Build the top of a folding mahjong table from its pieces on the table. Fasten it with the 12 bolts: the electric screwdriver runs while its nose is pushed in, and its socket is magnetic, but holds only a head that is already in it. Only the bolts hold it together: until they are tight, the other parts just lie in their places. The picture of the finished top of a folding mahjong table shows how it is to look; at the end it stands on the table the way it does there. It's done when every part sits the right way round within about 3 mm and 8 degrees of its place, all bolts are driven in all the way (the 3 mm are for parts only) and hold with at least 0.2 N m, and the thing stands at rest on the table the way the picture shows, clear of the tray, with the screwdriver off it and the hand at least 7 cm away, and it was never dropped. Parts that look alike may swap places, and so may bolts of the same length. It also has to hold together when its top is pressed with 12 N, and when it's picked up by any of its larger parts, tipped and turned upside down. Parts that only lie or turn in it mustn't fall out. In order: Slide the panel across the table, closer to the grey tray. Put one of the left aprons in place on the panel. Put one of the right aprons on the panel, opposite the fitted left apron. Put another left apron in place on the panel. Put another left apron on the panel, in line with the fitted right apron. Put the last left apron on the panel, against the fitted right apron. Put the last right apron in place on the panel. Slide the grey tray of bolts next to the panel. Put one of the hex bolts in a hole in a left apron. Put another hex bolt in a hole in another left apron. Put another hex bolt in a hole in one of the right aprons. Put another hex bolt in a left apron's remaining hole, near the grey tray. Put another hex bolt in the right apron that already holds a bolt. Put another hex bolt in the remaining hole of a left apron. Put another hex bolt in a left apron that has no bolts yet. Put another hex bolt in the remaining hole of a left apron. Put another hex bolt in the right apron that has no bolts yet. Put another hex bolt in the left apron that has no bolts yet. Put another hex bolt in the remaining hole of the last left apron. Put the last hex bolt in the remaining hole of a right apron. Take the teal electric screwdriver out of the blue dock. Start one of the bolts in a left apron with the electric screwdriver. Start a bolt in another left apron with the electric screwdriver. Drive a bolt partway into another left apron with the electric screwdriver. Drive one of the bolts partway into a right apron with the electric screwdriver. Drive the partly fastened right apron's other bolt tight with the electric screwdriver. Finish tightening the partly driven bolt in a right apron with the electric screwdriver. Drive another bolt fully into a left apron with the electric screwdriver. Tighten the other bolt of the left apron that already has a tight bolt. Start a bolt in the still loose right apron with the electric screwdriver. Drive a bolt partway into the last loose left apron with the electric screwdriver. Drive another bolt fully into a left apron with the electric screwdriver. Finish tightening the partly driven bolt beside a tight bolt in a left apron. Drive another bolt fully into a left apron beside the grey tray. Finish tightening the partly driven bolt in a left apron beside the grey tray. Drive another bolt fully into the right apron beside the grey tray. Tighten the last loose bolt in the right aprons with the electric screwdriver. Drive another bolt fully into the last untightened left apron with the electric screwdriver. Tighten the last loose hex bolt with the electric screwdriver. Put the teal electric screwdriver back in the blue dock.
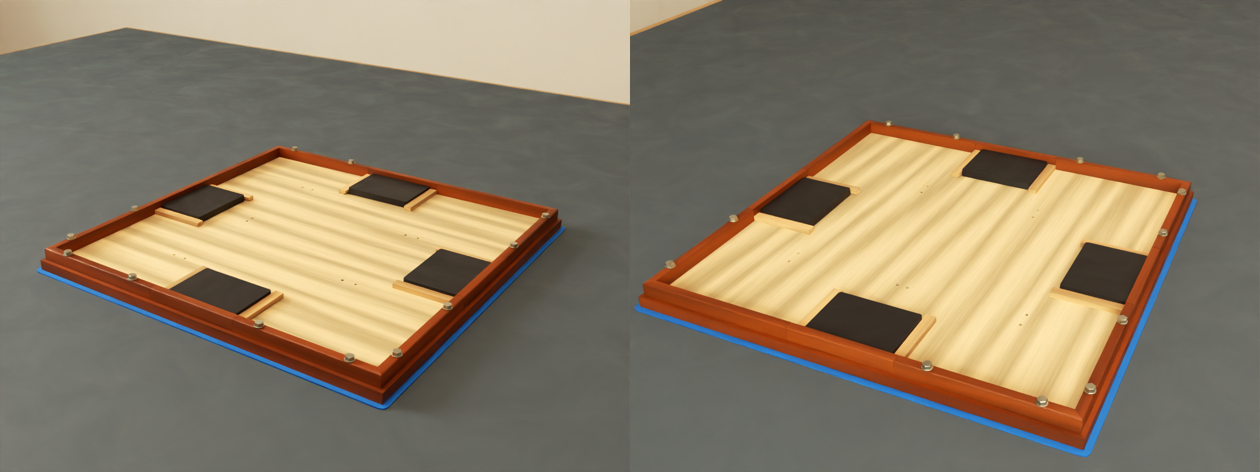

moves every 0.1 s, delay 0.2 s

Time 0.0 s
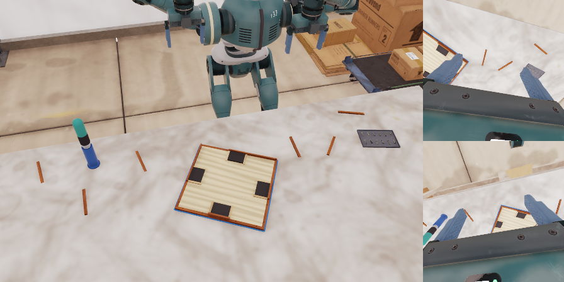C547 R479676532500600499597501523110e435651585 L585676521499600499597501522110e631655570

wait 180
R501500500
R502501500500500498500
R505502500499500495500
R508502499498501492500e496504504
R511502499498501490500
R514502500498501487500e494506506
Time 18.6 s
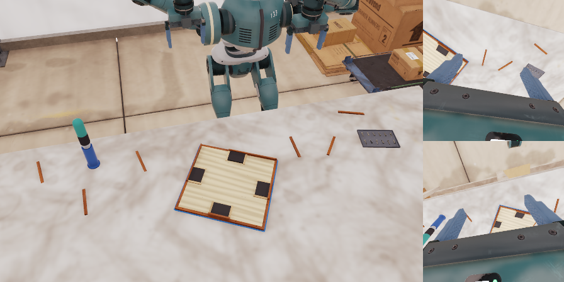C547 R480676532502600499597499523110e435652585 L585676521499600499597501522110e631655570

R517501499498502484500e493507508
R520499499498503482500e492509507
R523497499498503479500e491512507
R526494500499504476500e490514507
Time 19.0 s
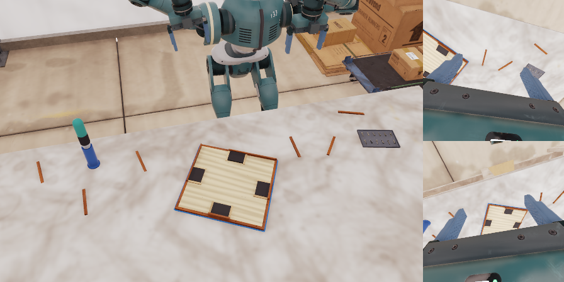C547 R485677532518598496596483522110e432655588 L585676521499600499597501522110e631655570

R529489500499504473500e489516507
R530484499500505471500e489518507
R530478499501506468500e489520506
R528472498503507466500e489523505
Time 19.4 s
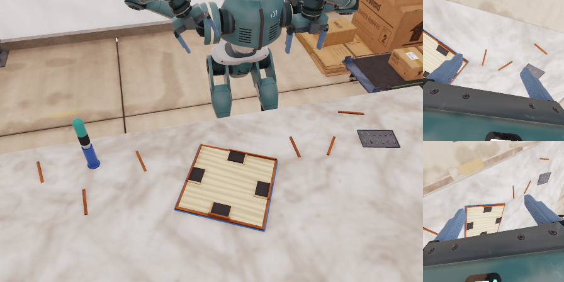C547 R497675531553584492584449517110e428660591 L585676521499600499597501522110e631655570

R525466498504507465500e490524503
R522461497507507463500e491526501
R517456495509508461500e492526499
R511454493512508460500e492527497
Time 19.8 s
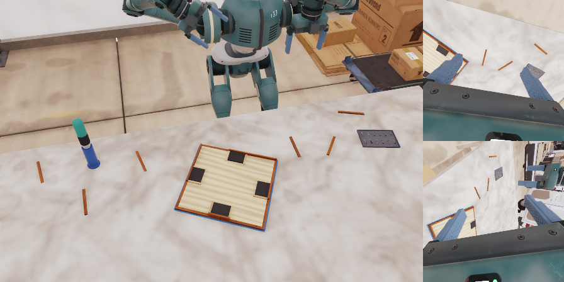C547 R509664531586550488551414508110e424669593 L585676521499600499597501522110e631655570

R504454490515507461500e494527494
R498457486519506461500e496527491
R493462481522506462500
R490468476526505463500
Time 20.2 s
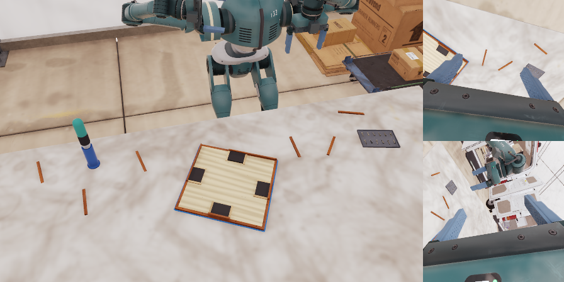C547 R515645528598498481496401488110e421680592 L585676521499600499597501522110e632655570

R489479470530504465500
R488490463534503467500
R490503455539502469500
R492518446544500470500
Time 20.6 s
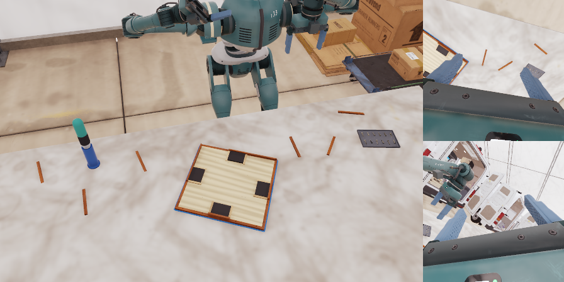C547 R511631519583458465445429456110e421691586 L585676521499600499597501522110e632655570

R497533436549499470500
R502552426556498470500
R508571422561498471500e522513459
R515586425563500472500e525507460
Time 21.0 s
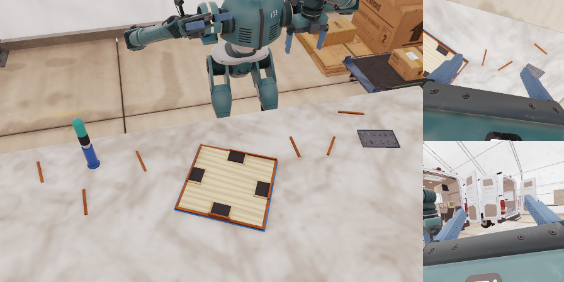C547 R508638496562457435427498432110e425699574 L585676521499600499597501522110e632655570

R520593435561503475500e528503461
R524598448560506478500e531500462
R526597463558509483500e532496464
R526590479554512488500e533492467 Le499501500
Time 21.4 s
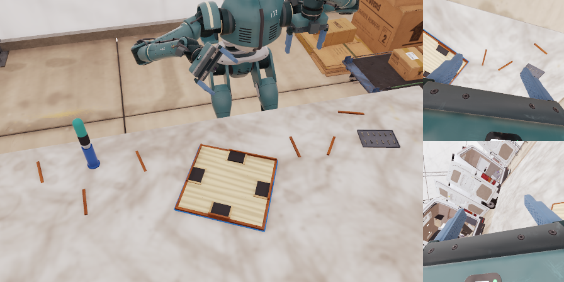C547 R515671465554504416445577468110e435703557 L585676521499600499597501522110e632654570

R523581491550514492500e534489471
R519570501546516496500e534486475
R513560508541518501500e534485478 Le500501500
R509548512536519504500e533483481
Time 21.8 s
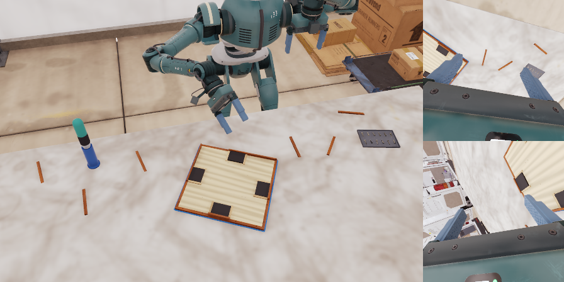C547 R526709454548557434464582544110e450700543 L585676521499600499597501522110e631655570

R503536514531519506500e531484484 Le498502500
R500524515527519506500e530481487
R497517515523519508500e528484490
R496507513519518508500e526483492
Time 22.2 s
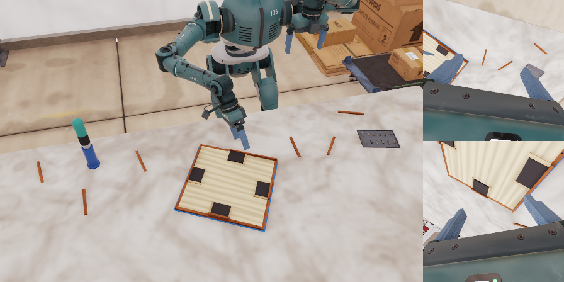C547 R530731458532588464481544588110e463693534 L585676521499600499597501522110e632654570

R495503512516517508500e524484494
R495501510513516508500
R495497508510513507500e518488497
R496495507508511506500
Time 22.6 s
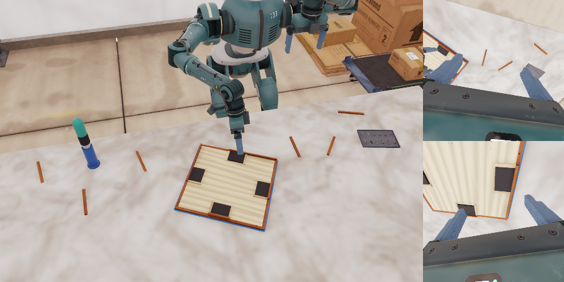C547 R529736464514598486504514599110e474686531 L585676521499600499597501522110e631655570

R496494506506510505500e513490498
R497496504505508504500
R498496502503506503500
R499498502
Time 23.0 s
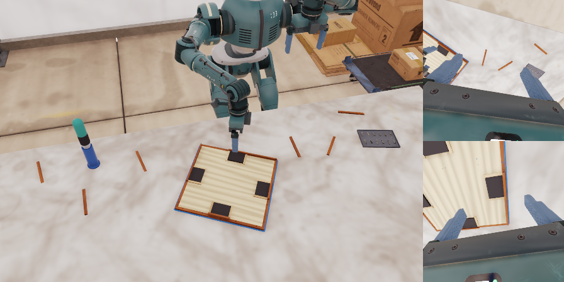C547 R527734467503600497521502598110e481682530 L585676521499600499597501522110e631655570

hold
hold
hold
hold
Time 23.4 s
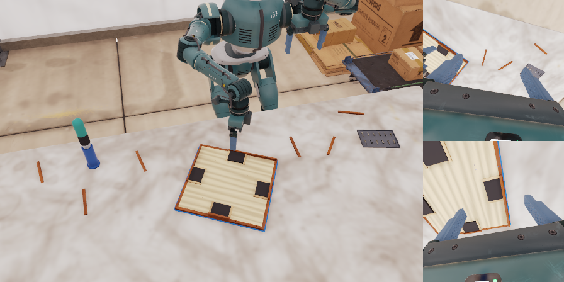C547 R526733468501600500526500597110e483681530 L585676521499600499597501522110e631655570

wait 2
R500504500
R500509500500500500462
R501516500e501504499
R501521500
R500521500501500501500
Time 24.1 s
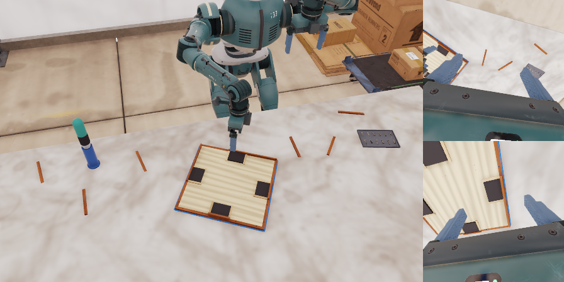C547 R526735468501600499526500597105e482682530 L585676521499600499597501522110e631655570

R499517500
R500510499500500500500
hold
hold
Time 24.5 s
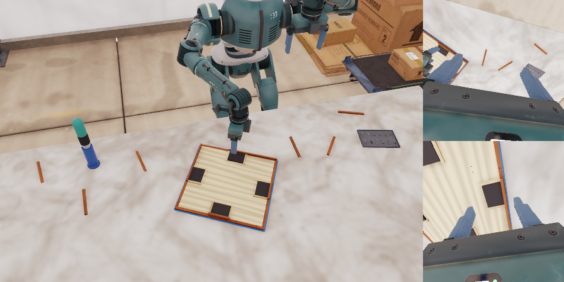C547 R526743468500600501526499597072e483685529 L585676521499600499597501522110e631655570

hold
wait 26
R500501500
R501505500
R502512501
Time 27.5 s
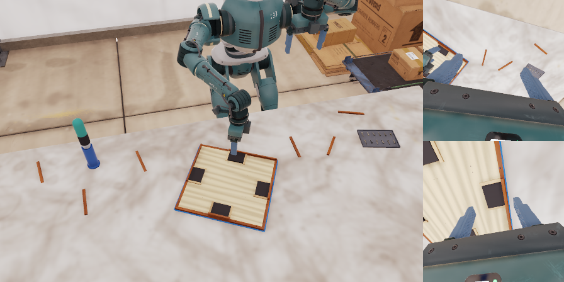C547 R526744468500600500526500597072e483686529 L585676521499600499597501522110e631656570

R502520501500501500500
R502525501
R503526501
R503521500
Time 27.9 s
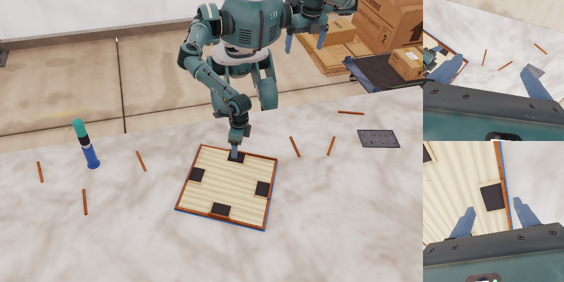C547 R527751468500600500527500596072e483688529 L585676521499600499597501522110e631656570

R501515500
R501511500
R500507500
R500504500
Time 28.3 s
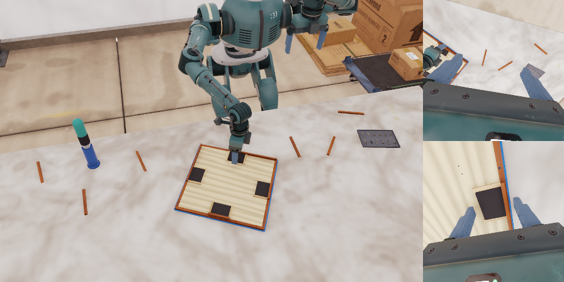C547 R528759468500600500527500596072e484693528 L585676521499600499597501522110e631656570

hold
hold
R500500500500500500460
R500500500500500500460
R500500500500500500460
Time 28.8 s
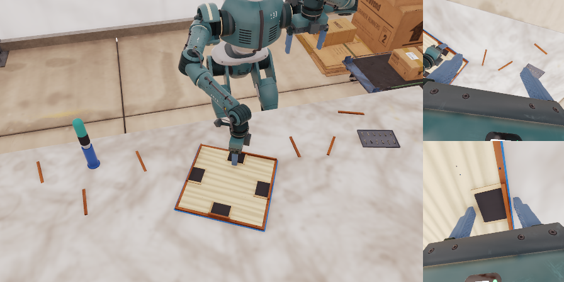C547 R528760468500600500527500596072e484694528 L585676521499600499597501522110e631656570

R500500500500500500460
R500500500500500500460
R500500500500500500490
R500500500500500500490
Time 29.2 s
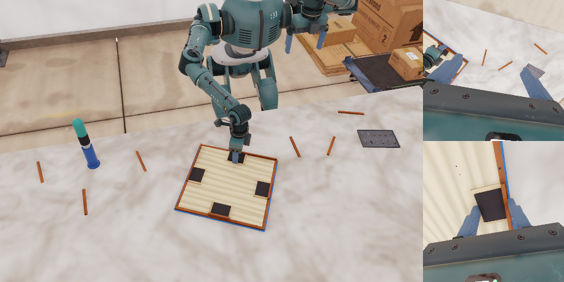C547 R528760468500600500527500596052e484694528 L585676521499600499597501522110e631656570

R500500500500500500490
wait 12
R500499500
R500498500
R500497500
R500496500
R500495501
R500495504500499500500
R500495508499497500500e491492502
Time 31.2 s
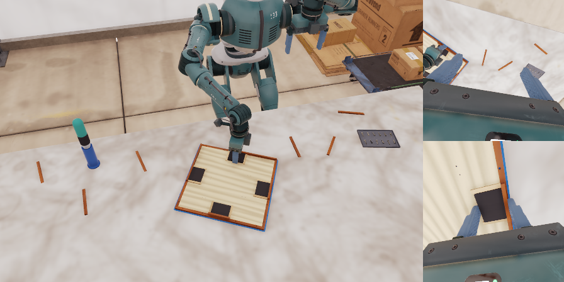C547 R528760468500600500527500596052e484694528 L585676521499600500597501522110e631656570

R500496514498495500500
R499497520498494501500
R499499526499493501500
R500499528499492500500
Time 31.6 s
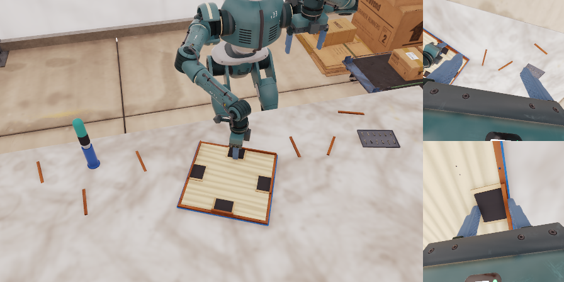C547 R528758473500600500521500598052e480691529 L585676521499600499597501522110e631655570

R500499529499491500500
R499499528500491500500e483493507
R500499528500492500500
R500499529499492500500
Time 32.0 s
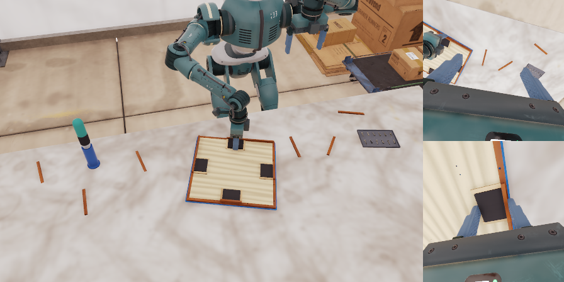C547 R527758485500600500509500600052e471689532 L585676521499600500597501522110e631655570

R500498529499491500500
R500499529500491500500
R500499528499491500500
R499499528499491500500e489496506
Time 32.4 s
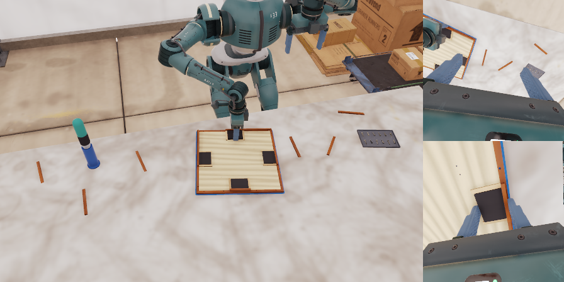C547 R527758498500600500496500600052e464688535 L585676521499600499597501522110e631656570

R499499528499491500500
R500500525499492500500
R500500520500494500500
R500500514500496500500
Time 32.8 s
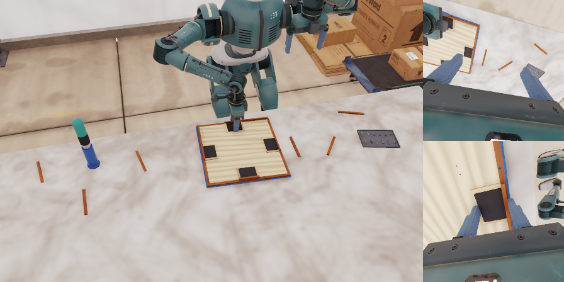C547 R527758510500600500483500598052e460687537 L585676521499600499597501522110e631656570

R500501507499497500500
R500502502
R500503500
R500502500
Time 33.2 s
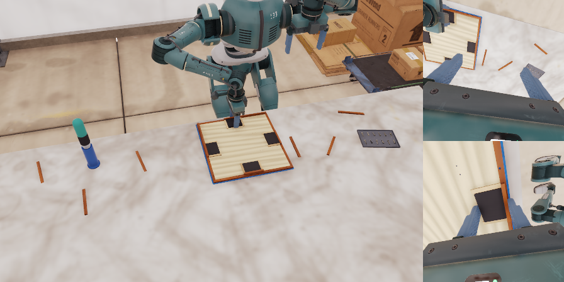C547 R527759515500600500477500597052e458687538 L585676521499600500597501522110e631656570

R500502500
hold
R500501500
hold
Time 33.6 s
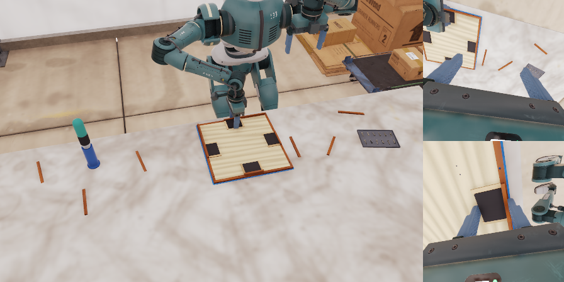C547 R527760515500600499477501597052e458687538 L585676521499600499597501522110e631656570

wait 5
R500501500501500500520
hold
hold
R500500500
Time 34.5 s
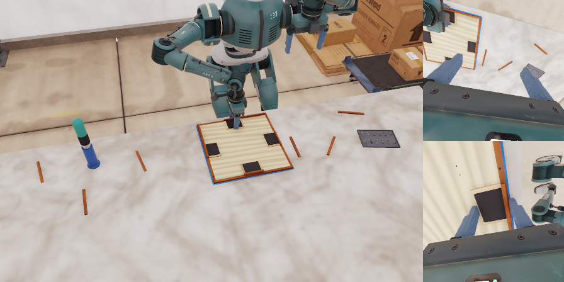C547 R527760515500600500477500597062e458688538 L585676521499600499597501522110e631656570

hold
R500499500
R500496500
R500490500
R499484500e498490502
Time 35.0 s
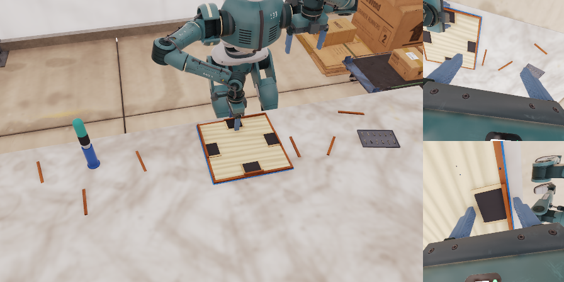C547 R527760515500600500477500597072e458688538 L585676521499600499597501522110e631656570

R499476500
R500472500
R500475500
R500482500
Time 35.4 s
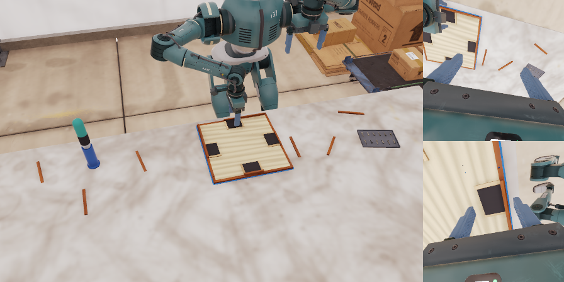C547 R527752515500600500477500597072e457684539 L585676521499600499597501522110e631655570

R500490500
hold
hold
hold
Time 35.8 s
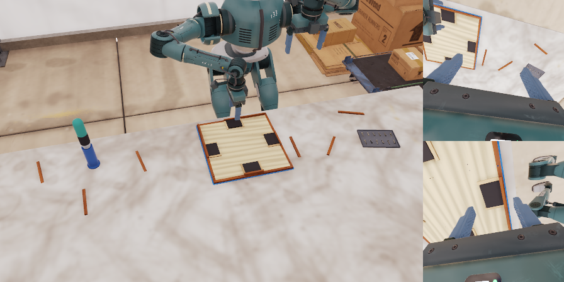C547 R527745515500600500477500597072e456681540 L585676521499600499597501522110e631655570

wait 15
L499500500500499501500
L496501500500498503500e500500503
Re501498501 L493502500500497505500
L490501500500495508500
L486501500500493510500e507501502
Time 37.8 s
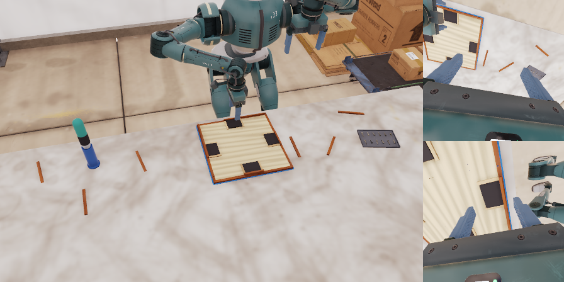C547 R527746515500600500477500597072e456682540 L584676521496600499597504524110e631655571

L483502500501491513500
L479500502502489516500e510501504
L477498503504487518500
L474494504506485520500e511501505
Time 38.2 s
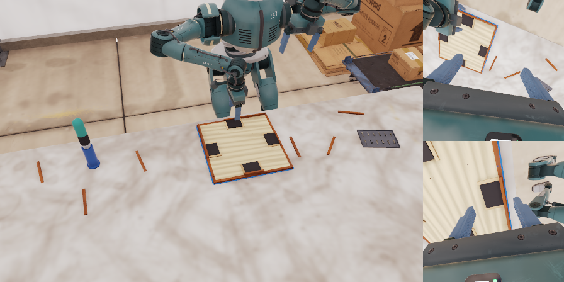C547 R527745515500600500477500597072e457681540 L578677521480598499592519535110e634656571

L472491504508483523500
L471487505511481525500e515503505
L472483505515479527500e515503506
L473476505520478528500e516504507
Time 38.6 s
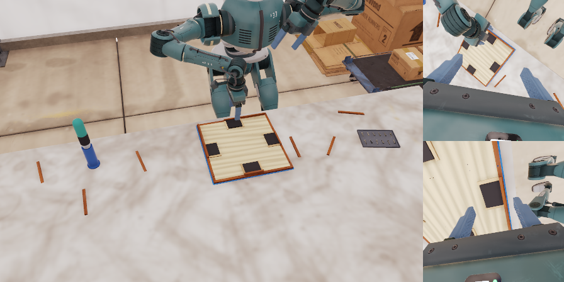C547 R527745515500600500477500597072e457681540 L566674523451587500571540558110e638657573

L475470504524477530500e517506507
L479466502528475531500
L485462499533475532500e519508509
L492459494538476534500e519506510
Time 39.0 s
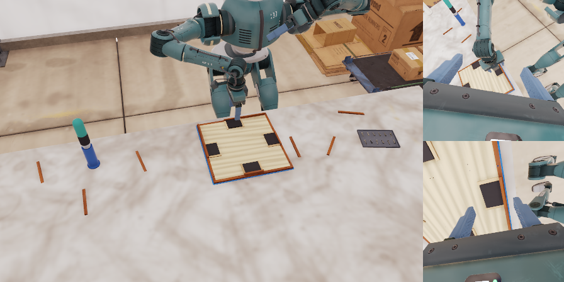C547 R527745515500600500477500597072e456681540 L556665525423563501535541584110e645658576

L500457487543476535500
L509459481547477535500e519509511
L519463475550478536500
L528470470553480538500e519509513
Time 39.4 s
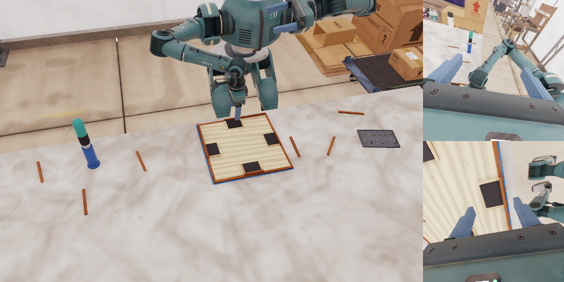C547 R527745515500600500477500597072e456681540 L553646521402515489486484598110e653662579

L536481465554481539500
L543493461556482540500
L549507460557482541500
L553522462557482542500
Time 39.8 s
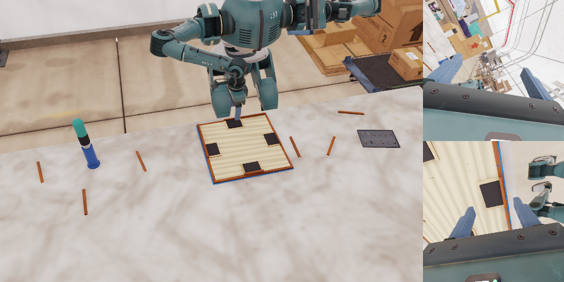C547 R527745515500600500477500597072e456681540 L566635508412481457494413550110e661665585

L555536468555482542500
L555550475554481542500
L552562484553479542500e514511515
L549571495553478540500
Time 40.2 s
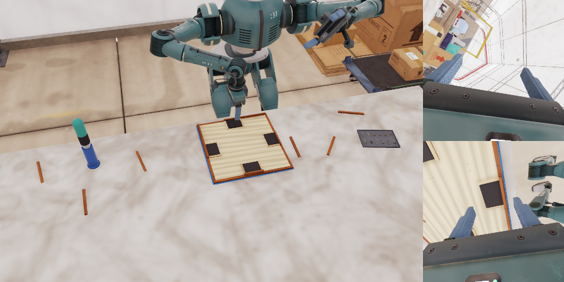C547 R527745515500600500477500597072e456681540 L586643494437483424543411484110e668669592

L544576507550477537500
L539579519548475533500e510509516
L534577530545475526500
L531569538540477515500e507502515
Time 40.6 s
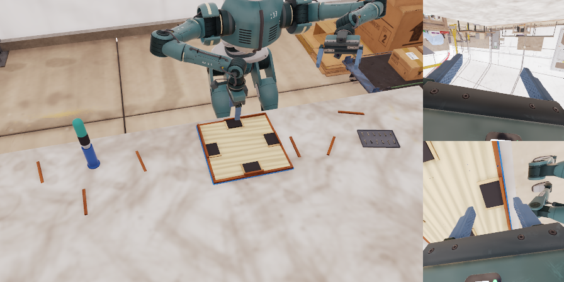C547 R527746515500600500477500597072e456681540 L609677493468527409592488464110e674674599

L530562543536482505500
L528554546533486499500e505498513
L524545549530490497500
L520537550528492496500e503497511
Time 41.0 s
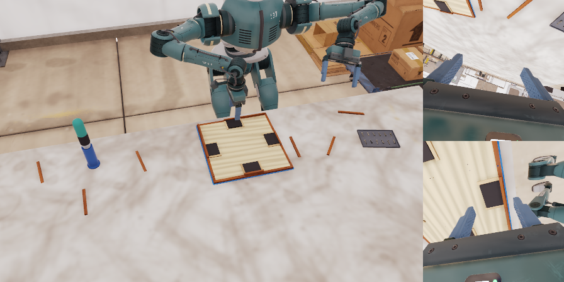C547 R527745515500600500477500597072e456681540 L623706510485569429598519497110e677677606

L518531550527494496500
L515524548525495497500
L512519545522496497500e502499508
L509514541520498497500
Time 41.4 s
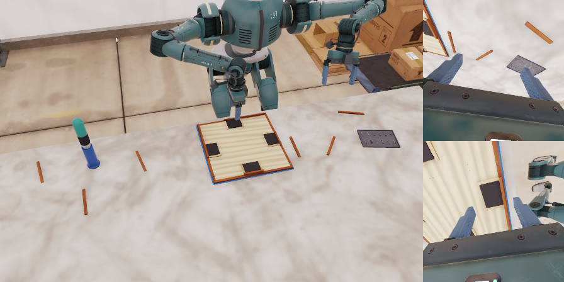C547 R527745515500600500477500597072e457681540 L631722532495592462598512516110e679677611

L507509535517499498500
L506507530514499499500e501499505
L505505524511499499500
L504503518509500499500
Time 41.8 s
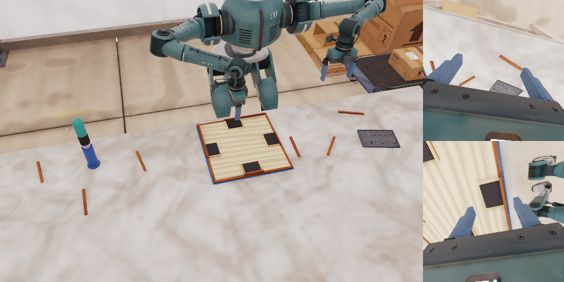C547 R527746515500600500477500597072e457681540 L634727547498599486598504521110e680677614

L502502512506500499500
L501500505
L501500502501500500500
L500500500
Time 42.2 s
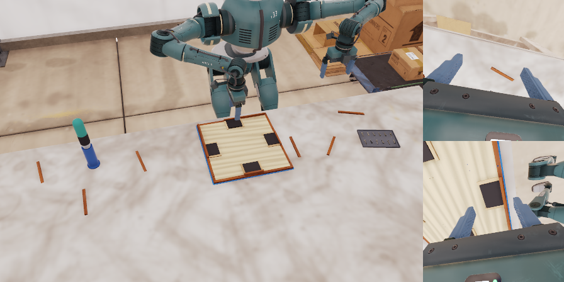C547 R527746515500600500477500597072e457680540 L636729555500600499597501522110e681677616

hold
hold
hold
hold
hold
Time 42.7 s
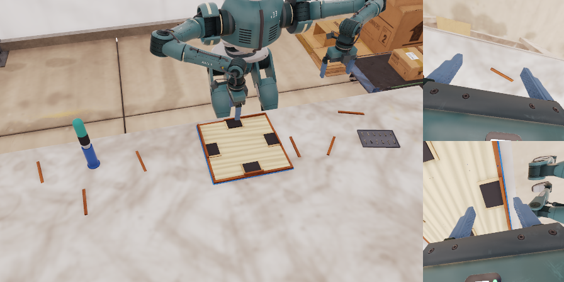C547 R527745515500600500477500597072e457680540 L636729556500600500597500522110e681677616

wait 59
L501498499
L502497498499501500460
L505499494496502500460
L509503488493503500460
L514510481489506501460
L518517475485508501460
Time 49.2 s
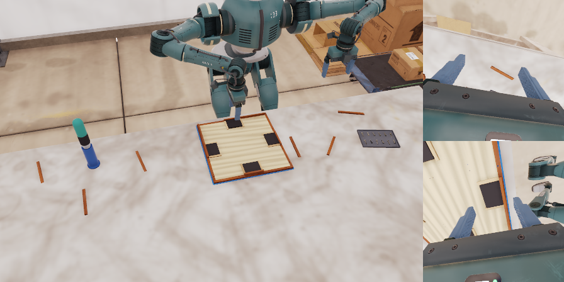C547 R527745515500600500477500597072e457680540 L637728555500600498598501521097e681677617

L521523471482508500460
L522527468480509500460
L523527468480509499465
L524527469480509498500
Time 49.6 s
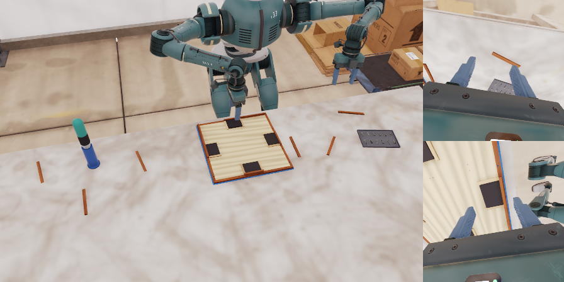C547 R527745515500600500477500597072e457680540 L644735545498597478599505511061e683684622

L523526469480509498500
L521524471481508498500
L517522477484506498500
L513519483488505498500
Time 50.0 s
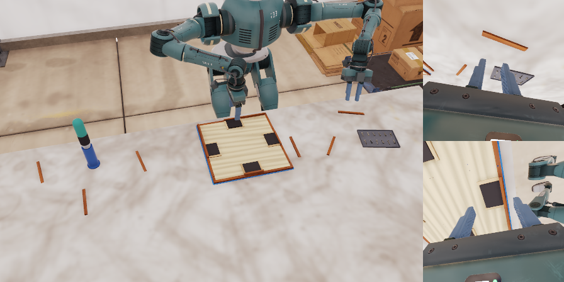C547 R527745515500600500477500597072e457680540 L654746531494587452600504496026e684691627

L508514490492503499500
L504509495496501499500
hold
hold
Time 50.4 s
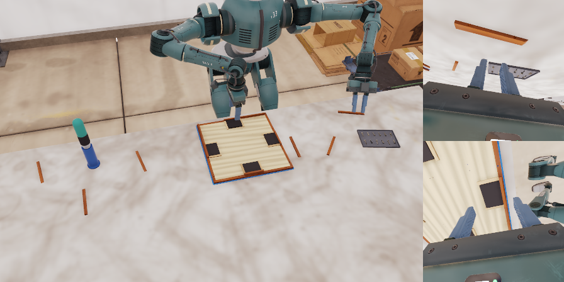C547 R527745515500600500477500597072e457680540 L660754524492578437599500488026e685694628

hold
L500500500
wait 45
L500500500500501500500e500496499
Re500502500 L499500501501502499500
L499501501502505496500e500497497
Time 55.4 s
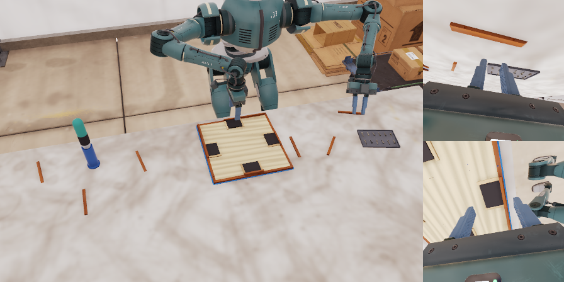C547 R527745515500600500477500597072e457680540 L660755523493577436599499488026e685695628

L498501502504509493500
L498500503506513490500
L498503505508517487500
L497501505508520486500
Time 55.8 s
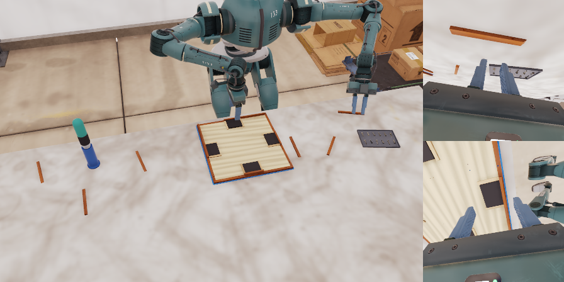C547 R527745515500600500477500597072e457680540 L659755523492579439598494480026e685693627

L497501506509521486500e498491488
L497501506510521487500
L497500505509521488500
L496501505509522489500
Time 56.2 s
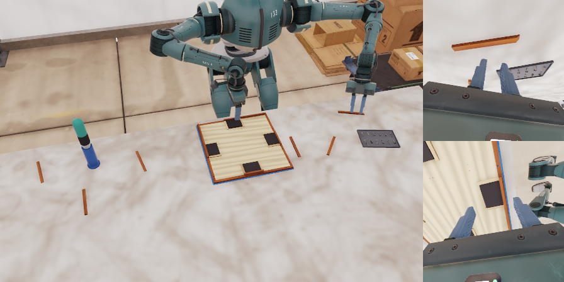C547 R527746515500600500477500597072e457680540 L658756525493586450588482456026e684691622

L497501505510523490500
L497501506510523490500
L497501506510523491500e495491485
L497500505510523493500
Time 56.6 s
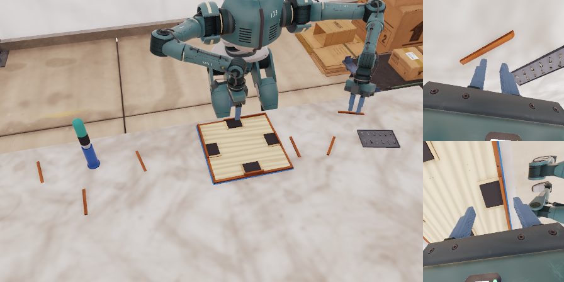C547 R527745515500600500477500597072e457680540 L656756528495594467562477425026e683688616

L497500505510524494500
L497500506510524494500
L497501506510524495500
L496502505509523496500
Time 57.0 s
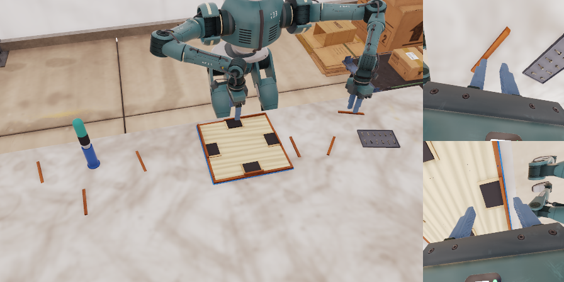C547 R527746515500600500477500597072e456681540 L655756530496598481534483407026e681685610

L497503505508519497500e494496487
L498505504507515498500
L500508502504509499500
L500511501502505500500
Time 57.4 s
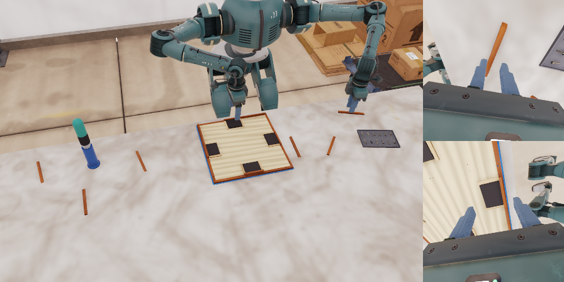C547 R527746515500600500477500597072e456681540 L653757533499600497496497400026e678684604

L500511500
L500509500
L500507500
L500504500
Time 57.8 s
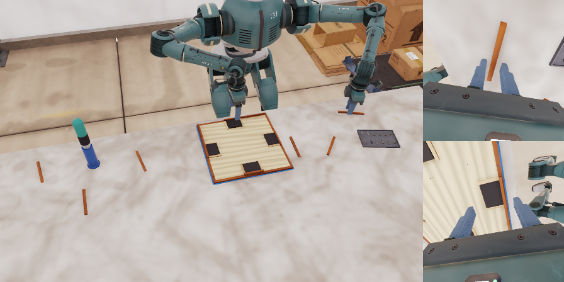C547 R527745515500600500477500597072e456681540 L653761533500600501486501401026e678685601

L500502500
hold
L500500500
hold
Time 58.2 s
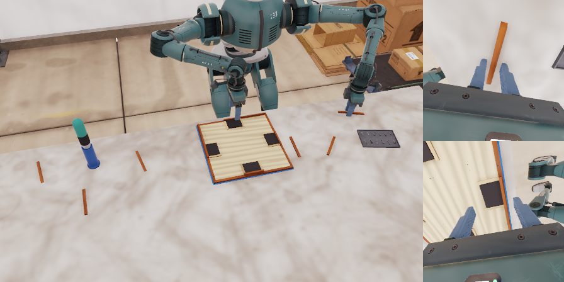C547 R527745515500600500477500597072e456681540 L653763534500600501487501401026e678686601

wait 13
L500500500500500500474
hold
hold
hold
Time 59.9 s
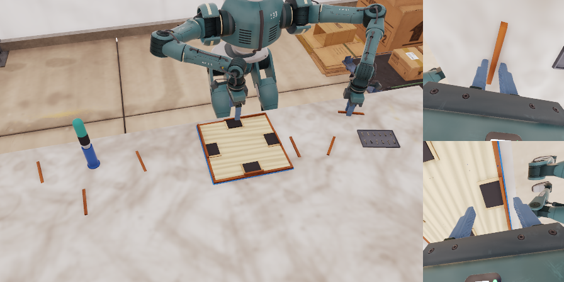C547 R527745515500600500477500597072e456681540 L653763534500600501487501401017e678686601

hold
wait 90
R501498500500501500500 L500497500
R502495500500502499460 L500494500
R504491501501506497460 L499488500
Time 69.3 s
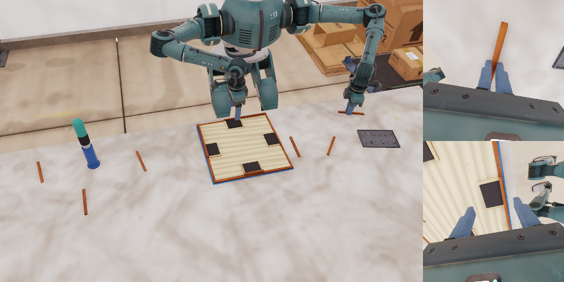C547 R527745515500600500477500597072e456681540 L653763534500600501487501401009e678686601

R507488502502511495460 L497482500500501501500
R511486503503516493468 L491478500499504503500
R514485504504521490500 L483477500499508505500e500491503
R516484504506523489500 L471478501498513507500
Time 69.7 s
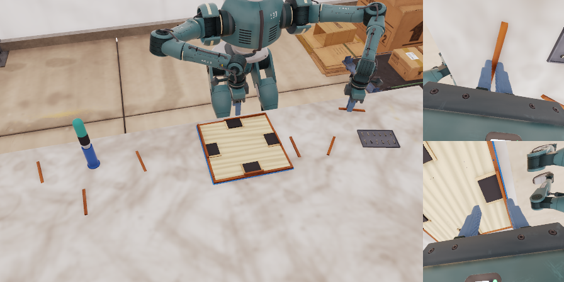C547 R529742515504600501486499599049e456680540 L653758533499600501486501401009e678684602

R517484504507524489500 L460480501496517510500
R517484505508524490500 L454482501494520513500
R517484505509523490500 L451482502493521514500e499499499
R517484504510522490500e497497504 L450482502492521513500
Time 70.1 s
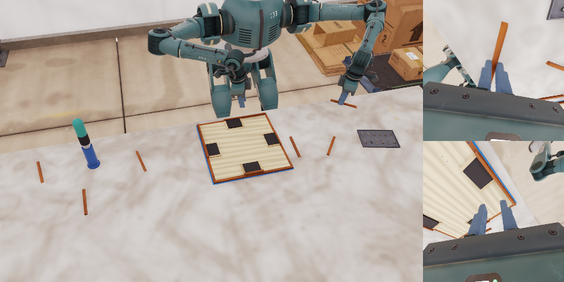C547 R536735517523597506522489597026e454680542 L639748534487599497466493406009e678682603

R517484504511523490500 L449482501491522512500
R517483504511523490500 L450482500490521513500e497501493
R517483505512522490500 L450482500488520513500
R517484505514521491500 L450481501487520512500
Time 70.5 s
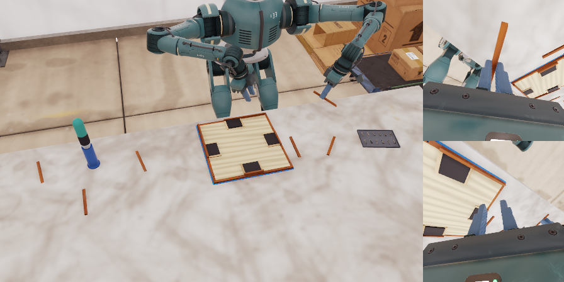C547 R543728519539592510550470581026e453679543 L617740534467594493441474424009e677682602

R517484505515520491500 L450482501486520512500
R516483504516520491500 L451481501486519512500e495502488
R516483504516520491500 L451481501485518511500
R517486504516518492500 L454484501485515510500
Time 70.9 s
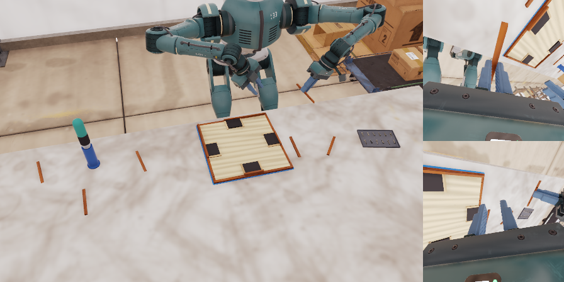C547 R550721522555583513566448554026e452679544 L596732535448585488429449451009e676683597

R517491504515515493500 L458491501487513509500e492505486
R519498504511511495500e505501497 L467497499491509507500
R519506505507507496500 L475502498494505504500
R519512505504504498500 L485505498497503502500
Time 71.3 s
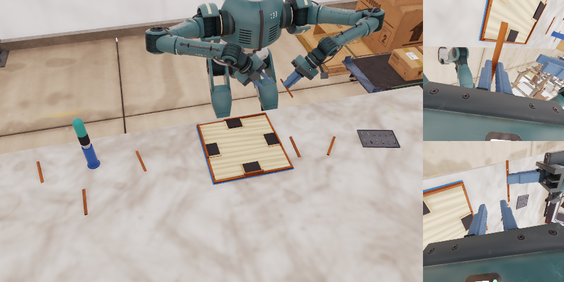C547 R557716523567573516569431523026e452680543 L577727535434574485429433479009e672684591

R517516504 L492506499499501501500
R514514503
R509509502 L499501500
R504505501
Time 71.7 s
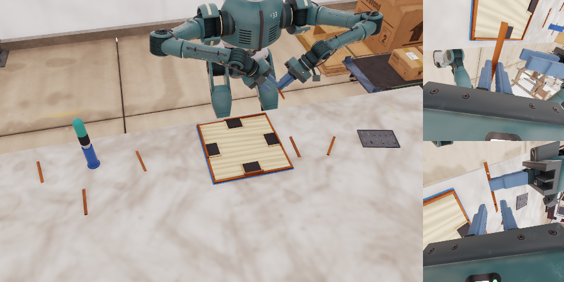C547 R565721525569570516568429516026e456680541 L571729534432571485430430484009e670686587

L500500499
hold
hold
hold
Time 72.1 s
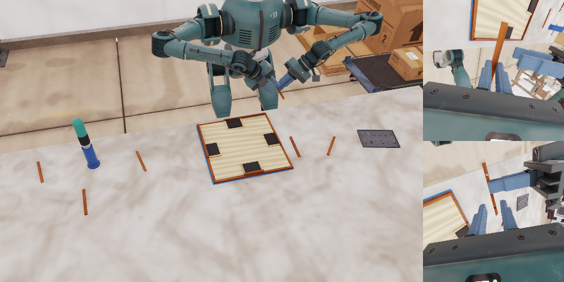C547 R567723526569570516568429516026e458681539 L571729534432571485430430484009e670686587

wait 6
R502502500
R504504501
R506507502
R508509503
R510511503
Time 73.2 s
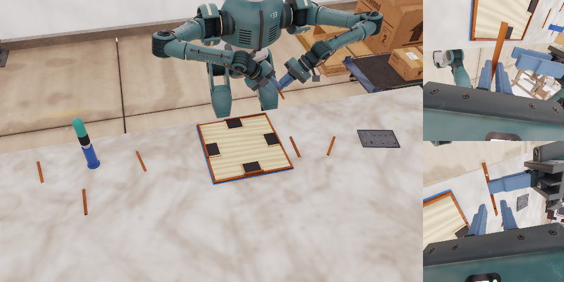C547 R568724526569570516568429516026e458681539 L571729534432571485430430484009e670686587

R510511502
R507508501
R504505501499500500500
R502502501
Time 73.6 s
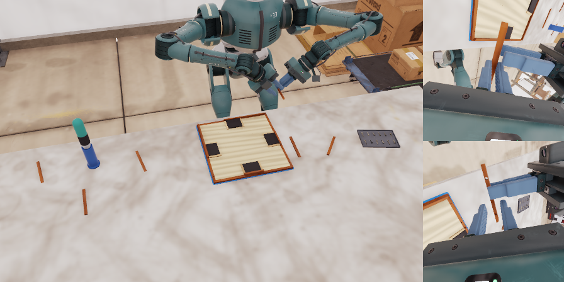C547 R571728527569570516568429516026e461682537 L571729534432571485430430484009e670686587

hold
hold
R500500500500500500474
hold
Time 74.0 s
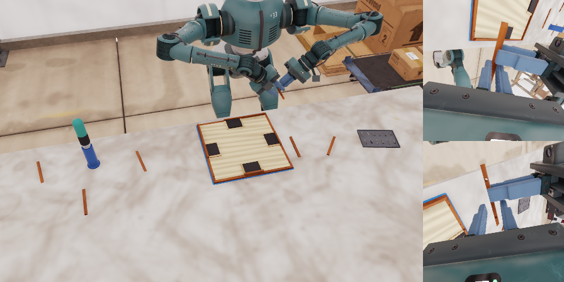C547 R573729527569570516568429517026e463682536 L571729534432571485430430484009e670686587

hold
hold
hold
hold
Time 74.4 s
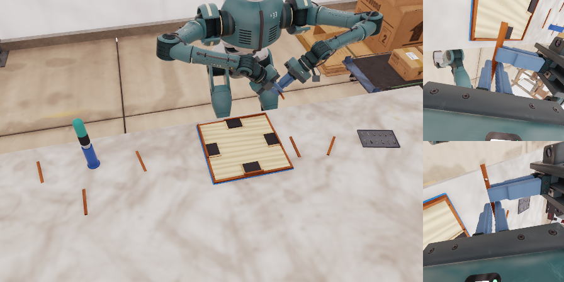C547 R573729527569570516568429517006e463682536 L571729534432571485430430484009e670686587

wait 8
L500500500500500500517
hold
hold
hold
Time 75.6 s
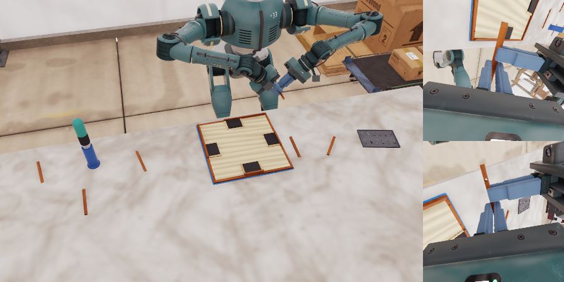C547 R573729527569570516568429517005e463682536 L571729534432571484430430484010e670686587

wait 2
L501499501
L503497501
L505494501
L509491502
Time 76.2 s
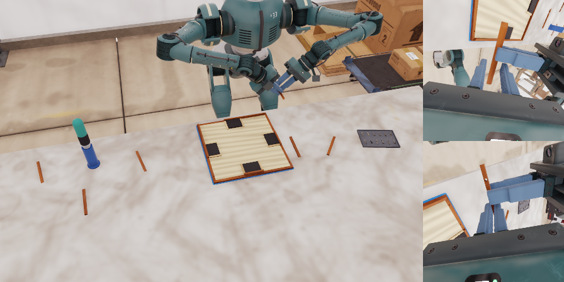C547 R573729527569570516568429517005e463682536 L571729534432572485430430484026e670686587

R499499499e500495501 L514488504
R497498499501501501500 L519487505501499498500
R493497498501502502500 L523488507503498496500
R485499496503505504500 L529493509505496493500
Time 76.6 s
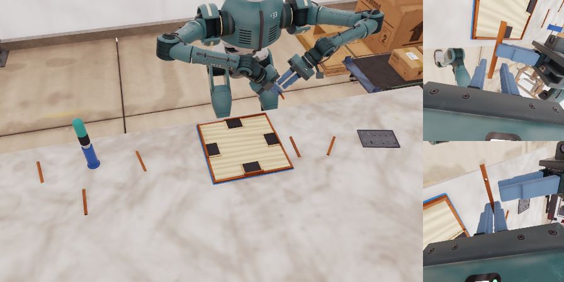C547 R572729527569570516568429517005e462682537 L575725535432571484430430484026e672685590

R477501495506508507500 L535498512508494490500e508489519
R470504494509512510500 L540504514510492487500
R465508492510516513500 L543507515510491484500
R464512492510518514500 L545508516510490483500
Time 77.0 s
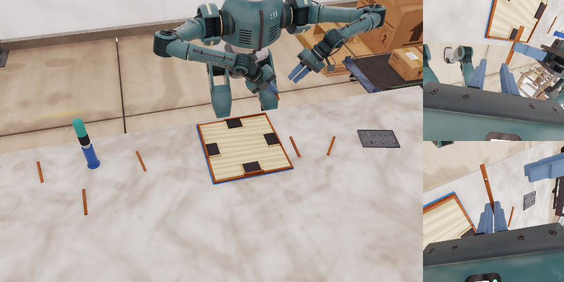C547 R566729526566574514573433508005e459679539 L587722539440579486425438475026e676682598

R463513492510518515500 L545508516510489483500e504492517
R463512493510519514500 L545508516509489483500
R463512492509520514500e490490511 L546507516508489483500
R462512492508521514500 L546507516508488482500
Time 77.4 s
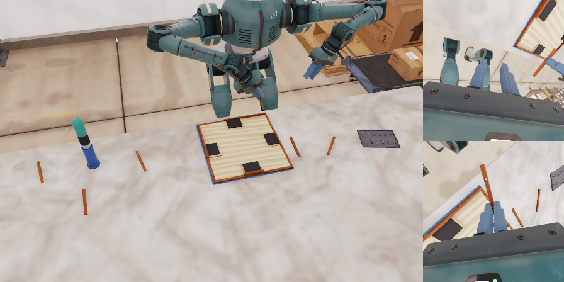C547 R551733523554584511583449479005e453677544 L606725546461592491419462456026e678679606

R463512492507521514500 L544507515507488483500
R463512492506521514500 L539506513506490484500
R463511492505522514500 L532504511504492487500e502498509
R464511492504522513500e491503507 L522502508503494491500
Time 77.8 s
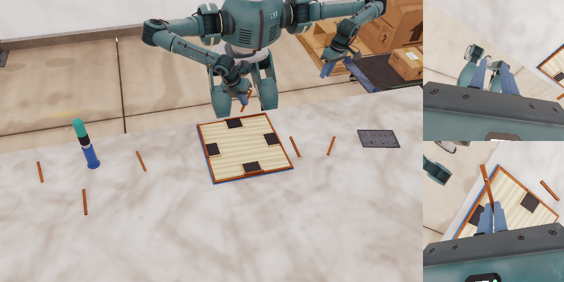C547 R535738519539592508580470448005e448674548 L625727553486599497422487439026e680679613

R463511492503522513500 L513502505502497494500
R463511491502522513500e489511506 L505501501501499497500
R464510492501522512500 L501500500
R464512492501523512500e490513506
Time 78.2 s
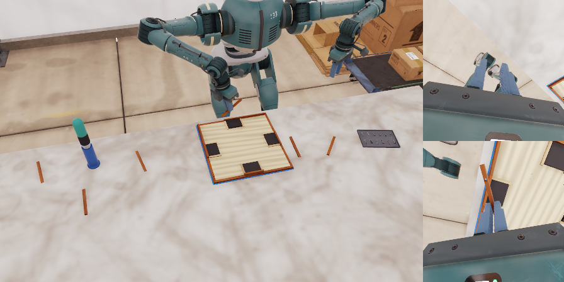C547 R519743516522597504563489423005e444674551 L635729556500600501427501432026e681679615

R466513492500521511500
R472515494499517509500
R480516496499512506500e495509501
R488517499500507504500
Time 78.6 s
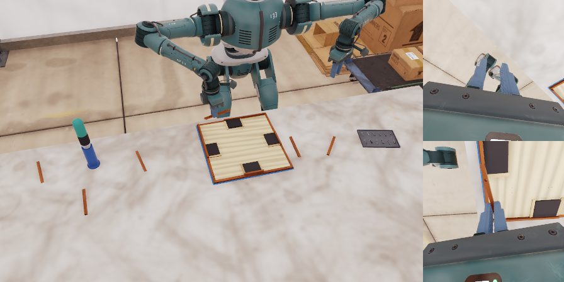C547 R504748513506600500535498407005e440679554 L635729556501600501427501432026e681679615

R494516499
R498512500
R500506500499500500500
hold
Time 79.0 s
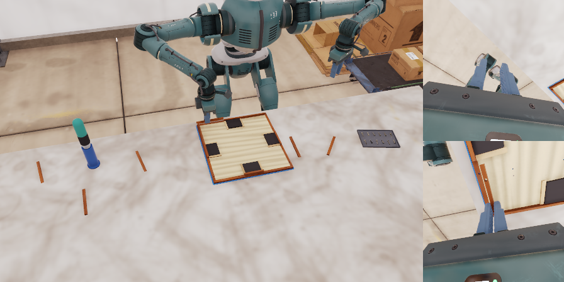C547 R498754512500600499524500403005e439682554 L635729556501600501427501432026e681679615

R501501500500500500500
hold
R500500500
hold
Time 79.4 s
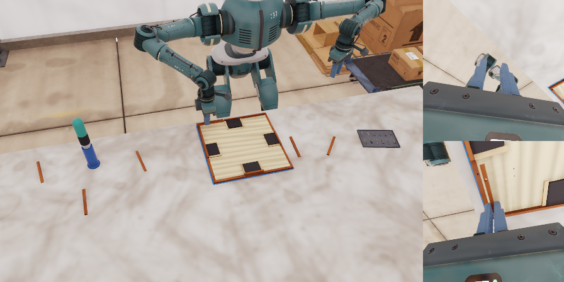C547 R498756512500600499524499403005e439683554 L635729556501600501427501432026e681679615

hold
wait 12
R501500502
R501500504
R502499505
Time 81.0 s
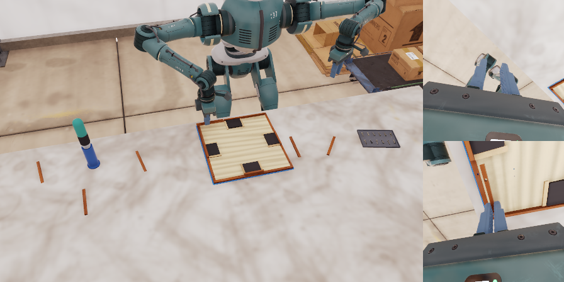C547 R498756512500600499524499403005e439683554 L635729556501600501427501432026e681679615

R502499505
R501500505
R500500506
R499500506
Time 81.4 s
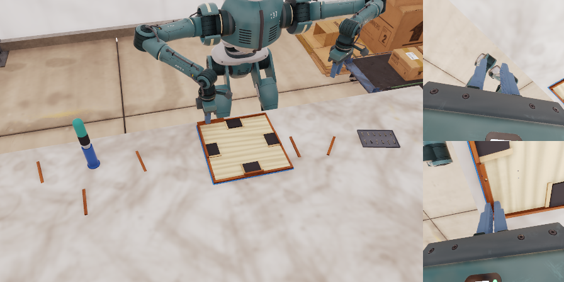C547 R499756514499600499524499403005e439683554 L635729556501600501427501432026e681679615

R498501505
R498502504501500500500
R499503503
R500504502
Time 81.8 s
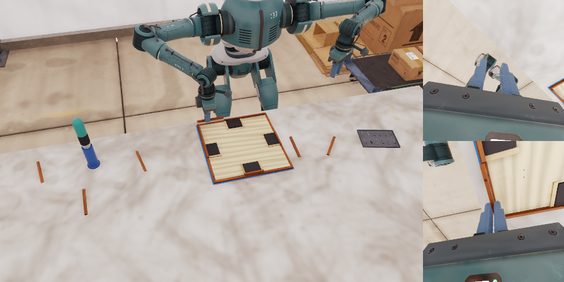C547 R498756516500600499524499403005e437684555 L635729556501600501427501432026e681679615

R500504500
R500504499
R501504499
R501504499
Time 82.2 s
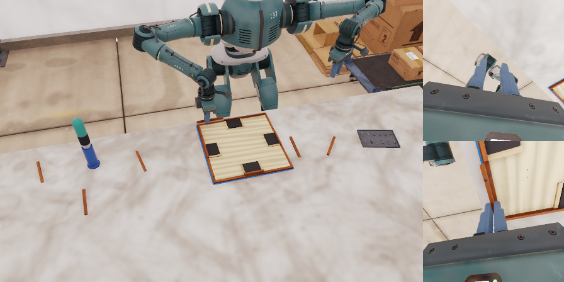C547 R498758517500600500524500403005e437684555 L635729556501600501427501432026e681679615

R501503498
R501503498
R501502499
R501501499
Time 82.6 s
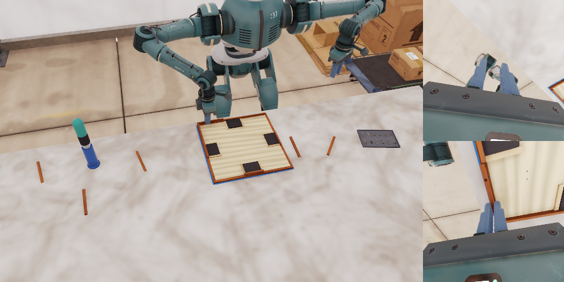C547 R499759516499600500524500403005e438685555 L635729556501600501427501432026e681679615

hold
R501501499
hold
hold
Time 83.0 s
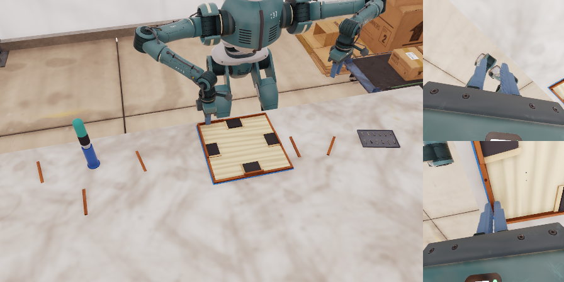C547 R499760516499600500524500403005e438685554 L635729556501600501427501432026e681679615

hold
R500501500
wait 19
R500502500500500500515
hold
hold
hold
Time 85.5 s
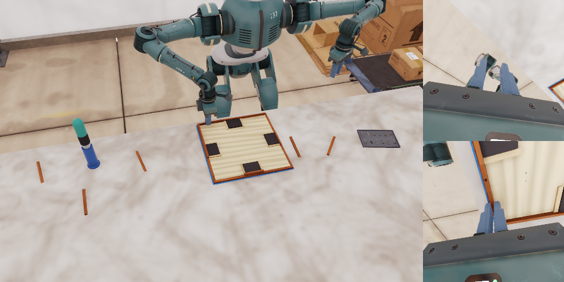C547 R499760515499600500524500403005e439685554 L635729556501600501427501432026e681679615

R501499500
R501497500
R500495500
R500491500
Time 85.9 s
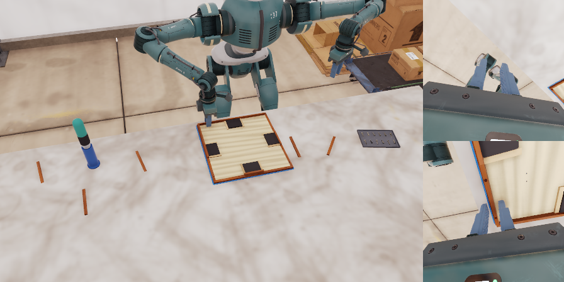C547 R499761515499600500524500403020e439685554 L635729556501600501427501432026e681679615

R500488500
R500486500
R500486500
R500488500
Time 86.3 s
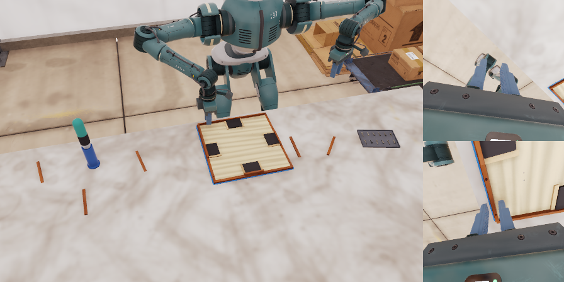C547 R499757515499600499524500403020e438684554 L635729556501600501427501432026e681679615

R500492500
R500496500
hold
hold
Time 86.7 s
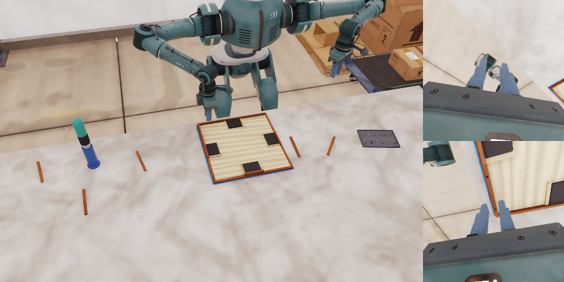C547 R499752515499600499524500403020e438683555 L635729556501600501427501432026e681679615

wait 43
B500499500
B502495500
B504490500
B506484500
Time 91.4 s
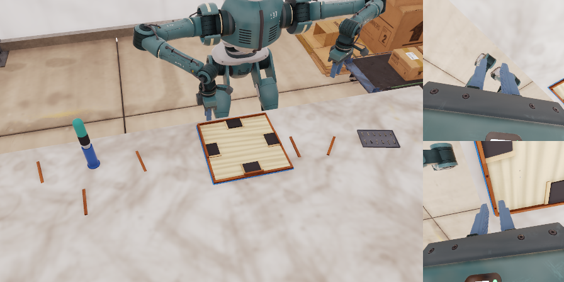C547 R499752515499600500524500403020e438683555 L635729556501600501427501432026e681679615

B508479500
B509475500
B511471500
B512468500
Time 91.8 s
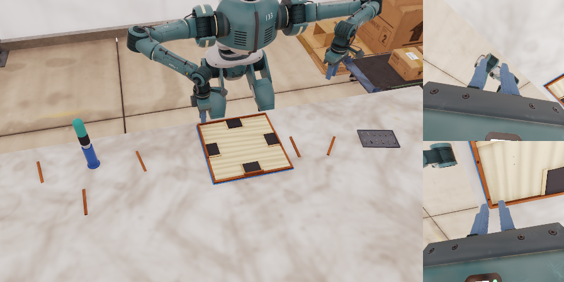C547 R494752512499600499524500403020e432683551 L630729553501600501427501432026e675679612

B513465500
B513464500
B514463500
B513464500
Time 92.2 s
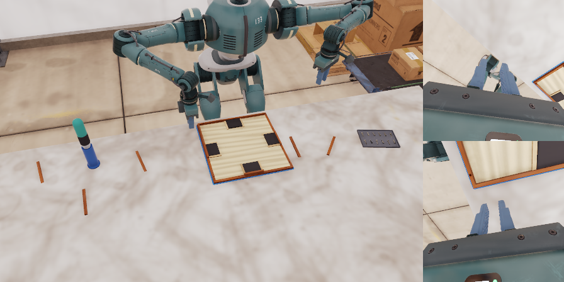C547 R482752504499600500524500403020e420683543 L618729545501600501427501432026e663679604

B513465500
B512467500
B511470500
B510474500
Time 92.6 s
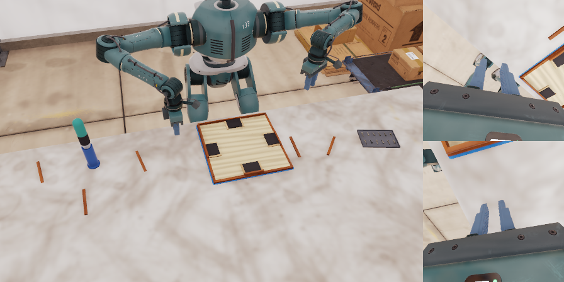C547 R466752494499600500524500403020e407683534 L602729534501600501427501432026e649679594

B508479500
B506483500
B504489500
B502494500
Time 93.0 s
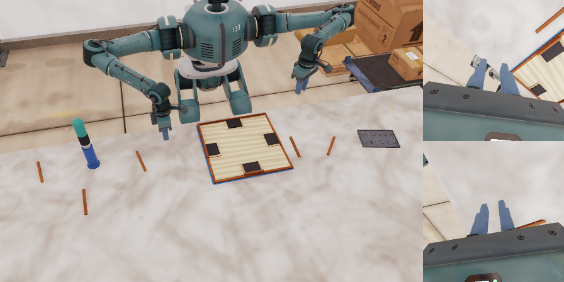C547 R457752487499600500524500403020e396683527 L593729528501600501427502432026e639679588

hold
hold
hold
hold
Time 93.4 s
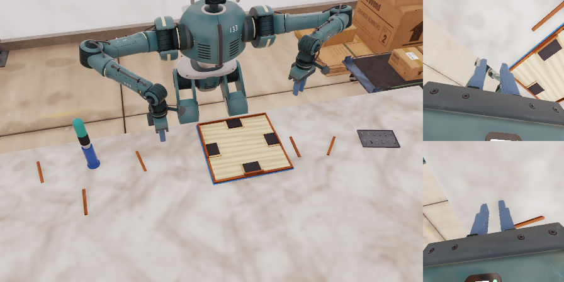C547 R455752486499600500524500403020e393683526 L591729527501600501427502432026e636679586

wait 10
L500498500
L501495499500498500500
L503494497499494499500
L504495495499490498500
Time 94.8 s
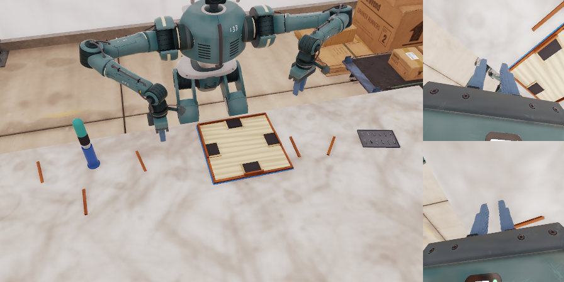C547 R455752486499600500524500403020e393683526 L591728527501600501427501432026e636679586

L507499493498483497500
L510503491497477496500
L511507490496474496500
L511508488496473496500
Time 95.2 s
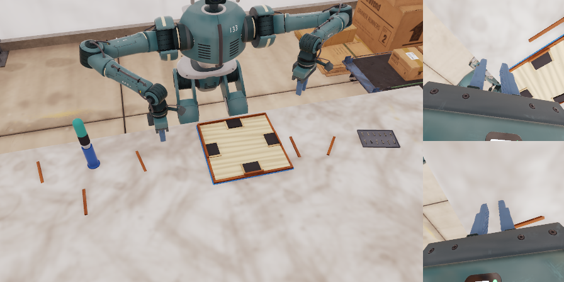C547 R455752486499600500524500403020e393683526 L593727524504600499442502419026e636678585

L512508488495473496500e498497497
L512507488495473496500
L512507489494473497500
L512508488493473497500
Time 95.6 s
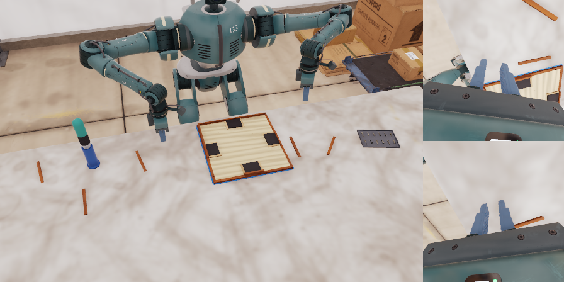C547 R455752486499600500524500403020e393683526 L598730519511599496478498402026e636677584

L512508489493473497500
L511508489493473497500
L512508489492473498500e499498496
L512508489492474498500
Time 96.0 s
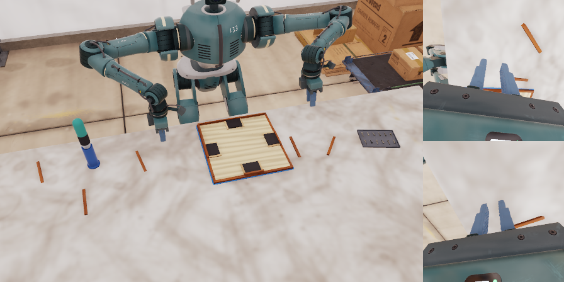C547 R455752486499600500524500403020e393683526 L603733514518598492518489402026e635678582

L512507489491474498500
L511508489491474498500
L511507488490474499500
L511507489490474499500
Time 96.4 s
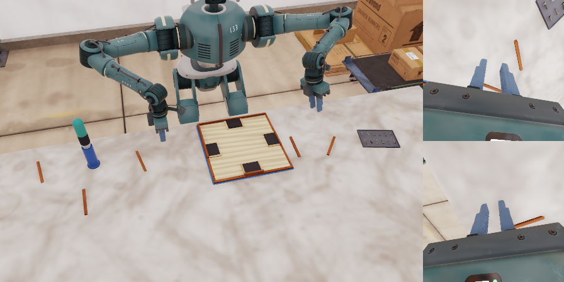C547 R455752486499600500524500403020e394682526 L608736510524596489549478416026e635678580

L512507489489474499500
L512507488488474499500e498500495
L512507488488475500500
L511507489488475500500
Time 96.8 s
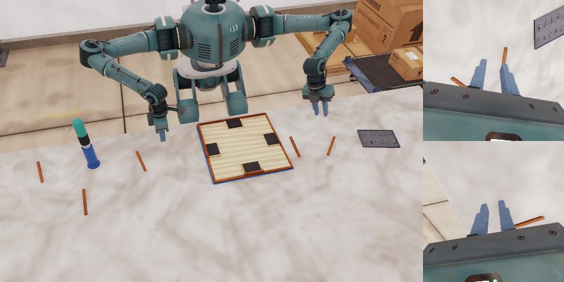C547 R455752486499600500524500403020e394682526 L614740505532594485579465450026e634679578

L511508489488475500500
L512507489487475500500
L512507488486475501500
L512507488486476501500
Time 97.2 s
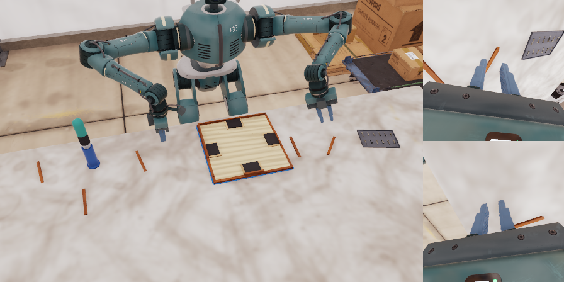C547 R455752486499600500524500403020e393683526 L619743500539590482591459489026e634680575

L511507489486476501500e498502494
L512507489485476501500
L512507489484477501500
L512508489484477502500
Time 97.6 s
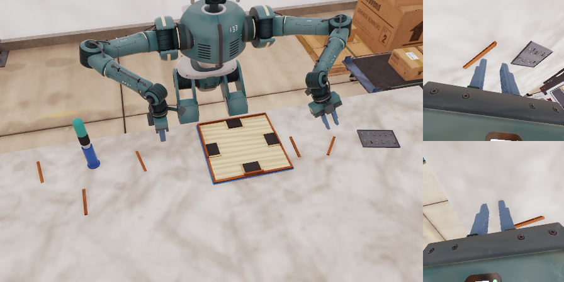C547 R455752486499600500524500403020e393683526 L624746495545587478587462530026e633682572

L511507489484477502500
L511507489484477502500
L511508489483478502500e498505494
L511508490483480502500
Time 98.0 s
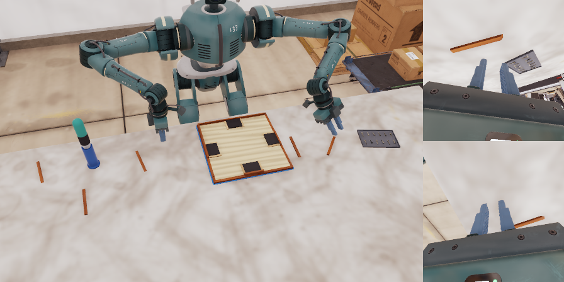C547 R455752486499600500524500403020e393683526 L629749490551582475571476566026e632685570

L509509491486483502500
L508509493489486502500
L505508496493491501500
L502506498496496500500
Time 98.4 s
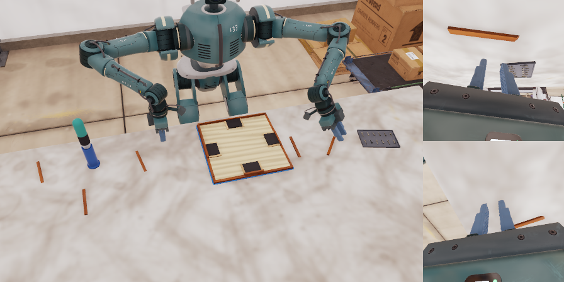C547 R455752486499600499524500403020e393683526 L633752487556578472552493585026e632688567

L500504499498499500500
hold
hold
hold
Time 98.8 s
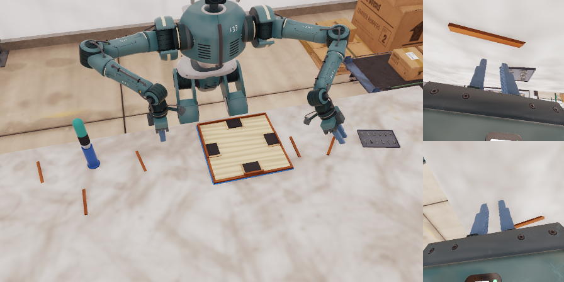C547 R455752486499600500524500403020e393683526 L635755486558576471544500590026e631690566

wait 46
L500500500501501500500
L499500499503503501500
L498500499506506501500
L497501499509510502500
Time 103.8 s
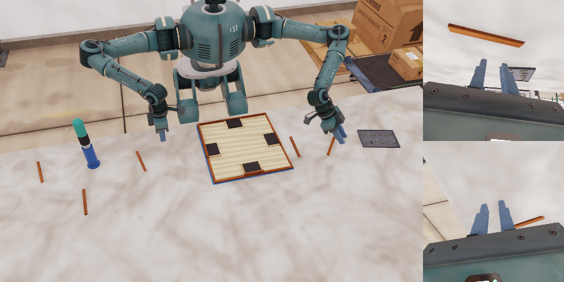C547 R455752486499600500524500403020e393683526 L634755486558577472546499589026e631690566

L496501499513515503500
L495501498515518503500
L493501498516520503500e497494496
L493501499516521504500
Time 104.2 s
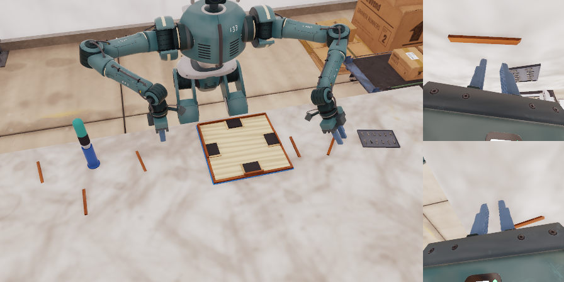C547 R455752486499600500524500403020e393683526 L633756485550583475561487579026e631689566

L494501499515522505500
L494501498514522505500
L493501498514522505500
L493501498513523506500
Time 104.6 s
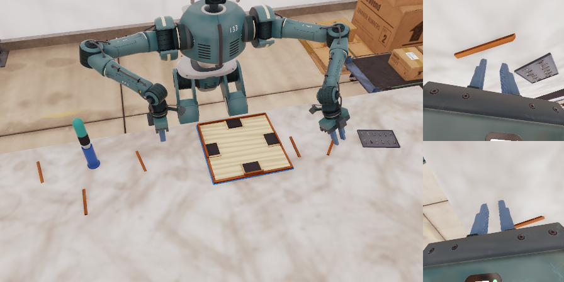C547 R455752486499600500524500403020e393683526 L630756484537591481583477552026e630688565

L494501498511523506500
L494501499511523506500e496499494
L493500499510524507500
L493500498509524507500
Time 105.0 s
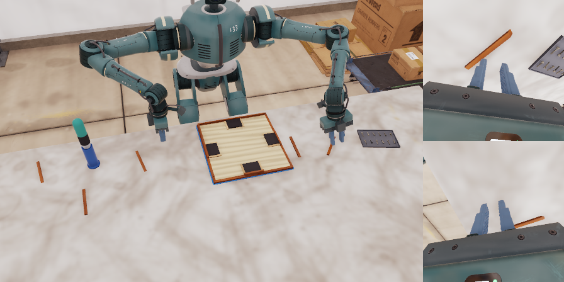C547 R455752486499600500524500403020e393683526 L628756483525596487595478521026e629688562

L494501499508524507500
L493501499508524508500
L494501499506522508500
L495504499505518506500
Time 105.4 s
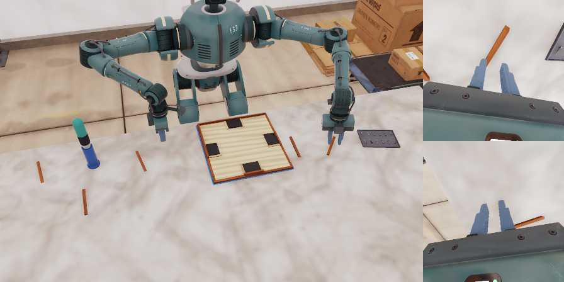C547 R455752486499600500524500403020e393683526 L624757483510599495597490480026e627689560

L497506499503513504500
L498509499502508503500
L500511500e498502497
L500511500500501500500
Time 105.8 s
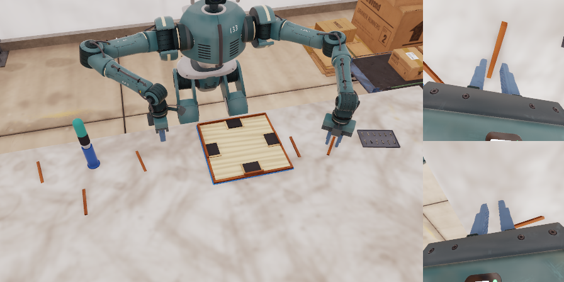C547 R455752486499600500524500403020e393683526 L622758482501600500591499458026e626692557

L501508500
L500506500
L500503500
hold
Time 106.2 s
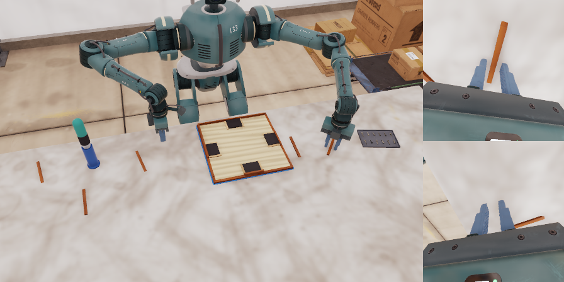C547 R455752486499600500524500403020e393683526 L622763482500600501589501455026e625693556

hold
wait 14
L500500500500500500474
hold
hold
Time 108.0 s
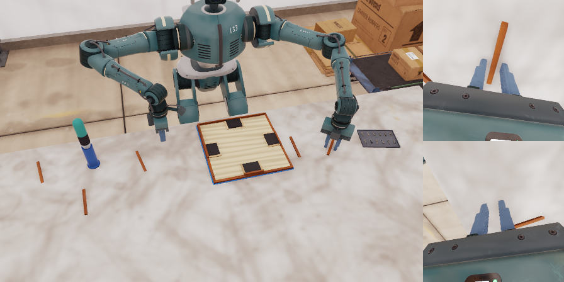C547 R455752486499600500524500403020e393683526 L622763482500600501589501455026e625693556

hold
hold
hold
hold
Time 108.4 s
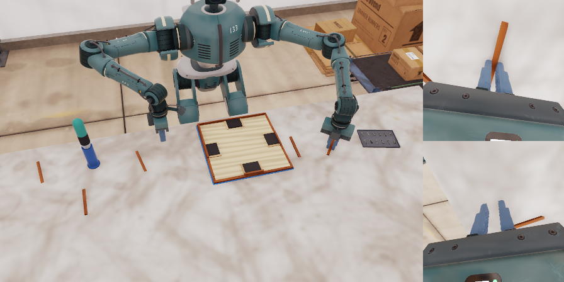C547 R455752486499600500524500403020e393683526 L622763482500600501589501455009e625693556

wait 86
L500499500
L500497500
R500499500 L500492500
R501497500500499499500 L499485500
R505493501500496498506 L496480501500499501500
R510489503500492496500 L489479503500497503500
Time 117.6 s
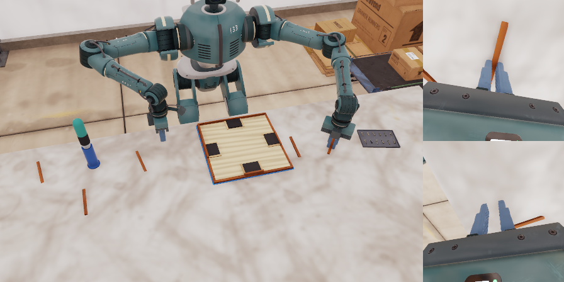C547 R455751486499600500524500403020e393683526 L622761482500600501589501455009e625693556

R517485504501487494500 L480479505500496505500
R523483506501482491500 L470481506499494508500
R527482507500479489500 L462484507498492510500e505493509
R530481508499477487500e502497498 L457486508499490511500
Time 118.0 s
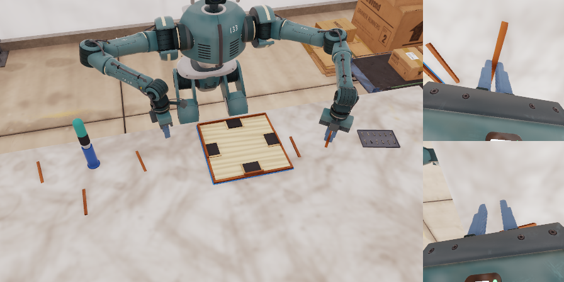C547 R460746487506600501538498408026e394682526 L616752483494600500591505459009e626690558

R531480508498476487500 L455486508499490511500
R531481508497476487500 L454486508499490512500
R530482508497477487500 L455487509500491513500
R530480508496477486500 L455486508501491512500
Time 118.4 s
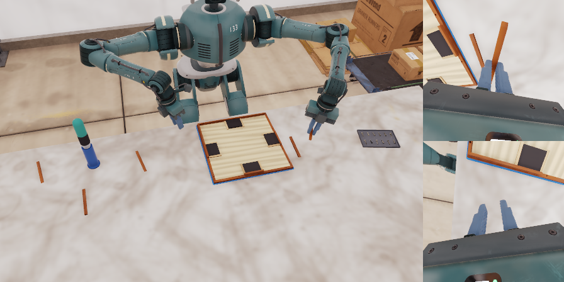C547 R471739490522598503563489423026e395681525 L600746486482598496594516471009e628686561

R531480508495478486500 L455486508501491512500
R530481508493478486500 L454486509501491512500
R530481508492479485500 L455486509501491513500
R530480508492479485500e505499496 L455486509502491513500e500498500
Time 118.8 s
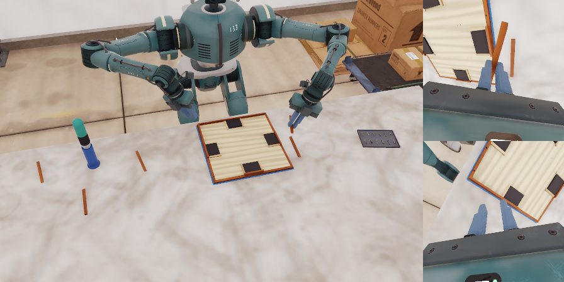C547 R486730494540591508582468453026e397681523 L578740490464593492593535486009e629687563

R530480508491479485500 L455486508502491513500
R530479508489480485500 L455484508502491512500
R530481508489482485500 L455484508503492512500
R529485508490483486500 L455484509503493513500
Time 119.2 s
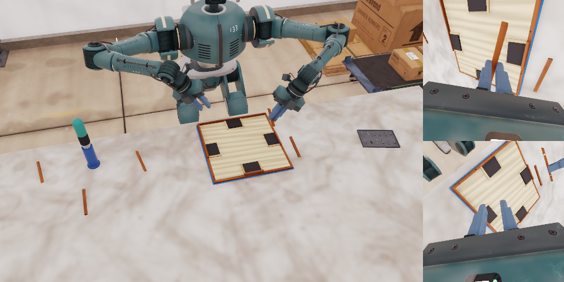C547 R499721497556582512583445485026e399681520 L559734494449585488586551499009e629686563

R528491507491486488500 L457487508503493513500e495497493
R527499506493491492500 L460490506503493511500
R525508506496494495500 L464495504503495509500
R521515505 L473501502502497506500
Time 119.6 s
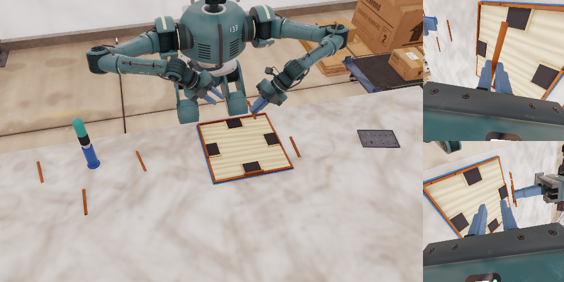C547 R511716500568572515571431513026e403683516 L540728497436575485575566511009e627686560

R516515504e511500493 L481505500501498503500
R511511503 L489506499500499501500
R507506501 L494505500
R503503500
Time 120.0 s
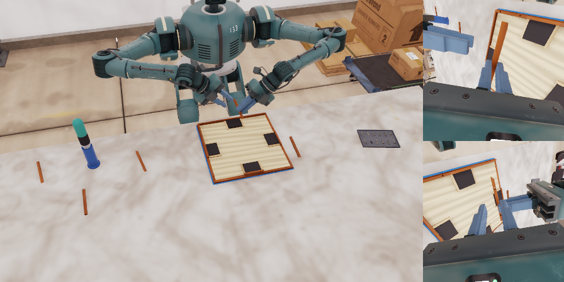C547 R519722503569571516569429517026e409684512 L529728498431571484569570516009e624686556

hold
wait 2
L500500499
hold
hold
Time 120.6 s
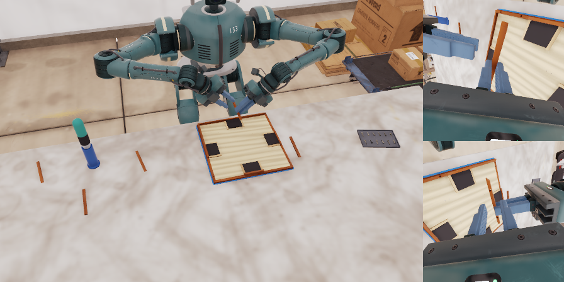C547 R521723503569571516569429516026e410684511 L528729498431571484569571516009e623687555

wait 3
R501501500
R503503501
R506507502499500500500
R508510503
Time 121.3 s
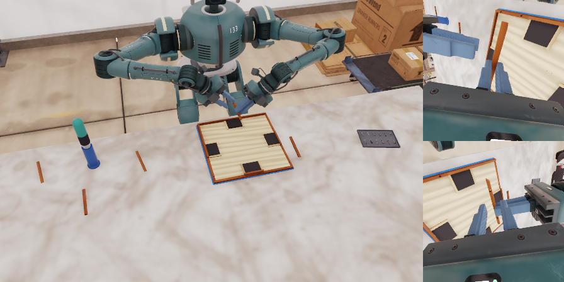C547 R521723503569571516569429516026e410684511 L528729498431571484569571516009e623687555

R509511503
R509511503
R508509502
R506506501
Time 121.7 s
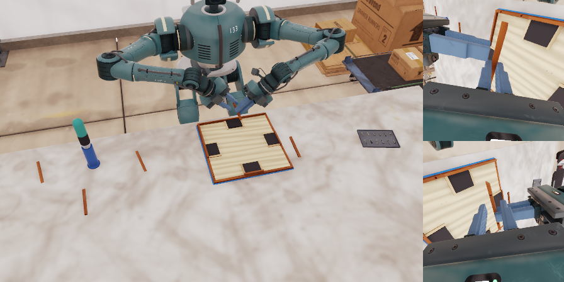C547 R524727504569571515569429517026e413685509 L528729498431571484569571516009e623687555

R503503501
hold
hold
R500500500500501500474
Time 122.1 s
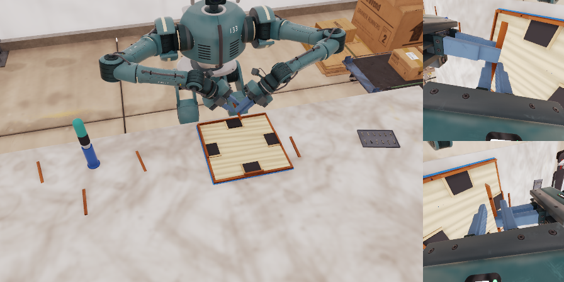C547 R527729505569571515569429517026e415685508 L528729498431571484569571516009e623687555

hold
hold
hold
hold
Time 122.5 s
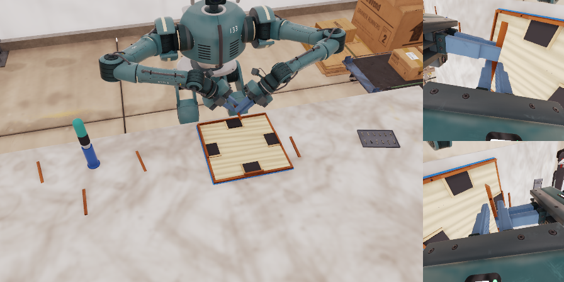C547 R527729505569571515569429516012e415685508 L528729498431571484569571516009e623687555

hold
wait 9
L500500500500500500517
hold
hold
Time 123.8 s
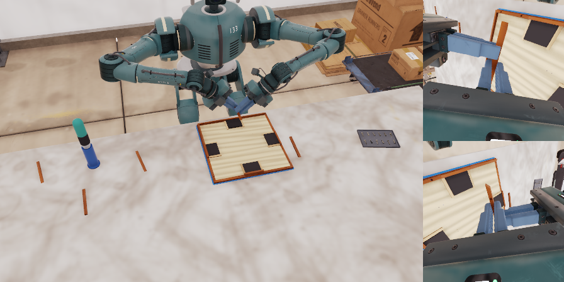C547 R527729505569571515569429517005e415685508 L528729498431571484569571516009e623687555

hold
hold
L502498501
L504495501
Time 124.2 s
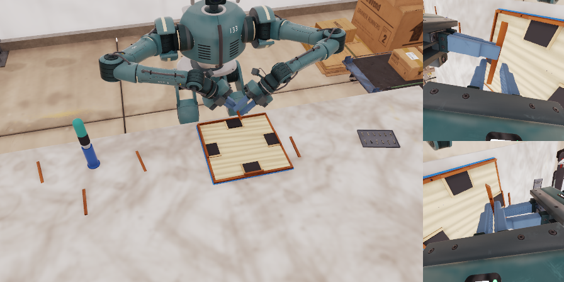C547 R527729505569571515569429517005e415685508 L528729498431571484569571516026e623687555

L509491502e505495507
R499500499 L513488503
R498499499499499500500 L517487503498502500500
R496498498 L519489500496504499500
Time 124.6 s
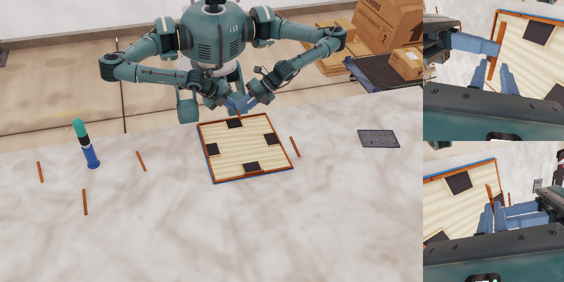C547 R527729505569571515569429516005e415685508 L531726498431571484569571516026e624686556

R495497493497497502500 L521497497493508498500
R494499488494493503500 L522506494489513496500
R495503481490489505500 L524514490486516495500
R496507476486486506500 L524518488484518495500
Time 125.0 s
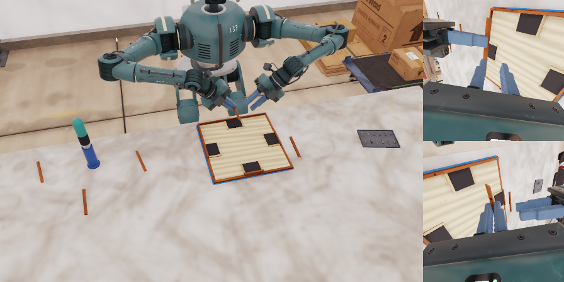C547 R525728503568572514569430520005e414685508 L538723498431571484571570507026e628687561

R496510472484483507500 L524520487483520495500
R496512471484481508500 L524521487482520495500e501512501
R497512470485481509500e521497492 L523521487482520495500
R497511470485480509500 L523520488482520495500
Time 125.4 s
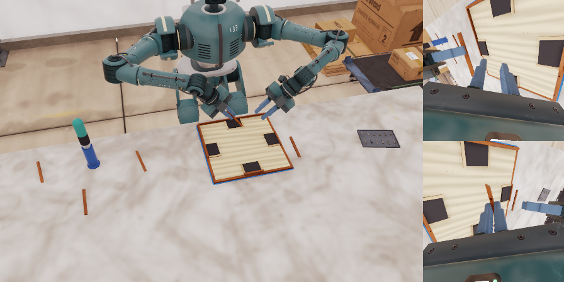C547 R523732492557581513567445550005e419685506 L550731493432572486572561468026e629693562

R497511469486479509500 L523521488482521494500
R496513470487479509500 L524522487483520494500
R497512470488479509500 L524521487483520495500
R497512470488478509500 L523520488483521495500
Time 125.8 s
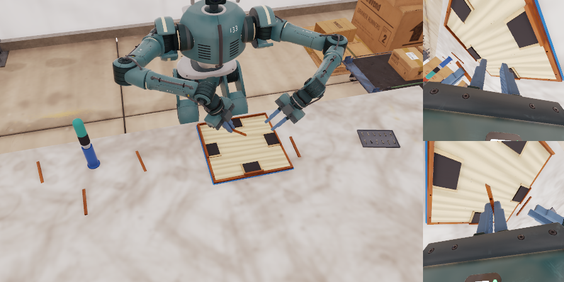C547 R522736479542590511553466578005e428685503 L560740488434574487561543433026e630698562

R497512470489477510500e528499494 L523521487483521495500
R497512470491477510500 L523520487483520495500
R497512470492477510500 L521518489484519496500
R497512470492477510500 L518517490486517496500
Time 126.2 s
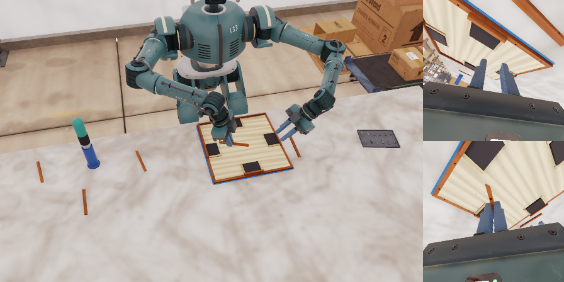C547 R520741466526596507527486595005e439686500 L570749482435575489539520410026e628704560

R497511471493477510500 L513512493490512497500
R496512472494478510500 L509507496494507498500
R497514477496482508500 L504503498497504499500
R498515482497487506500 L501501499
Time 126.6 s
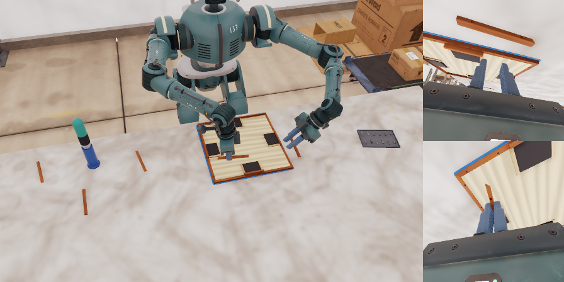C547 R519747453510599504495497600005e453688498 L577755479436576489519502402026e626708558

R499517488498492504500
R500516494498495502500 L500500500
R500512498
R500508500
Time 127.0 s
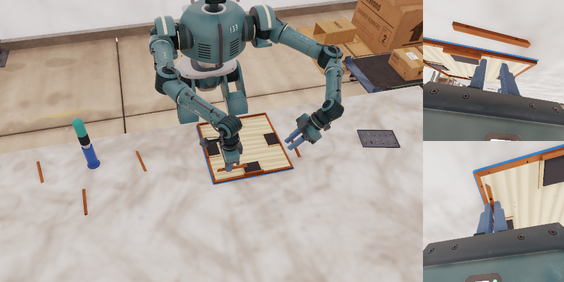C547 R519752447502600501478499598005e464692499 L577755478436576490516500401026e626708558

hold
R500501500
R500500500
hold
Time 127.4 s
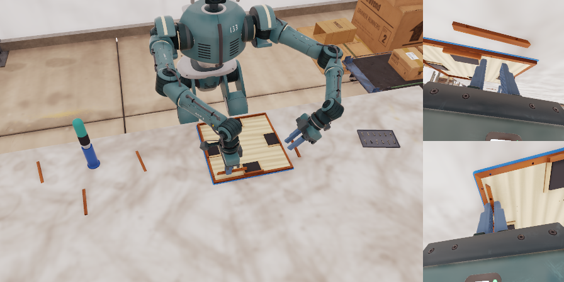C547 R519756446501600500476500597005e465694499 L577755478436576490517500401026e626708558

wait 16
R499500499
R498500497
R497500496
R497500496
R497500495500500501500
R497500495
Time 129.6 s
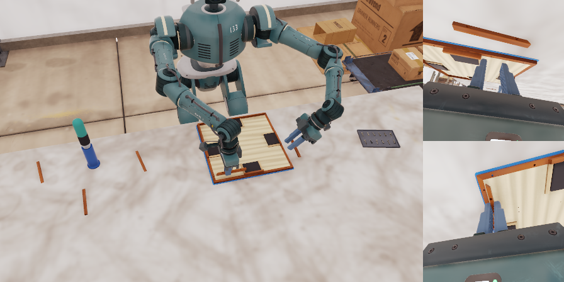C547 R518756445501600500477500597005e465695499 L577755478436576490517500401026e626708558

R497501495
R498501494
R498501494
R498501495
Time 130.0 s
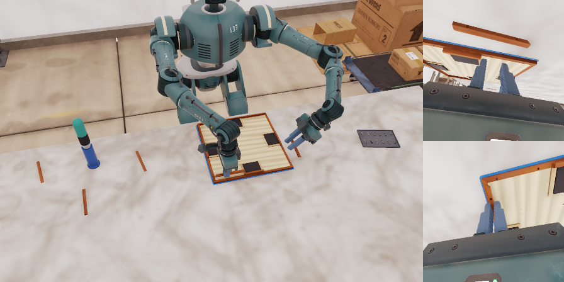C547 R517756443500600500477500597005e467695499 L577755478436576490517500401026e626708558

R499501496
R500502497
R500503498
R500504499
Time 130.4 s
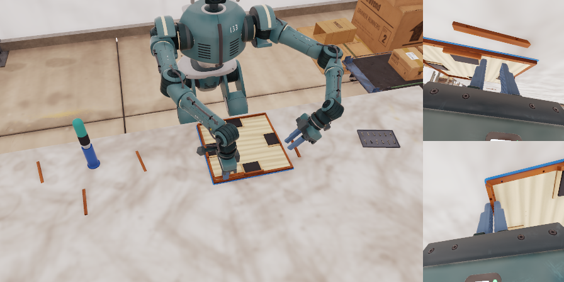C547 R516757441500600500477500597005e469696500 L577755478436576490517500401026e626708558

R500504500
R501504501
R500504502
R500504502
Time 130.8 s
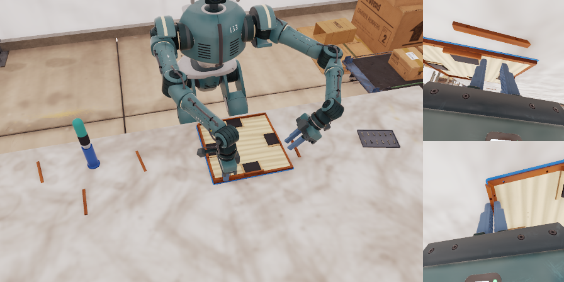C547 R516758440500600500476500597005e470697500 L577755478436576490517500401026e626708558

R500503502
hold
R500501502
hold
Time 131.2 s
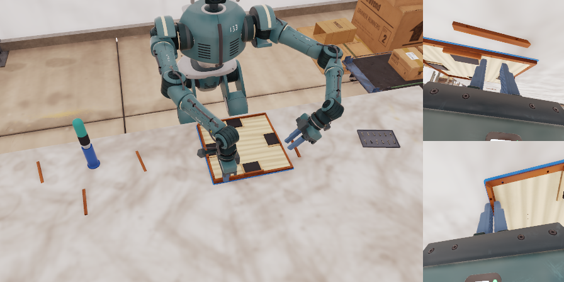C547 R516760441500600500477500597005e469698500 L577755478436576490517500401026e626708558

hold
R500500500
R500501501
hold
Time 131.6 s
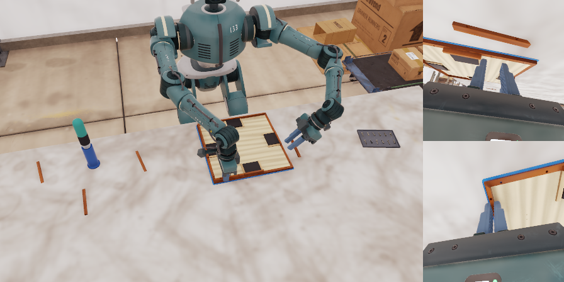C547 R516760442500600500477500597005e468698500 L577755478436576490517500401026e626708558

R500501500
hold
R500502500
hold
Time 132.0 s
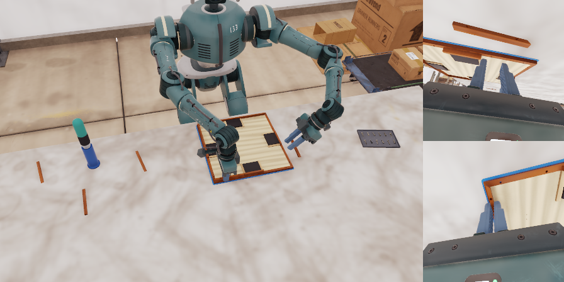C547 R516760442501600500476500597005e468698500 L577755478436576490517500401026e626708558

R500500500
hold
hold
hold
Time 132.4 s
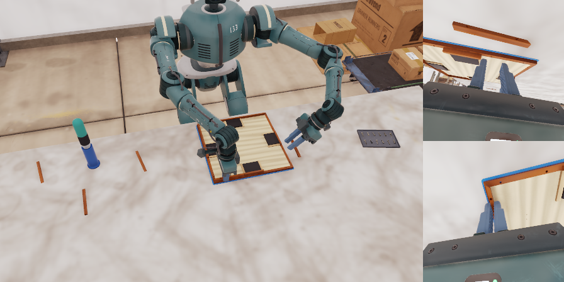C547 R516760442501600500477500597005e468698500 L577755478436576490517500401026e626708558

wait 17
R501501500
hold
hold
hold
hold
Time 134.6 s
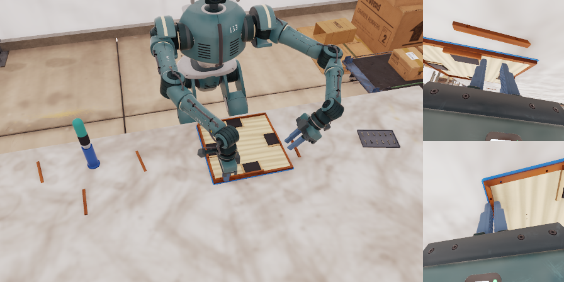C547 R516760442501600500477500597005e468698500 L577755478436576490517500401026e626708558

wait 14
R500500500500500500515
hold
hold
hold
hold
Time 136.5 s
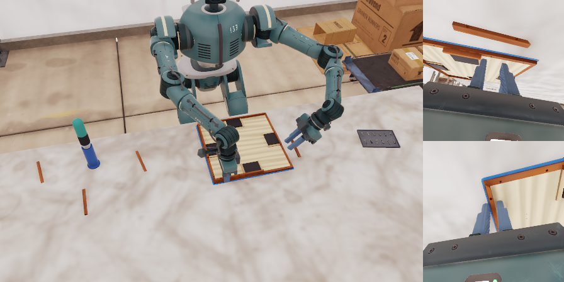C547 R517760442501600500477500597019e468698500 L577755478436576490517500401026e626708558

R500499500
R500497500
R500493500
R500490500
R500487500
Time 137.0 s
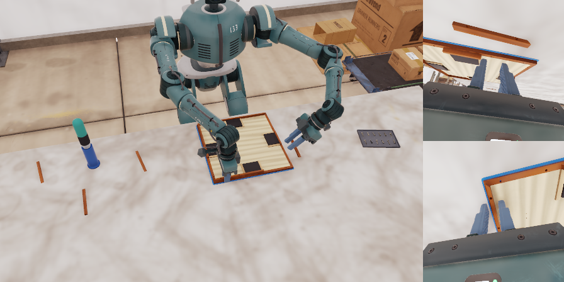C547 R517759442501600500477500597020e468698500 L577755478436576490517500401026e626708558

R500484500
R500486500
R500490500
R500495500
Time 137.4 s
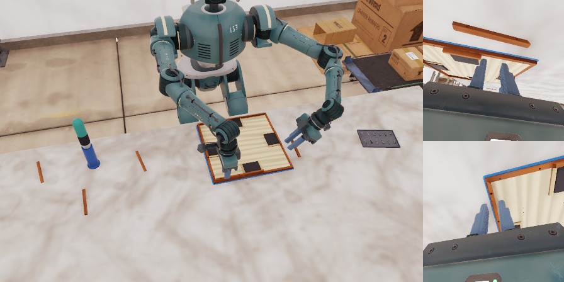C547 R517753442501600500477500597020e468695500 L577755478436576490517500401026e626708558

hold
hold
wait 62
L501500500499502499500
L501501501497505497500
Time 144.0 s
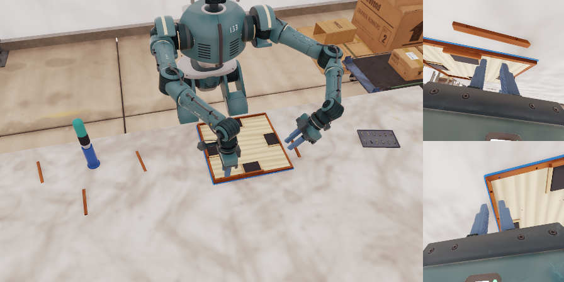C547 R516752442501600500477500597020e467694500 L577755478436576490517500401026e626708558

L502501502494509494500
L503501503492513491500
L504501504490517489500
L504501504489520488500
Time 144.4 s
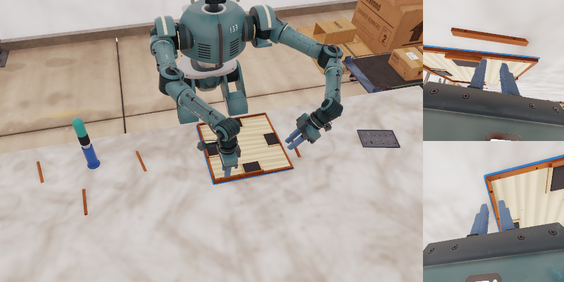C547 R516752442501600500477500597020e467694500 L578755479440580491507493400026e626708558

L505501504489521487500
L505501505490521487500
L505501505491521487500e499491497
L505501504492522488500
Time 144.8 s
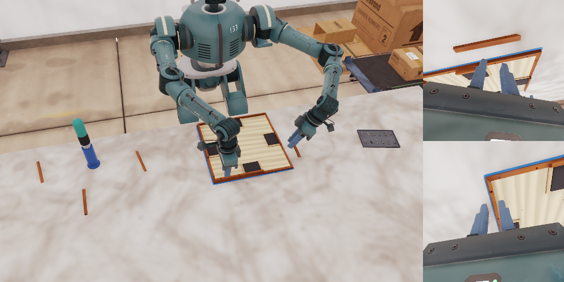C547 R516752442501600500477500597020e467694500 L580756481453588493475480405026e626706557

L505501504493522488500
L505502504494523488500
L504500504495523488500
L504500505496523488500
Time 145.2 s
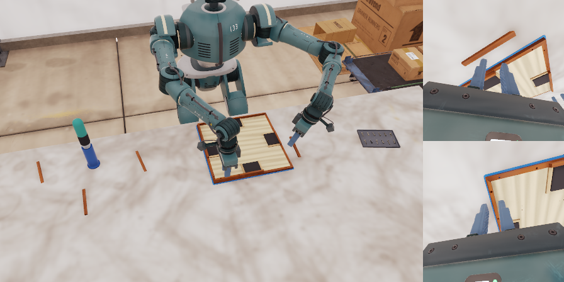C547 R516752442501600500477500597020e467693500 L582756482466594495446477419026e625703556

L505500505497524489500
L506500504498524489500e497492495
L505501504499524489500
L505501504499522490500
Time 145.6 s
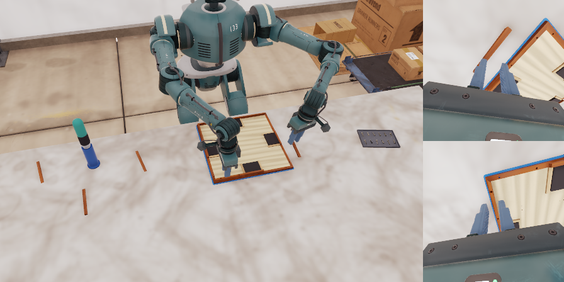C547 R516752442501600500477500597020e467693500 L584757485484599499416485448026e624701554

L504502504500519491500
L503505503500515493500
L502508501500509496500
L501510501500504498500
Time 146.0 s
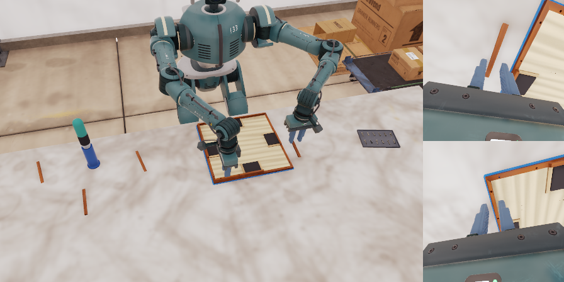C547 R517751442501600500477500597020e467694500 L586757486498600501403498477026e623699553

L500511500
L500510500
L500507500500500500500
L500504500
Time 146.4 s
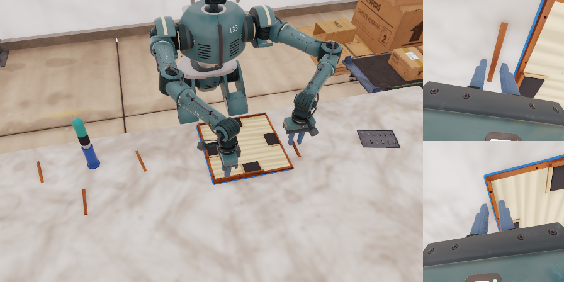C547 R516752442501600500477500597020e467694500 L586761487501600501401501483026e622700552

hold
hold
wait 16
L500500500500500500474
hold
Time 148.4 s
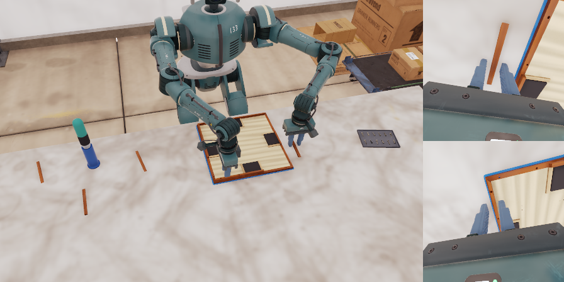C547 R516752442501600500477500597020e467694500 L586763487501600501401501483026e622701552

hold
hold
hold
hold
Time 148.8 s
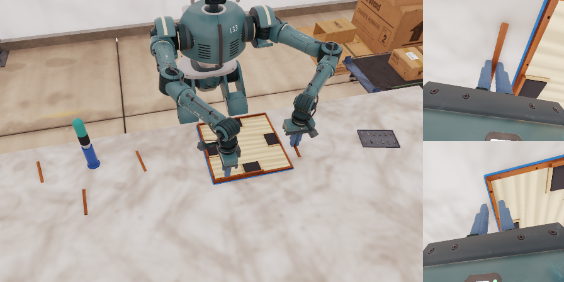C547 R516752442501600500477500597020e467694500 L586763487501600501401501483010e622701552

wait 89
L500499500
L500496500
L500491500
L500484500
L498480500500497501500e501489500
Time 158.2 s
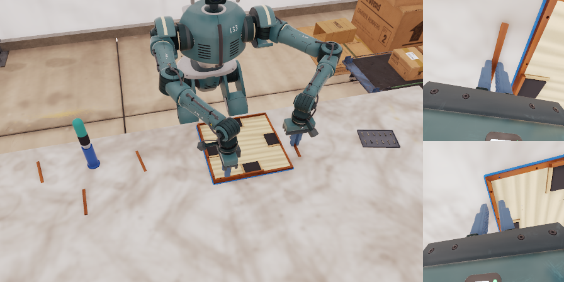C547 R516752442501600500477500597020e467694500 L586762487501600501401501483009e622701552

L496479501500492502500
L493483502500487503500
L489487503500482505500
L486490504501477506500
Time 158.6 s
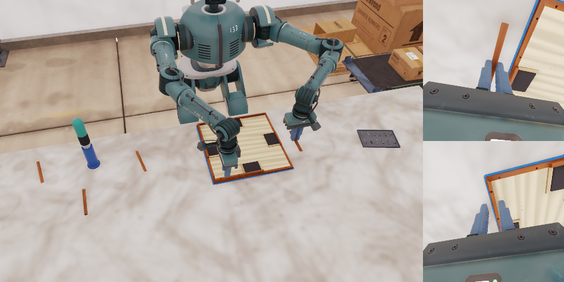C547 R516752442501600500477500597020e467694500 L585754487499600500403499475009e622697552

L485492504501475506500
L484492504501474507500
L484492504502474507500e503497503
L484492503502474507500
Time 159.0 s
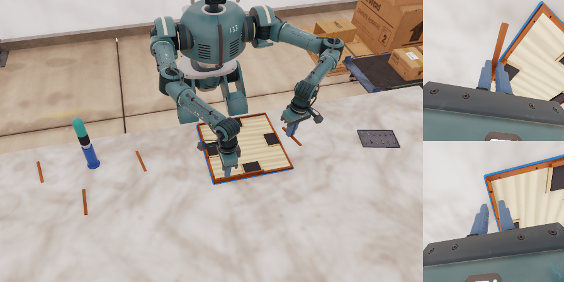C547 R516752442501600500477500597020e467694500 L579750488491600499417492444009e623696553

L484492503503474507500
L485493504504474508500
L485492503504474508500
R500498501500501500500 L484492504505474508500
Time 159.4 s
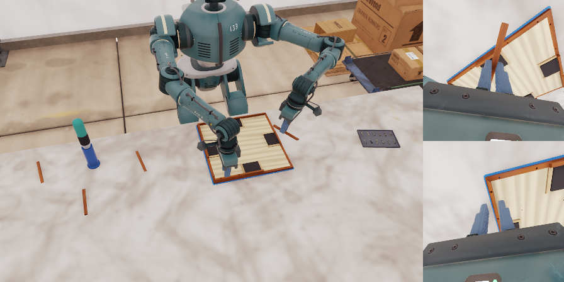C547 R516752442501600500477500597020e467693500 L572746490481598497446487417009e624696554

R499496502501502500500 L484492503505475508500e502497502
R499492506501505498506 L484492503506475508500
R500487512501509495500 L484492504507475508500
R499484518503514493500 L484492504507475508500
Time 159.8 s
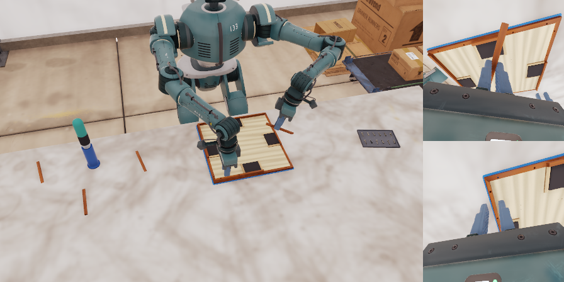C547 R516750443501600501479499598020e467693500 L566743491471596495482489402009e625696555

R498482525504519491500 L485491504507475508500
R498482530506522490500 L485491504509476509500
R497480532507524489500 L484491504509476509500e501496502
R498480532508524489500 L484492504510476509500
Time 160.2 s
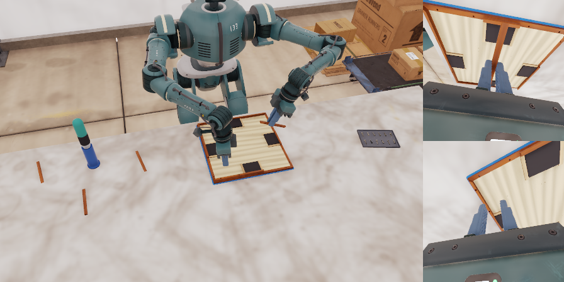C547 R516744451513599503502497600026e454689498 L559739493463592492520500402009e626696556

R498481532509524490500 L485492504510476509500
R498483531511523490500 L485493504511477509500
R498481530512523490500 L485491503511477509500
R497480532513523490500 L484491504511477509500
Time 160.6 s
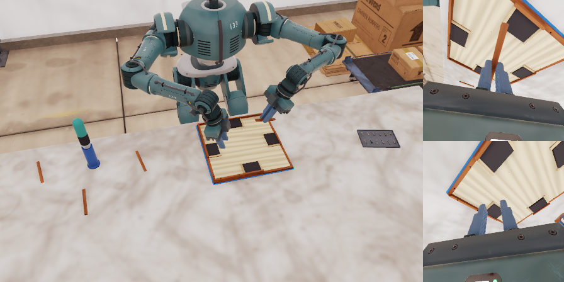C547 R514735465530595507535483592026e436687500 L553736494454588491552518416009e626695557

R498480532513522490500e470497513 L485491504512478510500e501496502
R498480531514521491500 L485491504513478510500
R498480531515521491500 L485491504514478510500
R498479531516521491500 L485490503514479510500
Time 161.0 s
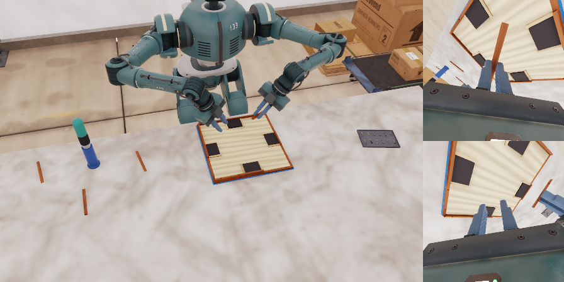C547 R513727478546588511558461571026e422686504 L546732496445583488572539442009e626694557

R498480531517520491500 L485492503514479510500
R499482530517518492500 L485492504514480510500
R500485528515516493500e482498513 L485492504515480510500
R505493523513512494500 L485493503515482509500e499495499
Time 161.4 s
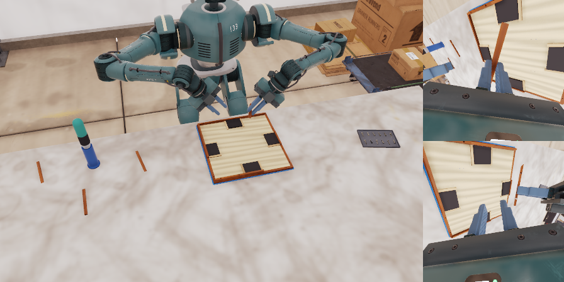C547 R512719492561578514569439540026e411686510 L540728497438577486578559477009e626694558

R510503517509508496500 L484496502513484508500
R514511511505504498500 L484500500509488506500
R516515507502502499500 L486505500506493504500
R514515504 L489507499503497502500
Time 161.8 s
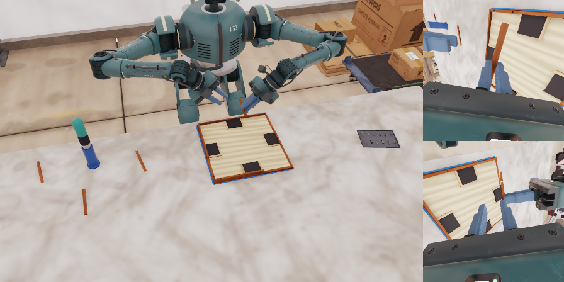C547 R515717501569571515568429518026e406687513 L533726498432572484571569509009e626692557

R510511502 L493507499501498501500
R506506501 L496504499
L498502500
hold
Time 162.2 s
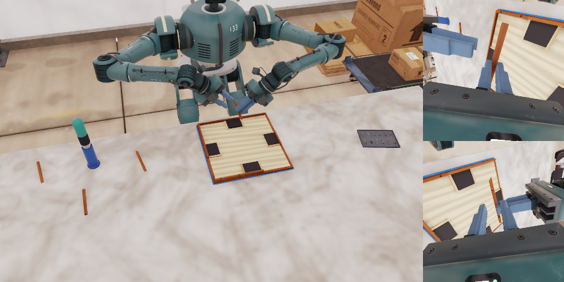C547 R520722503570570515568429516026e409688511 L529728498431571484569571516009e624693555

R500500500
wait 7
R501502501
R503504501
R507507502
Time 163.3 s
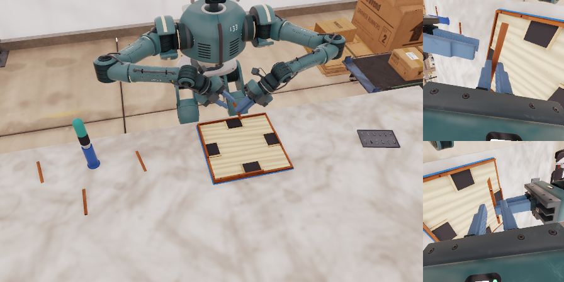C547 R521723503570570515568429516026e410688510 L528729498431570483569571516009e624693555

R509509502500500501500
R510511503e509498495
R509510503
R507507502501500500500
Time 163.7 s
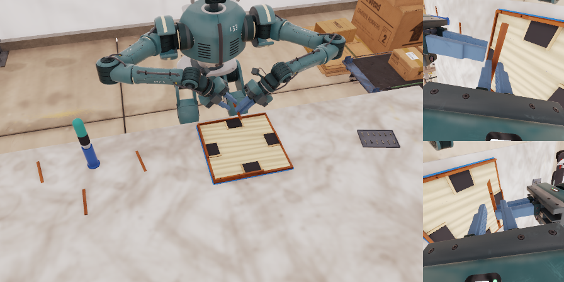C547 R524726504569571515569429517026e412689509 L528729498431570483569571516009e624693555

R504505501
R502503501
R501501500
hold
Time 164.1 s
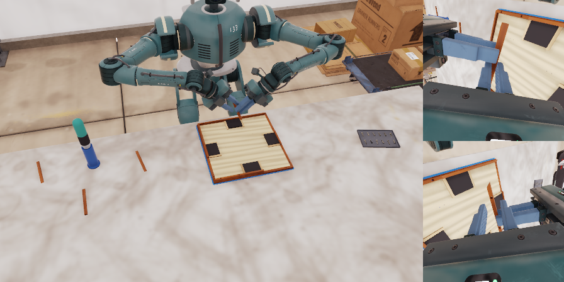C547 R526729504569571516569429516026e415689508 L528729498431570483569571516009e624694555

R500500500500500500474
hold
hold
hold
hold
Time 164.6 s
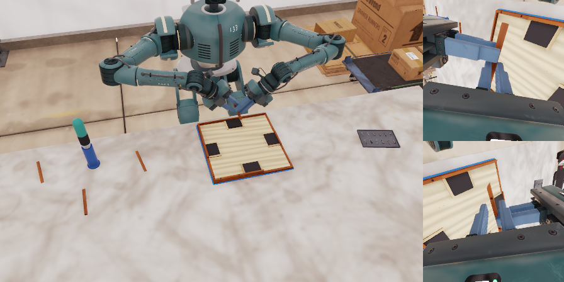C547 R526729505569571516569429516017e415689507 L528729498431570483569571516009e624694555

hold
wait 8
L501500500500500500517
hold
hold
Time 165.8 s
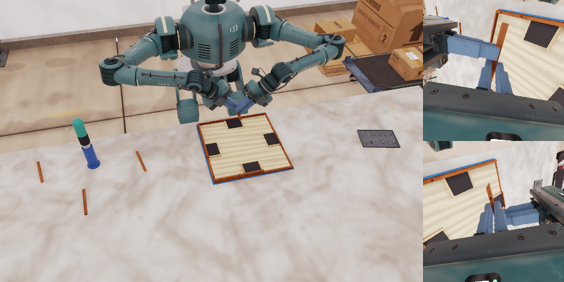C547 R526729505569571516569429516005e415689507 L528729498431570484569571516009e624694554

hold
hold
L501498500
L504496501
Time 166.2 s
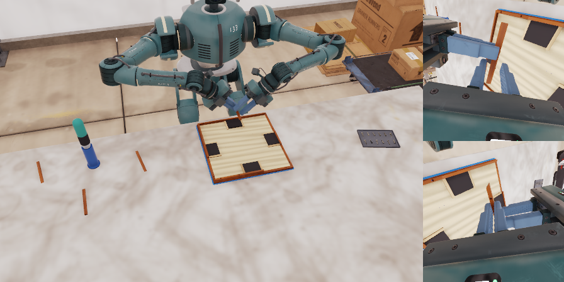C547 R526729504569571516569429516005e415689507 L529729498431570484569571516026e624694555

L508492502
L512487503
R500499500 L518483505500500498500
R499497500499500501500 L522482508501500497500e509488514
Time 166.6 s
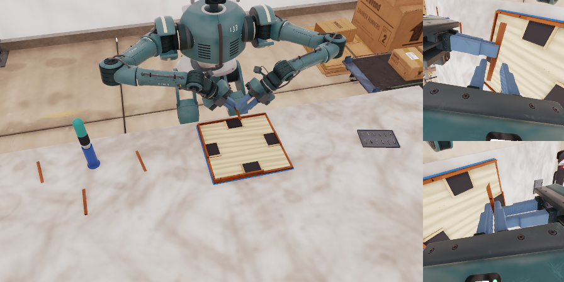C547 R526729504569571516569429516005e415689507 L531727499431570484569571516026e625693556

R501498501499500504500 L527482511502500493500
R506502503498500507500 L533483514502500490500
R515509505497500511500 L537484517503500486500
R524514508496500516500 L540483519504501484500
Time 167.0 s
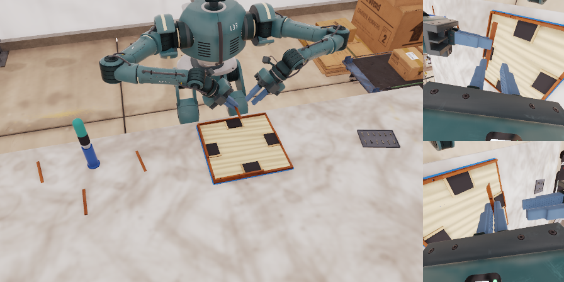C547 R526728505567572515570431517005e416686507 L540720502435574484572567516026e629688562

R531518510496500519500 L541482520505501483500
R534521511495500520500 L543482520505500483500
R535521512495500521500 L542482520504500483500e502483516
R535521512495500521500e577487505 L542481520504500482500
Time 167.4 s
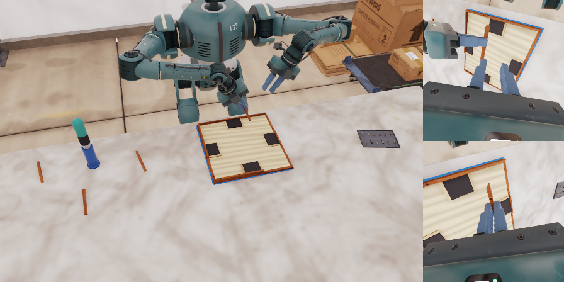C547 R538735508547588511585452520005e434679502 L559711511455589490587546520026e632682569

R535521511495500520500 L542480520504500482500
R534520511495499519500 L541480519504500483500
R528521510496499517500 L539483518504500484500
R522521508496500513500 L536484516504500485500
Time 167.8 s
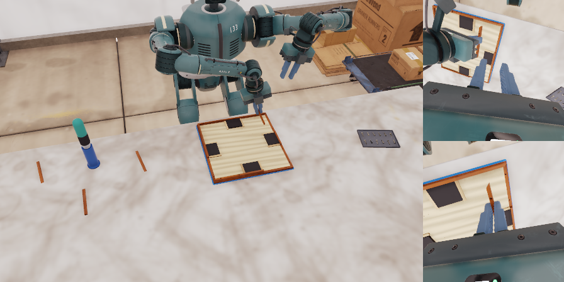C547 R551743513521598505595478522005e467674503 L574704518476597494594525521026e633676576

R514520505498500507500 L527487513503500488500e499491507
R507518503499500503500 L518492508502500492500
R502513500 L509496504501500496500
R501509500 L503499501501500498500
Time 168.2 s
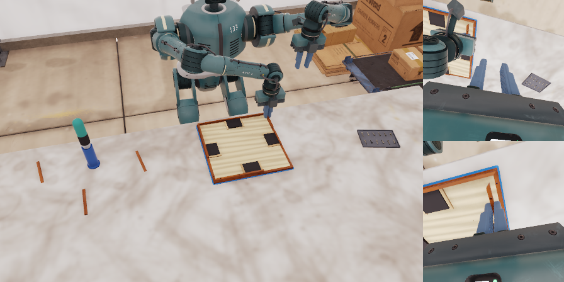C547 R561753516501600501597499523005e488678510 L590697526497600499597503522026e633673580

R500505500
L500500500
hold
hold
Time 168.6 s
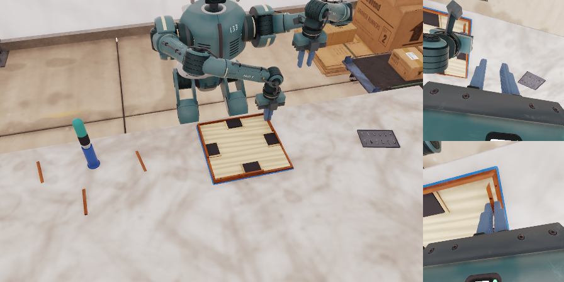C547 R561756516501600500597499523005e489681510 L591696526500600500598500522026e633672580

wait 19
R501500502
R502500504
R503500505
R503500505e505497504
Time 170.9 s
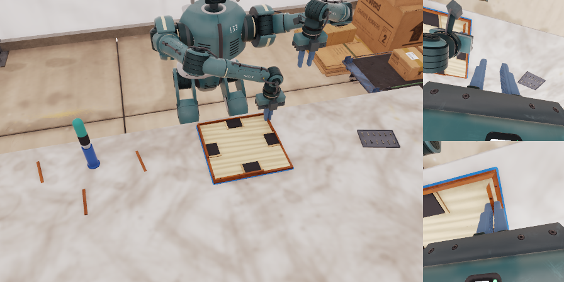C547 R561756517501600500597499523005e489681510 L591696526500600500598500522026e633672580

R503500505 Le500497502
R503500505
R503501505
R504501505
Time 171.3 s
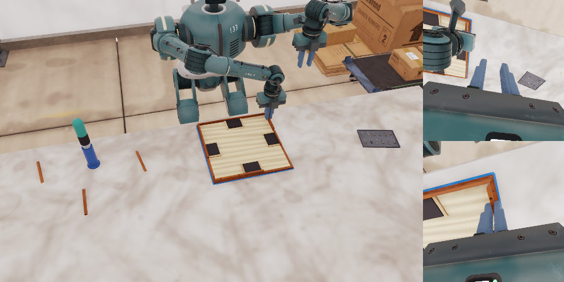C547 R563756519501600500597499523005e491680511 L591696526500600500598500522026e633672580

R504501503
R504502502
R502503501
R501504500
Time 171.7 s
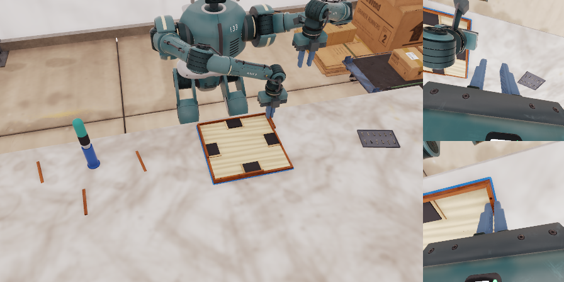C547 R564756521501600500597499523005e493680512 L591696527500600500598500522026e633671581

R500504500
R499504499
R499503499
R499503499
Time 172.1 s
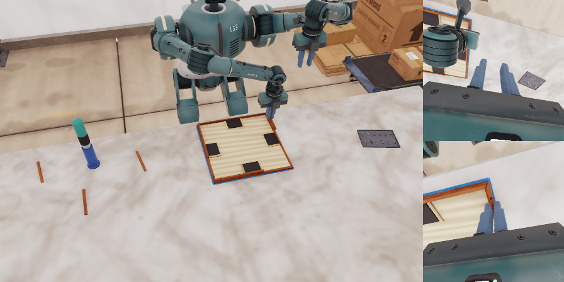C547 R565758521501600500597499523005e494681512 L591696526500600500598500522026e633671581

R498503499
R498503499
R499502499
R499501499
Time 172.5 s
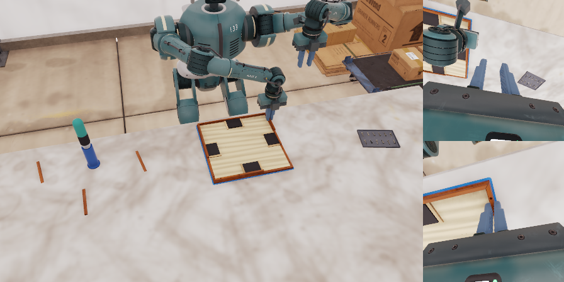C547 R564759520501600500597499523005e493682512 L591696526500600500598500522026e633671581

hold
R499501499
hold
R500501500
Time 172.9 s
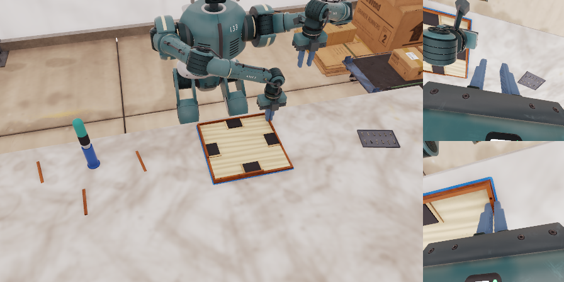C547 R564760520501600500597499523005e493682512 L591696526500600500598500522026e633671581

R500501500
hold
R500501500
hold
hold
R500502500
hold
R500500500
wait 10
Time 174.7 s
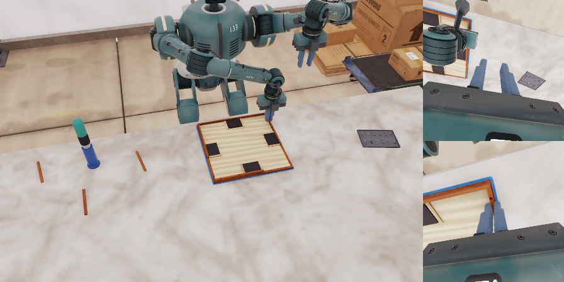C547 R564760520501600500597499523005e493682512 L591696526500600500598500522026e633671581

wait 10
R500500500500500500515
hold
hold
hold
hold
R500499500
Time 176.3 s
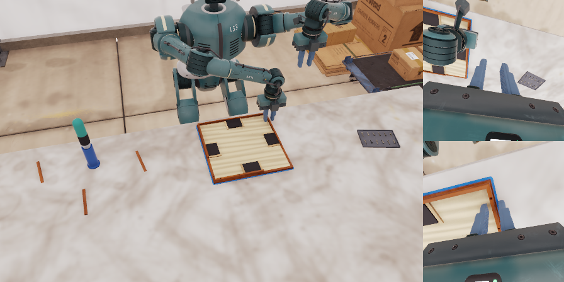C547 R564760520501600500597499523020e493682512 L591696526500600500598500522026e633671581

R500498500
R500494500
R500490500
R499487500
R499485500
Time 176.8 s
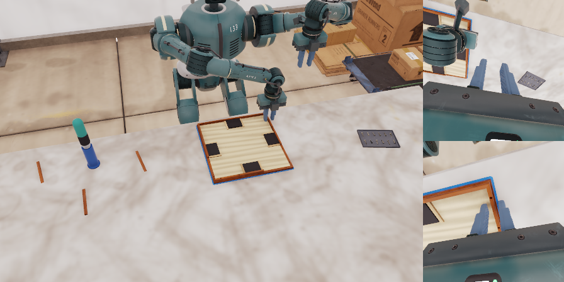C547 R564759520501600500597499523020e493682512 L591696526500600500598500522026e633671581

R500486499
R500489500
R500494500
hold
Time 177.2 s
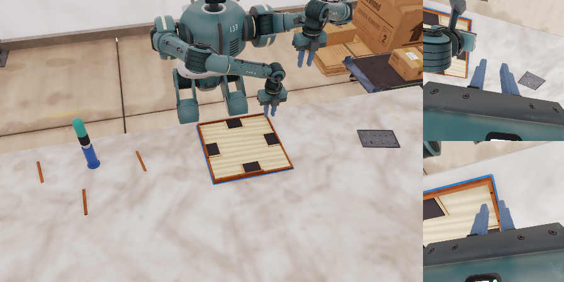C547 R563753520501600500597499523020e491679512 L591696526500600500598500522026e633671581

hold
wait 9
R500499500
hold
hold
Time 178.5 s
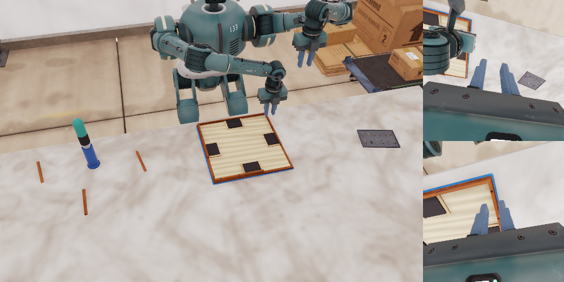C547 R563752520501600500597499523020e491678512 L591696526500600500598500522026e633671581

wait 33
R500498500
R499496500500499500506
R494492497501496500500
R487490494502493499500
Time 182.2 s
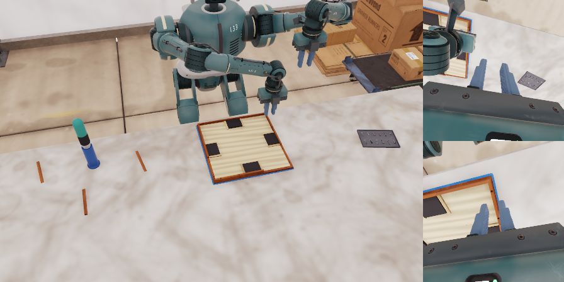C547 R563751520501600500597499523020e491678512 L591696526500600500598500522026e633671581

R477490490502488497500
R469492486503484496500e461495483
R463494483504481495500
R461495482504480494500
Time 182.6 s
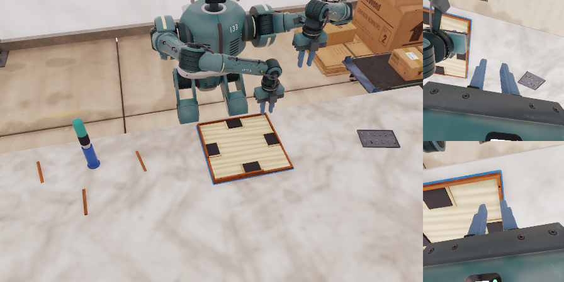C547 R558747517503600502594497533026e484676508 L591696527500600500598500522026e633671581

R460497482504480494500
R460497482503479494500e450507492
R460499483503479494500
R460499483502480493500
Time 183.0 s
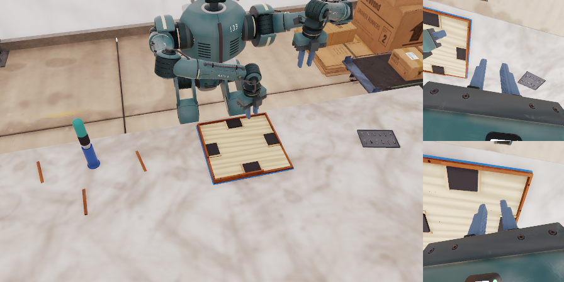C547 R544745510509599508582488556026e463678501 L591696526500600500598500522026e633671581

R460500484502480493500
R459501483502479493500e455512504
R460501483501479492500
R460502482501480491500
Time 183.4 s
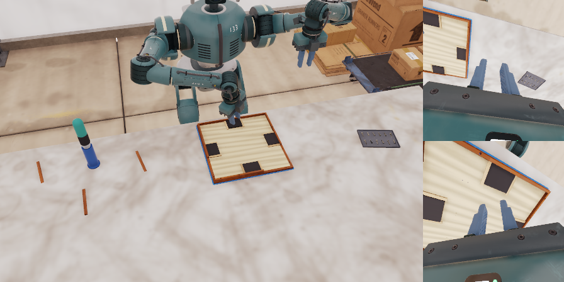C547 R525745502516597516557477579026e442683500 L591696526500600500598500522026e633672581

R460502482501480491500
R460502482500480491500e465511512
R460502482500480491500
R459503482499480490500
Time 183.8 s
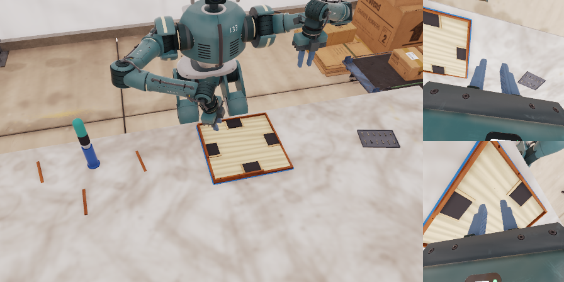C547 R507745494523594524527470591026e423689504 L591696526500600500598500522026e633672581

R459504483499481490500
R460502482499481490500
R461502482499481489500
R461502482498481488500e485505511
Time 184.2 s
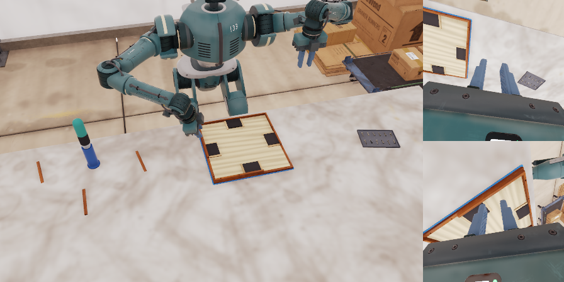C547 R492746487528591529500470595026e410694510 L591696526500600500597500522026e633671581

R460503482498482488500 Le499501499
R459504482497482488500e490505508
R459506482497482488500
R460505482497482487500
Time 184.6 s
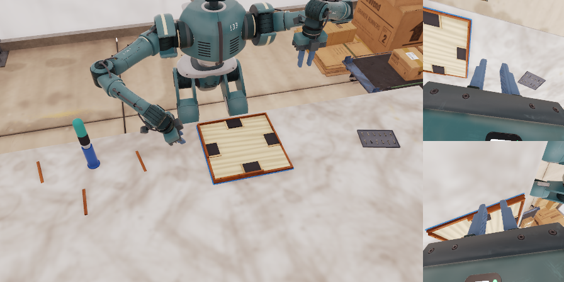C547 R473747479534586537465475590026e403697514 L591696527500600500598500522026e633671581

R461509483497483487500
R463509483496483487500
R468509486496485489500
R475510489497488491500
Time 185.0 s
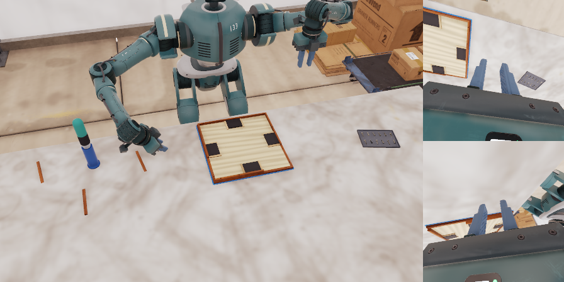C547 R456750471540581543440488579026e402700516 L591696526500600500598500522026e633671581

R483509492498493495500
R491507496499496497500
R497504498
hold
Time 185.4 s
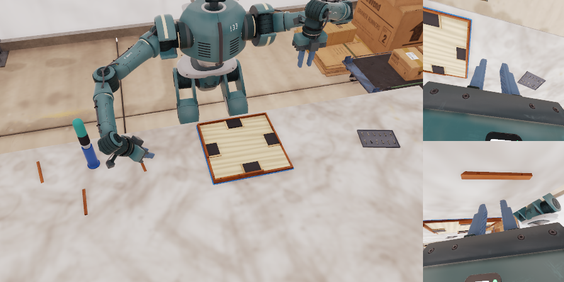C547 R444754466543577548426500567026e405703514 L591696526500600500598500522026e633671581

hold
hold
hold
hold
hold
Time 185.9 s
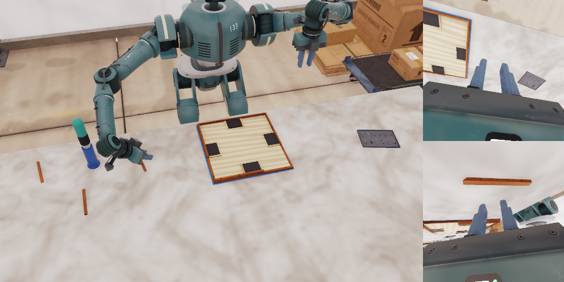C547 R443755466543577548425501566026e406704513 L591696526500600500598500522026e633671581

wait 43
R500500500499499500500
R499500500497497500500
R498501501494494500500
R496501501490490500500
R495501501486486500500
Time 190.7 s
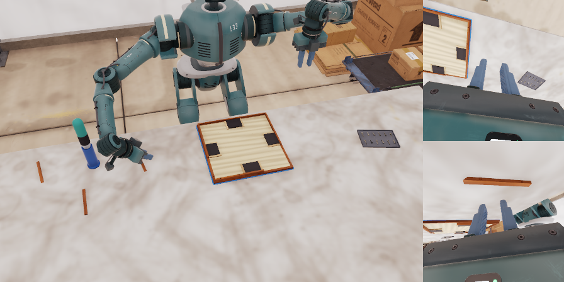C547 R443755466541578547423503564026e405704514 L591696526500600500598500522026e633671581

R495501501483483500500
R494502501482480500500
R493502501483479501500
R493501501484479502500
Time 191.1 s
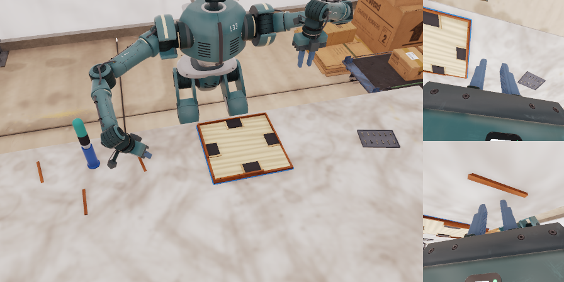C547 R441756467532587537411514543026e401702517 L591696526500600500598500522026e633671581

R493500501484479502500
R493500501484478503500
R493501501486478505500
R494501501487477506500e492494509
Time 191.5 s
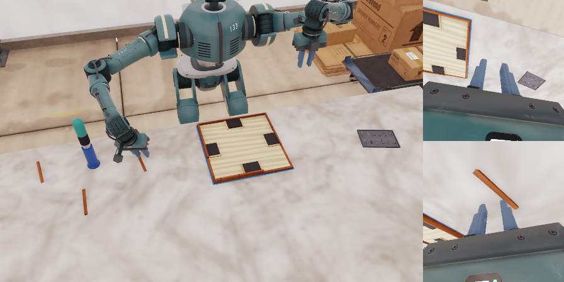C547 R438756467520595523402518509026e395701522 L591696526500600500598500522026e633671581

R494501501487477506500
R494502501489479506500
R495504501491482506500
R496506500494487504500
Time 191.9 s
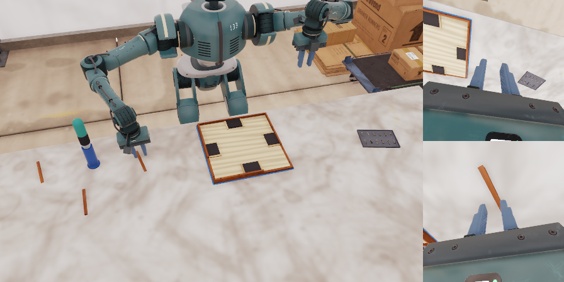C547 R436756468506600507404508473026e392699526 L591696527500600500598500522026e634670581

R498509500496493502500
R499511501498497501500
R499510500
R500508500
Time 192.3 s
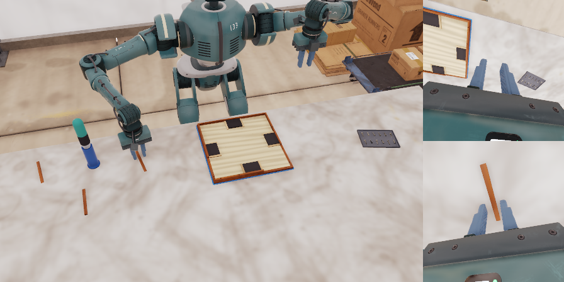C547 R434759468500600500410500457026e390699528 L591696527500600500598500522026e634670581

R500506500
R500504500
hold
hold
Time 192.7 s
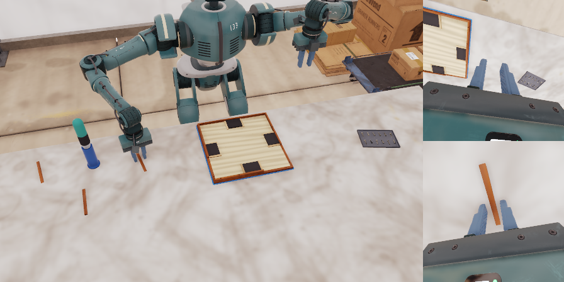C547 R434763468500600499410500457026e390700529 L591696526500600500598500522026e634670581

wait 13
R500500500500500500474
hold
hold
hold
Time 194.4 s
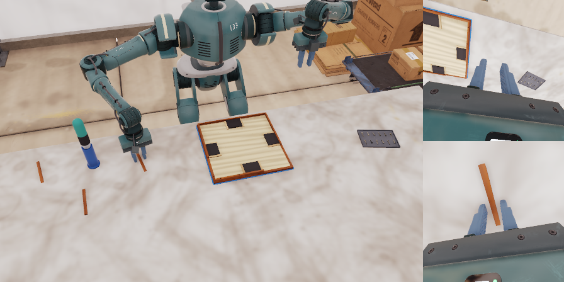C547 R434763468500600499410500457026e390700529 L591696526500600500598500522026e634670581

hold
hold
hold
hold
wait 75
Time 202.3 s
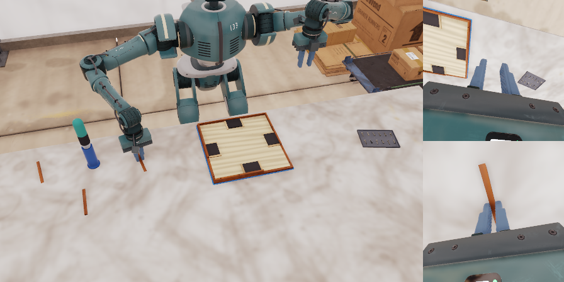C547 R434763468500600499410500457009e390700529 L591696526500600500598500522026e634670581

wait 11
R500499500
R500497500
R500493500
R501487501
R503482501
R509479504501501498500
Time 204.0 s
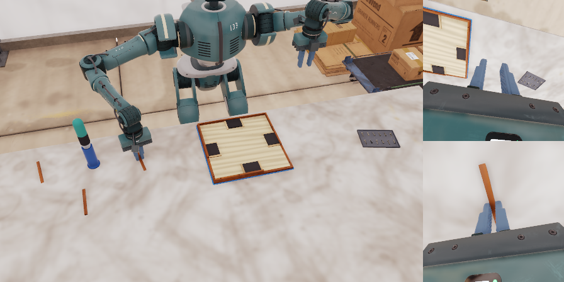C547 R434761468500600499410500457009e390700529 L591696526500600500598500522026e634670581

R518479507502501495500
R529481511502502493500
R537484514502502491500
R542485516503503490500e504496494
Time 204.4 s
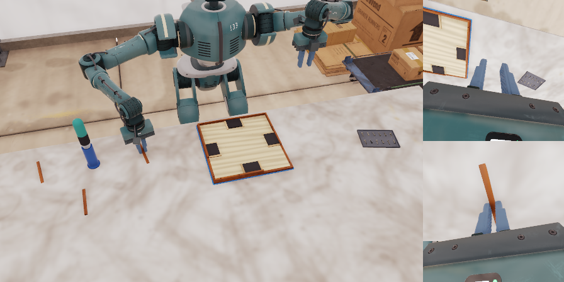C547 R440752470505600501409504458009e390698529 L591696526500600500598500522026e634670581

R545486517504503489500
R546486518504503489500 L498499499500500501500
R546487518504503489500 L494498497499500503500
R546486518503503489500 L486501492498500506500
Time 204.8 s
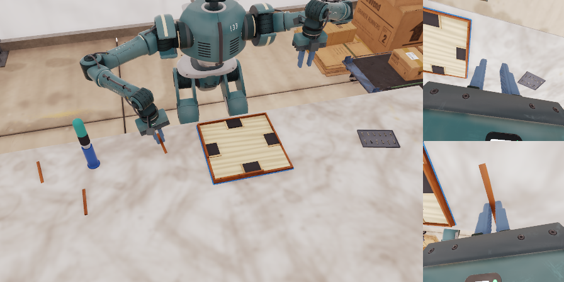C547 R458745477519598504409519462009e391697526 L591696526500600500598500522026e633671581

R545485518503503489500e508499491 L477505488498500510500
R545486517504503488500 L466512483497500516500
R545486517504502488500 L458517479495500520500
R545486518504502489500 L455519476495500521500
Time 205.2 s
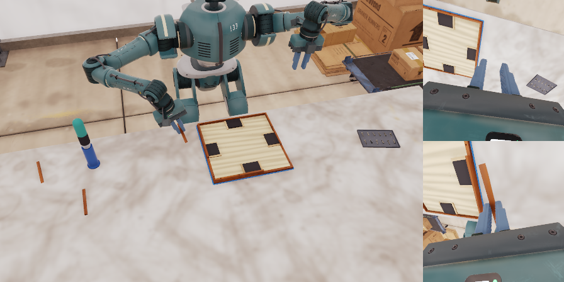C547 R475740484533594507412533467009e395698522 L586697523491600498597509522026e633671579

R544486518504503489500e512500489 L454518476495500522500e499512489
R543485518504503489500 L454518476495500522500
R543484518504502489500 L454518477494500522500
R544484517505502489500 L456519478495500520500
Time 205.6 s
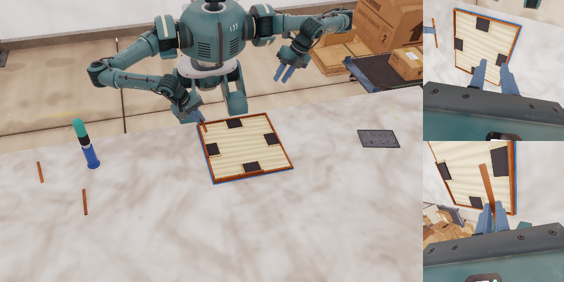C547 R494734492548587511417549473009e400698517 L567704514462592492590539521026e632676574

R543485517505502489500 L459519480495500518500
R540489516504502491500e518501488 L462520483496500514500
R536493513503502492500 L467521488497500510500
R529500510502502494500 L473520492
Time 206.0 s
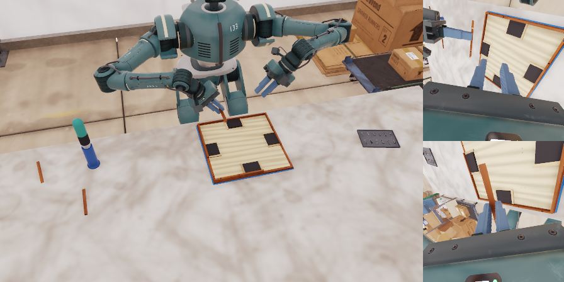C547 R515727500563576516427565480009e408700511 L546713503436575485573566516026e631684567

R521506507501501497500 L480519494
R513505504 L487513496
R507505502500500499500 L492509498
L496504499
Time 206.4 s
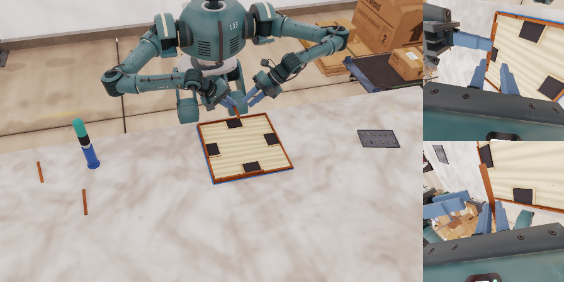C547 R526727504568571516431570483009e415701507 L536721500431571484569571515026e628688560

hold
hold
R500500500
hold
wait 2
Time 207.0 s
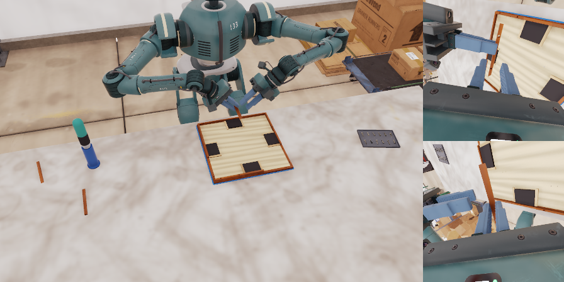C547 R527728504569571516431571483009e416702507 L534723500431571484569571515026e627689559

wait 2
L500501500
L499502500
L497503499
L494506498501499501500
L492508497
L491509497
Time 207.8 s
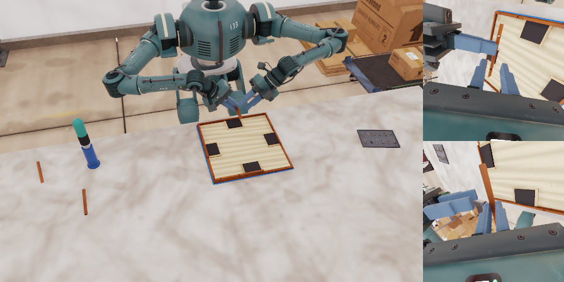C547 R527728504569571516431571483009e416702507 L533724499431571484569571515026e627689558

L491509497
L493508498
L495506498
L497503499
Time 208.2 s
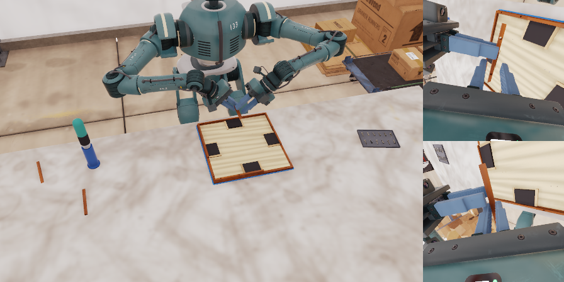C547 R527728504569571516431571483009e416702507 L530728498431570484568571516026e625690556

hold
hold
L500500500500499500474
hold
L500500500500500500500
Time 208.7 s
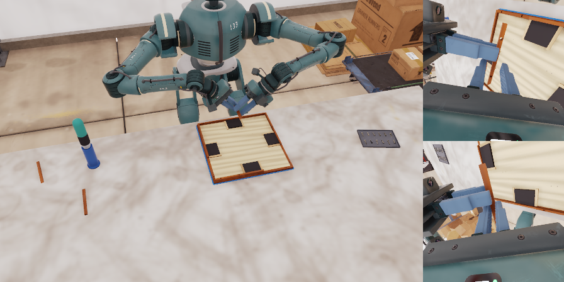C547 R527728504569571516431571483009e416702507 L529729498431570484568571516026e624691554

hold
hold
hold
hold
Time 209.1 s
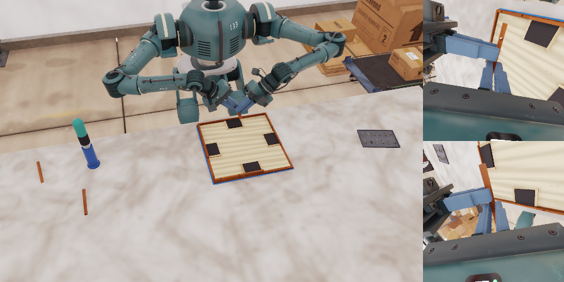C547 R527728504569571516431571483009e416702507 L529729498431570484568571517005e624691554

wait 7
R500500500500500500517
hold
hold
hold
hold
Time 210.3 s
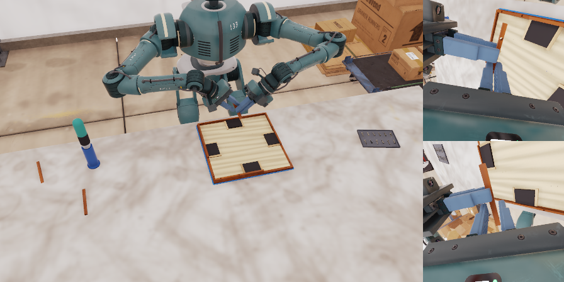C547 R527728504569571516431571483025e416702507 L529729498431570484568571517005e624691555

hold
R499499500
R497497499
R493494499
R490490498
R485487497500500501500 L501499500
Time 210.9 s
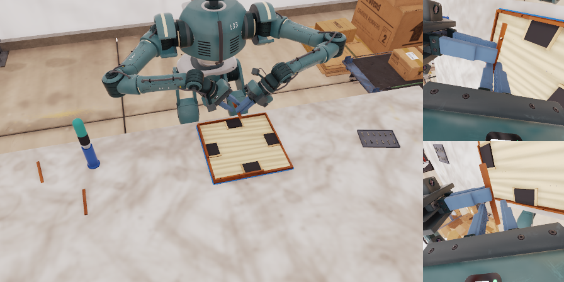C547 R526727504569571516431571483026e416702507 L529729498431570484568571517005e624691554

R480486496501501502500 L503497500
R474489495501503505500 L507497498502498499500
R468494495501504510500 L511499495506495498500
R463500495502506514500 L515502491509491496500
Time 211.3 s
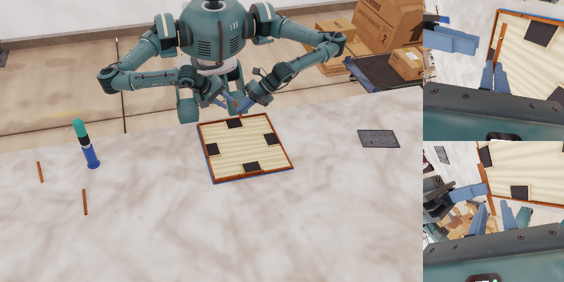C547 R519722503567572516430569485026e411700509 L529728497431570484568571517005e624691555

R458505495503509517500e484485511 L518506486512487494500
R455507495503510518500 L519509482515484492500
R453507494502510519500 L520511480516482492500
R453508495501510519500 L520512479515481491500
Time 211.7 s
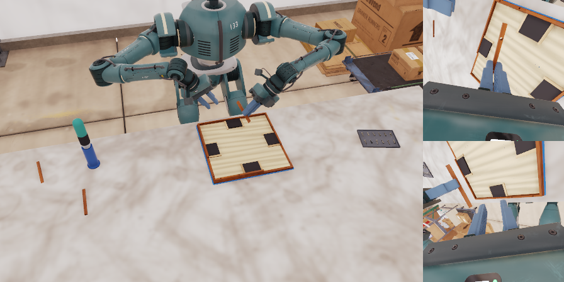C547 R503722500552584512415553495026e404695514 L536730493438577485569562538005e624688554

R453507495500511519500 L520512479515480491500
R452507495500512519500 L520512480514479491500
R452507494499512519500 L520513480513479491500e485489487
R456506495498511518500 L520513480512479490500
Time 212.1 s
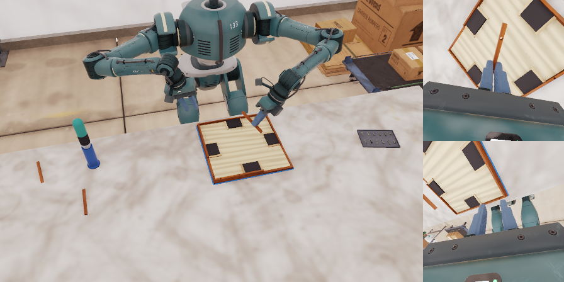C547 R485725498532594507406532508026e398691519 L544734485451586488562544565005e619684549

R461505495498510516500 L520512479511478490500
R470504496499507512500 L520512479510478490500
R480502497499505508500 L521512479509477490500
R489501498499503505500 L520512480508477490500
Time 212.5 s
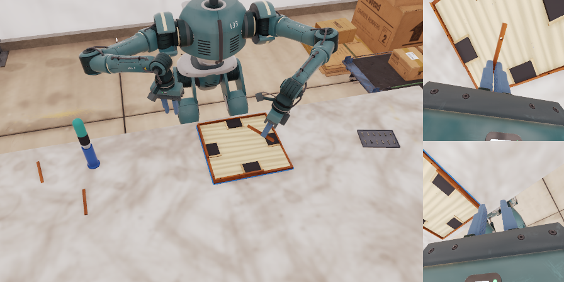C547 R465728496506600501403506525026e393689524 L554740476469595492538520590005e612680543

R495501499 L520512479507477489500
L520512479506478489500
L519512480505478489500
L517513482503480491500e474504487
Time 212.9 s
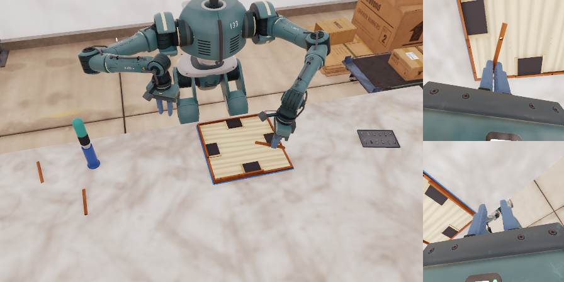C547 R460728495500600500404500529026e392689525 L561744468484599496511506599005e603680537

Re500496501 L514515486502484492500
L509515491501490495500
L505516496501495497500
L502515498
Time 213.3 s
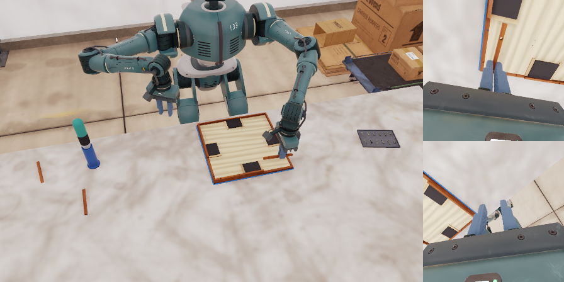C547 R460728495500600500404500528026e393689525 L569751460499600500480500598005e592683531

L500510499
L500505500
hold
L500501500
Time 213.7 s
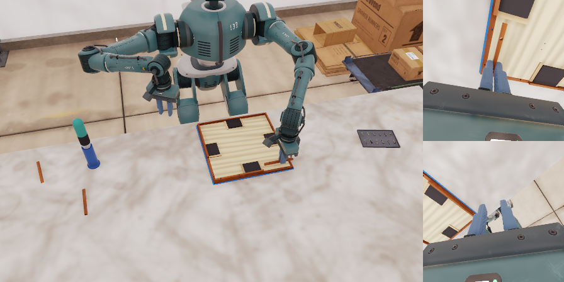C547 R460728495500600500404500528026e392688525 L570756459501600500477500597005e590686529

hold
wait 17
L500500499
L500500496
L499500494
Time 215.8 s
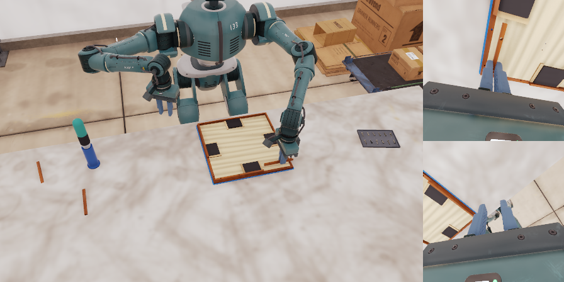C547 R460728495500600500404500528026e392688525 L570757459501600500478500597005e590687529

L499500494499499500500
L499500495
L500500495
L501501494
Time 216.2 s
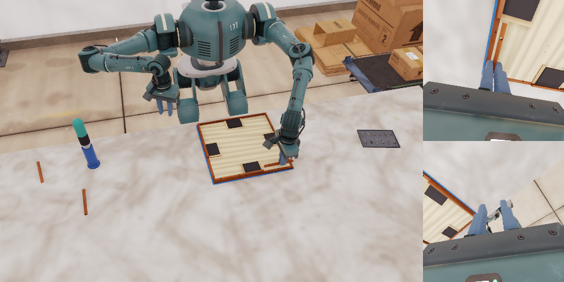C547 R460728495500600500404500528026e392688525 L569756457500600500477500597005e587688529

L502501494
L501501496
L501502497
L501503498
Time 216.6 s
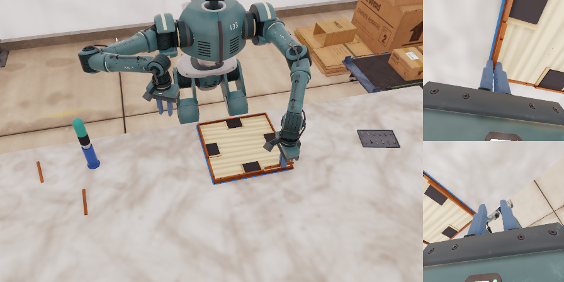C547 R460728495500600500404500528026e392688525 L570757455500600500477501597005e584690527

L500504498
L499504499
L499504501
L499504501
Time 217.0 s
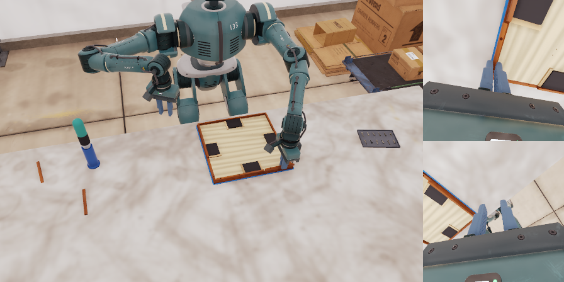C547 R460728495500600500404500528026e392688525 L570758454501600499477501597005e583691527

L499504501
L499503501
L499502502
L499501502
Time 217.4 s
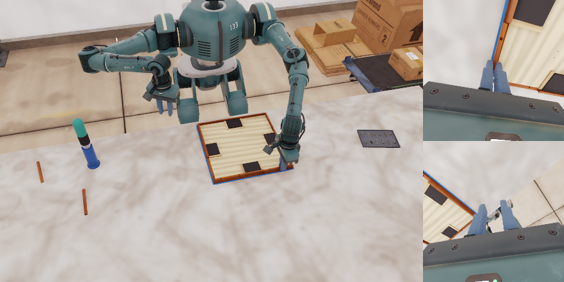C547 R460728495500600500404500528026e392688525 L569760454501600499477501597005e583692527

L499501501
L499500501
hold
L499501500
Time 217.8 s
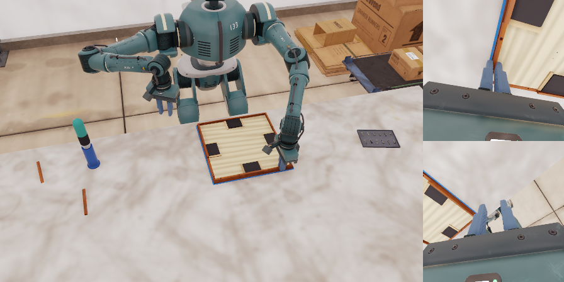C547 R460728495500600500404500528026e392688525 L569760455501600499477501597005e584692527

L500501500
hold
L500502500
hold
L500500500
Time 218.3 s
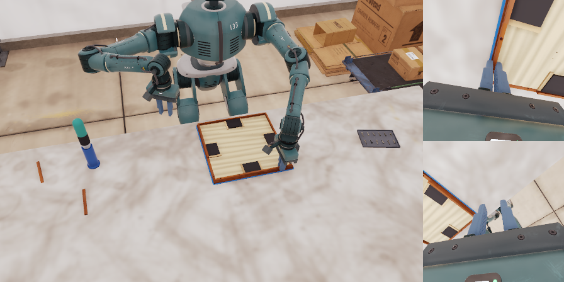C547 R460728495500600500404500528026e392688525 L569760455500600499477501597005e584692527

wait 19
L500500500500500500515
hold
hold
hold
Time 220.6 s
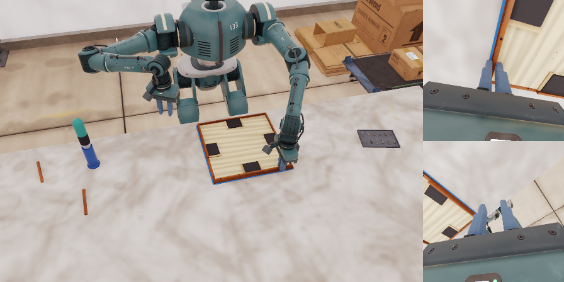C547 R460728495500600500404500528026e392688525 L569760455500600499477501597007e584692527

hold
L500498500
L500495500
L500491500
L499488501
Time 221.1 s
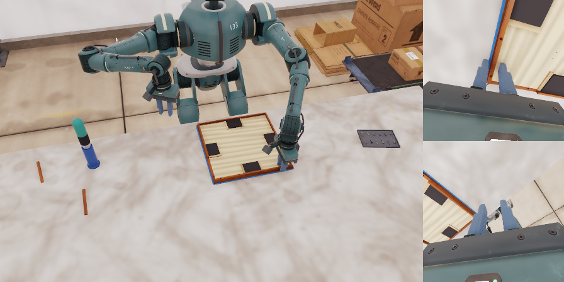C547 R460728495500600500404500528026e392688525 L569760455500600499477501597020e584692527

L499485501
L500485500
L500488499
L500493500
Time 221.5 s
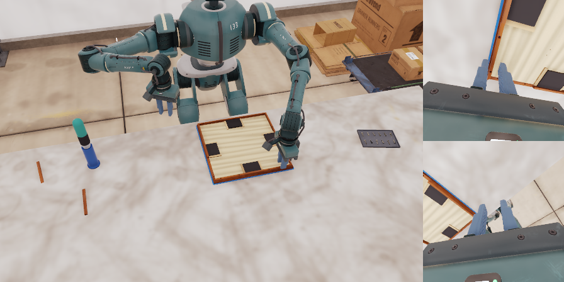C547 R460728495500600500404500528026e392688525 L569755455500600499477501597020e585689528

L500497500
hold
hold
hold
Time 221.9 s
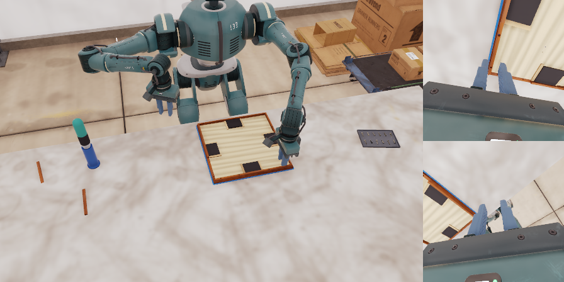C547 R460728495500600500404500528026e392688525 L569752455500600499477501597020e585687528

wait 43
R500499500 L500498500
R500496500 L500496500
R500493501 L501492502500501500500
R499490504 L502488506500502500500
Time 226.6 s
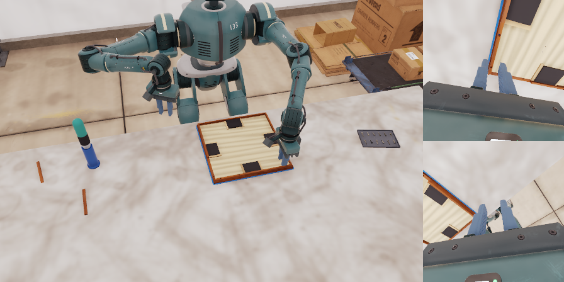C547 R460728495500600500404500528026e392688525 L569751455500600499477501597020e585687528

R497489511 L504484512500504500500
R495491518 L506484521500507500500
R494494524 L509485530501510500500e535478520
R494498526 L512488538501511500500
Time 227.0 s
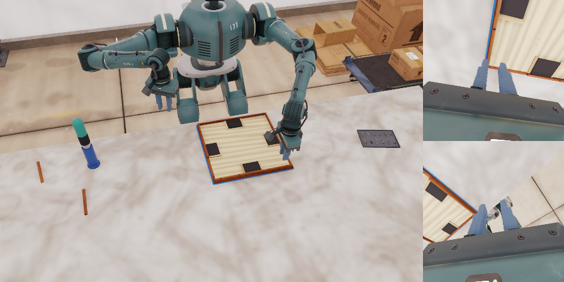C547 R460724498500600500404500528026e392687526 L570746459501600499481501598020e589683530

R495501523 L513490542501513500500
R497502516 L514491543501514500500
R498501509 L514490543501514500500e533487532
L514490544501513500500
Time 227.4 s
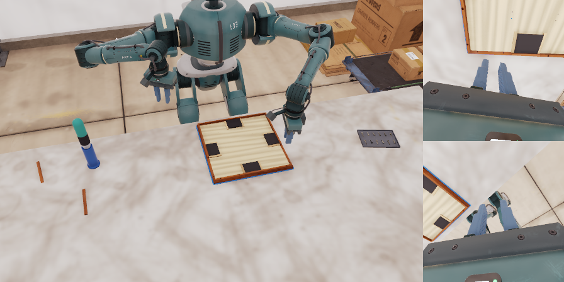C547 R457723508500600500404500528026e388687531 L575741475501600499499501600020e606675540

L514490544501513500500
L514491542501514501500
L514491542501514500500
L513490543501513500500e522498535
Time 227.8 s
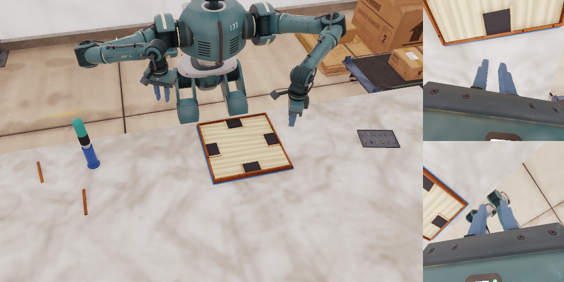C547 R457724510500600500404500528026e387688532 L581736493501600499519501598020e619671554

L513489543501514500500
L514490543501514500500
L513491540501513500500
L512492535501511500500
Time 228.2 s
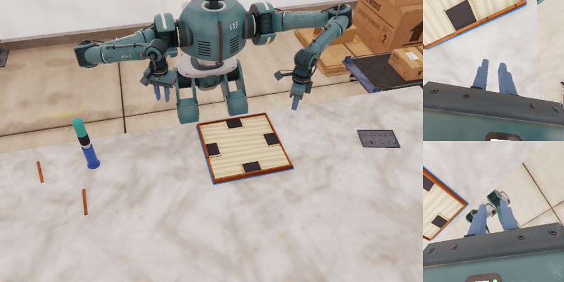C547 R457724510500600500404500528026e387688532 L587732512500600499538501592020e630671570

L509494527501509500500
L506496518501506500500
L503498510
L501499504501501500500
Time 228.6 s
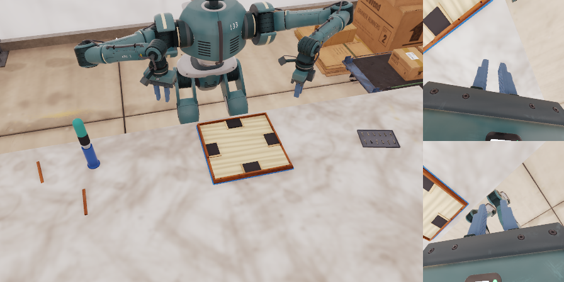C547 R457724510500600500404500528026e387688532 L591729525500600499552501585020e636674584

hold
hold
hold
hold
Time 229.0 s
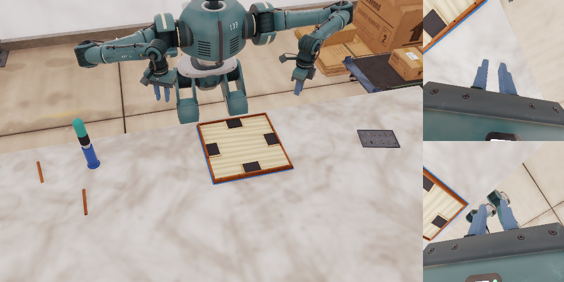C547 R457724510500600500404500528026e387688532 L591728527500600500553500585020e636675586

B500499500
B500496500
L500500500 B500493500
B500490500
B500487500
B500484500
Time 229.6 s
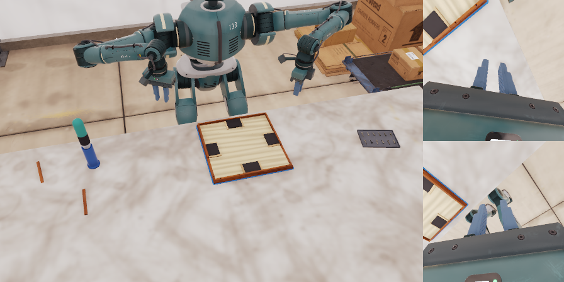C547 R456724509500600500404500528026e386688532 L590729526500600500553500585020e635675586

B500481500
B500478500
B500476500
B500474500
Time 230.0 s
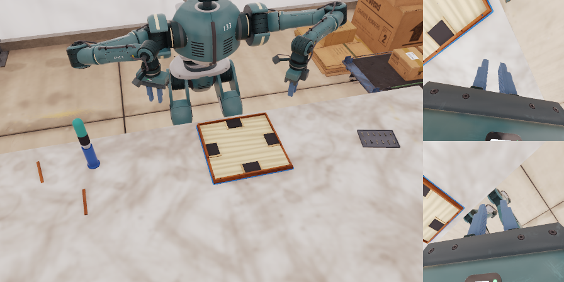C547 R449724508500600500404500528026e379688531 L584729525500600500553500585020e629675584

B500472500
B500469500
B500467500
B500466500
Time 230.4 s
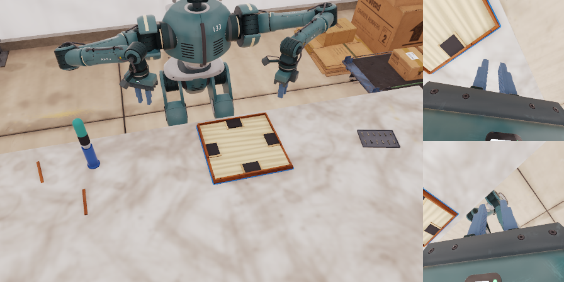C547 R438724505500600500404500528026e368688528 L573729522500600500553500585020e618675582

B500464500
B500463500
B500462501
B500461501
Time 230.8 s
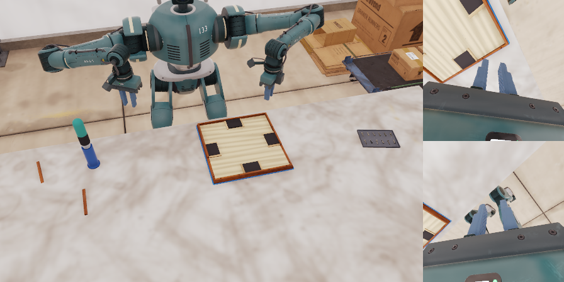C547 R424724502500600500404500528026e354688525 L559729519500600500553500585020e603675579

B500460500
B500460500
B500460500
B500460500
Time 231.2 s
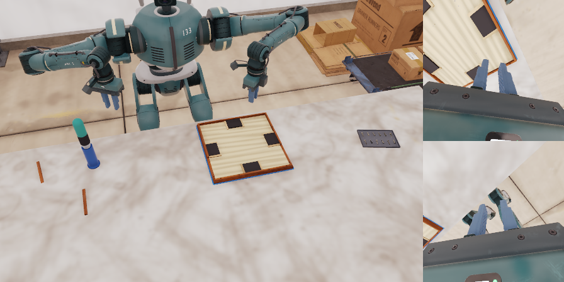C547 R408724498500600500404500528026e338688521 L542729515500600500553500585020e587675575

B500460500
B500461500
B500462500
B500462500
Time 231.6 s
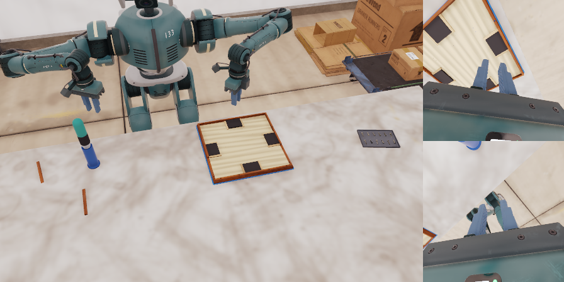C547 R391724494500600500404500528026e321688517 L525728511500600500553500585020e570675571

B500463500
B500465500
B500467500
B500469500
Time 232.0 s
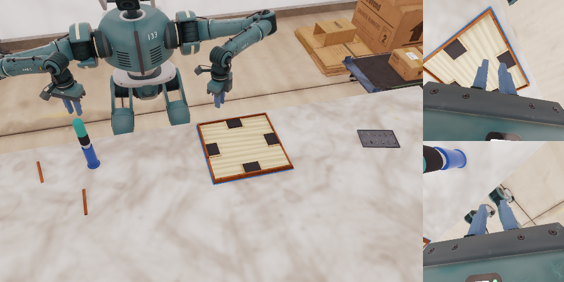C547 R375724490500600500404500528026e305688513 L510728507500600500553500585020e555675567

B500471500
B500473500
B500475500
B500478500
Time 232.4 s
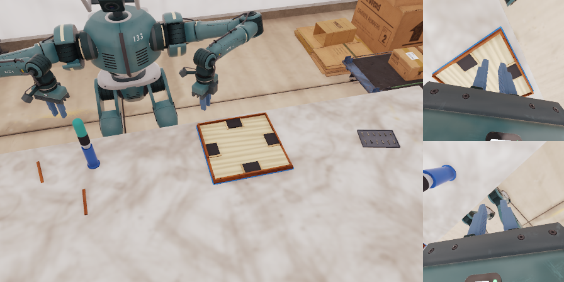C547 R362724487500600500404500528026e292688510 L496729504500600500553500585020e541675564

B500481500
B500483500
B500486500
B500489500
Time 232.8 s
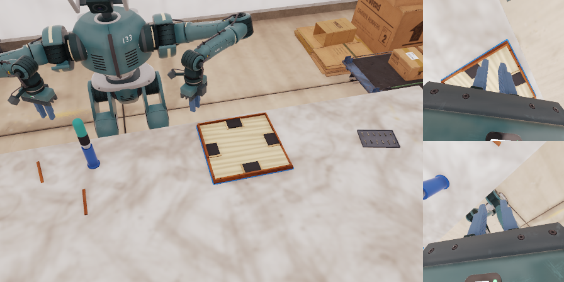C547 R352724485500600500404500528026e283688508 L487728502500600500553500585020e532675562

B500492500
B500495500
hold
hold
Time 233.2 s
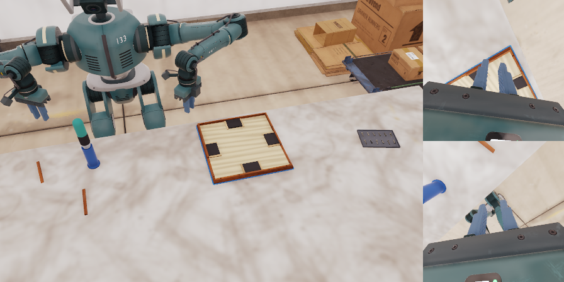C547 R348724484500600500404500528026e278688506 L482729501500600500553500585020e527675561

hold
hold
hold
hold
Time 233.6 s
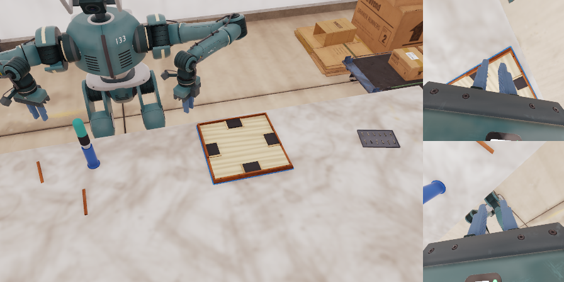C547 R347724484500600500404500528026e277688506 L482729501500600500553500585020e527675560

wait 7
R500499500
R500497499
R500498497501502498500
R502502492503506496500
R503508487505511493500
R505517480508515489500
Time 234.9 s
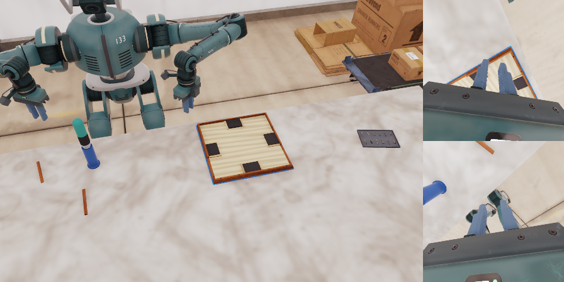C547 R347723483501600500404501529026e277688506 L482729501500600500553500585020e527675560

R506524475510518487500
R506528472511520486500
R506529471513521486500
R506530471514520487500
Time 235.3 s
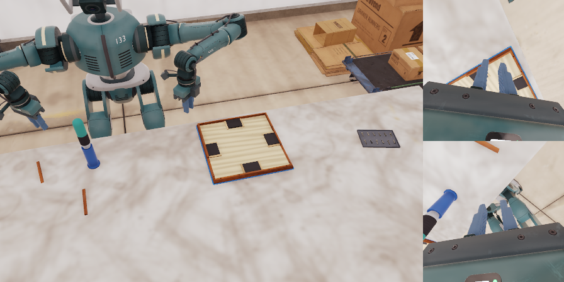C547 R349729475516598510413509549026e276691507 L482728501500600500553500585020e527675561

R507530471515519488500
R507530471516519489500
R506529473516517490500
R505525479513514491500
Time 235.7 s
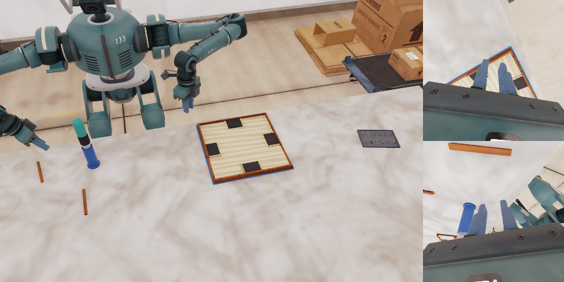C547 R351740464537591520431512571026e278696505 L482728501500600500553500585020e527675561

R504520485509510494500e508507491
R502514491505506497500
R501508495503503499500
hold
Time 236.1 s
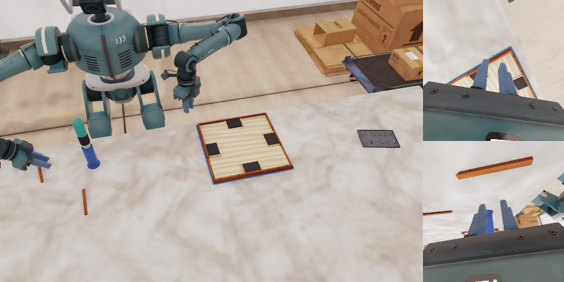C547 R353753453555578529452502588026e282701500 L482728501500600500553500585020e527675561

R500501500500500500500
hold
hold
hold
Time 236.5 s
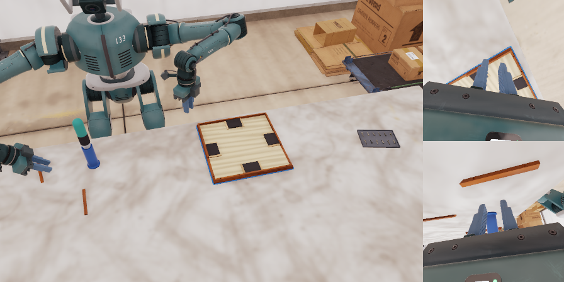C547 R354755452557577530454500589026e283701499 L482729501500600500553500585020e527675560

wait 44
R500500500499499500500
R499500500498498500500
R498500500495495501500
R497501501492491501500
R496501501488486502500
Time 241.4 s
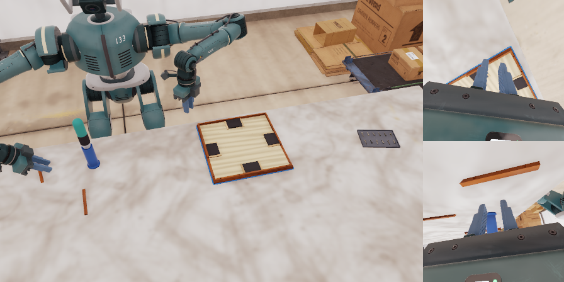C547 R354755452557577529453501588026e283701499 L482729501500600500553500585020e527675560

R494501501485483503500
R493501501484481503500
R493501502485479504500
R493502502485478504500
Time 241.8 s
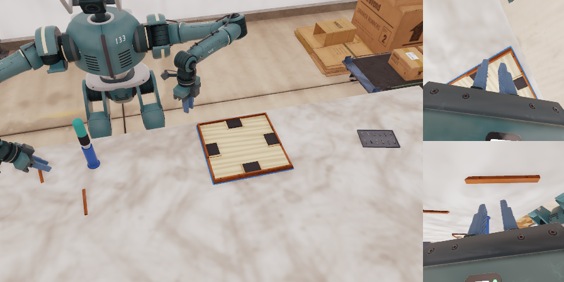C547 R352755452549583526437513576026e282701500 L482729501500600500553500585020e527675560

R494501501486478505500
R493501501486479505500
R493501501487478505500e498494501
R492501501488477506500
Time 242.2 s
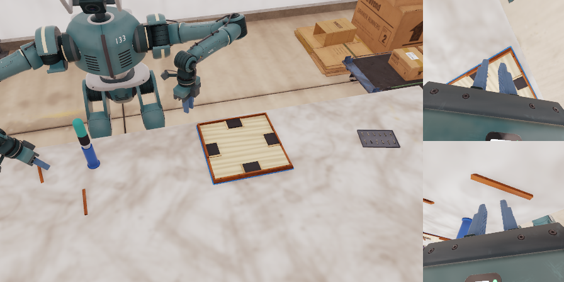C547 R349756453536591520415523548026e281700501 L482729501500600500553500585020e527675560

R493500501489477506500
R493500501490477506500
R493501501491477507500
R493500501491477508500
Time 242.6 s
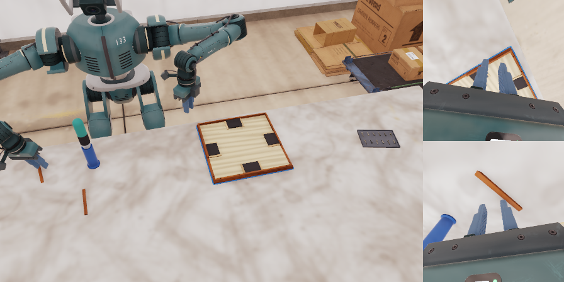C547 R346756454523597513403521513026e281698501 L482728501500600500553500585020e526676561

R493500501492477508500
R493501501494478508500
R495503501495481507500
R496506501496486505500
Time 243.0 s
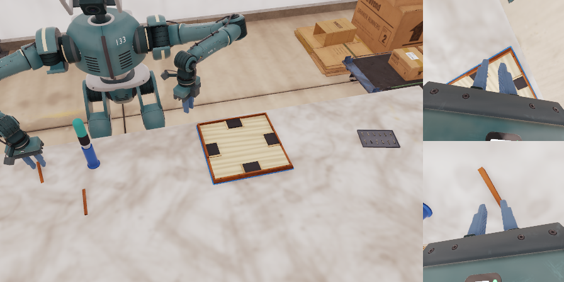C547 R343756454509600505403510477026e281698501 L482729501500600500553500585020e526676561

R497509501498491503500
R498511501499496502500
R500511500
R500509500500500500500
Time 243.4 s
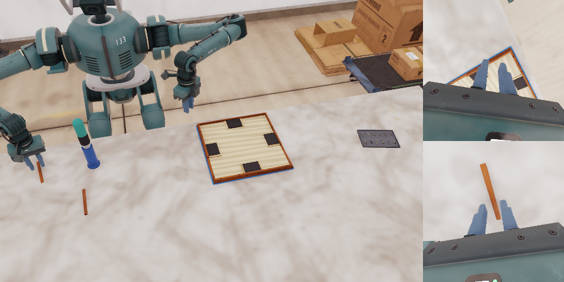C547 R341759455500600500410500456026e281698501 L482729501500600500553500585020e526676561

R500506500
R500504500
hold
hold
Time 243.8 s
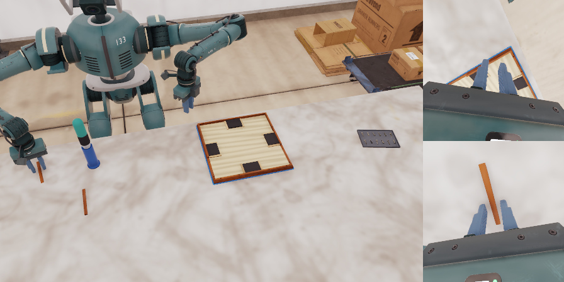C547 R341762455499600500411499455026e281699500 L482729501500600500553500585020e526676561

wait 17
R500500500500500500474
hold
hold
hold
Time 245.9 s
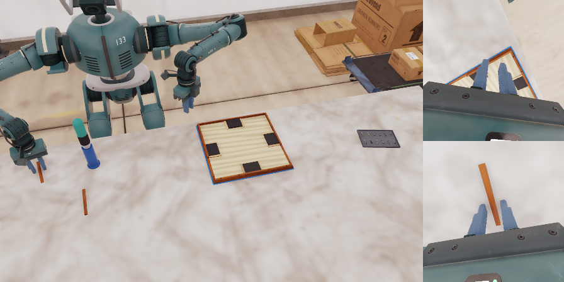C547 R341763455499600500411499455025e282699500 L482729501500600500553500585020e526676561

hold
hold
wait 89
R500498500
R500494500
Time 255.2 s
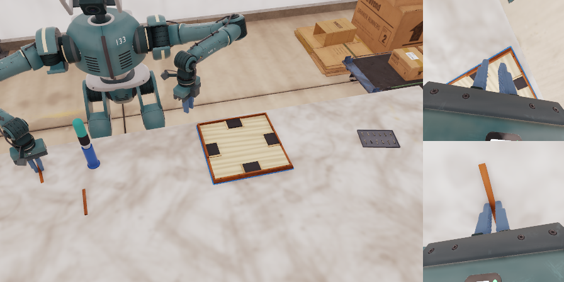C547 R341763455499600500411499455009e282699500 L482729501500600500553500585020e526676561

R500488500
R500482500
R501475500500500499500
R502468501501500497500
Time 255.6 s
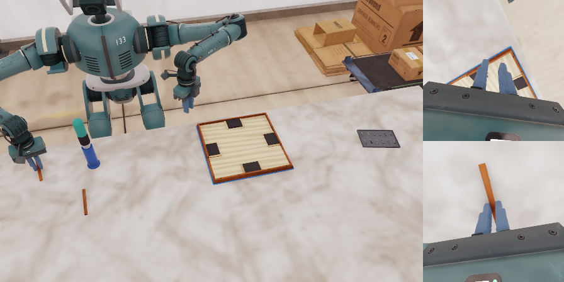C547 R341760455500600500411499455009e281699500 L482729501500600500553500585020e526676561

R504463502502501495500
R506459502502502494500
R507457502502503493500
R508455503502503492500
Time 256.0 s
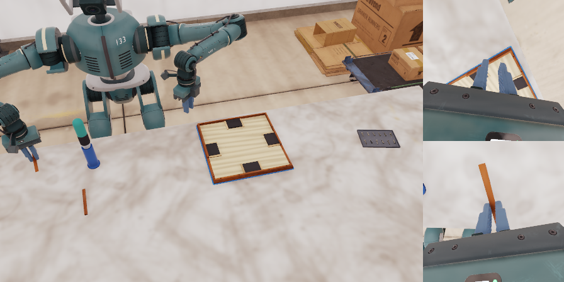C547 R342745455505600501410505456009e280696501 L482729501500600500553500585020e526676561

R508454503502502491500e500487500
R508454502502502492500 Le500500500
R508455502503503492500e504488497
R508455502503503492500
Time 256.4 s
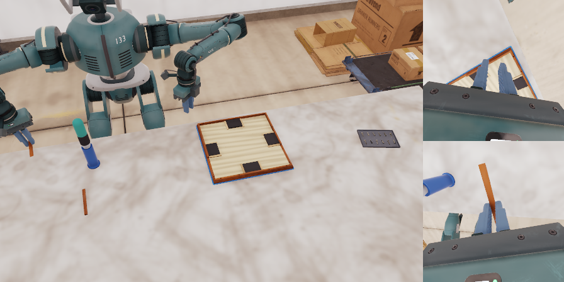C547 R345725457517599503410517460009e280691502 L482728501500600500553500585020e526675560

R509453503503502492500 L499496499500501501500
R511458504503502492500 L496493499500502501506
R517465505503502491500 L490487495498504504500
R524473508503503491500 L483479492497508508500
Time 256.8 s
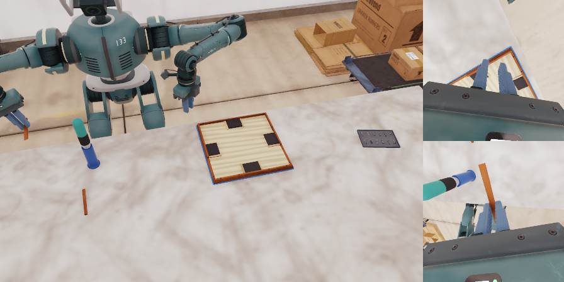C547 R348708458527596506411527463009e282687500 L481728501499600500554500584020e526676561

R533483511503503492500 L474473488496512512500e496490493
R540490513503502492500 L466469484494516515500
R544496515503502491500 L462467482492517516500
R545499516503502491500e509499491 L461466482491517517500
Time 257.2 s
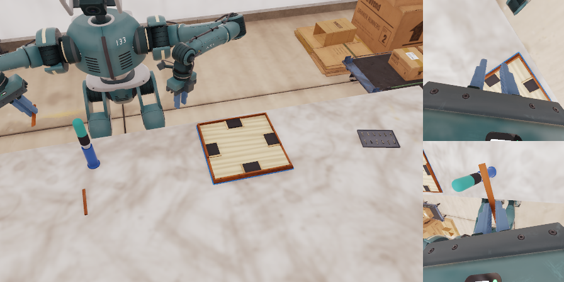C547 R361695462540591509414541469009e286683497 L472718497486599496564512576026e525674559

R545499515503502491500 L460465482490517517500
R545499515503502491500 L460465482489517517500
R545499516503502492500 L461465481488517516500
R545498516504503492500e516498488 L461465481487516516500
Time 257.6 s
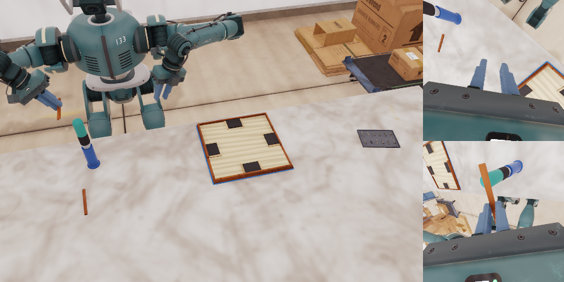C547 R380694468552585512420553473009e290683492 L456703489460591490575539554026e523670552

R545499516504502491500 L462469483487514515500e491497483
R545500515503502491500 L464474484487512513500
R542502514503502493500 L467485487490509510500
R538505512502502494500e518500489 L471498490493506507500
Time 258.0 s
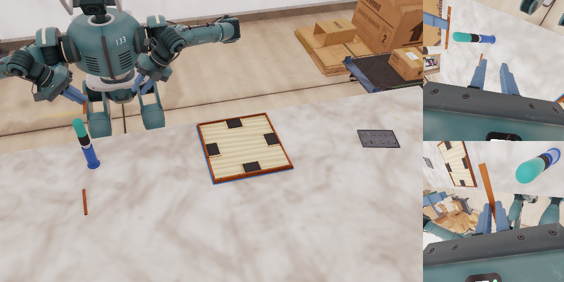C547 R399694475562577515426564479009e298682487 L439690481439578486573563527026e519669544

R530507509502501495500 L476508493496503504500
R521508506 L481514495
R513508504 L486514496
R508506502 L491510498
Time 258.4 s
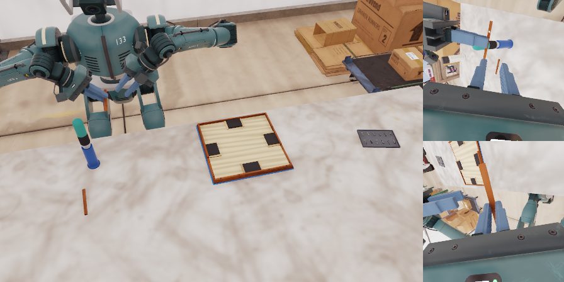C547 R414696480568571516431570483009e306683482 L427689477431571484569571515026e516670538

R504504501500500499500
L499502500
hold
L500500500
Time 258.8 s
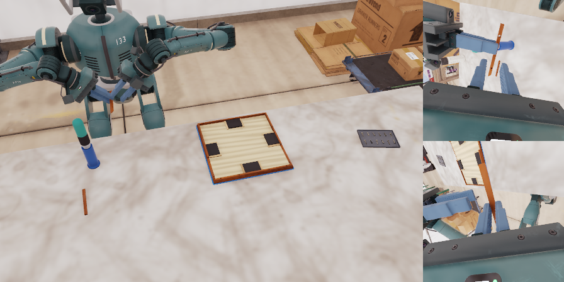C547 R417698481569571516432571483009e308684480 L424693476431571484569571516026e515671535

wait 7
L499501500
L498503499
L494507498
L492509497
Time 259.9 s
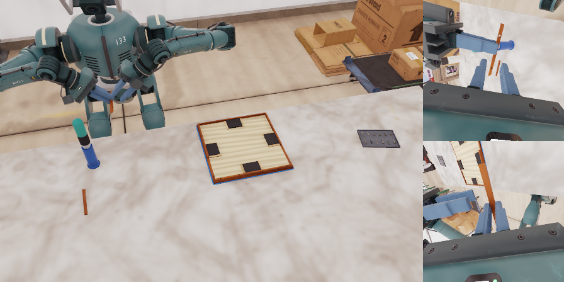C547 R417698481569571516432571483009e308684480 L424693476431571484569571516026e515671535

L491510497
L491510497e496498495
L492508498
L495505499
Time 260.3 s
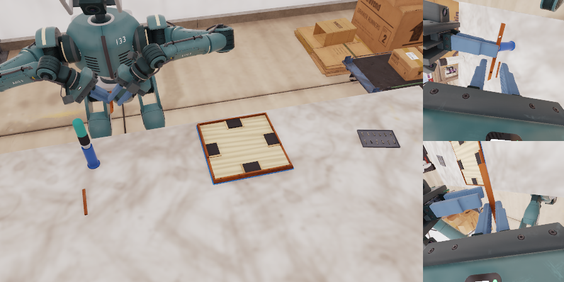C547 R417698481569571516432571483009e308684480 L420697475431571484569571516026e513672533

L497503499
hold
hold
L500500500500499500474
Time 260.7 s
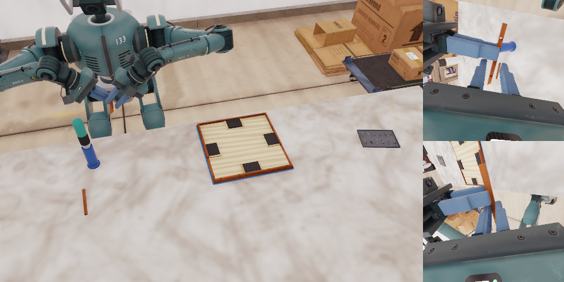C547 R417698481569571516432571483009e308684480 L418699474431571484569571516026e512671532

hold
hold
hold
hold
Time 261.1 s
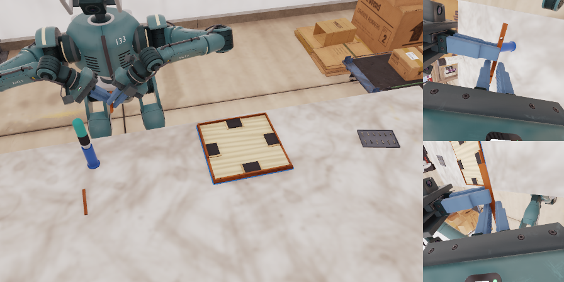C547 R417698481569571516432571483009e308684480 L418699474431571483569571516012e512671532

hold
hold
R500500500
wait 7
R500500500500500500517
hold
hold
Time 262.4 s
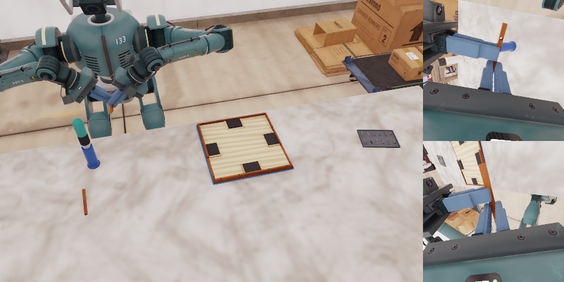C547 R417698481569571516432571483009e308684480 L418699474431571483569571516005e512671532

hold
hold
R498498500
R496495499
R491491498
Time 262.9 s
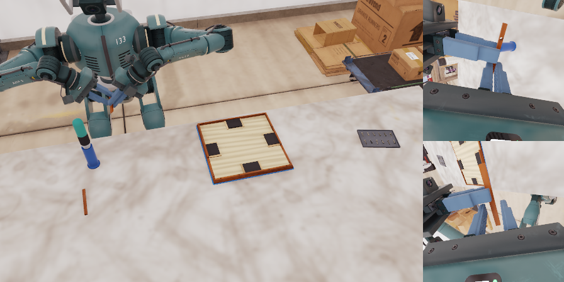C547 R417698481569571516432571483026e308684480 L418699474431571483569571516005e512671532

R487487496 L501500500
R485483493501502501500 L503499500
R485482488503503501500 L506498500500500499500
R488484479506506502500e498493503 L513500499500500498500
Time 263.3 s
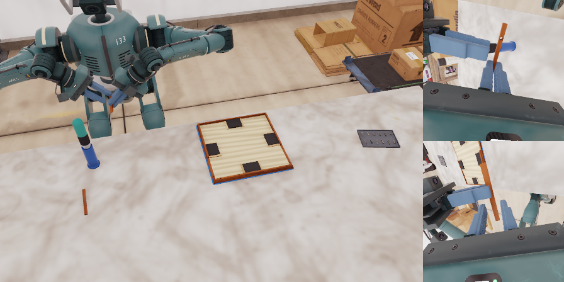C547 R414695480569571516432571483026e306683481 L418699474431571483569571516005e512671532

R491489471509509503500 L521504497501500496500
R495498464512512504500 L530511493502500494500
R497508460514514505500 L536518491502500491500e505502506
R498518460515515505500 L539524489502500490500
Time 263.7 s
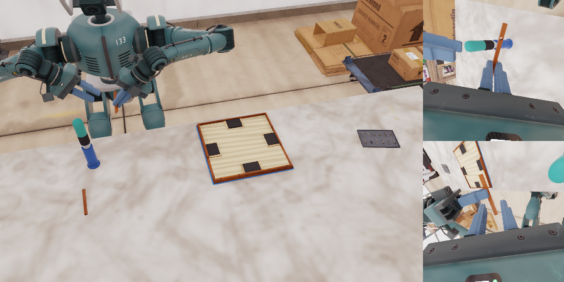C547 R408688471568571516429570495026e305681483 L424699473433573484571568516005e514672534

R498524462514515505500e510504494 L540524488502500490500
R498529465514515505500 L541525487503500490500
R498532468513514505500 L541525487503500489500
R498535470513514505500 L541525487503500489500
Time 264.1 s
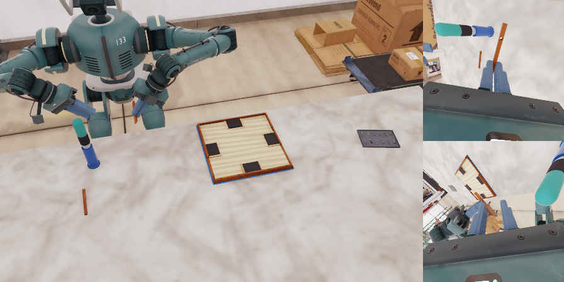C547 R407694454567573517426562525026e309682480 L440708469444581486579558518005e516674536

R498536471513514505500e510509495 L540525487502500489500e500502498
R497536472513514505500 L540525488502500489500
R497536473512515505500 L540524489502500490500
R498538474512515505500 L540524489503500490500
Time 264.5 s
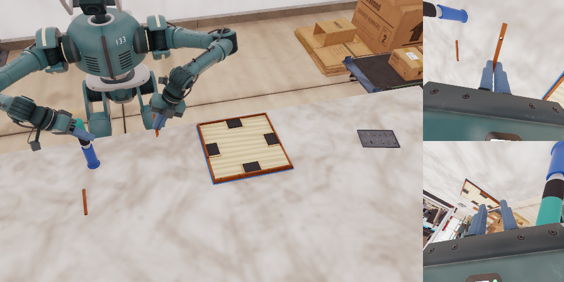C547 R406709441565574519430549551026e314687477 L458719464457590490587544520005e516676535

R498538475513515505500 L541524488503500489500
R498540478513514505500 L541524487502500489500e495502493
R499541481512514505500e516512496 L541525488502500489500
R499542483512515505500 L541524488502500490500
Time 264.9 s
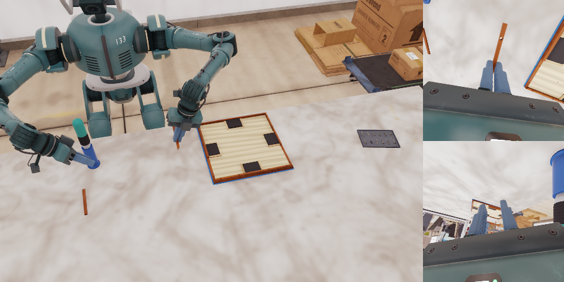C547 R405725430563575519440532573026e320692475 L475729459470595494593530522005e516679533

R499541483512515505500 L541524487502500490500
R499541485511513505500 L540524487502500489500
R499534487509511504500 L539523488502500489500
R499524491507509503500 L533523490502500491500
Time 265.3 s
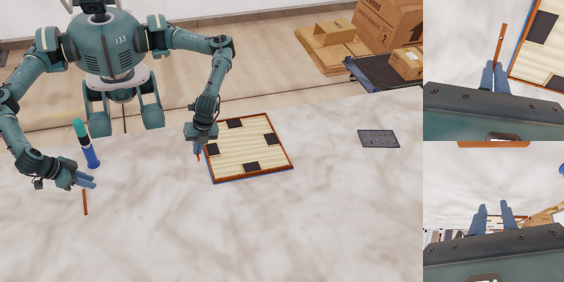C547 R404743422562576520456513589026e328699473 L493739454485599497596516522005e513680529

R500515494504506502500 L526523492501500494500
R500507497502503502500 L516522495500500496500
R500502499 L508519498
R500500500 L503513499500500499500
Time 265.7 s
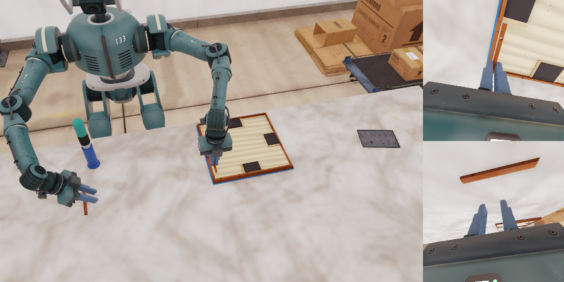C547 R404755418561576520468501595026e335704473 L507750449497600501597503522005e509685524

L501509500
L500504500
hold
hold
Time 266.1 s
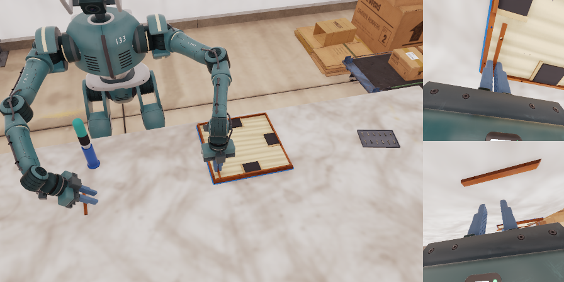C547 R404755417560577520469500595026e336704473 L509756449499600501597501522005e509688523

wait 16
L499500500
L497500501
L495500501
L495500502
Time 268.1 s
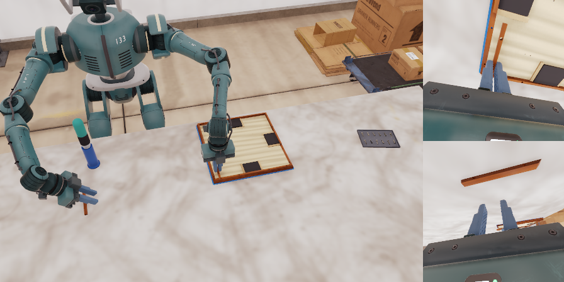C547 R404755417560577520469500595026e336704473 L509756449499600501597501522005e509689523

L495500502
L495500502499499500500
L494500501
L495500499500500500500
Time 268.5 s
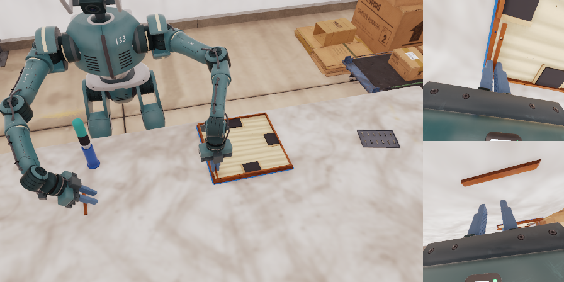C547 R404755417560577520469500595026e336704473 L507756450499600500597501522005e509688523

L495500498
L495501499e496497497
Re499498499 L495502499
L496502499
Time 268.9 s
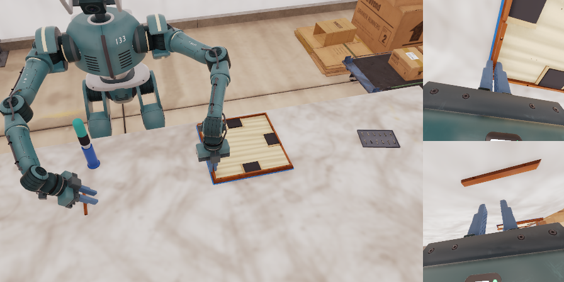C547 R404755417560577520469500595026e336704473 L504756449499600500597501523005e509688523

L498503499
L500506500
L501505500
L501503501
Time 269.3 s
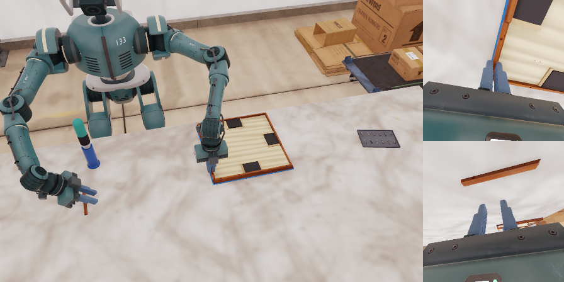C547 R404755417560577520469500595026e335704473 L503758449499600500597501523005e508687522

L501503502
L501503501
L502503501
L502502501
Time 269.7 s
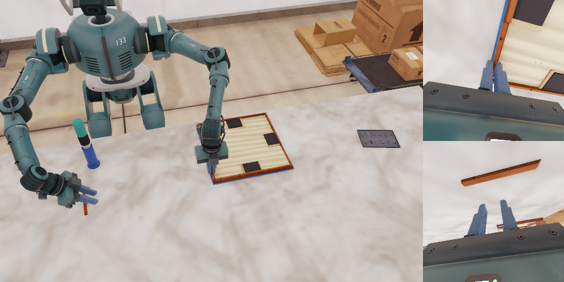C547 R404755417560577520469500595026e335704473 L503759449499600500597501523005e509688523

L502501501
hold
L501501501
hold
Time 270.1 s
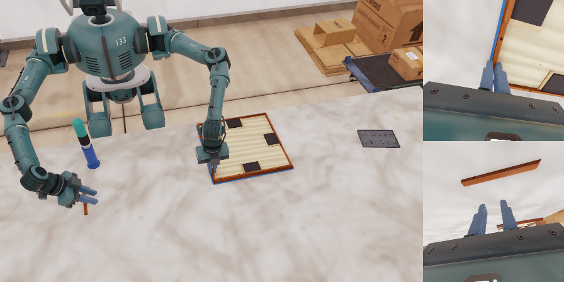C547 R404755417560577520469500595026e335704473 L504760450499600500597501523005e509688523

hold
hold
L500501500
hold
hold
L500502500
hold
L500500500
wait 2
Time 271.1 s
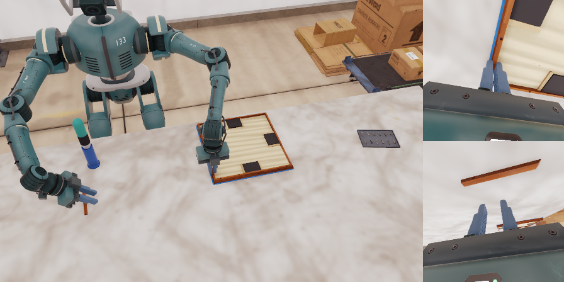C547 R404755417560577520469500595026e335704473 L504760450499600500597501523005e509689523

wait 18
L500500500500500500515
hold
hold
hold
hold
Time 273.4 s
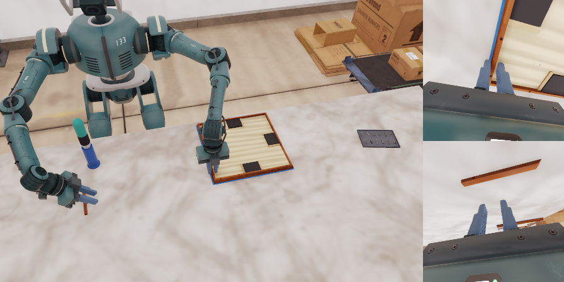C547 R404755417560577520469500595026e335704473 L504760450499600500597501523017e509689523

L500499500
L500497500
L500494500
L500490500
L500486500
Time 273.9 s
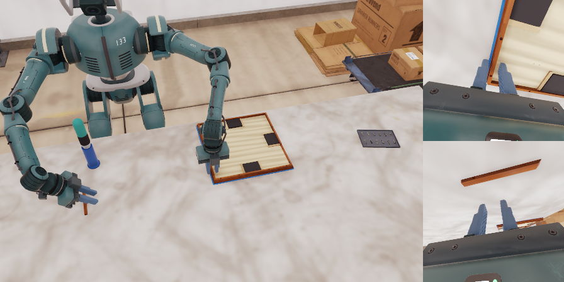C547 R404755417560577520469500595026e335704473 L504760450499600500597501523020e509688523

L500484500
L500486500
L500490500
L500494500
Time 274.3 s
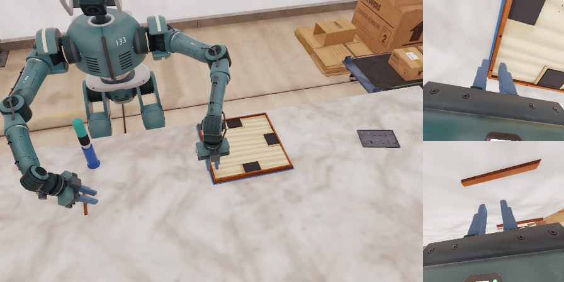C547 R404755417560577520469500595026e335704473 L504754450499600500597501523020e510686524

hold
hold
hold
hold
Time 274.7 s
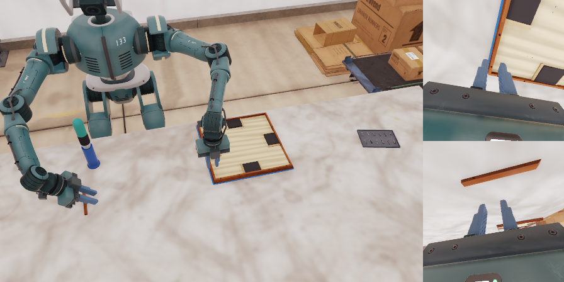C547 R404755417560577520469500595026e335704473 L504751450499600500597501523020e510685524

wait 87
R499500500501502502500
R499500500503505504500
R497500499505509506500
R496501499506513509500
R495501499508517512500
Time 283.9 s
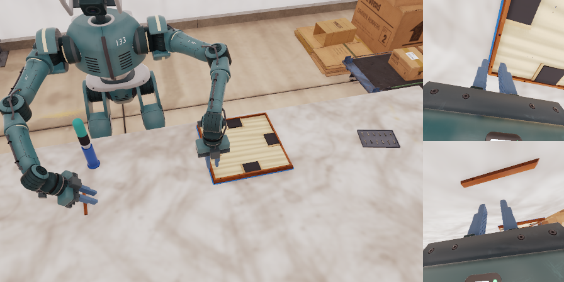C547 R404755417559578520472497596026e335703472 L504751450499600500597501523020e510685524

R495502500509519514500
R495501500509521514500
R494501500508521514500
R494501499507522513500e504486499
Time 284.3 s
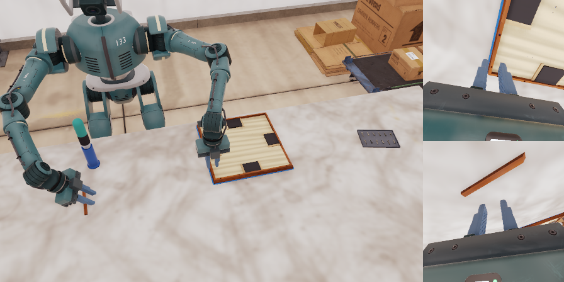C547 R402756417550585516497484599026e335700472 L504751450499600500597501523020e510685524

R495501499506522513500
R494500499505523513500
R494501499504523513500
R494500499503523512500 L500500500
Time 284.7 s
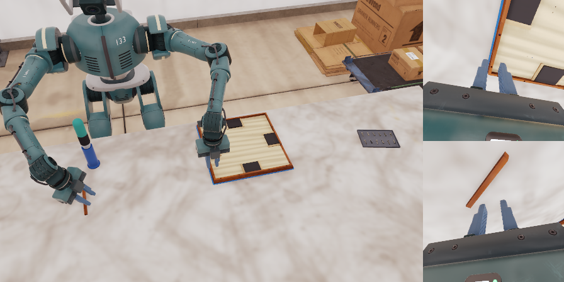C547 R399756417537592511532476592026e337694472 L504751450499600500597501523020e510685524

R494500499503523512500
R494500499502524512500
R494501500501524511500e510489501
R494500500500524511500 Le500500500
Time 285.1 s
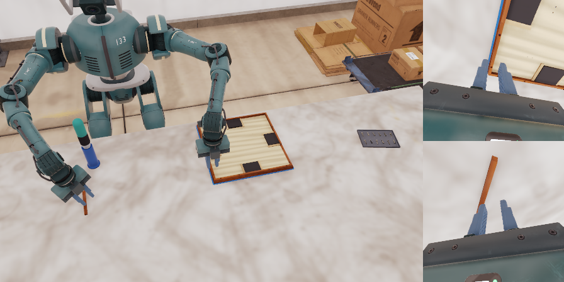C547 R396756416522597506565481574026e339691472 L504752450499600500597501523020e510685524

R494500499499523510500e509492501
R495501499499519508500
R495507500500515507500
R498507499499510504500
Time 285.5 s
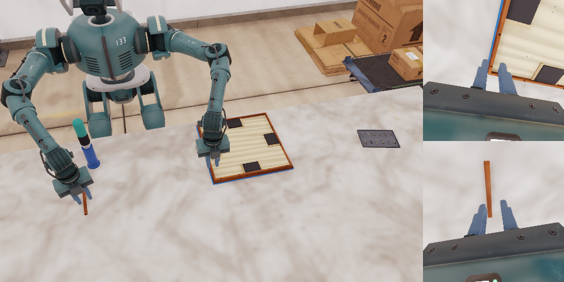C547 R394756416508600501589493546026e344686472 L504751450499600500597501523020e510685524

R499511500499505502500
R499512500
R500509500
R500506500
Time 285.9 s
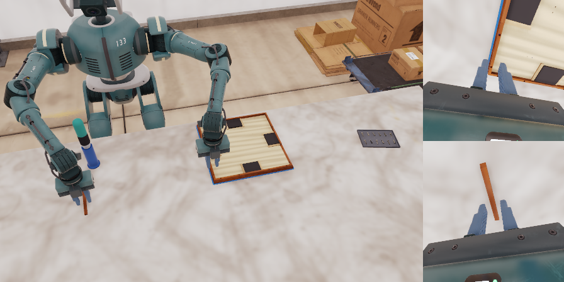C547 R393760416501600499595500531026e346687473 L504751450499600500597501523020e510686524

R500504500
hold
R500501500
hold
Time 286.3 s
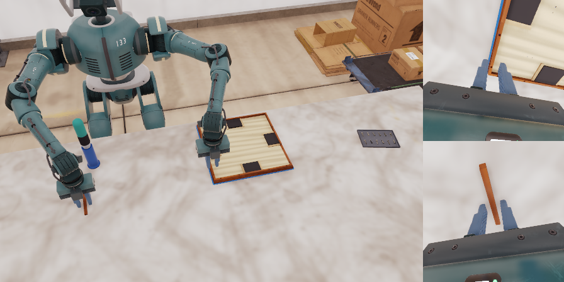C547 R393763416501600499595500531026e346689472 L504752450499600500597501523020e510686524

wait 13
R500500500500500500474
hold
hold
hold
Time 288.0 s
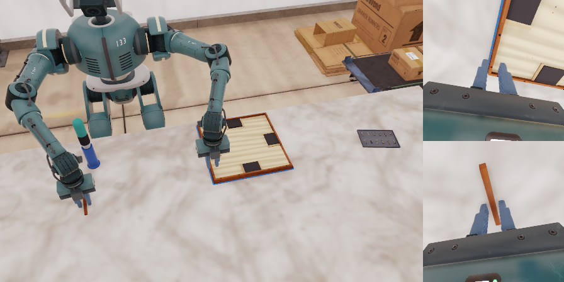C547 R392763416501600499595500531016e346689472 L504752450499600500597501523020e510686524

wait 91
R500499500
R500497500
R501493501
R501486501
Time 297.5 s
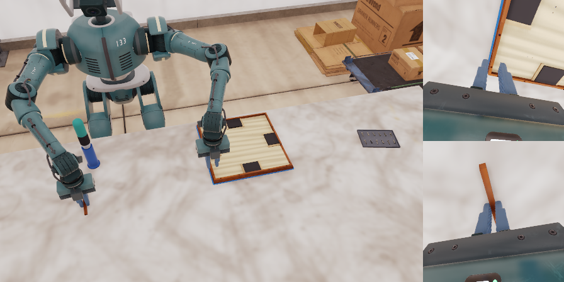C547 R392763416501600499595500531009e346689472 L504752450499600500597501523020e510686524

R500478500500498500500
R500471501501494499500e496483502
R501466503501489497500
R503461504500483495500
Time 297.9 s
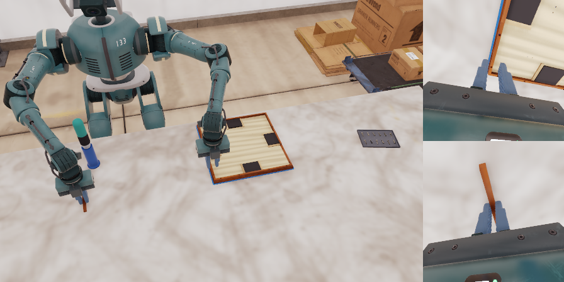C547 R393757416501600499595500532009e345686473 L504752450499600500597501523020e510686524

R504459505500478495500
R504455506500475494500
R504454507500474493500e492482505
R504455507499474493500
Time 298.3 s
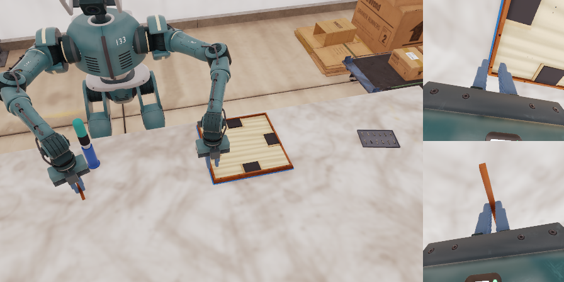C547 R394741418507600500584494554009e341679474 L504752450499600500597501523020e510685524

R505455507498474493500
R505455507497474492500
R504455506497474492500
R504457508496474492500e498486506 L499497501
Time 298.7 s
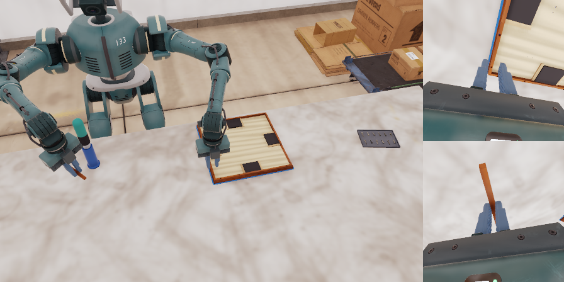C547 R396721421516599503557488582009e338672476 L504752450499600500597501523020e510685524

R506460512495473492500 L497494503500500501506
R507468519494474492500 L491488507499500503500
R509476525494475492500 L485483511498500506500
R512485531494475492500 L478480517498500509500
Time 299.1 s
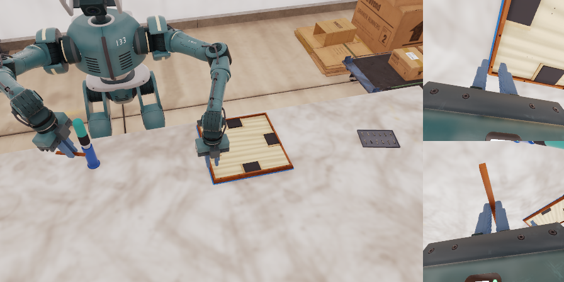C547 R398703424526596505520489597009e336666478 L504750451499600500597501523025e510685525

R514492537493475491500e477498504 L473478522498500510500e515490523
R516497540493475491500 L470477524498500511500
R516498542492476491500 L468477526498500512500
R517500543492476491500 L468477526498500513500
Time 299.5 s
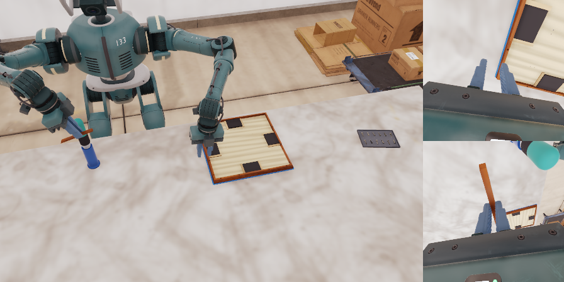C547 R403695437535593507481499598009e327665480 L495742457488599497597513523026e516681533

R516500543491476491500e485505502 L469477526497500513500
R516500542490476490500 L470477526497500513500
R516499543490476490500 L469476526498500512500
R516500543489477491500e493505501 L469476525498500512500
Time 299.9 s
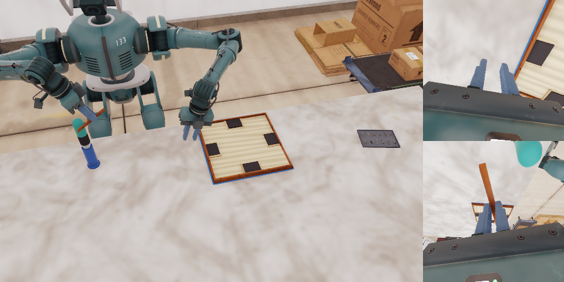C547 R410695456544589510449516584009e320667481 L482732468471595493593530522026e522680544

R516500543488478490500 L468477525498501513500e507499520
R516501543488478490500 L468476526497501513500
R515505540488478490500 L468475526497500512500
R514511535487478490500 L469476526498500512500
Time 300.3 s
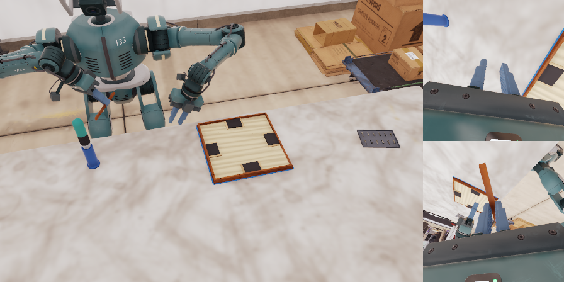C547 R417694474553584511428538558009e316669481 L468722479454588489586547520026e525681553

R512519530486479490500 L469477525498500512500
R509528524485479489500e496518496 L470481523498500511500
R508534519485480489500 L472487519498500510500
R508535516487482491500 L474497511499501507500
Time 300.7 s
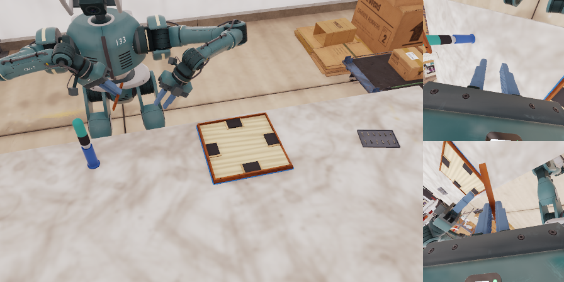C547 R423699490561578514421557524009e316673479 L455712490440579485577562518026e528681561

R509534514489485492500 L476507504499501505500
R510528510492490494500 L479513499
R510521506495494497500 L484514497
R509513503e508502497 L489512497
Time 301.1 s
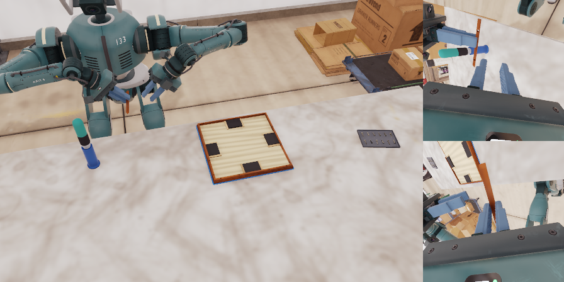C547 R427714498568572516429569490009e315683477 L443710496432571484570570516026e528682562

R506508501 L493508498e498497495
R503503500
R501501500 L499500500
L500501500
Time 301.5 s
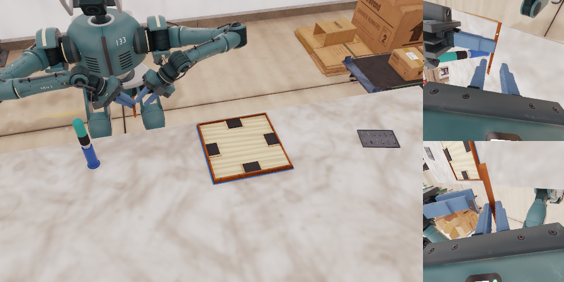C547 R430720500569571517431571483009e319686476 L438715495431571484569571516026e527682558

hold
hold
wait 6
L498502500
L496504499
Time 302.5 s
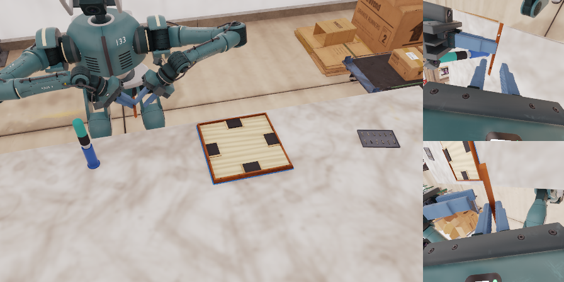C547 R431720500569571517431571483009e319686476 L438716494431571484569571516026e527682558

L493507498
L491508497
L491509497
L491509497
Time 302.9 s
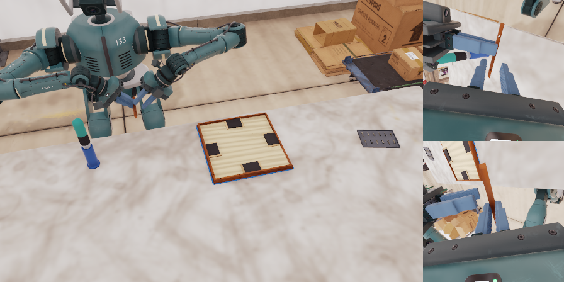C547 R431720500569571517431571483009e319686476 L436718494431571484569571516026e527682556

L493508498
L495505498
hold
hold
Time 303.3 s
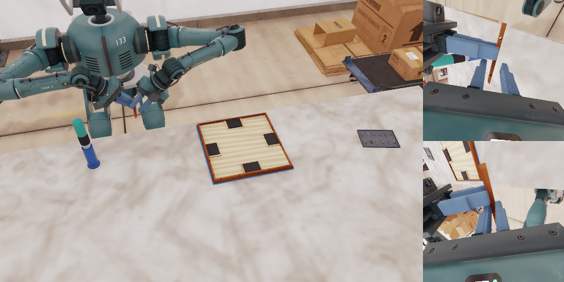C547 R431720500569571517431571483009e319686476 L432721493431571484569571516026e526682552

L500500500500500500474
hold
hold
hold
hold
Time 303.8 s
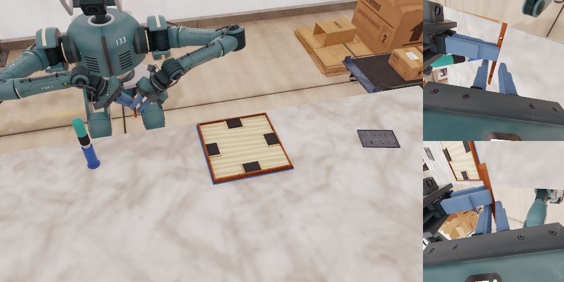C547 R431720500569571517431571483009e319686476 L432721493431571484569571516015e525682552

hold
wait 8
R500500500500500499517
hold
hold
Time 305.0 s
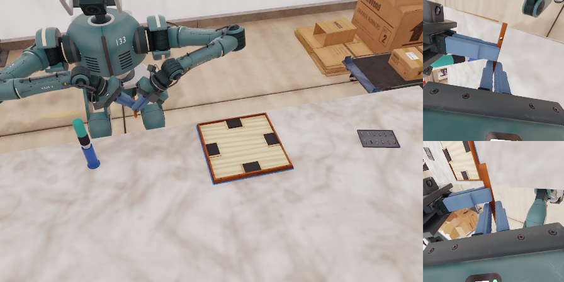C547 R431720500569571517431571483009e319686476 L432721493431571484569571516005e525682552

hold
R499499500
R497497499
R494493498
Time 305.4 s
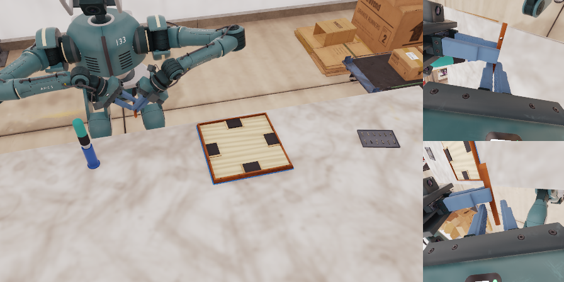C547 R431720500569570517432571483026e319686476 L432721493431571484569571516005e525682552

R490489498
R485487497500500501500
R481487495500501502500
R476490492500502504500
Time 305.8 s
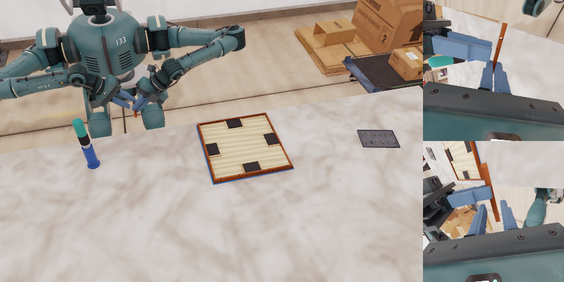C547 R428718499569570517432571483026e316685477 L432721493431571484569571516005e525682552

R470495489501503507500
R465501487502505510500
R461506485502506512500e477494514
R458509484502507514500
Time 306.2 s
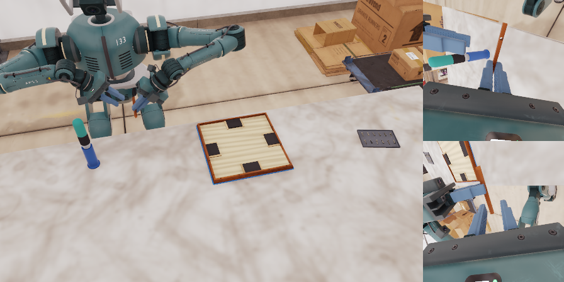C547 R418714496565574515427567486026e307684481 L432721493431571484569571516005e525682552

R457510484502507515500
R457511483502507515500
R457511483501508515500
R457510483500508515500e484497514
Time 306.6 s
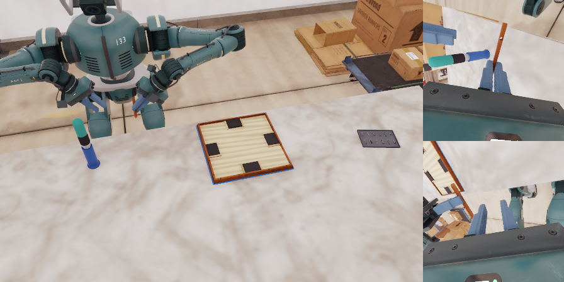C547 R400717489551585511415552495026e298683487 L432721493431571484569571516005e525682552

R458510483500509514500
R458510483500509514500
R457510483499509514500
R457510483499508514500e489499511
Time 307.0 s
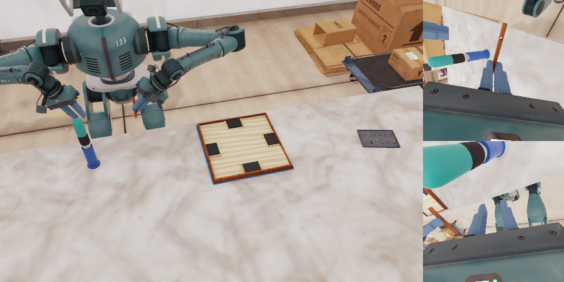C547 R382721482534594507406533507026e290683493 L432722493431571484569571516005e525683552

R457509483498509514500
R460508484498508513500
R464508486498507512500
R472506489498506509500
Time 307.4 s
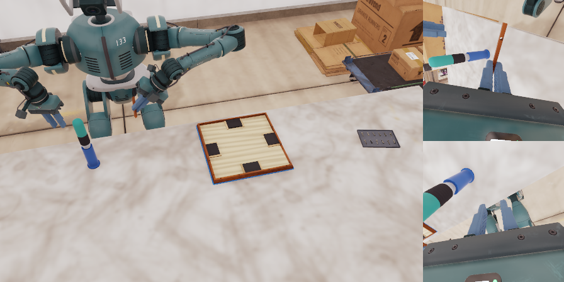C547 R364725474515599503403514519026e285683498 L432721493431571484569571516005e525682552

R481503493499504506500
R490501496499502504500
R496501498
hold
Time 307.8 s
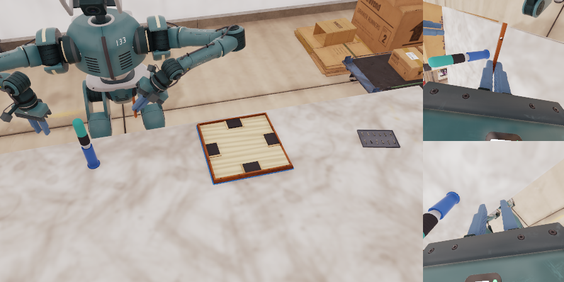C547 R351728470502600500404502528026e282685501 L432721493431571484569571516005e525682552

hold
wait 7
R500499500
R500497500
R500493501
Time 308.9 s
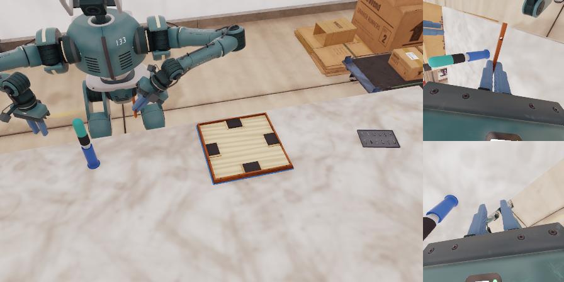C547 R350728469500600499404501528026e282685501 L432721493431571484569571516005e525682552

R500491504
R498490509
R496490517501501500500
R495493523
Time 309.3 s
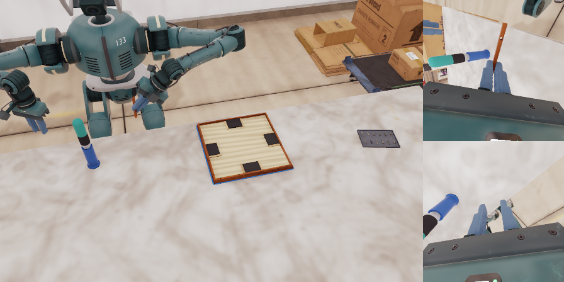C547 R350726470500600499404501528026e282684501 L432721493431571484569571516005e525682552

R494497526
R494500524e491500513
R496501517
R498502510
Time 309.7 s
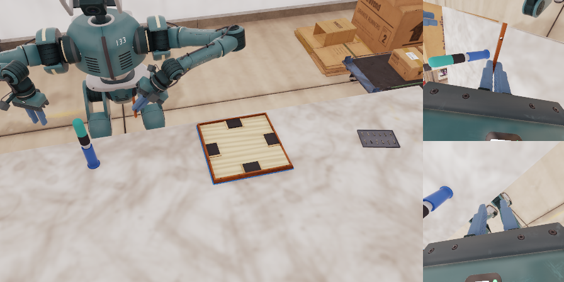C547 R349723477500600499404501529026e279684505 L432721493431571484569571516005e525682552

R499501504
hold
hold
R500500500
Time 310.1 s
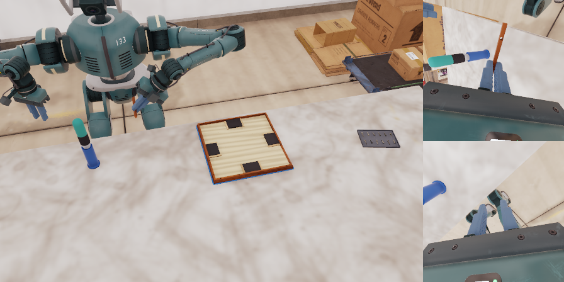C547 R347723484500600500404500529026e277684508 L432722493431571484569571516005e525682552

hold
B500502500
B500506500
L501500500 B500512500
B500519500
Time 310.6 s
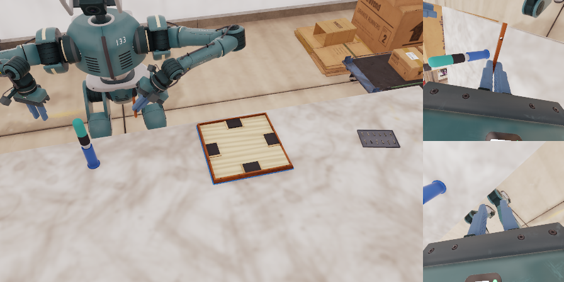C547 R348723484500600500404500529026e277684508 L432721493431571484569571516005e526682552

B500525500
B500529500
B500532500
B500534500
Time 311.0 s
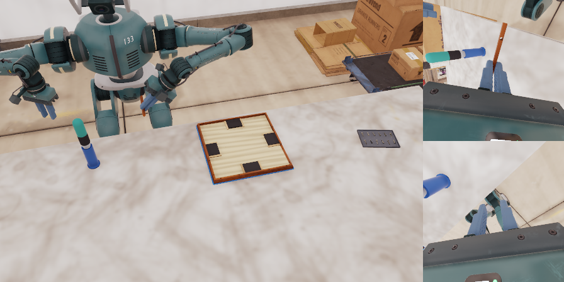C547 R356723486500600500404500529026e284684510 L441721495431571484569571516005e533682553

B499535500
B499534500
B500532500
B500529500
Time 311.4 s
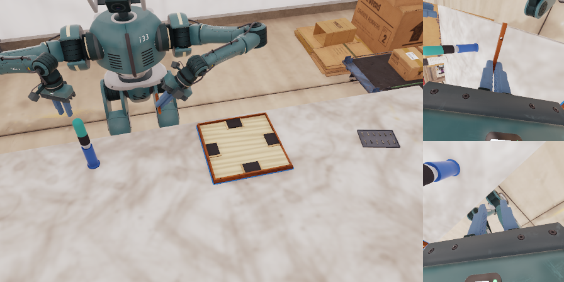C547 R370723490500600500404500529026e298684513 L455722498431571484569571516005e547682557

B500524500
B500518500
B500512500
hold
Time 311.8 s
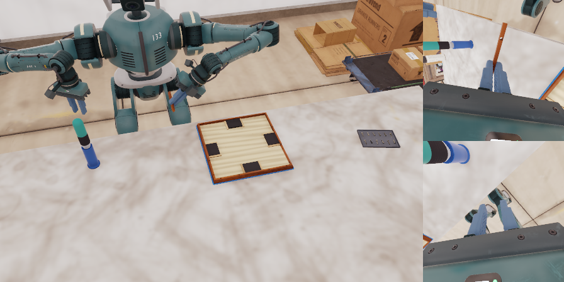C547 R382723492500600500404500529026e310684516 L467721501431571484569571516005e559682560

hold
hold
hold
hold
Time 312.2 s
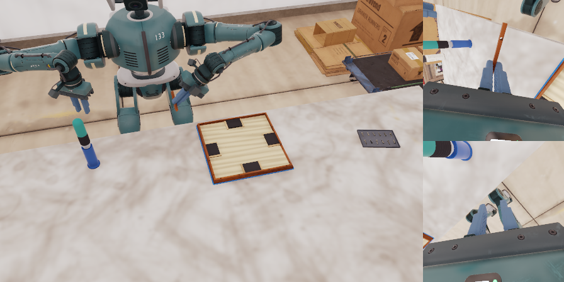C547 R384723493500600500404500529026e313684517 L468721501431571484569571516005e562682561

hold
hold
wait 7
L502498499
L506497498500500499500
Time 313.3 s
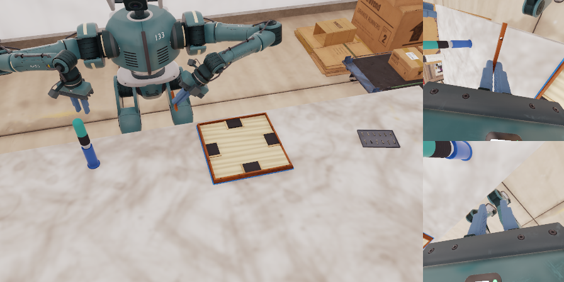C547 R384723493500600500404500529026e313684517 L468721501431571484569571516005e562682561

L515499495501500497500
L523502491501500495500
L533506488502500493500
L539510486502500491500
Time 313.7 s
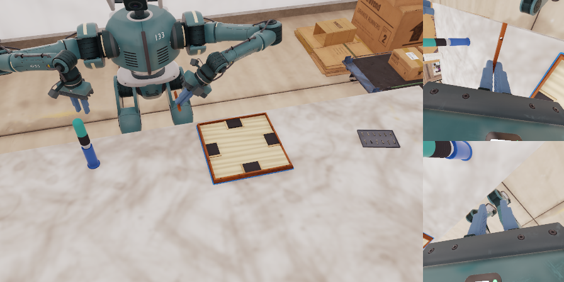C547 R384723493500600500404500529026e313684517 L473721500433573484571569516005e562682562

L542513484502500491500
L542514483502500491500e500499500
L543514484502500490500
L544513484502500490500
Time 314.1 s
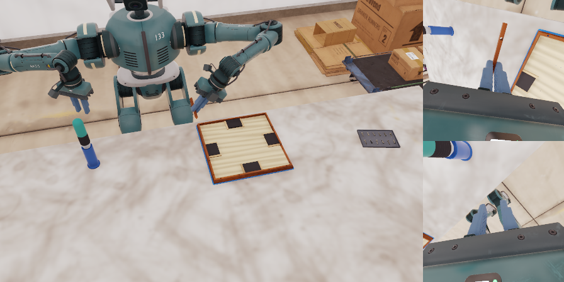C547 R384723493500600500404500529026e313684517 L489725494442581487579559518005e563683563

L545513484502500490500
L544513484502500490500
L543513484502499490500
L543513484502499490500e496497490
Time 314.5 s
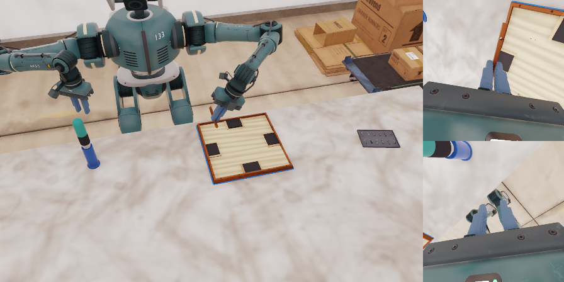C547 R384723493500600500404500529026e313684517 L506730488452587489585549519005e563683562

L543513484502500491500
L544512484502500491500
L544513484502500490500
L544513484502500490500
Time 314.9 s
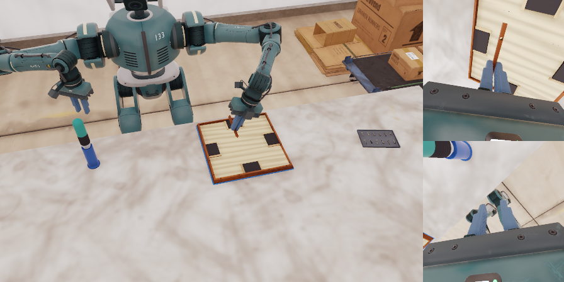C547 R384723493500600500404500529026e313684517 L527736480466594492591535521005e561683559

L543512484502500490500e492498483
L543511484502500490500
L543511484502500490500
L542513485502500491500
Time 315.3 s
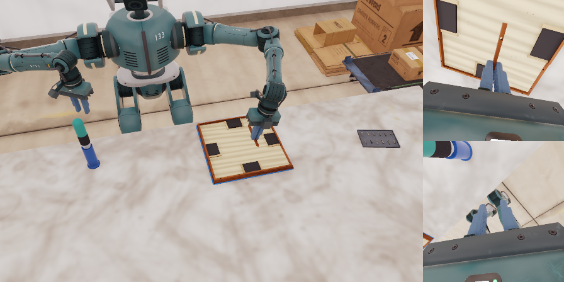C547 R384723493500600500404500529026e313684517 L546741474480598496595521522005e559684552

L542513484502500491500
L540513485501500491500
L533515487501500492500
L525517491501500494500
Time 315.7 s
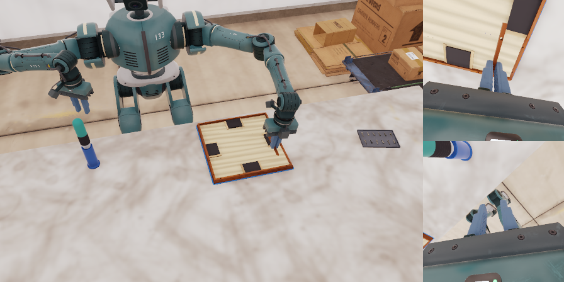C547 R384723493500600500404500529026e313684517 L564746467492600499597508522005e554686542

L514518494
L507517497500500498500
L502512499
L500507500
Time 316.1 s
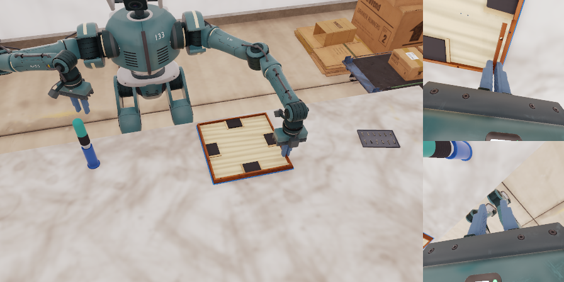C547 R384723493500600500404500529026e313684517 L573754464499600501598501522005e548691534

hold
L500501500
hold
hold
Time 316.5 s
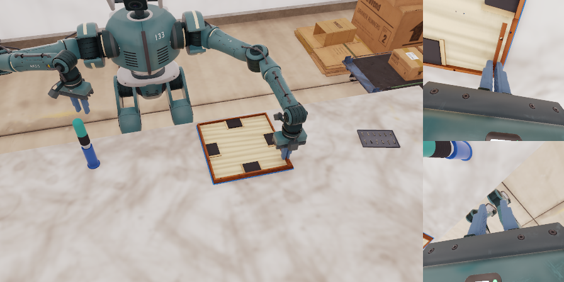C547 R384723493500600500404500529026e313684517 L573756464499600501598500522005e547693533

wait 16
L501500501
L503500502499499500500
L504500504
L504500505e504495505
L503500504
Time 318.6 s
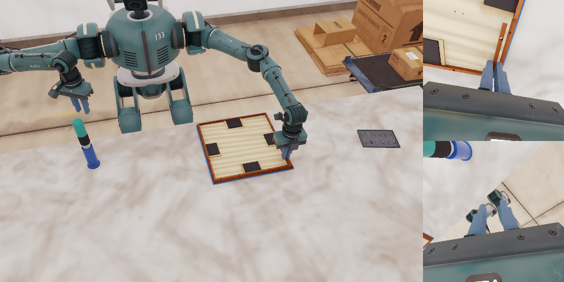C547 R384723493500600500404500529026e313684517 L574756464499600500597500523005e548692534

L504500503
L505500502499500500500
L506500502
L506501501
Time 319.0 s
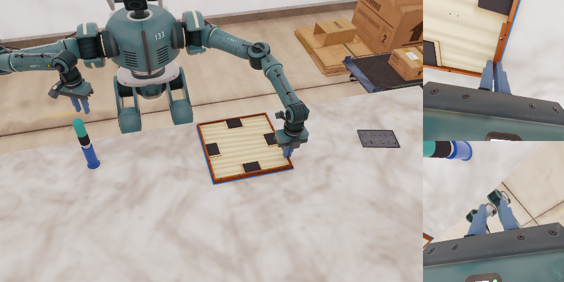C547 R384723493500600500404500529026e313684517 L575756466499600500597501523005e549691536

L505502501
L503503501
L502503501
L501504500
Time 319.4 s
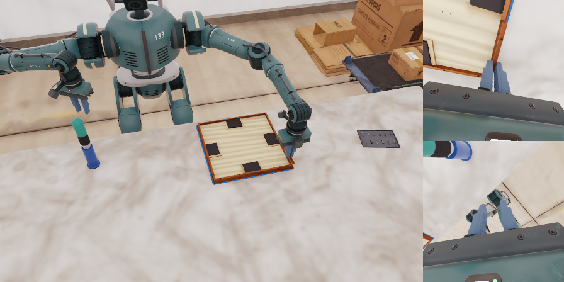C547 R384723493500600500404500529026e313684517 L578757467499600499597501523005e550692536

L499504500
L498504500
L499504501
L498504500
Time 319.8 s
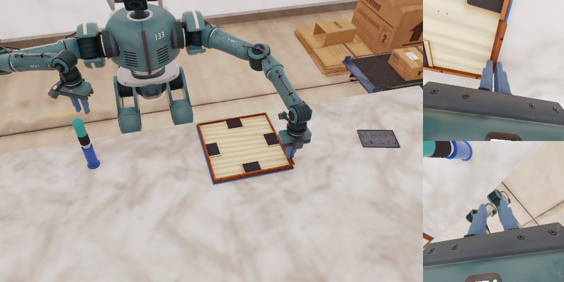C547 R384723493500600500404500529026e313684517 L578758467499600499597501523005e550693536

L498503500
hold
L499501500
L499501500
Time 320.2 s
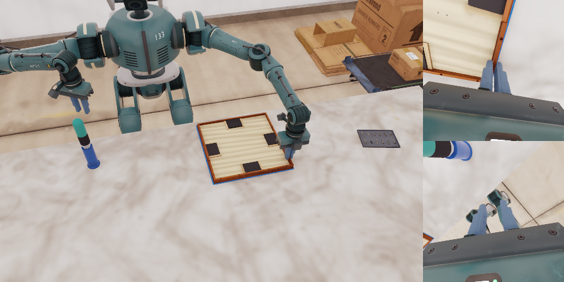C547 R384723493500600500404500529026e313684517 L577760467499600499597501523005e550693536

L499501500
hold
L499501500
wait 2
L500502500
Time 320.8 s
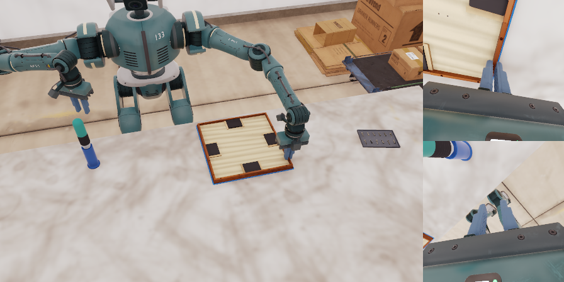C547 R384723493500600500404500529026e313684517 L577760467500600499597501523005e550693536

hold
L500500500
hold
hold
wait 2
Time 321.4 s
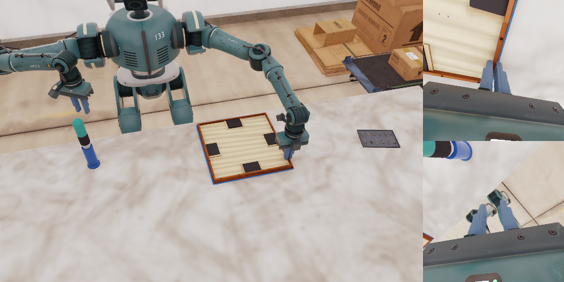C547 R384723493500600500404500529026e313684517 L577760467500600499597501523005e550693537

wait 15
L500500500500500500515
hold
hold
hold
hold
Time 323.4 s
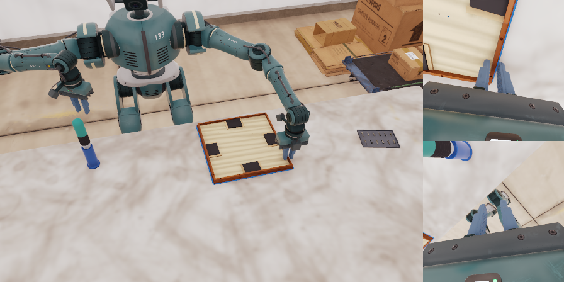C547 R384723493500600500404500529026e313684517 L577760467499600499597501523019e550693537

L500499500
L500498500
L500494500
L500490500
L500486500
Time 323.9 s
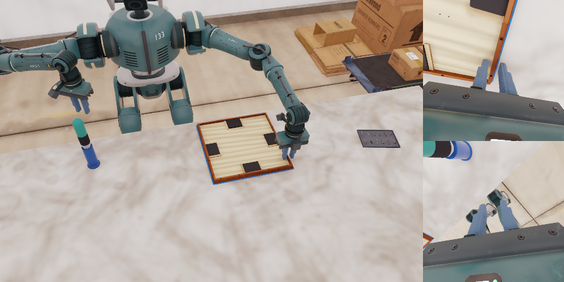C547 R384723493500600500404500529026e313684517 L577760467499600499597501523020e550693537

L500485500
L500486500
L500489500
L500494500
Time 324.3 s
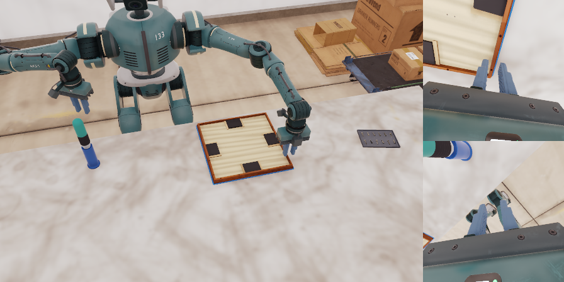C547 R384723493500600500404500529026e313684517 L577754467500600499597501523020e551691537

hold
hold
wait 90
L500498500
L500495500
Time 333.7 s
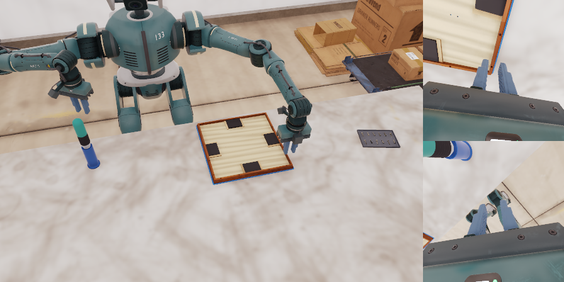C547 R384723493500600500404500529026e313684517 L577752467499600499597501523020e551690537

L497490502
L494486504
L488485509
L481485514
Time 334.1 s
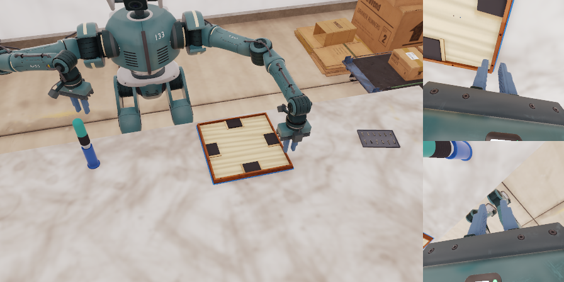C547 R384723493500600500404500529026e313684517 L576749467500600499597501523020e551688538

L474486519
L469488522501500500500e513487527
L466489525
L465489526
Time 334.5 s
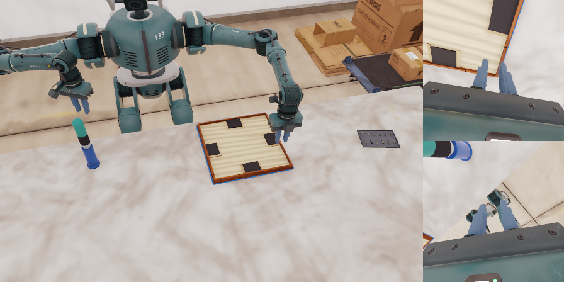C547 R384723493500600500404500529026e313684517 L567743474500600499597500523020e556684547

L465490526
L465490526
L464490526
L464490526e503495515
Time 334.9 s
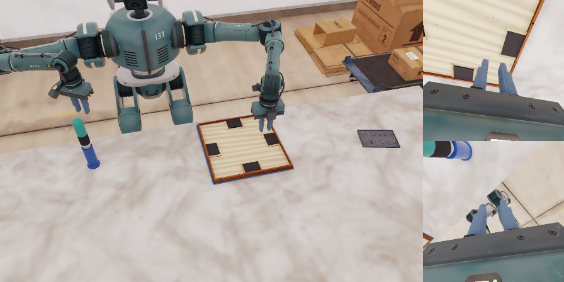C547 R384723493500600500404500529026e313684517 L552738485501600499597500523020e561681558

L464490526
L464491526
L464491526
L465491526
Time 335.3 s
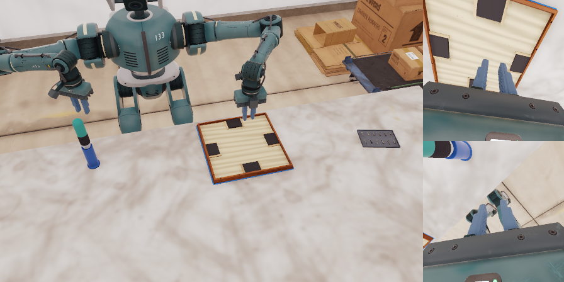C547 R384723493500600500404500529026e313684517 L537734496501600499597499523020e563679566

L468491523
L473492520
L480494515
L486497510501500501500
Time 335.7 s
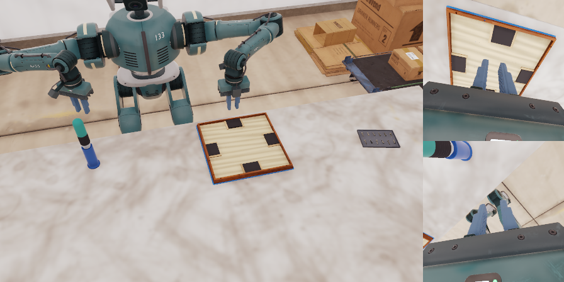C547 R384723493500600500404500529026e313684517 L523730506501600499597499523020e563678569

L492499505
L497500502501500500500
L500500500
hold
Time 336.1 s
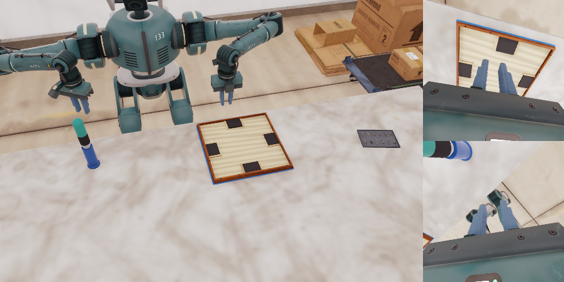C547 R384723493500600500404500529026e313684517 L518729510500600500597500523020e563678569

hold
L500500500
B500501500
B500504500
B500508500
B500512500
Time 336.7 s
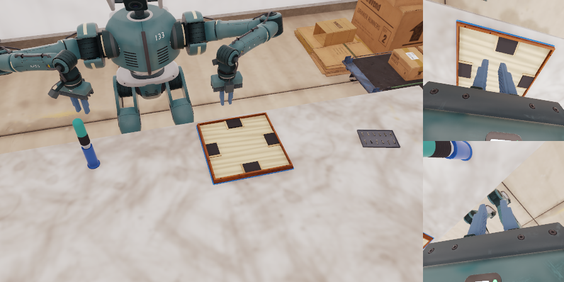C547 R384723493500600500404500529026e313684517 L518729510500600501597499523020e563677569

B500516500
B500519500
B500522500
B500525500
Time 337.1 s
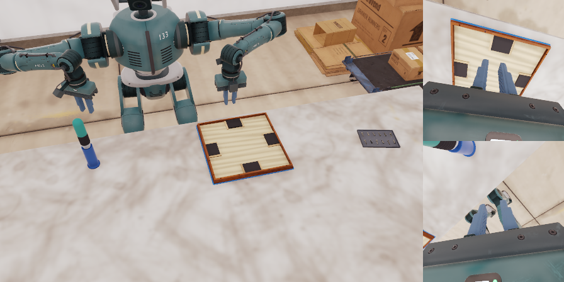C547 R388723494500600500404500529026e318684518 L522728511501600501597499523020e568677570

B500527500
B500530500
B500532500
B500534500
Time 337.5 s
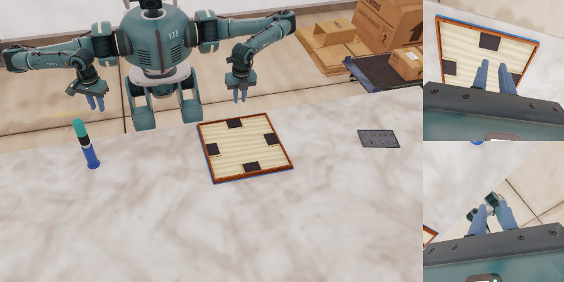C547 R398723496500600500404500529026e328684520 L533729513500600501597499523020e578677572

B501536500
B501538499
B500539499
B500539500
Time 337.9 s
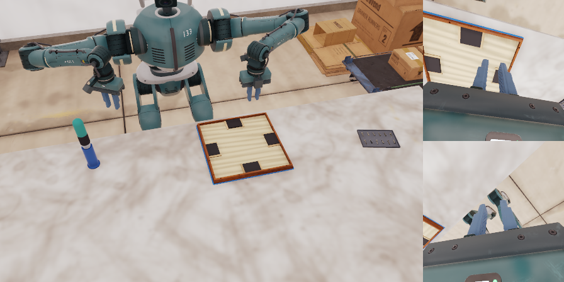C547 R412723499500600500404500529026e342684524 L547728517500600501597499523020e592677576

B500539500
B500539500
B500539500
B500539500
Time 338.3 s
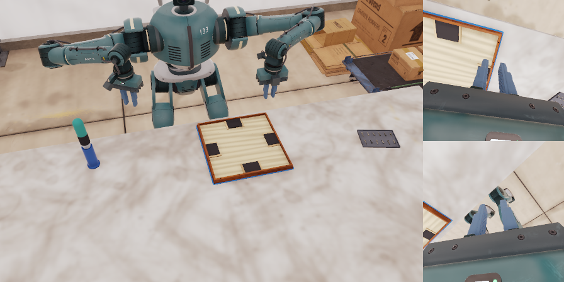C547 R429723503500600500404500529026e358684527 L563729520500600501597499523020e609677579

B500538500
B500536500
B500534500
B500532500
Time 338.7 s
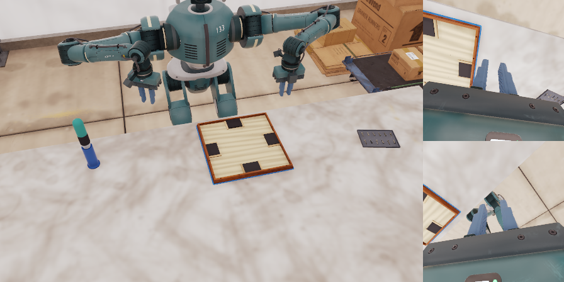C547 R443723507500600500404500529026e375684531 L577729524500600501597500523020e625677583

B500530500
B501528500
B501525499
B500522499
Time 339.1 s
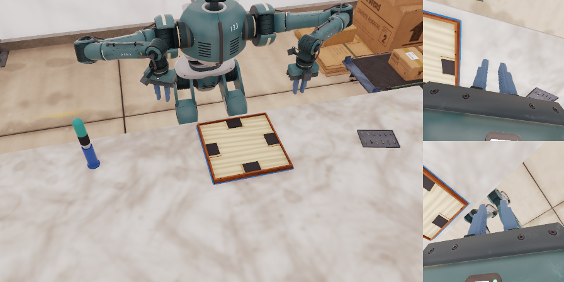C547 R459723510500600500404500529026e388684534 L593729527500600501597500523020e638677586

B500518500
B500515500
B500512500
B500508500
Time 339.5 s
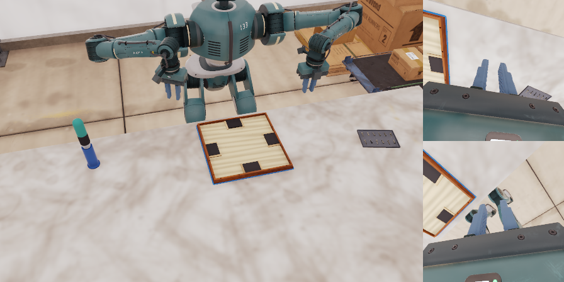C547 R467723512500600500404500529026e398684537 L601729529500600501597500523020e648677588

B500504500
hold
hold
hold
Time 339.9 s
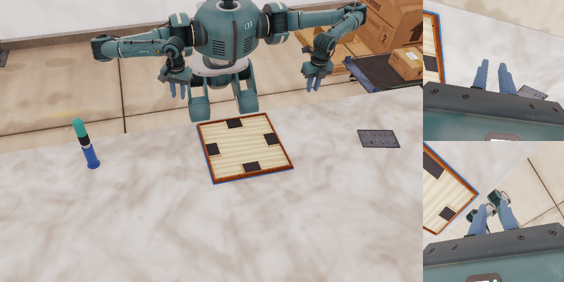C547 R472723513500600500404500529026e401684537 L606729530500600501597500523020e651677589

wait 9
L500499500
L501497499
L505495497500497500540
L512496494500493500540
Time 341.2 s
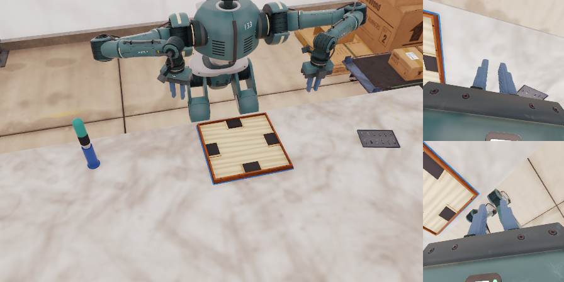C547 R472723513500600500404500529026e401684538 L606728530500600501597499523020e651677589

L521500489500488500540
L530505484500483500540
L537509481500480500540
L541511479500478500540
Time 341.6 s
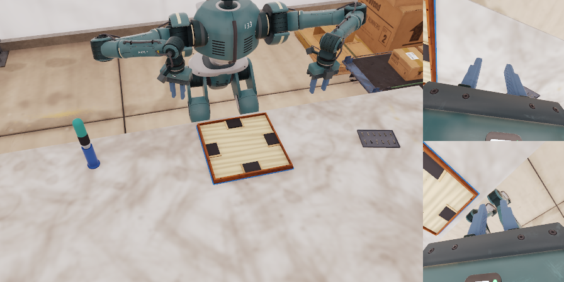C547 R472723513500600500404500529026e401684538 L611727527500600501595500532043e652678589

L543512478500476500540
L543513477499476499540
L543513477499477499500e498500490
L542513478500477499500
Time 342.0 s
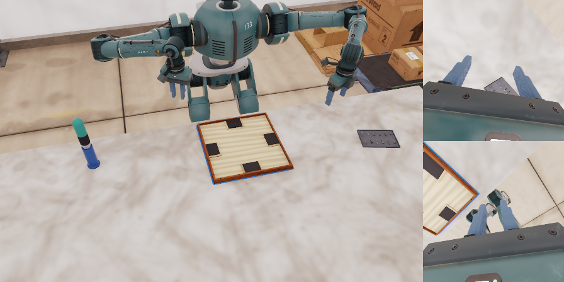C547 R472723513500600500404500529026e401684538 L630732518499600501577500564084e652680589

L542513478500476500500
L542514478499476500500
L542513477499477499500
L542513477499477499500
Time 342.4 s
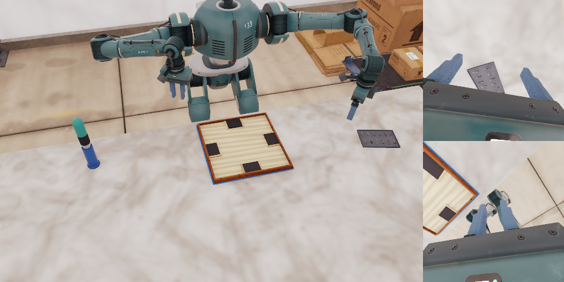C547 R472723513500600500404500529026e401684538 L648738508499600501550499587110e651681583

L540512478499478499500
L536511480499480499500
L529509484500484500500
L520506488500489500500
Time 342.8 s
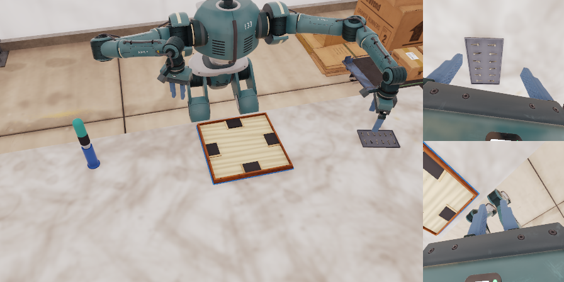C547 R472723513500600500404500529026e401684538 L666743500500600501518500598110e647684573

L511503492499494499500
hold
hold
L500500500500500500500
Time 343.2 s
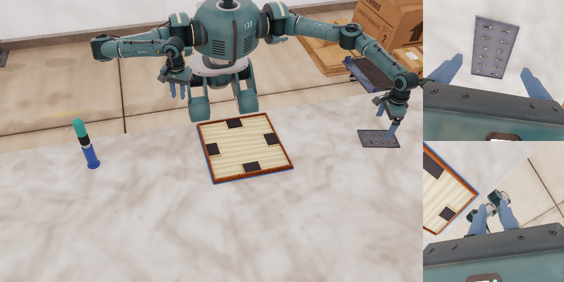C547 R472723513500600500404500529026e401684538 L673746495499600500504500600110e642687563

hold
hold
hold
hold
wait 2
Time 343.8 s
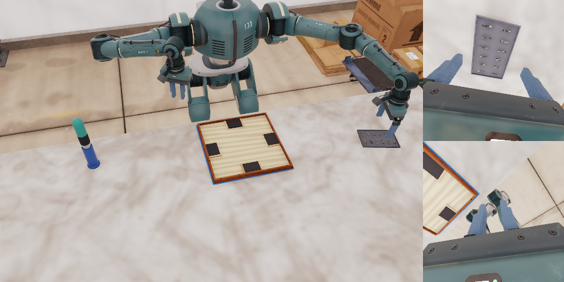C547 R472723513500600500404500529026e401684538 L673746495500600500504500600110e642687563

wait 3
L500504499
L501509499
L501517499500499500500e498504497
L501525499
L501526499
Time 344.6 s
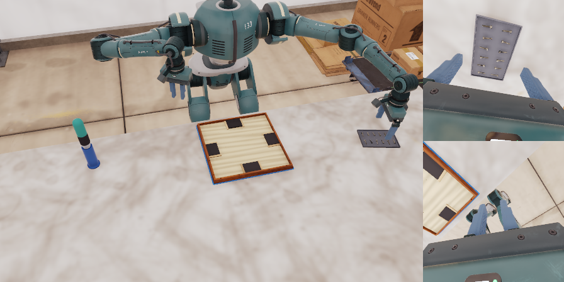C547 R472723513500600500404500529026e401684538 L674748495500600500504500600110e642688563

L501524499
L501519499
L501515500
L500510500
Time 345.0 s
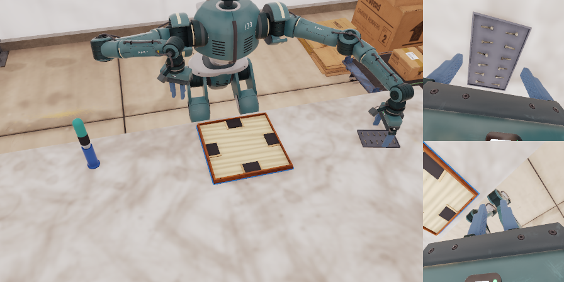C547 R472723513500600500404500529026e401684538 L674759495500600500503500600110e641692561

L500507500
hold
hold
L500500500500500500460
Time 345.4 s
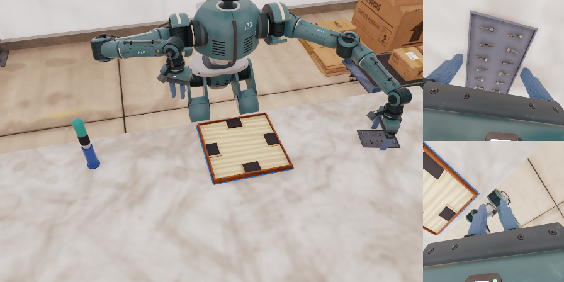C547 R472723513500600500404500529026e401684538 L674763495500600500503500600110e641695560

L501500500500499500460
L500500500500499500460
L500500500500500500460
L499500500500500500490
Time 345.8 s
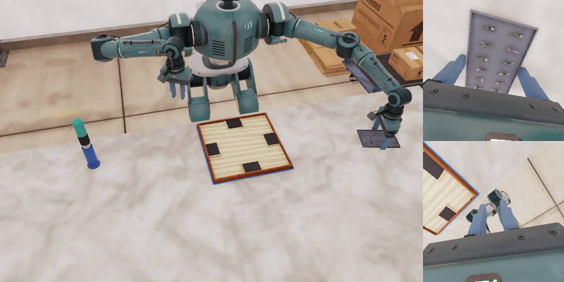C547 R472723513500600500404500529026e401684538 L674763495500600500502500600098e641695560

L499500500500500500490
L499500500500500500490
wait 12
L499499500
hold
L498498500500501500500
L495497500500502500500
L489497500500504500500
L484496500500506501500
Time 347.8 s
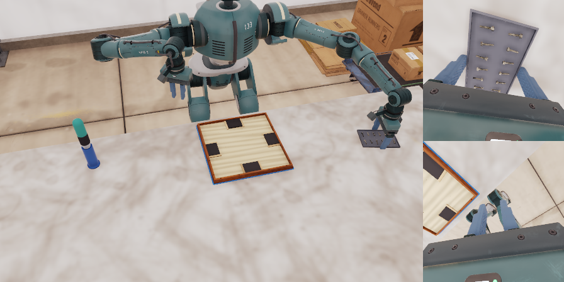C547 R472723513500600500404500529026e401684538 L674763495500600500502500600096e641695560

L478496500500509501500
L474496500500511500500
L471496501500511501500e505490509
L469496501500512501500
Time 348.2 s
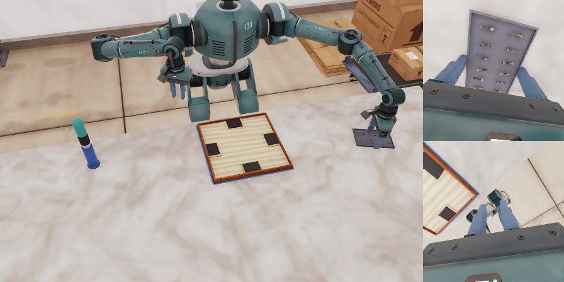C547 R472723513500600500404500529026e401684537 L668763495500600500512500599096e643693564

L468496501500513501500
L469495501500512500500
L468495501500512500500
L469495501499512500500
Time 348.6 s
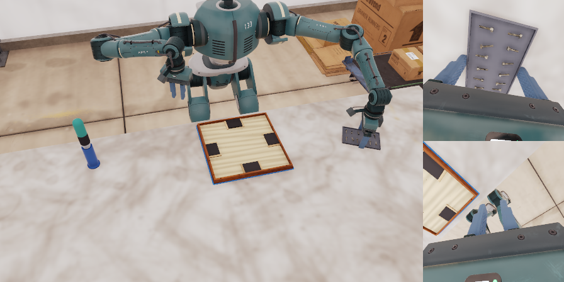C547 R472723513500600500404500529026e401684538 L657763496500600500527500596096e645690567

L470496501499512500500
L470497501500512500500e498494498
L470497501501513500500
L469496501500513501500
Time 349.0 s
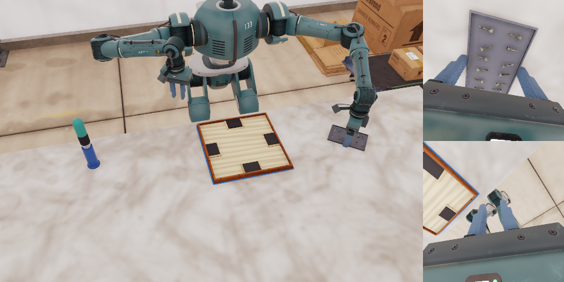C547 R472723513500600500404500529026e401684538 L642763496500600500546500589096e646689568

L469496501500512501500
L470497502500512500500
L470495502500512500500
L469494502500512500500
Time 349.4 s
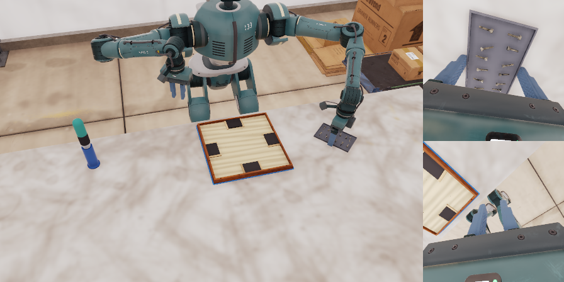C547 R472723513500600500404500529026e401685537 L629763496500600500562500578096e645688567

L469495501500512500500e494495491
L470497501500512500500
L474497501500511500500
L478498501500509500500
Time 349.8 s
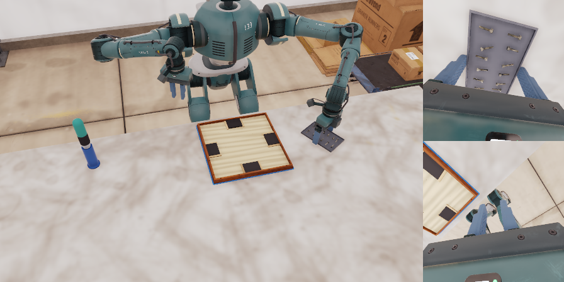C547 R472723513500600500404500529026e401685537 L616762497500600500575500566096e643687564

L483498501500507500500
L487498501500505500500
L492498501
L496499500500501501500
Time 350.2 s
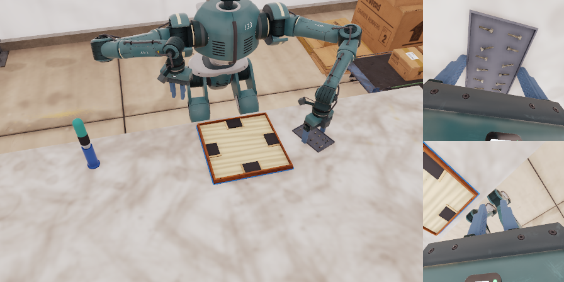C547 R472723513500600500404500529026e401685537 L607762497500600500583499556096e641687561

hold
L500498500
hold
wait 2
L500498501500500500500
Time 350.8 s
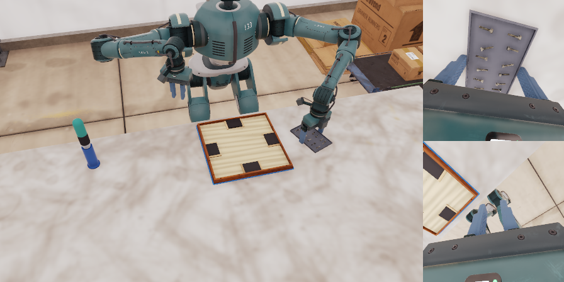C547 R472723513500600500404500529026e401685537 L606763497500600500584500554096e640687560

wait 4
L500500500500500500514
hold
hold
hold
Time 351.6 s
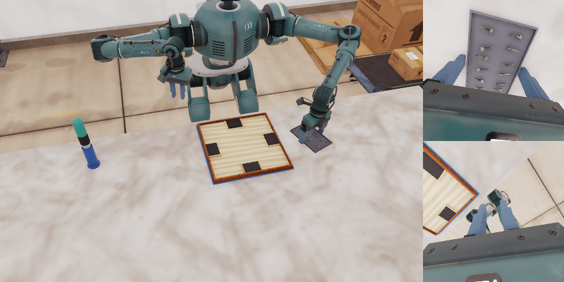C547 R472723513500600500404500529026e401685537 L606763497500600500584500554104e640687560

hold
L499499501
L499496501
L500490500e500492501
L500485499
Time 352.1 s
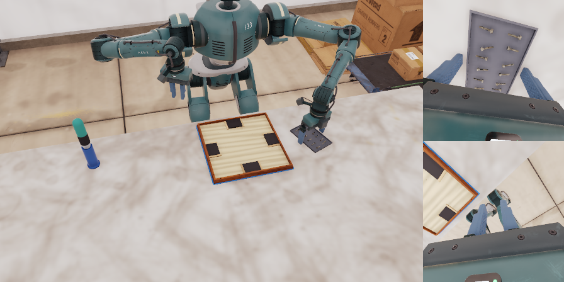C547 R472723513500600500404500529026e401685537 L606763497500600500584500554110e640687560

L500481500
L500480500
L501482500
L500489500
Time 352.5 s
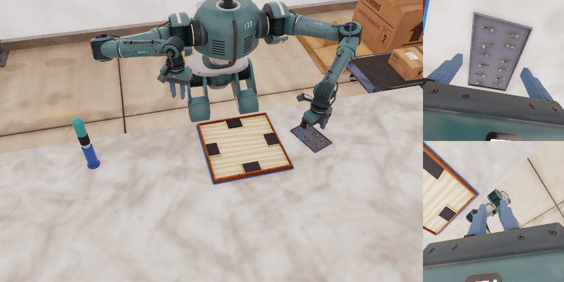C547 R472723513500600500404500529026e401684538 L606757497500600500584500554110e640684561

L500495500
hold
hold
L500500500
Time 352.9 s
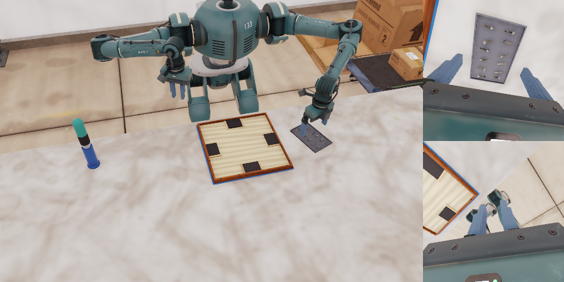C547 R472723513500600500404500529026e401684538 L606752497500600500584500554110e641682562

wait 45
B500497500
B500492500
B500486500
B500480500
B500476500
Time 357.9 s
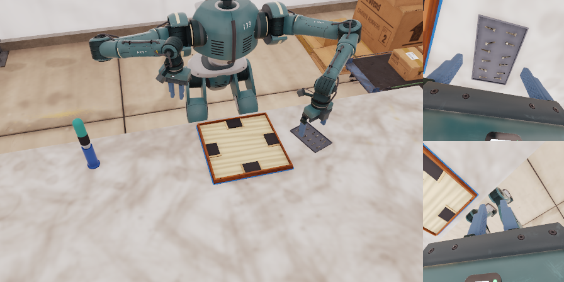C547 R470723513500600500404500529026e400684537 L604752497500600500584500554110e639682561

B500472500
B500469500
B499466500
B499464500
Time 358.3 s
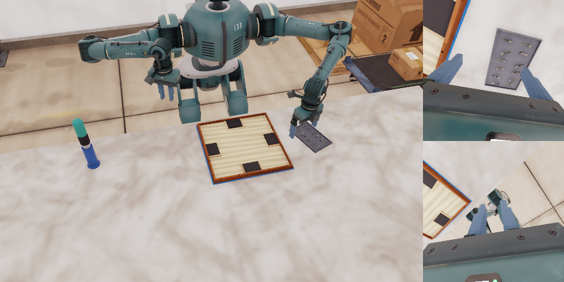C547 R461723511500600500404500529026e390684535 L595752495500600500584500554110e630682559

B500464500
B500464500
B500464500
B500465500
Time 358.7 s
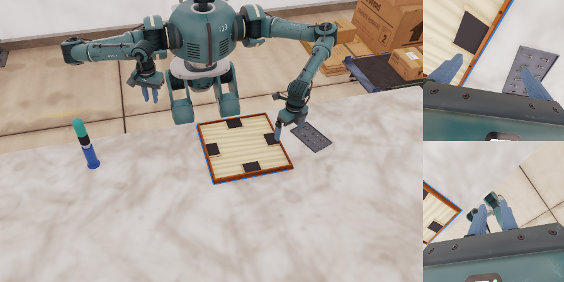C547 R444723507500600500404500529026e376684532 L578752491500600500584500554110e615682556

B500468500
B500472500
B499476500
B499480500
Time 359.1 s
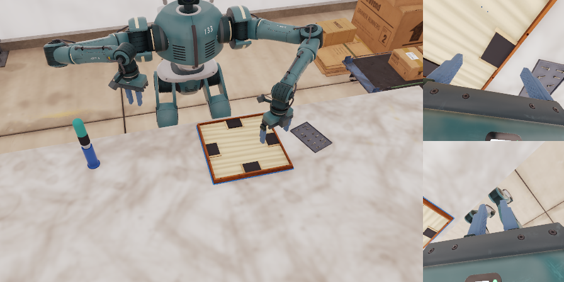C547 R430723504500600500404500529026e361684528 L564752488500600501584500554110e600682552

B500485500
B500490500
hold
hold
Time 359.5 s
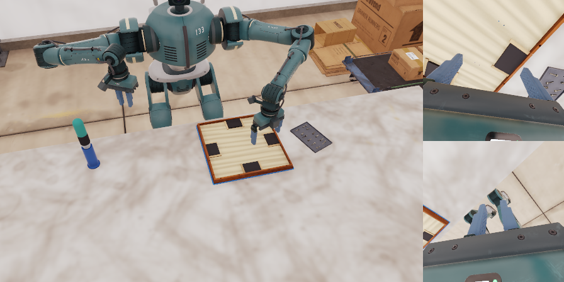C547 R422723502500600500404501529026e352684527 L556752486500600500584500554110e592682551

hold
L500500500
hold
hold
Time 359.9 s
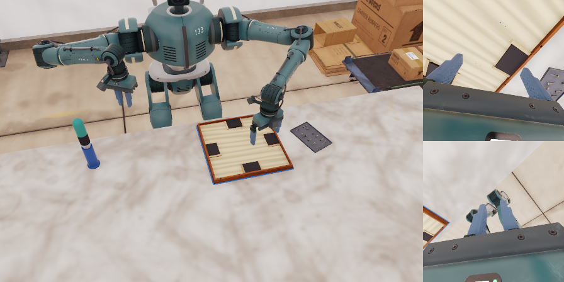C547 R422723502500600500404500529026e351684526 L556752486500600500584500554110e591682550

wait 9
L500499500
L501497501500498501500
L505494503499495503460
L509491505498491505460
L514490508497485508460
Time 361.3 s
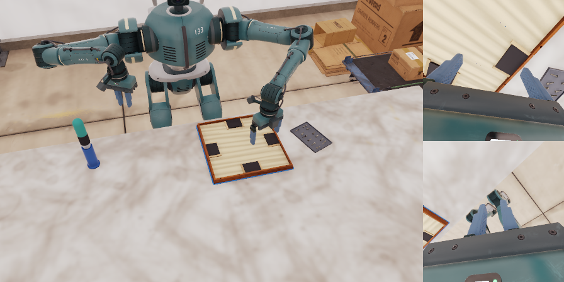C547 R422723502500600500404500529026e351684526 L556751486499600500584500555110e591682551

L518491510497481512460
L522493511497478514460
L523495512498477514460
L523496512499477515460
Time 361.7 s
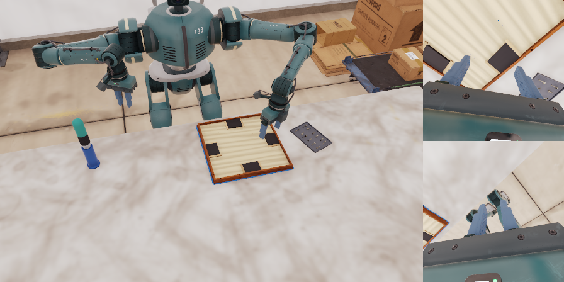C547 R422723502500600500404500529026e351684526 L562747489488599495570512570079e597683560

L524498512500478515460
L525500512501478516460
L524500512502478517500
L524502512503479517500
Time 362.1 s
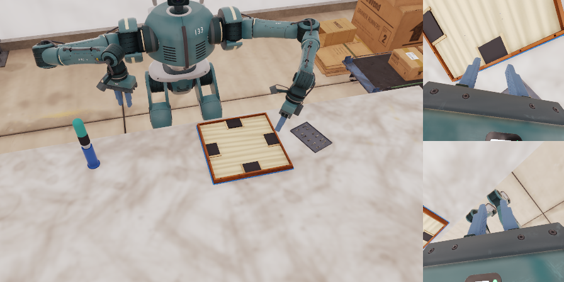C547 R422723502500600500404500529026e351684526 L572746495470594486538525589043e603688575

L524503512503480517500
L524503512505480518500
L524504512506481519500
L523506512507482519500
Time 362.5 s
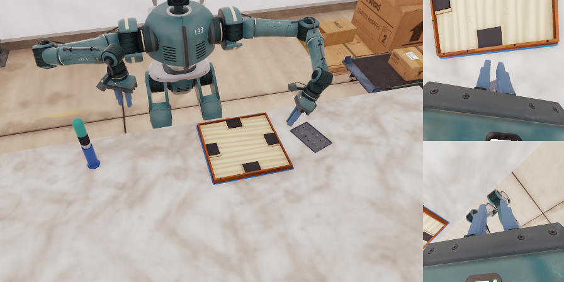C547 R422723502500600500404500529026e351684526 L582747500453585477502527596012e605692587

L522508512507482519500
L522510511508483519500
L520512510509485519500
L517514508508488517500e500503494
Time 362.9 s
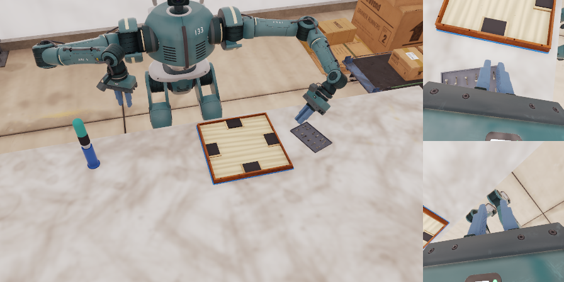C547 R422723502500600500404500529026e351684526 L592749505438572469469513594012e605695593

L512514507506490513500
L508512504504493508500
L503510502502497504500
L500506500
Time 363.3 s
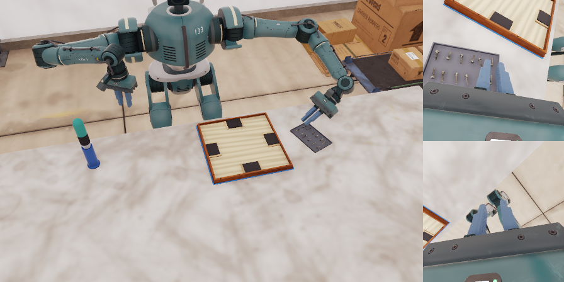C547 R422723502500600500404500529026e351684526 L598753509428560464452495587012e605697591

hold
L500500500500500500500
hold
hold
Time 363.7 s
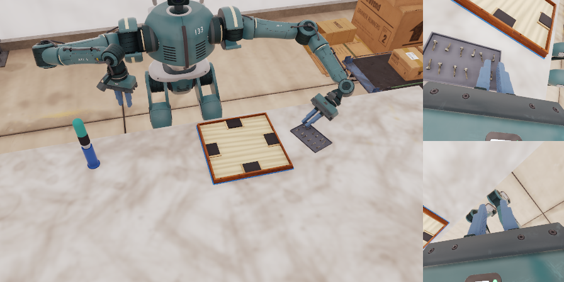C547 R422723502500600500404500529026e351684526 L600757510427557462448490585012e605698590

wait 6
L499500499
L497501498
L493502496
L489503494
L488504493
L489505494
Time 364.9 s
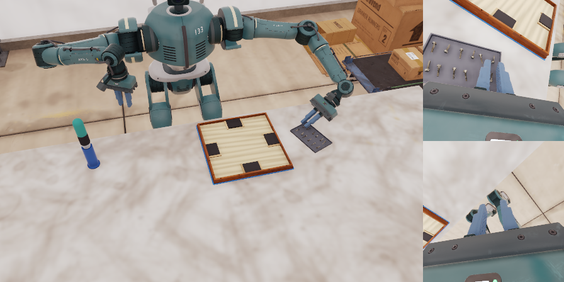C547 R422723502500600500404500529026e351684526 L598757509427557462448490585012e605698590

L492506496
L496506498
L498505499
hold
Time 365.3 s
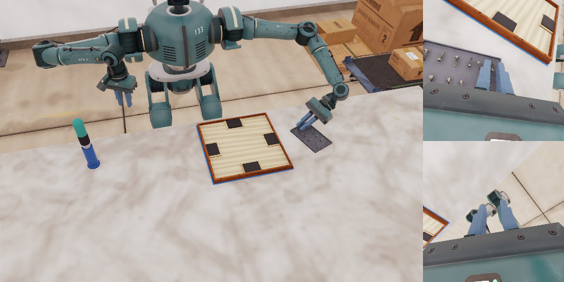C547 R422723502500600500404500529026e351684526 L594759506427557463449490585012e605698589

L499501500
L500501500500501500488
hold
hold
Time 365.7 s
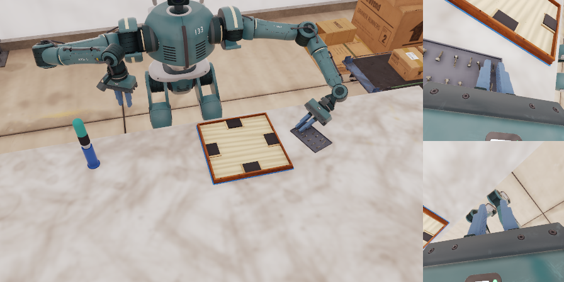C547 R422723502500600500404500529026e351684526 L593761506427557462448490585012e605699588

hold
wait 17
L500500500
L500498500
L500494500
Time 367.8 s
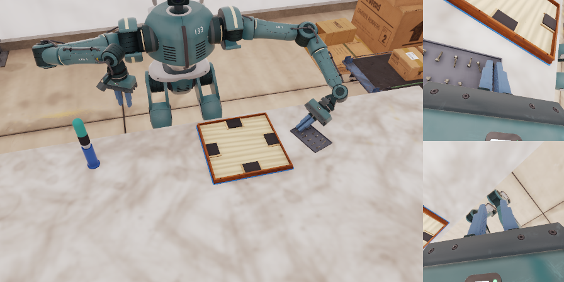C547 R422723502500600500404500529026e351684526 L593761506426557463449490585006e605699588

L497488498500500499500
L493484496501500497500
L485484493502501493500
L476485489502501490500
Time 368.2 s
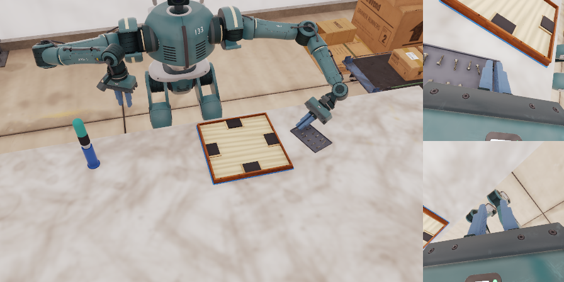C547 R422723502500600500404500529026e351684526 L592757505427558463449490585006e605698589

L468488485502502486500
L463491482503502484500
L461493481504502483500
L460495481504503482500
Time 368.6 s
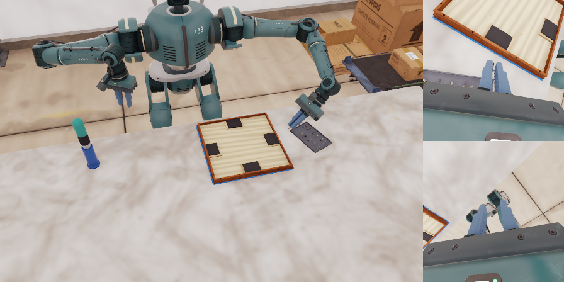C547 R422723502500600500404500529026e351684526 L581752500438571467450496586006e605695590

L461497482504503482500
L460498482504503483500
L460498482505503483500e487481457
L460498482505503483500
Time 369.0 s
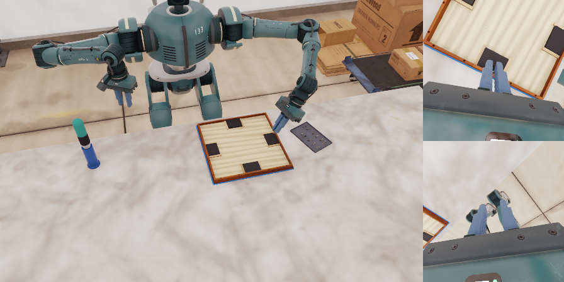C547 R422723502500600500404500529026e351684526 L564750492457587474453503588006e604691580

L461497481505503483500
L460497482505503483500
L460498482505503483500
L459498481505503483500e455480448
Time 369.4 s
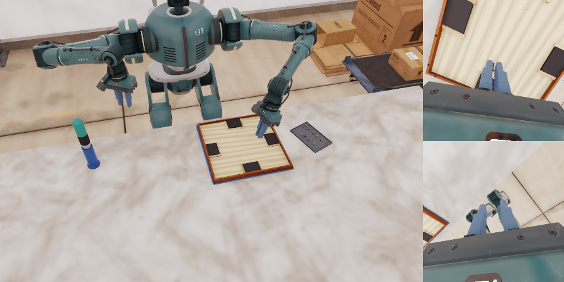C547 R422723502500600500404500529026e351685526 L549749485477595482458507590006e597683560

L460499481506504483500
L461499482506504483500
L460500482507504484500
L460500481507503484500
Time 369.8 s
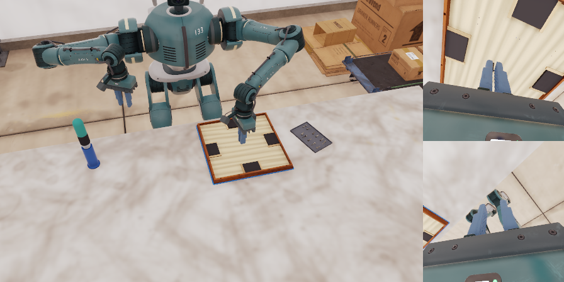C547 R422723502500600500404500529026e351684526 L530748476504600492466509594006e578675538

L460502481507503484500e429504469
L461503482506504484500
L463505483506504485500
L468507485506503487500
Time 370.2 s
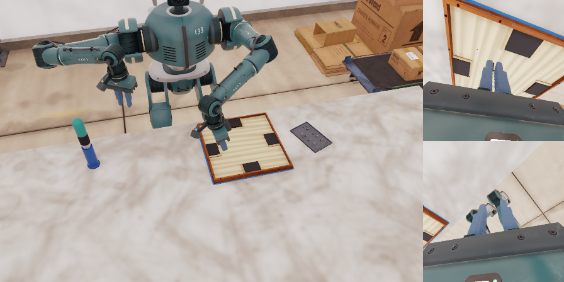C547 R422723502500600500404500529026e351684526 L513748468528596502472506596006e550676522

L476509489504502490500
L484509492502502493500
L492508496
L497506498
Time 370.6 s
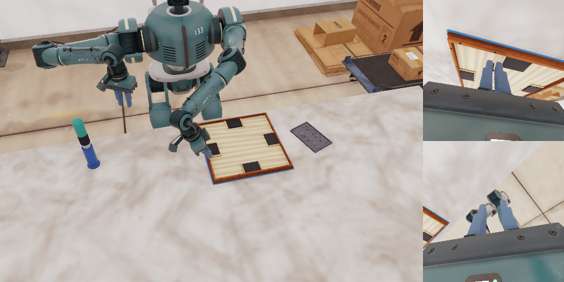C547 R422723502500600500404500529026e351684526 L501751463544589508477503597006e522685517

L500503499500500500500
L500501500
hold
hold
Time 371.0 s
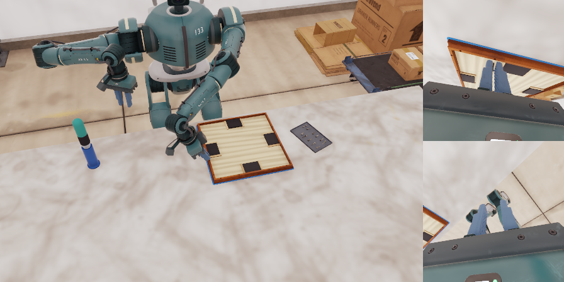C547 R422723502500600500404500529026e351684526 L500753462546589508477503597006e516689517

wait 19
L500502500499500500500
L500504500498500499500
L500505501497500499500
L499504501
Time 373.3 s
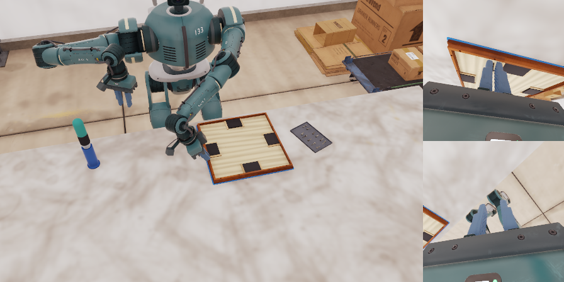C547 R422723502500600500404500529026e351684526 L500754462546589508477503597006e517689517

L500503500
hold
hold
hold
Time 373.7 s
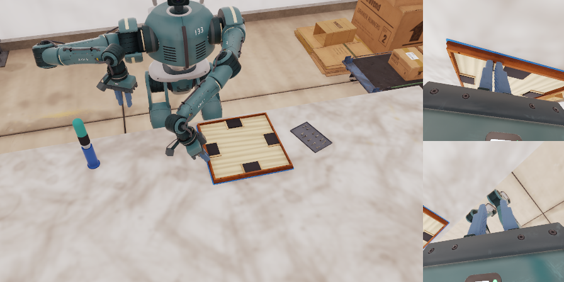C547 R422723502500600500404500529026e351684526 L500755462546588506477506597006e518689517

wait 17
R500502500 L500502500
R500505500 L500505500
R500507500e500507500 L500506500
R500506500 L500506500
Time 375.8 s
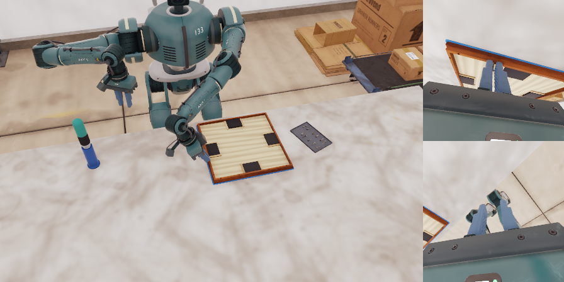C547 R422724502500600500404500529026e351684526 L500756462546588506477506597006e518689517

hold
hold
hold
hold
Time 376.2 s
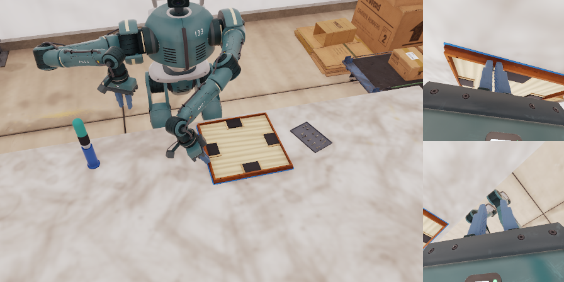C547 R422726502500600500404500529026e351686526 L500758462547588506477506597006e518691517

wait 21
L500501500
L500502500
L500502500
L501502500
L501502501
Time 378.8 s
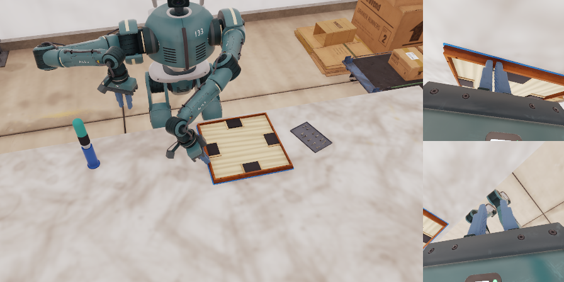C547 R422726502500600500404500529026e351686526 L500758462547588506477506597006e518692517

hold
L500502501
L499502500
hold
hold
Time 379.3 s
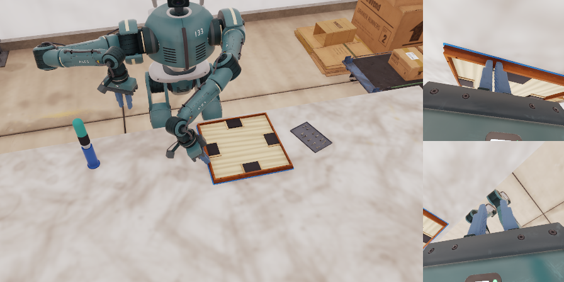C547 R422726502500600500404500529026e351686526 L500758462547588505477506597006e518692517

L500502499
hold
hold
L500502500
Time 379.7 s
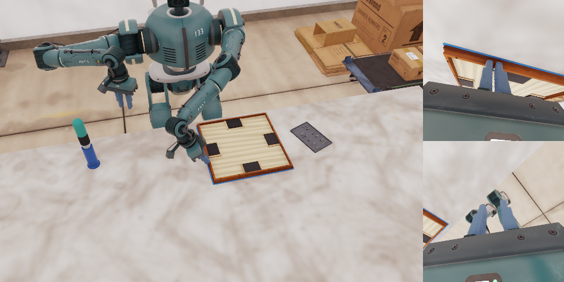C547 R422726502500600500404500529026e351686526 L500758462547588506477506597006e517692517

hold
L500501500
hold
hold
hold
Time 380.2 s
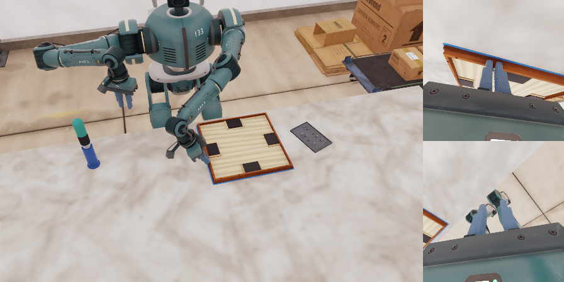C547 R422726502500600500404500529026e351686526 L500758462547588506477506597006e517692517

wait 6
L500501500500500500515
L500501500500500500507
hold
hold
hold
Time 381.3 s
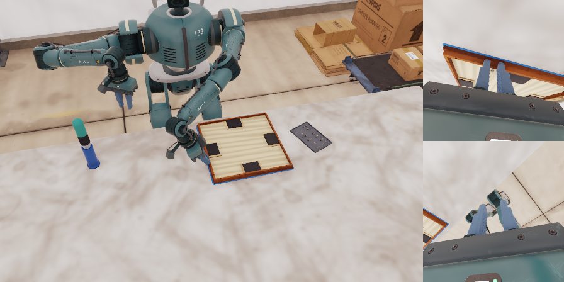C547 R422726502500600500404500529026e351686526 L500759462547588506477506597013e517692517

L500498500
L501495500
L501490500
L500486500
L500486500
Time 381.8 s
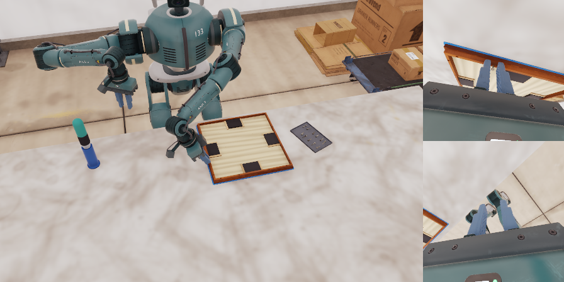C547 R422726502500600500404500529026e351686526 L500757462547588506477506597013e518691517

L500489500
L500494500
L500497499
hold
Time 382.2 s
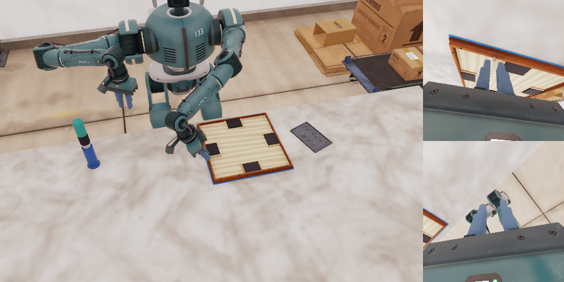C547 R422726502500600500404500529026e351686526 L500752462547588506477506597013e519688517

L500500500
hold
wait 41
L501498500500500501500
L504496501500500502500
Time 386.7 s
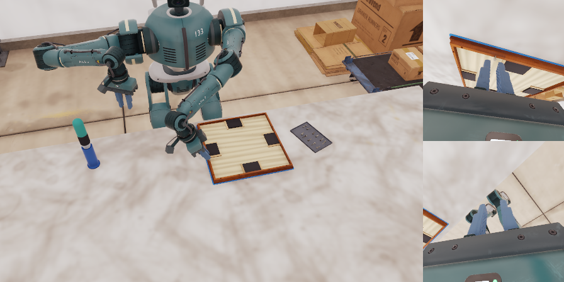C547 R422726502500600500404500529026e351686526 L500752462547588506477506597013e518688517

L511494504498500504500e522484501
L519493507497499506500
L528492510496498510500
L534491513494498513500
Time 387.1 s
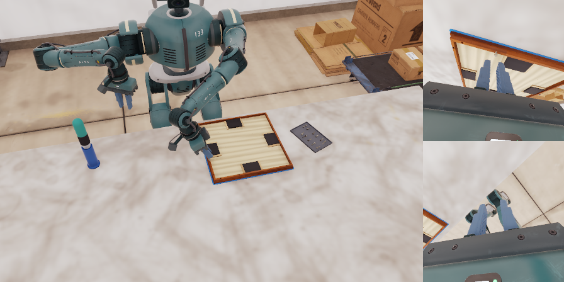C547 R422726502500600500404500529026e351687526 L503750463543590504477507597013e523685517

L539492515494498514500
L541494516494498515500e569486525
L541496516494498515500
L542498515494498515500
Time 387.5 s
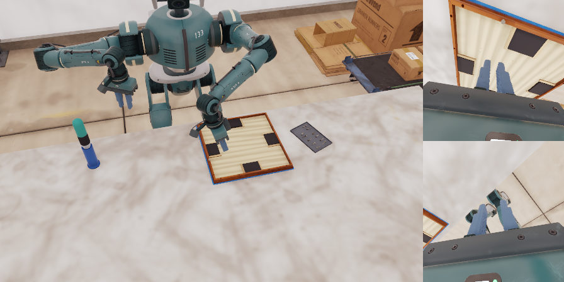C547 R422726502500600500404500529026e351687526 L518746469526597497473511596013e549676523

L542500515494498515500
L542500515495498515500e552509543
L542500515495498515500
L542501515495498516500
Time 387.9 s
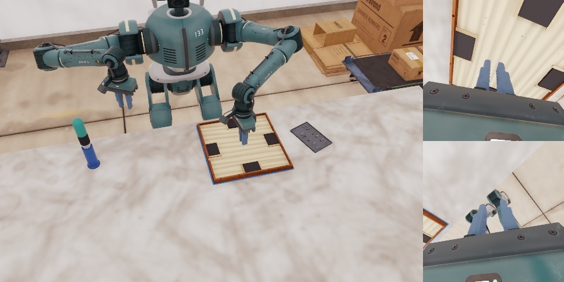C547 R422726502500600500404500529026e351687526 L536746475504599487467513594013e576675537

L542502516495498516500
L543503516495498515500
L542503515495498515500e523517545
L542503515495498515500
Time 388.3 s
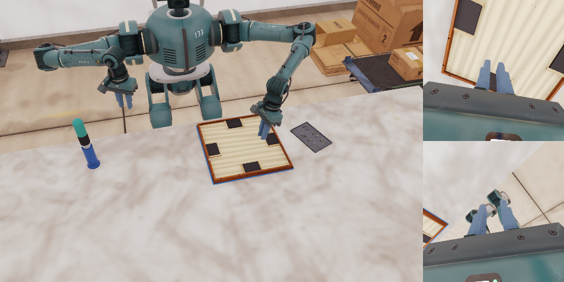C547 R422726502500600500404500529026e351687526 L554746482481596479462512592013e595682558

L542502515495499515500
R500500500 L542503515495499516500
L542504515495498516500
L542505515496498515500
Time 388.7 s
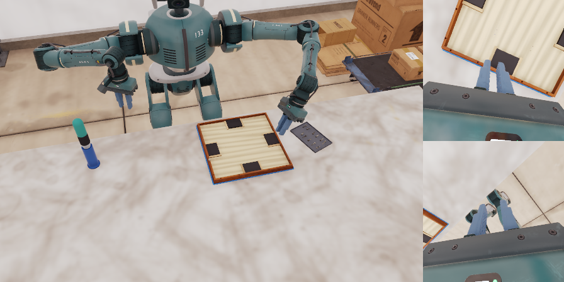C547 R422726502500600500404500529026e351687526 L572747489461587471457510590013e603690576

L542506516496499515500
L541508515496499515500
L539510514496499515500e500507499
L536512513496499514500
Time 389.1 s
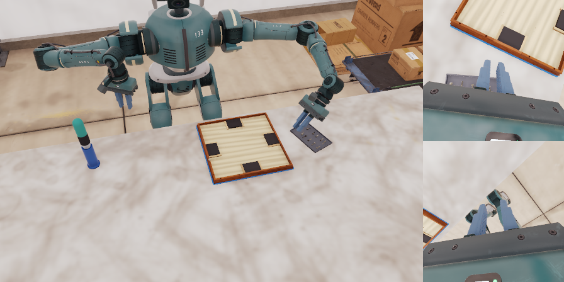C547 R422726502500600500404500529026e351687526 L590750495442574465453505588013e605696586

L529513510496499511500
L520513506498500508500
L511510503499500505500
L504508500e499509496
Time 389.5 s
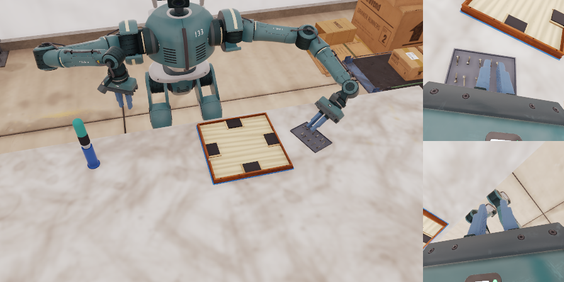C547 R422726502500600500404500529026e351687526 L604755501430559460451501587013e605700584

hold
hold
hold
hold
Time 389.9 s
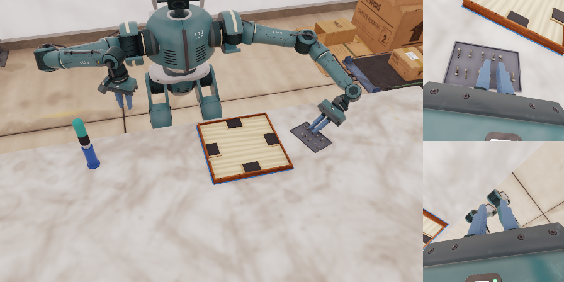C547 R422726502500600500404500529026e351688526 L606757501428557460451500587013e604704581

hold
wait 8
L498501499
L495502498
L492502496
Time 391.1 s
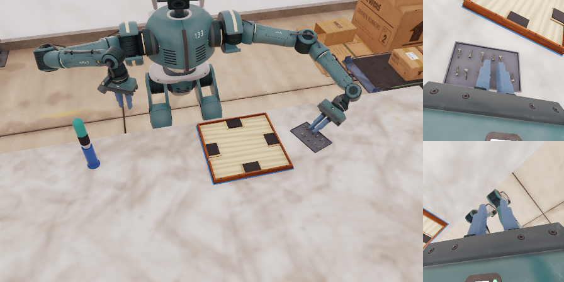C547 R422726502500600500404500529026e351688526 L606757501429557460451501587013e604704581

L489503494e500505501
L488505493
L490506494
L493505495500500499500
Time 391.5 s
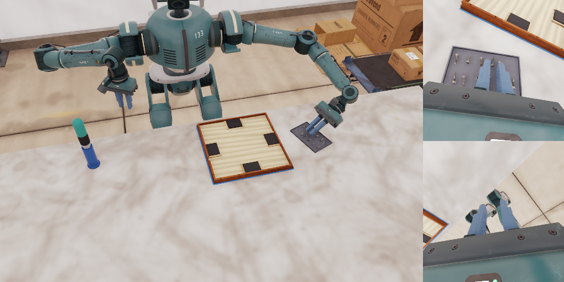C547 R422726502500600500404500529026e351688526 L602759499429557460451500587013e604704582

L496505497
L498504499e499506499
Re500500500
L501502501
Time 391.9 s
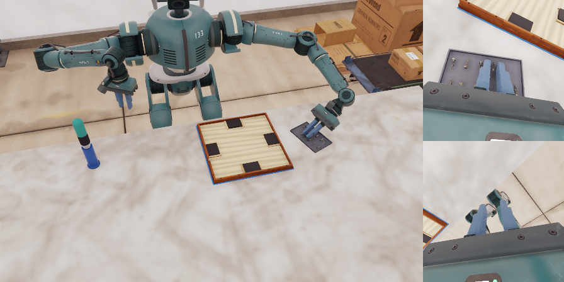C547 R422726502500600500404500529026e351688526 L599761497429558460451501587013e604705581

hold
hold
L500502500500500500487
hold
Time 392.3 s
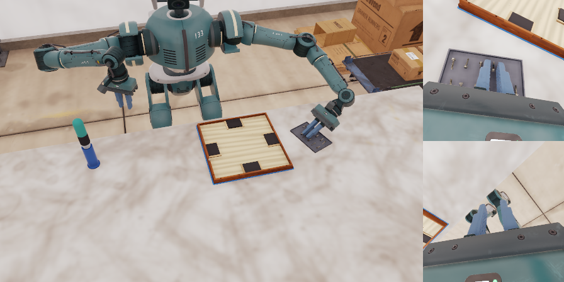C547 R422726502500600500404500529026e351688526 L599761497429558460451501587013e604708582

hold
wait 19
L500500499
L500496499
L499491500501500499500
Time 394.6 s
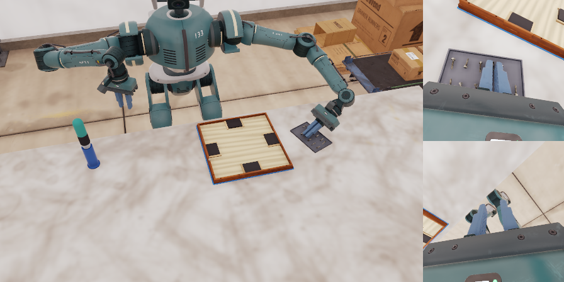C547 R422726502500600500404500529026e351688526 L599761497429557460451501587006e604708582

L497485502501501496500
L492482506502501492500
L487482510504501486500
L482486513506502481500
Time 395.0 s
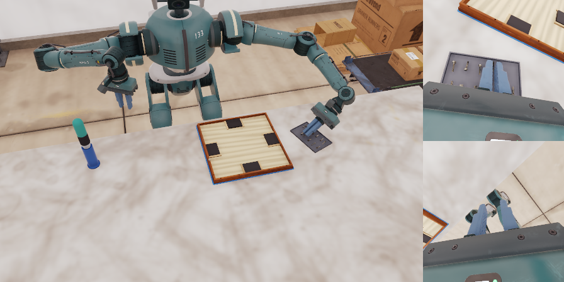C547 R422726502500600500404500529026e351688526 L598758497430560461452501588006e604706583

L479490515508503477500
L477492517509503475500
L476493518509504475500
L476495518509504475500e500491500
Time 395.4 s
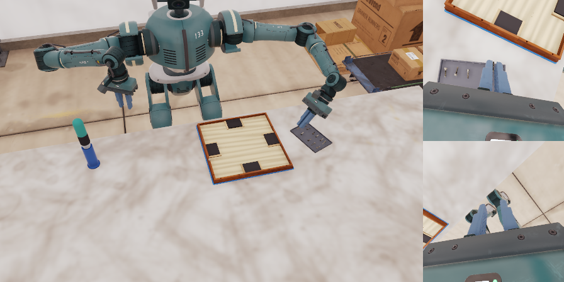C547 R422726502500600500404500529026e351688526 L593752502445576467454506589006e605701593

L476497518510504475500
L475497519510504475500
L475498519510504475500
L476499518511504475500e497493469
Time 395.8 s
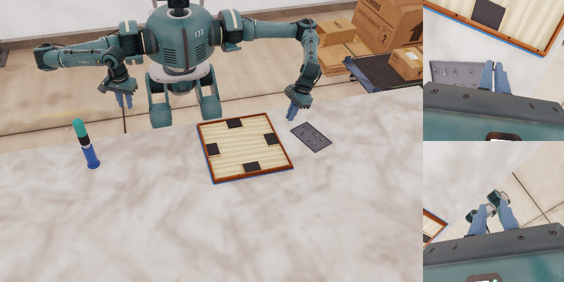C547 R422726502500600500404500529026e351687526 L581749510480596482463509592006e605697593

Re501503500 L476501519512504476500
L477502518512504476500e491492456
L479505517511503478500
L483505513509503482500
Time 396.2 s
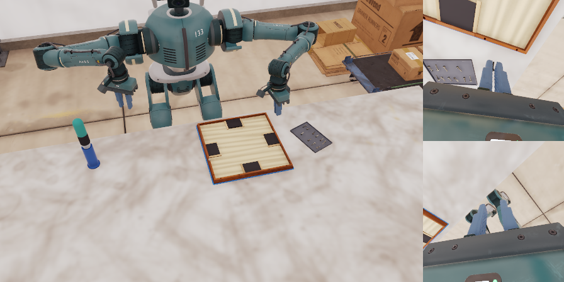C547 R422726502500600500404500529026e351687526 L572748517512599496471508595006e604696581

L486510511507502487500
L491511506504501492500e490496478
L496509503502500497500
L499505501501500500500e498495496
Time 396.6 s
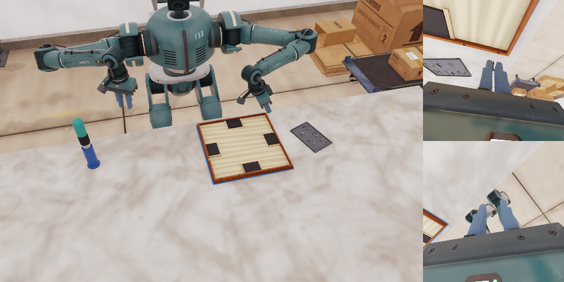C547 R422726502500600500404500529026e352688526 L563751524543590509477501597006e599694564

Re499497500
hold
hold
hold
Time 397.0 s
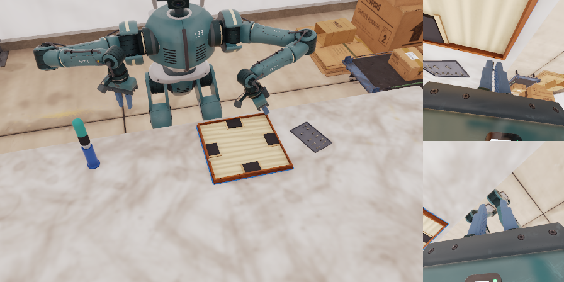C547 R422725502500600500404500529026e351687526 L562753525546588511478500597006e598692561

hold
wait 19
L500502500
L499505500
L499506500
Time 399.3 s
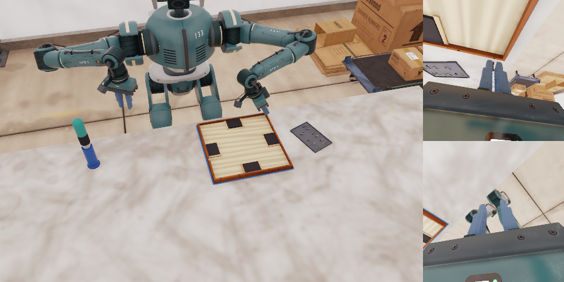C547 R422726502500600500404500529026e351687526 L562753525546588511478500597006e598692561

L500504500
L500502500
hold
hold
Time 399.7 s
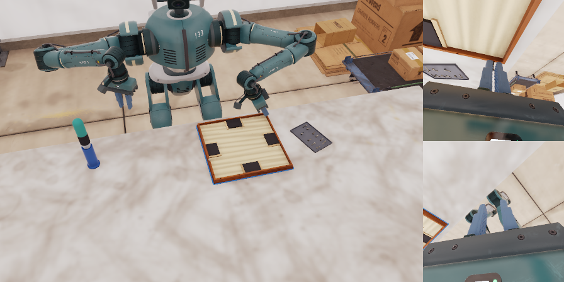C547 R422726502500600500404500529026e351687526 L562755525546588511478500597006e597693560

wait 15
L500501500
R500502500 L500503500
R500505500 L500505500
R500507500e500508500 L500506500
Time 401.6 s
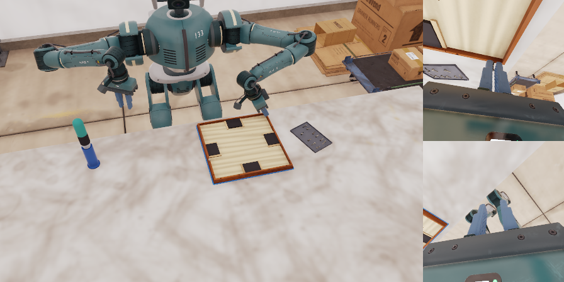C547 R422726502500600500404500529026e351687526 L562756525546588511478500597006e597693560

R500506500 L500505500
L500502500
hold
hold
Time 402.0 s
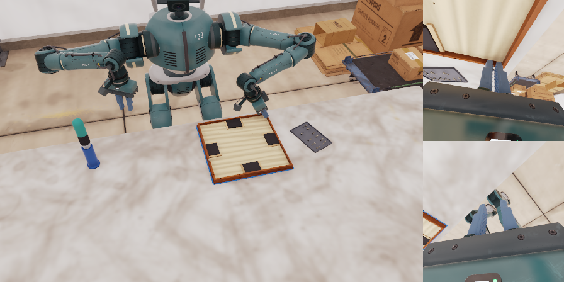C547 R422728502500600500404500529026e351690526 L562758525546588511478500597006e597696560

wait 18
L500501500
L500502499
L501502499
L501502500
L501502501
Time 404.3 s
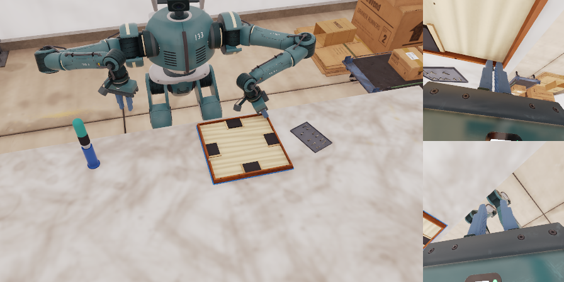C547 R422728502500600500404500529026e351690526 L562758525546588511478500597006e597695560

hold
L500502501
L499503500
hold
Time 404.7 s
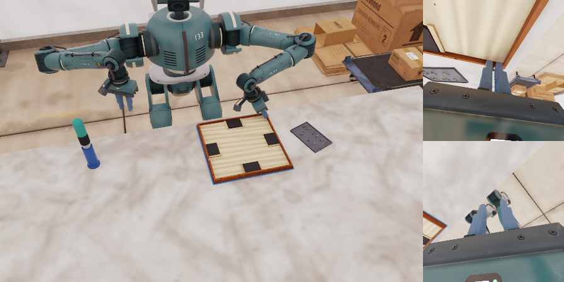C547 R422728502500600500404500529026e351690526 L562758525546588510478500597006e597696560

L500502499
hold
L501503499
hold
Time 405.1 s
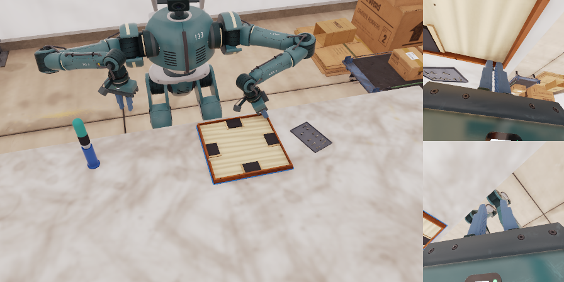C547 R422728502500600500404500529026e351690526 L562758525546588511477500597006e597696560

hold
L500502500
hold
hold
L501502499500500500500
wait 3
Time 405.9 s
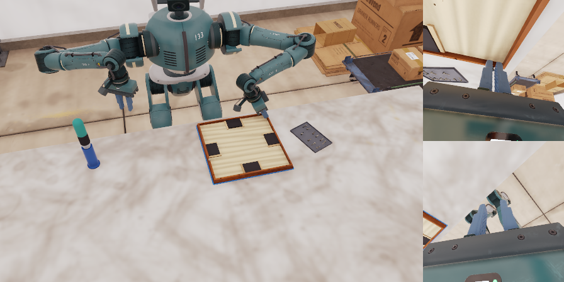C547 R422728502500600500404500529026e351690526 L562758525546588511477500597006e597696560

hold
hold
hold
L501501500500500500514
L501501500500500500504
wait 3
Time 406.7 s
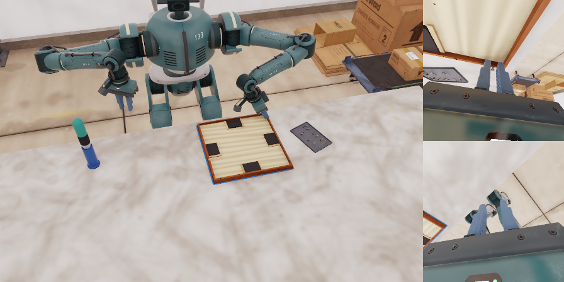C547 R422728502500600500404500529026e351690526 L562758524546588512477499597012e597696560

L500499500
L500496500
L500491500
L499487500
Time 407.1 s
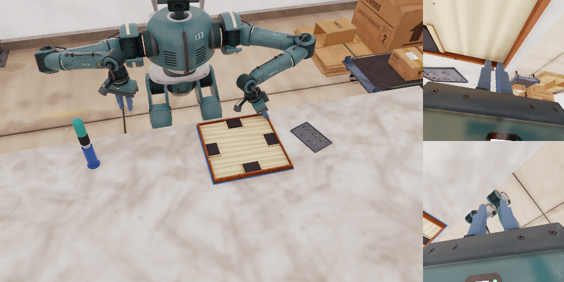C547 R422728502500600500404500529026e351690526 L562758525546588511477499597010e597696560

L499486499e500490502
L500487499
L500492500
hold
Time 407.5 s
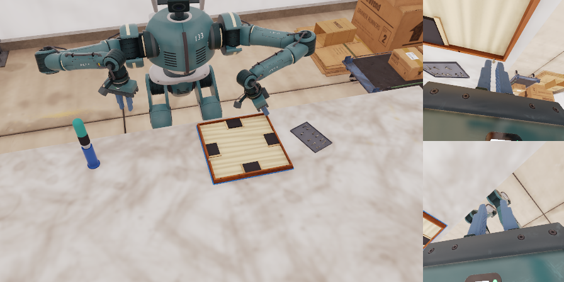C547 R422728502500600500404500529026e351690526 L562753524546588511477500597010e597693560

hold
hold
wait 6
L501499500499500501500
L502497500499500501506
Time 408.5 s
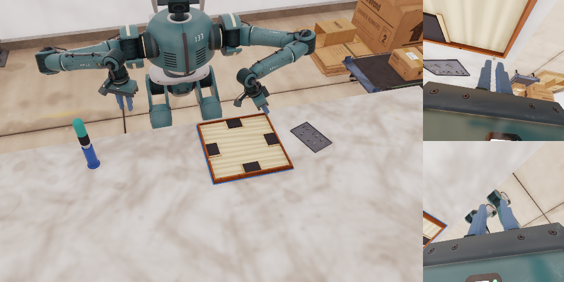C547 R422728502500600500404500529026e352691526 L562752524546588511477499597010e597692561

L505494499497499504500
L510491498495498508500e510497525
L517490497492496513497
L522491496490495517500
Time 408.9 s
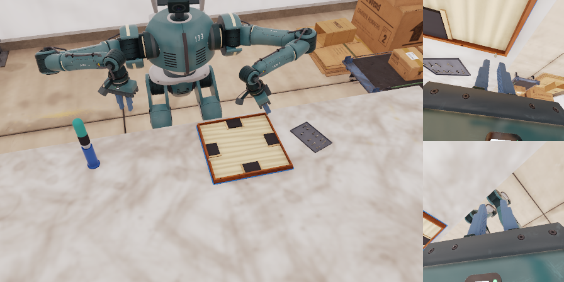C547 R422728502500600500404500529026e352691526 L563750524542590509476501597016e598692564

L526493495489494520500
L528495494488494522500
L529498495488493523500
L529500495489493523500
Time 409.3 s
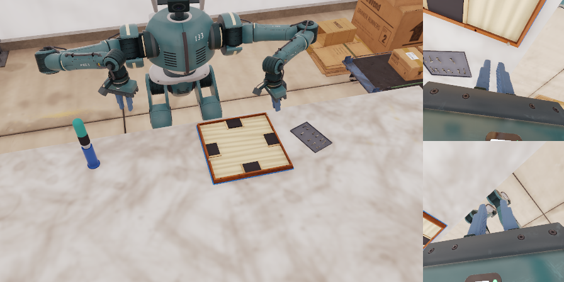C547 R422728502500600500404500529026e351690526 L573746522516599497468508594013e604694584

L529501494490494522500
L529502494490494523500
L528503495491493524500
L529504496492494524500
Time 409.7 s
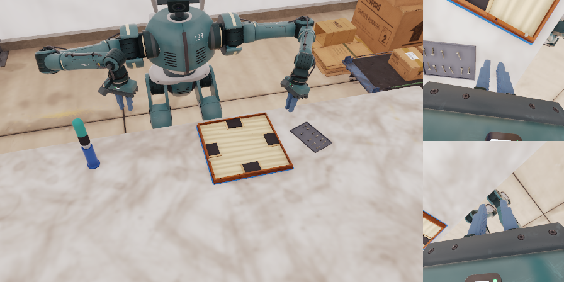C547 R422728502500600500404500529026e351690526 L585747520484597481456510589013e605700603

L528507495492494524500
L528509495492494524500
L526510496493495523500
L524512496494496522500
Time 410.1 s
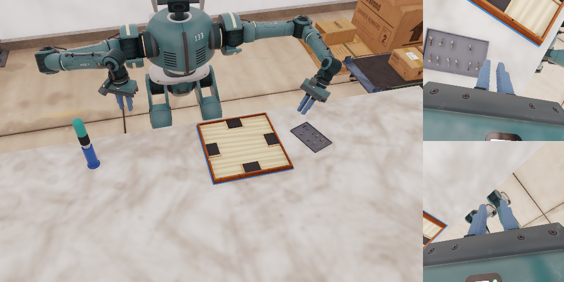C547 R422728502500600500404500529026e351690526 L597749518453582467445502583013e604702608

L519513496495497518500
L514513496496497513500
L508511497498498508500
L503508499499499504500
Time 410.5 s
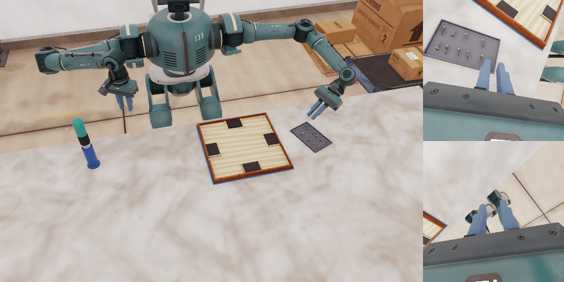C547 R422728502500600500404500529026e351690526 L607754517434562458441492581013e605702602

L500505500
hold
L499500500500500500500
hold
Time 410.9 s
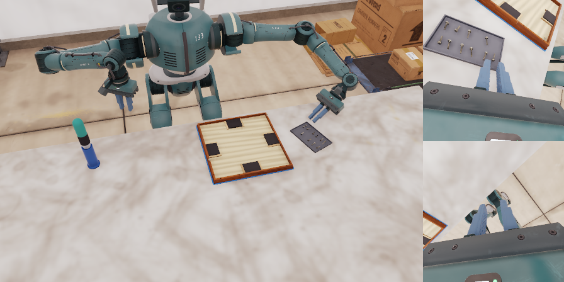C547 R422728502500600500404500529026e352690526 L608757516431557456441490580013e605703598

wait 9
L499501498
L496501496500501500500
L492502494
L488504493500502501500e500497494
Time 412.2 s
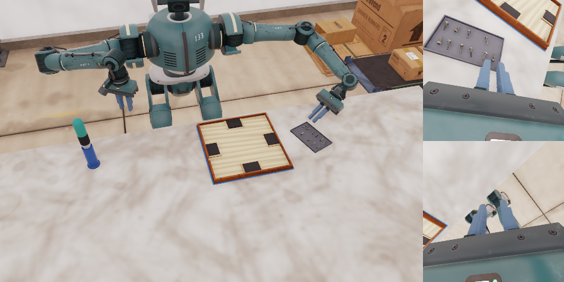C547 R422728502500600500404500529026e352690526 L608757516431557456441490580013e605703598

L488505493
L490505493500501500500
L494506496
L497505498
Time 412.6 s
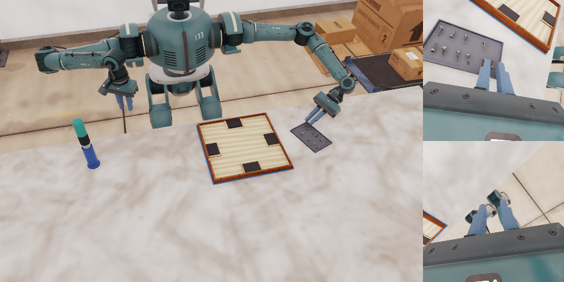C547 R422728502500600500404500529026e351689526 L604758513429556457443490581013e605703596

L499504499
L499502500
hold
L500501500500501500487
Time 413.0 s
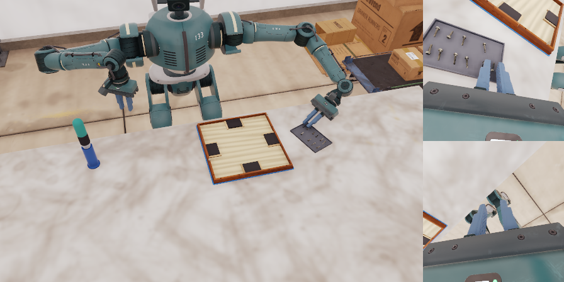C547 R422728502500600500404500529026e351690526 L602761512429557458443490581013e605703595

hold
hold
L500501500
hold
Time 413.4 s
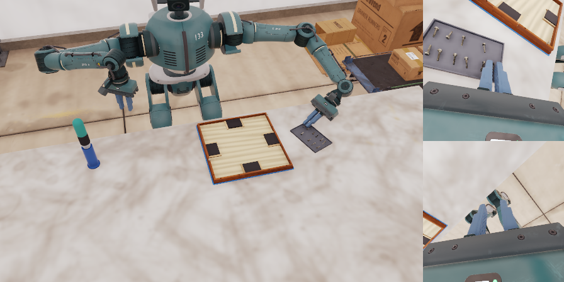C547 R422728502500600500404500529026e351690526 L602761512429556458444490582006e605703595

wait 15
L500498500
L500494500
L497488498499500499500
L493484495497502496500
L486483489494505492500
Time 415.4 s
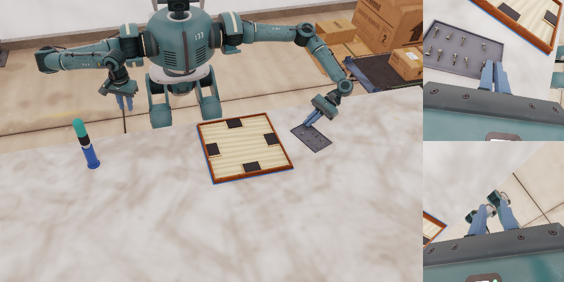C547 R422728502500600500404500529026e351690526 L602760512429557458443490582006e605703595

L479484484492507489500
L472487479489509485500
L467490476487511482500
L465493475487512481500
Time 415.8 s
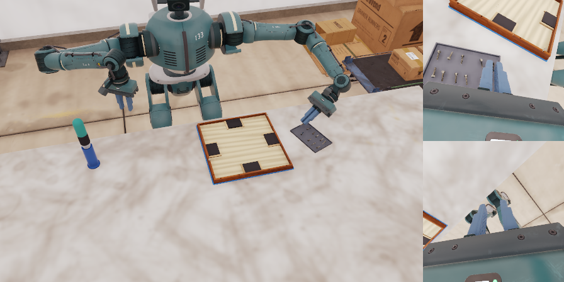C547 R422728502500600500404500529026e351690526 L596753508433561458448502586006e605702597

L465494475488513481500
L465495475488513481500e500492482
Re500502500 L465496474489514481500
L465496473489514481500e498490472
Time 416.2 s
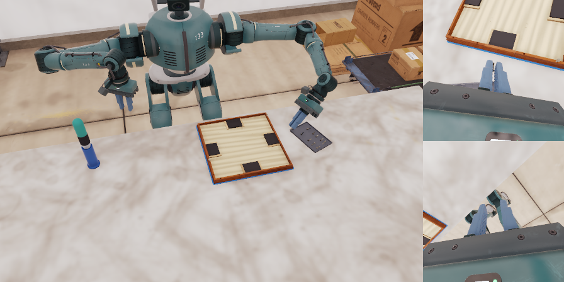C547 R422728502500600500404500529026e351690526 L582750497443570457469530590006e605700594

Re500504500 L465497473490514481500
L465495473490515481500e493485466
L465500474492515480500
L466496473492516480500
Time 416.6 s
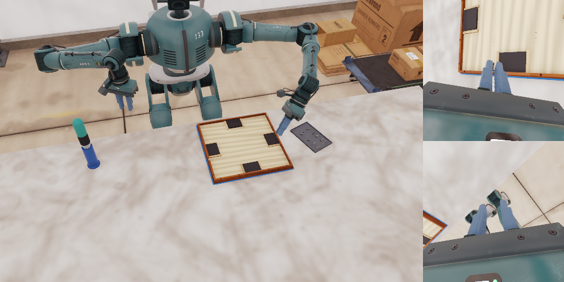C547 R422728502500600500404501529026e351689526 L567748485456578456499549587006e604697583

L464500474493516481500
L465500474494516481500
L465500474494516480500
L465500474495517480500e473484458
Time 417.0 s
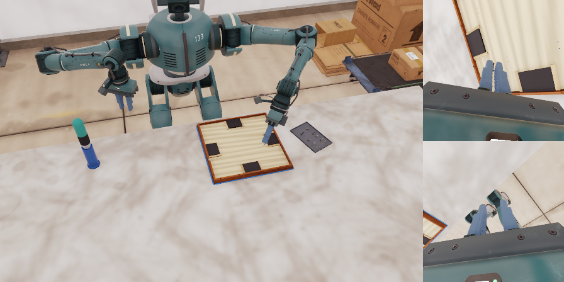C547 R422728502500600500404500529026e352691526 L552747474469584455534554577006e599691566

L464500474496517480500
L465501474497517481500
L465502475497517481500
L465503474498517481500e457491464
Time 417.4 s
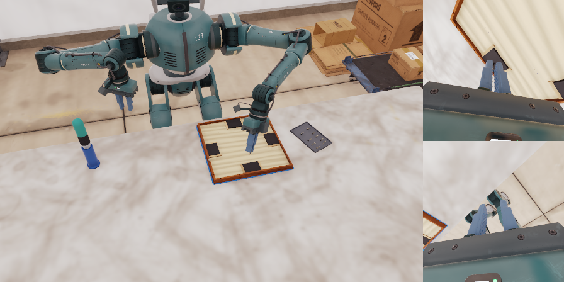C547 R422728502500600500404500529026e352690526 L537747462483588455566544561006e588685547

L466504474498517480500
L468506476499516481500
L471508479500514484500
L478509484500511488500
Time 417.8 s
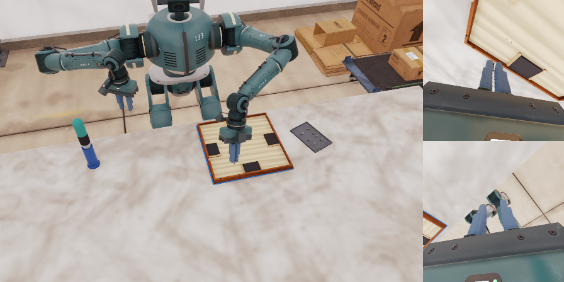C547 R422728502500600500404500529026e352690526 L524748452496590456587525543006e569682532

L485510489500508492500
L493509494500504496500
L497507498
hold
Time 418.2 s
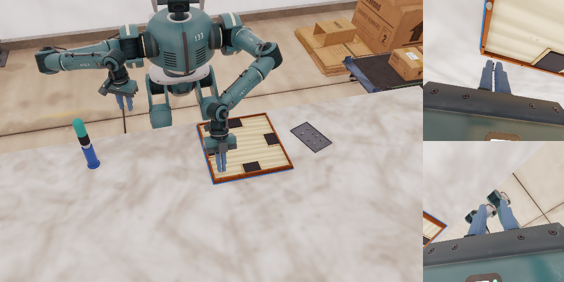C547 R422728502500600500404500529026e352690526 L512752444507589456597504524006e555684523

hold
hold
hold
hold
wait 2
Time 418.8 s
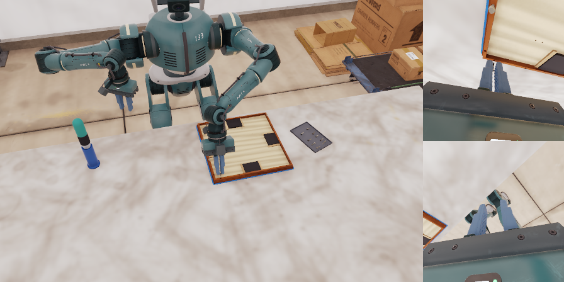C547 R422728502500600500404500529026e352690526 L511754443508589456597503523006e554685523

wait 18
L500503500499500501500
L500505499498500503500
hold
L500501500
hold
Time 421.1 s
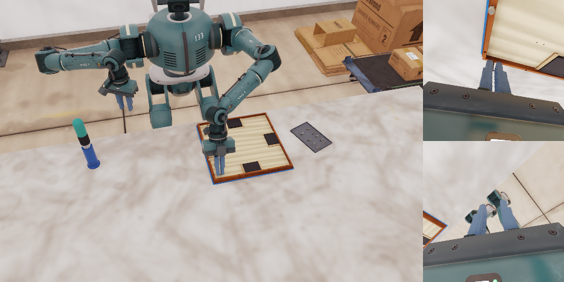C547 R422728502500600500404500529026e352690526 L512755443506589454597506523006e555686523

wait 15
R500501500 L500501500
R500503500 L500503500
R500505500 L500505500
R500506500e500506500 L500506500
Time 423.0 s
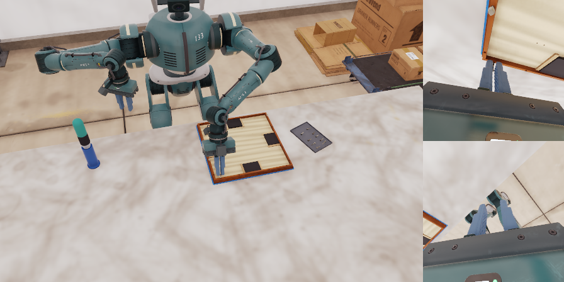C547 R422728502500600500404500529026e352690526 L511755443505589454597506523006e555686523

R500506500 L500506500
hold
L500500500
hold
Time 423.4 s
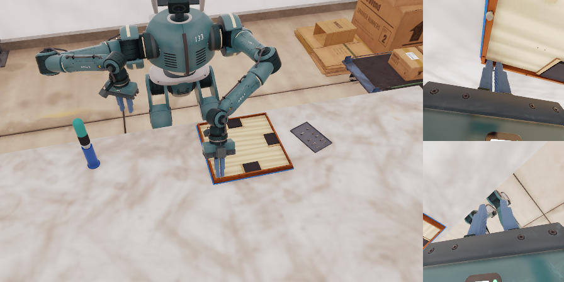C547 R422731502500600500404500529026e351692526 L511758443505589454597506523006e555688523

hold
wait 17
L500501500
L501502499
L501502499
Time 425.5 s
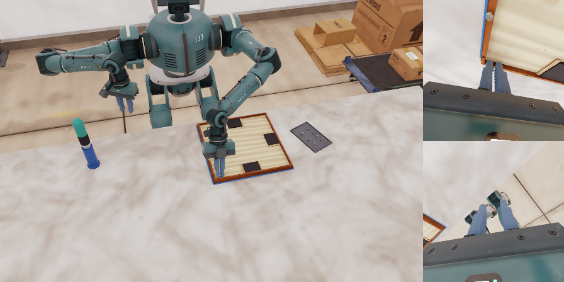C547 R422731502500600500404500529026e351692526 L511758443505589454597506523006e555688523

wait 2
L501501500
L501502501
hold
L500501501
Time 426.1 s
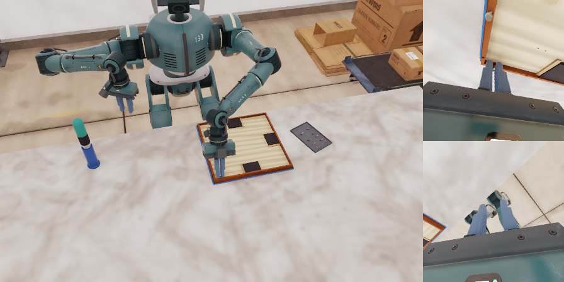C547 R422731502500600500404500529026e351692526 L511758443505589454597506523006e555689523

L500501500501500500500
hold
hold
hold
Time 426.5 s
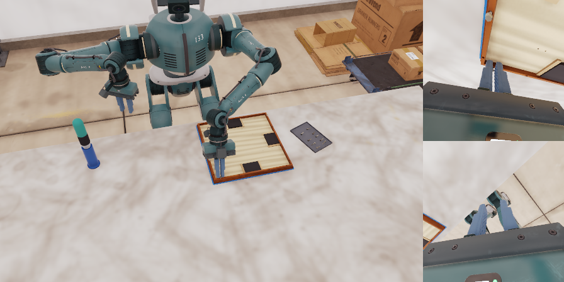C547 R422731502500600500404500529026e351692526 L511758443505589454597506523006e556689523

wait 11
L500500500500500500515
L500500500500500500505
hold
hold
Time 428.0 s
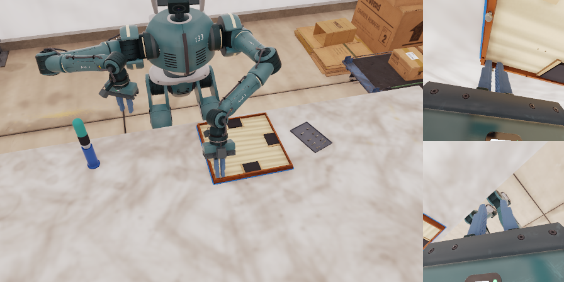C547 R422731502500600500404500529026e351692526 L511759443505589454597506523013e556689523

hold
L500500500
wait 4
R500496500 L500496500
R500489500e500488500 L500488500e499488500
R500481500e500479500 L500480500e499479500
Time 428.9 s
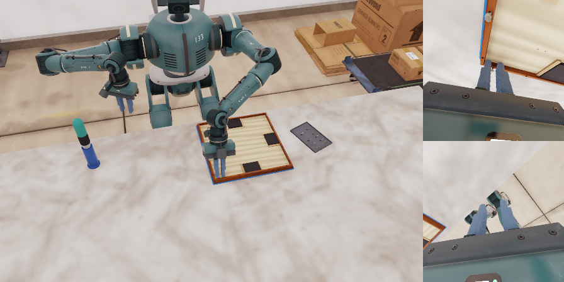C547 R422731502500600500404500529026e351692526 L512758443505589454597506523011e556689523

R500478500e499477500 L500478500e499477499
R500482500e499481500 L500483500e500482499
R500489500 L500489500
hold
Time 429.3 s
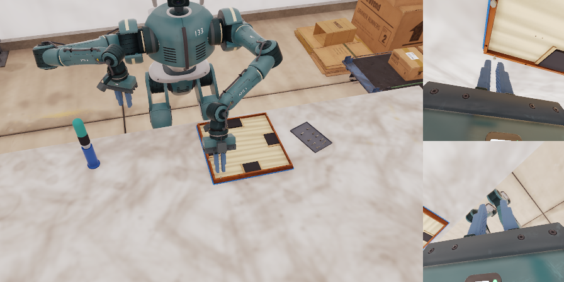C547 R422723502500600500404500529026e351685526 L512750443505589454597506523011e556682523

hold
hold
hold
hold
hold
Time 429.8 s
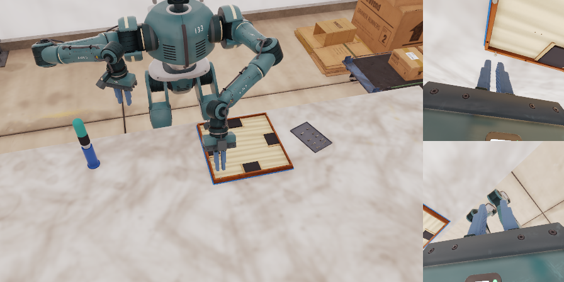C547 R422721502500600500404500529026e351683526 L512748443505589454597506523011e556679523

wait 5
L501499500
L504497502500498502505
L511494505500495505500
L518492508501492508500
L527493512501489512497e532496517
L534495516501486515500
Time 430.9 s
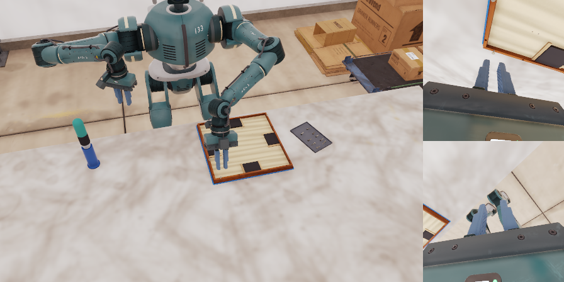C547 R422721502500600500404500529026e351683526 L514747444504589454596510526016e559678524

L538496518501484517500
L539498518502484518500
L539499518503484518500e536506531
L539500518504484517500
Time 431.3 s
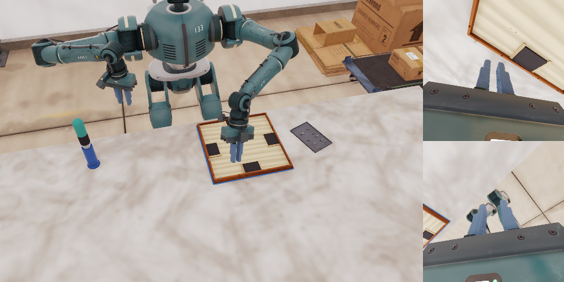C547 R422721502500600500404500529026e351682526 L527745450494589455585528544013e574678533

L539500518504484517500
L540502518505484518500
R500500500 L540502518505484517500
L540502519506484517500e520509532
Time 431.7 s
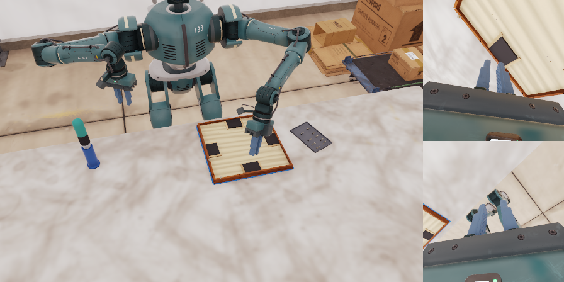C547 R422721502500600500404500529026e351682526 L544744458482588456562545564013e589682547

L540502519506485517500
L540502519507485517500
L540504518508485517500
L540504517508485517500
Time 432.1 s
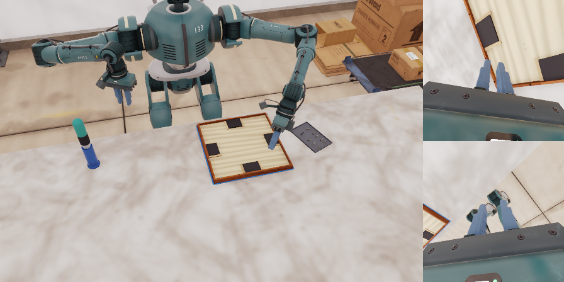C547 R422721502500600500404500529026e351682526 L561745467469585457532552579013e598687561

L540505517509485516500
L540504518509485516500
L540505518510486517500e503504511
L540507519510486517500
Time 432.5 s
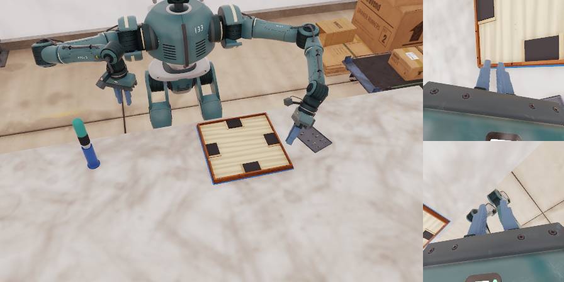C547 R422721502500600500404500529026e351682526 L578747474458581459501546589013e602691571

L540508518511486516500
L540510518512487516500
L537510517511488516500
L534512516511488514500
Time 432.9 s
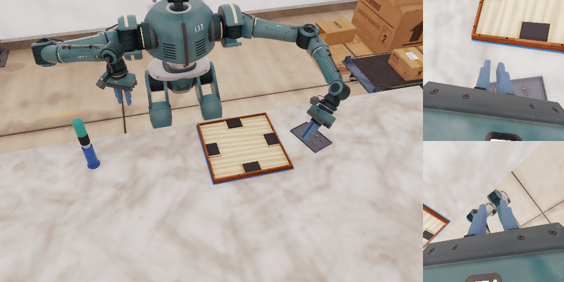C547 R422721502500600500404500529026e351682526 L595749483447575460472529592013e603694574

L527512512509491511500
L519513508507494508500
L510512504505496505500e494515487
L504508501502498502500
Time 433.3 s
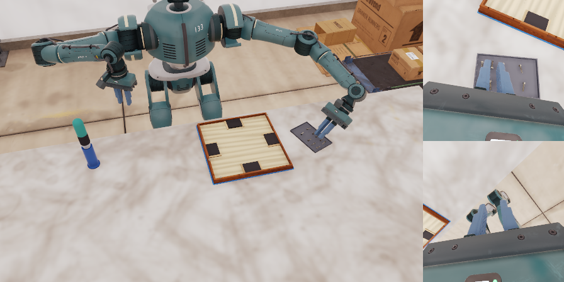C547 R422721502500600500404500529026e351682526 L610754489438568462453507588013e601699569

L501504500
L500501500500500500500
hold
hold
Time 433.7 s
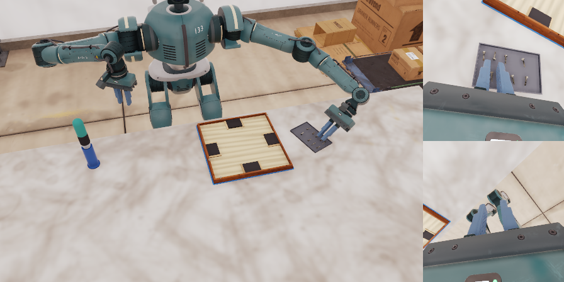C547 R422721502500600500404500529026e351683526 L612757490436567462449501586013e599703565

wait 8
L499500499
L497501498
L494501497
L491502495e501504504
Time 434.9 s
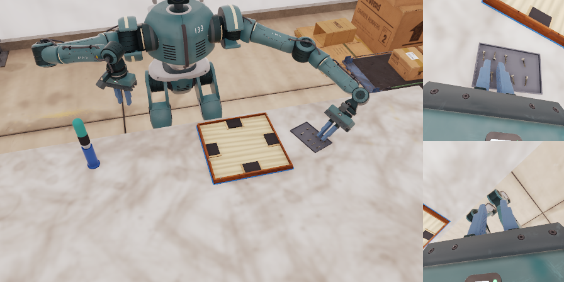C547 R422721502500600500404500529026e351683526 L612758490436567462450501586013e599703565

L489503494
L490505494500500499500
L492505496
L494506497
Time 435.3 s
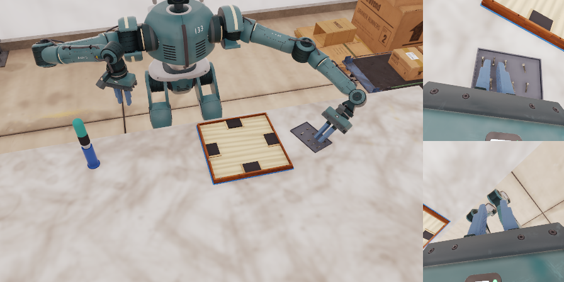C547 R422721502500600500404500529026e351683526 L608758488436567462450500586013e599704566

L497505498
L499504499
hold
hold
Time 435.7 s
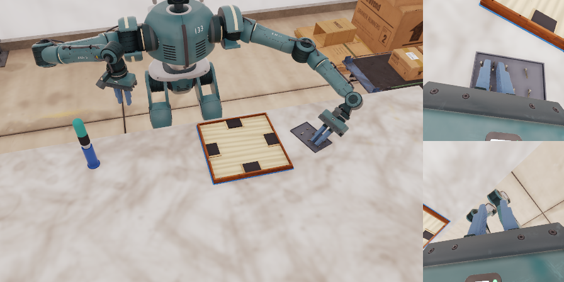C547 R422721502500600500404500529026e351683526 L606761487437568462450501586013e599705567

L500501500501500500487
hold
L500501500500500500500
hold
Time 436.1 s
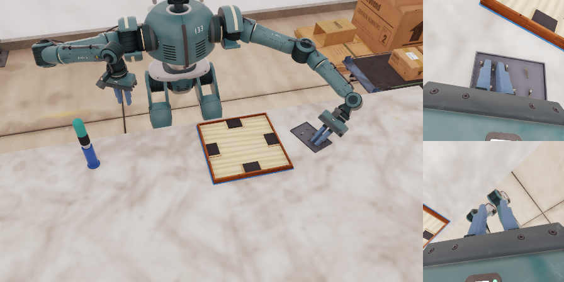C547 R422721502500600500404500529026e351683526 L606761487437568462450501586007e599705566

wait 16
L500498500
L499495500
L498489501500500498500
L496484502501500496500
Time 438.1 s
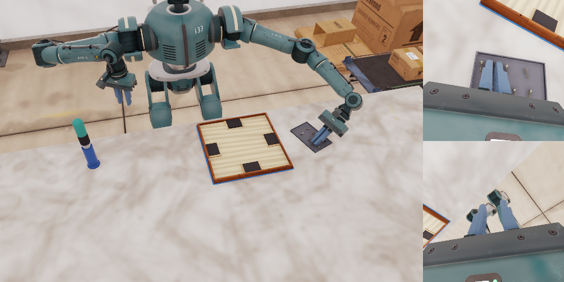C547 R422721502500600500404500529026e351683526 L606761487437567462449501586006e599705566

L491482505503501491500
L485483507504502485500
L480486510506503480500
L477489512507503477500
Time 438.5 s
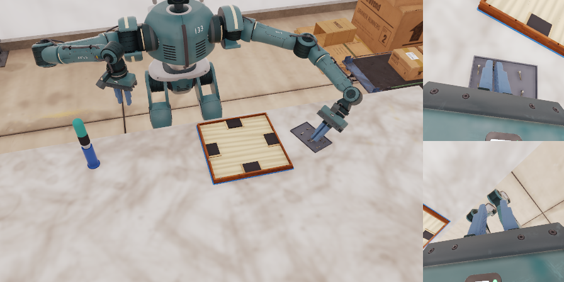C547 R422721502500600500404500529026e351683526 L604755488441573464450502587006e602701572

L475492513508503475500
L474494514508503474500
L473495514509504474500
L473496513509504475500e497488488
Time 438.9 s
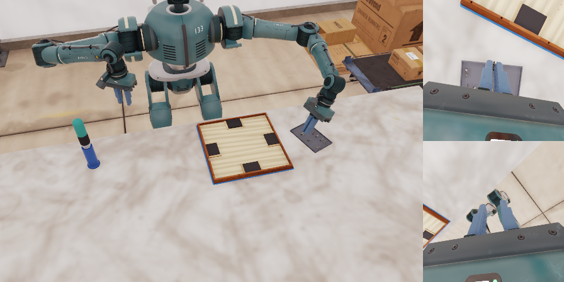C547 R422721502500600500404500529026e351683526 L596751492464589473455509589006e604694581

L473497513510504475500
L474497514510503475500
L474499514510503475500
L474501514511504475500
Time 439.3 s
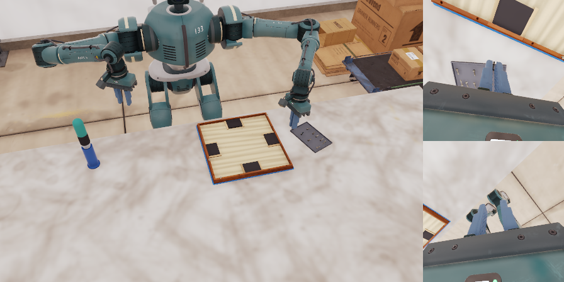C547 R422721502500600500404500529026e351683526 L585749498499599486464513592006e603689576

L475502513511504476500
L477504512510503478500
L481508510509502483500
L486511507507501488500
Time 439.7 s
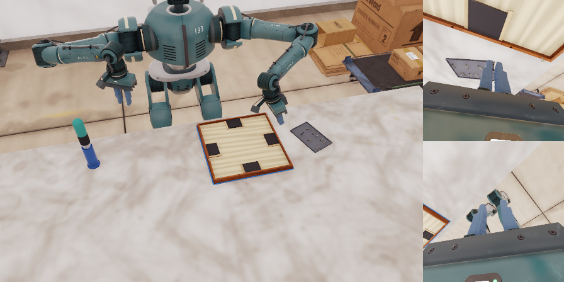C547 R422721502500600500404500529026e351683526 L572748504539592501475510596006e597686561

L492510504504500493500
L497508502
L499505501
L500502500500500500500
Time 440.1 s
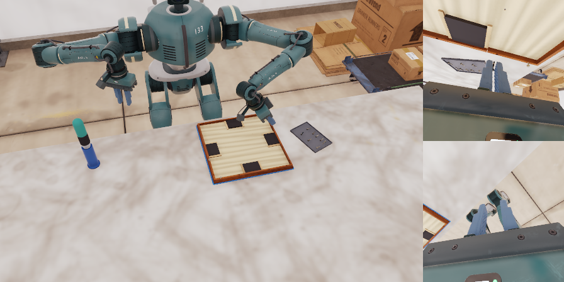C547 R422721502500600500404500529026e351683526 L566752507557582509478505597006e590687549

L500500500
hold
hold
hold
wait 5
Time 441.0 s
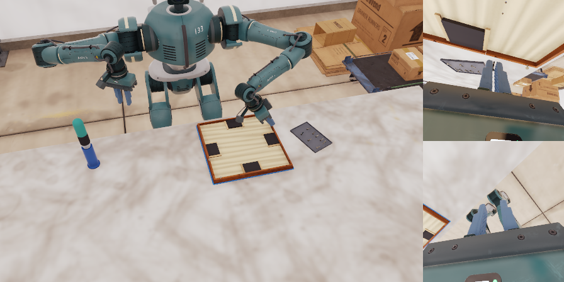C547 R422721502500600500404500529026e351683526 L566753507557581509478505597006e590688548

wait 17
L500501500
L500504500
L499506500
L500505500
L500504500
hold
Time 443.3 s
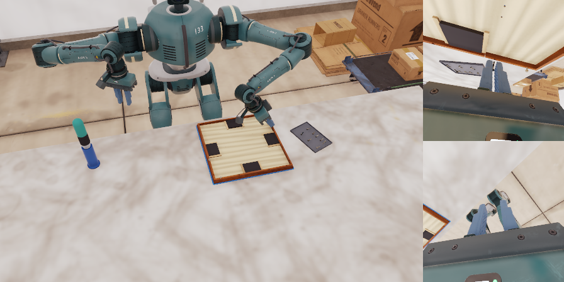C547 R422721502500600500404500529026e351683526 L566755508557581509478504597006e590688548

hold
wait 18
R500501500 L500501500
R500503500 L500503500
R500505500 L500505500
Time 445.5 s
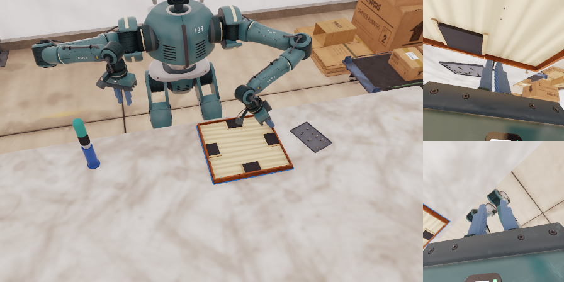C547 R422721502500600500404500529026e351683526 L566755508557581509478505597006e590689548

R500506500 L500506500
R500506500 L500506500
hold
hold
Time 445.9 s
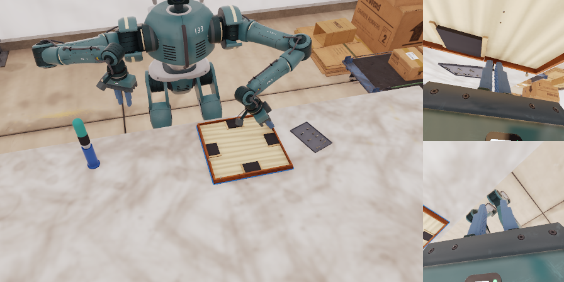C547 R422723502500600500404500529026e351684526 L566757508557581509478505597006e590690547

hold
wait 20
L500501500
L500502499
L501502499
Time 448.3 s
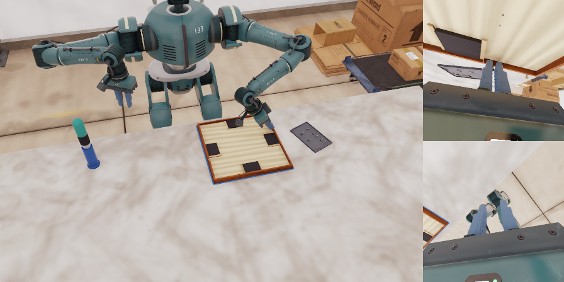C547 R422724502500600500404500529026e351684526 L566758508557581509478505597006e590690547

L501502500
hold
L500502500
hold
L499502500
L499502499
hold
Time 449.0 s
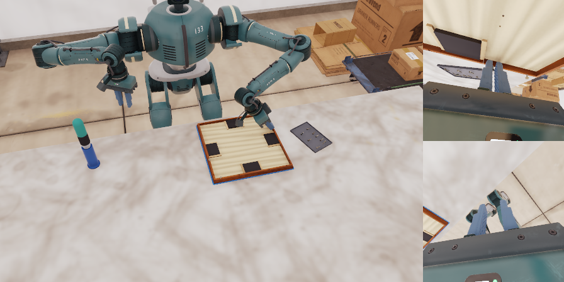C547 R422724502500600500404500529026e351684526 L566758508558581509478505597006e589690547

L500502499
hold
hold
hold
L500501499
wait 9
L500501499499501500514
L500501499499501500507
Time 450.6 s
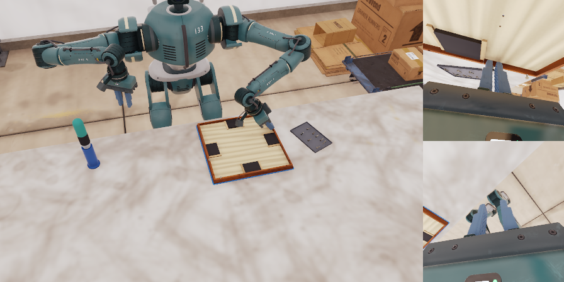C547 R422724502500600500404500529026e351684526 L566758508558581510478504597006e589690547

L500500500500500500500
hold
hold
L500498500
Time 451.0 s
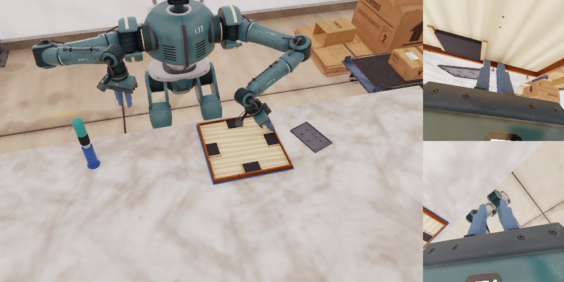C547 R422724502500600500404500529026e351684526 L566758507558581509478505597013e589690547

L500495500
L500490500
L500486500
L500486500
L500488500
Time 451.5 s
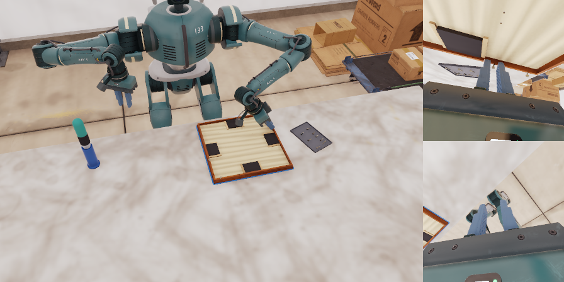C547 R422724502500600500404500529026e351684526 L566756507558581509478505597013e590690547

hold
hold
hold
hold
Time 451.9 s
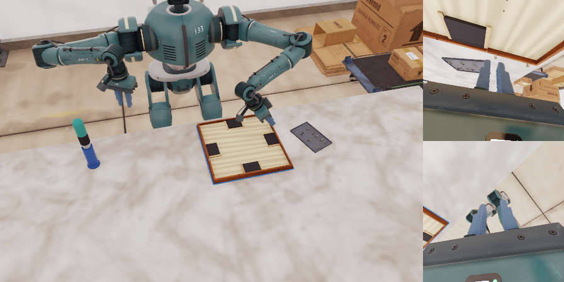C547 R422724502500600500404500529026e351684526 L566751507558581509478505597013e590688548

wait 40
L500499500
L501498500499500501500
L503496500498500502500
L509493498496499506500
L515491496493498510500
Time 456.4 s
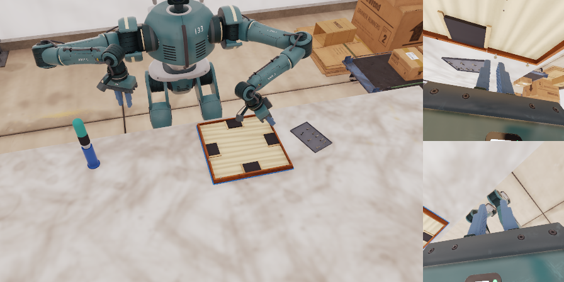C547 R422724502500600500404500529026e351684526 L566751507557582509478505597013e590688549

L523491495489497515500
L529492493487497519500
L533494493486497521500
L535496492486497522500
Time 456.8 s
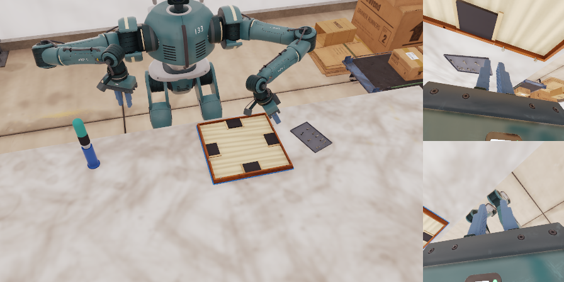C547 R422724502500600500404500529026e351684526 L572748506545589501474512596013e597687560

L535498492486496522500
L534500492486496523500
L534501492486496523500
L534502492487496523500
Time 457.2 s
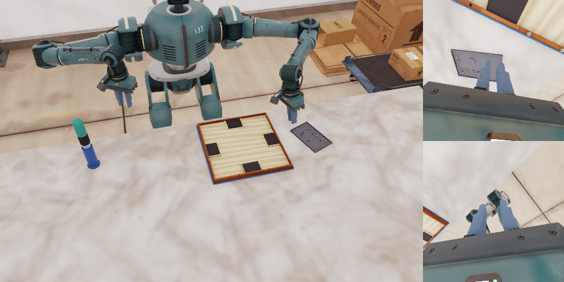C547 R422724502500600500404500529026e351684526 L587746503515598483464521591013e604690582

L534503492488496523500
L534504492488497524500
L533506493488497524500
L533508493489497524500
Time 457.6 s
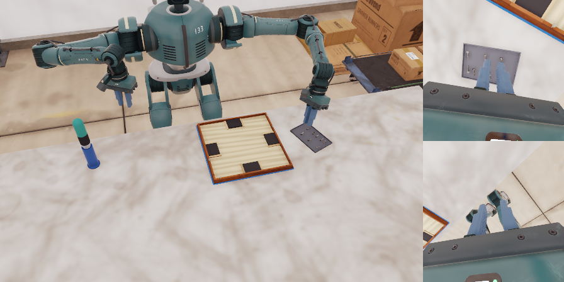C547 R422724502500600500404500529026e351684526 L601747499483592465451523584013e605693593

L531511493490497523500e499508478
L529513493490497522500
L523513494492498518500
L516513495494499513500
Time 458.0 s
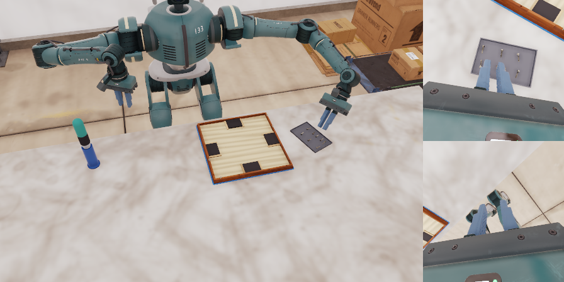C547 R422723502500600500404500529026e351684526 L615751497454574450440516578013e605697588

L509510497496499507500
L503508499498499503500e496512492
hold
hold
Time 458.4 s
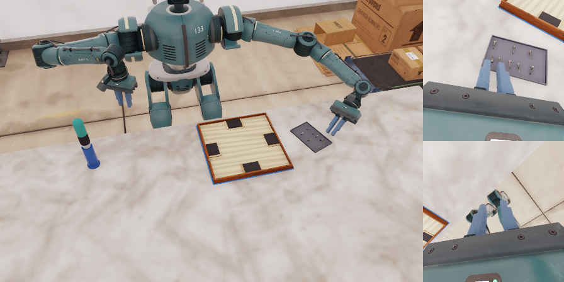C547 R422724502500600500404500529026e351684526 L622756494442558443436511576013e602704576

hold
hold
hold
hold
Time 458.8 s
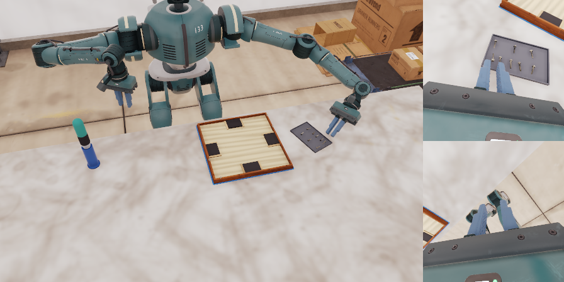C547 R422724502500600500404500529026e351683526 L622757494442557442435511576013e602706576

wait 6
L499501498
L497502496
L494502493
L491503491e499506499
L490504490500501500500
L491506492
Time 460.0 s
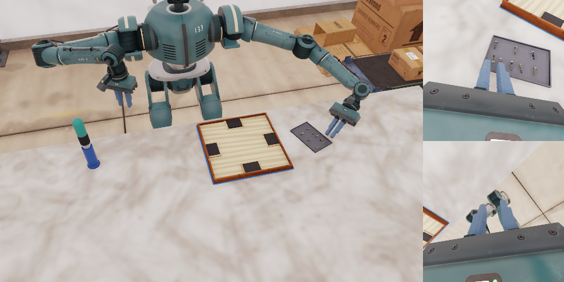C547 R422724502500600500404500529026e351683526 L621757493442557442435511575013e602706575

L494505494
L496505497e500506501
L498504498
L500504500
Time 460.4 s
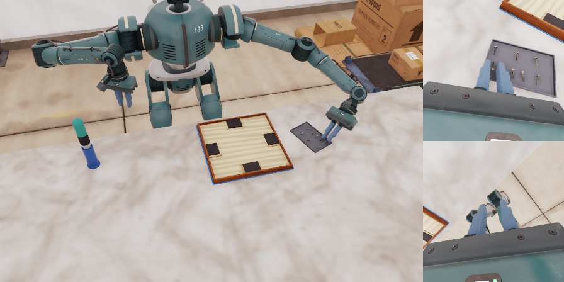C547 R422724502500600500404500529026e351683526 L618760489441557443436511576013e601708574

hold
hold
hold
L500504500501500500487
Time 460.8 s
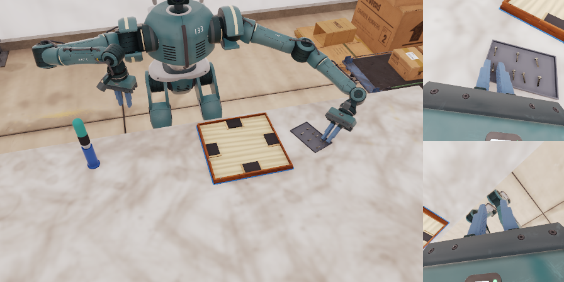C547 R422723502500600500404500529026e351684526 L617760489441557442436511576013e601709574

hold
hold
L500500501500500499500
hold
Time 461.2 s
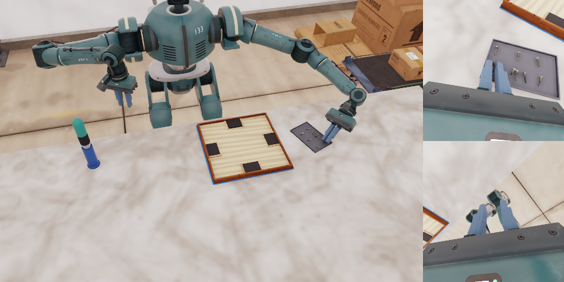C547 R422724502500600500404500529026e351684526 L617761489441557442436510576006e601710573

hold
hold
hold
hold
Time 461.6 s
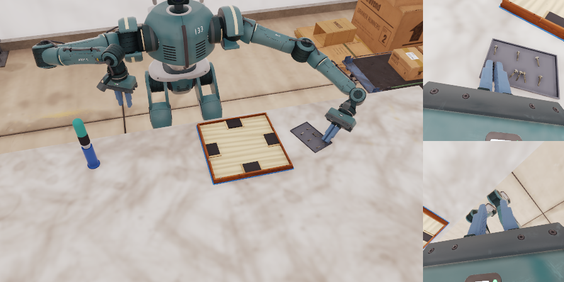C547 R422724502500600500404500529026e351684526 L617761489442557442436511576006e601709574

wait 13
L500499500
L499496500e500503502
L498492499
L496488498499501498500
L492483496497503494500
L484482492495505489500
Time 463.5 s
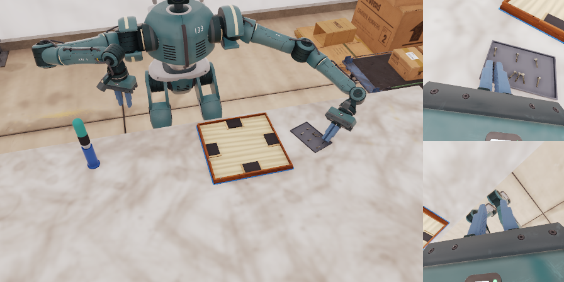C547 R422723502500600500404500529026e351684526 L617760489442557442436511576006e601710575

L475485488494508486500
L468488485493510482500
L464491483492511479500
L463493483492512478500
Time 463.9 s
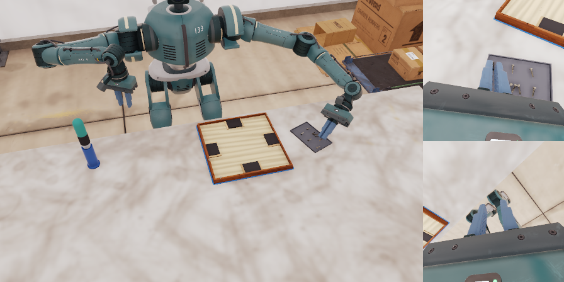C547 R422724502500600500404500529026e351684526 L610752486446562443444524579006e603706581

L463494482493513479500
L462495482494513479500
L462496483495513479500
L462497483495514478500
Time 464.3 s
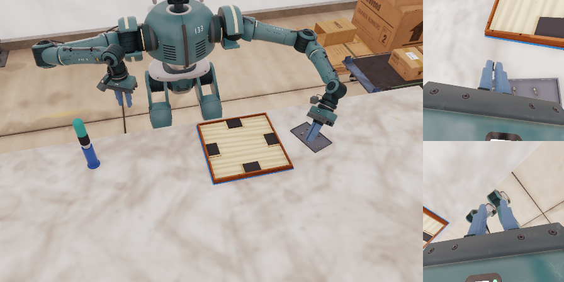C547 R422724502500600500404500529026e351684526 L595749478458571444471547583006e604703582

L462498483495515479500
L462498483496515479500
L462498483497515479500
L462499483498515479500e489494468
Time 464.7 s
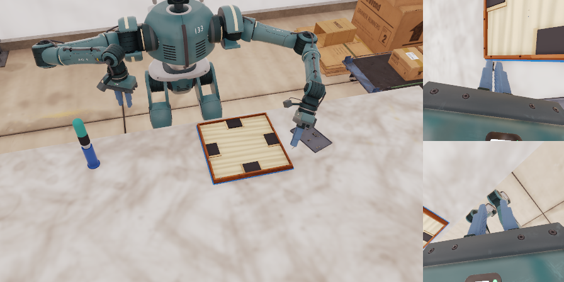C547 R422724502500600500404500529026e351684526 L579748470470579446505558581006e602702574

L462500483499515479500
L462499482499516479500
L463500482500516479500
L463501483501516479500
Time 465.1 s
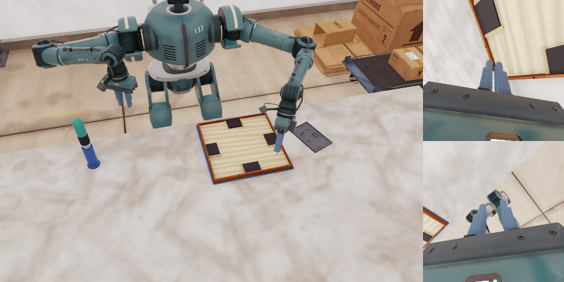C547 R422724502500600500404500529026e351684526 L562747463484584449541553574006e598701561

L463501483501516480500e473491462
L463503483502516480500
L464504483503516480500
L465506484503515482500
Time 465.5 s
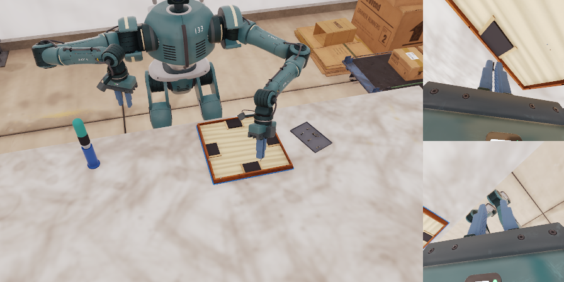C547 R422724502500600500404500529026e351684526 L546748455499587452571535561006e588698545

L471508487503513485500
L479510491503510489500
L487510494502506493500
L494509497
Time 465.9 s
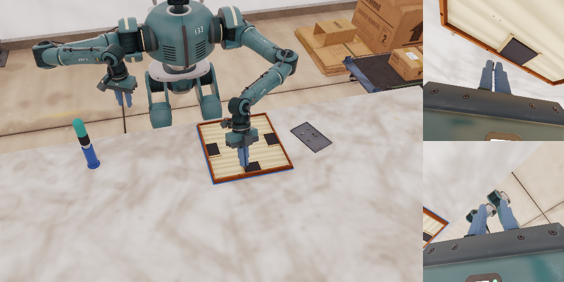C547 R422723502500600500404500529026e351684526 L532750448512588455589511544006e573696531

L498506499500501499500
hold
hold
hold
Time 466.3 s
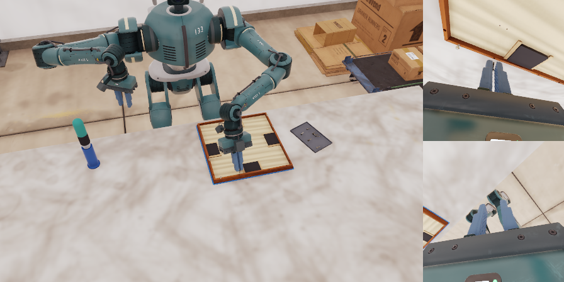C547 R422724502500600500404500529026e351684526 L529753447515588456592504539006e568697528

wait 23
L500501500
L499503500
L499505500
L500505500
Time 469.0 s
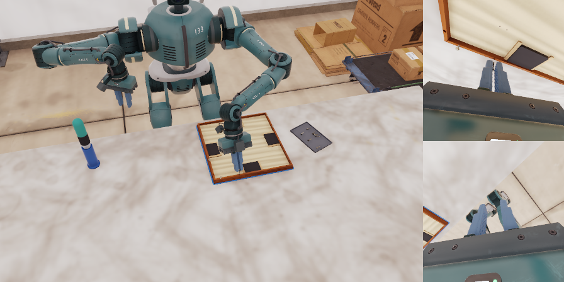C547 R422724502500600500404500529026e351684526 L528754447515588455592504539006e568698528

L500503500
hold
hold
hold
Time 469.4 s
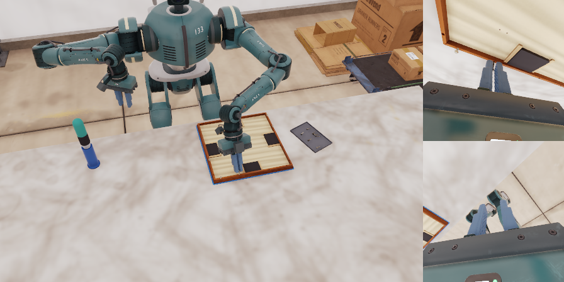C547 R422724502500600500404500529026e351684526 L528755447515588455592504539006e568698528

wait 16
R500501500 L500501500
R500504500 L500504500
R500506500 L500506500
R500506500e500507500 L500506500
R500505500 L500505500
hold
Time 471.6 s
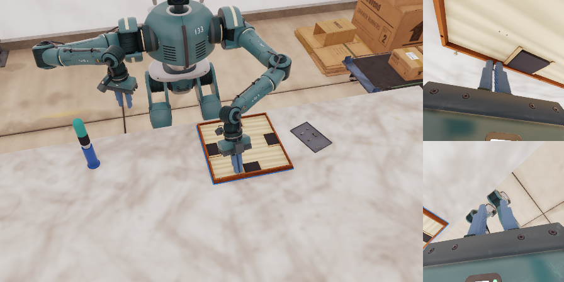C547 R422725502500600500404500529026e351685526 L528757447515588455592504539006e568699528

R500499500 L500499500
hold
hold
hold
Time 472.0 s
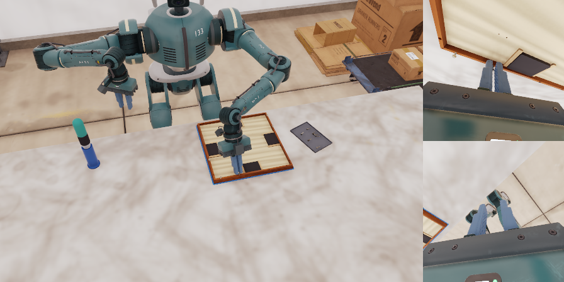C547 R422726502500600500404500529026e351686526 L528758447515588455592504539006e568701528

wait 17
L500501500
L500502500
L500502499
hold
L501502499
L501502500
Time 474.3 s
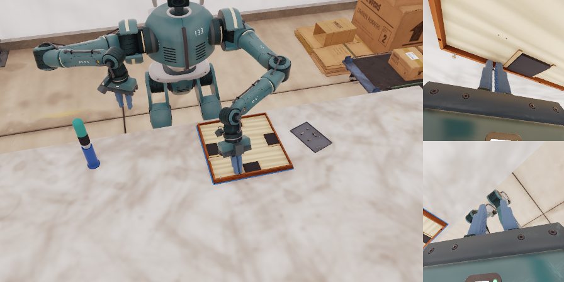C547 R422726502500600500404500529026e351686526 L528758447515588456592504539006e568701528

hold
L500502500
hold
L499502500
L499502499
hold
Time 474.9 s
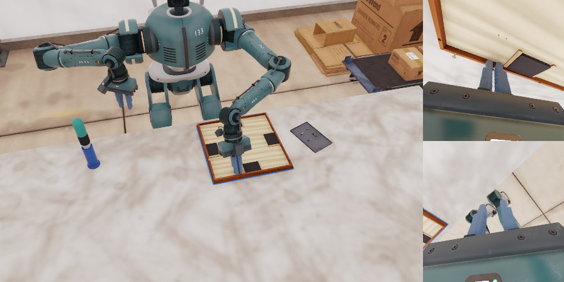C547 R422726502500600500404500529026e351686526 L528758447515588455592504539006e568701528

L500502499
hold
L500501500
hold
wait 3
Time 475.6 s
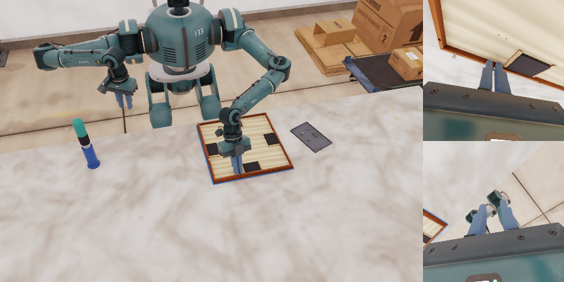C547 R422726502500600500404500529026e351686526 L528758447515588455592504539006e568701528

hold
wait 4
L500501499500500500514
L500501499500500500507
hold
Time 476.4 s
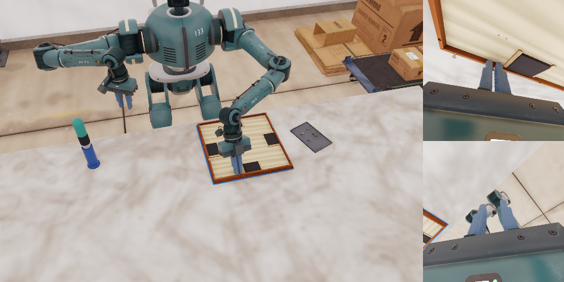C547 R422726502500600500404500529026e351686526 L528758447515588455592504539006e568701528

hold
L500499500
L500497500
L500493500e501493500
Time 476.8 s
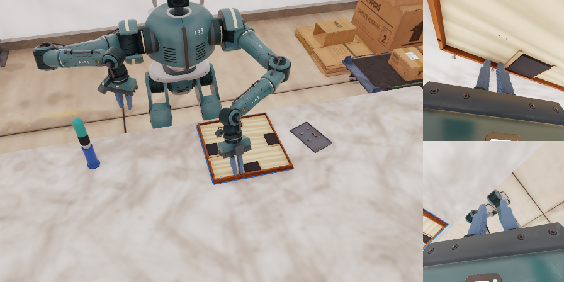C547 R422726502500600500404500529026e351686526 L528759446515588455592504539013e568701528

L501488501
L501485501
L500485500
L500490500
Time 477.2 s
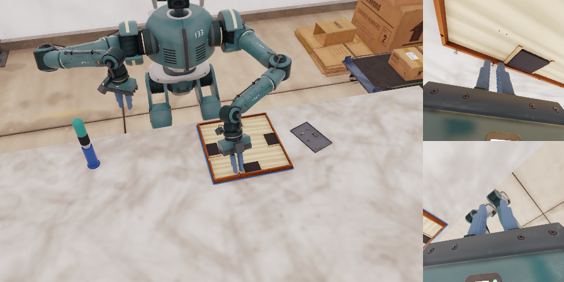C547 R422726502500600500404500529026e351688526 L528755447515588455592504539013e568699528

L501496500
hold
hold
hold
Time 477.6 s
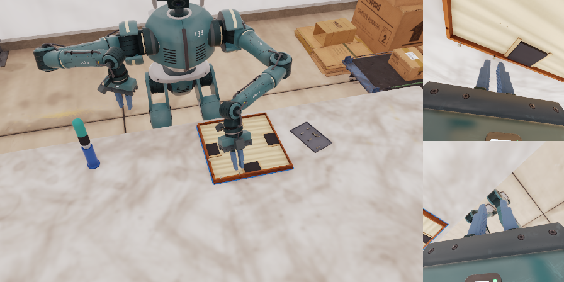C547 R422726502500600500404500529026e351687526 L529751447515588455592504539013e569697528

L500500500
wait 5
L501498501501501500500
L504495502502502498500
L511492506505505495500
L518491511509508493500
L526491515514511490500
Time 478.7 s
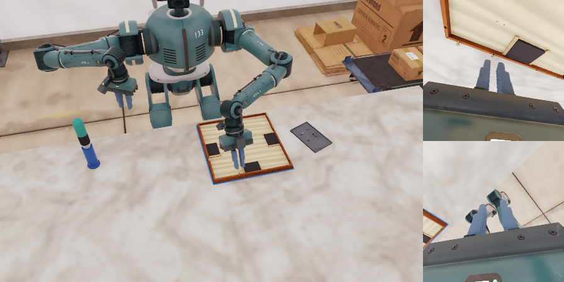C547 R422726502500600500404500529026e351687526 L530750447516589457593501537013e569697528

L531491518517513488500
L535493520519514487500
L537496522520515488500
L536498522520516489500e505491504
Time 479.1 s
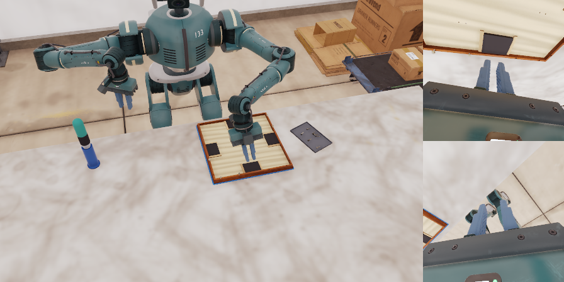C547 R422726502500600500404500529026e351687526 L541746454524593473596481519013e571693530

L536500521521516490500
L537501521521515491500
L537502521521515492500
L536502521522515493500
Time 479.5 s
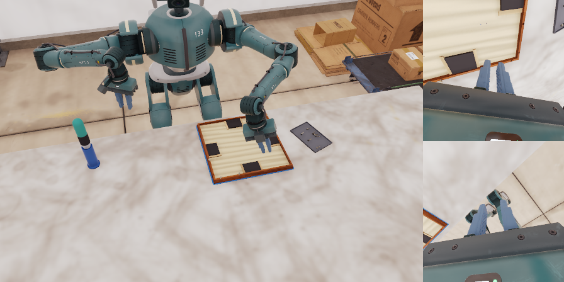C547 R422726502500600500404500529026e351687526 L557745463534594495593465487013e574689532

L535503522523515493500
L535505522523514494500e501499501
L536506521523514496500
L535507520524514497500
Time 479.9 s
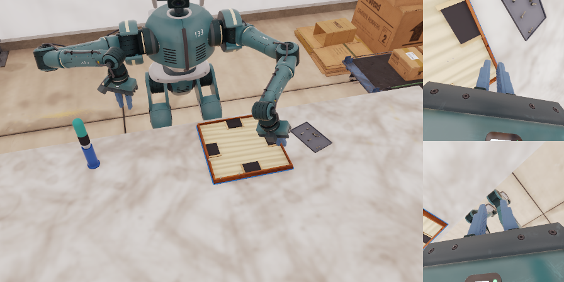C547 R422726502500600500404500529026e351687526 L572747473545588516583466456013e575689533

L535509521524513498500
L533512519523512498500
L530513518522511499500
L523514514518509499500
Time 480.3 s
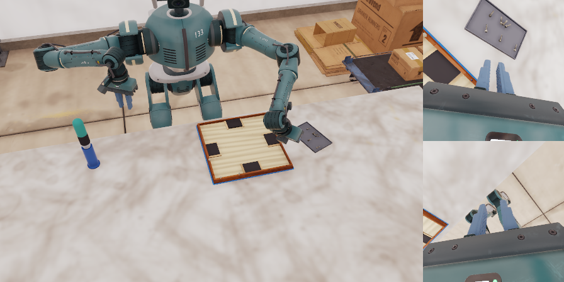C547 R422726502500600500404500529026e351687526 L587750482553577536571483432013e576691534

L517513510512506499500
L510510506507503500500
L504507503
hold
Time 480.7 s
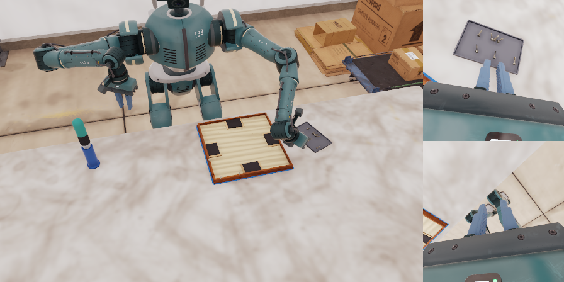C547 R422726502500600500404500529026e351687526 L596756487558567546563500422013e576696533

L500501500
hold
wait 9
L501501501
L503501502
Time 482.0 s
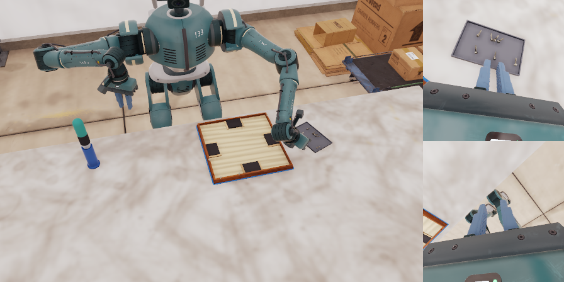C547 R422726502500600500404500529026e351687526 L597757488558567547562501422013e576697533

L506502504
L509503506500501500500e506497505
L511505508
L511505507
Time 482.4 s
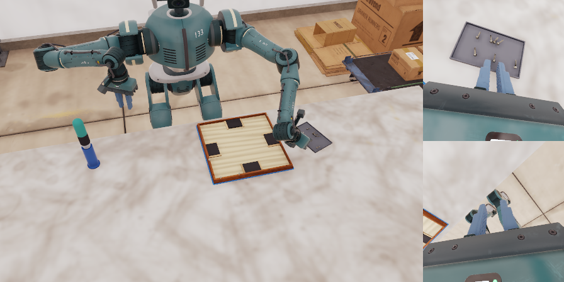C547 R422726502500600500404500529026e351687526 L598758489558567547562501422013e577697534

L509506506
L505506504
L502505502
L501503500
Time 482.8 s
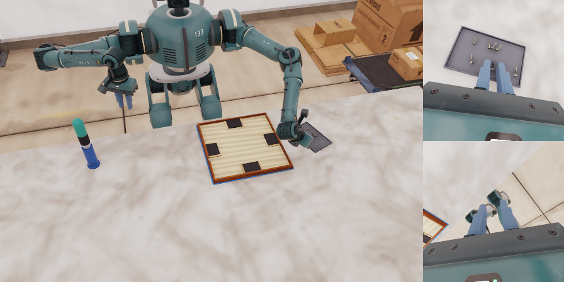C547 R422726502500600500404500529026e351687526 L603760492558567547562501421013e580697536

L500502500
L500501500
L500501500500500500487
hold
hold
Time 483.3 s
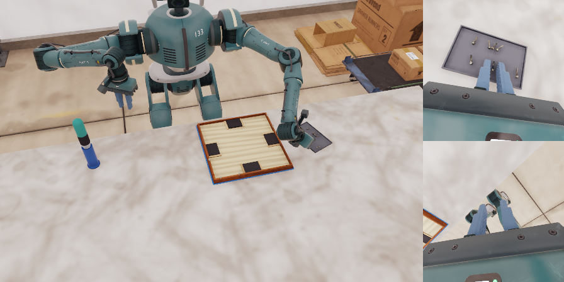C547 R422726502500600500404500529026e351687526 L603761492558567547562501421013e580697536

hold
hold
hold
hold
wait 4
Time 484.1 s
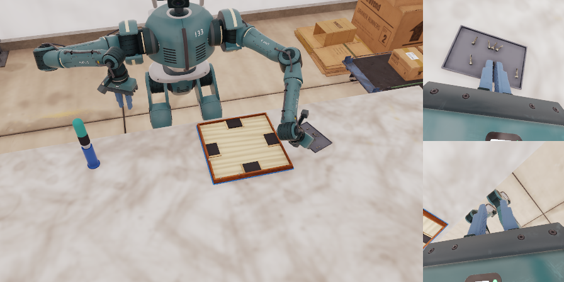C547 R422726502500600500404500529026e351687526 L603761492558567547562501421006e580697536

hold
hold
hold
hold
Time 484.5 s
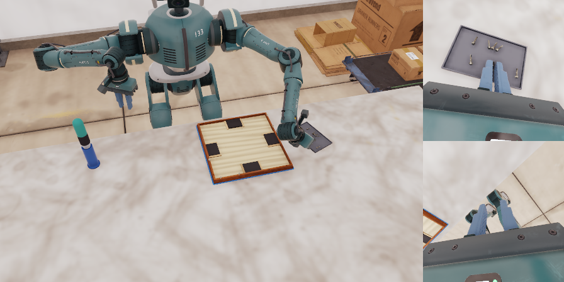C547 R422726502500600500404500529026e351687526 L603761492558567547562501421006e580697536

hold
hold
hold
hold
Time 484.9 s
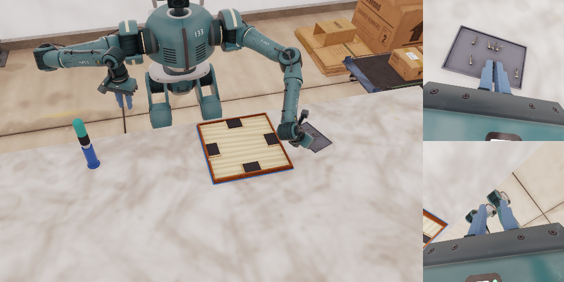C547 R422726502500600500404500529026e351687526 L603761492558567547562501421006e580697536

hold
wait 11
L500498500
L499495500499500500500
L497489498498499499500
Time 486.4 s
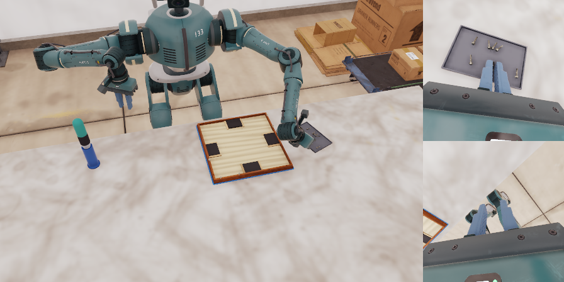C547 R422726502500600500404500529026e351687526 L603761492558567547562501421006e580697536

L493485496496498499500
L484484492491496498500
L475485489487493497500
L467488485483490497500e495490496
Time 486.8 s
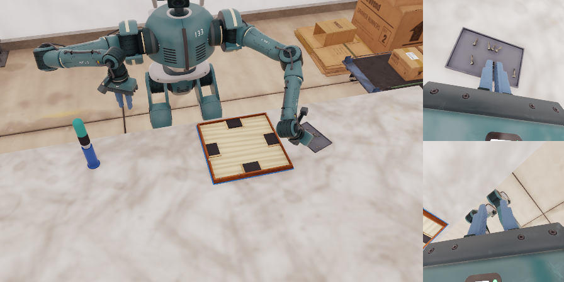C547 R422726502500600500404500529026e351687526 L601757491558568545563498422006e580695537

Re500502500 L462491483480489497500
L460493482478488497500e493493495
L459495482478487498500
L459493481477487499500
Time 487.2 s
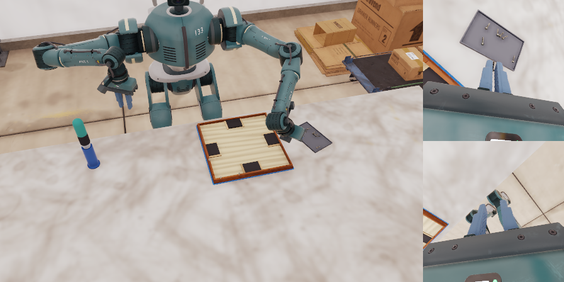C547 R422726502500600499404501529026e351686526 L588751485557575535572477434006e579692536

L459497481478487499500
L459496480478486500500e486497491
L459496481479486501500
L459495481479486501500
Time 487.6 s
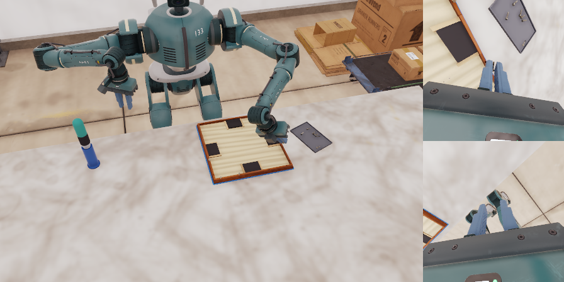C547 R422726502500600500404500529026e351687526 L573749478554581521580458456006e575690533

L458495481479486502500
L458498481479486503500
L458499480479485504500
L459498481479485505500e481500490
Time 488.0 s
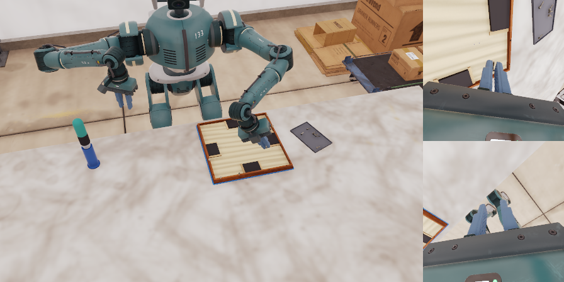C547 R422726502500600500404500529026e351688526 L553747469550586504586450493006e568690528

Re499497501 L459498481479486505500
L459498481479486506500
L458498480479485507500
L459499481480486508500
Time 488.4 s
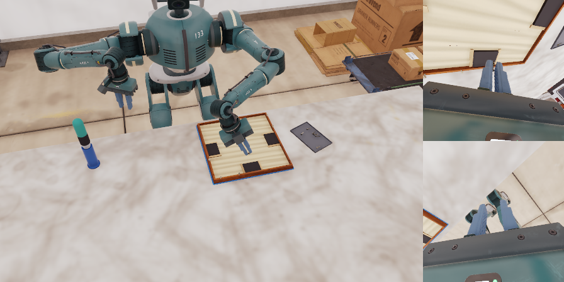C547 R422726502500600500404500529026e351688526 L536746461546588487587458526006e560690524

L459500481481486508500
L461502482482487508500
L464504484483488508500
L472506487487491507500
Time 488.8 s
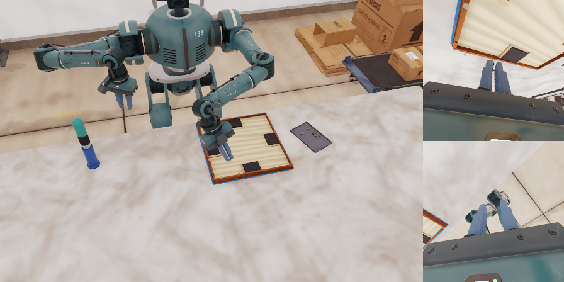C547 R422726502500600500404500529026e351687526 L518746452542586470581479554006e549693519

L481507491491494505500
L490508495495497503500
L497506498
L500504500
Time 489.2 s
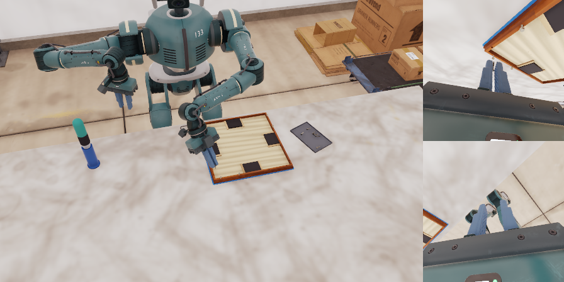C547 R422726502500600500404500529026e351687526 L506748447539583459574499568006e541697517

hold
hold
hold
hold
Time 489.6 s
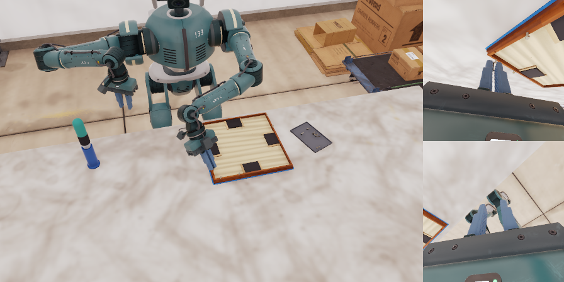C547 R422726502500600500404500529026e351687526 L505750446538583458573501568006e540698517

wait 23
L500502500e499497500
L499505500
L499507500
L500509500
L500507499
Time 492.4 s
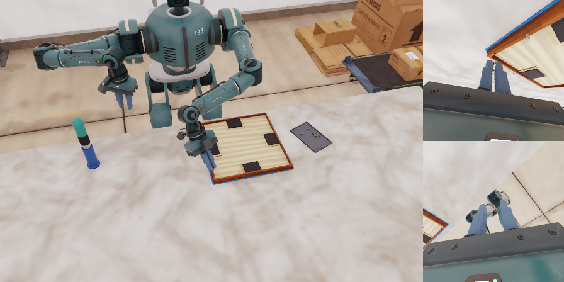C547 R422726502500600500404500529026e351686526 L504751446538583458573501568006e540697517

L500507500
L500506500
L500505500
L500503500
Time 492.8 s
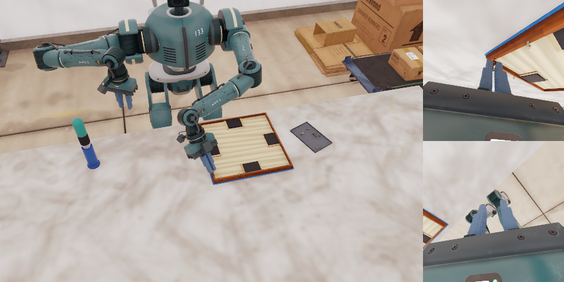C547 R422726502500600500404500529026e351687526 L504754446538583458573501568006e540699517

hold
hold
hold
hold
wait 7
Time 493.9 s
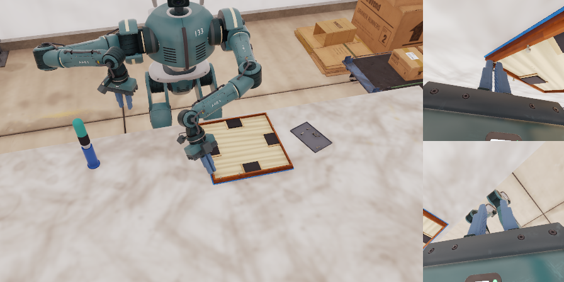C547 R422726502500600500404500529026e351687526 L504756446538583458573501568006e540700517

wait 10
R500501500 L500501500
R500502500 L500503500
R500504500 L500504500
L500503500
hold
hold
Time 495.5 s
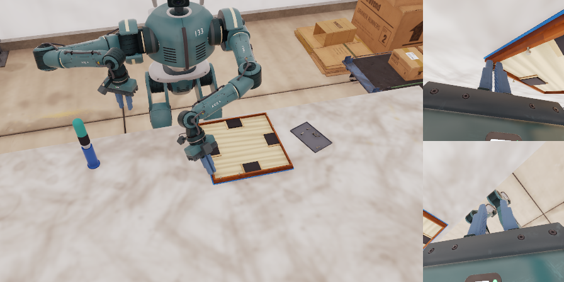C547 R422727502500600500404500529026e351687526 L504757446538583458573501568006e539700517

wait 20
L500500500500500500515
L500500500500500500504
hold
hold
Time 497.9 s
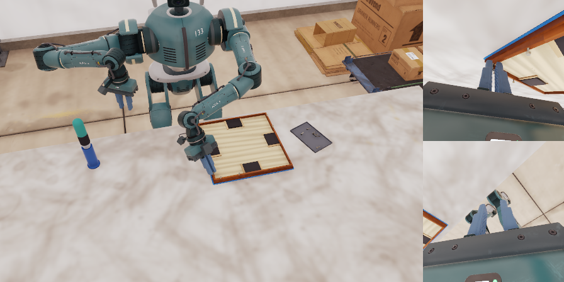C547 R422727502500600500404500529026e351687526 L504757446538583458573501568011e539701517

L500499500
L500498500
L500494500
L500488500
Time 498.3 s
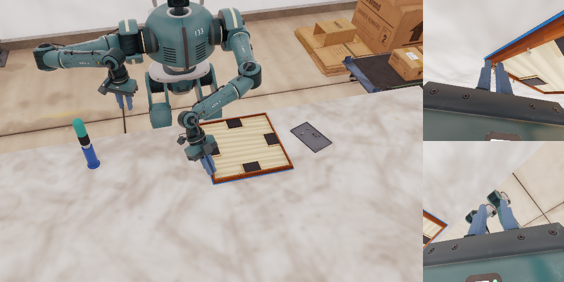C547 R422727502500600500404500529026e351687526 L504757446538583458573501568010e539701517

L500485500
L500487500
L500491500
hold
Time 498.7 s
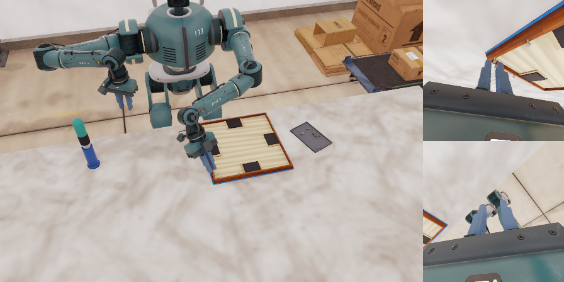C547 R422727502500600500404500529026e351687526 L504752446538583458573501568010e540698517

hold
hold
L500500500
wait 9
L502499501
L504496502502501499506
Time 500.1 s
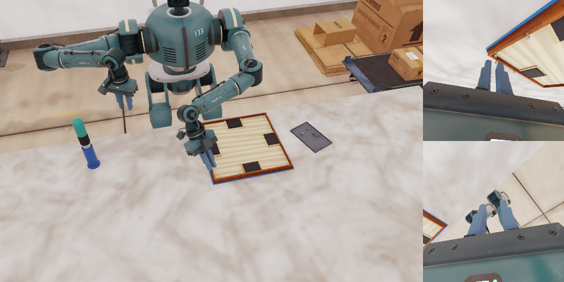C547 R422727502500600500404500529026e351687526 L504750446538583458573501568010e540697517

L511493505506503498500
L518492510510506497500
L528492515514508496497
L536492520518510495500e525489507
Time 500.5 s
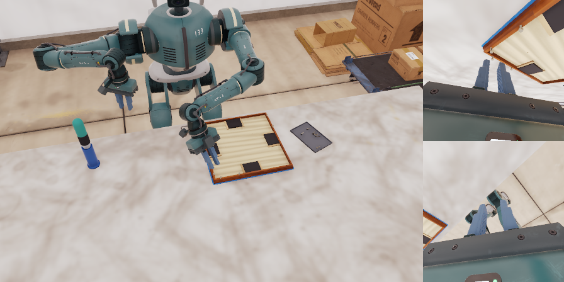C547 R422727502500600500404500529026e351687526 L508748448538584462575495566016e542696518

Re500500500 L540493522521512495500
R500500500 L541496522522513495500
L542498522522513496500
L542502523523513497500
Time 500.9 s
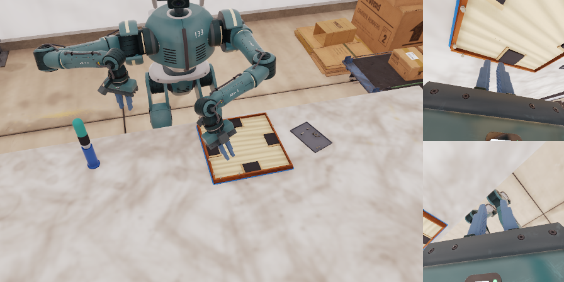C547 R422727502500600500404500529026e351688526 L523745456539590479584474548013e552692520

L542501522523513498500
L542501522522513499500
L543502523522513500500
L542502523523512501500e515493509
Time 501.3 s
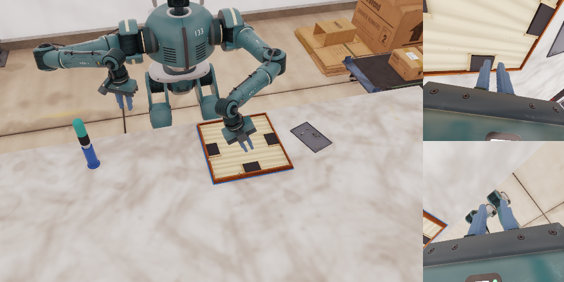C547 R422727502500600500404500529026e351687526 L541745466541591502589460520013e562691524

L542503523523512501500e511488508
L541504522522513502500e510488508
L542506523522513504500e509491507
L541504522522512505500
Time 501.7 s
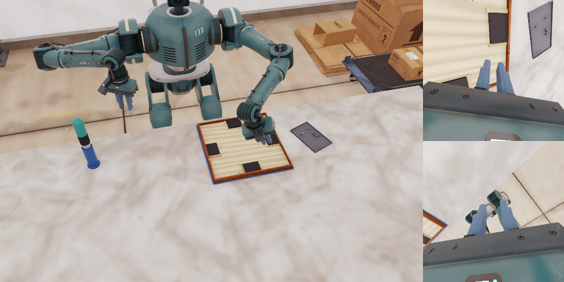C547 R422728502500600500404500529026e351687526 L559746476541588524591460489013e569688528

L541506522522511505500
L540509522522511506500e506508503
L539511521522511506500
L536512520521510507500
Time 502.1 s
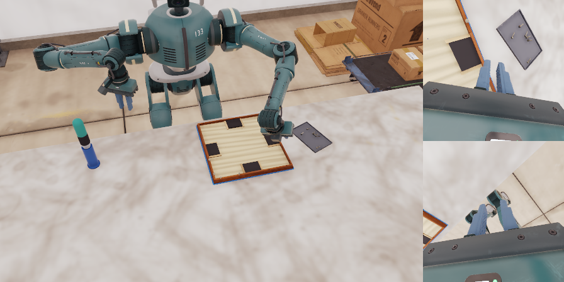C547 R422727502500600500404500529026e351687526 L576749485540580544589476463013e573688531

L531514517517508506500
L524514513512506504500
L514510508508504502500
L506508504504502501500
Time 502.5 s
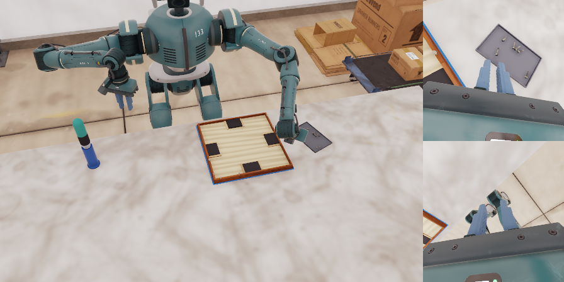C547 R422727502500600500404500529026e351687526 L591755493540570560585497447013e574693532

L502504501
hold
hold
hold
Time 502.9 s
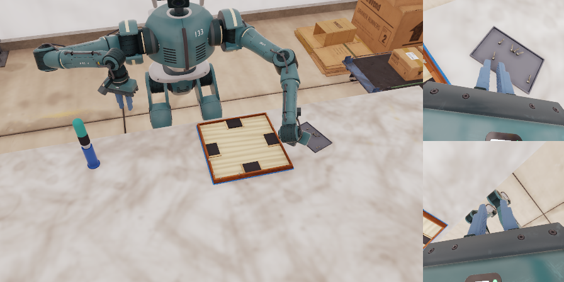C547 R422727502500600500404500529026e351687526 L593757495540567563584501445013e574696532

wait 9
L501501501
L502501503500501500500
L504502506500502500500
L506503510499503500500
L507505512499504500500
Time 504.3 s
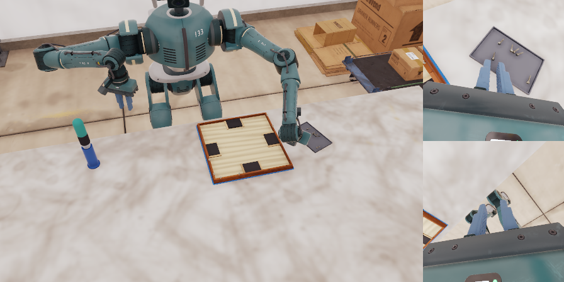C547 R422727502500600500404500529026e351687526 L594758495541567562583501444013e575696532

L507505510500503500500
L505506507500502500500
L503506505e502498502
Re500498500 L502505503
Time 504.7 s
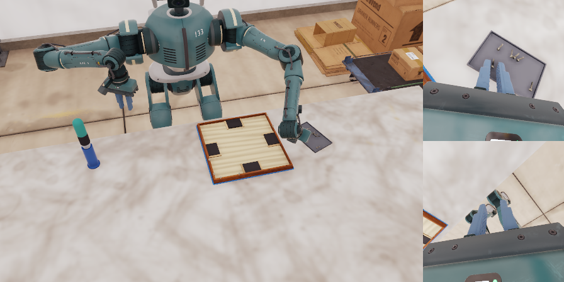C547 R422727502500600500404500529026e351687526 L596759500544567560580500441013e580695537

L500502500e500501499
hold
hold
hold
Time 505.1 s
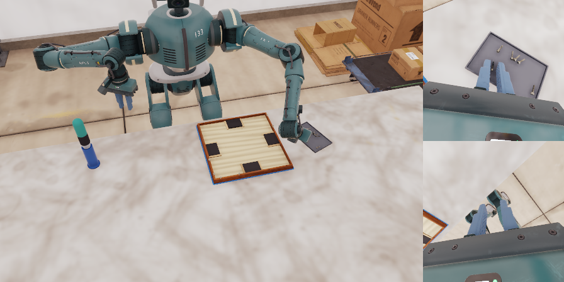C547 R422727502500600500404500529026e351686526 L597761501544567559580500440013e581694537

L501502500500500500487
hold
L500502500
hold
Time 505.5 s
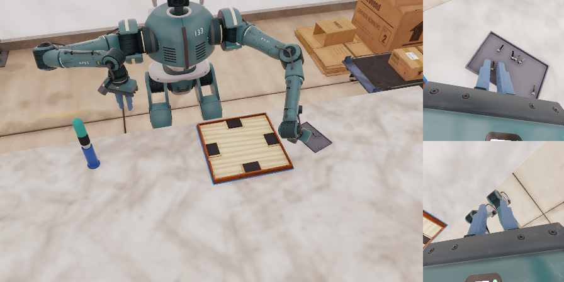C547 R422727502500600500404500529026e351686527 L597761501544567559580500440013e581695537

hold
hold
hold
hold
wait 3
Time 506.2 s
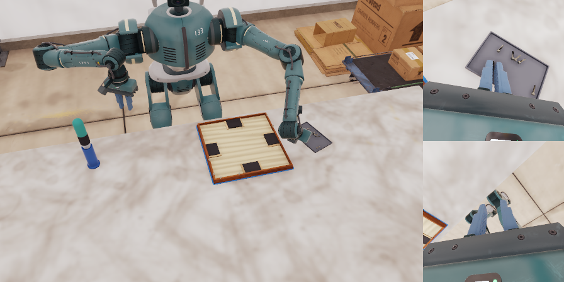C547 R422727502500600500404500529026e351686527 L597761501544567560580500440006e581695537

hold
hold
hold
hold
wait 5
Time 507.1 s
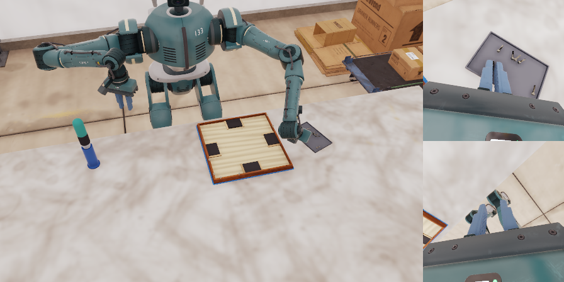C547 R422727502500600500404500529026e351686527 L597761501545567560580500440006e581695537

L500499500
L500496500
L499489499498500500500
L498484497496499500500
L496483492491497500500
L493484487485495500500
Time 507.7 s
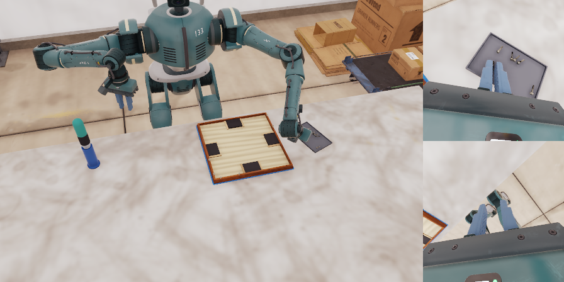C547 R422727502500600500404500529026e351686527 L597759501545568559580499440006e581693538

L490486482480493500500
L489489478476492501500
L488492476474491502500e509489513
L486494475474491502500
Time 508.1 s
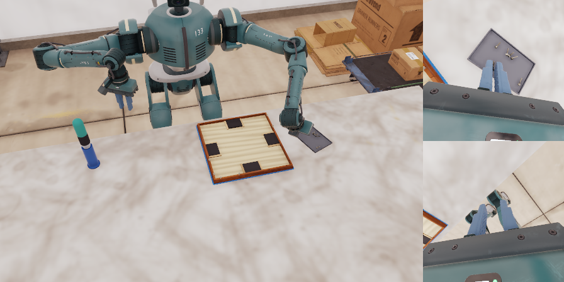C547 R422727502500600500404500529026e351686527 L594752496541578547584488447006e584688541

L486495474474490503500
L486496474474490505500
L486497474475490506500
L485497474475489506500
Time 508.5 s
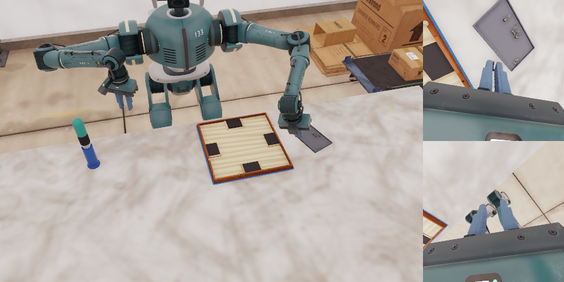C547 R422727502500600500404500529026e351687526 L589749485534592518590473467006e588685547

L485498473475489507500
L486499473476489508500e508503510
Re500499500 L486500474476490510500
L485502474476490511500e507507509
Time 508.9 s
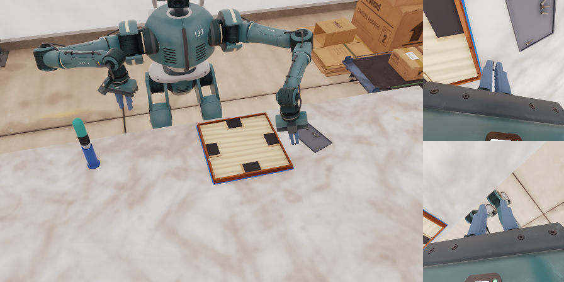C547 R422727502500600500404500529026e351687526 L583748474526596488596473492006e592686551

L486506476478491511500
L487505478480492510500
L491509484484493508500
L494510488489495506500
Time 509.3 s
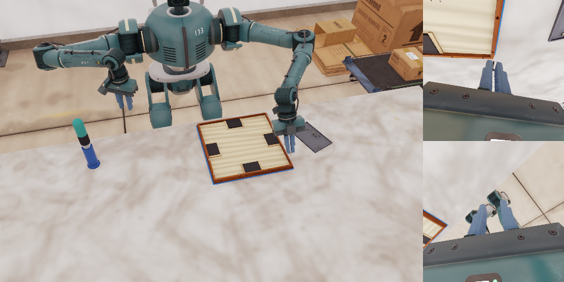C547 R422727502500600500404500529026e351686527 L577748462516590458598489514006e594689555

L497509494494498503500
L499507498
L500505500
L500502500500500500500
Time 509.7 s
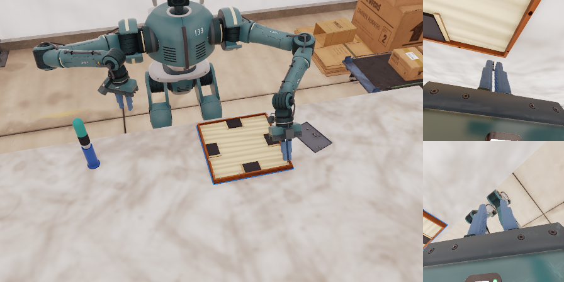C547 R422727502500600500404500529026e351686527 L574752457512582445597501522006e595693556

hold
hold
hold
hold
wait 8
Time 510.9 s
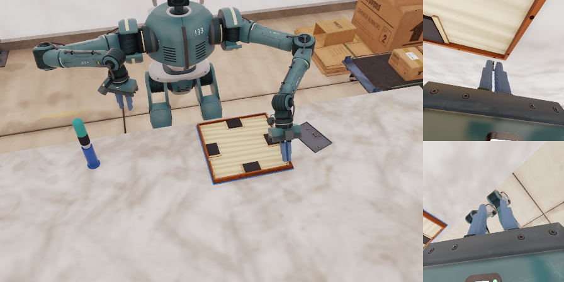C547 R422727502500600500404500529026e351686527 L574753457512582444597501522006e595694556

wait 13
L500502500
L501504500
L500505500
L500505500
hold
hold
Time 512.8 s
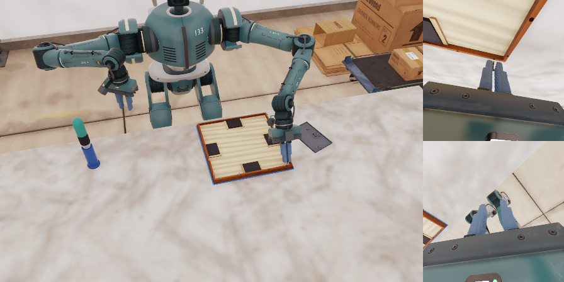C547 R422727502500600500404500529026e351686527 L574755457512582444597501522006e595695556

hold
hold
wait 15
R500501500e500505499 L500501500
R500504500 L500504500
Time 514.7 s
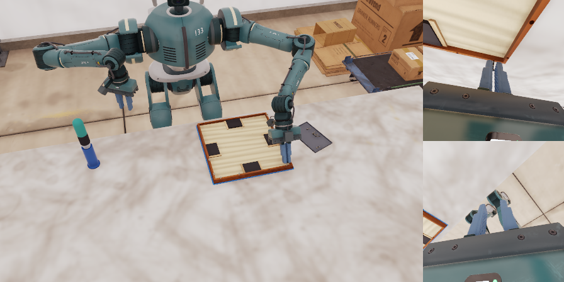C547 R422727502500600500404500529026e351686527 L574755457512582444597501522006e595695556

R500506500 L500506500
R500506500e500507500 L500506500
R500505500 L500505500
hold
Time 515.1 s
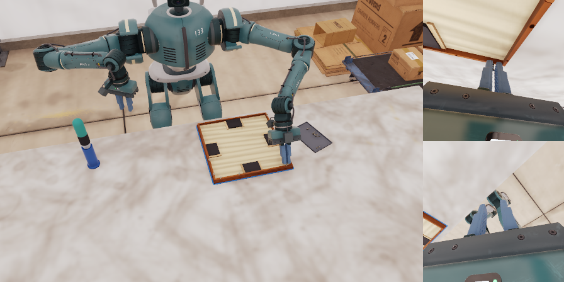C547 R422729502500600500404500529026e351688526 L574757457512582444597501522006e595696556

hold
hold
hold
hold
hold
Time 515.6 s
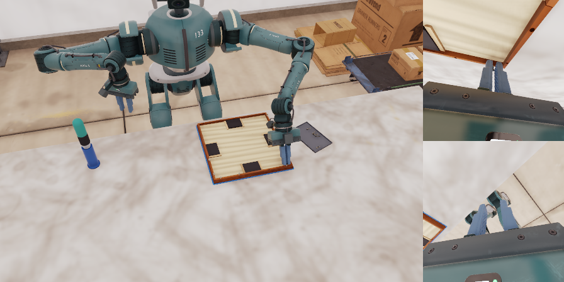C547 R422730502500600500404500529026e351689526 L574758457512582444597501522006e595698556

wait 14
L500501500
L500502499
hold
R500500500 L500502499
hold
hold
L500502500
hold
L499502500
hold
hold
L499503499
hold
hold
L500502500
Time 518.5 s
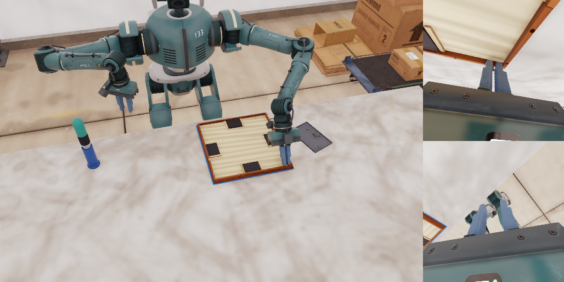C547 R422730502500600500404500529026e351689526 L574758457512582444597501522006e595698556

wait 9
L499502500500500500514
L499502500500500500504
hold
hold
L500499500
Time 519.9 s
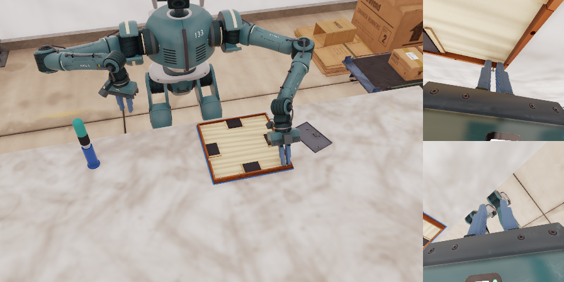C547 R422730502500600500404500529026e351689526 L574759457512582444597501522010e595698556

L500497499
L500495499
L500490500
L500486500
L501486500
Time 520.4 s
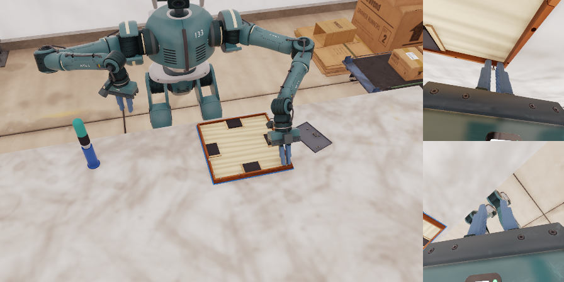C547 R422730502500600500404500529026e351689526 L574758457512582444597501522010e595698556

L501489500
L500493500
hold
hold
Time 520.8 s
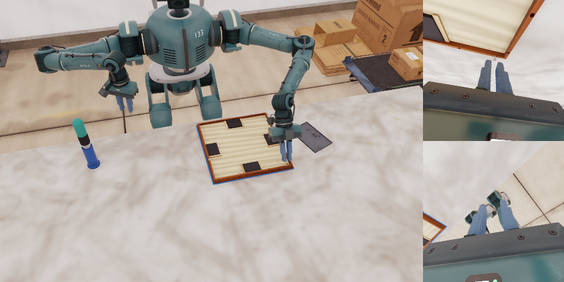C547 R422730502500600500404500529026e351689526 L574753457512582444598501522010e595696556

hold
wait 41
L501499500501500500500
L502497501502501499506e499494499
L504495503504503496500
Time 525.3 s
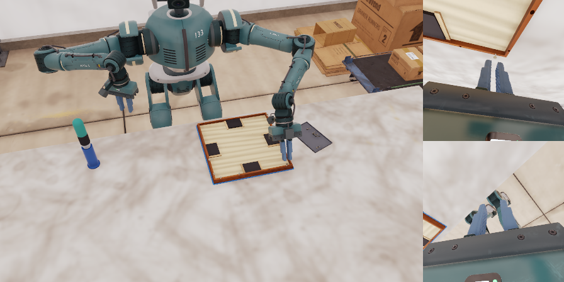C547 R422730502500600500404500529026e351689526 L574752457512582444597501522010e595696556

L506494505508504493500
L510494507512506490497
L513494508515509487500
L515497510518511485500
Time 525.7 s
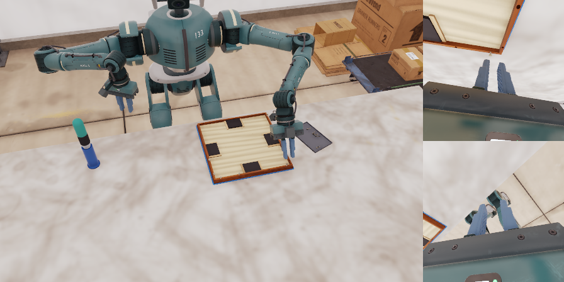C547 R422730502500600500404500529026e351689526 L576749458516586451598492517016e595693555

L516499511519511485507
L516500512520511486500
L517500512520511487500
L516501511521511488500
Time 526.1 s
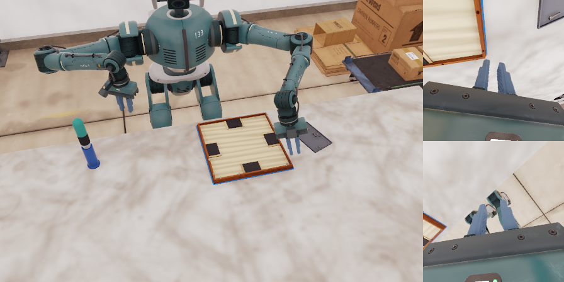C547 R422730502500600500404500529026e351689526 L582748463528591471595470497013e591689550

L516502511521511488500
L516503511522511489500e484496484
L517503511522511490500
L516502511522511492500
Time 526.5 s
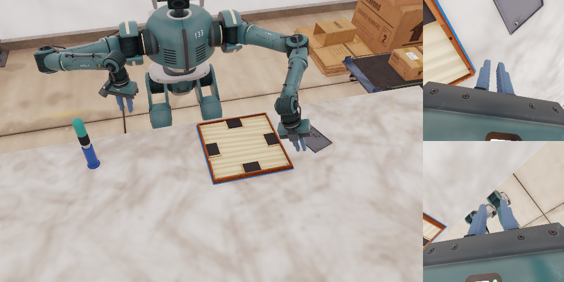C547 R422730502500600500404500529026e351689526 L588749467539592491588460473013e586687544

L515503511523510492500
L515505511524510493500
L514506510524510494500
L514507510523509494500
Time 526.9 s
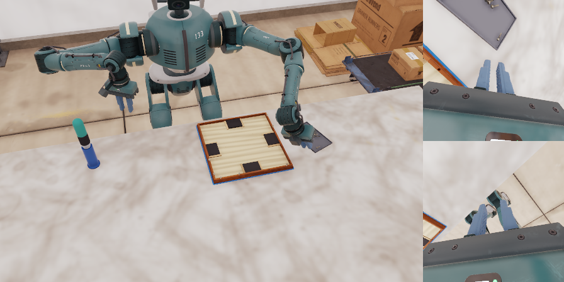C547 R422730502500600500404500529026e351690526 L596750472552584516575464444013e579688537

L513507509522508495500
L511509507518506496500
L508510506513505497500
L505509504507503499500
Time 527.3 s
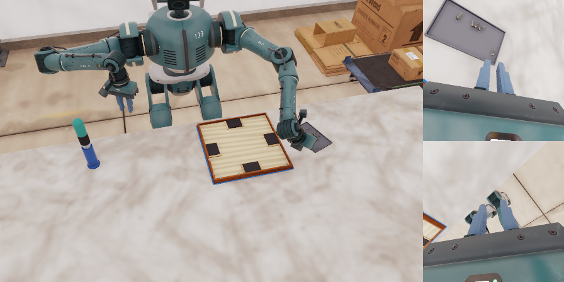C547 R422730502500600500404500529026e351690526 L601753476561571536564482426013e572693530

L503507502503501499500
hold
L500502500500500500500
hold
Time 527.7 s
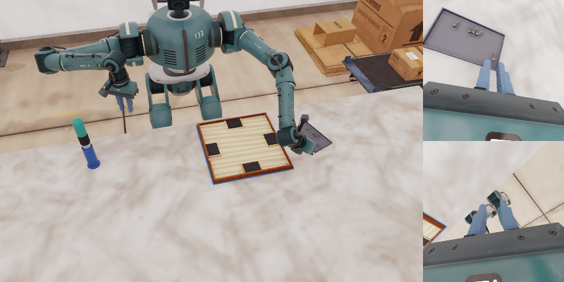C547 R422730502500600500404500529026e351690526 L603757478563566540561488422013e569698528

hold
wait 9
L502500501
L505501503
L508502505500501500500e507495504
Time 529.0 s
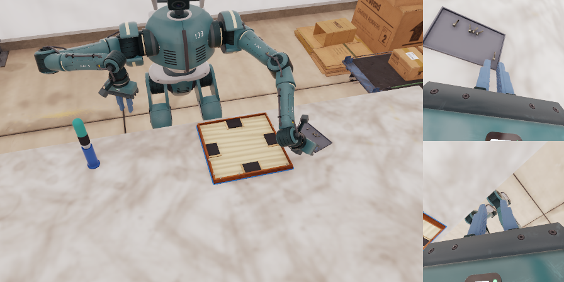C547 R422730502500600500404500529026e351690526 L603757478563566540561488422013e569698528

Re500497501 L511503508
L511505508499501500500e510497507
L510507507
L506503504
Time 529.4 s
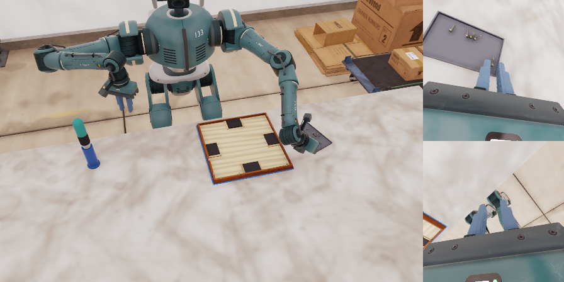C547 R422730502500600500404500529026e351689527 L606758480564566539561488422013e572697530

L503505503
L501506501
hold
L500501500
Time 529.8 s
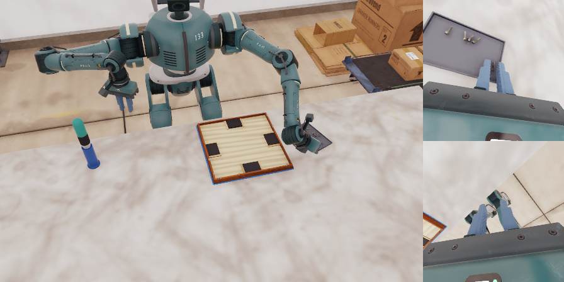C547 R422730502500600500404500529026e351690526 L609760482564566539560488421013e574697532

L500501500500500500487
hold
hold
hold
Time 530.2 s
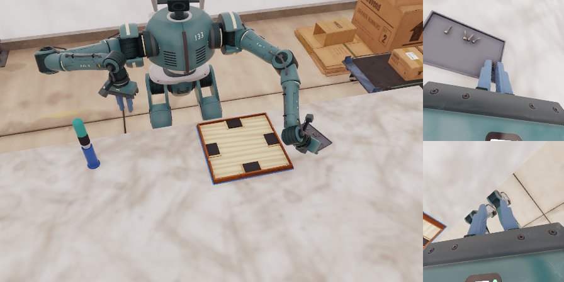C547 R422730502500600500404500529026e351690526 L610761482564566538560487421006e574697532

hold
hold
hold
hold
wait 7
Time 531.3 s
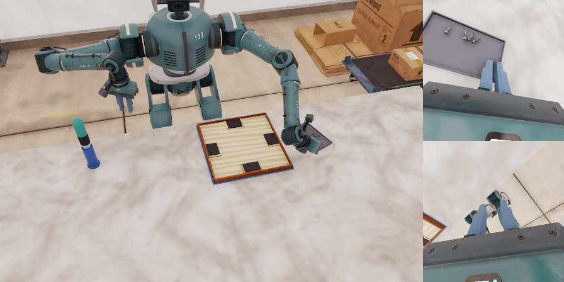C547 R422730502500600500404500529026e351690526 L610761482564566538560487421006e574697532

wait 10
L501498500
L500494500
L498487499498499500500
L494484497495498501500
L488483494489497503500
L482484491484495505500
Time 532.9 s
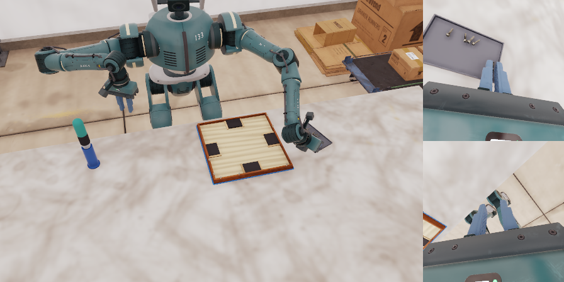C547 R422730502500600500404500529026e351690526 L609757482564567538561486422006e575696532

L476487488480493507500
L473491485477492508500
L471493483476491509500e511489513
L470494483476491510500
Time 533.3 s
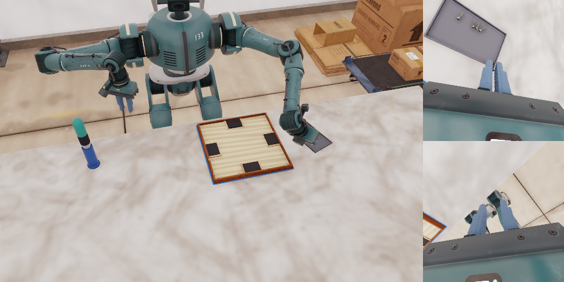C547 R422730502500600500404500529026e351690526 L600751477556580524568472433006e579689536

L469496483477491511500
L469497483477490511500
L468497482477489512500
L469498482478490513500e508500510
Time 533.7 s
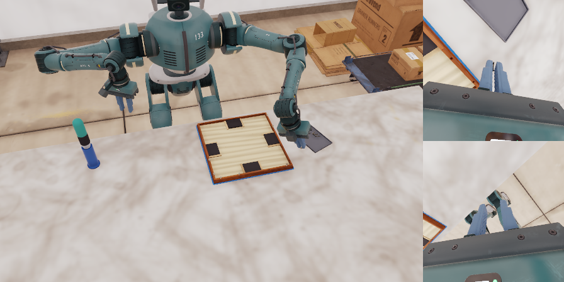C547 R422730502500600500404500529026e351690526 L588749470542591500581463455006e583686542

L468499483479490514500
L468499483479490515500
L469501483480490516500
L470503484481490517500
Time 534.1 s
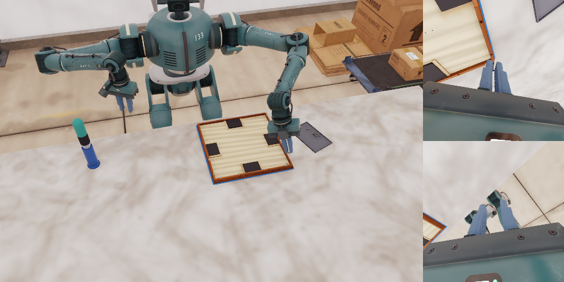C547 R422730502500600500404500529026e351691526 L576748463528593478592467477006e587687546

L471505485482491516500e506509506
L475507487484492514500
L481510490489494511500
L488510494493497508500
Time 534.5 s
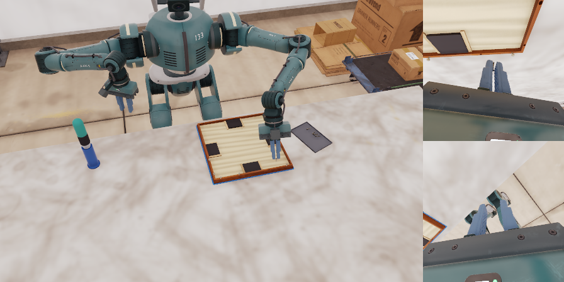C547 R422730502500600500404500529026e351691526 L562749456510587452599488500006e590691548

L494508497496499504500
L499506499498499501500
hold
hold
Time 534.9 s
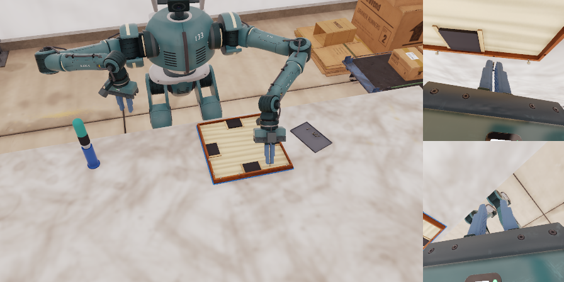C547 R422730502500600500404500529026e351691526 L557753453504583444600498505006e590694549

hold
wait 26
L499503500499500503500
L499505500499500505500
L500505500
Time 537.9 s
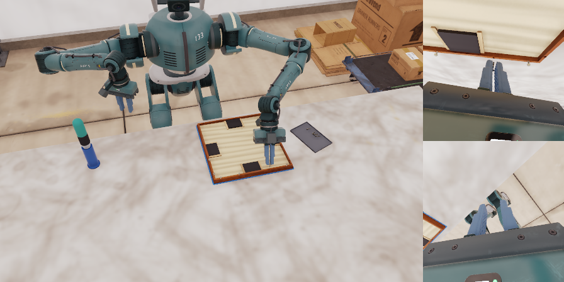C547 R422730502500600500404500529026e351691526 L557753453505583444600498506006e591695549

L499504500
hold
hold
hold
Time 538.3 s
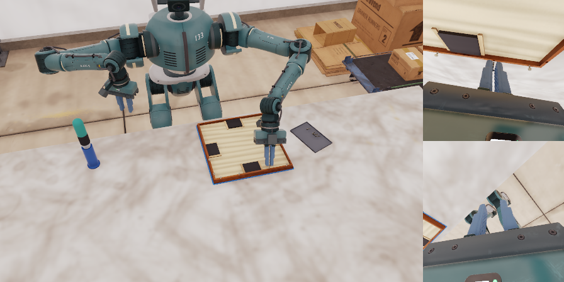C547 R422730502500600500404500529026e351691526 L557755453501582443600503506006e591696550

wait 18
L501500500
hold
hold
hold
hold
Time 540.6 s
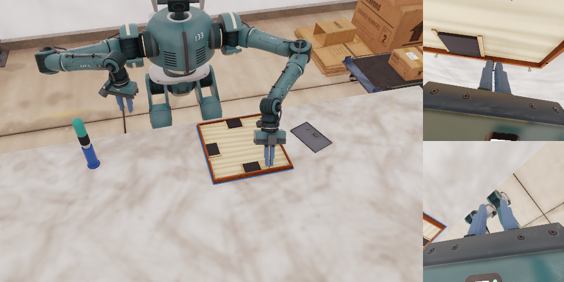C547 R422730502500600500404500529026e351691526 L557756454501582443600503506006e591697550

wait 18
R500501500
R500503500 L500503500
R500505500 L500505500
R500506500e500507500 L500507500
R500505500 L500505500
R500503500 L500502500
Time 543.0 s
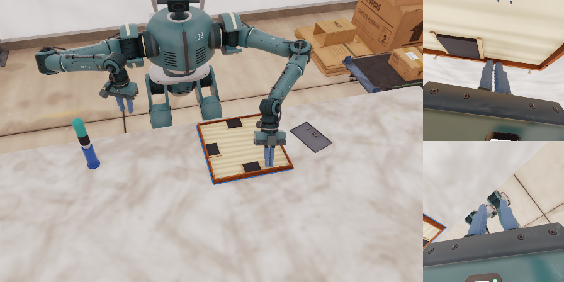C547 R422731502500600500404500529026e351691526 L557757454501582443600503506006e591697550

R500500500
hold
hold
hold
hold
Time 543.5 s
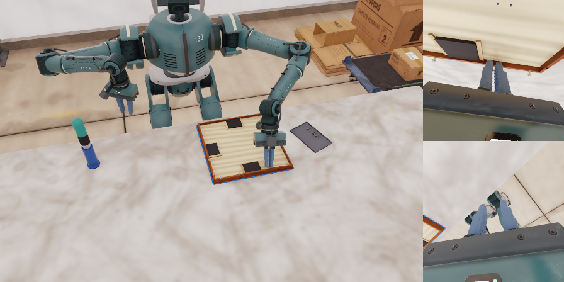C547 R422732502500600500404500529026e351693526 L557758454501582443600503506006e591699550

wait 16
L500501500
L500502500
L500503499
hold
L501502499
L501502500
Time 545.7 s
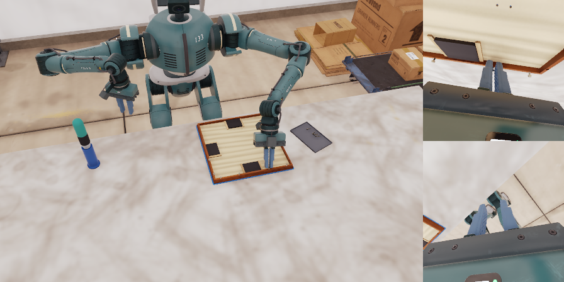C547 R422732502500600500404500529026e351693526 L557758454501582443600503506006e591699550

hold
L501502501500500500500
L500502501
hold
L499502500
hold
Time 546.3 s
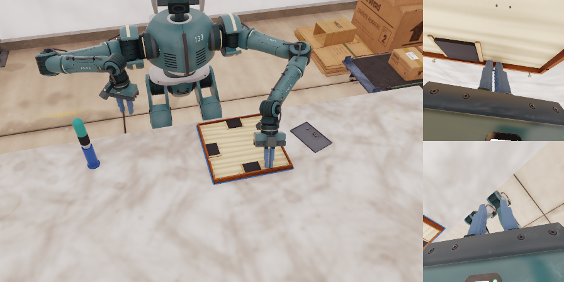C547 R422732502500600500404500529026e351693526 L557758454501582443600503505006e591699550

L500502500
hold
L500501500
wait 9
L500501500500500500514
L500501500500500500507
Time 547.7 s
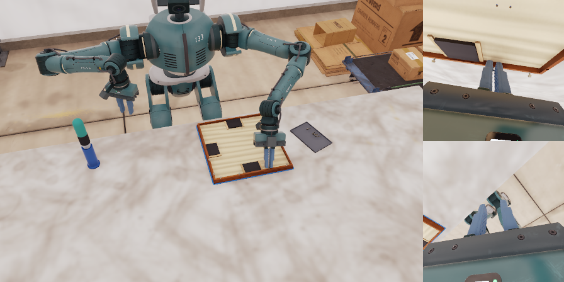C547 R422732502500600500404500529026e351693526 L557758454501582443600503506006e591699550

hold
hold
hold
hold
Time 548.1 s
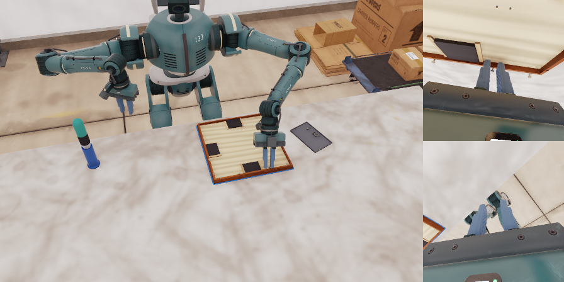C547 R422732502500600500404500529026e351693526 L557759454501582443600503506013e591699550

hold
hold
hold
hold
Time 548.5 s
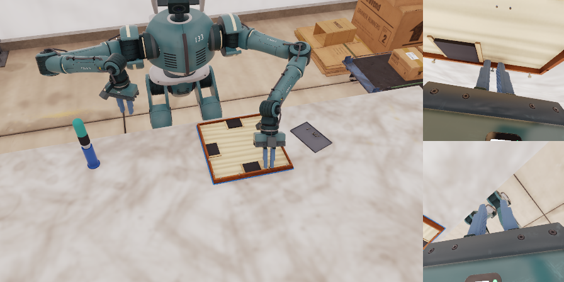C547 R422732502500600500404500529026e351693526 L557759454501582443600503506013e591699550

R500499500 L500498500
R500493500e500493500 L500492500e500491500
R500484500e500485500 L500484500e500482500
R500478500e500478500 L500478500e500477500
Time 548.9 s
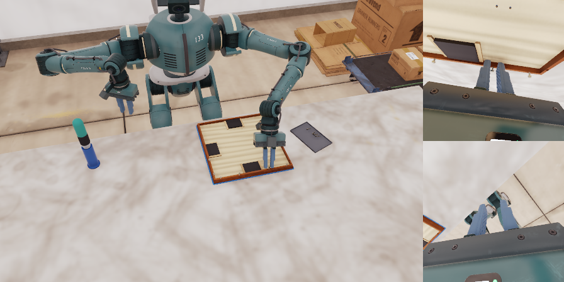C547 R422732502500600500404500529026e351693526 L557758454501582443600503506013e591699550

R500480500e500479500 L500480500e500479500
R500485500 L500485500
R500493500 L500494500
hold
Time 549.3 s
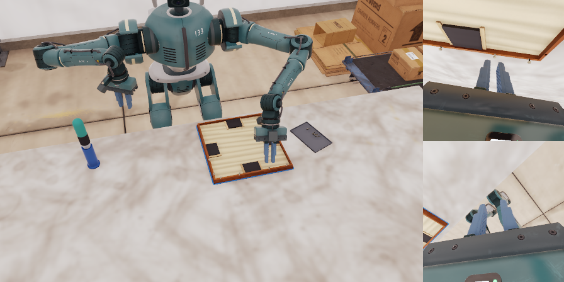C547 R422725502500600500404500529026e351685526 L557751454501582443600503506013e591691550

hold
L500499500
hold
hold
hold
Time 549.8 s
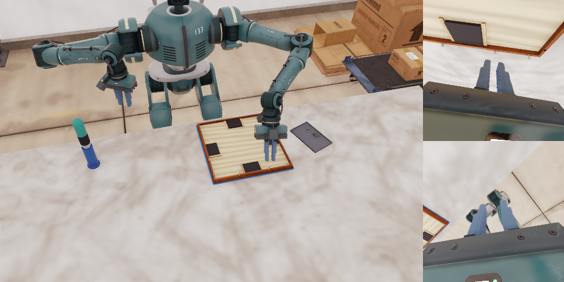C547 R422722502500600500404500529026e351684526 L557749454501582443600503506013e591690550

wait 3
L500499500
L501497501501501499500
L505495504504502497500
L510494508508503495500
L515493512512504491500
L521494516516506488500
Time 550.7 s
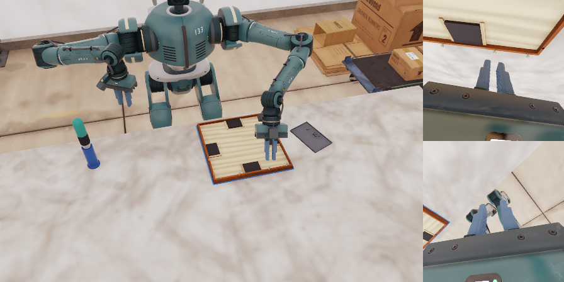C547 R422722502500600500404500529026e351684526 L558747454502583445600501504013e591689550

L524495518519508487500
L526498520521508487500
L527500521522508487500
L528502521522509487500e490492490
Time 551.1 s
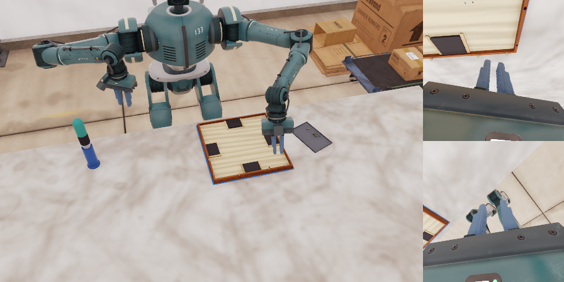C547 R422722502500600500404500529026e351684526 L566745461512593464599485494013e590685549

L528502521522509488500
L528503521523509489500
L527503520523509490500
L527505520524508491500
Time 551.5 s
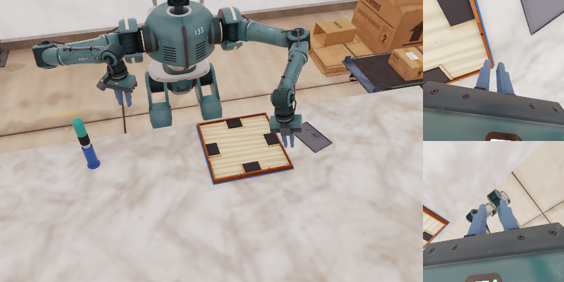C547 R422723502500600500404500529026e351684526 L578745470526596492593473474013e586682545

L527505520524508491500
L526506520524508492500
L526507520525508493500e486507485
L525508519525507494500
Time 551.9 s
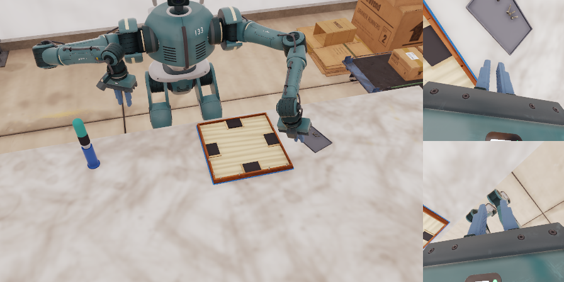C547 R422722502500600500404500529026e351684526 L589747478539590521584474453013e581683539

L523509518524506495500
L521512517523506495500
L518512514520505496500
L514512511515504497500
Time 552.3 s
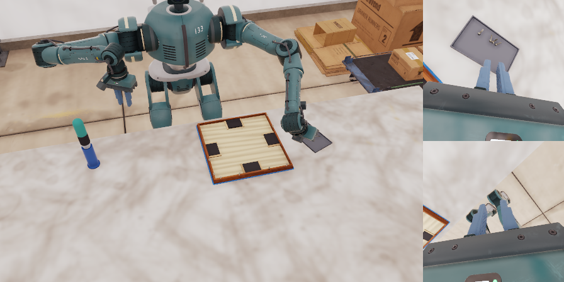C547 R422722502500600500404500529026e351683526 L600751487550573547577488437013e575688533

L510510508510502498500
L506508505505501499500
L502506501
hold
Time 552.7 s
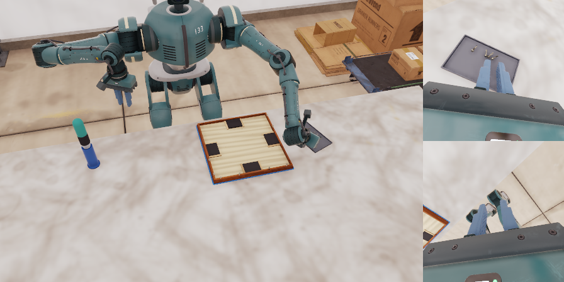C547 R422722502500600500404500529026e351683526 L606756492555558560573501432013e571696529

hold
hold
hold
hold
hold
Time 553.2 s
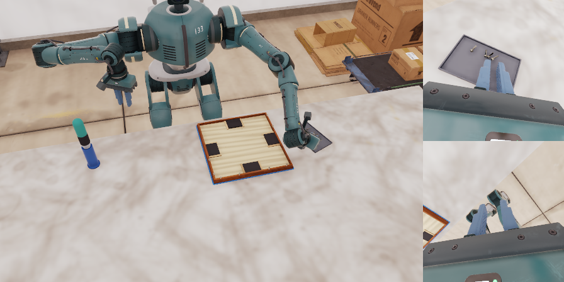C547 R422722502500600500404500529026e351683526 L607757492556557560573501431013e570697529

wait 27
L501499500
L501497498500501500500
L503496495
L504496492500502500500
L506499490500503500500
L506502490500503500500
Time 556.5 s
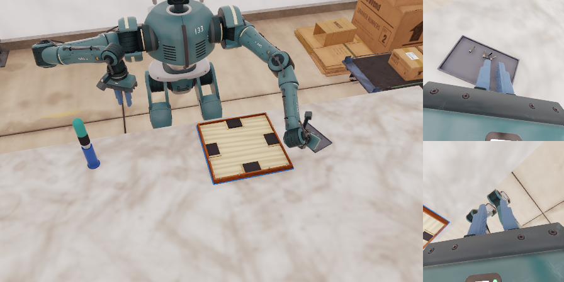C547 R422722502500600500404500529026e351683526 L607756491556557560572501431013e569697529

L505504493500503500500
L503504496
L502503499
hold
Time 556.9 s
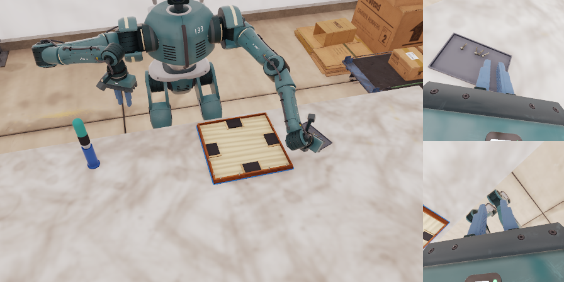C547 R422722502500600500404500529026e351683526 L609756488558558558570501428013e566700526

hold
hold
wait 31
L498498502500499500500
L496495504500498500500
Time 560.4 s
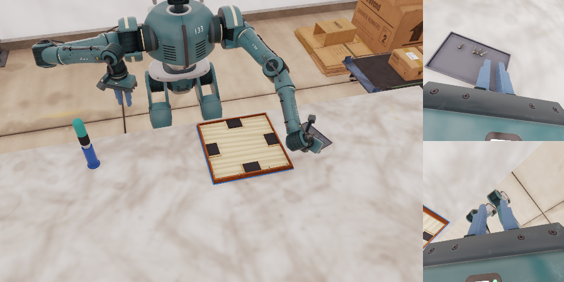C547 R422722502500600500404500529026e351683526 L610757487559557557569501428013e565701526

L493494510500496500500
L490495515500494500500
L489499518500493500500
L490503516500493500500e510494506
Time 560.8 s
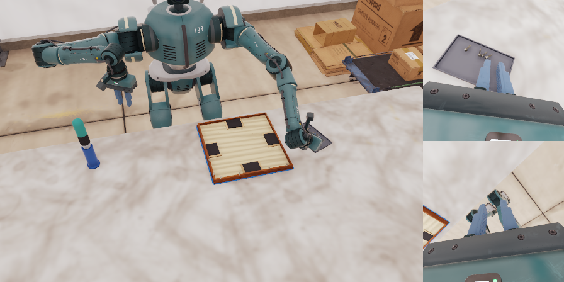C547 R422722502500600500404500529026e351683526 L608756489557557559571501430013e568699528

L494506511
L498506505
L500503502
hold
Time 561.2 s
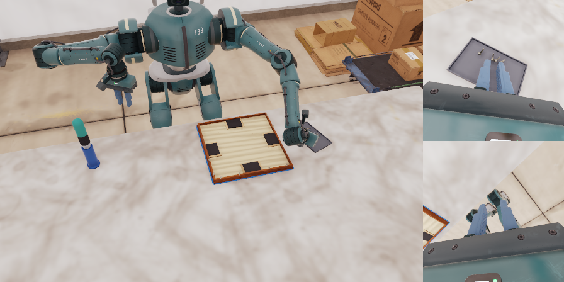C547 R422723502500600500404500529026e351685526 L604757495552557563577501436013e573696531

hold
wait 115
L501500501500499501496
L502500503499499501500
L505500506497500502500
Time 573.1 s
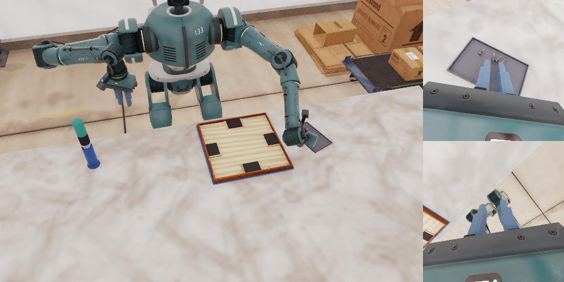C547 R422722502500600500404500529026e351684526 L604757496552557563577501436013e573696531

L508500508495500504500
L510500511494499505500
L510500512493499506500
L509501512493499505500
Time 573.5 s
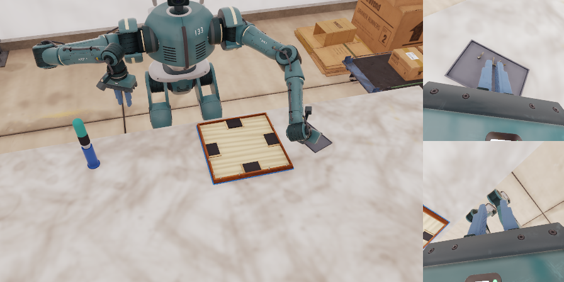C547 R422722502500600500404500529026e351684526 L606757498550562561577501436008e577694534

L509501510494499505500
L507503508496499504500
L504504505497500502500
L501505502
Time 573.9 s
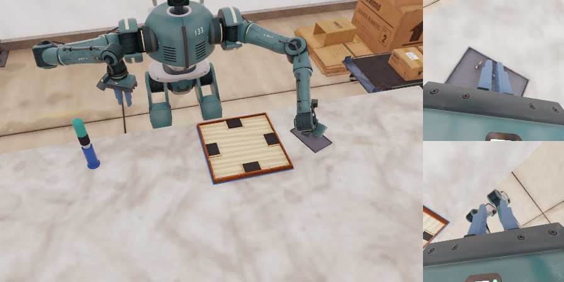C547 R422722502500600500404500529026e351684526 L611758504543572555578501438008e586690543

L501504501
L501503500
hold
L500501500
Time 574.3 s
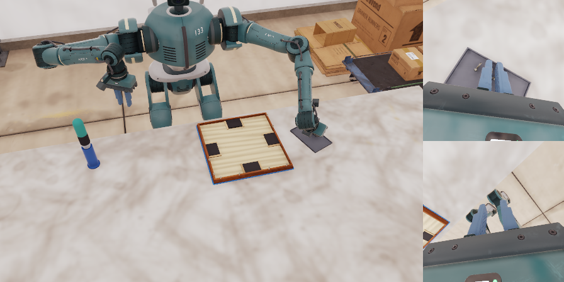C547 R422722502500600500404500529026e351684526 L612760505543573553578500437008e588690545

hold
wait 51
L499501500
L499502500
L499503500
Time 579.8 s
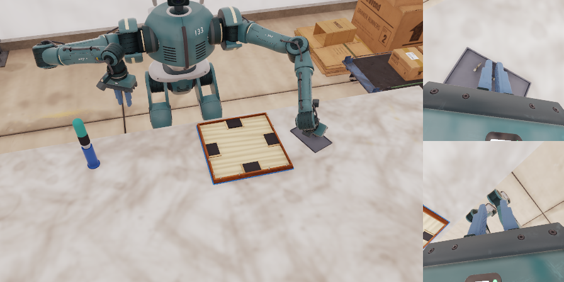C547 R422722502500600500404500529026e351684526 L612760505543573553578500437008e588691545

L500503500
L500503500
hold
hold
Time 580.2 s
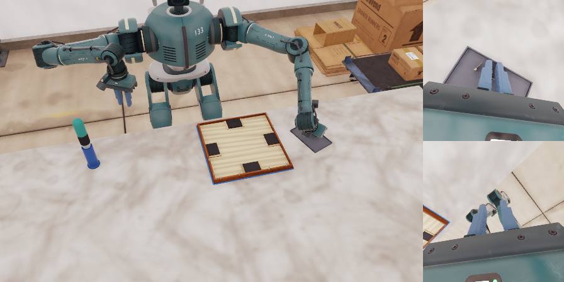C547 R422722502500600500404500529026e351684526 L611761505543573553578500437008e588691545

L500501500500500501492
hold
hold
hold
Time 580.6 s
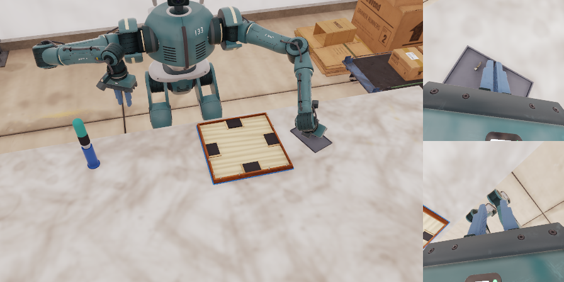C547 R422722502500600500404500529026e351684526 L611761504542573553578501437002e588692545

hold
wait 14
L500499500
L500497500
L500495500
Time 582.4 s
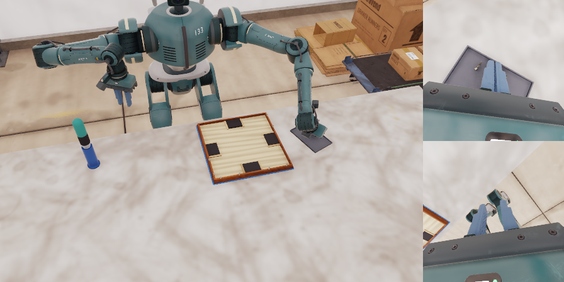C547 R422722502500600500404500529026e351684526 L611761504542573553578501437002e588692545

L498493500e499493500
L494494498
L488496495
L486498494
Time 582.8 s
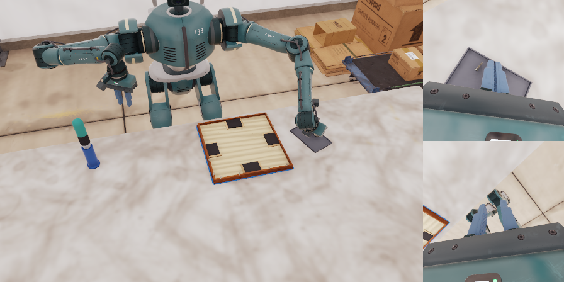C547 R422723502500600500404500529026e351685526 L611759504542573553578501437002e588690545

L486501495
L490504497
L494506498
L497506499
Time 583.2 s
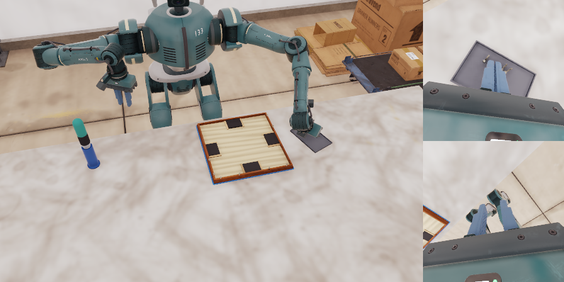C547 R422722502500600500404500529026e352685526 L605759502542573553578501437002e586690543

L499505500
L500503500
L500502499
L500501499
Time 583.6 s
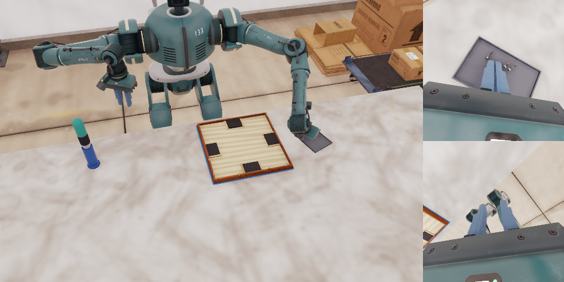C547 R422722502500600500404500529026e352685526 L604761502542573554578501437002e585691542

hold
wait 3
L500500500500500500514
L500500500500500500511
hold
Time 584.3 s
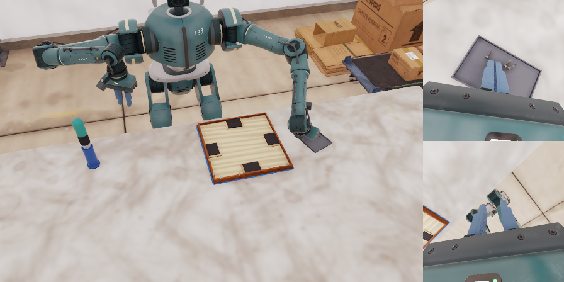C547 R422722502500600500404500529026e352685526 L604761502542573553578501437002e585691542

hold
hold
L500498500
L500496500
L499494498501500499500
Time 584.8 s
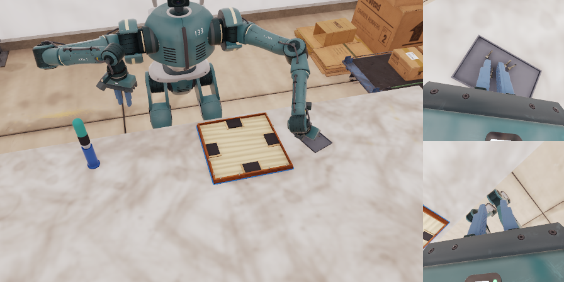C547 R422722502500600500404500529026e352685526 L604761502542573553578501437013e585691542

L497493496502500498500
L493494492505500496500
L490496488507500494500
L488498485509500493500
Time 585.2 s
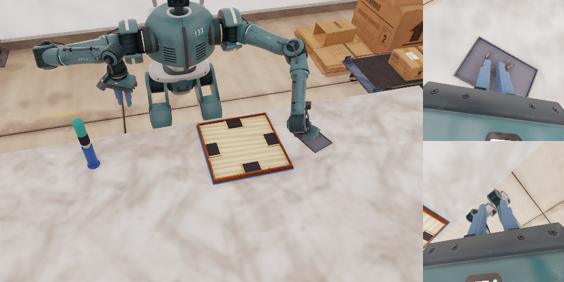C547 R422722502500600500404500529026e352685526 L603758501544571555578501437013e584691541

L488498485508500494500
L491499488506500495500
L494499492504500496500
hold
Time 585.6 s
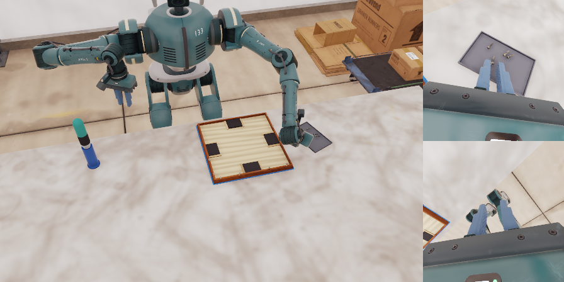C547 R422722502500600500404500529026e352685526 L599758495549561562578501438013e573695531

hold
L500500500500500500500
hold
hold
hold
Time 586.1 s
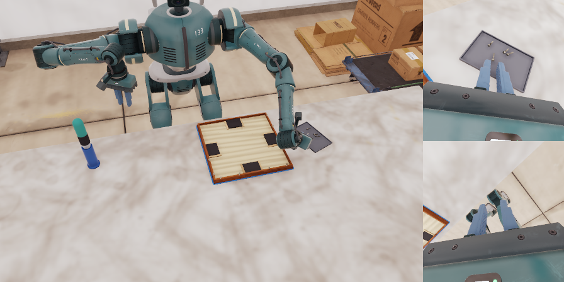C547 R422722502500600500404500529026e352685526 L597757493551557564578501438013e568698528

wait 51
L501500501
L502501503499500501500
L505501506497500502500
L508502509495500504500
L509504511494500505500
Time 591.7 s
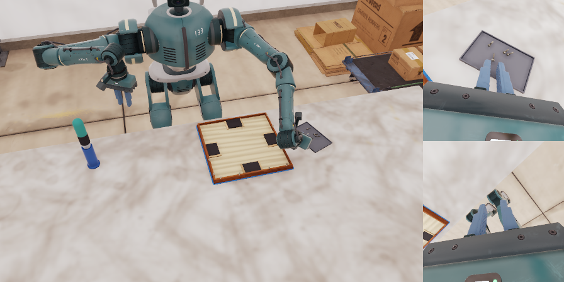C547 R422722502500600500404500529026e352685526 L598758494550558564578501438013e569697528

L508505510495499504500
L506505508496499503500
L503506505
L501505503
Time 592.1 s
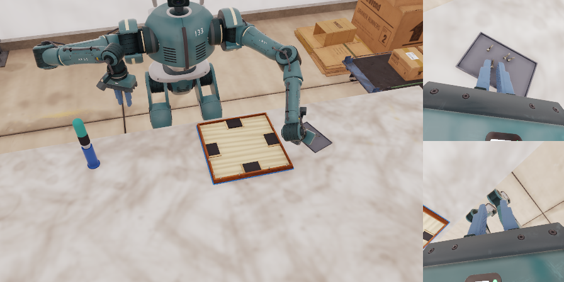C547 R422722502500600500404500529026e352685526 L601759498547565560578501438013e578694535

L501504501
hold
L500501500
L500501500500500500487
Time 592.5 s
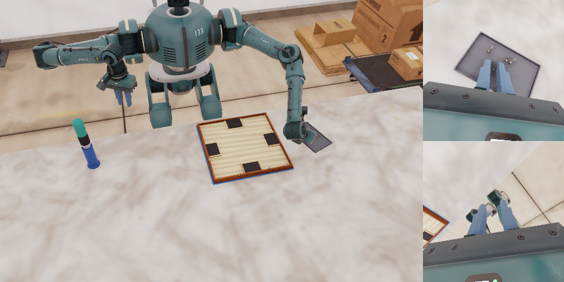C547 R422722502500600500404500529026e352685526 L602761499546567559579501438013e580694536

hold
hold
hold
hold
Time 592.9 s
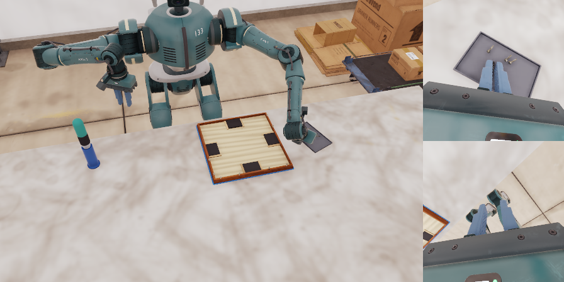C547 R422722502500600500404500529026e352685526 L602761499546567559579501438006e580694536

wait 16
L500499500
L500496500
L500492500500501501500
L499487498499501503500e502489502
L497484496498501506500
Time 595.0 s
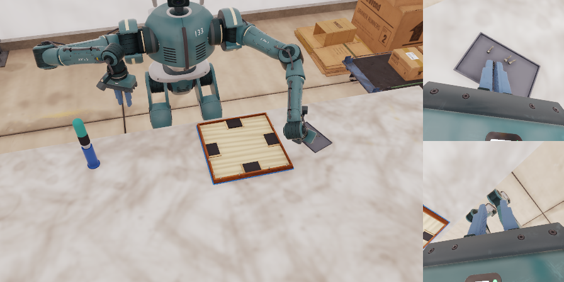C547 R422722502500600500404500529026e352685526 L602760499546567559579501438006e580694536

L495483492496502511500
L492486488494504516500
L490488483492505520500
L488492481490506522500
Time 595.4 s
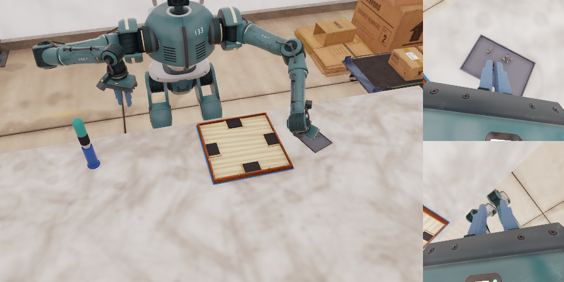C547 R422722502500600500404500529026e351684526 L600754497538575554576507436006e581689538

L487494480489507523500
L487495479489508522500
L487496478488508522500
L486497478487508522500
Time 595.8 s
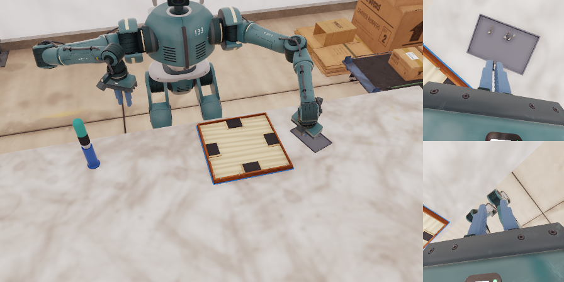C547 R422722502500600500404500529026e351684526 L596750490519589541567519428006e584688541

L486497478487508521500e501503501
L486497477487508520500
L486497477485508520500
L485499478484508520500
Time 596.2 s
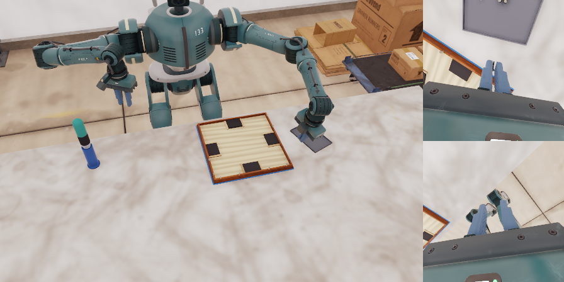C547 R422723502500600500404500529026e351685526 L589749479489597521548524416006e585689542

L486501478484507520500
L486503478484507519500
L487505480485507517500
L489507483486506514500
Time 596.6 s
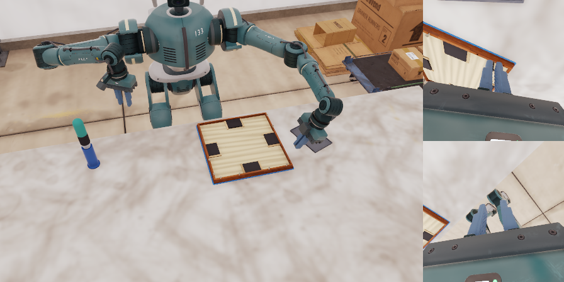C547 R422722502500600500404500529026e352685526 L583748469462592502532515406006e585694542

L493510487490504510500
L496510492494502506500
L497508497497501503500
L500505499
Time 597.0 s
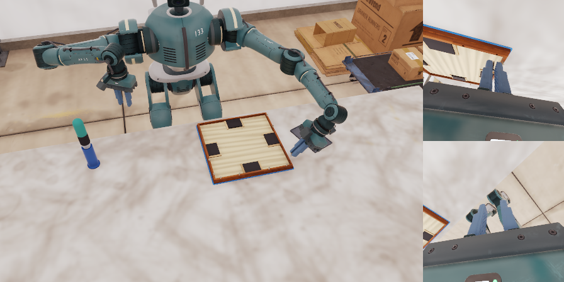C547 R422722502500600500404500529026e352685526 L579751463445583490522503403006e582700539

L501503500
hold
hold
hold
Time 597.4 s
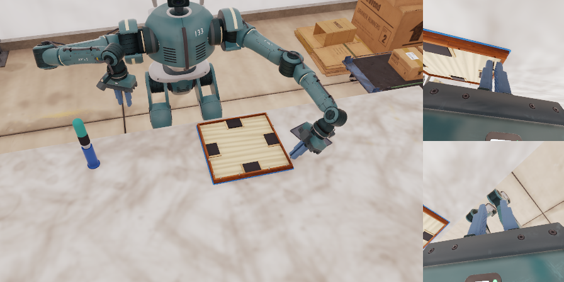C547 R422722502500600500404500529026e352685526 L579753462443582489522501402006e581702538

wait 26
L500502500
L500504500
L500505500
L500505500
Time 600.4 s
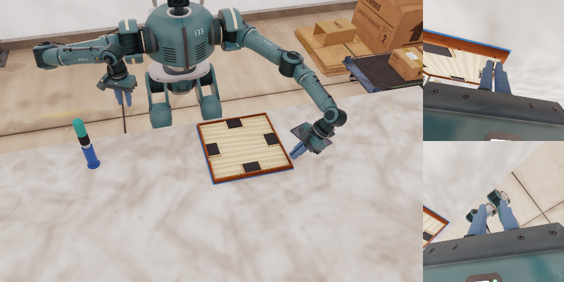C547 R422722502500600500404500529026e352685526 L579754462444582489522502402006e581702538

hold
hold
hold
hold
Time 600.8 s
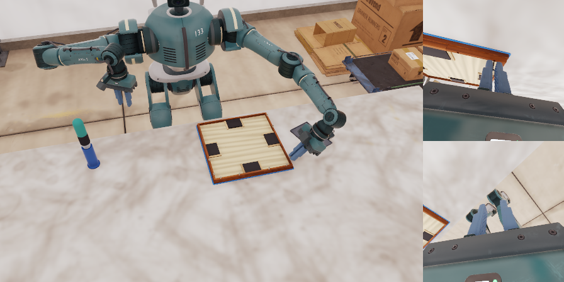C547 R422722502500600500404500529026e352685526 L579755462444582489522502402006e581703538

hold
hold
hold
hold
hold
hold
hold
hold
hold
hold
hold
hold
hold
hold
hold
hold
hold
hold
L501500500
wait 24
R500501500 L500501500
R500503500 L500504500
R500506500 L500506500
R500507500e500508500 L500507500
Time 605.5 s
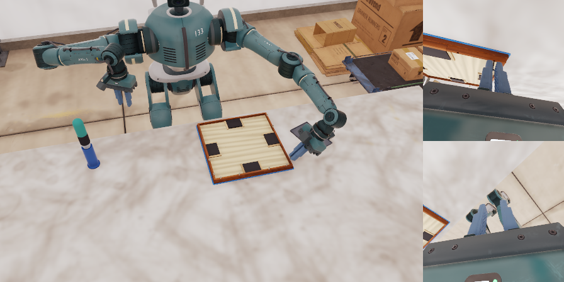C547 R422722502500600500404500529026e352685526 L579755462444582489522502402006e581703538

R500506500 L500506500
hold
hold
hold
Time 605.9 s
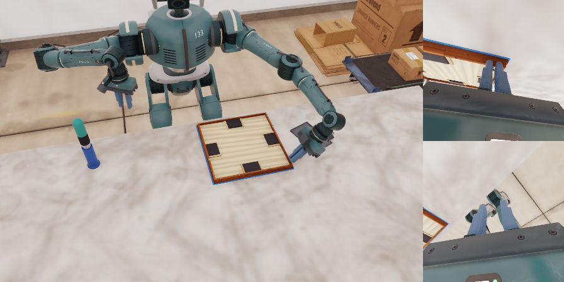C547 R422725502500600500404500529026e351688526 L579758462444582489522502402006e581706538

hold
hold
hold
hold
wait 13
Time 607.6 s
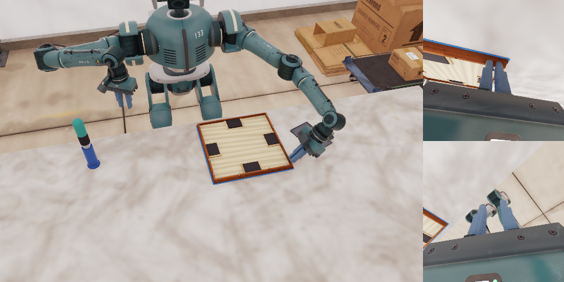C547 R422725502500600500404500529026e351687526 L579758462444582489522502402006e581706538

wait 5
L499501500
hold
L500502500
L499502500
L499502500
L500502500
hold
hold
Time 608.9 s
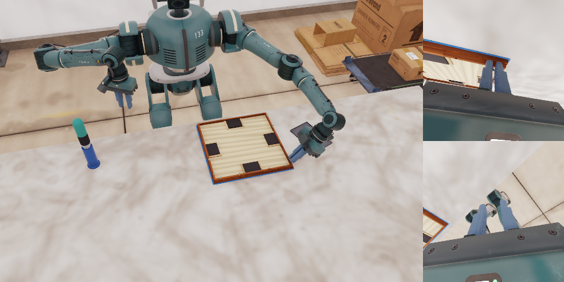C547 R422725502500600500404500529026e351687526 L579758462444582488522501402006e581706538

L501502500
L500502501
hold
L499502501
hold
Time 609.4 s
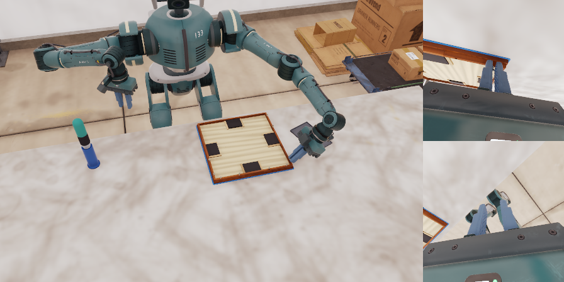C547 R422725502500600500404500529026e351687526 L579758462443582488522501402006e581706538

hold
hold
hold
L500501501
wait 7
L500501501501500500514
L500501501501500500504
hold
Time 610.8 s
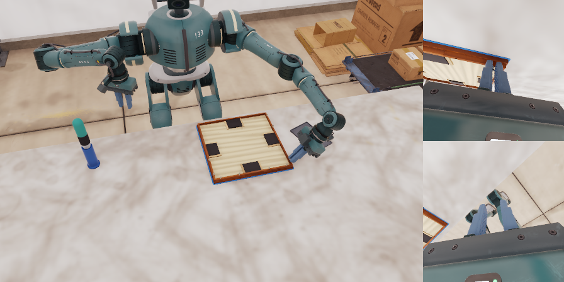C547 R422725502500600500404500529026e351687526 L579758462444582488522501402006e581706538

hold
hold
hold
hold
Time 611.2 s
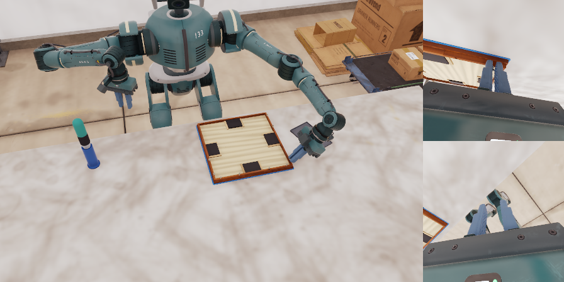C547 R422725502500600500404500529026e351687526 L579758462443582488522502403006e581706538

L499499500
L499497500
L500492500
L500487500
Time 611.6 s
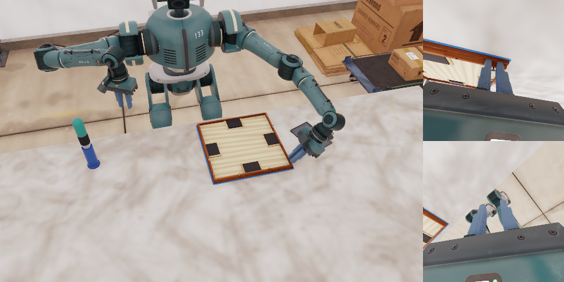C547 R422725502500600500404500529026e351687526 L579758463444582489522502402010e581706538

L500485500
L501487500
L501491499
hold
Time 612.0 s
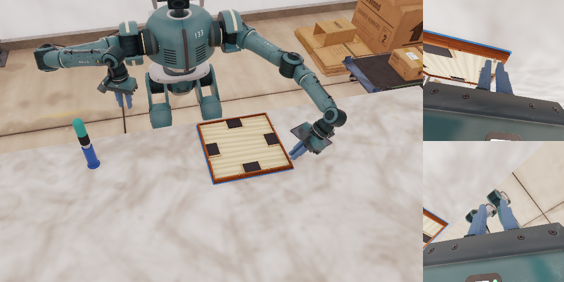C547 R422725502500600500404500529026e351687526 L579753463444582489522502402010e582704539

hold
hold
hold
hold
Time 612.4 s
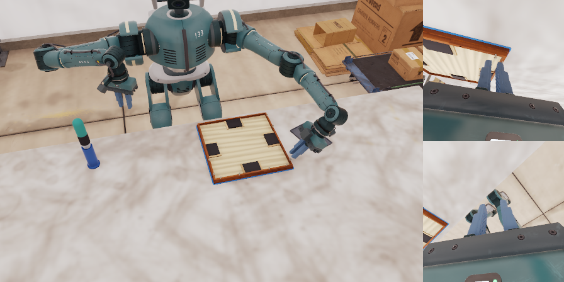C547 R422725502500600500404500529026e351687526 L579752462444582489522502402010e582703539

hold
hold
L500498501500500499500
L500496503501500498506
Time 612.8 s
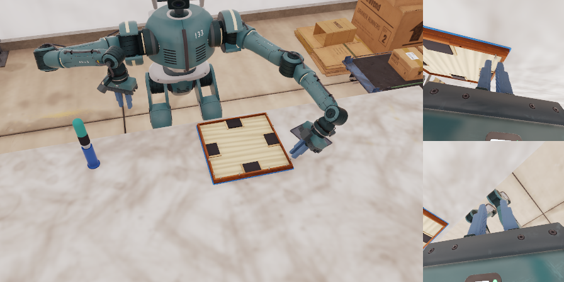C547 R422725502500600500404500529026e351687526 L579752462444582489522502402010e582703539

L503494506503500494500
L505493510505499489500
L507493516507498484497
L510494521509498480500
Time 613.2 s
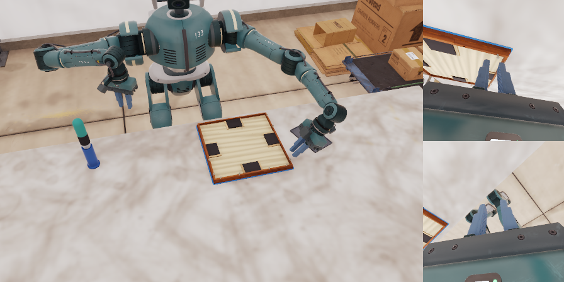C547 R422725502500600500404500529026e351687526 L579750464449586491522503403016e584702540

L511497524510498477500e510480513
L512499525510497476500
L512500526510497476500
L512500525510497476500
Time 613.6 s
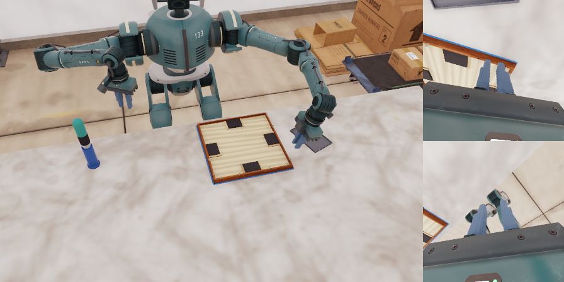C547 R422725502500600500404500529026e352688526 L584748473478597502528508404013e589695547

L512502525510497475500
L512502526510498475500
L512503526510498475500
L512504525509497475500e497493497
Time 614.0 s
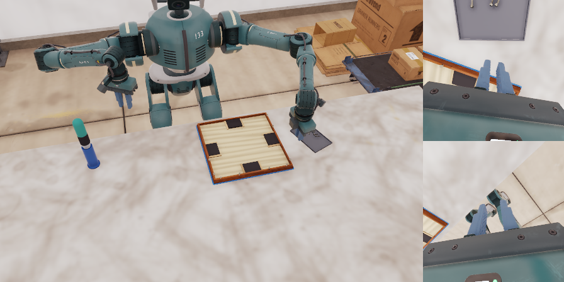C547 R422725502500600500404500529026e352688526 L589749484514598516536510407013e591689550

L511505523508497475500
L510506523508498475500
L509508522508498476500
L508509520507498477500
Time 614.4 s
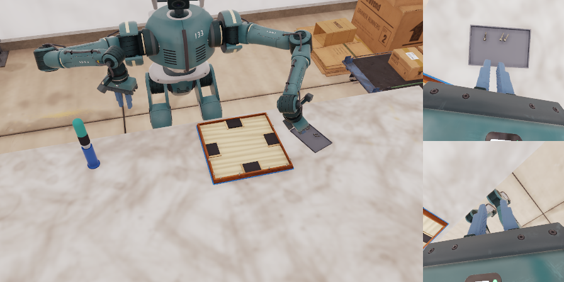C547 R422725502500600500404500529026e352688526 L594751495547583529543507410013e590687549

L507510516506499481500
L506511513505499486500
L504510508503499492500
L503508504501500496500
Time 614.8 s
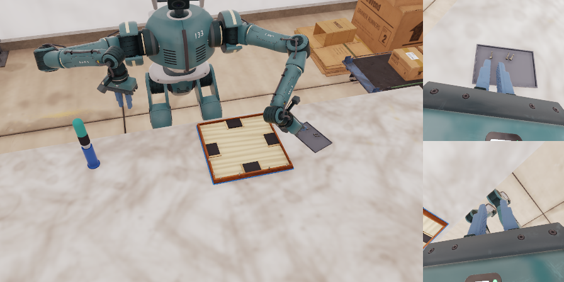C547 R422725502500600500404500529026e352688526 L597754503569562537546502411013e588689546

L501505501
hold
hold
hold
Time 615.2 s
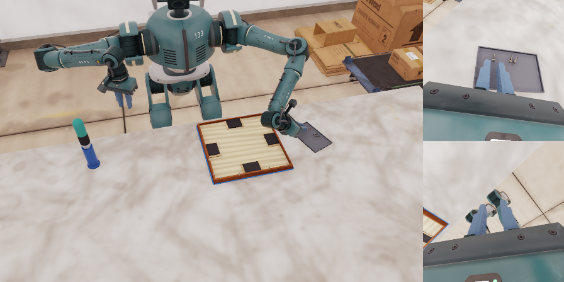C547 R422725502500600500404500529026e352688526 L598757504573557539546501411013e587692544

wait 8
L503501501
L507502503e502497503
L511503506
L514504508
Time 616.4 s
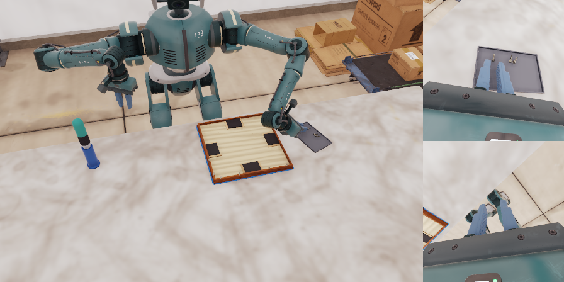C547 R422725502500600500404500529026e352688526 L599758505572557538546501411013e587692544

L512506507
L508507504
L504505501
L502504500
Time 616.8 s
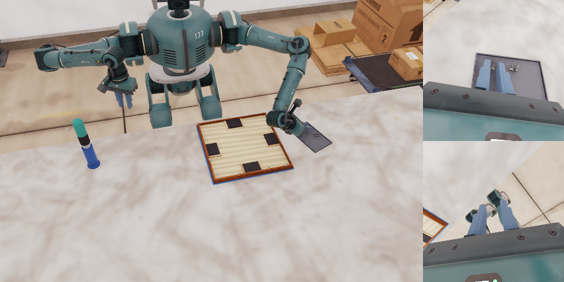C547 R422725502500600500404500529026e352688526 L604759507572557538546501411013e589691547

L500502500
hold
L499501500500500500487
L500501500
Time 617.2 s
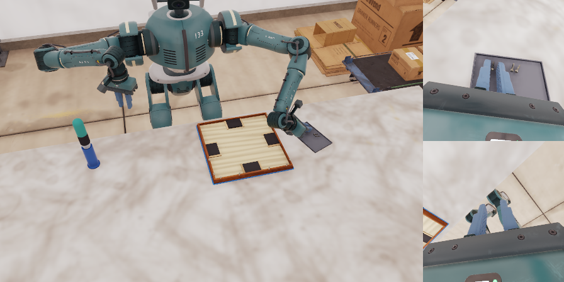C547 R422725502500600500404500529026e352688526 L605761508572557539546501411013e589692547

hold
L500501501500500501500
hold
hold
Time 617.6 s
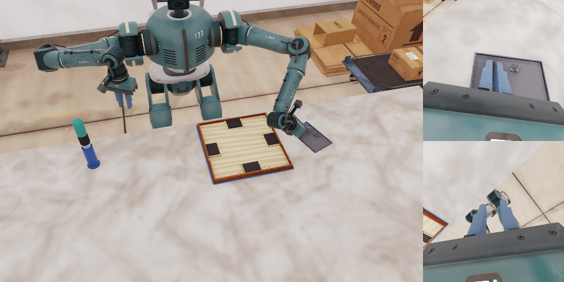C547 R422725502500600500404500529026e352688526 L605761507573557538546501411006e589692547

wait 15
L500498500
L500495500
L497489500501501501500
L492484500502502503500
L482482501505504508500
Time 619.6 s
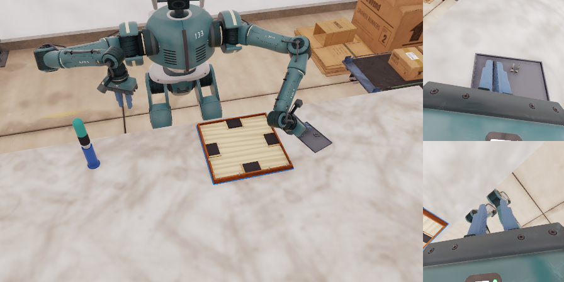C547 R422725502500600500404500529026e352688526 L605760508572558538546501411006e590692548

L472484502508506512500
L462487502511508516500e496490497
L455491502513510519500
L451492502513512521500e490486491
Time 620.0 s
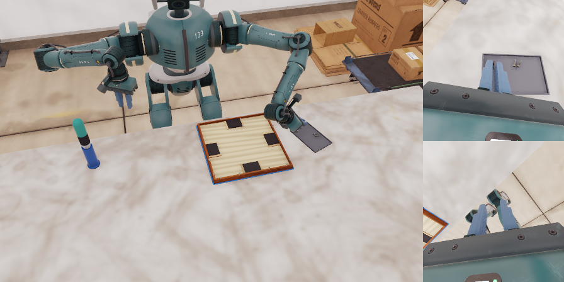C547 R422725502500600500404500529026e352688526 L597753508568563538540512409006e590688549

L451494502512512522500
L450494502512513522500e489488490
L449497502511513522500e487487489
L449497502509514522500
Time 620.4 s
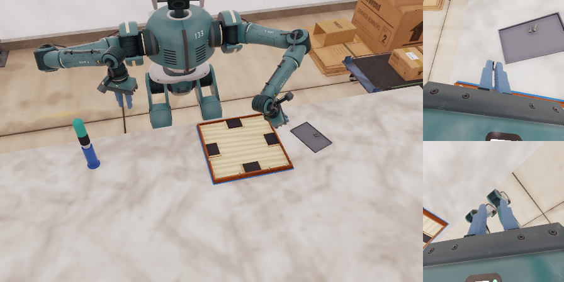C547 R422725502500600500404500529026e352688526 L580750509556572540520535409006e587683546

L448497502509514522500
L449498503508515522500e490503489
L449498502507515522500
L449498502506515523500
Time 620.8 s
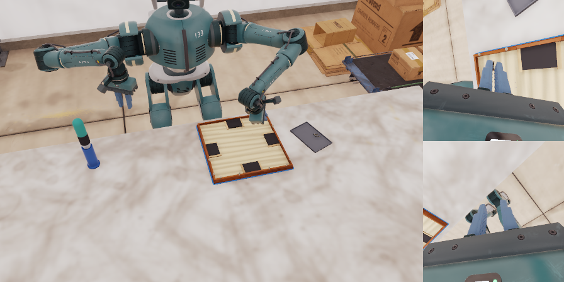C547 R422725502500600500404500529026e352688526 L555748510538582542483551416006e582681541

R500500500 L449499501505515523500e490508488
L449500501504516523500
L448501501503516523500
L449502502502516522500e488513488
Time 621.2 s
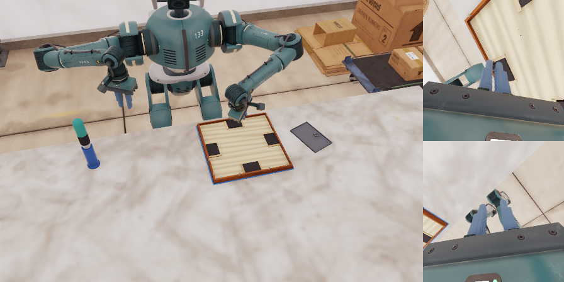C547 R422725502500600500404500529026e351687526 L533747511519588544449547428006e578683536

L450503502501516522500
L453505503500515522500
L456507502500513520500e488516490
Re500502500 L465509501500511515500
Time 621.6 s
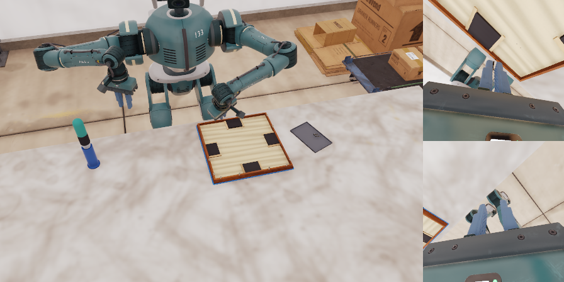C547 R422725502500600500404500529026e351687526 L511747511501590544421527446006e572689531

L475510501499508511500
L487510500499504507500
L495506500
L499505500
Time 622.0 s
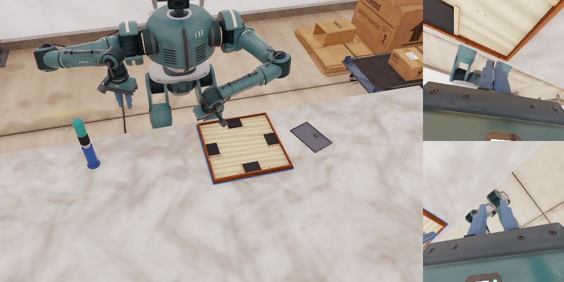C547 R422726502500600500404500529026e351688526 L496751512487588545408507460006e567696527

hold
hold
hold
hold
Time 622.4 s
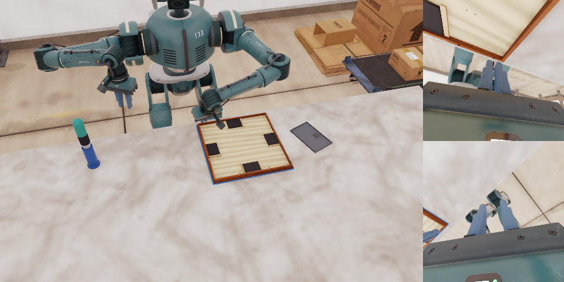C547 R422725502500600500404500529026e351687526 L494753512485588545408504461006e567698527

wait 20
L500502501
L500504501
L500505501
L500504501
L500503501
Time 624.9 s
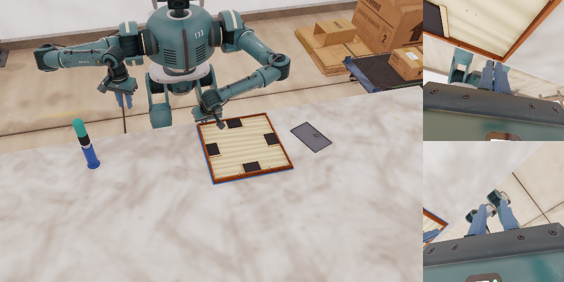C547 R422725502500600500404500529026e351687526 L495754512485588545408504461006e567698527

hold
hold
hold
hold
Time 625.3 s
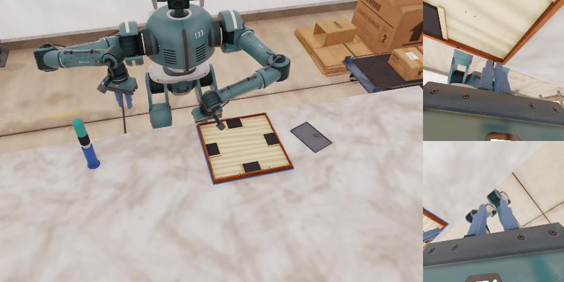C547 R422725502500600500404500529026e351687526 L495755513485588545408504461006e567699527

hold
hold
hold
hold
hold
hold
hold
hold
hold
hold
hold
hold
hold
L501500499
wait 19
L499500501
hold
hold
hold
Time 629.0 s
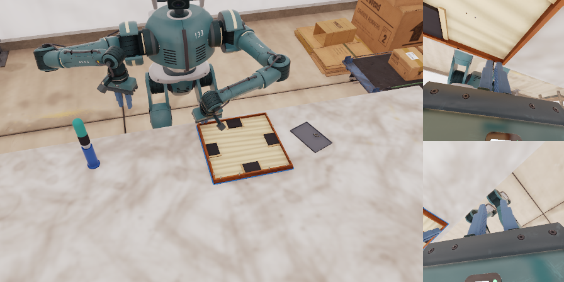C547 R422725502500600500404500529026e351687526 L495755512485588545408504461006e567699527

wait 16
L500501500
R500503500 L500503500
R500505500 L500505500
R500507500e500508500 L500506500e500508500
R500506500 L500506500
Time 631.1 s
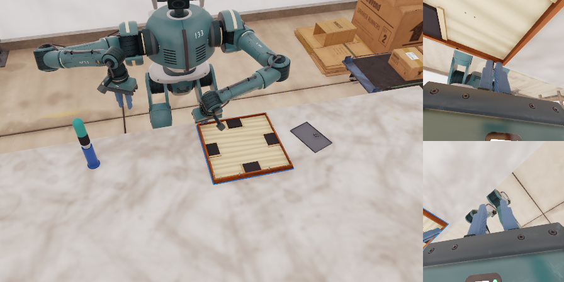C547 R422726502500600500404500529026e351688526 L495756513485588545408504461006e567699527

R500503500
L500500499
hold
L500501500
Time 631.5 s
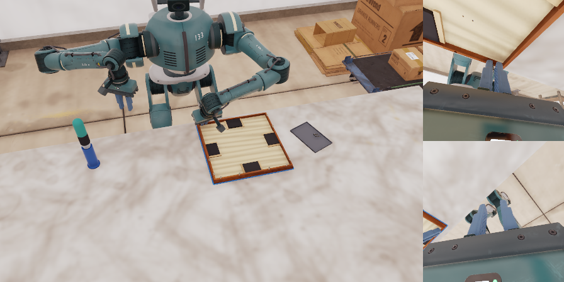C547 R422728502500600500404500529026e351690526 L495757513485588545408504461006e567702527

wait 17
L501501500
L501502500
hold
L500502501
L500502500
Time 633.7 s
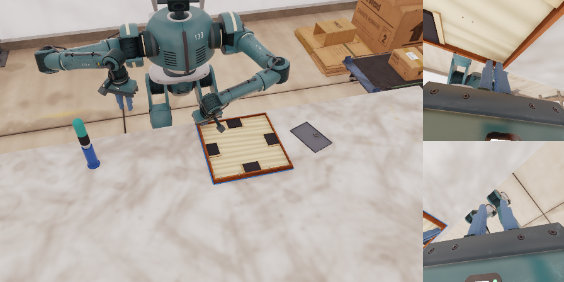C547 R422728502500600500404500529026e351690526 L495758512485588545408504461006e567702527

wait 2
L501502499
hold
L502502500
hold
L501502501
L501502500
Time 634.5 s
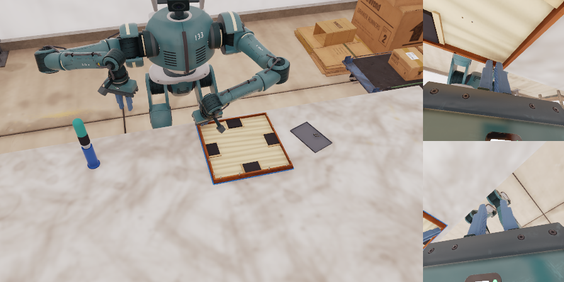C547 R422728502500600500404500529026e351690526 L495758512485588545408504461006e567702527

hold
hold
L501501500
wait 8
L501501500500500499514
L501501500500500499504
hold
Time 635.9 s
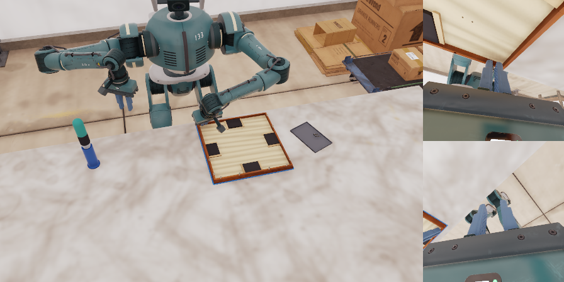C547 R422728502500600500404500529026e351690526 L495758512485588545408504461006e567702527

hold
hold
L500498500
L500493500
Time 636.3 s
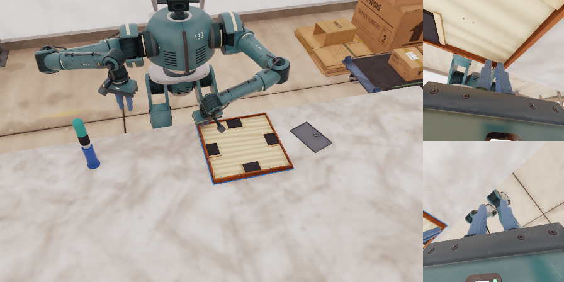C547 R422728502500600500404500529026e351690526 L495758512486588545408505461010e567702527

L500487499
L500485499
L499487500
L499491501
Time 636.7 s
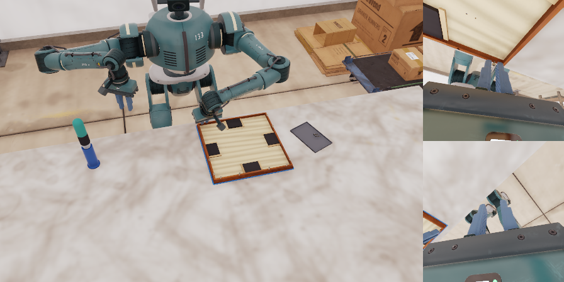C547 R422728502500600500404500529026e351690526 L495754512486588545408505461010e567701527

L500495500
hold
L500500500
hold
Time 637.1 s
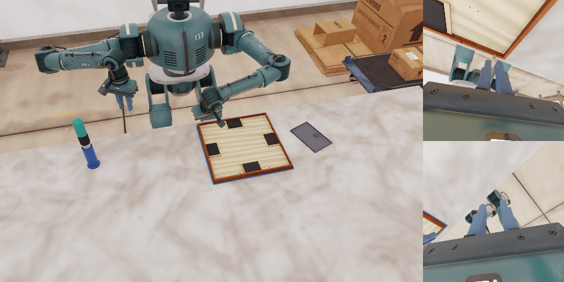C547 R422728502500600500404500529026e351690526 L495751512486588545408505461010e567699527

hold
hold
hold
hold
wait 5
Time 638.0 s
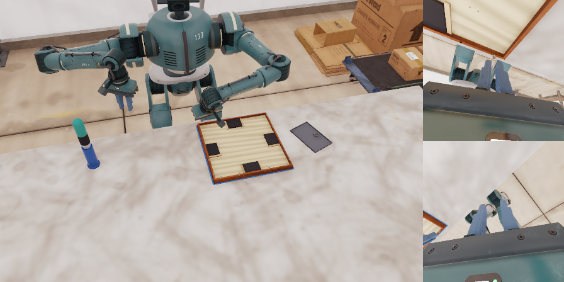C547 R422728502500600500404500529026e351690526 L495751512486588545408505461010e567699527

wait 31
L501499500
L503497499500499499500
L508495499500498497506
L518492498499495493500
L529491497499493488497e509483507
L539491495498490483500
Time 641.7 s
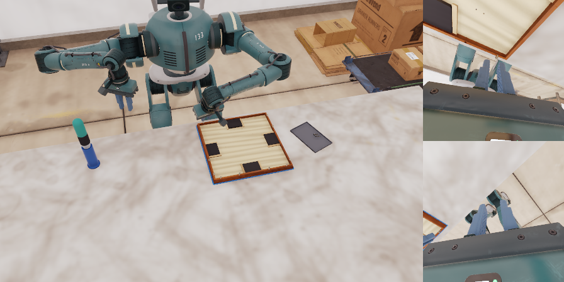C547 R422728502500600500404500529026e351690526 L497750512487589544409508459016e568698528

L546492494498487480500
L550494494497486478500
L551496493496487478500e511482512
L550498492494487478500
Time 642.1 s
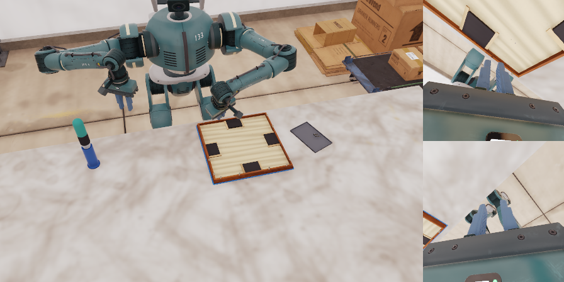C547 R422728502500600500404500529026e351690526 L515746510503591541422528444012e573691532

L550499492493486479500e507478512
L550500493493486479500
L551500493492487479500e507486511
L552502493491487479500
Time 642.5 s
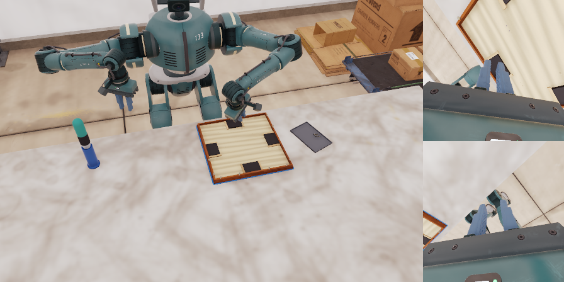C547 R422728502500600500404500529026e351690526 L536745507524590536447543427012e577683537

L551503493490488480500
L550504493489488480500e508497510
L550504493488488480500
L551504493487489480500
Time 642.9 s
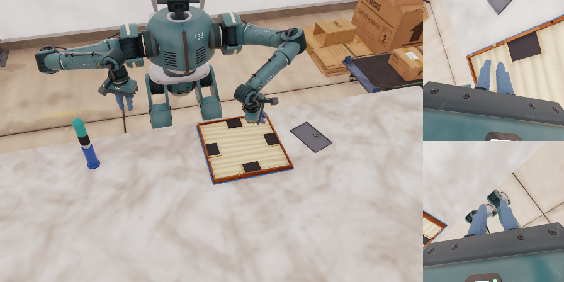C547 R422728502500600500404500529026e351690526 L556746504542585532472545415012e581679542

L550505493487489481500
L549507492486489481500
L547510492486490481500
L545513493486491482500
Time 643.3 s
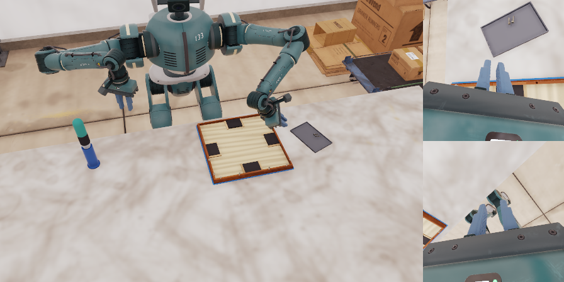C547 R422728502500600500404500529026e351690526 L580748501562574525503530405012e584680545

L541514495486493484500
L533515496489495488500
L522513497492497492500
L512510498496498495500
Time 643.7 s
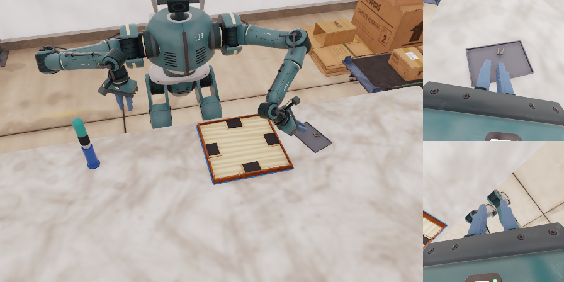C547 R422728502500600500404500529026e351690526 L599754499577561521520508402012e587684547

L505507499
hold
hold
hold
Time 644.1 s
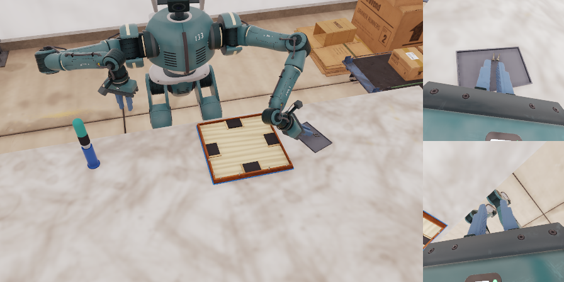C547 R422728502500600500404500529026e351690526 L603757498580557520523501403012e587687546

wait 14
L501501500
L505503501
L509506503499501500500
L511508504e508508508
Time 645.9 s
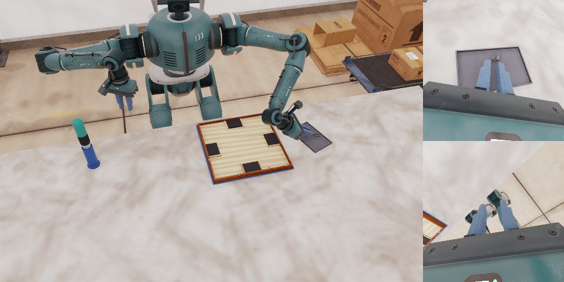C547 R422728502500600500404500529026e351690526 L604758498580557520523501403012e587688546

L510507503
L508505502
L506502501
L505500501
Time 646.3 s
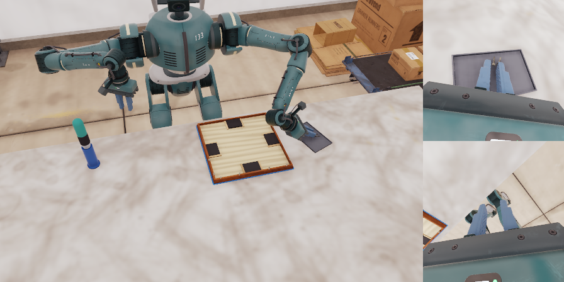C547 R422728502500600500404500529026e351690526 L608760499580558518522500403012e590690549

L505500501
L504500501
L504500501
L503500501
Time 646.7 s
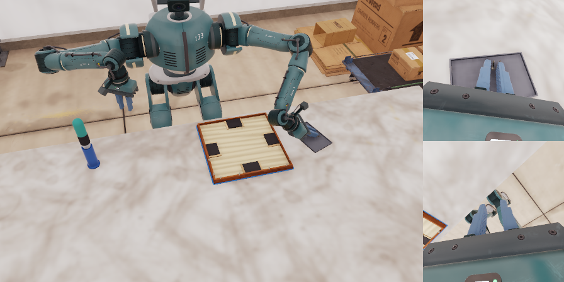C547 R422728502500600500404500529026e351690526 L610761500580557518522501402012e590690550

hold
L499501500
L498501499
hold
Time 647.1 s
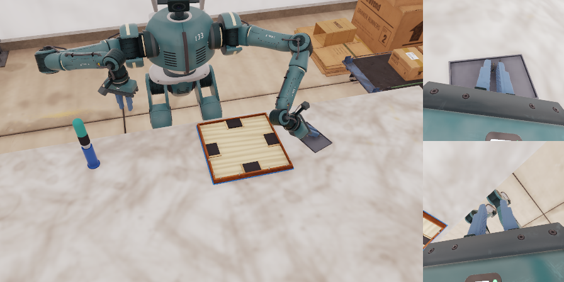C547 R422728502500600500404500529026e351690526 L611761500580557518522500402012e591690550

hold
L500502500500500501488
hold
L500502500500500500500
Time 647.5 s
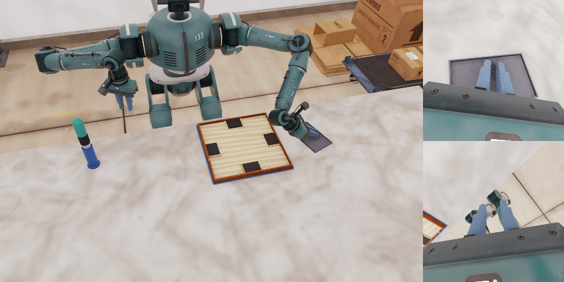C547 R422728502500600500404500529026e351690526 L611761500580557518522500402011e591690550

hold
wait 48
L500501500
L500499500
L500495500
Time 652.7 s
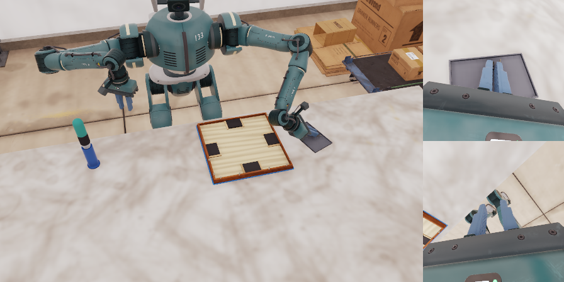C547 R422728502500600500404500529026e351690526 L611761500580557519522501403006e591691550

L497489501501501502500
L493484502503502503500
L484483503507504506500
L475484503511506510500
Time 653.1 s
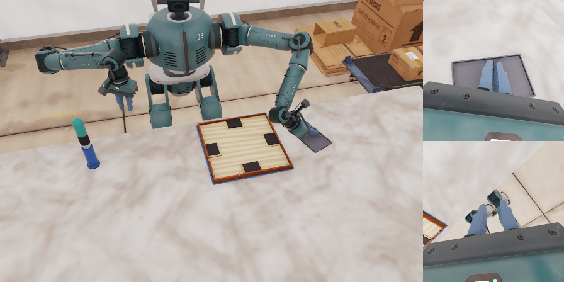C547 R422728502500600500404500529026e351690526 L610758500579559518521502402006e591689551

L466487505514508514500
L460490507516510517500
L456492508517511518500
L455493508516512518500
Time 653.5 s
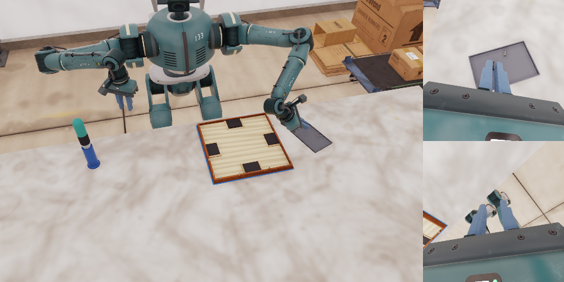C547 R422728502500600500404500529026e351690526 L598752502570568521509521403006e591685552

L455495508515512519500
L455496508515513519500e494495493
L454498508514514520500
L454498507513514520500
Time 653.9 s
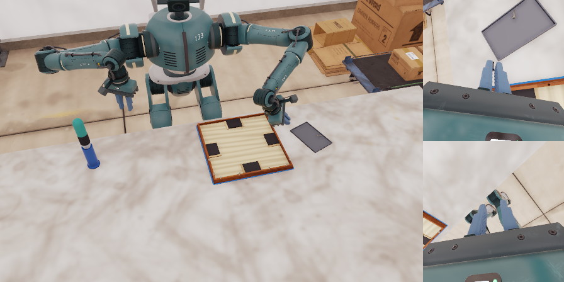C547 R422728502500600500404500529026e351690526 L578749505554580527483542411006e590683551

L455499508512514520500
L453498508511514520500
L453498508510515521500e493502491
L454499508509515521500
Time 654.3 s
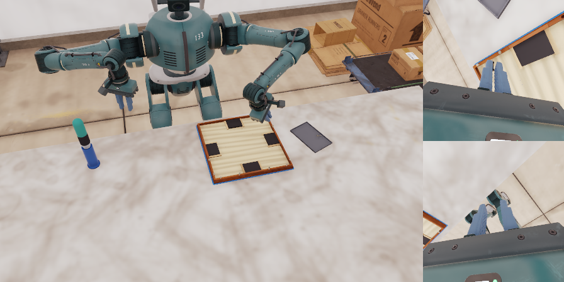C547 R422728502500600500404500529026e351690526 L559748509536587533452548427006e587683547

L454499507508515521500
L454500508507515522500
L454502508506516522500e493509490
L454504508505516522500
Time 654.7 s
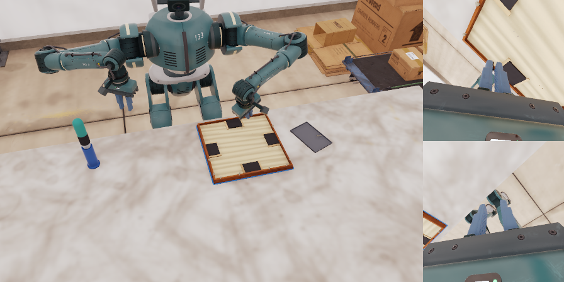C547 R422728502500600500404500529026e351690526 L539747512517591539424537447006e584685543

L456505508504515521500
L460507507503513520500
L468509505502510516500
L479510503501507511500e495510494
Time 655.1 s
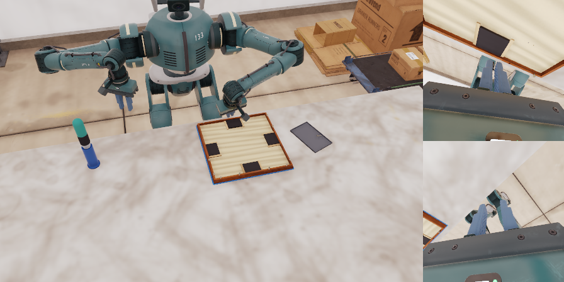C547 R422728502500600500404500529026e351690526 L519748515497590543406512469006e581690538

L488510502501504506500
L496508501
L500505500500500501500
hold
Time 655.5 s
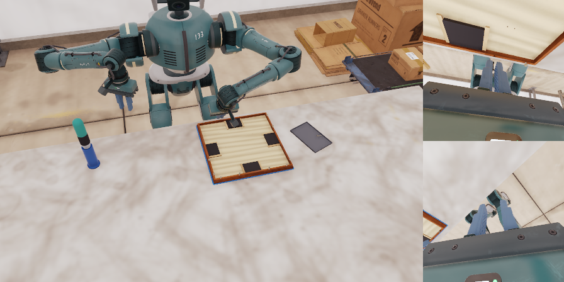C547 R422728502500600500404500529026e351689526 L511752517489588546403499478006e579695535

hold
hold
hold
L500500500
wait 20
L500502500
L500504499
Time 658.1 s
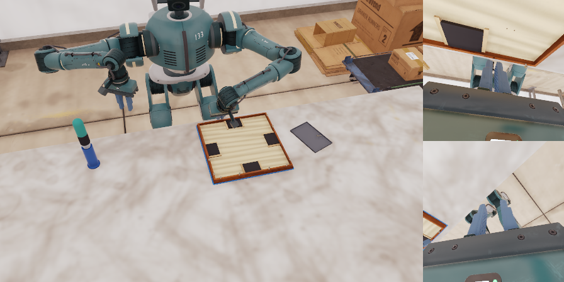C547 R422728502500600500404500529026e351689526 L511753517488588546403499478006e579696536

L500505499
L501505499
L501503500
hold
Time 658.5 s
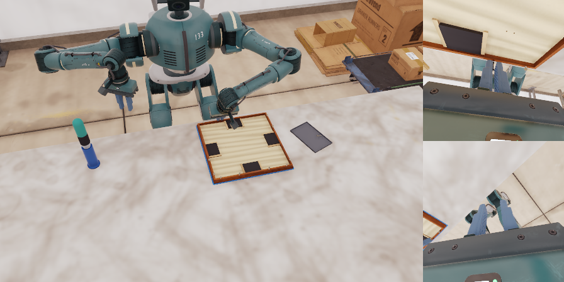C547 R422728502500600500404500529026e351689526 L511755516488588546403499478006e579697535

hold
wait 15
R500501500 L500501500
R500503500 L500503500
R500506500e500506500 L500506500
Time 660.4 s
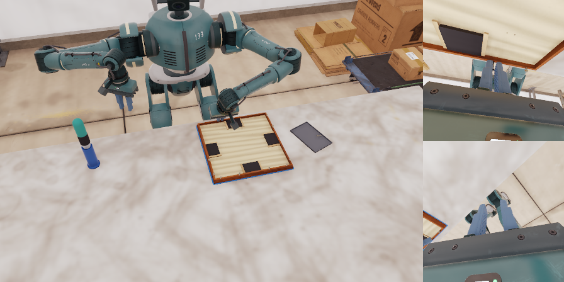C547 R422728502500600500404500529026e351689526 L512755516488588546403499478006e579697536

R500507500 L500507500
R500505500 L500505500
hold
hold
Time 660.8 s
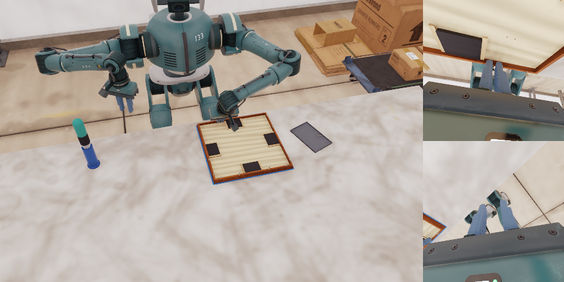C547 R422730502500600500404500529026e351691526 L512758516488588546403499478006e579699536

hold
hold
hold
hold
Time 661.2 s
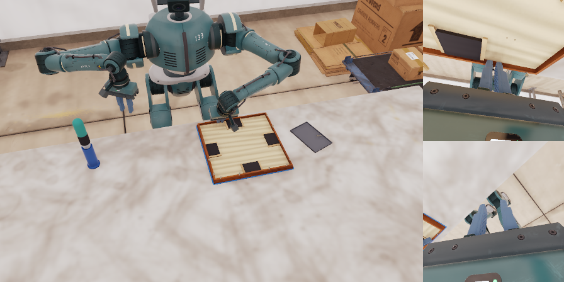C547 R422731502500600500404500529026e351691526 L512758516488588546403499478006e579699535

hold
hold
hold
hold
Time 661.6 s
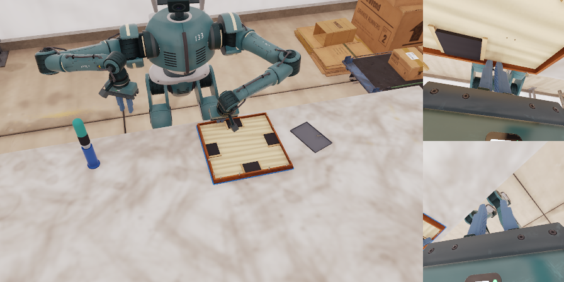C547 R422731502500600500404500529026e351691526 L512758516488588546403499478006e579699535

hold
hold
hold
hold
hold
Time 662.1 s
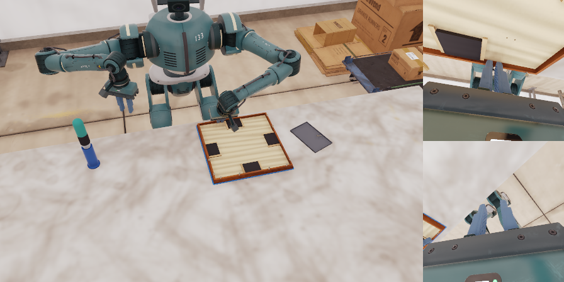C547 R422731502500600500404500529026e351691526 L512758516488588546403499478006e579699535

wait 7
L499501500
L499502500
L500502501
L500502501
L500502500
hold
L500502499
hold
L501502499
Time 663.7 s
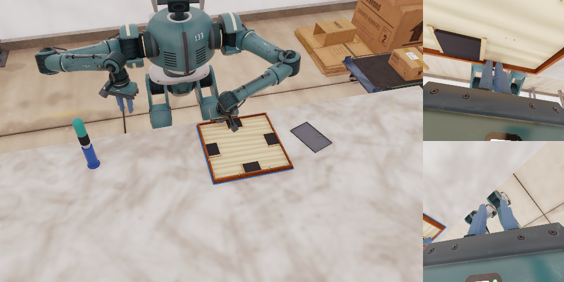C547 R422731502500600500404500529026e351691526 L511758516488588546403499478006e579700535

hold
L501502500
hold
hold
L500502500
L500501500
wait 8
L500501500500500500514
L500501500500500500507
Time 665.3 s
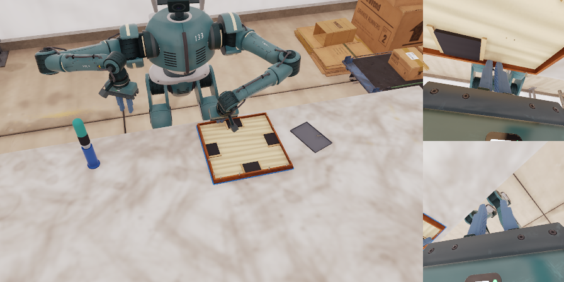C547 R422731502500600500404500529026e351691526 L511758517488588546403499478006e579700535

hold
hold
hold
hold
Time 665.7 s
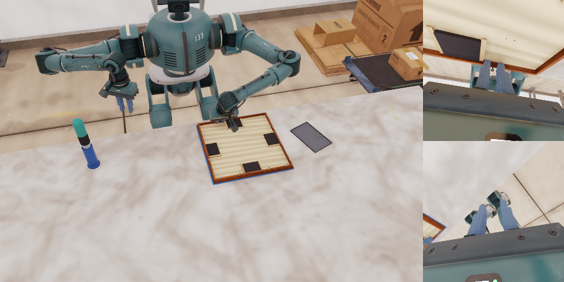C547 R422731502500600500404500529026e351691526 L511758516488588546403499478013e579700535

hold
hold
hold
hold
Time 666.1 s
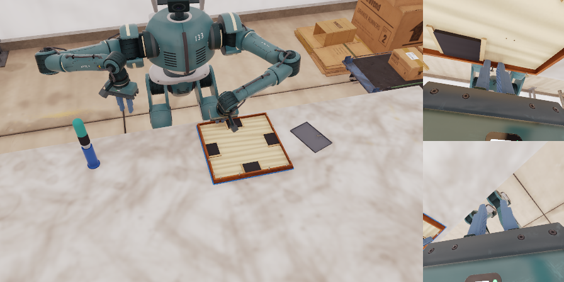C547 R422731502500600500404500529026e351691526 L511758517488588546403499478013e579700535

hold
R500495500 L500495500
R500487500e500487500 L500487500e500486500
R500480500e500478500 L500480500e500478500
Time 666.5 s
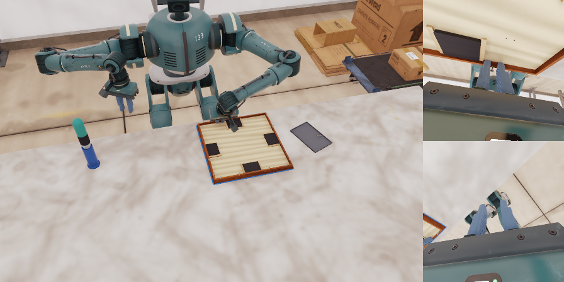C547 R422731502500600500404500529026e351691526 L511758517488588546403499478013e579700535

R500479500e499476500 L500479500e500476500
R500483500e500482500 L500483500
R500489500 L500489500
hold
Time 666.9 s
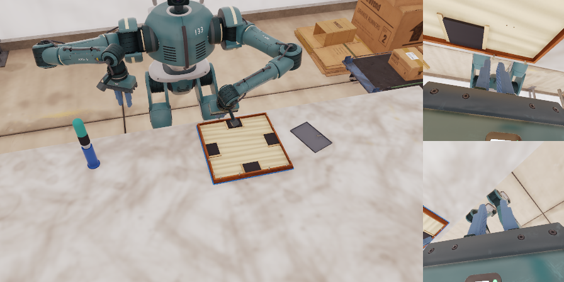C547 R422722502500600500404500529026e351684526 L511750517488588546403499478013e579692535

hold
hold
R500500500
hold
hold
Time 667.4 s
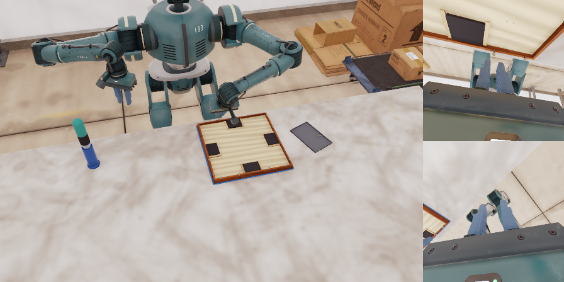C547 R422721502500600500404500529026e351682526 L511748517488588546403499478013e579690535

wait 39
L501499499500500499500
L503497499500499498500
L510495498499497495500
L519494496498494491500
L529493494498490486500
L537493493497487481500
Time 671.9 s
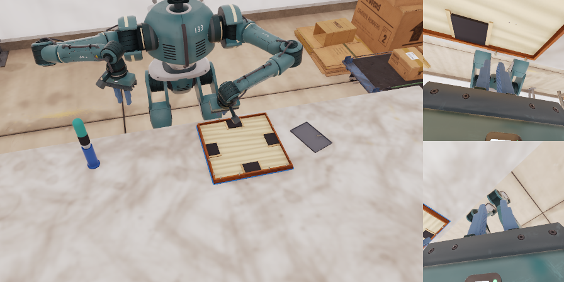C547 R422721502500600500404500529026e351682526 L513747516491589545403502476013e579688536

L542495491495486479500e506482508
L544497491494485478500
L544499490494485478500
L545501490493485479500
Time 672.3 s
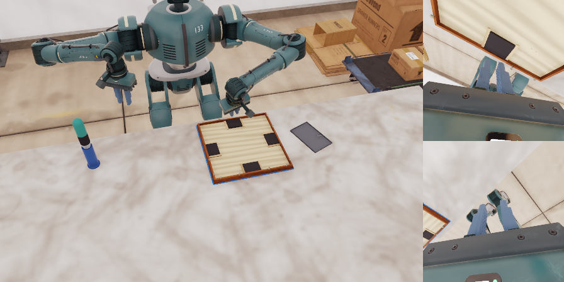C547 R422720502500600500404500529026e351681526 L528745513506591540412524459013e582683539

L545501490492485479500
L545501491490485479500e504491508
L544502490490486479500
L543503490489486480500
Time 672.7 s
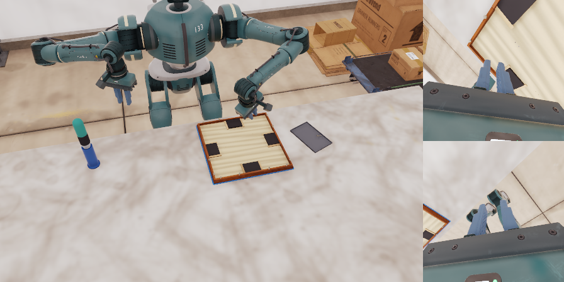C547 R422721502500600500404500529026e351681527 L547745509526590535435543437013e585679543

L543504490488486480500
L543504491487487480500
L543504490486487481500e503498504
L543505490485487481500
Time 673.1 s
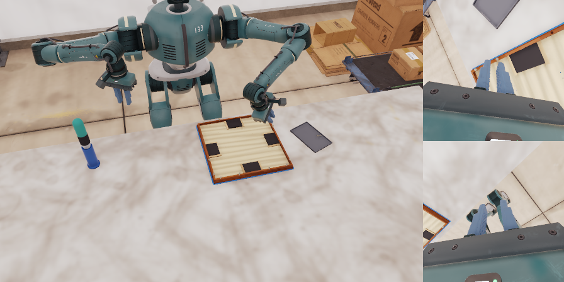C547 R422720502500600500404500529026e351682526 L566746505546584528465546419013e586677546

L543507490484488481500
L542508491483489482500
L541510491483490483500
L539512492483490483500
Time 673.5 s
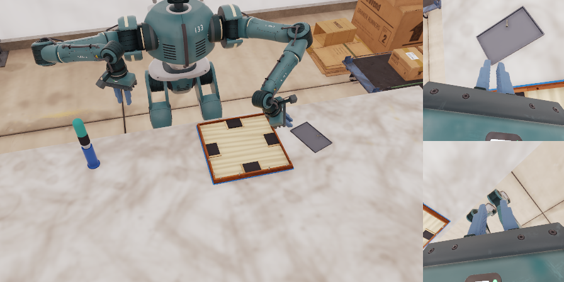C547 R422721502500600500404500529026e351682526 L585748500564574522493533406013e588678547

L533513493485492486500
L526514495489494489500e499509497
L517512497493497493500
L508509498496499497500
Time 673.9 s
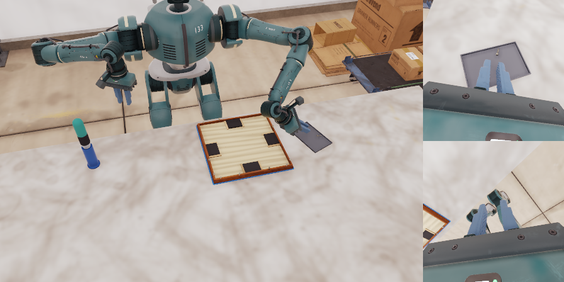C547 R422721502500600500404500529026e351682526 L601753497578561516513509401013e589682547

L503506499e502507501
L501503500500500500500
hold
hold
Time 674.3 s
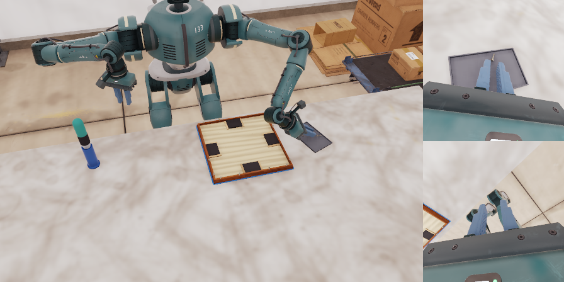C547 R422720502500600500404500529026e351681526 L606757496581557514516501401013e589685547

hold
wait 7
L503500501500501500500
L506501501500503500500
L510503502500505500500e508504511
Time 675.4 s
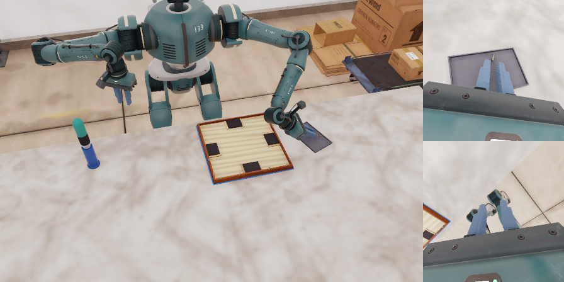C547 R422721502500600500404500529026e351681526 L606757496581557514516501401013e589686547

L512504503500507500500e512508516
L512505503500507500500
L510505502499505500500e508506512
L506506501500503500500
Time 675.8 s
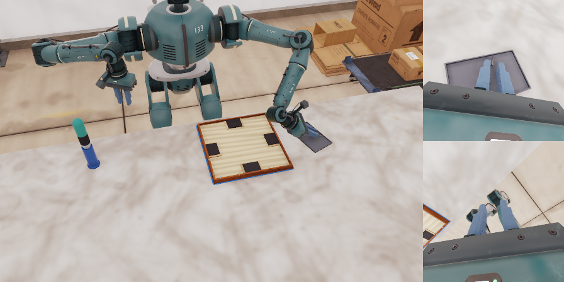C547 R422721502500600500404500529026e351682526 L610758497582557508509501400013e592687551

L504505500e503508505
Re500498500 L502503500
Le501504501
hold
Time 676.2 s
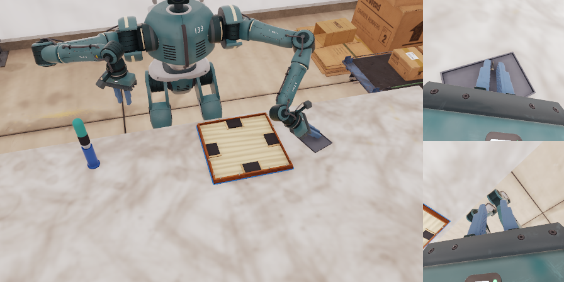C547 R422721502500600500404500529026e351682526 L613760497582557504504501400013e594690554

hold
hold
L500501500500500500487
hold
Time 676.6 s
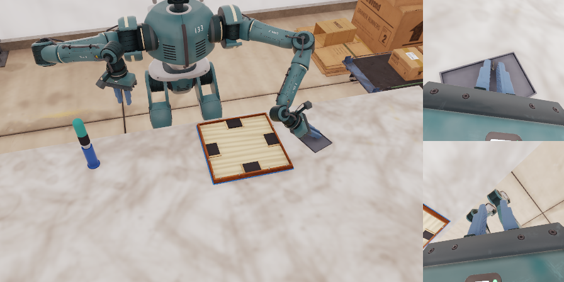C547 R422721502500600500404500529026e351682526 L613761498582557504505501400013e595691555

hold
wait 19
L500499500
L500496500
L499491499499500501500
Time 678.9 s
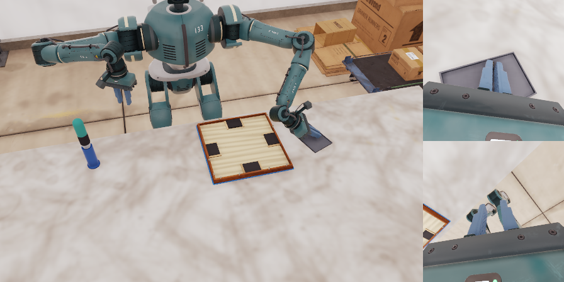C547 R422721502500600500404500529026e351682526 L613761498582557504505501400006e595691555

L498486498499500503500
L495483497499500508500
L490483494498499513500
L485486492496498519500
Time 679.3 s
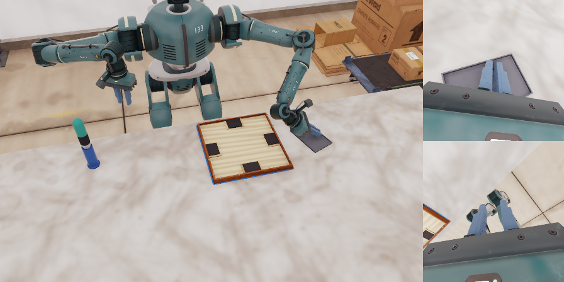C547 R422721502500600500404500529026e351682526 L613758497581559504504500400006e595689556

L481490491496498523500
L478493490495498526500
L475494489495498527500
L475495488496498527500e502497505
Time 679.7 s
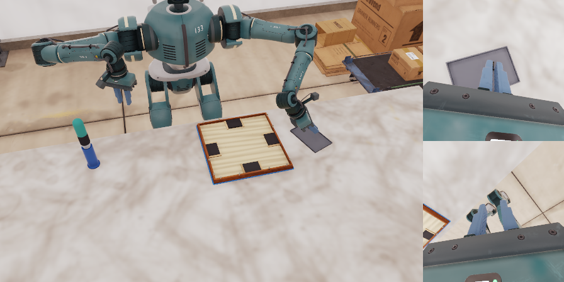C547 R422721502500600500404500529026e351682526 L607752494563578502507497400006e598686561

L474496488496498527500
L473497487496497527500
L473498488497497527500
L473498487497497527500
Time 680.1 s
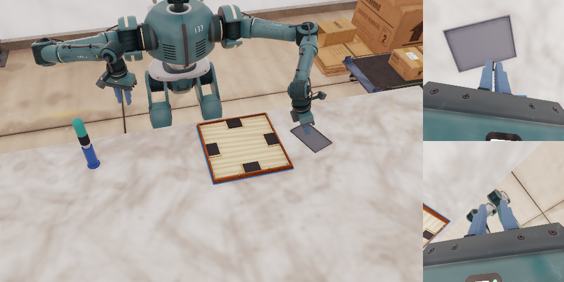C547 R422721502500600500404500529026e351682526 L596749489528596498512494401006e599685563

L473499488497497527500
L474502488497498526500
L476505489498498525500
L480507491499498521500e498510495
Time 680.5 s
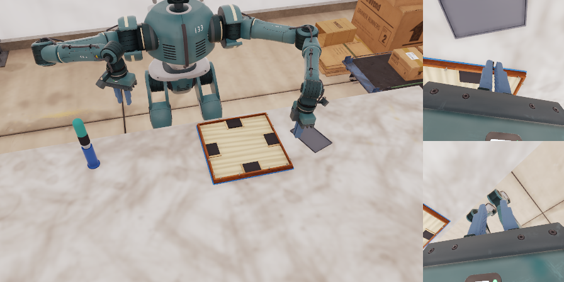C547 R422721502500600500404500529026e351682526 L586748484493600494518495402006e599689563

L486509494499498516500
L492510496499499510500
L497509498
L499506500
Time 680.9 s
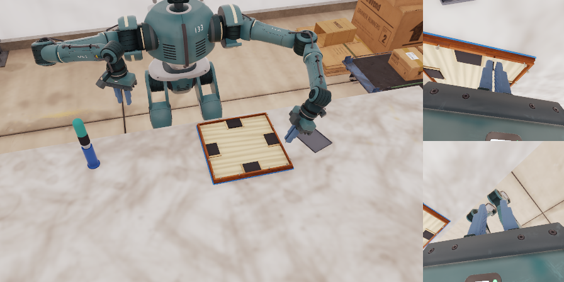C547 R422720502500600500404500529026e351681526 L576750480461591491522500402006e598693560

hold
hold
L500500500
hold
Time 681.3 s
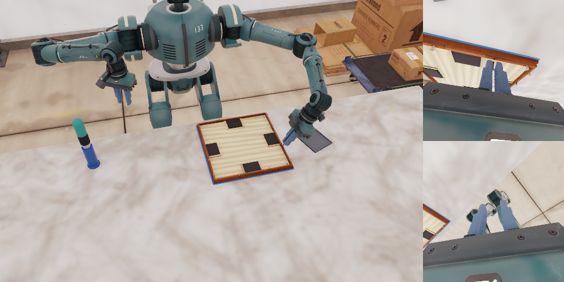C547 R422721502500600500404500529026e351681526 L575754480455589490522500403006e597695560

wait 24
L500502500
L500505499
L500505499
hold
hold
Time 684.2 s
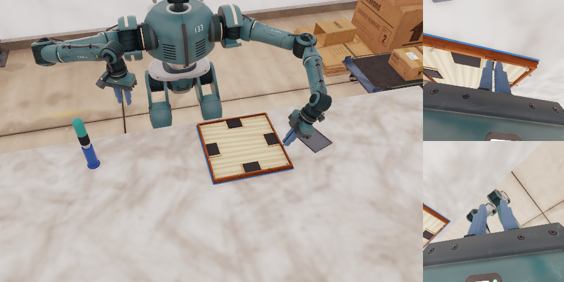C547 R422721502500600500404500529026e351681526 L575754479455589490522500403006e597696560

hold
hold
L500500500
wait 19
L500501500
R500502500 L500503500
R500505500e500506500 L500505500
R500507500 L500506500
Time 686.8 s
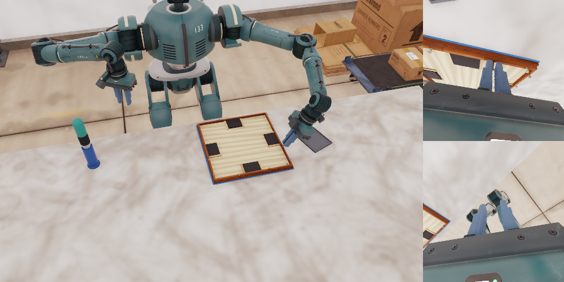C547 R422721502500600500404500529026e351681526 L575755479455589490522500403006e597696560

R500506500 L500505500
R500503500 L500503500
hold
hold
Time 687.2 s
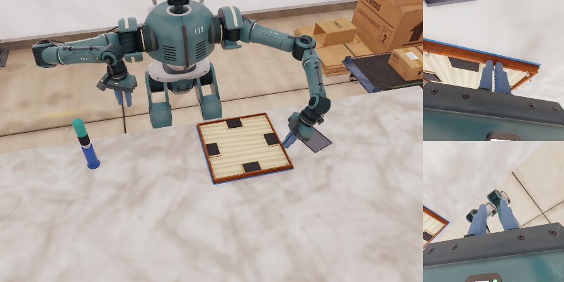C547 R422723502500600500404500529026e351683527 L575757479455589490522500403006e597698560

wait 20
L499501500
hold
L499502500
hold
L500502499
hold
hold
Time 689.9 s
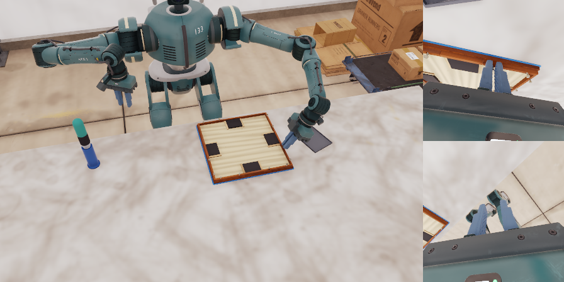C547 R422723502500600500404500529026e351683527 L575758479455589489523500403006e597698560

L500501500
hold
L500502501
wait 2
L500501500
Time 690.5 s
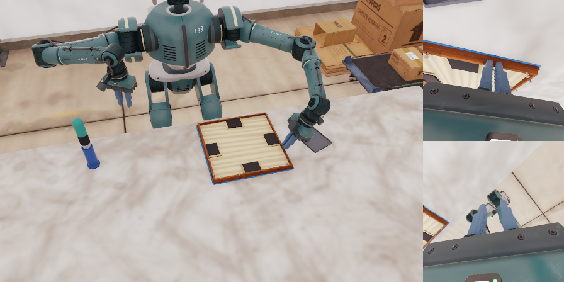C547 R422723502500600500404500529026e351683527 L575758479455589490522500403006e597698560

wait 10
L500501500500500500515
L500501500500500500507
hold
hold
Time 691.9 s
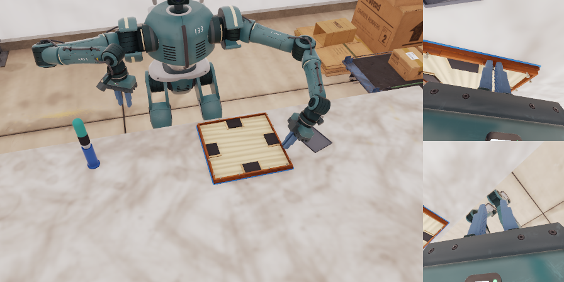C547 R422723502500600500404500529026e351683527 L575758479455589490522500403007e597698560

L500499500
L500498500
L500495500
L500490500
L500486500
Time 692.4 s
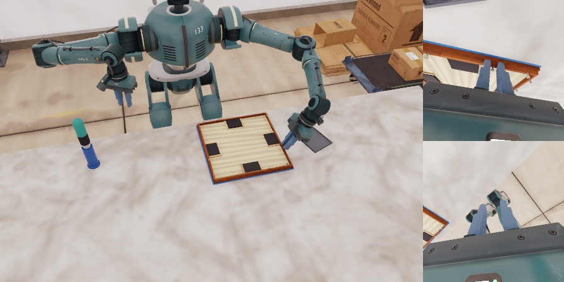C547 R422723502500600500404500529026e351683527 L575758479455589490522500403013e597698560

L500486500
L500488500
L500493500
L500497500
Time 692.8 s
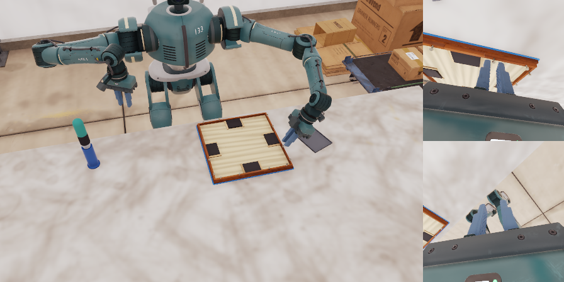C547 R422723502500600500404500529026e351683527 L575753479455589490522500403013e598697560

hold
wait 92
L500499500
L500497500
L500493500
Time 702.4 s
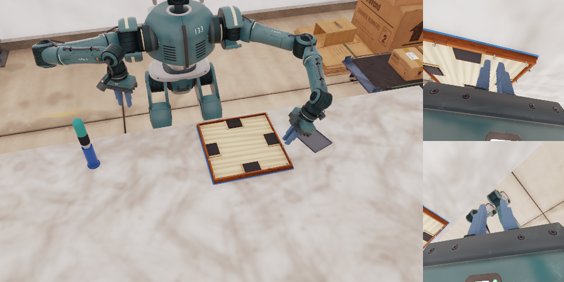C547 R422723502500600500404500529026e351683527 L575751479455589490522500403013e598696560

L498488503501500499500
L496485508501500497500
L492483516501500494500
L488482524502500492500
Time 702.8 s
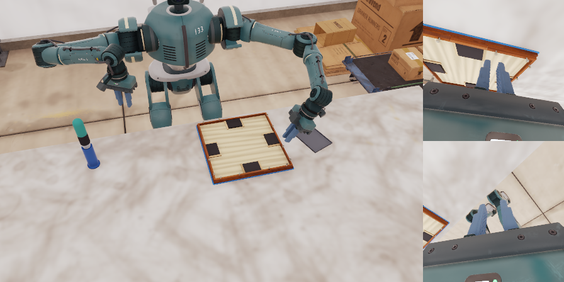C547 R422723502500600500404500529026e351683527 L574747480456589490522501403013e598695561

L485483530503500490500e507486521
L483484534503500488500
L482484538503500488500
L482484539504500488500
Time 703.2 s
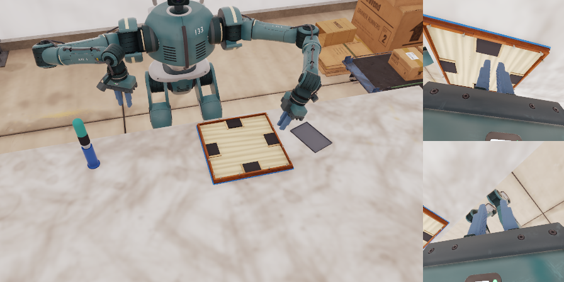C547 R422723502500600500404500529026e351684527 L569740491468595493523500403013e601690568

L482485538504500487500
L482485536504500487500
L484486532503500489500
L486488527503501491500e500490501
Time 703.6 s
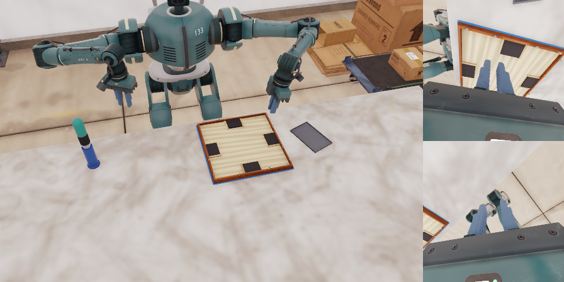C547 R422723502500600500404500529026e351684526 L562734505485599496523500403013e603687575

L490491519503501494500
L494495511502500497500
L498498505501500499500
hold
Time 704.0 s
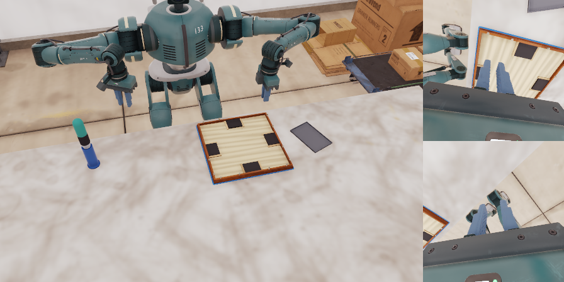C547 R422723502500600500404500529026e351683527 L556729517499600500523500403013e603683577

hold
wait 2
R500499500 L500499500
R500495500 L500495500e500494500
R500489500 L500489500e500488500
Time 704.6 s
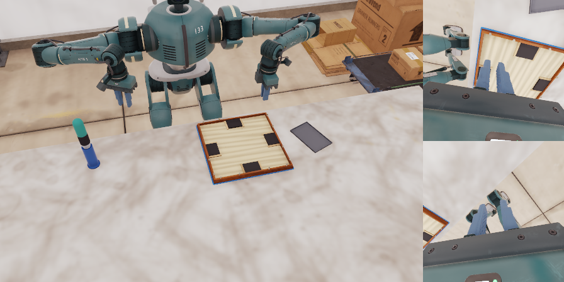C547 R422723502500600500404500529026e351683527 L556728518500600501523501403013e603683577

R500483500e500484500 L500484500e500482500
R500479500e500480500 L500479500e500478500
R500474500e500474500 L500474500e500473499
R500470500e500469500 L500470500e500469499
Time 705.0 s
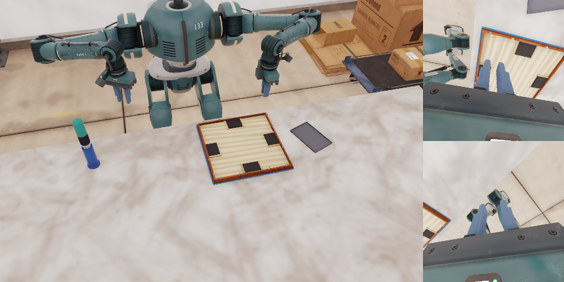C547 R422718502500600500404500529026e351679527 L556723518500600501523501403013e603678577

R500467500e500467500 L500467500e500466499
R500465500e500465499 L500465500e501464499
R500465500e499463498 L500464500e501464499
R500465500e499463498 L500465500e502464498
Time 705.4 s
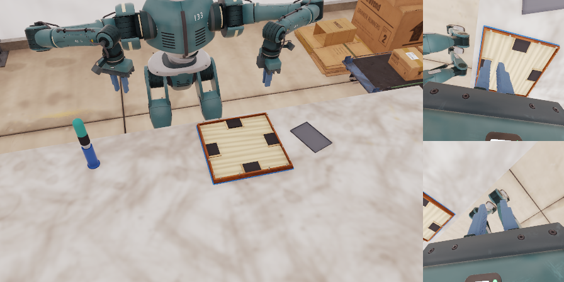C547 R422704502500600500404500529026e351666527 L556709518500600501522501403013e602666577

R500467500e498465497 L500467500e503465497
R500469500e497467496 L500469500e504467497
R500473500e497470495 L500473500e505471496
R500478500e496475494 L500478501e506475496
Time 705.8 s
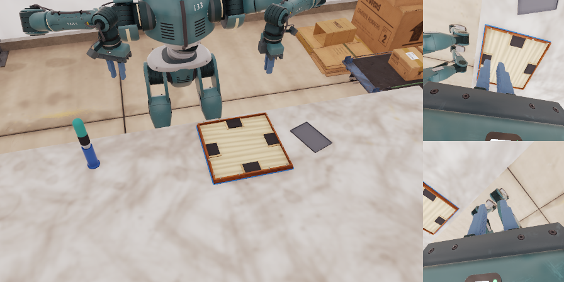C547 R422689502500600500404500529026e352652528 L556694518500600501522501403013e601651577

R500483500e496480494 L500483500e506480496
R499489500e496486495 L500488500e506486496
R499494500e496492496 Le505493497
hold
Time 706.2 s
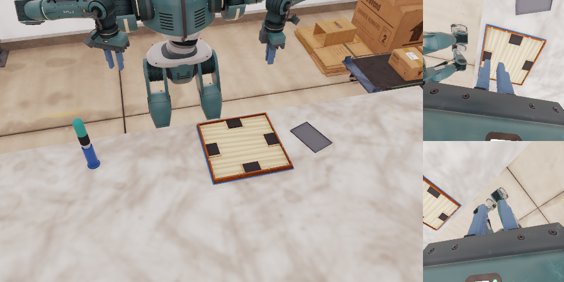C547 R422680502500600500404500529026e352642528 L556686518500600501523501403013e601641577

hold
hold
R500499500
hold
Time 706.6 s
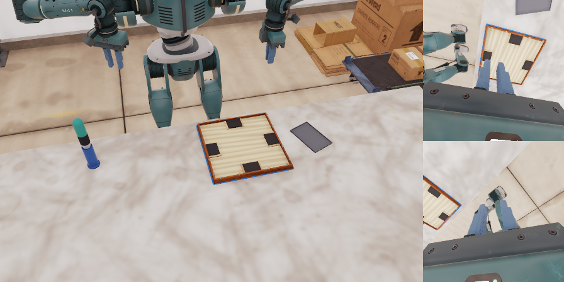C547 R422680502500600500404500529026e351640527 L556685518500600501522501403013e602639577

B500501502
B500504512
B501510528
B502515545
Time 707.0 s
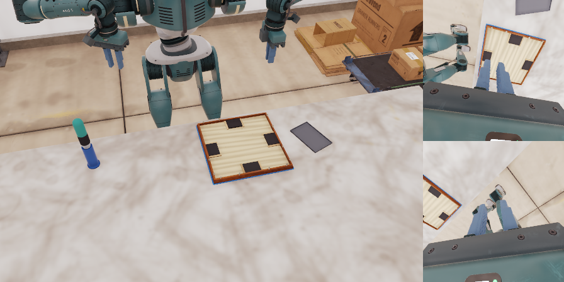C547 R422680502500600500404500529026e352640527 L556685518500600501523501403013e602639577

B502519557
B502521561
B501520556
B501515544
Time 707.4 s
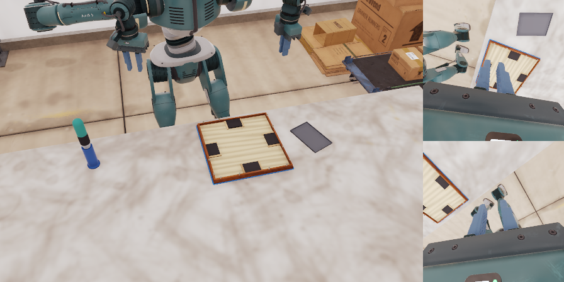C547 R439680498500600500401500517026e366640514 L570685530500600501534501406013e609639594

B501509527
hold
hold
hold
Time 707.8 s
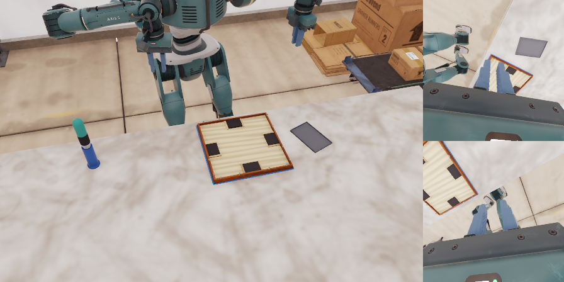C547 R459679496500600500400500503026e384640502 L585685546499600500547501412013e614639614

hold
hold
hold
hold
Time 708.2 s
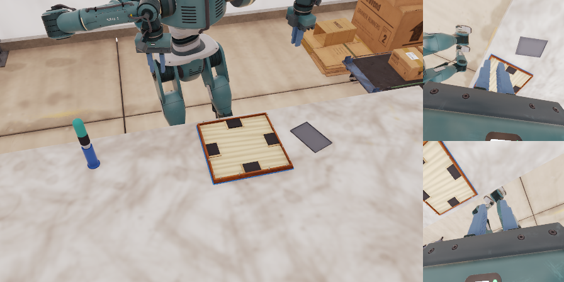C547 R458680496500600500400500504026e384640502 L584685545499600500546501411013e614639614

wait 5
R500499500
R499497500
R497495498500503500540
R492494496500507500500
R486496493500513500500
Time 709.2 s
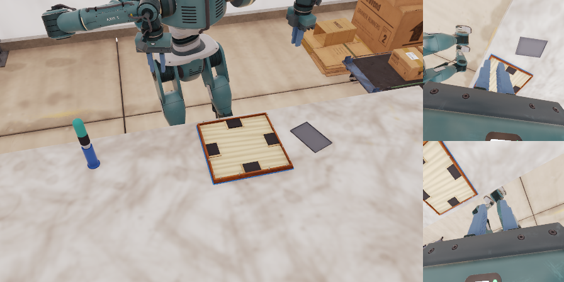C547 R458679496500600500400500504026e384640502 L584685545499600501546501411013e614639614

R480501489500518500500
R475505487500522500500
R472507486500524500500
R471507486500525500500
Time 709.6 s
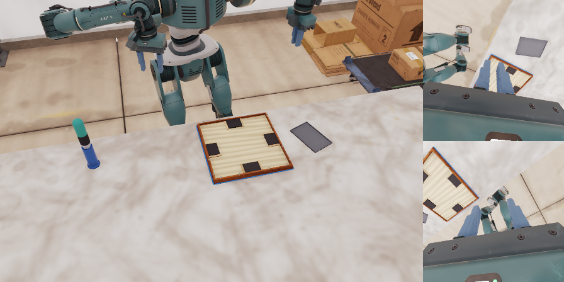C547 R453678493501600500402501521055e380642506 L584685545499600500546501411013e614639614

R472508485500526501500
R472509485500526501500
R472509485500525500500
R472508486500525500500
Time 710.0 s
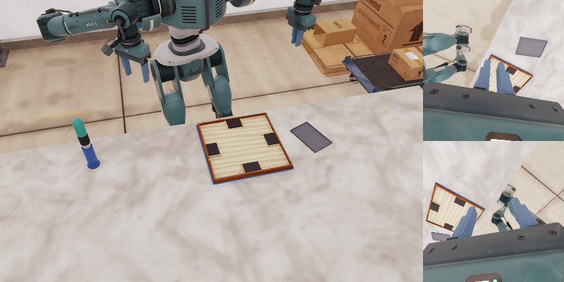C547 R441681486501600500417501556066e373649513 L584685545499600500546501411013e614639614

R472507485500525501500
R472508485500525501500
R471509485500525500500
R471509485500525500500
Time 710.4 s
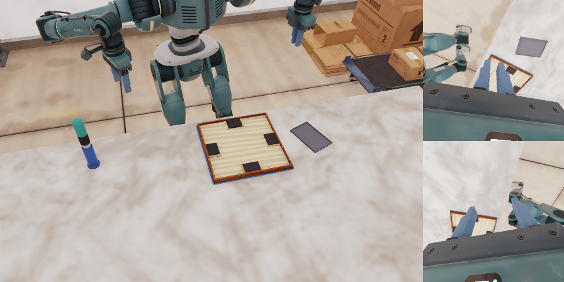C547 R428684480501600500443500582066e369653520 L584685545499600500546501411013e614639614

R472508485500526501500
R473508485499526501500e497508508
R472508486499525500500
R471508486500525500500
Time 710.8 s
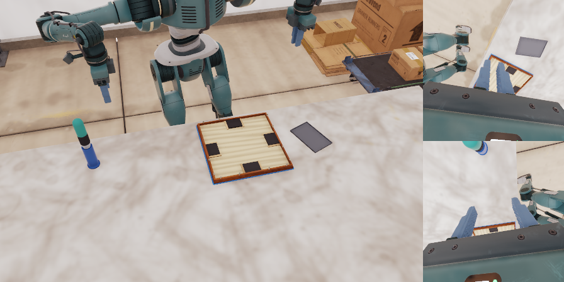C547 R416688473501600501478500598066e366656525 L584685545499600500546501411013e614639614

R471508486500525500500
R472508485500525501500
R473508485500524501500
R476509487500522500500
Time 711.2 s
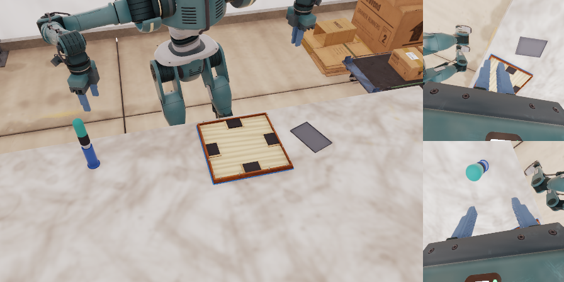C547 R403692467501600500516500599066e365658528 L584685545499600500546501411013e614640614

R480511490499518500500
R486510493499513501500
R492508496500507501500
R497506498500503500500
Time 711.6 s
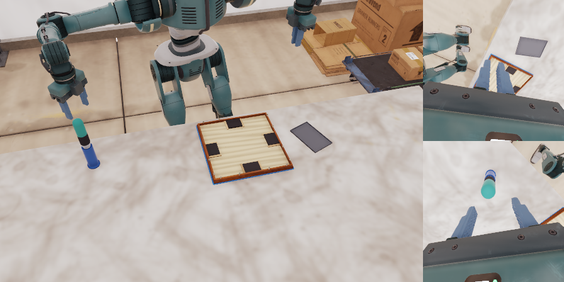C547 R393696461501600500547500588066e364658529 L584685545499600500546501411013e614640614

hold
hold
hold
hold
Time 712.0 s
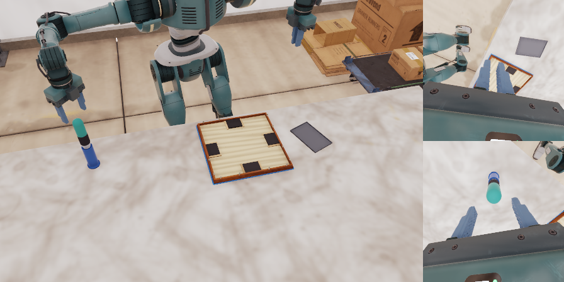C547 R391698460500600500553500585066e364658529 L584685545499600501546501411013e614640614

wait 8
R499503500
R499507501
R499513501e499505503
R499519502 Le500498500
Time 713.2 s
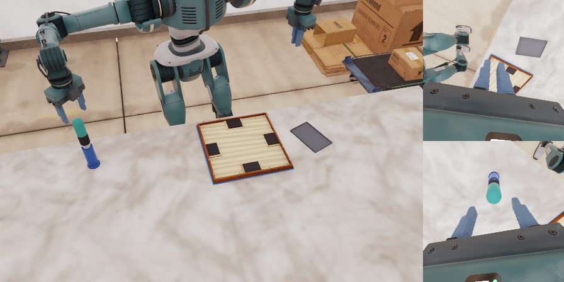C547 R390699460500600500553500585066e364658530 L584685545499600501546501411013e614640614

R498525502e499504505
R498528502
R499528501
R500526500
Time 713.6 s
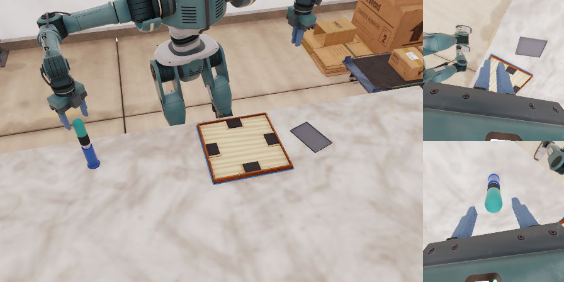C547 R390708461500600500553500585066e364659531 L584685545499600501546501411013e614639614

R500522500
R500518500
R500512499
R500507499
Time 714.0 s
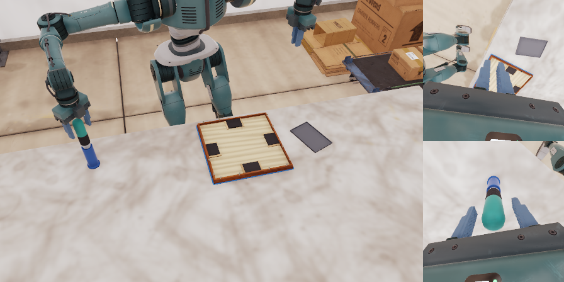C547 R390719461500600500553500585066e364660532 L584685545499600501546501411013e614639614

R500503500
hold
R500500500500500500460
R500500500500500500460
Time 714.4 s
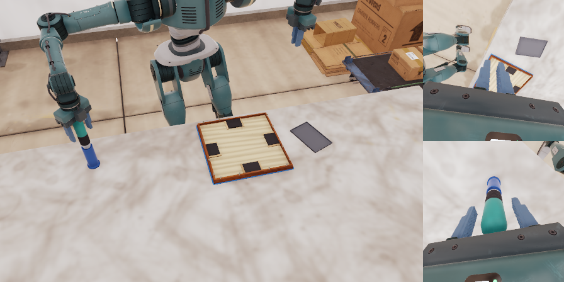C547 R390721461500600500553500585066e364659531 L584685545499600500546501411013e614639614

R500500500500500500460
R500500500500500500460
R500500500500500500460
R500500500500500500462
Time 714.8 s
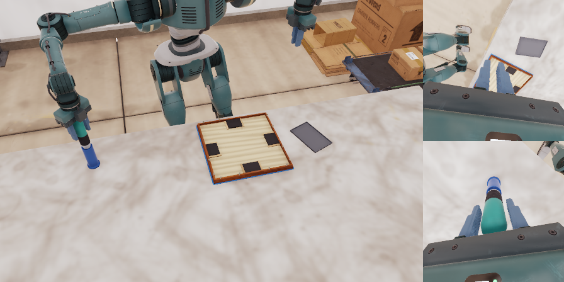C547 R390721461500600500553500585047e364659531 L584685545499600501546501411013e614639614

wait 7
R500498500
R500495500
R500489500
R500482500
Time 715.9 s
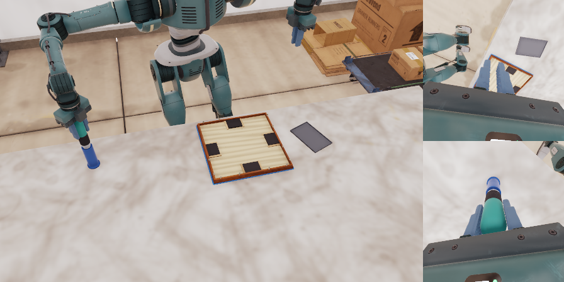C547 R390721461500600500553500585035e364659531 L584685545499600501546501411013e614639614

R501475500
R501470499
R500466499
R500464500e502502496
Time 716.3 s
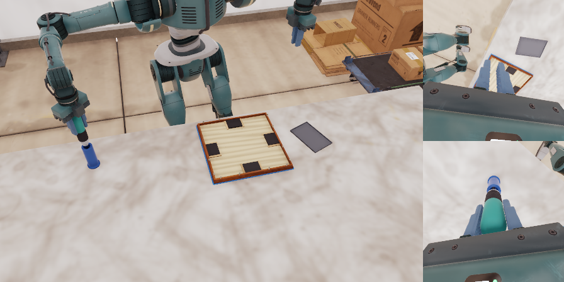C547 R390715461500600500553500585035e364659532 L584685545499600501546501411013e614639614

R500462500
R500463500
R500468501
R501477500
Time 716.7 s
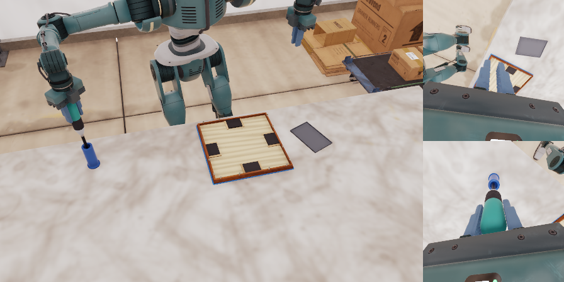C547 R390700461500600500553500585035e364660530 L584685545499600501546501411013e614639614

R501486500
hold
hold
hold
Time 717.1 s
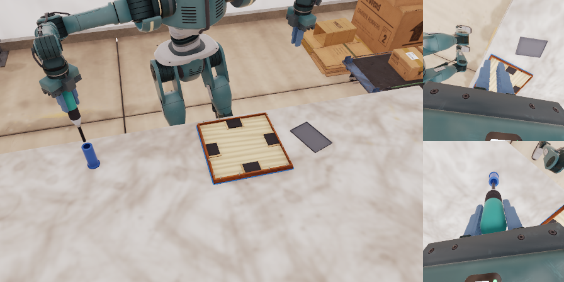C547 R390690461500600500553500585035e365658528 L584685545499600501546501411013e614639614

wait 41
R501498500500499500500
R503497500500498500500
R508497501500495500500
R516499501500489500500
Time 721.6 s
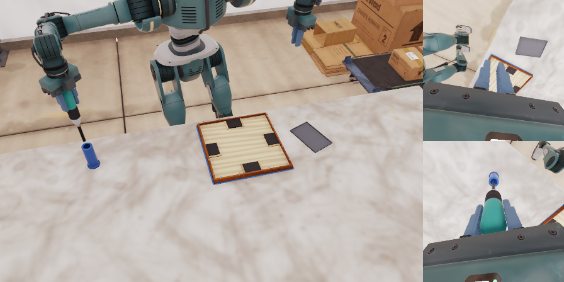C547 R390690461500600500553500585035e365658528 L584685545499600501546501411013e614639614

R524501501500483500500
R531503501500478500500
R536505501500475500500
R539506501500473500500
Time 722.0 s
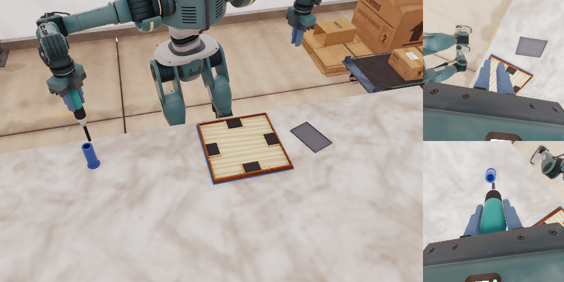C547 R396690461500600500539500592035e366657526 L584685545499600501546501411013e614639614

R539506501500473500500
R539506501500473499500
R539506501500474499500
R538505501500474500500
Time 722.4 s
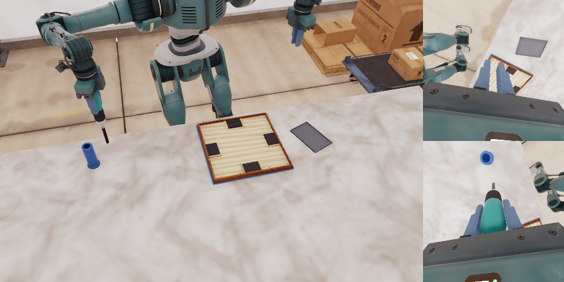C547 R412692462500600500501500600035e368654521 L584685545499600501546501411013e614639614

R539505501500473500500
R539506501500473500500e516488479
R539507501500473500500
R538506500500474500500
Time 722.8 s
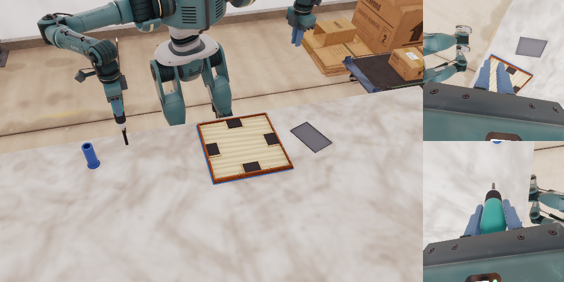C547 R427695462500600500467500594035e374651512 L584685545499600501546501411013e614639614

R538507501500474500500e521491479
R538506501500473499500
R538505501500473499500
R538505501500474500500
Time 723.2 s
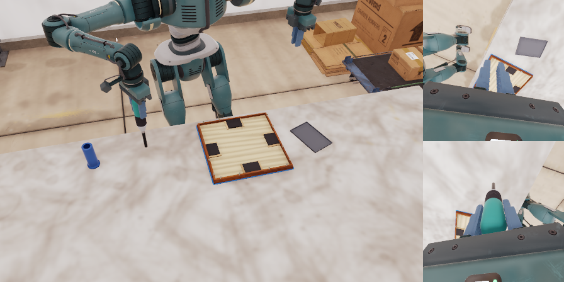C547 R446699463500600500429499570035e382647503 L584685545499600501546501411013e614639614

R539506501499473500500
R539506501499473499500e530494482
R539507501500473499500
R538506500500474500500
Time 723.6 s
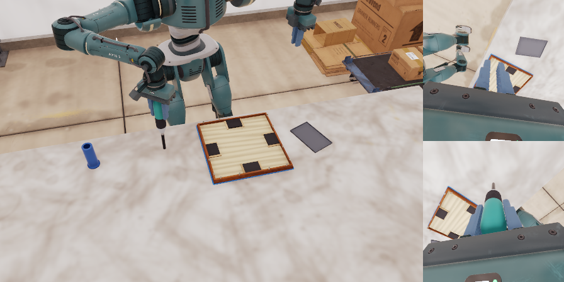C547 R463702463500600500407500537035e394644494 L584685545499600501546501411013e614639614

R538506500500474500500
R538506500500473500500
R539507501500473500500
R539506501499474499500e535500490
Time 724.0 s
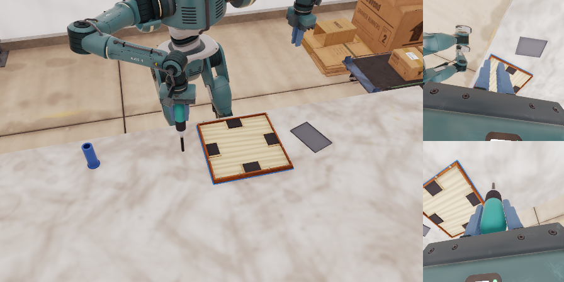C547 R479705463500600500400500498035e408643487 L584685545499600500546501411013e614640614

R538506501500474499500
R537506501500474500500
R534507501500476500500
R528507501499480499500
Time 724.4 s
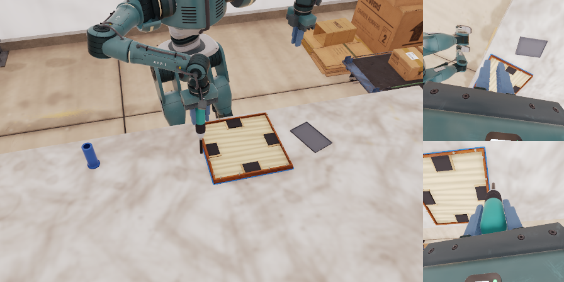C547 R496709464500600500409500459035e423644482 L584685545499600501546501411013e614639614

R519508500500486499500
R510506500500493500500
R504504500500497500500
hold
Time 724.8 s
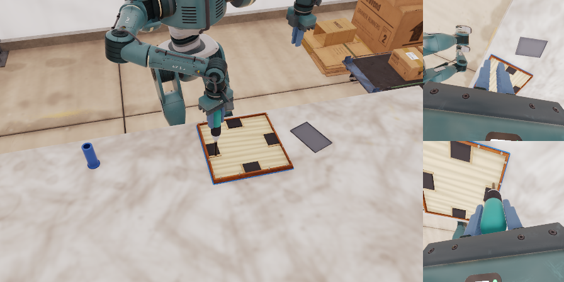C547 R508712465500600500425500434035e435647481 L584685545499600501546501411013e614639614

hold
hold
hold
hold
hold
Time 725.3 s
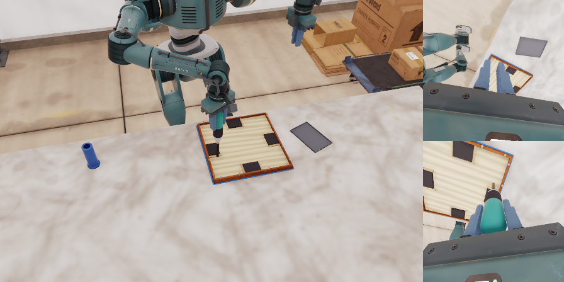C547 R509714464500600500427500432035e436648481 L584685545499600501546501411013e614639614

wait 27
R497499499
R491499498e492496500
R486499496
R483499496
R485499497
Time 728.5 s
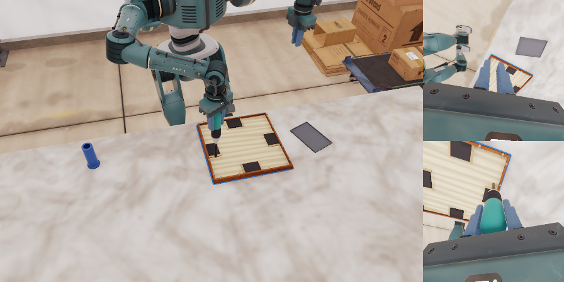C547 R507714464500600500427500432035e435647481 L584685545499600501546501411013e614639614

R490498497
hold
hold
hold
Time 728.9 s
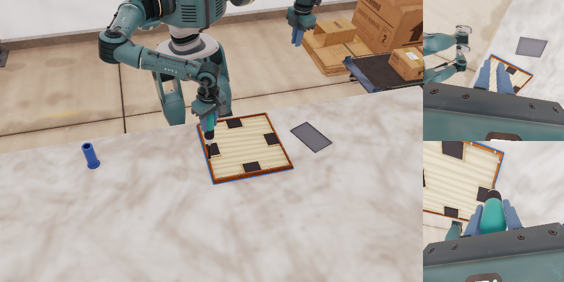C547 R501714462500600500427500432035e429647481 L584685545499600501546501411013e614638614

R499499500
hold
hold
hold
hold
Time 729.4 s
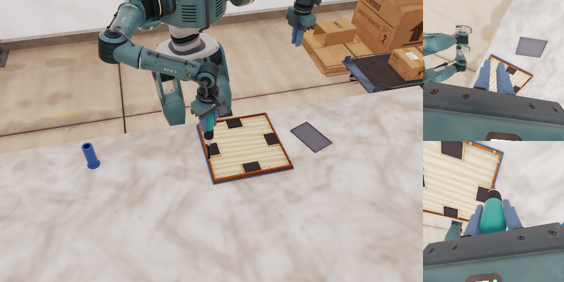C547 R501714462500600500427500432035e429647481 L584685545499600501546501411013e614638614

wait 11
L500501500
R500502500 L500504500
R500506500 L500507500e500507500
R500506501 L500506501
hold
hold
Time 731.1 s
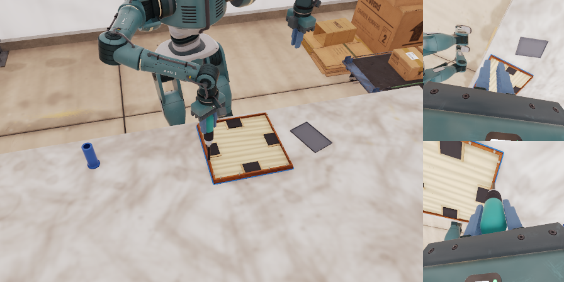C547 R501715462500600500427500432035e429648481 L584687545499600500546501411013e614639614

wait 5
R500500500
hold
R501499501
hold
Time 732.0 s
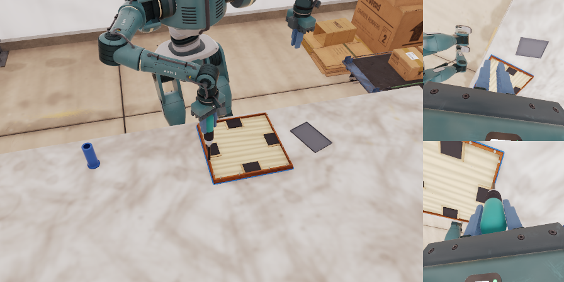C547 R501716462500600500427500432035e429649481 L584687545499600501546501411013e614640614

R501499501
L500500500
hold
hold
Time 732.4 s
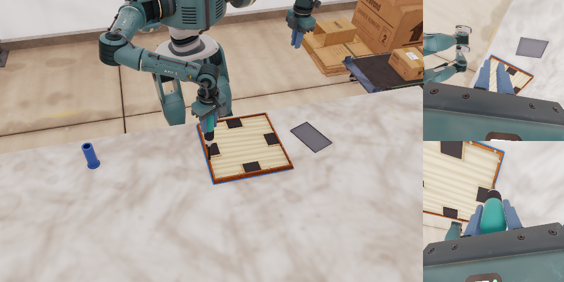C547 R501716463500600500427500432035e429649481 L584687545499600501546501411013e614640614

hold
hold
Re497520500
hold
R499500500 L500500500
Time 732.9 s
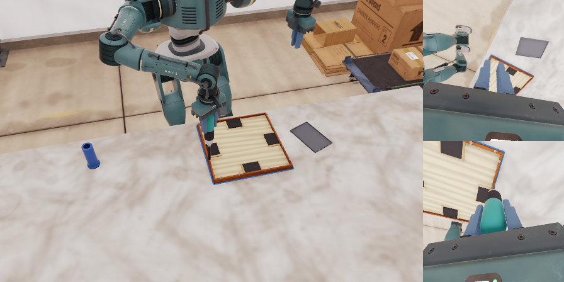C547 R502715463500600500427500432035e429649481 L584687545499600501546501411013e614640614

R500503500 L500503500
R500506500 L500507500e500506500
R500506500 L500505500
hold
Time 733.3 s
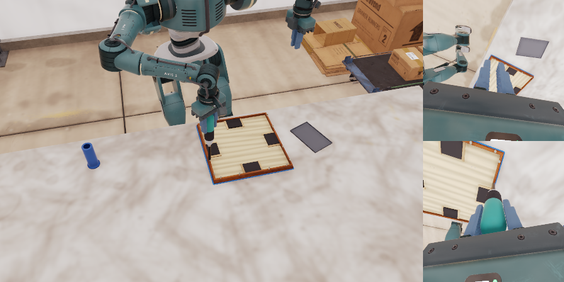C547 R502716463500600500427500432035e428654481 L584688545499600501546501411013e614642614

hold
hold
hold
hold
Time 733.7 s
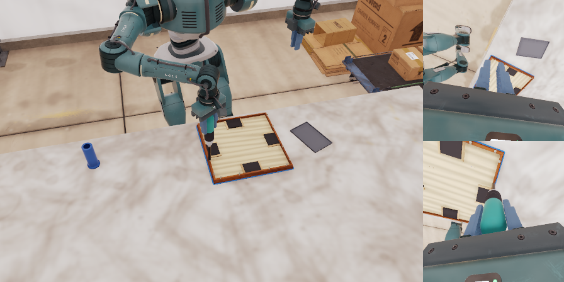C547 R502717463500600500427500432035e428656481 L584689545499600500546501411013e614644614

hold
hold
R500503500
hold
R500504500
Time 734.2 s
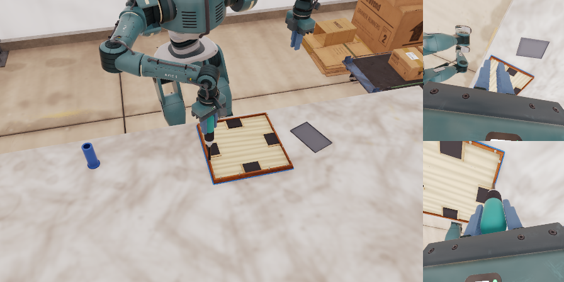C547 R502717463500600500427500432035e429656481 L584689545499600500546501411013e614644614

hold
hold
hold
hold
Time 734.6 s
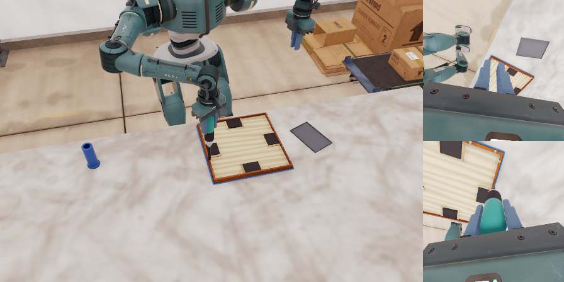C547 R502717463500600500427500432035e429656481 L584689545499600500546501411013e614644614

hold
Re498513500
hold
hold
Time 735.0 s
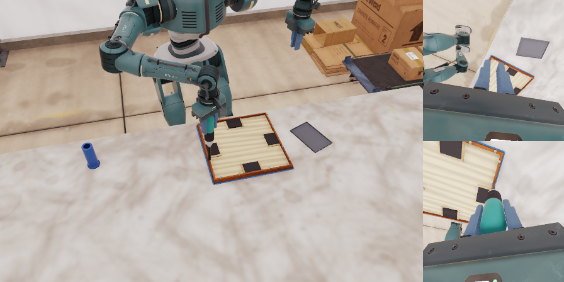C547 R502717463500600500427500432035e429656481 L584689545499600500546501411013e614644614

R500503500
hold
hold
hold
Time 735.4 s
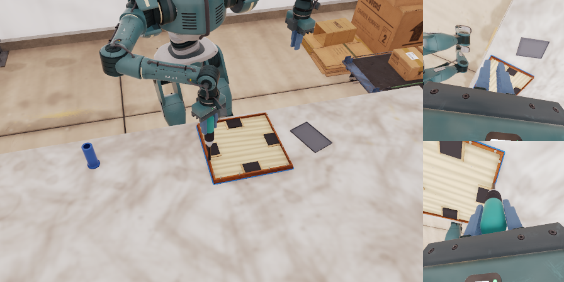C547 R502717463500600500427500432035e428659481 L584689545499600500546501411013e614645614

hold
hold
hold
Re498513500
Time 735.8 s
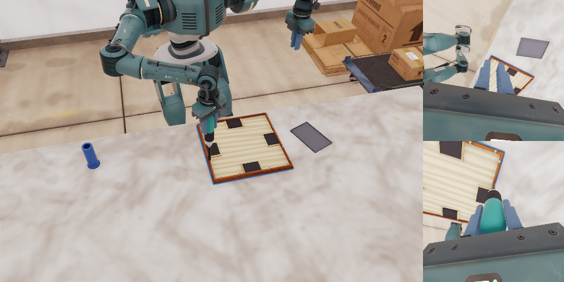C547 R502717463500600500427500432035e429659481 L584689545499600500546501411013e614645614

hold
R499503500
hold
R499504501 L500501500
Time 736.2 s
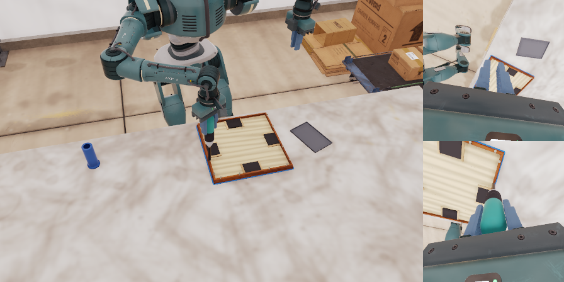C547 R502717463500600500427500432035e428662481 L584689545499600500547501411013e614646614

hold
R500504500
hold
hold
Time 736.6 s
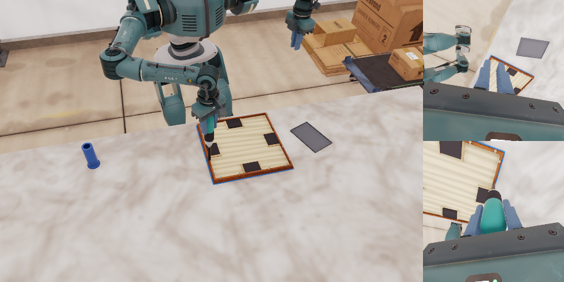C547 R501717463500600500427500432035e428662481 L584689545499600500546501411013e614646614

hold
hold
Re499512500
hold
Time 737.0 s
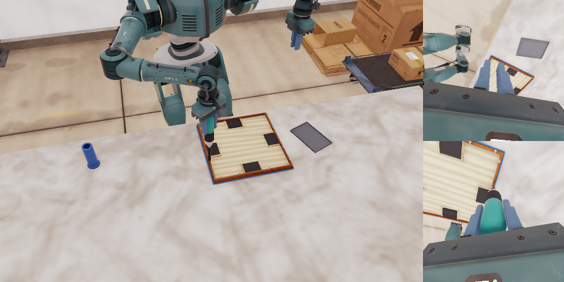C547 R502717463500600500427500432035e428662481 L584689545499600500546501411013e614646614

R500499500 L500496499
R499491500e499489500 L500488499e500488500
R500487501e499484500 L500485500e500483500
R500485501 L500487501
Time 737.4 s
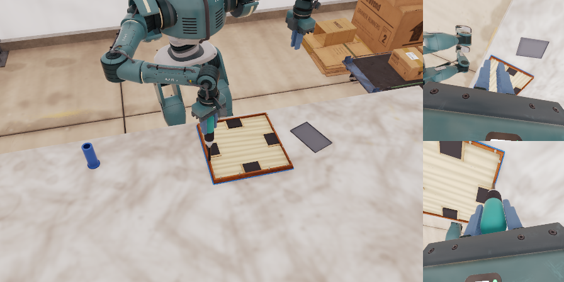C547 R502717463500600500427500432035e428665481 L584688545499600501546501411013e613648613

R500493501
hold
hold
L500499500
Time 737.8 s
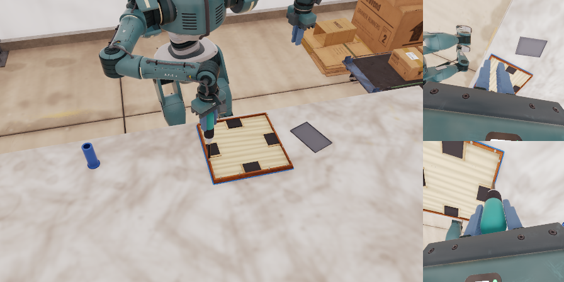C547 R501713463500600500427500432035e428660481 L584684545499600501546501411013e613643613

hold
hold
hold
hold
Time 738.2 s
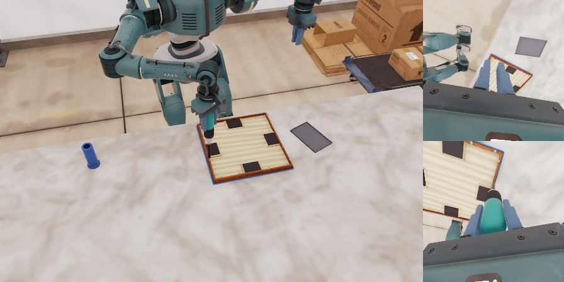C547 R501713463500600500427500432035e428660481 L584683545499600501546501411013e613643613

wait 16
R500498501
R500496503500498500500
R499493509500494500500
R498491518500489500500
R497491527499484500500
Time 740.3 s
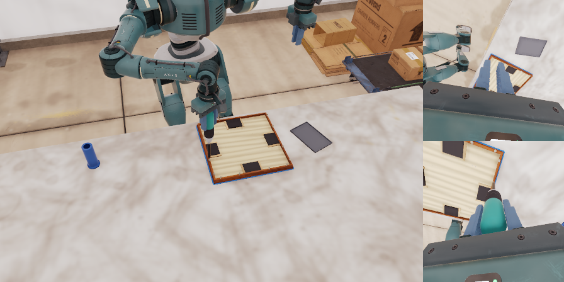C547 R501713463500600500427500431035e428660481 L584683545499600501546501411013e613643613

R496491535500479500500
R496493540500476500500
R495496543500474500500
R495498543500474500500e496498501
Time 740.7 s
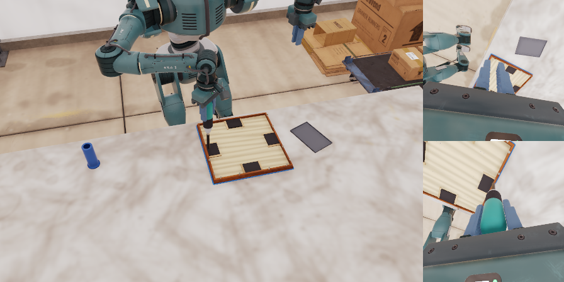C547 R500709474500600499445499417035e425659481 L584683545499600501546501411013e613643613

R495499543501474500500
R495501542501475500500
R495504540500476500500
R496508535500478500500
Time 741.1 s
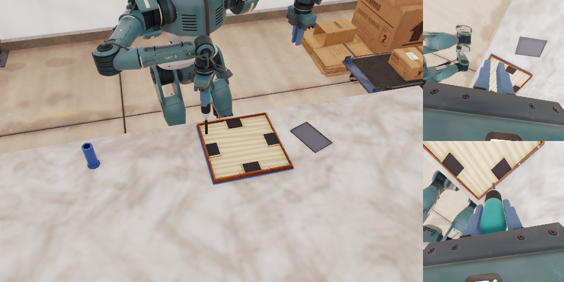C547 R498709492500600499480499402035e423659482 L584684545499600501546501411013e613644613

R497510528501483501500
R498509518501489501500
R499507509500494500500e502500500
R500503504 Le500497501
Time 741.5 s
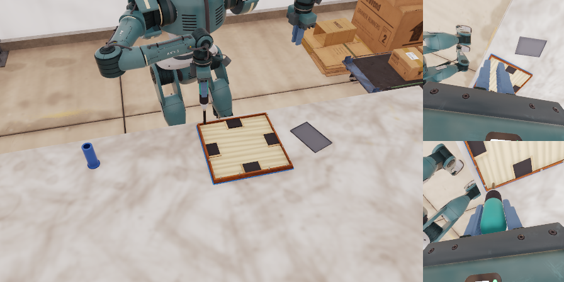C547 R496712507500600499512499401035e425661481 L584683545499600500546501411013e613644613

R500500501e500499500
hold
hold
hold
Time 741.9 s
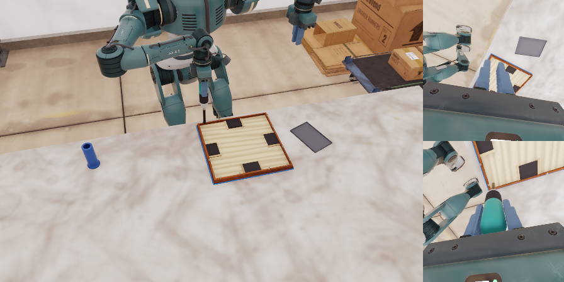C547 R496714510501600499517499402035e426660481 L584683545500600500546501411013e613643613

hold
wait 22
R500499502
R499498506
R498498509
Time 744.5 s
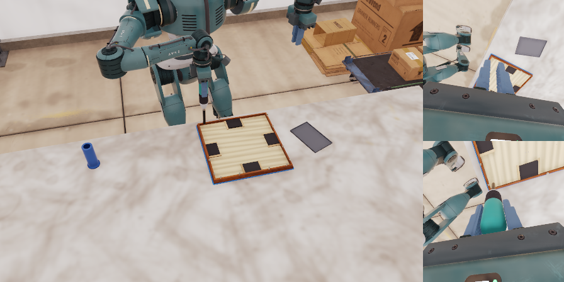C547 R495714510500600499517499401035e426661481 L584683545499600501546501411013e613643613

R498498509
R498498508
R499498505
hold
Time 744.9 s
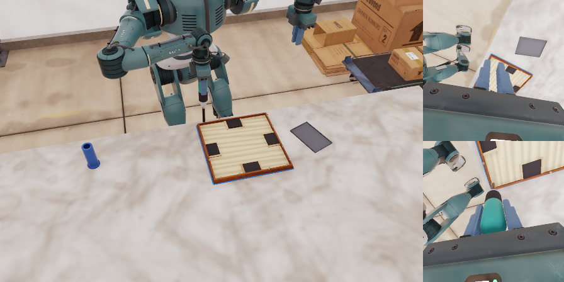C547 R495714513500600499517499401035e426661481 L584683545499600501546501411013e613643613

R500499501
hold
hold
hold
hold
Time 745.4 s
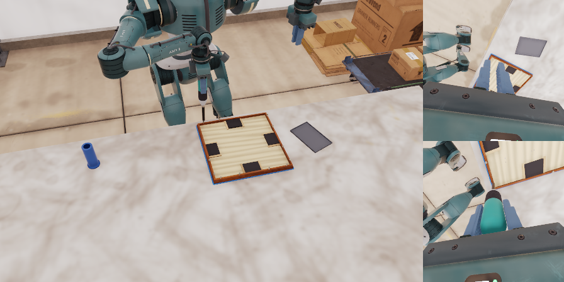C547 R495714514500600499517499401035e427661481 L584683545499600501546501411013e613643613

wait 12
R500500500 L500501500
R500503500 L500505500
R500506500 L500507500e500508500
R500505500 L500505500
hold
R500499500
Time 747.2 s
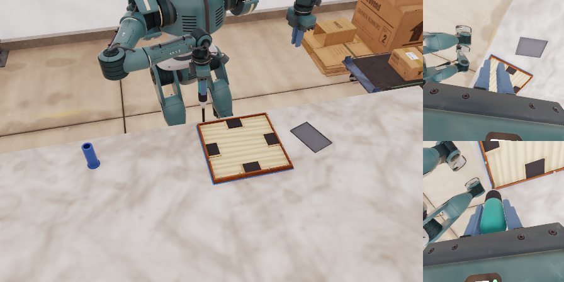C547 R495716514500600499517499401035e427662481 L584686545499600501546501411013e613645613

hold
hold
hold
hold
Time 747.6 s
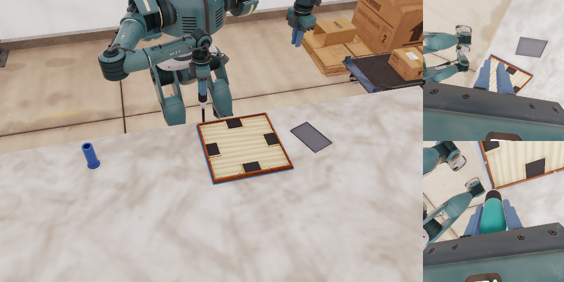C547 R495716514500600499517499401035e427663481 L584685545499600500546501411013e613646613

hold
hold
R500500500
R499500500
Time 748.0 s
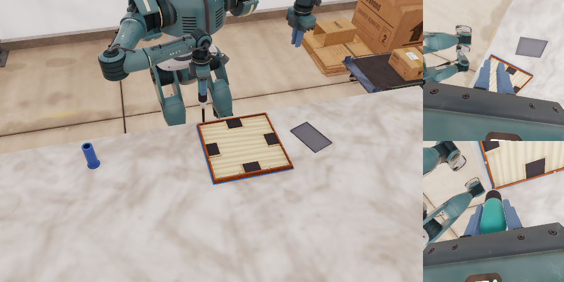C547 R495716514500600499517499401035e427663481 L584686545499600501546501411013e613646613

hold
R499500501
R499500501
hold
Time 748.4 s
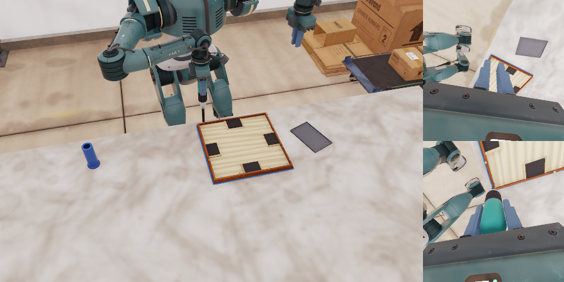C547 R494716514501600499517499401035e426663481 L584686545499600501546501411013e613646613

R499500500
hold
hold
hold
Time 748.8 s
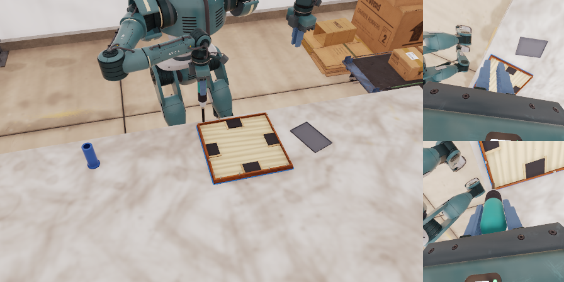C547 R494716514501600499517499401035e426663481 L584686545499600501546501411013e613646613

hold
Re501516500
hold
R499500501
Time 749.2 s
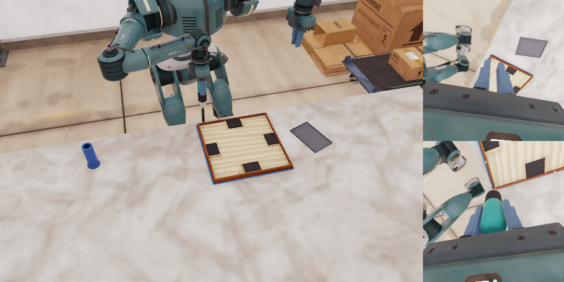C547 R494716514501600499517498401035e426663481 L584686545499600500546501411013e613646613

hold
R499499501
hold
hold
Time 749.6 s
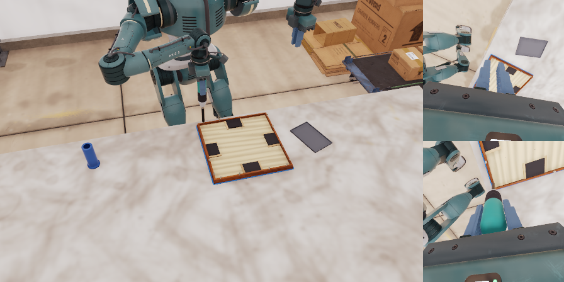C547 R494716515501600498517498401035e426667481 L584686545499600501546501411013e613645613

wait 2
R499500500
Re501506500
hold
L500501500
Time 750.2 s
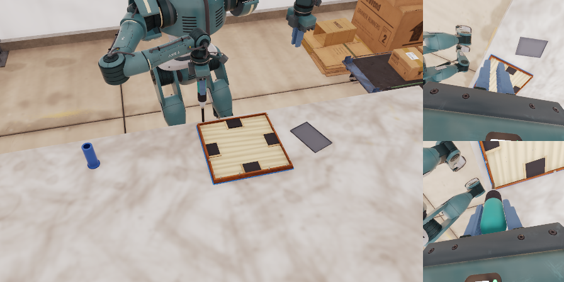C547 R494716515501600499517498401035e426667481 L584686545499600501546501411013e613645613

R500503501 L500503500
R500506501 L500506500
R500506501 L500505500
hold
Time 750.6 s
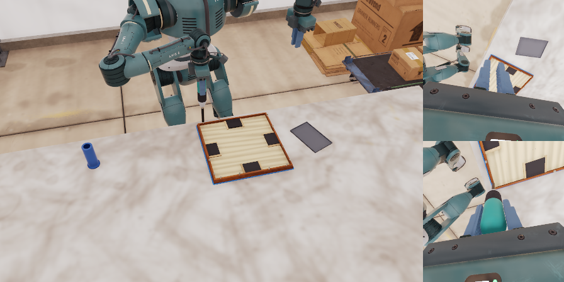C547 R494716515501600498517498401035e426669481 L584686545499600500546501411013e613646613

hold
hold
hold
L500500500
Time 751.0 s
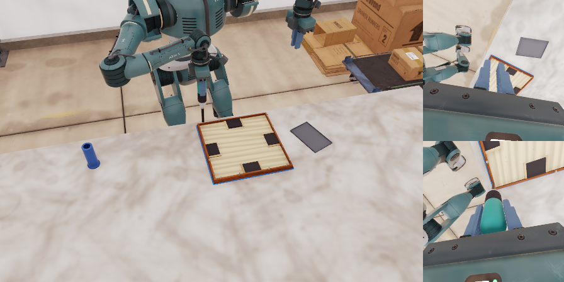C547 R494717515501600498517498401035e426669481 L584687545499600500546501411013e613647613

hold
hold
R499503500
hold
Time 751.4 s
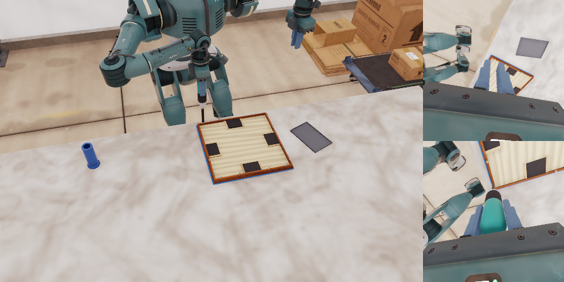C547 R494717515501600498517498402035e426669481 L584687545499600500546501411013e613647613

hold
hold
hold
hold
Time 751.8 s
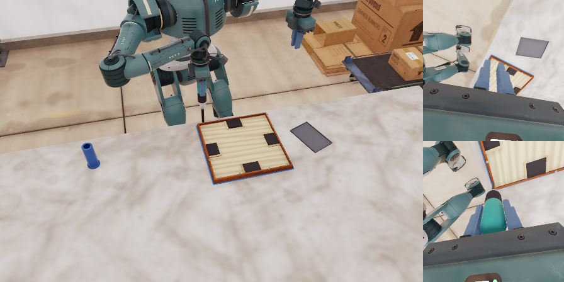C547 R494717515501600499517498402035e426670481 L584687545499600500546501411013e613647613

hold
hold
Re501511500
hold
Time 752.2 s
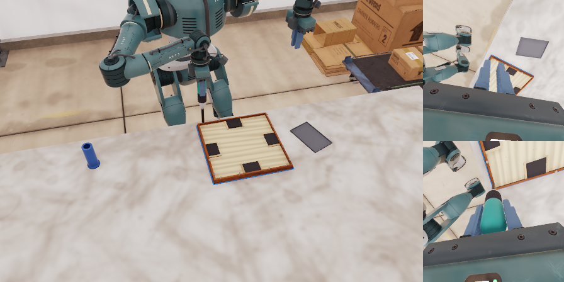C547 R494717515501600499517498402035e426670481 L584687545499600500546501411013e613647613

R500499500 L500497500e500497500
R500492500 L500490500e500487500
R500487500 L500485500e500483500
R500484500 L500485500
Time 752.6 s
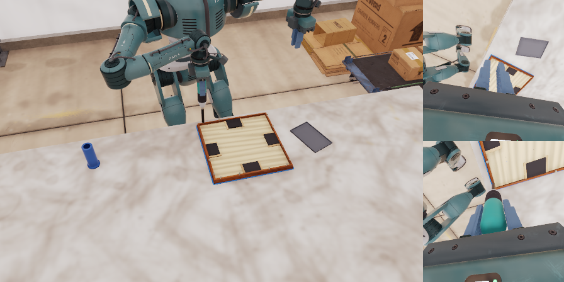C547 R494717515501600499517499401035e426671481 L584686545499600501546501411013e613647613

R500489500 L500491500e500491500
hold
hold
hold
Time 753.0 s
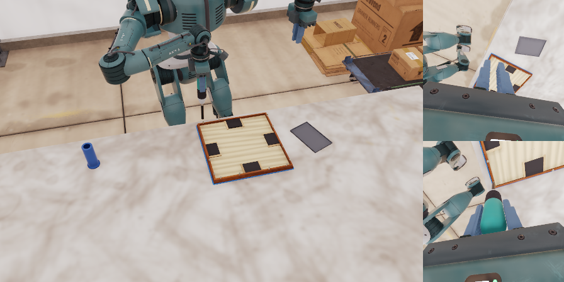C547 R494712515500600499517499401035e427667481 L584681545499600500546501411013e613642613

hold
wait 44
R502498500500501500500 L500498500
R504496501500503500500 L500495501
R511494502500507500500 L501494501
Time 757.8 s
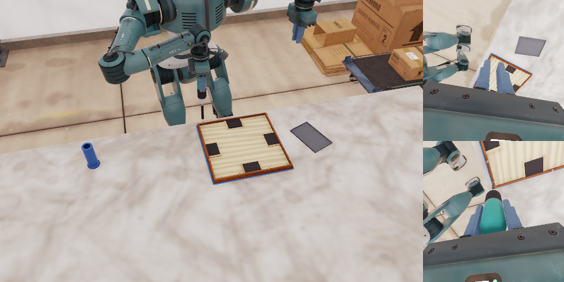C547 R494712515500600499517499401035e427666481 L584681545499600501546501411013e613641613

R518493503500512500500 L503496501
R526493504500518500500 L506505503
R533494505500523500500 L508515505
R536496506500525500500 L510528507
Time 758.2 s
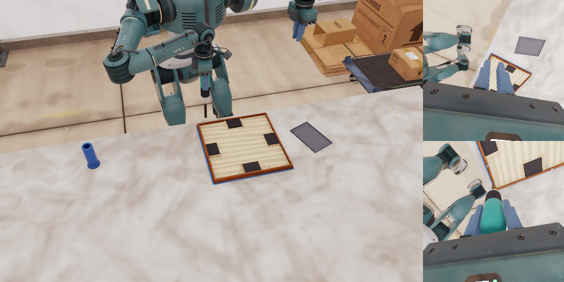C547 R498710515500600499507499400035e432665481 L585680545499600501546501411013e613641613

R537497506500525499500 L513537507
R537498506500525499500 L514541507
R537498506500526500500 L513542508
R536498505500526500500 L513542508
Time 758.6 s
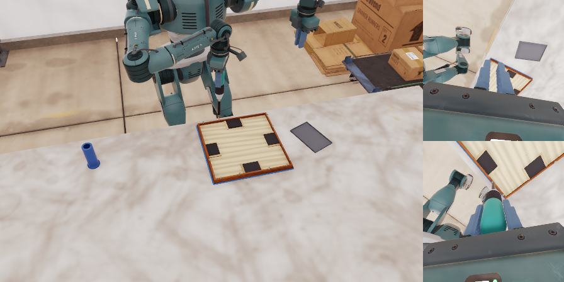C547 R513709518500600499472500404035e448665481 L589690548499600501547501411013e614647618

R536499505500526499500 L513542508
R536500505500525499500 L514542508e499509511
R537500506500525500500 L514542508
R537501505500526500500 L513537507500500499500
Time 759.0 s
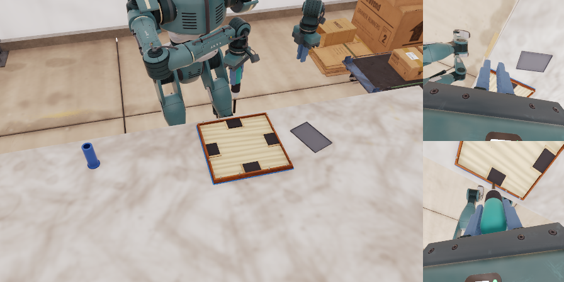C547 R529708520500600500437500422035e462664485 L595708551499600501546501411013e614654624

R537502505499526499500 L511532506
R536503505499525499500 L508522504
R533504505500523499500 L505514503
R527506504500519500500 L502506501
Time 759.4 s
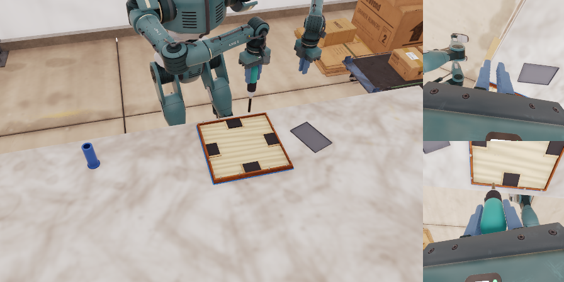C547 R543709522500600500415500447035e476664491 L600723554500600501546501411013e614657627

R520507503500514500500 L501502501
R512506502500509499500 L500500500
R505504500500504499500
R502501500
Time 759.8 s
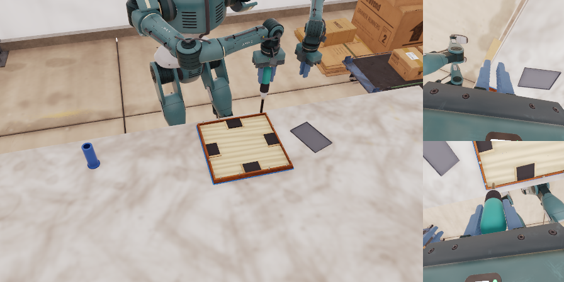C547 R557712524500600500402500478035e486665498 L602729555500600501546501411013e614658628

hold
R500499501500500500500
hold
hold
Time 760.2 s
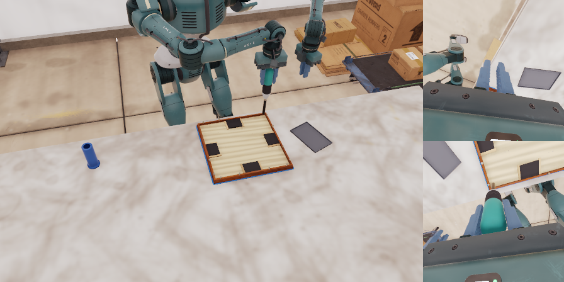C547 R559714524500600500402500482035e487665499 L602729555500600501546501411013e614658627

hold
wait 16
R502499500
R506498501
R509498501
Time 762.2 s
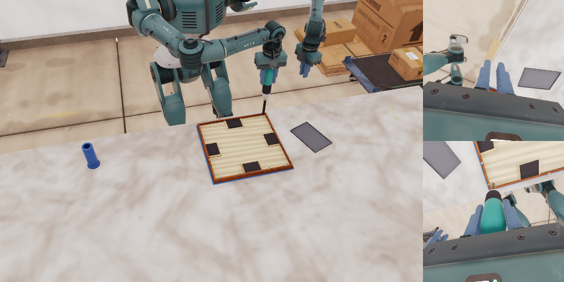C547 R559714524500600500402500482035e487665499 L601729555500600501546501411013e614658627

R509498501
R508499501
R505499501
R503498501
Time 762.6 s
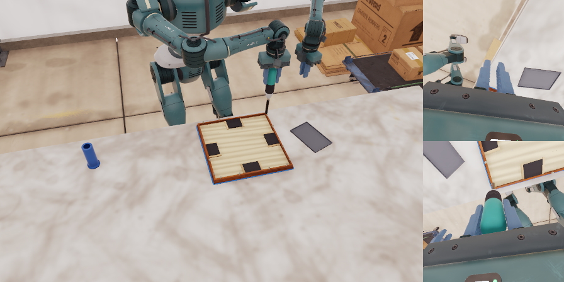C547 R562714524500600500402500482035e489665501 L602729555500600501546501411013e614658627

hold
hold
hold
hold
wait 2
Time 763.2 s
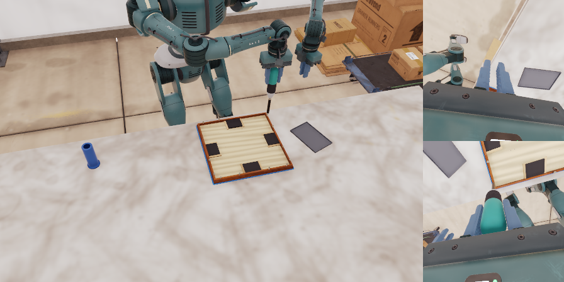C547 R563713525500600500402500482035e491665503 L601729555500600501546501411013e614658627

hold
hold
hold
hold
hold
hold
hold
hold
hold
hold
hold
R499499500
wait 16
R500499501
hold
R500499501
hold
hold
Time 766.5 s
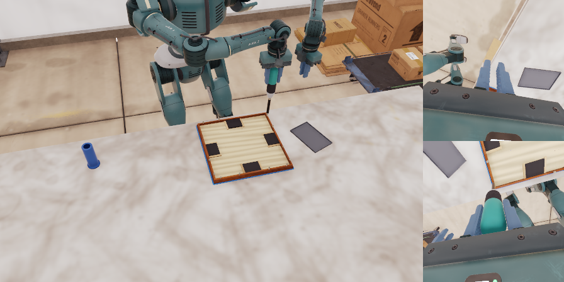C547 R563714525500600500402500482035e491665503 L601729555500600501546501411013e614658627

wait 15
R500500500 L500501500
R500503500 L500505500
R500507500 L500508500e500508501
R500506501 L500507500
L500502500
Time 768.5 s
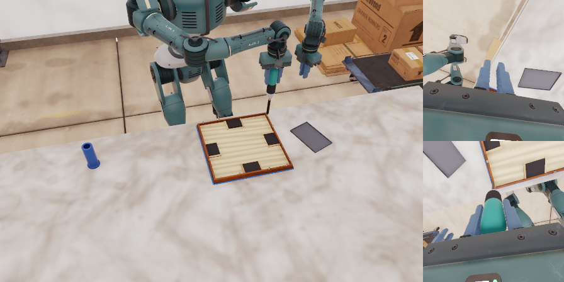C547 R563715525500600500402500482035e491665503 L601730555500600501546501411013e614658627

hold
hold
hold
hold
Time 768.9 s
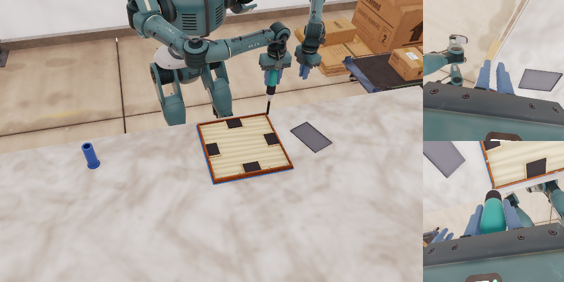C547 R563716525500600500402500482035e491667503 L602731555500600501546501411013e614660627

hold
hold
R500501500 L500503500
R500504500 L500506500e500506501
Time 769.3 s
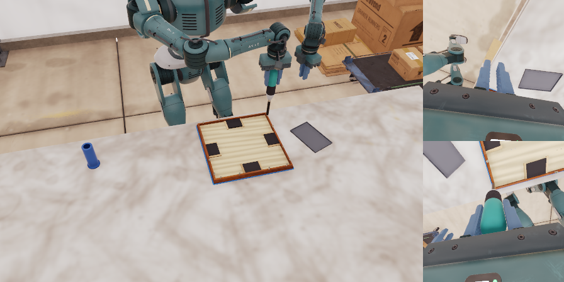C547 R563716525500600500402500482035e491667503 L602731555500600501546501411013e614660627

R500505500 L500506500
L500502500
hold
hold
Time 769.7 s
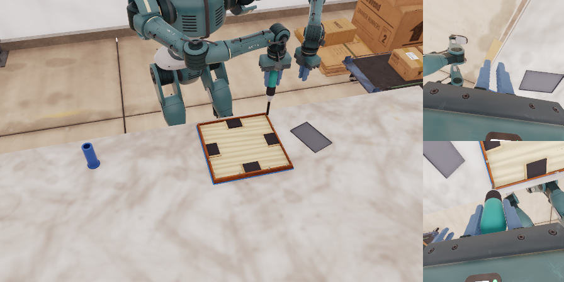C547 R563717525500600500402500482035e491668503 L602733555500600501546501411013e614662627

hold
hold
hold
R500503500
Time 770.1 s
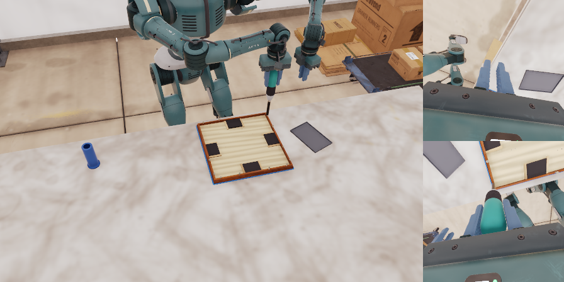C547 R563717525500600500402500482035e491668503 L601733555500600501546501411013e614662627

hold
hold
R500504500
hold
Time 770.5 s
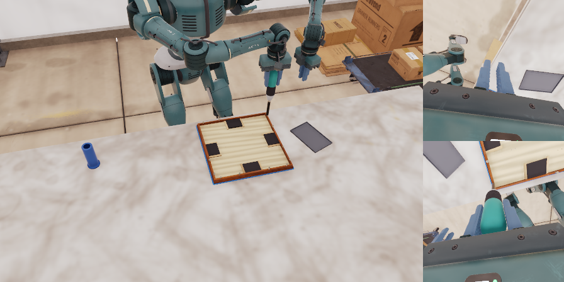C547 R563717525500600500402500482035e491668503 L601733555500600501546501411013e614662627

hold
hold
hold
hold
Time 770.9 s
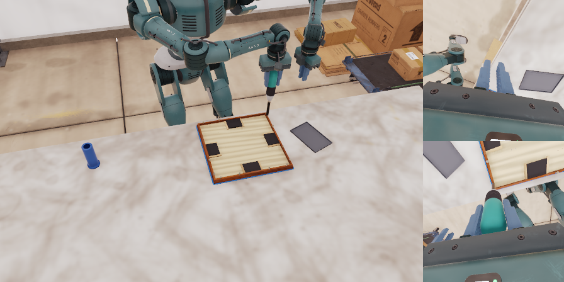C547 R563717525500600500402500482035e491669503 L601733555500600501546501411013e614662627

Re500510501
hold
R500500500 L500498500
R500494500e500493500 L500492500e500491500
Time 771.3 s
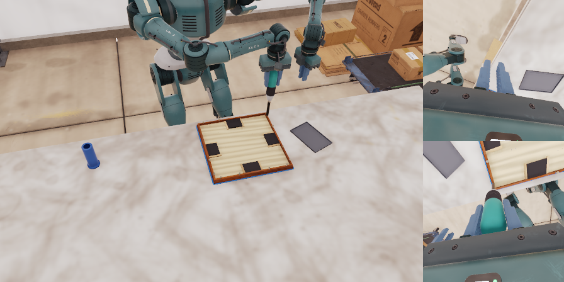C547 R563717525500600500402500482035e491670503 L601733555500600501546501411013e614662627

R500488500 L500486500e500484500
R500484500 L500485500e500484500
R499490500 L500492501
L500498500
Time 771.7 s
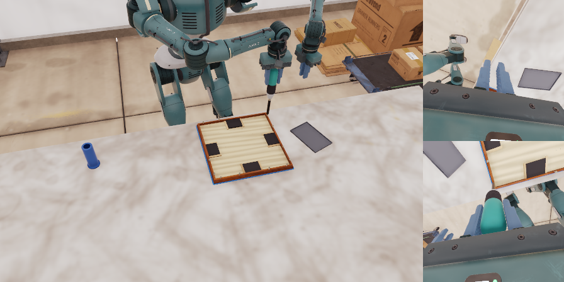C547 R563714525500600500402500482035e491668503 L602729555500600501546501411013e614659627

hold
hold
hold
hold
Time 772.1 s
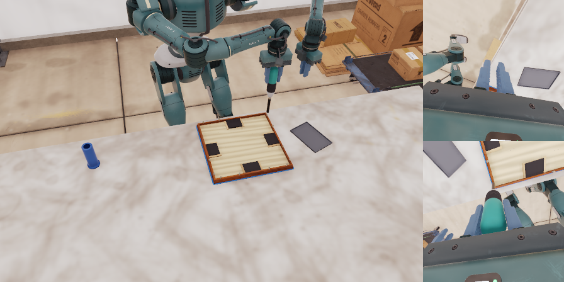C547 R563713525500600500402500482035e491666503 L601727555500600501546501411013e614657627

hold
hold
hold
hold
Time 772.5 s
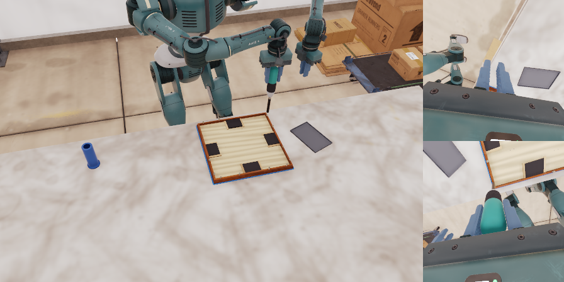C547 R563713525500600500402500482035e491666503 L601727555500600501546501411013e614657627

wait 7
R499498498500501500500
R498496496500503500500
R495494488500507500500
R490492480500512500500
R486492470500518500500
R483493464500522500500
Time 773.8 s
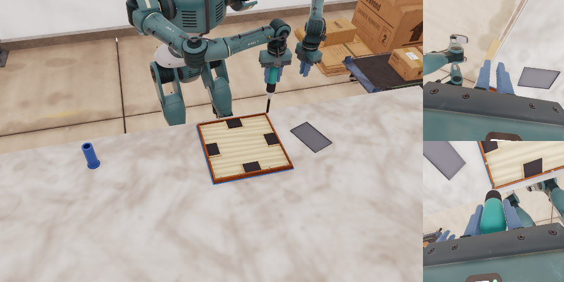C547 R562711523500600500401500487035e489666502 L601727555500600501546501411013e614657627

R481495460500524500500
R480496459500525500500e477497484
R480497458500525500500
R480497458500526500500
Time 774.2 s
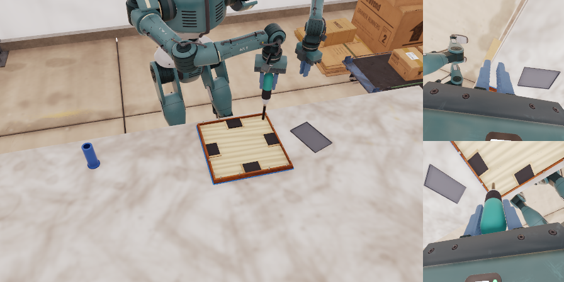C547 R555709508501600500402501517035e481666495 L601727555500600501546501411013e614657627

R480499458500526501500
R480499458500525501500
R480499458500525500500
R480500458500525500500
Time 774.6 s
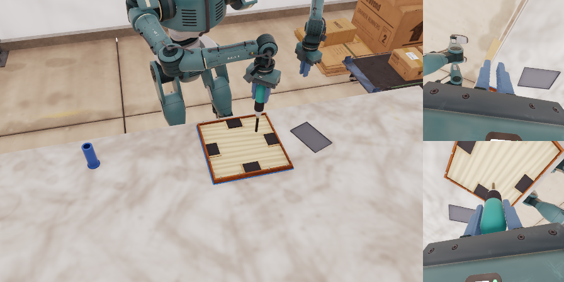C547 R547708489500600500415500553035e472665489 L601728555500600501546501411013e614656627

R480500458500525500500
R480501458500525500500
R481502459500525500500e489496495
R481504461499525500500 Le500502501
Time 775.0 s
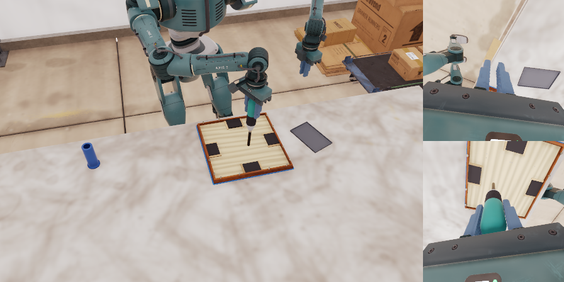C547 R538709471500600501441500581035e465665486 L601727555500600501546501411013e614656627

R484504466499521500500
R488505474500516500500
R492509484500510500500
R497506492499505500500
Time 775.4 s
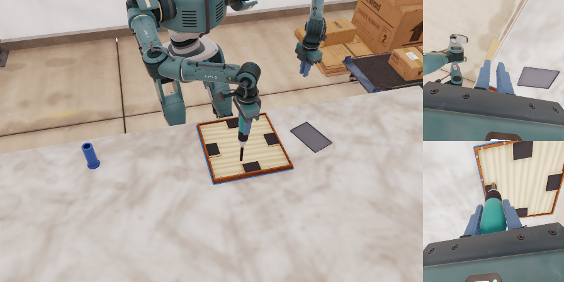C547 R530710454501600500473500596035e461663485 L602727555500600501546501411013e614656627

R499502497
hold
hold
hold
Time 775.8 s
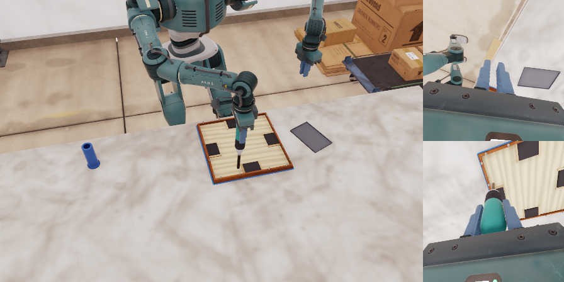C547 R528714449501600500482500598035e461665485 L601727555500600501546501411013e614656627

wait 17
R500499499
R501499496
R503498493
R503498491
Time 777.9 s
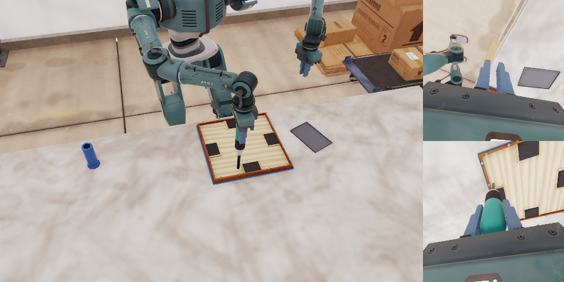C547 R528714449501600500482500598035e461665485 L601727555500600501546501411013e614656627

R503499491
R502499494
hold
R500499499
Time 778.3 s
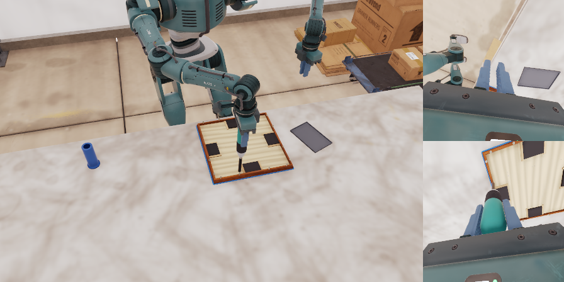C547 R529714446500600500482500598035e465664486 L601727555500600501546501411013e614656627

R500499500
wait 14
R500499500
R500502500 L500503500
R500506500e502508501 L500507500e500507501
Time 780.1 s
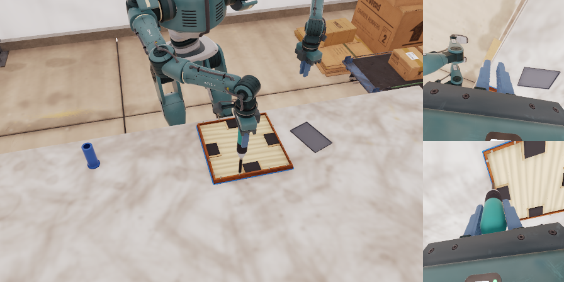C547 R529714445501600500482500598035e466664486 L601727555500600501546501411013e614656627

R500506500 L500507500
hold
L500500500
hold
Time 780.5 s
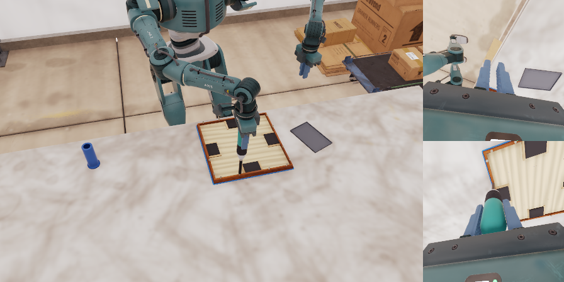C547 R529716445501600500482500598035e466666487 L602730555500600501546501411013e614658627

hold
hold
hold
hold
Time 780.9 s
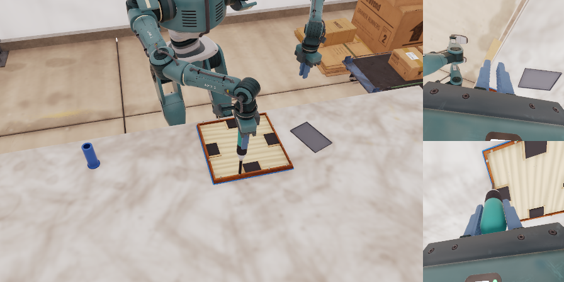C547 R529716445501600500482500598035e466666487 L601730555500600501546501411013e614658627

hold
R499499500
hold
hold
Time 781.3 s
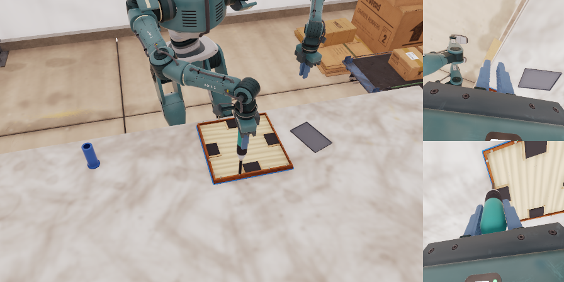C547 R529716445501600500482500598035e466666487 L601730555500600501546501411013e614658627

R499499501
R500499501
hold
hold
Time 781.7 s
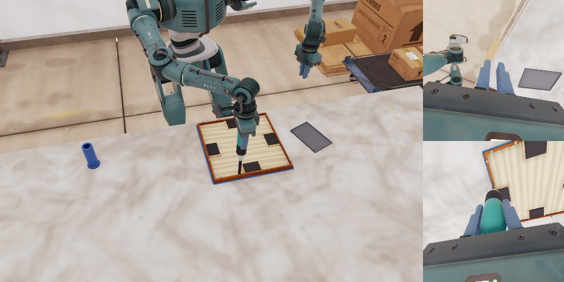C547 R529716445500600500482500598035e465666486 L601730555500600501546501411013e614658627

hold
hold
Re503508502
hold
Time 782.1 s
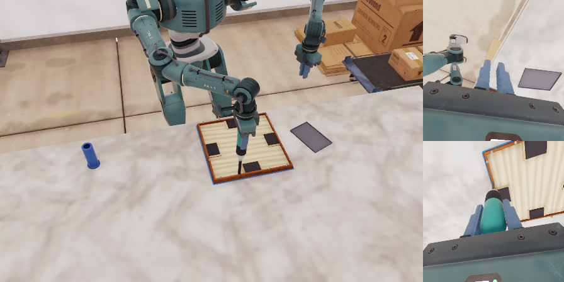C547 R529716445500600500482500598035e465666486 L601730555500600501546501411013e614658627

R500500500 L500501500
R499503500 L500504500e500505501
R500506500 L500506500
R500506500 L500505500
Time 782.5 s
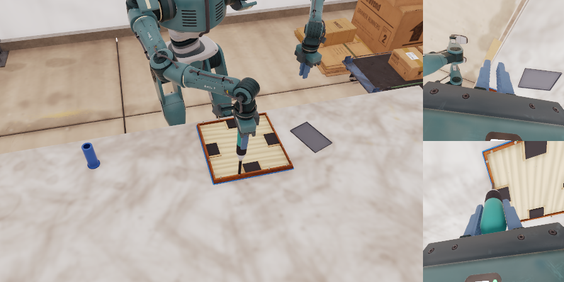C547 R529716445501600500482500598035e466668487 L601730555500600501546501411013e614658627

hold
L500500500
hold
hold
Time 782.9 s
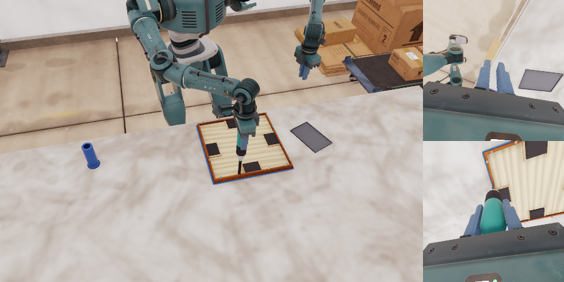C547 R529717445500600500482500598035e466669487 L601732555500600501546501411013e614659627

hold
hold
hold
R500504500
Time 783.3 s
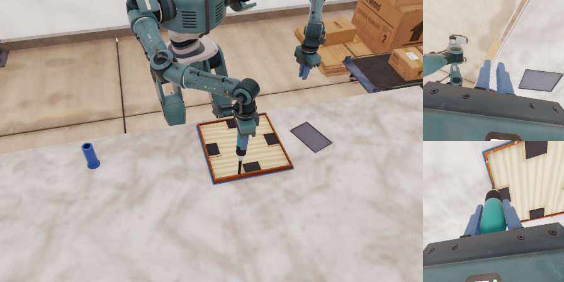C547 R529717445500600500482500598035e466669487 L601731555500600501546501411013e614659627

hold
R500504500
hold
R500504500
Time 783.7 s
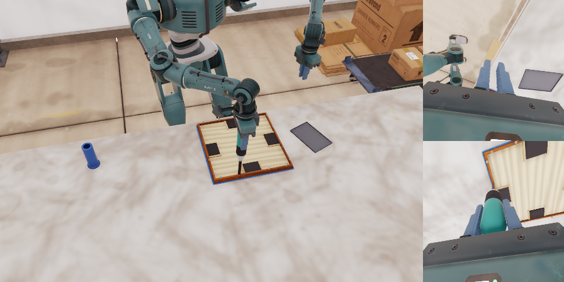C547 R529717445500600500482500598035e466669487 L601731555500600501546501411013e614659627

hold
R500504500
hold
Re501507502
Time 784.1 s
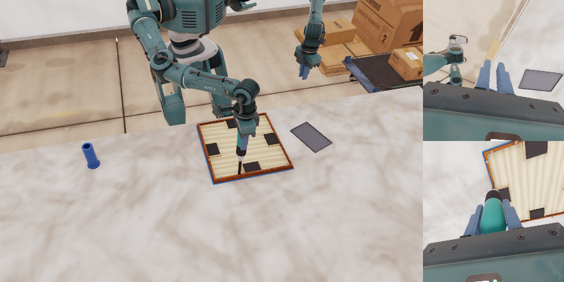C547 R529717445500600500482500598035e466669487 L601731555500600501546501411013e614659627

R500503500
R500499500 L500496500
R500493500e499492500 L500490500e500491501
R500489500 L500486500e500486500
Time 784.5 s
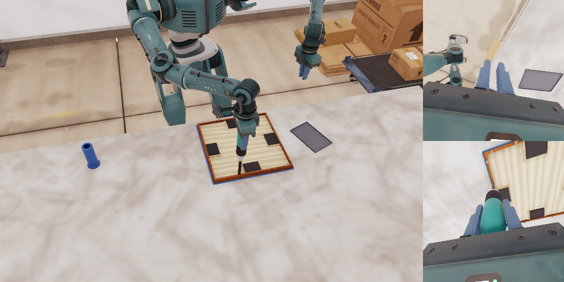C547 R529717445500600500482500598035e467671488 L601731555500600501546501411013e614659627

R500488500 L500490500
hold
hold
hold
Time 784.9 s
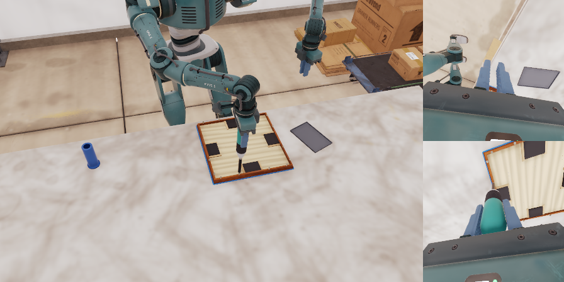C547 R529714445500600500482500598035e467667488 L601727555500600501547501411013e614655627

hold
hold
hold
hold
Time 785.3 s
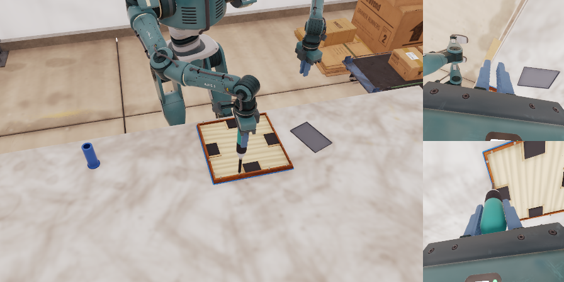C547 R529714445501600500482500598035e467667488 L601727555500600501546501411013e614655627

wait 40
R497499500
R492499501
R484499501
R478498501
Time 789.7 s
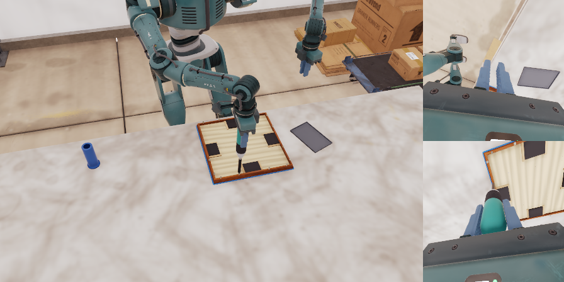C547 R528714445501600500482500598035e466667487 L602727555500600501546501411013e614655627

R472499501501500500500
R471499501
R474500501
R481499501e479501497
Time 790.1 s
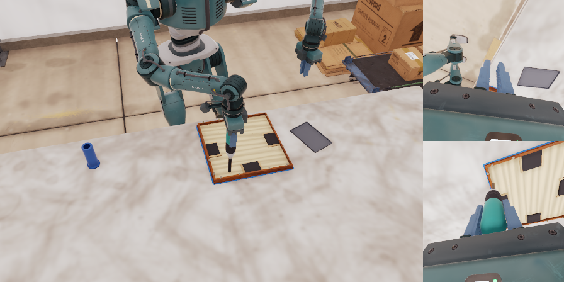C547 R520714445501600500482500598035e456671485 L601727555500600501546501411013e614655627

R489499501
hold
R499499500
hold
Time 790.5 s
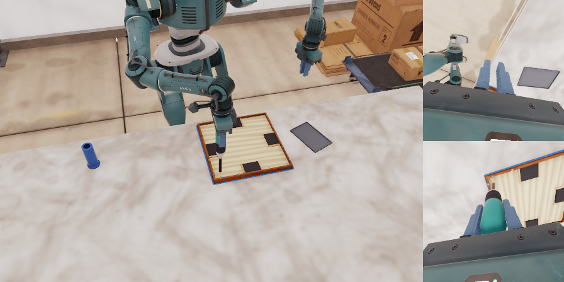C547 R511714446501600500482500598035e447672483 L601727555500600501546501411013e614655627

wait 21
R501498497
R501498493
R502498490
R502498490
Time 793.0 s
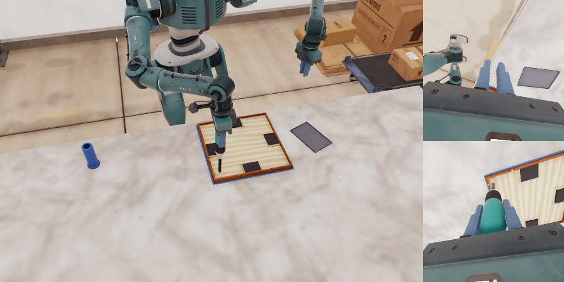C547 R511714445501600500482500598035e447672483 L601727555500600501546501411013e614655627

R502498493
hold
R500499499
hold
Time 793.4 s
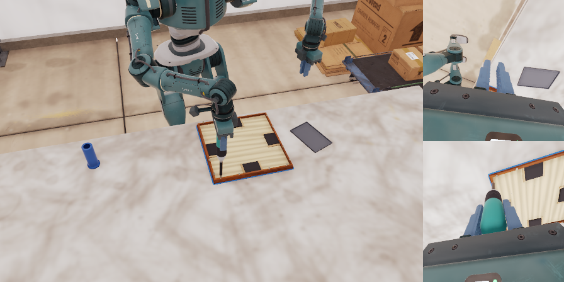C547 R512714441501600501482499598035e450670483 L602727555500600501546501411013e614655627

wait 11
R500498500
hold
hold
hold
hold
hold
hold
hold
R500502500 L500503500
R500506500 L500507500e500506500
R500507500 L500508500
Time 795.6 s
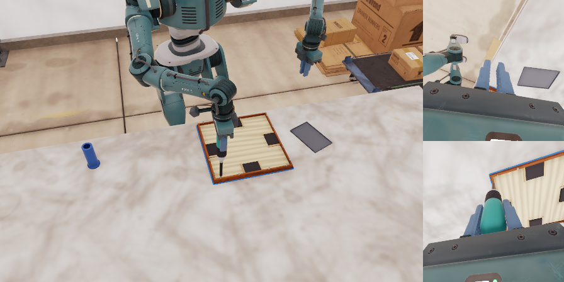C547 R512714441501600500482500598035e450670483 L601727555500600501546501411013e614655627

hold
hold
hold
hold
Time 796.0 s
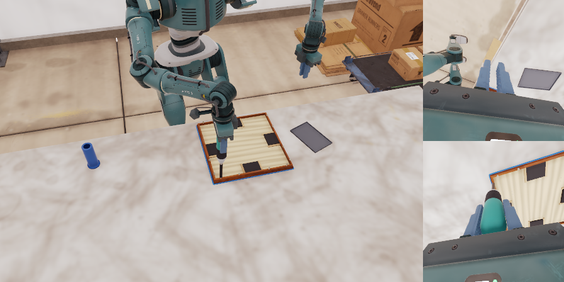C547 R512716441500600500482500598035e450672483 L602729555500600501546501411013e614657627

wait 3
R500501501 L500501500
R500504501 L500504500e500506501
R500506500 L500505500
L500503500
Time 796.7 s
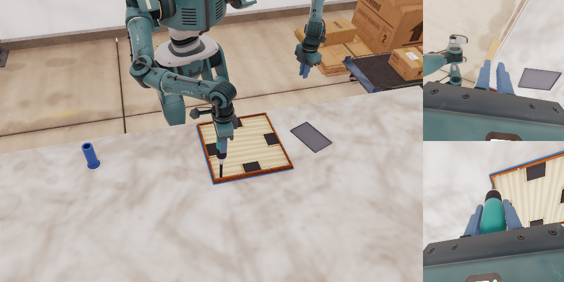C547 R512716441501600500482500598035e450672483 L601729555500600501546501411013e614657627

hold
hold
hold
hold
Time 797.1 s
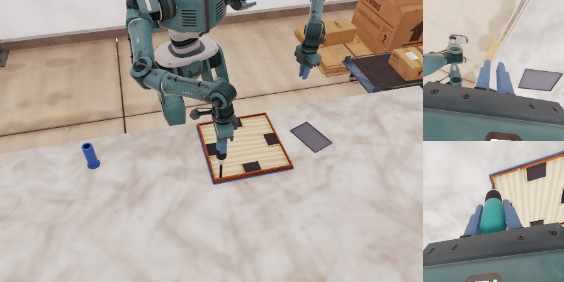C547 R512717441500600500482500598035e450673483 L601731555500600501546501411013e614658627

hold
hold
R500503500
hold
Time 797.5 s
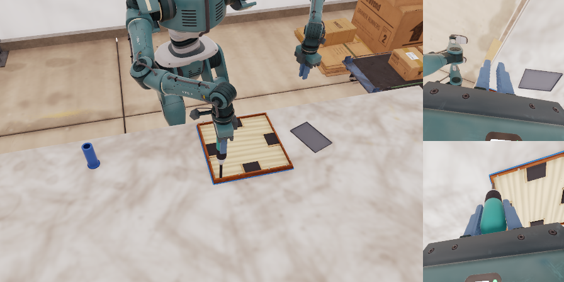C547 R512717441500600500482500598035e450673483 L601731555500600501546501411013e614658627

R500504500
hold
hold
hold
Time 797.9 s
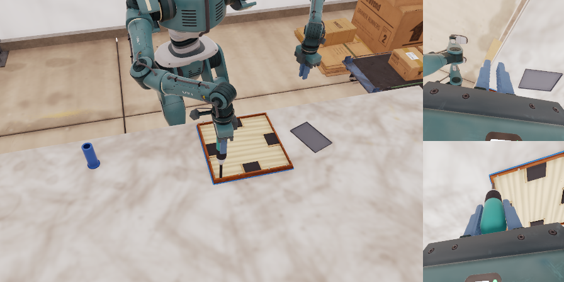C547 R512717441500600500482500598035e450673483 L601731555500600501546501411013e614658627

hold
hold
Re501508501
hold
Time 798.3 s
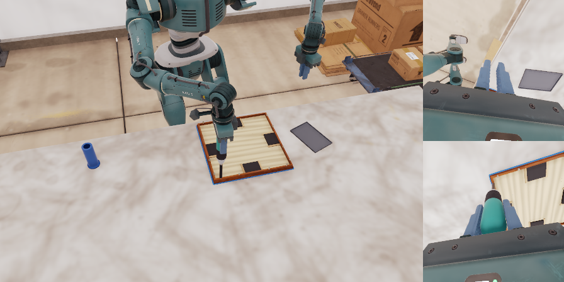C547 R512717441500600500482500598035e450673483 L601731555500600501546501411013e614658627

hold
R500503500
hold
hold
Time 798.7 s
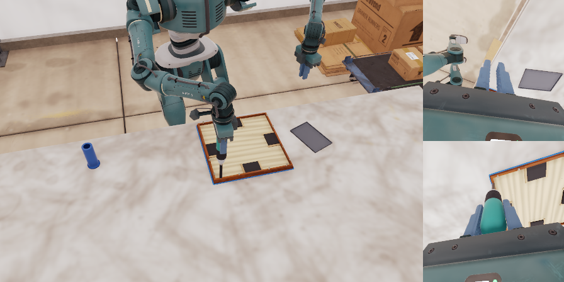C547 R512717441500600500482500598035e451675483 L601731555500600501546501411013e614659627

hold
hold
L500500500
hold
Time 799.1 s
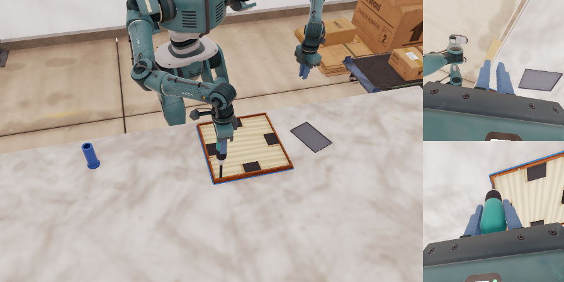C547 R512717441500600500482500598035e451675483 L601731555500600501546501411013e614659627

hold
Re501506502
hold
R500504500
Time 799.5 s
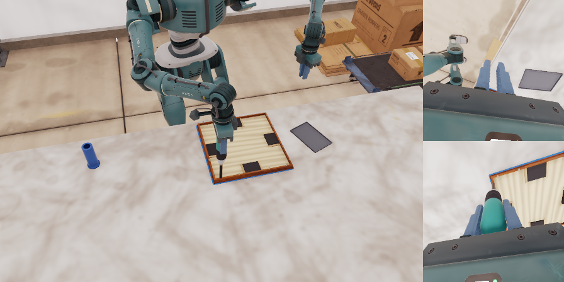C547 R512717441500600500482500598035e451675483 L601731555500600501546501411013e614659627

hold
R500505500
hold
R500505500
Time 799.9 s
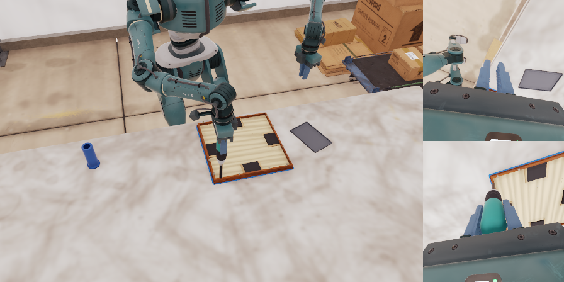C547 R512717441501600500482500598035e451676484 L601731555500600501546501411013e614659627

hold
R500505500
R500505500
R500506500
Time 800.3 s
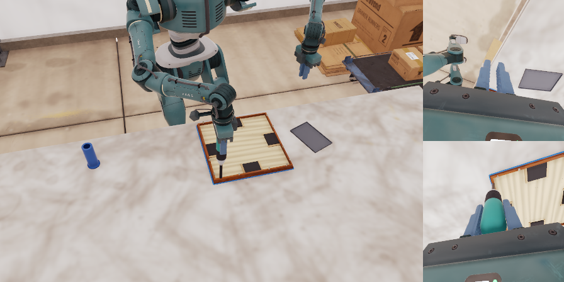C547 R512718441501600500482500598035e451676484 L601731555500600501546501411013e614659627

hold
hold
hold
R500505500
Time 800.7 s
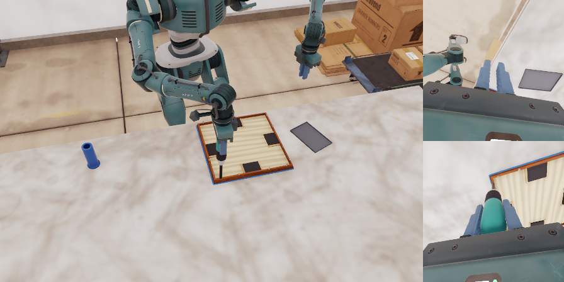C547 R512718441501600500482500598035e451677484 L601731555500600501546501411013e614659627

hold
R500506500
hold
hold
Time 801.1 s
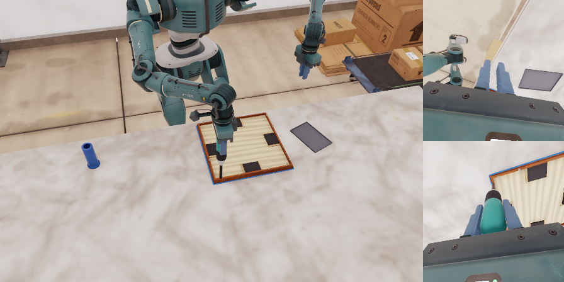C547 R512718441500600500482500598035e451677484 L601731555500600501546501411013e614659627

hold
hold
R500506500
hold
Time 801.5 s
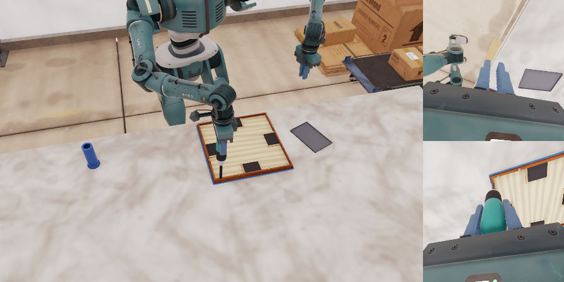C547 R512718441500600500482500598035e451677484 L601731555500600501546501411013e614659627

hold
hold
hold
hold
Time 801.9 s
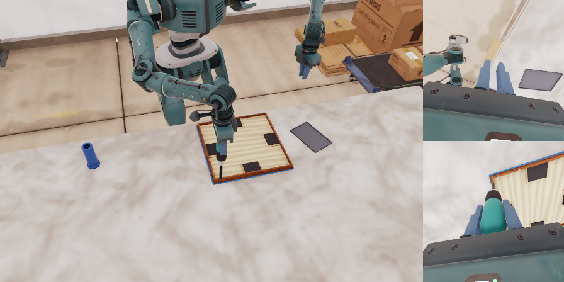C547 R512719441500600500482500598035e451677484 L601731555500600501546501411013e614659627

R500506500
hold
hold
hold
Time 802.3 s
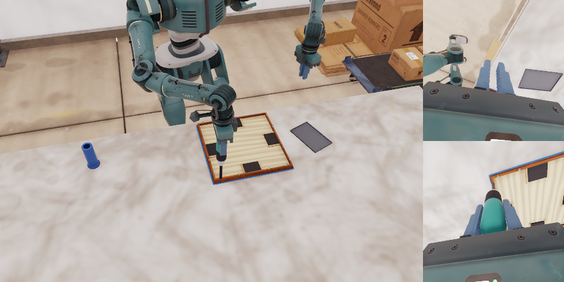C547 R512719441500600500482500598035e451677484 L601731555500600501546501411013e614659627

hold
hold
hold
R500506500
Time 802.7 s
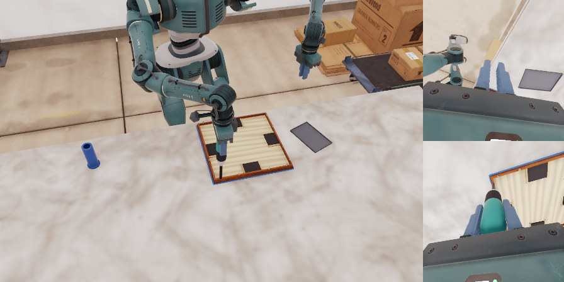C547 R512719441500600500482500598035e451677484 L601731555500600501546501411013e614659627

hold
hold
hold
hold
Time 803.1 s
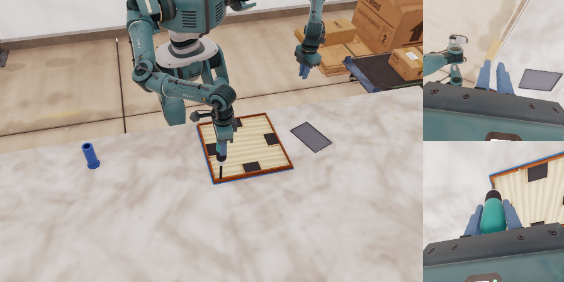C547 R512719441500600500482500598035e451677484 L601731555500600501546501411013e614659627

hold
hold
R500505500
hold
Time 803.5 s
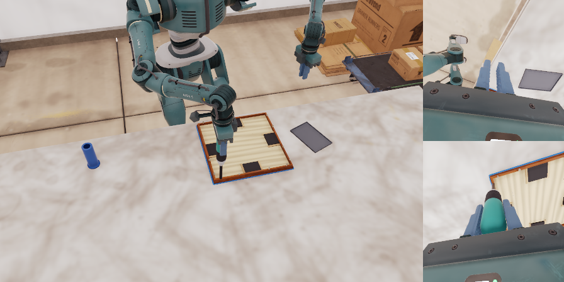C547 R512719441500600500482500598035e451677484 L601731555500600501546501411013e614659627

hold
hold
hold
Re515529513
hold
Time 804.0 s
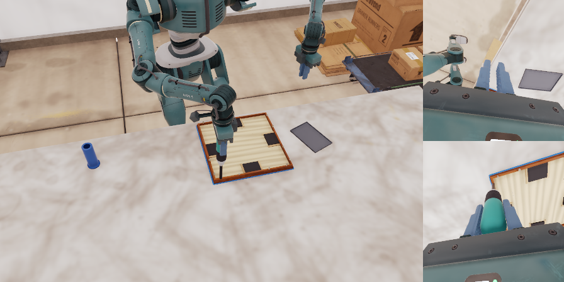C547 R512719441500600500482500598035e451677484 L601731555500600501546501411013e614659627

R499506500 L500499499
R499499500e499498502 L500494500e500492500
R500493500 L500488500e500486500
R500491500 L500488500e500486500
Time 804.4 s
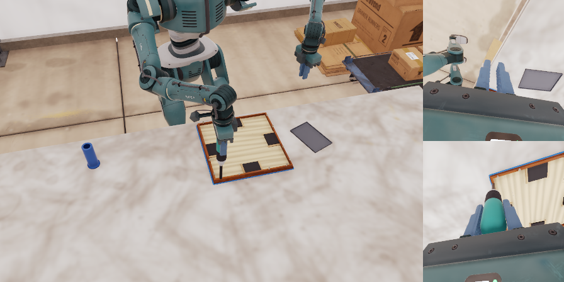C547 R512719441500600500482500598035e455684487 L601730555500600501547501411013e614659627

R500492500 L500493500
L500498500
R500498500
hold
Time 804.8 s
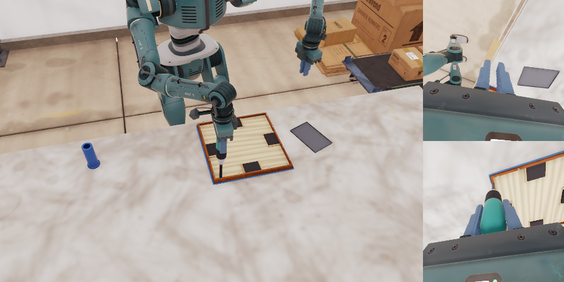C547 R512716441500600500482500598035e455680487 L601726555500600501546501411013e614654627

hold
hold
hold
hold
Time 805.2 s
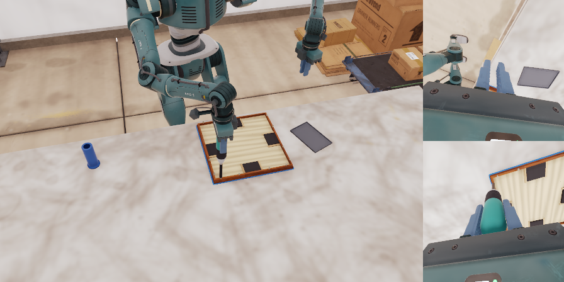C547 R512716441500600500482500598035e455680487 L601726555500600501546501411013e614655627

hold
hold
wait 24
R503496501
R506494502
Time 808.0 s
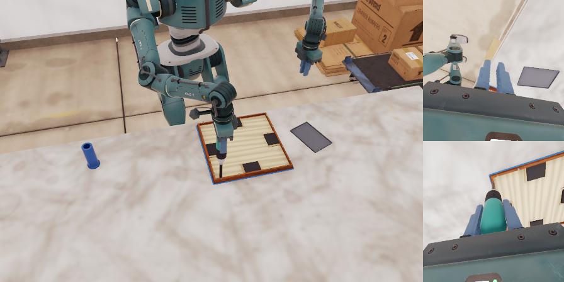C547 R512716441500600500482500598035e455680487 L601726555500600501546501411013e614655627

R513493503
R519495505
R525497506
R527498507
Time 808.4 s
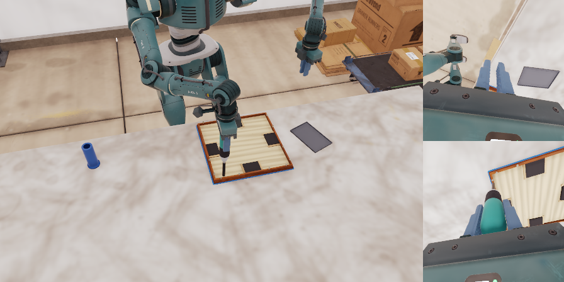C547 R515714442501600501482500598035e457679487 L601726555500600501546501411013e614655627

R525498506
R520499505
R513498503
R507498501
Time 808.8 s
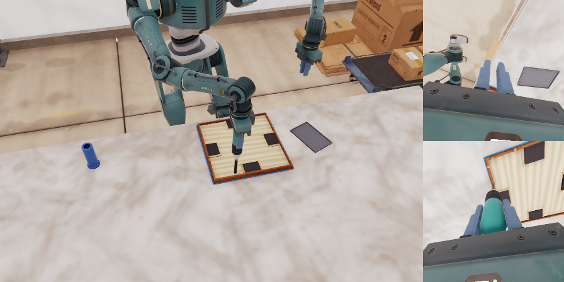C547 R526714444500600501482499598035e467675490 L602726555500600501546501411013e614655627

hold
hold
hold
hold
hold
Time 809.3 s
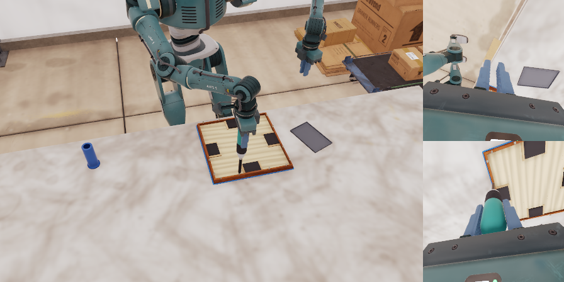C547 R529714445500600500482500598035e471673491 L601726555500600501546501411013e614655627

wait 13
R500499501
R500502501 L500503500
R500506500 L500508500e500506500
R500507500 L500509500
R500504500
R500501500
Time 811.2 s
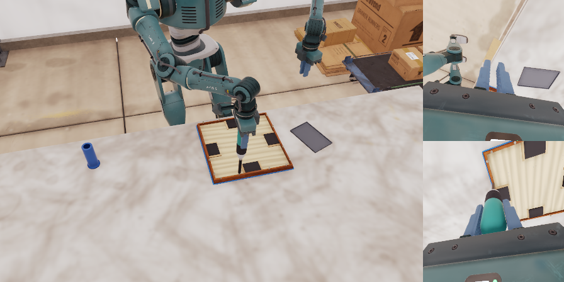C547 R529716445501600500482500598035e470674491 L602728555500600501546501411013e614656627

hold
hold
hold
hold
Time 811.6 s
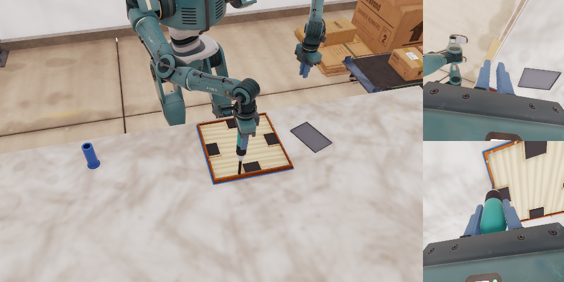C547 R529716445500600500482500598035e471675491 L601729555500600501547501411013e614656627

hold
R500502500
R500503500
R500504500
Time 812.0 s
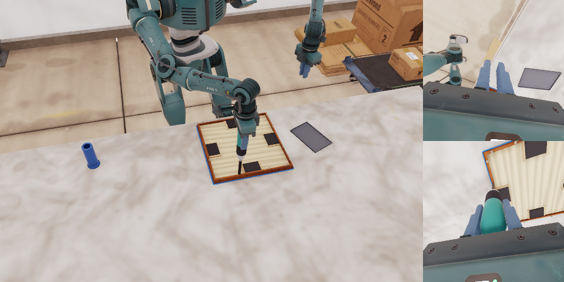C547 R529716445500600500482500598035e471675491 L601729555500600501546501411013e614656627

R500504500 L500500500
R500504500
R500505500
hold
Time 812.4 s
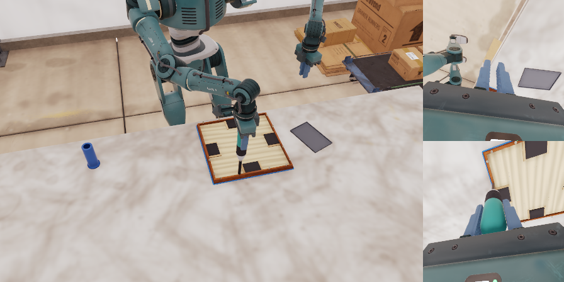C547 R529717445500600500482500598035e471675491 L601729555500600501546501411013e614656627

hold
R500504500
hold
R500505500
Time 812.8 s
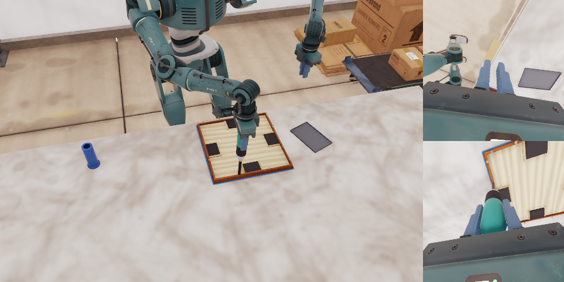C547 R529717445500600500482500598035e470675491 L601729555500600501546501411013e614656627

hold
hold
R500505500
hold
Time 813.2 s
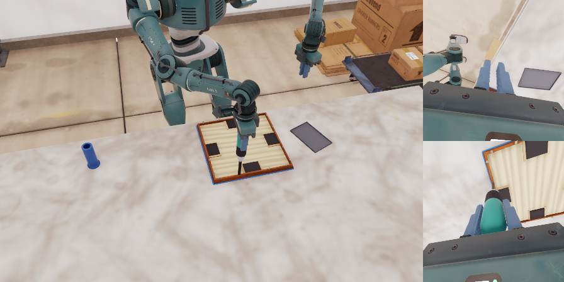C547 R529718445500600500482500598035e470675491 L601729555500600501546501411013e614656627

R500505500
hold
R500505500
hold
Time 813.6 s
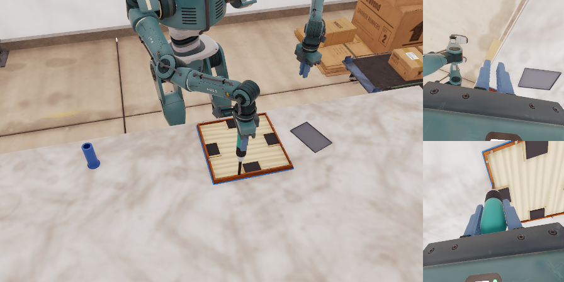C547 R529718445500600500482500598035e470675491 L601729555500600501546501411013e614656627

R500505500
R500506500
hold
hold
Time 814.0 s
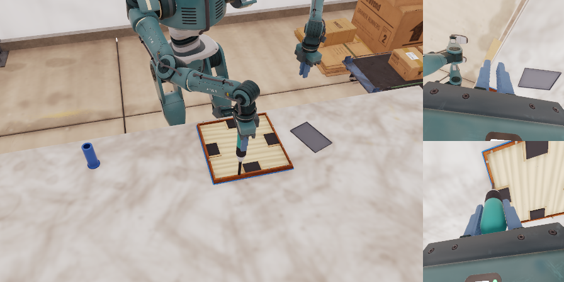C547 R529718445500600500482500598035e471676491 L601729555500600501546501411013e614656627

hold
hold
R500505500
hold
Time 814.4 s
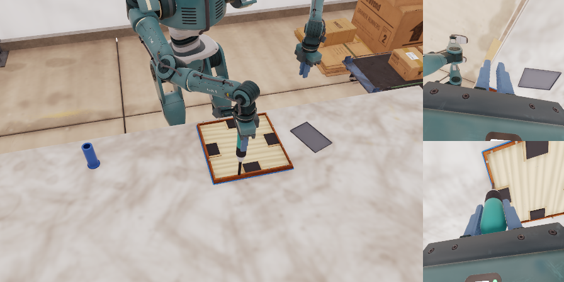C547 R529718445500600500482500598035e471676491 L601729555500600501546501411013e614656627

R500506500
hold
hold
hold
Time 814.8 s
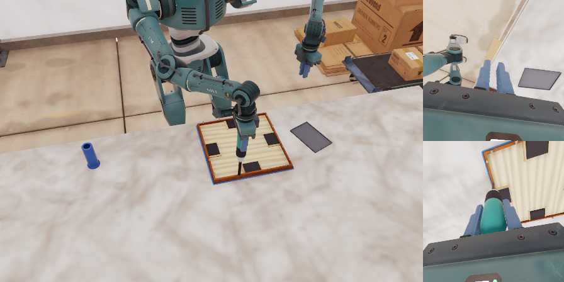C547 R529718445500600500482500598035e471676491 L601729555500600501546501411013e614656627

hold
hold
hold
R500505500
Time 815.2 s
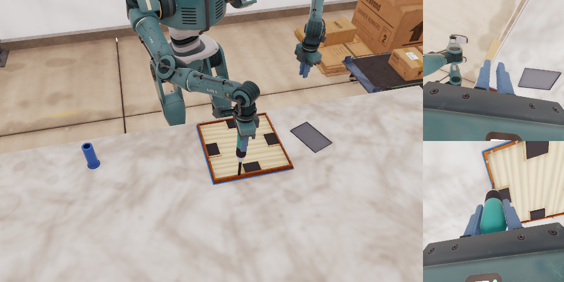C547 R529719445500600500482500598035e471676491 L601729555500600501546501411013e614656627

hold
R500506500
hold
hold
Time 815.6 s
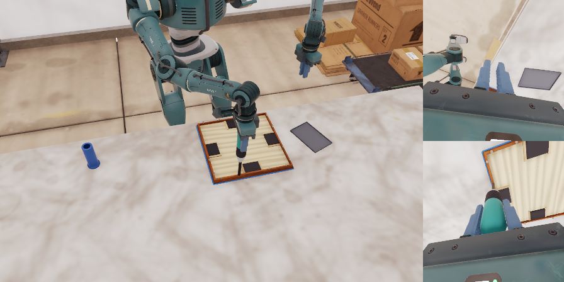C547 R529719445500600500482500598035e471676491 L601729555500600501546501411013e614656627

hold
hold
hold
hold
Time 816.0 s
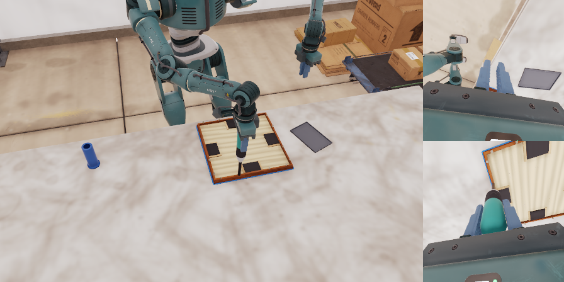C547 R529719445500600500482500598035e471676491 L601729555500600501546501411013e614656627

hold
hold
hold
Re510516511
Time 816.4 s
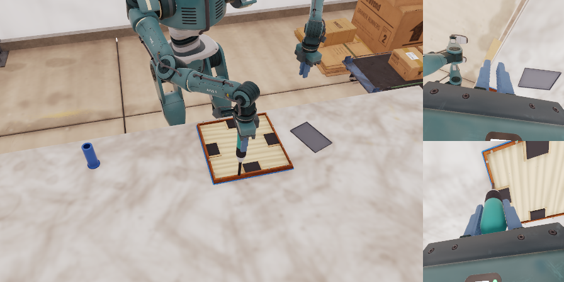C547 R529719445500600500482500598035e471676491 L601729555500600501546501411013e614656627

hold
hold
R499503499 L500498500
R500498500e499495501 L500493500e500492500
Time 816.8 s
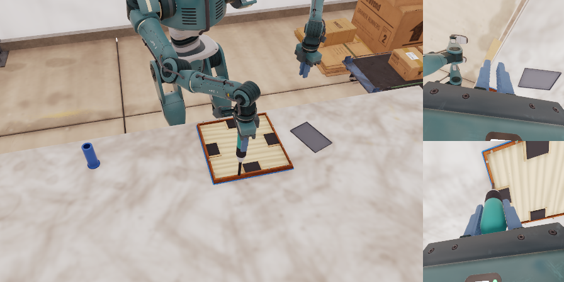C547 R529719445500600500482500598035e473679494 L602729555500600501546501411013e614657627

R500493500 L500488499e500486500
R500492500 L500489499
hold
hold
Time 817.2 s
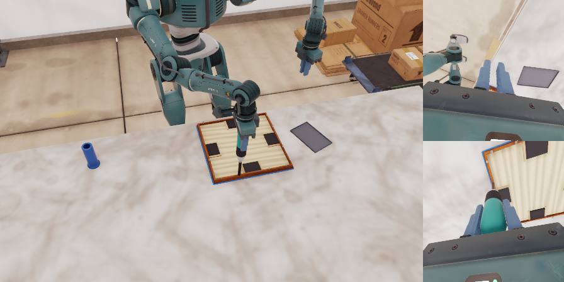C547 R529718445500600500482500598035e473677494 L601725555500600501546501411013e614654627

hold
hold
hold
hold
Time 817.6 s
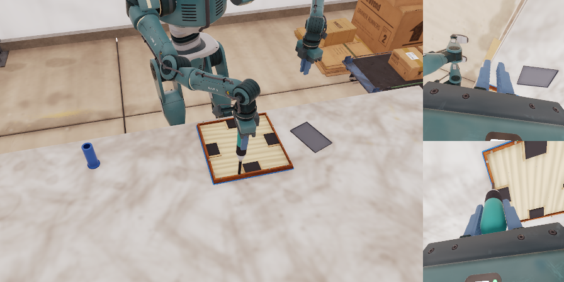C547 R529716445500600501482500598035e473676494 L601725555500600501546501411013e614653627

hold
hold
hold
hold
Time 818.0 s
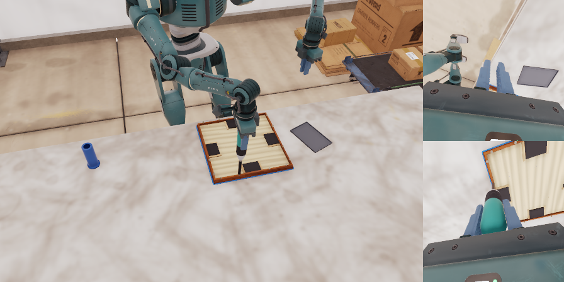C547 R529716445500600500482500598035e473676494 L601725555500600501546501411013e614653627

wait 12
R500498501
R499496503
R498494508500498500500
R496491516500496500500
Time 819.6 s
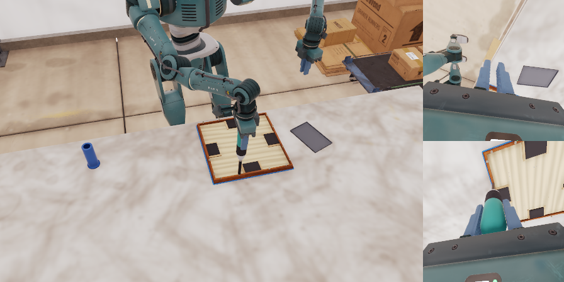C547 R529716445500600500482500598035e473676494 L601725555500600501546501411013e614653627

R494488524500494500500
R492487533500492500500e481519501
R490488540500490500500e471511494
R489491544500489500500e465501488
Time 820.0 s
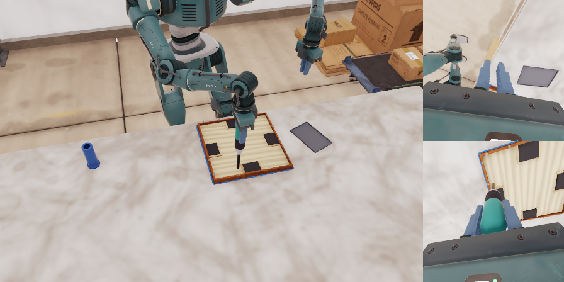C547 R528714450501600500478500598035e469682494 L601725555500600501546501411013e614653627

R489494546501489501500e468497488
R490495547501489501500e475497491
R490496547501490500500e480498494
R490496546501490500500e482494493
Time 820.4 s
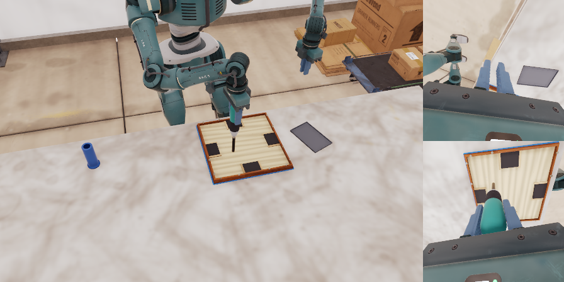C547 R524709467501600499464501593035e457684491 L601725555500600501546501411013e614652627

R490498546501489500500e484488491
R490499546500489500500e486483491
R490502545500490500500e489482491
R490505542501490500500e493483493
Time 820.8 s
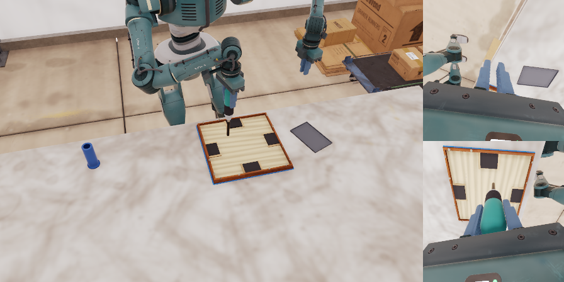C547 R519708486501600499450501587035e449682488 L601725555500600501546501411013e614652627

R491507538501491501500e496485494
R494507530501493500500e499486496
R496508521501495500500e500489497
R498506511e500491497
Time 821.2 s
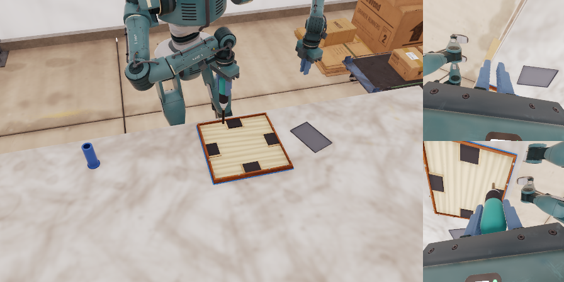C547 R515710507501600499436501577035e445675485 L601725555500600501546501411013e614652627

R499503505500499500500
hold
R500499500
hold
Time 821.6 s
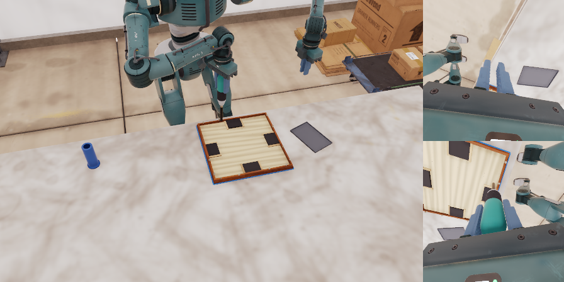C547 R514714513501600500433501574035e445672484 L601725555500600501546501411013e614652627

hold
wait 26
R499498503
R497498506
R495498509
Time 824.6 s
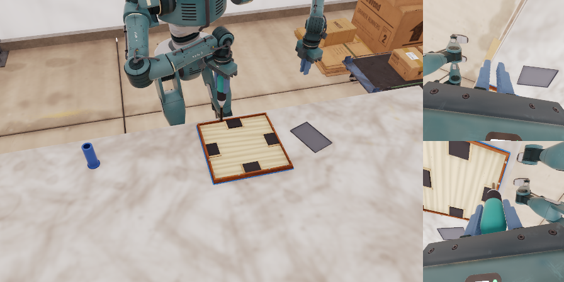C547 R514714513501600500433501574035e445672484 L601725555500600501546501411013e614652627

R495499509
R496499507e500496499
R498499505e500492498
hold
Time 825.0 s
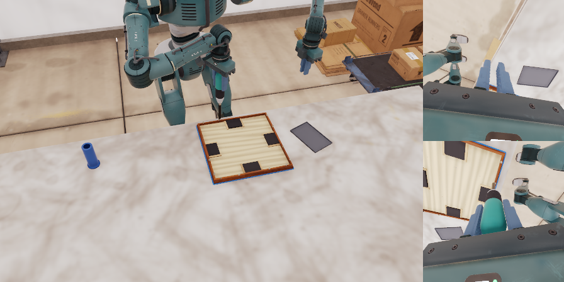C547 R512713516501600500433501574035e445672484 L601725555500600501546501411013e614652627

hold
hold
hold
hold
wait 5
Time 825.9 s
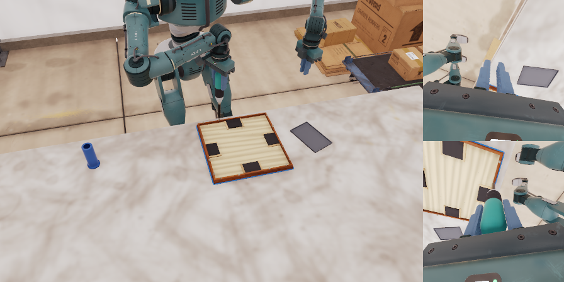C547 R511713517501600500433501574035e445670483 L601725555500600501546501411013e614652627

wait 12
R500501500 L500502500
R500505500 L500506500e500506500
R499507500 L500509500
R499504500
hold
hold
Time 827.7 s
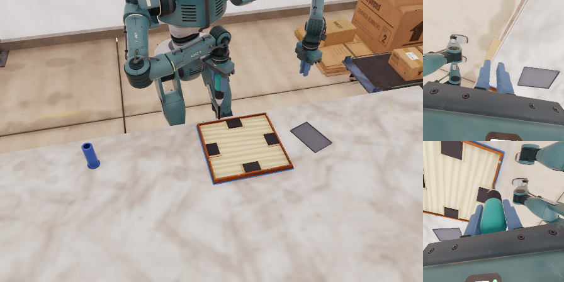C547 R511716517501600500433501574035e445672483 L601727555500600501546501411013e614654627

hold
hold
hold
hold
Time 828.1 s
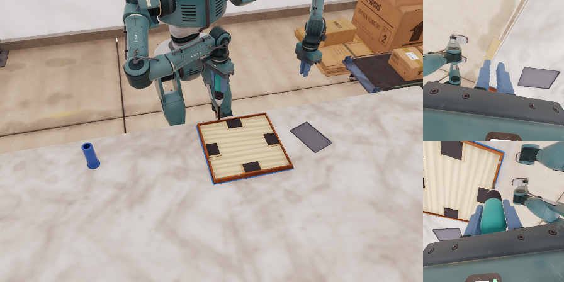C547 R511716517501600500433501574035e444672483 L602727555500600501546501411013e614654627

hold
hold
R501500501
hold
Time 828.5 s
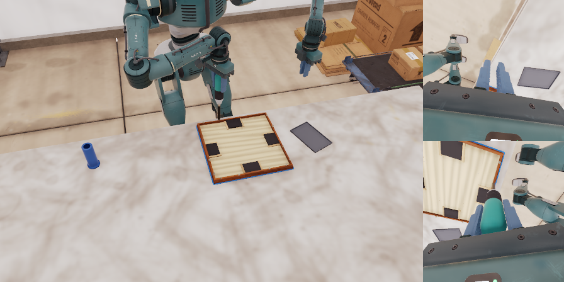C547 R511716517501600500433501574035e444672483 L601727555500600501546501411013e614654627

hold
R501500500
hold
hold
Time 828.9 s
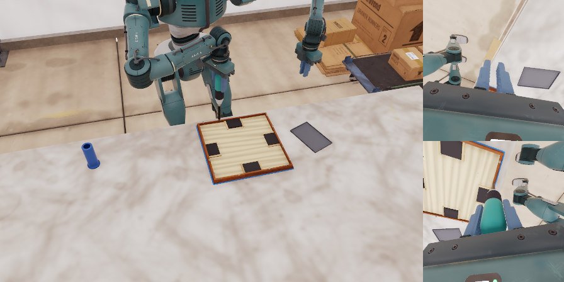C547 R511716517501600500433501574035e445672484 L601727555500600501546501411013e614654627

hold
hold
hold
hold
hold
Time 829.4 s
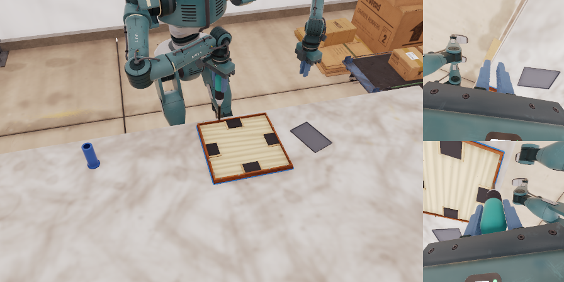C547 R512716518501600500433500574035e445673484 L601727555500600501546501411013e614654627

Re500507502
hold
R500502501 L500502500
R500505501 L500505500
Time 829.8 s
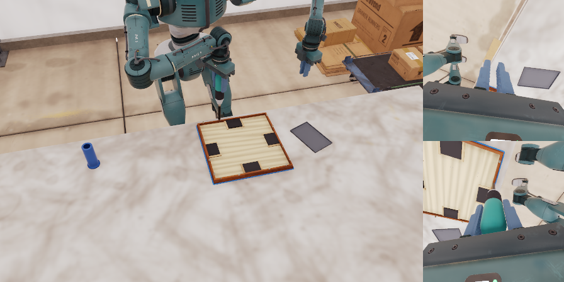C547 R512716517501600500433500574035e445674484 L601727555500600501546501411013e614654627

R500506500 L500506500e500506501
L500503500
hold
hold
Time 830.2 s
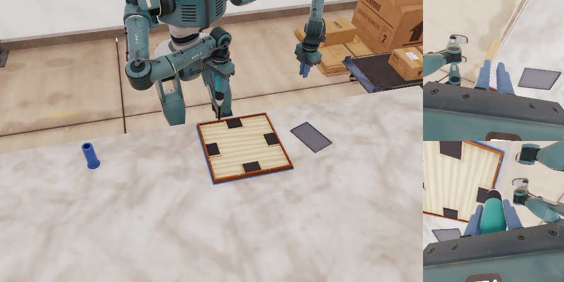C547 R512717518501600500433501574035e445675484 L601729555500600501546501411013e614655626

hold
hold
hold
hold
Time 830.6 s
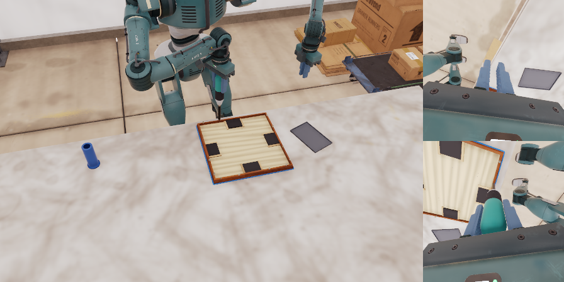C547 R512717518501600500433500574035e445675484 L601729555500600501546501411013e614655627

hold
hold
hold
hold
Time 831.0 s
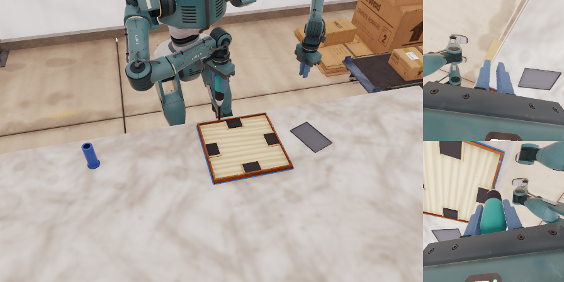C547 R512717518501600500433500574035e445676484 L601729555500600501547501411013e614655627

hold
hold
hold
hold
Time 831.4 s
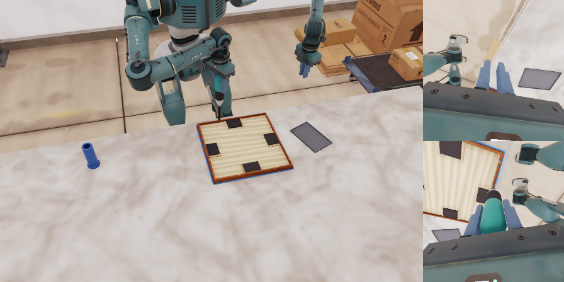C547 R512717518501600500433500574035e445676484 L601729555500600501546501411013e614655627

hold
hold
R500503500
hold
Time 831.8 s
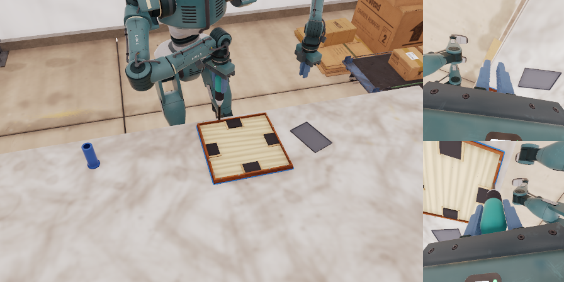C547 R512717518501600500433500574035e445676484 L601729555500600501546501411013e614655627

R500504500
hold
R500504500
hold
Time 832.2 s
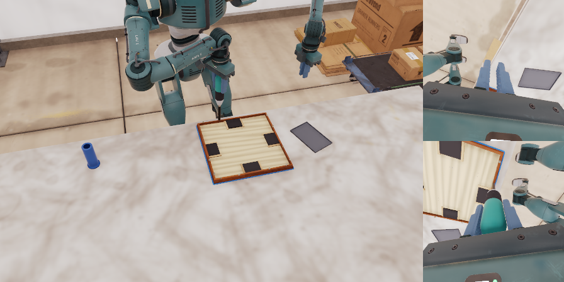C547 R512717518501600500433501574035e445676484 L601729555500600501546501411013e614655627

R500504500
hold
R500504500
R500504500
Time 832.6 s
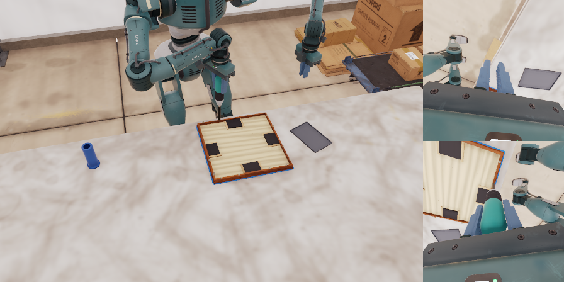C547 R512718518501600500433501574035e445676484 L601729555500600501546501411013e614655627

hold
R500504500
hold
R500504500
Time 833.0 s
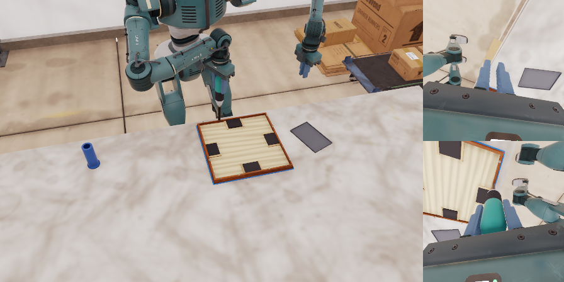C547 R512718518501600500433501574035e445676484 L601729555500600501546501411013e614655627

R500504500
hold
R500504500
R500505500
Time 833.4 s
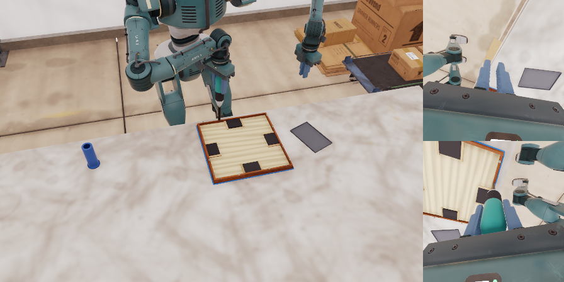C547 R512718518501600500433501574035e445676484 L601729555500600501546501411013e614655627

hold
hold
hold
hold
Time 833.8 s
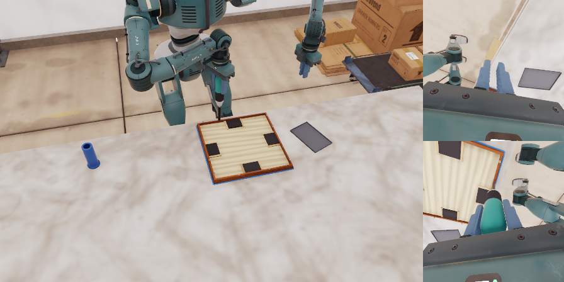C547 R512719518500600500433500574035e445676484 L601729555500600501546501411013e614655627

hold
hold
R500504500
hold
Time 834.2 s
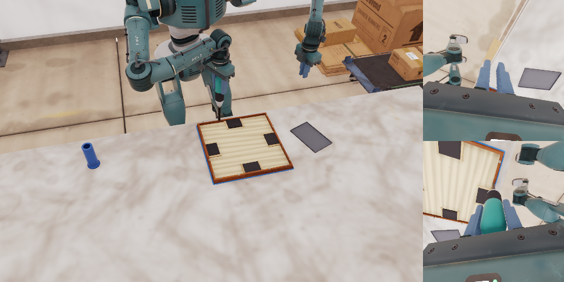C547 R512719518500600500433500574035e445676484 L601729555500600501546501411013e614655627

hold
R500505500
hold
R500504500
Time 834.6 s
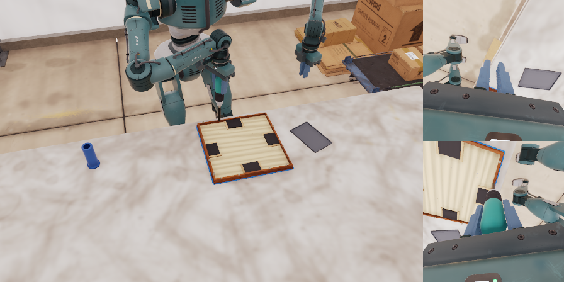C547 R512719518500600500433500574035e445676484 L601729555500600501546501411013e614655627

hold
hold
hold
hold
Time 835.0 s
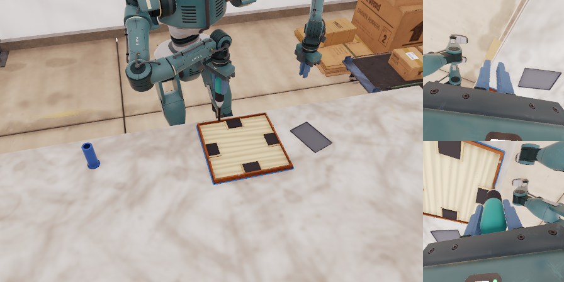C547 R512719518500600500432500574035e445676484 L601729555500600501546501411013e614655627

hold
hold
R500505500
hold
R500504500
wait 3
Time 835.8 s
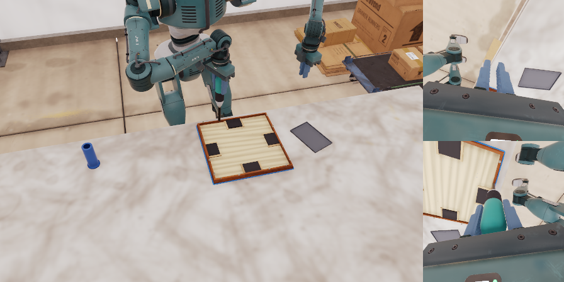C547 R512719518500600500433500574035e445676484 L601729555500600501546501411013e614655627

hold
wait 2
Re499524508
hold
R500501500 L500496500
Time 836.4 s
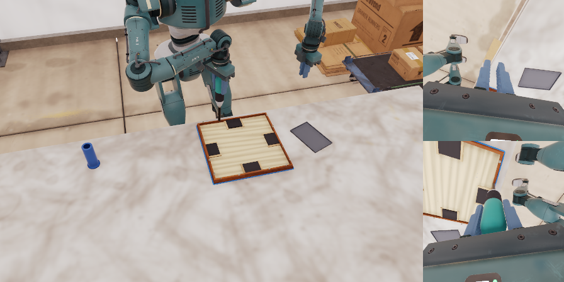C547 R512719518500600500433500574035e445676484 L601729555500600501546501411013e614655627

R500495500e498493500 L500491500e500490500
R500491500e498488501 L500488500e500485500
R500492500 L500491500
hold
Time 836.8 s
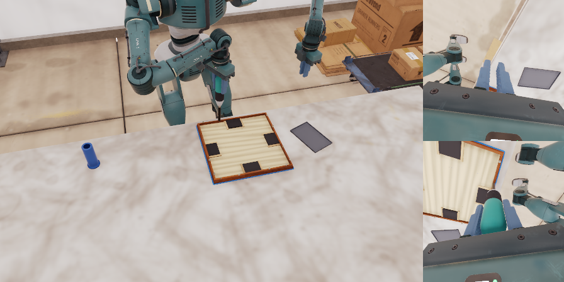C547 R512718518500600500433500574035e445681486 L601727555500600501546501411013e614654627

L500500500
hold
hold
hold
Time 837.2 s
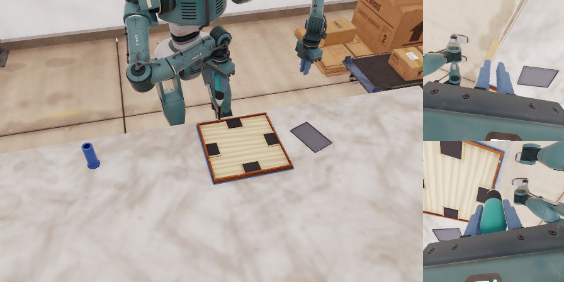C547 R512716517501600500433501574035e445679486 L601725555500600501546501411013e614652627

hold
hold
hold
hold
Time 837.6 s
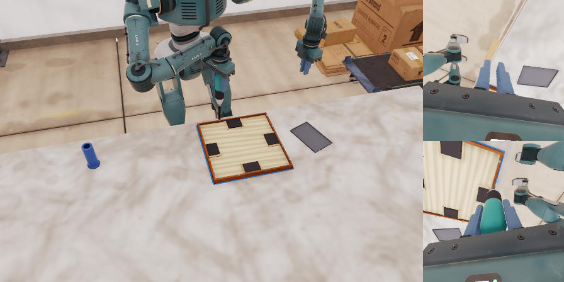C547 R512716518501600500433501574035e445679486 L601725555500600501546501411013e614652627

hold
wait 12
R498497500e498494498
R496494498e496488496
R488494493e486484493
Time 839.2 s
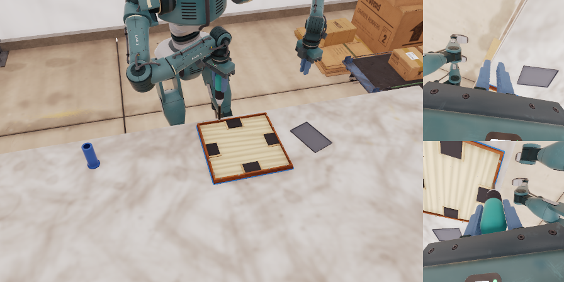C547 R512716518501600500433501574035e445679486 L601725555500600501546501411013e614652627

R479496489e475481492
R473496486e467479493
R472497484
R477498487
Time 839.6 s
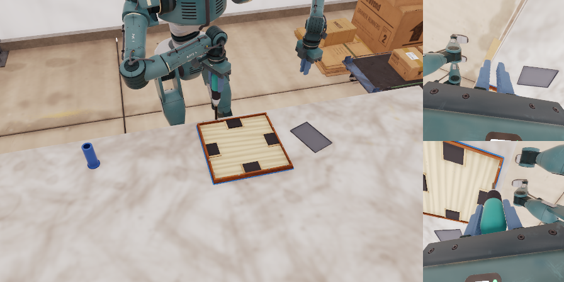C547 R507714515501600500433501574035e439673484 L601725555500600501546501411013e614652627

R483499491
R491499495
hold
hold
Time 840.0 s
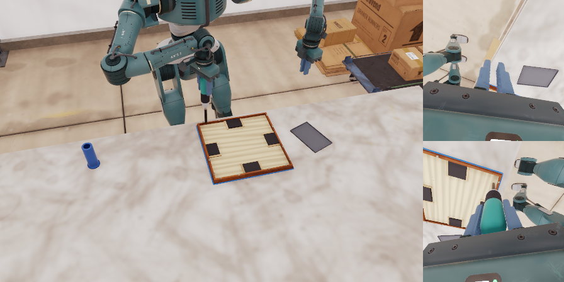C547 R498714510501600500433501574035e426669483 L601725555500600501546501411013e614652627

hold
hold
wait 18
R499499504
R498499508
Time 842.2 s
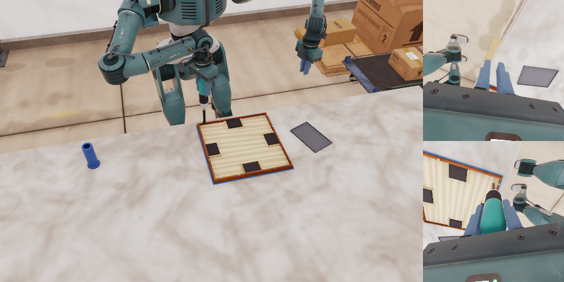C547 R496714509501600500433501574035e425669483 L601725555500600501546501411013e614652627

R497499510
R497500509
R497500507
R498499505
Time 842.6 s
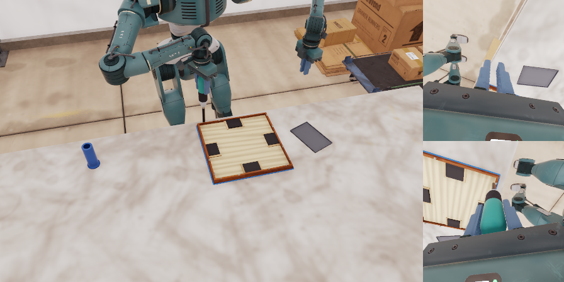C547 R495714512501600500433501574035e426669484 L601725555500600501546501411013e614652627

hold
hold
hold
hold
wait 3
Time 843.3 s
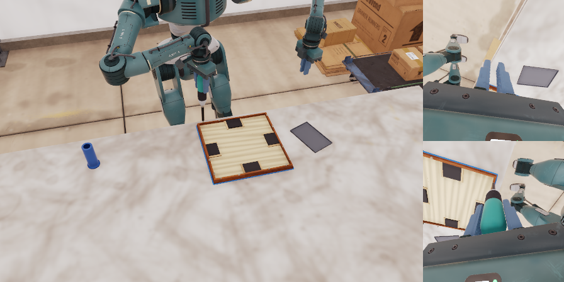C547 R495714514501600500433501574035e426669484 L601725555500600501546501411013e614652627

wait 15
R500500500 L500501500
R500505500 L500505500
R500509500 L500509500e500509500
R500507500 L500509500
hold
hold
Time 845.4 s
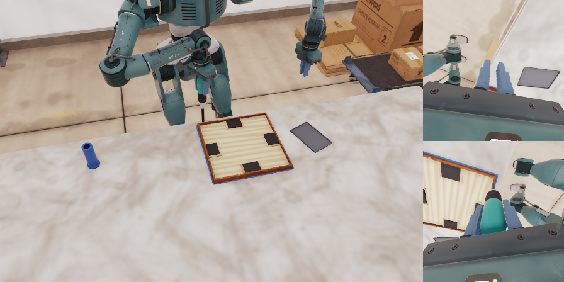C547 R495716514501600500433501574035e426671484 L601727555500600501546501411013e614653627

hold
hold
hold
hold
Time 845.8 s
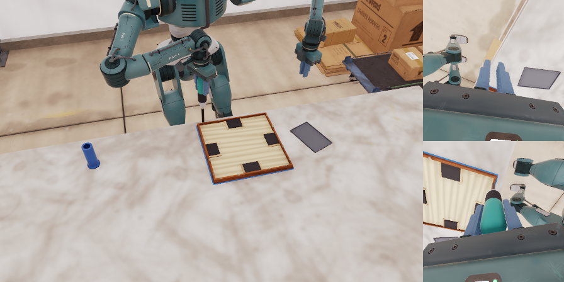C547 R495717514501600500433501574035e426672484 L601728555500600501546501411013e614654627

hold
R500502500
R500503500
hold
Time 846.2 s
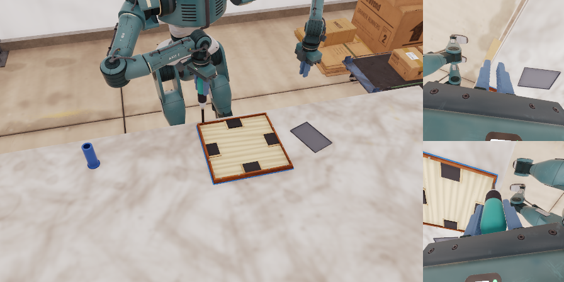C547 R495717514501600500433501574035e426672484 L601728555500600501546501411013e614654627

R500503500
hold
R500503500
R500503500
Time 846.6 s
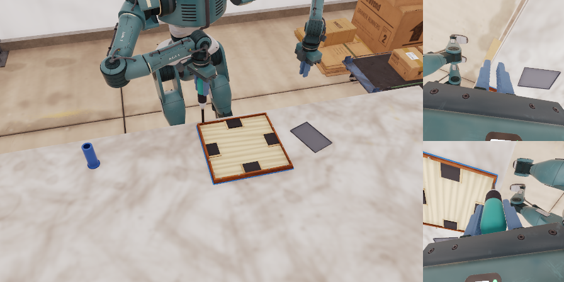C547 R495717514501600500433501574035e426672484 L601728555500600501546501411013e614654627

R500504500
hold
hold
R500503500
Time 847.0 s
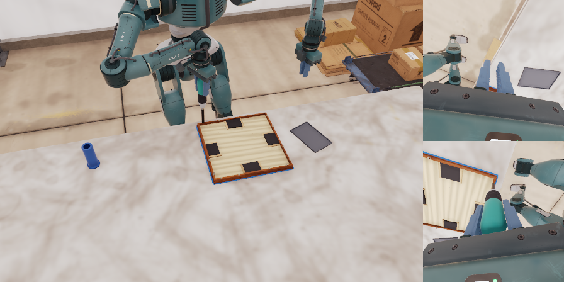C547 R495718514501600500432501574035e426672484 L601728555500600501546501411013e614654627

hold
R500504500
hold
hold
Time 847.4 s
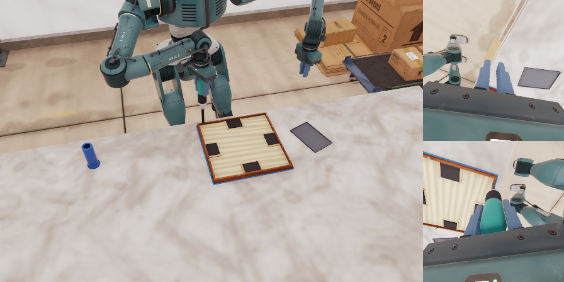C547 R495718514501600500432501574035e426672484 L601728555500600501546501411013e614654627

hold
hold
R500504500
hold
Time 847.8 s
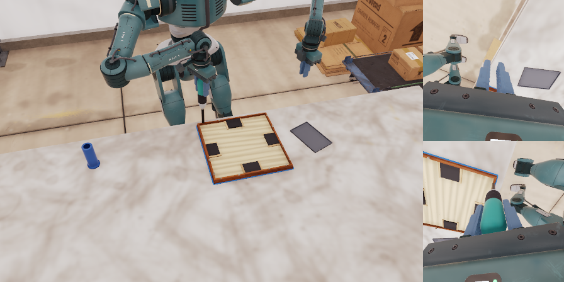C547 R495718514501600500432501574035e426672484 L601728555500600501546501411013e614654627

hold
hold
hold
R500504500
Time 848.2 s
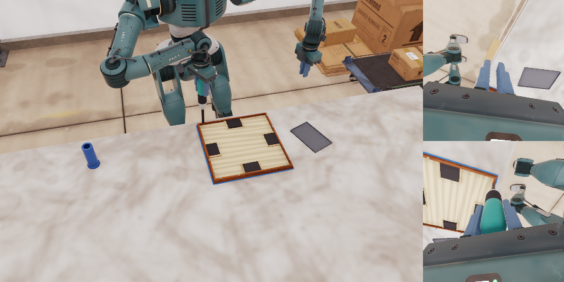C547 R495718514501600500432501574035e426672484 L601728555500600501546501411013e614654627

hold
hold
hold
hold
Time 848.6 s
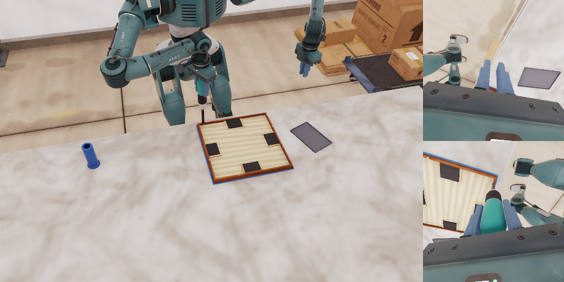C547 R495718514501600500432501574035e426673484 L601728555500600501546501411013e614654627

hold
R500504500
hold
hold
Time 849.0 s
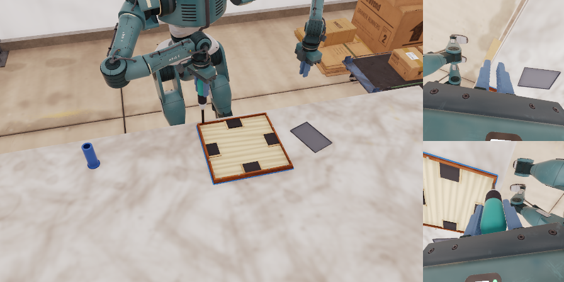C547 R495719514501600500432501574035e426673484 L601728555500600501546501411013e614654627

hold
hold
hold
R500504500
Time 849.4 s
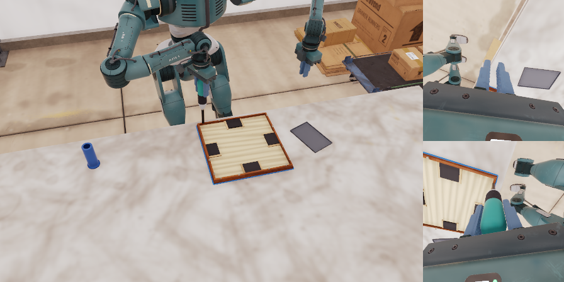C547 R495719514501600500432501574035e426673484 L601728555500600501546501411013e614654627

hold
hold
R500503500
Re501527508
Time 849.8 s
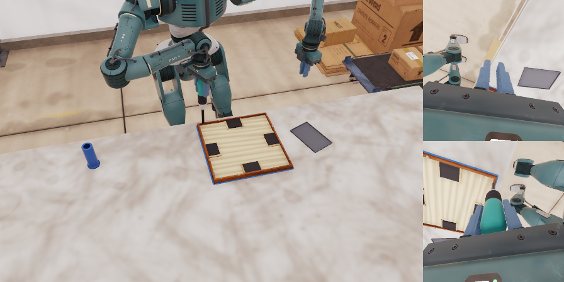C547 R495719514501600500432501573035e426673484 L601728555500600501546501411013e614654627

hold
L500499500
R500499500 L500495500e500494500
R500493500 L500490500e500488500
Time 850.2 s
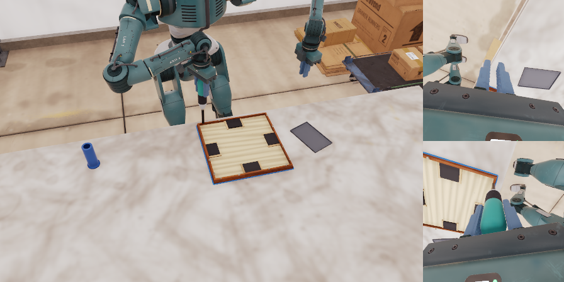C547 R495719514501600500433501574035e426679486 L601728555500600501546501411013e614655627

R500490500 L501488499
R500491500 L500492500e500491500
hold
hold
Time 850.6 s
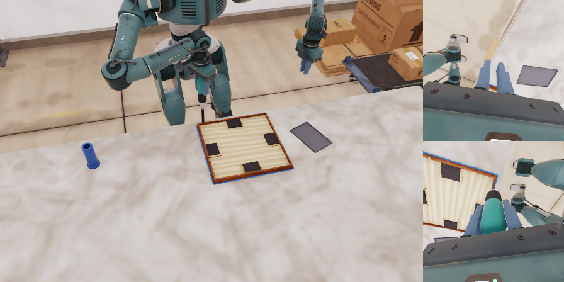C547 R495716514501600500433501574035e426676486 L602724555500600501546501411013e614651627

hold
R500499500
hold
hold
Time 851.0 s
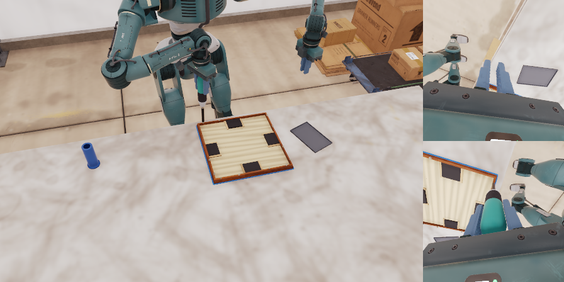C547 R495716514501600500433501574035e425675486 L601724555500600501546501411013e614650627

hold
hold
hold
hold
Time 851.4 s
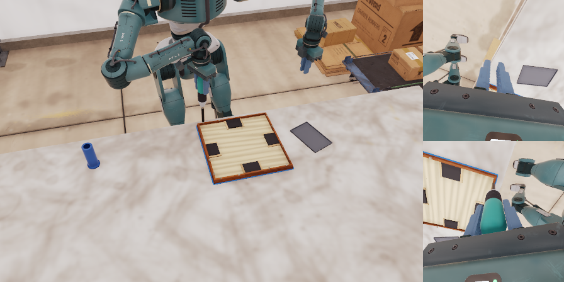C547 R495716514501600500433501574035e425675486 L601724555500600501546501411013e614650627

hold
hold
hold
hold
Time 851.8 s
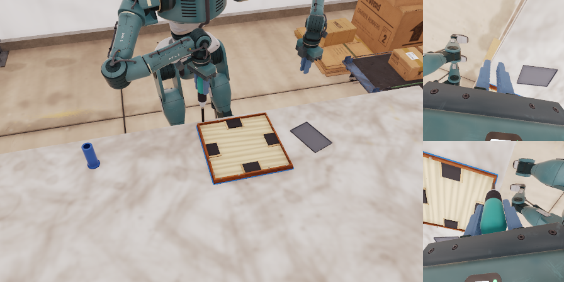C547 R495716514501600500433501574035e425675486 L601724555500600501546501411013e614650627

hold
hold
hold
hold
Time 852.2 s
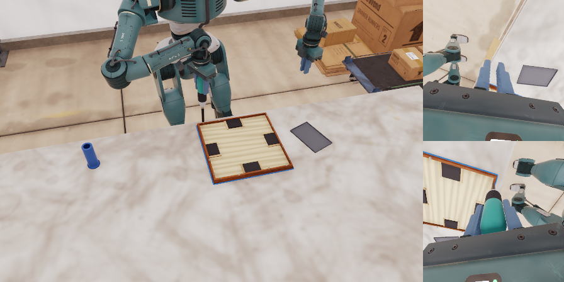C547 R495716514501600500433501574035e425675486 L601724555500600501546501411013e614650627

hold
hold
hold
hold
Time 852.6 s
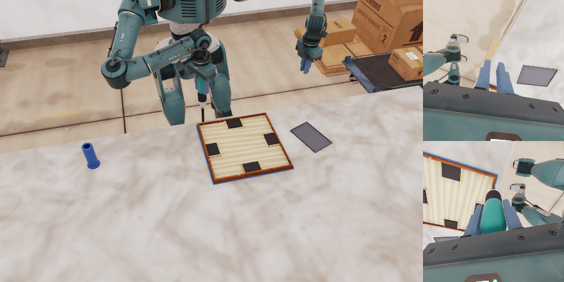C547 R495716514501600500433501574035e425675486 L601724555500600501546501411013e614650627

hold
hold
hold
hold
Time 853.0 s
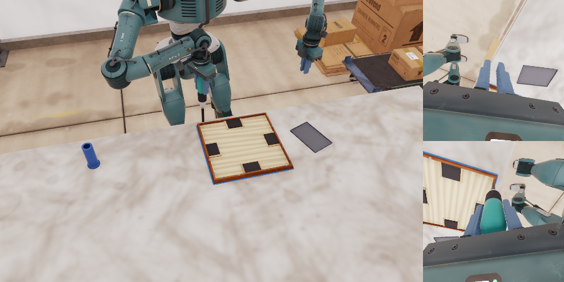C547 R495716514501600500433501574035e425675486 L601724555500600501546501411013e614650627

hold
hold
hold
hold
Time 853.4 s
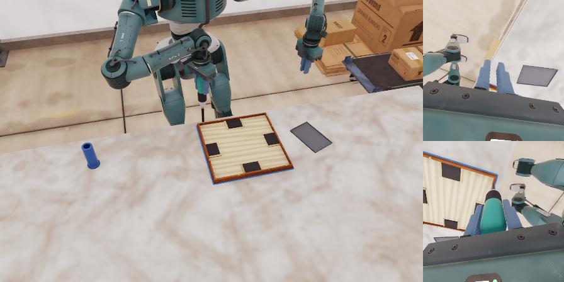C547 R495716514501600500433501574035e425675486 L601724555500600501546501411013e614650627

hold
hold
hold
hold
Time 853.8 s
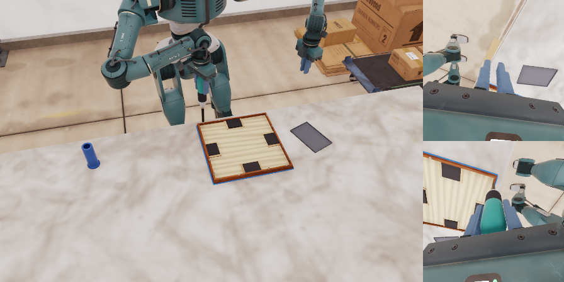C547 R495716514501600500433501574035e425675486 L601724555500600501546501411013e614650627

hold
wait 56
R500495500
R500491500e502492496
R500485500e503483493
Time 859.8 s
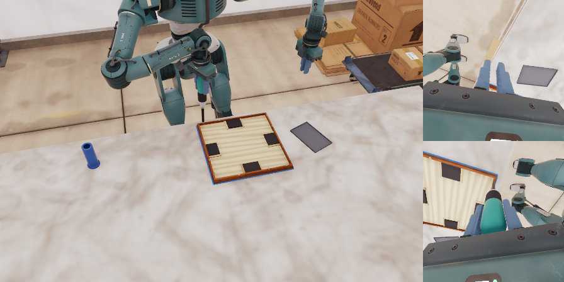C547 R495716514501600500433501574035e425675486 L601724555500600501546501411013e614650627

R500479501e503476492
R500478501e503476493
R500483500e502481495
R500489499
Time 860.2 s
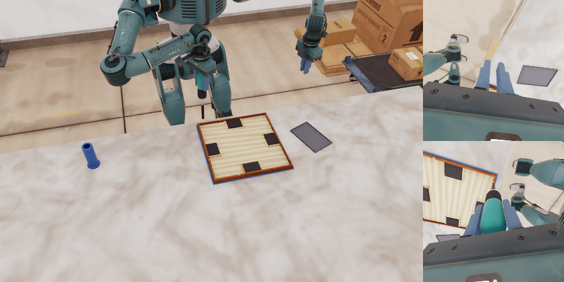C547 R495710514501600500433501574035e426669484 L601724555500600501546501411013e614650627

hold
hold
hold
hold
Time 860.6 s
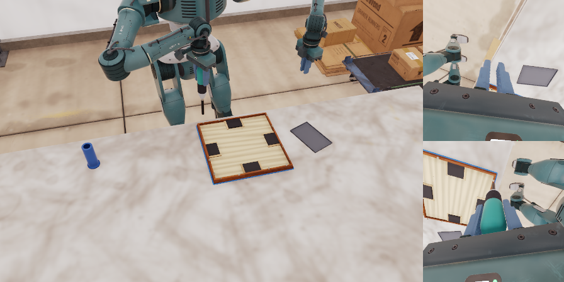C547 R495705514501600500433501574035e427664483 L601724555500600501546501411013e614651627

hold
B500501500
B501504500
B503509500
B504515500
B505521500
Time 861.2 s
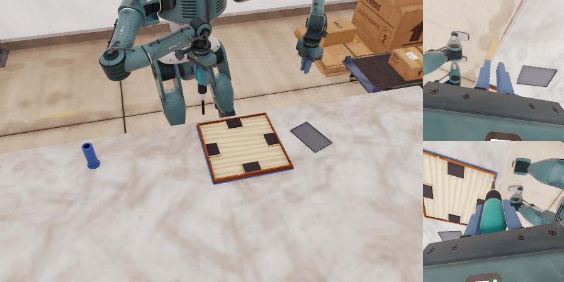C547 R495705514501600500433501574035e427664483 L602723555500600501546501411013e614651627

B507526500
B508530500
B508533500
B509535500
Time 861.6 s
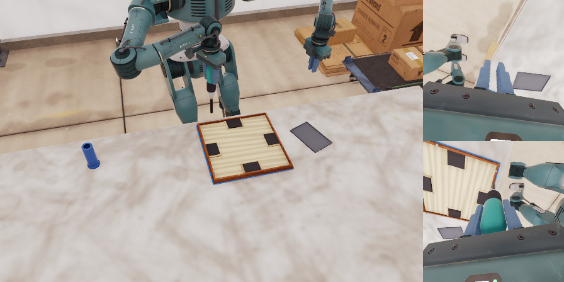C547 R505705516501600500433501574035e436664485 L612723558500600501546501411013e623651629

B510536501
B510536501
R500499500 B509536500
B509534500
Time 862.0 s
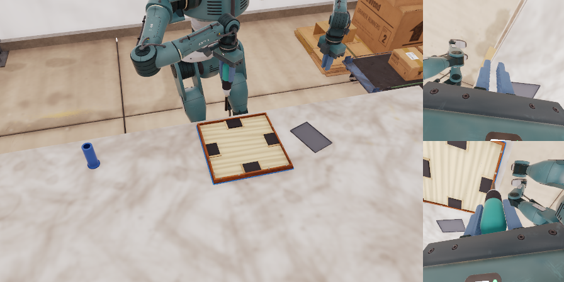C547 R521705520501600500432501574035e451664488 L627724561500600501547501412013e638651633

B508532500
B507529500
B506525500
B505520500
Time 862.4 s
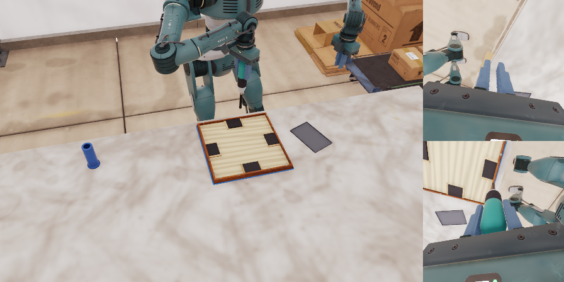C547 R535705523501600500432501574035e466664492 L642724565500600501547501412013e652651636

B504515500
B503509500
hold
hold
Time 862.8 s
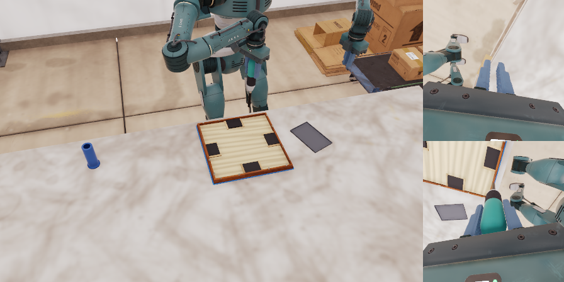C547 R543705525501600500432501574035e475664494 L650724567500600501547501412013e662651639

hold
hold
hold
hold
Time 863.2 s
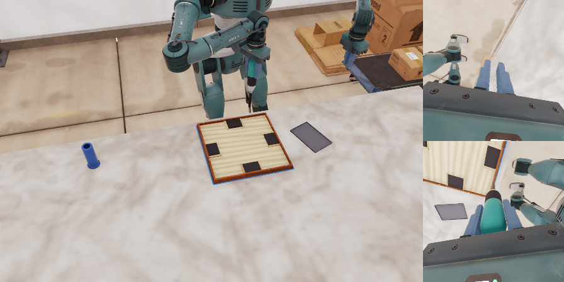C547 R543705525501600500432501574035e476664494 L650724567500600501547501412013e662651639

hold
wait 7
R501498498500502500500
R502497496500505500500
R505496491500509500500
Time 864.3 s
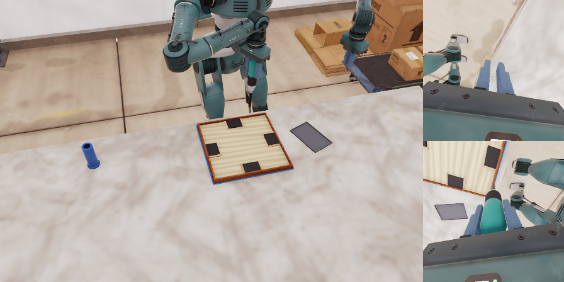C547 R543705525501600500433501574035e476664494 L650724567500600501547501412013e663651639

R509498485500514500500
R512500479500520500500
R514502475500524500500
R514503473500525500500
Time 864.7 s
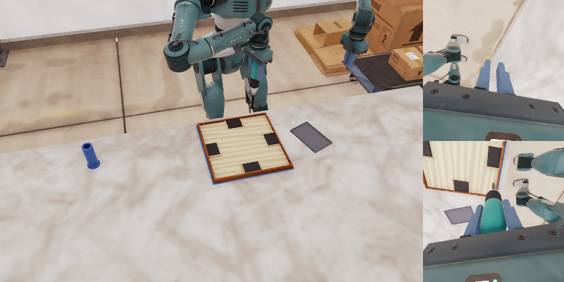C547 R546705520501600500446500584035e476664494 L650724567500600501547501412013e663651639

R514503473500525500500
R514503473499525499500
R515503473499526499500
R514503473500526500500
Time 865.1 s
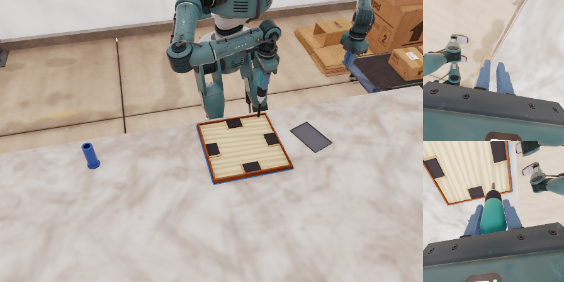C547 R552706508501600500480500598035e479664494 L650724567500600501547501412013e663651639

R515503473500526500500
R515503473500525500500
R514503473500525500500
R514503473499526500500
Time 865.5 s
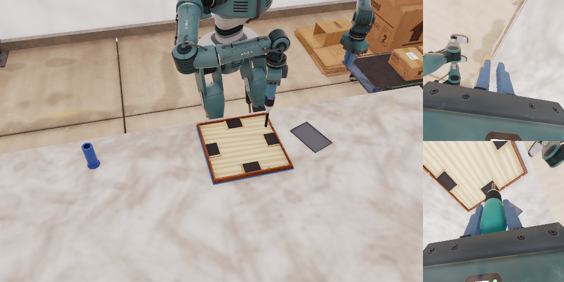C547 R558708497501600500519500598035e483665494 L650724567500600501547501412013e662651639

R515503474499526500500
R514503475500524499500
R513504477500522499500e514497500
R510505481499518500500
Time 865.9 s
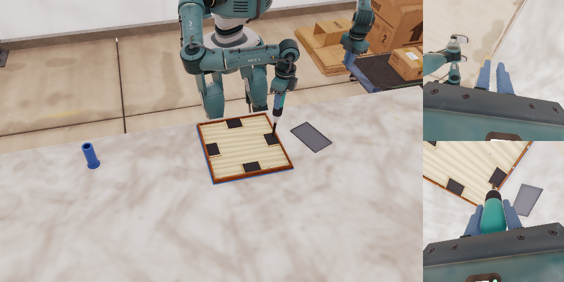C547 R563710487500600500551500586035e490666494 L650724567500600501547501412013e663651639

R507505486499513500500
R504505493500507500500
R501503497500503500500
R500501500
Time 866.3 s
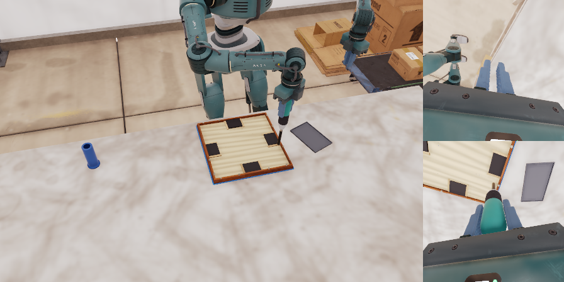C547 R568713478501600499573500568035e495666494 L650724567500600501547501412013e662651639

hold
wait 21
R501498500
R505498501
R509497502
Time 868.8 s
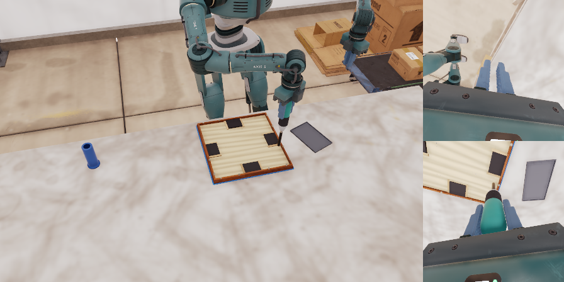C547 R568714478501600499574500567035e495666494 L650724567500600501547501412013e662651639

R510497502
R510497502
R507498502
R504498501
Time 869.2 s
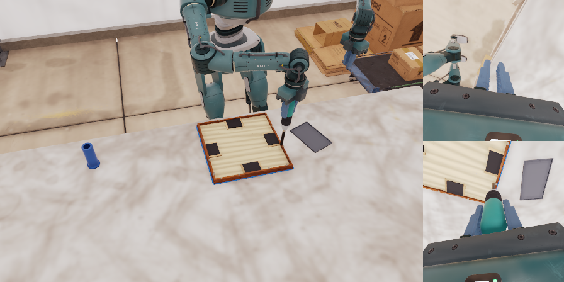C547 R571713478501600499574500567035e498666495 L650724567500600501547501412013e662651639

hold
hold
hold
hold
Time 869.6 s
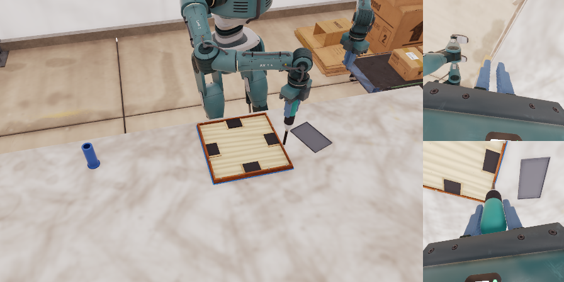C547 R573713479501600499574500567035e500666495 L650724567500600501547501412013e662651639

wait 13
R500500500
R500503500 L500504500
R500507500 L500508500e500508500
R500508500 L500509500
hold
hold
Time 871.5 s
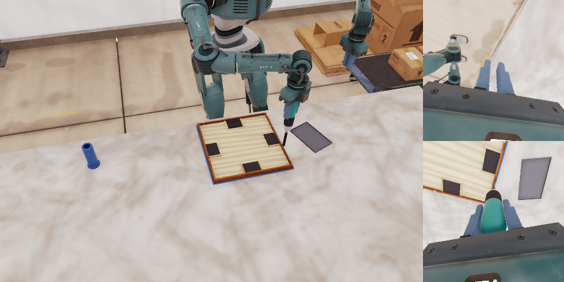C547 R573716479501600499574500568035e500667495 L650726567500600501547501412013e663652638

hold
hold
hold
hold
hold
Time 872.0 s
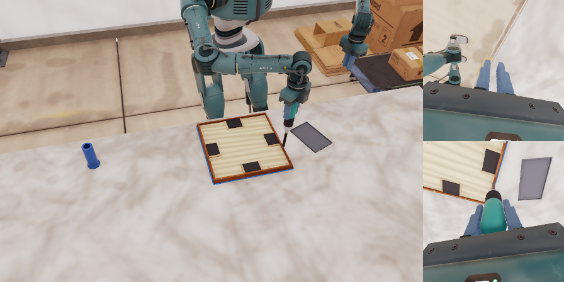C547 R573716479501600499574500568035e500668495 L650726567500600501547501412013e663653638

R500500501
hold
R500499502
hold
R500500501
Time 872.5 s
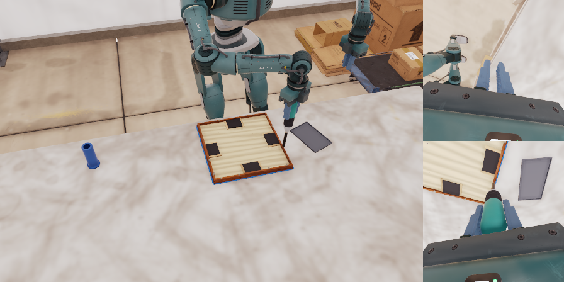C547 R573716479501600499574500567035e500668495 L650726567500600501547501412013e663653638

hold
hold
hold
hold
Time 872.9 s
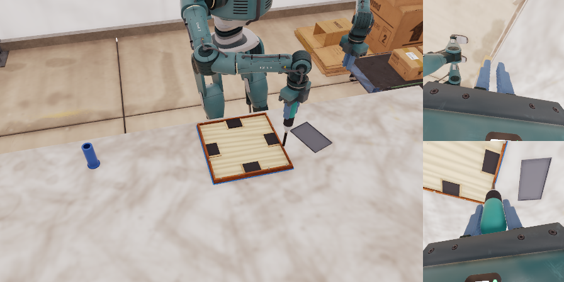C547 R573716479501600499574500567035e500668495 L650726567500600501547501412013e663653638

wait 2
Re502513503
hold
L500500500
R500502500 L500502500
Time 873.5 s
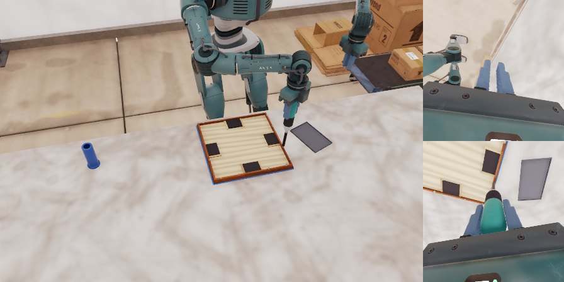C547 R573716479501600499574500568035e501670496 L650726567500600501547501412013e663653638

R500503500 L500505501
R500504500 L500505501e500505500
hold
hold
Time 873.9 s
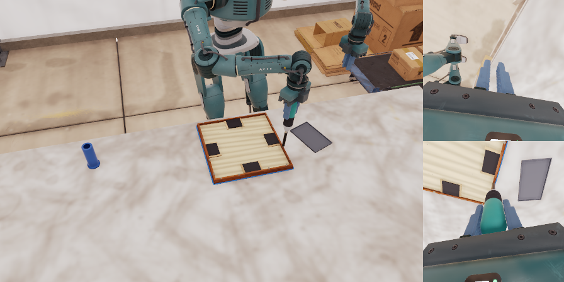C547 R573716479501600499574500568035e501672496 L650727567500600501547501412013e662654639

L500499499
hold
hold
hold
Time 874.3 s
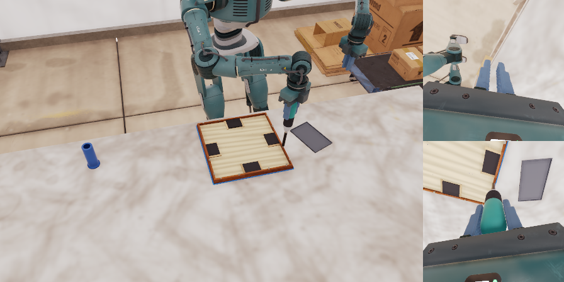C547 R573716479500600499574500567035e501672496 L650728567500600501547501412013e662655639

hold
hold
R501504499
hold
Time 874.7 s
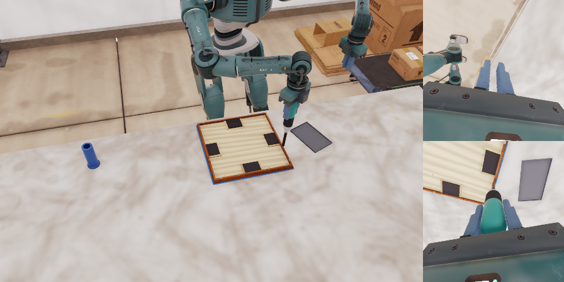C547 R573716479500600499574500567035e501672496 L650728567500600501547501412013e663655639

hold
R500503500
hold
hold
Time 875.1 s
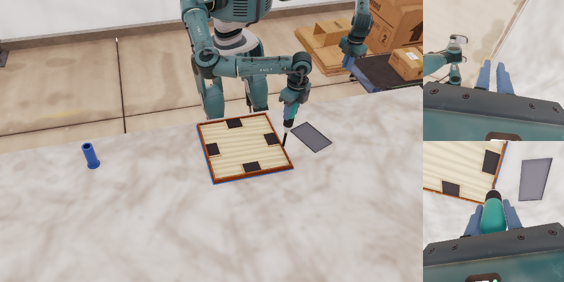C547 R573717479500600499574500567035e501672496 L650728567500600501547501412013e663655639

hold
Re501508502
hold
hold
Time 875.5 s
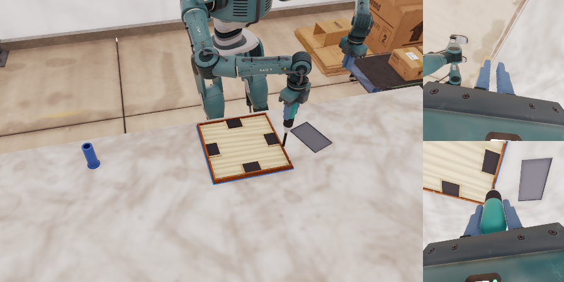C547 R573717479500600499574500567035e501673496 L650728567500600501547501412013e663655639

R500504500
hold
hold
hold
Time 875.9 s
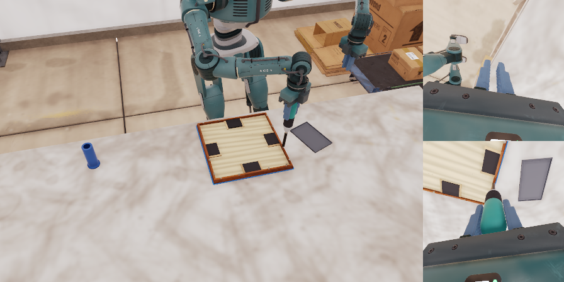C547 R573717479500600499574500567035e501674496 L650728567500600501547501412013e662655639

hold
hold
hold
hold
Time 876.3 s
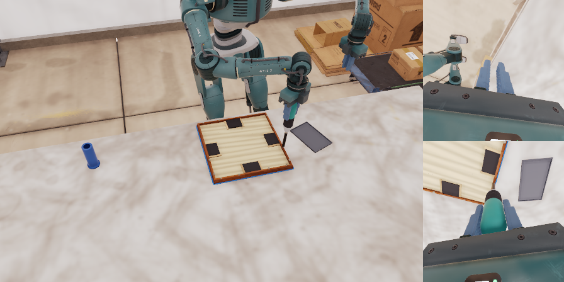C547 R573717479500600499574500567035e501674496 L650728567500600501547501412013e662655639

Re501508503
hold
R500499500 L500497500
R500493500e499492500 L500491500e500491500
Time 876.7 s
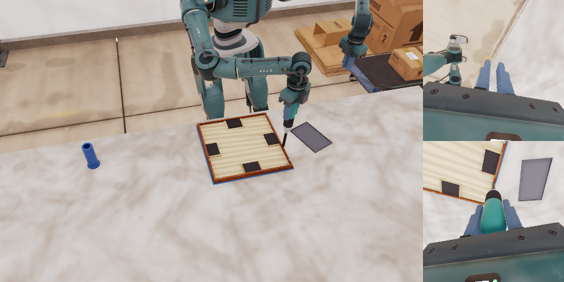C547 R573717479500600499574500567035e502675497 L650728567500600501547501412013e662655639

R500489500e499487500 L500487500e500486500
R500488500 L500490500
hold
hold
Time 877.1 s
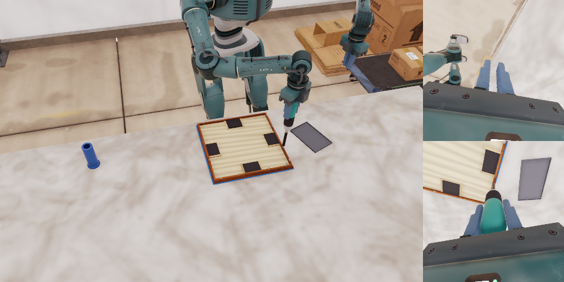C547 R573715479501600499574500567035e502673497 L650725567500600501547501412013e662652639

hold
hold
hold
hold
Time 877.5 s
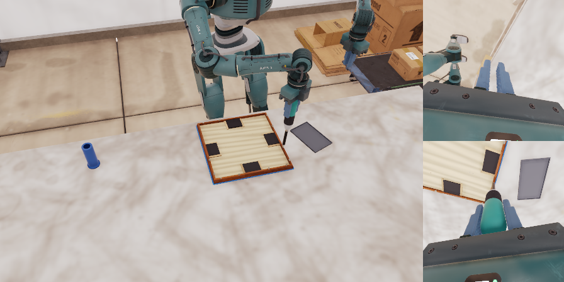C547 R573714479501600499574500567035e502673497 L650724567500600501547501412013e662651639

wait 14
R500498500500501500500
R500496499500502500500
R500494498500506500500
R500493496500511500500
R500492494500517500500
R500492492500522500500
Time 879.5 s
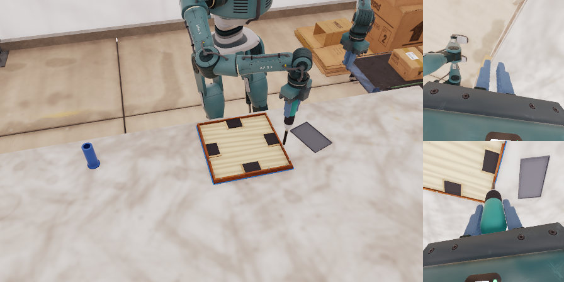C547 R573713479501600499575500566035e502672497 L650724567500600501547501412013e662651639

R499494490500525500500
R499495489500525500500
R499496489500525500500
R500496489499525500500e502496500
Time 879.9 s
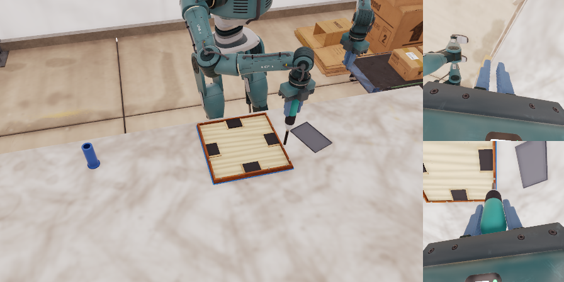C547 R573710475500600500592500538035e503672497 L650724567500600501547501412013e662651639

R499497489499525500500
R499498489500526500500
R499499489500526500500
R499499489500525500500
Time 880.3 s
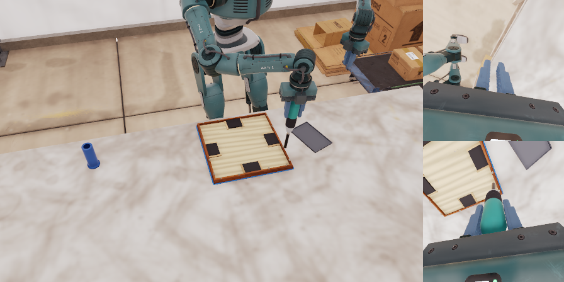C547 R573709471500600499600500501035e505670497 L650724567500600501547501412013e662651639

R499500489500525499500
R499501489499526500500
R499502490500525500500
R500503491500524500500
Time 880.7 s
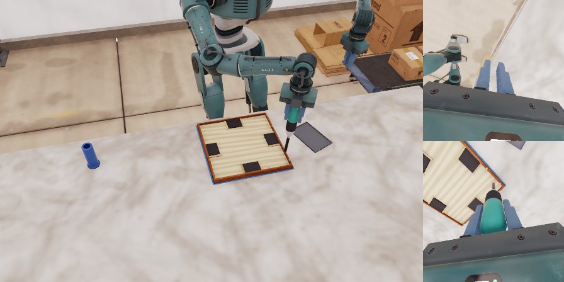C547 R572709466500600499593500464035e506671498 L650724567500600501547501412013e662651639

R499505492500521500500
R499506494499516500500e502499501
R500506496499510500500
R500505498500505500500
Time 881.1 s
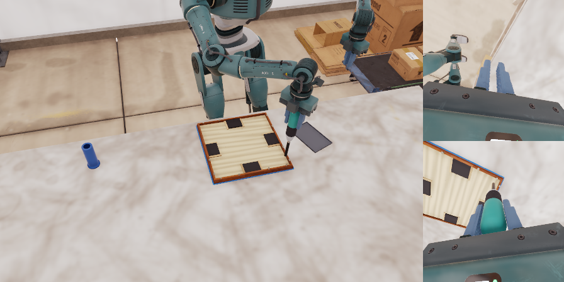C547 R572711462500600499575500433035e508671499 L650724567500600501547501412013e662651639

R500503499
hold
hold
hold
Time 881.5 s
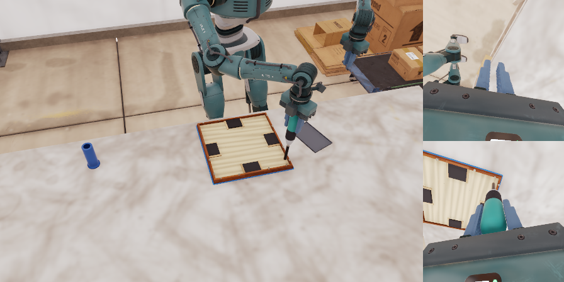C547 R572714461500600499568500426035e509671499 L650724567500600501547501412013e663650639

hold
R500499500500501500500
hold
hold
hold
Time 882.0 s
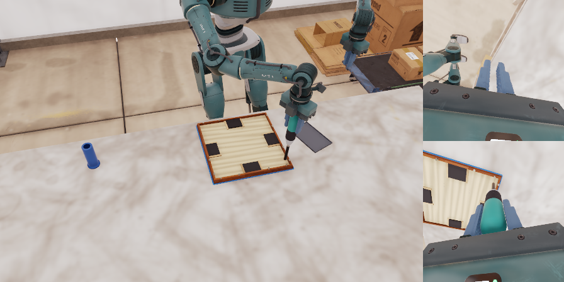C547 R572714461500600499567500426035e509671499 L650724567500600501547501412013e663650639

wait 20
R501498498
R502497494
R502496492
R502496491
R502497493
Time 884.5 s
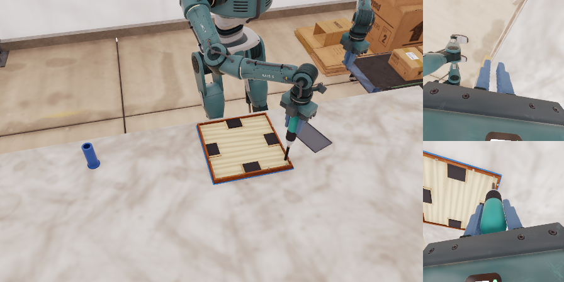C547 R572714460500600499567500426035e510670499 L650724567500600501547501412013e663650639

R501498496
R500499498
hold
hold
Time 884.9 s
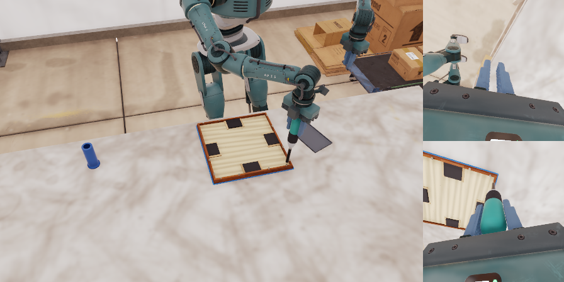C547 R573713457500600499567500426035e513668499 L650724567500600501547501412013e663650639

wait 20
R501498500
hold
hold
R500499500
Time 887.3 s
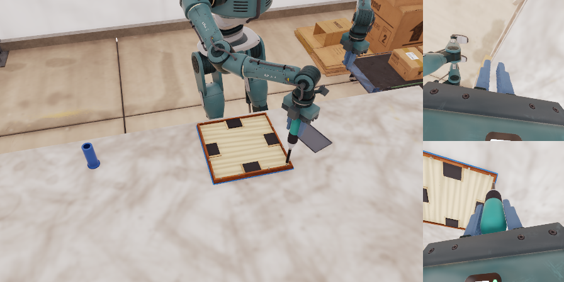C547 R573713456500600499567500426035e513668499 L650724567500600501547501412013e663650639

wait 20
R500500500 L500501500
R500504500 L500505500e500507500
R500508500 L500509500
R500506500 L500508500e500510501
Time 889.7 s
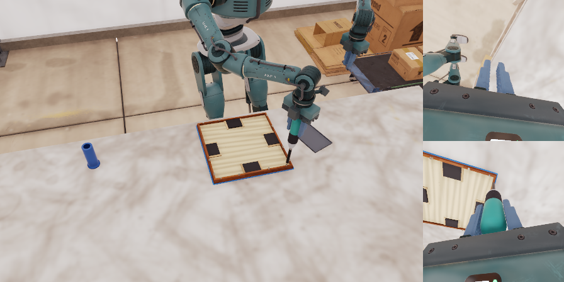C547 R573713456500600499567500426035e513668500 L650724567500600501547501412013e663650638

R500501500
hold
hold
hold
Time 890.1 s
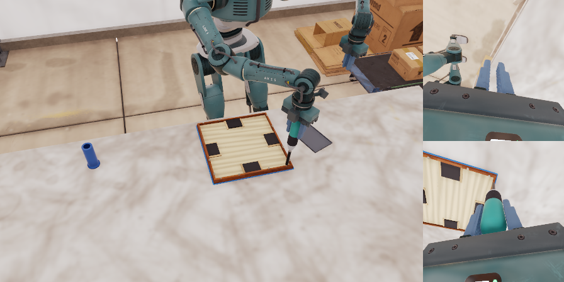C547 R573716456499600499567500426035e513671499 L650727567500600501547501412013e663654639

hold
hold
hold
hold
R501500501
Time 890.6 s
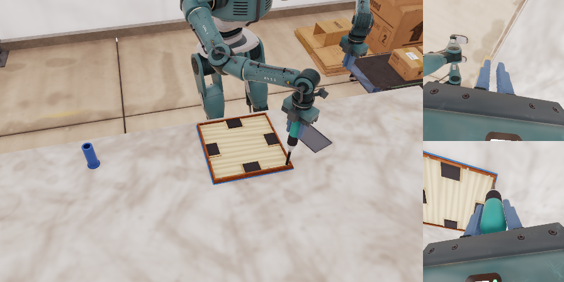C547 R573716456500600499567500426035e513671499 L650727567500600501547501412013e663654639

hold
R501500502
R501500501
hold
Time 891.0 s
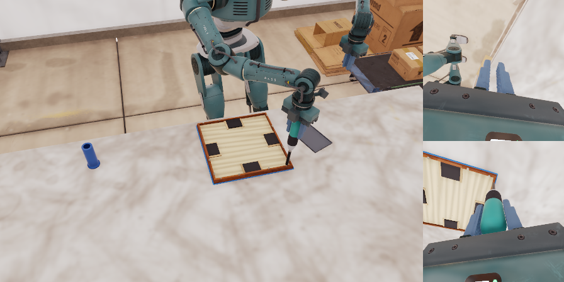C547 R573716456499600499567500426035e513671500 L650727567500600501547501412013e663654639

hold
hold
hold
hold
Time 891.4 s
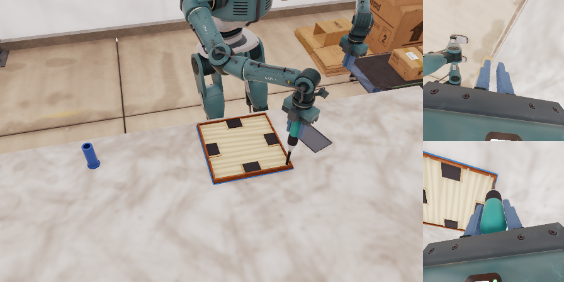C547 R573716457499600499567500426035e513671500 L650727567500600501547501412013e663654639

Re502506503
hold
L500501500
R500502500 L500503501
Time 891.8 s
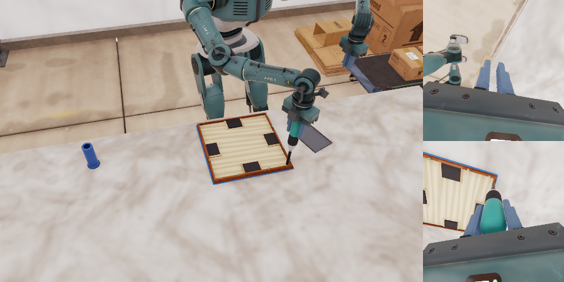C547 R573716457500600499567499426035e514672500 L650727567500600501547501412013e663654639

R500503500 L500505501e500505500
R500504500 L500504500
hold
R500502500
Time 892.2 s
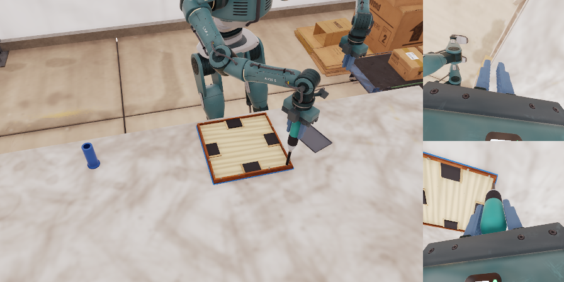C547 R574716457500600499567499426035e514673500 L650728567500600501547501412013e663655639

hold
hold
hold
hold
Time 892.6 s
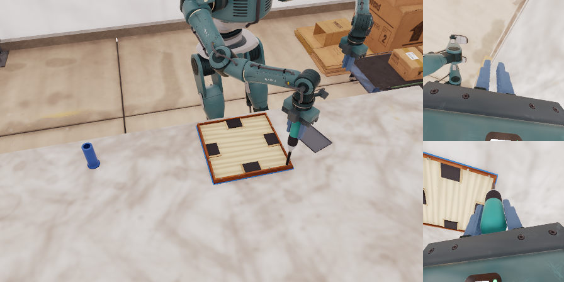C547 R574716457499600499567500426035e514673500 L650728567500600501547501412013e663655639

hold
R500503500
R500504500
hold
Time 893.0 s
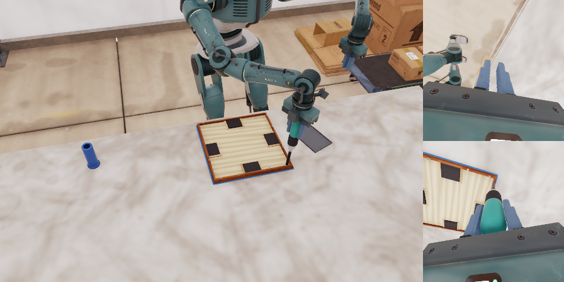C547 R574717457499600499567500426035e514673500 L650728567500600501547501412013e663655639

R500504500
hold
hold
hold
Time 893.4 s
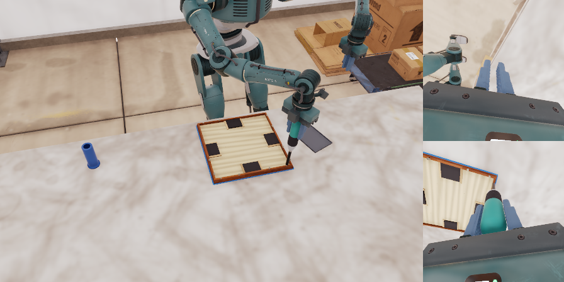C547 R574717457499600499567500426035e514674500 L650728567500600501547501412013e663655639

hold
Re501507503
hold
R500504500
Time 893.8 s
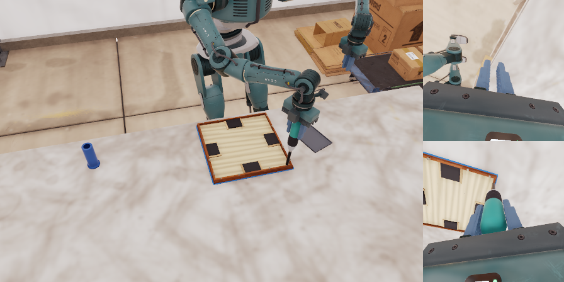C547 R574717457499600499567500426035e514674500 L650728567500600501547501412013e663655639

hold
R500504500
hold
R500504500
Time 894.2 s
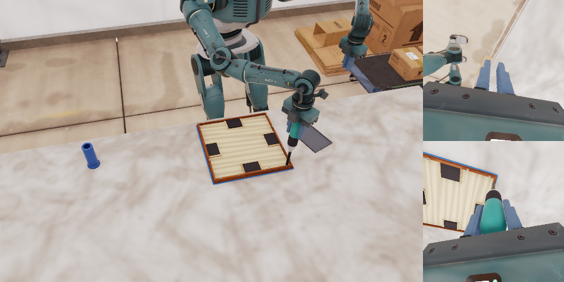C547 R574717457500600499567500426035e515675501 L650728567500600501547501412013e663655639

hold
hold
hold
Re502506503
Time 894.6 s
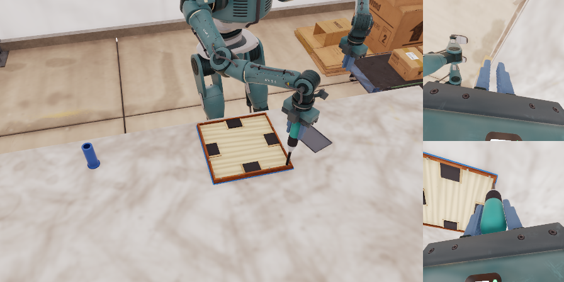C547 R574717457500600499567500426035e515675501 L650728567500600501547501412013e663655639

hold
hold
hold
R500504500
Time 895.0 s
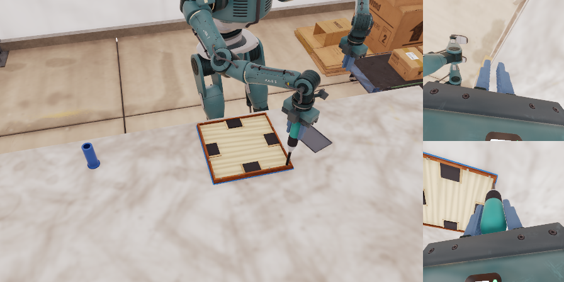C547 R574717457499600499567500426035e516676502 L650728567500600501547501412013e663655639

hold
R500505500
hold
hold
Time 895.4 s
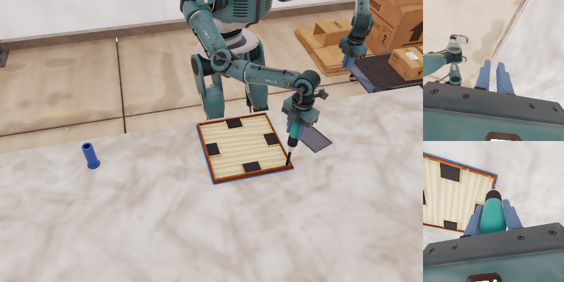C547 R574717457499600499567500426035e516676502 L650728567500600501547501412013e663655639

hold
hold
Re501506503
hold
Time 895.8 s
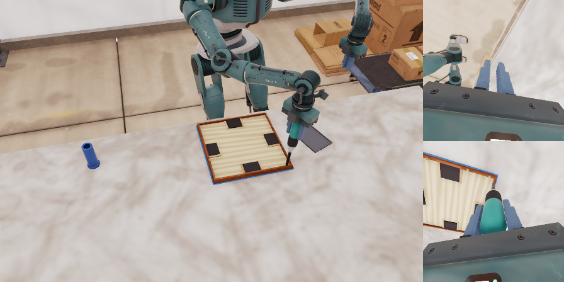C547 R574718457499600499567500426035e516676502 L650728567500600501547501412013e663655639

R500501500 L500498500
R500495500e499494501 L500492500e500492500
R500490500e499489501 L500488500e500486500
R500488500 L500489500
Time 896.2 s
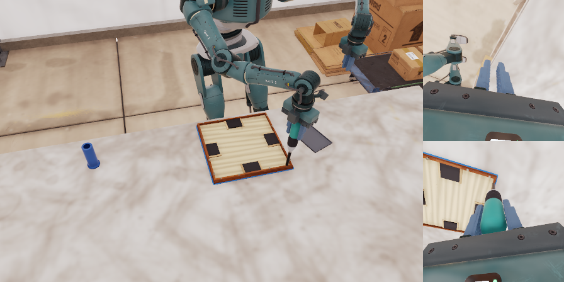C547 R574717457499600499567500426035e516677502 L650728567500600501547501412013e662655639

hold
hold
hold
hold
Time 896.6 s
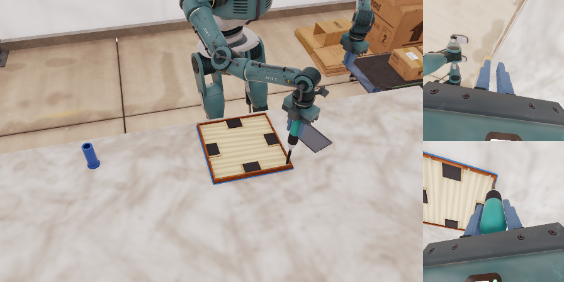C547 R573715457500600499567500426035e516674502 L650724567500600501547501412013e662652639

hold
hold
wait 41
R498499500
R493499501
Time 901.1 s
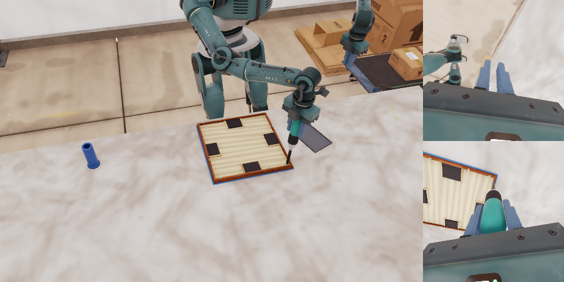C547 R574714457500600499567500426035e516674502 L650724567500600501547501412013e662652639

R487498501
R478498500
R472497500
R469498501
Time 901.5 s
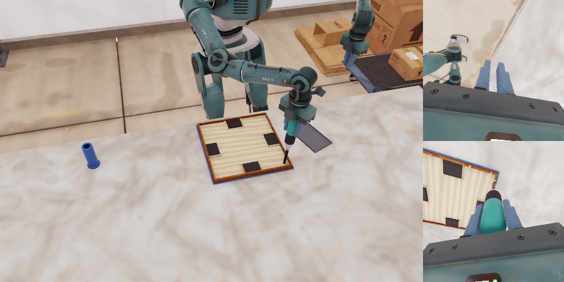C547 R570714457500600499567499426035e513676502 L650724567500600501547501412013e662652639

R471497501
R478498501e478505497
R486498501500499500500
L500500500
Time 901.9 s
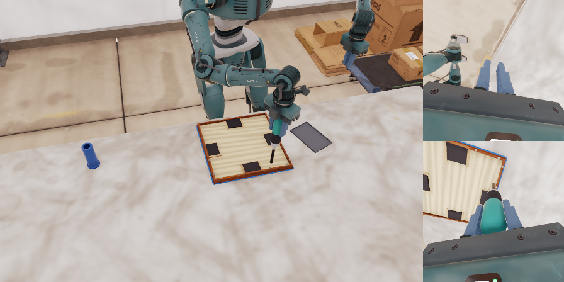C547 R557714457500600499567499426035e502681500 L650724567500600501547501412013e662652639

hold
hold
hold
hold
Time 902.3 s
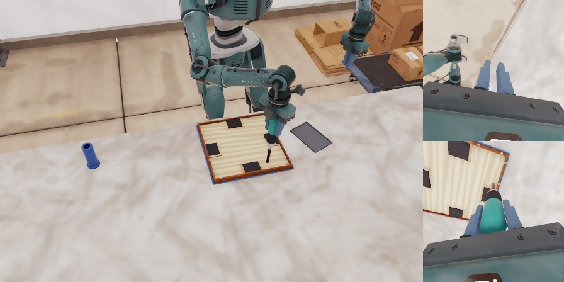C547 R555714457500600499568499427035e498682500 L650724567500600501547501412013e662652639

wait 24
R501499497
R502498493
R503498491
R504498491
R503499494
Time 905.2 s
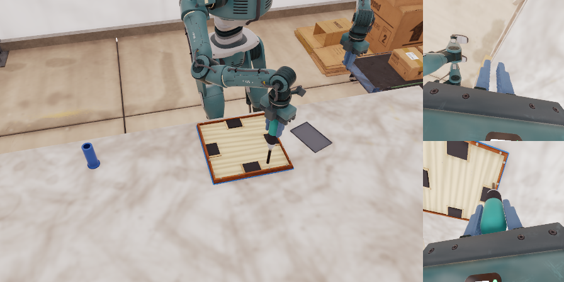C547 R555714456500600499568499426035e499681499 L650724567500600501547501412013e662652639

R502498496
hold
hold
hold
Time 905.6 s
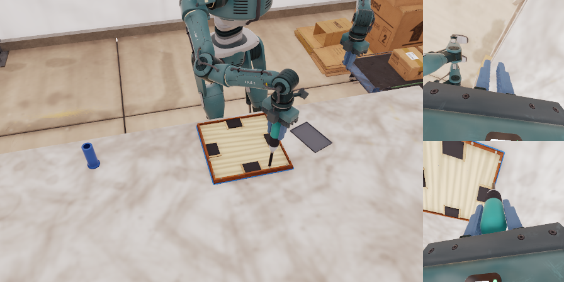C547 R557713453500600499568499426035e501679499 L650724567500600501547501412013e662652639

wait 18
R500500500 L500501500
R500503500 L500504500
R500507500 L500508500e500508500
R500507500 L500508501
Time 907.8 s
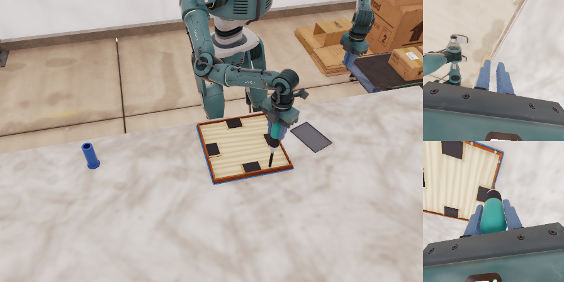C547 R557714453500600499568499426035e501679499 L650724567500600501547501412013e662652639

hold
R500500500
hold
hold
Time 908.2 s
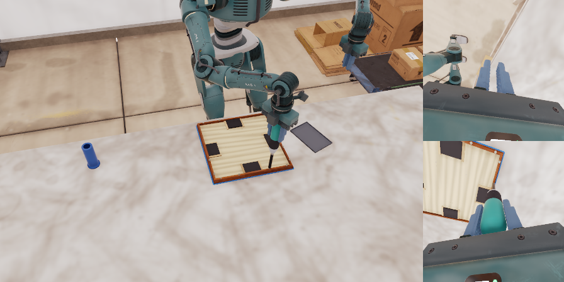C547 R557716453500600499568499427035e502681499 L650727567500600501547501412013e662654639

hold
hold
hold
R500501500 L500501500
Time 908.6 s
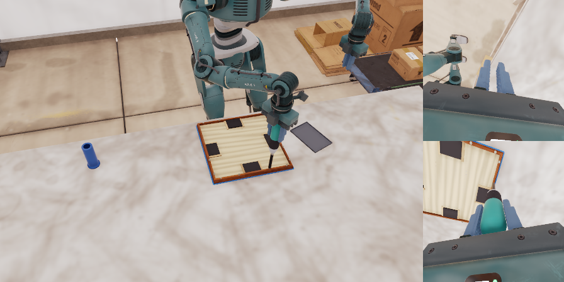C547 R557716453500600499568499427035e501681499 L650727567500600501547501412013e662654639

R500502500 L500504500e500506500
R500504500 L500505500
hold
L500500499
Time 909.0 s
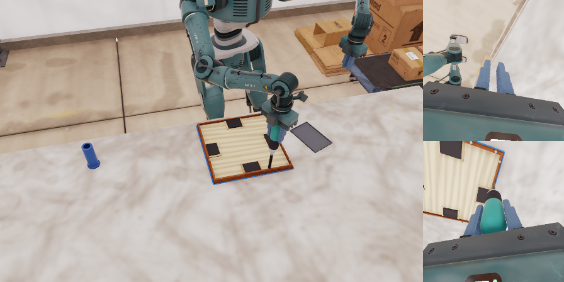C547 R557716453500600499568499427035e502681499 L650728567500600501547501412013e662655639

R500503500
hold
hold
hold
hold
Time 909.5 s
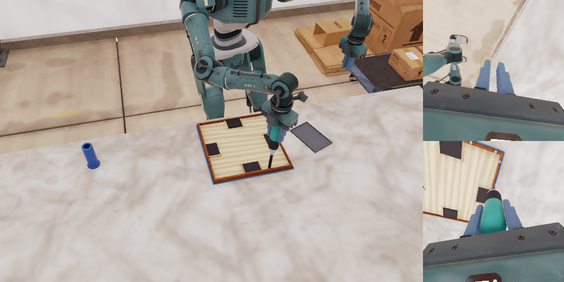C547 R557717453500600499568499427035e502682499 L650728567500600501547501412013e662656639

hold
R500504500
hold
R500504500
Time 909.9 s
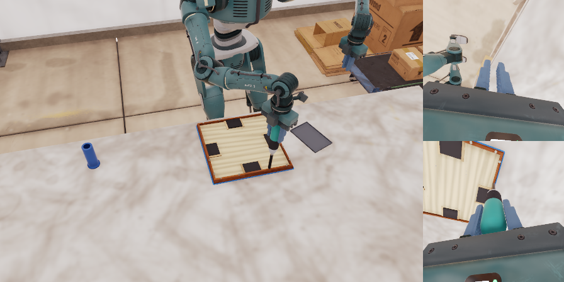C547 R557717453500600499568499427035e502682499 L650728567500600501547501412013e662656639

R500504500
hold
hold
hold
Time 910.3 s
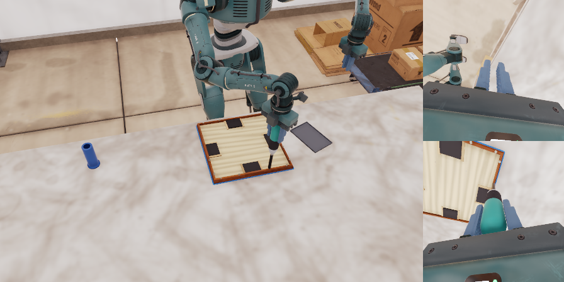C547 R557717453500600499568499427035e502682499 L650728567500600501547501412013e662656639

Re501506502
hold
hold
R500504500
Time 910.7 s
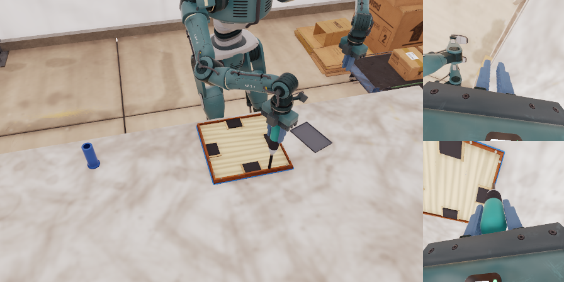C547 R557717453500600499568499427035e502683499 L650728567500600501547501412013e662656639

hold
hold
hold
hold
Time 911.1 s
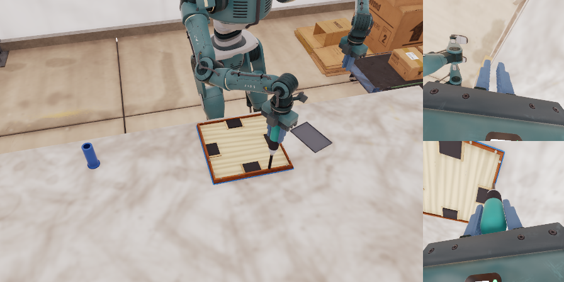C547 R557717453500600499568499426035e502683499 L650728567500600501547501412013e662656639

hold
hold
hold
Re503505503
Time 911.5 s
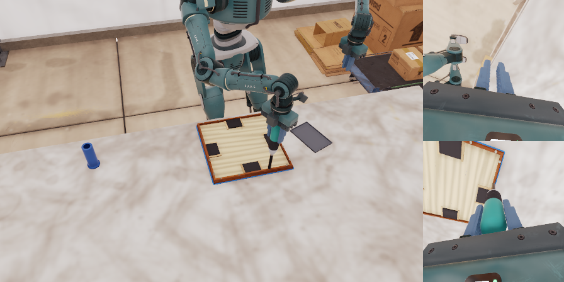C547 R557717453500600499568499427035e502683499 L650728567500600501547501412013e662656639

hold
R500504500
R500505500
R500505500
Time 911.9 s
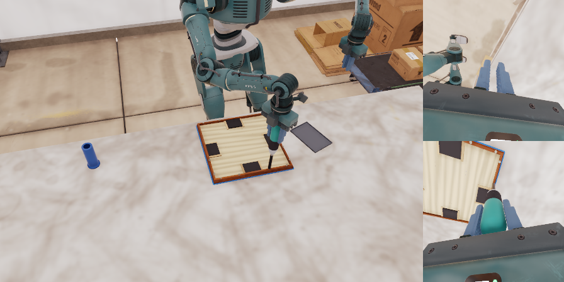C547 R557717453500600499568499427035e503684500 L650728567500600501547501412013e662656639

R500505500
R500506500
hold
hold
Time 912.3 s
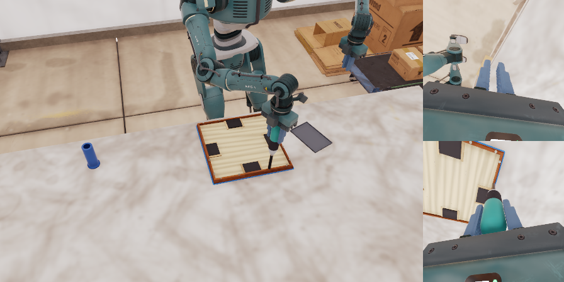C547 R557718453500600499568499427035e503685500 L650728567500600501547501412013e662656639

R500505500
R500506500
hold
R500506500
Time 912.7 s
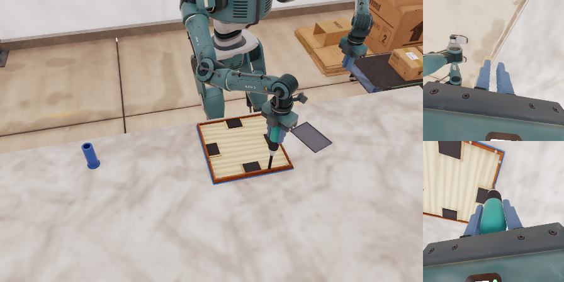C547 R557718453500600499568499427035e503685500 L650728567500600501547501412013e662656639

hold
R500506500
hold
R500506500
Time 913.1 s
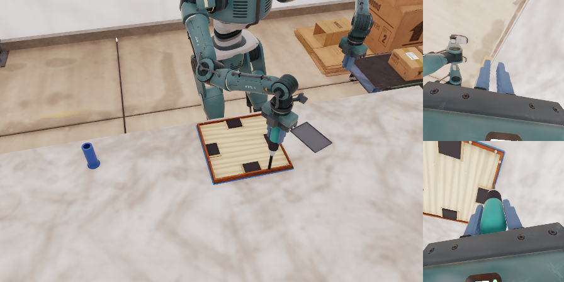C547 R557718453500600499568499427035e503685500 L650728567500600501547501412013e662656639

hold
R500506500
hold
R500507500
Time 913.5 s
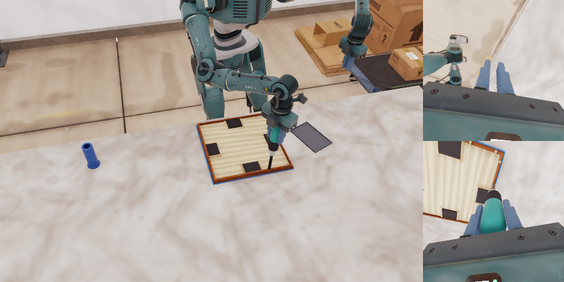C547 R557718453500600499568499427035e503685500 L650728567500600501547501412013e662656639

hold
hold
hold
hold
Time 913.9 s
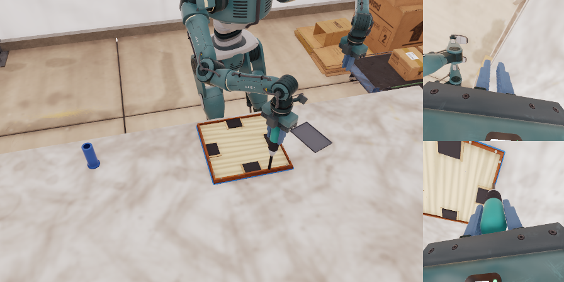C547 R557719453500600499568499427035e503685500 L650728567500600501547501412013e662656639

hold
hold
hold
hold
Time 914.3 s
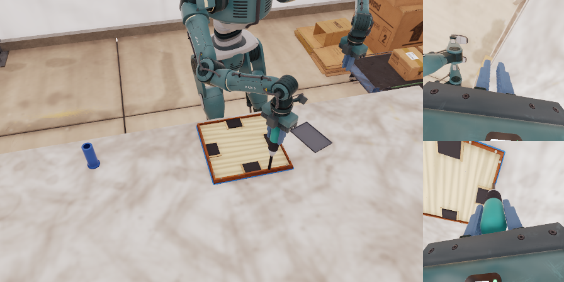C547 R557719453499600499568499427035e503685500 L650728567500600501547501412013e662656639

R500506500
hold
R500507500
hold
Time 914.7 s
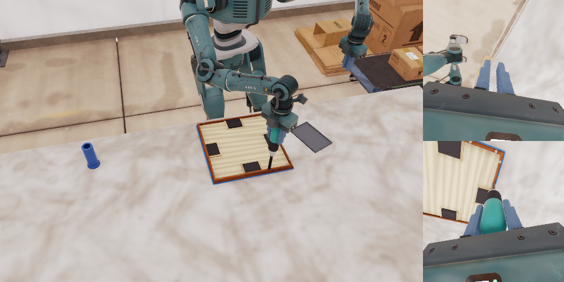C547 R557719453499600499568499427035e503685500 L650728567500600501547501412013e662656639

hold
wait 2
R500506500
hold
hold
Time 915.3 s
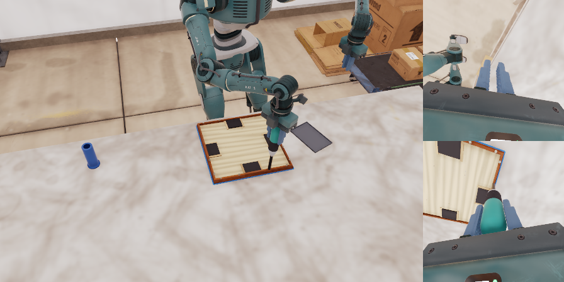C547 R557719453499600499568499427035e503685500 L650728567500600501547501412013e662656639

hold
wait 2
L500499500
R500501500 L500495500e500495500
R500495500e498493501 L500490499e500489500
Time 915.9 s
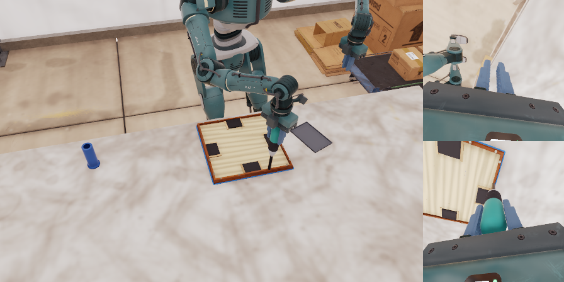C547 R557719453499600499568499427035e503685500 L650728567500600501547501412013e662656639

R500493500 L500488499
R500493500e499493501 L500492500e500492500
hold
hold
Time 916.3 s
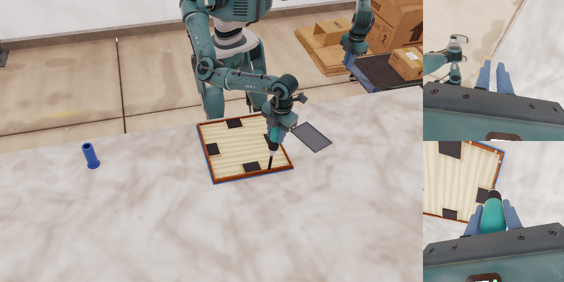C547 R557718453500600499568499426035e503683500 L650724566500600501547501412013e662653639

hold
hold
L500500500
hold
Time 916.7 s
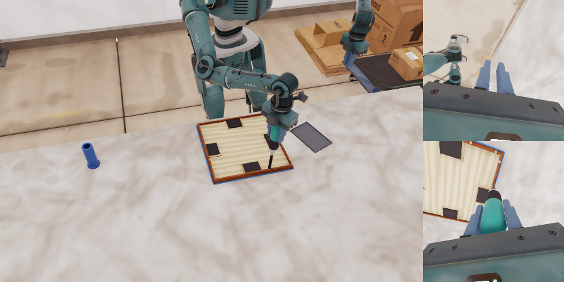C547 R557717453500600499568499427035e503682501 L650724567500600501547501412013e662652639

R500499500
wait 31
R501498500
R502495501
R506493502
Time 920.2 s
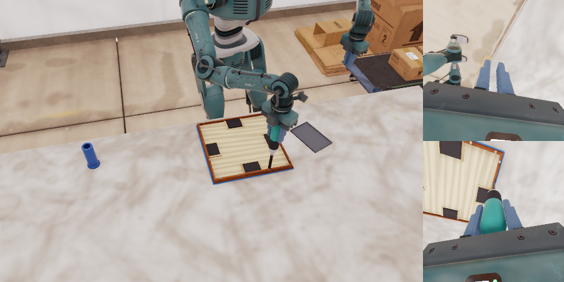C547 R557717453500600499568499427035e503682501 L650724567500600501547501412013e662652639

R514493504
R521495505
R525497506
R526498506
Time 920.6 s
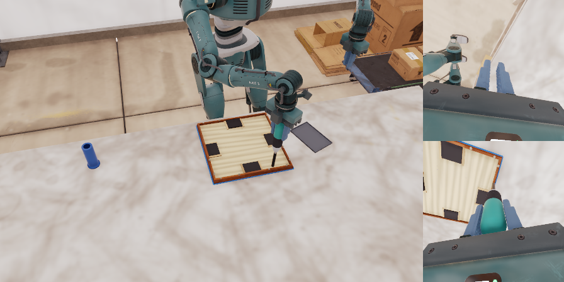C547 R561715454500600499568499426035e505680501 L650724567500600501547501412013e662652639

R524499506
R520498505
R512498503
R505498501
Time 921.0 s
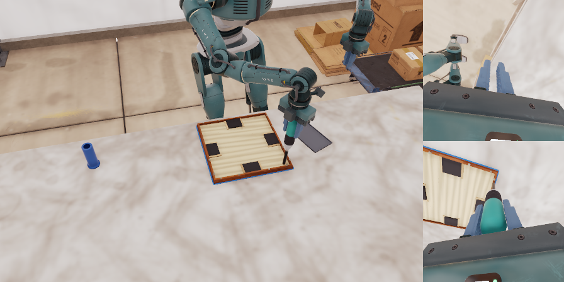C547 R570714456500600499568500427035e514677502 L650724567500600501547501412013e662652639

hold
hold
hold
hold
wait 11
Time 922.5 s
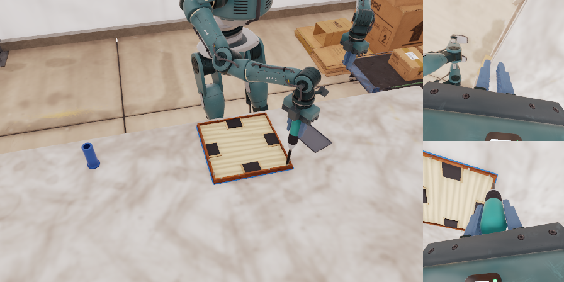C547 R573714457500600499568499427035e517676503 L650724567500600501547501412013e662652639

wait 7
R500501500 L500503500
R500506500 L500507500e500507500
R500508500 L500509500
R500505500 L500506501
hold
hold
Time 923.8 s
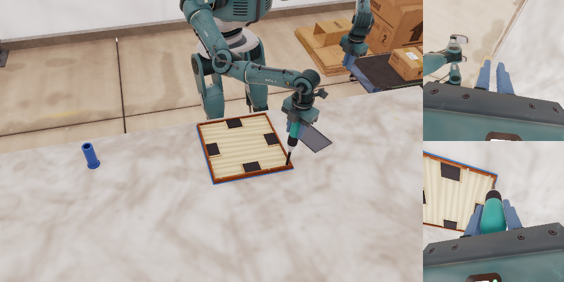C547 R573717457500600499568499427035e517678503 L650727567500600501547501412013e662654639

hold
hold
hold
hold
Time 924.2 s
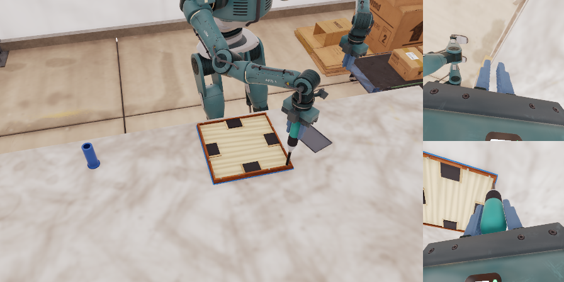C547 R573717457500600499568499427035e517677503 L650727567500600501547501412013e662654639

R500501500
R500503500
R500504500
R500504500
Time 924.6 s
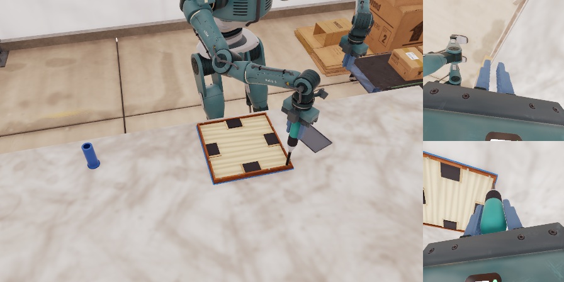C547 R573717457500600499568499427035e517677503 L650727567500600501547501412013e662654639

R500504500
R500505500
R500504500
R500504500
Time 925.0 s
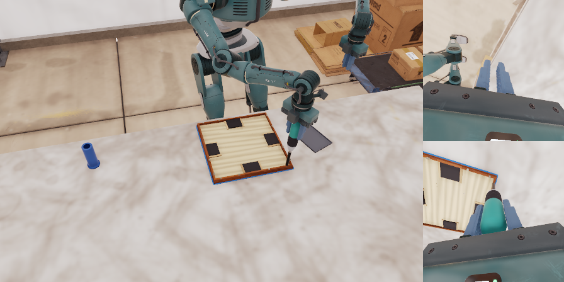C547 R573718457500600499568499427035e517678503 L650727567500600501547501412013e662654639

R500505500
hold
R500505500
hold
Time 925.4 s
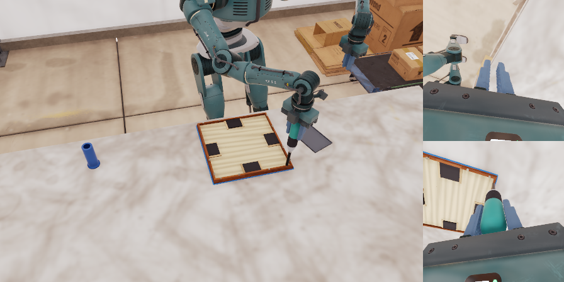C547 R573718457500600499568499427035e517678504 L650727567500600501547501412013e662654639

R500505500
R500505500
hold
R500506500
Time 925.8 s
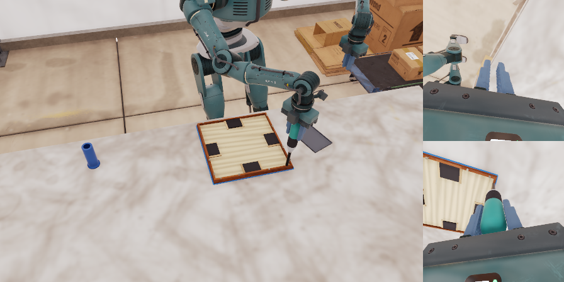C547 R573718457500600499568499427035e517678504 L650727567500600501547501412013e662654639

hold
hold
hold
hold
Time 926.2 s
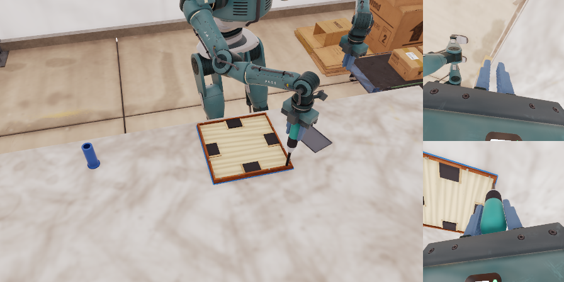C547 R573719457500600499568499427035e517678504 L650727567500600501547501412013e662654639

R500506500
hold
hold
L500500499
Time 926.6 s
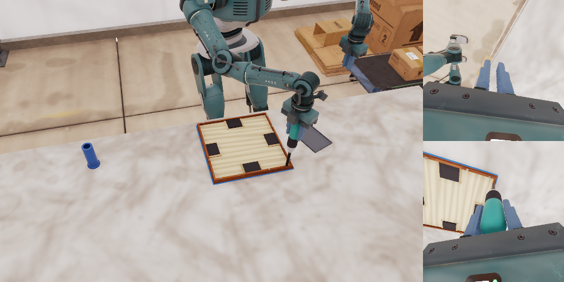C547 R573719457500600499568499427035e517678504 L650727567500600501547501412013e662654639

R500506500
hold
hold
hold
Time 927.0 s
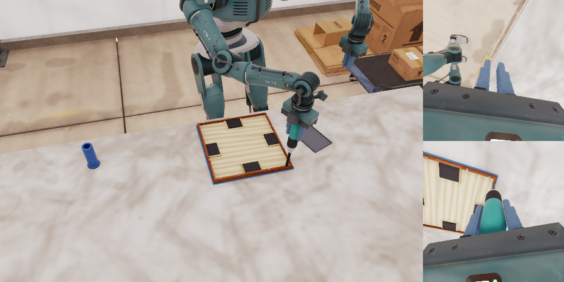C547 R573719457500600499568499427035e517678504 L650727567500600501547501412013e663654639

hold
hold
hold
hold
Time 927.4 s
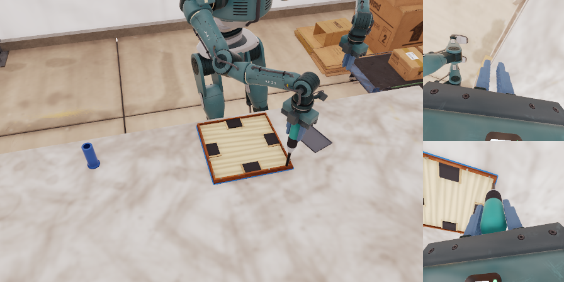C547 R573719457500600499568499427035e517678504 L650727567500600501547501412013e663654639

hold
hold
R500507500
hold
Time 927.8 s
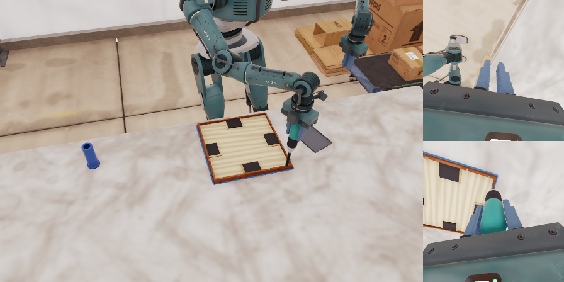C547 R573719457500600499568499427035e517678504 L650727567500600501547501412013e663654639

hold
hold
hold
hold
hold
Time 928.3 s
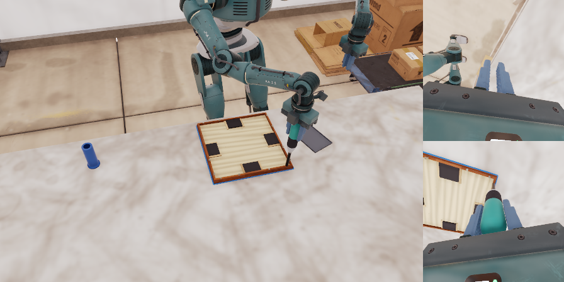C547 R574719457500600499568499427035e517678504 L650727567500600501547501412013e663654639

R500504500 L500497499
R500498500e498495501 L500492499e500491500
R499493500 L501488500e500486500
R499493500 L500490500
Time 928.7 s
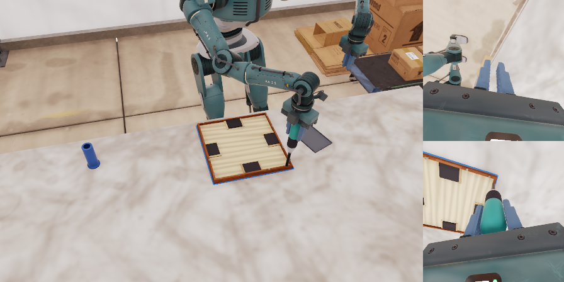C547 R574719457500600499568499427035e517678504 L650726567500600501547501412013e662654639

hold
hold
hold
hold
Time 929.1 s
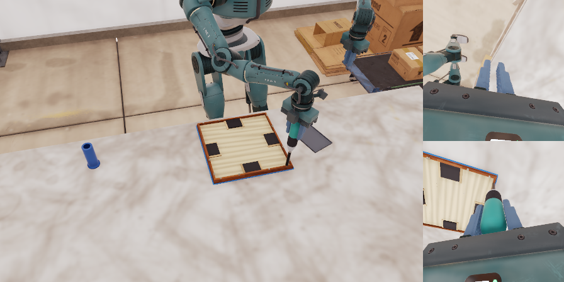C547 R573717457500600499568499426035e517676504 L650723567500600501547501412013e662650639

hold
hold
hold
hold
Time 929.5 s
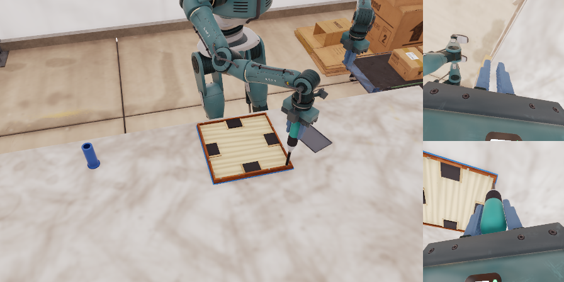C547 R573717457500600499568499427035e517676504 L650723567500600501547501412013e662650639

hold
hold
hold
hold
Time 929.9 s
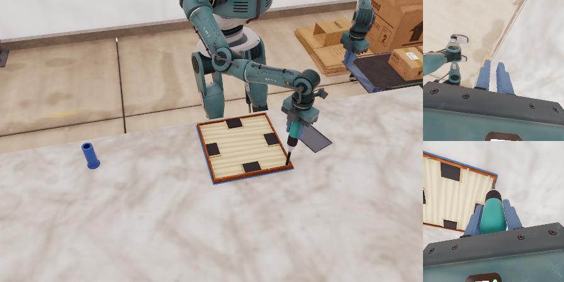C547 R573717457500600499568499427035e517676504 L650723567500600501547501412013e662650639

hold
hold
hold
hold
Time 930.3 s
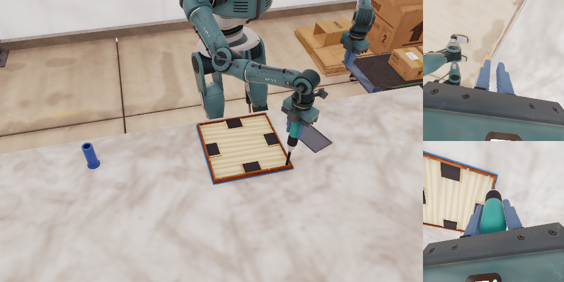C547 R573717457500600499568499427035e517676504 L650723567500600501547501412013e662650639

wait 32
R500497501
R500496502500498500500
R499493506500494500500
R497490512500489500500
R496489518500484500500
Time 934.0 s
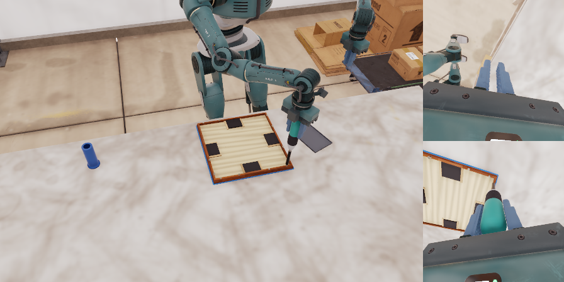C547 R573716457500600499569499428035e517676504 L650723567500600501547501412013e662650639

R495489523500479500500
R494490525501476500500e483507498
R494490527501475500500e480501495
R493492529500474500500e477496492
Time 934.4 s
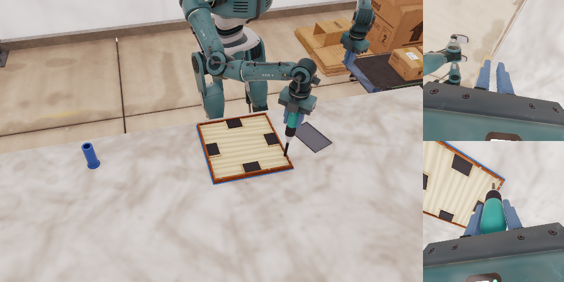C547 R571712465500600498586499448035e512680503 L650723567500600501547501412013e662650639

R493494530500474500500e477494491
R493494530501474500500e479491491
R494495530501474500500e481489491
R494497530501475500500e482487491
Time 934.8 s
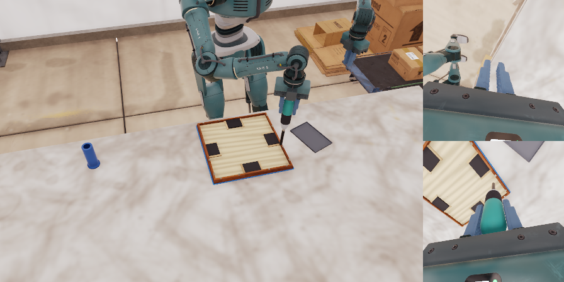C547 R569709476501600498598499479035e502679501 L650723567500600501547501412013e663649638

R494498530500475500500e484485491
R493499530500474500500e485483492
R493500530500474500500e487482493
R494502529501475500500e490482494
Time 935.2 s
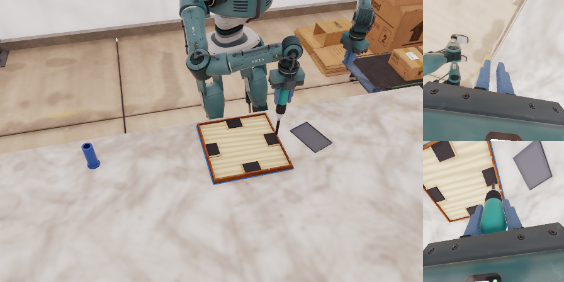C547 R566708490501600499598499522035e495675497 L650723567500600501547501412013e663650639

R494504528501476501500
R495506524500478500500e495497499
R496508519500483500500
R497508512501489500500
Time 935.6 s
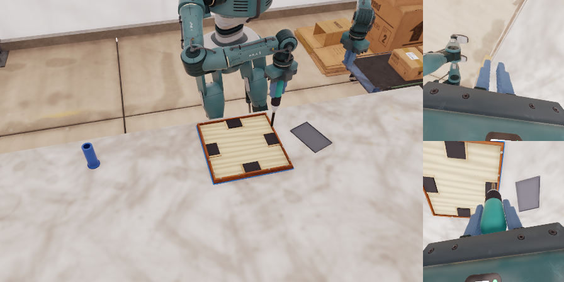C547 R563710501501600499585500552035e490669495 L650723567500600501547501412013e663649639

R498506507501494500500
R500503502500498500500
hold
hold
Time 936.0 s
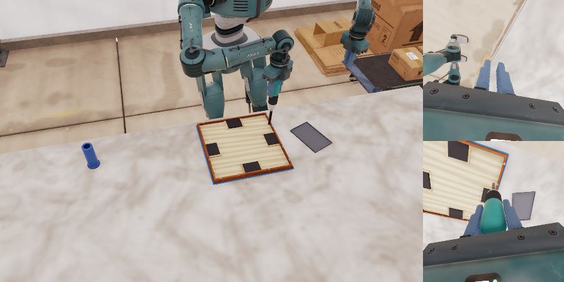C547 R562713506501600500574499567035e489670495 L650723567500600501547501412013e663649639

hold
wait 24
R505497502
R510496503
R511496503
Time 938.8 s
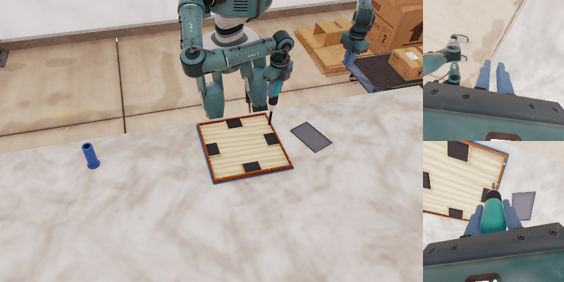C547 R562714507501600500574500567035e489670495 L650723567500600501547501412013e663649639

R507498502
hold
hold
R500498500
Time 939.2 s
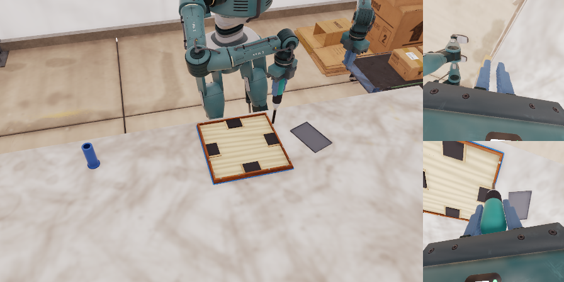C547 R566713508501600500574500567035e493670495 L650723567500600501547501412013e663649639

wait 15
R500499499
R499499499
hold
hold
hold
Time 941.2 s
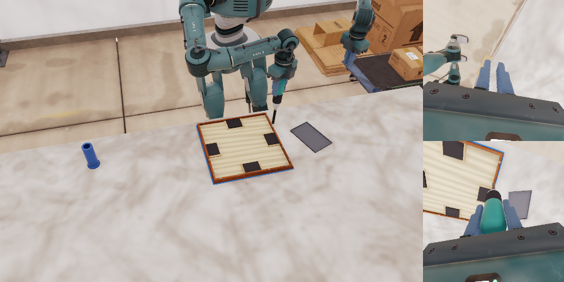C547 R566713507501600500574500567035e493670495 L650723567500600501547501412013e663649639

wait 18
R500499500
R500503500 L500504500e500505500
R500507500 L500508500e500510500
R500508500 L500509500
R500503500 L500505500
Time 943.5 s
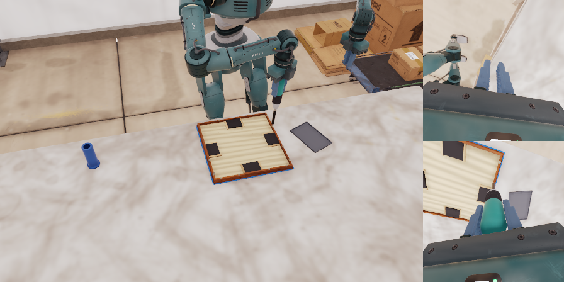C547 R566713507501600500574500567035e493670495 L650723567500600501547501412013e663650639

hold
hold
hold
hold
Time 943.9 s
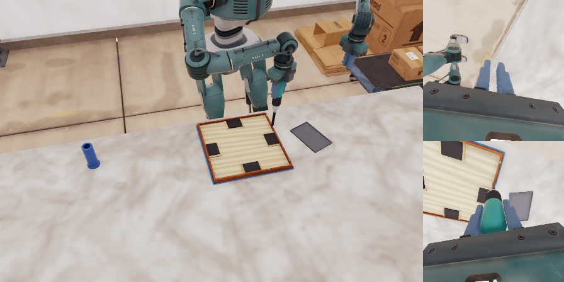C547 R566716507501600500574500567035e493673495 L650726567500600501547501412013e663652638

hold
hold
hold
R500500500
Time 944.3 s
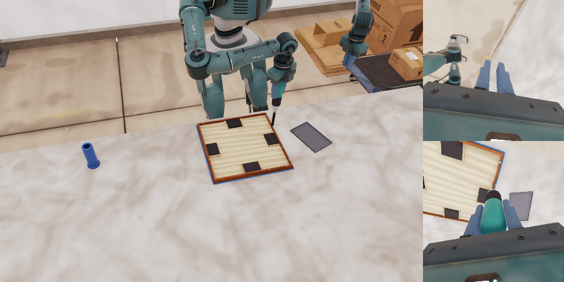C547 R566716507501600500574500567035e493673495 L650726567500600501547501412013e663652638

R501500500
R502501500
hold
R502500499
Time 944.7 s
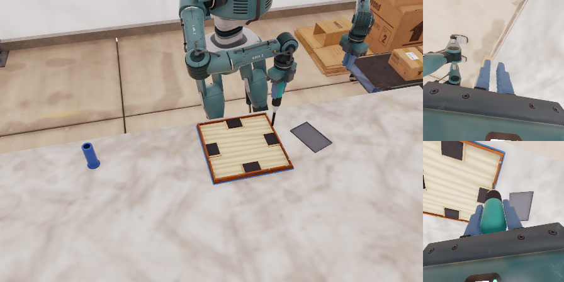C547 R566716507500600500574500567035e493673495 L650726567500600501547501412013e663652638

hold
hold
hold
hold
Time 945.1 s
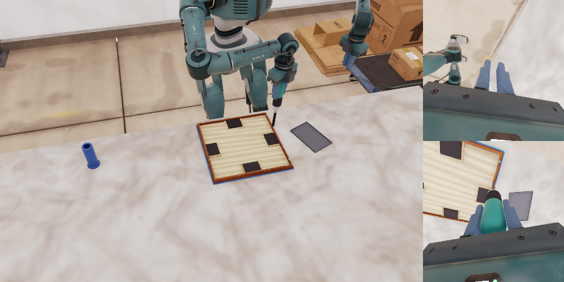C547 R567716507501600500574500567035e493673495 L650726567500600501547501412013e663652638

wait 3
Re502512503
R500500500
R500503501 L500503500
R500505500 L500506500e500506500
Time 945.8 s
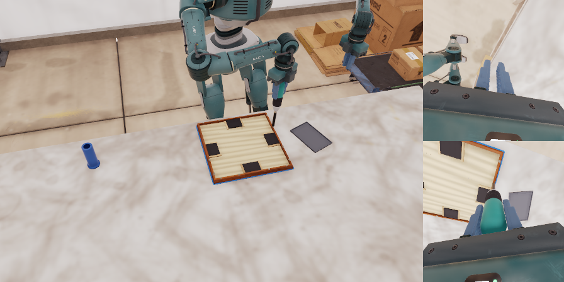C547 R567716507501600500574499567035e494675496 L650726567500600501547501412013e663652638

R500507500 L500506500
hold
R500503500
hold
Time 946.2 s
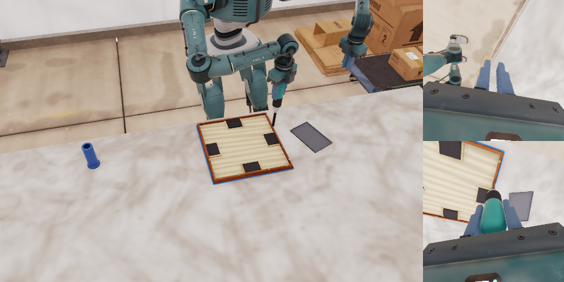C547 R567717507501600500574500567035e494677496 L650728567500600501547501412013e663655638

hold
hold
hold
hold
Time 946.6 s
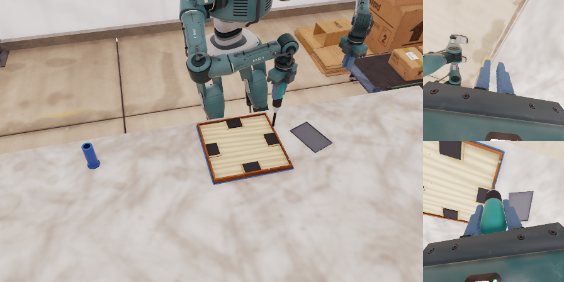C547 R567717507501600500574500567035e494677496 L650728567500600501547501412013e663654638

hold
R500504500
hold
hold
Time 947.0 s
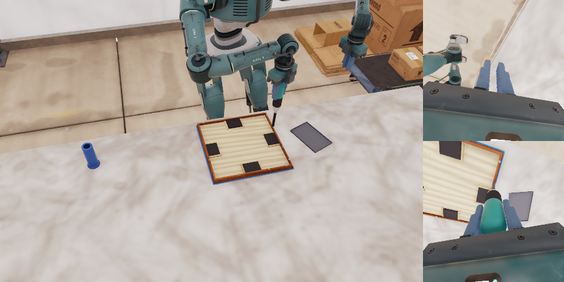C547 R567717507501600500574500567035e494677496 L650728567500600501547501412013e663654638

hold
hold
hold
hold
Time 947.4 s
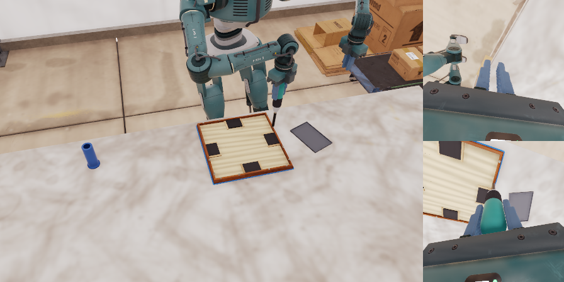C547 R567717507501600500574500567035e494677496 L650728567500600501547501412013e663654638

Re500508502
hold
hold
R500504500
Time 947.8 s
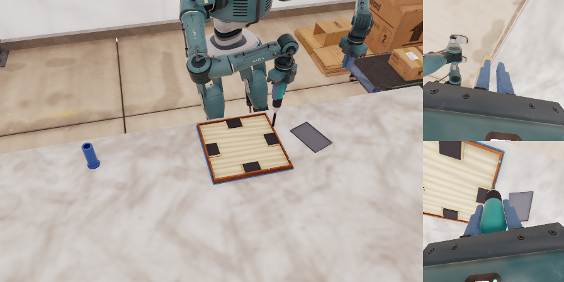C547 R567717507501600500574500567035e494678497 L650728567500600501547501412013e663655638

hold
R500505500
hold
hold
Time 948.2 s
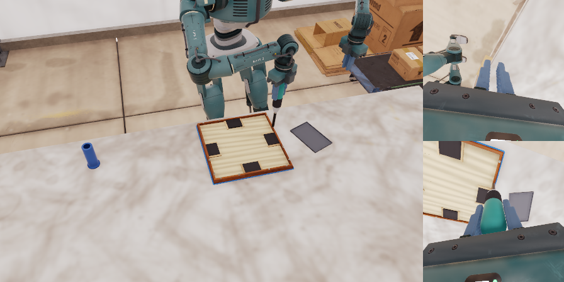C547 R567718507501600500574500567035e494679497 L650728567500600501547501412013e663655639

R500504500
R500505500
hold
hold
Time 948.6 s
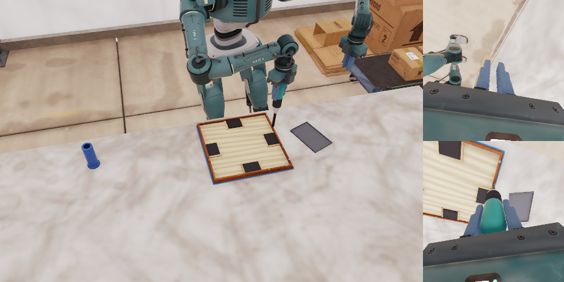C547 R567718507500600500574500567035e494679497 L650728567500600501547501412013e663655639

R500505500
hold
hold
hold
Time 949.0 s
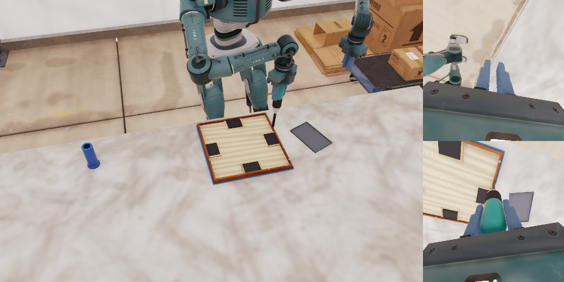C547 R567718507500600500574500567035e494679497 L650728567500600501547501412013e663655639

R500505500
hold
hold
R500505500
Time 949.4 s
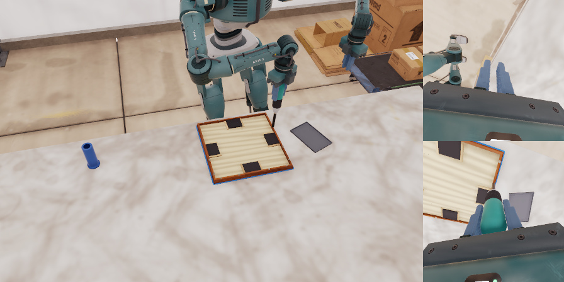C547 R567718507500600500574500567035e494679497 L650728567500600501547501412013e663655639

hold
hold
R500505500
hold
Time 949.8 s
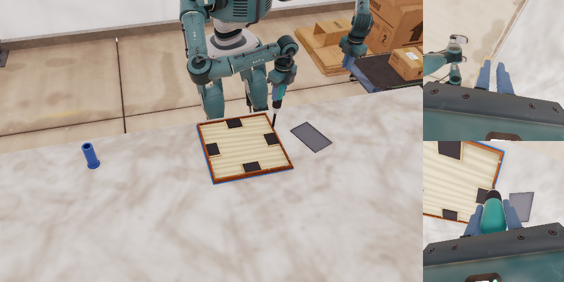C547 R567719507500600500574500567035e494680497 L650728567500600501547501412013e663655639

R500505500
hold
R500505500
hold
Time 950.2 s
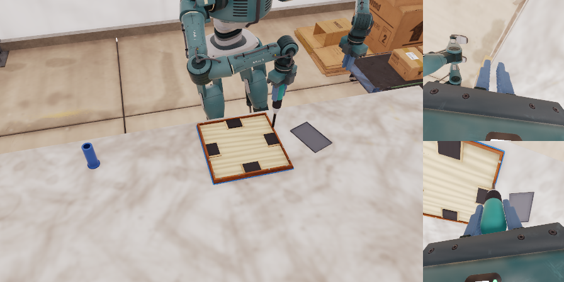C547 R567719507500600500574500567035e494680497 L650728567500600501547501412013e663655639

R500505500
hold
hold
hold
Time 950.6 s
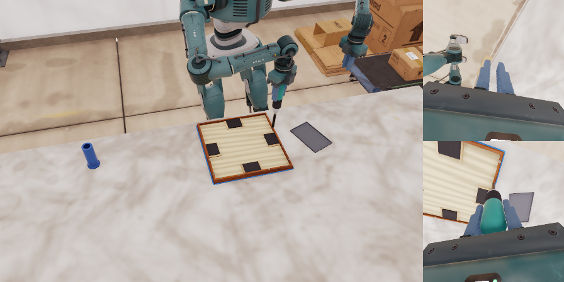C547 R567719507500600500574500567035e494680497 L650728567500600501547501412013e663655639

R500506500
hold
R500505500
hold
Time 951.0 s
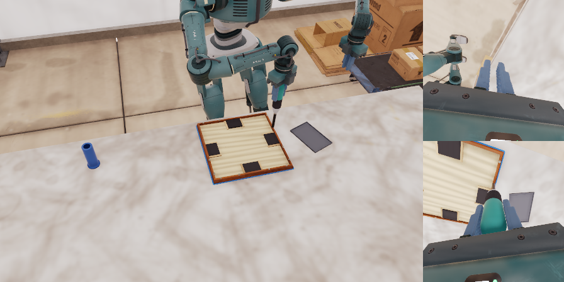C547 R567719507500600500574500567035e494680497 L650728567500600501547501412013e663655639

hold
hold
hold
hold
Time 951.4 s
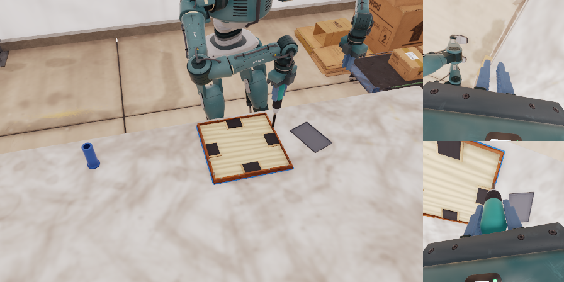C547 R567719507500600500574500567035e494680497 L650728567500600501547501412013e663655639

hold
hold
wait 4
L500500500
R500501500 L500496500
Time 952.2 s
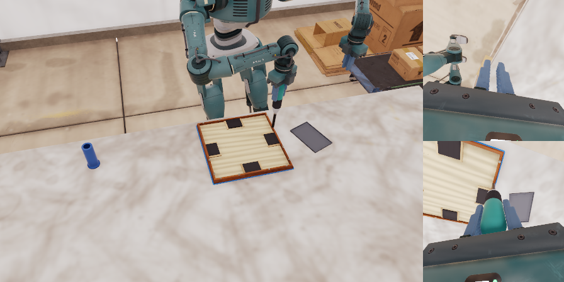C547 R567719507500600500574500567035e494680497 L650728567500600501547501412013e663655639

R500495500e498492501 L501490500e500490500
R500491500 L501487500e500485500
R500493500 L500491499
hold
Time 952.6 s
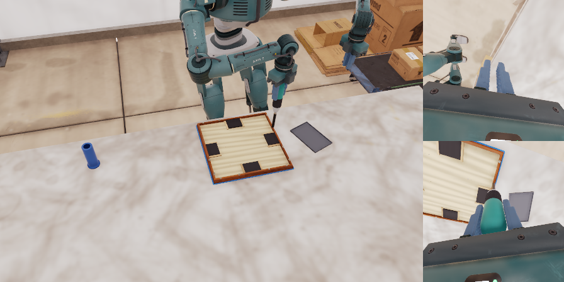C547 R567717507500600500574500567035e494678497 L650725567500600501547501412013e662653639

hold
L500500500
hold
hold
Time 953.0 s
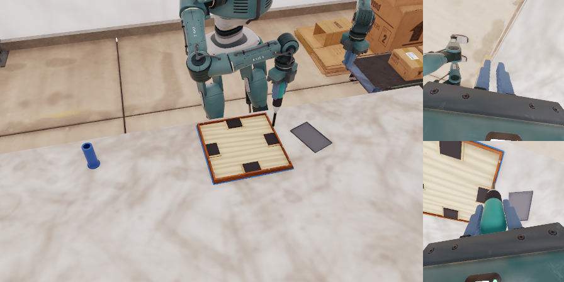C547 R567716507501600500574500567035e494676497 L650723567500600501547501412013e662651639

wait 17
R500498500
R500496501e499495499
R499494502e498490497
R496494507e496488496
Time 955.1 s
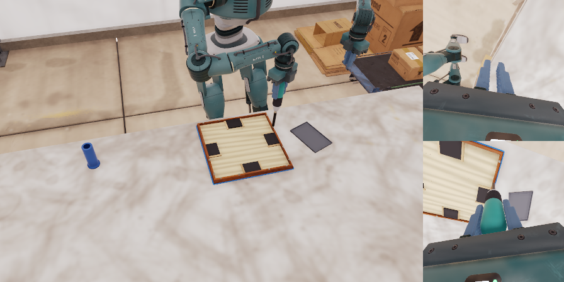C547 R567716507501600500574500567035e494676497 L650723567500600501547501412013e662651639

R492494514
R489495519
R487497523e493495497
R486499524e493490496
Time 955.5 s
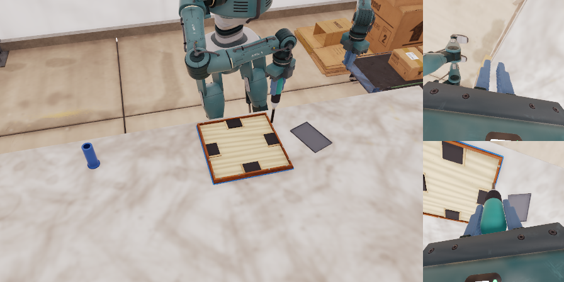C547 R564714511501600500574500567035e493673496 L650723567500600501547501412013e663650638

R488499522500499500500
R490499518
R494499512500500500500
R497499505
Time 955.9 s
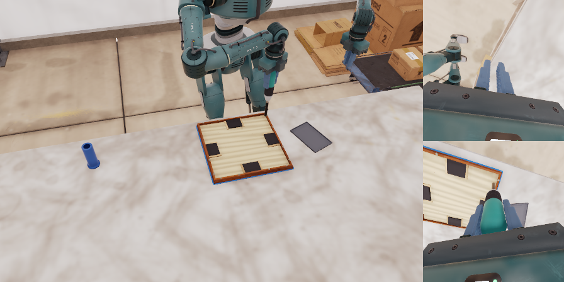C547 R559714521501600500574500568035e490671495 L650723567500600501547501412013e663650639

hold
hold
hold
hold
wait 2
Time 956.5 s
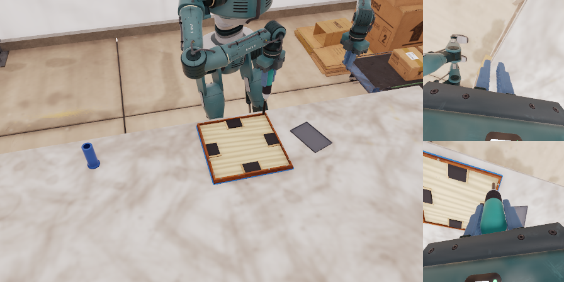C547 R558714523501600500574500567035e489672495 L650723567500600501547501412013e663650639

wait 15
R502499501
R506499502
R509499503
R510498503
R508498502
R505499501
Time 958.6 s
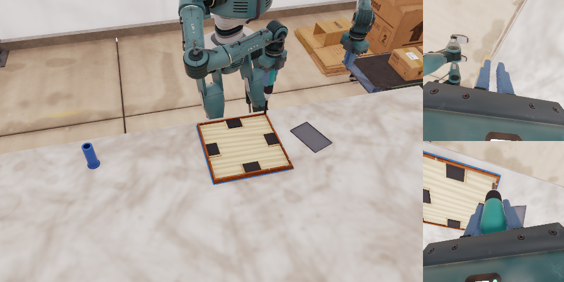C547 R560714524501600500574500567035e492672495 L650723567500600501547501412013e663650639

R502499500
hold
hold
hold
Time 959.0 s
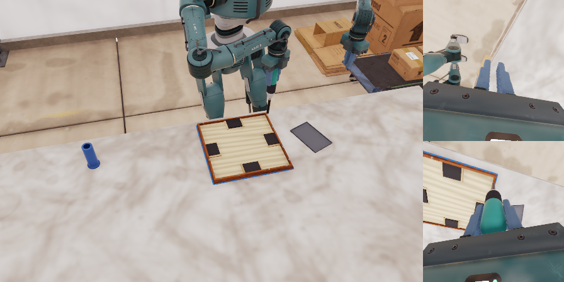C547 R562714524501600500574500567035e494672496 L650723567500600501547501412013e663650639

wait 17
R500503500 L500504500
R500508500 L500509500e500509500
R500509500 L500510501
R500504500 L500505500
hold
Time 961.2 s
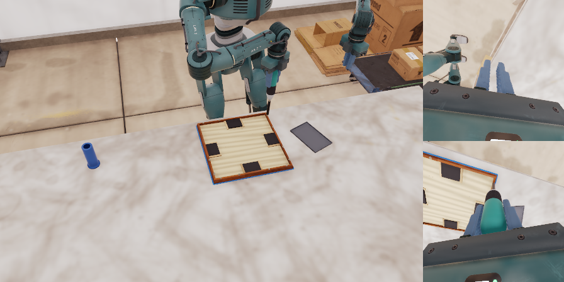C547 R562717524501600500574500567035e494673496 L650726567500600501547501412013e663652638

L500501500
hold
hold
hold
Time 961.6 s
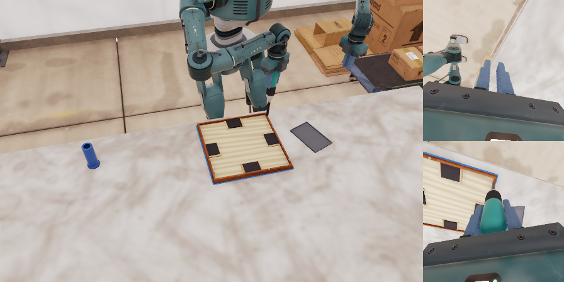C547 R562717524501600500574500567035e494674496 L650727567500600501547501412013e663653638

hold
R500500500
R500502500
R500503500
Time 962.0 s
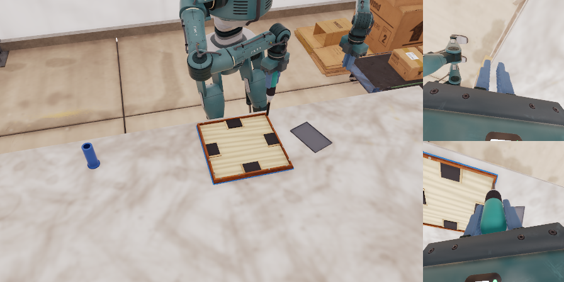C547 R562717524501600500574500567035e494674496 L650727567500600501547501412013e663653638

R500504500
R500504500
hold
R500504500
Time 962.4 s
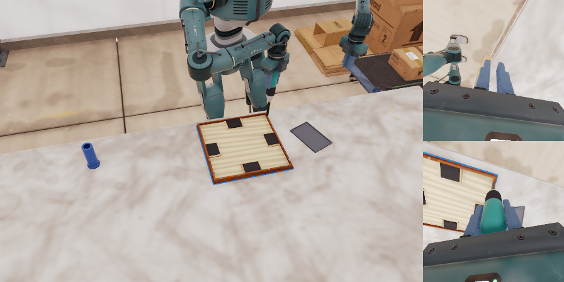C547 R562717524501600500574500567035e494675496 L650727567500600501547501412013e663653638

hold
hold
R500504500
hold
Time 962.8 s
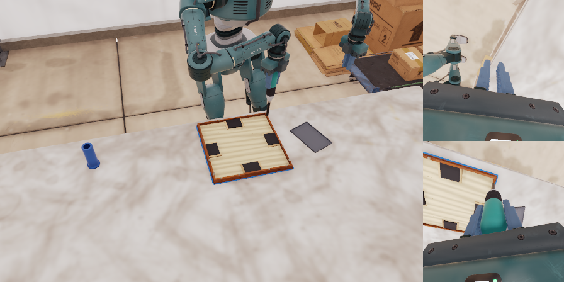C547 R562718524501600499574500567035e494675496 L650727567500600501547501412013e663653638

R500504500
hold
R500504500
hold
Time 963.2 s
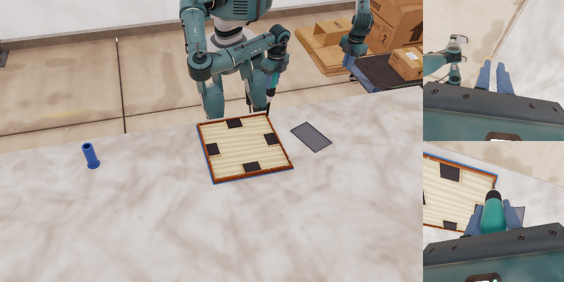C547 R562718524501600499574500567035e494675496 L650727567500600501547501412013e663653638

R500504500
hold
R500505500
hold
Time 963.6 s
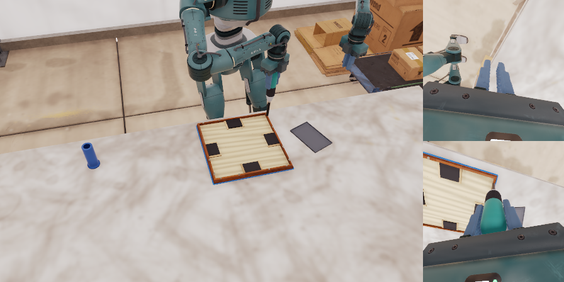C547 R562718524501600499574500567035e494675496 L650727567500600501547501412013e663653638

hold
hold
hold
hold
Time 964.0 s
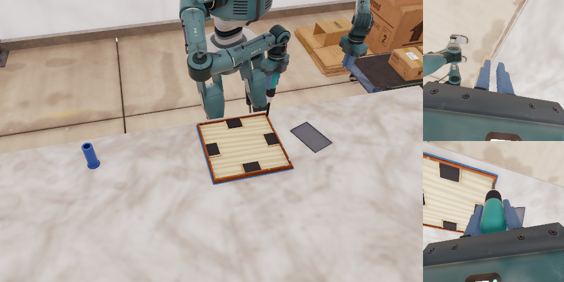C547 R562718524501600499574500567035e494675496 L650727567500600501547501412013e663653638

R500504500
hold
R500505500
hold
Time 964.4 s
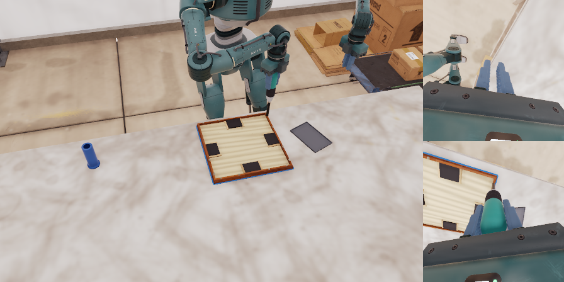C547 R562719524501600499574500567035e494675496 L650727567500600501547501412013e663653638

hold
hold
hold
hold
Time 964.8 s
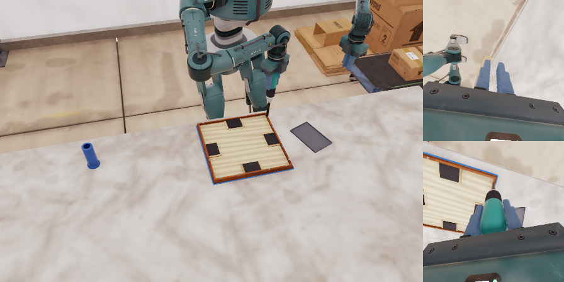C547 R562719524501600499574500567035e494675496 L650727567500600501547501412013e663653638

hold
R500504500
R500505500
hold
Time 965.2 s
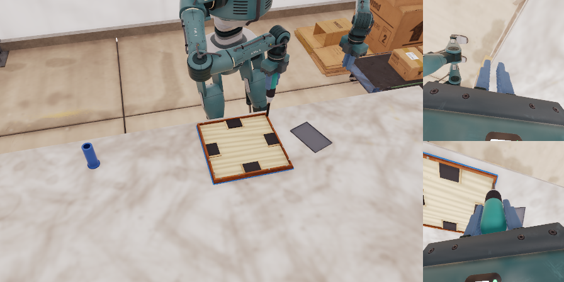C547 R563719524501600499573500568035e494675496 L650727567500600501547501412013e663653638

hold
R500504500
hold
hold
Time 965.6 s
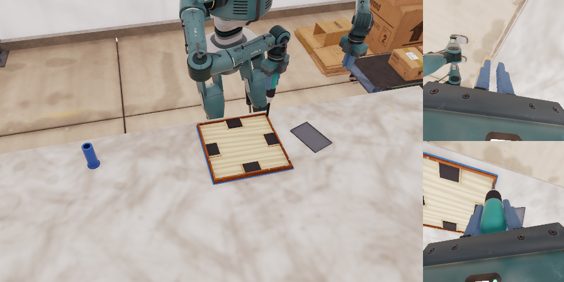C547 R563719524501600499574500568035e494675496 L650727567500600501547501412013e663653638

hold
hold
Re501544519
hold
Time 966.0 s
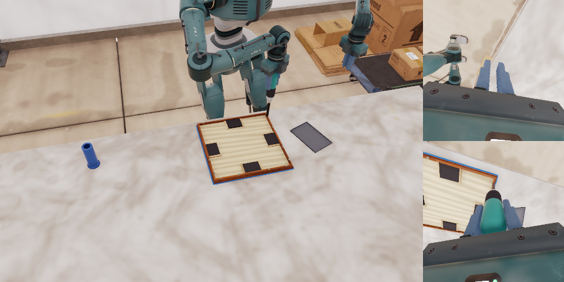C547 R563719524501600499574500568035e494675496 L650727567500600501547501412013e663653638

R499503499 L500498500
R500497499e498494500 L500492500e500493500
R500492500e499488500 L500487500e500487500
R500491500 L500489500
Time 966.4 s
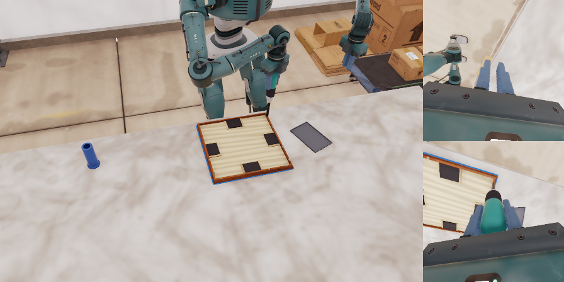C547 R562719524501600499574500567035e495686501 L650726567500600501547501412013e663653638

hold
hold
hold
hold
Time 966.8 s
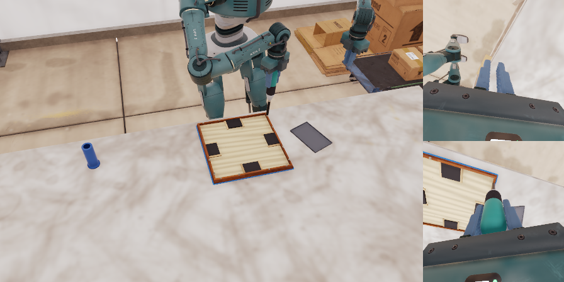C547 R562716524501600500574500567035e494683501 L650723567500600501547501412013e662649639

hold
hold
hold
L500500500
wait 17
R500497499
R500495496e499492496
R502492488e498482491
R503489479e496472488
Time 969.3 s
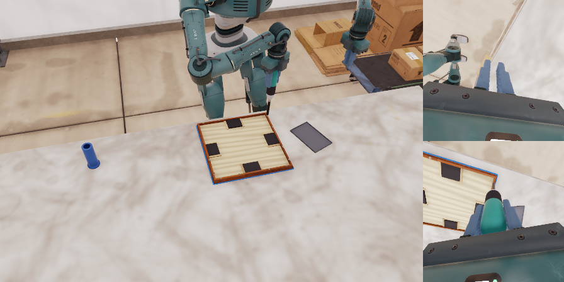C547 R562716524501600500574500567035e495683501 L650722567500600501547501412013e663649639

R505487468e494464486
R506488459e494466488
R507490454
R507491453
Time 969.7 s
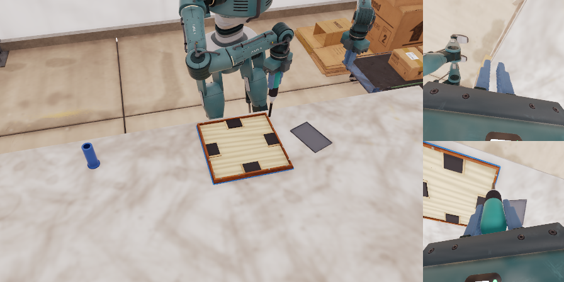C547 R564712515501600500574500568035e493672496 L650722567500600501547501412013e663649639

R507493453
R507496453
R508497453
R508499453
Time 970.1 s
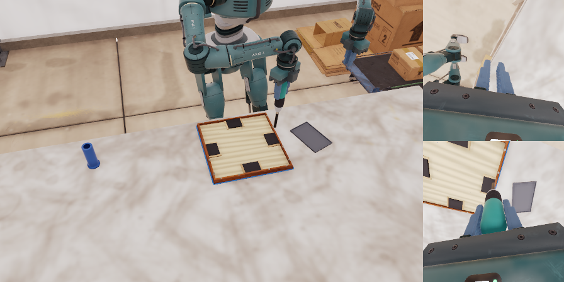C547 R567709495501600500574499567035e493665494 L650722567500600501547501412013e662650639

R507502453
R507505455e518492502
R506507461
R505508470
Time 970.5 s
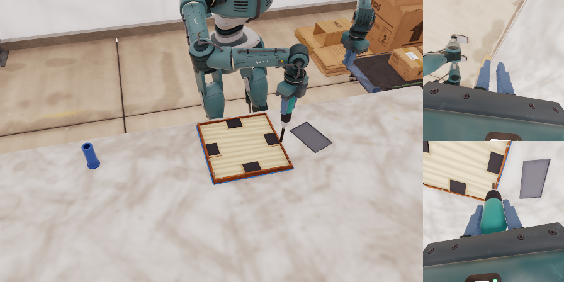C547 R570709478501600500574499567035e498663494 L650722567500600501547501412013e662650639

R504509480
R503506490
R501503497
R500501500
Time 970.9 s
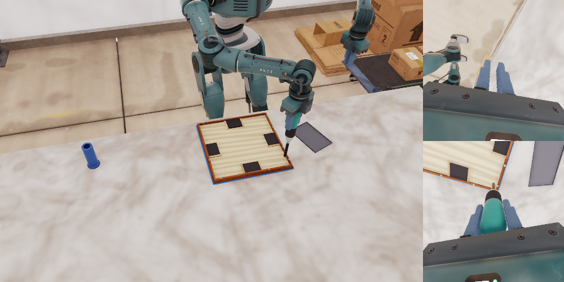C547 R572713461501600500574499567035e505661496 L650723567500600501547501412013e663649638

hold
hold
hold
hold
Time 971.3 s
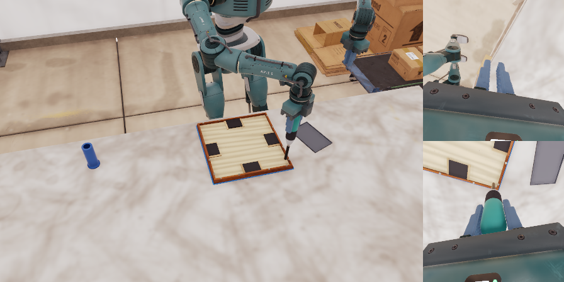C547 R572714460501600499574500567035e506661496 L650722567500600501547501412013e663649639

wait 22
R502499501
R504499502
R505502503
R502505501
R501507500
R501504500
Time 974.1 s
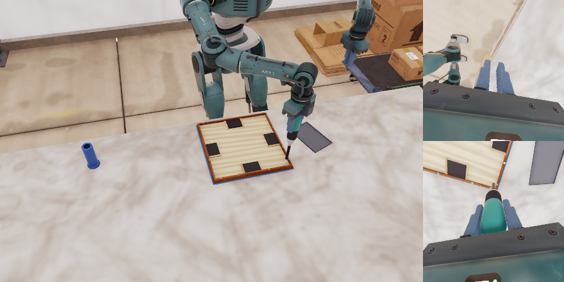C547 R574714461501600499574500568035e507662496 L650722567500600501547501412013e663649639

R502501502
R502499502
R502499501
R502499500
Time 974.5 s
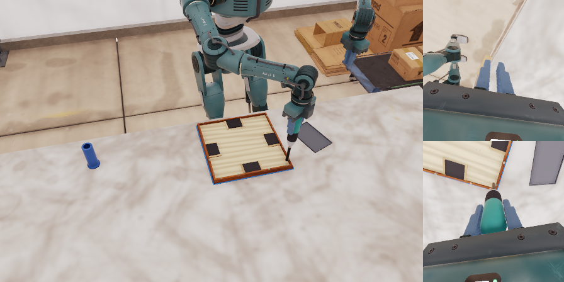C547 R574717461501600499574500567035e507663497 L650722567500600501547501412013e663649639

R502498500
R502498501
hold
hold
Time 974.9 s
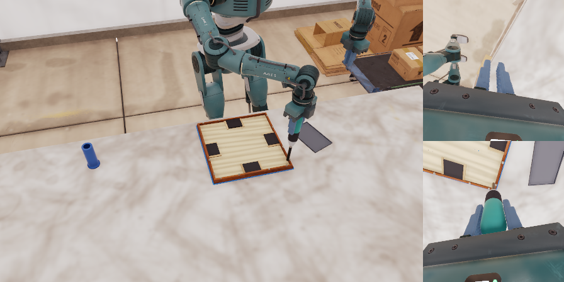C547 R575717462501600499574500568035e508663497 L650722567500600501547501412013e663649639

R499498500
R498496500
R498493500
R499490500
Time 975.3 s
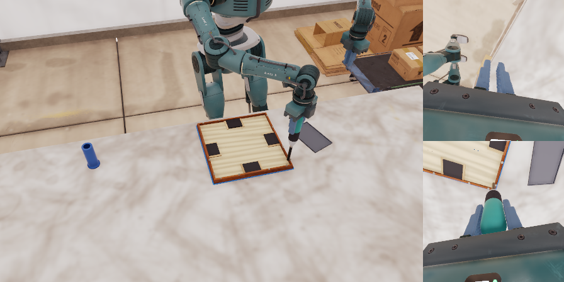C547 R575717462501600499574500568035e509663497 L650722567500600501547501412013e663649639

R500491500
hold
hold
hold
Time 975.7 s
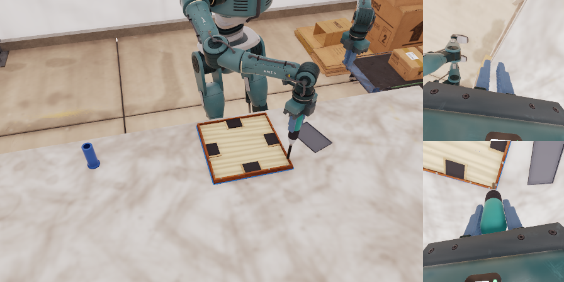C547 R575714462501600499574500567035e508662496 L650722567500600501547501412013e663649639

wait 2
R499498500
R497498499
R495498498
R495499498
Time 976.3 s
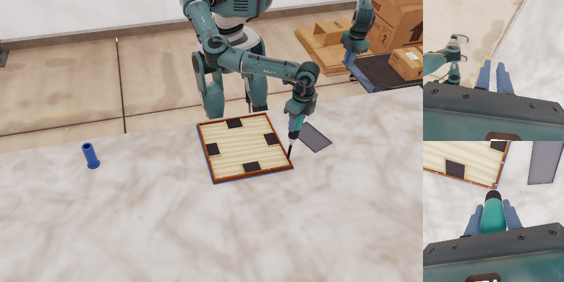C547 R575714462501600499574500568035e508661496 L650722567500600501547501412013e663649639

R497499499
hold
hold
hold
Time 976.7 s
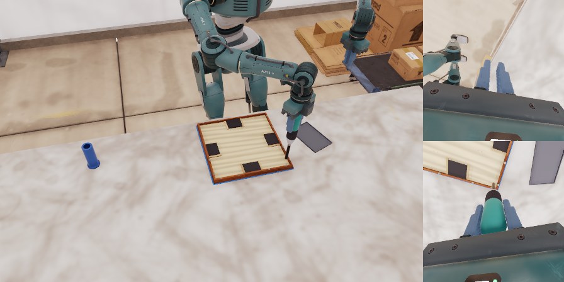C547 R573714461501600499574500567035e506662496 L650722567500600501547501412013e663649639

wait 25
R501498501
R505497501
R509496502
R511496502
R509497502
R505498500
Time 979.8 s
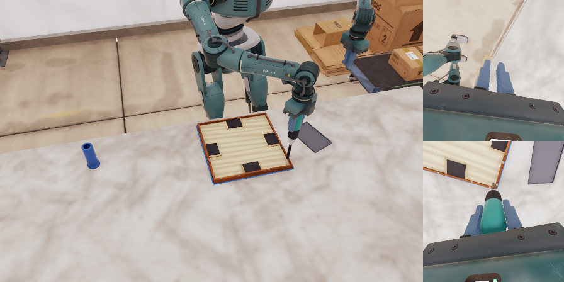C547 R575713461501600500574500567035e508661497 L650722567500600501547501412013e663649639

R503498500
hold
hold
hold
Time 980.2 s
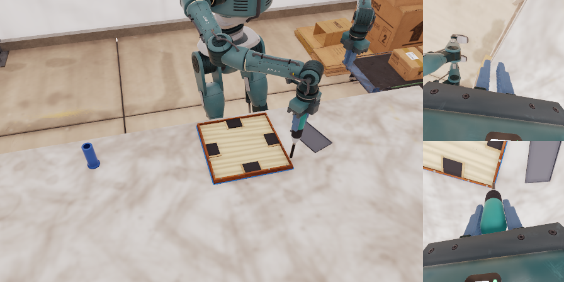C547 R577713461501600499574500567035e511660497 L650722567500600501547501412013e663649639

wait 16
R499499501
hold
hold
hold
hold
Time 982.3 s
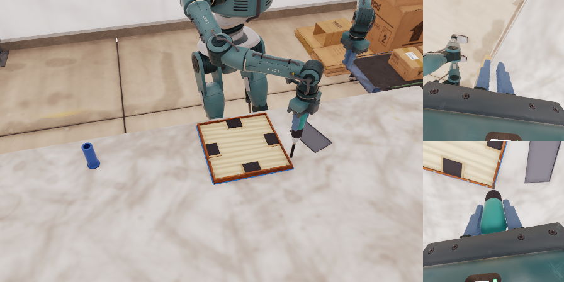C547 R577713462501600499574500567035e511661497 L650722567500600501547501412013e663649639

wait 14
R500499500 L500501500
R500503500 L500505500e500506500
R500508500 L500509500e500511501
R500508500 L500508500
L500503500
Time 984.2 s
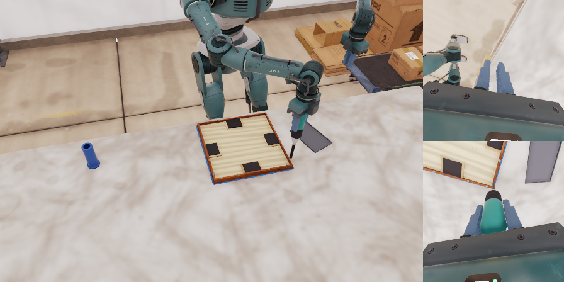C547 R577714462501600499574500567035e511661497 L650724567500600501547501412013e663650638

hold
hold
hold
hold
hold
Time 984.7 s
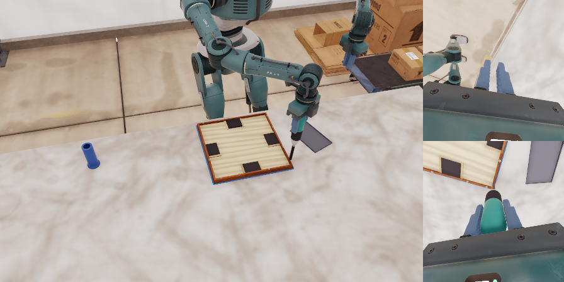C547 R577716462501600499574500567035e511664497 L650726567500600501547501412013e663652638

hold
hold
R500499500
R500500501
hold
R499501502
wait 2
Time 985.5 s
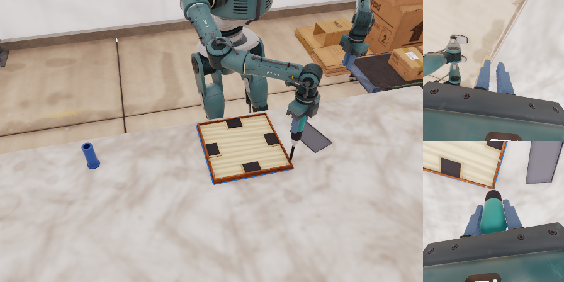C547 R577716462501600499574500567035e511664497 L650726567500600501547501412013e663652638

R500500501
hold
hold
hold
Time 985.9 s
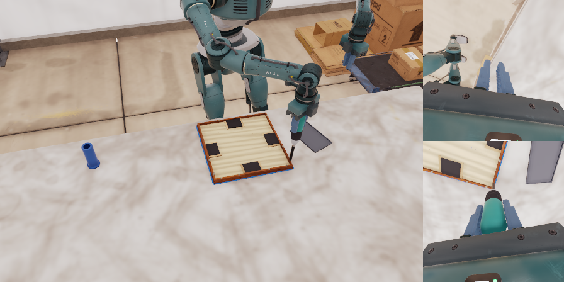C547 R577716462501600499574500567035e510664497 L650726567500600501547501412013e663652638

hold
Re503513503
hold
hold
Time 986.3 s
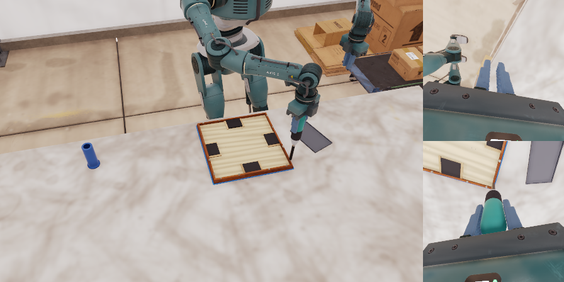C547 R577716462501600499574500567035e510664497 L650726567500600501547501412013e663652638

R499500501
hold
hold
hold
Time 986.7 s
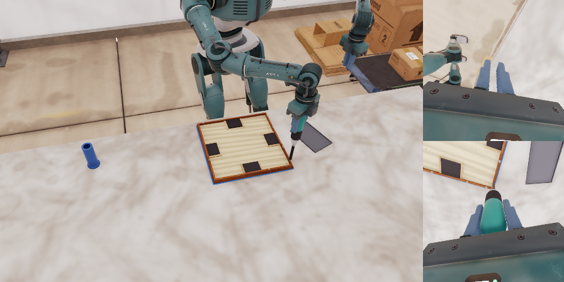C547 R577716462501600499574500567035e511667498 L650725567500600501547501412013e662653639

hold
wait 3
Re503505503
hold
R500501501 L500502500
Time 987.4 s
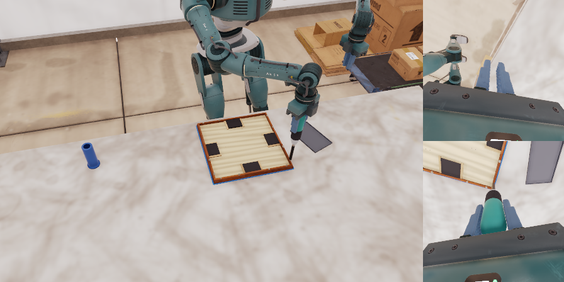C547 R577716462501600499574500567035e511667498 L650726567500600501547501412013e662653639

R500504501 L500505501e500505501
R500505501 L500505500
hold
hold
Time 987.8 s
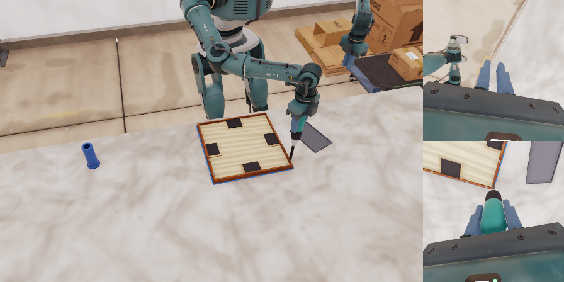C547 R577716462501600499574500567035e511669498 L650726567500600501547501412013e663653638

hold
R500502500
hold
hold
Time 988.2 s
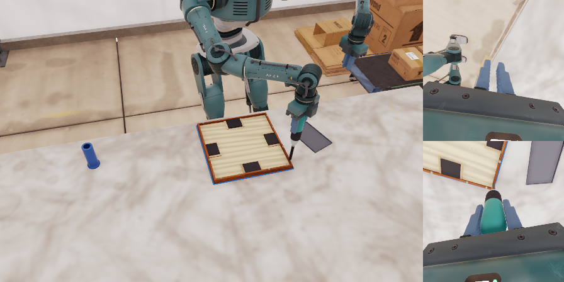C547 R577716462501600499574500567035e511670498 L650727567500600501547501412013e663654638

hold
hold
R500503501
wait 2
R500503500
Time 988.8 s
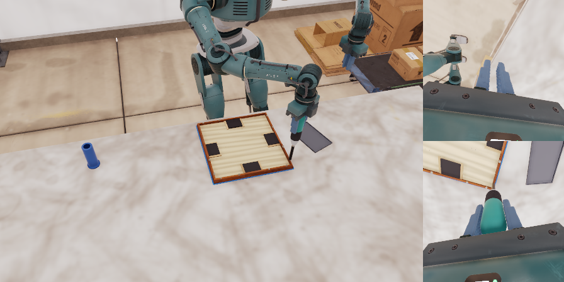C547 R577717462501600499574500567035e511670498 L650727567500600501547501412013e663654638

hold
hold
hold
Re502508502
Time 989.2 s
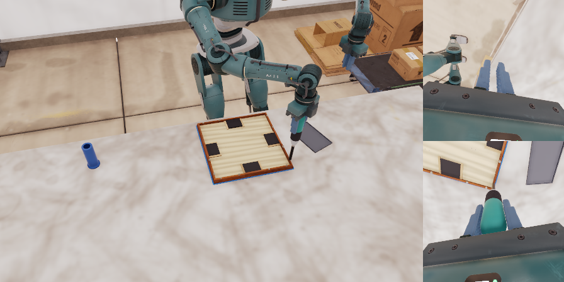C547 R577717462501600499574500567035e511670499 L650727567500600501547501412013e663654638

hold
R500503501
R499504501
R499505500
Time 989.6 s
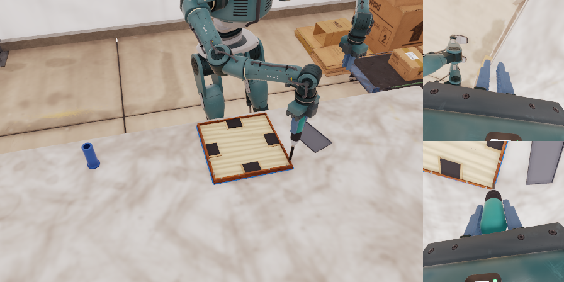C547 R577717462501600499574500567035e512672499 L650727567500600501547501412013e663654639

hold
R500505500
hold
hold
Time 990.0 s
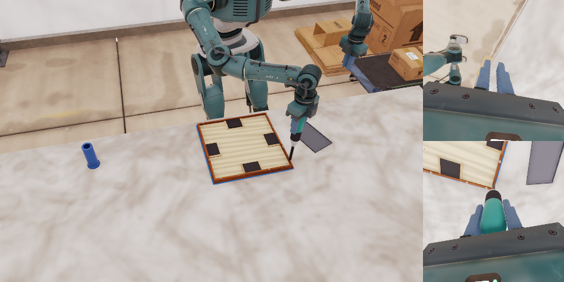C547 R577717462501600499574500567035e512672499 L650727567500600501547501412013e663654639

R500505500
hold
R500506500
hold
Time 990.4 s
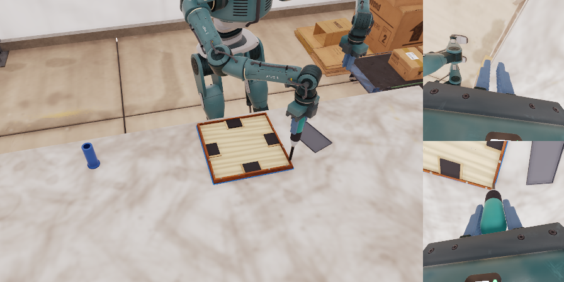C547 R577717462501600499574500567035e512672499 L650727567500600501547501412013e663654639

hold
hold
hold
R500506501
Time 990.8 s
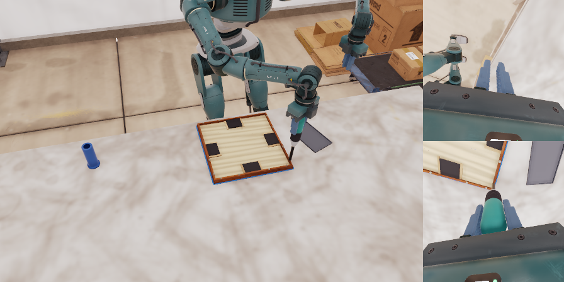C547 R577718462501600499574500567035e512672499 L650727567500600501547501412013e663654639

hold
hold
R499505500
hold
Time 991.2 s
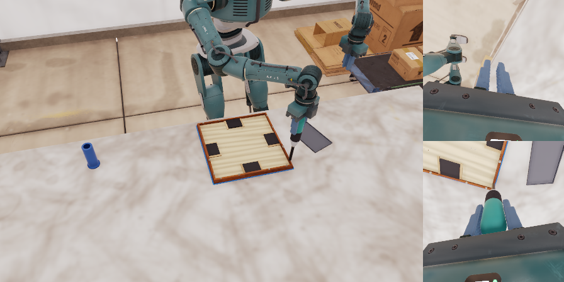C547 R577718462501600499574500567035e512672499 L650727567500600501547501412013e663654639

R499506500
hold
hold
hold
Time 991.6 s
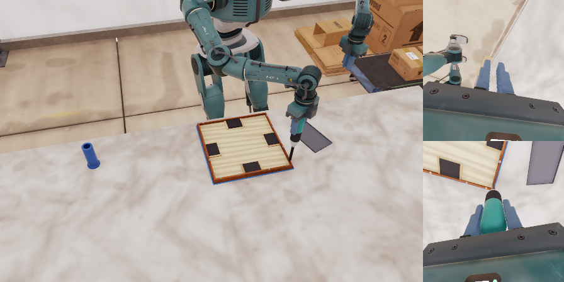C547 R577718462501600499574500567035e512672499 L650727567500600501547501412013e663654639

hold
hold
R500506500
hold
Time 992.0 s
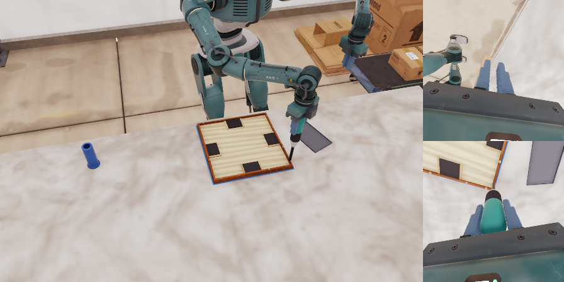C547 R577718462501600499574500567035e512672499 L650727567500600501547501412013e663654639

hold
hold
hold
hold
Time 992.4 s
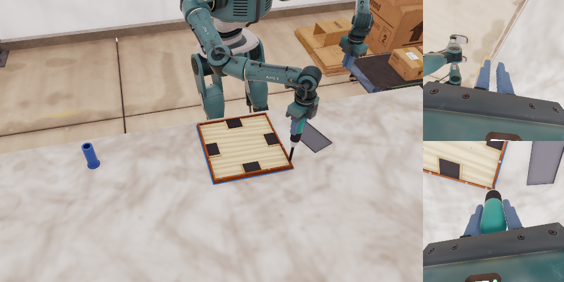C547 R577718462501600499574500567035e512672499 L650727567500600501547501412013e663654639

hold
R500506500
hold
hold
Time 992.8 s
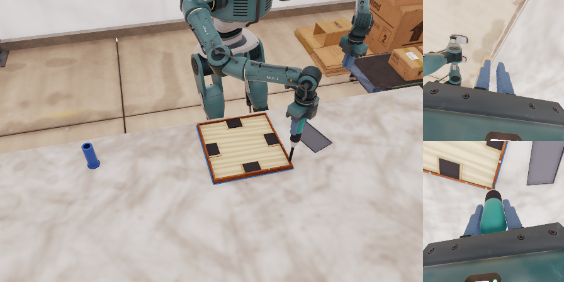C547 R577719462501600499574500567035e512672499 L650727567500600501547501412013e663654639

hold
hold
hold
hold
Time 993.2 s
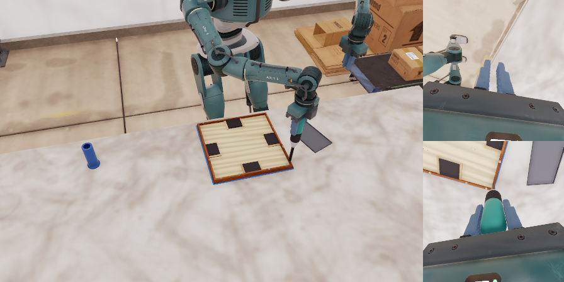C547 R577719462501600499574500567035e512672499 L650727567500600501547501412013e663654639

hold
R499506500
hold
hold
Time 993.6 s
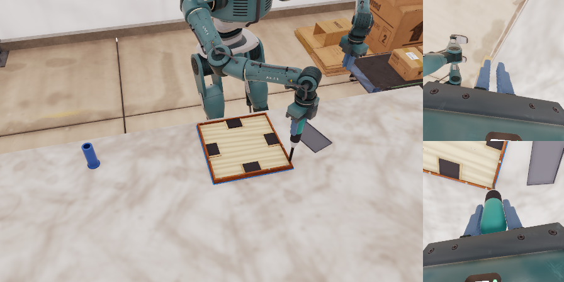C547 R577719462501600499574500567035e512672499 L650727567500600501547501412013e663654639

hold
hold
hold
hold
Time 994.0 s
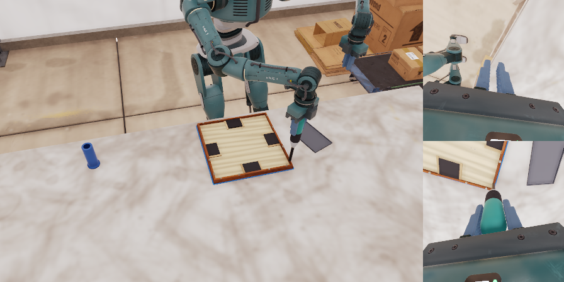C547 R577719462501600499574500568035e512673499 L650727567500600501547501412013e663654639

Re520537523
hold
R499504500 L501497500
R498497500e501501504 L500492500e500491500
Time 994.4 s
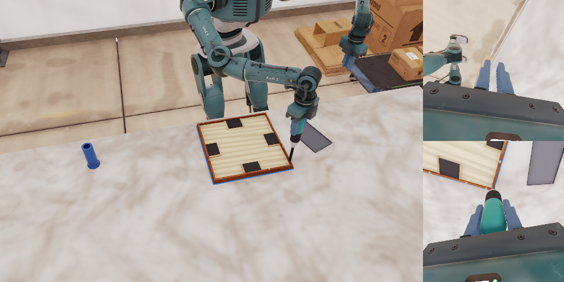C547 R577719462501600499574500568035e514675501 L650727567500600501547501412013e663654639

R499492500e499489501 L499487499e500486500
R499493500 L500490499
hold
L500500501
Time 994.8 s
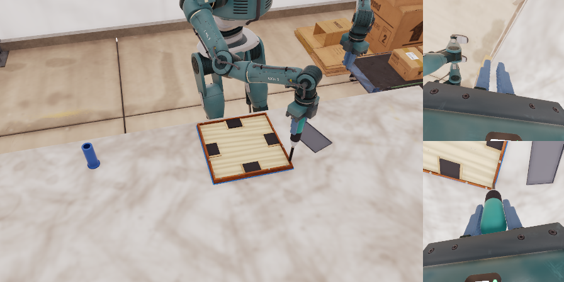C547 R577718462501600499574500567035e517679505 L650724566500600501547501412013e663651639

hold
hold
hold
hold
hold
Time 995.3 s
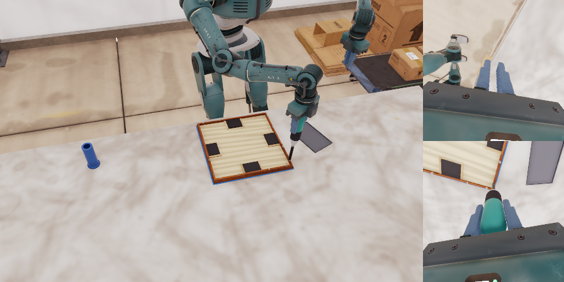C547 R577716462501600499574500567035e517678505 L650723567500600501547501412013e662650639

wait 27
R500496502
R499493504
R498492510
R496493516
R495494522e489511502
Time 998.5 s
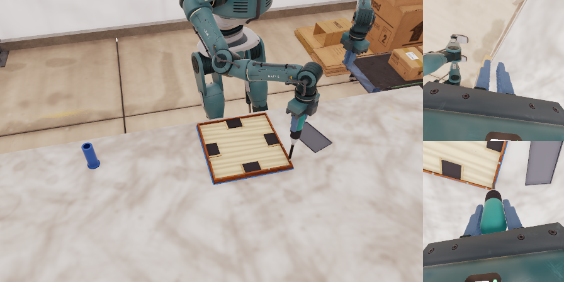C547 R577715463501600499574500567035e517678505 L650723567500600501547501412013e662650639

R495496526e485509500
R495498526e483506497
R494500524e484505497
R496500517e489501497
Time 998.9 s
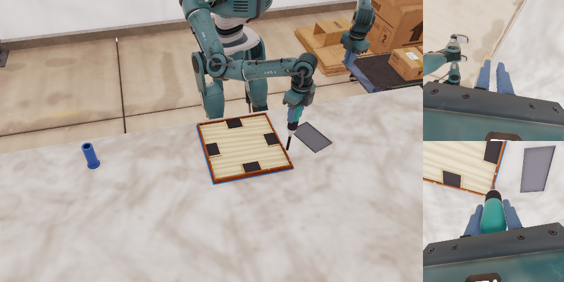C547 R575713473501600499574500567035e512683505 L650723567500600501547501412013e663650639

R498500509
R500499503
hold
hold
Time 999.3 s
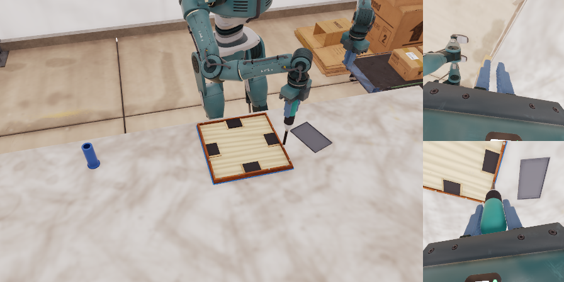C547 R573713479501600499574500567035e507684504 L650723567500600501547501412013e663650639

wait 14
R500501500 L500502500
R500505500 L500506500e500507500
R500509500 L500510500
R500507500 L500508501e500510501
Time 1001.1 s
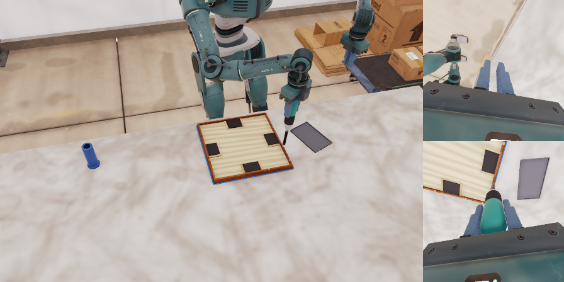C547 R574714479501600499574500567035e507684504 L650723567500600501547501412013e663650638

Re498502497
hold
hold
hold
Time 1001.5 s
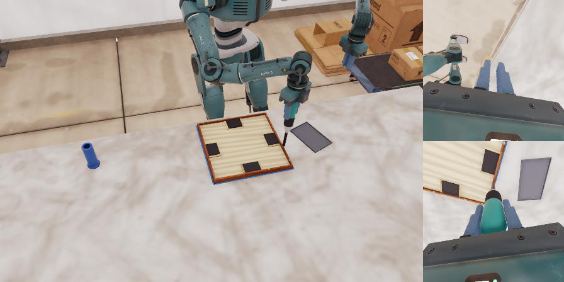C547 R574716479501600499574500567035e507687504 L650726567500600501547501412013e662653639

hold
hold
hold
R500503500 L500500499
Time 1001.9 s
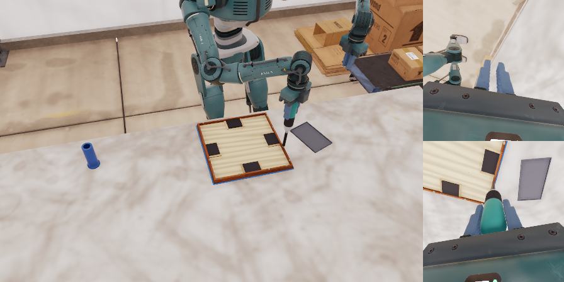C547 R574716479501600499574500567035e507686503 L650726567500600501547501412013e662653639

R500504500
R500504500
R500504500
R499505501
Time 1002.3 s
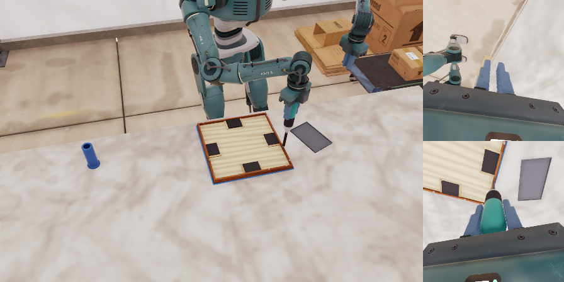C547 R574716479501600499574500567035e507687503 L650726567500600501547501412013e663653639

R499505501
hold
R500505501
R501505501
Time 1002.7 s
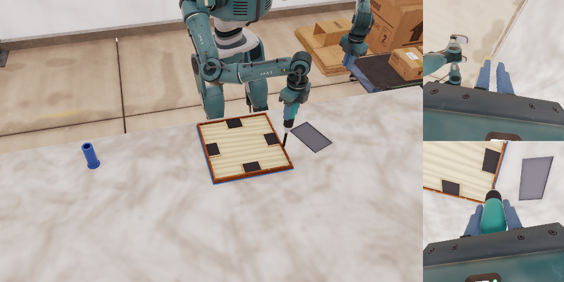C547 R573717479501600498574501567035e507687503 L650726567500600501547501412013e663653638

hold
hold
L500500500
R501505503
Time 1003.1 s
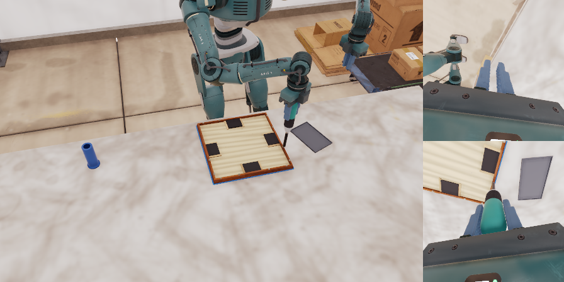C547 R574717479501600498574501567035e507687504 L650726567500600501547501412013e663653639

hold
R504503501
R504503500
R504502499
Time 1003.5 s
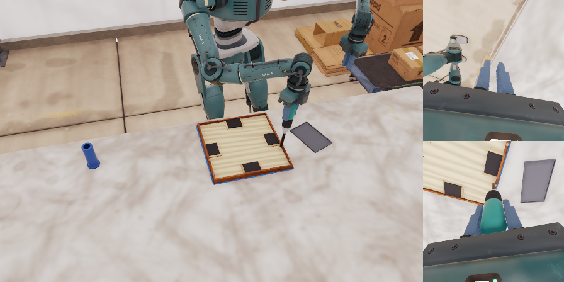C547 R573718479497600500574502567035e507687504 L650726567500600501547501412013e663653639

R504502500
R504503500
R504503499
R504503499
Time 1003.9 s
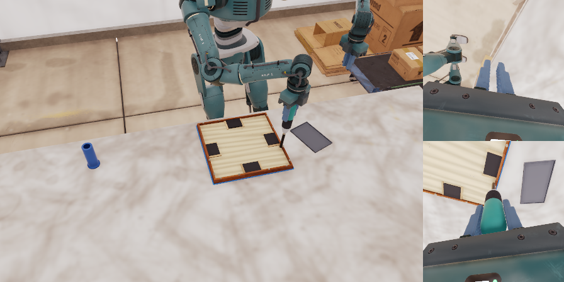C547 R573719479497600500574502567035e507687504 L650726567500600501547501412013e662653639

R504504499
hold
R504504499
hold
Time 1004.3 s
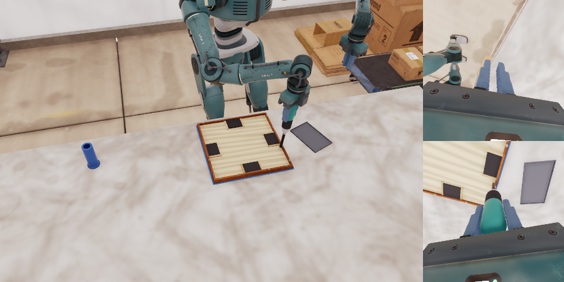C547 R573719479497600500574502567035e507687504 L650726567500600501547501412013e662653639

R503504499
hold
R502505500
hold
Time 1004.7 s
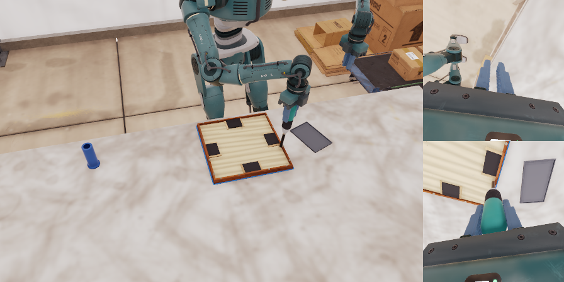C547 R573719479499600500574501567035e507687504 L650726567500600501547501412013e663653639

hold
R502501500
R502503500
R502504500
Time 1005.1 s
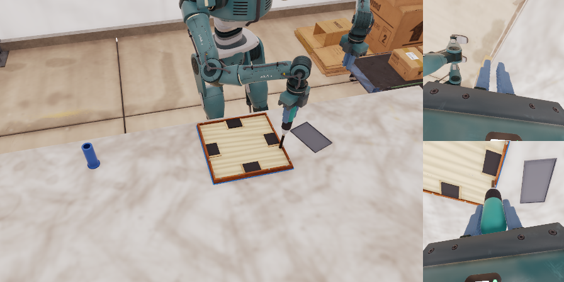C547 R573720479499600499574501567035e507688504 L650726567500600501547501412013e663653639

R502504500
R502504500
R502504501
R502505500
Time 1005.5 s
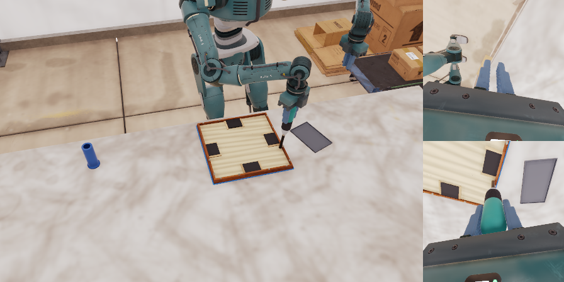C547 R573721479499600499574501567035e507688504 L650726567500600501547501412013e663653639

hold
R502504500
hold
R502505500
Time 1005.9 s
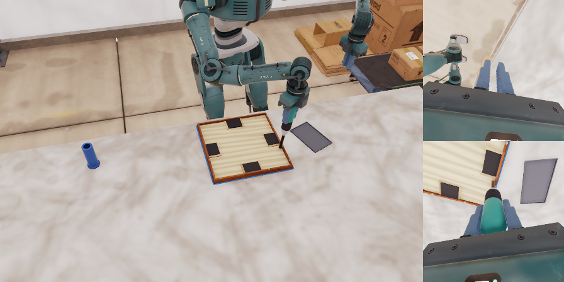C547 R573721479499600499574501567035e507688504 L650726567500600501547501412013e662653639

hold
hold
hold
hold
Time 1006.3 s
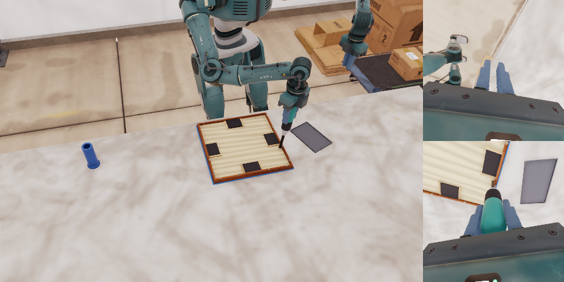C547 R573722479499600499574502567035e507688504 L650726567500600501547501412013e662653639

hold
Re513525521
hold
hold
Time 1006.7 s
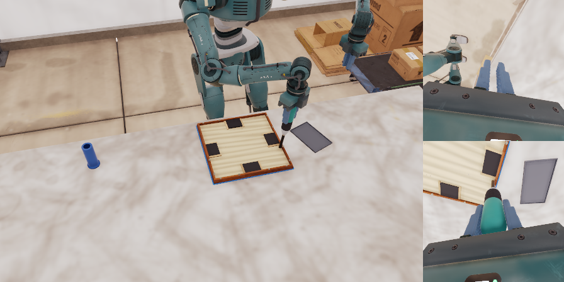C547 R573721479499600499574502568035e507688504 L650726567500600501547501412013e663653639

R501502499 L500498499
R502501500 L500496499
R502501500
hold
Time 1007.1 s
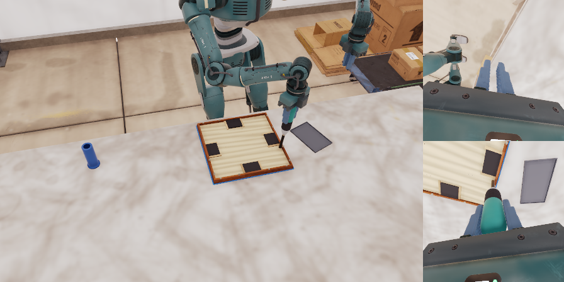C547 R573721479499600499574501567035e511694509 L650725567500600501547501412013e663653639

hold
hold
hold
hold
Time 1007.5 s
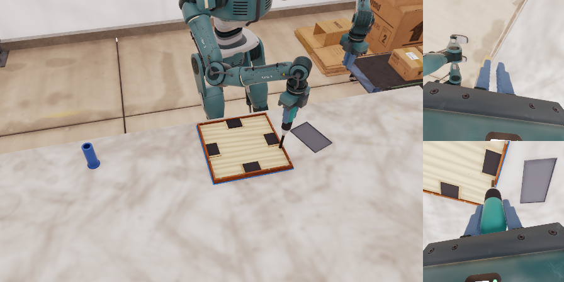C547 R573721479499600499574501567035e511693509 L650725567500600501547501412013e662653639

R501502501 L500499500
R501497501 L500495500e500495500
R501492501e498492501 L500490500e500489500
R502489500 L500488500
R502490500e500492501 L500492500e500492500
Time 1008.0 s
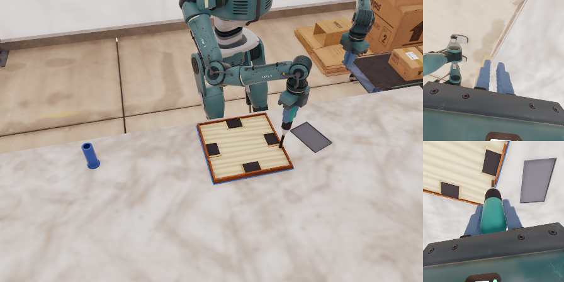C547 R573720479499600499574501567035e510693509 L650724567500600501547501412013e662652639

hold
hold
R499500500 L500501500
hold
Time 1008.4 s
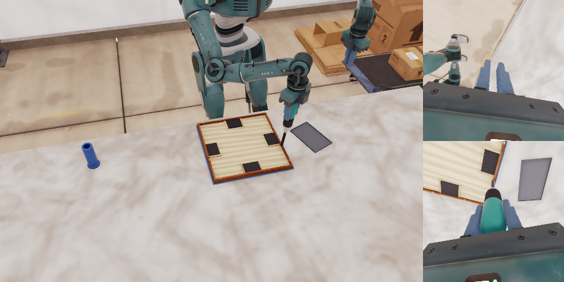C547 R574717479501600499574500567035e510690510 L650721567500600501547501412013e662649639

hold
hold
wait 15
R500496500
R500492500e498494494
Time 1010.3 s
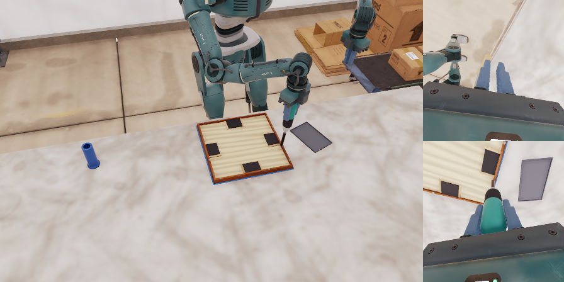C547 R573718479501600499574500567035e510690510 L650721567500600501547501412013e662649639

R500487500e496488490
R499482500e496485489
R499477500e496483489
R497475501e494481487
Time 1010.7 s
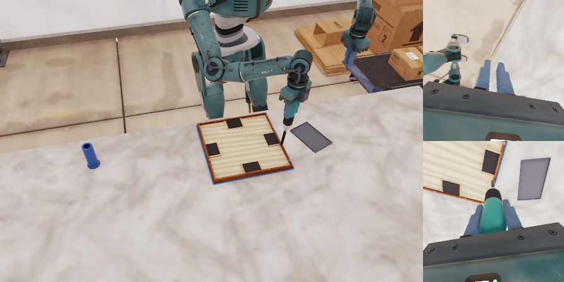C547 R573714479501600499574500567035e509688508 L650721567500600501547501412013e662649639

R491475501e486479485
R483478502e478481485
R473483503e469486486
R465488505e461489488
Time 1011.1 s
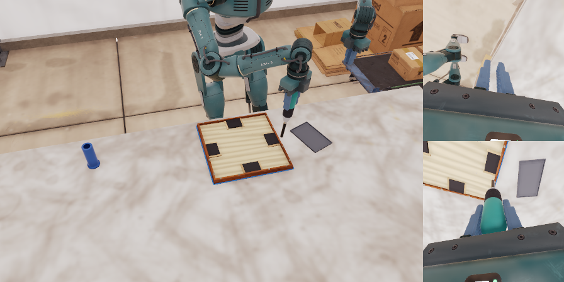C547 R571704480501600499574500567035e506680502 L650721567500600501547501412013e662649639

R459492506e455489491
R457496507e451488494
R457501507e450487496
R458504506e450485499
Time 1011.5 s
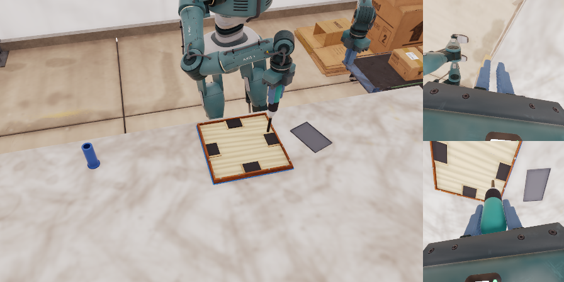C547 R556700482501600499574500567035e490675497 L650721567500600501547501412013e662649639

R463504505e455483502
R469504504e462482504
R477504503e473486504
R486503501
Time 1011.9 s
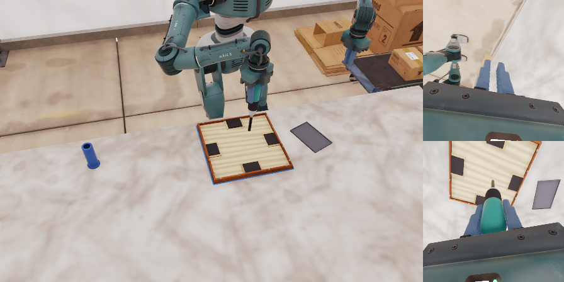C547 R541701484501600499574500567035e470668496 L650721567500600501547501412013e662649639

R494501501e493496501
hold
hold
hold
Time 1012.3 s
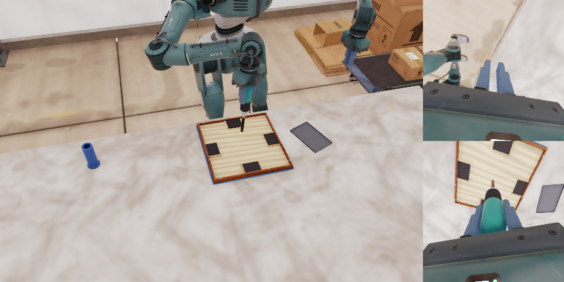C547 R534703485501600499574500567035e461665498 L650721567500600501547501412013e662649639

hold
hold
R500499500
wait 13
R500500500
R500502500
R500505500499500499500
R500509499498500499500
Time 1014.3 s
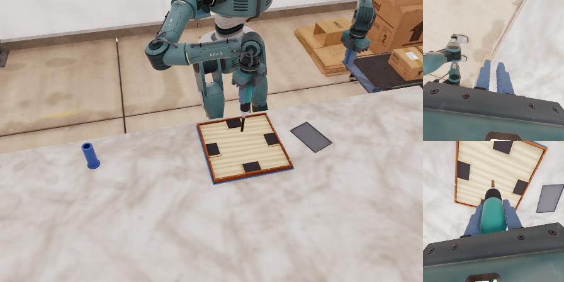C547 R534703485501600499574500567035e461664498 L650721567500600501547501412013e662649639

R500512499498500499500
R500514499498500498500
R500512500
R500508500499500499500
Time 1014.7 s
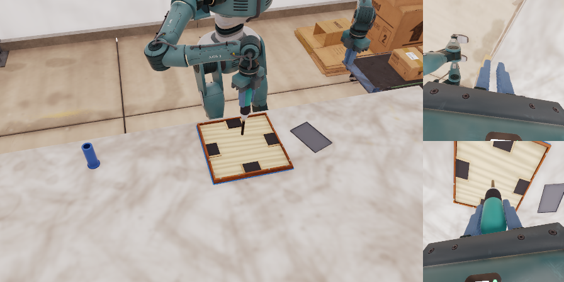C547 R534707484502600497574500567035e460666498 L650721567500600501547501412013e662649639

R500504500
hold
hold
hold
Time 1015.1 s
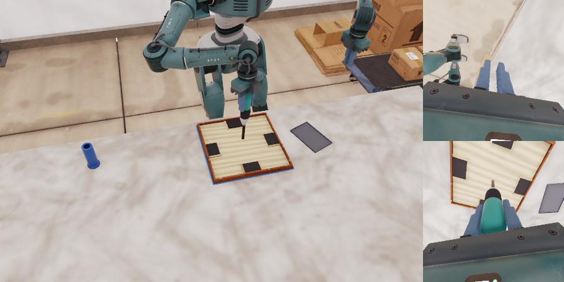C547 R534711484504600495574500567035e459668499 L650721567500600501547501412013e662649639

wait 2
R500500500
R501503501
R501505501
R500505500
R500505500
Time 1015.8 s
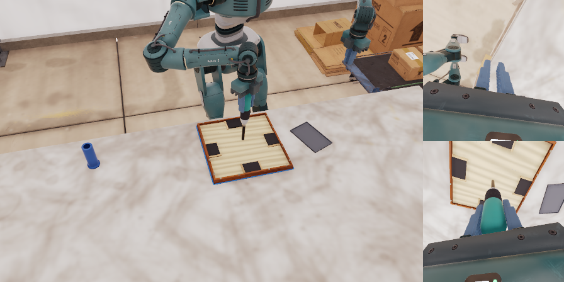C547 R534713484504600495574500567035e459668499 L650721567500600501547501412013e662649639

R500505501
R500504501
R500504500
R500504500
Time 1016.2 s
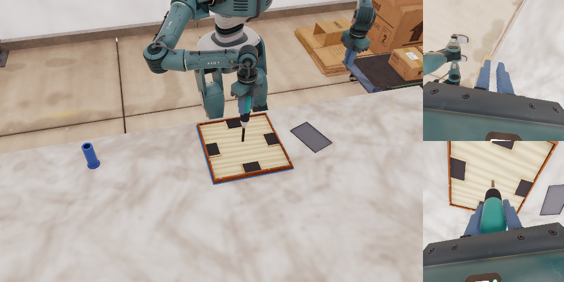C547 R534715485504600496574500567035e459669500 L650721567500600501547501412013e662649639

R500505500
R500505500
R500504500
R500504500
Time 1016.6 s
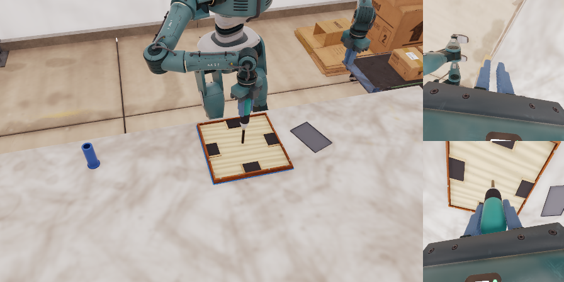C547 R534717484504600495574500567035e459670500 L650721567500600501547501412013e662649639

R500504500
R500504500
R500504500
R500505500
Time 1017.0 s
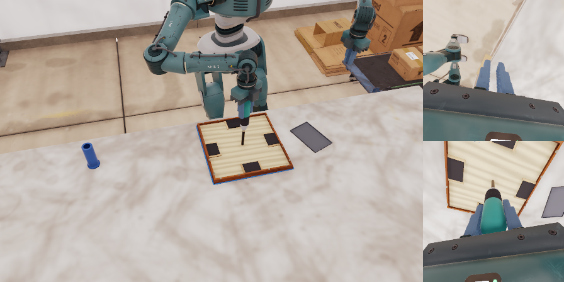C547 R534720484504600496574500567035e459671500 L650721567500600501547501412013e662649639

R500499500
hold
hold
hold
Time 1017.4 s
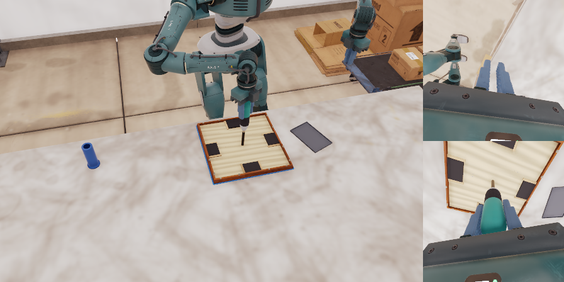C547 R534720484504600496574500567035e459671500 L650721567500600501547501412013e662649639

hold
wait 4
R499500500
hold
R500501501
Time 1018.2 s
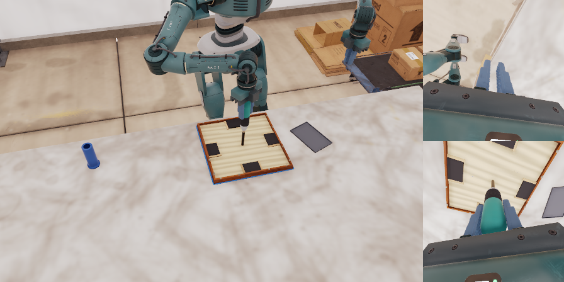C547 R534720484504600495574500567035e459671501 L650721567500600501547501412013e662649639

hold
hold
R500500500
hold
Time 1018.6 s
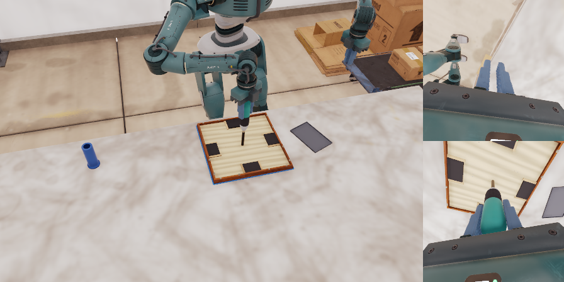C547 R534720484504600495574500567035e459671501 L650721567500600501547501412013e662649639

hold
hold
hold
hold
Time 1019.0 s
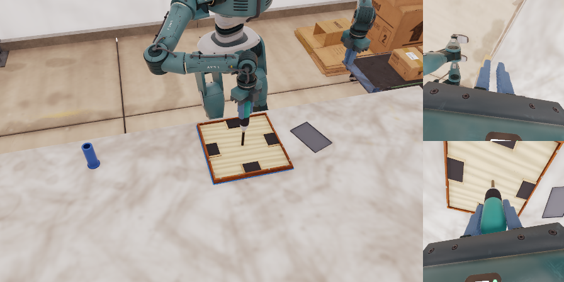C547 R534720484504600495574500567035e459671501 L650721567500600501547501412013e662649639

Re501511504
R500498500
R500495500
R500489500
R500483500
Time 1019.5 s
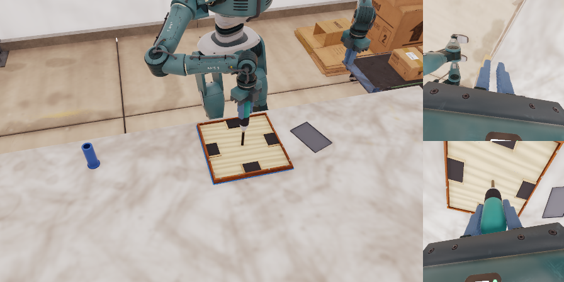C547 R534720485504600496574500567035e459674502 L650721567500600501547501412013e662648639

R500480500
R500481500
R501486500
R501491500
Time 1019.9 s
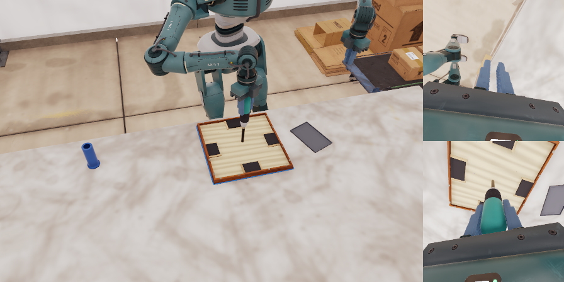C547 R534716484504600495574500567035e459672501 L650721567500600501547501412013e662648639

hold
R500498500
hold
hold
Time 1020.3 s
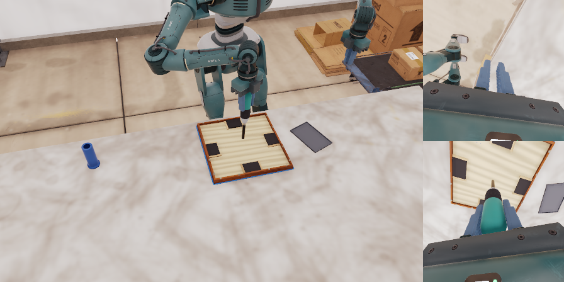C547 R534711484504600495574500567035e460671500 L650721567500600501547501412013e662648639

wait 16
R501498500
R503496500
R509494498
R519493496
R530494494
R540496492
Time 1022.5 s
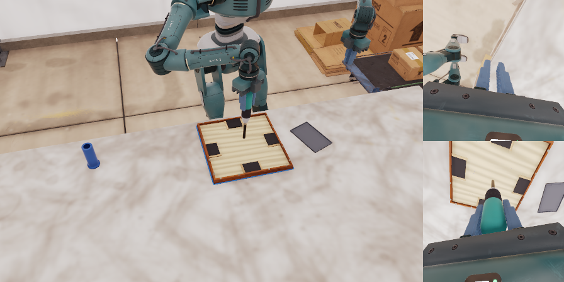C547 R536710484504600496574500567035e462671499 L650721567500600501547501412013e662648639

R546498491
R548501491499500499500
R545504492
R536508493
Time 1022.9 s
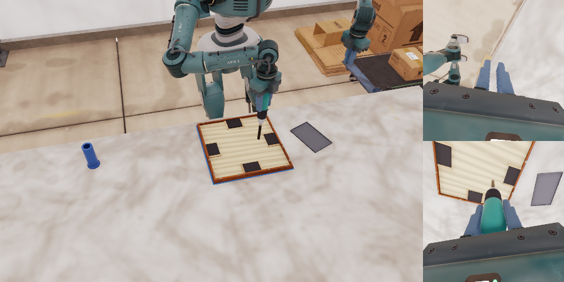C547 R551709481504600496574500567035e478671496 L650721567500600501547501412013e662648639

R526509495
R514508497
R506504499
R502502500
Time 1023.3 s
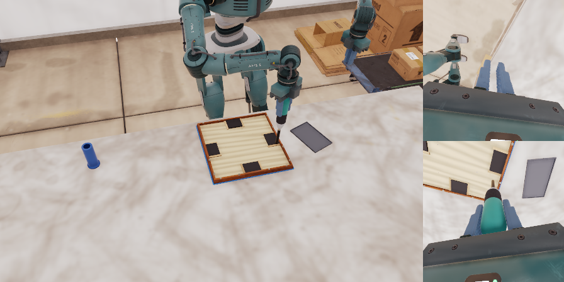C547 R567712478504600495574500567035e493672496 L650721567500600501547501412013e662648639

hold
hold
hold
hold
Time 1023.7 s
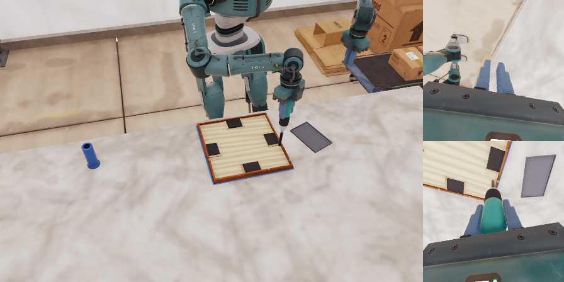C547 R569714478505600495574500567035e495672497 L650721567500600501547501412013e662648639

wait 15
R502498501
R505498502
R508497503
R509497503
R508497503
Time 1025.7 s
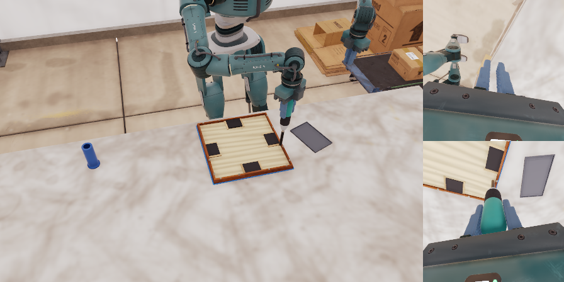C547 R570713478505600495574500567035e496672497 L650721567500600501547501412013e662648639

R505498502
R502499501
hold
hold
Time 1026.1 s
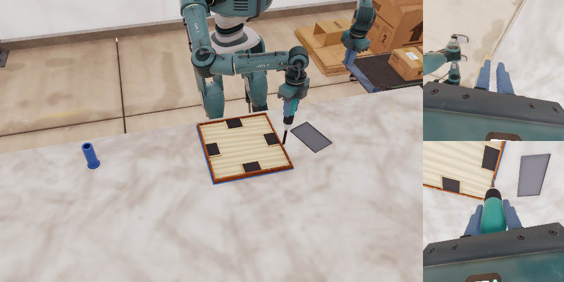C547 R573713479504600495574500567035e499672497 L650721567500600501547501412013e662648639

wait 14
R500500500 L500501500
R500505500 L500506500e500507500
R500509501 L500511500
R500508501 L500509500e500511501
hold
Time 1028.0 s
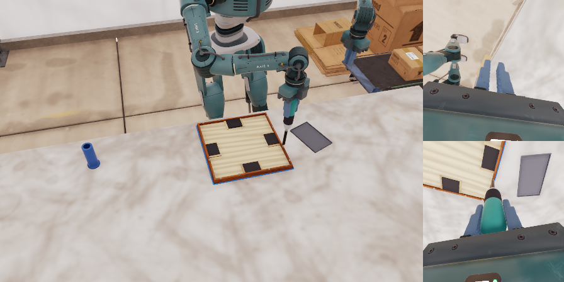C547 R573714479505600495574500567035e499673497 L650722566500600501547501412013e663649639

hold
hold
L500501500
hold
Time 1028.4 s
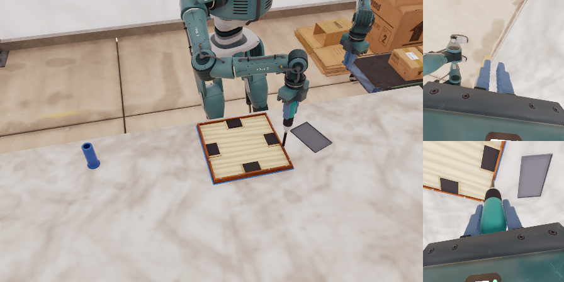C547 R573716479505600495574500567035e499675497 L650724567500600501547501412013e662652639

hold
hold
R500502500
R500504500
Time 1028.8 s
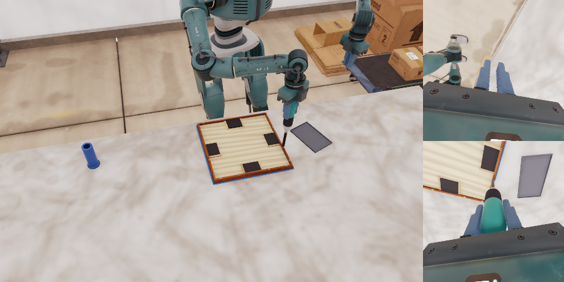C547 R573716479505600495574500567035e499675497 L650724567500600501547501412013e662652639

hold
R500504500 L500500500
hold
R499504500
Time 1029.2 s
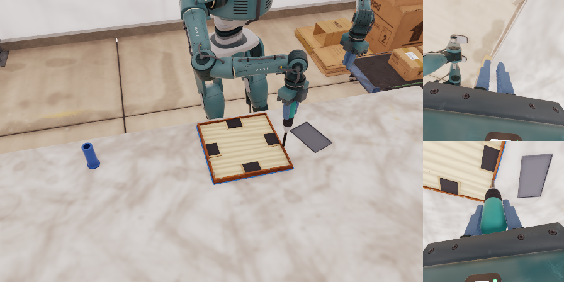C547 R573716479505600495574500567035e499675497 L650724567500600501547501412013e662652639

R500504500
R500505500
hold
hold
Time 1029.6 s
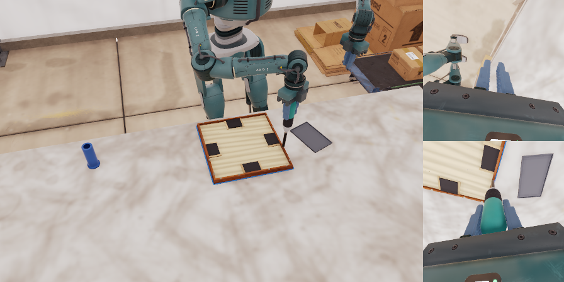C547 R573717479505600495574500567035e499676497 L650724567500600501547501412013e662652639

R499504500
R499505500
hold
R500504500
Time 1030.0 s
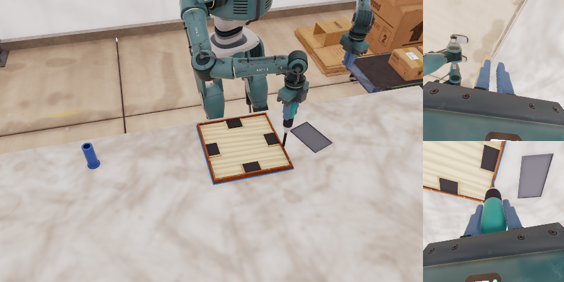C547 R573717479505600495574500567035e499676497 L650724567500600501547501412013e662652639

hold
R500505500
hold
hold
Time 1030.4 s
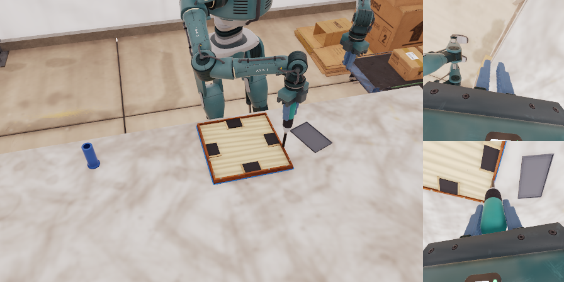C547 R573717479505600495574500567035e499676497 L650724567500600501547501412013e662652639

hold
R499505500
hold
R500505500
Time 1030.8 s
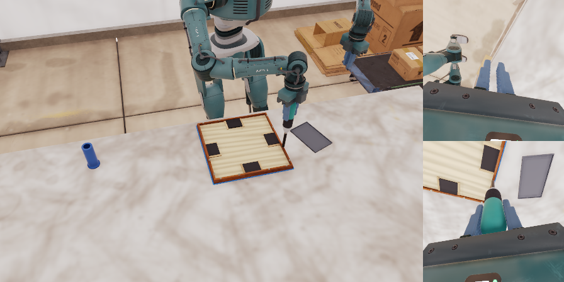C547 R573718479505600495574500567035e499676497 L650724567500600501547501412013e662652639

R500505500
hold
hold
R499505500
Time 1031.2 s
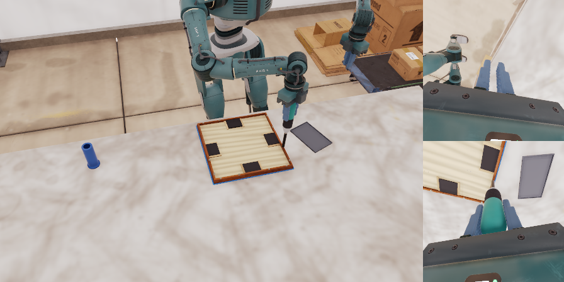C547 R573718479505600495574500567035e499676497 L650724567500600501547501412013e662652639

hold
R500505500
R500505500
hold
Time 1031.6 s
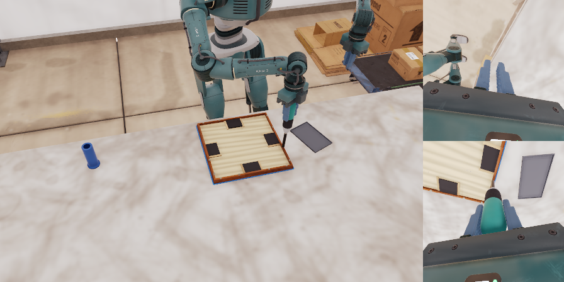C547 R573718479505600495574500567035e498676497 L650724567500600501547501412013e662652639

hold
R499505500
hold
R500505500
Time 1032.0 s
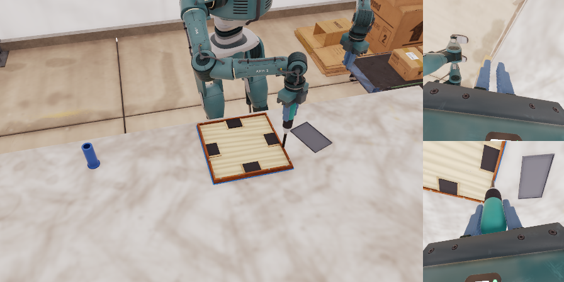C547 R573718479505600495574500567035e499676497 L650724567500600501547501412013e662652639

R500505500
hold
R499505500
hold
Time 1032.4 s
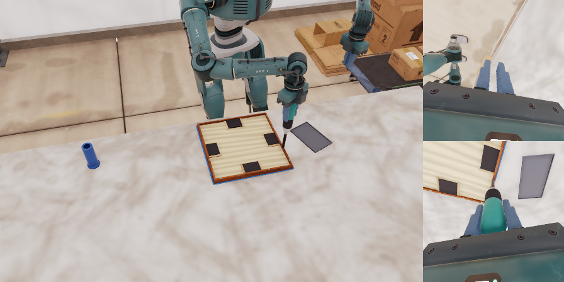C547 R573719479505600495574500567035e499676497 L650724567500600501547501412013e662652639

hold
R500505500
hold
R500505500
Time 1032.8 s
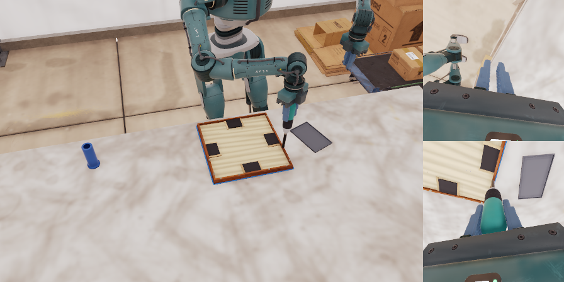C547 R573719479505600495574500567035e498676497 L650724567500600501547501412013e662652639

hold
hold
hold
hold
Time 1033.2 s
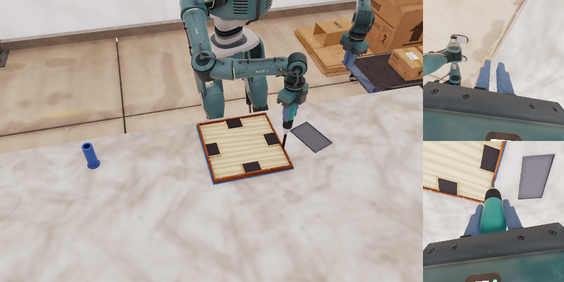C547 R573719479505600495574500568035e499676497 L650724567500600501547501412013e662652639

Re516546525
hold
R498506499 L500499500
R498500499 L500494500e500494500
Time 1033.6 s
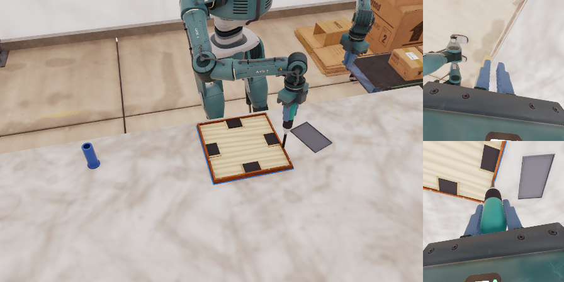C547 R573718479504600495573501568035e501682500 L650724567500600501547501412013e662652639

R499493500e499491501 L500489499e500488500
R499492500 L500489499
R500493500 L500493500e500493500
hold
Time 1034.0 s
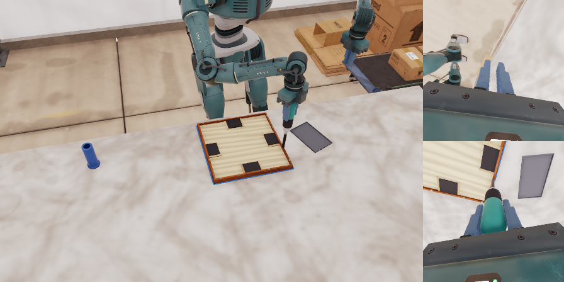C547 R573718479505600495574500567035e503686504 L650722567500600501547501412013e662650639

hold
hold
hold
hold
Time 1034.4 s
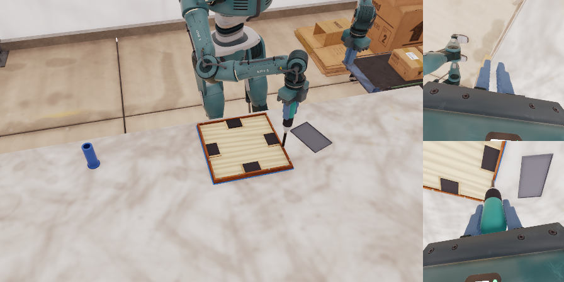C547 R573716479504600495574500567035e503684504 L650720567500600501547501412013e662648639

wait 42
R499498500
R498496499
R495494498500501500500e494493495
R487491494500503500500e485487490
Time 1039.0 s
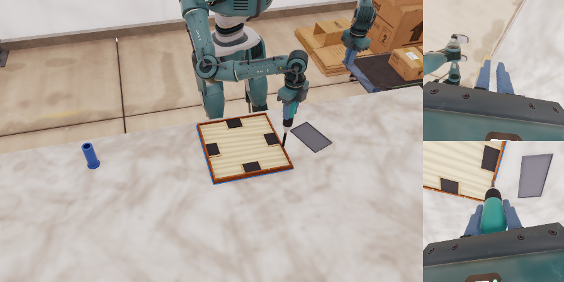C547 R573716479505600495574500567035e503684504 L650720567500600501547501412013e662648639

R479489489500506500500e476482487
R470488484501508500500e469479486
R463487481501509500500
R460489479500510500500e466491494
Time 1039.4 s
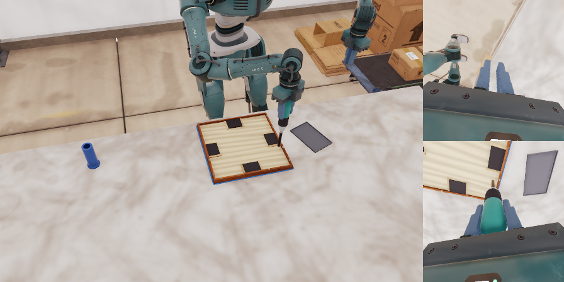C547 R566713476504600495578500563035e497680500 L650720567500600501547501412013e662648639

R459492479500510500500
R459493478500510500500
R459495478501510500500
R459496479500511501500
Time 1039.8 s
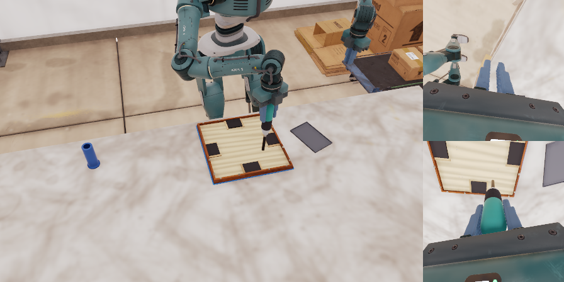C547 R549709467504600495586499551035e482675497 L650720567500600501547501412013e662648639

R459497479500511501500
R458499479500510500500
R458501479500510500500
R459503479500510500500
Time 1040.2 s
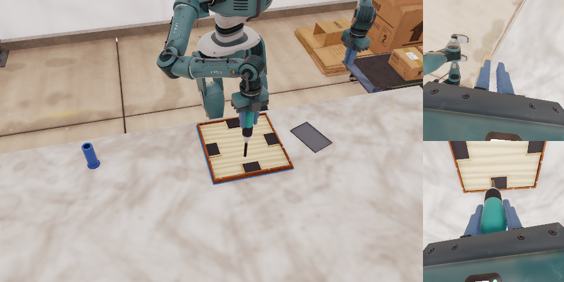C547 R531708457503600495593499536035e470673498 L650720567500600501547501412013e662648639

R462505481500509501500
R468508484500508501500
R476509487499506500500e488497504
R485507492499504500500
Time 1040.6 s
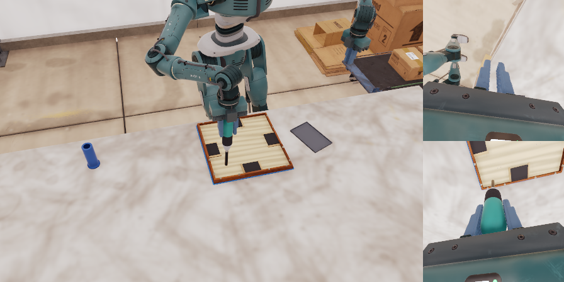C547 R514710449502600495597500523035e460672500 L650720567500600501547501412013e662648639

R494505497500502500500
R498502499
hold
hold
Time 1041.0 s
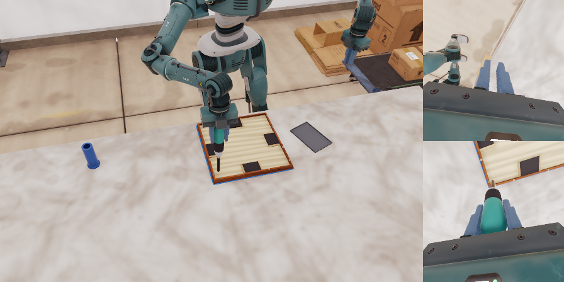C547 R509713446501600494598500518035e457672502 L650720567500600501547501412013e662648639

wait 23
R498498500
R493496499
R490495498
R492497498
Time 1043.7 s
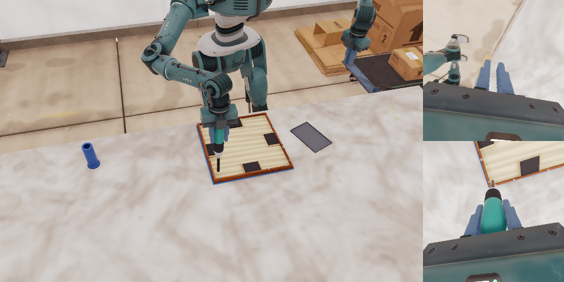C547 R509713446501600494598500518035e457672502 L650720567500600501547501412013e662648639

R496498499
hold
hold
hold
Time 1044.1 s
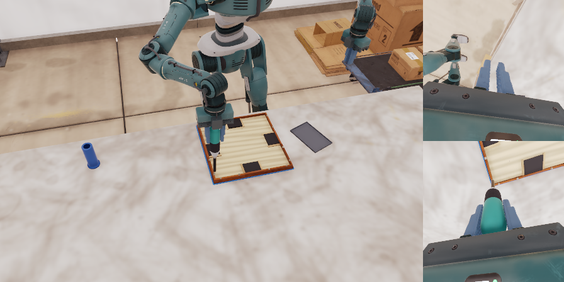C547 R505712445502600494598500518035e455671502 L650720567500600501547501412013e662648639

R500499500
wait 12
R500501500 L500503500
R500506500e499507500 L500508500e500509500
R500510500 L500511500
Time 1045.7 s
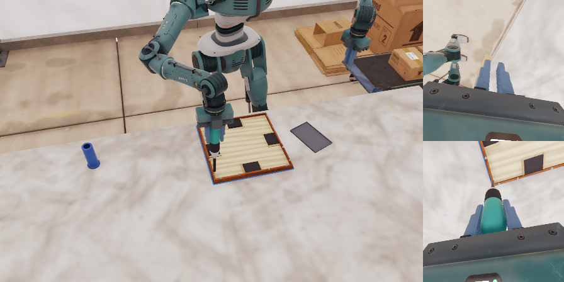C547 R505712445501600494598500518035e455671502 L650720567500600501547501412013e662648639

R500507500 L500508501e500510501
hold
hold
hold
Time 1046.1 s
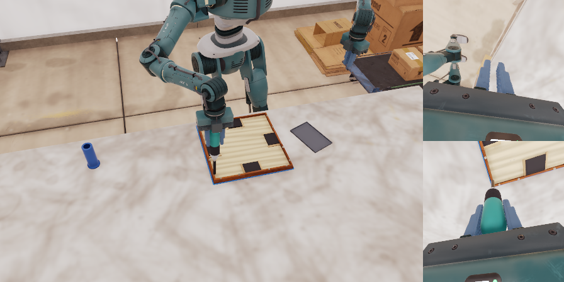C547 R505716445501600494598500518035e455674502 L650724567500600501547501412013e663651639

hold
L500500500
hold
hold
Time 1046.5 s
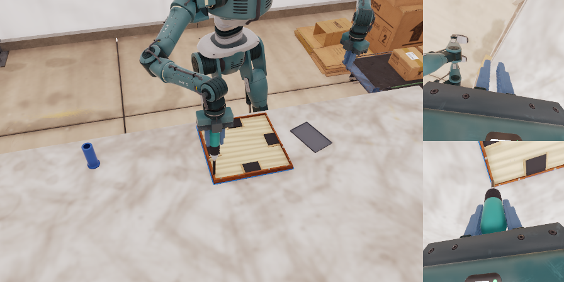C547 R505716445501600494598500518035e455674502 L650723567500600501547501412013e662651639

R500498501
R499498500500500499500
hold
R499499500
hold
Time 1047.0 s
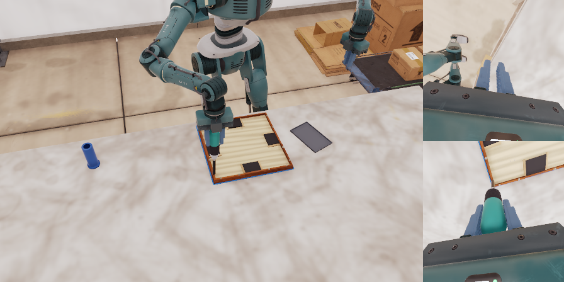C547 R505716445501600494598500518035e455674502 L650723567500600501547501412013e662651639

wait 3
R500500500 L500501500
R500503500 L500504500
R500505501 L500507500e500507500
hold
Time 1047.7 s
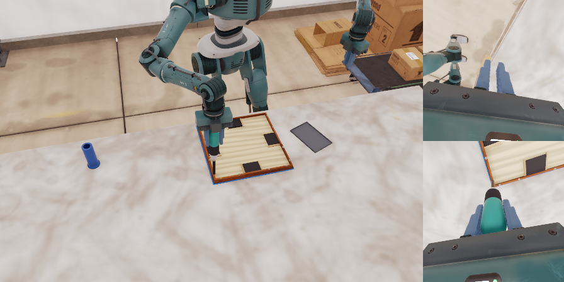C547 R505716445502600494598499518035e455675502 L650724566500600501547501412013e662651639

R500504500
L500499500
hold
hold
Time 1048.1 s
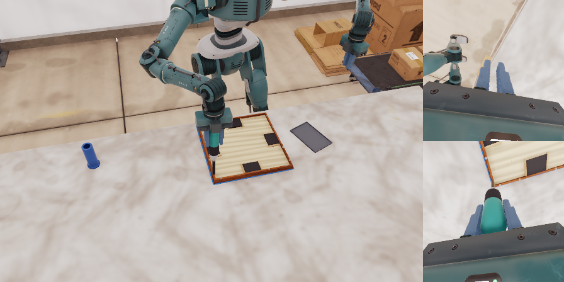C547 R505717445501600494598500518035e455676502 L650725567500600501547501412013e662653639

hold
hold
hold
hold
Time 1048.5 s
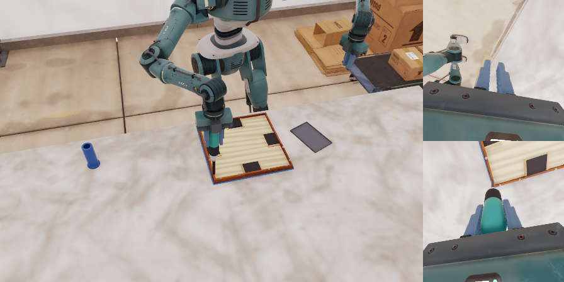C547 R505717445501600494598500518035e455676502 L650725567500600501547501412013e662653639

R500504500
hold
hold
hold
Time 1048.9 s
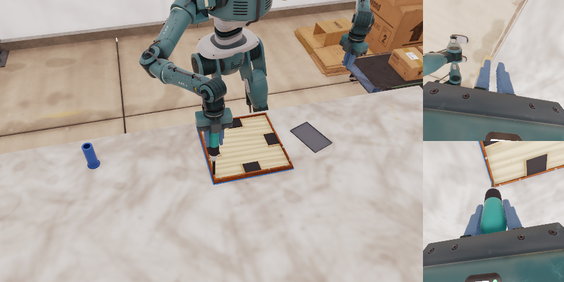C547 R505717445501600494598500518035e455676502 L650725567500600501547501412013e662653639

R501504501
hold
hold
R500504500e501506501
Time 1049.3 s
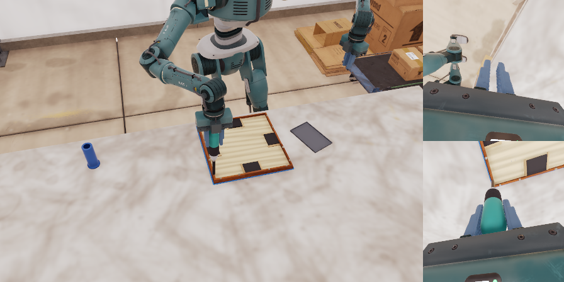C547 R505717445501600494598500518035e455676502 L650725567500600501547501412013e662653639

hold
hold
R501503501
hold
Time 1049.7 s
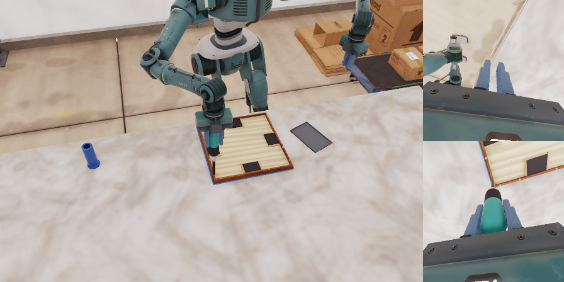C547 R505717445501600494598500518035e455677502 L650725567500600501547501412013e662654639

R501504500
hold
hold
hold
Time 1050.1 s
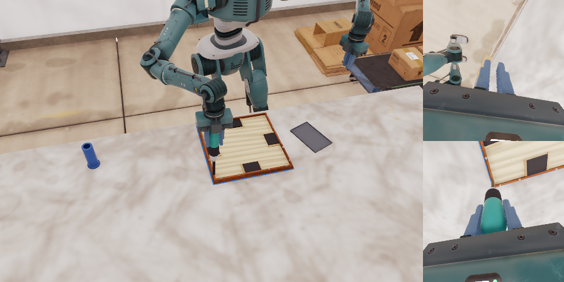C547 R505717445501600494598500518035e455677502 L650725567500600501547501412013e662654639

R500504500
hold
hold
hold
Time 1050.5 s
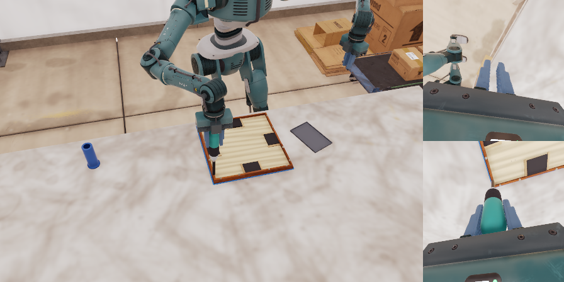C547 R505717445501600494598500518035e455677502 L650725567500600501547501412013e662654639

hold
R500504501
hold
hold
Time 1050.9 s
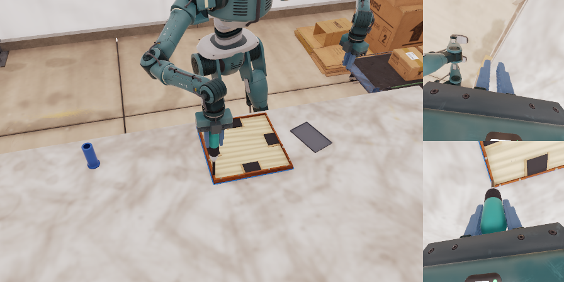C547 R505717445501600494598500518035e455677502 L650725567500600501547501412013e662654639

hold
hold
R501504500
hold
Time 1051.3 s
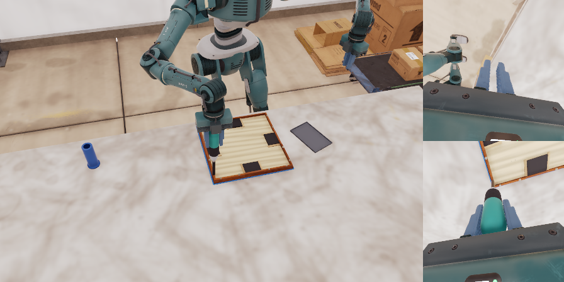C547 R505718445501600494598500518035e455677503 L650725567500600501547501412013e662654639

hold
hold
hold
Re509518504
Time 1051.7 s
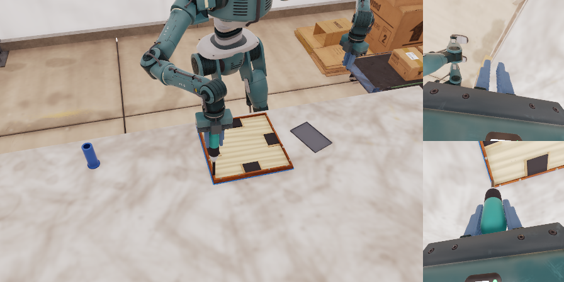C547 R505718445501600494598500518035e455677502 L650725567500600501547501412013e662654639

hold
hold
R500504500
R500505500
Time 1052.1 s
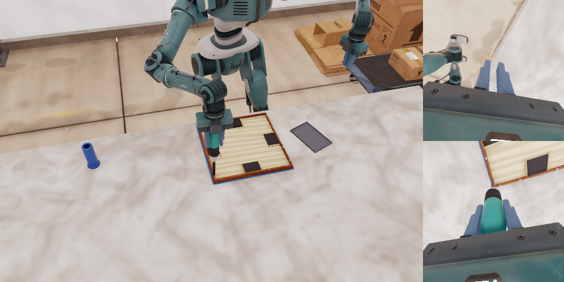C547 R505718445501600494598500518035e458682503 L650725567500600501547501412013e662653639

R500505500
R500505500
hold
R500506501
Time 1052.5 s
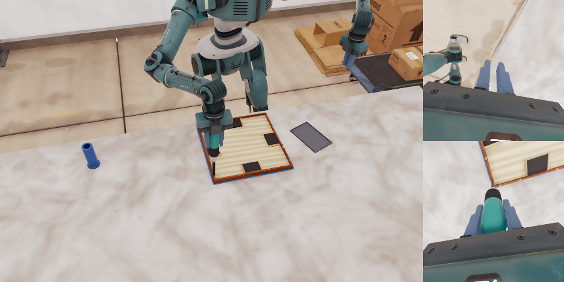C547 R505718445501600494598500518035e458682503 L650725567500600501547501412013e662653639

hold
hold
R500505500
hold
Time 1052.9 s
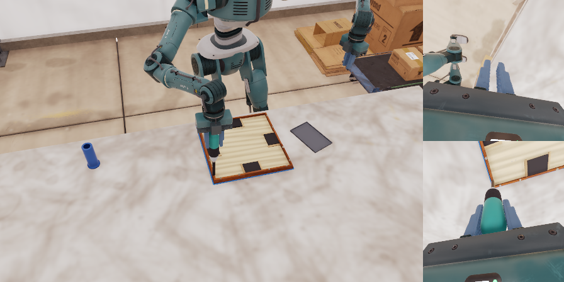C547 R505718445501600494598500518035e457682503 L650725567500600501547501412013e662653639

R501506500
hold
hold
R500505500
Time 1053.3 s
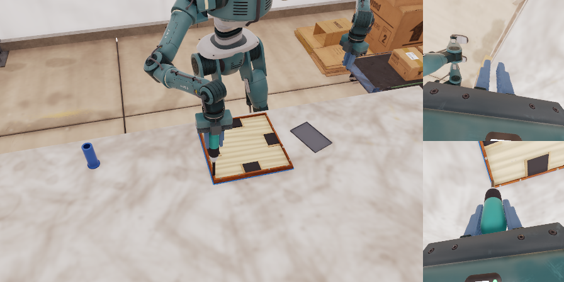C547 R505719445501600494598500518035e457682503 L650725567500600501547501412013e662653639

hold
hold
hold
hold
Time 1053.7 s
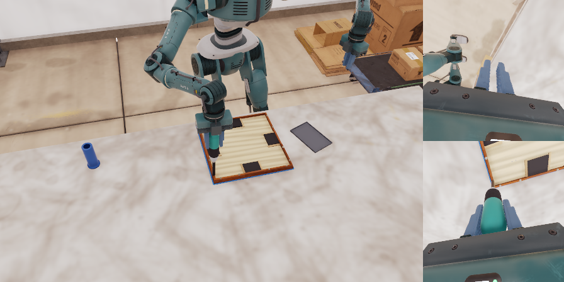C547 R505719445501600494598500518035e458682503 L650725567500600501547501412013e662653639

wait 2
Re507514504
L500500499
R500503500 L500497499
R500497500e499493501 L500491499e500491500
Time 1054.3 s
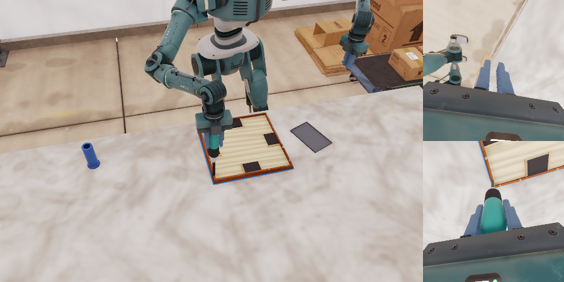C547 R505719445501600494598500518035e459684504 L650725567500600501547501412013e662653639

R500493501 L500488500e500486500
R500493501 L500490500
hold
hold
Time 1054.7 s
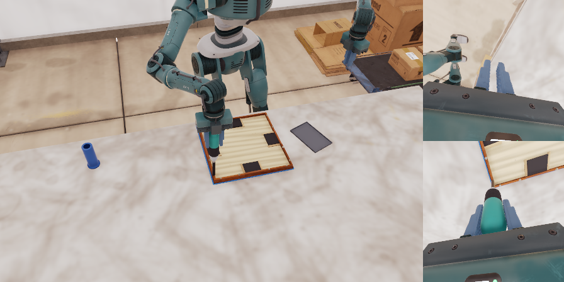C547 R505718445501600494598500518035e459683504 L650722566500600501547501412013e662650639

hold
hold
R500498500
hold
hold
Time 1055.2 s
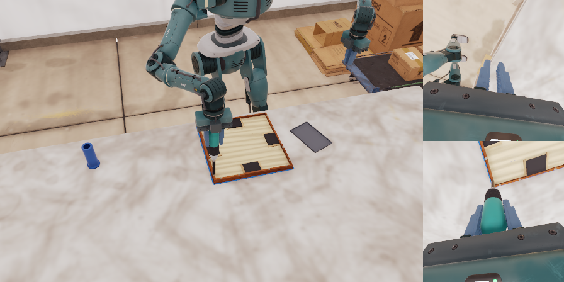C547 R505716445502600495598499518035e459682504 L650721567500600501547501412013e662650639

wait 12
R500497500
R501494501
R501492506
R501492513e491495503
R500495520e483493506
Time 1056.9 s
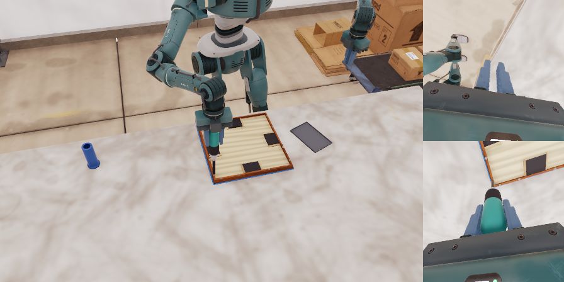C547 R505715445502600495598499518035e459682504 L650721567500600501547501412013e662650639

R500498526e479492507
R500499528e479493507
R501498527
R501498522
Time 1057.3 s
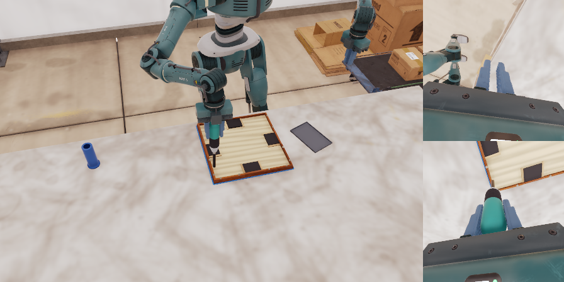C547 R505714453502600494598499518035e453679506 L650721567500600501547501412013e662649639

R500498515
R500499507
R500499502
hold
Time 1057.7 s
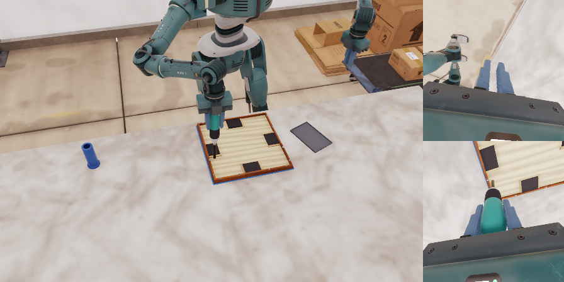C547 R505713462502600494598499518035e447679509 L650721567500600501547501412013e662649639

hold
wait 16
R499499500
R495498499
R491498499
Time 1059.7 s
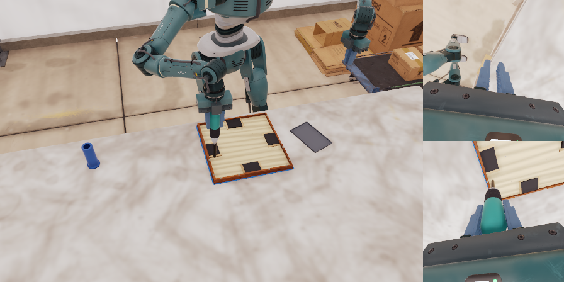C547 R505713463502600494598499518035e447679509 L650721567500600501547501412013e662649639

R489499498
R491499499
R494498499
R497498500
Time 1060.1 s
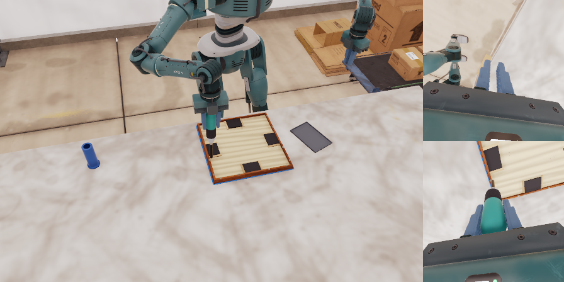C547 R502713462502600494598499518035e445678510 L650721567500600501547501412013e662649639

R499499500
hold
hold
hold
hold
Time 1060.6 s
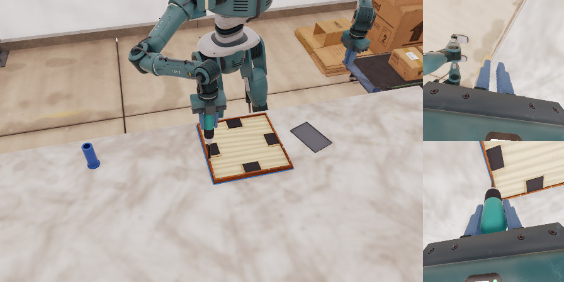C547 R501713462502600494598499518035e444677511 L650721567500600501547501412013e662649639

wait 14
R500503500 L500504500
R500508500e499507499 L500509500e500509500
R500510500 L500511500
hold
L500501500
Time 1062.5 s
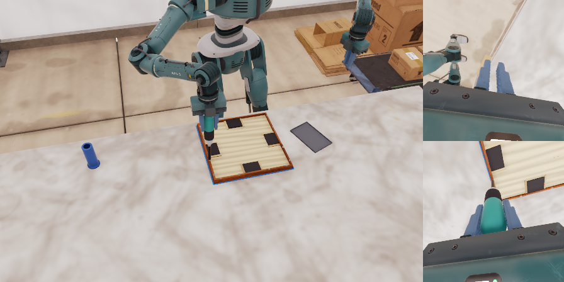C547 R501716462502600494598499518035e444678511 L650724567500600501547501412013e663650639

hold
hold
hold
hold
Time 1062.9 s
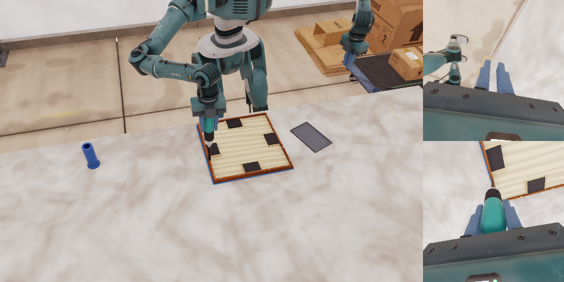C547 R501717462502600495598499518035e444679511 L650725567500600501547501412013e663651638

hold
R500499500
R500502500
R500505500
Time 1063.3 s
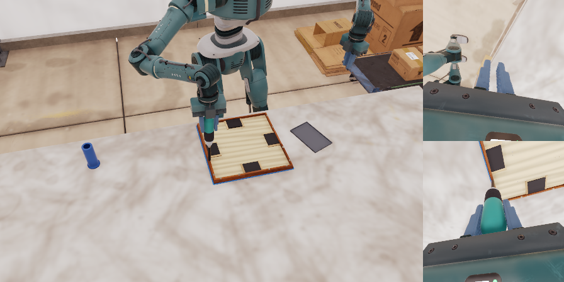C547 R501717462502600495598499518035e444679511 L650725567500600501547501412013e663652638

R500507500
hold
hold
hold
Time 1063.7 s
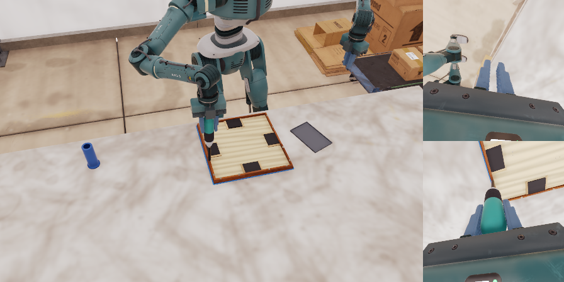C547 R501718462502600495598499518035e444680511 L650724567500600501547501412013e663651638

R500505500
hold
R500505500
R500505500
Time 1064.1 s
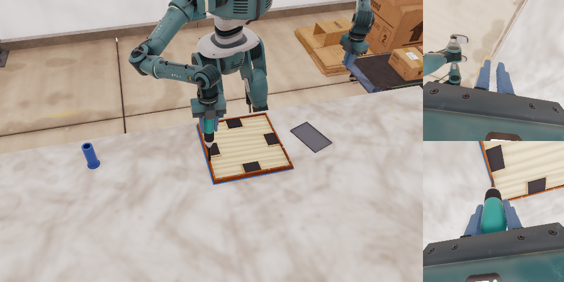C547 R501718462502600495598499518035e444680511 L650725567500600501547501412013e663651638

hold
R500506500
hold
hold
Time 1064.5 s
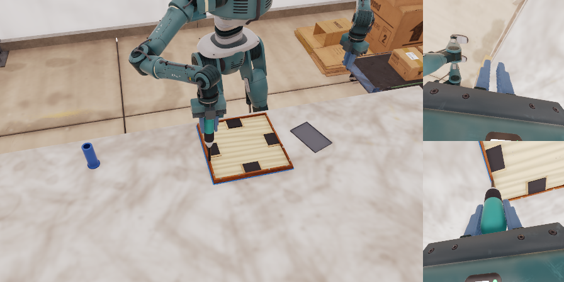C547 R501718462502600495598499518035e444680511 L650725567500600501547501412013e663651638

hold
hold
R500505500
R500506500
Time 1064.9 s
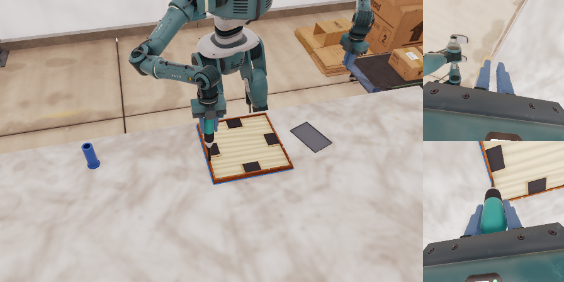C547 R501718462502600495598499518035e444680511 L650725567500600501547501412013e663651638

hold
hold
hold
hold
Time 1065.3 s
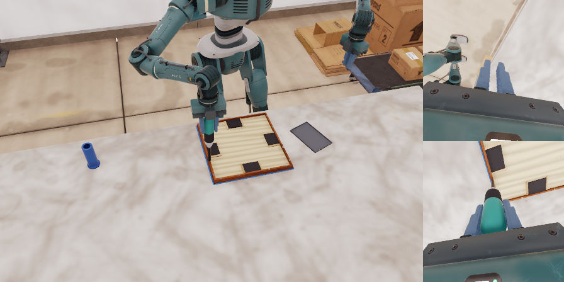C547 R501718462502600495598499518035e444680511 L650725567500600501547501412013e663651638

R500506500
hold
hold
hold
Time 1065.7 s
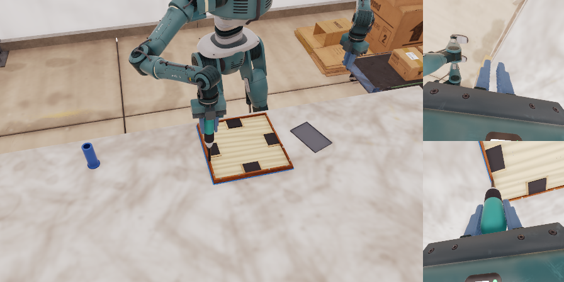C547 R501719462502600495598499518035e444680511 L650725567500600501547501412013e663651638

hold
hold
R500506500
hold
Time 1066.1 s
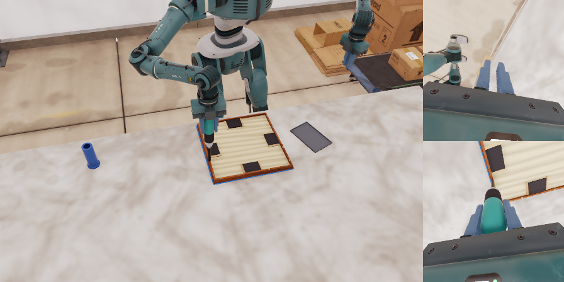C547 R501719462502600495598499518035e444680511 L650725567500600501547501412013e663651638

hold
hold
hold
hold
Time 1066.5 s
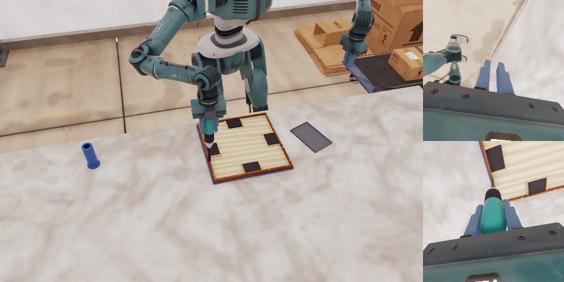C547 R501719462502600494598499518035e444680511 L650725567500600501547501412013e663651638

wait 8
Re509523505
hold
R500504500 L500497500
R499498500e499494502 L500492499e500493501
R500493500e499488502 L500488499e500488500
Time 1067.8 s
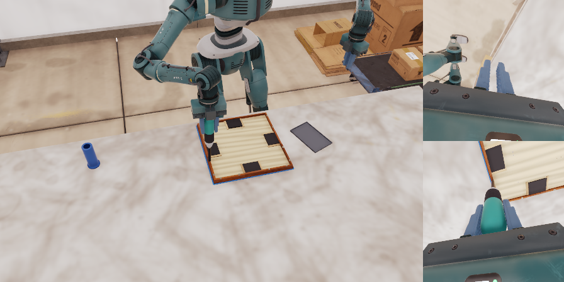C547 R501719462502600494598500518035e446686512 L650724567500600501547501412013e663652639

R500493500 L500490500
R500493500 L500496501
hold
hold
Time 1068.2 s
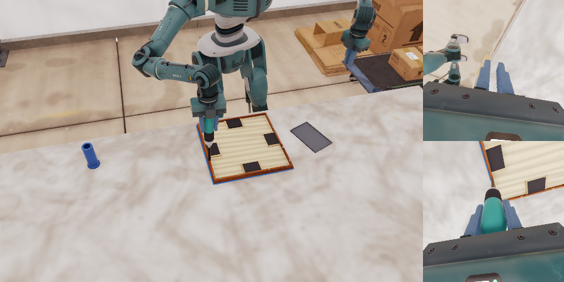C547 R501717462502600495598499518035e446682512 L650720567500600501547501412013e662649639

hold
L500500500
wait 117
R500497500
R500492500e499493498
R500486501e497488496
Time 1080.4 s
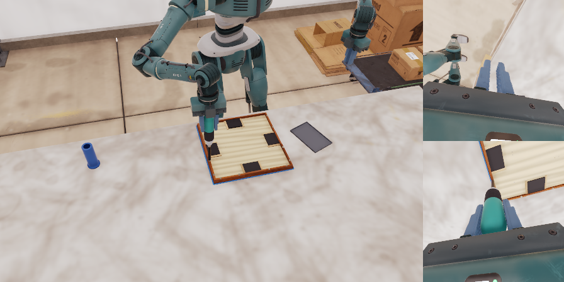C547 R501716462502600494598499518035e446682512 L650720567500600501547501412013e662649639

R500479501e496484494
R500477501e497483493
R500479500
R500485500e499490496
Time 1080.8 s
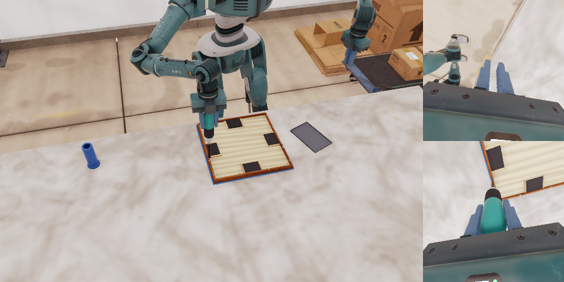C547 R501711462502600494598499518035e445678511 L650720567500600501547501412013e662649639

R500492500
hold
hold
hold
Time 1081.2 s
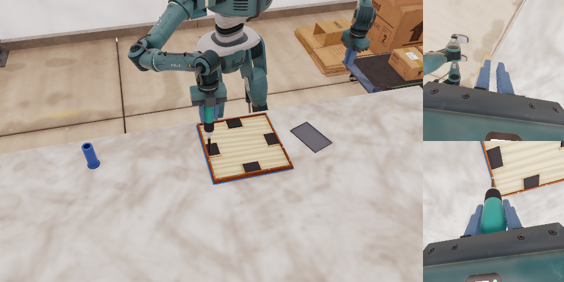C547 R501705462502600494598499518035e444674509 L650720567500600501547501412013e662649639

hold
B500500499
B500500490
B499500473
B499500455
B499500444
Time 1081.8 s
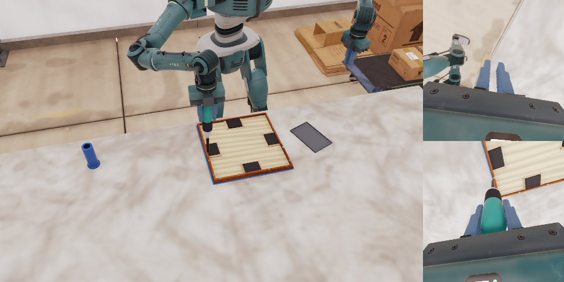C547 R498705463502600494599499516035e443674510 L649720564500600501545501411013e663649638

B499500440
B498500443
B498500454
R501498501 B499500471
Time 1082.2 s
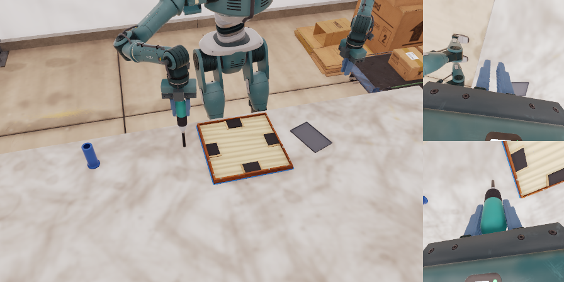C547 R474705470501600494600499500035e429674525 L640720546500600501530501404013e666649617

hold
hold
hold
hold
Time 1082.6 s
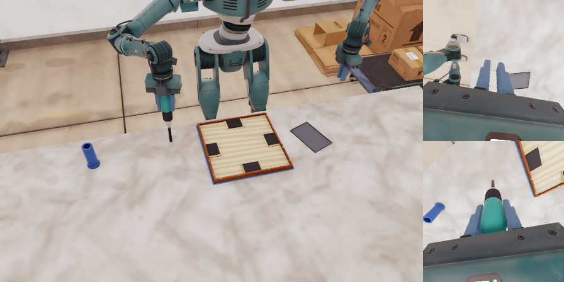C547 R464705475500600494600499493035e421674535 L635720538500600501523501403013e666649605

hold
hold
hold
hold
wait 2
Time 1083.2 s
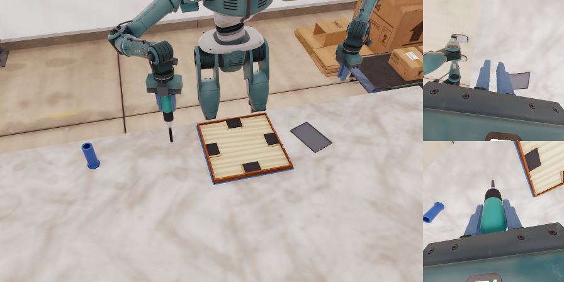C547 R465705475500600494600499493035e422674535 L636720538500600501523501403013e666649605

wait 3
R500496500
R500493500e498494499
R500488500e497489498
R500482501e496485497
R498478500500501500500e496483497
R493476499500503500500e495482498
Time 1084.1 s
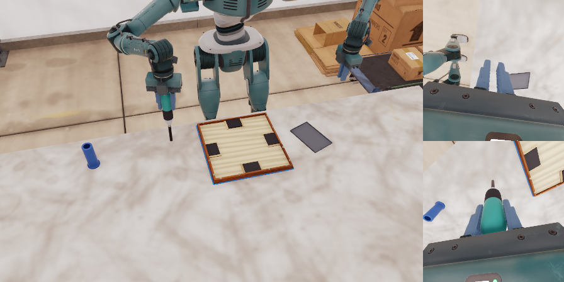C547 R464703475500600494600499493035e421671534 L636720538500600501523501403013e666648605

R483478497500507500500e492480502
R474482497500510500500
R464486495500514500500
R457490494500517500500
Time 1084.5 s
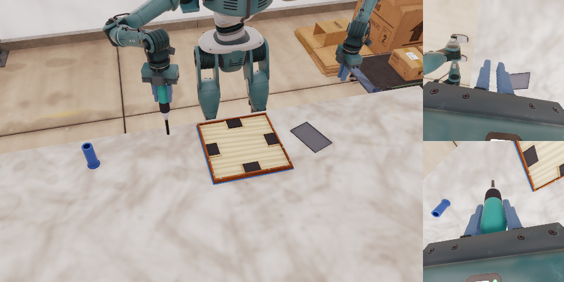C547 R461694474500600494599499488035e419664534 L636720538500600501523501403013e666649605

R454493493500518500500
R453494493500518500500
R453495493500519501500
R453496493500519501500
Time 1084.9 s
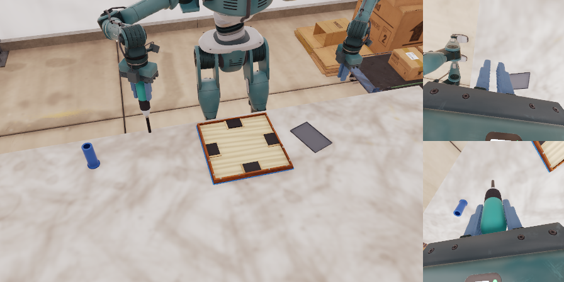C547 R446690472499600495595499468035e414660539 L636720538500600501523501403013e666648605

R454496493500519501500
R453496493500519501500
R452498494500518501500
R452500494499518500500
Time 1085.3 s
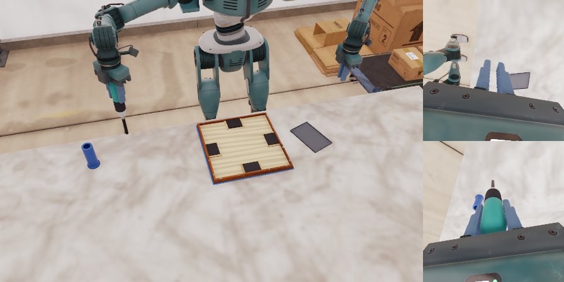C547 R424688469497600496580500440035e412657541 L636720538500600501523501403013e666648605

R454501493499518501500
R455502493500518501500
R462504494500516501500
R470506495499512501500
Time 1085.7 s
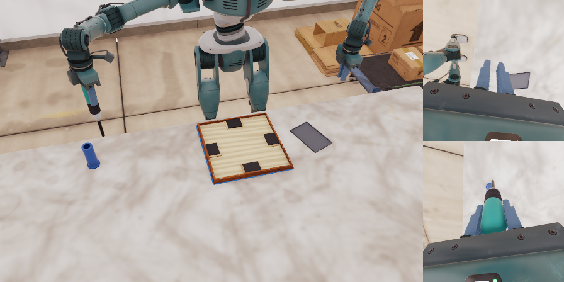C547 R403688466496600496561499421035e413656539 L636720538500600501523501403013e666648605

R481505497500508501500
R490504498500504501500
R497502499
hold
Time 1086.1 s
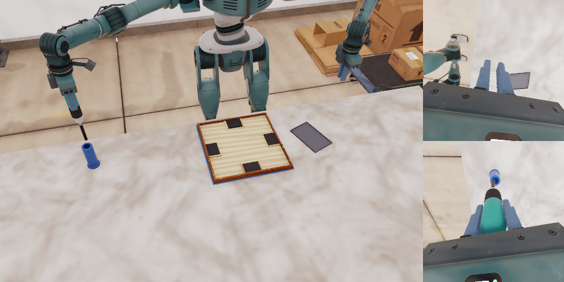C547 R390691465495600497544499410035e417654534 L636720538500600501523501403013e666648605

hold
hold
hold
hold
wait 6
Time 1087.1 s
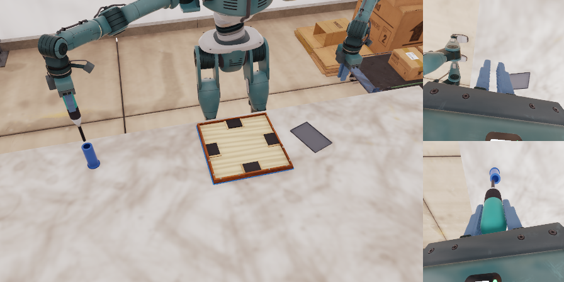C547 R389692464495600497544500410035e417655534 L636720538500600501523501403013e666648605

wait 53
R501499499
R502501498
R503506496
R503512495
R502519496
R501523498
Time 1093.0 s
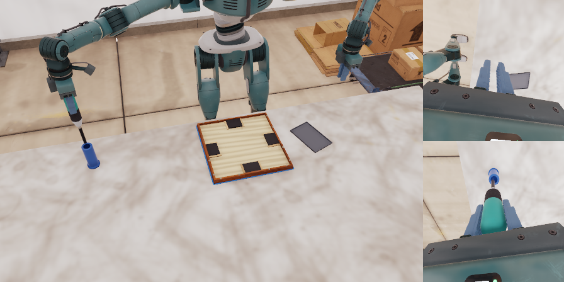C547 R389693463495600497544500410035e418655533 L636720538500600501523501403013e666648605

R500525500e498507504
R500524501
R500519501
R501513500
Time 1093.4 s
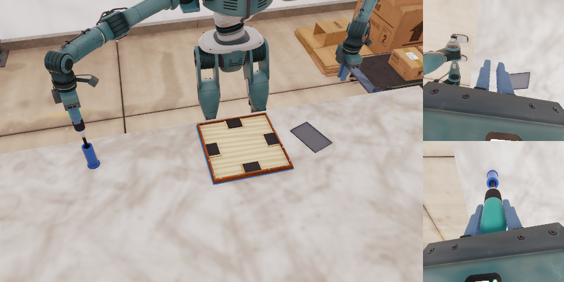C547 R390705462494600497544500410035e418658533 L636720538500600501523501403013e666649605

R501507500
hold
hold
hold
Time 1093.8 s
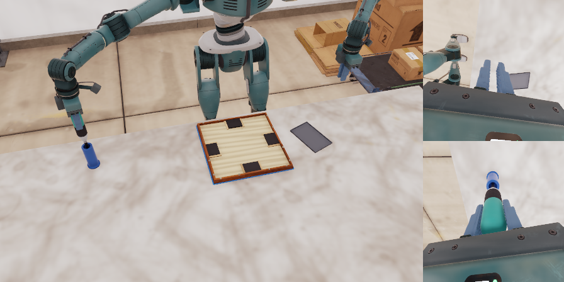C547 R390710462494600497544500410035e418661534 L636720538500600501523501403013e666649605

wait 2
R500500500
R500501500
R500503500
R500504500
R501504501
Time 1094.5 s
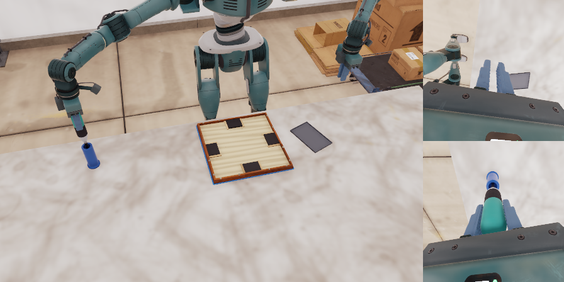C547 R390711462494600497544500410035e418661534 L636720538500600501523501403013e666649605

R501504501
R500504500
R500504500
R500504500
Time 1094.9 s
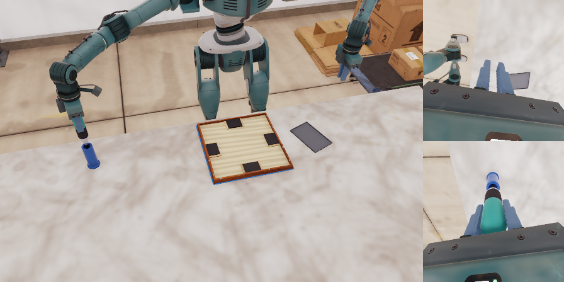C547 R390713462495600497544500410035e418662534 L636720538500600501523501403013e666649605

R500504500
R500503500
R500504500
R500504500
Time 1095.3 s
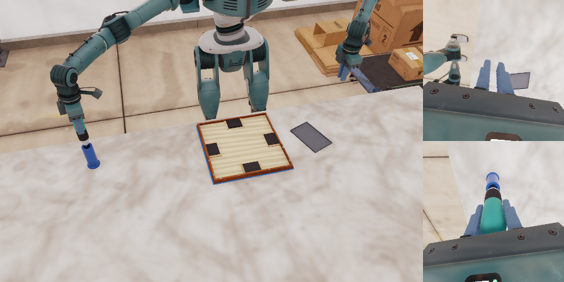C547 R390716462495600497544500410035e419663534 L636720538500600501523501403013e666649605

R501504501
R501504501
R500504500
R500504500
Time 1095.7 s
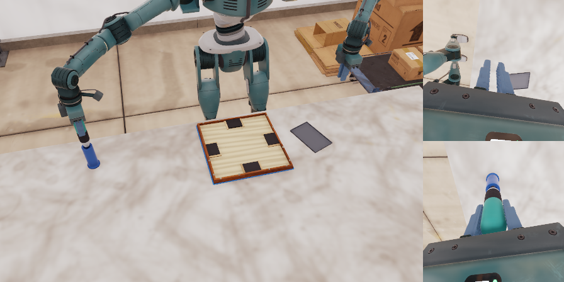C547 R390718462494600497544500410035e419663534 L636720538500600501523501403013e666649605

R500503500
R500503500
R500504500
R500503500
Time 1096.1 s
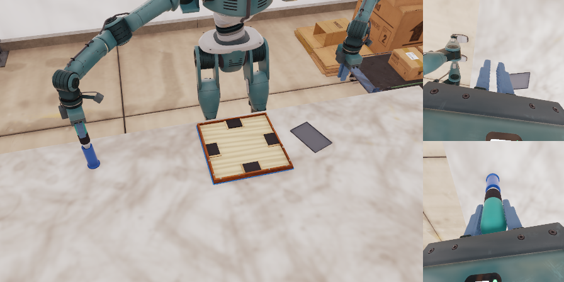C547 R390720462495600497544500410035e419664533 L636720538500600501523501403013e666649605

hold
hold
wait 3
R501501500500500499529
hold
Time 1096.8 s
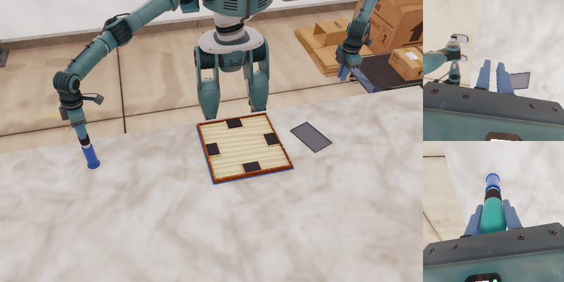C547 R390721462494600497544500410035e420665533 L636720538500600501523501403013e666649605

hold
hold
hold
hold
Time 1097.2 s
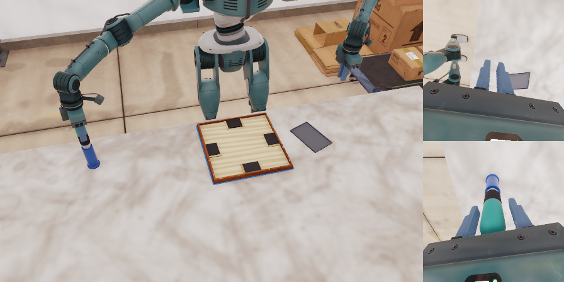C547 R390722462495600497544499410060e420665533 L636720538500600501523501403013e666649605

R500499500
R500496501
R499492501
R499486500
R500480499
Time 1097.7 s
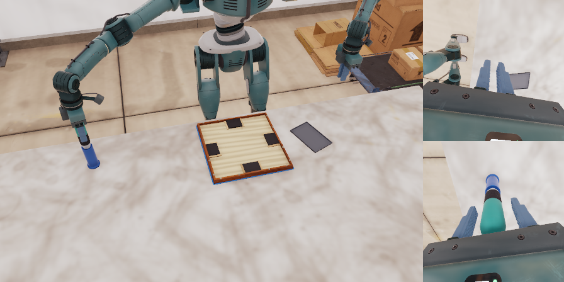C547 R390721462495600497544499410064e420665533 L636720538500600501523501403013e666649605

R501475500
R501470501
R500465500
R499464500
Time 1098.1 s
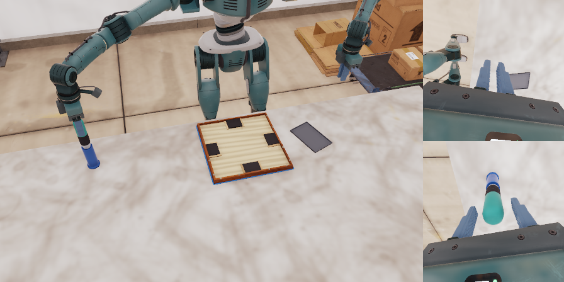C547 R390713462495600497544500410064e419662534 L636720538500600501523501403013e666649605

R500471499
R500481500
R500492500
hold
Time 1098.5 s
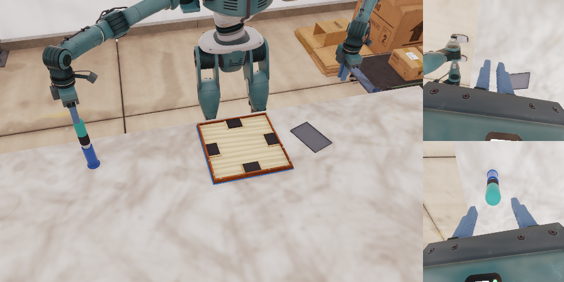C547 R390699462495600497544499410064e418657533 L636720538500600501523501403013e666649605

hold
hold
R500500500
hold
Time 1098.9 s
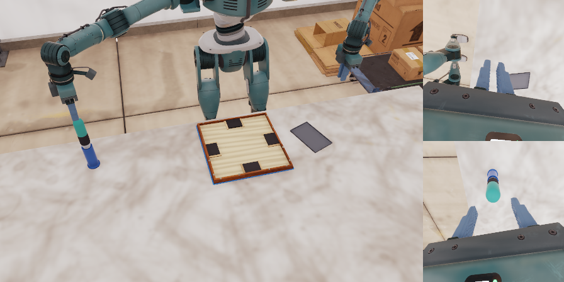C547 R390697462495600497544499410064e419656532 L636720538500600501523501403013e666649605

hold
hold
hold
hold
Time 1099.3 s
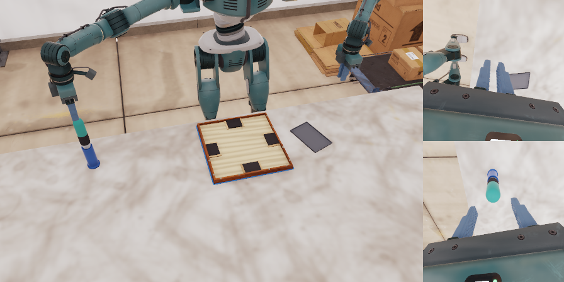C547 R390697462495600497544500410064e419656532 L636720538500600501523501403013e666649605

hold
hold
hold
hold
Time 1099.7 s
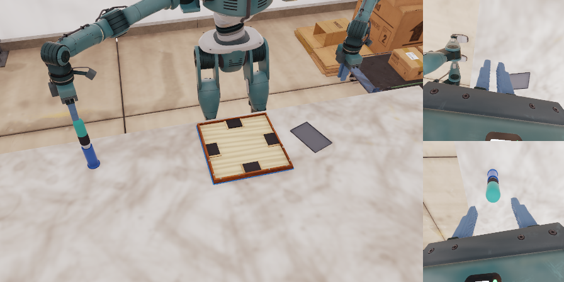C547 R390697462495600497544500410064e419656532 L636720538500600501523501403013e666649605

done
